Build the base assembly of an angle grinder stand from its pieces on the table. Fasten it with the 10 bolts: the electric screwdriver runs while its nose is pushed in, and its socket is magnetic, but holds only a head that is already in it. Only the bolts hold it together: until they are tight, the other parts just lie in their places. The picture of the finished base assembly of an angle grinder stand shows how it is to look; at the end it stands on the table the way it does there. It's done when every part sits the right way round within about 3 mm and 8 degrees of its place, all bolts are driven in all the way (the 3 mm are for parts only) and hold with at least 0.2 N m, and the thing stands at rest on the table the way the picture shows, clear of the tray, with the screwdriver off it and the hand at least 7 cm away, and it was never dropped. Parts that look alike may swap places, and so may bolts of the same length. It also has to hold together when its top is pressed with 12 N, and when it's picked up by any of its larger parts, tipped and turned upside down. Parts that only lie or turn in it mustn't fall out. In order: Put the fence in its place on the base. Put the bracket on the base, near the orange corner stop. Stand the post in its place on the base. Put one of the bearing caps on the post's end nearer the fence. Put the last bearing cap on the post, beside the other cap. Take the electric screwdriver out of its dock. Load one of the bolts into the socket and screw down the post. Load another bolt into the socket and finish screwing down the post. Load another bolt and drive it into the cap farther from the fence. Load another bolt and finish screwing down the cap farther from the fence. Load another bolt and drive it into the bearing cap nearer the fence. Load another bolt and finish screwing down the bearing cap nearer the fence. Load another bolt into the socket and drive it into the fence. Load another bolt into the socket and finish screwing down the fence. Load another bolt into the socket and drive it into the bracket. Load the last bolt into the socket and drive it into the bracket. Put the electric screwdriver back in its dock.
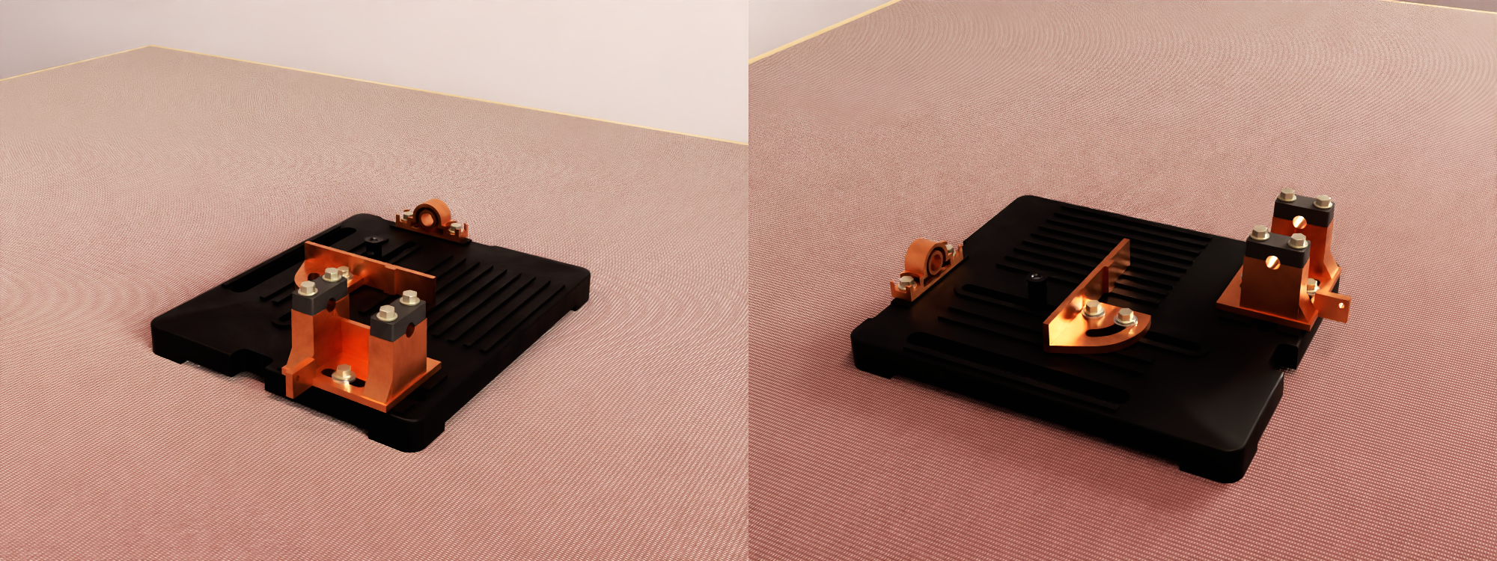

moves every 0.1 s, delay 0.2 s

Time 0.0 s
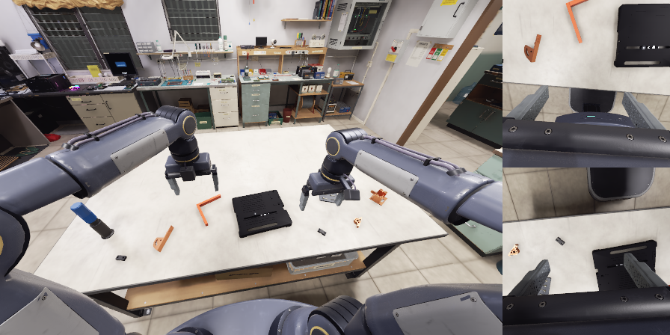C541 R555613332500600500401500486110e576541258 L457604340500600500599500514110e428541267

R500499499 L500499499
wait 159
L498501499500500500460
L495506500500501499460
L490512501499502498460
L483520502498503497500
L478528504498505495460
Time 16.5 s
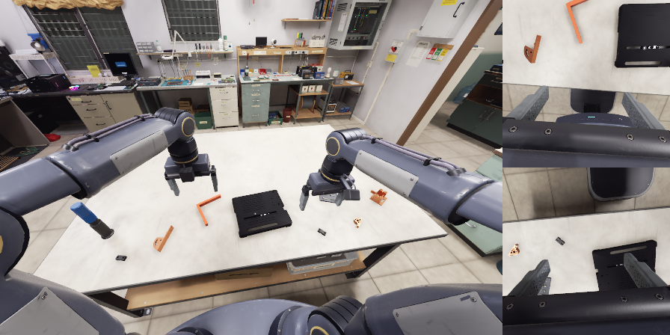C541 R555613332500600500401500486110e576541258 L456605340501600500599499513102e427541267

L473533504498506494460
L470536504498506494460
L470537504497506495470
L470536505497506495500
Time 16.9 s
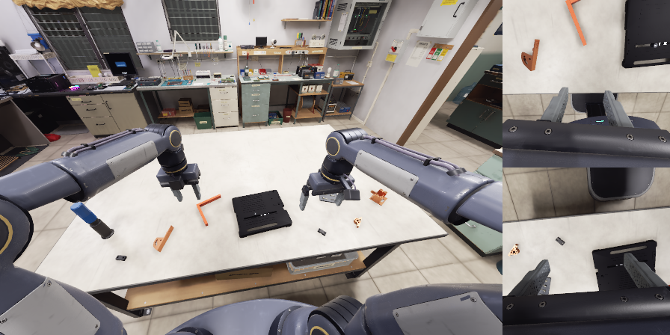C541 R555613332500600500401500486110e576541258 L446618342508600497600493506044e424542269

L470535505498505495500
L469536505498505494500
L470537505498506494500
L470538506498506495500
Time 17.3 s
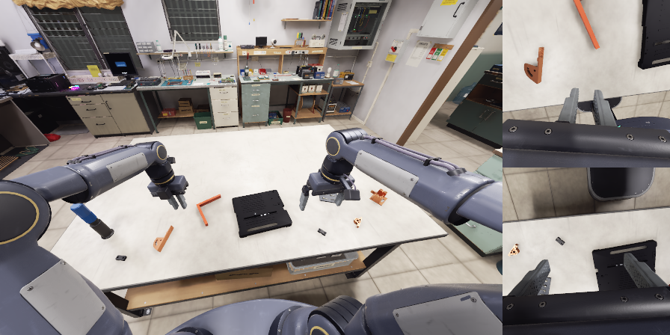C541 R555613332500600500401500486110e577541258 L434633345515599491599485499022e420546276

L471537505497506495500
L471536504497506495500
L471536505498506494500
L471535506498505495500
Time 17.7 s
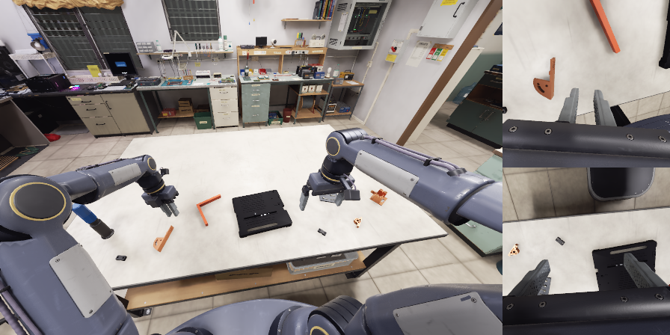C541 R555613332500600500401500486110e577541258 L421650347522596485597477491022e414554286

L471534505498505495500
R500500499 L476528503498504496500
L486522501499503498500
L495514500
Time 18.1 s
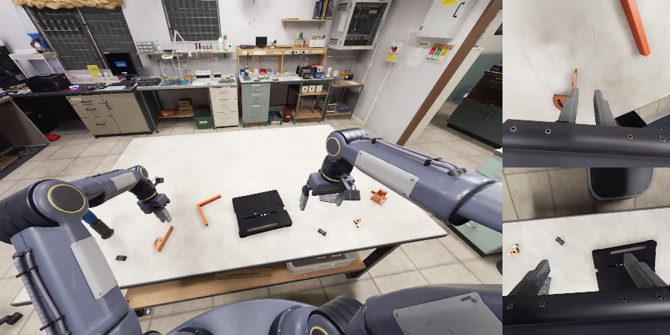C541 R555613332500600500401500486110e577541258 L409664350528594480594468484022e406567295

L499505499
hold
L500499499
hold
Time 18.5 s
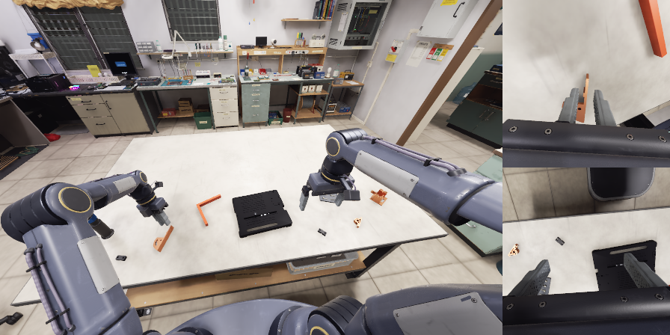C541 R555613332500600500401500486110e577541258 L406670350529593479593467482022e404572298

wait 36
L500500499500500500494
L501502499
L503505499
L504508497
L504510496
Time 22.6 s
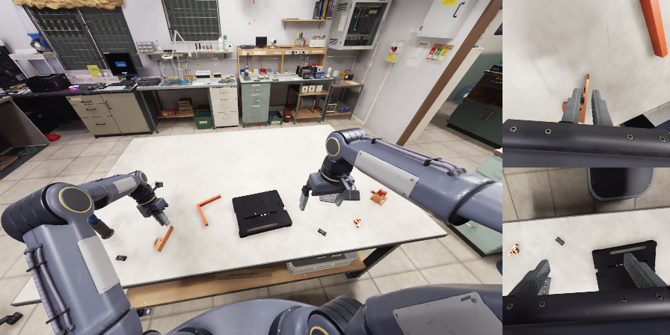C541 R555613332500600500401500486110e577541258 L407670350529593479593468483016e404572298

L504511496500499500500
L504511497
L504510497
L503508497
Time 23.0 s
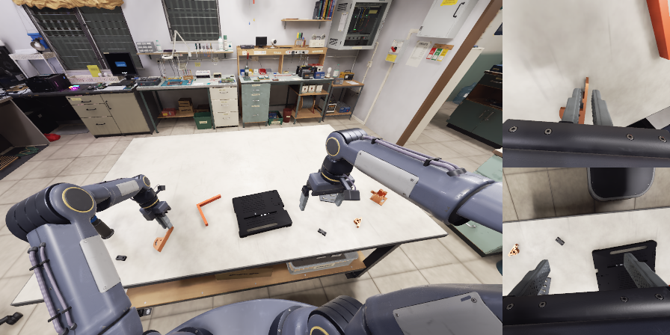C541 R555613332500600500401500486110e577541258 L408675349529593479593468483016e403573299

L502506497
L502504497
L502503498
L501502499
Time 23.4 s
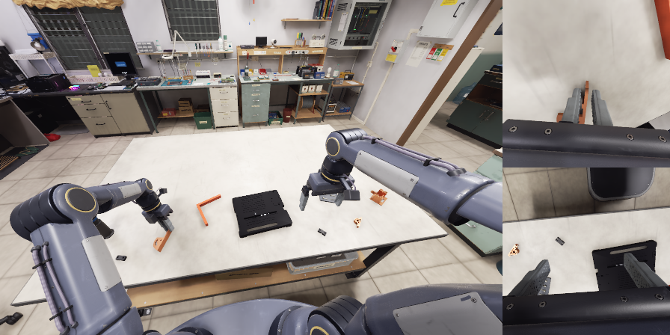C541 R555613332500600500401500486110e577541258 L409678348529593479593468483016e403574300

hold
hold
L500499500500500500484
hold
hold
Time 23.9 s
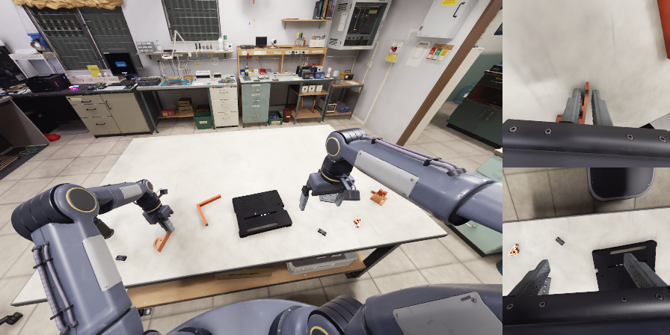C541 R555613332500600500401500486110e577541258 L410679348529593479593468483016e403575300

hold
hold
hold
hold
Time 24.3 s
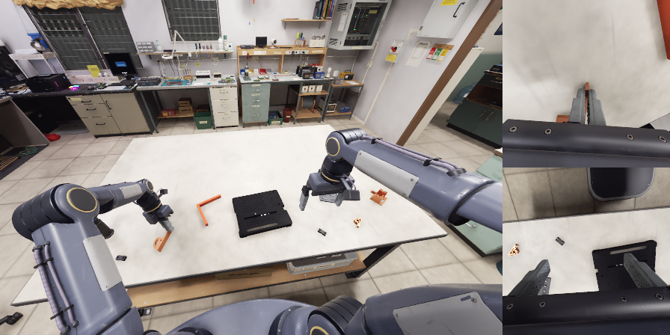C541 R555613332500600500401500486110e577541258 L410679348529593479593467483003e403575300

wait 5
R499500499500500501460 L500498499
R495500501500499503460 L500492499
R490502503499498506460 L503484500500500499500
R483504506498498510460 L511475501501500495500
R479506508497497513460 L519471501501499490500
R475506509496496516460 L527473501501499485500
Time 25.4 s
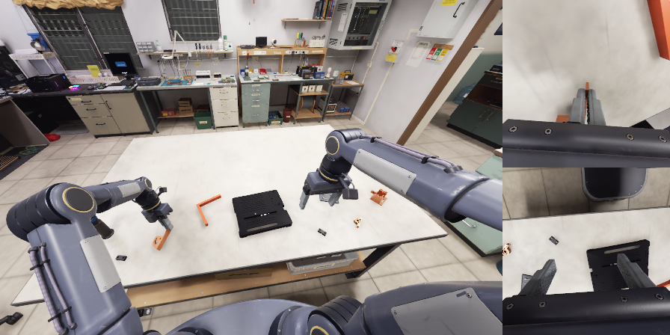C541 R552614333494600499401494485083e576541259 L410675348530593479593466483003e404573299

R474507509496495518460 L531479502501499482500
R472508510496495519463 L533482503501499480500
R472507510496496519500 L532482503501499481500
R472506510496496519500 L534482503501499481500
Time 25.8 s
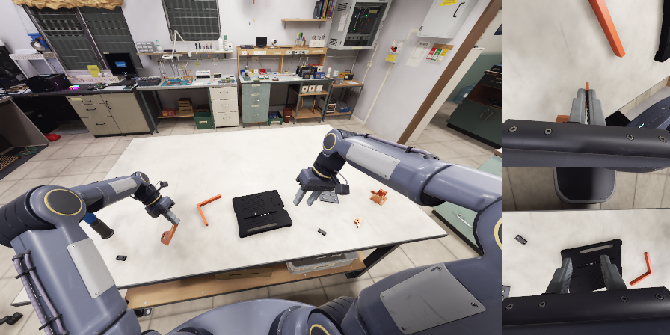C541 R542617337471595492407470480035e574540267 L422665349550585481584447484003e402571296

R473506510496496518500 L533483502501499481500
R473505510496495518500 L534483502501499481500
R472505510496495518500 L534483503501499481500
R472504510496496518500 L533482504501499481500
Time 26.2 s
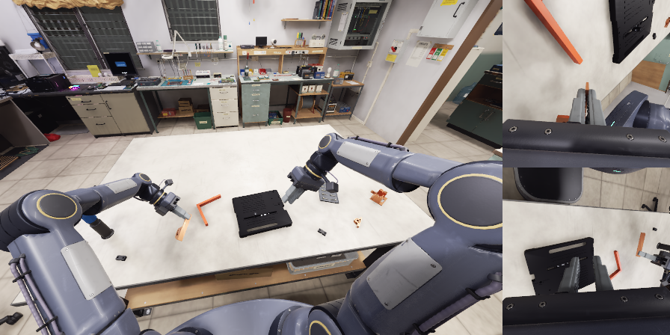C541 R530620342447583484420445477019e571542278 L436658351572568483566426484003e398574295

R471505510496496519500 L533480504501499481500
R472505510496496519500 L531481503502499481500
R473505510496495519500 L531482503502499481500
R474505511496495518500 L530482502501499481500
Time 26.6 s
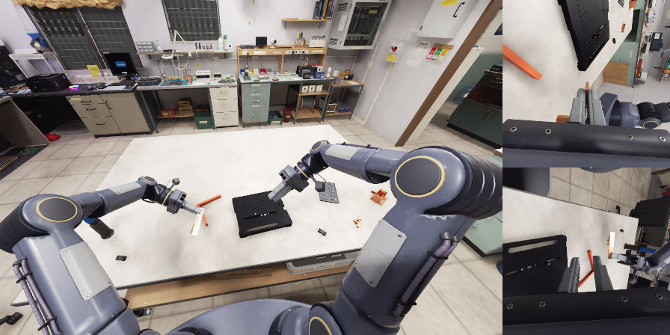C541 R518622347429565475439424476019e569546291 L450650352587546485544412484003e395578296

R474505511496496518500 L531480502501499481500
R473506508496496518500 L530481502501499481500
R469507504496496516500 L529481502501499481500
R468508498498498511500 L528481503501499481500
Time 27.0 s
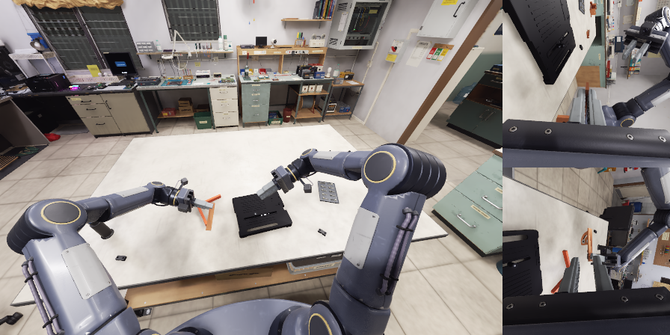C541 R506625352416543466463410478019e568554306 L463643354597521487518403482003e393584298

R470508494499499506500 L527481504502499482500
R477507491 L527482503501499483500
R485505492500500501500 L524484503501499485500
R493502495 L518488501501499488500
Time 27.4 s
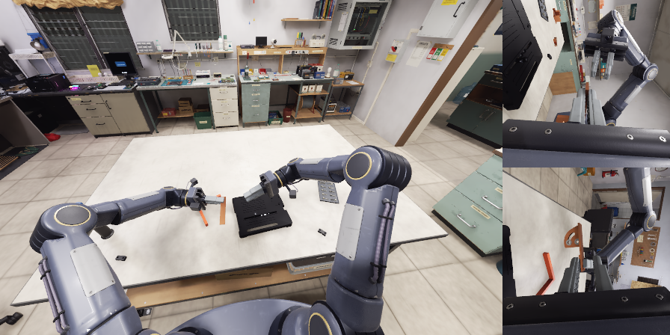C541 R493628351412529462477405480019e566562316 L475635355599495488492402480003e392593302

L511492500500499492500
L505496500
L502498499500500499500
hold
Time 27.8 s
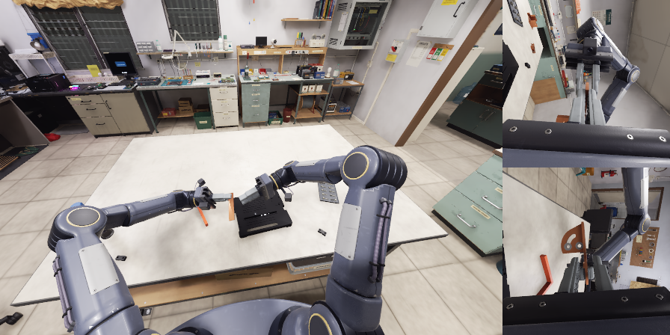C541 R491630350412529462478405480019e565562316 L481631356597479490478405480003e392600305

hold
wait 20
R498501498
R494502495
R489503493500500499496
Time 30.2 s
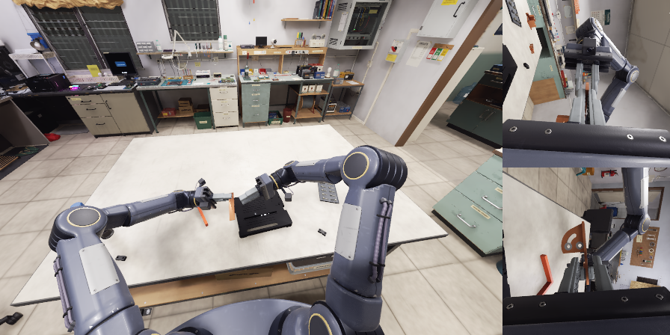C541 R491630350412529462478405480019e565562316 L481631356597479489477405480003e392600305

R485504492
R485505492
R487504492499500500506
R491502494
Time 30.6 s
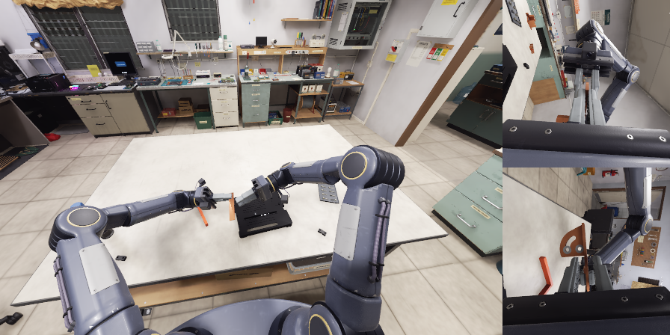C541 R486631348412530462477405480019e563562317 L481631356597479489477405480003e392600305

R493501496
R496500498
R498500498
R499500498
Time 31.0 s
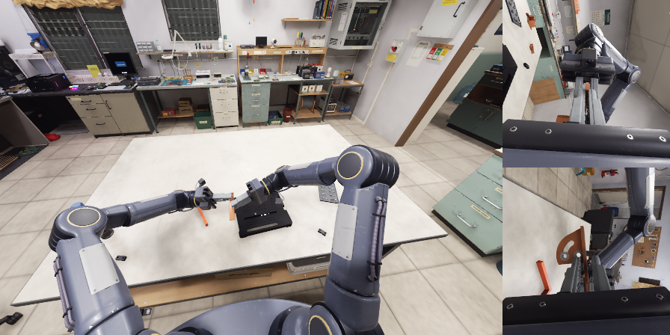C541 R482633346412529462477405481015e562562317 L482631356597479489477405480003e392600305

R500500499501500500485
hold
hold
R500499499
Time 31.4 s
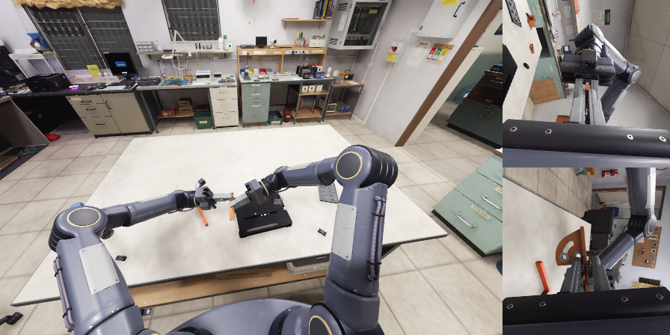C541 R481633345412529462477405480015e561562318 L482631356597479489477405480003e392600305

hold
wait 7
L501500500500500500515
L500500500500500500512
hold
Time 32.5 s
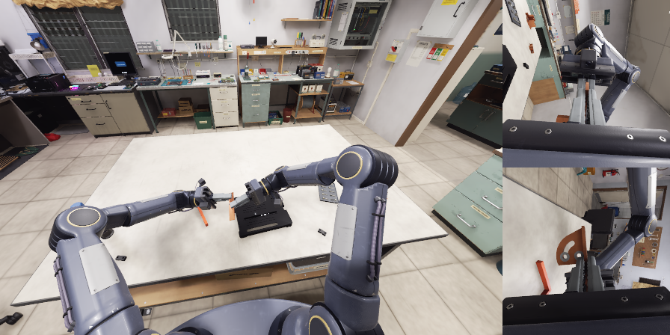C541 R481633345412530462476405480003e561562317 L481631356597479489477405480003e392600305

hold
hold
L501499498
L499499498
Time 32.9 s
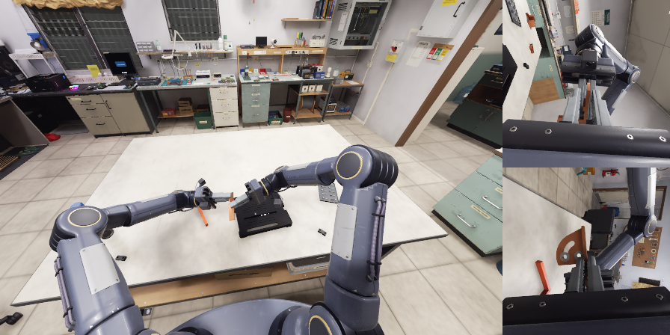C541 R481633345412530462477405480003e561562317 L481631356597479489477405480015e392601305

L493500499
L484502500501500501500
L474505500500500502500
R501500500500500499500 L468506499499499504500
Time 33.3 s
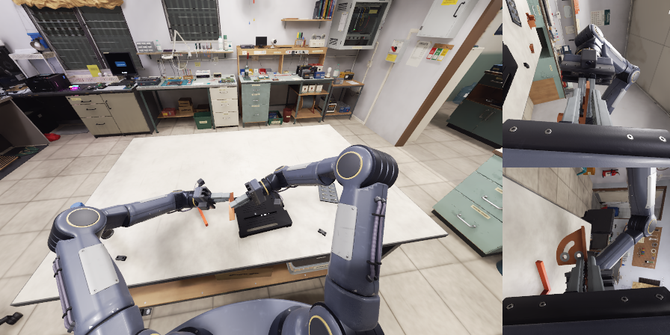C541 R481633345412530462477405480003e561562317 L479631356597479489477405480015e392600305

R503503501500500496500 L465505496499498510500
R505506503500500493500 L467503492499497515500
R507509504501500490500 L473501489498497518500
R509512505501500488500 L477500489497497518500
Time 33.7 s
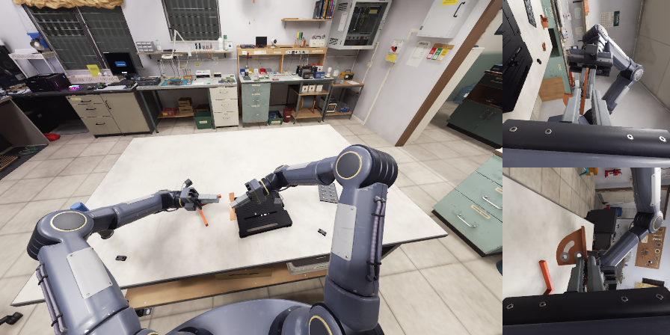C541 R482634346413533462473406480003e561562317 L466634356599490492488403481015e388597300

R512514507501500485500e486495498 L478500488498497518500
R515516509501500482500 L477500488498497519500
R515516509501500482500 L477500488498496518500
R515516510501500482500 L478500488498496518500
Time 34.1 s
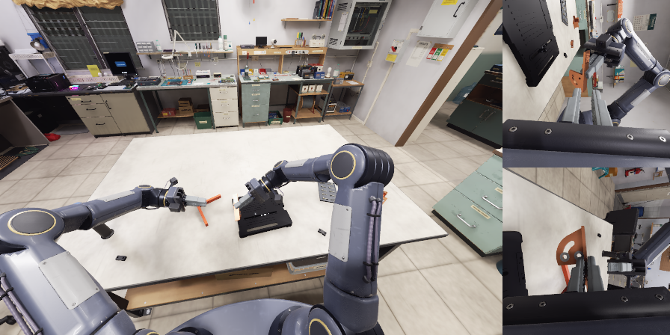C541 R486639349422549462455413479003e558560316 L455634351599516497515402484015e388582290

R515516510501500481500 L477499488497497518500
R515516509501500481500 L476499489497497519500
R515516509501500481500 L475499488498497519500
R516516509502500482500 L476500487498497518500
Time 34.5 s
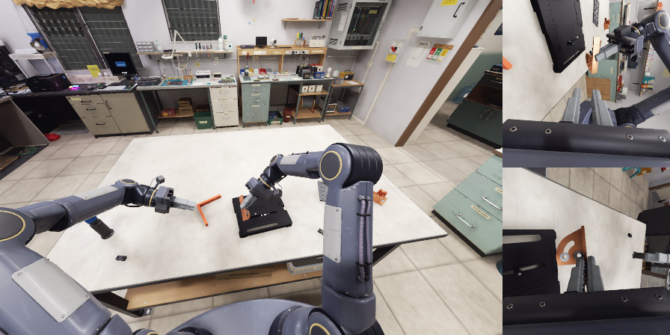C541 R492647353438569463433429478003e551559316 L445634347591541501541409489015e391569281

R516516510502500482500 L475500487497497518500
R516516509501500482500 L475499486497497518500
R516516509501500482500 L474498487498496519500
R516515509501500482500 L474498488498496519500
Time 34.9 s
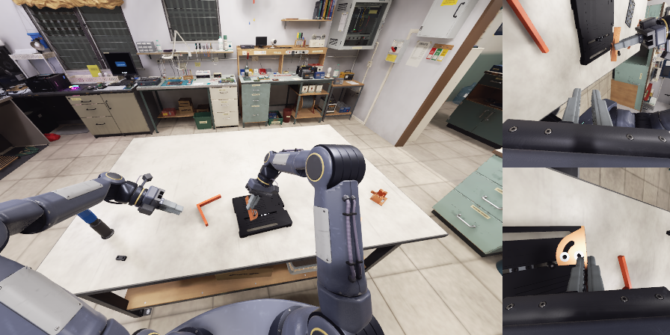C541 R499654358458584464417449477003e544560317 L434634342577564503564423495015e397559273

R516514509501500481500 L474499488498497519500
R515513509501500481500 L474500488497497518500
R515513509501500481500 L473497488497496518500
R514513508501499483500 L475495488498497518500
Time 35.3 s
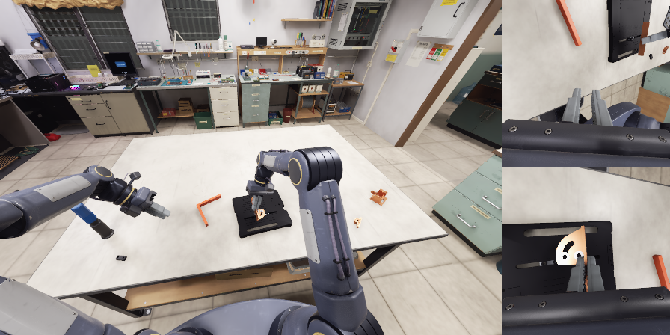C541 R505660362483592465406473477003e535563319 L423634337557582504582443500015e403551266

R512517508501499485500 L474495486498497519500
R509518507501500489500 L474496486497496519500
R505517503501500494500 L473497486497496519500
R503512500 L474496487497497518500
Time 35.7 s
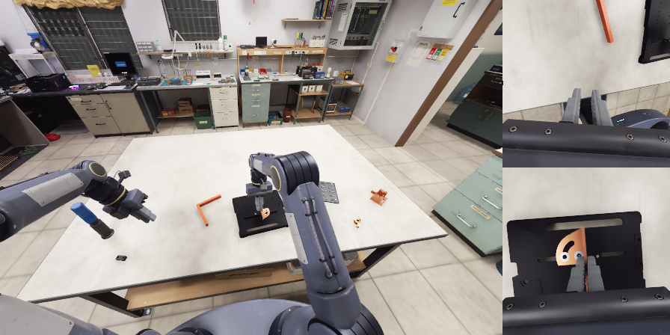C541 R511667366505594466403496476003e525569321 L411632332533594504594467507015e408547260

R501506498 L477496489498497516500
R501502499 L480497492498497514500
L486498494499498511500
L491498494499499508500
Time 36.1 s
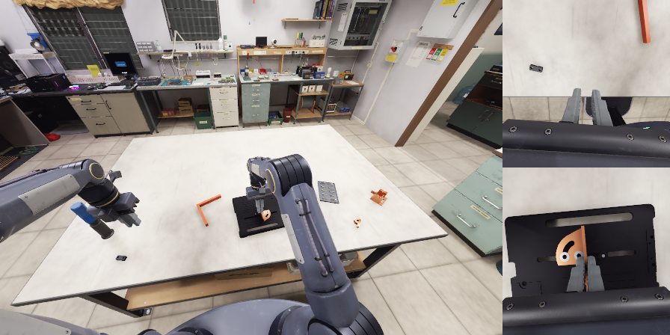C541 R511671366508594467403500476003e523572323 L401631327509600502599491512015e411544255

L496498496
hold
hold
L501500499
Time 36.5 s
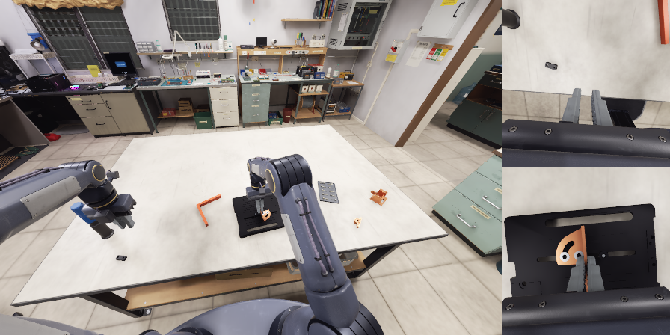C541 R511671366508594467403500476003e523572323 L397631326500600501599500514015e412543254

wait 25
R501501500
R502503501
R503504501
R502504500501501500500
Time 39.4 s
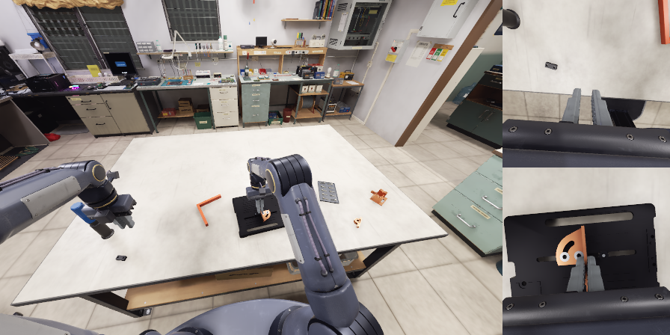C541 R511672367508594467403500476003e523572323 L397631326500600500599500514015e412544254

R501503500
R500502500
R500502500
hold
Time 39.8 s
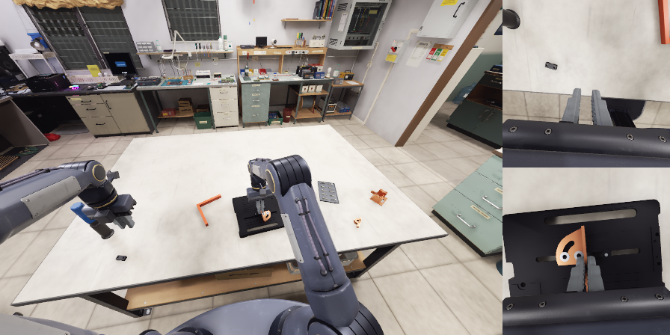C541 R512674367508594467403500477003e523573324 L397631326500600500599500514015e412544254

R500501499
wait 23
R500501499500500500514
R500501499500500500512
hold
hold
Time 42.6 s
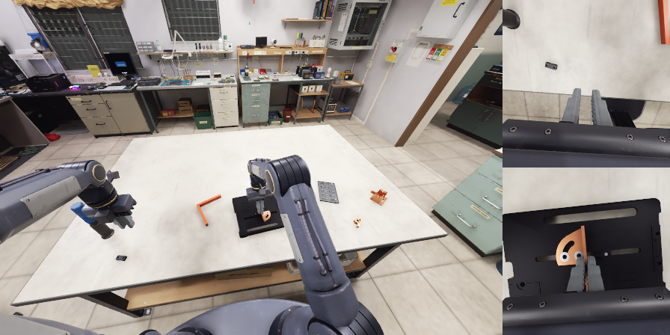C541 R512674367508594467403500477003e523574324 L397631326500600500599500514015e412544254

hold
R501497500
R501492503
R501482506
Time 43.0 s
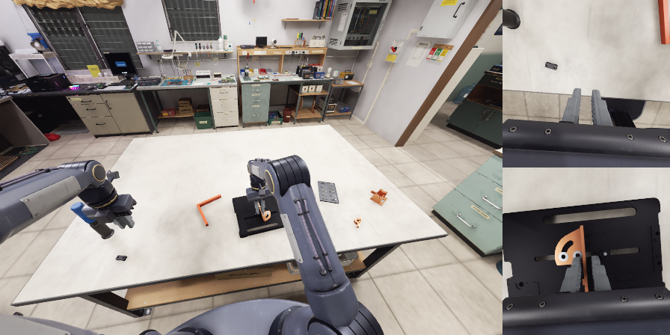C541 R512674367508594467403500477015e522574324 L397631326500600500599500514015e412544254

R500473507e500494496
R499468506
R499468503
R501473502
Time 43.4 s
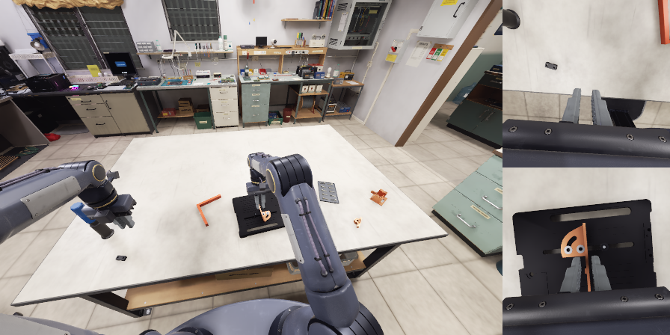C541 R511666370508594467403500477015e523572323 L397631326500600500599500514015e412544254

R501480500
R501489499
hold
hold
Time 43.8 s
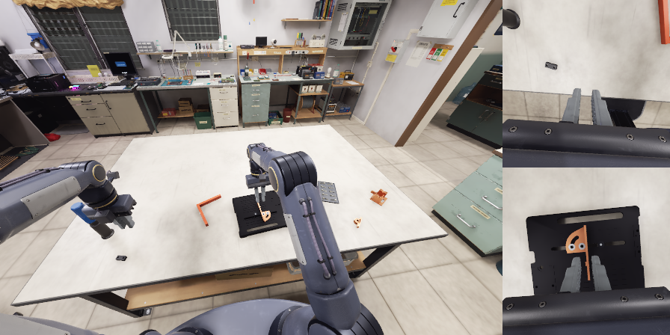C541 R511656371508594467403500477015e524568321 L397631326500600500599500514015e412544254

R500500499
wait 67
R504500499500499501540
R510500498500498501540
R522501497501497501540
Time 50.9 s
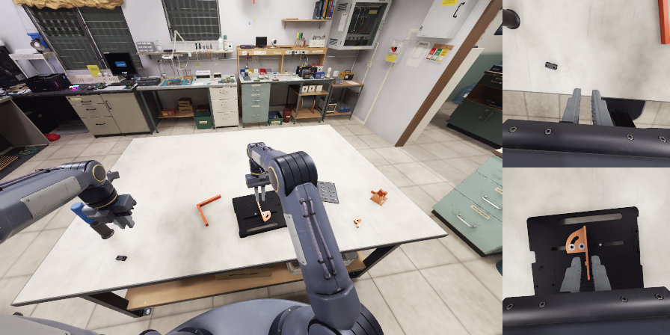C541 R511655371508594467403500477015e524568321 L397631326500600500599500514015e412544254

R536504494502495501540
R548506492502493501540
R554507491502492501530
R554506492502491501500
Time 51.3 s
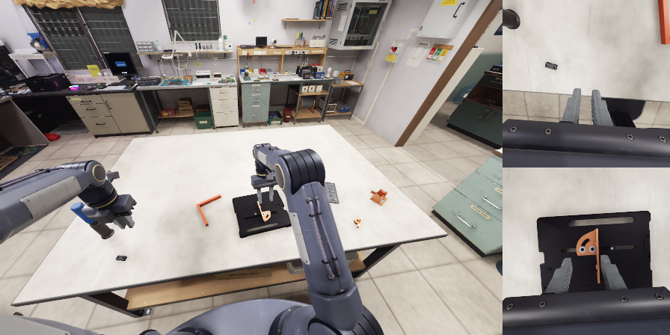C541 R520657369508595469404499472049e529565319 L397631326500600500599500514015e412544254

R555506493502491501500e522492496
R552506494502491501500
R553506494502492501500
R553506494502491501500
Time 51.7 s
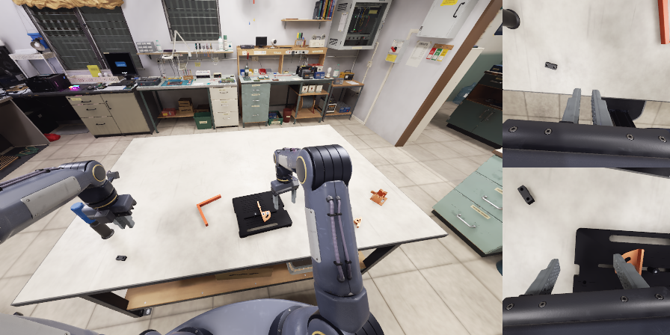C541 R542660366510596472408498461079e539560317 L397631326500600500599500514015e412544254

R551507495502491501500
R551507496502491500500
R552506495502492500500
R553504494502492501500
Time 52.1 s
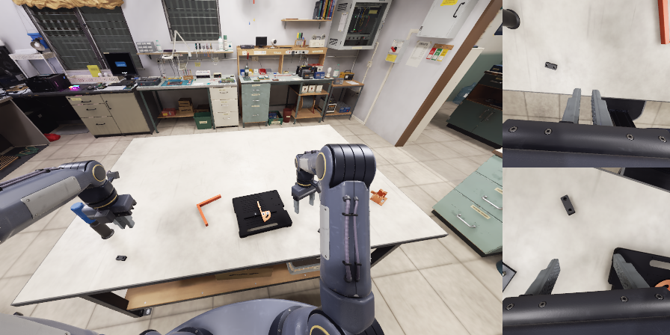C541 R564663364511597476414498449079e550559316 L397631326500600500599500514015e412544254

R553504492502492501500
R552504492502491501500
R552504492502491501500
R551504493502492501500
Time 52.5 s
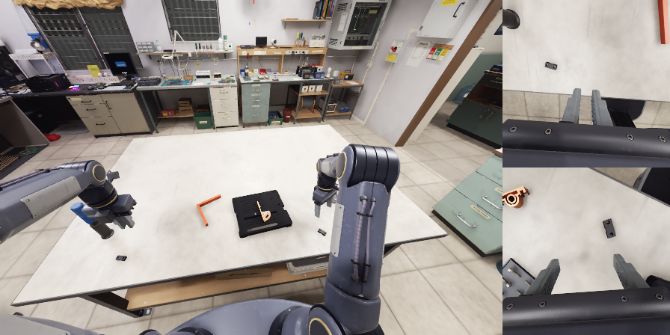C541 R586665362513597481421498439079e560559315 L397631326500600500599500514015e412544254

R551506494502492501500
R552507495502491501500
R549506495502492501500
R543504494502494500500
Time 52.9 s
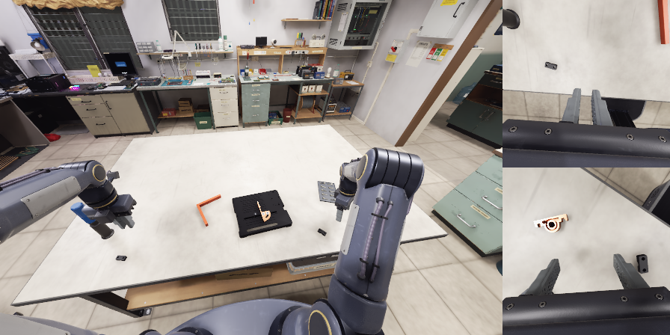C541 R607667359513598485429498430079e572561313 L397631326500600500599500514015e412544254

R529503495502495500500e512507500
R517501497
R507500499
hold
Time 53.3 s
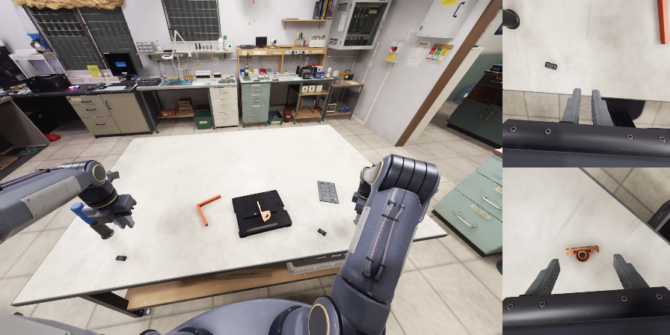C541 R625670357513598488437499423079e580565313 L397631326500600500599500514015e412544254

hold
hold
hold
hold
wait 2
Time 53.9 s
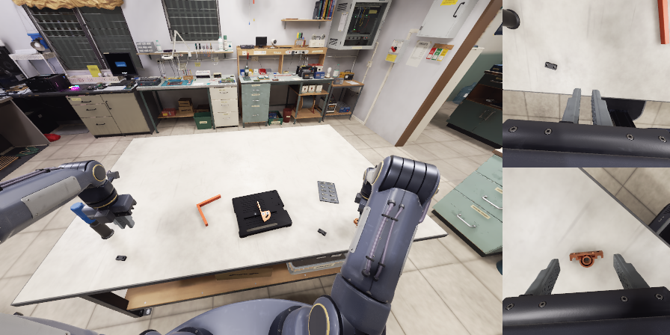C541 R627670357514598489437500422079e581566313 L397631326500600500599500514015e412544254

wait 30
R500500499500500500494
R500504499
R501509498
R501515498500499500504
R501519498
R501517498
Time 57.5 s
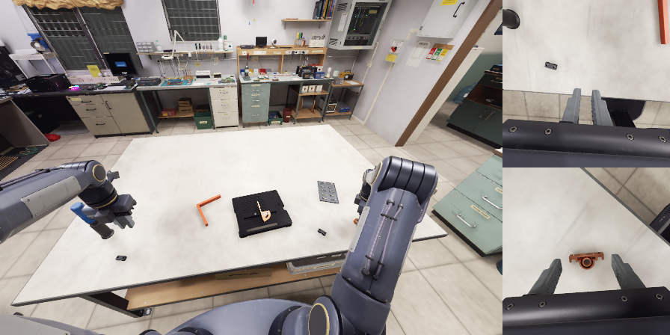C541 R627673357514598489437500422073e581567314 L397631326500600500599500514015e412544254

R502512497
R501508498
R500505499
R500503499
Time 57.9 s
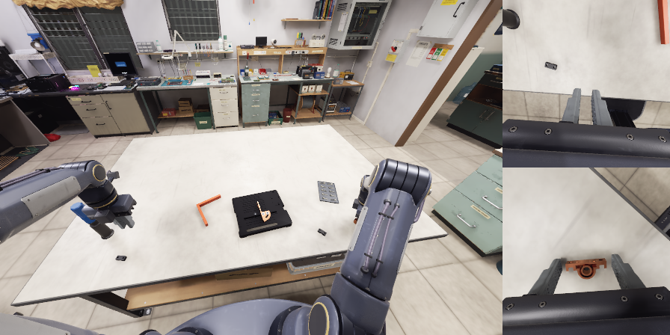C541 R628680356514598489438500422073e583570316 L397631326500600500599500514015e412544254

hold
R500500499
hold
R500500499500500500460
R500500499500500500460
R500500499500500500460
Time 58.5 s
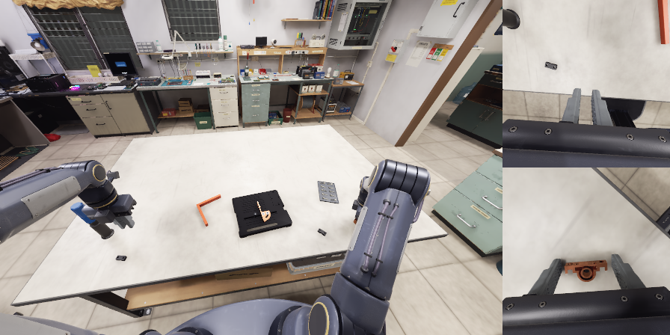C541 R628681356514598489438500422073e583571316 L397631326500600500599500514015e412544254

R500500499500500500460
R500500499500500500490
R500500499500500500490
R500500499500500500490
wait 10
R500498500 L502499500500500500515
R499493500 L508498501500499498500
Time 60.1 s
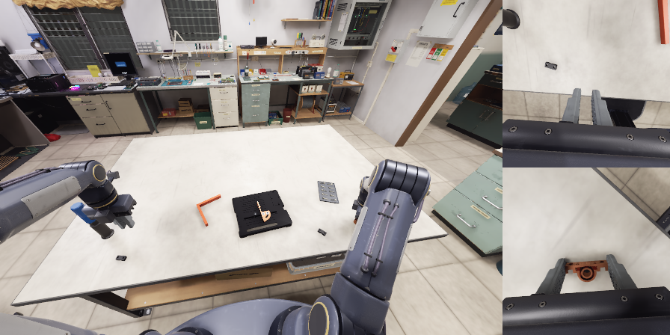C541 R628681356514598489438500422059e583571316 L397631326500600500599500514015e412544254

R495485500500500501500 L516498504499499496500
R484477499500498503500 L528498507498499492500
R472474498500496506500 L539498511498499489500
R459480497500495508500 L546497513498498487500
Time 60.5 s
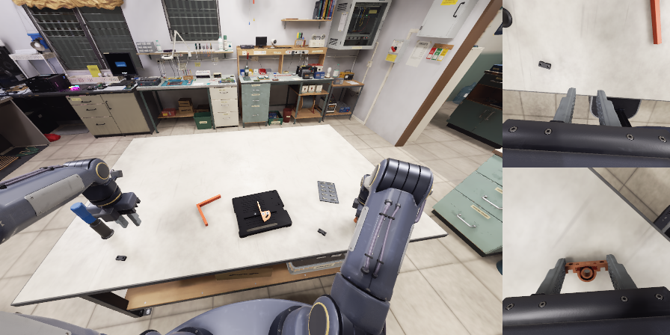C541 R626677356513599489438499422059e583570315 L402630327504600499599496515030e412544255

R449486497500494509500 L549496515497498486500
R446489497500493510500 L549494515497498485500
R445489497500493510500 L548493515498498485500
R445487497500493510500 L548492516498498485500
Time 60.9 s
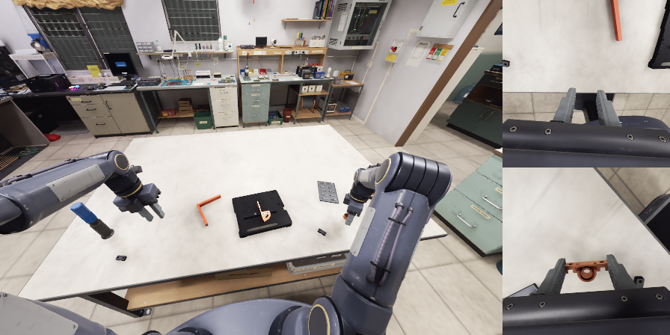C541 R608669356502599490445493417059e579561309 L421629333523597495596479518030e411545261

R446486496499493510500 L548492517497498485500
R447486495499494510500 L549492517497498485500
R447486494500494511500 L549492516498498485500
R447486492500493511500e492492491 L549492515498498485500
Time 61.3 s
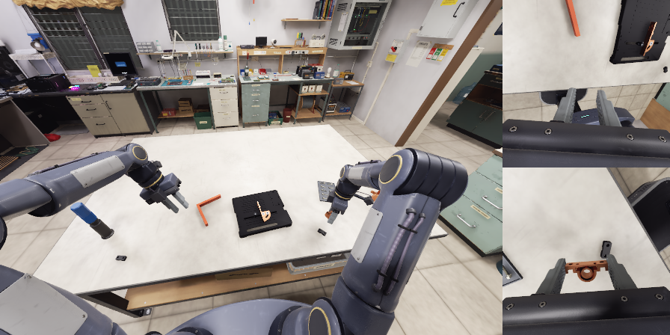C541 R586664354489599489456485412059e576556304 L442626340543590492589460522030e411548269

R448487492500493510500 L548494514498498486500
R447488493500493510500 L544499513498499488500
R446487493500493510500 L540504510498499491500
R447488494500493510500 L532513504499499494500
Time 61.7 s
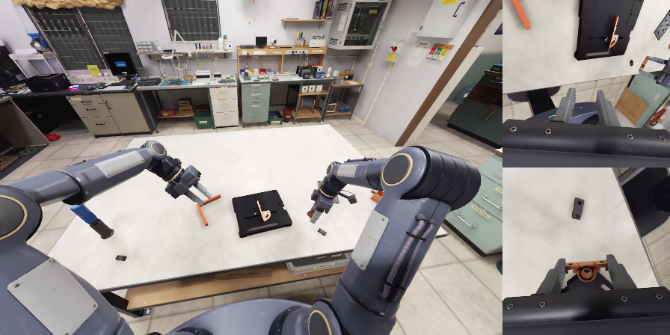C541 R563659352476596487467480408059e573552300 L462623347560579491578443526030e411551278

R446488494499493510500 L526517500
R445487495499493511500 L518516498
R445487496500493511500 L511511498
R446487496500494510500 L505505498
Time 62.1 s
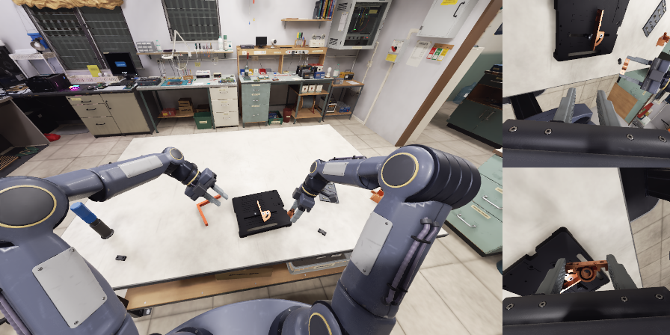C541 R541654350464592483480475405059e571550299 L475629349566574490574438528030e413555286

R447487496500494510500
R447488496500493510500
R446488496500493510500
R445488496500493510500
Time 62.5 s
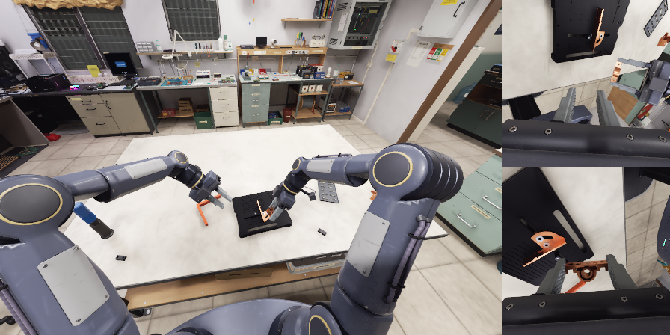C541 R518649348453586479493473404059e568551301 L477631349566574490574438528030e413556287

R446488497500494510500e485506514
R449488497500494510500
R455488496500495509500
R469491497500496507500
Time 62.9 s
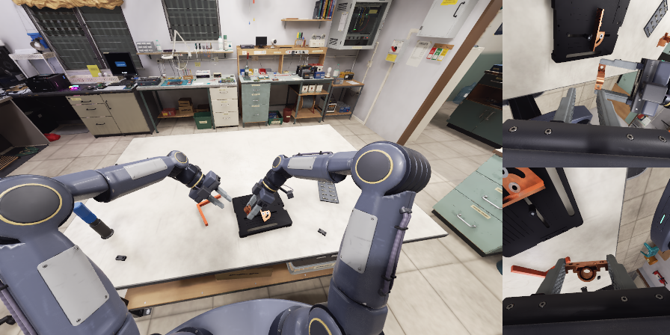C541 R495644348444579474506473404059e563553307 L477631349566574490574438528030e413556287

R482493499
R493496500500499502500
hold
hold
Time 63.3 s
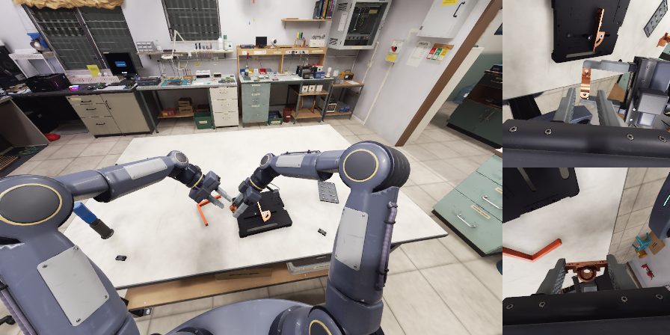C541 R483641347439574471513473404059e559555311 L477631348566574490574438528030e413556287

hold
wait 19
L501501499
L503505498
L507509498500500499496
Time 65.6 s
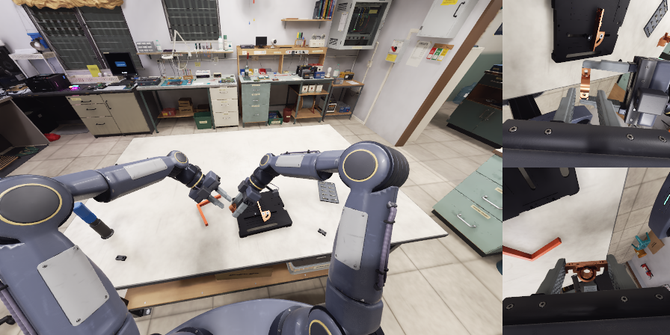C541 R483641347439574471514473405059e559555311 L477631348566574490574438528030e413556287

L510513498
L511513497499500500500
L510510497500500500506
L507506498
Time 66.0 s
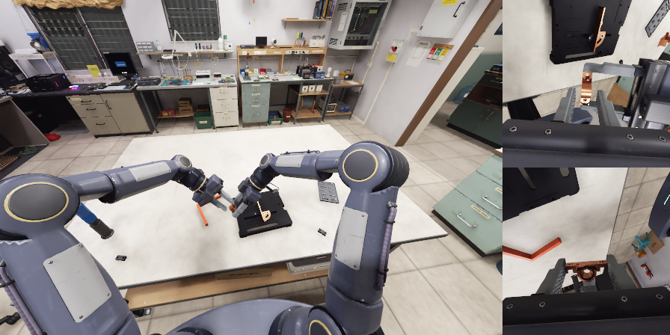C541 R483641347439574471514473405059e559555311 L480636348567574490573438528030e414557289

L505504498
L504503498
hold
L501500499
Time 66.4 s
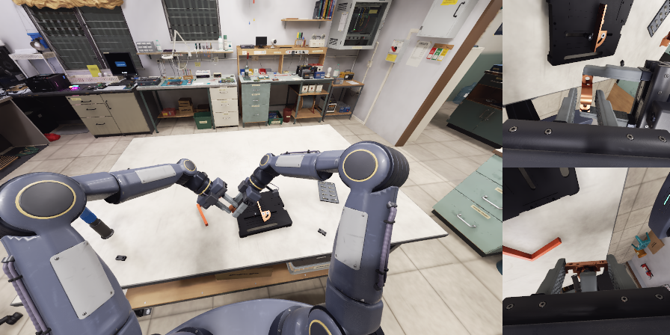C541 R483641347439574471514473405059e559555311 L483639347567574490573438528026e415558291

L500500499500500500474
hold
hold
hold
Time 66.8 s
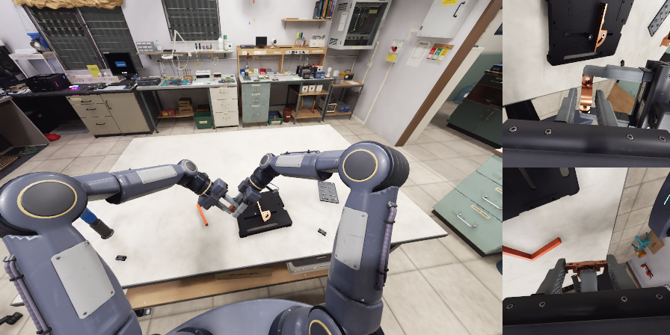C541 R483641347439574471514473405059e559555311 L484639347567574490573438528026e415558291

hold
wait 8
R500499499500500500514
hold
hold
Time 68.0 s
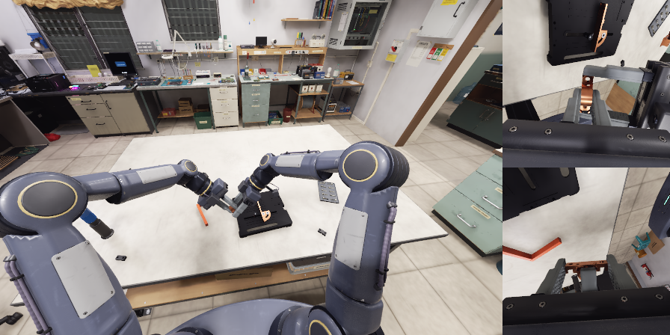C541 R483641347439574471514474405059e559555311 L484639347567574490573438528014e415558291

hold
R502498499
R506494501
R513488504
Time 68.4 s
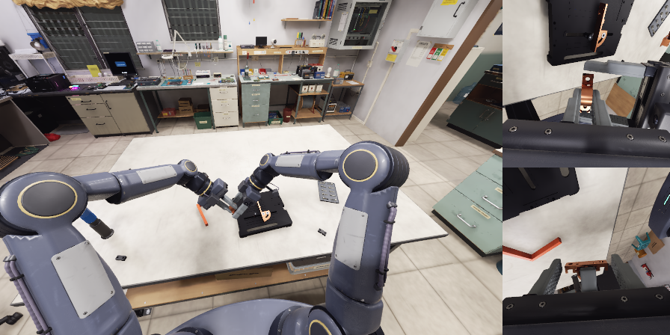C541 R483641347439574471514473405073e559555311 L484639347567574490573438528014e415558291

R521481508
R528480511501502499519 L501500500500500501500
R536487512500505496500 L501504501501500504500
R541497513500507494500 L502509503501500507500
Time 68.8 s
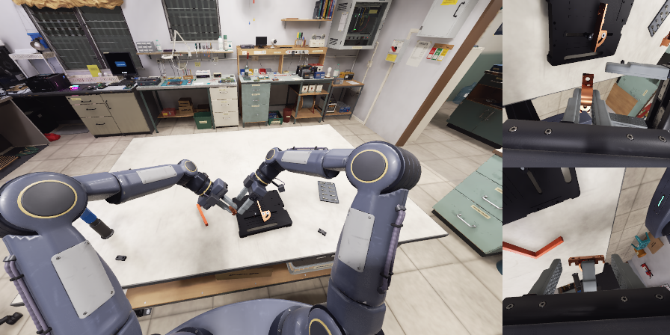C541 R490635350439574471513474404073e561554308 L484639347567574490573438528014e415558291

R545507514500508492500 L502513504502499510500
R546512515500510491500 L502516505502500513500
R547512514499510491500 L502520506502500515500
R549512513500510491500 L501523507503500517500
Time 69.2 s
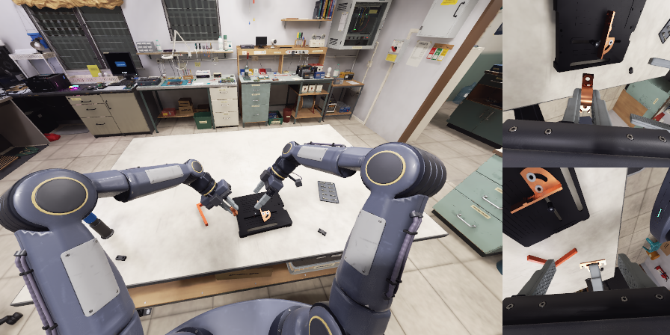C541 R507635356443579478501473404092e566552304 L484643349558581491580446527014e418558293

R549513512500510491500 L500523508504500518500
R550512512500511491500 L500522507503500518500
R550512514500510491500e502502503 L500521507503500518500
R550513515500510491500 L500521508503500518500
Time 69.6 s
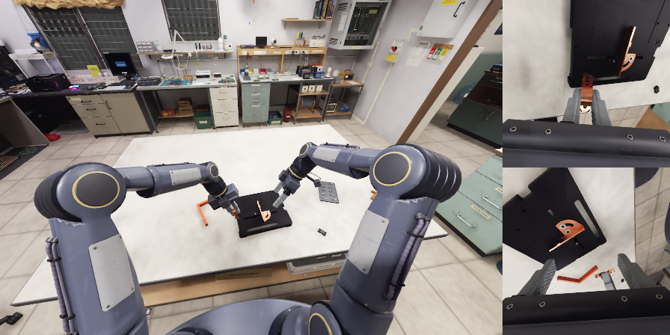C541 R528641361451586485482474405092e569552302 L485653352536593495591466525014e429557297

R550515515500510491500 L501521508503500518500e535506512
R549516514500510491500 L501521507503500517500
R548514514500510491500 L501521505503500513500
R547513513500510491500 L500521503502500509500
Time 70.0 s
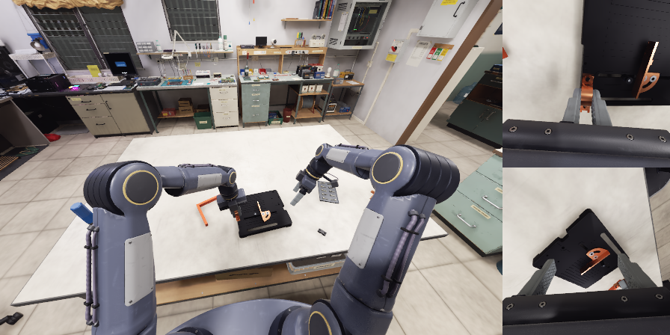C541 R549647368460591491465476409092e571554304 L485663356511599498596490524014e443559302

R546512512500510491500 L499517501501500505500
R547512512500511490500 L499512500
R548512513500511491500 L499505499
R549512513500510491500
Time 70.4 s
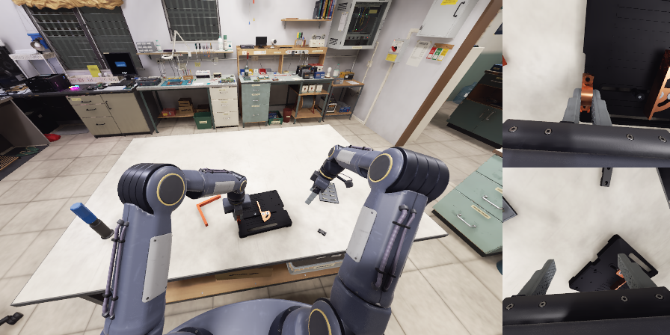C541 R569653373471596496450481416092e573557308 L485671357499600500597501524014e453562305

R548513512500510491500
R547514511500510491500 L499499499
R547515511500510491500
R546513511500510491500
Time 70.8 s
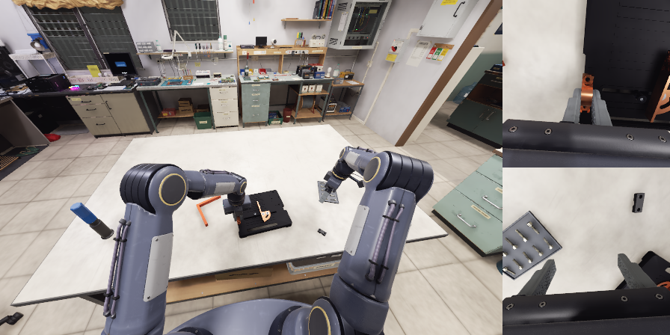C541 R590659379484599499435488425092e576564313 L485672357500600500597500524014e453563306

R545510510500510491500
R539507509500508492500
R529505505501506494500
R515502502501503497500
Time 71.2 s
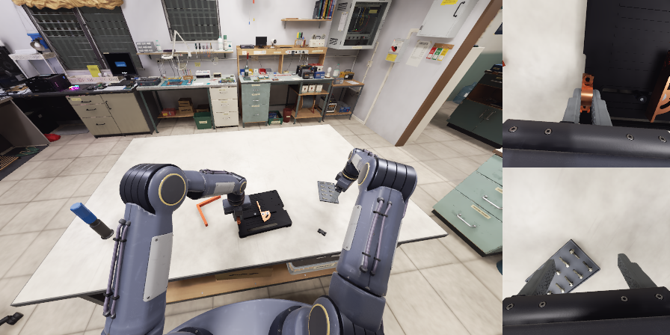C541 R610664384496600499424496435092e579572319 L485672357500600500597500524014e453563306

R506500500
hold
hold
hold
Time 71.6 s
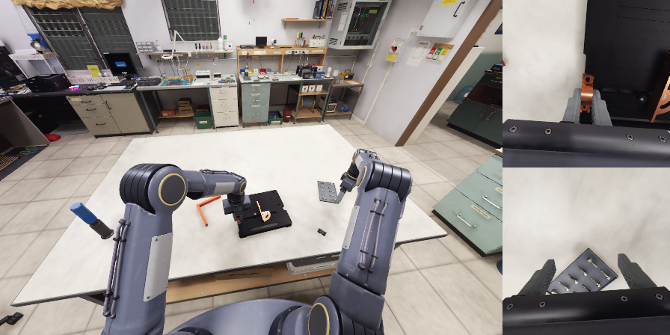C541 R616665385500600500421500438092e581577321 L485672357500600500597500524014e453563306

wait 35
L500500499
L499502499
L499503500
L498504499
L498504499
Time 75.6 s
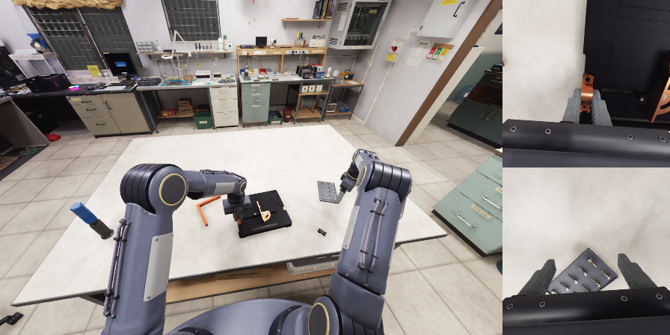C541 R616666385500600500422500438092e581577321 L485672357500600500597500524014e453563306

L499504498
L500503499
L500502499
L499501498
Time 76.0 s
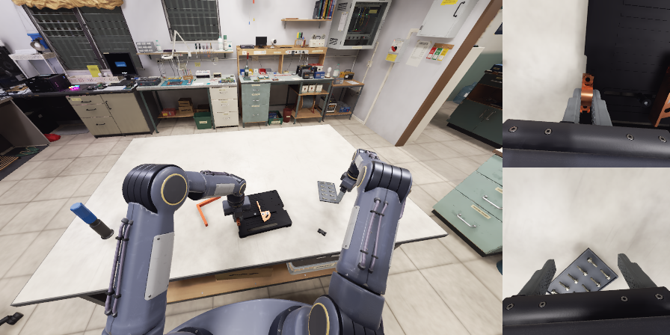C541 R616666385500600500422500438092e581577321 L485674357500600500597500524014e453564307

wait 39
L499501498500500500514
L499501498500500500512
hold
hold
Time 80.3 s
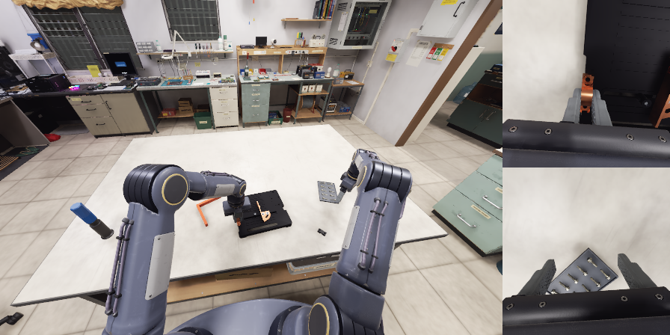C541 R616666385500600500422500438092e581577321 L485675357500600501597500524014e454564307

hold
hold
L500497499
L500492499
L499485500
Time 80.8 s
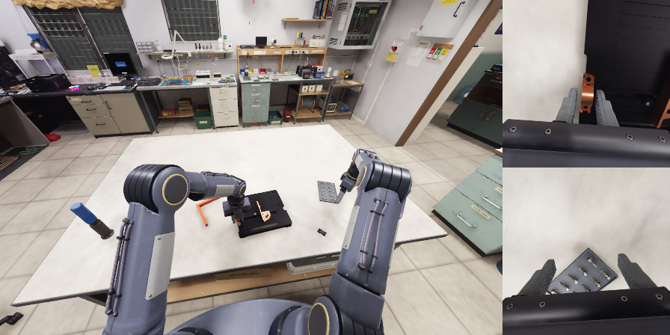C541 R616666385500600500422500438092e581577321 L485675357500600500597500524026e454564307

L499477500
L499471499
L499467499
L498469499
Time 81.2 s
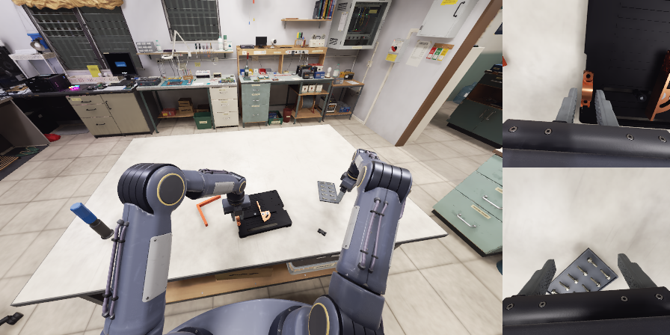C541 R616666385500600500422500438092e581577321 L485670357500600501597500524026e453562304

L498478499
L499486499
hold
L499498499
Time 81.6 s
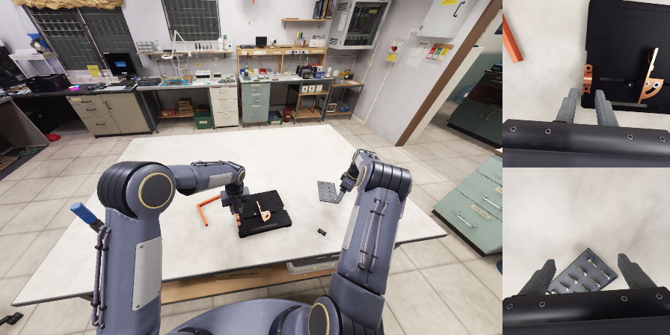C541 R616665385500600500422500438092e581577321 L484657357500600501597500524026e450557300

hold
hold
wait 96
B500496500
B500486500
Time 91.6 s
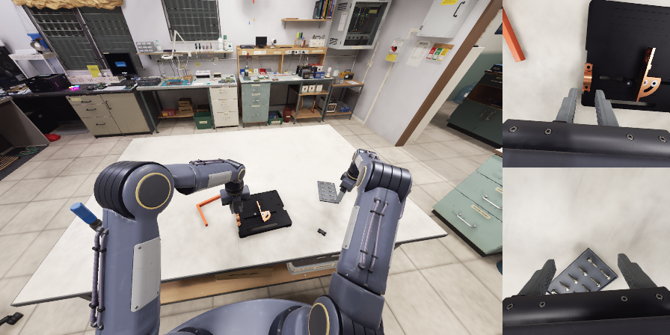C541 R616666385500600500422500438092e581577321 L484656357500600500597500524026e450556299

B500472500
B500459499
B500448499
B499440499
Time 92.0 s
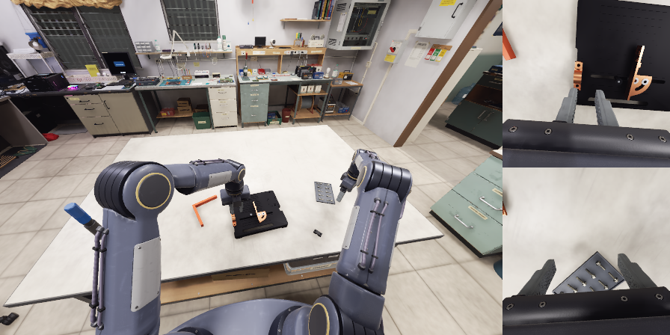C541 R616665385500600500422500438092e580577321 L485656357500600501597500524026e449556299

B499437500
B500439499
B500441499
B500449499
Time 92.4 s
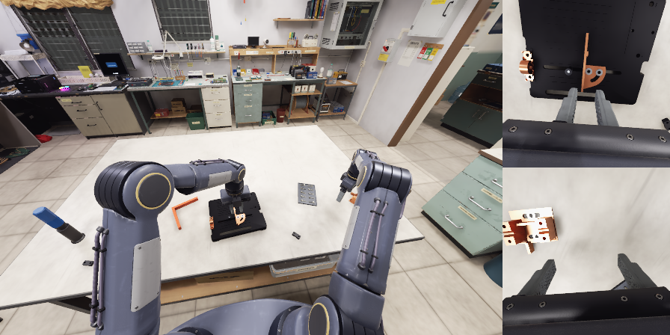C541 R616666385500600500422500438092e577577321 L485656357500600501597500524026e447556299

B500458500
L498499499 B500470500
B500484500
hold
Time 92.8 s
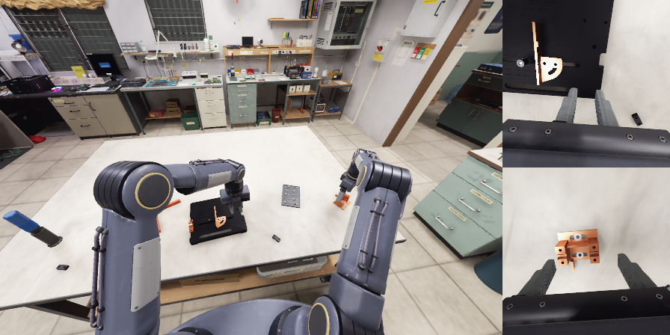C541 R615666385499600500422499438092e578577321 L484656357499600500597500524026e448556299

hold
hold
hold
hold
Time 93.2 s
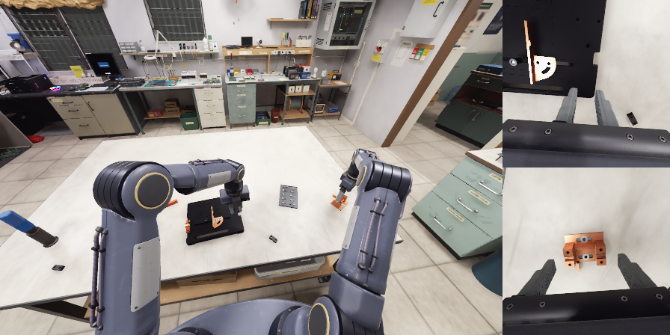C541 R616665385500600500422500438092e581576321 L484656357500600501597500524026e450556299

hold
hold
hold
hold
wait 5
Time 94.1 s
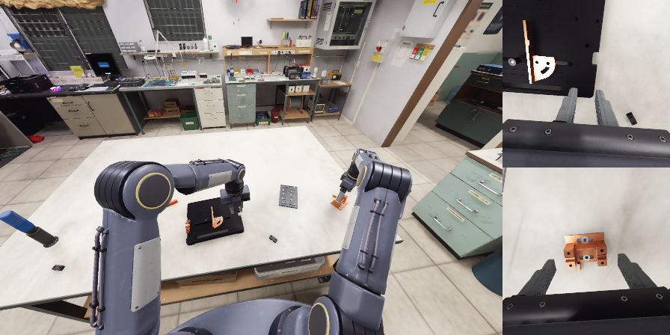C541 R616666385500600500422500438092e581577321 L484656357500600500597500524026e450557299

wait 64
R499499499500500500494
R499502499
R499505500
R499510500
R499513499
R499514498
R499513499
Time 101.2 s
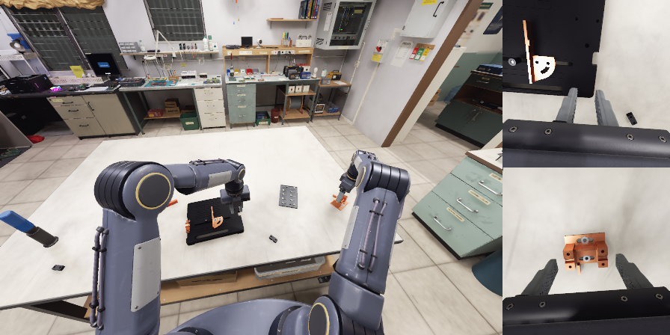C541 R616668385500600500422500438086e581578322 L484656357500600500597500524026e450557299

R498512500
R498510500
R499507499
R499505499
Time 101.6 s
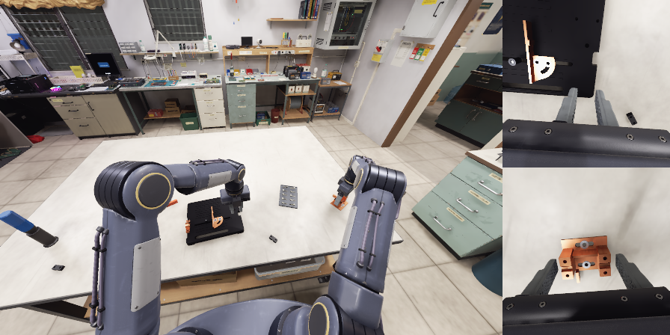C541 R615674385499600500422499438086e582581324 L484656357500600500597500524026e450556299

R499503499
R499501499
hold
R500499499500500499460
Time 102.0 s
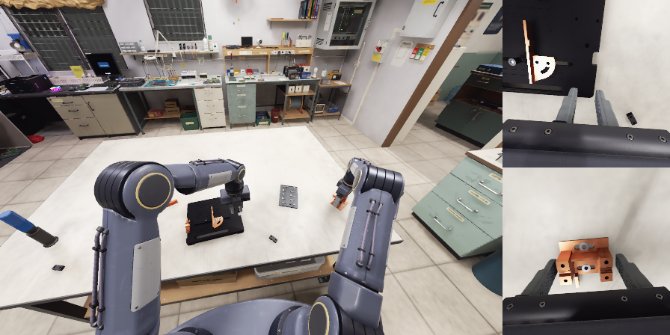C541 R615677385499600500422500438086e582582324 L484656357500600500597500524026e450556299

R500499499500500499460
R499499499500500500460
hold
R499499499500500500460
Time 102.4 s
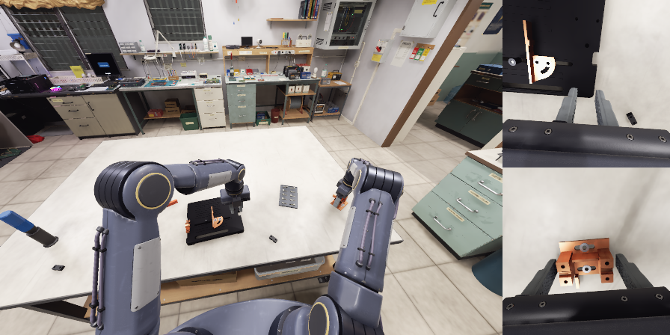C541 R616677385500600500422500438086e582582324 L484656357500600500597500524026e450556299

R499499499500500500490
R499499499500500500490
R499499499500500500490
hold
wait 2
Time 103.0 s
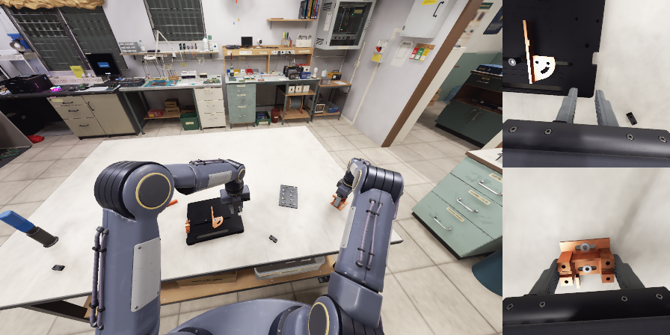C541 R615677386500600500421500438072e582582324 L484656357500600500597500524026e450557299

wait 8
L499499499500500500529
R499494499 L495500498
R499487499 L489501496
R491479499500503500500 L477501492500501500500
R480474499501508500500 L465501488500502500500
R467479498501513500500 L455502486500503500500
R459489497500517500500 L451502486500503500500
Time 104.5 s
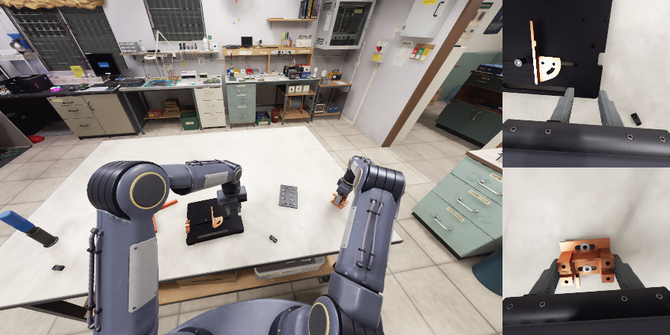C541 R614673385500600500421499439072e580580323 L480657356499600500597500524042e447555298

R456496497499518500500 L451503487500503500500
R456497497499518500500 L451505486500503500500
R455497496500518500500 L452504486500503500500
R455497497500519500500 L452502486500502500500
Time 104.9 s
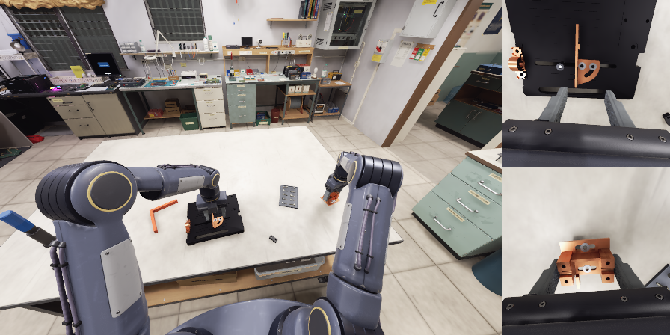C541 R599668385500600500409500459072e572571322 L460658351500600500598500520055e436552293

R454496497500519500500 L451502486500502500500
R454497496500519500500 L450503486500503500500
R453496496500519500500e468492498 L450504485500503500500
R453495497500518500500 L451503485500503500500
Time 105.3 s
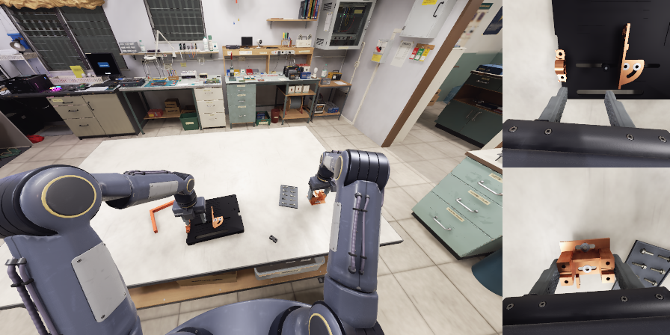C541 R580667384500600500401500485072e561566321 L440660345500600501599500516055e426550287

R453494498500518500500 L451503485
R454494499500519500500 L451501485500502501500
R455495499500519500500 L450501486501503501500
R454495498500519500500 L448502487501503500500
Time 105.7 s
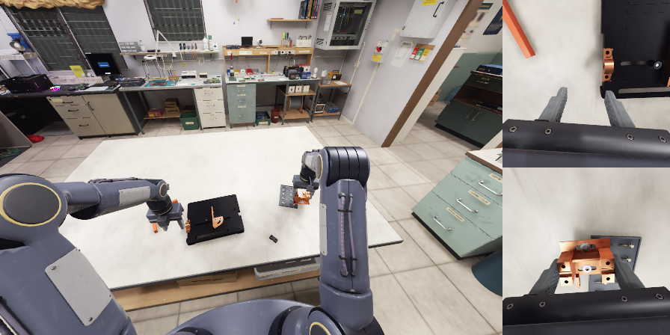C541 R560666383500600500401500512072e549563320 L419661340500600500599500512055e417550281

R455495497500518500500 L449504487500503500500
R455495497500518500500 L451505486
R455496498500519500500 L451504484500503501500
R457496499500519500500 L452502484500503500500
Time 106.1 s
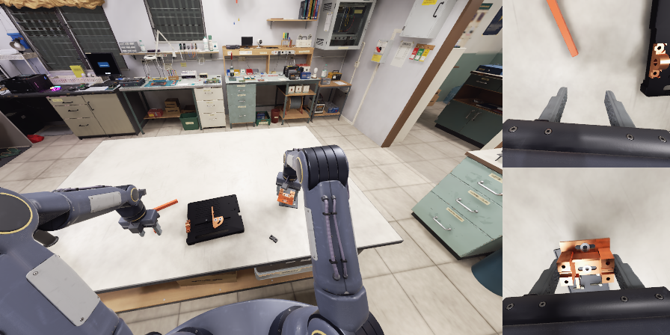C541 R542664383501600499408501539072e537562318 L398662334500600501600500508055e410551276

R455495499500519501500 L452502484500503500500
R453495499501519500500 L452504485
R455495498500518500500 L453505486500502501500
R454495498500518500500 L452505485500503501500
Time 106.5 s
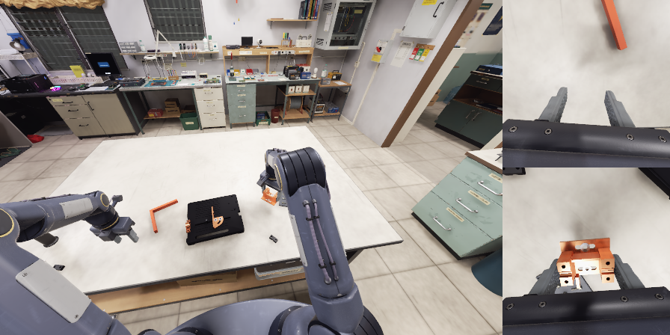C541 R522663383500600499422501563072e525563316 L377664328500600501600500503055e403554274

R456495497500518500500e470511494 L452503485500503500500
R455497496501519500500 L451503485500503500500
R455497497501519501500 L452502485
R454497498500519501500 L452502484500502501500
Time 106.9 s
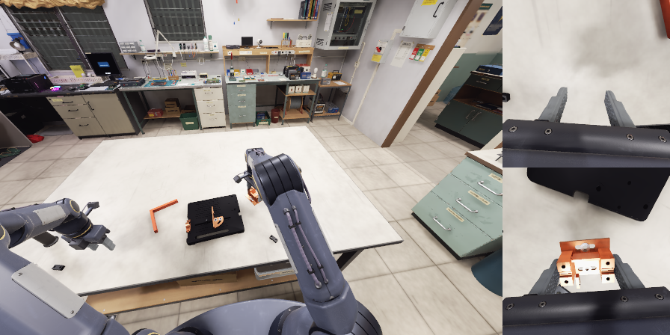C541 R503661382501600499442502581072e513567314 L356666322500600501600500500055e395560273

R458498498500517500500 L453502485501503501500
R463500498500515500500 L453502485501503501500
R475507499500511501500 L455503486500503501500
R489516499 L459504489
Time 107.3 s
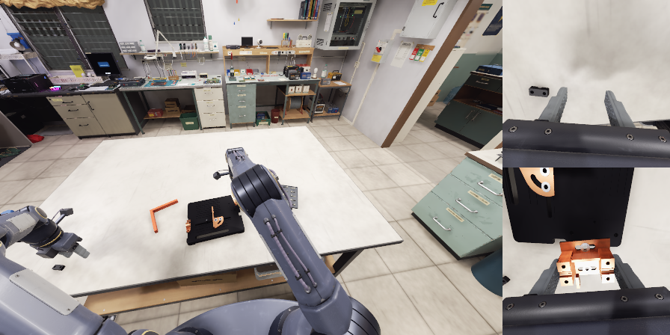C541 R484660382501600499466501594072e502573312 L336668316500600501600500496055e387568272

R499519500 L469503492500502500500
R503516500500500500500 L478502493
R503509500 L489500496
L496499498
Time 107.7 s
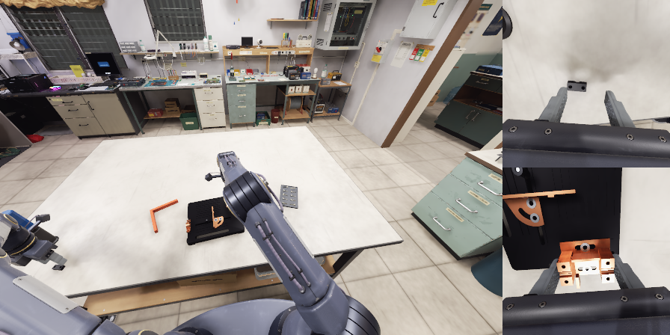C541 R477666382500600499475501597072e499578313 L318670311500600501600500492055e380579273

hold
hold
hold
hold
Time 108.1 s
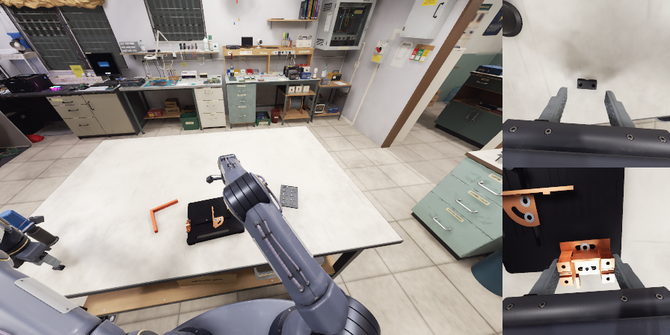C541 R477669382500600499475501597072e498579313 L315670310500600501600500492055e378582273

hold
hold
hold
hold
hold
R501499499500501500500
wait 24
R502501500501500500500
R502502501
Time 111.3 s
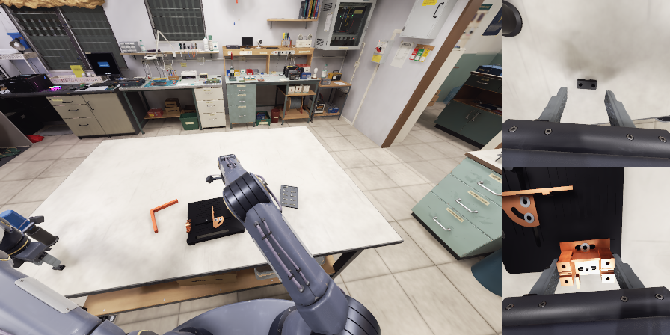C541 R477669382501600499476501597072e498579313 L315670311500600501600500492055e378582273

R503503502501500501500
R503503502501500501500
R502503501
R501503499
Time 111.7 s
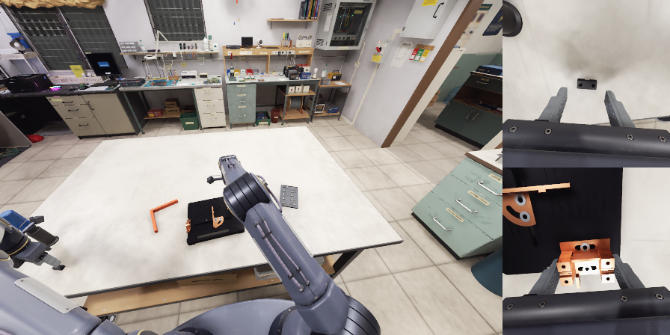C541 R478670383500600500476500597072e498580314 L315670311500600501600500492055e378582273

R501502499
R501501499
hold
R501500499
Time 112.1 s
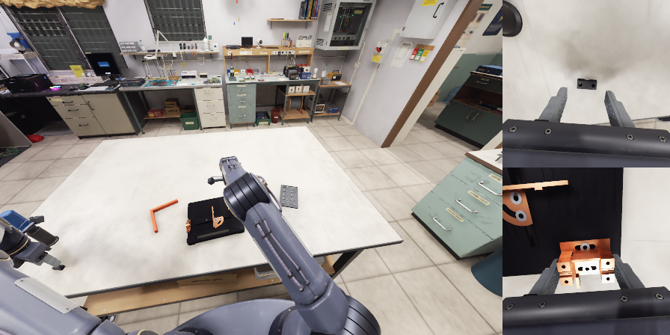C541 R478672383500600500476500597072e498580314 L315670311500600501600500492055e378582273

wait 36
R501499500
R501498500
R501497500
hold
R501498499
R501499499
R501500499
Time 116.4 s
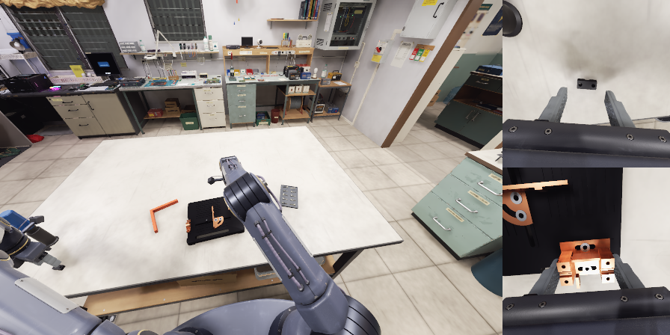C541 R478671383500600500476500597072e499580314 L315670311500600501600500492055e378582273

hold
R501500498
hold
hold
hold
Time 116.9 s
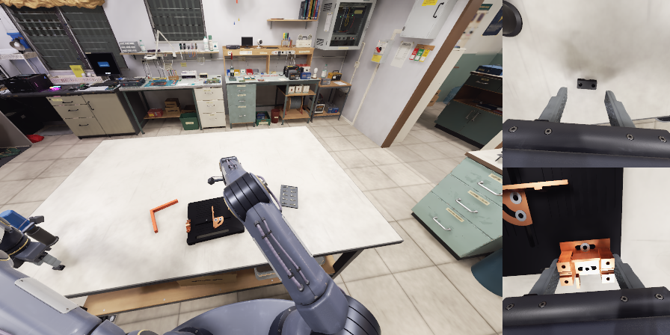C541 R478672383500600500476500597072e498580314 L315670311500600501600500492055e378582273

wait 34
R501498500
R501497500
hold
R500499499
R500500499
R500501499
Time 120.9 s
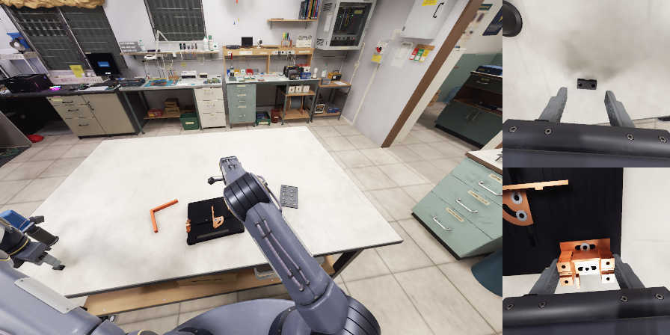C541 R478671383500600500476500597072e499580314 L315670311500600501600500492055e378582273

R501500500
hold
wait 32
R501500499501500500514
hold
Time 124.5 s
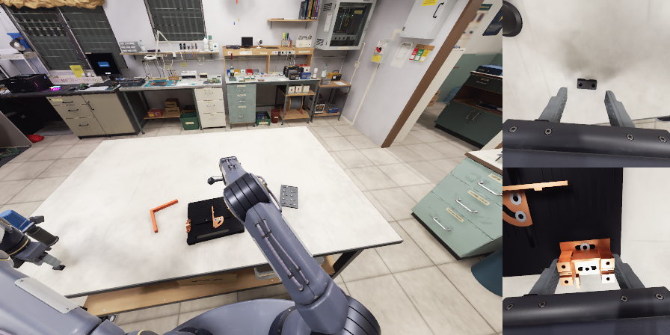C541 R478672383500600500476500597072e498580314 L315670311500600501600500492055e378582273

hold
hold
hold
R501496499
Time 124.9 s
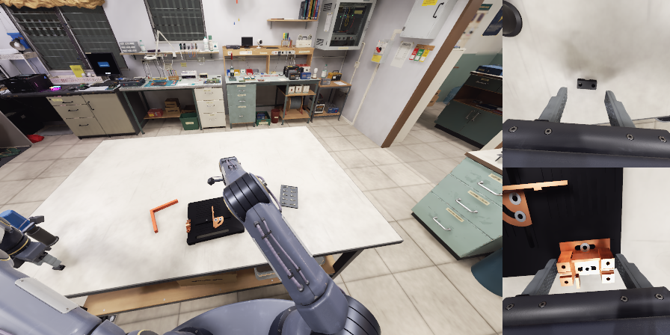C541 R478672383500600501476499597086e498580314 L315670311500600501600500492055e378582273

R501491499
R501484499
R500478499
R501478499
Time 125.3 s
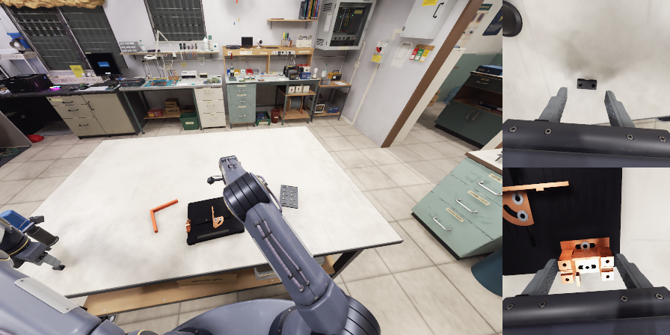C541 R478670383500600501476499597086e498579314 L315670311500600501600500492055e378582273

R501482499
R501489499
R501495499
hold
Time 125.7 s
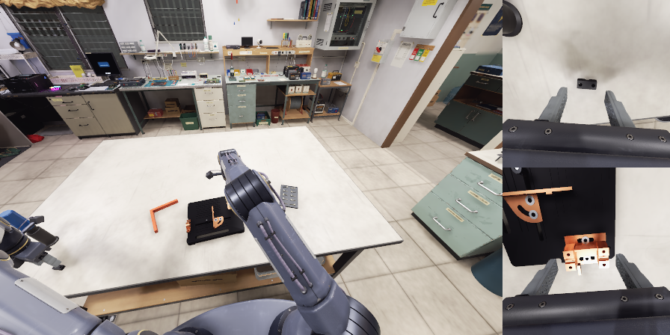C541 R478662383500600501476499597086e500576312 L315670311500600501600500492055e378582273

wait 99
L501499499500500501494
L501502499
L500506500
R501499499 L500509500500500500504
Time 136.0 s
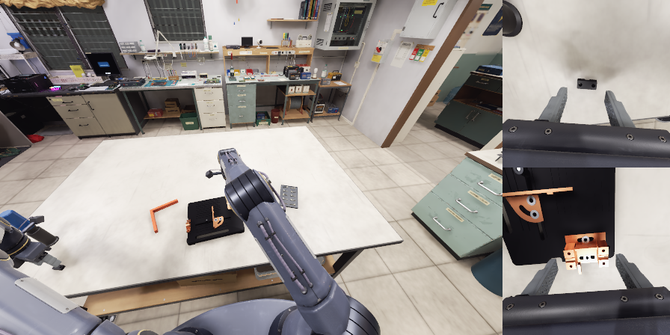C541 R478661383500600501476499597086e500575312 L315670310500600501600500492055e378582273

L500510500
L501511500
L501511500
L501510500501499501500
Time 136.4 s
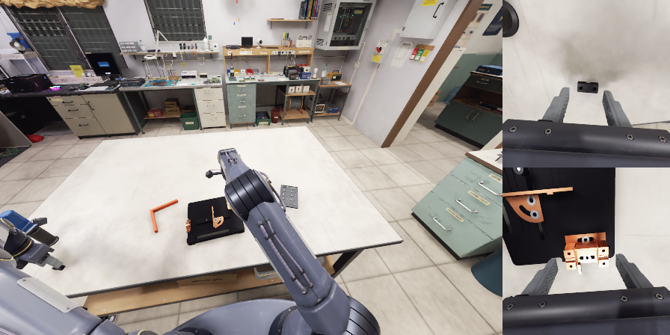C541 R478661383500600501476499597086e500575312 L315674311499600501600501492049e377584273

L501508500
L501506499
L501504499500500500500
L501503499
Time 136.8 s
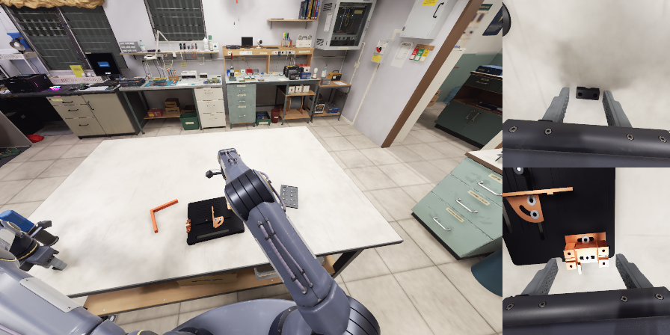C541 R478661383500600501476499597086e500575312 L315679311499600501600501492049e376586274

hold
L501500499
L501499499500500500460
L501499499500500500460
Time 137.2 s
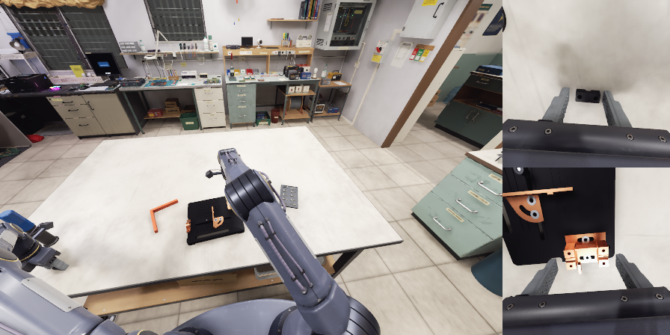C541 R478661383500600501476499597086e500575312 L315681311499600501600501492049e376587274

L501499499500500500460
hold
L501499500500500500460
L501498500500500500490
L501498500500500500490
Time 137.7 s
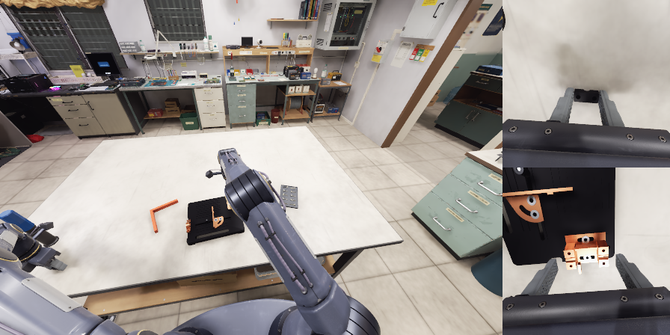C541 R478661383500600501476499597086e500575312 L315681311499600501600501492035e376587274

L501498499500500500490
L501499499
hold
hold
hold
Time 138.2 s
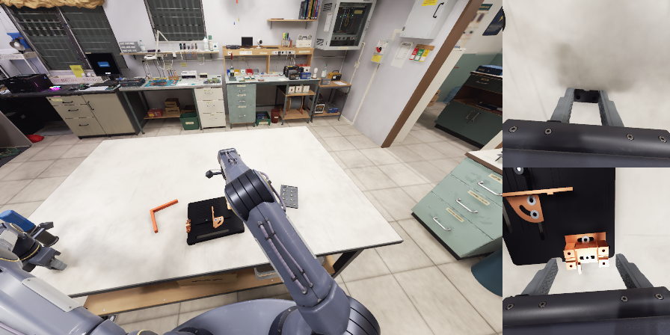C541 R478661383500600501476499597086e500575312 L315681311499600501600501492035e376587274

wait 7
R503497499500500500460 L502496499
R506493498500498500460 L502490500
R514491495500494501460 L507482502
R525492492500488500500e510484494 L517476506500499500500
R534494490500484500500 L530477510500498500500
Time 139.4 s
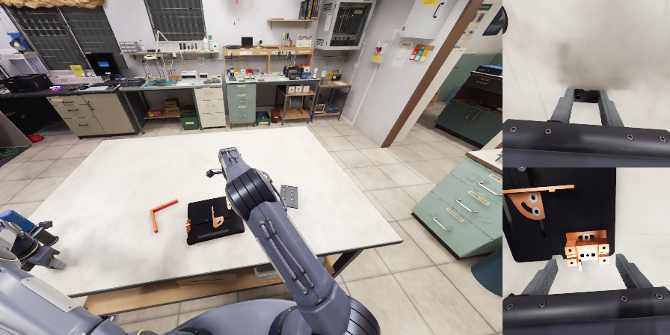C541 R479659382500600501474499597086e501574311 L315678311499600501600501492035e376586274

R538495489500482500460 L541485515500498500500
R540496489500482500470 L547492517500498500500
R540497490500481500500 L549493518500497500500
R540499490500481499500 L548493517500497500500
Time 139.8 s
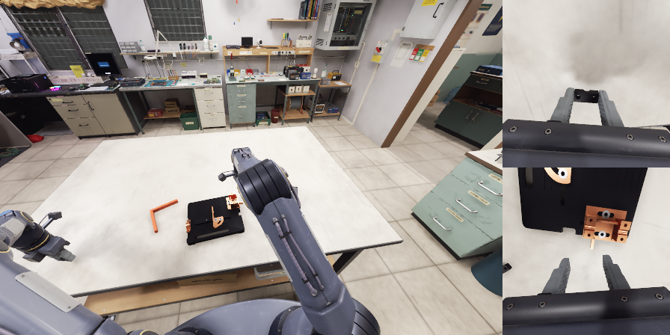C541 R493657378499600501452499588046e507566309 L329671316499600501600501495035e383575274

R540501489500481499500 L548494518500498500500
R539501489500481500500 L548495518500498500500
R540500488500481500500 L549494518500497500500
R540500488500481500500 L548494518500497499500
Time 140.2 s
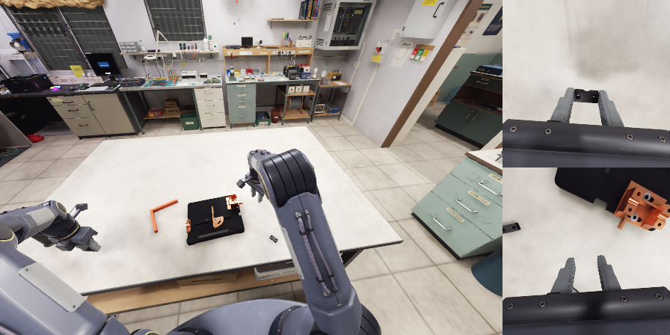C541 R509657374499600501430499571032e517558308 L349669324499600501600501499035e391565276

R539501489500481500500 L548495517500497499500
R540502489500481499500e523493499 L549496519500497500500
R539502489500482499500 L549496520500497500500
R537502490500483500500 L549496520
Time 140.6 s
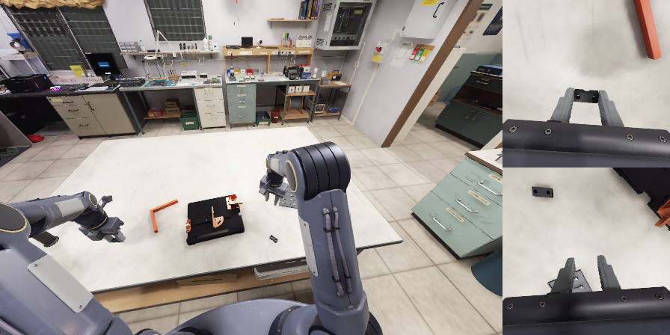C541 R526658370499600501413498548032e530553306 L369667332499600501600501503035e399560278

R534501492500485500500 L549495519500498500500
R531501493500486500500 L549495519501497500500
R528502493500486500500 L548496519501497500500
R529504492500485499500 L547496519500498499500
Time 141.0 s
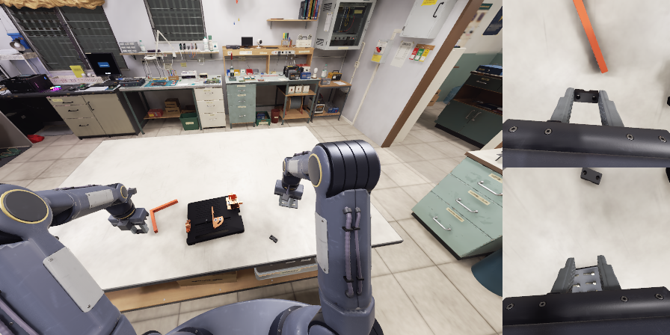C541 R540659366499600501404499526032e540550305 L389665341499600501600501507035e407556282

R532504492500484499500 L548495520500498499500
R535504490500483500500 L549494520500497500500
R538503488500482500500 L549494520500497500500
R538503487500482500500 L547494519500498500500
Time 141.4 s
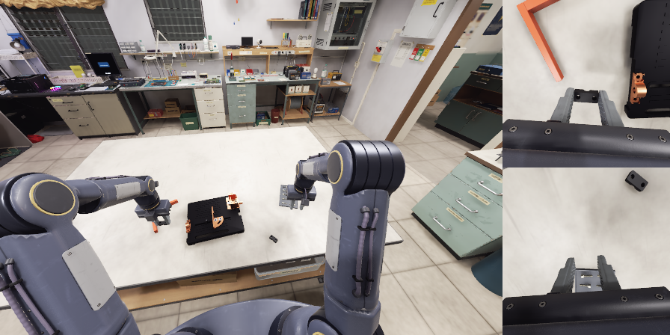C541 R553661363499600501400499503032e548550305 L409664349499600501599501511035e415555287

R539504488500481500500 L547494519500497500500
R540505489500481500500 L548495518501497500500
R539505490500481499500 L546496516501498500500
R539506490500481499500 L546496517501498499500
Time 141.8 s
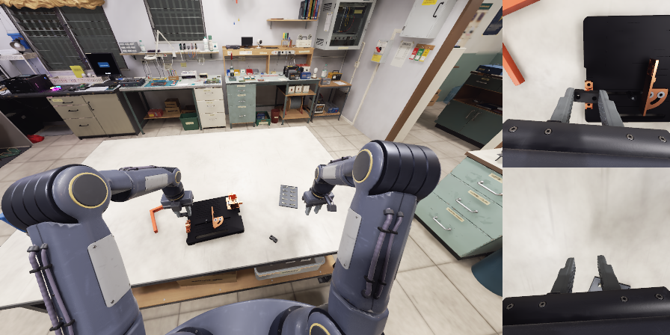C541 R569663358499600501403499477032e559549302 L429662357499600501599501515035e424556294

R539507490500480500500 L547495518500497499500e521509516
R538507490500481500500 L546495518500497500500
R539508490500481499500 L549495519500497500500
R538508490500481499500 L550495519
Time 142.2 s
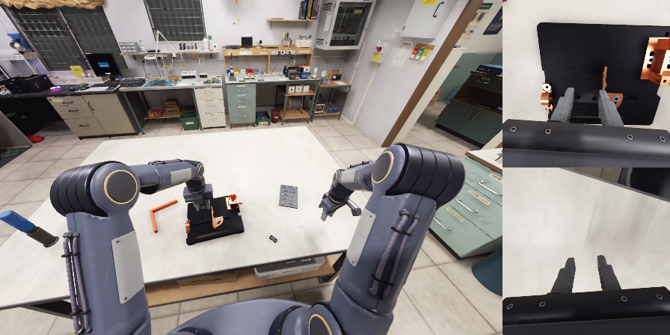C541 R586666354499600500413499450032e568551301 L449660365499600501598501519035e434558299

R536508490500482500500 L549495520500498500500
R530506491500485500500 L543498518501497500500
R521504493500489500500 L536503515
R511502495501494500500 L525507510
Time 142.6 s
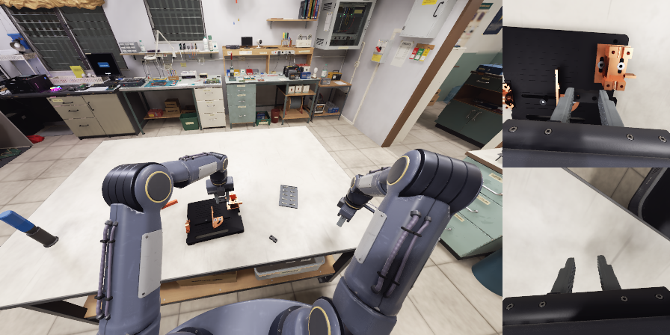C541 R601669350499600500429499429032e577554301 L470658373499600501597501523035e446563306

R503500498 L511510504500499499500
R500499499500500499500 L502509500
hold
hold
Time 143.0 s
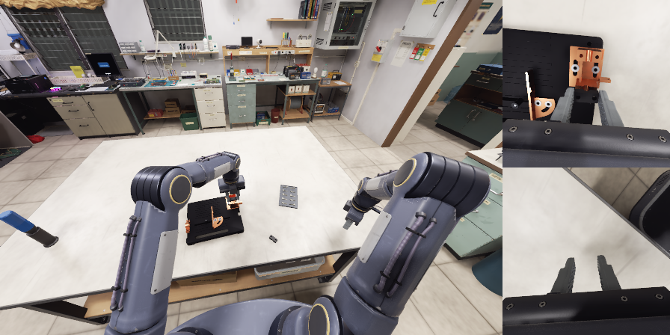C541 R606670349499600500435499424032e580555300 L479662377499600501597501525035e453569310

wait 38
L500501498
L500504497499500500500
L500505497
L499504498
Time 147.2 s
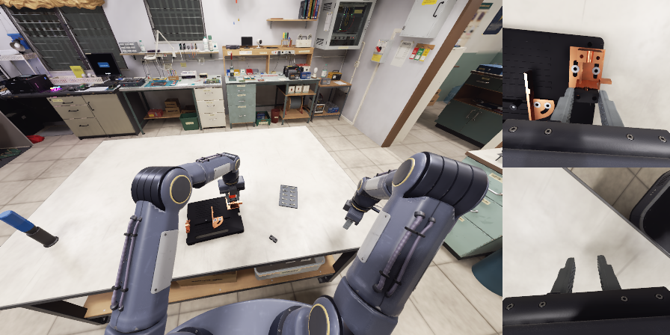C541 R606670349499600500435499424032e580555301 L479663377499600501597500525035e453569311

L498502499
L498502499
hold
hold
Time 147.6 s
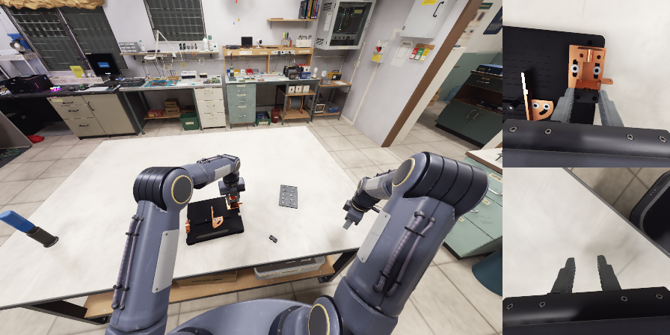C541 R606670349499600500435499424032e580555301 L479665376499600500597501525035e453570311

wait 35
L500498499
hold
L500499500
hold
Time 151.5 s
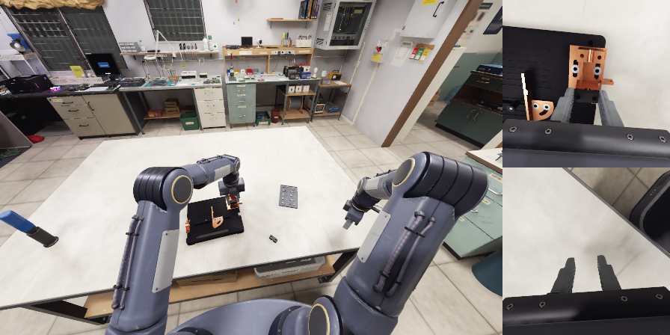C541 R606670349499600500435499424032e580555301 L479665376499600500597501525035e453570311

L500501499
hold
L500500499
hold
hold
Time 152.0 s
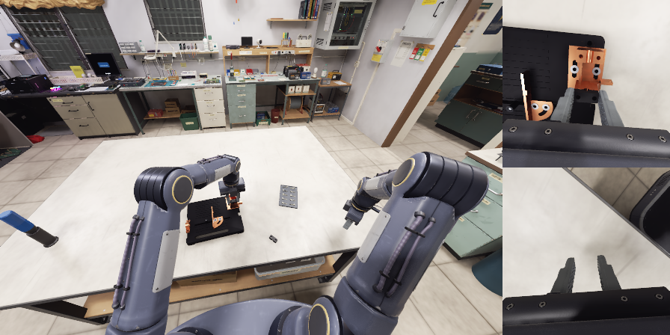C541 R606670349499600500435499424032e580555301 L479665377499600500597501525035e453570312

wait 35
L499500499500501499514
hold
L499500499500500500500
hold
L499498499
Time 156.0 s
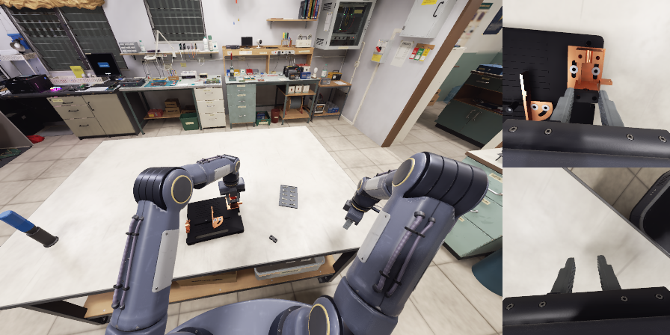C541 R606670349499600500435499424032e580555301 L479665377500600500597500524041e453570312

L499493498
L499486498
L499478499
L499472500
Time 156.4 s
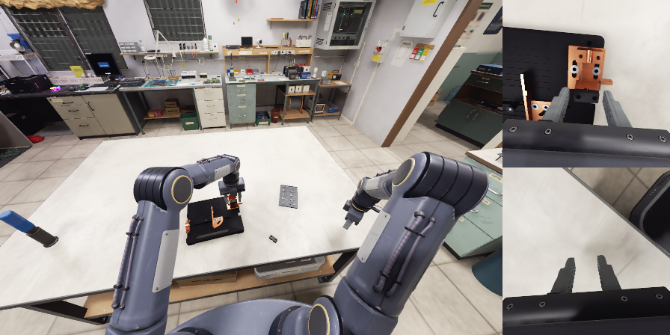C541 R606670349499600500435499424032e580555300 L479664377499600500597500524049e453570311

L499468499
L499468498
L499474498
L499483499
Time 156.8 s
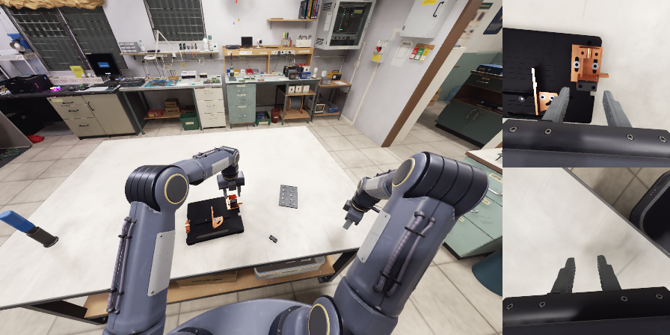C541 R606670349499600500435499424032e580555300 L479654377500600500597500524049e452566308

L499492499
hold
hold
hold
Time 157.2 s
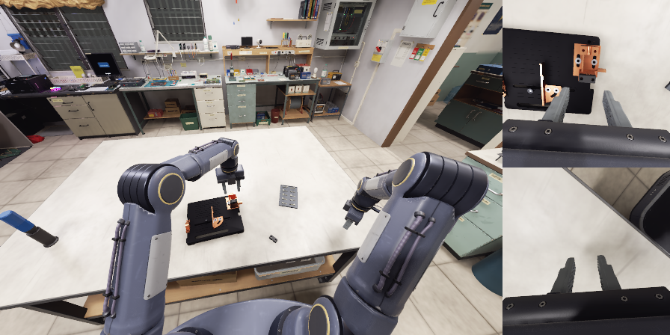C541 R606670349499600500435499424032e580555301 L478646376500600500597500524049e452563306

hold
L499499499
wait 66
B500502500
B500508500
B500519500
B500530501
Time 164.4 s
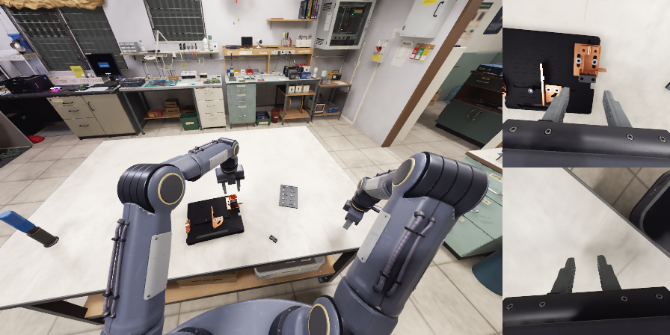C541 R605671349499600500435499424032e580555301 L478646376499600500597501524049e452563306

B500541501
B500550501
B500558500
B500562501
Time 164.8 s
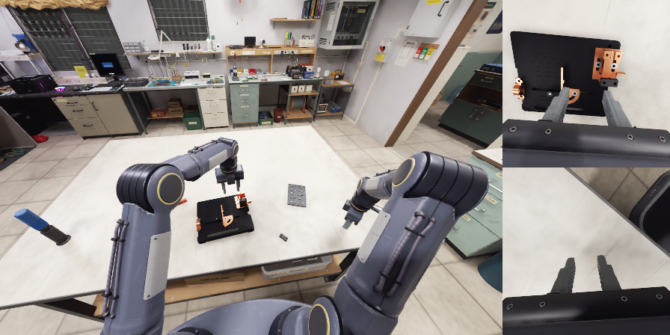C541 R605670349499600500435499424032e582555301 L478646376499600500597501524049e454563306

B500567501
R499498499 B500568501
B500569501
B500565502
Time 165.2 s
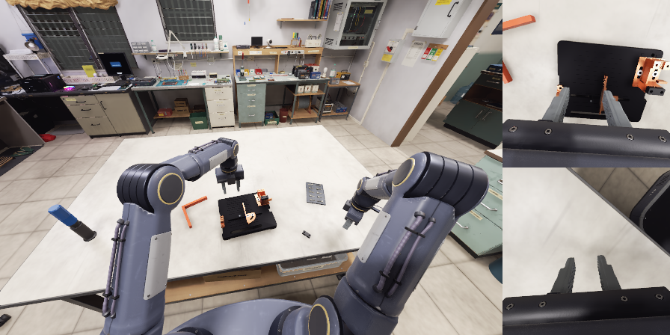C541 R605671349499600500435499424032e583555301 L478646376499600500597501524049e455563307

B500561501
B500555501
B500548501
B500537501
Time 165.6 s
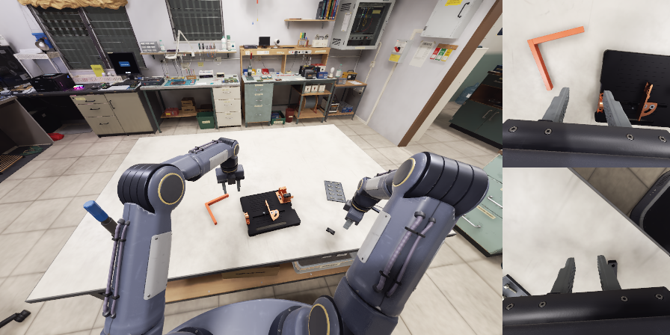C541 R606670349499600500435499424032e583555301 L479646376500600500597500524049e455564307

B500526500
B500516500
hold
hold
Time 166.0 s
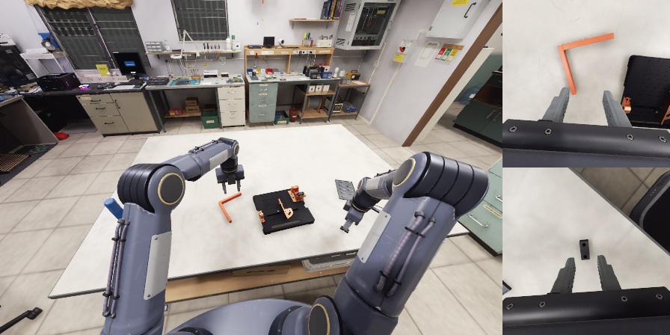C541 R606670349500600500435500424032e581555301 L479646376500600500597500524049e453563306

hold
hold
hold
hold
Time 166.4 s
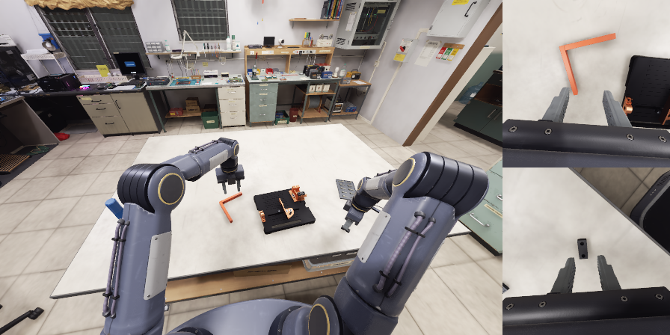C541 R606670349499600500435499424032e580555300 L478646376500600500597500524049e452563306

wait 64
R499499499500500500494
R502502499
R505506498
R506512498
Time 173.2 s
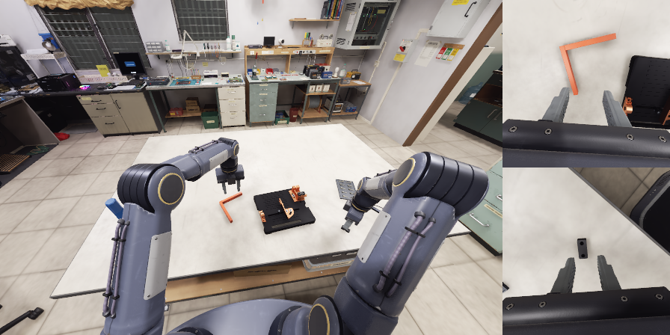C541 R606670349499600500435499424032e580555300 L478646376500600500597500524049e452563306

R505516499501501500500
R503516500
R501513500
R499509499
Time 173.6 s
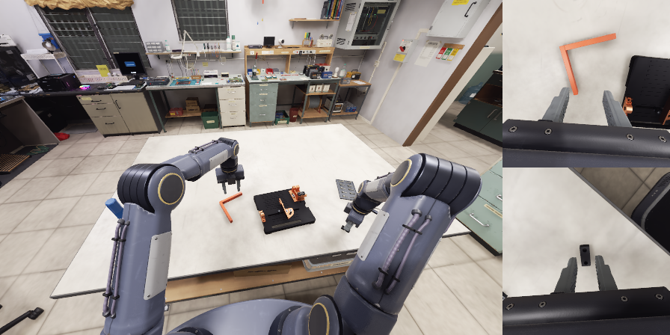C541 R608675348499600500435499424026e582558303 L478646376500600500597500524049e452563306

R499504499
R499502499
R499502498
hold
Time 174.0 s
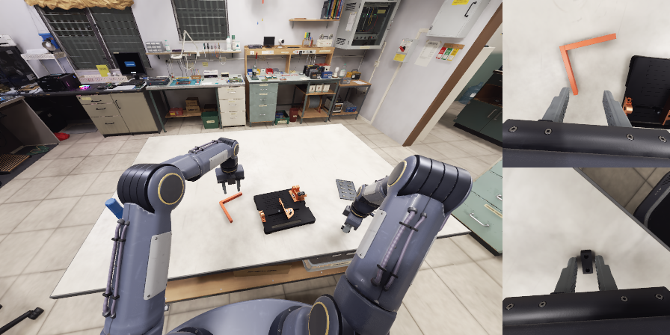C541 R608680349499600500434500425026e583561305 L478646376500600500597500524049e452563306

R499500499
R499499499500500500474
hold
hold
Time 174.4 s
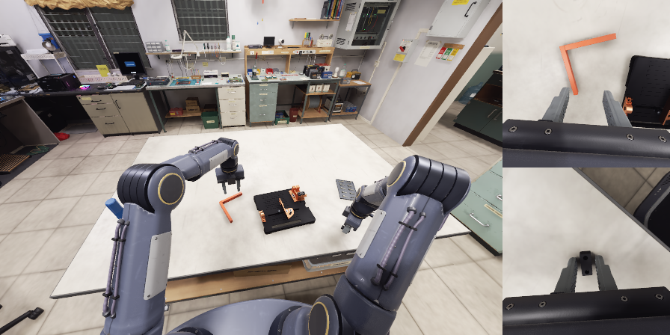C541 R608681348499600500434500425026e583561305 L478646376500600500597500524049e452563306

hold
hold
hold
hold
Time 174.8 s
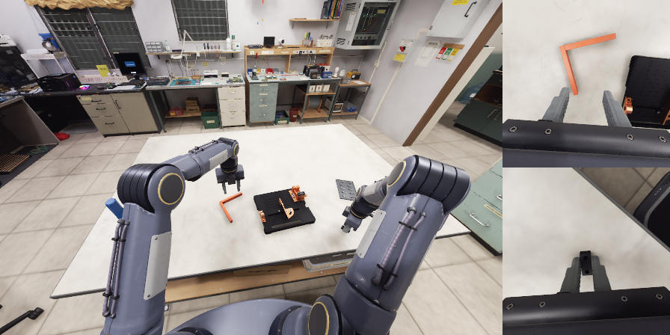C541 R608680348499600500434500425015e583561305 L478646376500600500597500524049e452563306

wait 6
R499496499 L497498498500500500509
R499489499 L491496497
R496480503500498500500 L483492495500501500500
R489471509500494500500 L472488493500502500500
R481469518500490500500 L464485492
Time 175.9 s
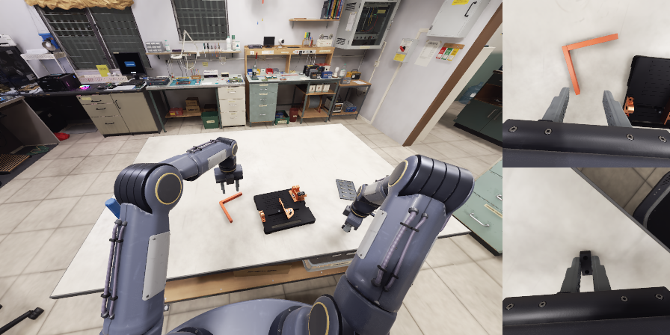C541 R608678348499600500435500424015e583560304 L476645376499600500597501524049e451563306

R473473527500485499500 L458484490500502500500
R469479533500482500500 L457484489500503500500
R466480536500481500500 L454483489500503500500
R467483534500482500500 L454485489500502500500
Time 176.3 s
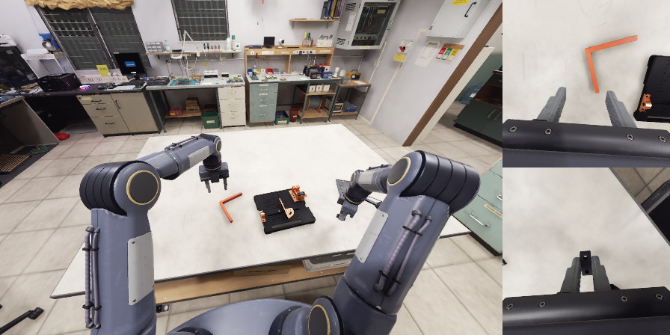C541 R599666358500600500449500414015e579556302 L461639373499600500598501521058e443558301

R469486532500483500500 L451486489500502500500
R473488528500485500500 L451487489500502500500
R475489527500485500500 L453488489500503500500
R473491528500485500500 L455489488500503500500
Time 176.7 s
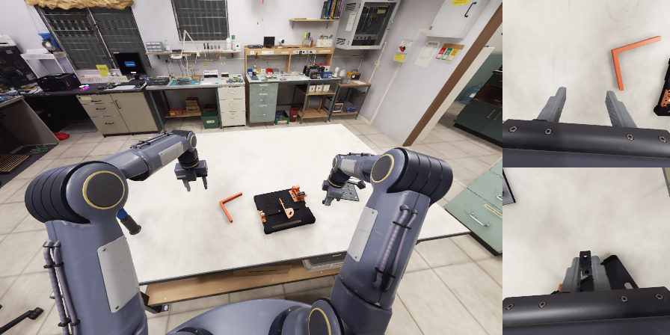C541 R587660372499600499472499404015e574558307 L442633369500600500598500517058e433553294

R468493532500483500500 L455489486500502500500
R466494535500482500500 L453490484500502501500
R465495534500481500500 L451492485500502501500
R467498532501482500500 L451493486500503500500
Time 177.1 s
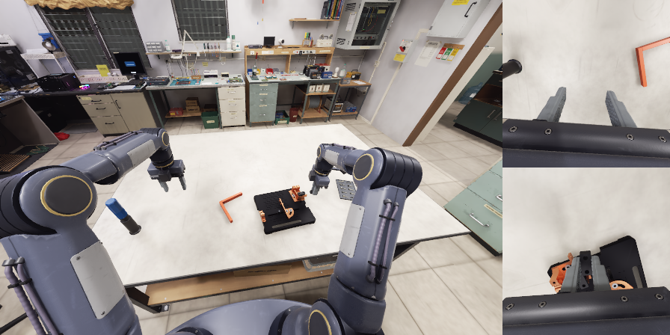C541 R575657385500600499496499400015e570562314 L422628364500600501599500514058e425551288

R470505528501485500500 L452492487500503500500
R478511521500489500500 L452492487500502500500
R489513510 L452493488500502500500
R497510503501498501500 L451494488500503500500
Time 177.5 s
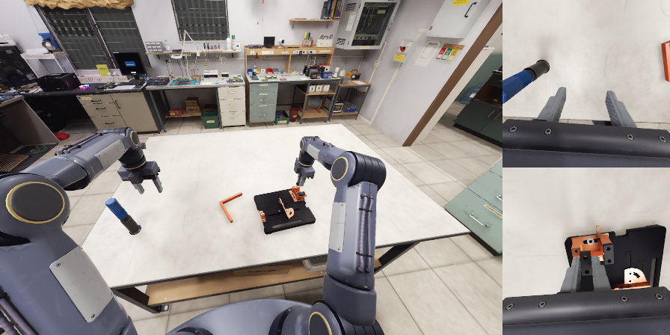C541 R562657399500600498520498402015e564571324 L402625358500600501600500510058e418551282

R501505500 L451495488500503501500
L455497488501502501500
L457497488501502500500
L466496490500502500500
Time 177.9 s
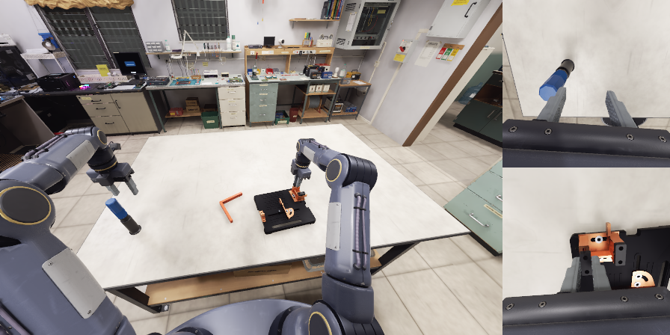C541 R560661401499600499523499403015e563575327 L381623354499600501600501506058e412553281

L477497493
L487499496
L495500498
hold
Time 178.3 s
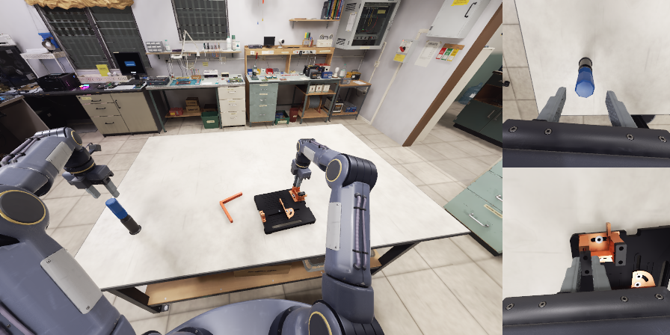C541 R560661401499600499523499403015e563575327 L368622350500600501600500504058e407556281

hold
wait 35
R501501499
R501504499
R502506500501500499500
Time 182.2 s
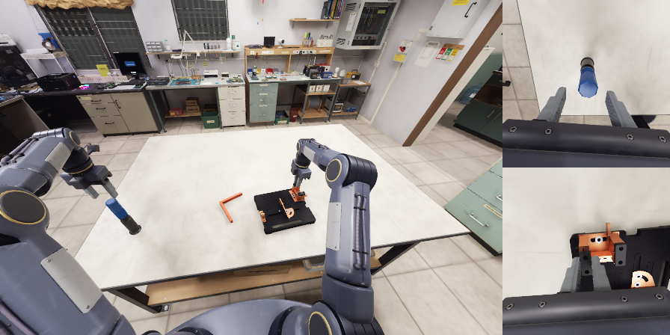C541 R560661401499600499523499403015e563575327 L367623350499600501600501504058e407556281

R502506500
R501504500
R501503500
R501502500
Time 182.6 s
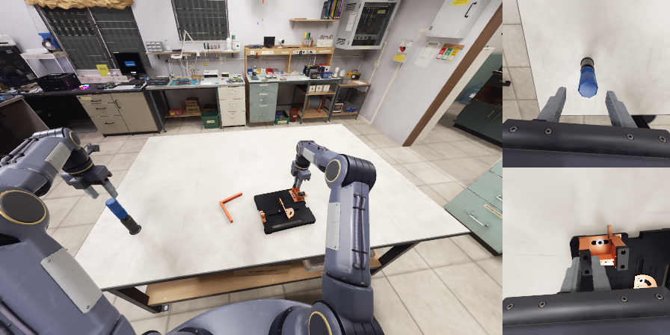C541 R561664401500600500523500403015e563576328 L367623350499600501600501504058e407556281

R501501500
hold
L500499499
hold
hold
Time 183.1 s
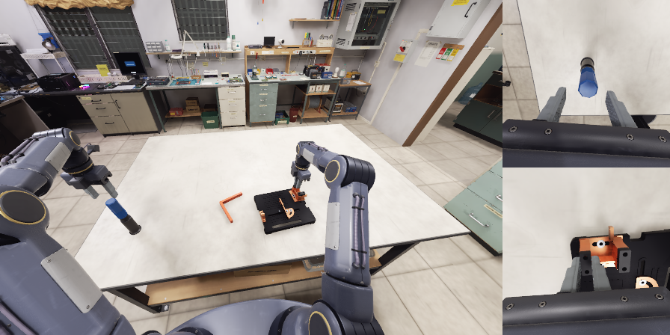C541 R561665401500600500523500403015e563577328 L367622350499600501600501504058e407556282

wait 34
R500500499500501500515
R500500499500501500511
hold
hold
hold
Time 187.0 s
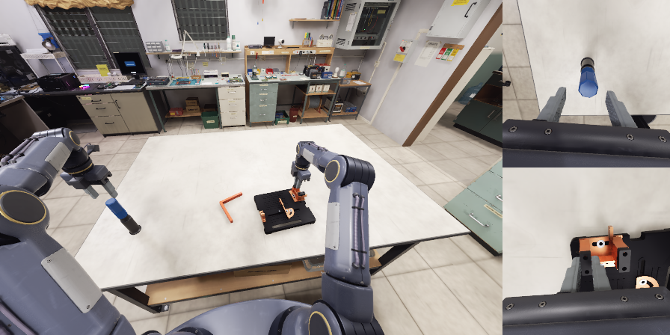C541 R561665401500600500522500403015e563577328 L367622350499600501600501504058e406556282

hold
hold
R500495499
R500490499
R500482499
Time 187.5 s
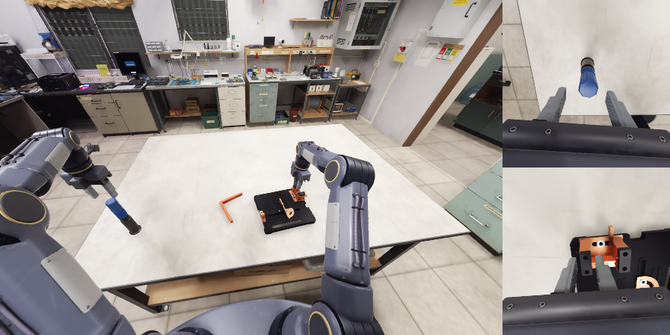C541 R561665401500600499522499403026e563577328 L367622350499600501600501504058e407556282

R501477499
R501478499
R501483499
R500491499
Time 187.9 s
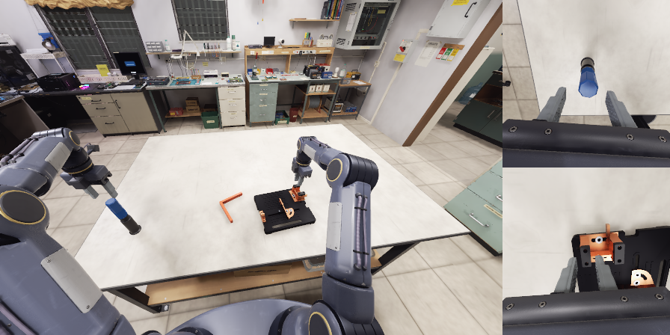C541 R561657401500600500522500403026e563574327 L367622350499600501600501504058e407556282

R500497499
hold
hold
hold
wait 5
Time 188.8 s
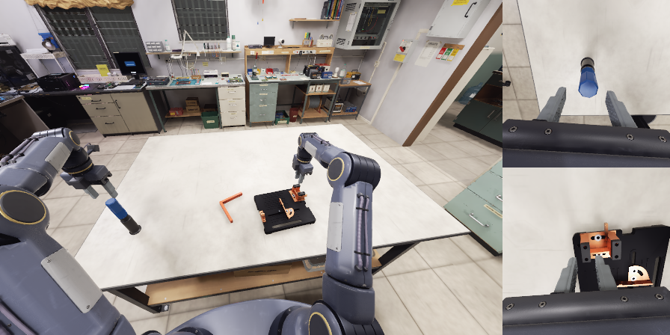C541 R561654401500600500522500403026e563573326 L367622350499600501600501504058e406556282

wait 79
L501499499500501500500
L501501498500503500500
L501504497500505500500
L501509496500508500500
L502514496501510500500
L502523497500508500500
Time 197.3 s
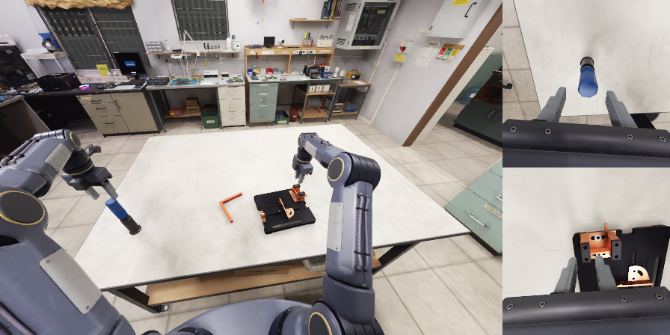C541 R561654401500600500522500403026e563573326 L367624350499600501600501499058e406556281

L501530499500504500500
L500536500
L500534499500500500486
L500529499
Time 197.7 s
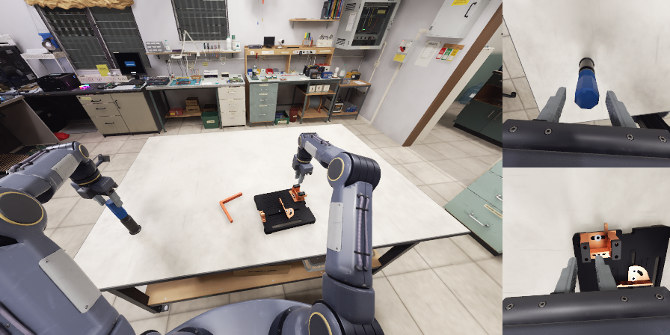C541 R561654401500600500522500403026e563573326 L368635349500600501599500489058e405557281

L501524499
L500516499
L501510499
L500504499
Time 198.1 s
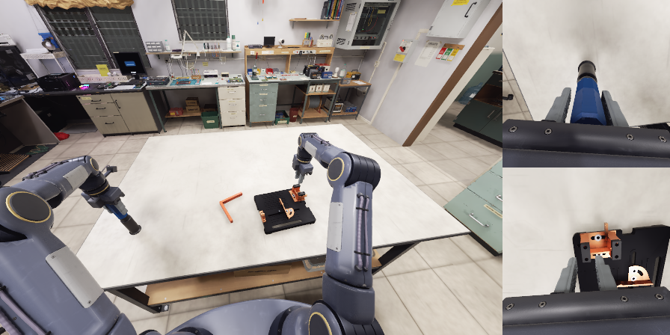C541 R561654401500600500522500403026e563573326 L368647349500600501599500489044e403560284

hold
hold
L501499500501500500460
L501499500501500500460
L501499499500500500460
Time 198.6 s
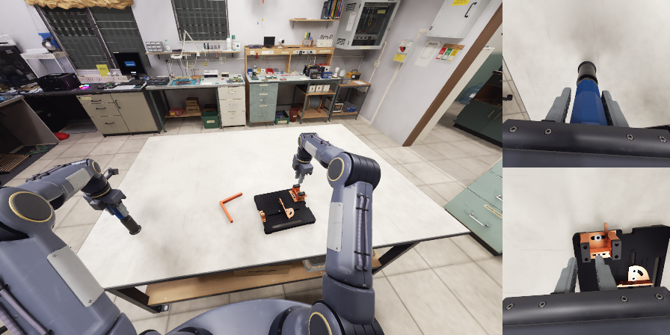C541 R561654401500600500522500403026e563573326 L368649349500600501599500489044e403561285

hold
L500499499500500500461
hold
hold
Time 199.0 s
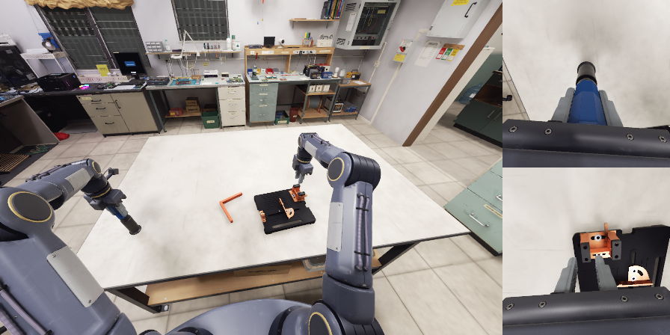C541 R561654401500600500522500403026e563573326 L368649349500600501599500489033e403560284

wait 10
R500498499
R500494499e496496501 L499495499
R500487499e496489501 L499487499e500489501
R500480499e498481502 L500478499e500480501
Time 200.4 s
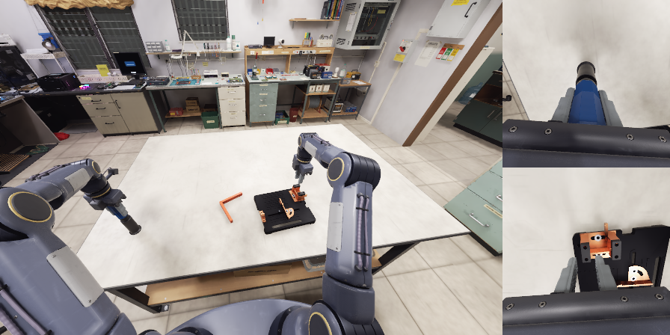C541 R561654401500600500522499403026e563573326 L368649349500600501599500489033e403561284

R501475499e500476502 L501471499e500475502
R501470499e500472502 L501468500e500471502
R501467499e500468502 L501466499e499468502
R500466499e500466503 L501465499e498464503
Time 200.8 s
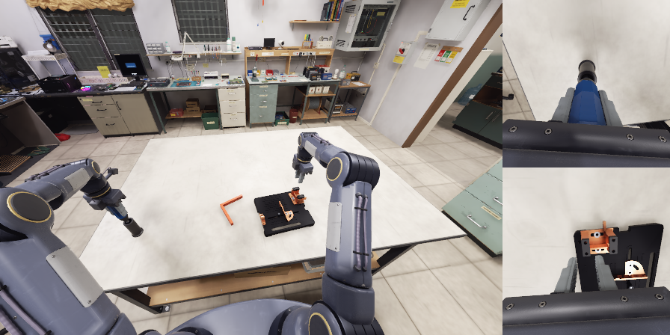C541 R561653401500600500522500403026e562572325 L368648349500600501599500489033e403560284

R500467499e501464504 L501465499e497462504
R500469500e501464505 L500467500e496462505
R501474500e502466507 L500473500e494464505
R501480500e502470507 L501479499e494468506
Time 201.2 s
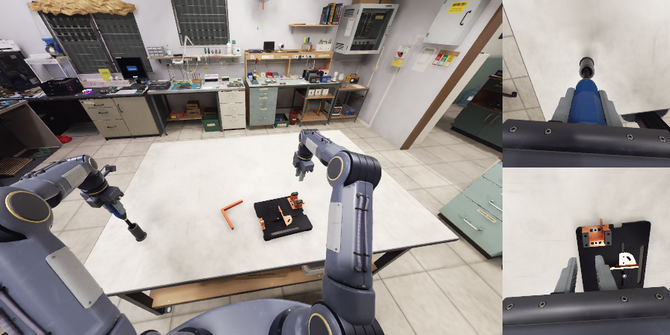C541 R561649401500600500522500403026e562570324 L368644349500600501599500489033e404559283

R501486500e503476507 L501485499e494473506
Re502485507 L501491499e494482505
hold
hold
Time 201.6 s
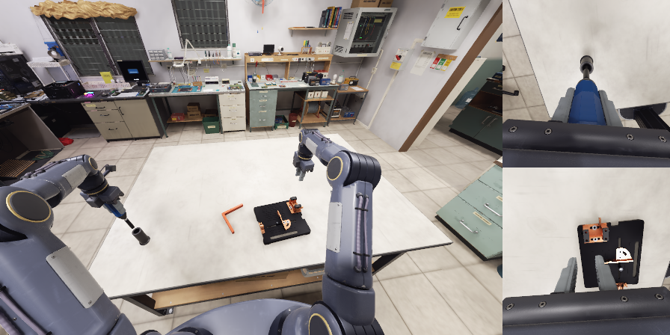C541 R561650401500600500522500403026e562571325 L368645349500600501599500489033e404559284

hold
hold
hold
hold
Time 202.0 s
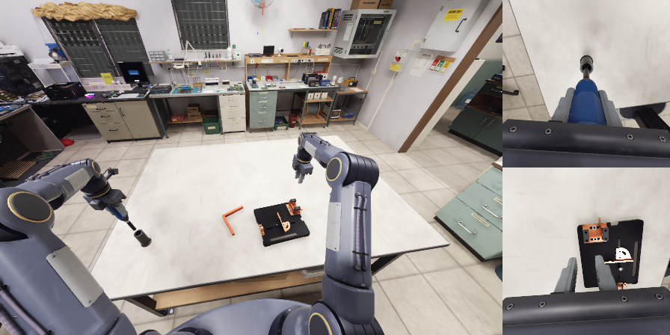C541 R561654401500600500522500403026e562572326 L368649349500600501599500489033e403560284

B500495501
B499488502
B498479503
L503497499 B498471504
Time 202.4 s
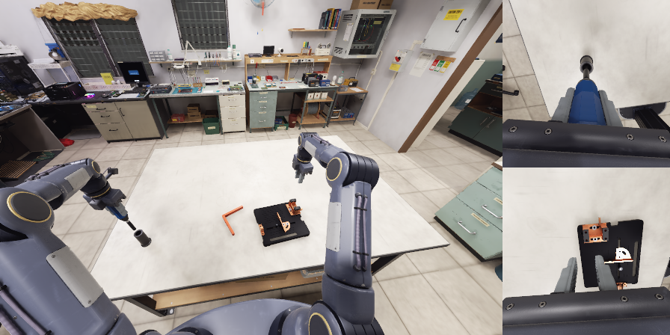C541 R561654401500600500522500403026e563572326 L368648349500600501599500489033e404560284

B498463506
B497456507
B496449507
B496444508
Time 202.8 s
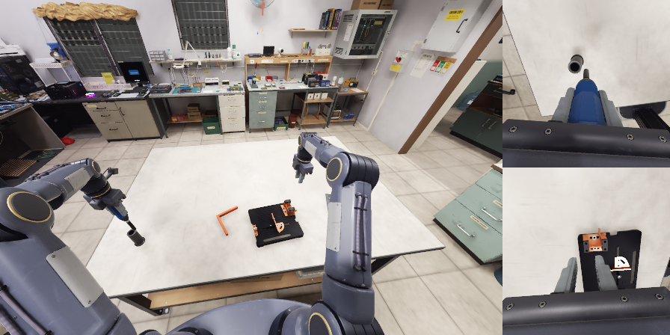C541 R561654401500600500522500403026e563572326 L368648349500600501599500489033e404560284

B496439509
R500499499 B496433510
B495430510
B495429511
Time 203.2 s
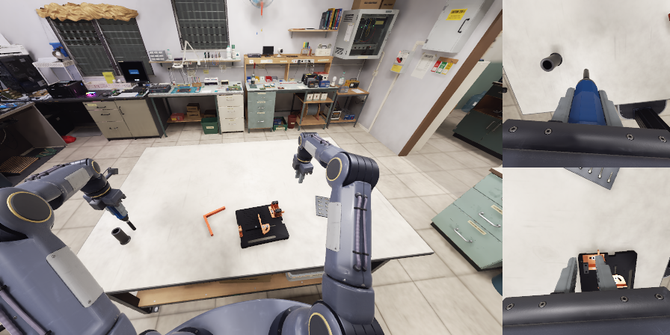C541 R561654401500600500522500403026e563572326 L368648349500600501599500489033e404560284

B495428511
B496428511
B496428511
B495430510
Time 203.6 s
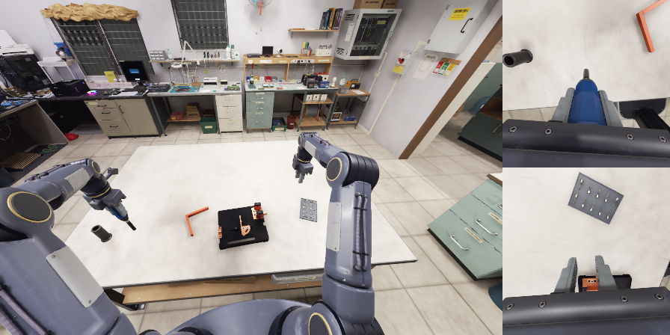C541 R561654401500600500522500403026e562572326 L368648349500600501599500489033e403560284

B495432510
B496435510
B496440509
B496446508
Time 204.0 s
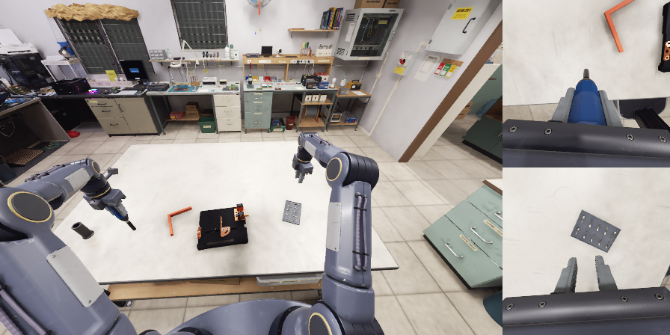C541 R561654401500600500522500403026e562572326 L368648349500600501599500489033e403560284

B497452507
B497459506
B497465505
B498474504
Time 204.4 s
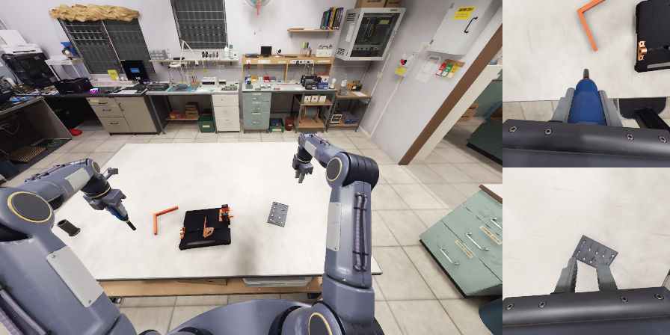C541 R561654401500600500522500403026e561572326 L367648349500600501599501489033e402560284

B499483503
B500491501
hold
hold
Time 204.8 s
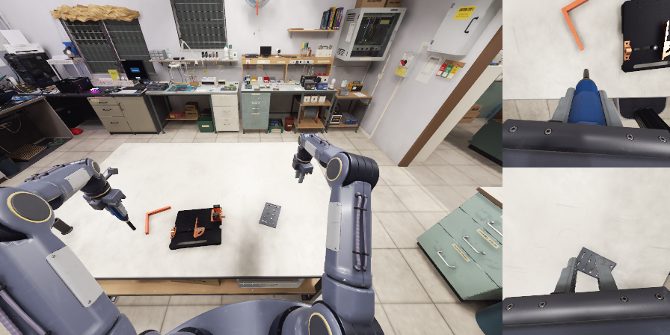C541 R561654401500600500522500403026e561572326 L367648349500600501599501489033e402560284

hold
hold
hold
hold
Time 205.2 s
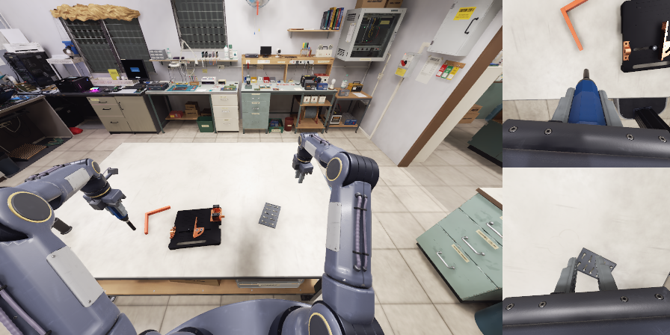C541 R561654401500600500522500403026e562572326 L368648349500600501599500489033e403560284

hold
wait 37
R500500499500502500485 L504497499
R499501499500505500500 L510497500500499499500
R499503498500508500500 L521494502500499497500
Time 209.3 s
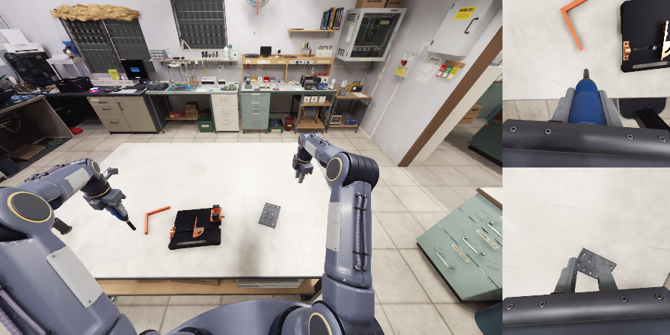C541 R561654401500600500522500402026e562572326 L368648349500600501599500489033e403560284

R498504498500511500500 L533491504500498496500
R498506498500514500500 L542488505500498495500
R497507497500517500500 L549487505500497494500
R497508497500518500500 L551486506500497493500
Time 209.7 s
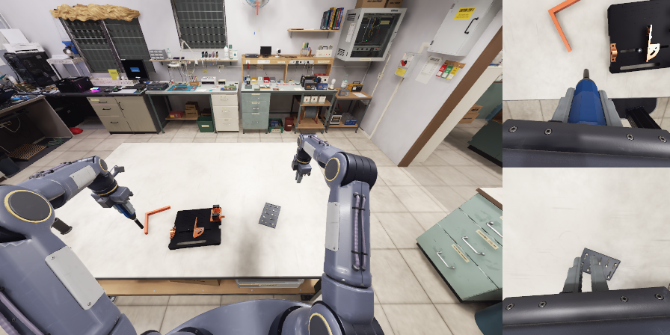C541 R560655401500600499509499400011e561573326 L378646350504600501600496491033e405558283

R496507498501519500500 L552485508501497493500
R496508498501519500500 L553486508501497494500
R496508497500519500500 L552487506500497494500
R496509497500519500500 L553487506500497493500
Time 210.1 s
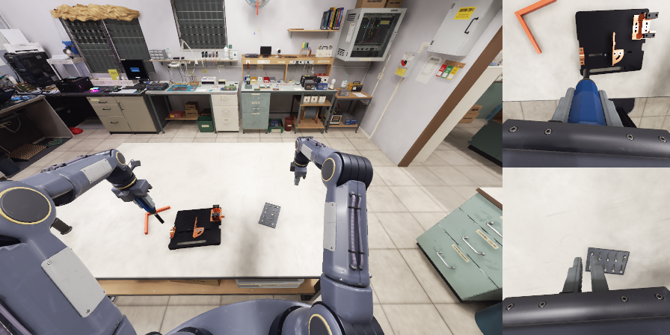C541 R558659400500600500482500402011e559573326 L399641354513599502599487496033e410554282

R497508497500519500500 L552487506500497493500
R496508497500518500500 L551488507500498494500
R496508498500519500500 L551487508501498494500
R496508498500519500500 L550487508501497493500
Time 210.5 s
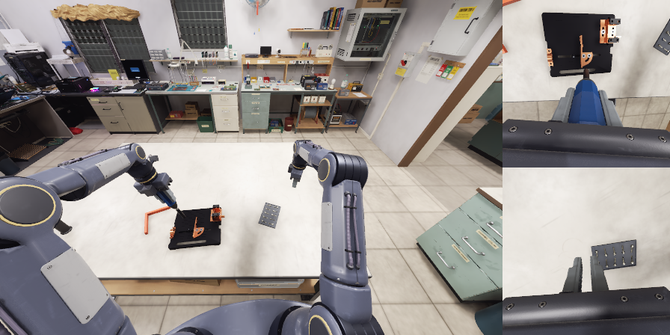C541 R557663399500600499455500410011e557573327 L421637357522597503597478500033e415552281

R497508498500519500500 L551488508500497493500
R497508497501519500500 L552488507500497493500
R496509497501519500500 L552486506500497493500
R496508497500518501500 L549485504501497494500
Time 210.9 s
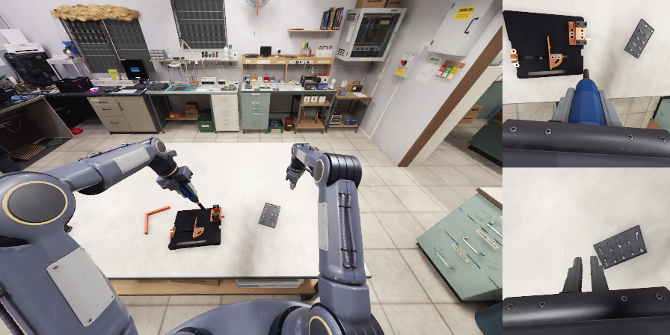C541 R555667399500600499432500426011e555574328 L443632360531595504595469504033e419551283

R495506497500517501500 L549484504501497494500
R496505497500515500500 L549484505500497493500
R497505497500514500500 L549484505500497493500
R497505498500514500500 L546486505501498494500
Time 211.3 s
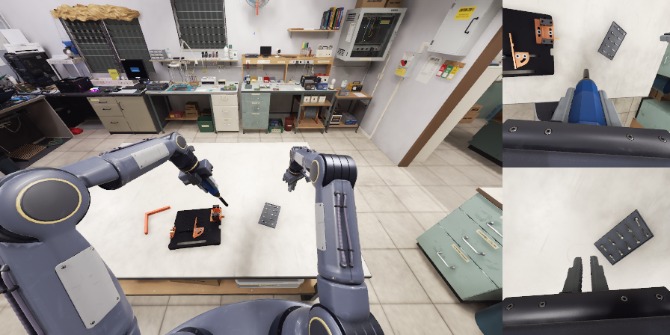C541 R553670398499600500415499447011e552575329 L464626363539592506591460508033e424550285

R496505498500514500500 L545486505501498494500
R496505498500514500500 L536488505500498495500
R496506498500516500500 L525492503500498496500
R495507498500518500500 L514495501
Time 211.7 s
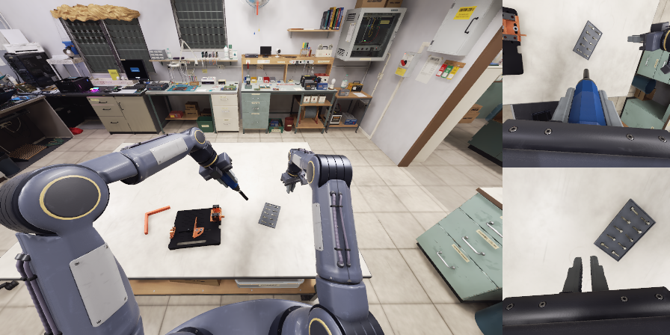C541 R552673398499600500406499465011e550575329 L483621365547588507587452511033e430550288

R495508497500518500500
R495508497500518500500
R496507497500518500500
R496507497500519500500
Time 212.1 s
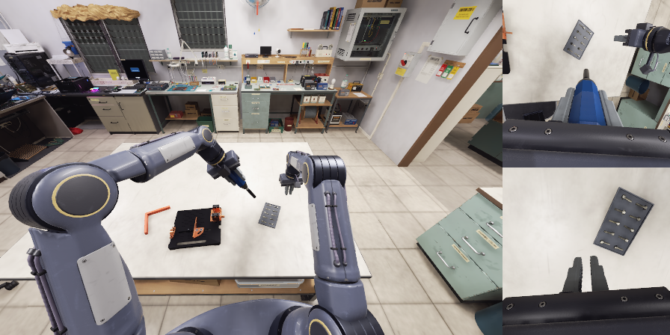C541 R550676397499600500400499490011e547577330 L489620366549587508586450512033e432551290

R495508498501519500500
R495508498501519500500
R495507498500518500500
R496507497500518500500
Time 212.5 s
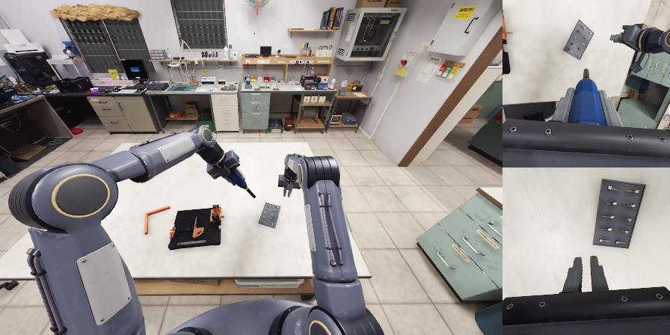C541 R548680397499600500402499518011e544578331 L489620366549587508586450512033e432551290

R497507497500518500500
R497507497500517500500e489506502
R497506497500515500500
R496505497500513500500
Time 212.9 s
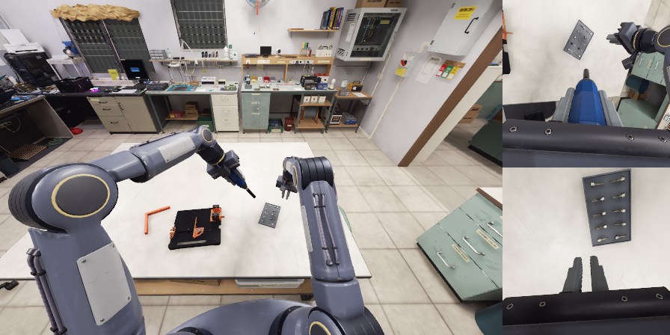C541 R547683396499600500410499544011e541580331 L489620366549587508586450512033e432551290

R497505498500513500500
R496506498500514500500
R496506498500516500500
R495506497500517500500
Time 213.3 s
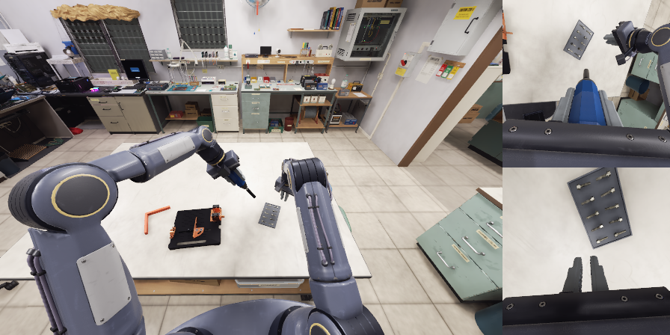C541 R545686396500600500421500561011e538581332 L489620366549587508586450512033e432551290

R495507498500518500500
R496508498501519500500
R496508498501519500500
R495507497500519500500
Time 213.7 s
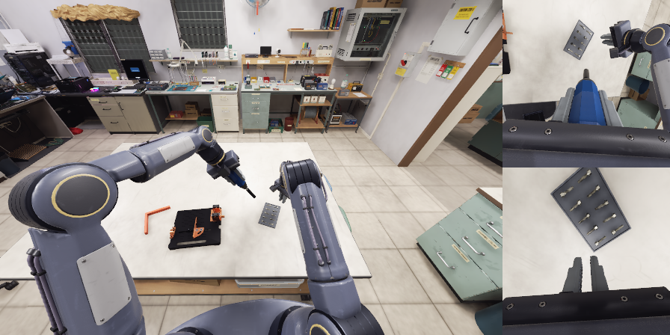C541 R543689395500600500439500579011e535583333 L489620366549587508586450512033e432551290

R496508497500519500500
R496508497500519500500
R497508497500518500500
R496508497500519500500
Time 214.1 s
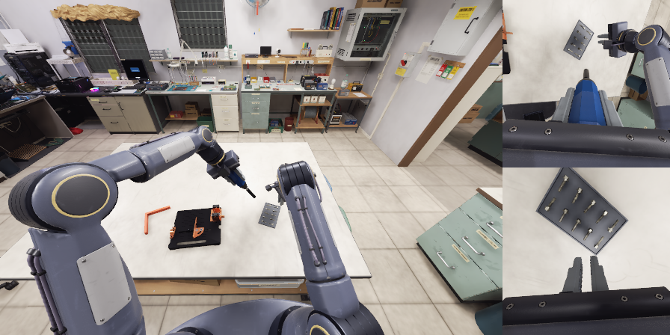C541 R541693394500600500464500593011e532586333 L489620366549587508586450512033e432551290

R495508497500519500500
R494508497500519500500
R494508497500519500500
R495507498500518500500
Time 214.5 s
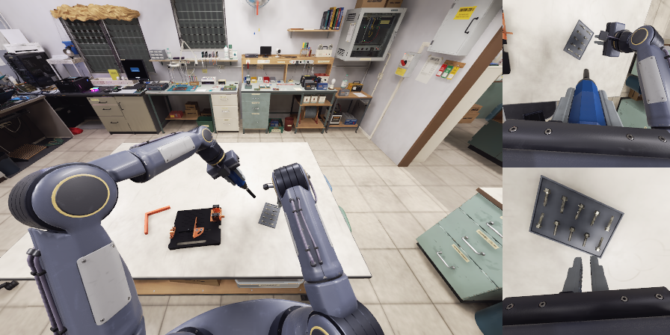C541 R540697394500600500491500600011e528588334 L489620366549587508586450512033e432551290

R496507498500518500500
R496507498501518500500
R496507498501517500500
R497507497500513500500
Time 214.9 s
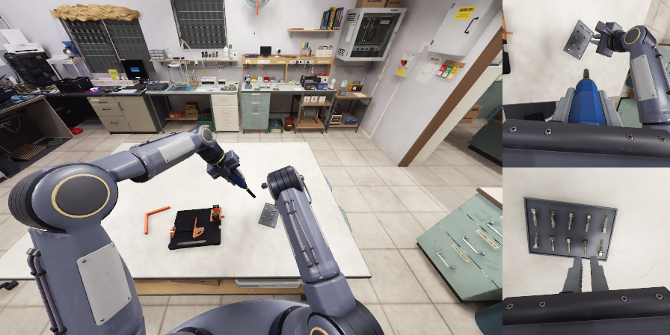C541 R538700393500600500518500598011e525591334 L489620366549587508586450512033e432551290

R499509498500508500500
R500508499500504500500
hold
hold
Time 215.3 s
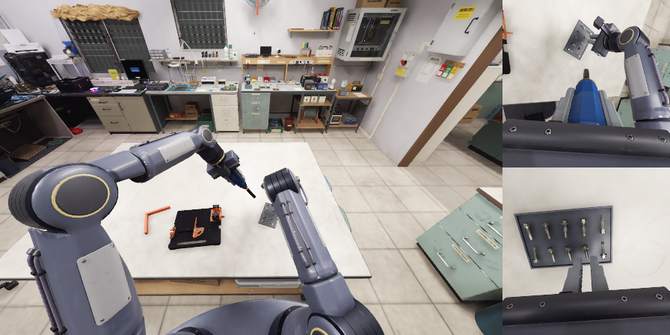C541 R537704393500600500534500594011e523594334 L489620366549587508586450512033e433551290

hold
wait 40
R500500499 L501499499
R499504499500497500500 L503502499
R499509499500494500500 L505506500
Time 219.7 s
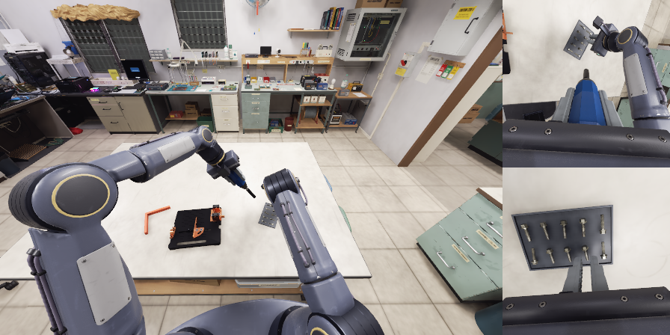C541 R537705393500600500535500594011e523595334 L489620366549587508586450512033e433551290

R500510499500495500500 L508512499500500499500
R501508499 L510517499
R501506499 L511519499
R500504499 L511518500
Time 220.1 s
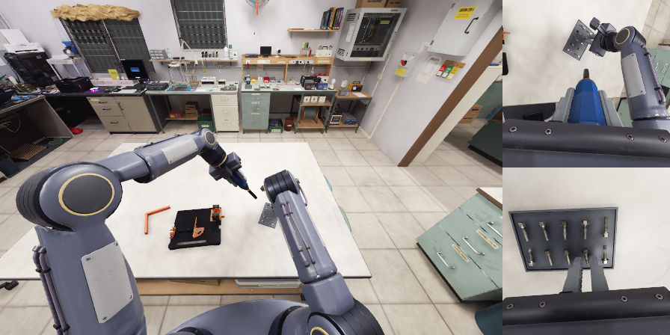C541 R536708393500600500529500596011e523597335 L491623367549587508586450512033e433552291

R499502499 L509514500
R499501498 L507510500
L504504500
L501500499
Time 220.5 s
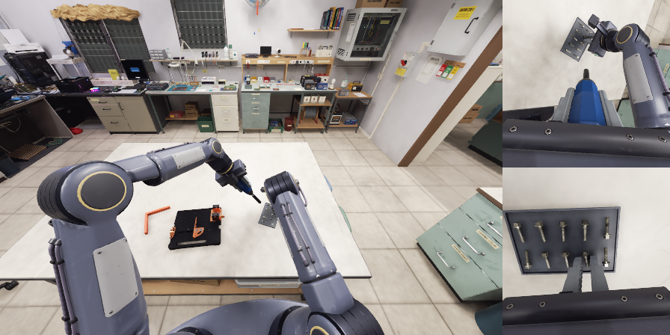C541 R536710393500600500529500596011e524599336 L495631367550586508586450512033e435554295

hold
R500499499500500499489
hold
hold
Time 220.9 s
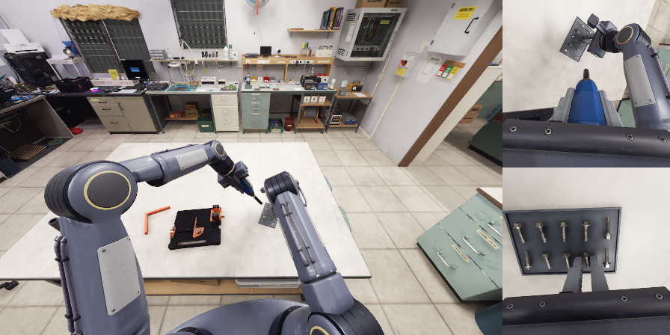C541 R536710392500600500529500596011e523599336 L496633367550586508586450512033e436554296

hold
hold
hold
hold
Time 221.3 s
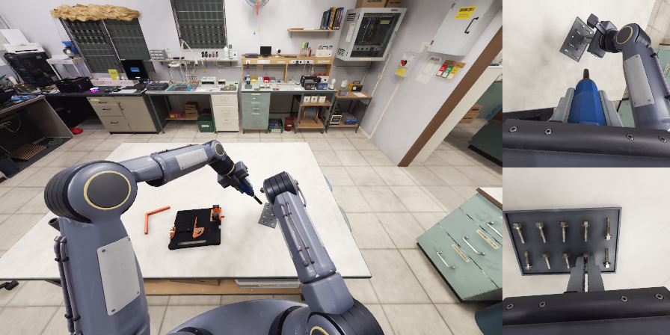C541 R536710392501600500529500596004e523599336 L496633367550586508586450512033e436554296

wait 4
R500494499
R499487499501499501500
R497477497501498504500
R494471493500497508500
R491471489500495512500
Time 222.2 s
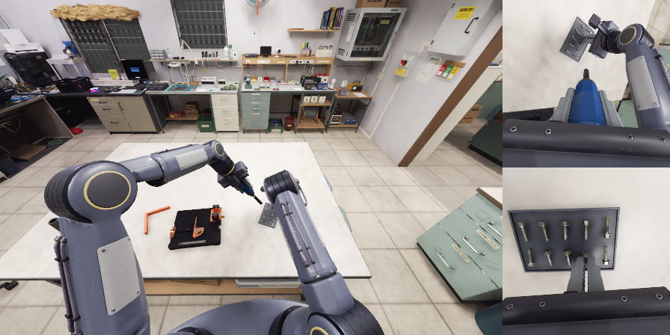C541 R536707392500600500528500596004e523597335 L496633367550586508586450512033e436554295

R489476487501493515500
R488480486501493516500e526479496
R487480485501493517500
R487480485501493517500
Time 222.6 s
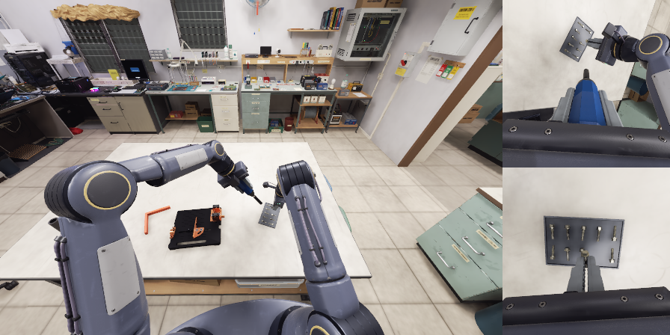C541 R532696388482598501520503598004e531585333 L496633367550586508586450512033e436554296

R487478486501492517500
R487478486501492517500
R487477485501493517500
R487477484501493517500
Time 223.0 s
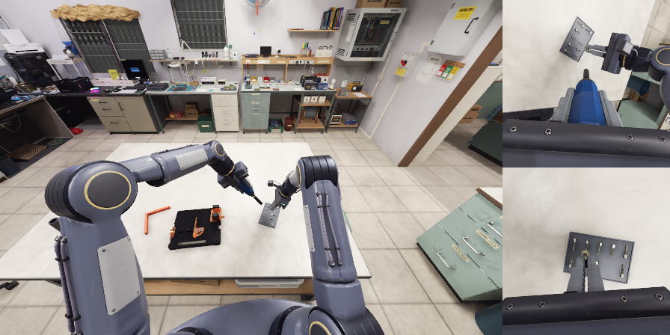C541 R527688383459591499508504600004e543577330 L496633367550586508586450512033e436555296

R487477483501493516500
R488477483501493516500
R488476483501493517500
R487475485501493516500
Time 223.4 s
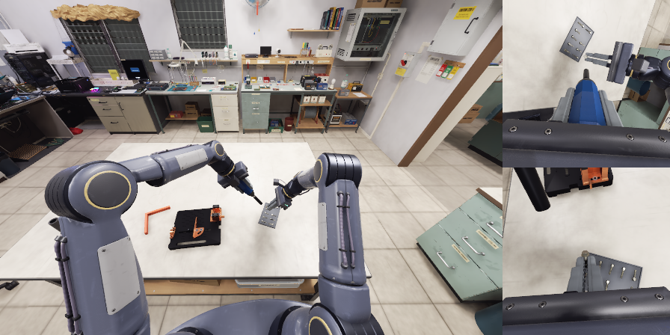C541 R521679376438578496497503600004e554573328 L496633367550586508586450512033e436555296

R486473487501494514500
R488477491500496508500
R491483494500498504500
R495491497500499501500
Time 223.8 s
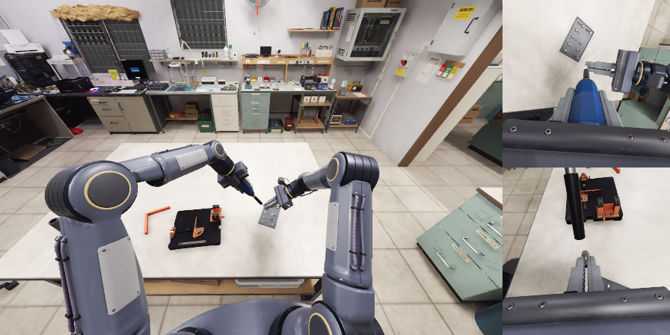C541 R516668371424564491488500599004e561572325 L496633367550586508586450512033e436555296

R499496499
hold
R500499499
hold
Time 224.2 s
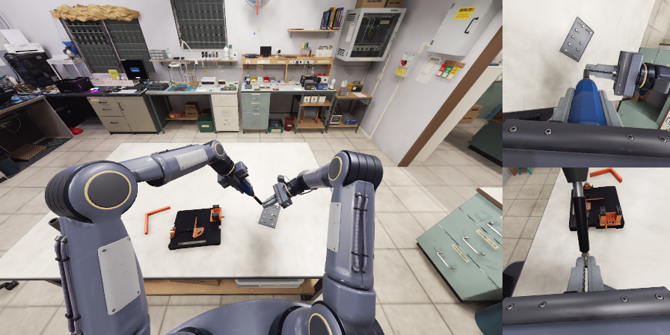C541 R515665370423563489486500599004e562570324 L496633367550586508586450512033e436555296

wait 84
L501499499
L501500498
L501501498
hold
L501499499
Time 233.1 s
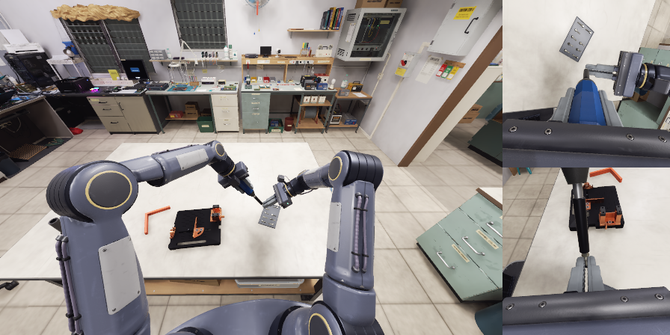C541 R515665370423563490487500599004e562570324 L497633367550586508586450512033e436555296

L500499500
L499500500
L498501499
L498501497
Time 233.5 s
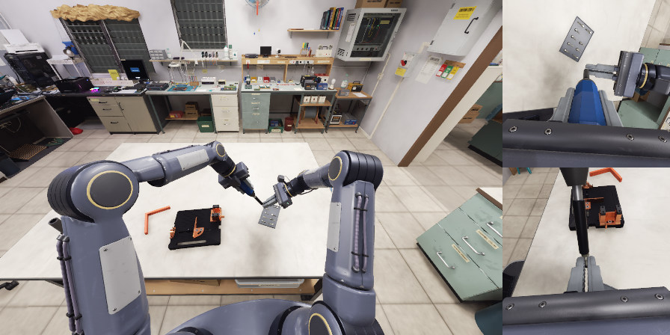C541 R515665370423563490487500599004e562570324 L497634367549587508586450512033e436555296

L500500496
hold
L502500497
L501501498499500500500
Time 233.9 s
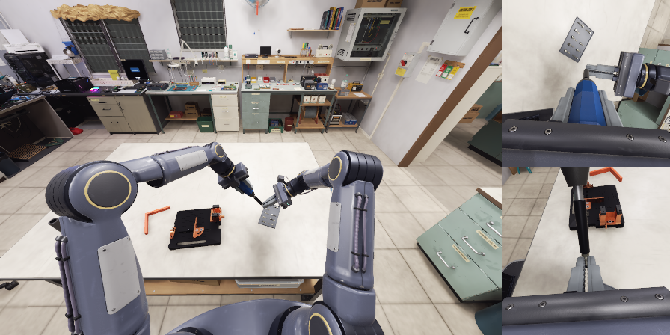C541 R515665370423563489486500599004e562570324 L497634367550586509585449512033e435555296

L501501499
hold
hold
hold
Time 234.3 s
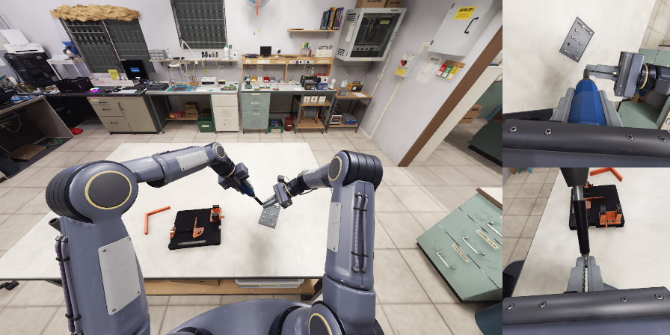C541 R515665370423563490487500599004e562570324 L497634367550586509585450513033e436555296

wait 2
L501501498
L502503498
L503504498
L503504499
hold
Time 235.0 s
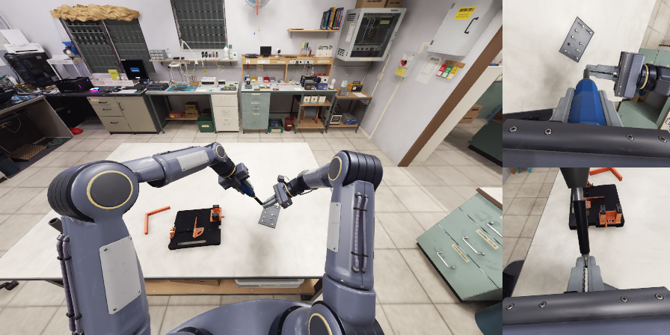C541 R515666370423563490487500599004e562570324 L497635367550586509585450513033e436555296

hold
hold
hold
L500498498
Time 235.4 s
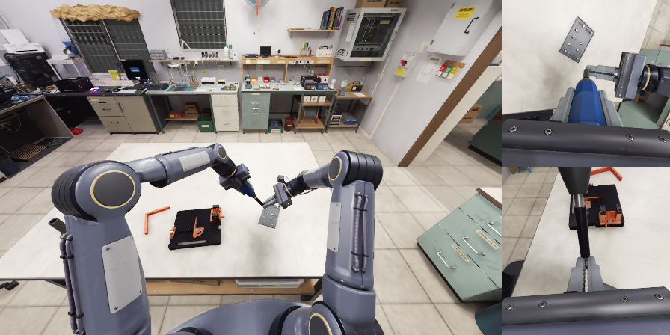C541 R515665370423563490487500599004e562570324 L498636367549587508586450513033e437555297

L499496498
L499495498
hold
hold
hold
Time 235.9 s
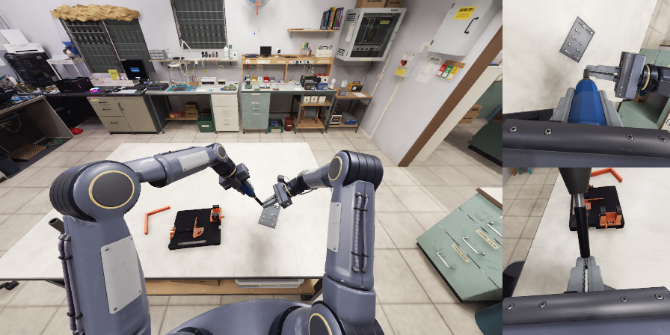C541 R514665370423563489486500599004e562570324 L497635367549587509586450513033e436555296

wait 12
R499501499500500500514
R499501499500500500511
hold
hold
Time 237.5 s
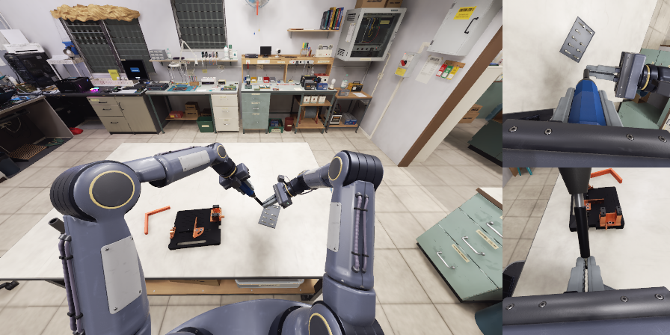C541 R514665370422562489486500599004e562570324 L497635367549587509586450513033e437555296

hold
hold
R501498499 L499498499
R505496500 L497493498
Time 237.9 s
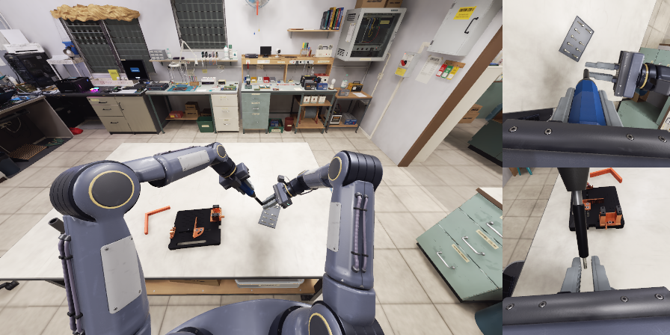C541 R514665370423562489486500599015e562570324 L498635367550586508585450513033e436555297

R509494501500501499496 L492489499500500501500
R513498506500503495500 L479491502500500504500
R514504510499505490500 L467498505499500508500
R510514514499506486506 L458510510498500511500
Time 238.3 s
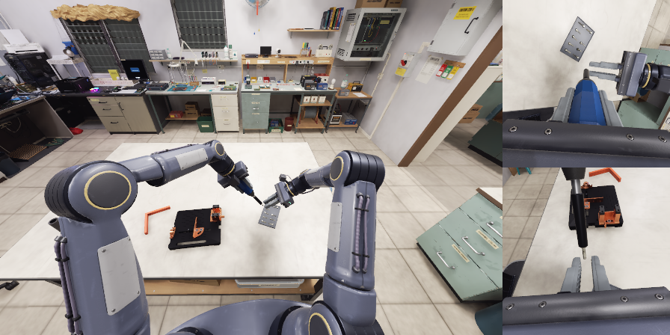C541 R517664371423563490488500599015e562570323 L495632367549587508586451513033e436554296

R504521516499507485500 L457519513498500513500
R502525516499508484500 L457524515498500514500
R503526514498508484500 L457524516499500514500
R504526514498508483500 L456523516498500514500
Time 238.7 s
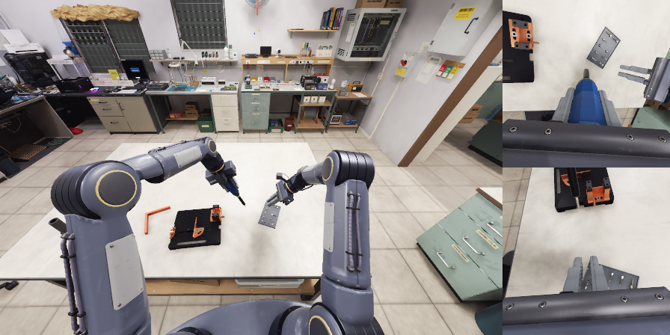C541 R521671377436577495497504600011e558569324 L479638372533594505593466514033e436556298

R504525514499508484500 L456520516498500514500
R504525515499508484500 L455519516498500515500
R504525515499508484500 L459519514499500514500
R503525514499508484500 L470521509499500510500
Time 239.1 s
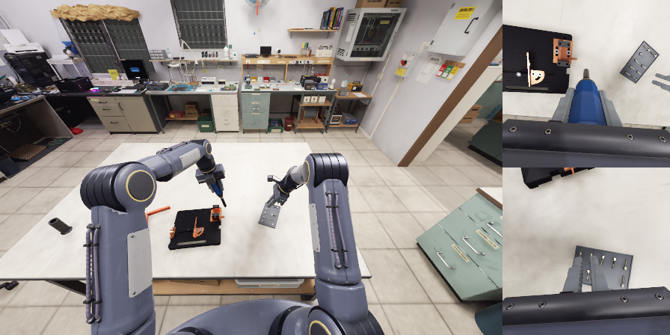C541 R523682383455590499510506599011e547573328 L460648380513599502598487514033e438562304

R503525514499508484500 L482523505500500506500
R503525514499508484500 L491525502
R504524513499508484500 L497526499
R504522512499507485500 L500521499500500500500
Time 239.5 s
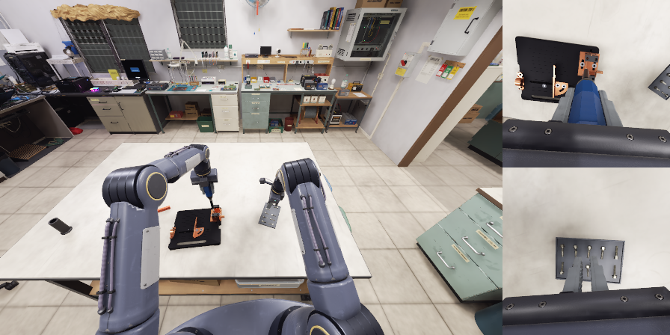C541 R524693390478597501523505597011e533582331 L449658384500600501599500514033e440569310

R505520510499507487500 L500514500
R503516506500505491500 L500509499
R501512503500502495500
R500507501
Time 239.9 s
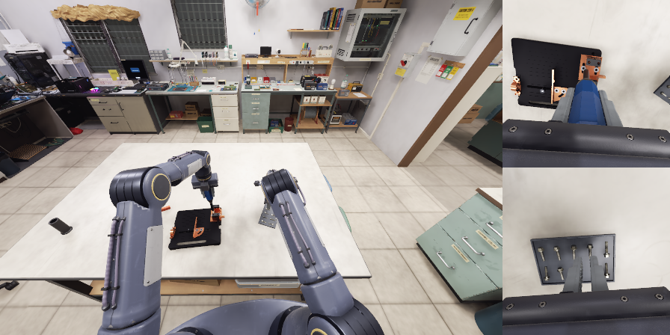C541 R526703396498600500534501594011e521594334 L448664385500600502599500515033e440572313

L500510496
hold
hold
hold
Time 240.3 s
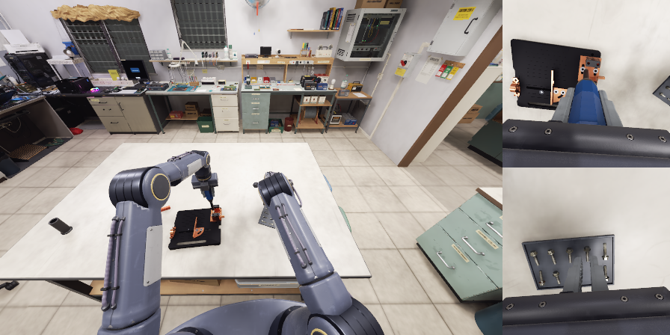C541 R526705396500600500534500594011e519599335 L448664385500600503599500515033e440572313

hold
hold
hold
hold
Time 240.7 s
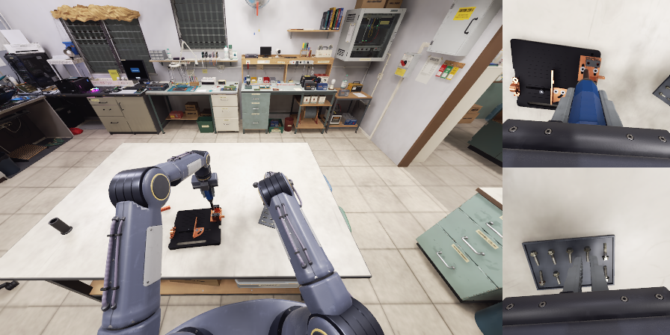C541 R526705396500600500534500594011e519598335 L448664385500600503599499515033e440572313

hold
hold
hold
hold
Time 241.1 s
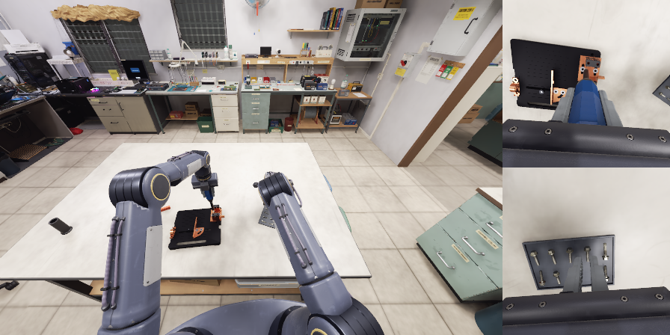C541 R526705396500600500534500594011e519598335 L448664385500600503599499515033e440572313

hold
hold
hold
hold
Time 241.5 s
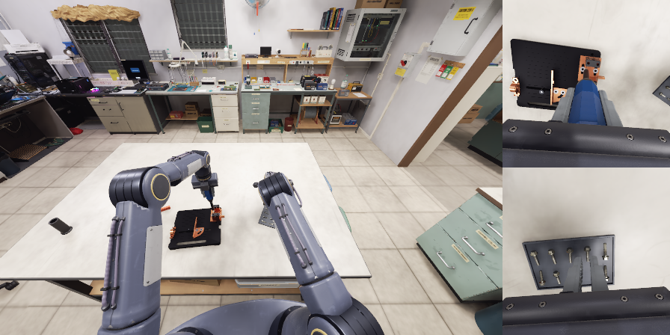C541 R526705396500600500534500594011e519598335 L448664385500600503599500515033e440572313

hold
hold
hold
hold
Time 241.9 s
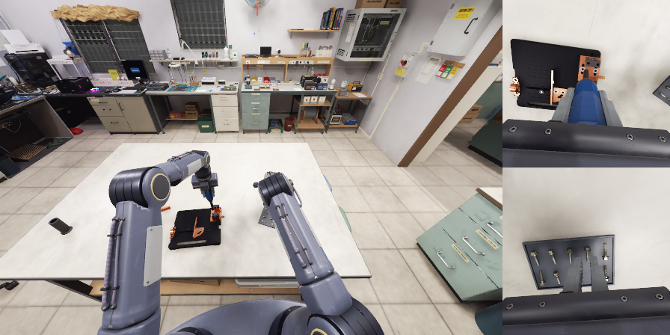C541 R526705396500600500534500594011e519598335 L448664385500600503599499515033e440572313

hold
hold
hold
hold
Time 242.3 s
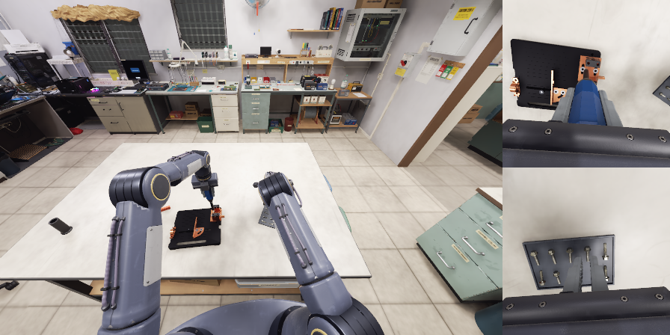C541 R526705396500600500534500594011e519598335 L448664385500600503599500515033e440572313

hold
hold
hold
hold
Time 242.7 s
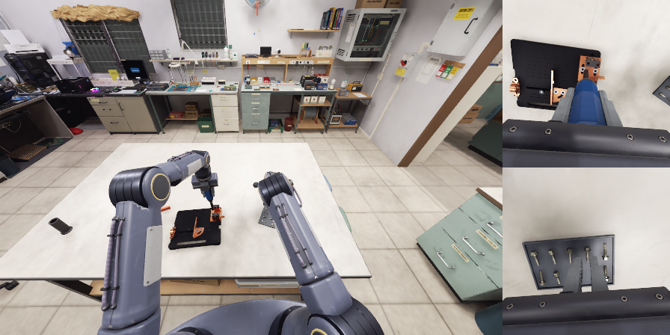C541 R526705396500600500534500594011e519598335 L448664385500600503599499515033e440572313

hold
hold
hold
hold
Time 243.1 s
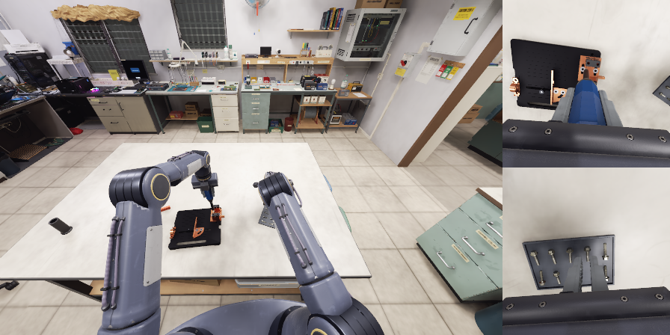C541 R526705396500600500534500594011e519598335 L448664385500600503599499515033e440572313

hold
hold
hold
hold
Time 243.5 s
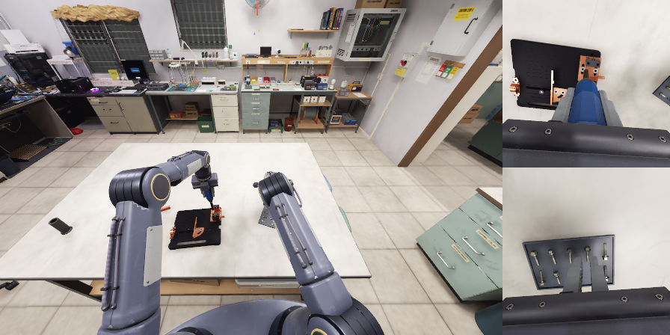C541 R526705396500600500534500594011e519598335 L448664385500600503599500515033e440572313

hold
hold
hold
hold
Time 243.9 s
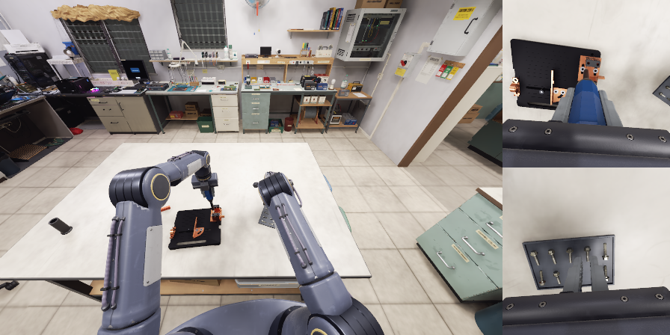C541 R526705396500600500534500594011e519598335 L448664385500600503599499515033e440572313

hold
hold
hold
hold
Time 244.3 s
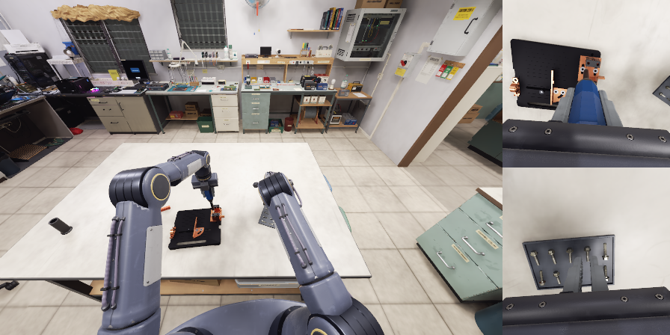C541 R526705396500600500534500594011e519598335 L448664385500600503599499515033e440572313

hold
hold
hold
hold
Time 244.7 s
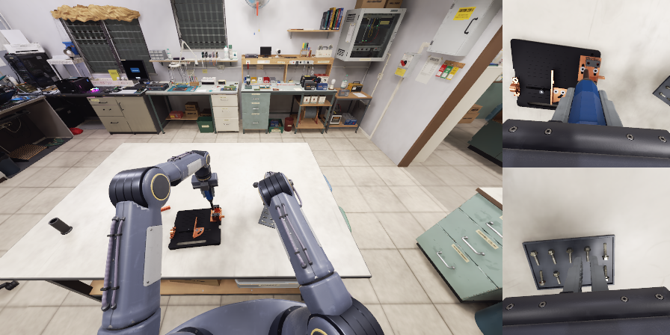C541 R526705396500600500534500594011e519598335 L448664385500600503599499515033e440572313

hold
hold
hold
hold
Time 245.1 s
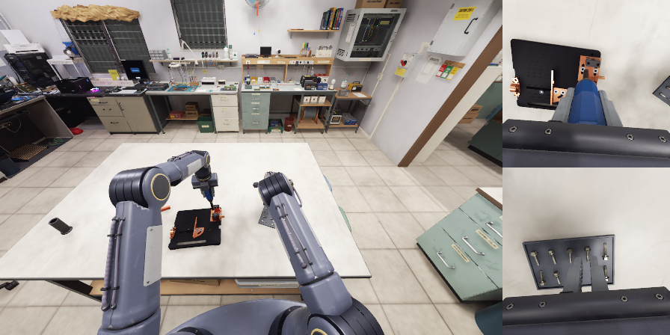C541 R526705396500600500534500594011e519598335 L448664385500600503599500515033e440572313

hold
hold
hold
hold
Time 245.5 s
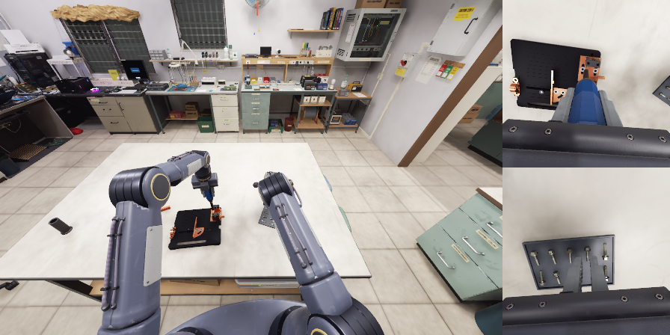C541 R526705396500600500534500594011e519598335 L448664385500600503599499515033e440572313

hold
hold
hold
hold
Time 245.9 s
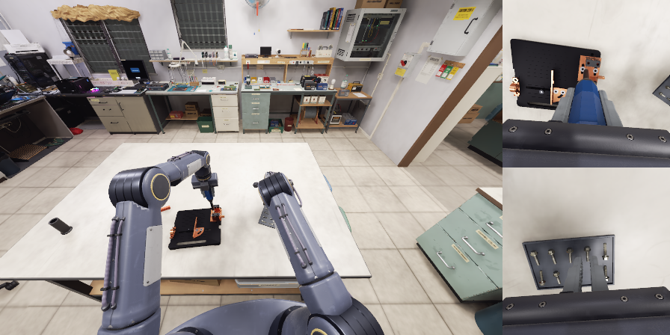C541 R526705396500600500534500594011e519598335 L448664385500600503599499515033e440572313

hold
hold
hold
hold
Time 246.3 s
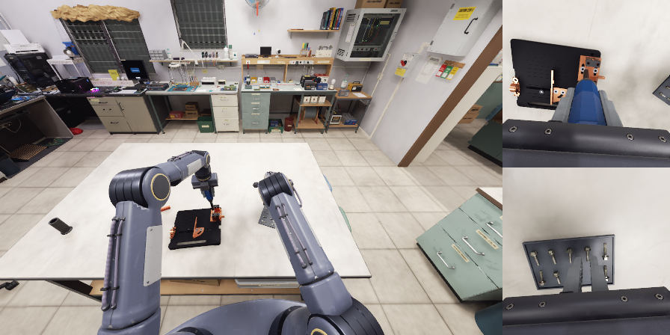C541 R526705396500600500534500594011e519598335 L448664385500600503599499515033e440572313

hold
hold
hold
hold
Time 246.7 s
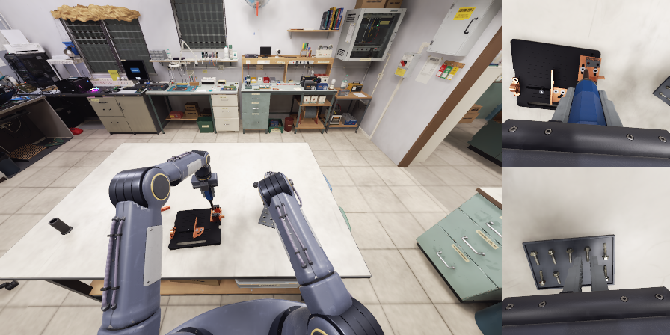C541 R526705396500600500534500594011e519598335 L448664385500600503599500515033e440572313

hold
L498511495
L500498499500500500500
hold
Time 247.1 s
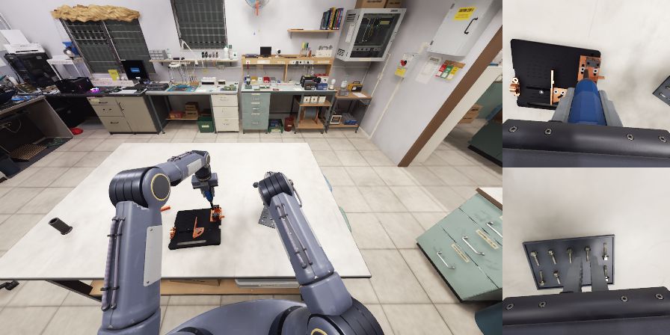C541 R526705396500600500534500594011e519598335 L448664385500600503599499515033e440572313

hold
hold
hold
hold
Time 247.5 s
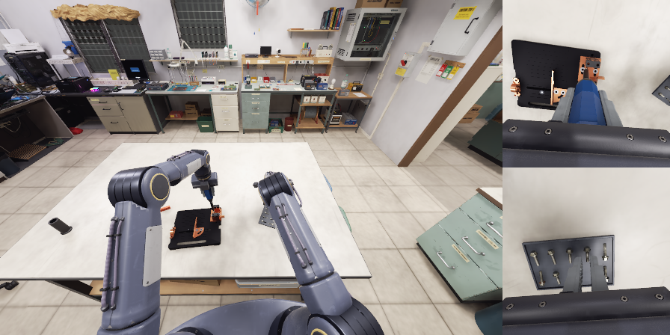C541 R526705396500600500534500594011e519598334 L449663385500600503599499515033e440571312

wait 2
L500503498
L500505499
L500507499500500500500
L500510498
L500511497
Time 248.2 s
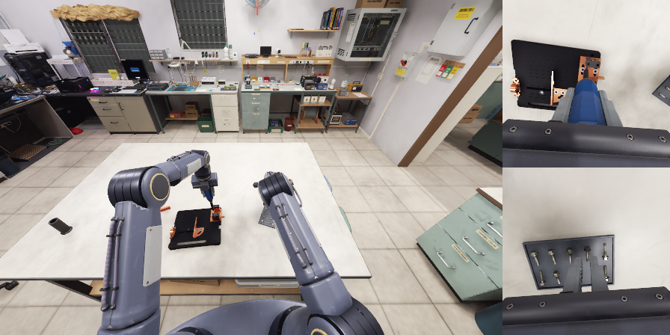C541 R526705396500600500534500594011e519598334 L448663385500600503599499515033e440572312

L500513497
hold
hold
hold
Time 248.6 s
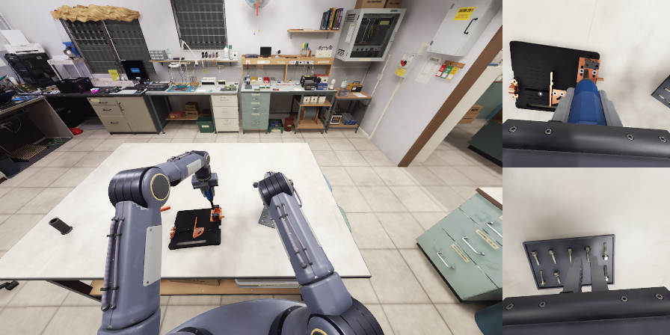C541 R526705396500600500534500594011e519598335 L449664386501600504599499515033e439572313

hold
hold
hold
L498513497
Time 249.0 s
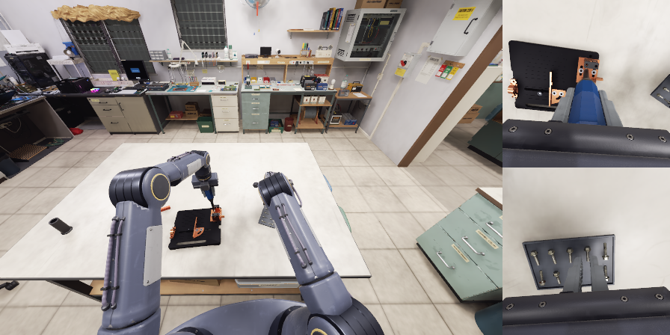C541 R526705396500600500534500594011e519599335 L449664386501600504599498515033e439572313

L497512497500500500500
L496511496
L495511496
L495511495
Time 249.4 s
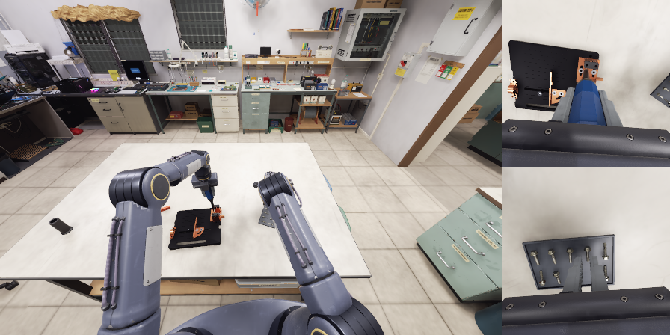C541 R526705396500600500534500594011e519599335 L449664386502600504599498515033e439572313

L495511495
L495511495
L500498499500500500500
L501498499
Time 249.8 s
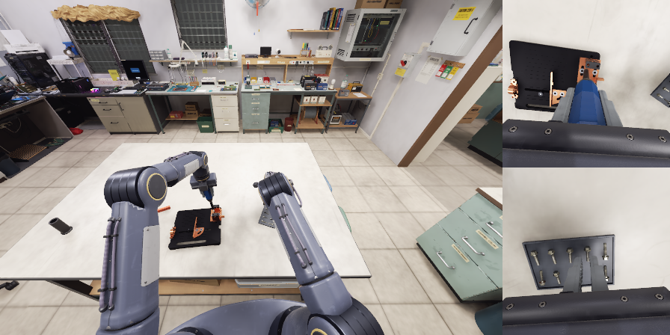C541 R526705396500600500534500594011e519598335 L447664386502600505599497515032e438571312

hold
hold
hold
hold
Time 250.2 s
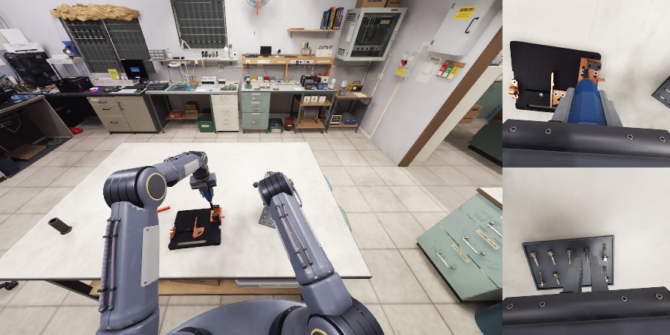C541 R526705396500600500534500594011e519598334 L447664385502600505599497515033e438571311

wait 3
L500495501501500499500
L499494503
L499497502501500499500
L500502500
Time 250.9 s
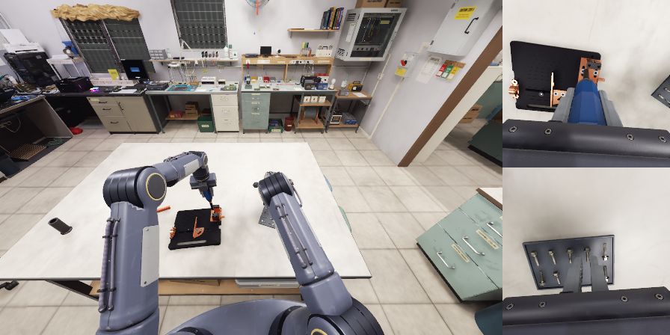C541 R526705396500600500534500594011e519598334 L447664385502600505599497515033e438571311

hold
L500500499
hold
hold
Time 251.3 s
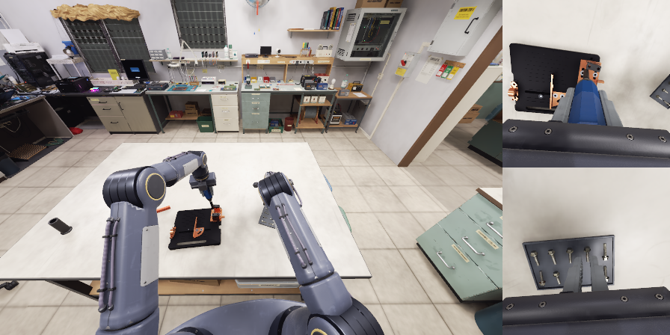C541 R526705396500600500534500594011e519598334 L447664386503600506599496515033e438571312

hold
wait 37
L500499497
L499500496
L499501495
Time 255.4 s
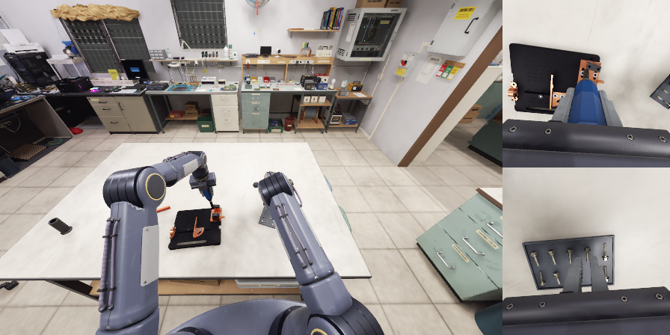C541 R526705396500600500534500594011e519598334 L447664386503600506599496515033e437572312

L499501495
L499501495
L498501495
L498501495
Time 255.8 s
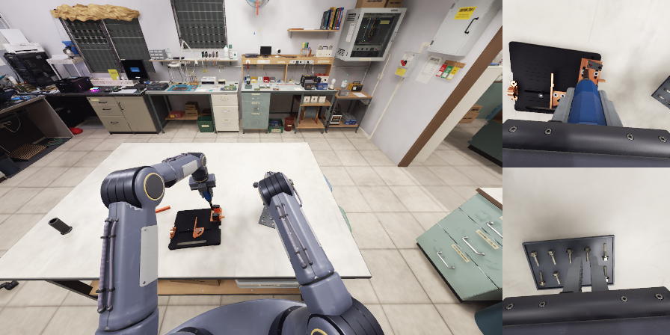C541 R526705396500600500534500594011e519598334 L447665385503600506599496515033e437571311

L498501494
L498501494
L498501495
L499501496
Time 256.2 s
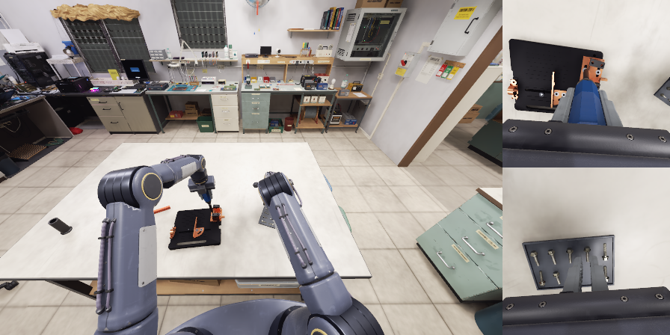C541 R526705396500600500534500594011e519598334 L446666383503600506599496515033e436570311

L500501498
L501500499
L501500499
hold
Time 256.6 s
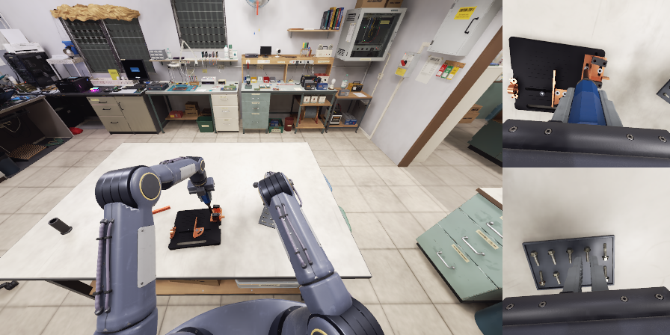C541 R526705396500600500534500594011e519598334 L445668382503600506599496515033e436570310

L500499500
L499499500
L499499499
L499498497
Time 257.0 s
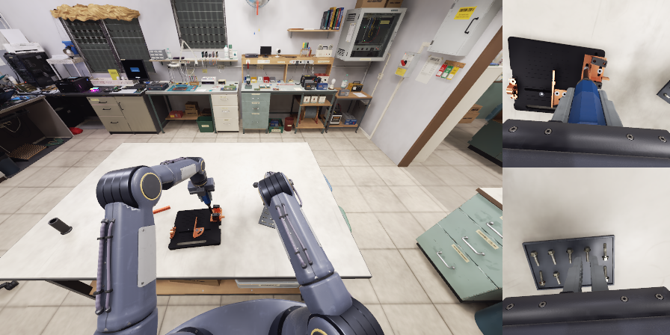C541 R526705396500600500534500594011e519598334 L445668382503600506599496515033e436570311

L500498497
L501498498
L502499499
L502499500
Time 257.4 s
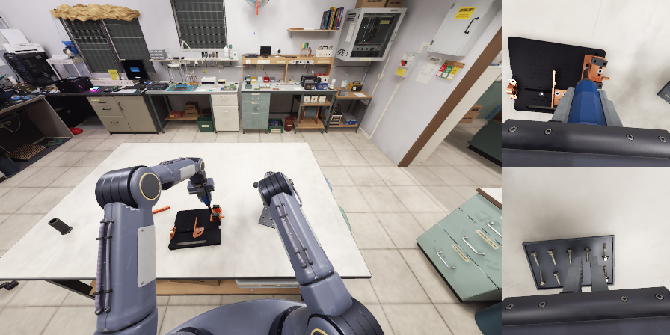C541 R526705396500600500534500594011e519598334 L445668382504600506599496515033e436570310

L500499501
L500499501
L500500500
L501501499
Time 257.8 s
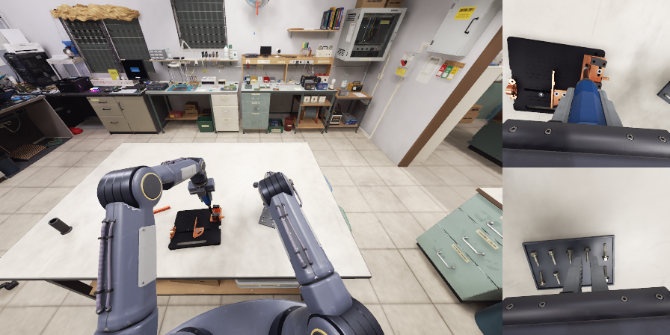C541 R526705396500600500534500594011e519598334 L445669382503600506599496515033e436570311

L501502499
L500503498
L500503498
hold
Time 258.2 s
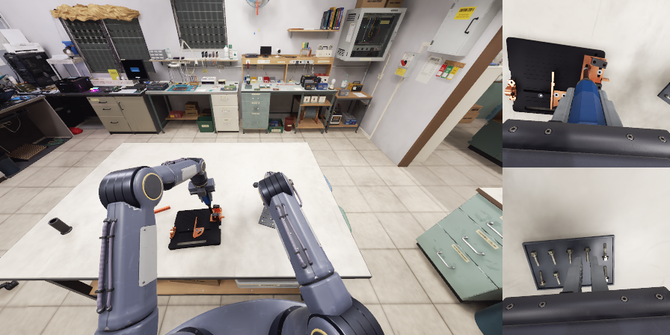C541 R526705396500600500534500594011e519598334 L446670382503600506599496515033e436571311

L500499499
hold
hold
hold
hold
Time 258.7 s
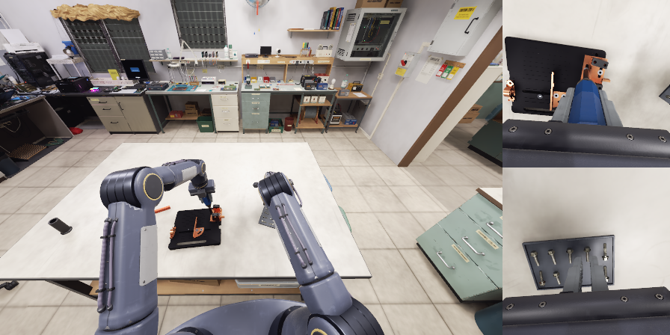C541 R526705396500600500534500594011e519598334 L445671382503600506599496515033e436572312

L500499499
hold
L500500499
L500500499
L500500499
L500498499
hold
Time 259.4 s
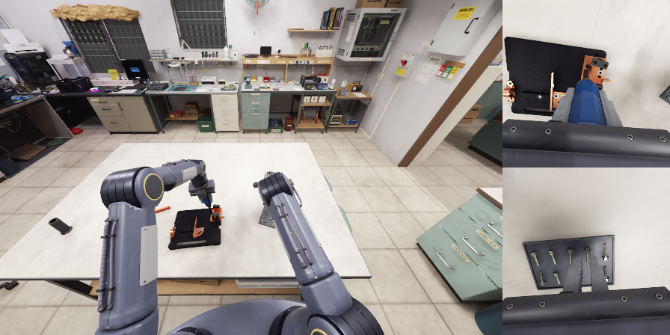C541 R526705396500600500534500594011e519598334 L445672382503600506599496515033e436572312

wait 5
R500501499
R501506499500502500500 L500498498
R501510499500504500500 L499499497
R501509499 L500499497
R501506499
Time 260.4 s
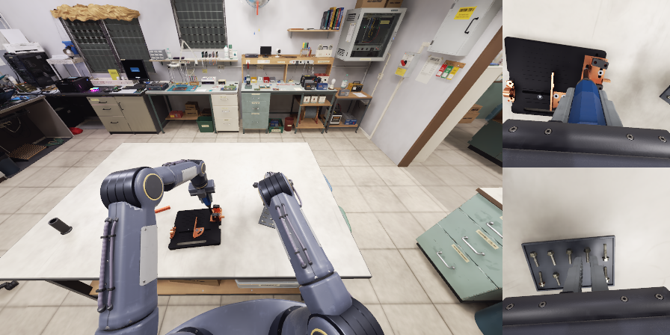C541 R526706396500600500535500594011e519599334 L445672382503600506599496515033e436572312

R501505499 L502499499
R502504499 L503499500
R502503499 L501499500
R501501499501500500489 L499499500
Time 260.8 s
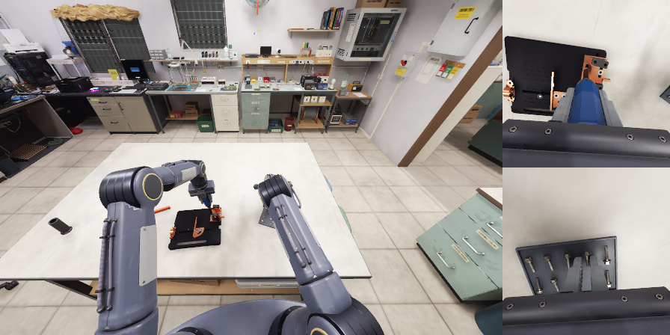C541 R526710396500600500538500593011e519602335 L445672382503600506599496515033e436572312

L498499499
R500499499500500500500 L499499498
hold
L501500498
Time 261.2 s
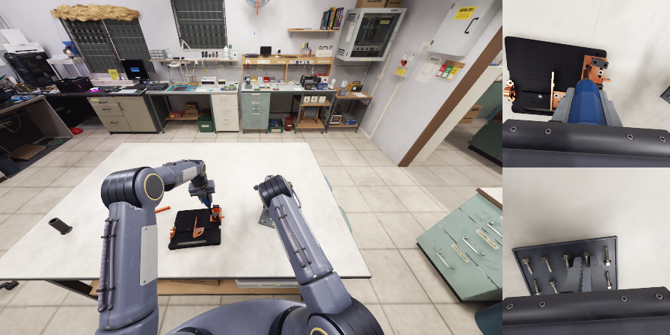C541 R527711396500600500538500593011e519602335 L445672382503600506599496515033e436572312

L502501499
L502502499
L501503499
R500498499 L500503499
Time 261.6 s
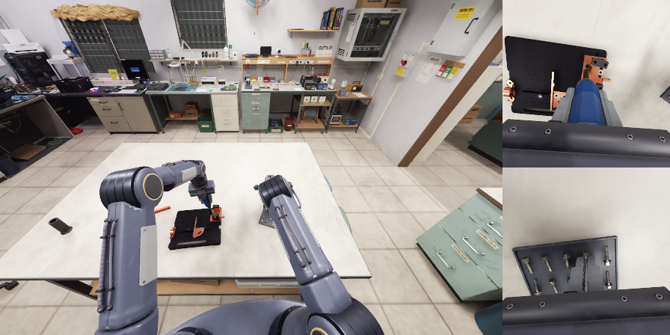C541 R527711396500600500538500593004e520602335 L445672382503600506599496515033e436572312

R500494499 L500503499
R500489499
R500486499 L501502499
R500485499
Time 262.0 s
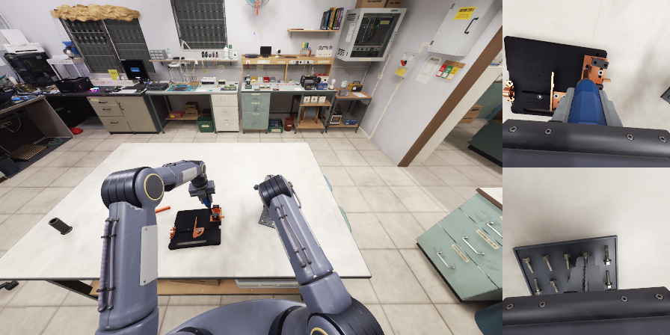C541 R527710396500600500538500593004e519602335 L445672382503600506599496515033e436572312

R500486500
R500490499 L501503498
R500494499
hold
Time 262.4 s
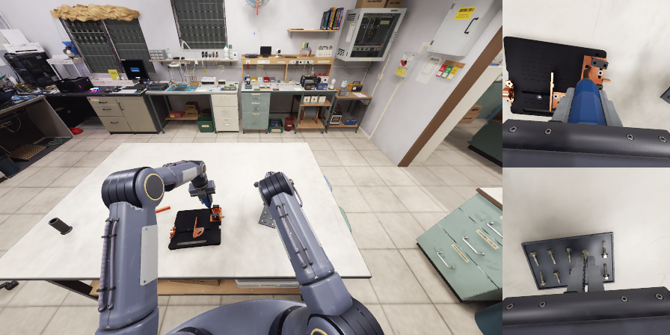C541 R527705396500600500538500593004e519597334 L445673382503600506599496515033e436572312

hold
hold
hold
hold
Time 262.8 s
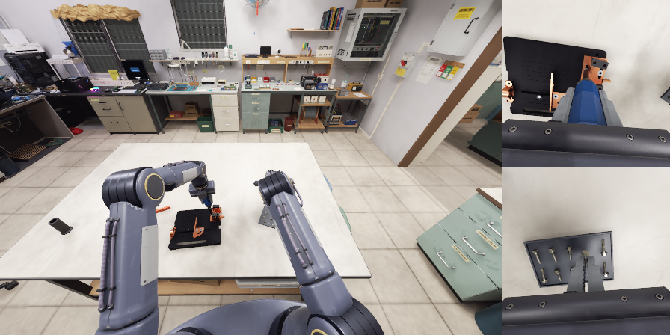C541 R527703396500600500538500593004e519597334 L445673382503600506599496516033e436572312

hold
hold
hold
hold
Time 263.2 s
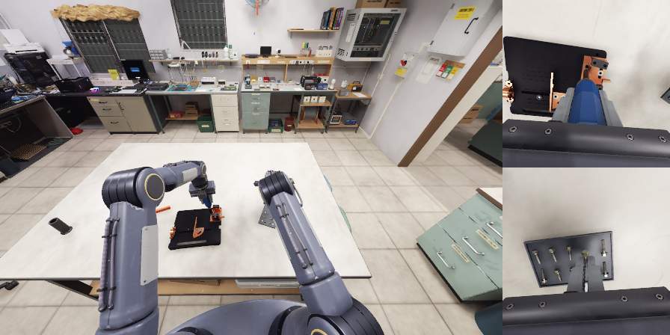C541 R527703396500600500538500593004e519597334 L445673382503600506599496516033e436572312

hold
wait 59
L500502499
hold
hold
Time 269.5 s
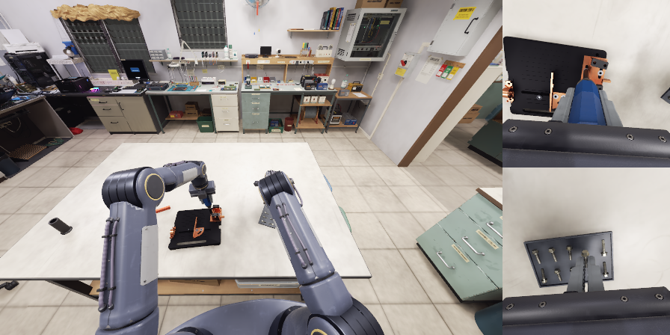C541 R527703396500600500538500593004e519597334 L445673382503600506599496515033e436572312

L500503498
L500503499
L500503499
hold
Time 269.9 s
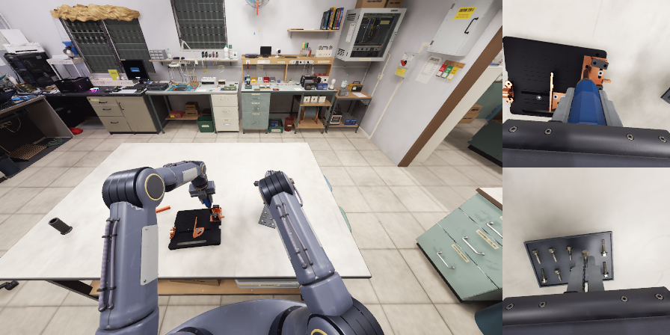C541 R527703396500600500538500593004e519597334 L445673382503600506599496515033e436572312

L500503498
L500504498
hold
hold
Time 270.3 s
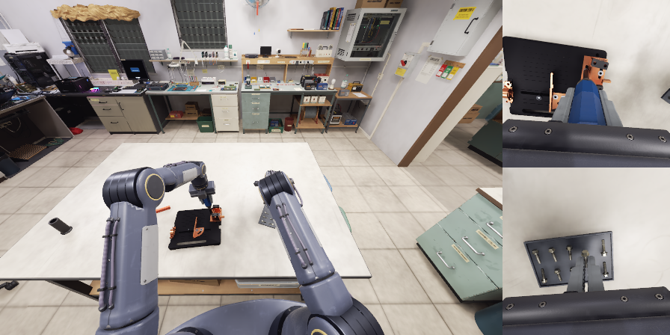C541 R527703396500600500538500593004e519597334 L445674382503600506599496515033e436573313

L500503499
hold
hold
L500503498
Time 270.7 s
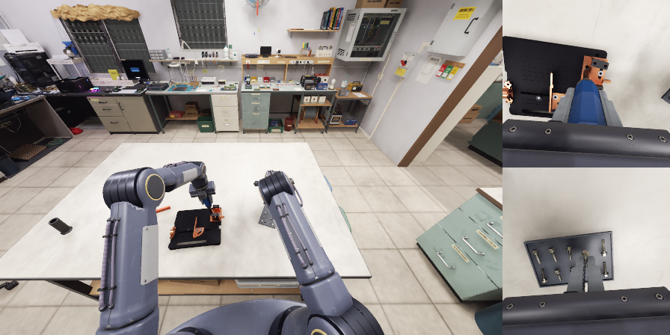C541 R527703396500600500538500593004e519597334 L445674382503600506599496515033e436573313

hold
hold
hold
hold
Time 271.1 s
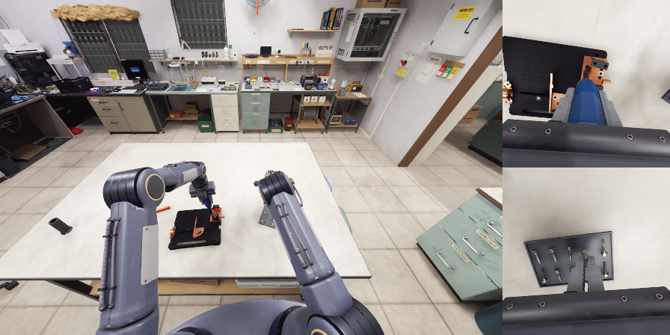C541 R527703396500600500538500593004e519597334 L445674382503600506599496515033e436573313

hold
L500502498500500500500
hold
hold
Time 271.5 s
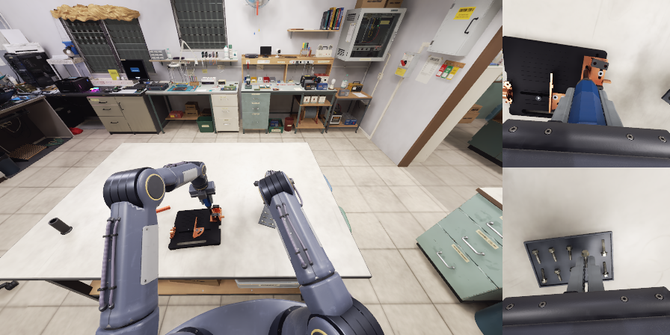C541 R527703396500600500538500593004e519597334 L445674382503600506599496516033e436573313

hold
hold
hold
hold
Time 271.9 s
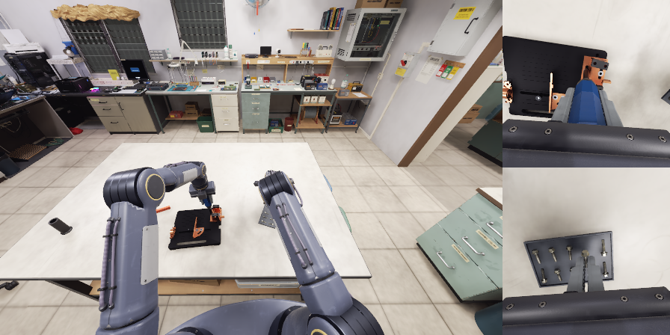C541 R527703396500600500538500593004e519597334 L445674382503600506599496516033e436573313

hold
hold
R499497497500499502500 L500499498
R498494495501498504500 L501493498
R498491492501497507500 L501483497
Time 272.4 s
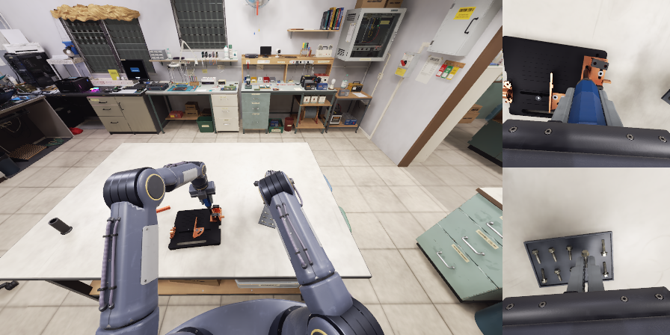C541 R527703396500600500537500593004e519597334 L445674382503600506599496516033e436573313

R497488490501495509500 L501471497
R496484487501493512500 L501459498
R494482486502493514500 L502463497
R494482485502492515500 L510466496500500497500
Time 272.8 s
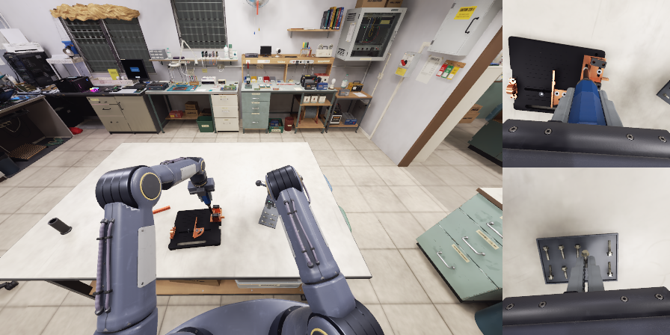C541 R525699392489599501531503595004e524590333 L446666381503600506599496516033e436570310

R494482485501492515500 L523467493501500493500
R494481484501492515500 L534469489501501490500
R494480483501491516500 L540470486501501488500
R494479482502491516500 L542471484500501487500
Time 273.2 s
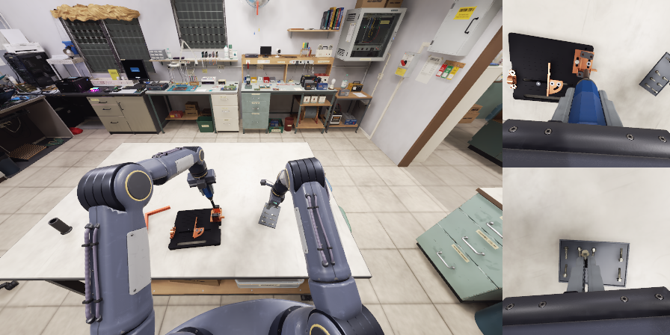C541 R523692387468595501520506598004e536581331 L452652380510599507598489516033e436563305

R495479482502492516500 L543471484501501487500
R495479483502492516500 L543470484501500487500
R494479483501492516500 L543469484501500487500
R494478483501491516500 L543469485500501487500
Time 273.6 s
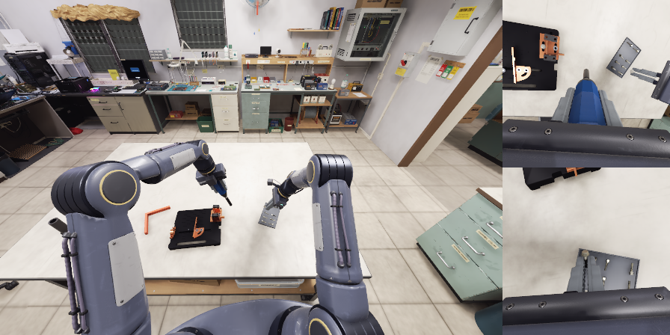C541 R520683380447585499506505600004e550575329 L470641374528596508595472514033e434557299

R494477483502491516500 L541470485500501487500
R493475483502492515500 L535481489501501489500
R491473484501493513500 L529498493501500493500
R490476487500495509500 L521509497500500496500
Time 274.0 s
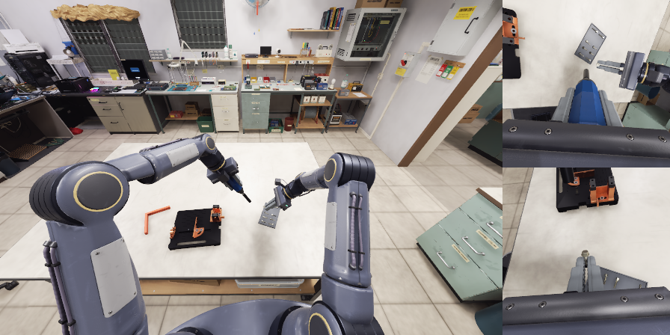C541 R518674373430571493493502600004e561573326 L487629368545589508588455513033e434553294

R491483493500497505500 L513512498
R494490497 L506508499
hold
R500498499
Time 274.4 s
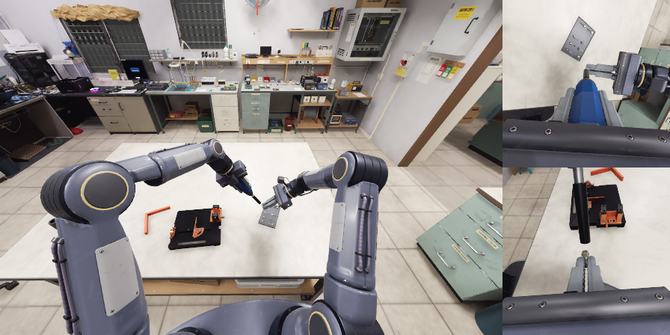C541 R514666369423563489486501599004e565571324 L495633367549587508586450513033e435554295

R500499499
hold
hold
hold
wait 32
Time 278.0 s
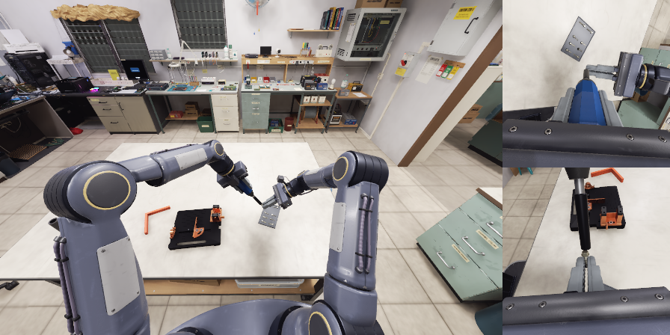C541 R514665369423563489486501599004e564570323 L496633367549587508586450513033e436554296

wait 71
L500499498
L501500498
L501500498
L501500498
L501500498
L501499499
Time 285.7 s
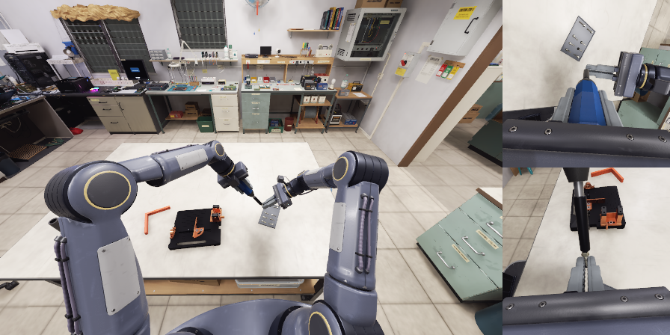C541 R514665369423563489486501599004e564570323 L496633367549587508586450513033e436554296

L500499500
L499499501
L498500500
L498500498
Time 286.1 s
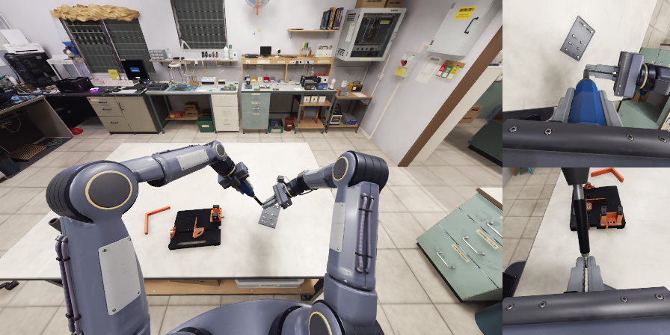C541 R514665369423563489486501599004e564570323 L497634367549587508586450513033e436555296

L499500497
L501499497
hold
L501500499
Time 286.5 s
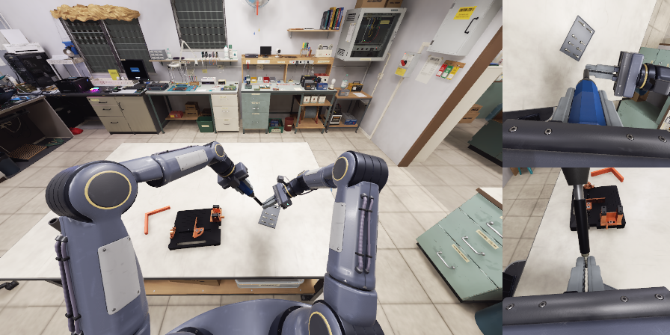C541 R514665369423563489486501599004e564570323 L496634367550586508585450513033e436555296

hold
hold
L500500499
hold
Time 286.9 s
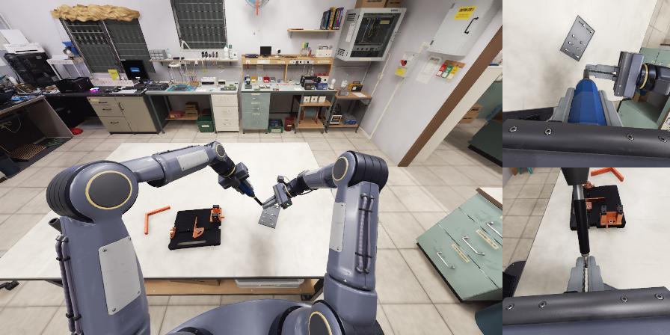C541 R514665369423563489486501599004e564570323 L497634367549587508586450513033e436555296

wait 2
L501501499
L502503499
L502504499
L502504499
hold
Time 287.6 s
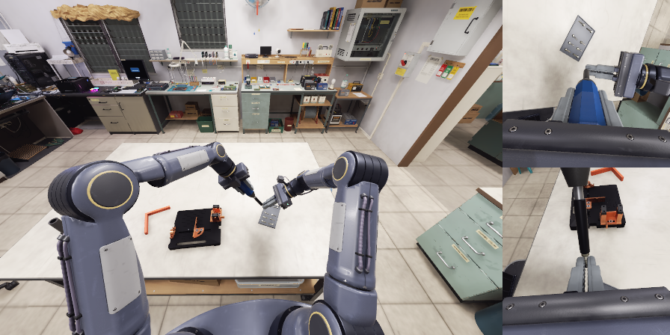C541 R515666369423563489486501599004e564570323 L497635367549587508586450513033e436555296

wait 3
L499499499
L497496499
L497496499
hold
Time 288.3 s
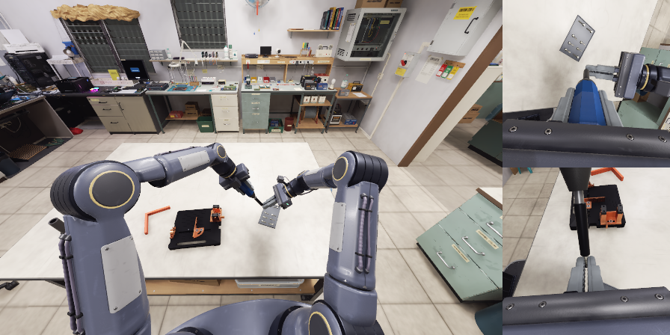C541 R514666369423563489486501599004e564570323 L497635367549587508586450513033e436555297

hold
hold
L499498499
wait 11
R500500499500500500514
R500500499500500500511
hold
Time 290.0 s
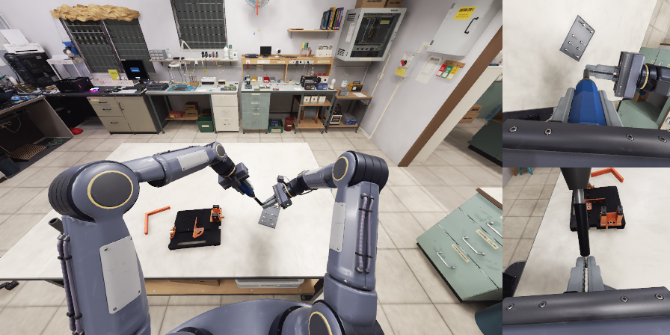C541 R514665369423563489486501599004e564570323 L497635367549587507586450513033e436555296

R500499498
hold
hold
R501498500 L498496499
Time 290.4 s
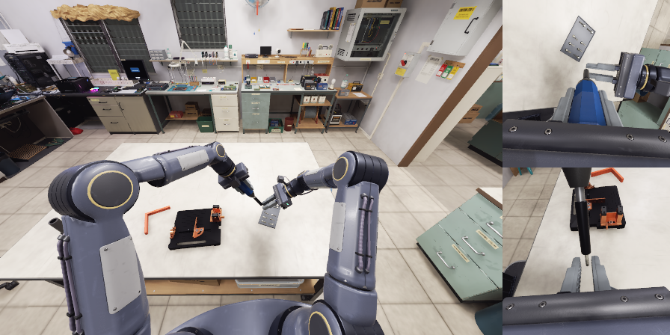C541 R514665369423563489486501599015e565570323 L497635367549587508586450513033e436555296

R505496501 L495491498
R510496506501500499516 L488490501500500502500
R512500515501501498500 L475497506499500507500
R510510525500502496500 L464507512499500511500
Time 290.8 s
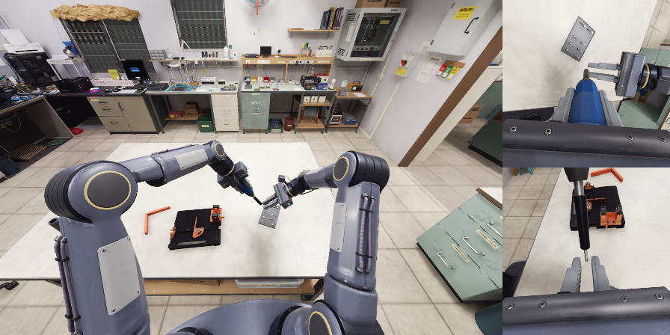C541 R516664370423563489486501599015e565570323 L495633367549587508586451513033e436554296

R503521532500502495500 L458517517498500514500
R498527533501501495500 L456523518498500516500
R497528533501502495500 L455526519498500517500
R498523529501502496500 L456524518498500517500
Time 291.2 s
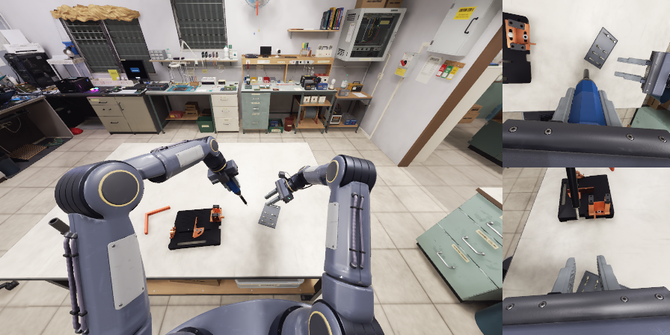C541 R519670381426567491488501599031e563576328 L480637373533594505593466514033e437556298

R498516520501501497500 L457523517498500517500
R499509511501501498500 L462524516499500515500
R499503504 L471526512499500512500
L480528508499500508500
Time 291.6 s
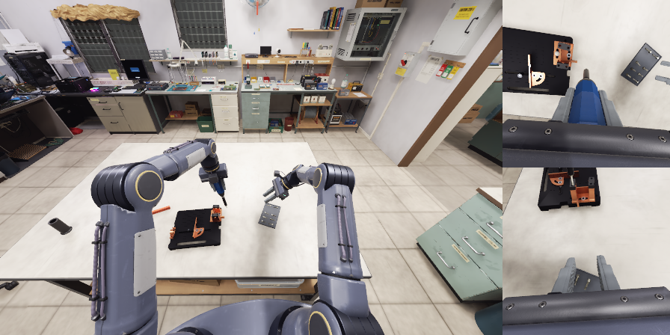C541 R518679392430571492490501599031e559588334 L462648381509600502599491515033e441563305

L492528504
L498526501
L500520500
L499513500
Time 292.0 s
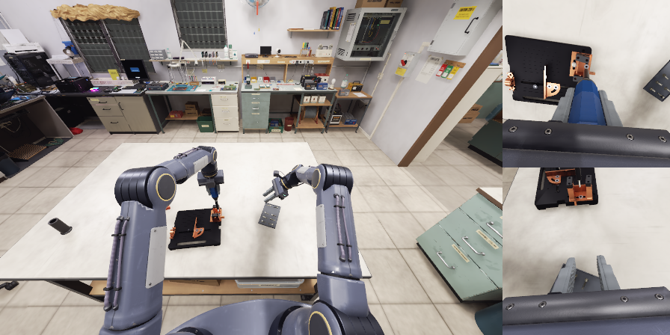C541 R518680392430571493490501600031e559589335 L456661384500600501599500515033e443571312

L500505499
hold
hold
hold
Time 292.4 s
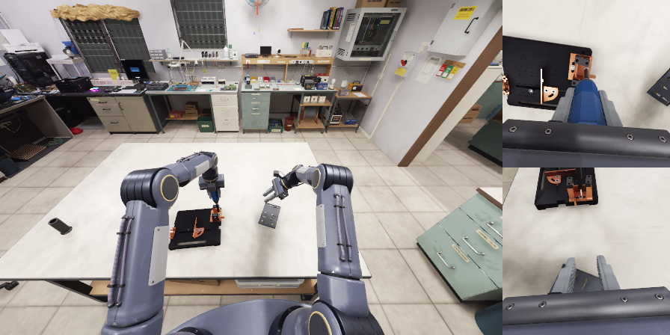C541 R518680392430571493490500600031e559589335 L456666385500600501599500515033e444574314

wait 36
L499499498
L499499497
L499500497
L499500498
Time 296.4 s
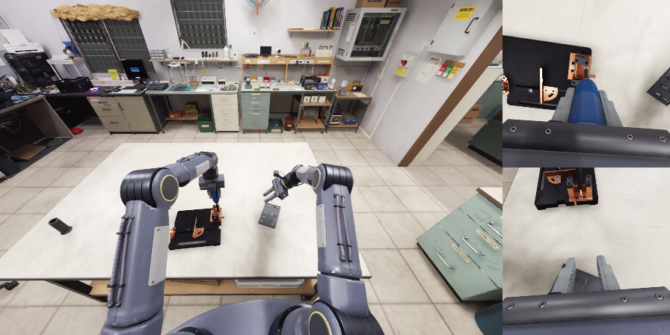C541 R518680392430571493490500600031e559589335 L456666384500600501599500515033e444574314

L499501499
hold
L500500499
L500500498
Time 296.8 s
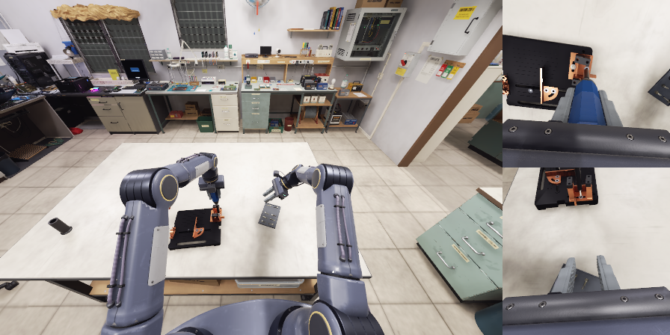C541 R518680392430571493490500600031e559589335 L455667384500600501599500515033e443574314

L500502498
L500502499
L500502499
L500502499
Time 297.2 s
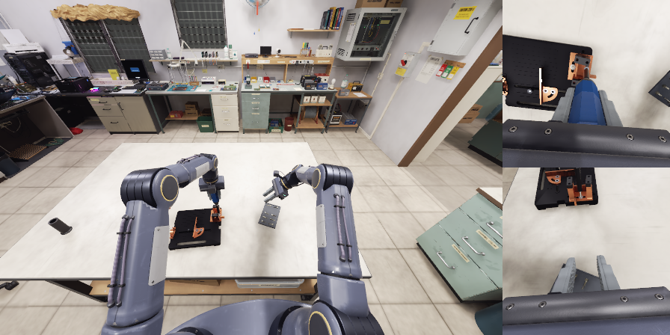C541 R518680392430571493490500600031e559589335 L456668384500600501599500515033e443574314

L500503499
L499503500
L499501500
hold
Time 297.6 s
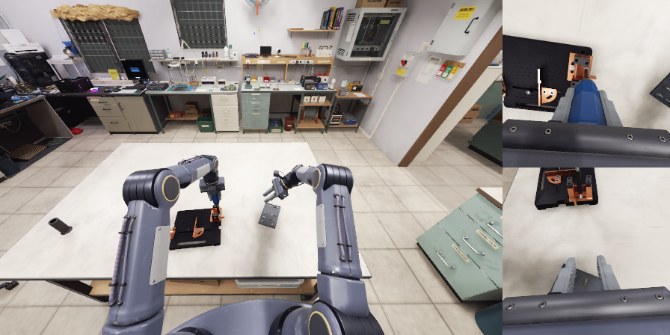C541 R518680392430571493490500600031e559589335 L456670384500600501599500515033e444575315

hold
hold
L500498499501501501500
hold
L499499499501500500500
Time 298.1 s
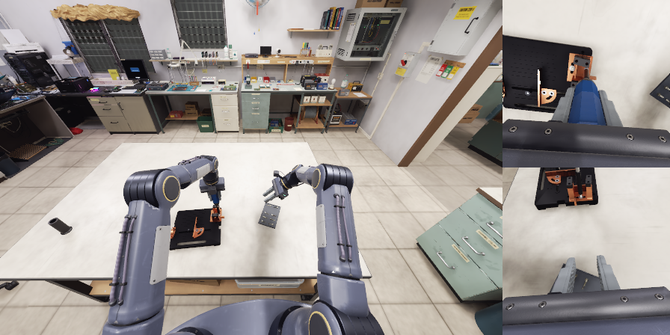C541 R518680392430571493490500600031e559589335 L456671384500600501599500515033e444576315

L499501499
L498501499
hold
L499499499
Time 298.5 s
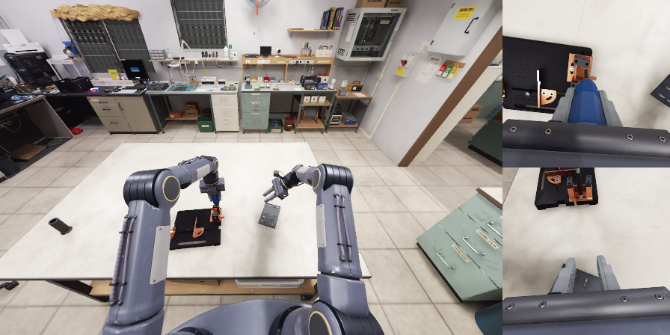C541 R518680393430571493490500600031e559589335 L456671384500600501599500514033e444575315

L500499498
L501499498
L501499500
L501499501
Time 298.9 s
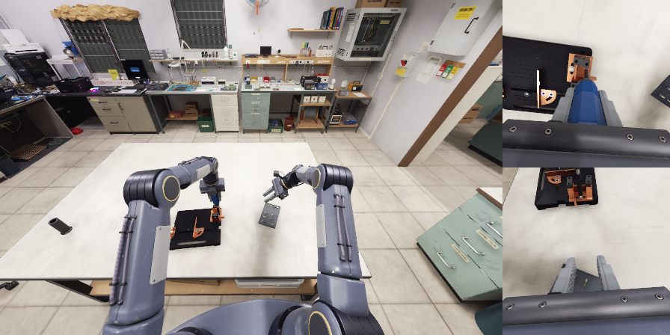C541 R518680392430571493490500600031e559589335 L456672384500600501599500514033e443576315

L500500501
L498500500
L497500499
hold
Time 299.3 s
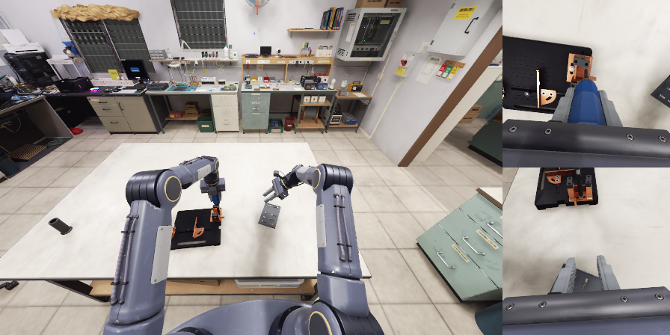C541 R518680393430571493490500600031e559589335 L456672385499600500599500514033e444576316

L499501499
L500502499
L500503499
L499503499
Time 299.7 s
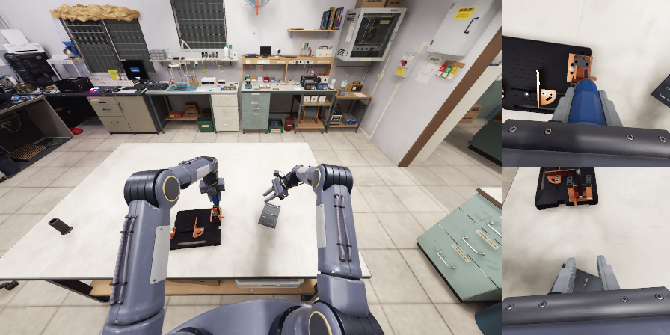C541 R518680393430571493490500600031e559589335 L456672384500600501599500514033e443576315

L500504499
hold
L500503499
L499503499
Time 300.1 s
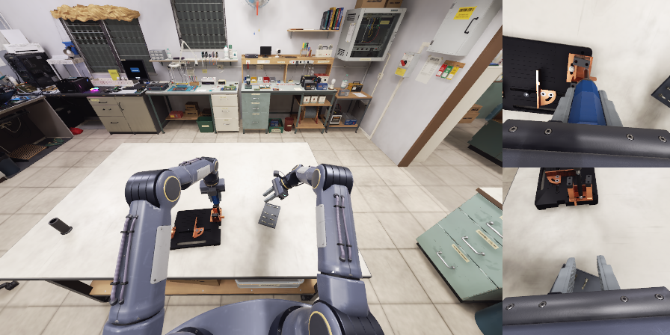C541 R518680393430571493490500600031e559589335 L456673384500600501599500514033e444576316

hold
hold
hold
hold
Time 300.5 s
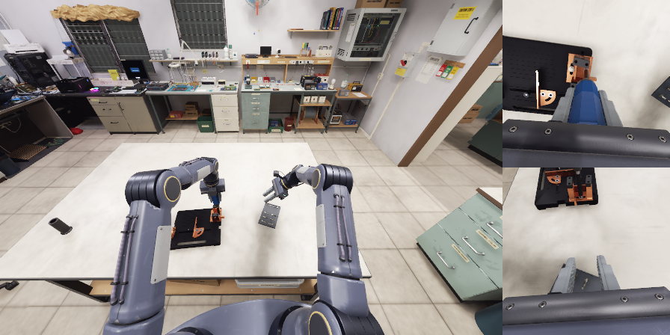C541 R518680393430571493490500600031e558589335 L456673384500600501599500514033e444576316

hold
hold
hold
hold
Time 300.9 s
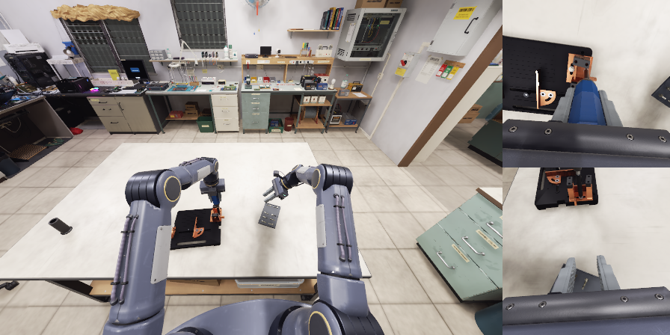C541 R518680393430571493490500600031e558589335 L456673384500600501599500514033e444577316

hold
L499502499
hold
L499502499
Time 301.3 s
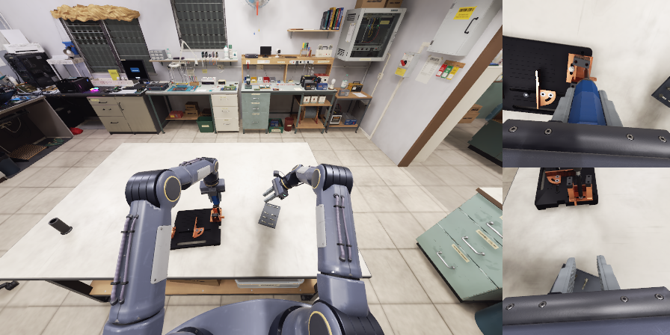C541 R518680393430571493490500600031e558589335 L456673384500600501599500514033e444577316

L499503500
hold
L499503499
L499503499
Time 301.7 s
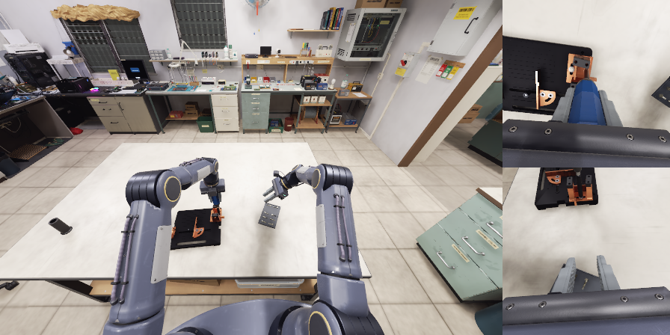C541 R518680393430571493490500600031e558589335 L456673385500600501599500514033e444577316

hold
L499503500
hold
L499503500
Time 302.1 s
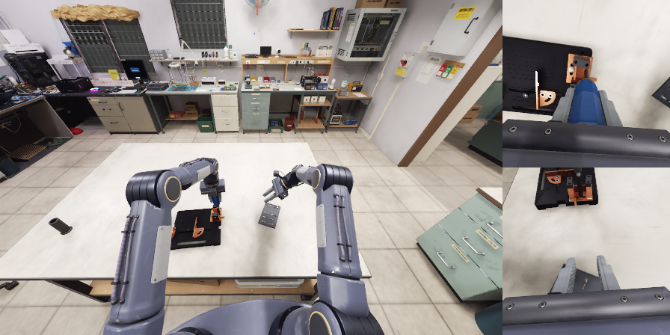C541 R518680393430571493490500600031e558589335 L456674385500600501599500514033e444577316

hold
L499503500
hold
hold
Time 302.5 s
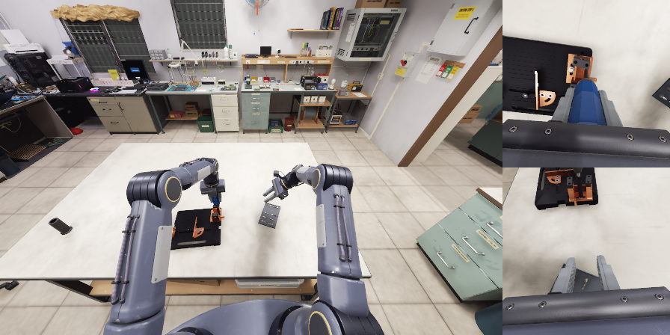C541 R518680393430571493490500600031e558589335 L456674385500600500599500514033e444577316

hold
hold
hold
hold
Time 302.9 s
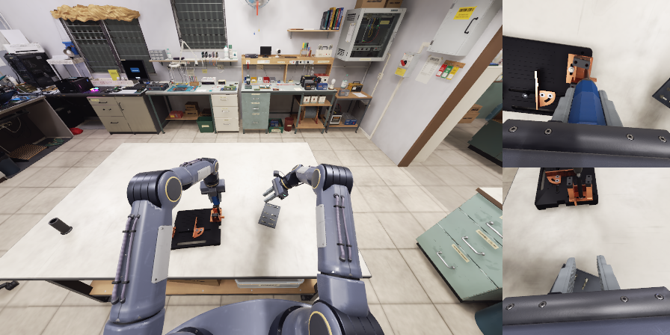C541 R518680393430571493490500600031e558589335 L456674385500600500599500514033e444578317

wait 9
R499499499500500500496
R493499499 L499497500
R484500499 L499490500
R470501500 L500480500
R458502500e474504504 L501467500
R451504498 L499463497
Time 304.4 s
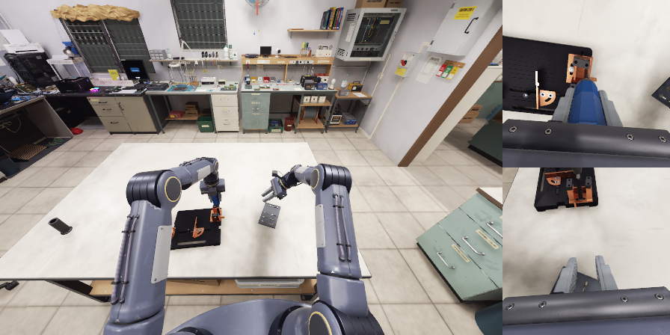C541 R515680393430571493490501600027e557589335 L456673384500600500599500514033e443577316

R449507495 L495466495
R447507495 L482474487
R447507497 L468484477
R447507498 L459490471
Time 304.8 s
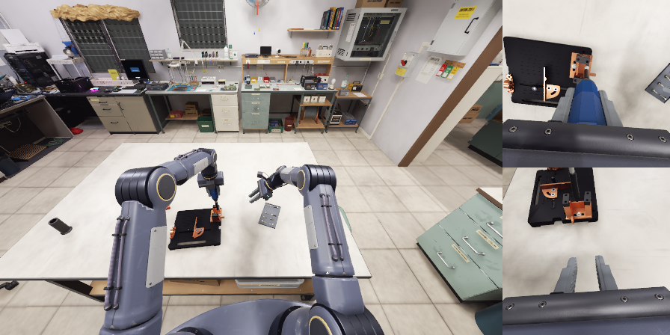C541 R496682392430571492490501600027e546591336 L455660384500600502599500514033e443570311

R445507498 L458490470
R449506498500501500500 L459490470
R454506498 L459489469
R466504497 L459490469
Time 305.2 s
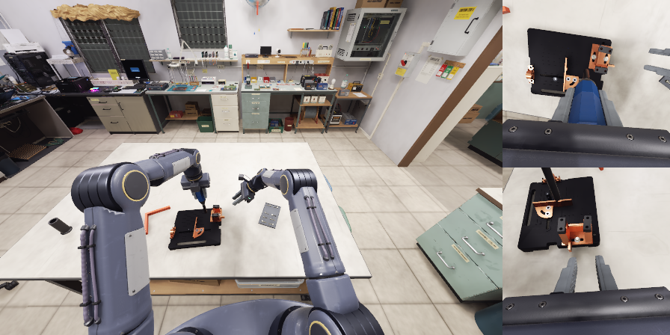C541 R474685392430571492490501599027e534595337 L440655374500600502599500514033e434561302

R479501498 L460491470
R491499499 L460491470
L460491469
L461491469
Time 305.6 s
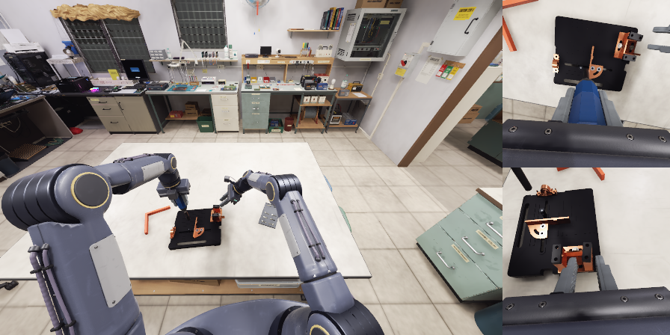C541 R458687391430571493491501600027e525600337 L423651362500600502599500514033e425554292

L461491469
L462491471
L464492473
L473494480
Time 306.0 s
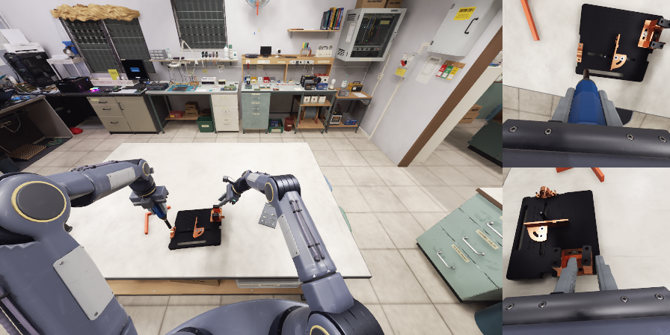C541 R458687392430571493491501600027e525601337 L406648349500600502599500514033e418550281

L483496486
L493497493
L498498497
hold
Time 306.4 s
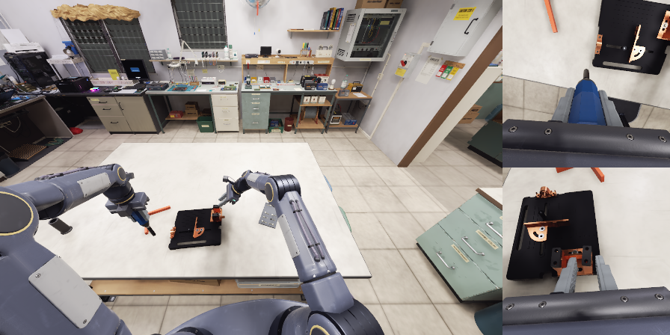C541 R458687392430571493491501600027e525601337 L394647341500600502599500514033e414549275

hold
hold
hold
hold
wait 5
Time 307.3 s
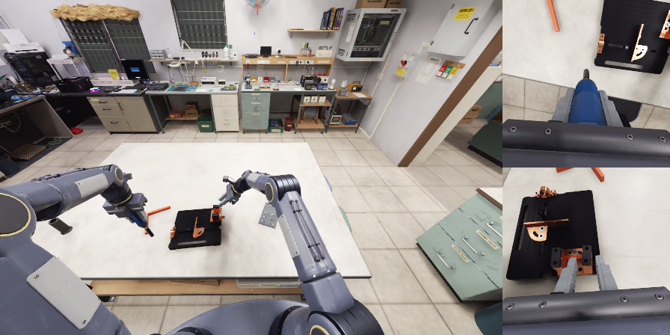C541 R458688392430571493491501600027e525601337 L393647340500600501599500514033e414549274

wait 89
R500500499
R497503498
R493507498501501501500
R489509498501502501500
R488510498
R490509497
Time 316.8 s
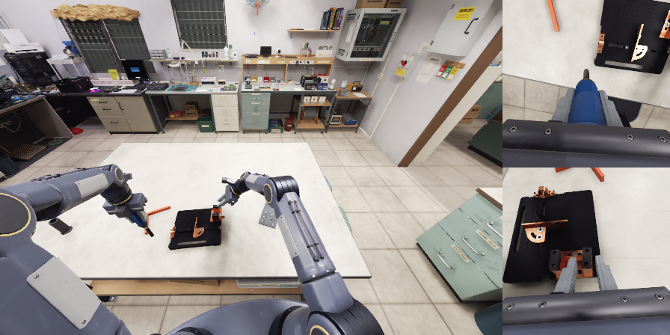C541 R456690391430571494492500600027e524602337 L393647340500600501599500514033e414549274

R494506498
R497503499
R498501499
R498500499
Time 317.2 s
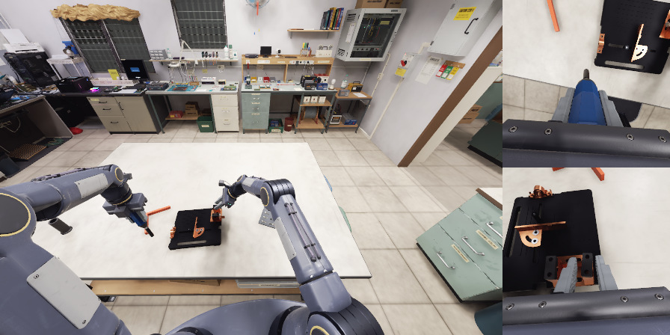C541 R452694391430571495493500600027e522606337 L393647340500600501599500514033e414549274

R499500499
hold
hold
R501499499500500500473
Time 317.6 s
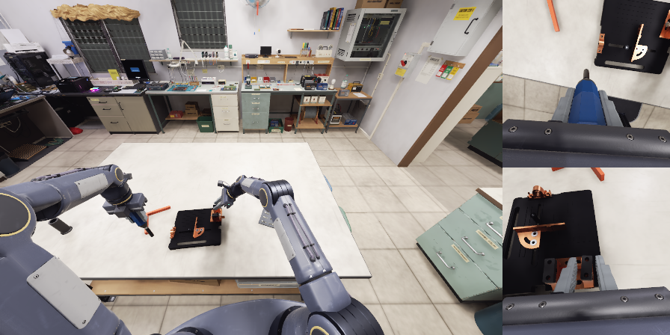C541 R451694391430571495493500600027e521607337 L393647340500600501599500514033e414549274

hold
hold
hold
hold
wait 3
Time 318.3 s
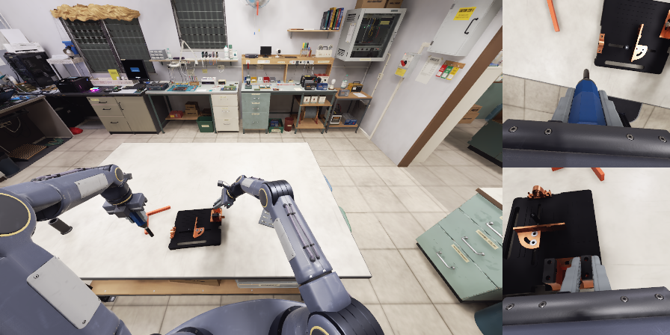C541 R450694391430571495493500600015e521607337 L393647340500600501599500514033e414549274

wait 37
R501499498501500500514
R501499498501500500511
R501499499
hold
hold
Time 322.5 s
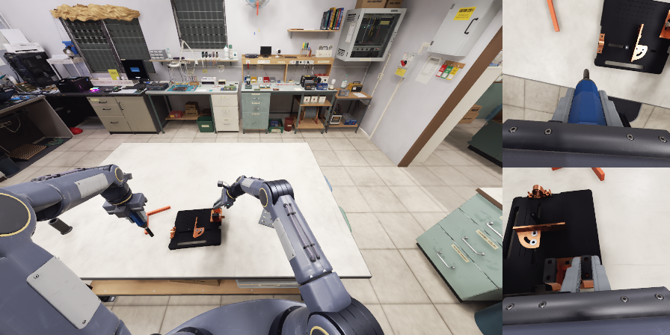C541 R450694391430571495493499600015e521606337 L393647340500600501599500514033e414549274

hold
hold
hold
hold
hold
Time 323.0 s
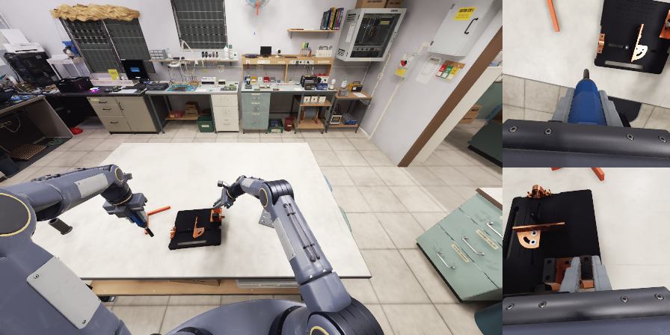C541 R451694391430571495493499600024e521607337 L393647340500600501599500514033e414549274

R503498499
R505494499
R509490500
R515485500
R518484500
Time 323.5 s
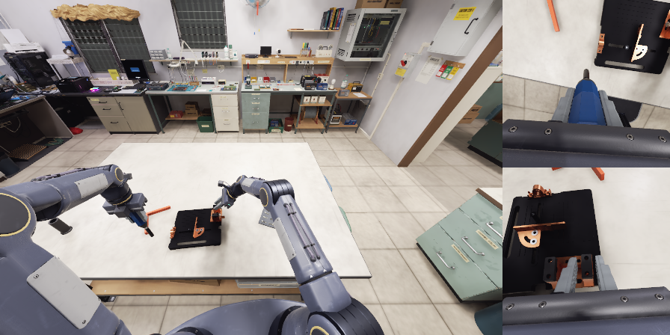C541 R451693391430571495493499600026e521606337 L393647340500600501599500514033e414549274

R515485501
R510490501
hold
hold
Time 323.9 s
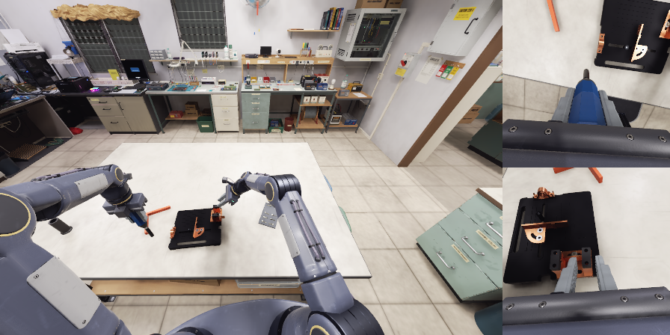C541 R457688391430571495493499600026e525600337 L393647340500600501599500514033e414549274

hold
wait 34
R502499498500500500485 L503497499
R507500497499501499500 L508496501500500499500
R515502496499502496500 L516495503500500498500
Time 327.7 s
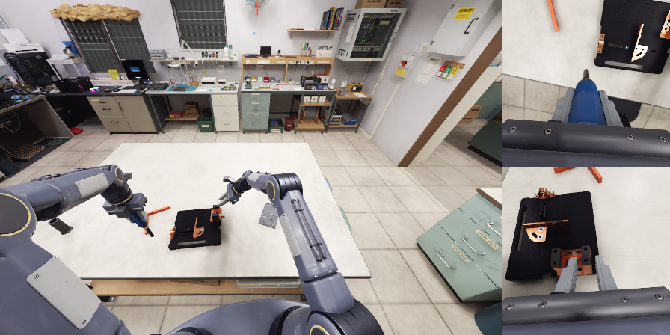C541 R458687392430571495493499600026e526599337 L393647340500600501599500514033e414549274

R528506496499504492500 L527492506500500496500
R539509495499505489500 L538489509501500494500
R547511492499505487500 L547487511501500493500
R550511489499506485500e498481492 L551487511501500493500
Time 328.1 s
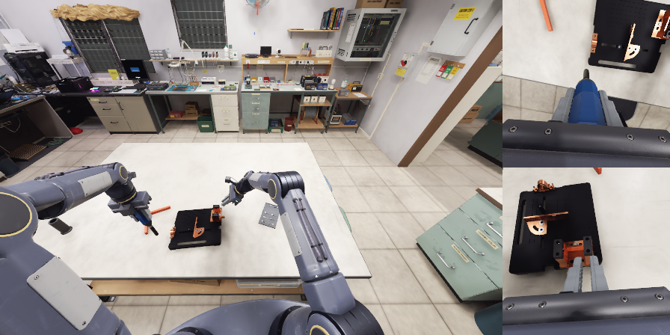C541 R464688390434575496496501600011e527595336 L399645342503600501599497514033e415548274

R551512489498507484500 L553487512501500493500
R550512490498506484500 L551487512501500492500
R550512490498506484500 L551486514501501492500
R550511490499506484500 L551485514502500492500
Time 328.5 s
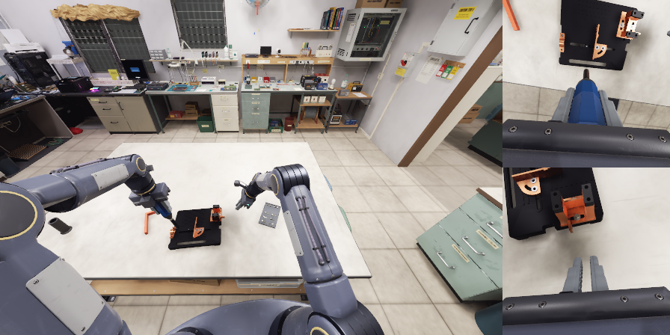C541 R484693387450587500505503600011e528587333 L419640347513599503598487514033e418547275

R550512490499507484500 L551484513502500492500
R549511491498507485500 L550484512501500492500
R549509493498506485500 L550484512501500492500
R549508493498506485500 L550485512501500493500
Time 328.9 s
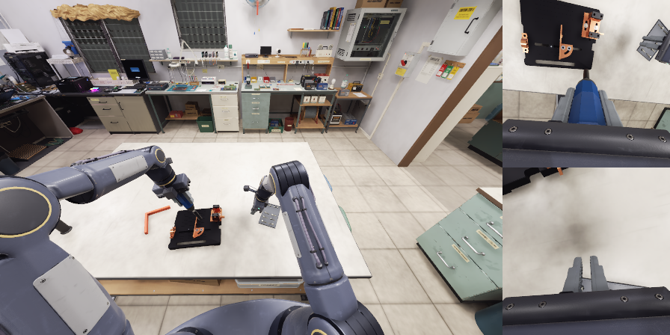C541 R505698383471596501515503599011e525583330 L440635353524597504596475514033e422547278

R546507493499506485500 L548486512501500493500
R541507493499505487500 L550486513502500492500
R526508495499503492500 L548486513502500492500
R511508498500502496500 L547486513501500492500
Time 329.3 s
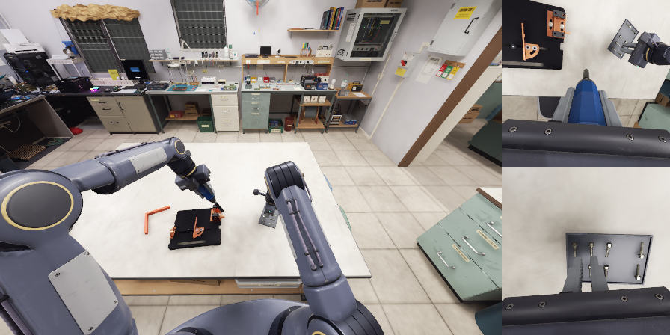C541 R525702380492600501525501597011e522583330 L461629358534594505593465513033e426548282

R503506499500501498500 L545486512501500492500
L540489509501500493500
L530490506501500495500
L518493504501500497500
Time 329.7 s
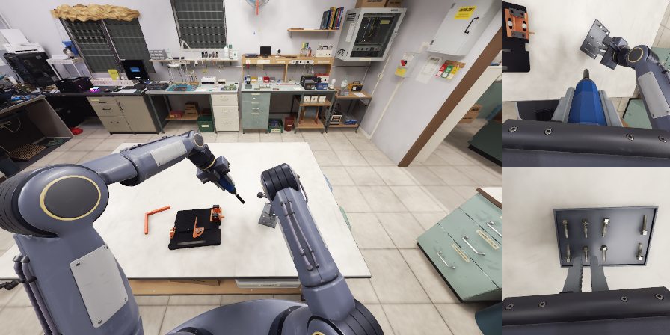C541 R532705379500600500528500596011e520586330 L481624364545589506588455513033e431550288

L508495501
R500499499
hold
hold
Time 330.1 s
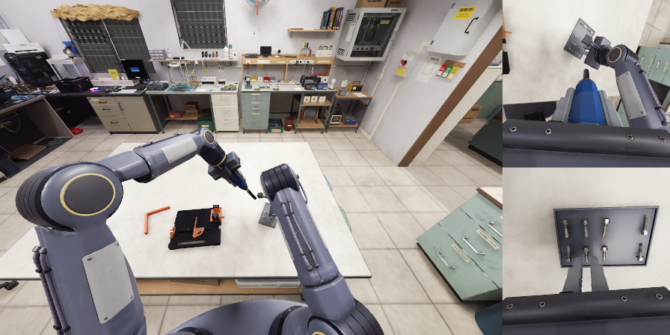C541 R532705379500600500528500596011e520586330 L490622366549587507586451512033e434551291

hold
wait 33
R500500499
R500504500
R499508500
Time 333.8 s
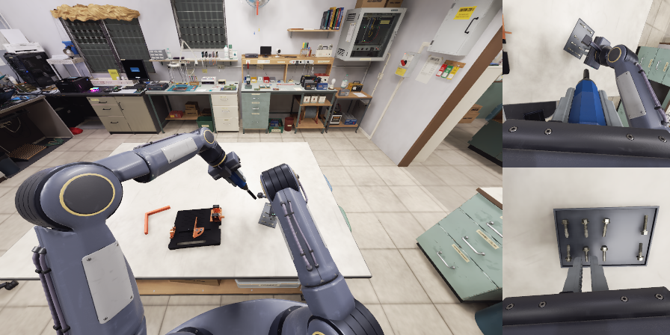C541 R532705379500600500528500596011e520586330 L490622366549587507586451512033e434551291

R499508499
R499506499
R500505499
R500504499
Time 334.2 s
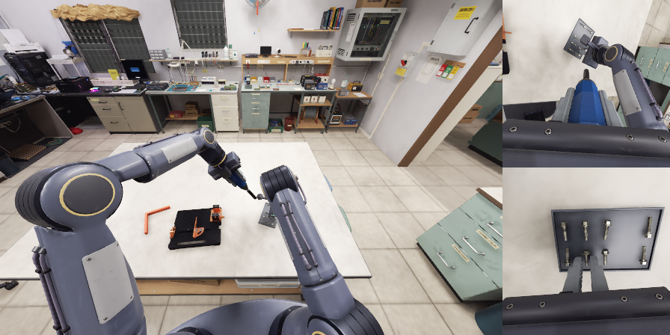C541 R531708379500600500528500596011e520588331 L490622366549587507586451512033e434551291

R501503499
R500502499
R500501499
hold
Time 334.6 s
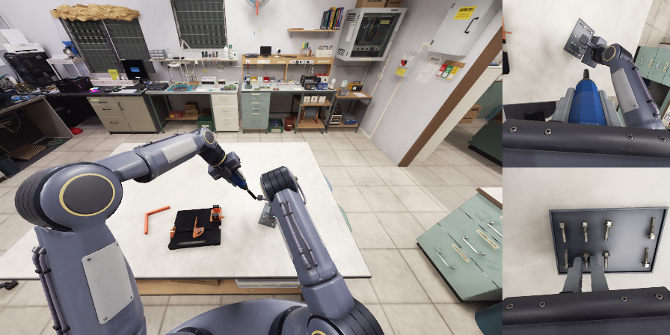C541 R532710379500600500528500596011e520590332 L490622366549587507586451512033e434551291

R500499499500500500489
hold
hold
hold
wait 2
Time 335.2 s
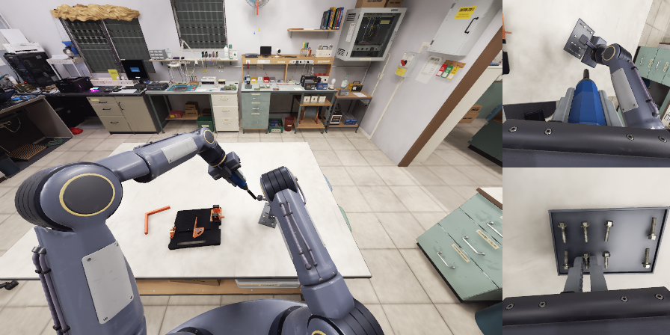C541 R531710379500600500528500596004e520590332 L490622366549587507586451512033e434551291

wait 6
R500498499
R500493499
R499486499501500501500
R497478498501498504500
R495473497500496509500
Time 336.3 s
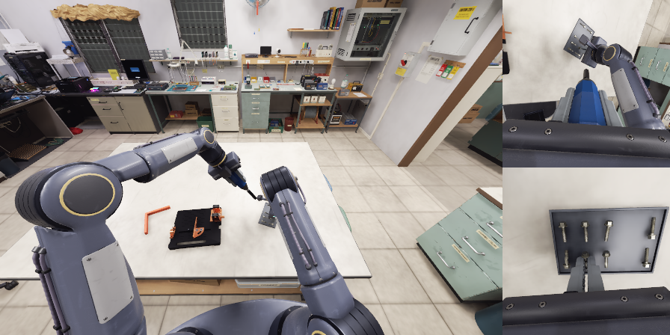C541 R531709379500600500528500596004e520589332 L490622366549587507586451512033e434551291

R493474496500495513500
R492477495501494515500
R490478493501493516500
R490477493501492517500
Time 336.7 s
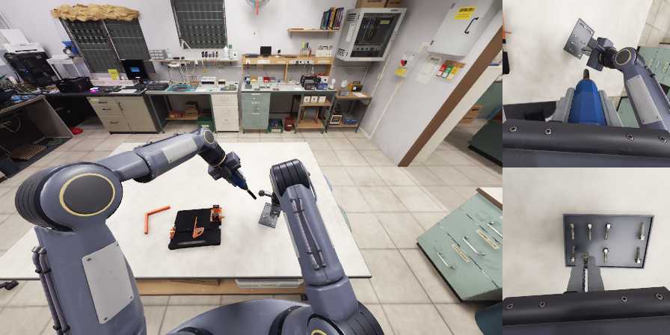C541 R529700378489599500523502597004e528580330 L490622366549587507586451512033e434551291

R490476493501492517500
R490478493501493517500e529493498
R490478494501493517500
R491478493501493517500
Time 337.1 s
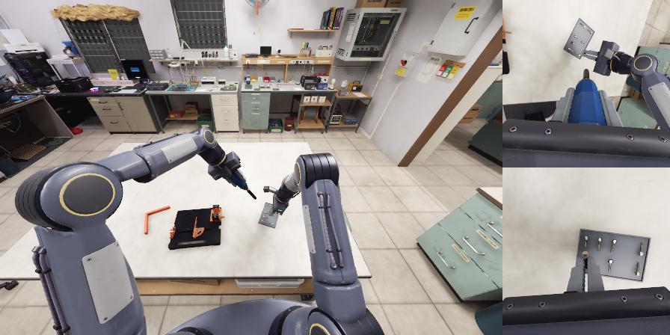C541 R525691376466594500512505599004e543573328 L490622366549587507586451512033e434551291

R492478492501493516500
R491477491501493517500
R492476491501492517500
R492475491501493517500
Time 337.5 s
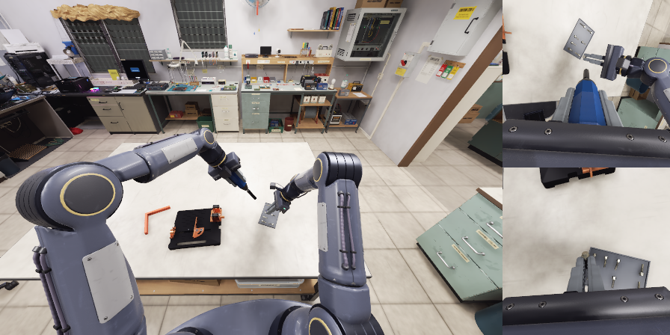C541 R521682373444583497501504600004e554572326 L490622366549587507586451512033e434551291

R492474492501493515500
R491474493501494513500
R491479495500497508500
R492486497 L500500499
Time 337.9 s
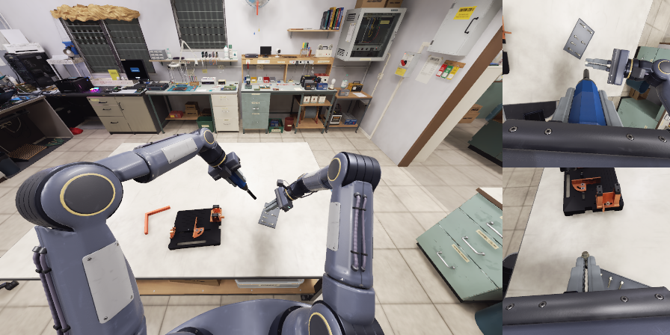C541 R518672370427568491489501599004e563572325 L490622366549587507586451512033e433551291

R494493498 L502505499
L505511500501499499500
L509516501
R500499499 L511519501
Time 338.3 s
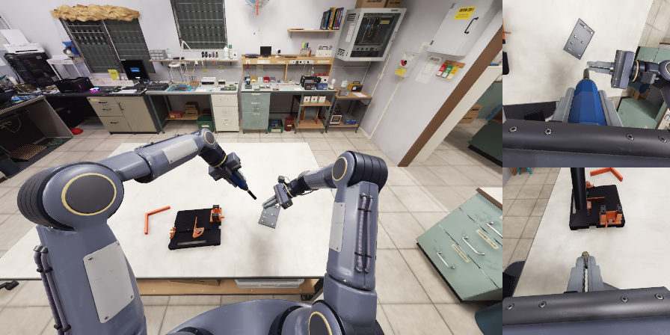C541 R515666369423563489487501599004e564570323 L490623366549587507586451512033e434551291

L510517500
L507513499
L503506498
hold
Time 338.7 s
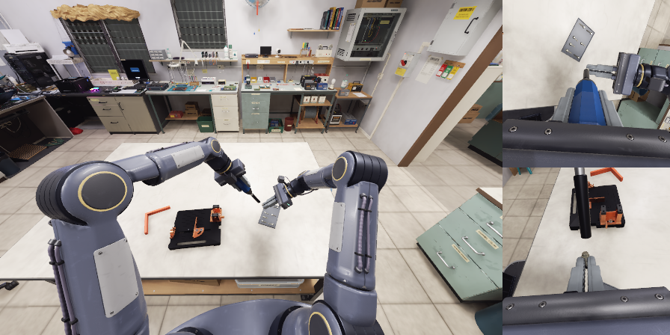C541 R515666369423563489487501599004e564570323 L494631367549587508586450513033e435553294

R500498499
hold
hold
hold
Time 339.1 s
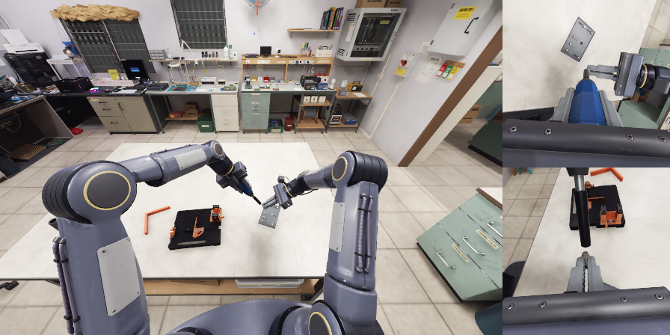C541 R515665369423563489487501599004e564570323 L495633367549587508586450513033e436554295

hold
hold
hold
L500498499
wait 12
L501500499
L503501499
L504501498
L504500498
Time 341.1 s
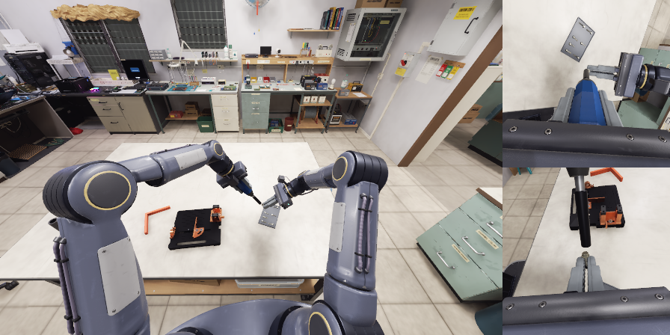C541 R515665369423563489487501599004e564570323 L495633367549587508586450513033e436554295

L503500498
L502500499
hold
L501499500
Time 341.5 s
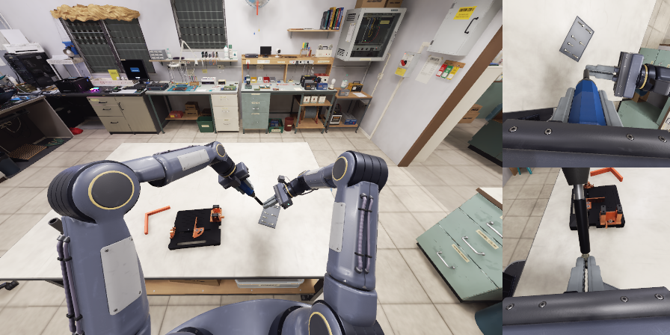C541 R515665369423563489487501599004e564570323 L497634367549587508586450513033e437554296

L500499500
L499500500
L498501499
L498501498
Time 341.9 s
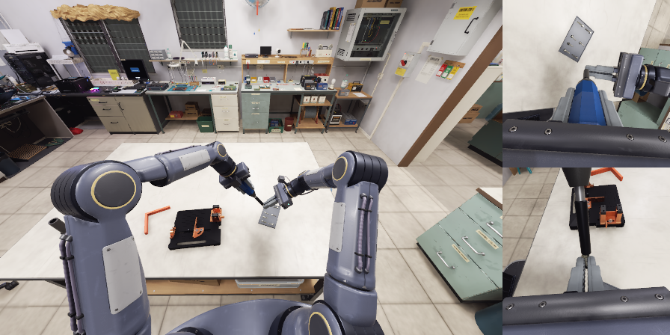C541 R515665369423563489487501599004e564570323 L498634367549587508586450513033e437555296

L500500496
hold
L501500498
L501501500
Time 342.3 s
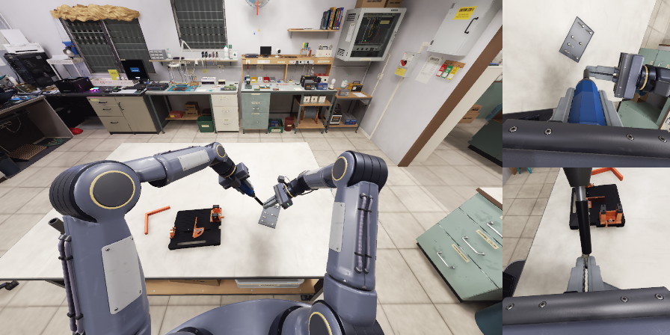C541 R515666369423563489487501599004e564570323 L497635367550586509586450513033e437555296

hold
hold
hold
hold
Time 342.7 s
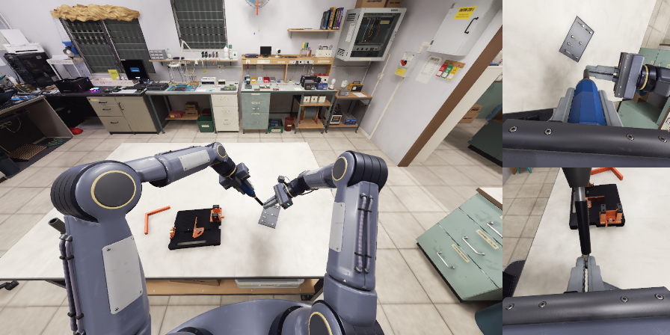C541 R515666369423563489487501599004e564570323 L498635367549587508586450513033e437555296

hold
L500500498
L500499498
L500498497
L501498496
hold
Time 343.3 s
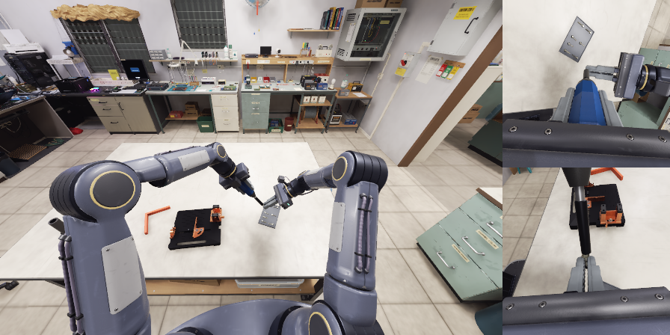C541 R515666369423563489487501599004e564570323 L497635367549587508586450513033e437555296

L502499498
R499499499
L501500497
L500501497
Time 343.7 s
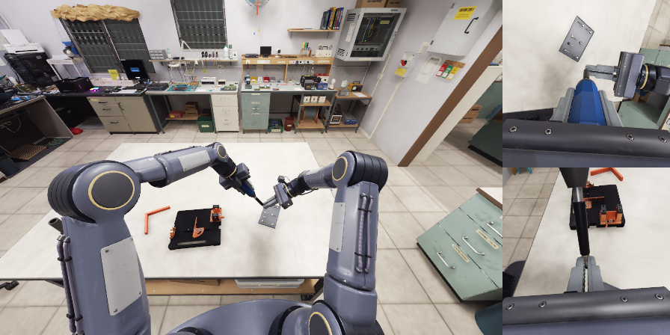C541 R515665369423563489487501599004e564570323 L498634367549587509586450513033e437554296

L499501499
L500501501
hold
hold
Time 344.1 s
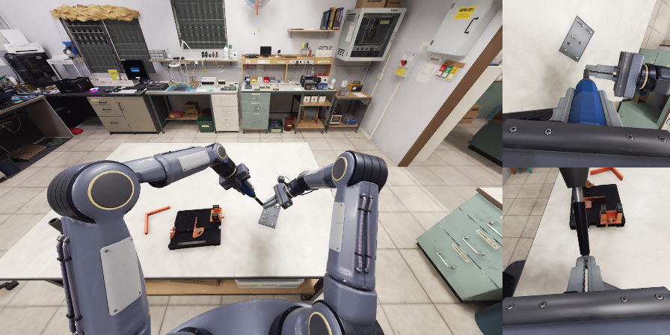C541 R515666369423563489487501599004e564570323 L498635367549587509586450513033e437554296

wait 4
L501501499
L501502500
L502503500
L502503500
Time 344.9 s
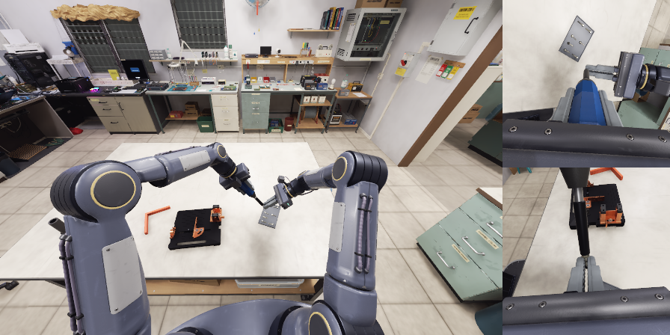C541 R515666369423563489487501599004e564570323 L498635367549587508586450513033e437555296

hold
R498497498500499501500
hold
L500500499
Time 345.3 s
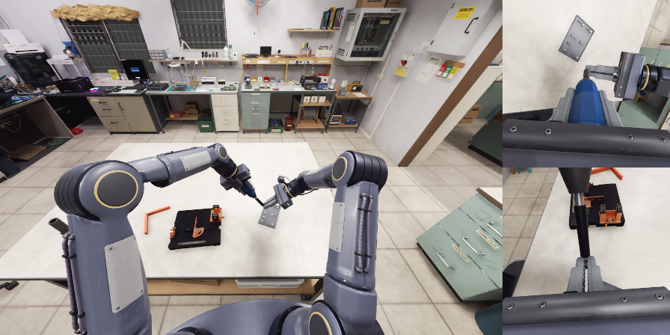C541 R515666369423563489487500599004e564570323 L498636367549587508586450513033e438555297

L499498499
L498496499
hold
L499498499
hold
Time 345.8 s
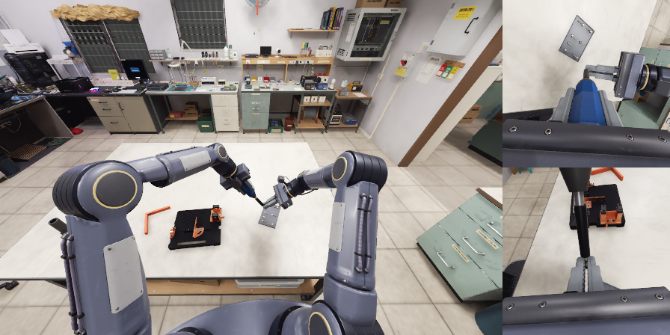C541 R515665369423563489486500599004e564570323 L498635367549587508586450513033e437555297

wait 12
R500500499500500500515
R500500499500500500511
hold
hold
hold
hold
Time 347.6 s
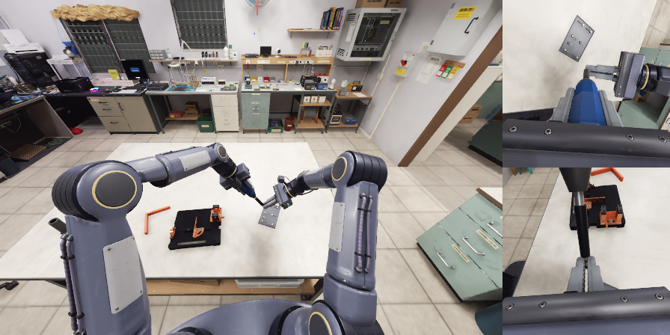C541 R515666369423563489486501599009e564570323 L498635367549587508586450513033e437555296

R501497499 L498496499
R505493499 L496492498
R510494501500501498496 L489490500500500502500
R511502503498503492500 L476492505500500505500
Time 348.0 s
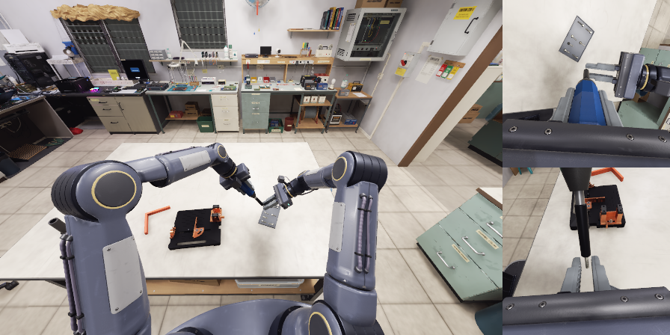C541 R515665369423563489486501599015e564570323 L498635367549587508586450513033e437555296

R508513505497505487500 L466498511499500508500
R502521504496507484500 L460508517498500511500
R498526503495507483500 L459516520498500513500
R498528503495507482500 L457518523498500514500
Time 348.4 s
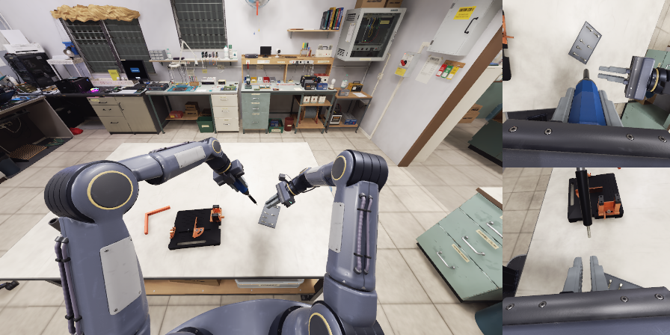C541 R519666371429570490490504599011e562568323 L489633370543590508589456513033e436554296

R499527504496507482500 L457517523499500513500
R499526503496507482500 L458516522499500513500
R499527502496507482500 L458514521498500514500
R500528502496507483500 L458514521498500514500
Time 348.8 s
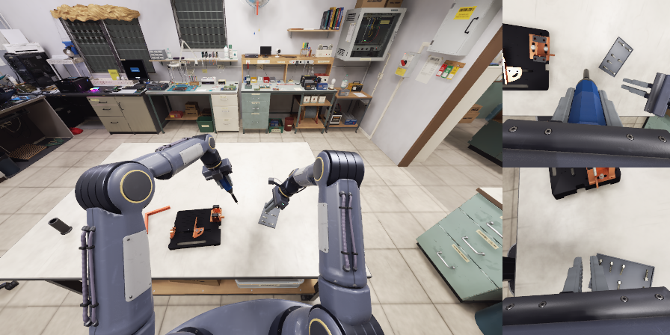C541 R519678373448585491503513599011e550570325 L471640379525597504596475514033e439561303

R500529502495507483500 L459516521499500513500
R500528503495507482500 L468518516499500510500
R499527503496507482500 L479518510500500507500
R499525502497506484500 L490515504
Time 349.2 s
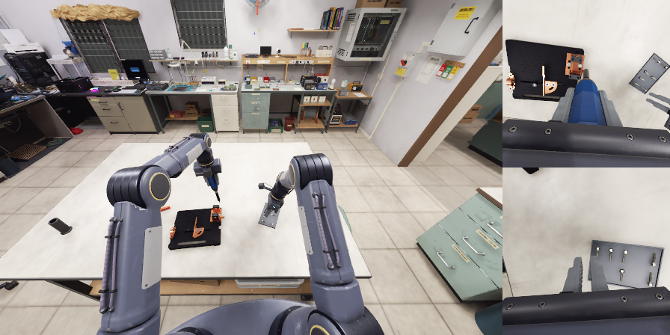C541 R519690374469595488517517597011e536576328 L454647389506600502599494514033e442570311

R500522501497505487500 L497510499
R500518500498503491500 L500504498
R500512500499502496500
R500506499
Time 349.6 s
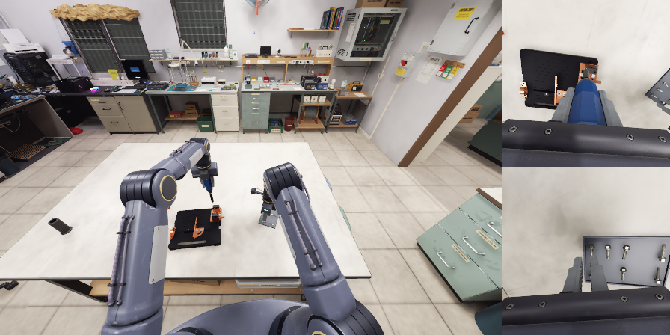C541 R519701375491598484529518594011e521586330 L448654392499600501599500514033e442575315

L501498498
hold
hold
hold
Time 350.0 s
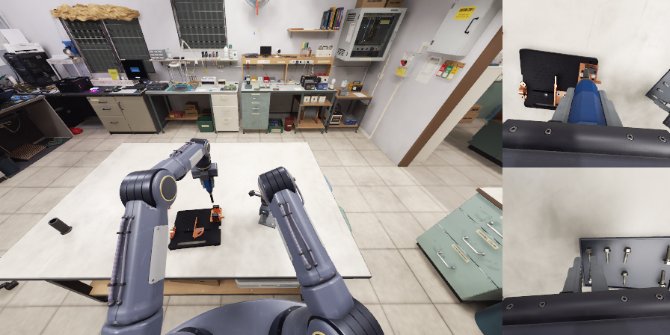C541 R518705376494598483532518593011e518590331 L448655392499600502599500514033e442575315

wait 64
L501498498
L501498497
L501499496
L500499495
L500499496
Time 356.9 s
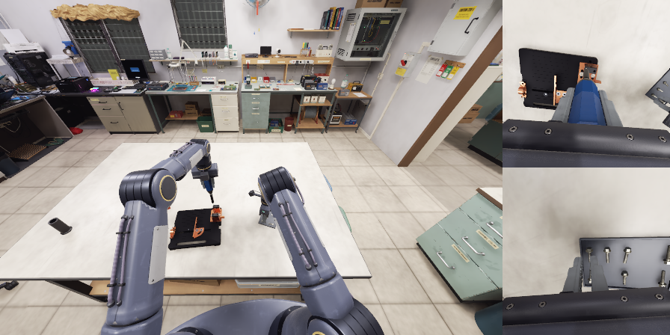C541 R518705376494598483532518593011e518590331 L449655391500600502599500514033e442575315

L500500498
L501501499
L501501499
L500501499
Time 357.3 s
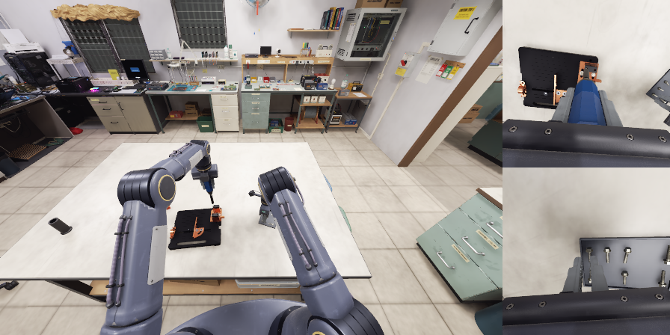C541 R518705376494598483532518593011e519590331 L449656390500600502599500514033e442574314

L500501498
L500501498
L500500499
L500501499
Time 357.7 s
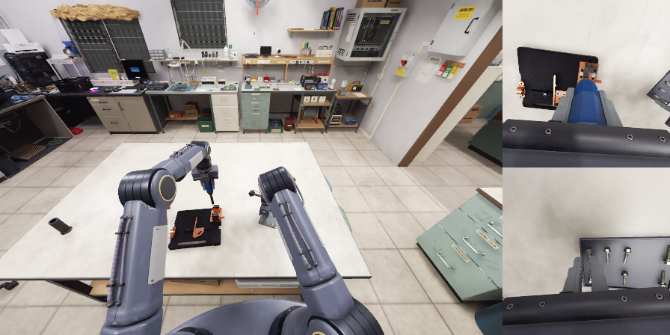C541 R518705376494598483532518593011e519590331 L449657390500600502599500514033e442575314

L500502499
L501503498
L501502498
L500501499
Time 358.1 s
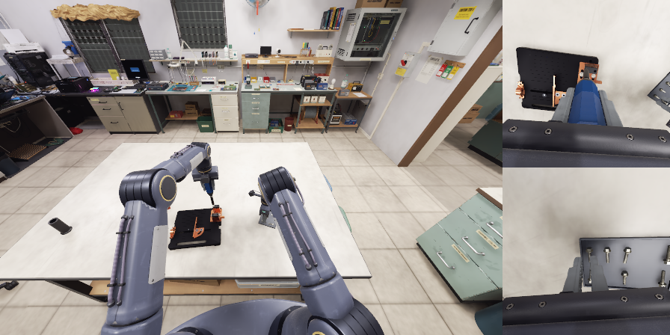C541 R518705376494598483532518593011e519590331 L449658390500600502599500514033e442575315

L500499499
hold
hold
hold
R500500499500499499500
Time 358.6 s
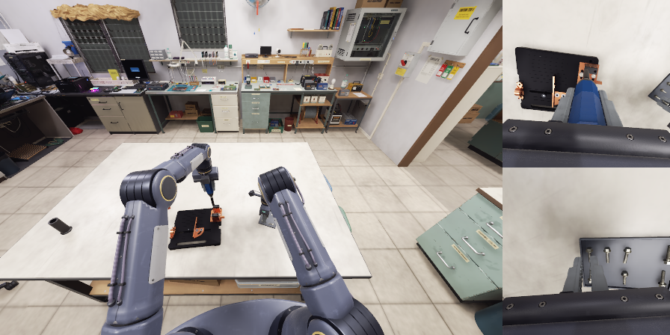C541 R518705376494598483532518593011e519590331 L449659390500600502599500514033e442575315

R502505500500496499500 L500499499
R502510500500493499500 L500501499
R502510500 L500501499
R501507499 L500500498
R501505499501500500500 L500499497
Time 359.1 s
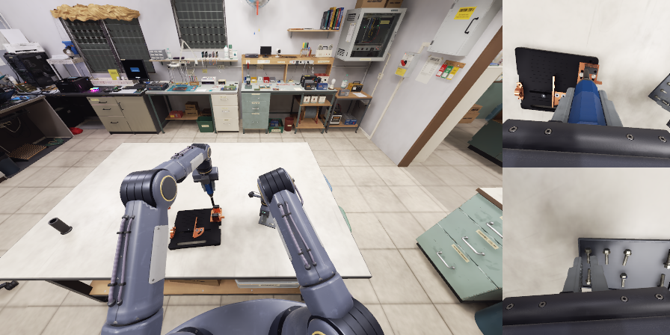C541 R519707376496598483527517595011e518592332 L449660390500600502599500514033e442576315

R500504499 L501498497
R500502499 L502498498
R500502500500500500489 L503498500
L501499501499500500500
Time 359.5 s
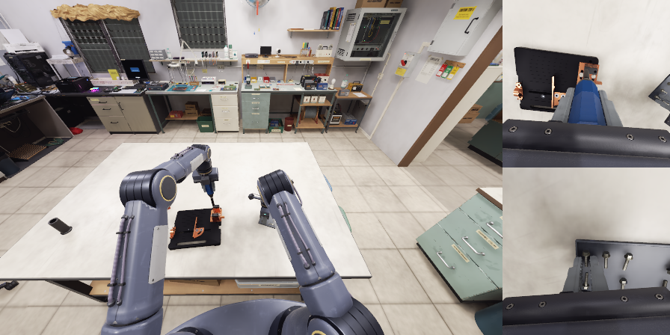C541 R519710376497599483525517595011e518594332 L449660390500600502599500514033e442575315

L499499501
L498499499
L499499498
hold
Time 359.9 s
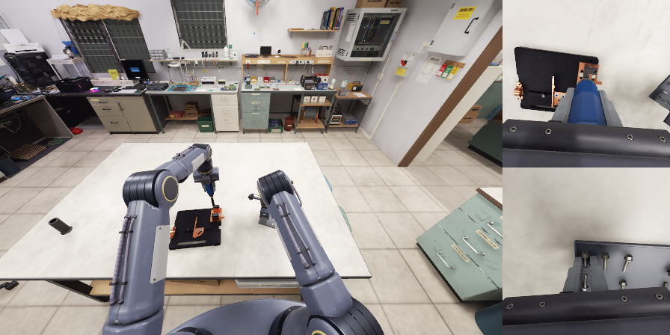C541 R519711376497599484526517595008e518595333 L449660391499600501599501514033e442577316

L500500498
L501502498
R500499499 L501503498
R500495499 L500504498
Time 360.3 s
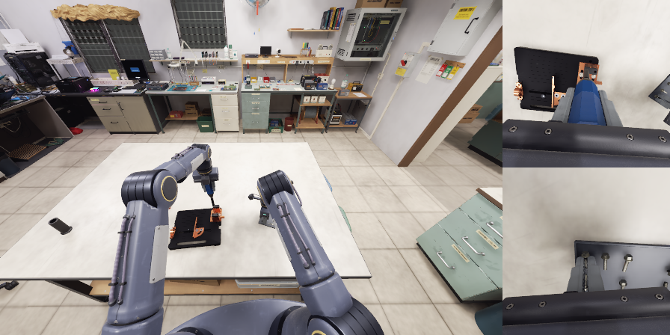C541 R519711376497599483525517595004e518595333 L449660390500600501599500514033e442576315

R500491499
R500486499 L500503498
R500484499 L500503498
R500485499 L500504498
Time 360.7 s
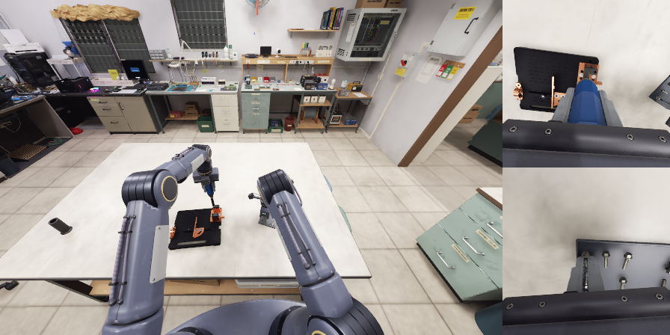C541 R519708376497599483525517595004e518593332 L449661391499600501599500514033e442576316

R500489499
hold
R500498499
hold
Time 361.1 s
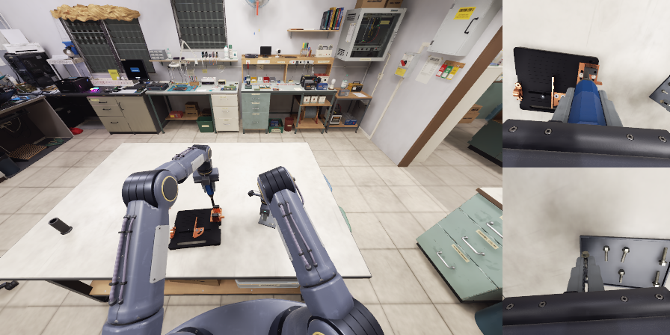C541 R519703376497599484525517595004e518589331 L449661391499600501599500514033e442577316

hold
hold
hold
hold
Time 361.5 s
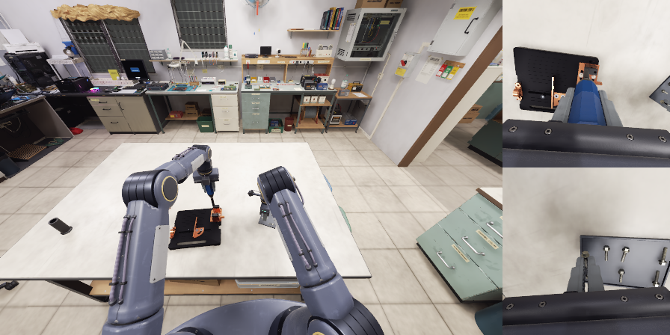C541 R519703376497599483525517595004e518589331 L449661391499600501599500514033e442577316

hold
hold
R500497499500499502500
R500493499501498505500 L500503498
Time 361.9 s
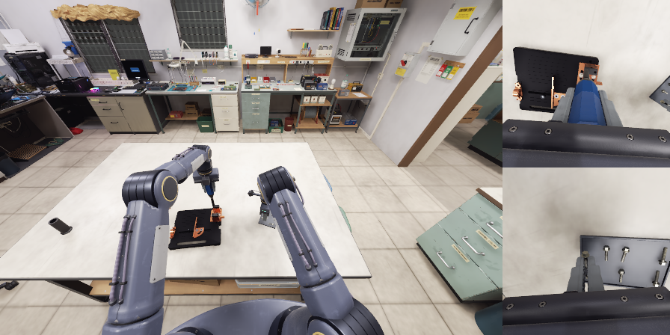C541 R519703376497599483525517595004e518589331 L449661391499600501599500514033e442577316

R500489498502498508500 L500504498
R499486497503497510500
R499484496503496513500
R498481496503495516500 L499504499
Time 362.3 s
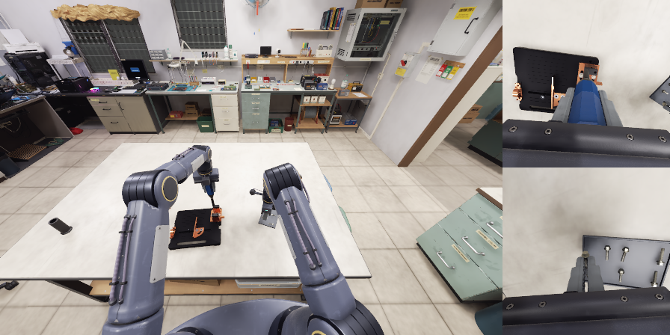C541 R519700376489598485522517596004e522586331 L449662391499600501599500514033e442577316

R499480496503495517500
R499479496504494517500 L499504498
R498478495504494517500 L499504498
R498477495504494518500 L500504498
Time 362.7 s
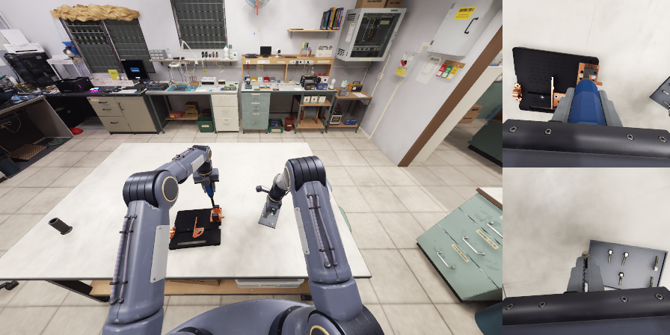C541 R518692374468594488511516598004e535578330 L449662391500600501599500514033e442577316

R499477494504495518500 L500504499
R500476495504495518500 L500504499
R499477495504494517500
R498477495504494517500 L500504498
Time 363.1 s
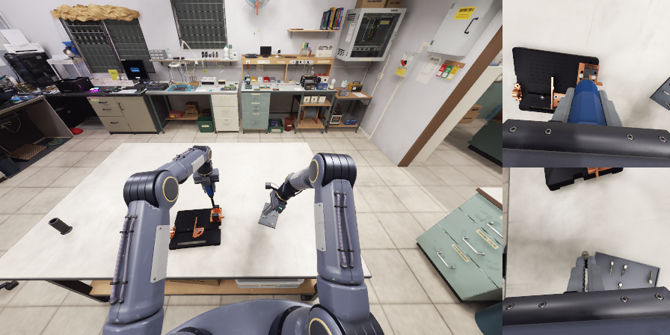C541 R518683372446584491499510599004e551574328 L449663391499600501599501514033e442577316

R497475495503495517500 L500505498
R496472495503495516500
R494474495503496512500e509497495
R493480496
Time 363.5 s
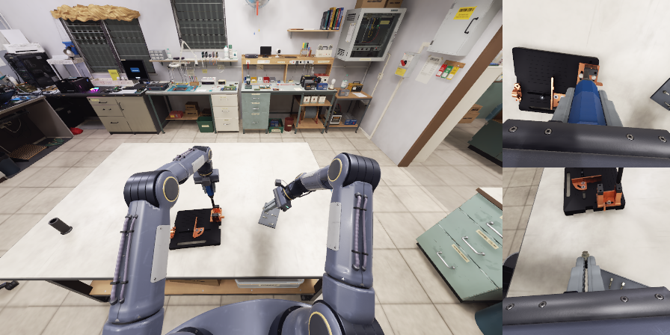C541 R517673371428569490490503599004e563573326 L449663391499600501599501514033e442578316

R493488497500499502500
R496494498
hold
hold
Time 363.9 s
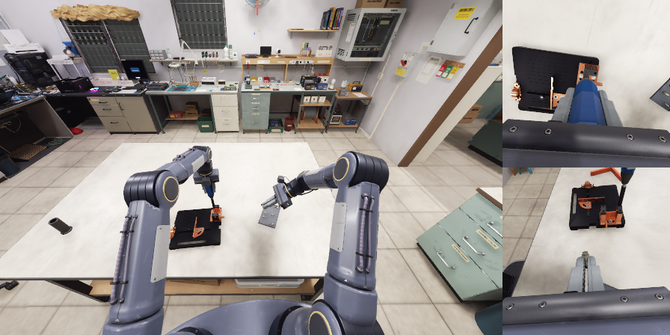C541 R514666370423563489486500599004e565571324 L449663391499600501599501514033e442578317

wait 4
L500500498
L500493499
L505483496500500498500
L513472491501500495500
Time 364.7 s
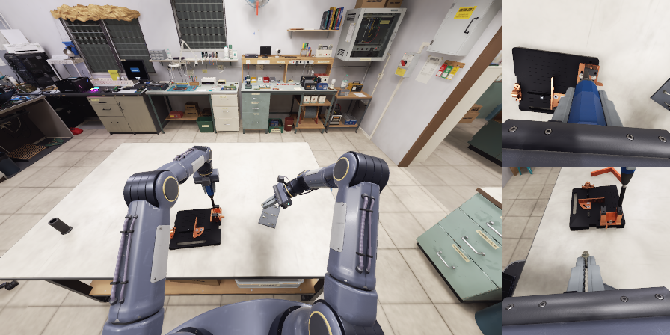C541 R515665370423563489486501599004e565571324 L449662391499600501599501514033e442577316

L526464484501500491500
L534465480502500488500
L540468477502500486500
L540467476502500485500
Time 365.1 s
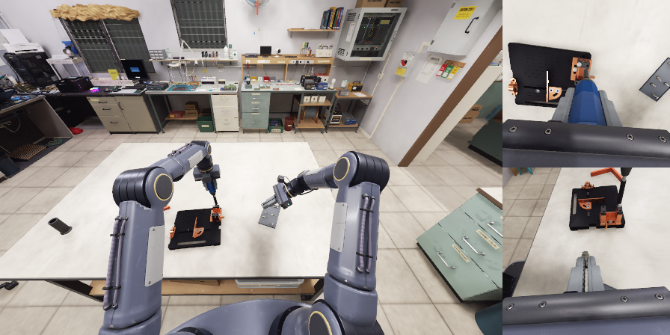C541 R515665369423563489486501599004e565570323 L454653387506600502599494514033e441571312

L540467476502500485500
L540467475501500485500
L541468475501500486500
L542468475502500486500
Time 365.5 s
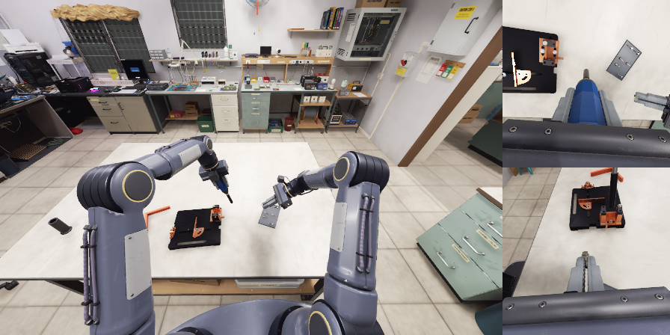C541 R515665369423563489486501599004e565571323 L471640378526596505595473514033e438560302

L539478480502500487500
L533493487501500490500
L523506494500500495500
L516511498500500498500
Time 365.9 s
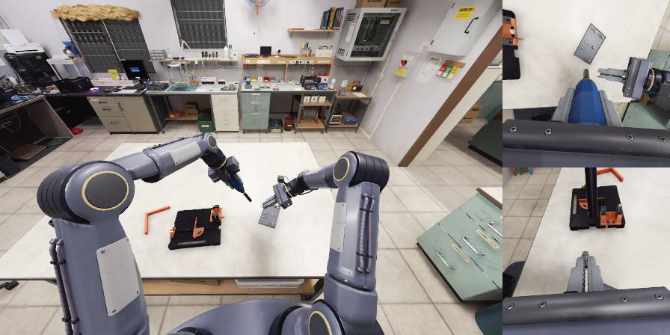C541 R515665370423563489486501599004e565571324 L488629369545589507588455513033e435553294

L508509500
hold
hold
hold
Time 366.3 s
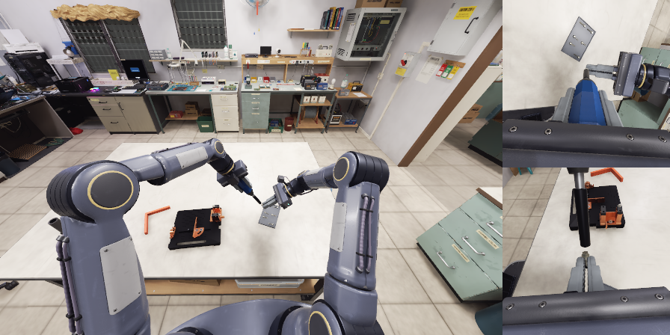C541 R514666370423563489486501599004e565571323 L496632368549587507586451513033e437554296

hold
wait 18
L500499498
L501500498
L502501498
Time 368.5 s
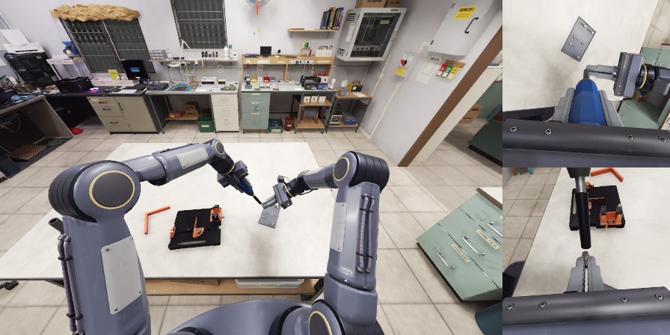C541 R515665370423563489486501599004e565571323 L496633368549587507586451513033e437555296

L502501498
L501501498
L500500498
L501499498
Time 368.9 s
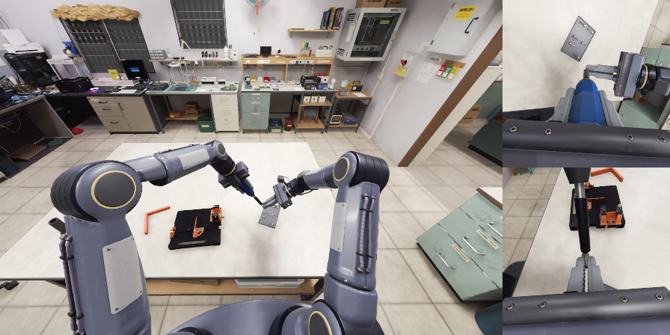C541 R514665370423563489486501599004e565571323 L497634367549587507586451513033e437555296

L502499499
L501500500
L499500500
R499498499 L498501499
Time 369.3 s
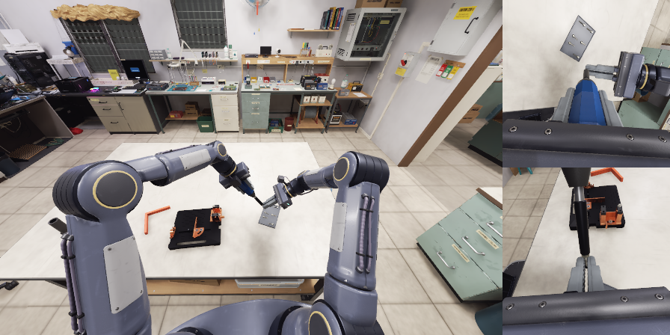C541 R515666370423563489486501599004e565571323 L497634367549587507586451513033e438555297

L498501497
L499500496
hold
L501500498
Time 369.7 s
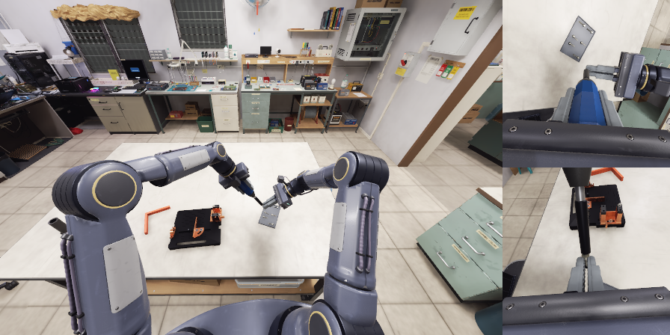C541 R515666370423563489486501599004e565571323 L497635367549587507586450513033e437555297

L501501499
L501502499
hold
hold
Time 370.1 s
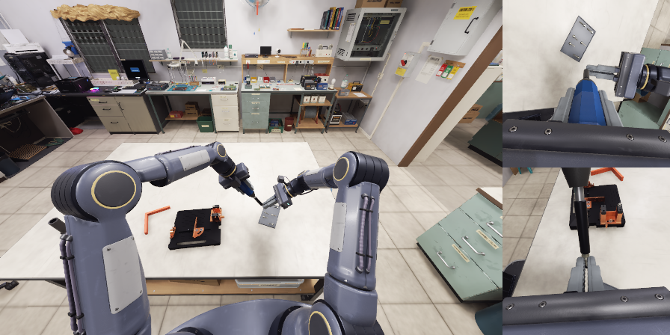C541 R515666370423563489486501599004e565571323 L497635367549587508586451513033e437555296

L500500499500500500500
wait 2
L501502499
L502503499
L502503499
L502503499
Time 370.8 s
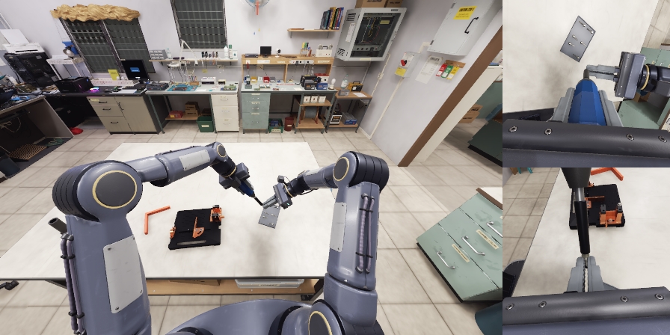C541 R515666370423563489486501599004e565571324 L497635367549587507586450513033e437555297

hold
hold
hold
hold
L500499498
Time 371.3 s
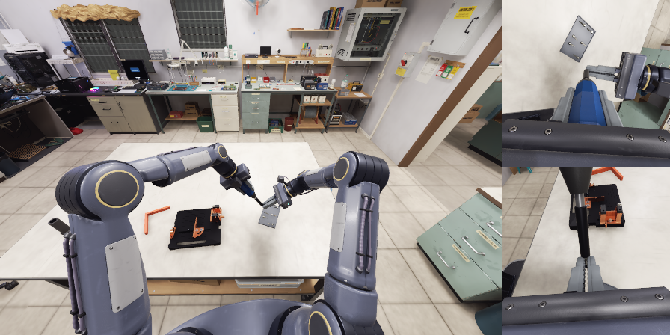C541 R515666370423563489486501599004e565571323 L498636367549587507586451513033e438555297

L499497498
L498497498
hold
L499498498
hold
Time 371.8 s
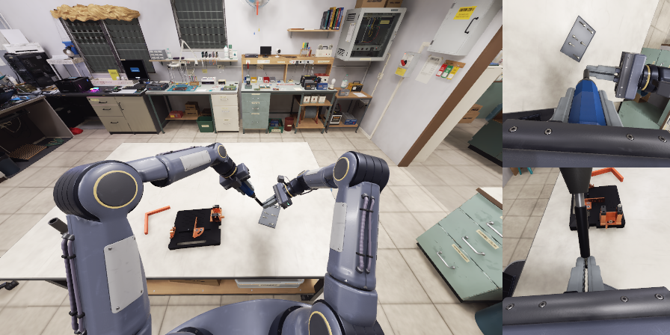C541 R514665370423563489486501599004e565571323 L497636367549587508586451513033e437555297

hold
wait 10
R499500499500500500515
R499500499500500500511
hold
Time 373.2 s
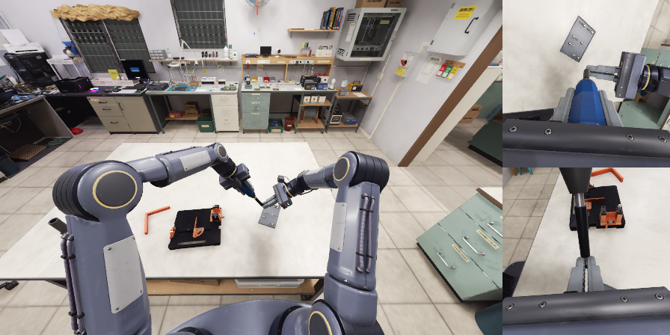C541 R514665370423563489486501599004e565571323 L497636367549587508586451513033e437555297

hold
R501498499 L499497499
R505495500 L496493499
R510494502501501498496 L490489500500500501500
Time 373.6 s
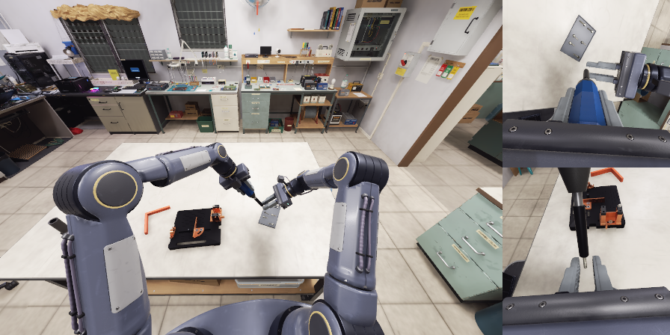C541 R514666370423562489486501599014e565571324 L497636367549587507586451513033e437555297

R515501506500503493500 L479491507500500505500
R517511508499505488500 L468498514499500509500
R514521510499507484500 L459507520498500513500
R510526510499508483500 L455514523498500515500
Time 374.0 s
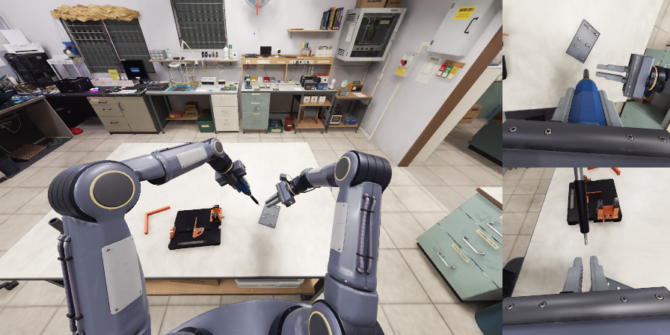C541 R520665372427567491489502599011e565569323 L491633369544589507588455513033e437554296

R508528509499508482500 L454517525499500516500
R508527509499508482500 L455517525499500516500
R508527509499508482500 L455517524498500516500
R509527509499508482500 L456519524498500516500
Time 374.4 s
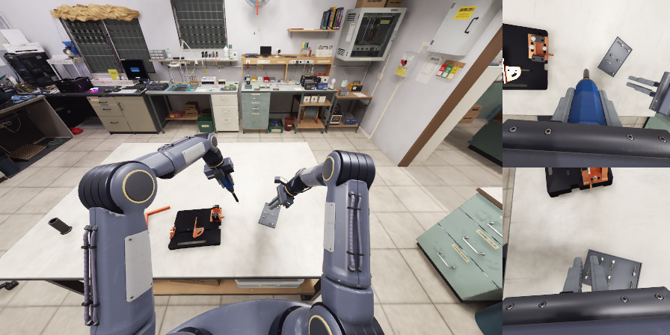C541 R524677376445583496501505600011e558570324 L473639380524597504596476514033e440560302

R510526508499508482500 L464522520499500513500
R510526508499508482500 L473524515500500510500
R510526509499508482500 L485521507500500505500
R510526508499508482500 L494516502
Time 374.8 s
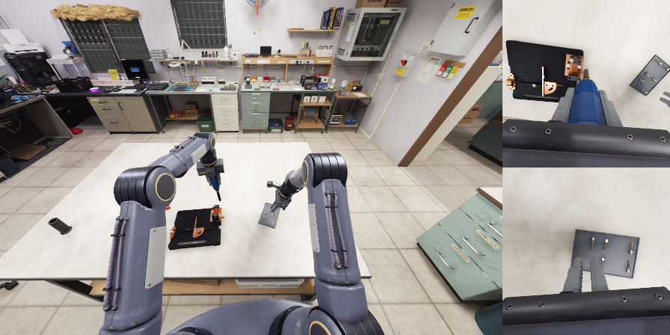C541 R528688380468595500514505599011e546573328 L457648389503600501599497514033e444570311

R510525507500508483500 L499508499
R510523507500507485500
R507519505500505489500
R503515502500502494500
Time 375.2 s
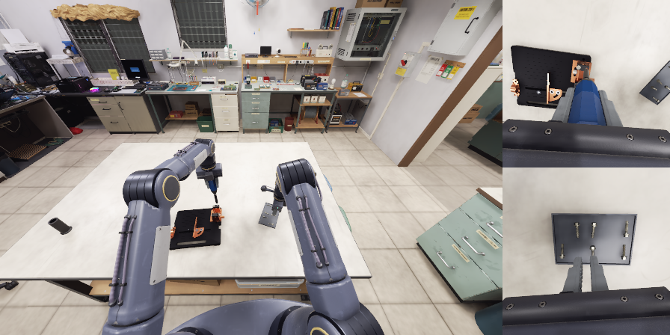C541 R533700384492600500527502596011e530582331 L454655391500600501599499514033e444575314

R501508500500501497500 L500498499500500501500
hold
hold
L500498498
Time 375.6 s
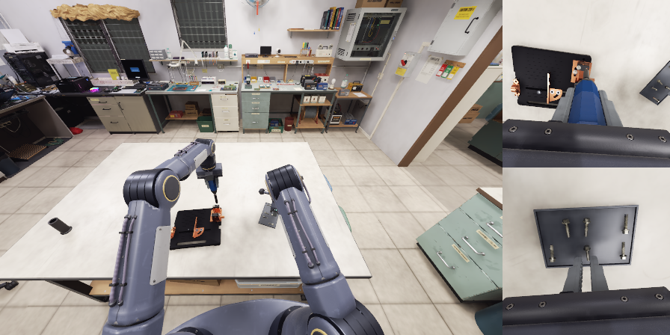C541 R534705385501600500530500595011e524589332 L454655391500600501599500514033e444575314

hold
hold
hold
hold
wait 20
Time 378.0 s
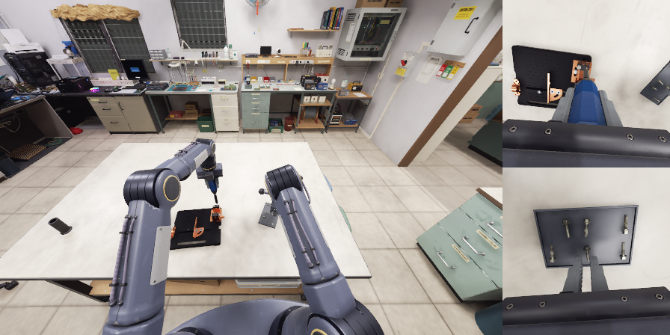C541 R534705385501600500530500595011e523589332 L454655391500600501599500514033e445575314

hold
hold
hold
hold
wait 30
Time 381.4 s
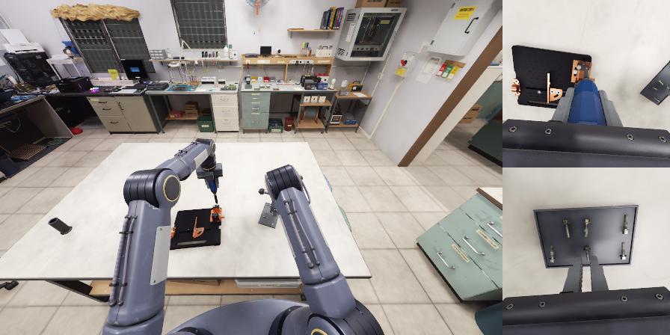C541 R534705385501600500530500595011e523589332 L454655391500600501599500514033e445575314

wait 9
L502499499
L503499499
L502500499
L500500499
L500501499
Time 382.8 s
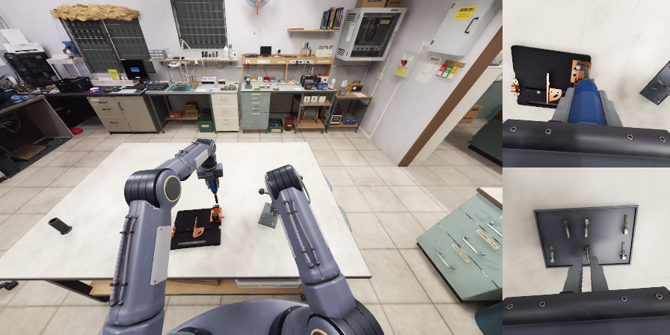C541 R534705385501600500530500595011e523589332 L455655391500600501599500514033e445575315

L500501499
L501501499
L500501499
L500500498
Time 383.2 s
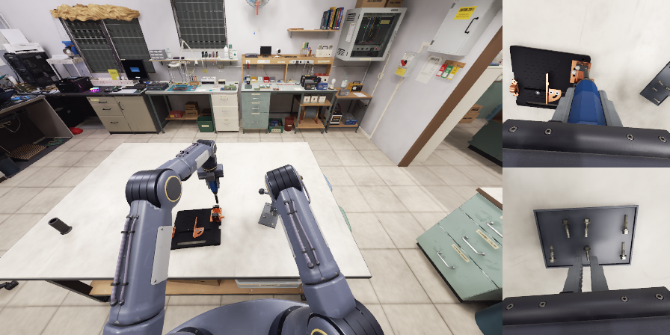C541 R534705385501600500530500595011e523589332 L455656391500600501599500514033e445575315

L500501498
L500503498
L500498499
hold
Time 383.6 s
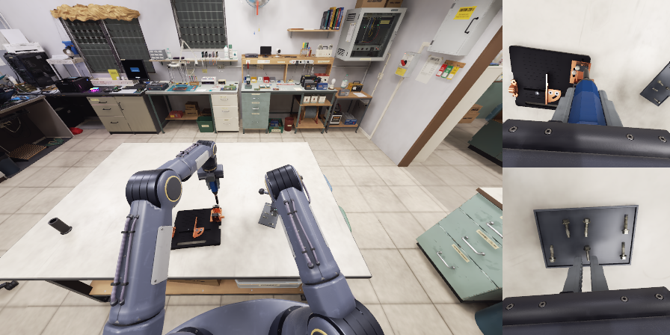C541 R534705385501600500530500595011e523589332 L455656391500600502599500514033e445575315

hold
L500498498
hold
hold
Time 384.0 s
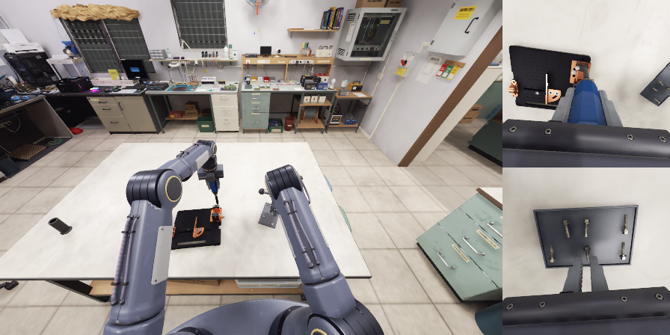C541 R534705385501600500530500595011e523589332 L455656391500600501599500514033e445576315

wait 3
L500497498
L500496498
hold
L500497499
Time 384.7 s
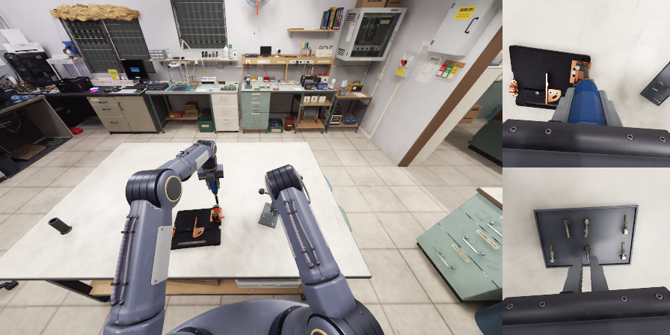C541 R534705385501600500530500595011e523589332 L455656391500600501599500514033e445575315

L501497499
L501497498
hold
hold
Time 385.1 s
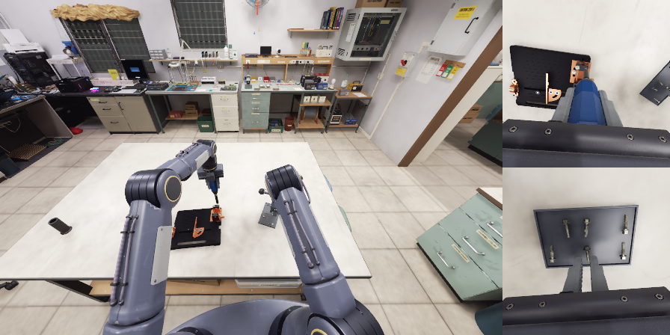C541 R534705385501600500530500595011e523589332 L455656391500600501599500514033e445575315

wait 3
L499499499
L498500500
L498501500
L500500500
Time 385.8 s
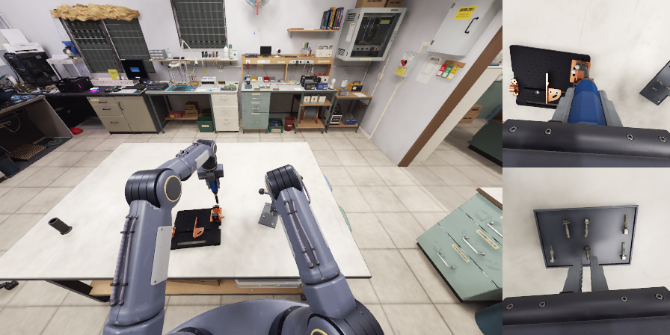C541 R534705385501600500530500595011e523589332 L455656391500600501599500514033e445575315

hold
L500498498
hold
L500499498
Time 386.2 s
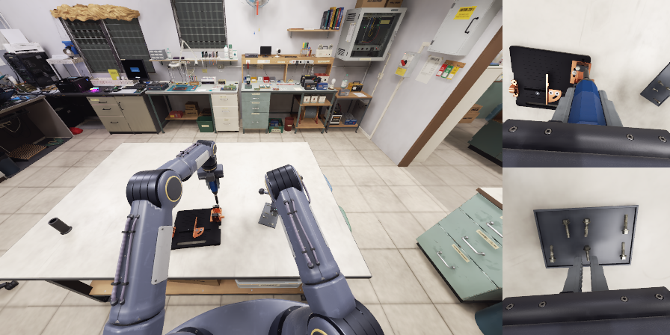C541 R534705385501600500530500595011e523589332 L455656391499600501599500514033e445576315

hold
L501499499
hold
L499498499
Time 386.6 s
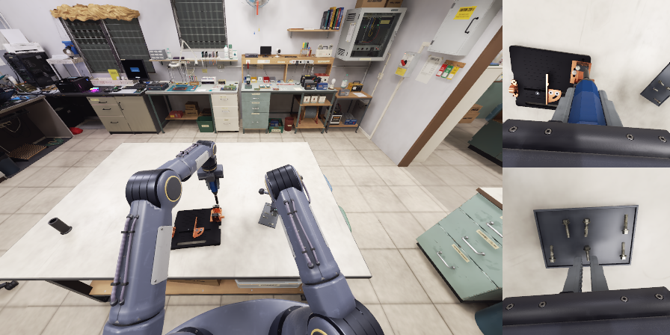C541 R534705385501600500530500595011e523589332 L455657391500600501599500514033e445575315

L499499499
L499500499
L500501498
L500501498
L500501499
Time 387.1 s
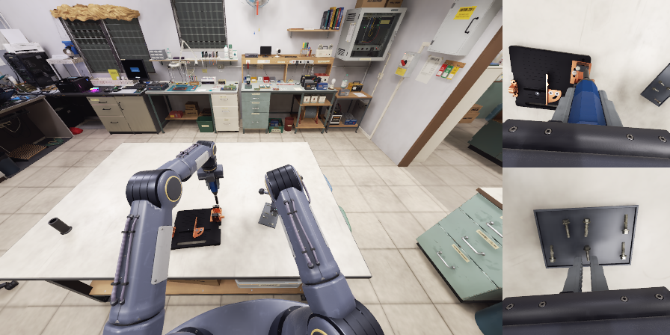C541 R534705385501600500530500595011e523589332 L455657391500600501599500514033e445576315

L500502499
L500501499
hold
hold
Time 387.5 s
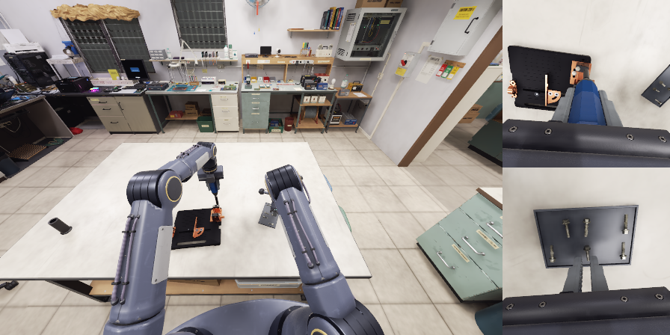C541 R534705385501600500530500595011e523589332 L455659391500600501599500514033e445576315

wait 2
R500500499
R500504500500499500500 L500500499
R500509501500498501500 L499502498
R500509500500498501500 L499502498
R500506499
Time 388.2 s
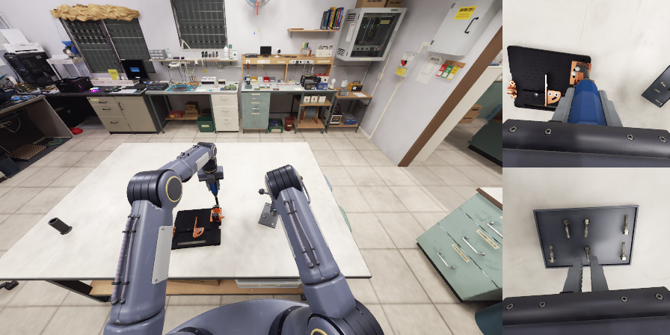C541 R534706385501600500530500596011e523590333 L455659391500600501599500514033e445577316

R500504498 L500499498
R500503498
R500503498 L502499498
R500502499500500500489 L502499500
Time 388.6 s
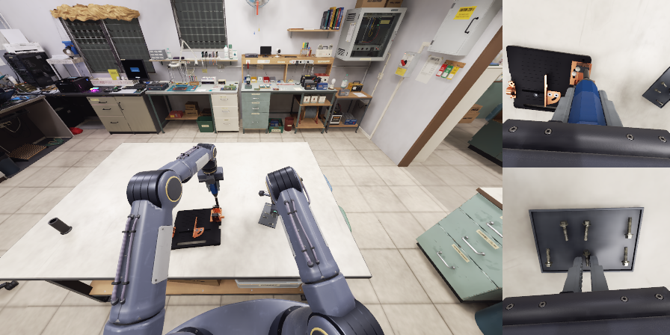C541 R534709386500600500528500596011e524592334 L454660391500600501599500514033e445576316

R500501499
L499500501
L498500499
L498501498
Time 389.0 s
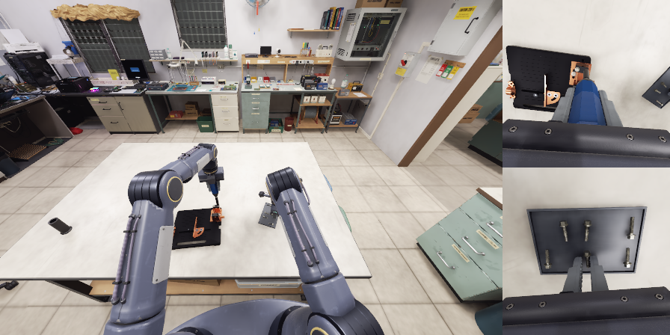C541 R534710385500600500528500596011e524593334 L455660391499600501599501514033e445577316

hold
hold
L500502499
R500498499 L500503499
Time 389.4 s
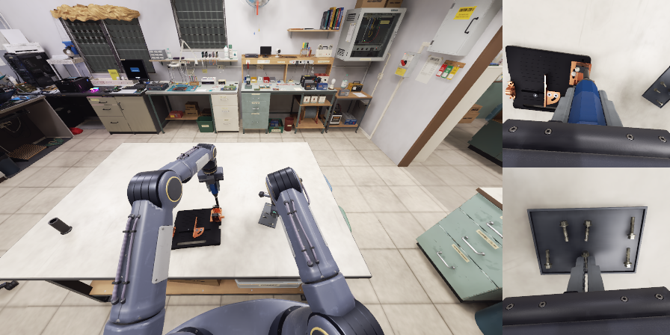C541 R534711385500600500528500596004e524593334 L454660391500600501599500514033e444577316

R500495499 L500503499
R500491500 L499503498
R500487499
R500485499
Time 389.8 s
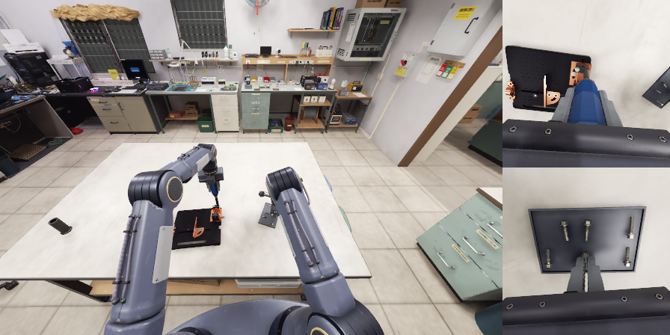C541 R534709385500600500528500596004e524592334 L454661391500600501599500514033e445577316

R500487499 L500503499
R501491500 L500504499
R501494500
R500497500
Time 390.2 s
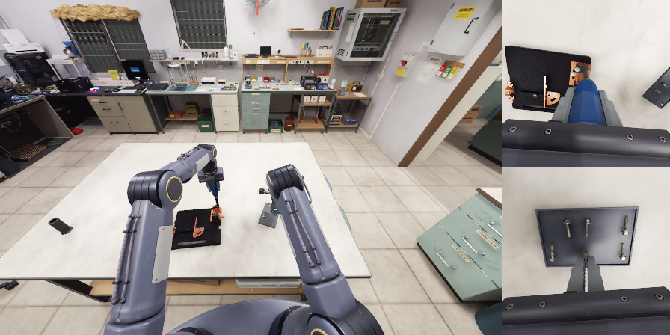C541 R534704386500600500528500596004e524589333 L454661391500600501599500514033e445577316

hold
hold
hold
hold
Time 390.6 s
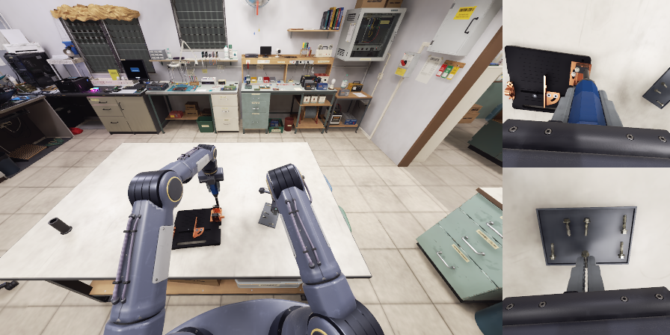C541 R534703386500600500528500596004e524588332 L455661391500600501599500514033e445577316

hold
hold
hold
R499498498500499501500
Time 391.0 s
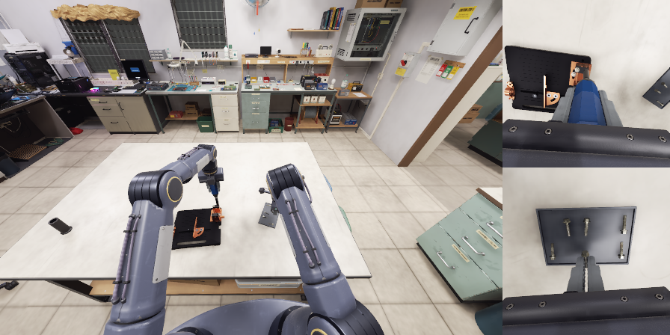C541 R534704386500600500528500596004e524588332 L455661391500600501599500514033e445577316

R497494497501498504500 L500503498
R495490496501497507500
R494487494501496510500 L500503498
R493484493500495512500
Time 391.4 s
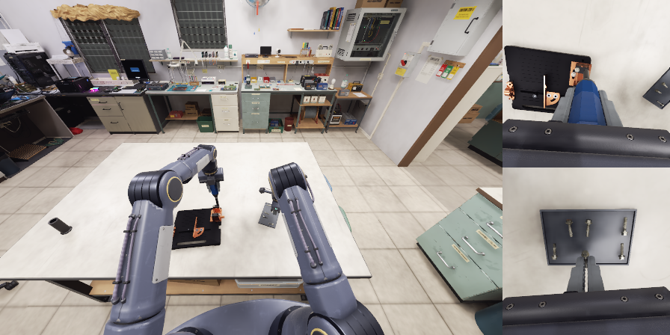C541 R533702385496600501526500597004e526587332 L455662391500600502599500514033e445577316

R491481490500494515500
R488479489501493517500
R487477488501492518500 L500503499
R487476489501492518500
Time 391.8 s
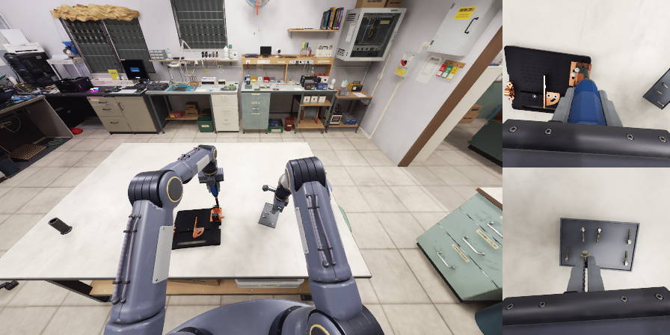C541 R530695382478598500518504598004e536580331 L455662391500600502599500514033e445577316

R488475489501492518500 L500504499
R488476489501493518500
R488476487501493518500 L499503499
R488477486501492518500 L499503499
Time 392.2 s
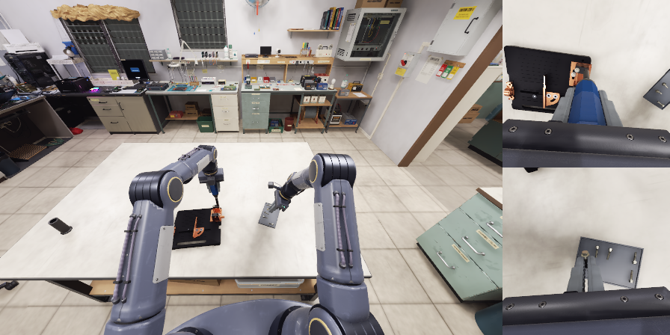C541 R524685378454589498505505600004e551574328 L455662391499600501599500514033e445578317

R488477486501492517500 L499504499
R488476487501493517500
R487474488501493516500
R487475491501494513500
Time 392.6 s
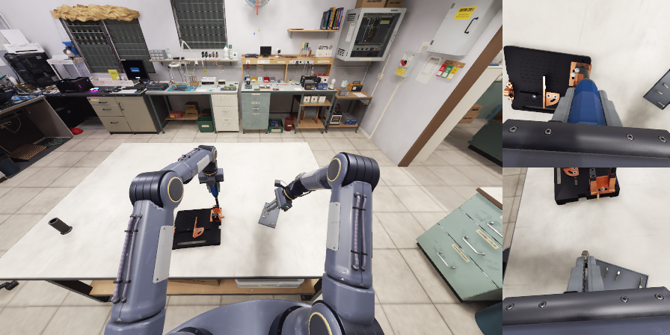C541 R519676373433574494493503600004e562573326 L454663391500600501599500514033e445578317

R489479495500497508500
R493485498
R496492499
hold
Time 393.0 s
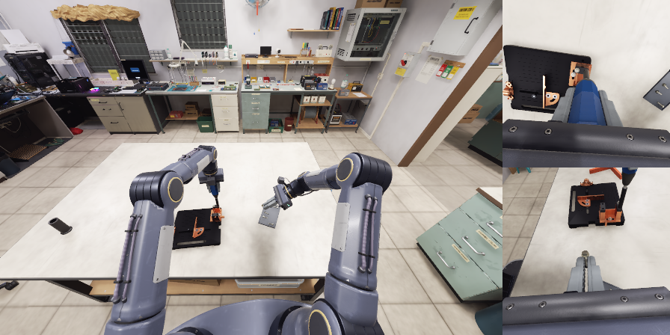C541 R515667370423563490487500599004e568572324 L454663391500600501599500515033e445578317

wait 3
L500500499
L500495499
L503486498501500499500
L509475494501501496500
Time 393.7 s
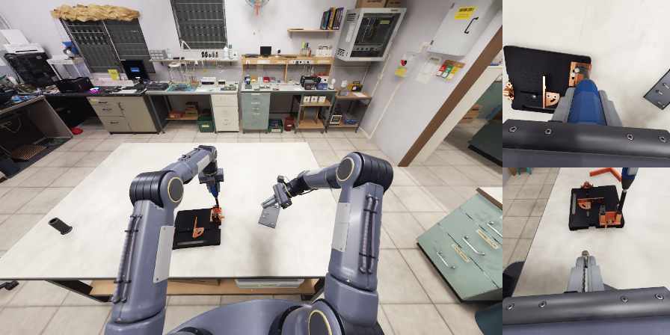C541 R514666370423563490487500599004e567571323 L454662391500600501599500514033e445578317

L520464487501501492500
L528464480502500489500
L534467476502500486500
L535468474502500485500
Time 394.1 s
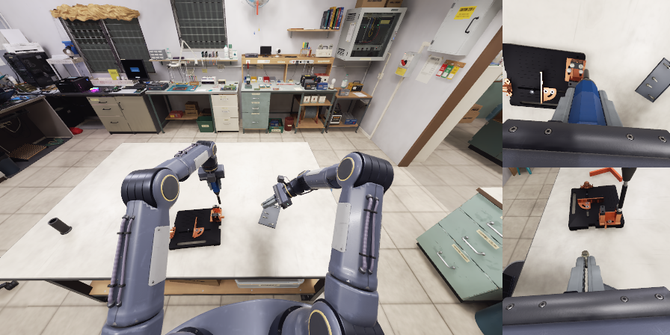C541 R514665370423563489487500599004e567571323 L459654389505600502599495514033e444572313

L534469474502500485500
L535467474502500485500
L534468475502500485500
L535467475502500485500
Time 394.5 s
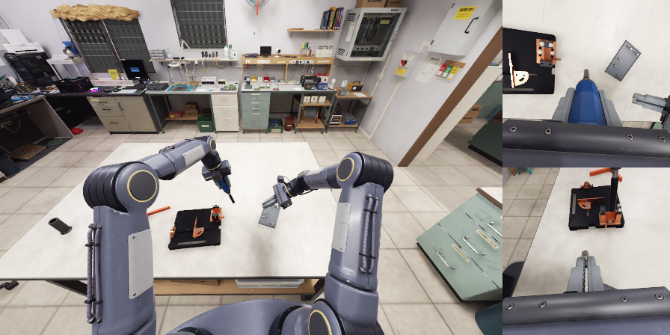C541 R514666370423563489487500599004e567571323 L473641379526597505596474513033e439560303

L534474477501500487500
L530490484501501491500
L524504492501501494500
L516510497500500497500
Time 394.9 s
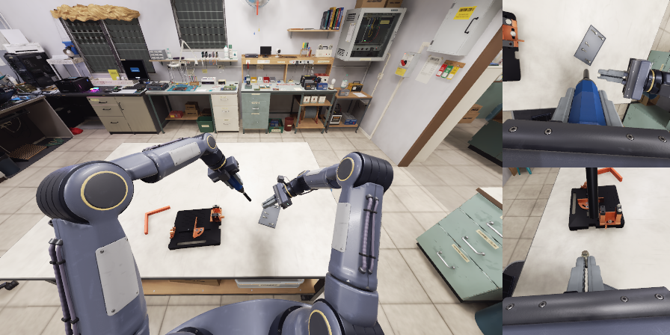C541 R514665370423563489487500599004e567571323 L488629369545589508588455513033e435553294

L508508498
L503504498
hold
R500498499
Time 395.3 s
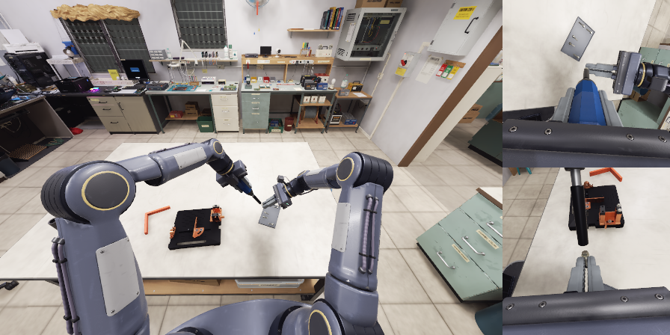C541 R514666370423563489487500599004e567571323 L495632367549587508586450512033e436554295

hold
hold
hold
hold
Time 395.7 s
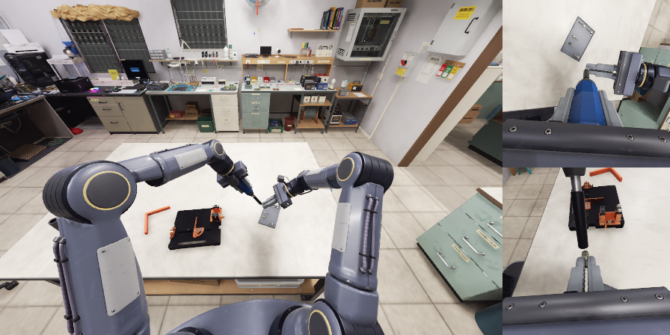C541 R514665370423563490487500599004e567571323 L496632367549587508586450512033e436554295

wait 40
L501500499
L502501500
L502502500
L501501499
L500500499
L500499499
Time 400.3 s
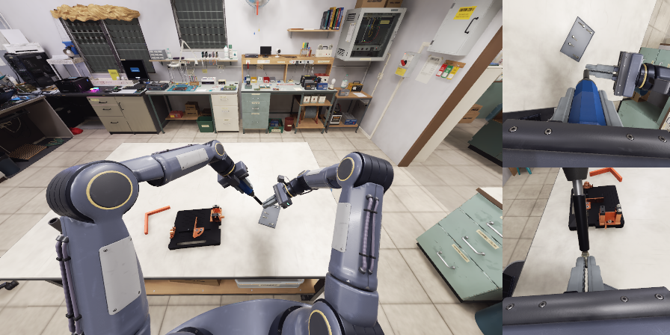C541 R514665370423563490487500599004e567571323 L496633367549587508586450512033e436555296

L500499499
L500499500
L500500500
L499500499
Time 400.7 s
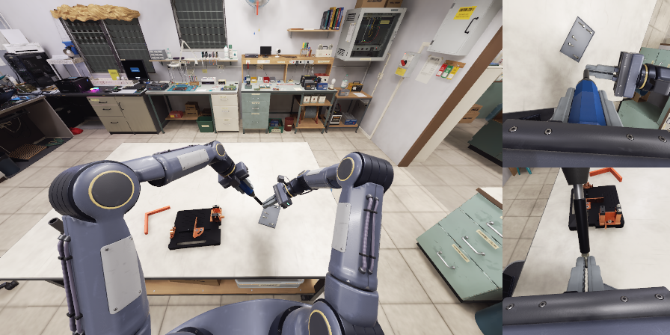C541 R514665370423563490487500599004e567571323 L497634367549587508586450512033e437555296

R499499498 L498500498
L499500497
L501499497
hold
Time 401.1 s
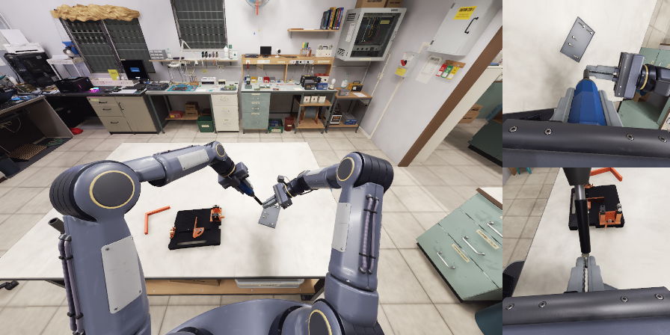C541 R515666370423563490487500599004e567571323 L496634368549587508586450512033e436555296

L501500500
hold
hold
hold
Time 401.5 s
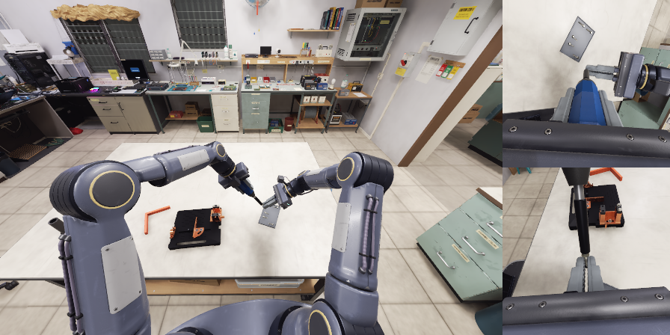C541 R515666370423563490487500599004e567571323 L497634368549587508586450512033e437555296

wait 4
L500499498
L501498497
L501498497
hold
L501499499
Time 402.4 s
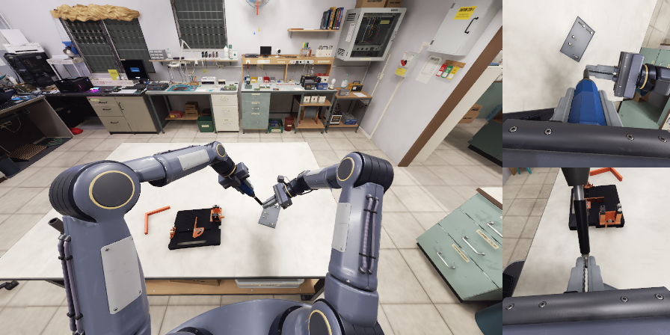C541 R515665370423563489487500599004e567571323 L497634367549587508586450512033e437555296

L500499498
L499500497
L499500498
L500500500
L501500501
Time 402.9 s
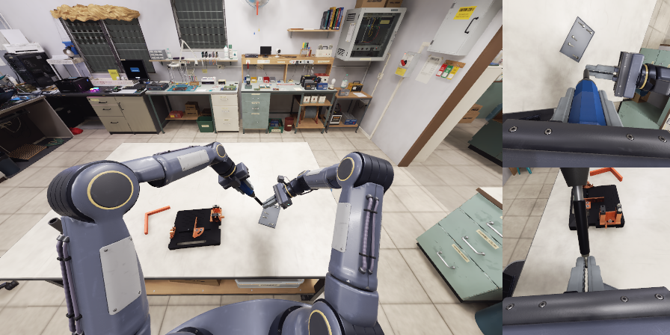C541 R514665370423563489487500599004e567571323 L497634367549587509586450512033e437554296

hold
L500500499
hold
hold
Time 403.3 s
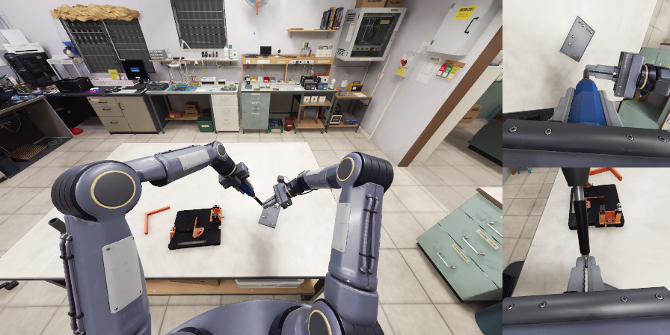C541 R515666370423563490487500599004e567571323 L497634367549587507586450512033e437555297

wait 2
L501502499
L502504499
L502504499
hold
L501502499
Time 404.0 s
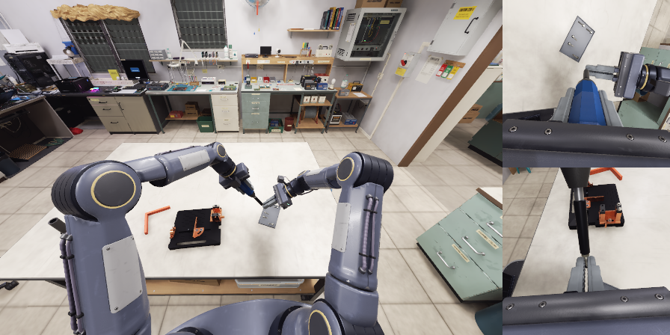C541 R515666370423563490487500599003e567571323 L497635367549587508586450512033e437555297

hold
hold
L499499499
L498496499
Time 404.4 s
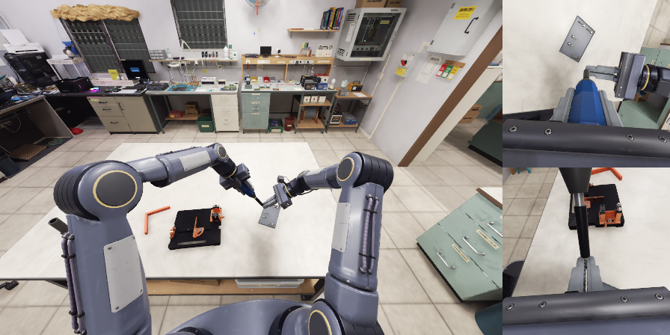C541 R515666370423563490487500599003e567571323 L498636367549587508586450512033e437555297

L498495499
hold
L499497499
hold
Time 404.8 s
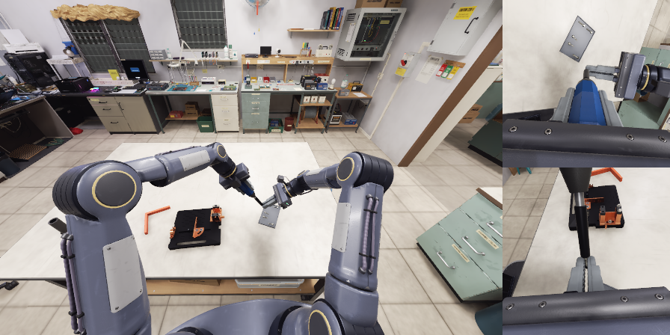C541 R514665370423563490487500599004e567571323 L497635367549587508586450512033e437555297

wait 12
R500501499500500499515
R500501499500500499511
hold
hold
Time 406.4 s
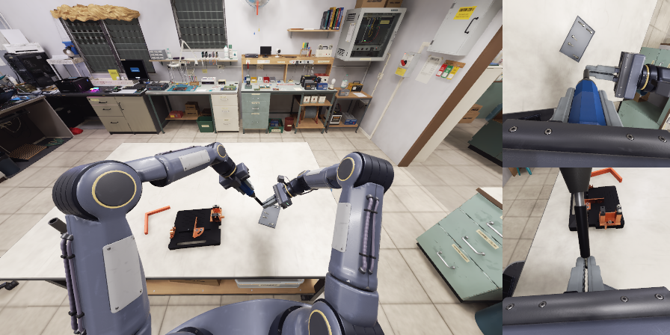C541 R514665370423563490487500599004e567571323 L497635367549587508586450512033e437555297

hold
hold
R501497499 L498496498
R506493500 L495491498
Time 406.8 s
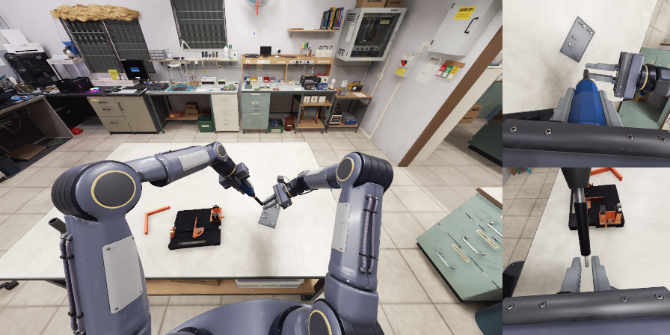C541 R514666370423563489487501599015e567571323 L497635368549587508586450512033e437555297

R510494501500501498496 L487488499500500502500
R511503504500503492500 L473492502499500506500
R509513507500505487500 L461501505499500510500
R505522509499507484500 L452513508498500514500
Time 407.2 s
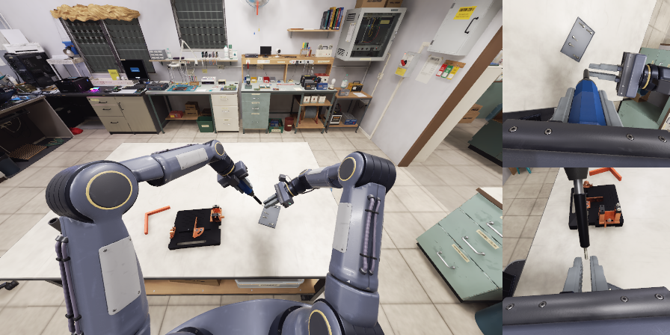C541 R517664370424564490487501599011e568570322 L495632367548587508586451512033e436554295

R503527509499508482500 L450519509498500516500
R502529508499508481500 L450519511498500517500
R502529507499508482500 L451518510498500517500
R501529507499508482500 L452519509498500517500
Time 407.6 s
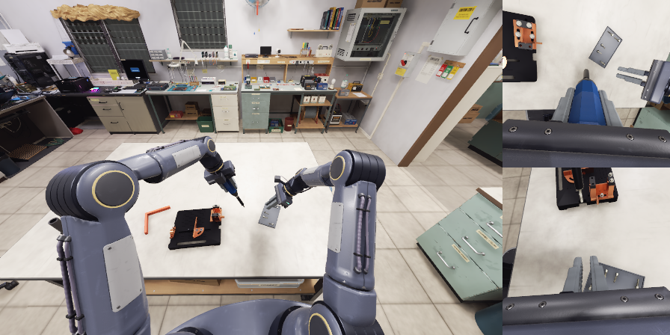C541 R520673374438579495497504600011e561569323 L477637371531595505594468513033e436555297

R501528507499508482500 L455521508498500515500
R501526507499508482500 L463524507498500512500
R502525507499507482500 L474524505499500509500
R502525507500507482500 L488519502
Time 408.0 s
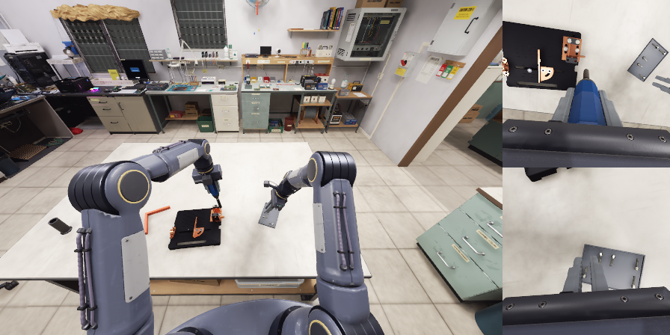C541 R520685377460592499510505599011e547572327 L457645375508600502599492514033e438559302

R501526506499507482500 L497513499
R501524506499507483500 L500505498
R501521506500506486500
R501518503500504491500
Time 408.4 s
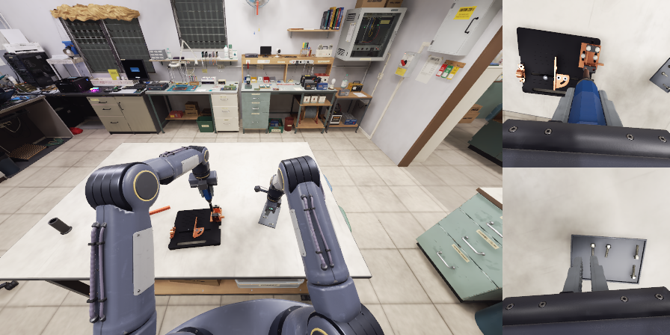C541 R521696380486599500522503598011e528579329 L450654377500600501599500514033e439563305

R500513500500502496500
R501506499
R501501499 L500498499
hold
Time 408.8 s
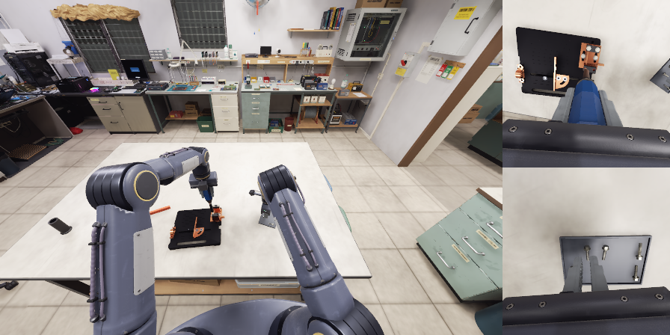C541 R521704382500600499528501596011e518587330 L450655377500600501599500514033e439563305

hold
hold
hold
hold
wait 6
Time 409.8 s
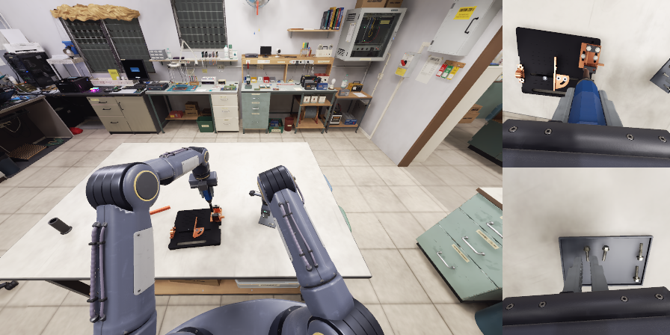C541 R522705382500600499528500596011e518588330 L450655377500600501599500514033e439563305

hold
hold
hold
hold
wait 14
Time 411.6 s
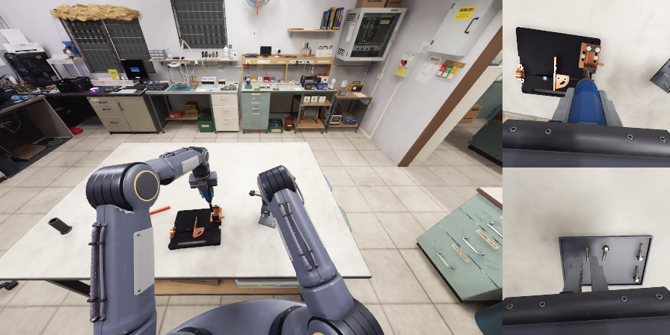C541 R522705382500600499528500596011e518588330 L450655377500600501599500514033e439563305

hold
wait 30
L500499498
L499500498
L499501498
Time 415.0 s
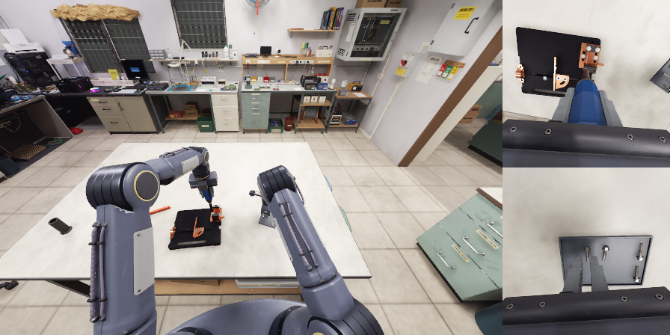C541 R522705382500600499528500596011e518588330 L450655377500600501599500514033e439563305

L499501498
L500501498
L500500499
L500500499
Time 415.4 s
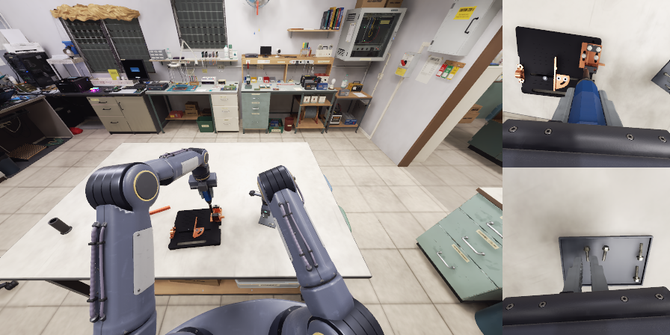C541 R522705382500600499528500596011e518588330 L450656377500600501599500514033e439563305

L500500499
L500502499
L500503499
L501503499
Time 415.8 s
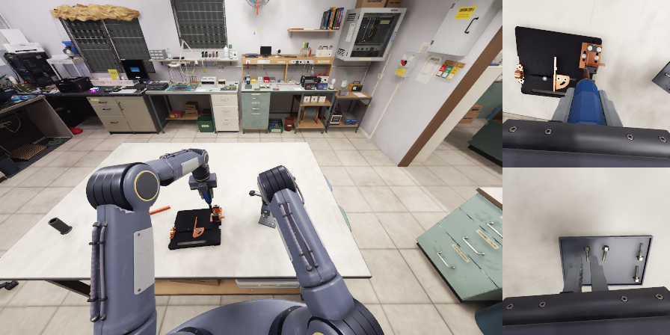C541 R522705382500600499528500596011e518588330 L450657377500600501599500514033e439564306

L501503499
L500502499
hold
L500498499
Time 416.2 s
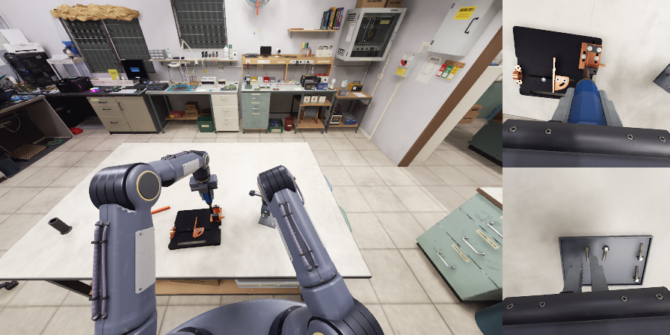C541 R522705382500600499528500596011e518588330 L450659377500600501599500514033e439564306

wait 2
R500500499
R500505500500501499500 L501499499
R500510501501501499500 L501501499
R500510500 L500501499
R500508499 L499499498
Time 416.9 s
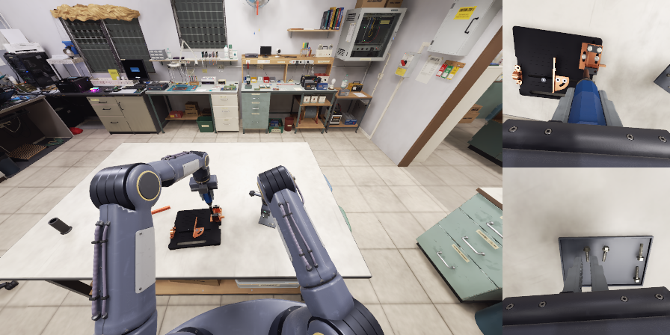C541 R521706382500600499528500596011e517589330 L450660377500600501599500514033e439565307

R500505499 L499499498
R501503499 L500499497500500501500
R501502499 L501499498
R500502499500500500489 L501499499
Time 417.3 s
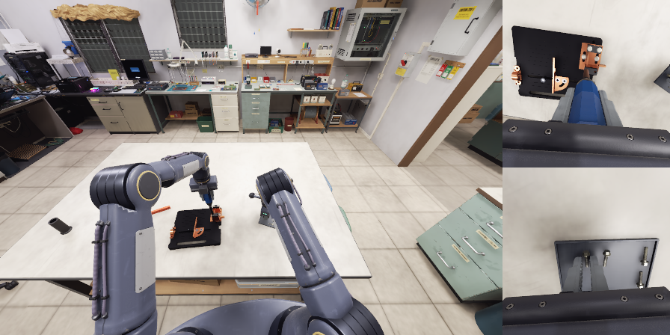C541 R521710383501600500529500596011e517591331 L450660377500600501599499514033e439565307

R500501499 L500499501
L498500501
L497500500
L497500498
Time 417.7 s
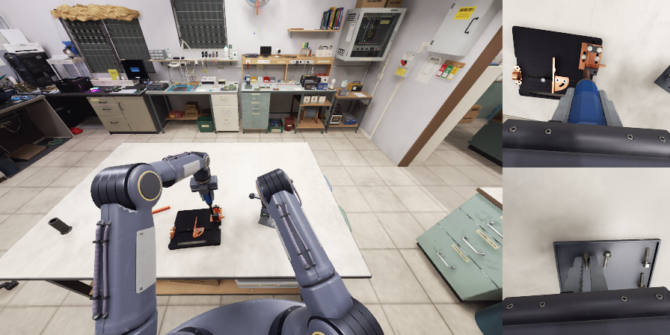C541 R522711383501600500529500596004e517592332 L450660377500600501599500514033e439565307

L499501498
L500501499
L500502500
L500503500
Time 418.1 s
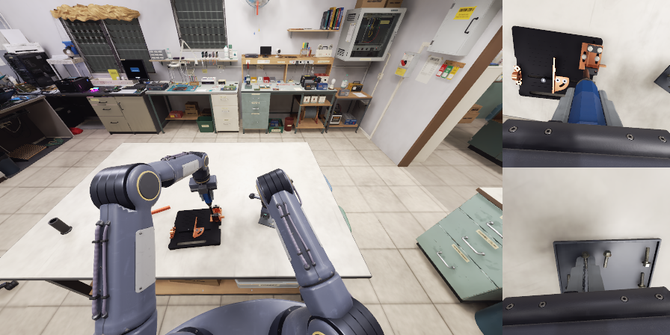C541 R522711383501600500529500596004e517592332 L449660377501600501599499514033e439565307

R500496499 L500503499
R499491499 L501503498
R499487500 L500503498
R499484500
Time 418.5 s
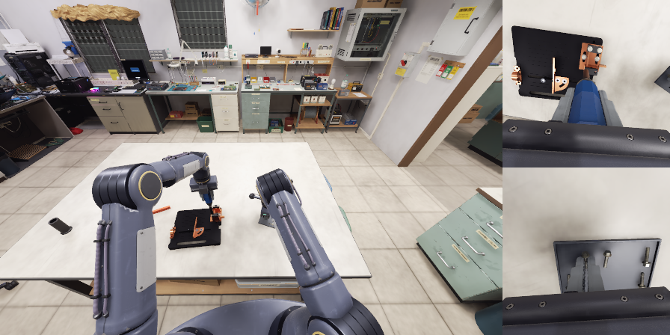C541 R522710383501600500529500596004e517592332 L449661377500600501599500514033e439566308

R500485499 L499503499
R500488498 L500503498
L499503498
R500497499
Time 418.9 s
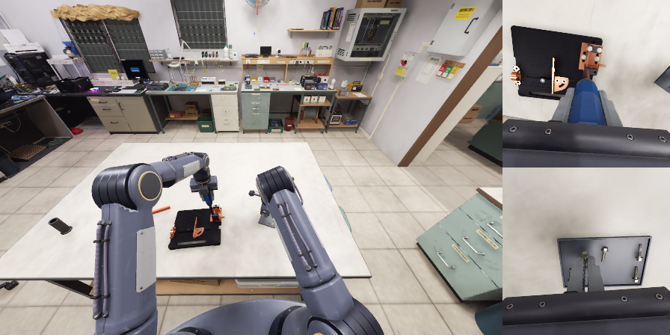C541 R521705383501600500529499596004e517588330 L450661377500600501599499514033e439565308

hold
hold
hold
hold
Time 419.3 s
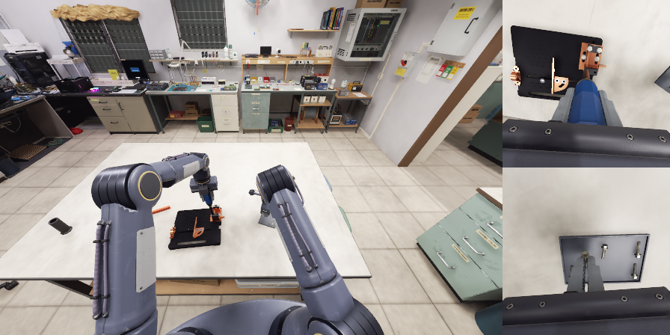C541 R521703383501600500529500596004e517587329 L450661377500600501599499514033e439565307

hold
hold
hold
R500497499500499502500
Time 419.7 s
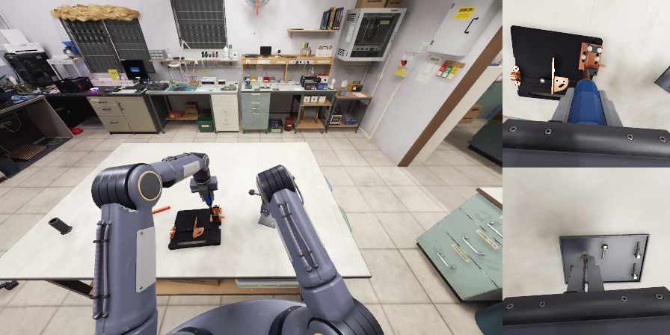C541 R521703383501600500529500596004e517587329 L450661377500600501599499514033e439565307

R499493497500498505500 L499503499
R499489496501497508500
R498486494501496510500 L500503499
R497484492500494513500
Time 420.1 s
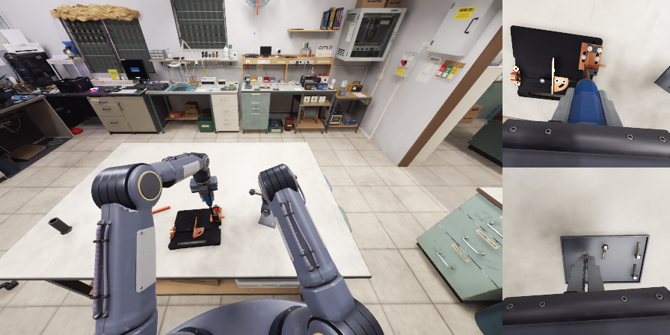C541 R521702382498600500527501596004e519585329 L450662377501600501599499514033e439565308

R497481491500493516500 L499503499
R497480491501493517500 L499503499
R496478492501493517500 L499503499
R496477493501492518500 L499504499
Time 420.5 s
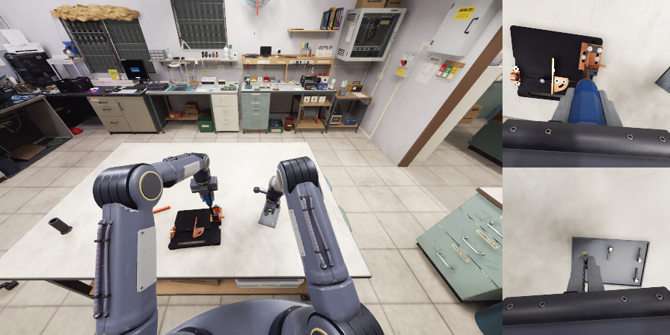C541 R520696380479598500519504598004e533578329 L450662377500600501599500514033e439566308

R496477492501492518500
R497478491501493518500
R497477491501492517500 L499504499
R498477490501492517500
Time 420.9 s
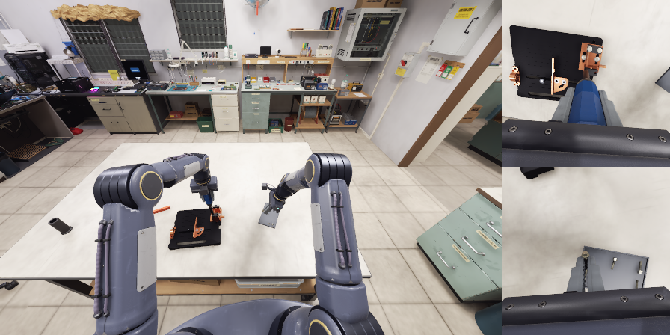C541 R518687377456590499507505600004e550573328 L449662377500600501599500514033e439566308

R498476490501492518500
R497475490501493517500
R494472490501493516500
R492473491501494513500
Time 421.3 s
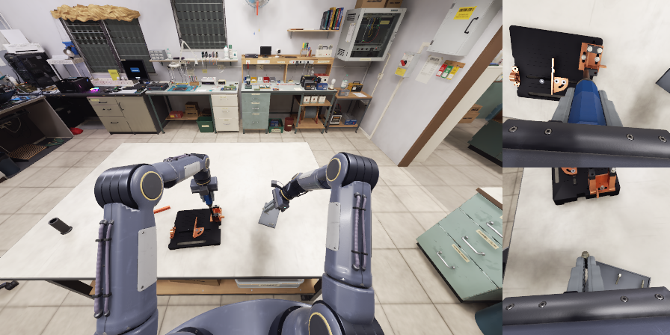C541 R517677373435576494494503600004e564573326 L449663377500600501599500514033e439566308

R491480494500497507500
R493488497
R495494498
hold
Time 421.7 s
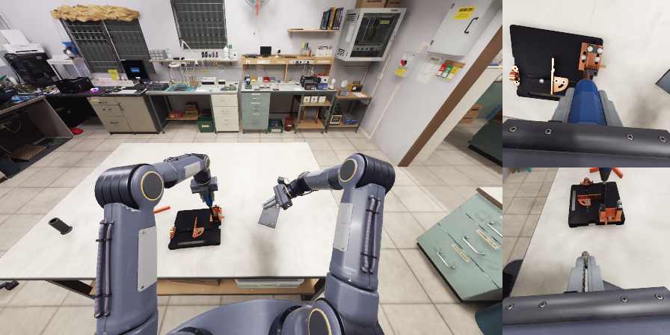C541 R515667370423563489487500599004e569572324 L449663377500600501599500514033e439566308

hold
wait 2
L499500499
L498494499
L502484498501500499500
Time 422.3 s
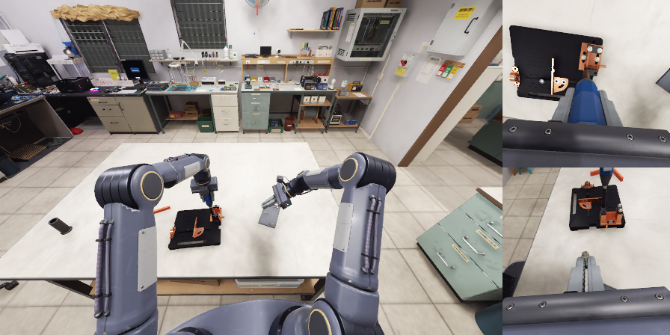C541 R514666370423563489487501599004e569572323 L449663377500600501599500514033e439566308

L510474496501500496500
L523466493501500492500
L533465491502500489500
L539466491502500486500
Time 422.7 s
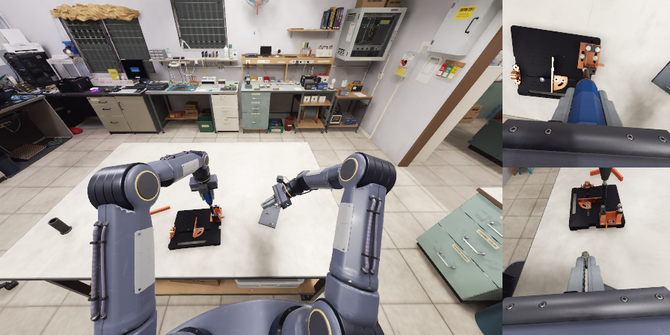C541 R514666369423563489487501599004e569571323 L451657376503600502599497514033e438563305

L543465489502500485500
L541467489502500485500
R500499499 L541466490502500485500
L539467491502500485500
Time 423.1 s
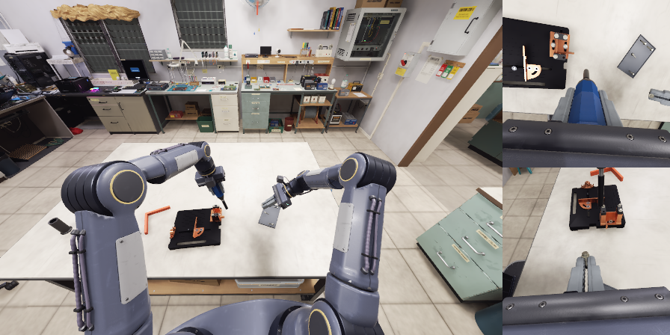C541 R514666369423563489487501599004e569571323 L466643373521598504597479514033e436557299

L538469490502500485500
L535480491502500488500
L530495493501500492500
L523507496501500495500
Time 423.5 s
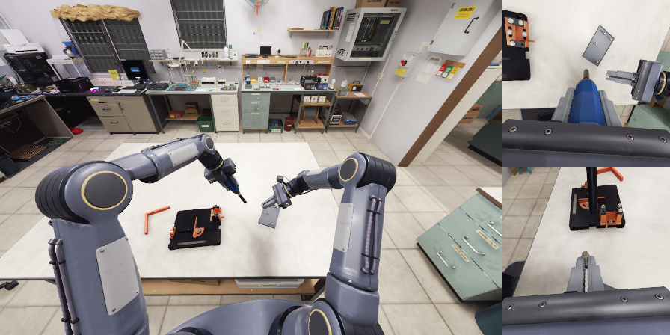C541 R514666369423563489487501599004e569571323 L484630369541591507590458513033e434553294

L515511498
L507508499
L503503499
hold
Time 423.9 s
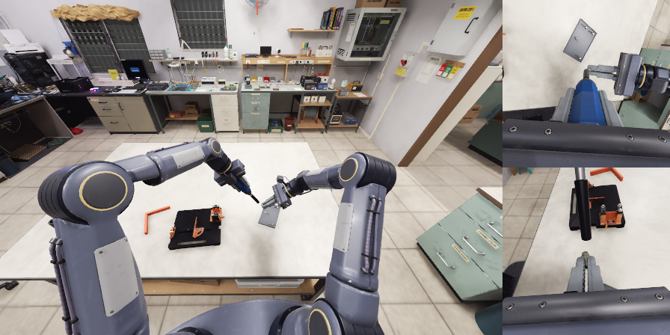C541 R514666369423563489487501599004e569571323 L494632367548587508586451513033e435554295

R500498499
hold
hold
hold
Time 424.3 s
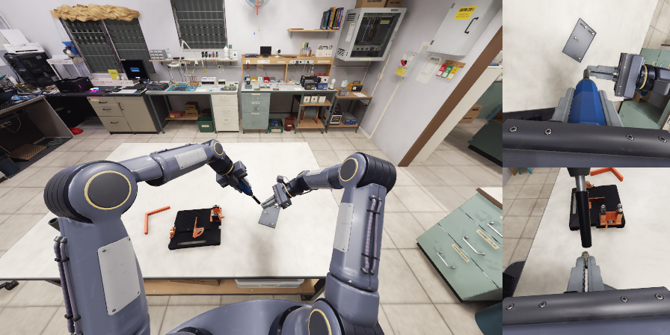C541 R514665369423563489487501599004e569571323 L495633368548587508586451513033e436554296

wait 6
L499498499500500499500
hold
hold
hold
hold
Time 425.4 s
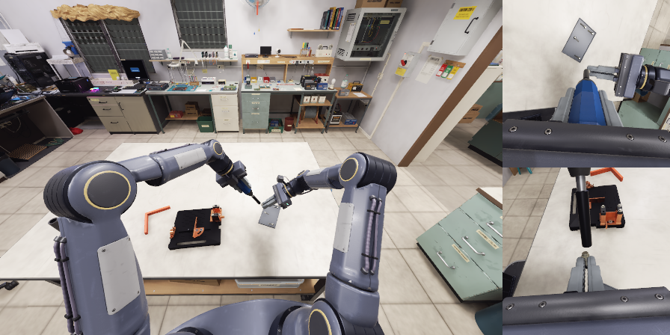C541 R514665369423563489487501599004e569571323 L494633368549587508586450513033e435554296

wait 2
L500499498
L502499498
L503499498
L504500498
L503500498
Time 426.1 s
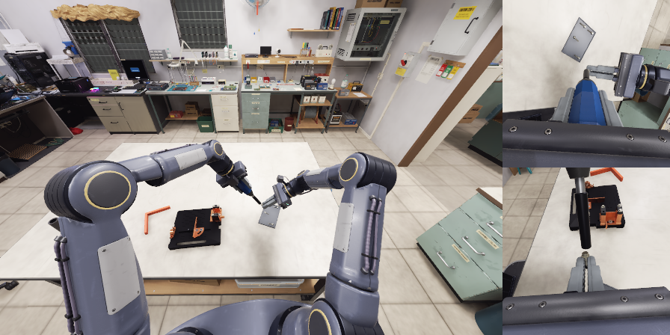C541 R514665369423563489487501599004e569571323 L495633367549587508586450513033e436554296

L501500497
L500500498500500500500
L500499499
L501499500
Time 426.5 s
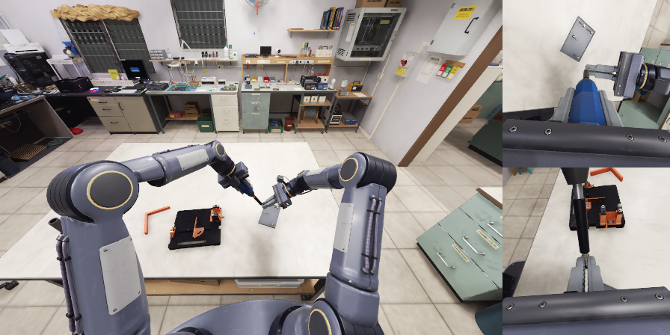C541 R514665369423563489487501599004e569571323 L496634367549587508586450513033e436555296

L500499500
L499500499
L498500498
hold
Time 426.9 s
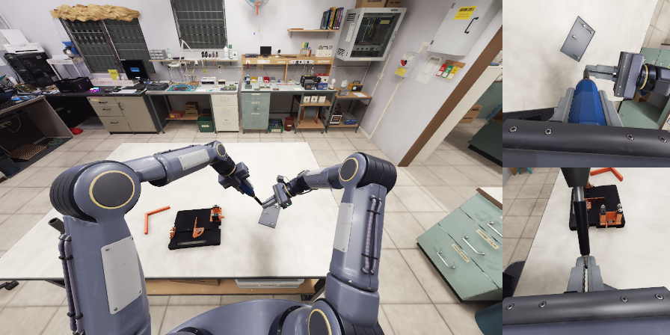C541 R514665369423563489487501599004e569571323 L497634367549587507586451513033e437555296

L500499497
L501499498
L501500499
R499499499 L500500500
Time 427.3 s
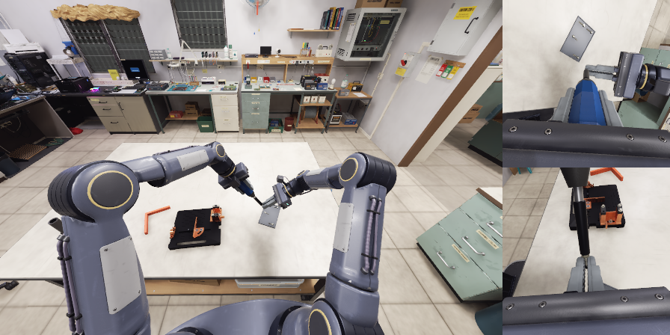C541 R514665369423563489487501599004e569571323 L497634367549587508586450513033e436555296

hold
hold
hold
hold
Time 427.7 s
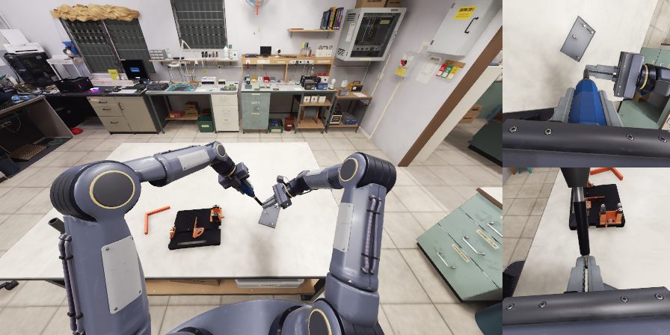C541 R514666369423563489487501599004e569571323 L497635367549587508586451513033e437555297

hold
L501500499
L501502499
L502503499
L502503499
hold
L501502499
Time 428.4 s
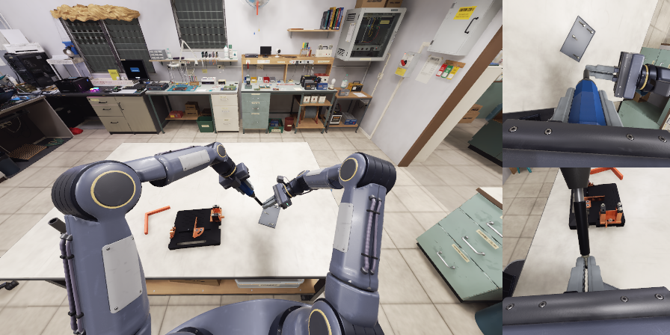C541 R514666369424564489487501599004e569571323 L497635367549587508586451513033e437555297

hold
hold
L499499498
L498496498
L497495498
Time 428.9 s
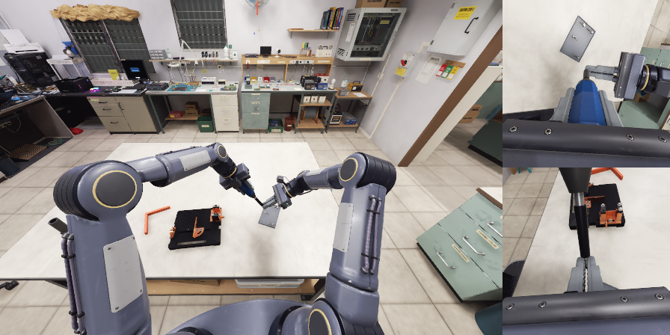C541 R514666369424564489487501599003e569571323 L498636367549587508586450513033e437555297

hold
hold
hold
hold
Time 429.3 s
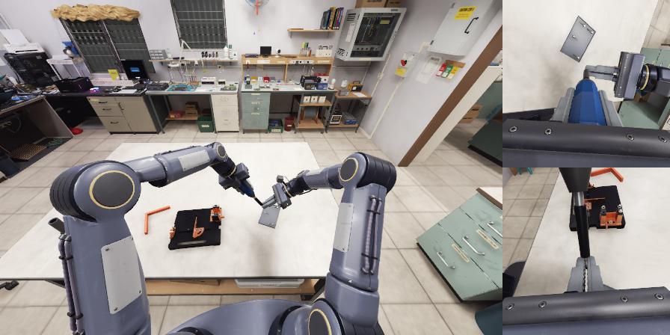C541 R514665369423563489486501599003e569571323 L497635367549587508586451513033e437555296

hold
hold
hold
hold
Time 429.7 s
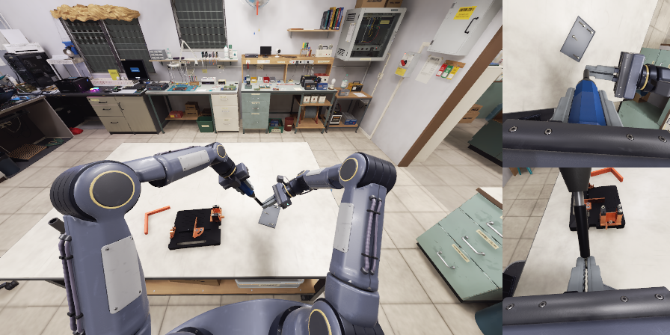C541 R514665369423563489486501599003e569571323 L497635367549587508586450513033e437555296

hold
hold
hold
hold
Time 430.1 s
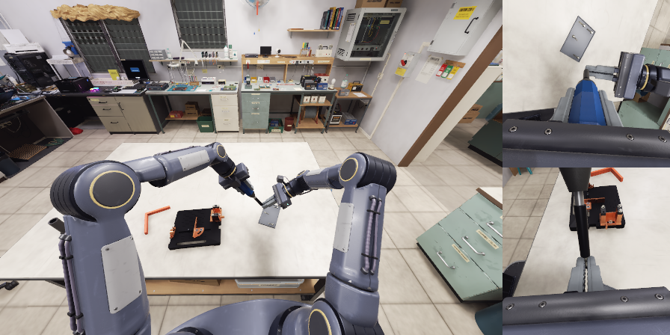C541 R514665369423563489487501599003e569571323 L497635367549587508586450513033e437555297

hold
hold
R500500499500500500514
R500500499500500500511
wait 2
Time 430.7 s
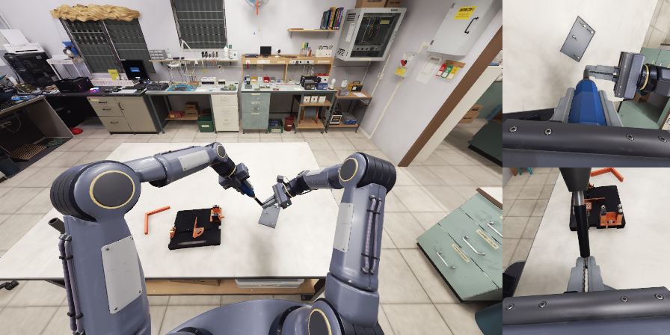C541 R514665369423563489486501599004e569571323 L497635367549587508586450513033e437555297

hold
R503495500 L497494498
R508492501500500499496 L493490498500500501500
R512497505500503495500 L482491500500500504500
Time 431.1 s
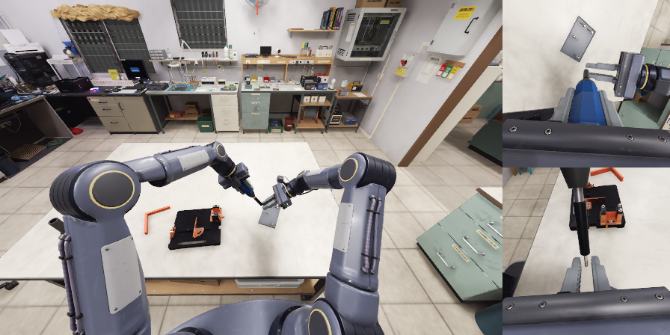C541 R514666369423563489486501599015e569572323 L497635367549587508586451513033e437555296

R513505509499506490500 L471497502499500508500
R509515512499508487500 L460506506498500512500
R504522512498508485500 L454515510498500515500
R501527511498509484500 L451521512498500517500
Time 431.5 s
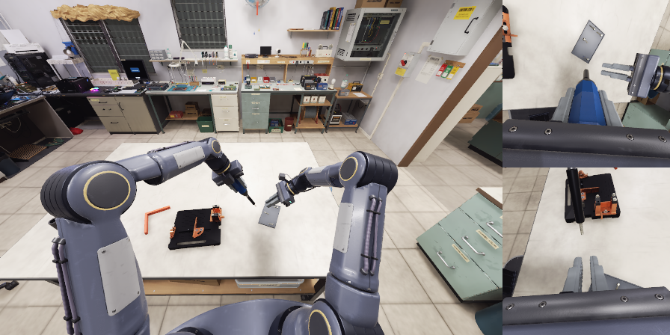C541 R519666373429570492492503600011e568570322 L488633368542591507590458513033e436554295

R500525510498509484500 L454522513498500517500
R502525510498510484500 L454522512498500518500
R504524510498509484500 L457521510498500517500
R504525510498509484500 L464522507498500514500
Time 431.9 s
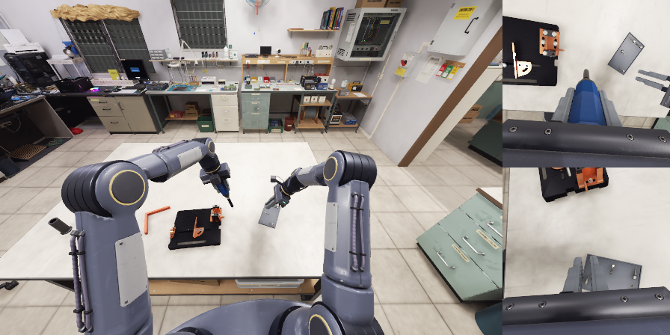C541 R520677377445584498506507600011e559570325 L469642374518598504597481514033e438557299

R502523511498509485500 L476522504499500509500
R502523511499509484500 L488519501500500505500
R503524510499509484500 L496515499
R503523509498509484500 L500507498500500500500
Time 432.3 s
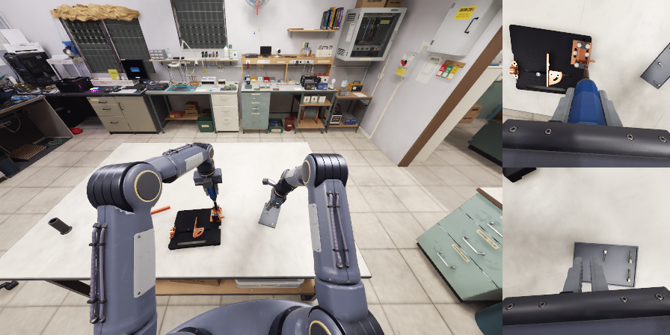C541 R522688383466594500521507597011e546574328 L455652377500600501599499514033e441562304

R503523509498510484500
R503521508499509485500
R503520506499508486500
R502517504499505491500
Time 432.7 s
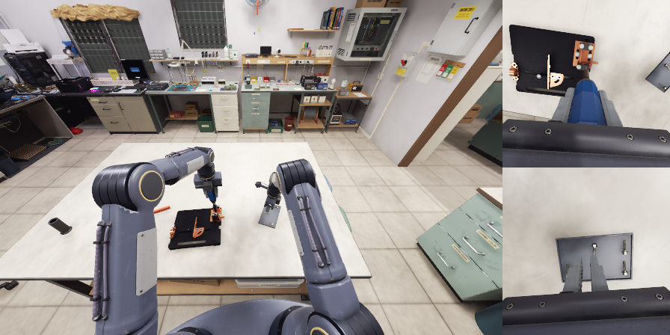C541 R523698387488599501536504593011e530582331 L455655377500600501599500514033e442563306

R500514502500503495500
R501508500
R500502499500500499500
hold
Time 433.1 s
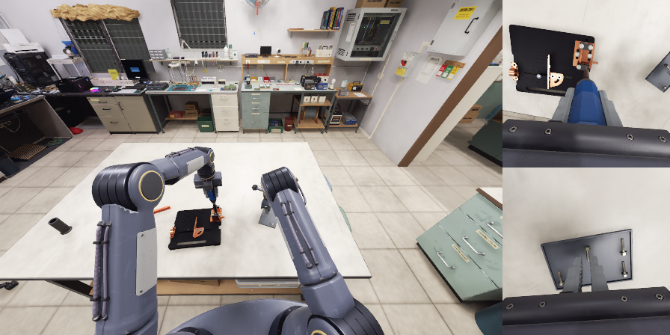C541 R524705389500600500542500591011e521591332 L455655377500600501599500514033e442563306

hold
hold
hold
hold
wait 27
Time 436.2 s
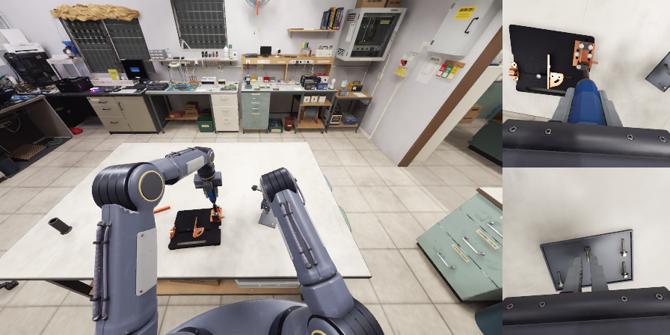C541 R524705389501600500542500591011e520592332 L455655377500600501599500514033e442563306

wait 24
L501499500
L502500501
L502501501
hold
L501500499
L500500498
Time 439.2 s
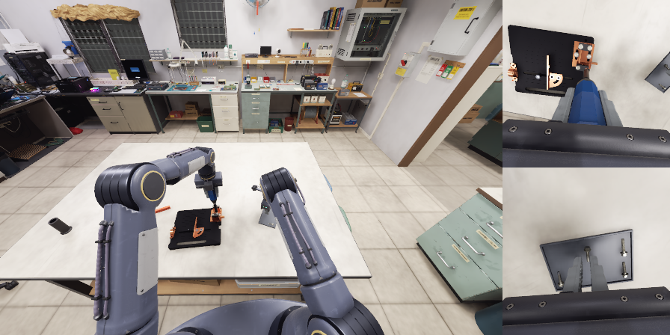C541 R524705389501600500542500591011e520592332 L456656377500600501599500514033e442564306

L500501498
L499501499
L500502499
L500503499
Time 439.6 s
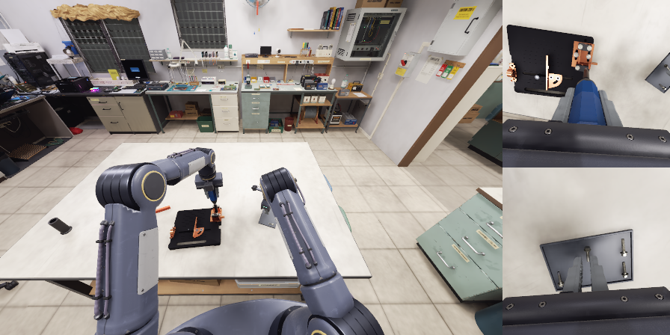C541 R524705389501600500542500591011e520592332 L456656377500600501599500514033e442564306

L500503499
L499503499
hold
L500500498
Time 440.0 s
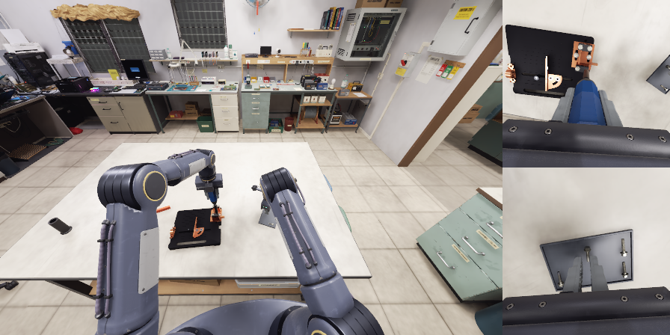C541 R524705389501600500542500591011e520592332 L456658377500600501599500514033e442565307

hold
hold
hold
hold
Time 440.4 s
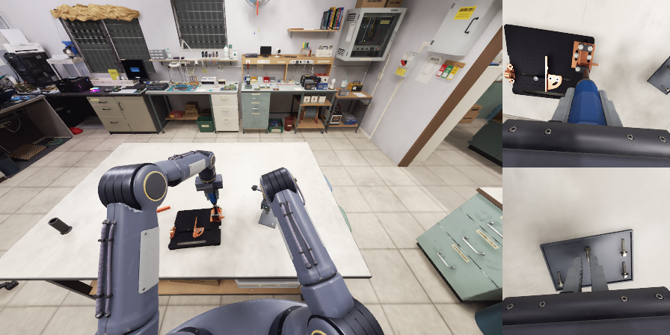C541 R524705389501600500542500591011e520592332 L455659377500600501599500514033e442565307

R501503500 L500499499
R502508501 L500501499
R502510500500501501500
R501509499 L499500499
R500506499501500500500
R499504499 L500499497
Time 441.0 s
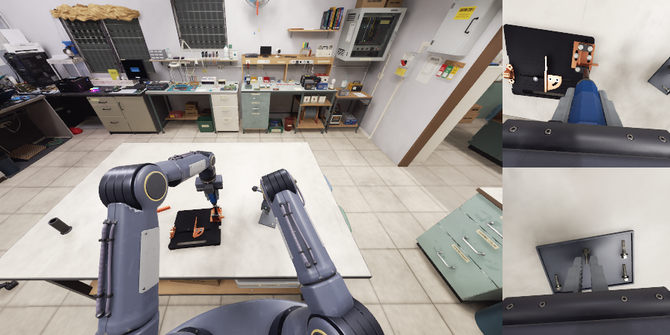C541 R524708389500600499543500590011e521594333 L455660377500600501599500514033e442565308

R500503499 L501499498
R500503500500500500489 L502500499
L502500501
L500500501
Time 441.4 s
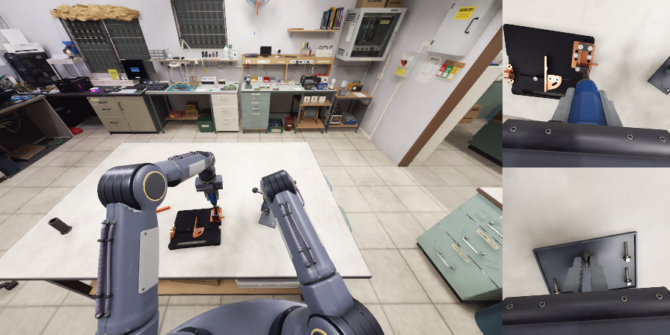C541 R524710389500600500543500590011e520596334 L455660377500600501599500514033e442565307

hold
L498499498
hold
L500500498
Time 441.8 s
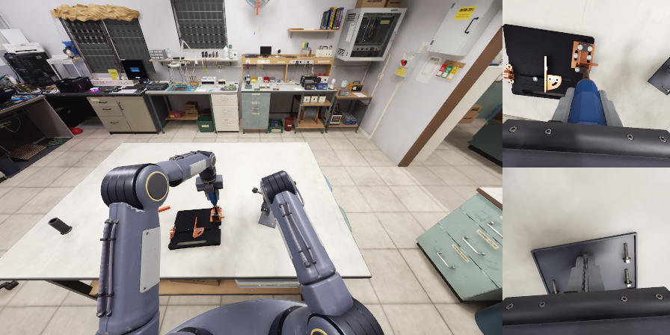C541 R524711390500600500543500590004e520596334 L455660377500600500599500514033e442566308

hold
L500502499
R500497498 L500503499
R500492498 L500504499
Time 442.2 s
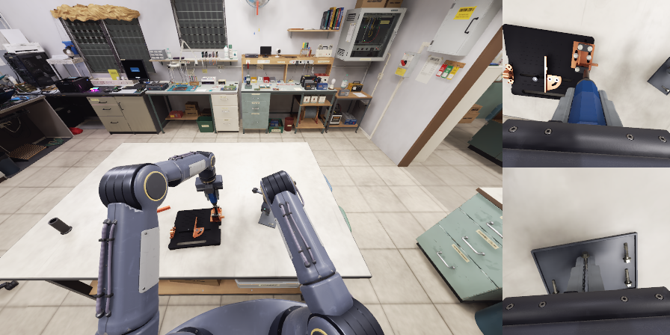C541 R524711389500600500543500590004e520596334 L455660377500600501599500514033e442565308

R500487499
R500485500 L500503499
R500485500 L500503499
R501488499
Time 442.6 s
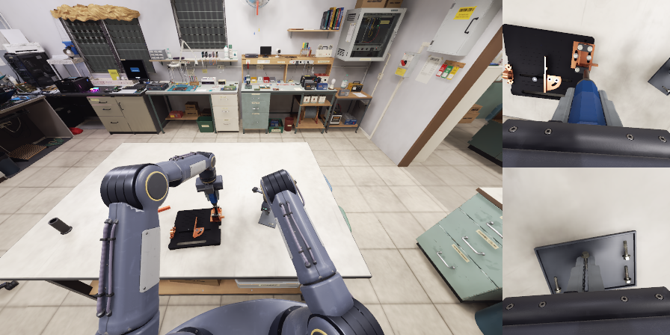C541 R524708389500600500543500590004e520594334 L455661377500600501599500514033e442566308

R501492499
hold
hold
L501502499
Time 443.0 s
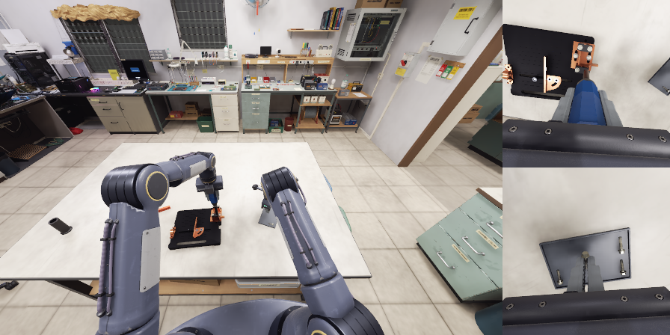C541 R524704389500600500543500590004e520591332 L455661378500600501599500514033e442566308

hold
hold
L500502499
hold
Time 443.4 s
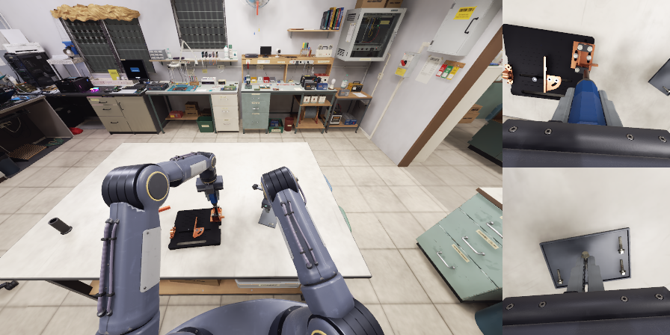C541 R524704389500600500543500590004e520591332 L456661377500600501599500514033e442566308

hold
R500497499500500501500
R499494498501498504500 L500502499
R498491496501496506500 L500503499
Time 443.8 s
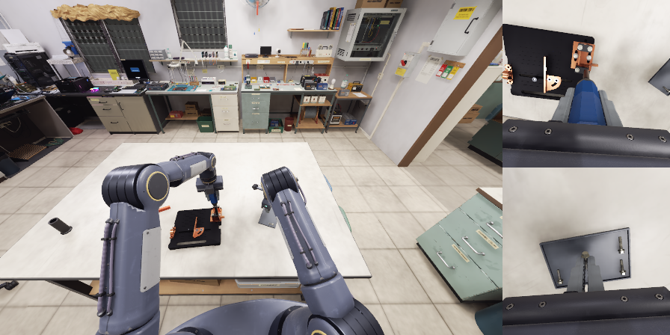C541 R524704389500600500543500590004e520591332 L456661377500600501599500514033e442566308

R497488494501495509500
R495486492501494511500 L500503498
R495484490502492513500 L501503498
R495481488502491515500 L501504499
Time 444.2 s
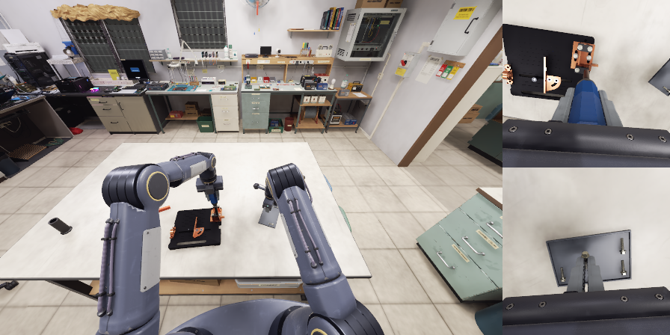C541 R523700388492600501538502592004e526586332 L456662377500600501599500514033e442566309

R496480488502491515500 L500504499
R496480488502491516500
R495480487502491516500 L500504499
R495480487502491515500
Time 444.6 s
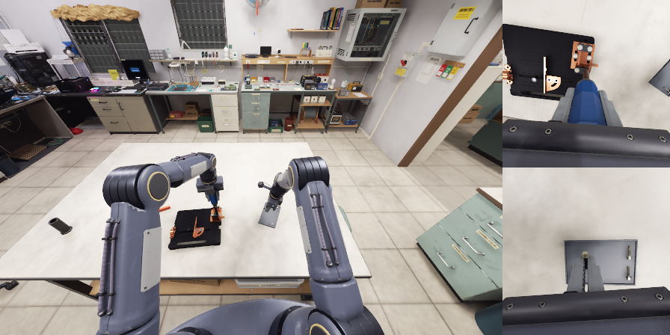C541 R521693384472596502526506596004e540578331 L456662378500600501599500514033e442566309

R495480488502491515500e528496496
R495480488502491516500 L499504499
R495480486501490516500
R496479486502490515500
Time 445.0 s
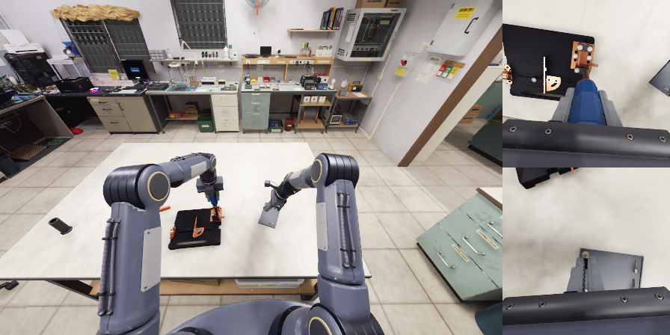C541 R519685379451587500511506599004e554574328 L455662378500600501599500514033e442567309

R496478487502491516500
R496478488502492515500
R495476488502492514500
R493476489501493511500
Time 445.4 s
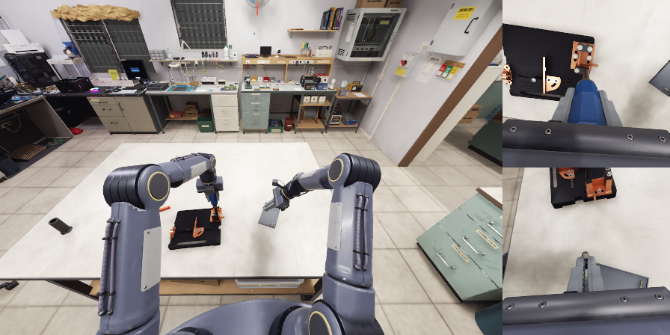C541 R517676374433574495496504600004e565574326 L455663378500600501599500514033e442567309

R492479493500496506500
R493486497500499502500
hold
R499498499
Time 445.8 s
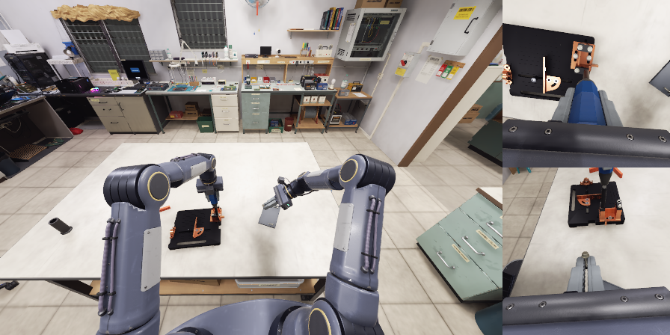C541 R515667370423563489487501599004e570573324 L455663378500600501599500514033e442567309

hold
L500501499
L499496499
L501488499
L506477497501500497500
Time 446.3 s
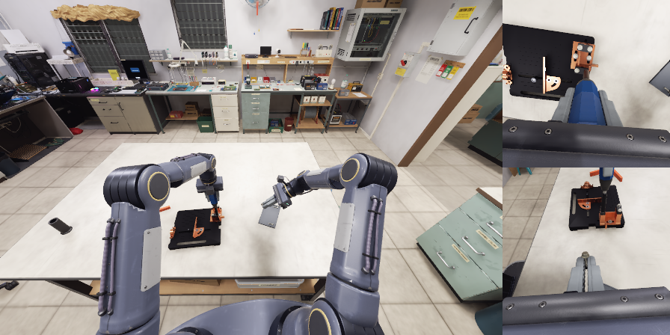C541 R514666370423563489487501599004e570572323 L455663378500600501599500514033e442567309

L516466495501500494500
L526464492501500489500
L533467491502500486500
L535466489502500485500
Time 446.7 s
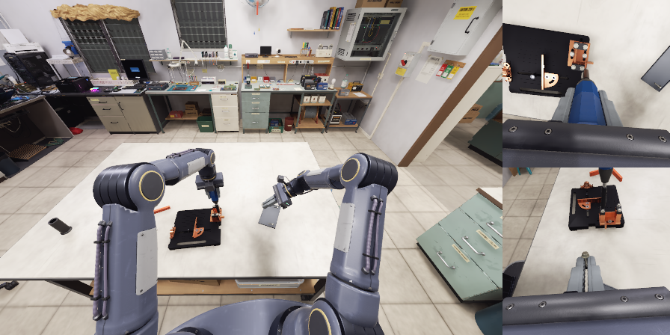C541 R514666370423563489487501599004e570572323 L459655376504600502599496514033e441563305

L536465488502500484500
L534466487502500484500
L534466487503500484500
L534468487503500485500
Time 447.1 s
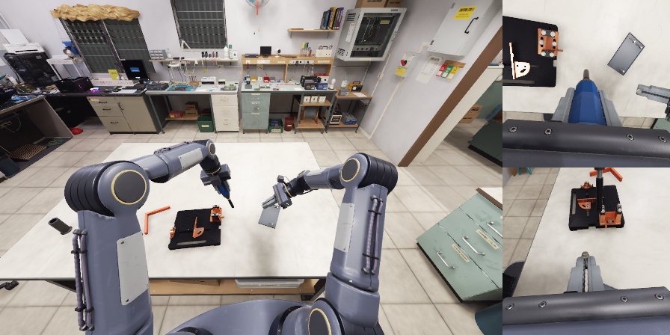C541 R514666370423563489487501599004e570572323 L473641373525597504596475514033e437557299

L533475489502500487500
L528492494501500491500
L523506497500500495500
L515512499
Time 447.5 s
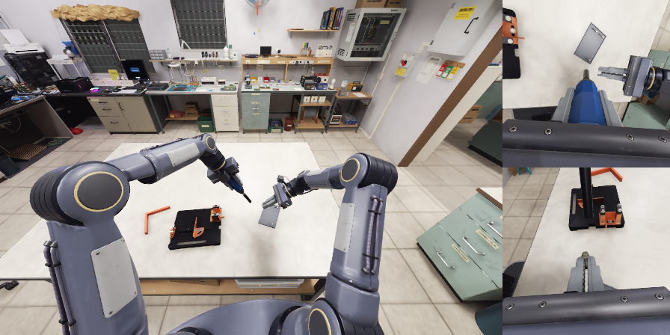C541 R514666370423563489487501599004e570572323 L487629368545589508588455513033e434553293

L508508499
L502503498
hold
R499498499
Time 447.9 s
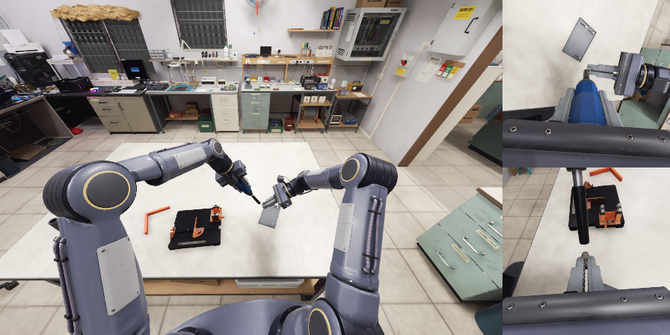C541 R514666370423563489487501599004e570572323 L495632367549587507586451513033e435554296

hold
hold
R500500498 L500498499501500499500
hold
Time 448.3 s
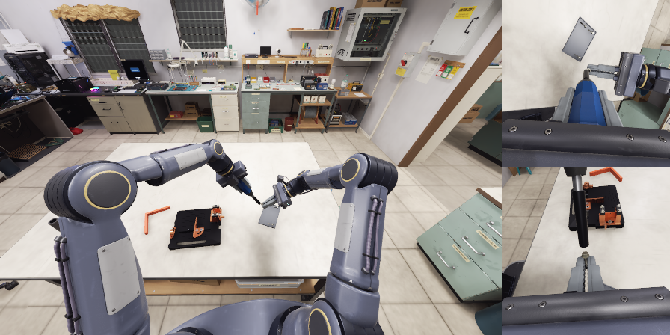C541 R514665370423563489487501599004e570572323 L495633367549587507586451513033e436554296

R500499499
hold
hold
hold
hold
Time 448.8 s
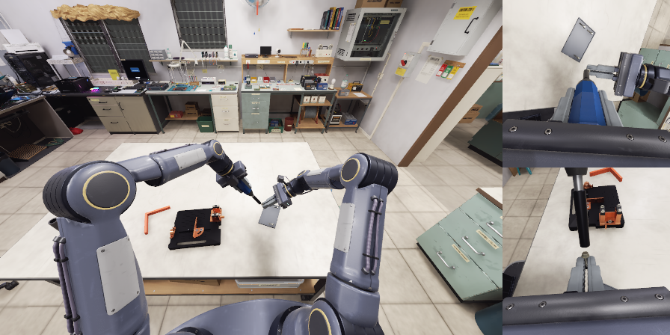C541 R514665370423563489487501599004e570572323 L495633367549587508586450513033e435554296

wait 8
L501500499
L503501499
L504502498
L503501498501500499500
L502501498
L501500499
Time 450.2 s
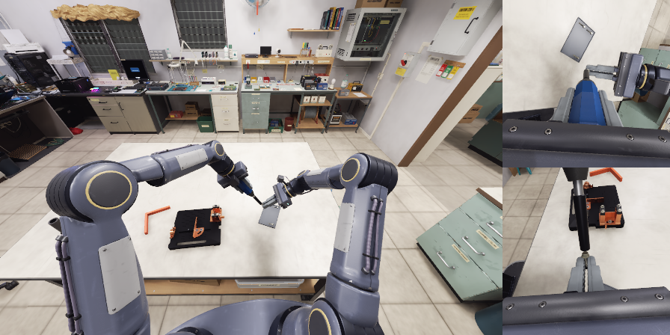C541 R514665370423563489487501599004e570572323 L496634367549587508586450513033e436555296

L501499499
L501499500
L500499501
L499500501
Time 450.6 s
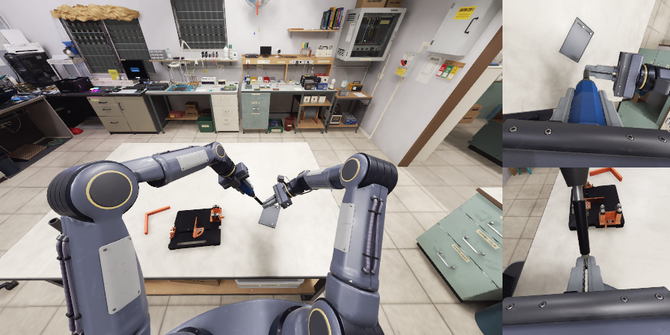C541 R514665370423563489487501599004e570572323 L497634367550586509585449512033e436555296

L498500499
L498501498
L500500497
L501500497
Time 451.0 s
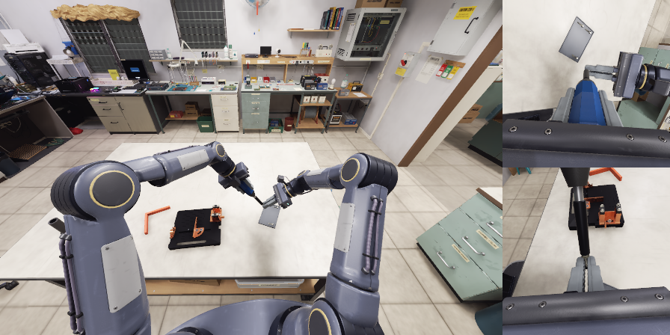C541 R514666370423563490487501599004e570572323 L497635368550586508585449512033e436555297

L501500498
hold
L500500500
hold
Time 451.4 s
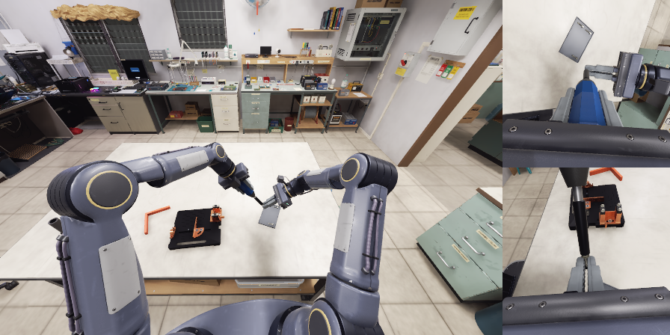C541 R514666370423563489487501599004e570572323 L497635367550586509585449512033e436555296

hold
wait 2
L500501499
L501502499
L502503499
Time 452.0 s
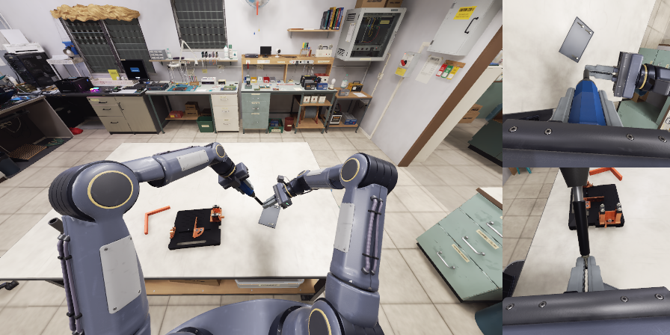C541 R515666370423563489487501599004e570572323 L497635367550586508585449512033e436555297

R498498498500499501500 L502503499
R498497498 L501503499
L501503499
hold
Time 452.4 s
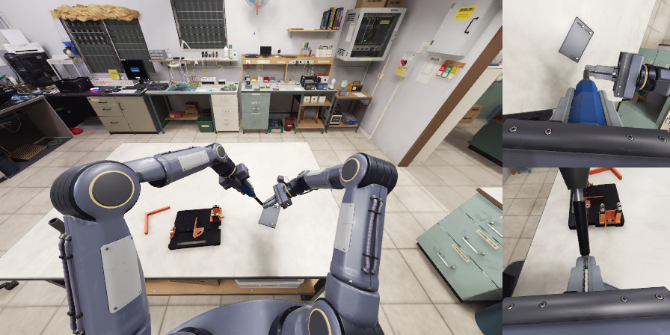C541 R515666370423563489487501599003e570572323 L497635368550586508585449512033e436555297

hold
L500500499
L499498499
L497496499
L498496499
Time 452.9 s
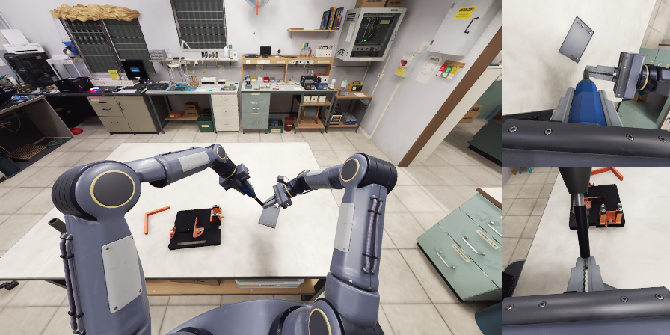C541 R514666370423563489486501599004e570572323 L498636368550586508585449512033e436556297

hold
hold
hold
hold
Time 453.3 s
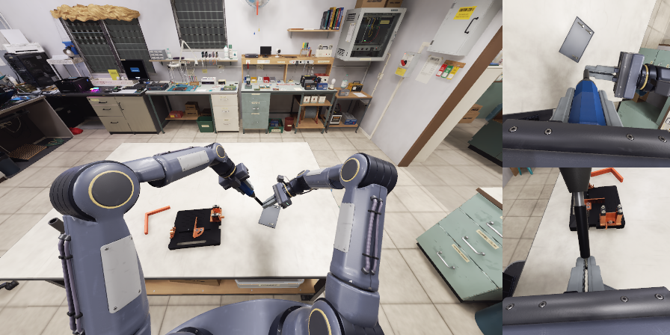C541 R514665370423563489486501599004e570572323 L497635367550586508585449512033e436555297

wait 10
R500500499500500500514
R500500499500500500511
hold
hold
L499497498
R504495499 L496493498
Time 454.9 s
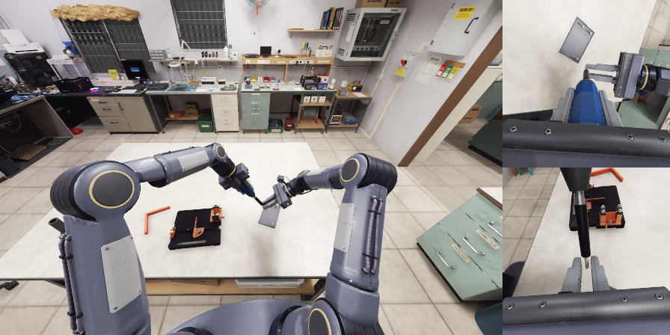C541 R514666370423562489486501599018e570572323 L497635368550586509585449512033e436555297

R509492500501499499496 L491489497500500501500
R512493503505496498500 L479492495499500503500
R512497505510492497500 L467499494499500506500
R509502507513490496500 L456510495499500509500
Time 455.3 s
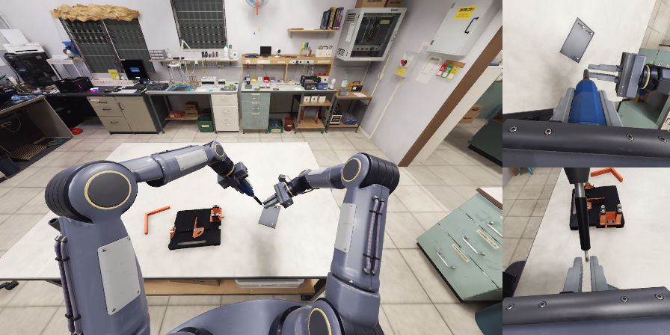C541 R516664370423563489486500599011e571571322 L495633367549587509586450512033e435554295

R505506507514489496500 L450519495499500511500
R501509507514488496500 L446522494498500511500
R500509506514488496500 L448520494498500511500
R500509506514488495500 L449520494498500512500
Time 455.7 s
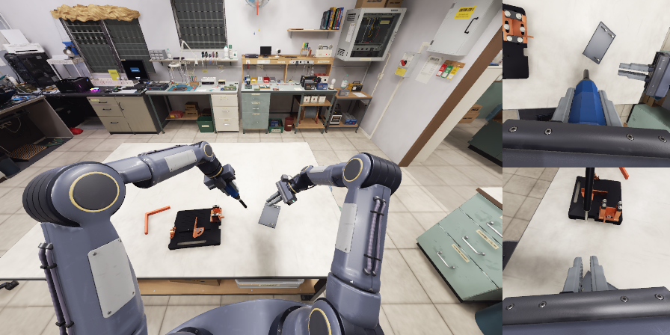C541 R520665373428568490472485595011e571571322 L479637366538592507591461513033e432553293

R500509506513488495500 L451520494499501512500
R500509507513488495500 L451520494499500511500
R500509507513487495500 L450521494499500511500
R501509506513487495500 L452521494498500511500
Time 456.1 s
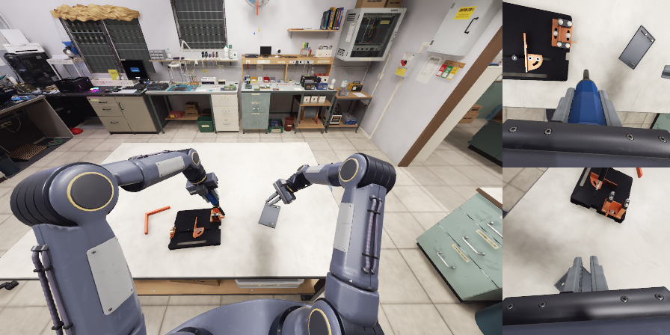C541 R521669376434575492455470584011e569573324 L458646364523597505596477513033e429553292

R502509505512487495500 L455522494498500511500
R502508505512487495500 L464524495499500510500
R501508506511487495500 L474524497499500507500
R500507505510487495500 L486520498
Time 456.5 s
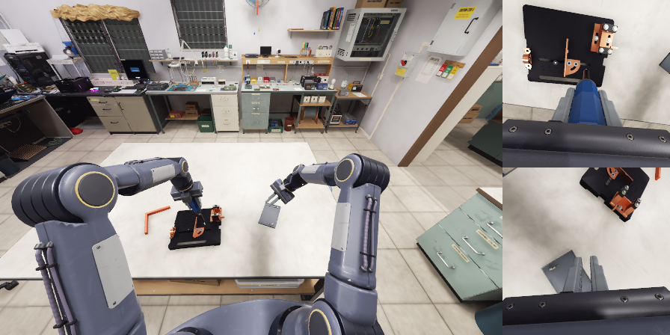C541 R521673379441581494438459567011e568574325 L437656362507600502599493514033e427555294

R500506505510488495500 L494514499500500501500
R501506505510488495500 L500506499
R502507505509488495500
R502507506509487495500
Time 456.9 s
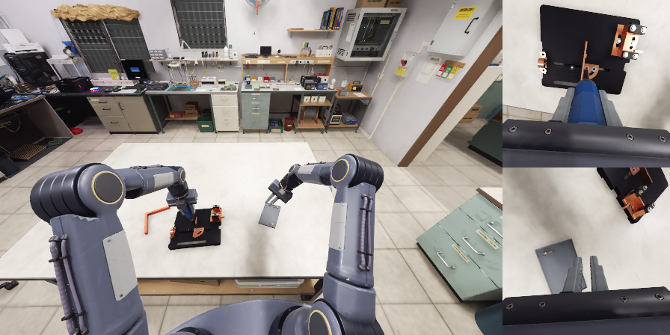C541 R521677382448585496424456547011e566575326 L430666361500600501599500514033e427559298

R502508507509486495500
R502508506509485494500
R502508506510485494500
R502508506509485494500
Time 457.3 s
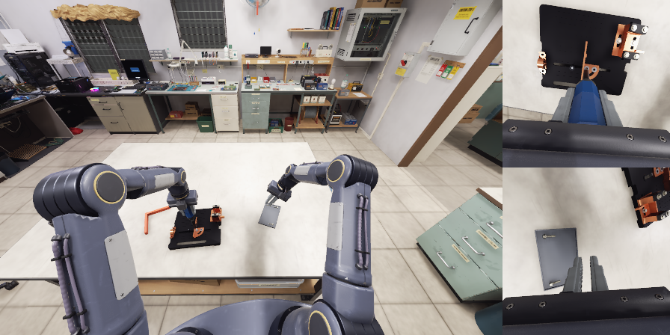C541 R522680385455589499413457525011e564577328 L430666361500600501599500514033e427559298

R503509506509485494500
R503509506508485494500
R502508506508484494500
R501507506507485494500
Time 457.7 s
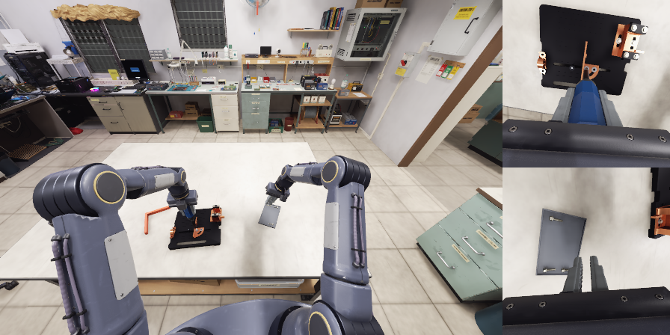C541 R523684388463593502407463499011e562579329 L430666361500600501599500514033e427559298

R501507506506486494500
R501507506506487494500
R501507505506488494500
R501507506506486494500
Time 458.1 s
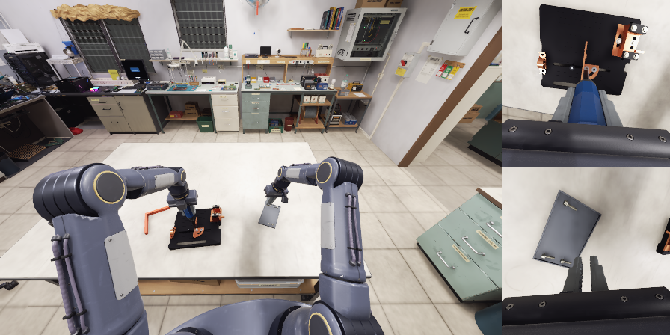C541 R524688391471596504407473475011e559581331 L430666361500600501599500514033e427559298

R501508506506485494500
R501509506505484493500
R501508506505484492500
R502507507505484492500
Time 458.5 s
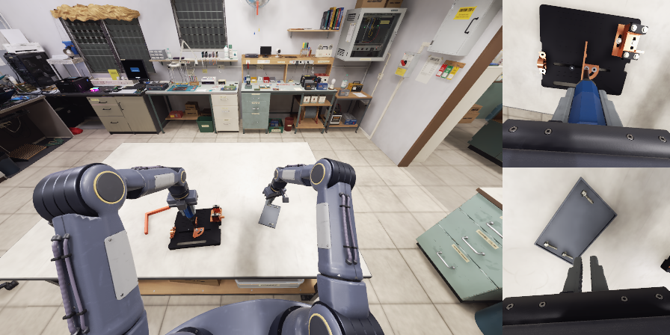C541 R524691394478597507413483454011e556583333 L430666361500600501599500514033e427559298

R502508507505484493500
R503508508505484493500
R503508508504484492500
R502507507503484492500
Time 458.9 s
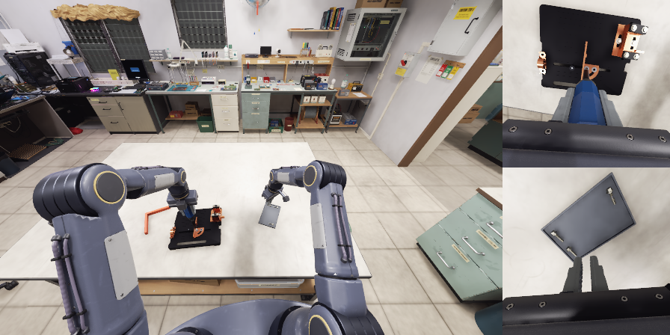C541 R525695397487599509425496434011e552586335 L430666361500600501599500514033e427559298

R501507506503483492500
R502507506503483492500
R502508506503484492500
R501508506503485492500
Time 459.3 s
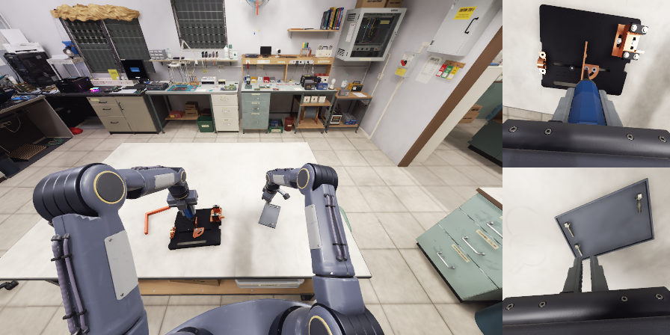C541 R526699400496599512443507418011e548590336 L430666361500600501599500514033e427559298

R501507506502486493500
R501508504501491496500
R501509501501495498500
R501507499501498499500
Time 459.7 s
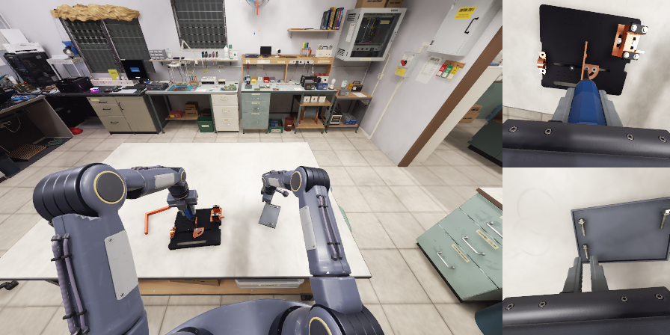C541 R526702403504599515465516408011e544594338 L430666361500600501599500514033e427559298

hold
hold
hold
R500499499
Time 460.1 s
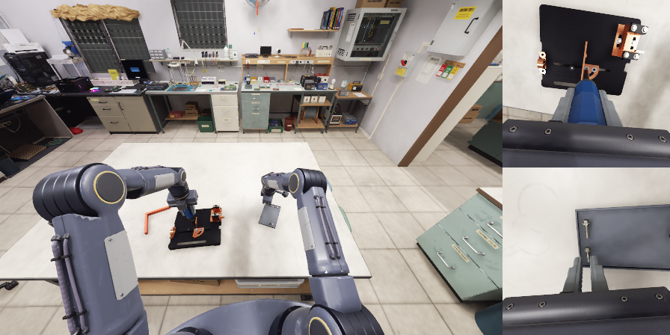C541 R527705404505599516469517406011e543596338 L430666361500600501599500514033e427559298

hold
hold
hold
hold
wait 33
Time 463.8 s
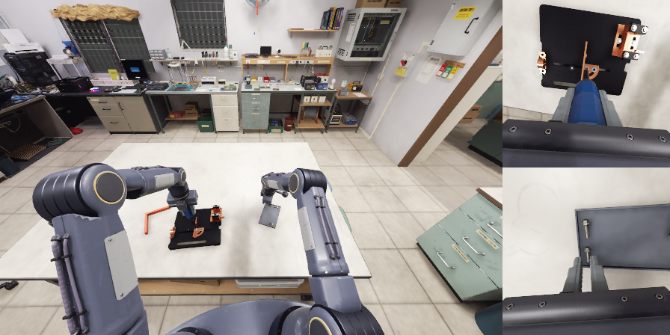C541 R527705404505599516469517406011e543596338 L430666361500600501599500514033e427559298

hold
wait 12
L500499499
L501501500
L501502500
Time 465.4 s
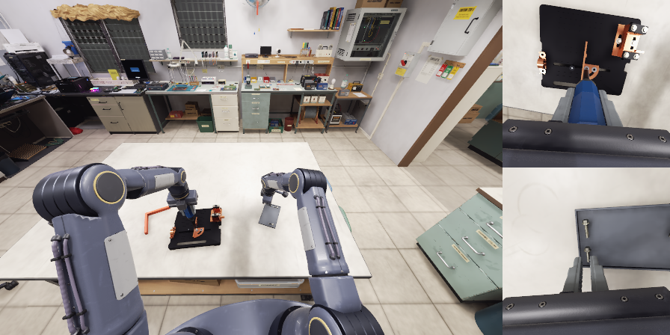C541 R527705404505599516469517406011e543596338 L430666361500600501599500514033e427559298

hold
L500500499
L500500498
L500501498
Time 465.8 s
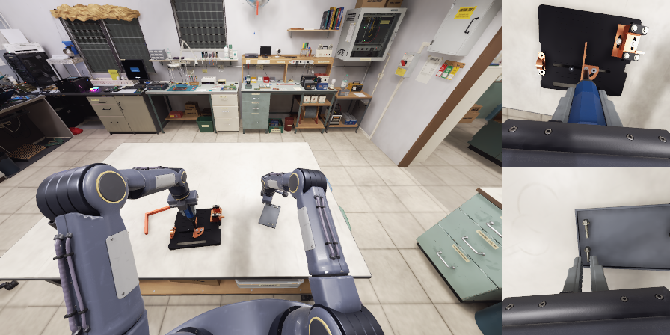C541 R527705404505599516469517406011e543596338 L430667361500600501599500514033e428559299

L501501499
L501502500
L500502500
L499503499
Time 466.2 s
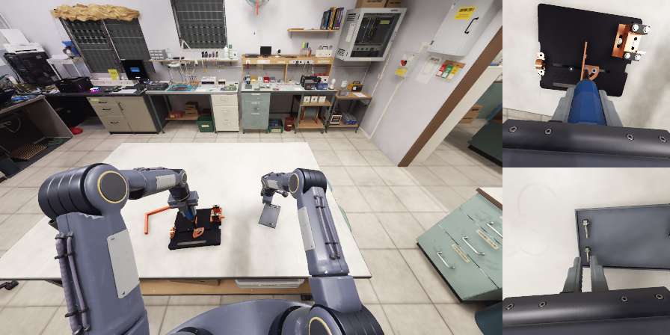C541 R527705404505599516469517406011e543596338 L430668361500600501599500514033e428560299

L500503499
hold
hold
hold
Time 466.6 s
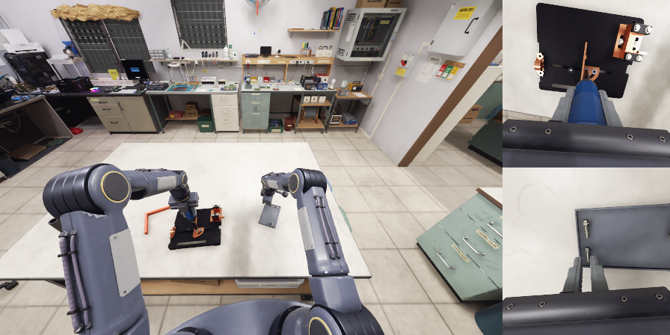C541 R527705404505599516469517406011e543596338 L430670362500600501599500514033e428561300

hold
L500499499
hold
R500502499500499500500
R500506499500496500500 L500500499
R500509498500496500500
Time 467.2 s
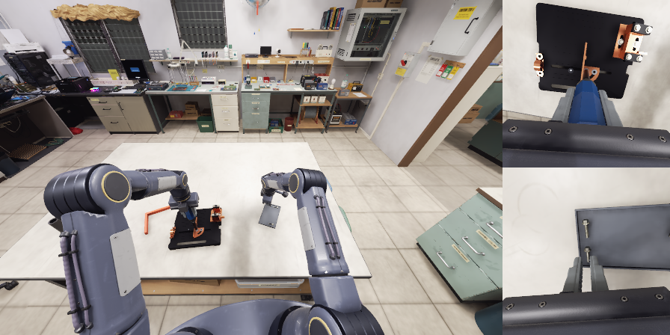C541 R527705404505599516469517406011e543596338 L430671362500600501599500514033e428561301

R500509498 L499500499
R500507499 L499499498
R500504499 L501499497
R500503499
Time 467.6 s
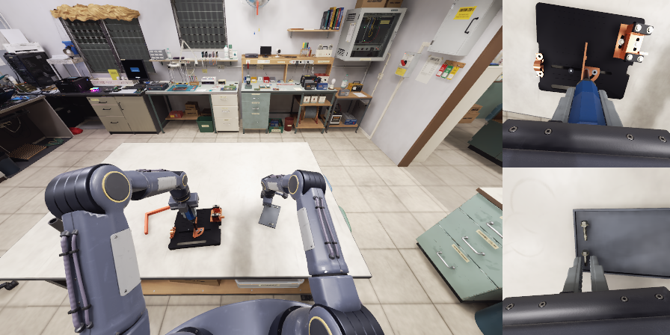C541 R526709404504599516473517405011e543598339 L430671362500600501599499514033e427561301

R500502499500500500489 L502499499
R501501499 L502499500
R500501499 L500499501
L499499500
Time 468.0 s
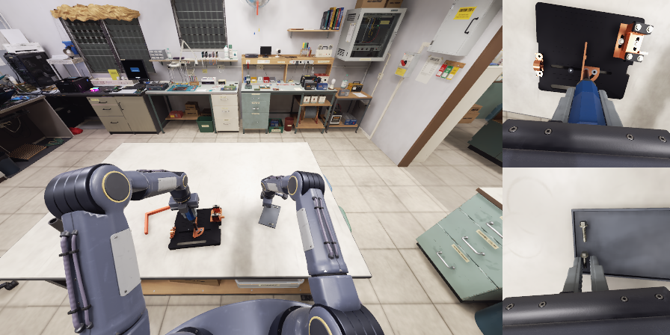C541 R526710404504599516473517405011e543600339 L430671361500600502599500514033e428561301

R501501501 L498499499
hold
L501499499
L501500499
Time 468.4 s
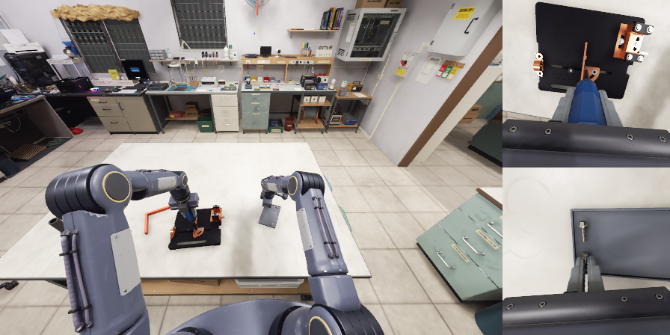C541 R526711404504599516473516405004e543600340 L430671362501600501599499514033e427562301

L501502499
R501498500
R501494500 L500503499
R501488500 L500503499
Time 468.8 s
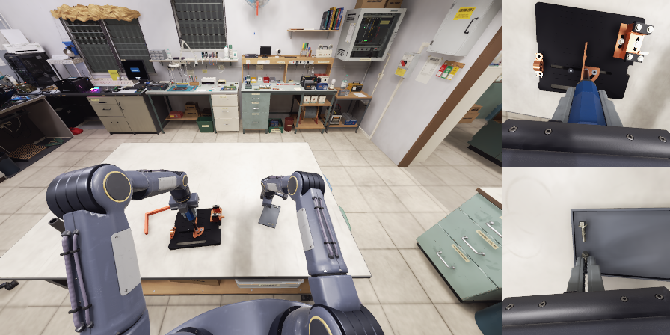C541 R526711404504599516473517405004e543600340 L430672362500600501599500514033e427562302

R500484499 L500503499
R500484499
R500487499
R500492498 L500503499
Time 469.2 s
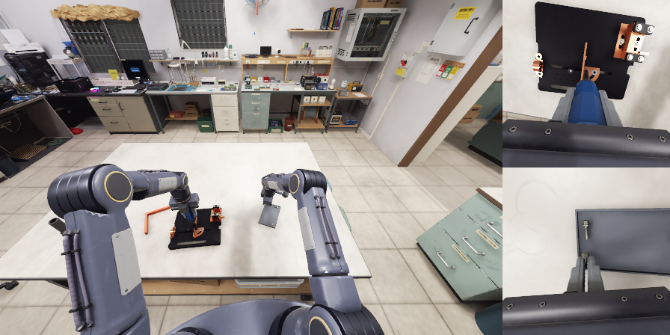C541 R527706404504599516473517405004e544597339 L430672362500600501599500514033e427562302

R500496499
hold
hold
hold
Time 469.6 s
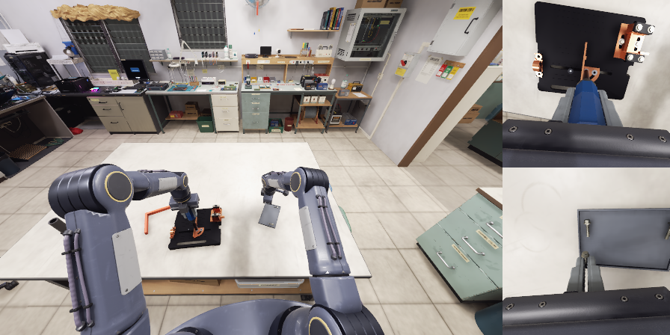C541 R527703404504599516473517405004e544594338 L430672362500600501599500514033e427562302

hold
hold
L500502499
hold
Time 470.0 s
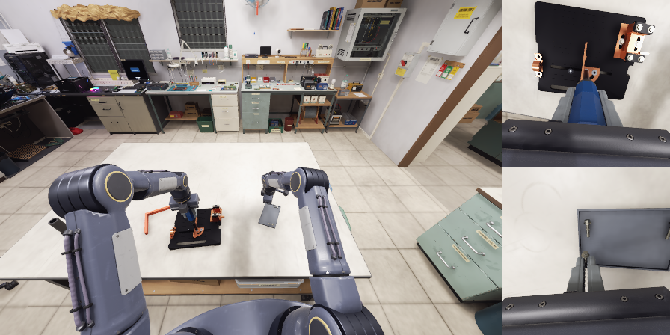C541 R527703404504599516473517405004e544595338 L430672362500600501599500514033e427562302

hold
R499498498500503501500 L500502499
R499497497499506503500
R499495495499509505500 L500502499
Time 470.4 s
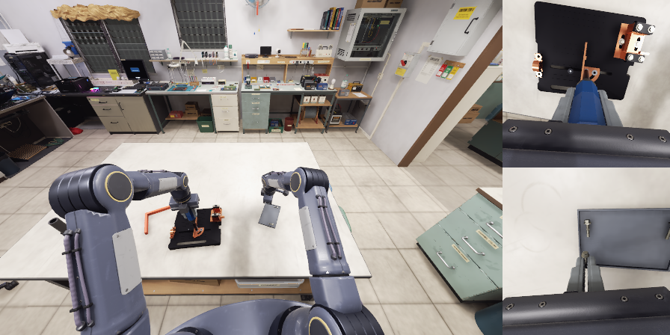C541 R527703404504599516472517405004e544595338 L430673362500600501599500514033e427562302

R499494494498512506500 L500503499
R498493492497514507500
R498493492497516507500 L500503498
R498493491497517508500
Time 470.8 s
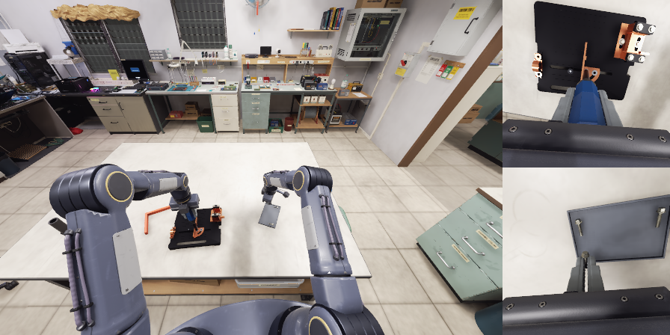C541 R526702402499599514458512410004e546593338 L430673362500600501599500514033e427562302

R498493491497517508500 L500502499
R498492491496517508500 L500502499
R497493492496517508500 L500503499
R498493492496517508500
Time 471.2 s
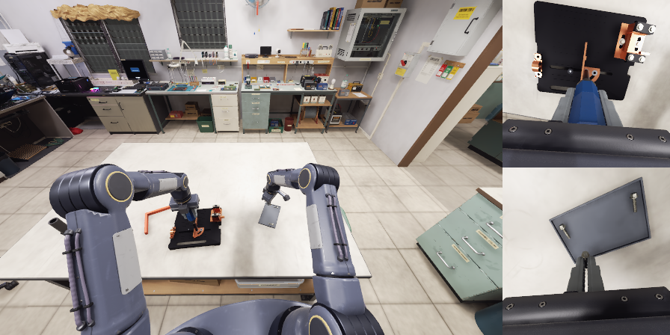C541 R525699399491599510436502423004e549590336 L430673362500600501599500514033e427562302

R498492491496517507500 L500503499
R498491491495517507500 L499503499
R497491492495516507500 L499503499
R497493492494515507500 L499503499
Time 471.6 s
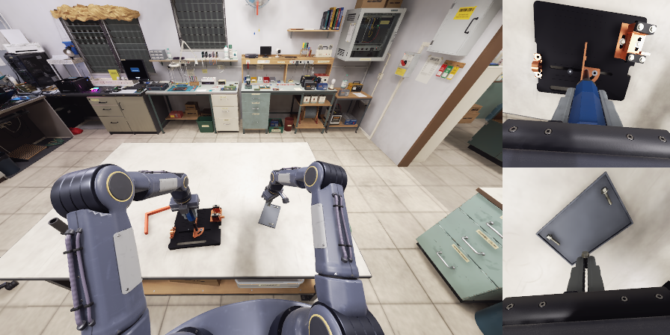C541 R524696395483598508419490442004e553587335 L430674362500600501599500514033e427563302

R498493492494515507500
R498493493495514506500
R498493494495512505500
R497494493495512505500
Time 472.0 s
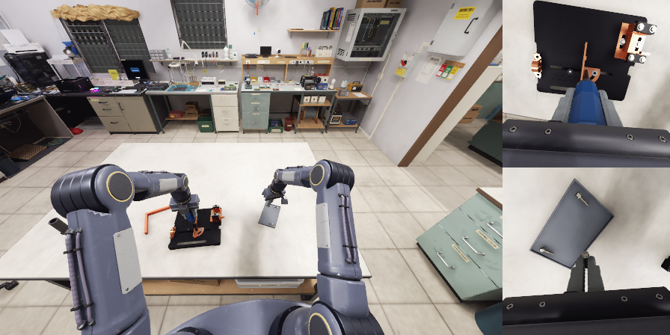C541 R523693392474596505410477463004e556585334 L430674362500600501599499514033e427563303

R498494492495513506500
R498492492494515506500
R498491492492515506500
R497491492491516506500
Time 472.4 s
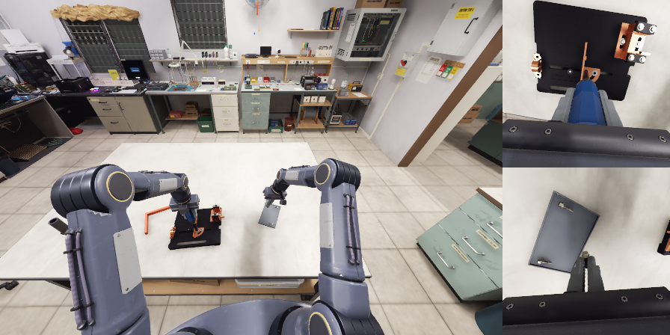C541 R522691390467594503407468482004e559583333 L430674362500600501599499514033e427563303

R498493492492516506500 L500501499
R498492491491516506500 L500496499
R498491491491515506500 L500489500
R497491492490515506500 L502478500
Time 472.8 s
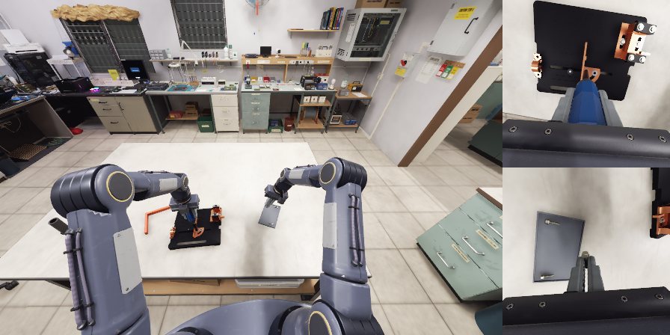C541 R521687387460591501409460509004e562581331 L430674362500600501599500514033e427563303

R498492492490514506500 L506467500501500499500
R499493491491513505500 L522464501501500495500
R499494492492512504500 L537467502501500491500
R498495493492511504500 L544469504502500490500
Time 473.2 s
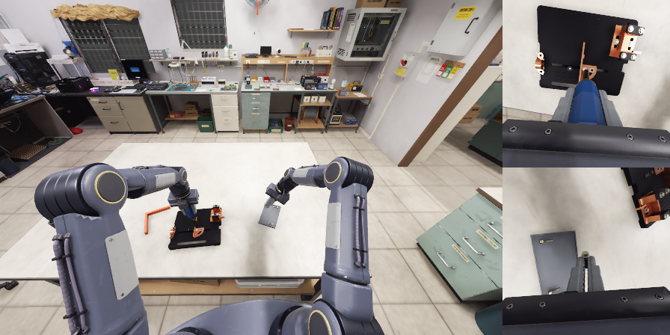C541 R520684384452587497417455534004e564580330 L432664362501600502599498514033e428559299

R498495493492511504500 L544469504502500489500
R498493492491512505500 L544469503502500488500
R499491491490513505500 L543470502501500489500
R499491491489513505500 L544471502501500489500
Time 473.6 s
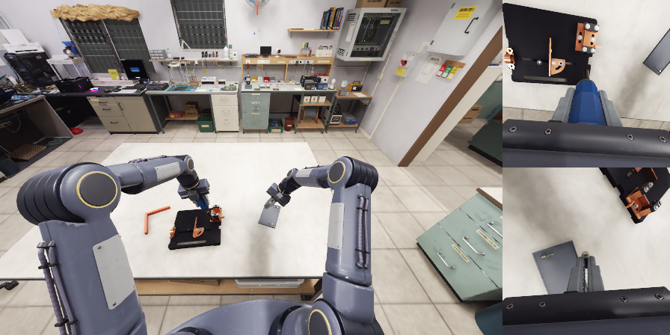C541 R519682381446584496427456553004e566579328 L450651364517599504598483514033e429555294

R499492492488513505500 L546470503502500489500
R498491492487514505500 L546469503502499488500
R497490491487514505500 L546469503502499488500
R497490491487513504500 L545472503502500489500
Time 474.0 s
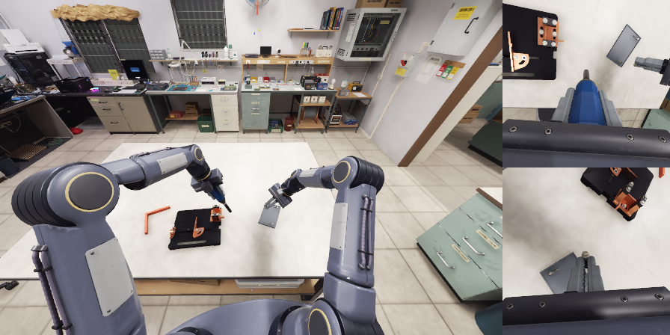C541 R519678378439579493443462573004e568578327 L469639365532595506594467513033e430553292

R498491491487513504500 L545475504502500490500
R499492492487512505500 L537489503501500492500
R499492492486512505500 L529502502501500495500
R498492492486511504500 L518510500500500497500
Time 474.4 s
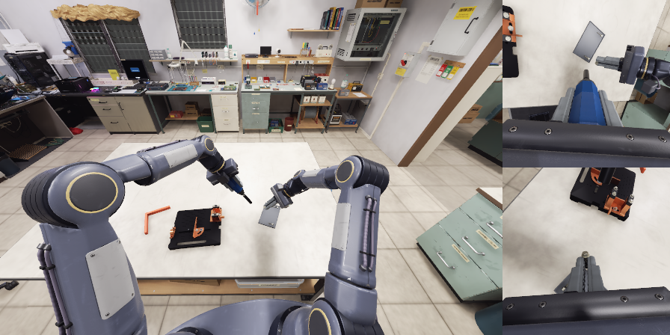C541 R518675374432573491461474588004e570576326 L488629367546588508588453513033e433552292

R496490492486511504500 L511510499
R495489492487511504500 L504506499
R494487492488510504500
R493485494492507502500
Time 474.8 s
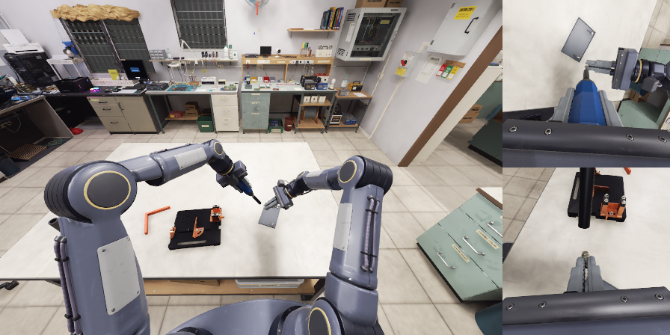C541 R517671372426566489478492597004e571576325 L495633368549587508586450513033e435555296

R493486497496503501500
R495491498
R499496499
R500498499
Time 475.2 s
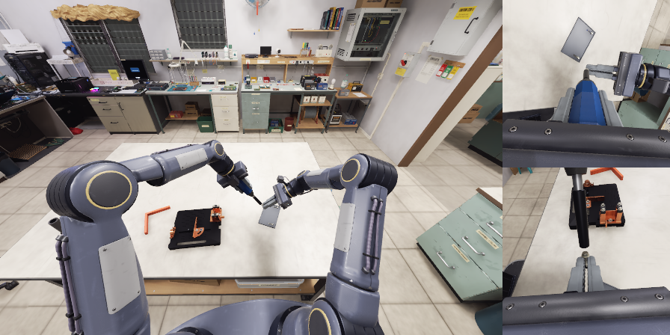C541 R514666370423563489486501599004e571573323 L496633368549587508586450513033e436555296

hold
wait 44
L501499499
L503500500
L503501499
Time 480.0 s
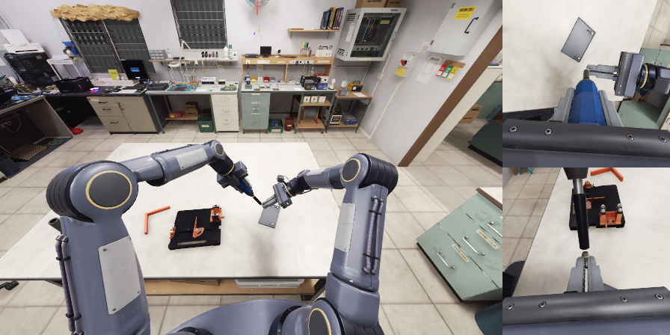C541 R514666370423563489486501599004e571572323 L496633368549587508586450513033e436555296

hold
L501499498
hold
L501499499
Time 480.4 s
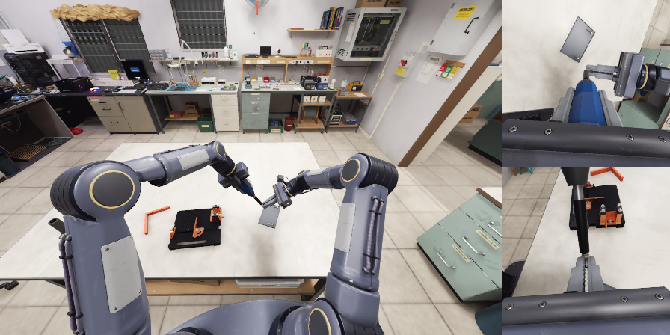C541 R514666370423563489486501599004e571572323 L497634368549587508586450513033e436555297

L499500500
L498501500
L498501498
L499500497
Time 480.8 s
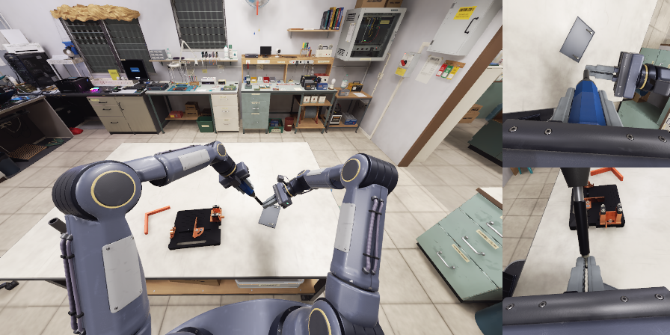C541 R515666370423563489486501599004e571572323 L497635368549587508586450513033e437555297

L500499497
L501500498
L501501499
hold
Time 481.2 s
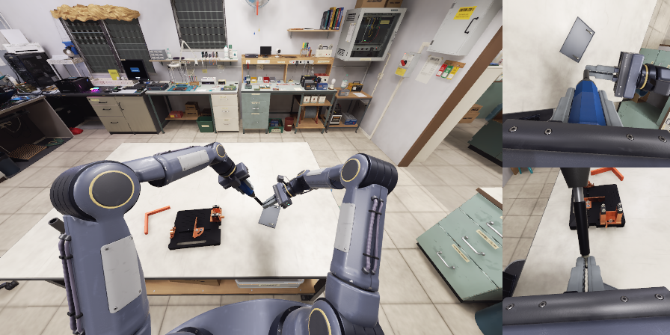C541 R515666370423563488486501599004e571572323 L497635368549587508586450513033e436555297

hold
L500500499
hold
hold
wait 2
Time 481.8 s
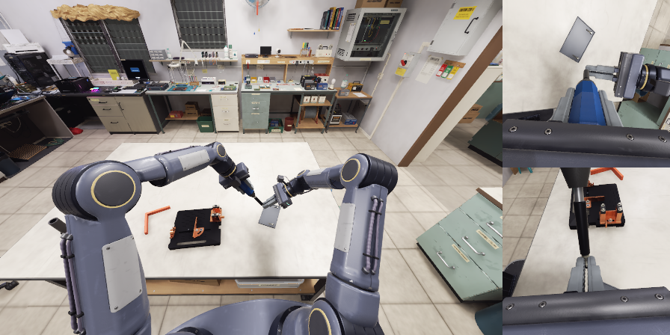C541 R515666370423563489486501599004e570572323 L497635368549587508586450513033e436556297

L501502499
L502503500
L502503500
L501503500
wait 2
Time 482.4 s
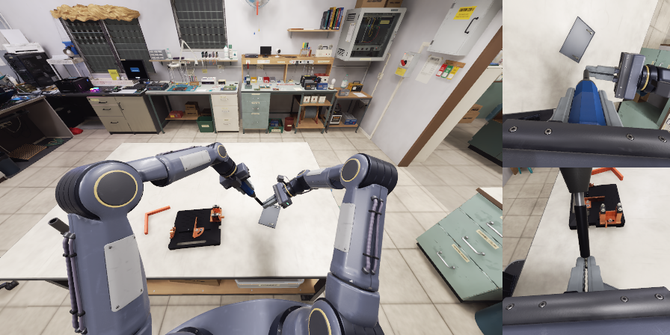C541 R515666370423563489486501599004e570572323 L498636368549587508586450513033e437556298

hold
L500500499
L499499499
L498497499
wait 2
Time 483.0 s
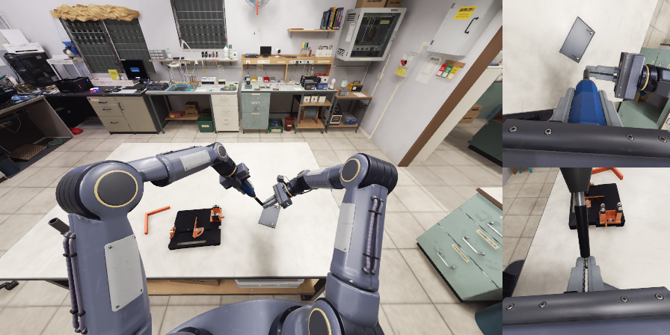C541 R515666370423563489486501599004e570572323 L497636368549587507586450513033e437556298

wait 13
R500498499500500500514
R499499499500500500511
hold
hold
R500499498
hold
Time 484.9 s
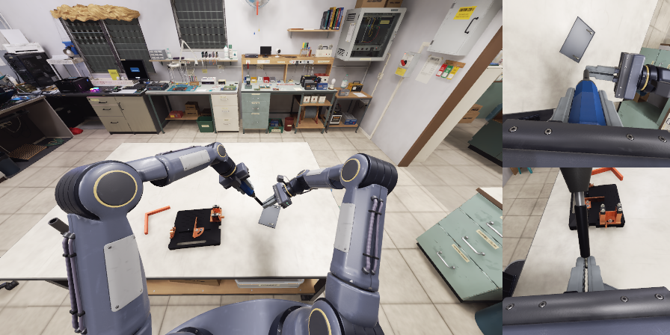C541 R514666370423563489486501599004e570572323 L497636368549587507586450513033e437556298

hold
R503496499 L497495498
R508492499501500500496 L494490498
R512492501504497499500 L484490497500500502500
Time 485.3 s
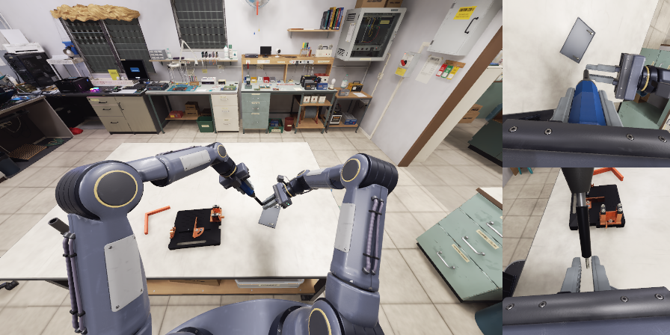C541 R514666370423563489486501599015e570572323 L497636368549587508586450513033e437556298

R513495504508493497500 L471494496500500505500
R510499506512491496500 L461504495499500508500
R506504505514489496500 L456513495499500510500
R504508505514488496500 L455519495499500511500
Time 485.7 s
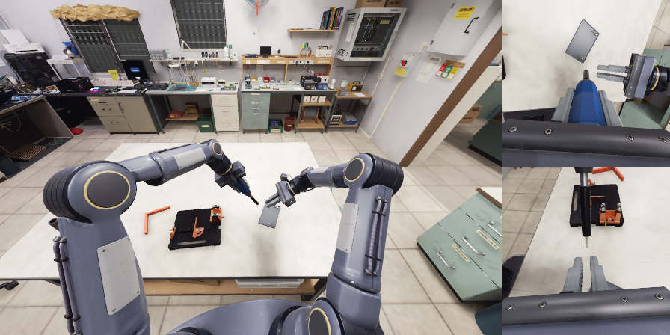C541 R519663371425565489482496598011e572571321 L491633368546589508588453513033e435554295

R504510506514488496500 L455520496498500511500
R503510506514488496500 L454520495498500511500
R503510505514488495500 L453519495499500512500
R503509505513487495500 L453520494499500512500
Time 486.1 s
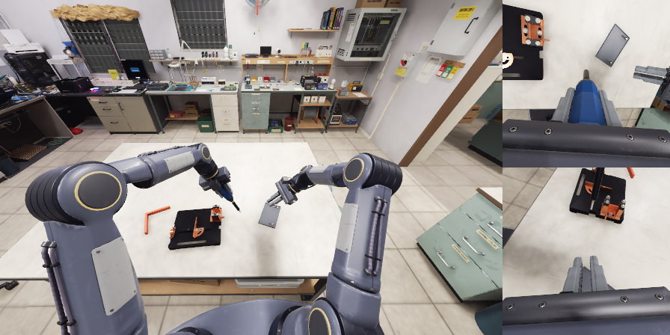C541 R522666374431571491465478591011e572571322 L472641366532595506594468514033e432554294

R503509506513487495500 L453522492498500511500
R504509506513487495500 L454524492498500511500
R504509505513487495500 L454524493499500512500
R504509505512486495500 L460524494499500510500
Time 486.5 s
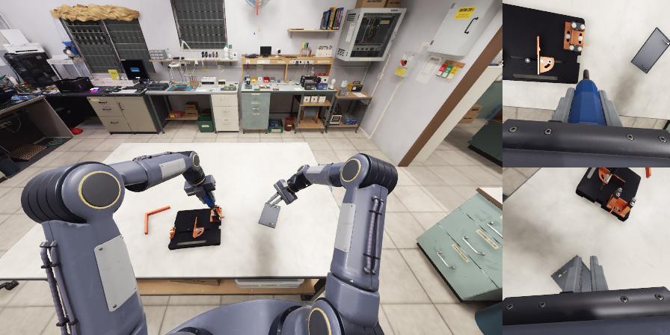C541 R523671377437578493447464577011e571573323 L453650364515599503598484514033e430554294

R503509506511486495500 L473525496499500507500
R503508505510487495500 L485521497499500505500
R503507504509489496500 L495514498500500502500
R503506503509490496500 L500507499
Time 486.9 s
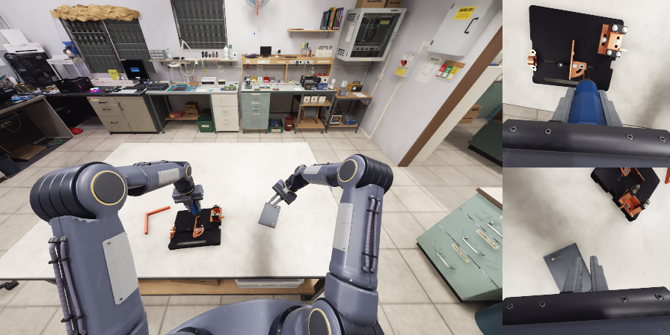C541 R525675379444583495430457557011e570574325 L436662362501600502599499514033e430557297

R502506503508489496500
R502507505509488495500
R503508506510486495500
R504508506510486495500
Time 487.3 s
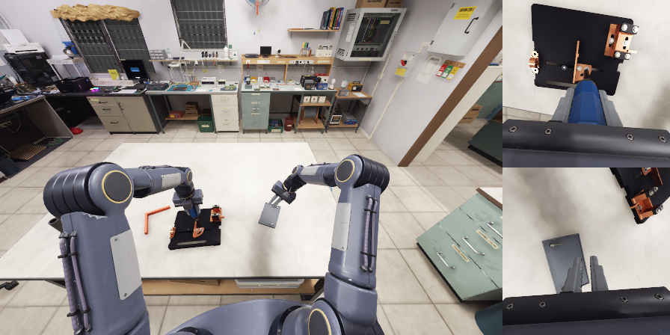C541 R526678381450587497420455539011e569575326 L435666362499600502599500514033e430559299

R504508506510485494500
R503508505509485494500
R503509505509484494500
R503509505508484494500
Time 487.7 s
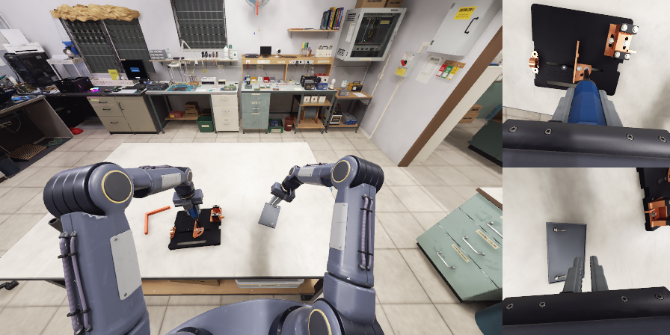C541 R527682384457590500411458515011e567577327 L435666362499600502599500514033e430559299

R503508506508484493500
R503507506508485493500
R502506506507486494500
R503506505506488495500
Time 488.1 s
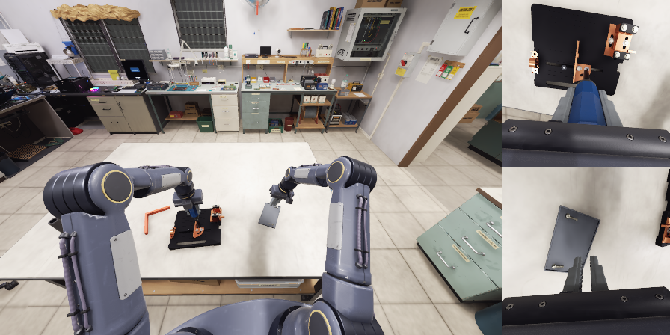C541 R529686387466594502407466489011e565579329 L435666362499600502599500514033e430559299

R503506504505488495500
R503506504505487494500
R503507504506486494500
R504508505506485493500
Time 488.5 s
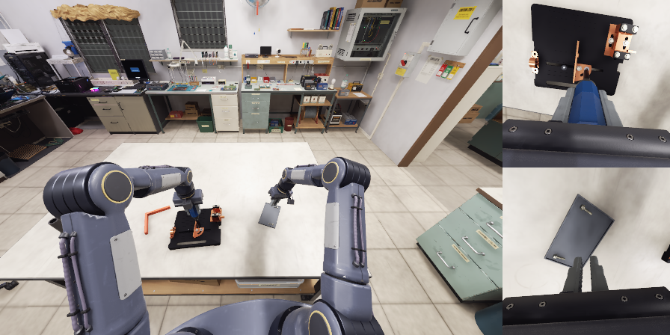C541 R530689389473596504409475468011e563580330 L435666362500600502599500514033e430559299

R505508505506484493500
R504508507505484493500
R504508507505484493500
R503508507505483492500
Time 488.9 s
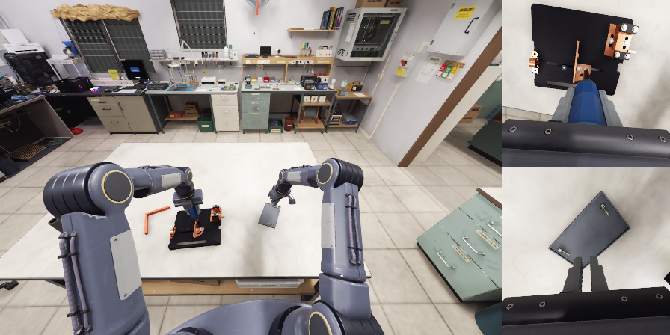C541 R532693392481598507416487447011e560582332 L435666362500600502599500514033e430559299

R503508506505483492500
R503508506504483492500
R504508505503483492500
R504507506503483492500
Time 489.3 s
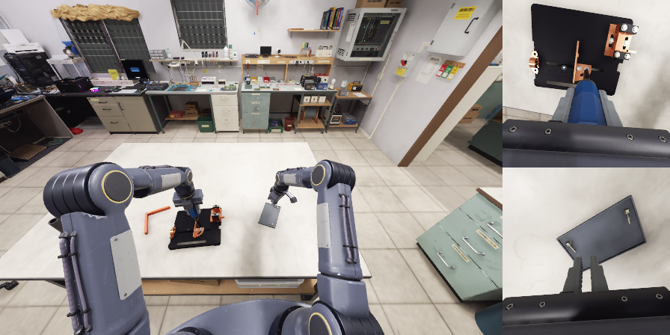C541 R533696395489599510431500427011e557585334 L435666362500600502599500514033e430559299

R504507507503483492500
R504508505503484492500
R504508505503485492500
R503509504502489494500
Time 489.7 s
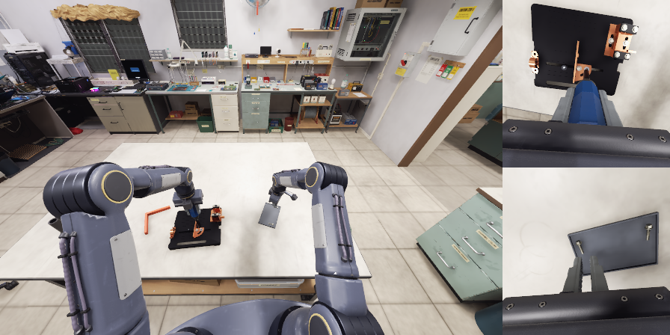C541 R535700398498599513452510413011e554589335 L435666362500600502599500514033e430559299

R502510503501493496500
R501508501
hold
R500500499501500500500
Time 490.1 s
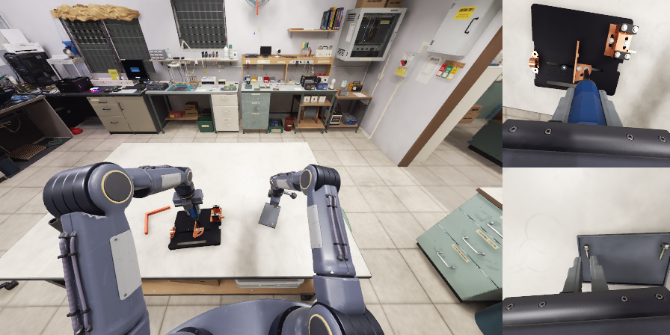C541 R536704400504599515469516406011e551592337 L435666362500600502599500514033e430559299

hold
hold
hold
hold
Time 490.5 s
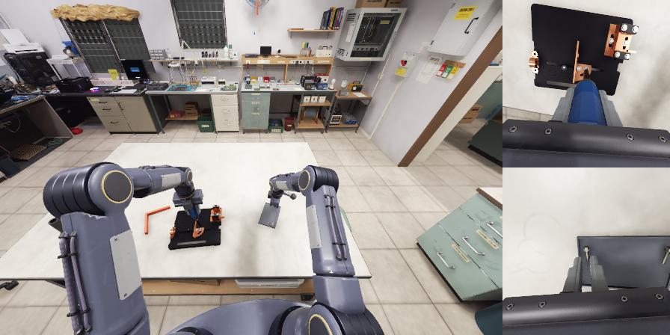C541 R536705400505599516470517406011e550593337 L435666362500600502599500514033e430559299

hold
hold
hold
hold
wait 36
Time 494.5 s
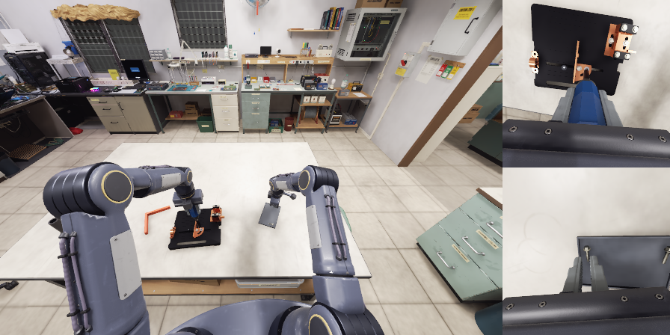C541 R536705400505599516469517406011e550593337 L435666362500600502599500514033e430559299

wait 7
L501499499
L502500499
L502501499
L500501499
hold
L500500499
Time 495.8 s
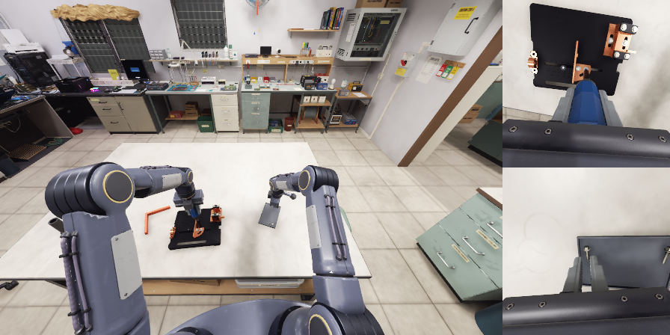C541 R536705400505599516469517406011e550593337 L436667362500600502599500514033e431559300

L500500499
L500501499
L500501499
L500502499
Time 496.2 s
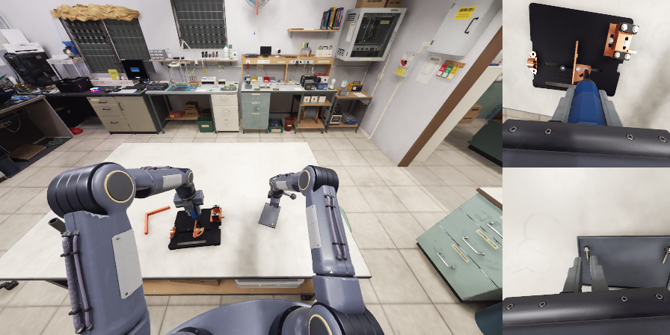C541 R536705400505599516469517406011e550593337 L436668362500600502599500514033e430560300

L500503499
L500504499
hold
hold
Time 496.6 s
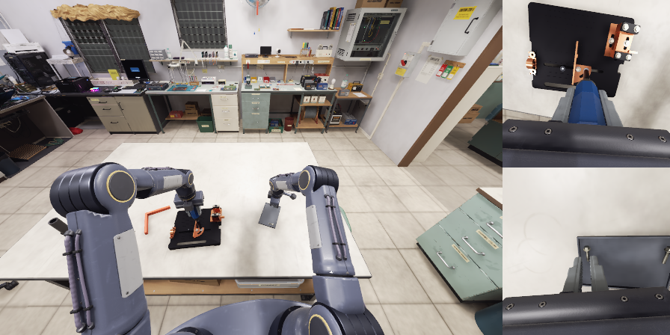C541 R536705400505599516469517406011e550593337 L436669362500600502599500514033e430560301

hold
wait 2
R500500499
R500504500 L500500498
R501508500 L500501498
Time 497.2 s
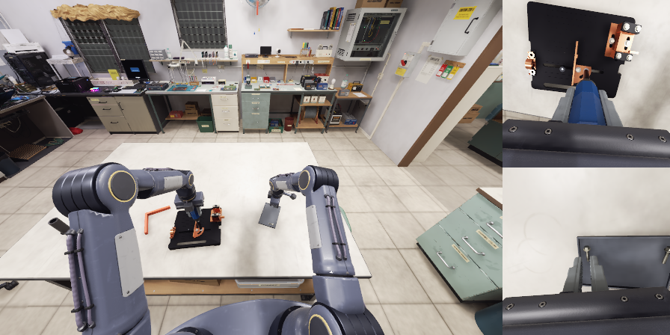C541 R536705400505599516469517406011e550593337 L436670362500600502599500514033e431561301

R501509499 L499501498
R500508498
R499505498 L500499498
R500504498 L501499497
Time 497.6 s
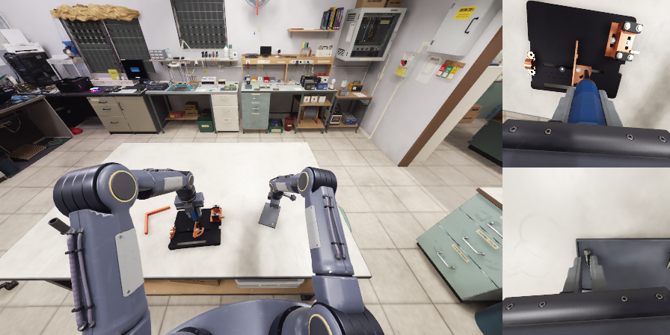C541 R536709400505599516469517406011e550595338 L435671362500600502599500514033e430561301

R501502499 L502499498
R501501500500500500489 L502499500
L501499502
R500500499
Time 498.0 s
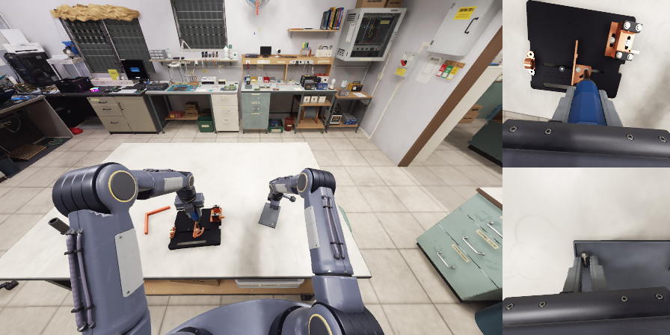C541 R536710400505599516469517406011e550596338 L436671362499600502599500514033e431561301

L498500499
hold
L499501498
L501501499
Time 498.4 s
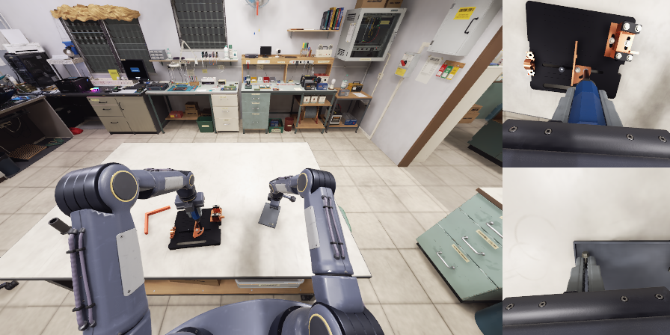C541 R536711401505599516469516406004e550597339 L436671362500600502599500514033e431561302

L501502499
R500499499 L501503499
R500495499
R500491499 L500503499
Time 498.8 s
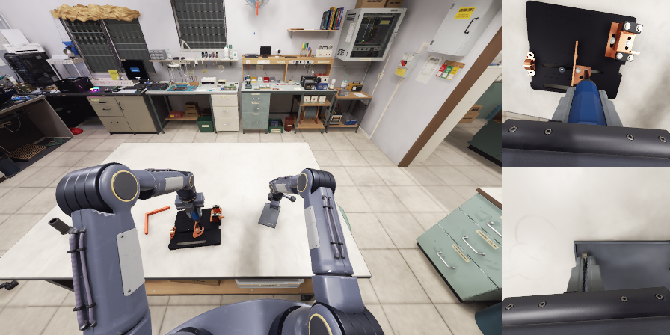C541 R536711401505599516469517406004e550597339 L436672362499600502599501514033e431561302

R499486500
R499486500
R499486499
R500490499 L500503499
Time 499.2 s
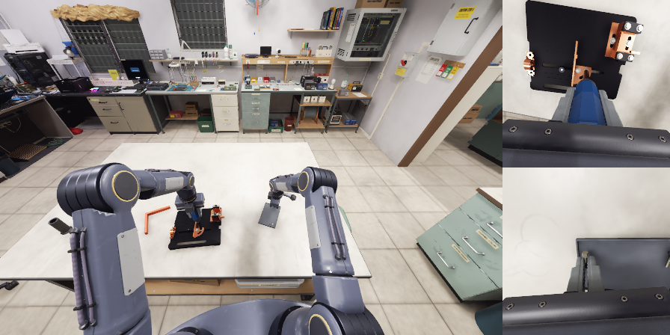C541 R536707401505599516469517406004e550594338 L436672362499600501599500514033e431562303

R500494499
hold
hold
hold
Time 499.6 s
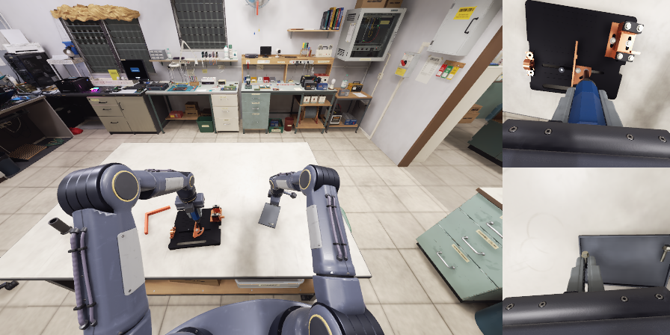C541 R536704401505599516469517406004e551592337 L436672362499600501599500514033e431562303

hold
hold
hold
hold
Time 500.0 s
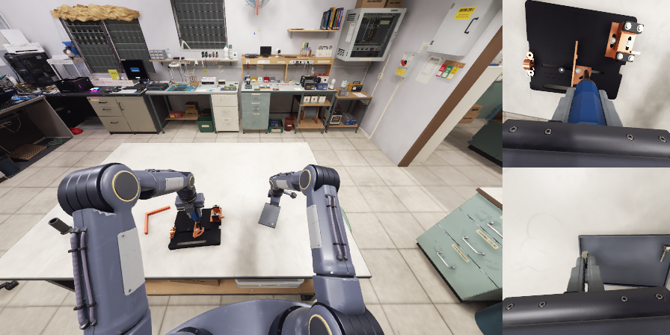C541 R536704401505599516469517406004e551591337 L436672362499600501599500514033e431562303

hold
R500498499500501500500
R499497498499503501500 L500502499
R498496497499506503500
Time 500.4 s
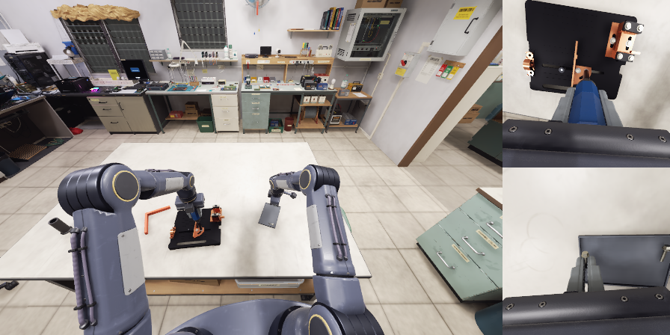C541 R536704401505599516469517406004e551591337 L436672362499600501599500514033e431562303

R498495495499510505500 L501503499
R498494493498513506500
R496493492497515507500 L500503499
R495492492497516508500
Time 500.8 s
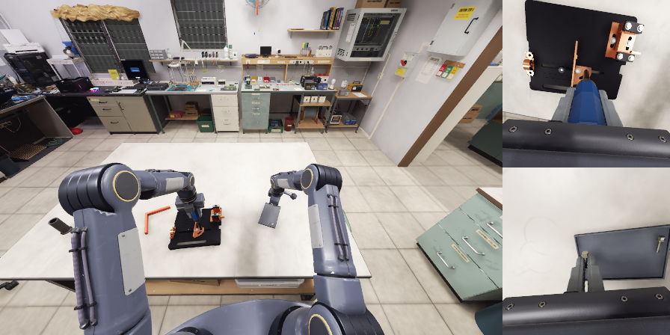C541 R535702399501599514458513410004e552590337 L436673362499600501599501514033e431562303

R495492491497517508500 L499503499
R496492491497517508500
R496492492496516508500 L500503499
R496492492496516508500
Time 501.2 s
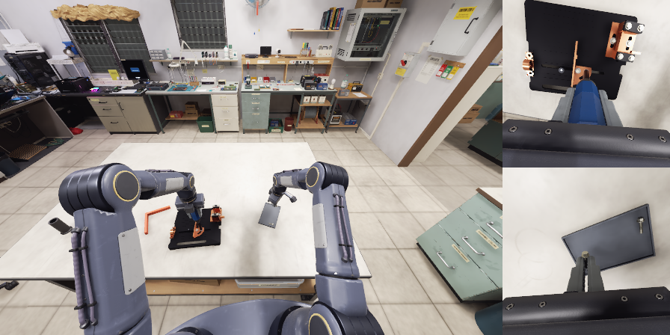C541 R533699396493599510437504422004e554588335 L435673362500600501599500514033e430562303

R496492492496517508500 L500503499
R496492492496517507500 L500503499
R495492492495517507500
R494492493495516507500 L500503499
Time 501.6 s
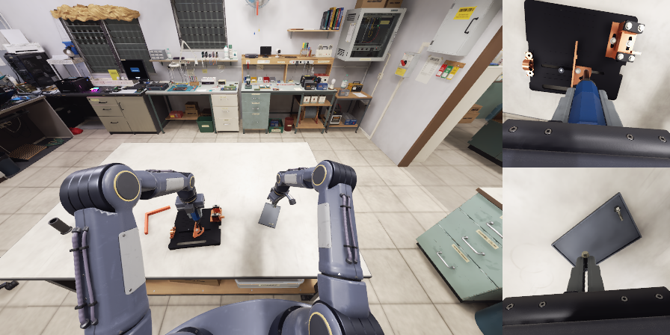C541 R532696393484598508420491441004e558585334 L436673362499600501599500514033e431562303

R495493492494515507500
R496493492495514506500
R497493493495513506500
R497493494495512506500
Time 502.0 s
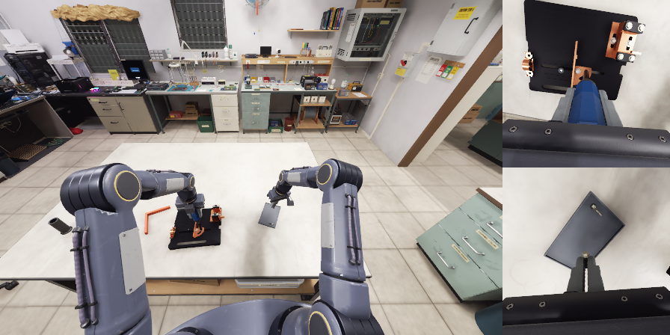C541 R530693390476597505410479461004e561583332 L436674362499600501599501514033e431563303

R497494494495512505500
R496494493494513505500
R495493492493515506500
R495493492492516506500
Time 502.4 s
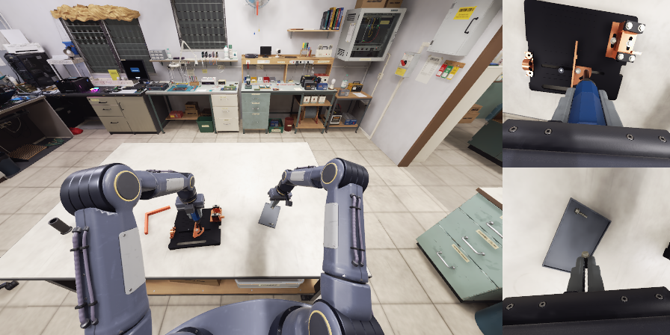C541 R528691388469595503407470480004e563582331 L435674362499600501599500515033e431563303

R495492492492516506500
R496492492492515506500 L499500500
R496491493491515506500 L499494500
R495491493491515506500 L500486500
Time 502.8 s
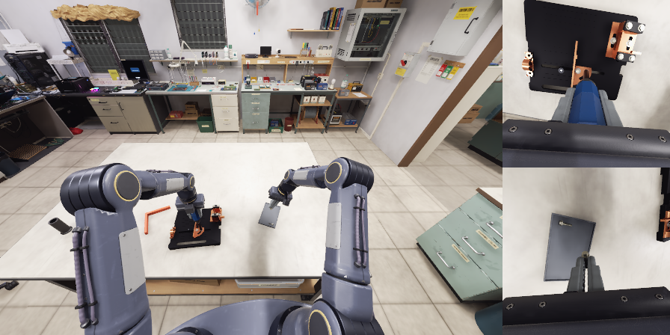C541 R526688385461592500408461506004e565580330 L436674362499600501599500514033e431563303

R495491493491515506500 L501476500
R496491492491514506500 L508468500501500498500
R496493493491513505500 L522466500501500494500
R496494494492511504500 L535467501501501491500
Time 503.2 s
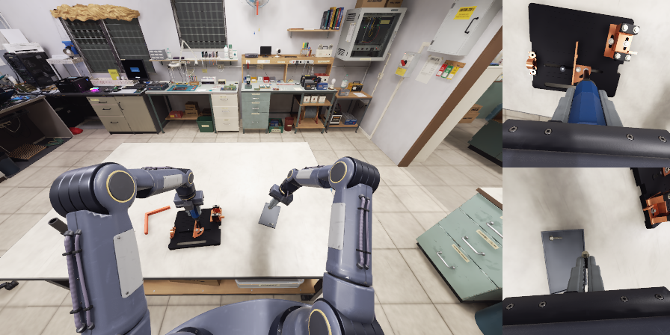C541 R524684382453588498416456531004e567579328 L436667362500600502599500514033e430560301

R496493495492511504500 L541467501502501489500
R497492494492511504500 L543468501502500488500
R496492493491512505500 L542469502501500489500
R496492492489513505500 L543470504501500489500
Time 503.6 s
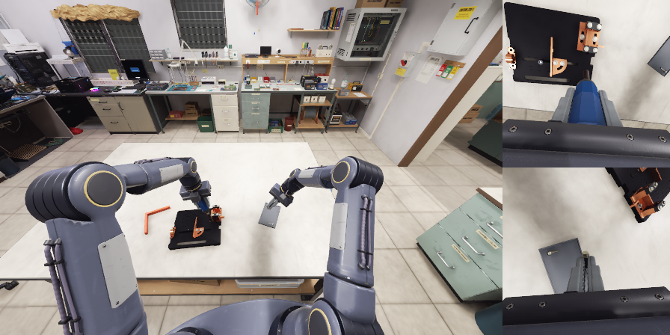C541 R523682380447585496426456551004e568578327 L450654363513599504598486513033e430555295

R495492492488513505500 L544469505502500488500
R496492492488513505500 L543468504502500488500
R496492492488513505500 L542468503502500488500
R497492492487514505500 L543469503502500488500
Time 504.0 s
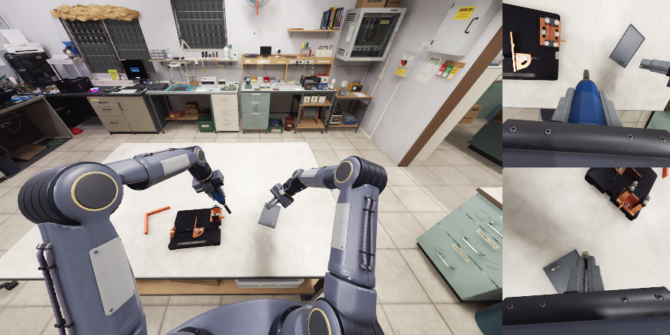C541 R521679377440580493440461570004e569577326 L469641365529595505595470513033e431553293

R496492492487513505500 L541472502501500489500
R496492492487512504500 L539479502501500490500
R496492492487512504500 L533494502501500493500
R496491492486512504500 L523506502501500496500
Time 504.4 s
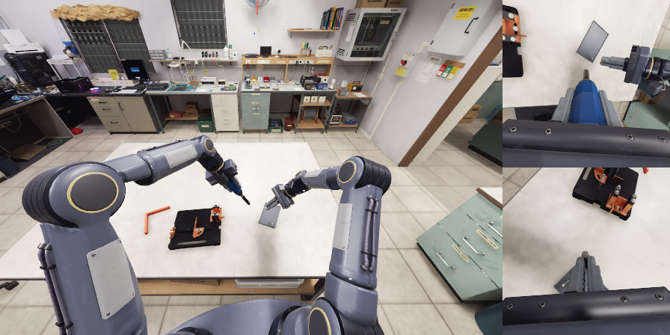C541 R519675374433574491458472586004e571577326 L487629367544589507588455513033e433553293

R496491493486512504500 L514510501
R494490493486511505500 L506509499
R493489492487511504500 L501504498
R492487493490509503500
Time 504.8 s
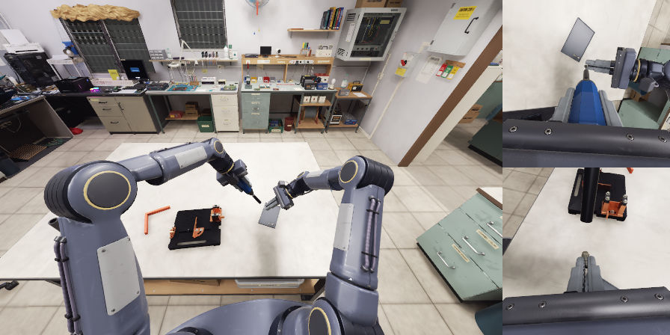C541 R518672372427567489476489596004e571576325 L496632368549587508586451512033e436554296

R492485495494505502500
R493488497 L499499499
R496493498
hold
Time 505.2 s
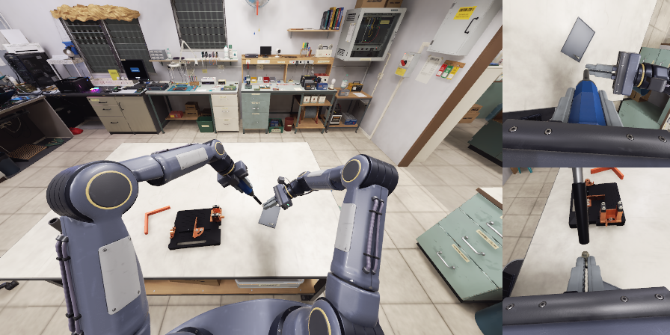C541 R515667370423563489486501599004e572573323 L496633368549587508586451512033e436555296

R500498499
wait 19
L500499499
L502501499
L503502499
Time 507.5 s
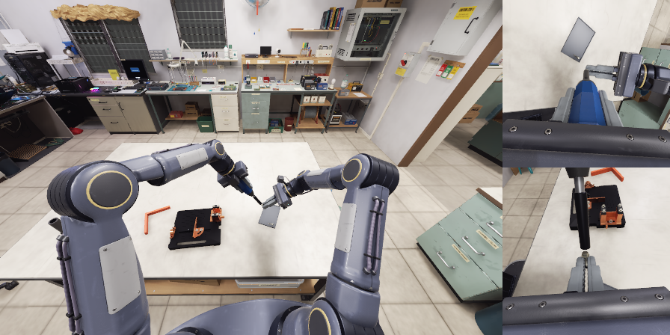C541 R514666370423563489486501599004e571572323 L496633368549587508586451512033e436555296

hold
L500500498
L500499499
hold
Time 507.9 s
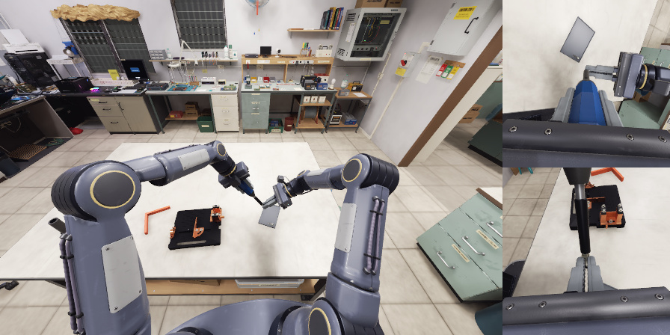C541 R514666370423563489486501599004e571572323 L497634368549587508586451512033e436555297

L500499500
L499500499
L498500498
L498500497
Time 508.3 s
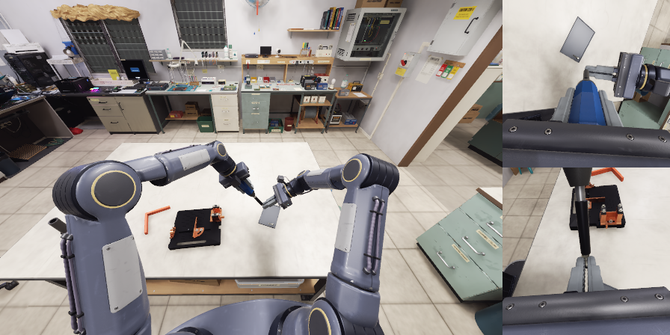C541 R514666370423563489486501599004e571572323 L497634368549587508586451512033e437555297

L500499497
L501499497
L501499499
L500500500
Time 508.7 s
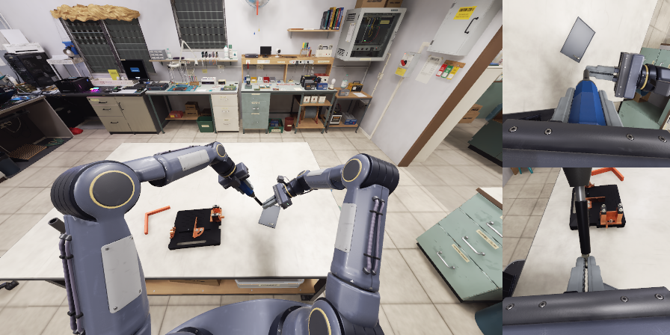C541 R514666370423563489486501599004e571572323 L497635368549587508586451512033e436555297

hold
hold
L500499499
hold
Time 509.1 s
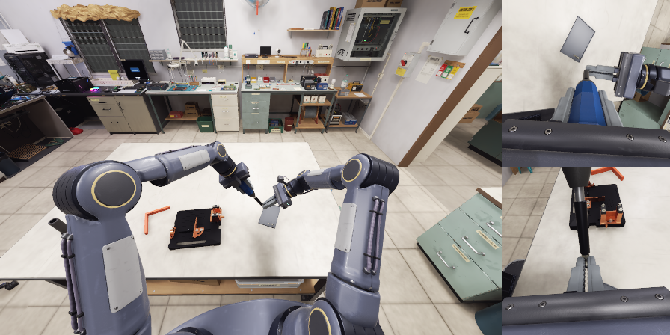C541 R515666370423563489486501599004e571572323 L497635368549587507586451512033e436556297

hold
L500500499
L501501499
L502502499
L502503499
L502503499
L501503499
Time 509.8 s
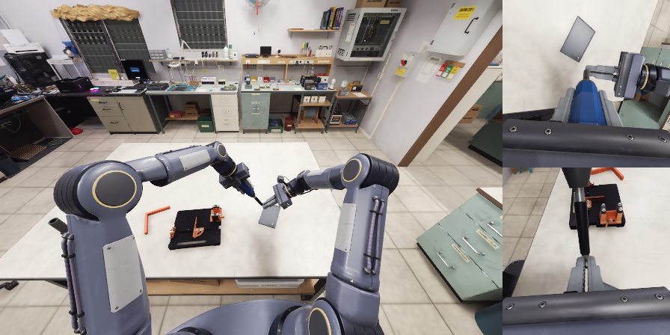C541 R515666370423563489486501599004e571572323 L497635368549587507586451512033e437556297

L501502499
hold
L500500499
L499498499
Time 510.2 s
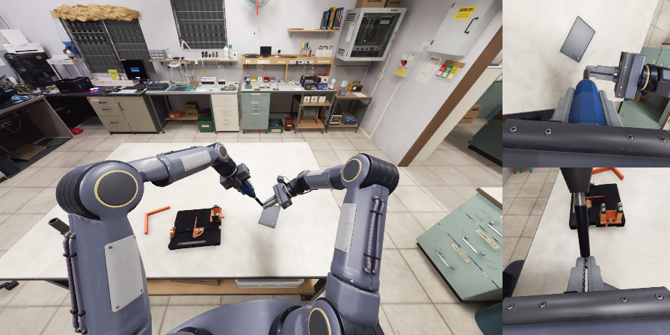C541 R515666370423563489486501599004e571572323 L498636368549587507586451512033e437556298

L498496499
L498496499
hold
hold
hold
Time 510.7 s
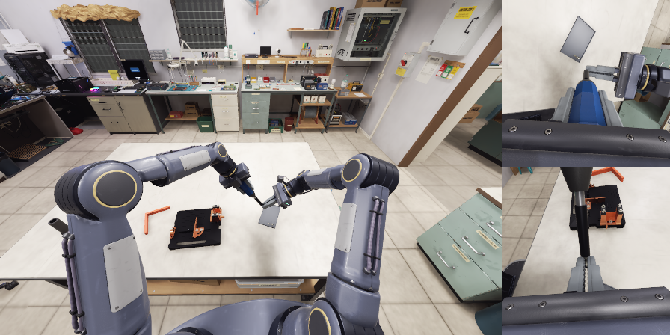C541 R514666370423563489486501599004e571572323 L497635368549587507586451512033e437556297

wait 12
R499500499500500500515
R499500499500500500511
hold
hold
hold
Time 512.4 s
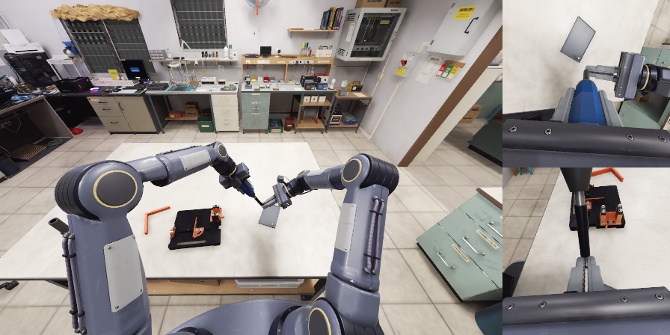C541 R514666370423563489486501599004e571573323 L497635368548587507586451512033e437556297

hold
R502497499 L497495498
R507493500 L494490497
R512491500503498499496 L484488496500500501500
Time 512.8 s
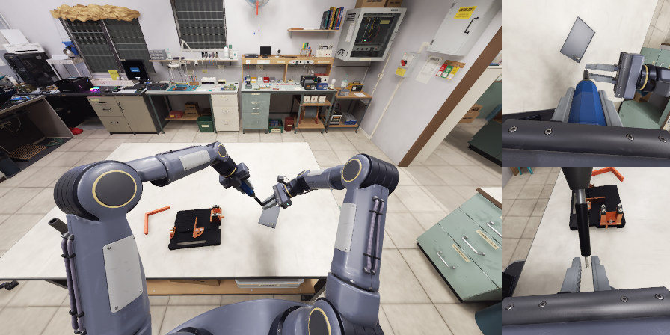C541 R514666370423563489486501599015e571573323 L497635368549587508586451512033e437556297

R513494500507493498500 L470492496500500503500
R511500500510489497500 L457500497499500505500
R506506500512487497500 L451508499499500507500
R502509500513486497500 L448513499499500508500
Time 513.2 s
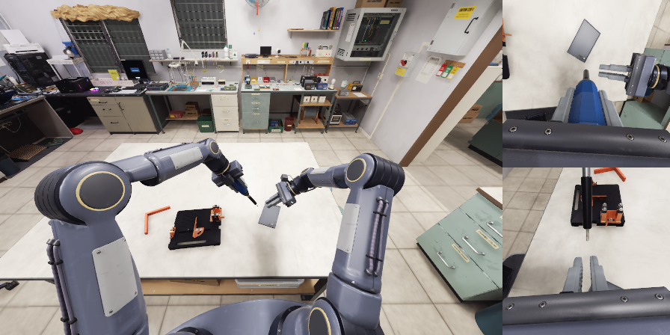C541 R519664370425565488480495598011e572571321 L488632367546588508588453512033e434554295

R500510500513486497500 L447514496499500508500
R500510499512486497500 L448515495499500508500
R501509499512486497500 L448516495499500508500
R501509499512486497500 L447515496499500508500
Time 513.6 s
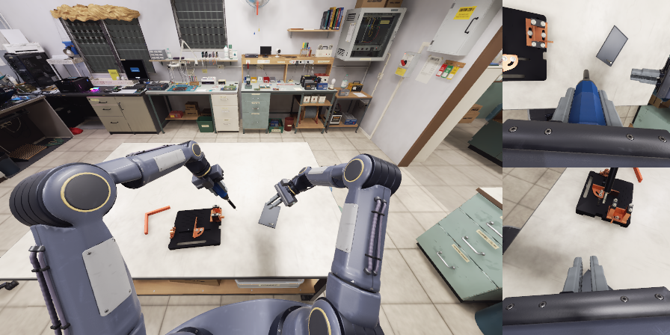C541 R520668370430570486460479589011e572572322 L467638366536593506592464513033e429554292

R501509499511485497500 L448513496499500508500
R501510499511484497500 L447512495499499508500
R501509499511484498500 L447512495499499508500
R501509499510485498500 L447513496499500509500
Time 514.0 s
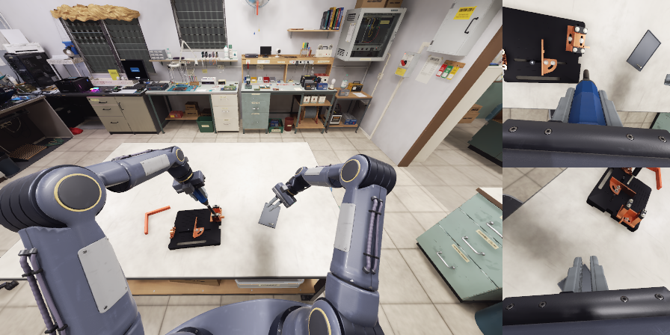C541 R521672371437576483441467574011e571574324 L445645365524597504596475513033e424554292

R502509499510484498500 L448513497499500509500
R502510500509484498500 L450513498499500508500
R502510500509484498500 L450513498500500508500
R502510499509484498500 L449513498500500508500
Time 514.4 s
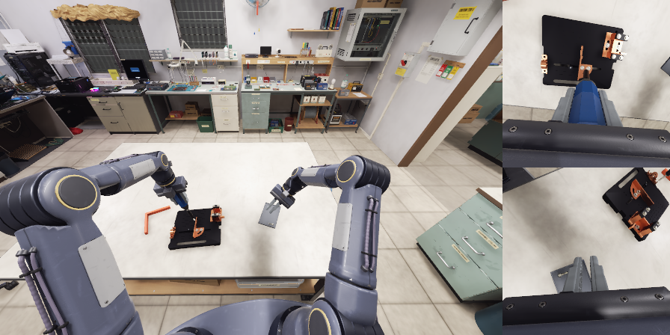C541 R522676371443580481425459552011e570576325 L423651364512599503598487514033e420556292

R501509498508485498500 L454511498499500507500
R500508499507486498500 L466513498499500506500
R500507500507488498500 L484519499
R501506500507488498500 L495521500
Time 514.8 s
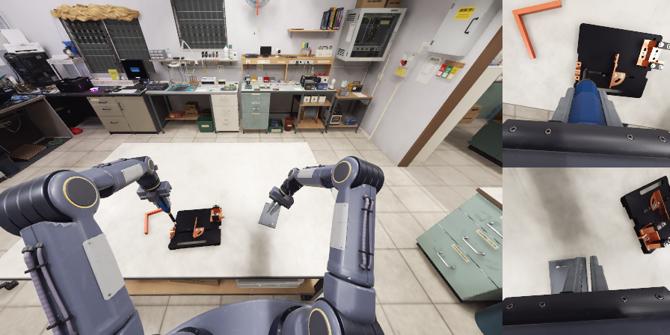C541 R522681371450584479415457529011e569578327 L402657364502600502599498514033e416560295

R502506500506488498500 L500518500
R502506500506488498500 L500511500
R502507500506487499500 L501504499
R502508500507486499500
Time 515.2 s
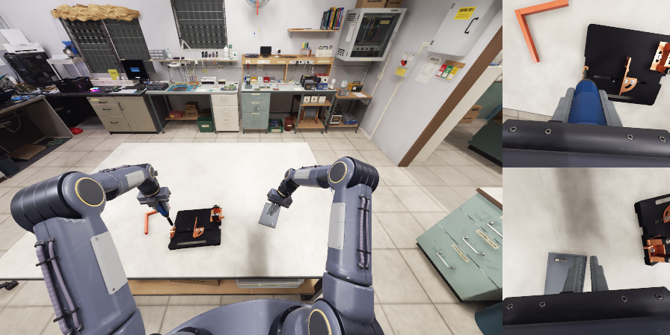C541 R523684371456587479410457509011e567579329 L400666364500600502599500514033e414564298

R503509500508484498500
R503509499508483498500
R502509499507483498500 L500498499
R502510499507483498500
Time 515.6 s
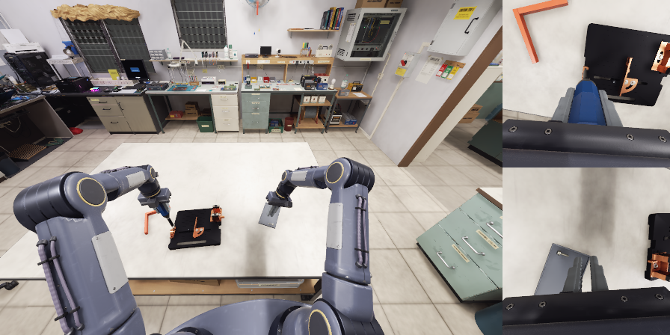C541 R524687372463591479410460484011e566581330 L400666364500600502599500514033e414565299

R502510500508483498500
R502510500507483498500
R501509500506482498500
R501509501506482497500
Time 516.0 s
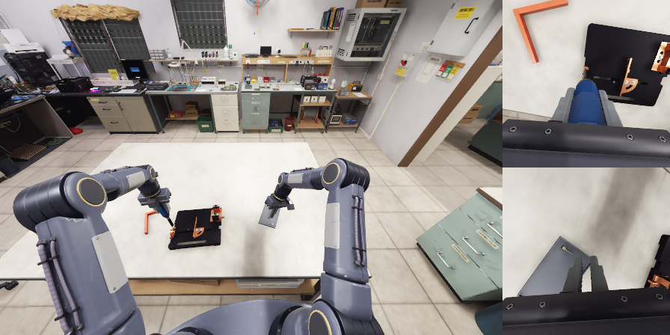C541 R524692372471594480416465458011e564582331 L400666364500600502599500514033e414565299

R502509501506482497500
R503509501505482498500
R503509500504482498500
R503509500504482497500
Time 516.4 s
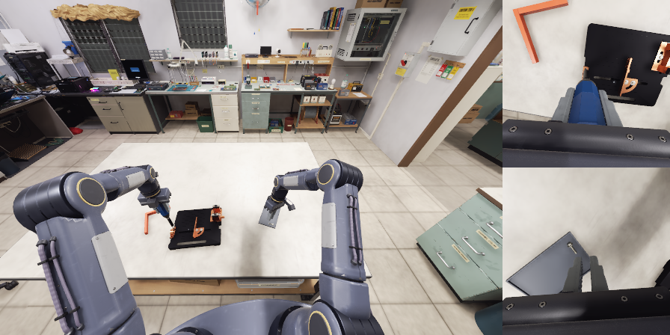C541 R525696372480596482429472435011e561584332 L400666364500600502599500514033e414565299

R502509501504482497500
R502509501503483498500
R502509500503484498500
R501509499503487498500
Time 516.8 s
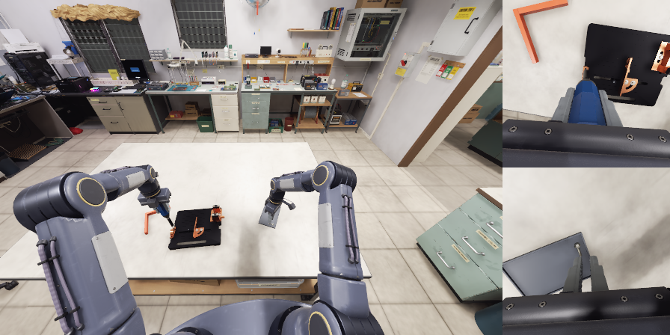C541 R526700373488598482448478417011e559587334 L400666364500600502599500514033e414565299

R501510498502492499500
R501509498501496499500
hold
R500500500500500500500
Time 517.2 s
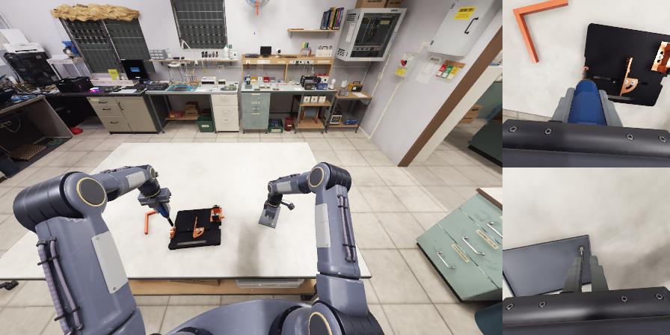C541 R526705373493598484462482409011e557589335 L400666364500600502599500514033e414565299

hold
hold
hold
hold
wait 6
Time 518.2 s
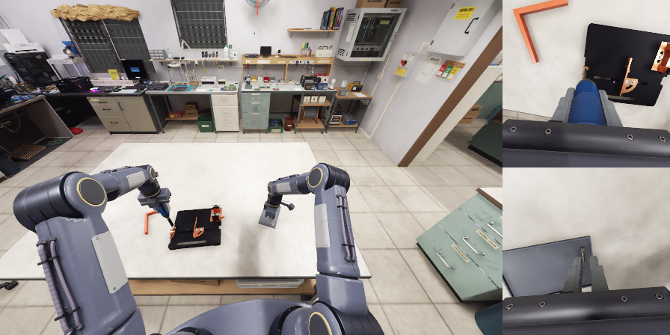C541 R526705373493598484462482409011e557590336 L400666364500600502599500514033e414565299

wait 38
L500499498
hold
L499500499
L500501499
L500501499
L501500499
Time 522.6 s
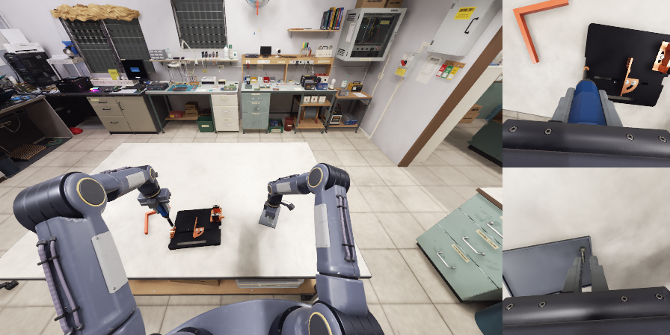C541 R526705373493598484462482409011e557590336 L399667364500600502599500514033e414565299

L500500499
L501501499
L500502499
L501502499
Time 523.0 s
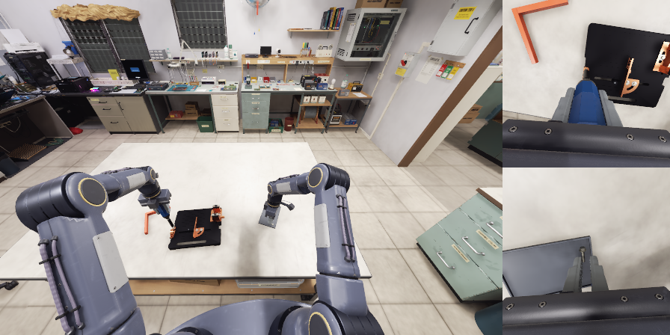C541 R526705373493598484462482409011e557590336 L400668364500600502599500514033e414566299

L500503498
L500503498
hold
hold
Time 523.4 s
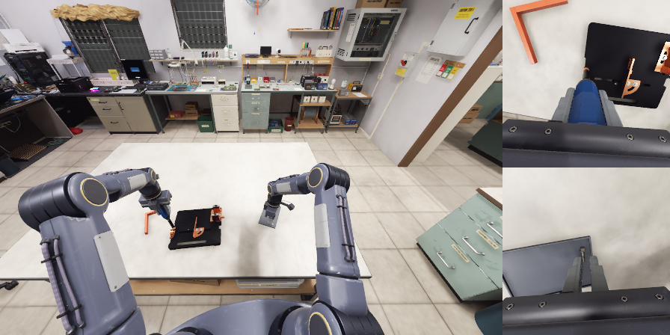C541 R526705373493598484462482409011e557590336 L400670364500600502599500514033e414566300

L501498499
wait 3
R501503499500501500500 L501499499
R501507499500502500500 L501500499
R502508499500502500500 L500501499
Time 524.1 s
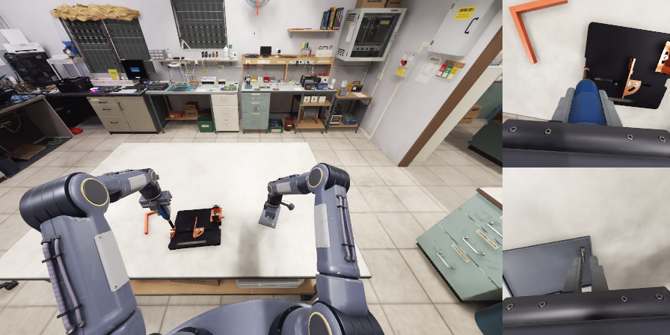C541 R526705373493598484462482409011e557590336 L400671364500600502599500514033e414567300

R501507499
R501506499 L500499498
R500505500 L501499497
R500504500 L502499498
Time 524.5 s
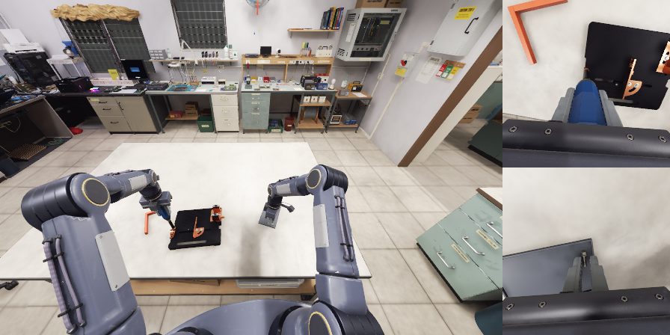C541 R527709373493598484460482410011e557592337 L399671364500600502599500514033e414567300

R500503499500500500489 L502499499
L502499500
L500499501
L499499501
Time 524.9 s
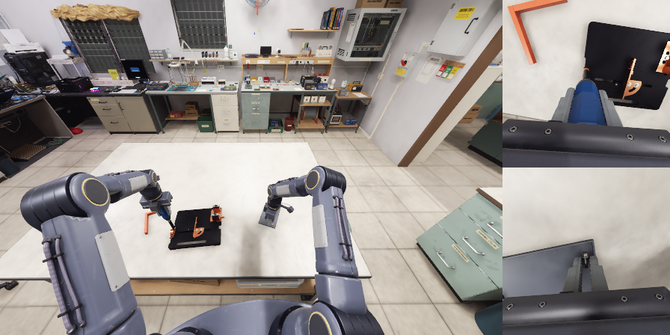C541 R527710373493598484460482410010e556594337 L400672364500600502599500514033e414567300

L498499499
L500499498
L501499498
L502500499
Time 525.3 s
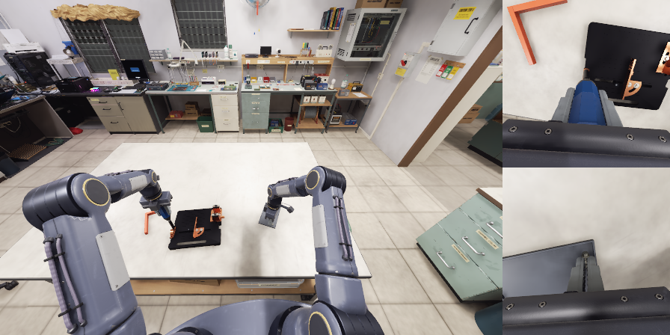C541 R527711373493598484460482410003e556594337 L399672364500600502599499514033e414568301

L501501499
R500497498 L501502499
R500494498 L501503499
R500489499 L500503499
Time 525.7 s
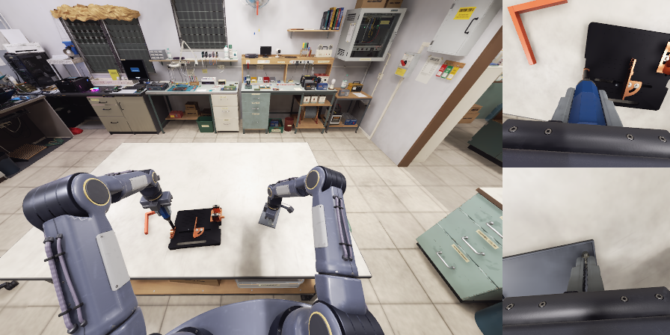C541 R527711373493598484460482410003e556594337 L400672364500600502599500514033e414567301

R500486500
R500485500
R500487500 L500502499
R500492499
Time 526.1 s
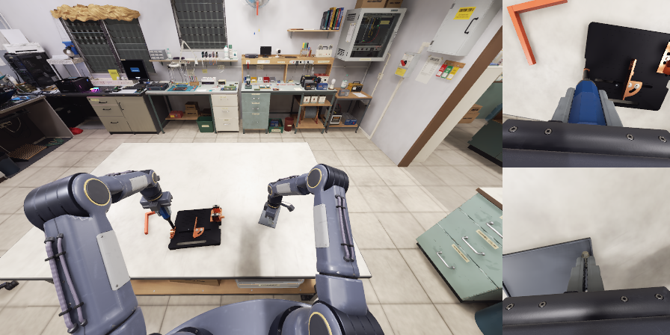C541 R527706373493598484460482410003e556591336 L399672364500600502599500514033e414568301

hold
L500502498
hold
hold
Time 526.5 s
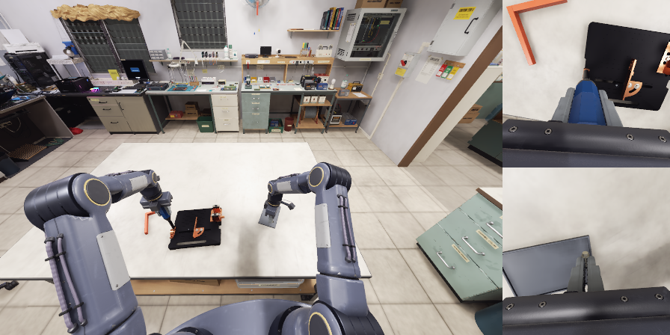C541 R526704373493598484460482410003e557589335 L399672364500600502599500514033e414568301

hold
hold
hold
hold
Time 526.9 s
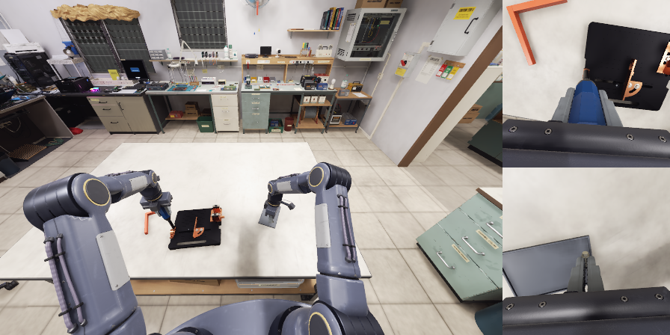C541 R526704373493598484460482410003e557589335 L399673364500600502599500514033e413568301

hold
R500498499500502500500 L500502499
R500497499500505501500
R499495499499508501500 L500503499
R499494498498511502500
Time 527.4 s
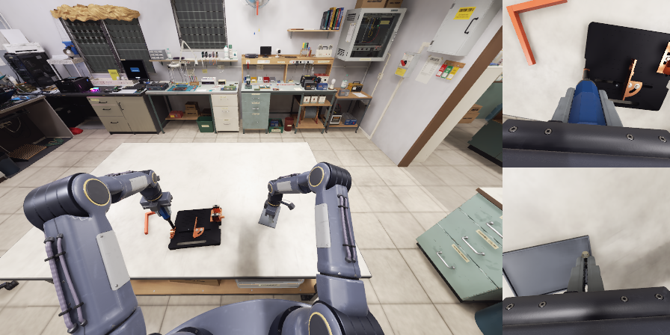C541 R526703373492598484458482411003e557589335 L399673364500600502599500514033e413568301

R498493498497514502500 L500503499
R498492498497517502500 L500504499
R497491498496518502500
R498491498496518503500
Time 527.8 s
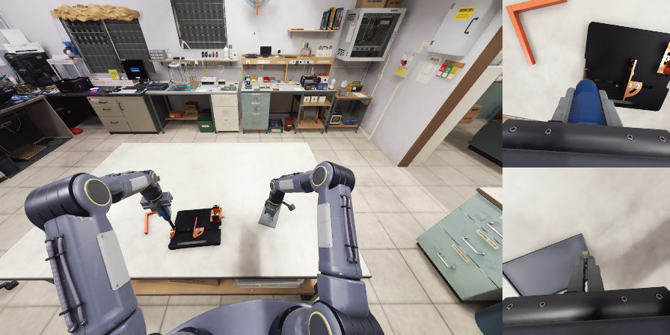C541 R526701373487598482444478420003e558587335 L399673364500600502599500514033e413568301

R498491498496518503500 L500503498
R498491498495518502500 L500504499
R497491498494517502500
R497491499494517502500 L499504499
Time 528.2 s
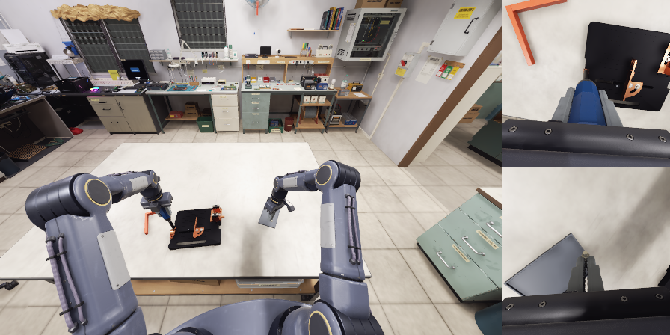C541 R525697372478596481426471439003e561586333 L399673364500600502599500514033e413568301

R497491498495517502500
R498491498494518502500 L499504498
R499492498494517502500
R499492499493517502500
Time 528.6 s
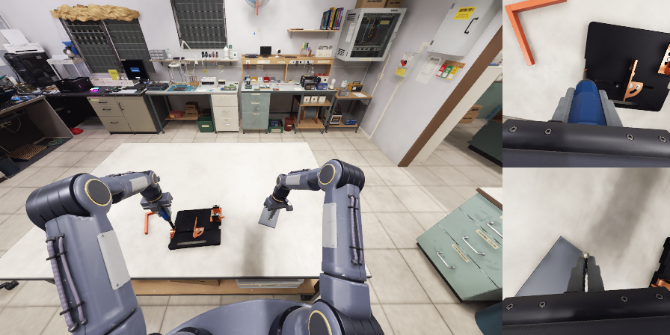C541 R523694372471594480414465462004e562584332 L399674364500600502599499514033e413569302

R498491498493517502500 L500503499
R497491498493517502500
R496492498493516502500
R496493499493515502500
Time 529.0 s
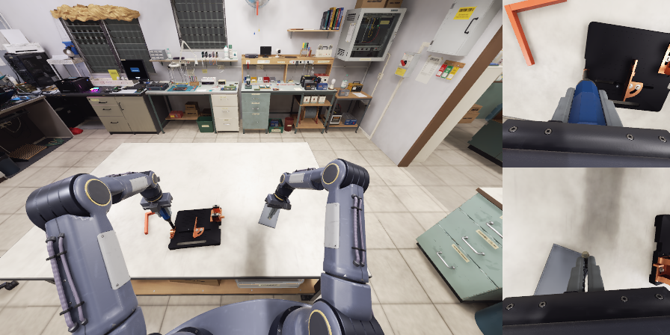C541 R523691371463591479409460489004e564583331 L399674364500600502599499514033e413569302

R497493499494513502500
R499493498494512502500
R499494498494512502500
R498494499494512502500
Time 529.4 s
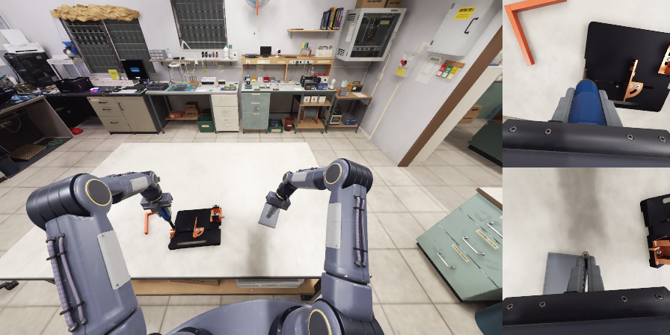C541 R521688371456587479410458512004e565582331 L399674364500600502599499515033e413569302

R498493499494512501500
R498492499493513501500
R498492499492514502500 L499499499
R498492499492516502500 L500493498
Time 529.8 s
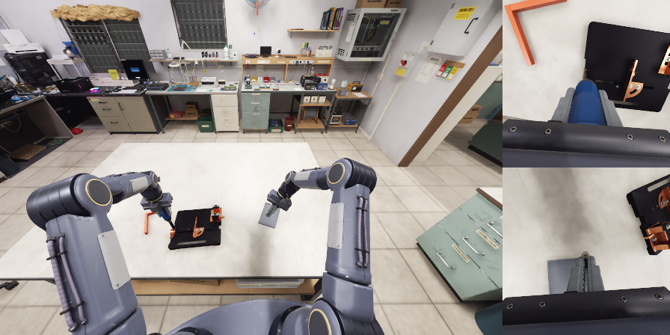C541 R521685371451584479415458532004e567581330 L399674364500600502599499514033e413569302

R497491498492516502500 L500483498
R497490498491516502500 L501471499
R498490497490516503500 L510464499500500499500
R498491498491515503500 L523467500500500497500
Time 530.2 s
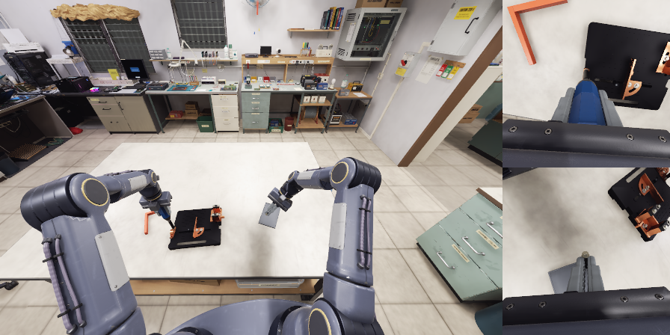C541 R520682371444580481426461555004e569579328 L399670364500600502599500514033e414567300

R498491499490515503500 L536471501501500494500
R498492499490516502500 L543476501501500493500
R498492498489515502500 L548480500501500492500
R498491498489515503500 L551480501501500492500
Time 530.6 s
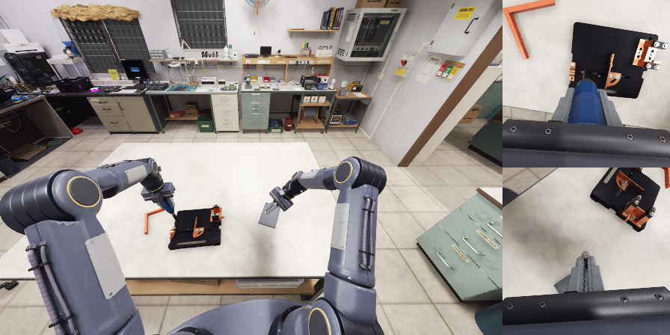C541 R519678371437576484442468575004e570578327 L410657364506600502599494514033e416561295

R499491499489514503500 L551479501501500492500
R499492499489513503500 L550477500501500492500
R498492498488513503500 L550477499501500492500
R498491498488513503500 L548478501501500492500
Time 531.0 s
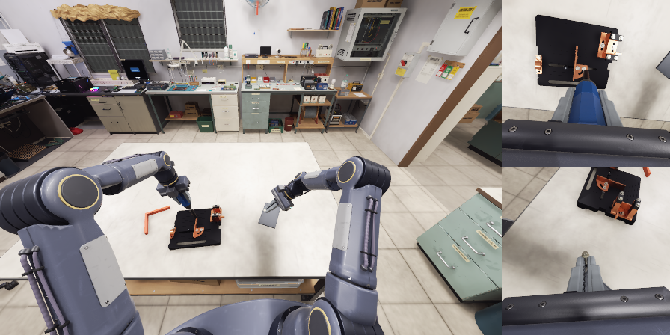C541 R518675370431571486461480590004e571577326 L431649365517598504597483514033e420557293

R497488498488513503500 L548478502501500491500
R495486497489512503500 L546479500501500492500
R494485498492509502500 L548478500502500492500
R493485499496505501500 L549478501502500492500
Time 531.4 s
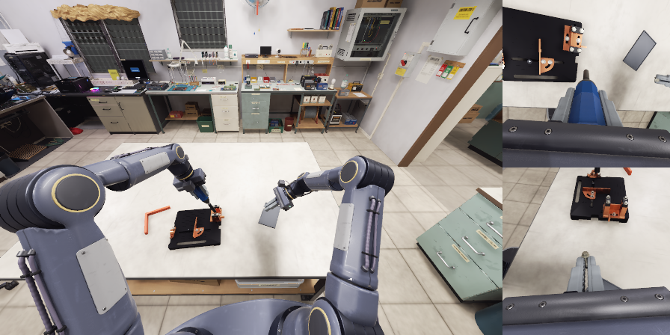C541 R517671370425565488480496598004e572576325 L451640366529596505595471514033e424554291

R495489499 L550479503501500492500
L550480503501500492500
L548481503501500492500
L544482502501500492500
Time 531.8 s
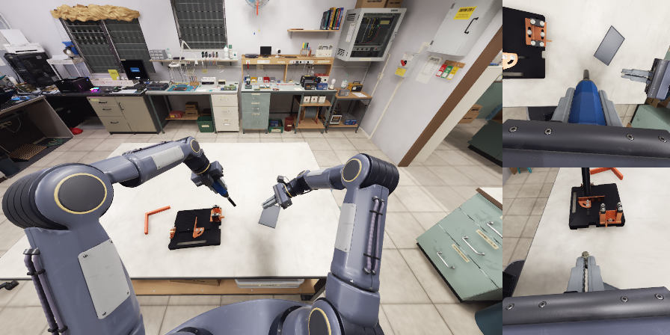C541 R515666370423563489487501599004e571572323 L472632367539592506591461513033e429553291

L538490501501500493500
L531502500501500496500
L521511499501500498500
L512513499
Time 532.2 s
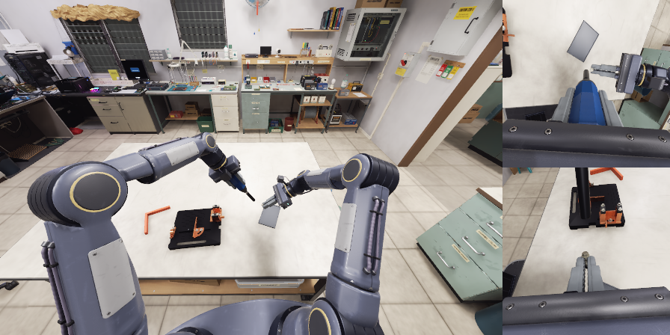C541 R515666370423563489486501599004e571572323 L490627368548587507586451513033e433553293

R499499499 L506508498
hold
hold
hold
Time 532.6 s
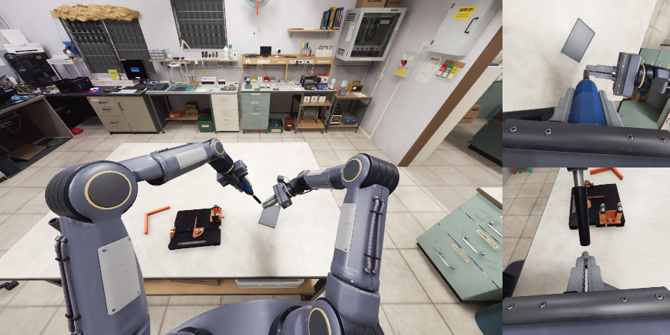C541 R515666370423563489486501599004e571572323 L496632368549587508586451513033e436555296

hold
L499499499
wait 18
L500500499
L502502498
L503503498
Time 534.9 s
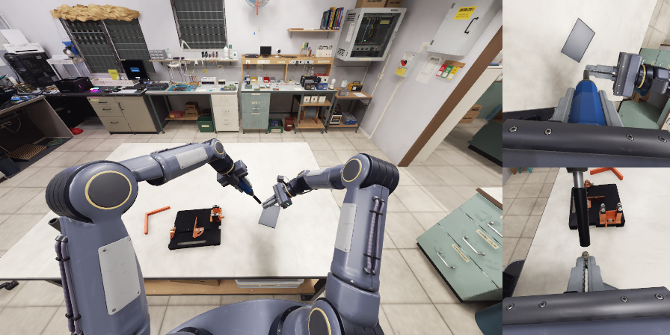C541 R515666370423563489486501599004e571572323 L495632368549587508586451513033e436555296

L503503498
L501502499
L500500499
L500499499
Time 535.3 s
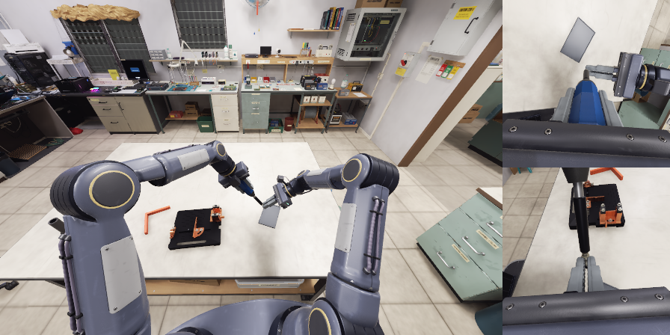C541 R515666370423563489486501599004e571572323 L497634368549587508586451513033e436555297

hold
L500499499
L499499500
L498500499
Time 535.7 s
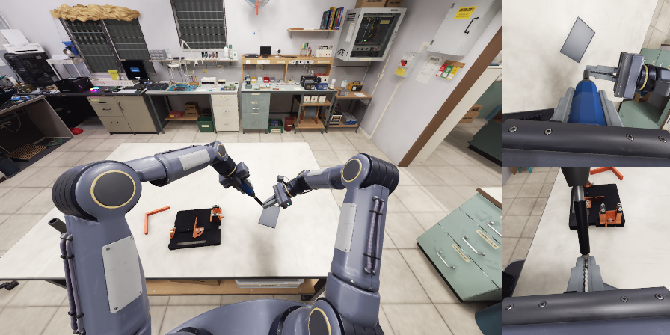C541 R515666370423563489486501599004e571572323 L497635368549587508586451513033e437555297

L498500497
hold
L501498497
L502499498
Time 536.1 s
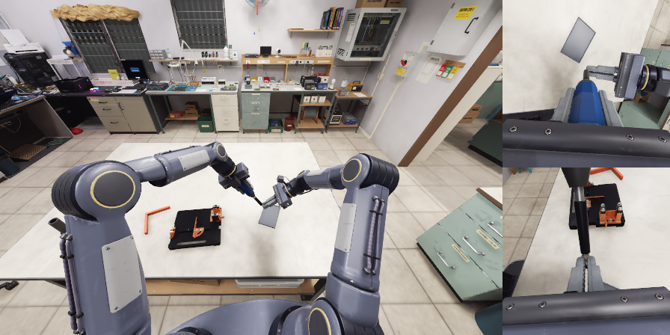C541 R515666370423563489486501599004e571572323 L497635368549587508586451513033e436555297

L501500499
R499498499
hold
L500500499
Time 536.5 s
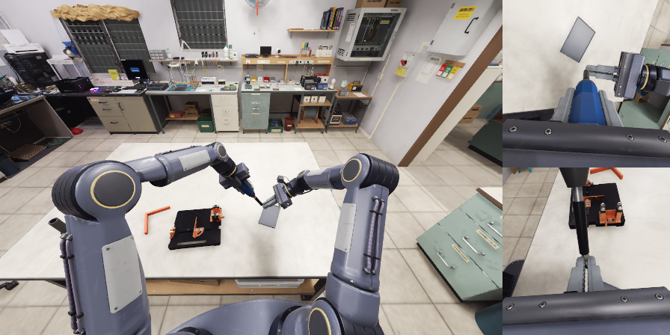C541 R515666370424564489487501599004e571572323 L497635368549587508586451513033e437555297

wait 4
L500499499
L500498500
L500498501
hold
L499500500
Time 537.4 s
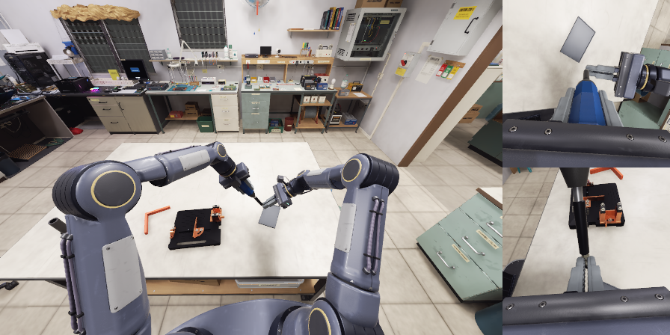C541 R515666370424564489486501599004e571572323 L497635368549587508586451513033e437555297

hold
L500500500
L501499499
L501500498
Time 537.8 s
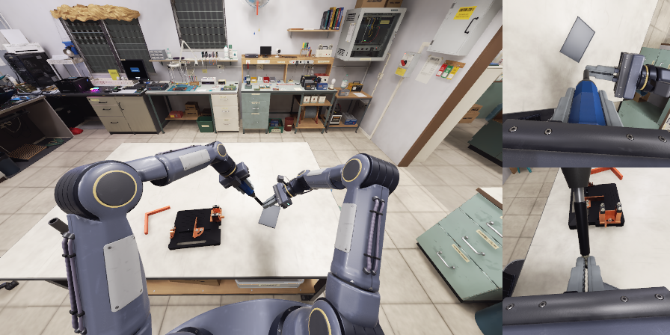C541 R515666370424564489487501599004e571572323 L497635368549587507586450513033e437556298

L500501497
hold
hold
hold
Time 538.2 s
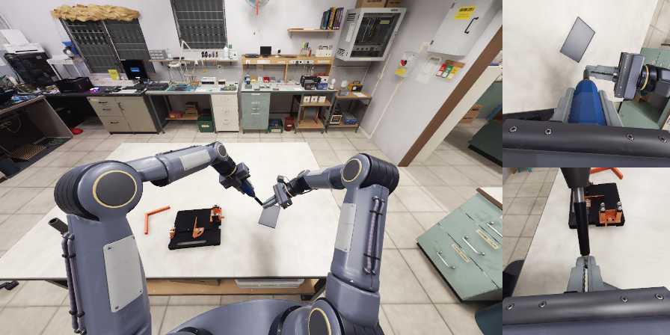C541 R515666370424564489487501599004e571572323 L497635368549587508586451513033e437556297

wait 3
L501501499
L501502499
L502503499
L502503499
hold
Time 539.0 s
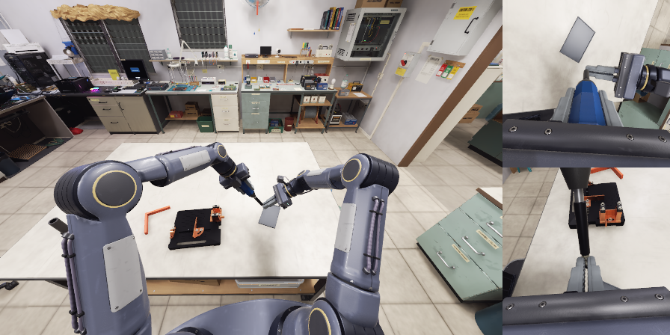C541 R515666370424564489487501599004e571572323 L497636368549587508586450513033e437556297

hold
hold
hold
L500498498
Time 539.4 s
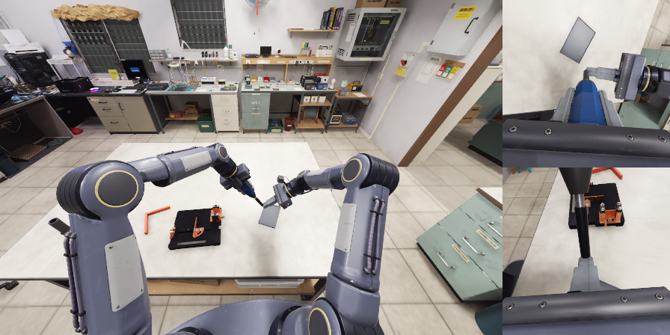C541 R515666370424564489487501599000e571572323 L498636368548587508586451513033e437556298

L499496498
L499496498
L499497498
hold
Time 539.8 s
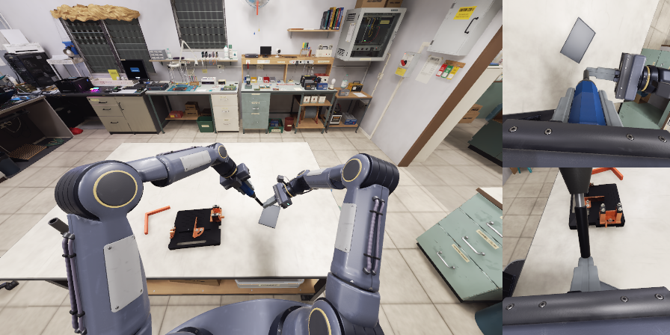C541 R515666370424563489486501599000e571572323 L498636368548587508586451513033e437556297

hold
hold
hold
hold
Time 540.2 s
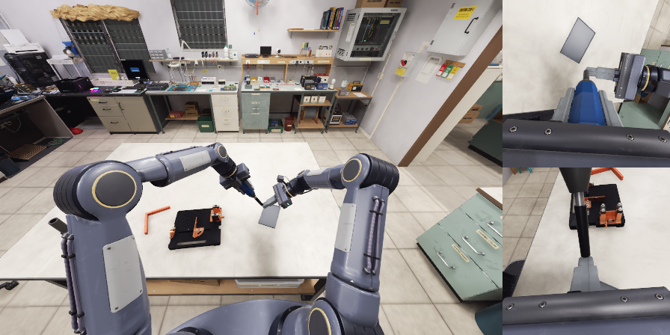C541 R515666370423563489486501599000e571572323 L498636368549587508586451513033e437555297

hold
hold
hold
hold
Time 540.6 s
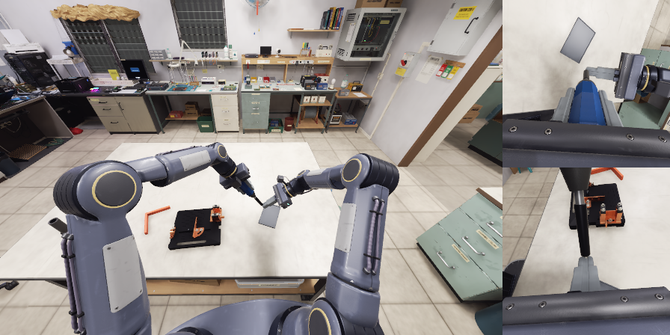C541 R515666370424563489486501599000e571572323 L497636368549587508586451513033e437555297

hold
hold
hold
hold
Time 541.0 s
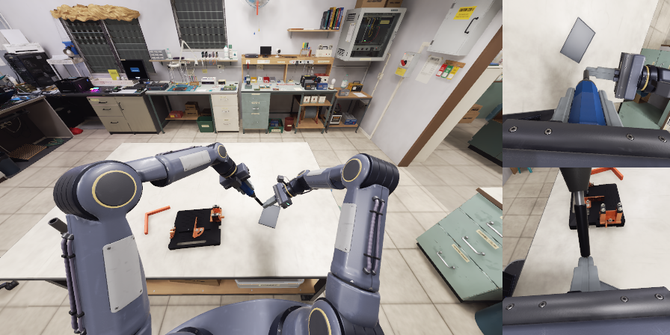C541 R515666370424563489486501599000e571572323 L498636368549587508586451513033e437555297

R499499499500500500515
hold
hold
hold
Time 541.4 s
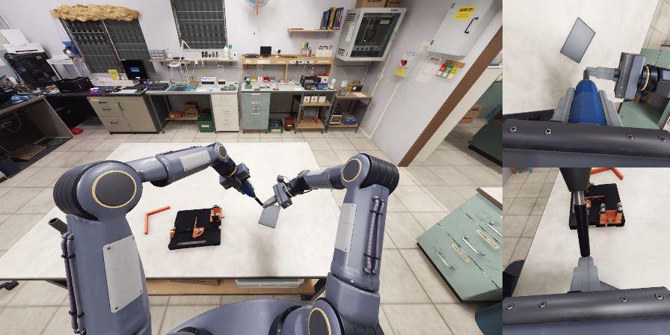C541 R515666370424564489486501599000e571572323 L497636368548587509586451513033e437555297

hold
hold
L499497499
R504497499 L496493499
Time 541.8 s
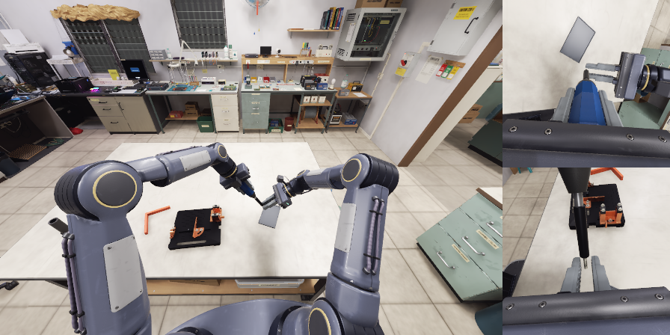C541 R514666370424563489486501599015e571572323 L498636368549587508586451513033e437556297

R509493500 L491489498
R516489498502496499500 L479490496500500501500
R521489495505491497500 L465495494499500504500
R523492492507487495500 L454503493499500506500
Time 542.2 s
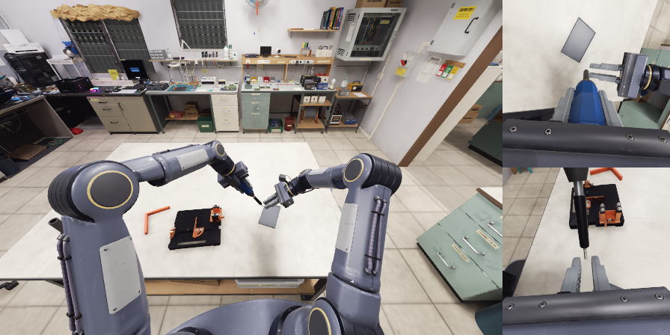C541 R517664370424563489486501599015e572572322 L495633368549587508586451513033e436555296

R521495491508485494500 L449509491499500507500
R518498491508484493500 L448513489499500508500
R517499490508485493500 L448513489499500508500
R517500490508485494500 L447513490499500508500
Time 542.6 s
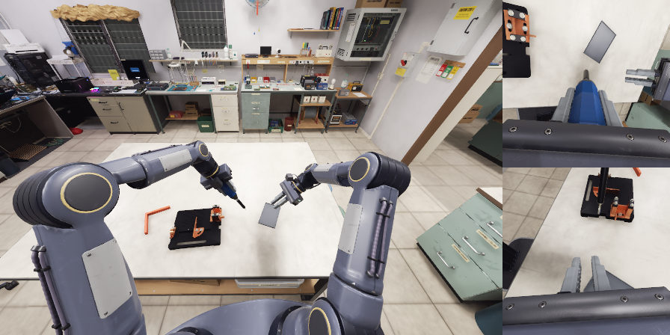C541 R526661367431570482467492594015e573569319 L476636365540591507590459513033e430553292

R518500490508485494500 L448513490499500508500
R519500491508484494500 L447512491499500509500
R519500491508484494500 L447512492499500509500
R520501491508484493500 L446512492499500508500
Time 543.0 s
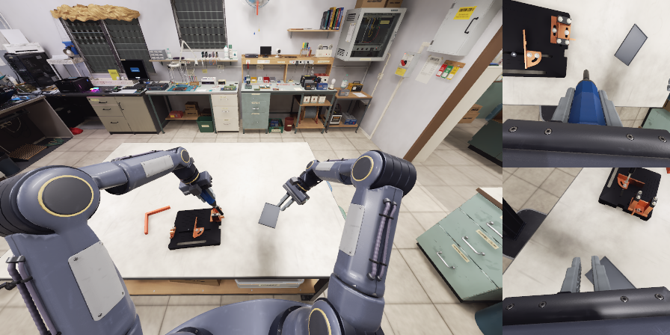C541 R534661364443579477446486583015e572566317 L454642361529595505594470514033e425552288

R519500492509485493500 L447512490499500508500
R518499491509485494500 L449514489499500508500
R519499490508484494500 L449516489499500508500
R520500491508485494500 L451515489499500508500
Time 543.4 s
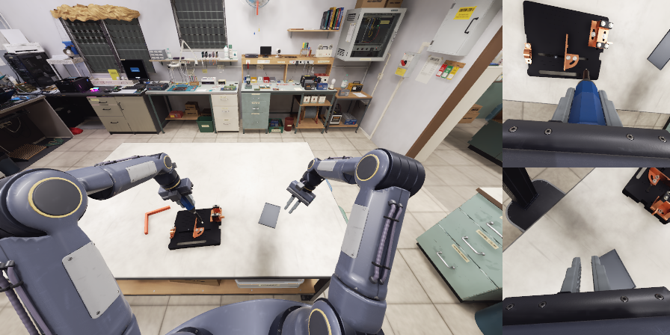C541 R542662360456586475428482567015e572563314 L432648358517598504597482514033e421552287

R520500492508485494500 L450513490499500509500
R520500492508485493500 L452512490499500508500
R519499492508485493500 L455512491499500507500
R518499491508485494500 L470516494500500505500
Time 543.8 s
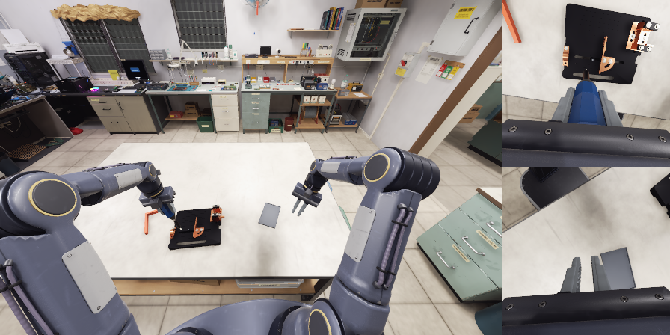C541 R551662357469592477413482546015e573559310 L411655354505600502599494514033e417554287

R518499491509484494500 L487522497
R519499492509484494500 L498522500500500501500
R518499494508485494500 L501516500
R518499494508485494500 L502507500
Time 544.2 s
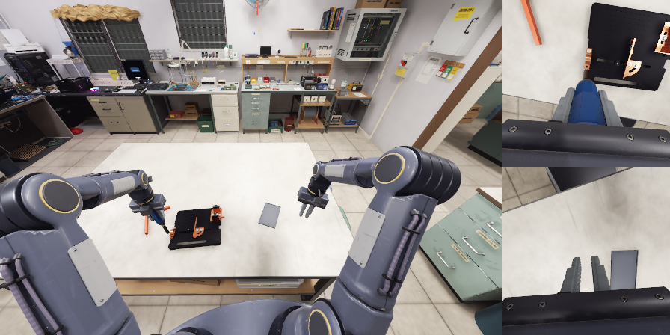C541 R558662354483597484404487523015e573555305 L400663352500600502599500514033e414557289

R519499493508485494500
R517499494507487494500
R515499495507489495500
R512499496505491496500
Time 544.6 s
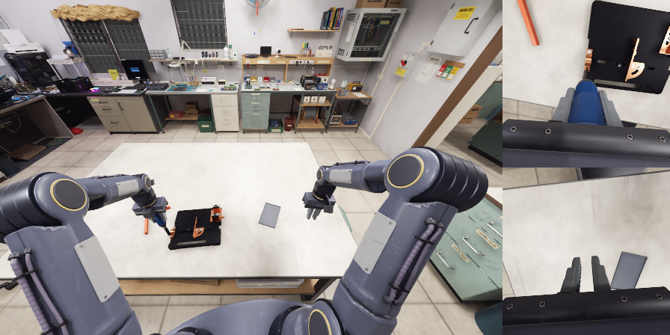C541 R566662351494600493400494500015e574551299 L400667353500600502599500514033e414559292

R511499496504492497500
R506499497503495498500
hold
hold
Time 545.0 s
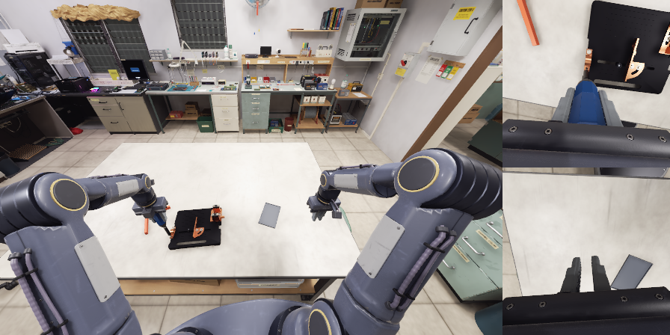C541 R571662350499600499401499487015e575549294 L400667353500600502599500514033e414559292

hold
hold
hold
hold
hold
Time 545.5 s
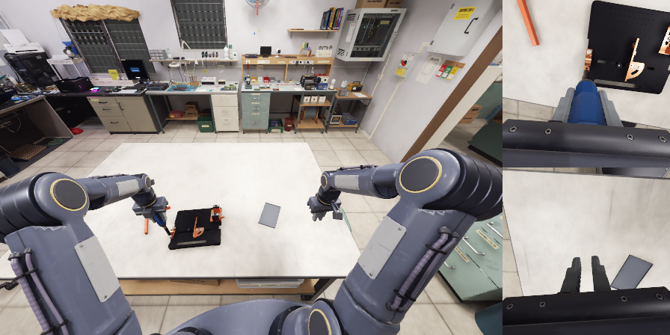C541 R571662350500600500401500487015e575549294 L400667353500600502599500514033e414559292

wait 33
L500499500
L501499502
L501500502
L501500500
L500501499
hold
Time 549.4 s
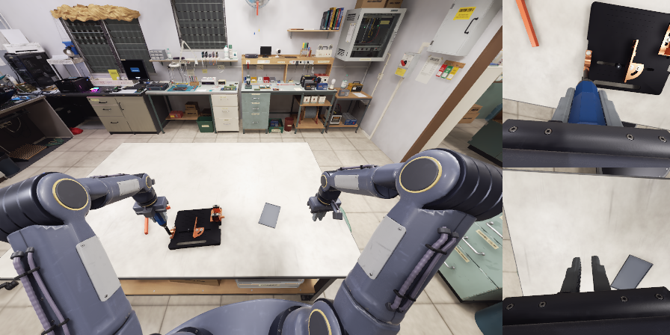C541 R571662350500600500401500487015e575549294 L401667353500600501599500514033e414559292

L500501498
L500501498
L500501498
L500501499
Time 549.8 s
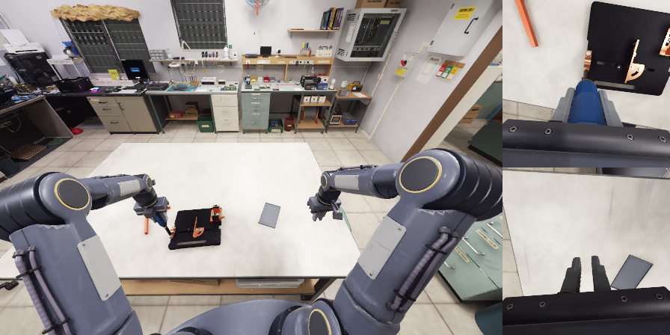C541 R571662350500600500401500487015e575549294 L401668353500600502599500514033e414560293

L500502500
L500503500
L500498499
hold
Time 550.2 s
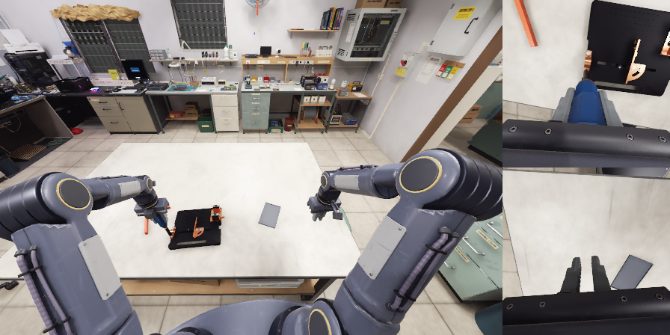C541 R571662350500600500401500487015e575549294 L400669353500600501599500514033e413560293

hold
hold
hold
hold
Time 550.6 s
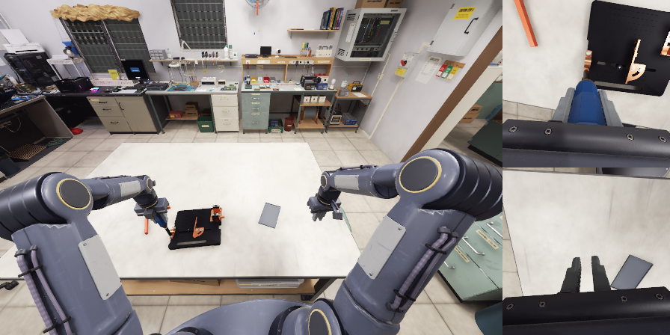C541 R571662350500600500401500487015e575549294 L400669353500600501599500514033e413560293

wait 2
L501499499
L501500499
L500502499
L500504499
L501505499
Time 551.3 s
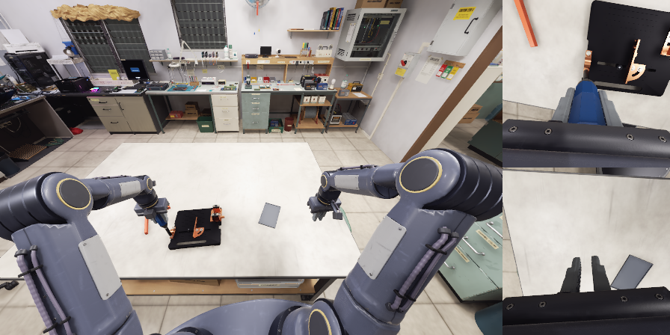C541 R571662350500600500401500487015e575549294 L401669353499600502599500514033e413560293

L501505499
L500503499
L499500499
hold
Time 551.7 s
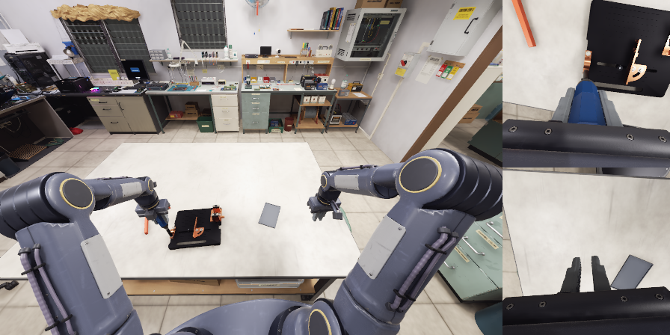C541 R571662350500600500401500487015e575549294 L401671353500600502599500514033e413561294

L500499498
hold
L501499499
L501499500
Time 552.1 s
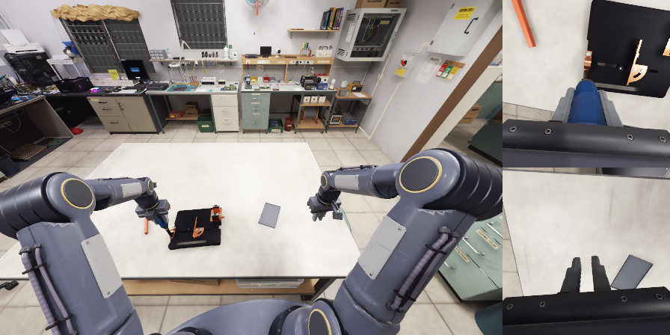C541 R571662350500600500401500487015e575549294 L401672353500600502599500514033e413562294

L501499502
L499500501
L498500500
L498500498
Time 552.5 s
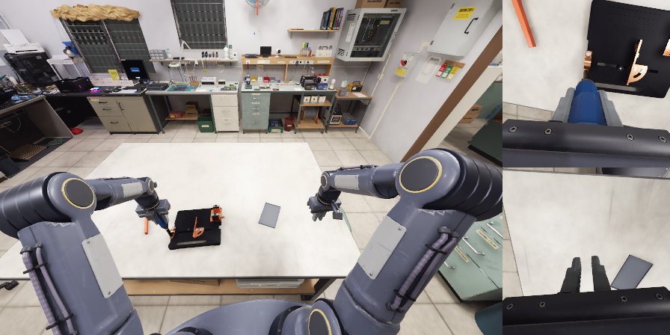C541 R571662350500600500401500487015e575549294 L401672354499600501599501514033e413562295

L499501499
L500501499
L500502499
L500503499
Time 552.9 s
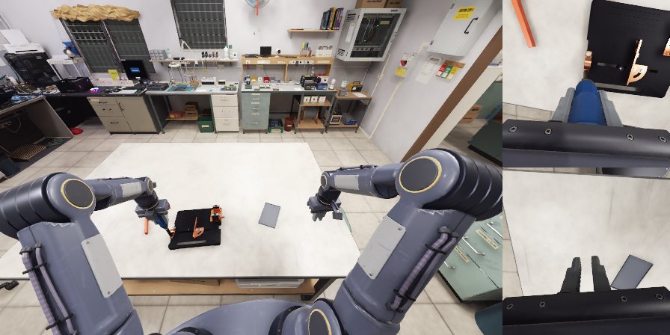C541 R571662350500600500401500487015e575549294 L400672354500600501599500514033e413562295

hold
L500503500
hold
L500503499
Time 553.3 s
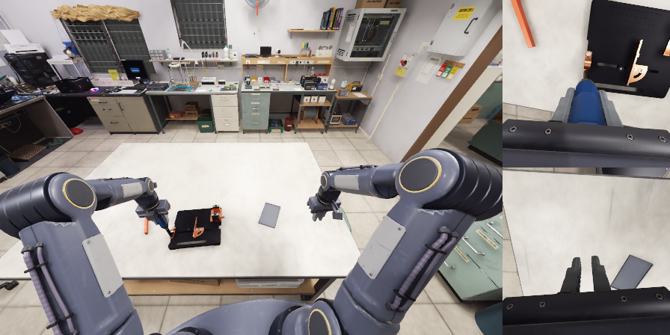C541 R571662350500600500401500487015e575549294 L400672354500600501599500514033e413562295

hold
hold
hold
hold
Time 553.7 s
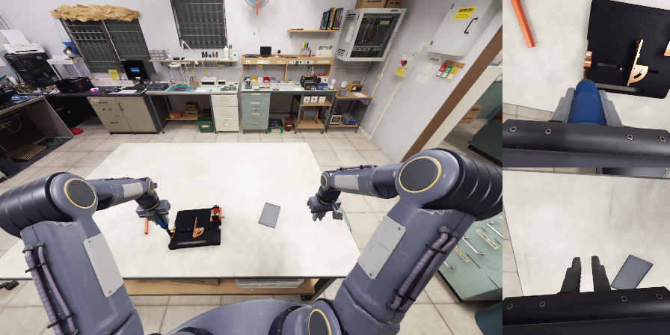C541 R571662350500600500401500487015e575549294 L400673354500600501599500514033e413562296

L499502499
hold
hold
L500502499
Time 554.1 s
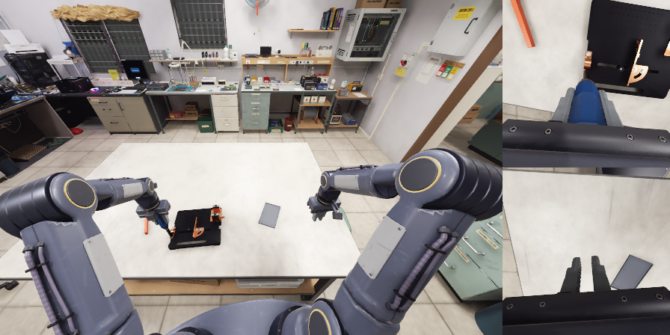C541 R571662350500600500401500487015e575549294 L400673354500600501599500514033e413562296

hold
hold
hold
L499503499
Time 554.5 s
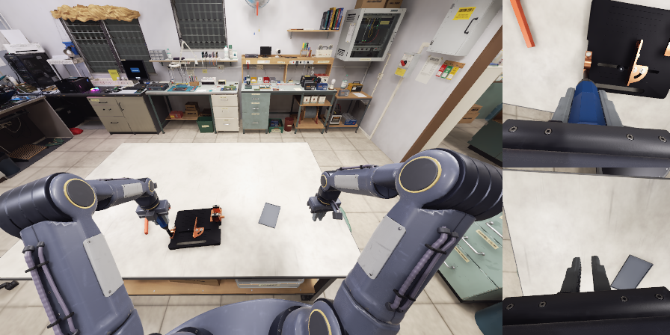C541 R571662350500600500401500487015e575549294 L400673354500600501599500514033e413562296

hold
L500503499
L500503499
hold
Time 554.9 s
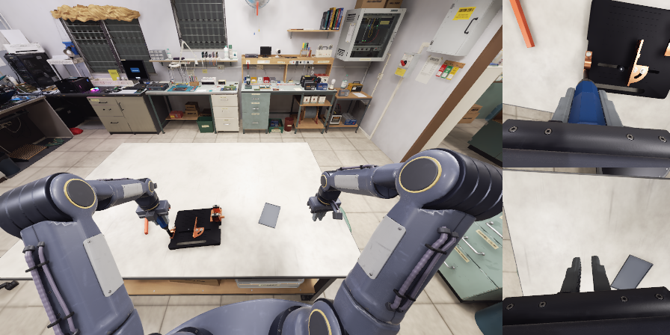C541 R571662350500600500401500487015e575549294 L400673354500600501599500514033e413563296

L500503499
hold
L500504500
hold
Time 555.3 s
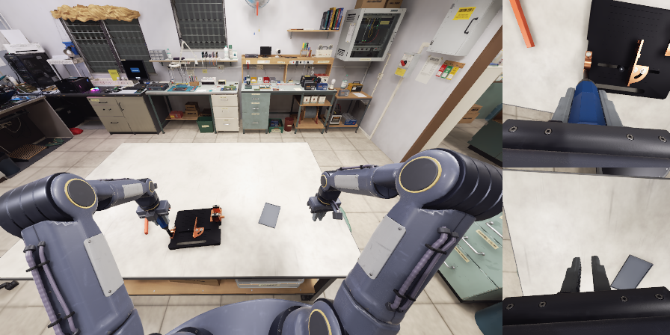C541 R571662350500600500401500487015e575549294 L400674354500600501599500514033e413563296

hold
hold
L500503499
hold
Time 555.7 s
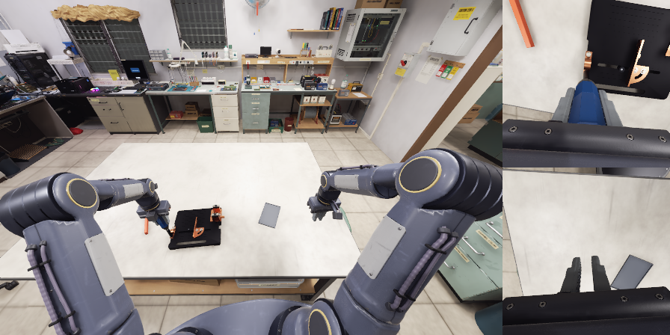C541 R571662350500600500401500487015e575549294 L400674354500600501599500514033e413563296

hold
hold
hold
hold
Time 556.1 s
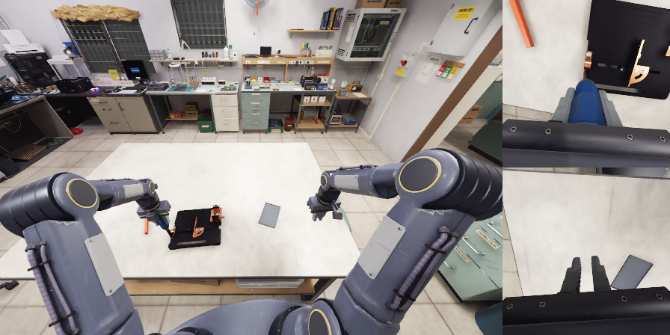C541 R571662350500600500401500487015e575549294 L400674354500600501599500515033e413563296

hold
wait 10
L500502499
L500497499
L499490499
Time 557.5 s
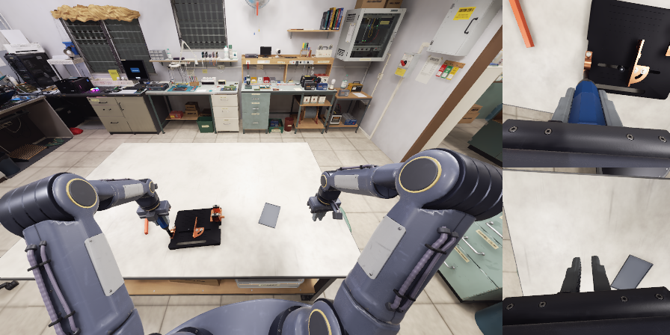C541 R571662350500600500401500487015e575549294 L400674354500600501599500514033e413563296

L499480499
L499470499
L500473499
L500481500
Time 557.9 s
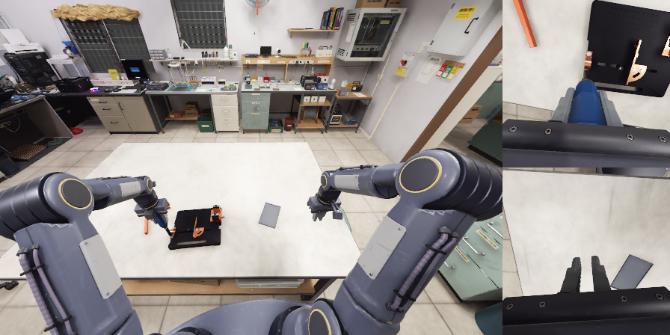C541 R571662350500600500401500487015e575549293 L400669353500600502599500514033e413561294

L500490500
hold
hold
hold
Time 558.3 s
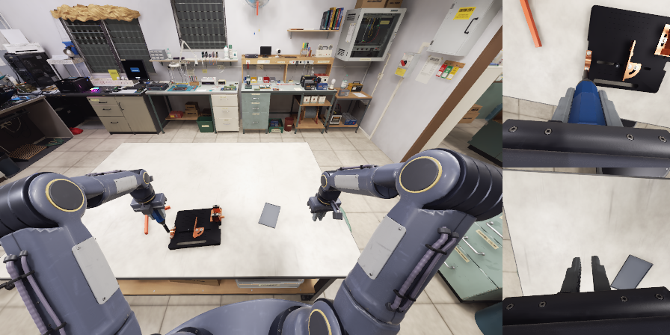C541 R571662350500600500401500487015e575549294 L400662354500600502599500514033e414558291

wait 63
L500497499
L501492499
L501485499
L501476499
L501472500
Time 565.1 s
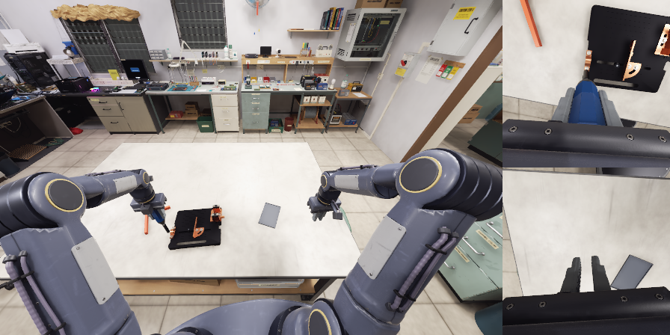C541 R571662350500600500401500487015e575549294 L400662354500600502599500514033e414557290

L501476500
L501484499
L500492499
hold
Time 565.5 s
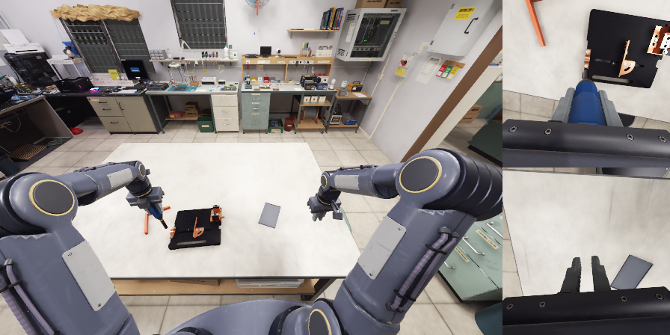C541 R571662350500600500401500487015e575549294 L401652354500600502599500514033e415554287

hold
hold
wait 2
B500503500
B501510500
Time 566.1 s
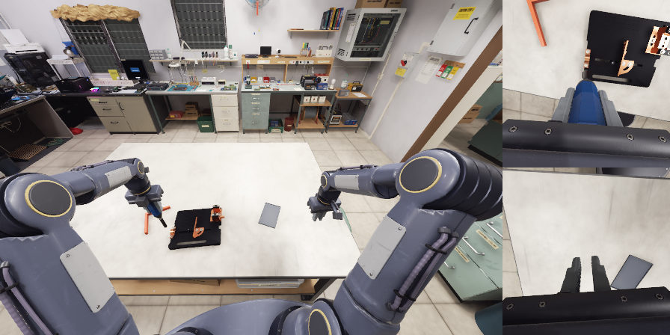C541 R571662350500600500401500487015e575549294 L401651354500600502599500514033e415554286

B503519500
B505528499
B506537499
B506545499
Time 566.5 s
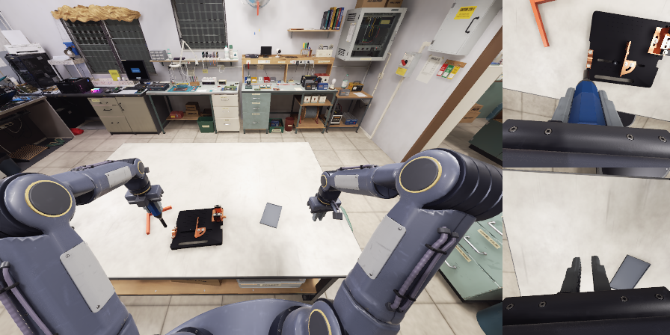C541 R570662350500600500401500487015e574549294 L400650354499600502599500514033e414554286

B507552500
L499498498 B508557500
B509562499
B510568499
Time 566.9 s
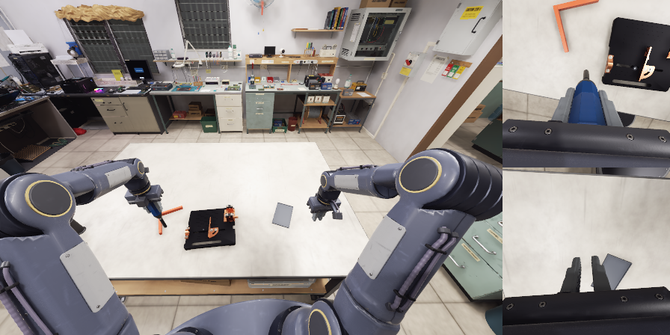C541 R570662350500600500401500487015e574549294 L400651354499600502599500514033e415554286

B511569499
B511570499
B511572499
B510571499
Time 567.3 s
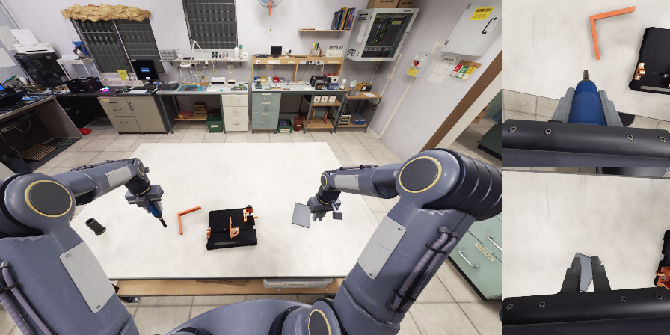C541 R571662350500600500401500487015e575549294 L401651354500600501599500514033e416554286

B509568499
B509564499
B509559499
B508553499
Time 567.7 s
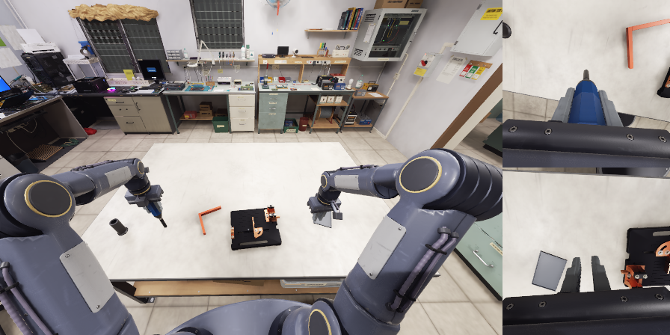C541 R571662350500600500401500487015e575549294 L401651354500600501599500514033e416554286

B507548500
B506541500
B505531500
B503522499
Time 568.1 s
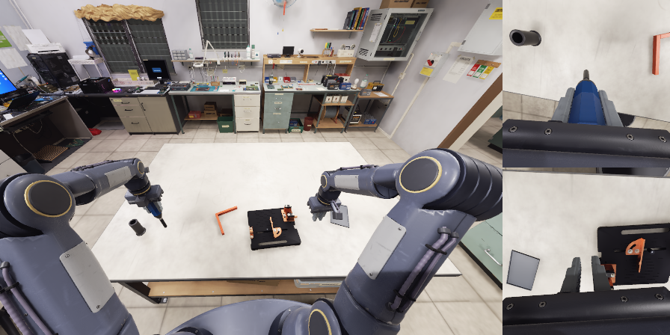C541 R571662350500600500401500487015e575549294 L401651354500600502599500514033e415554286

B502513500
hold
hold
hold
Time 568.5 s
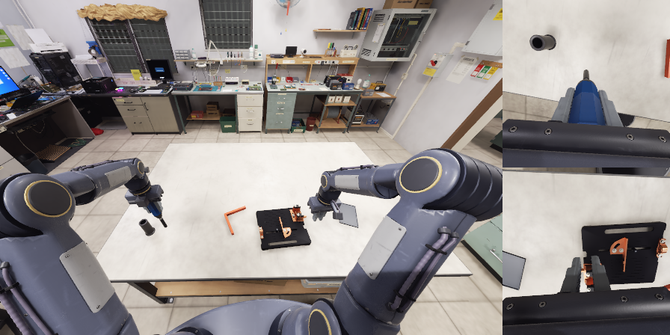C541 R571662350500600500401500487015e576549294 L401651354500600502599500514033e416554286

hold
hold
hold
hold
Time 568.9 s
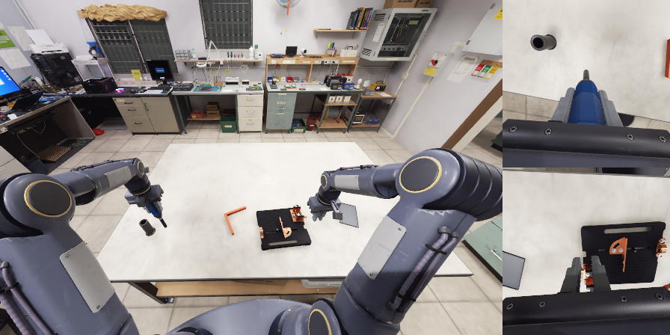C541 R571662350500600500401500487015e575549294 L400651354500600502599500514033e415554286

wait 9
L499498500
L494497502
L485497504
L473498508
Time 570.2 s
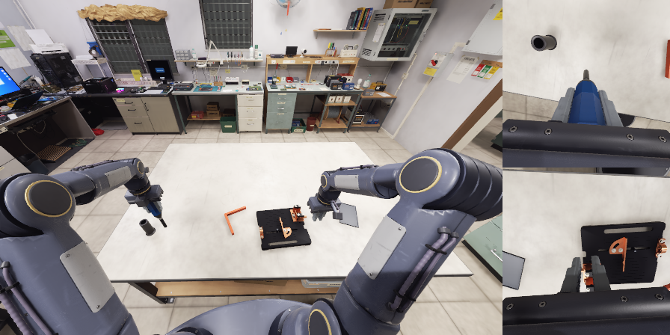C541 R571662350500600500401500487015e575549294 L400651354500600502599500514033e415554286

L464499512
L457499514
L454498514
L456499513
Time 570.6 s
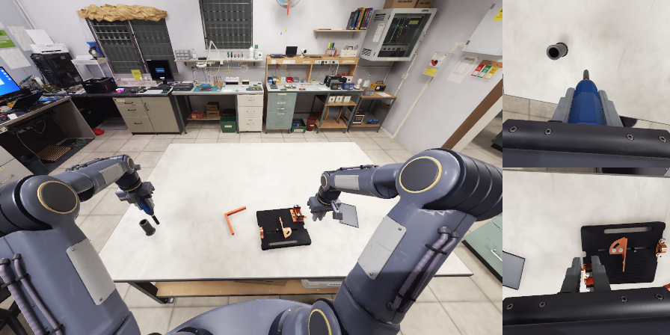C541 R571662350500600500401500487015e575549294 L388650359500600501599500514033e412558289

L464499512
L475499508
L486499504
L494498501
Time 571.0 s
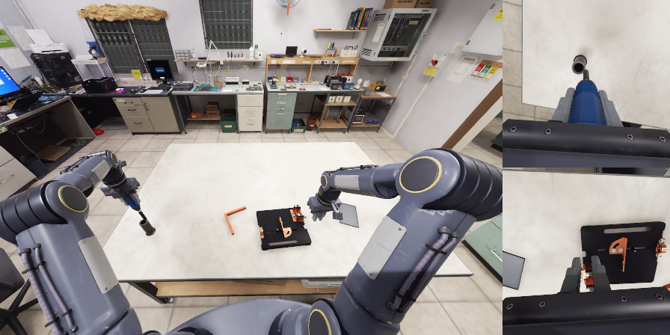C541 R571662350500600500401500487015e575549293 L371651364500600501599500514033e405568296

hold
hold
hold
L500498499
hold
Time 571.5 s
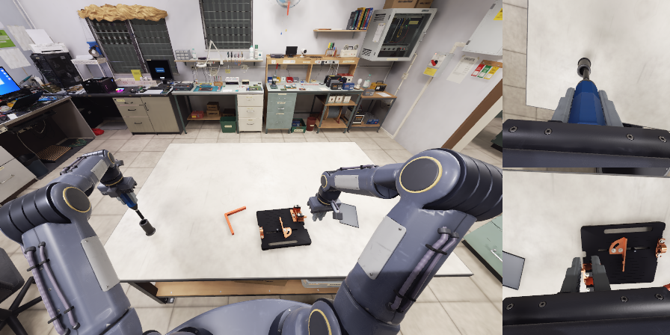C541 R571662350500600500401500487015e575549293 L368651365500600502599500514033e404571297

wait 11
L501499498
L500503497
L498508496500500501500
L498513496
L499515497
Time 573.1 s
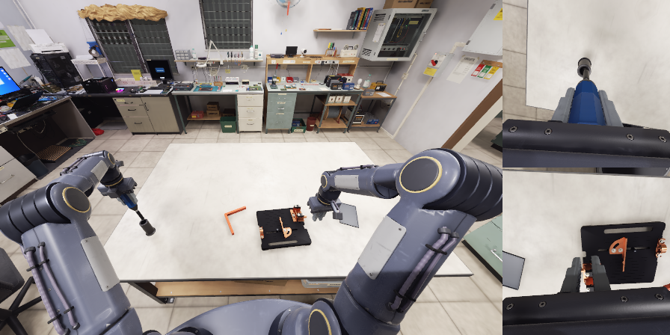C541 R571662350500600500401500487015e575549294 L368652365499600502599500514033e404571297

L499517498
L499520499
L499526500
L499531500
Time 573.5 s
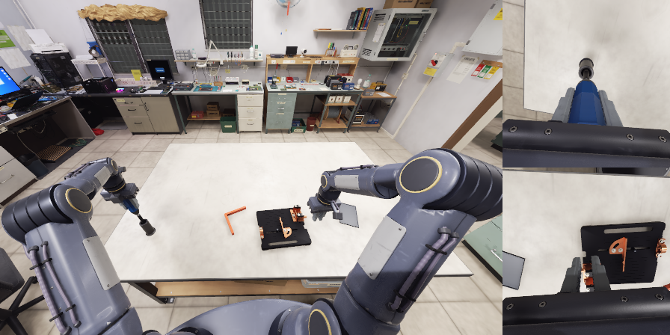C541 R571662350500600500401500487015e575549294 L367660364499600501599501514033e403573298

L499530500
L500527499
L501521499
L502515498
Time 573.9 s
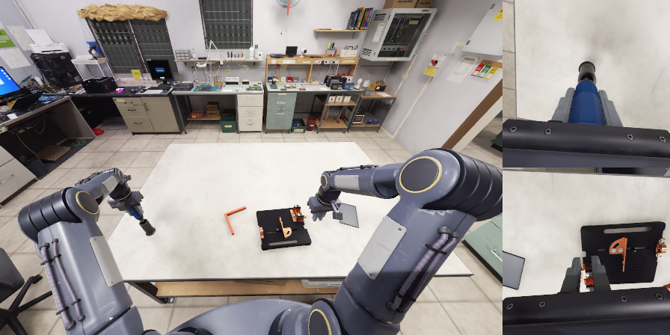C541 R571662350500600500401500487015e575549293 L367673364499600501599501514033e401579301

L501508499
L501511499
hold
hold
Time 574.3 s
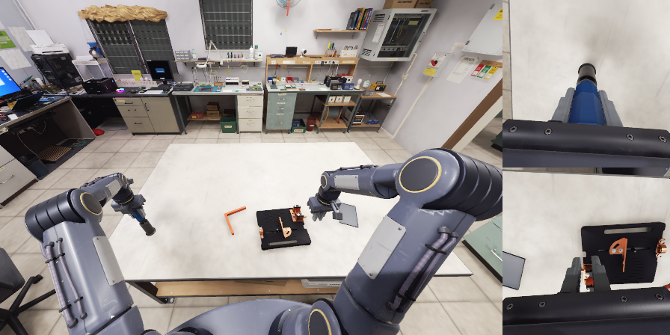C541 R571662350500600500401500487015e574549294 L366677365498600502599502514033e400581303

hold
hold
hold
hold
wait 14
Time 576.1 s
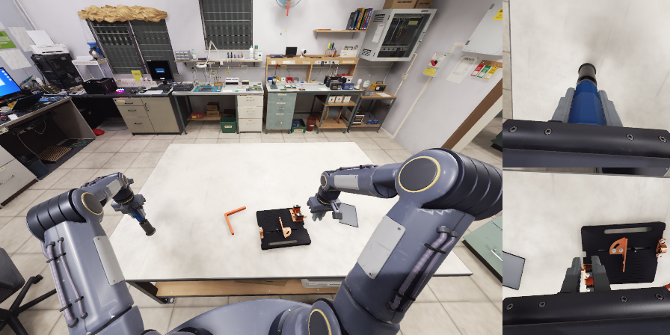C541 R571662351500600500401500487015e574549295 L366677365498600502599502514033e400582304

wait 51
L501508499
L501505499
L501502499
L501500499
L501497499
L501495499
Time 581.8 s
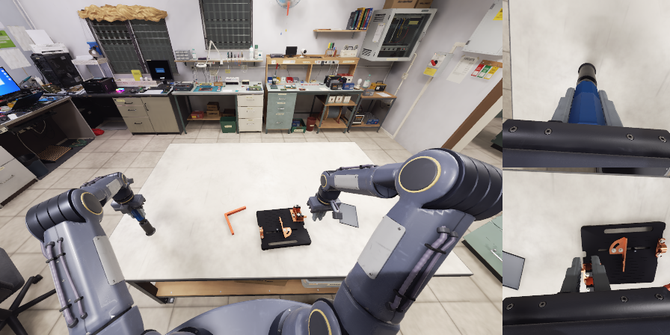C541 R571662350500600500401500487015e575549294 L367677365498600501599501514033e400582303

L501494500
hold
hold
hold
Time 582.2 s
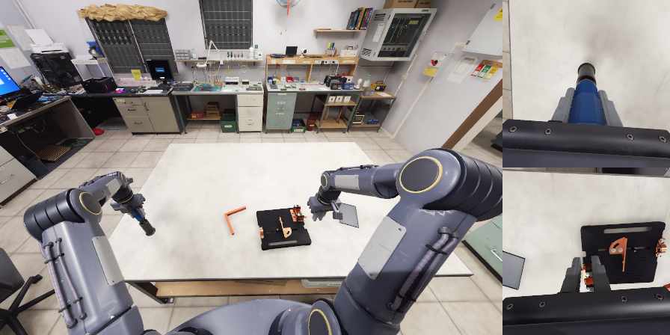C541 R571662350500600500401500487015e575549293 L367676365499600501599501514033e401581302

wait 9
L500498498
L501499496
L501499495
hold
L501499498
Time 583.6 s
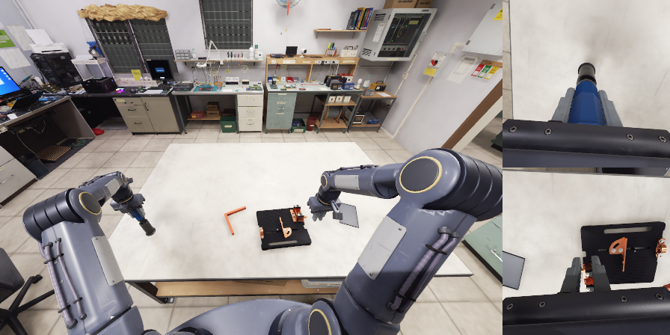C541 R571662350500600500401500487015e575549293 L367676364499600501599501514033e401580302

L501500499
L501501499
L501502499
L500502499
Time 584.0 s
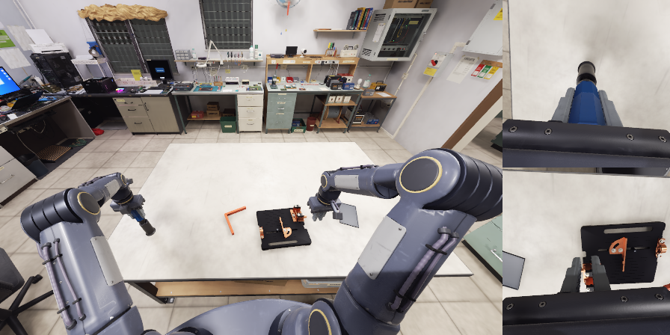C541 R571662350500600500401500487015e575549293 L367676364499600501599501514033e401580302

L500502499
L500502499
L501502499
L501502499
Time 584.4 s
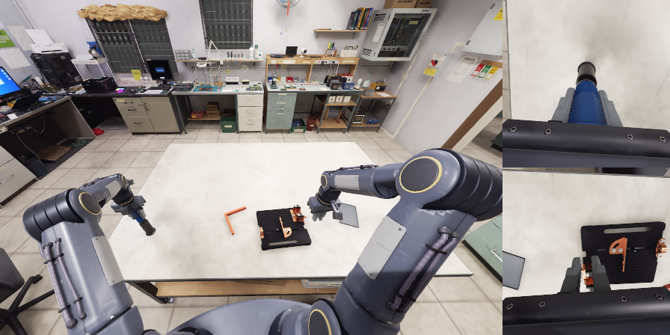C541 R571662350500600500401500487015e575549293 L367678364499600501599501514033e400581302

L500502499
L500503498
L500498499
hold
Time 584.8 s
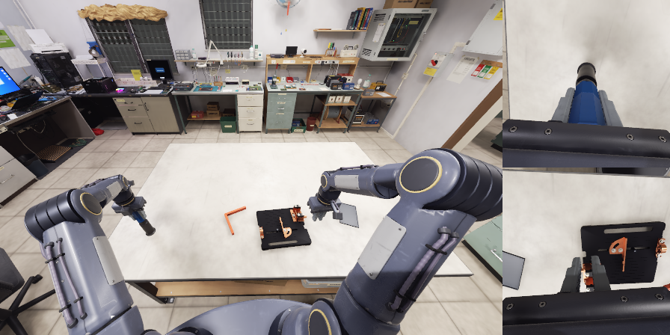C541 R571662350500600500401500487015e575549293 L367679364499600502599501514033e400582303

hold
hold
hold
hold
hold
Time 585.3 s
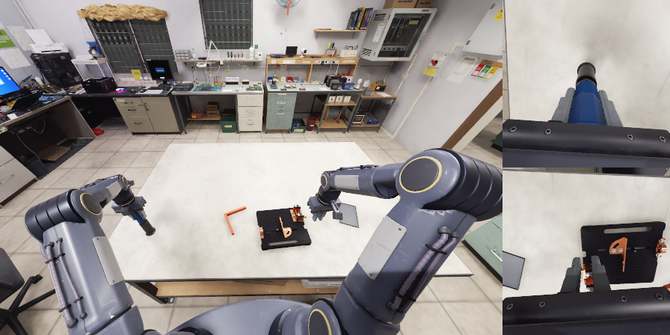C541 R571662350500600500401500487015e575549293 L367679364499600501599501514033e400582303

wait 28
L501499499500500500519
hold
hold
hold
hold
hold
hold
L500496499
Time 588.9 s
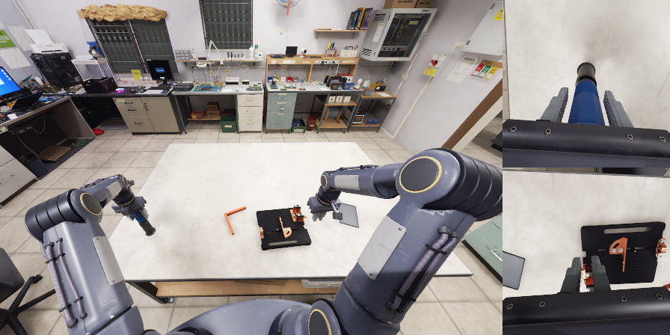C541 R571662350500600500401500487015e575549294 L367679364499600501599501514052e400582303

L500490499
L501480499
L502471498
L502464499
L501462501
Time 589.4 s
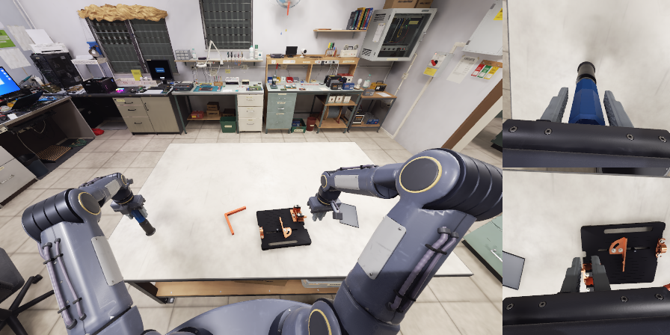C541 R571662350500600500401500487015e575549294 L367675364499600501599501514052e401580302

L501462502
L501464500
L500471500
L500482500
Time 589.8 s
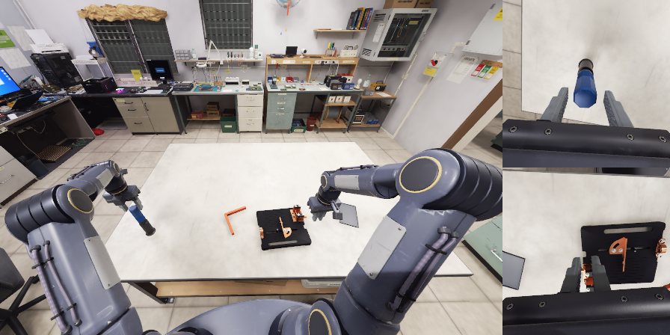C541 R571662350500600500401500487015e575549294 L368660364499600501599501514052e403573298

L500491500
L500496499
hold
hold
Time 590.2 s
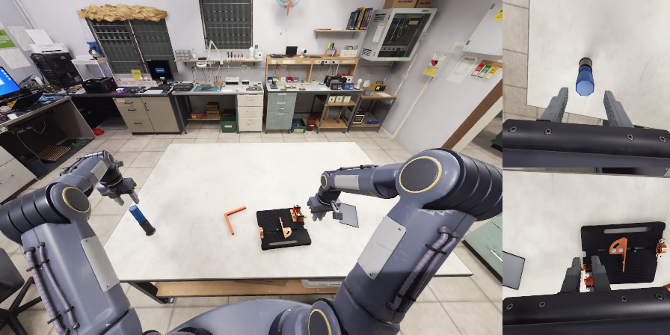C541 R571662350500600500401500487015e575549294 L368651365499600501599501514052e404571297

hold
hold
hold
hold
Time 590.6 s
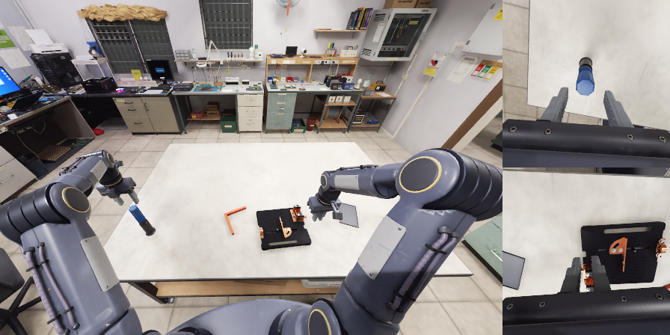C541 R571662350500600500401500487015e575549294 L368651365499600501599501514052e404571297

hold
hold
hold
hold
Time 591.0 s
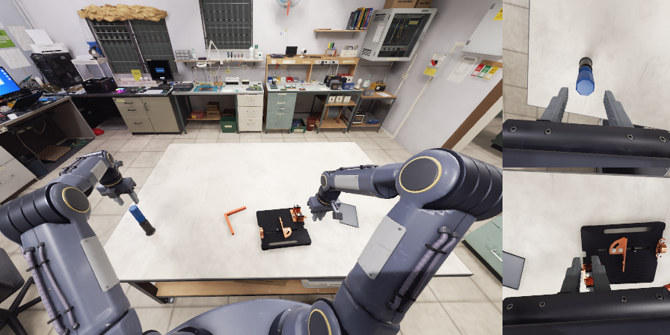C541 R571662350500600500401500487015e575549294 L368651365499600501599501514052e404571297

done
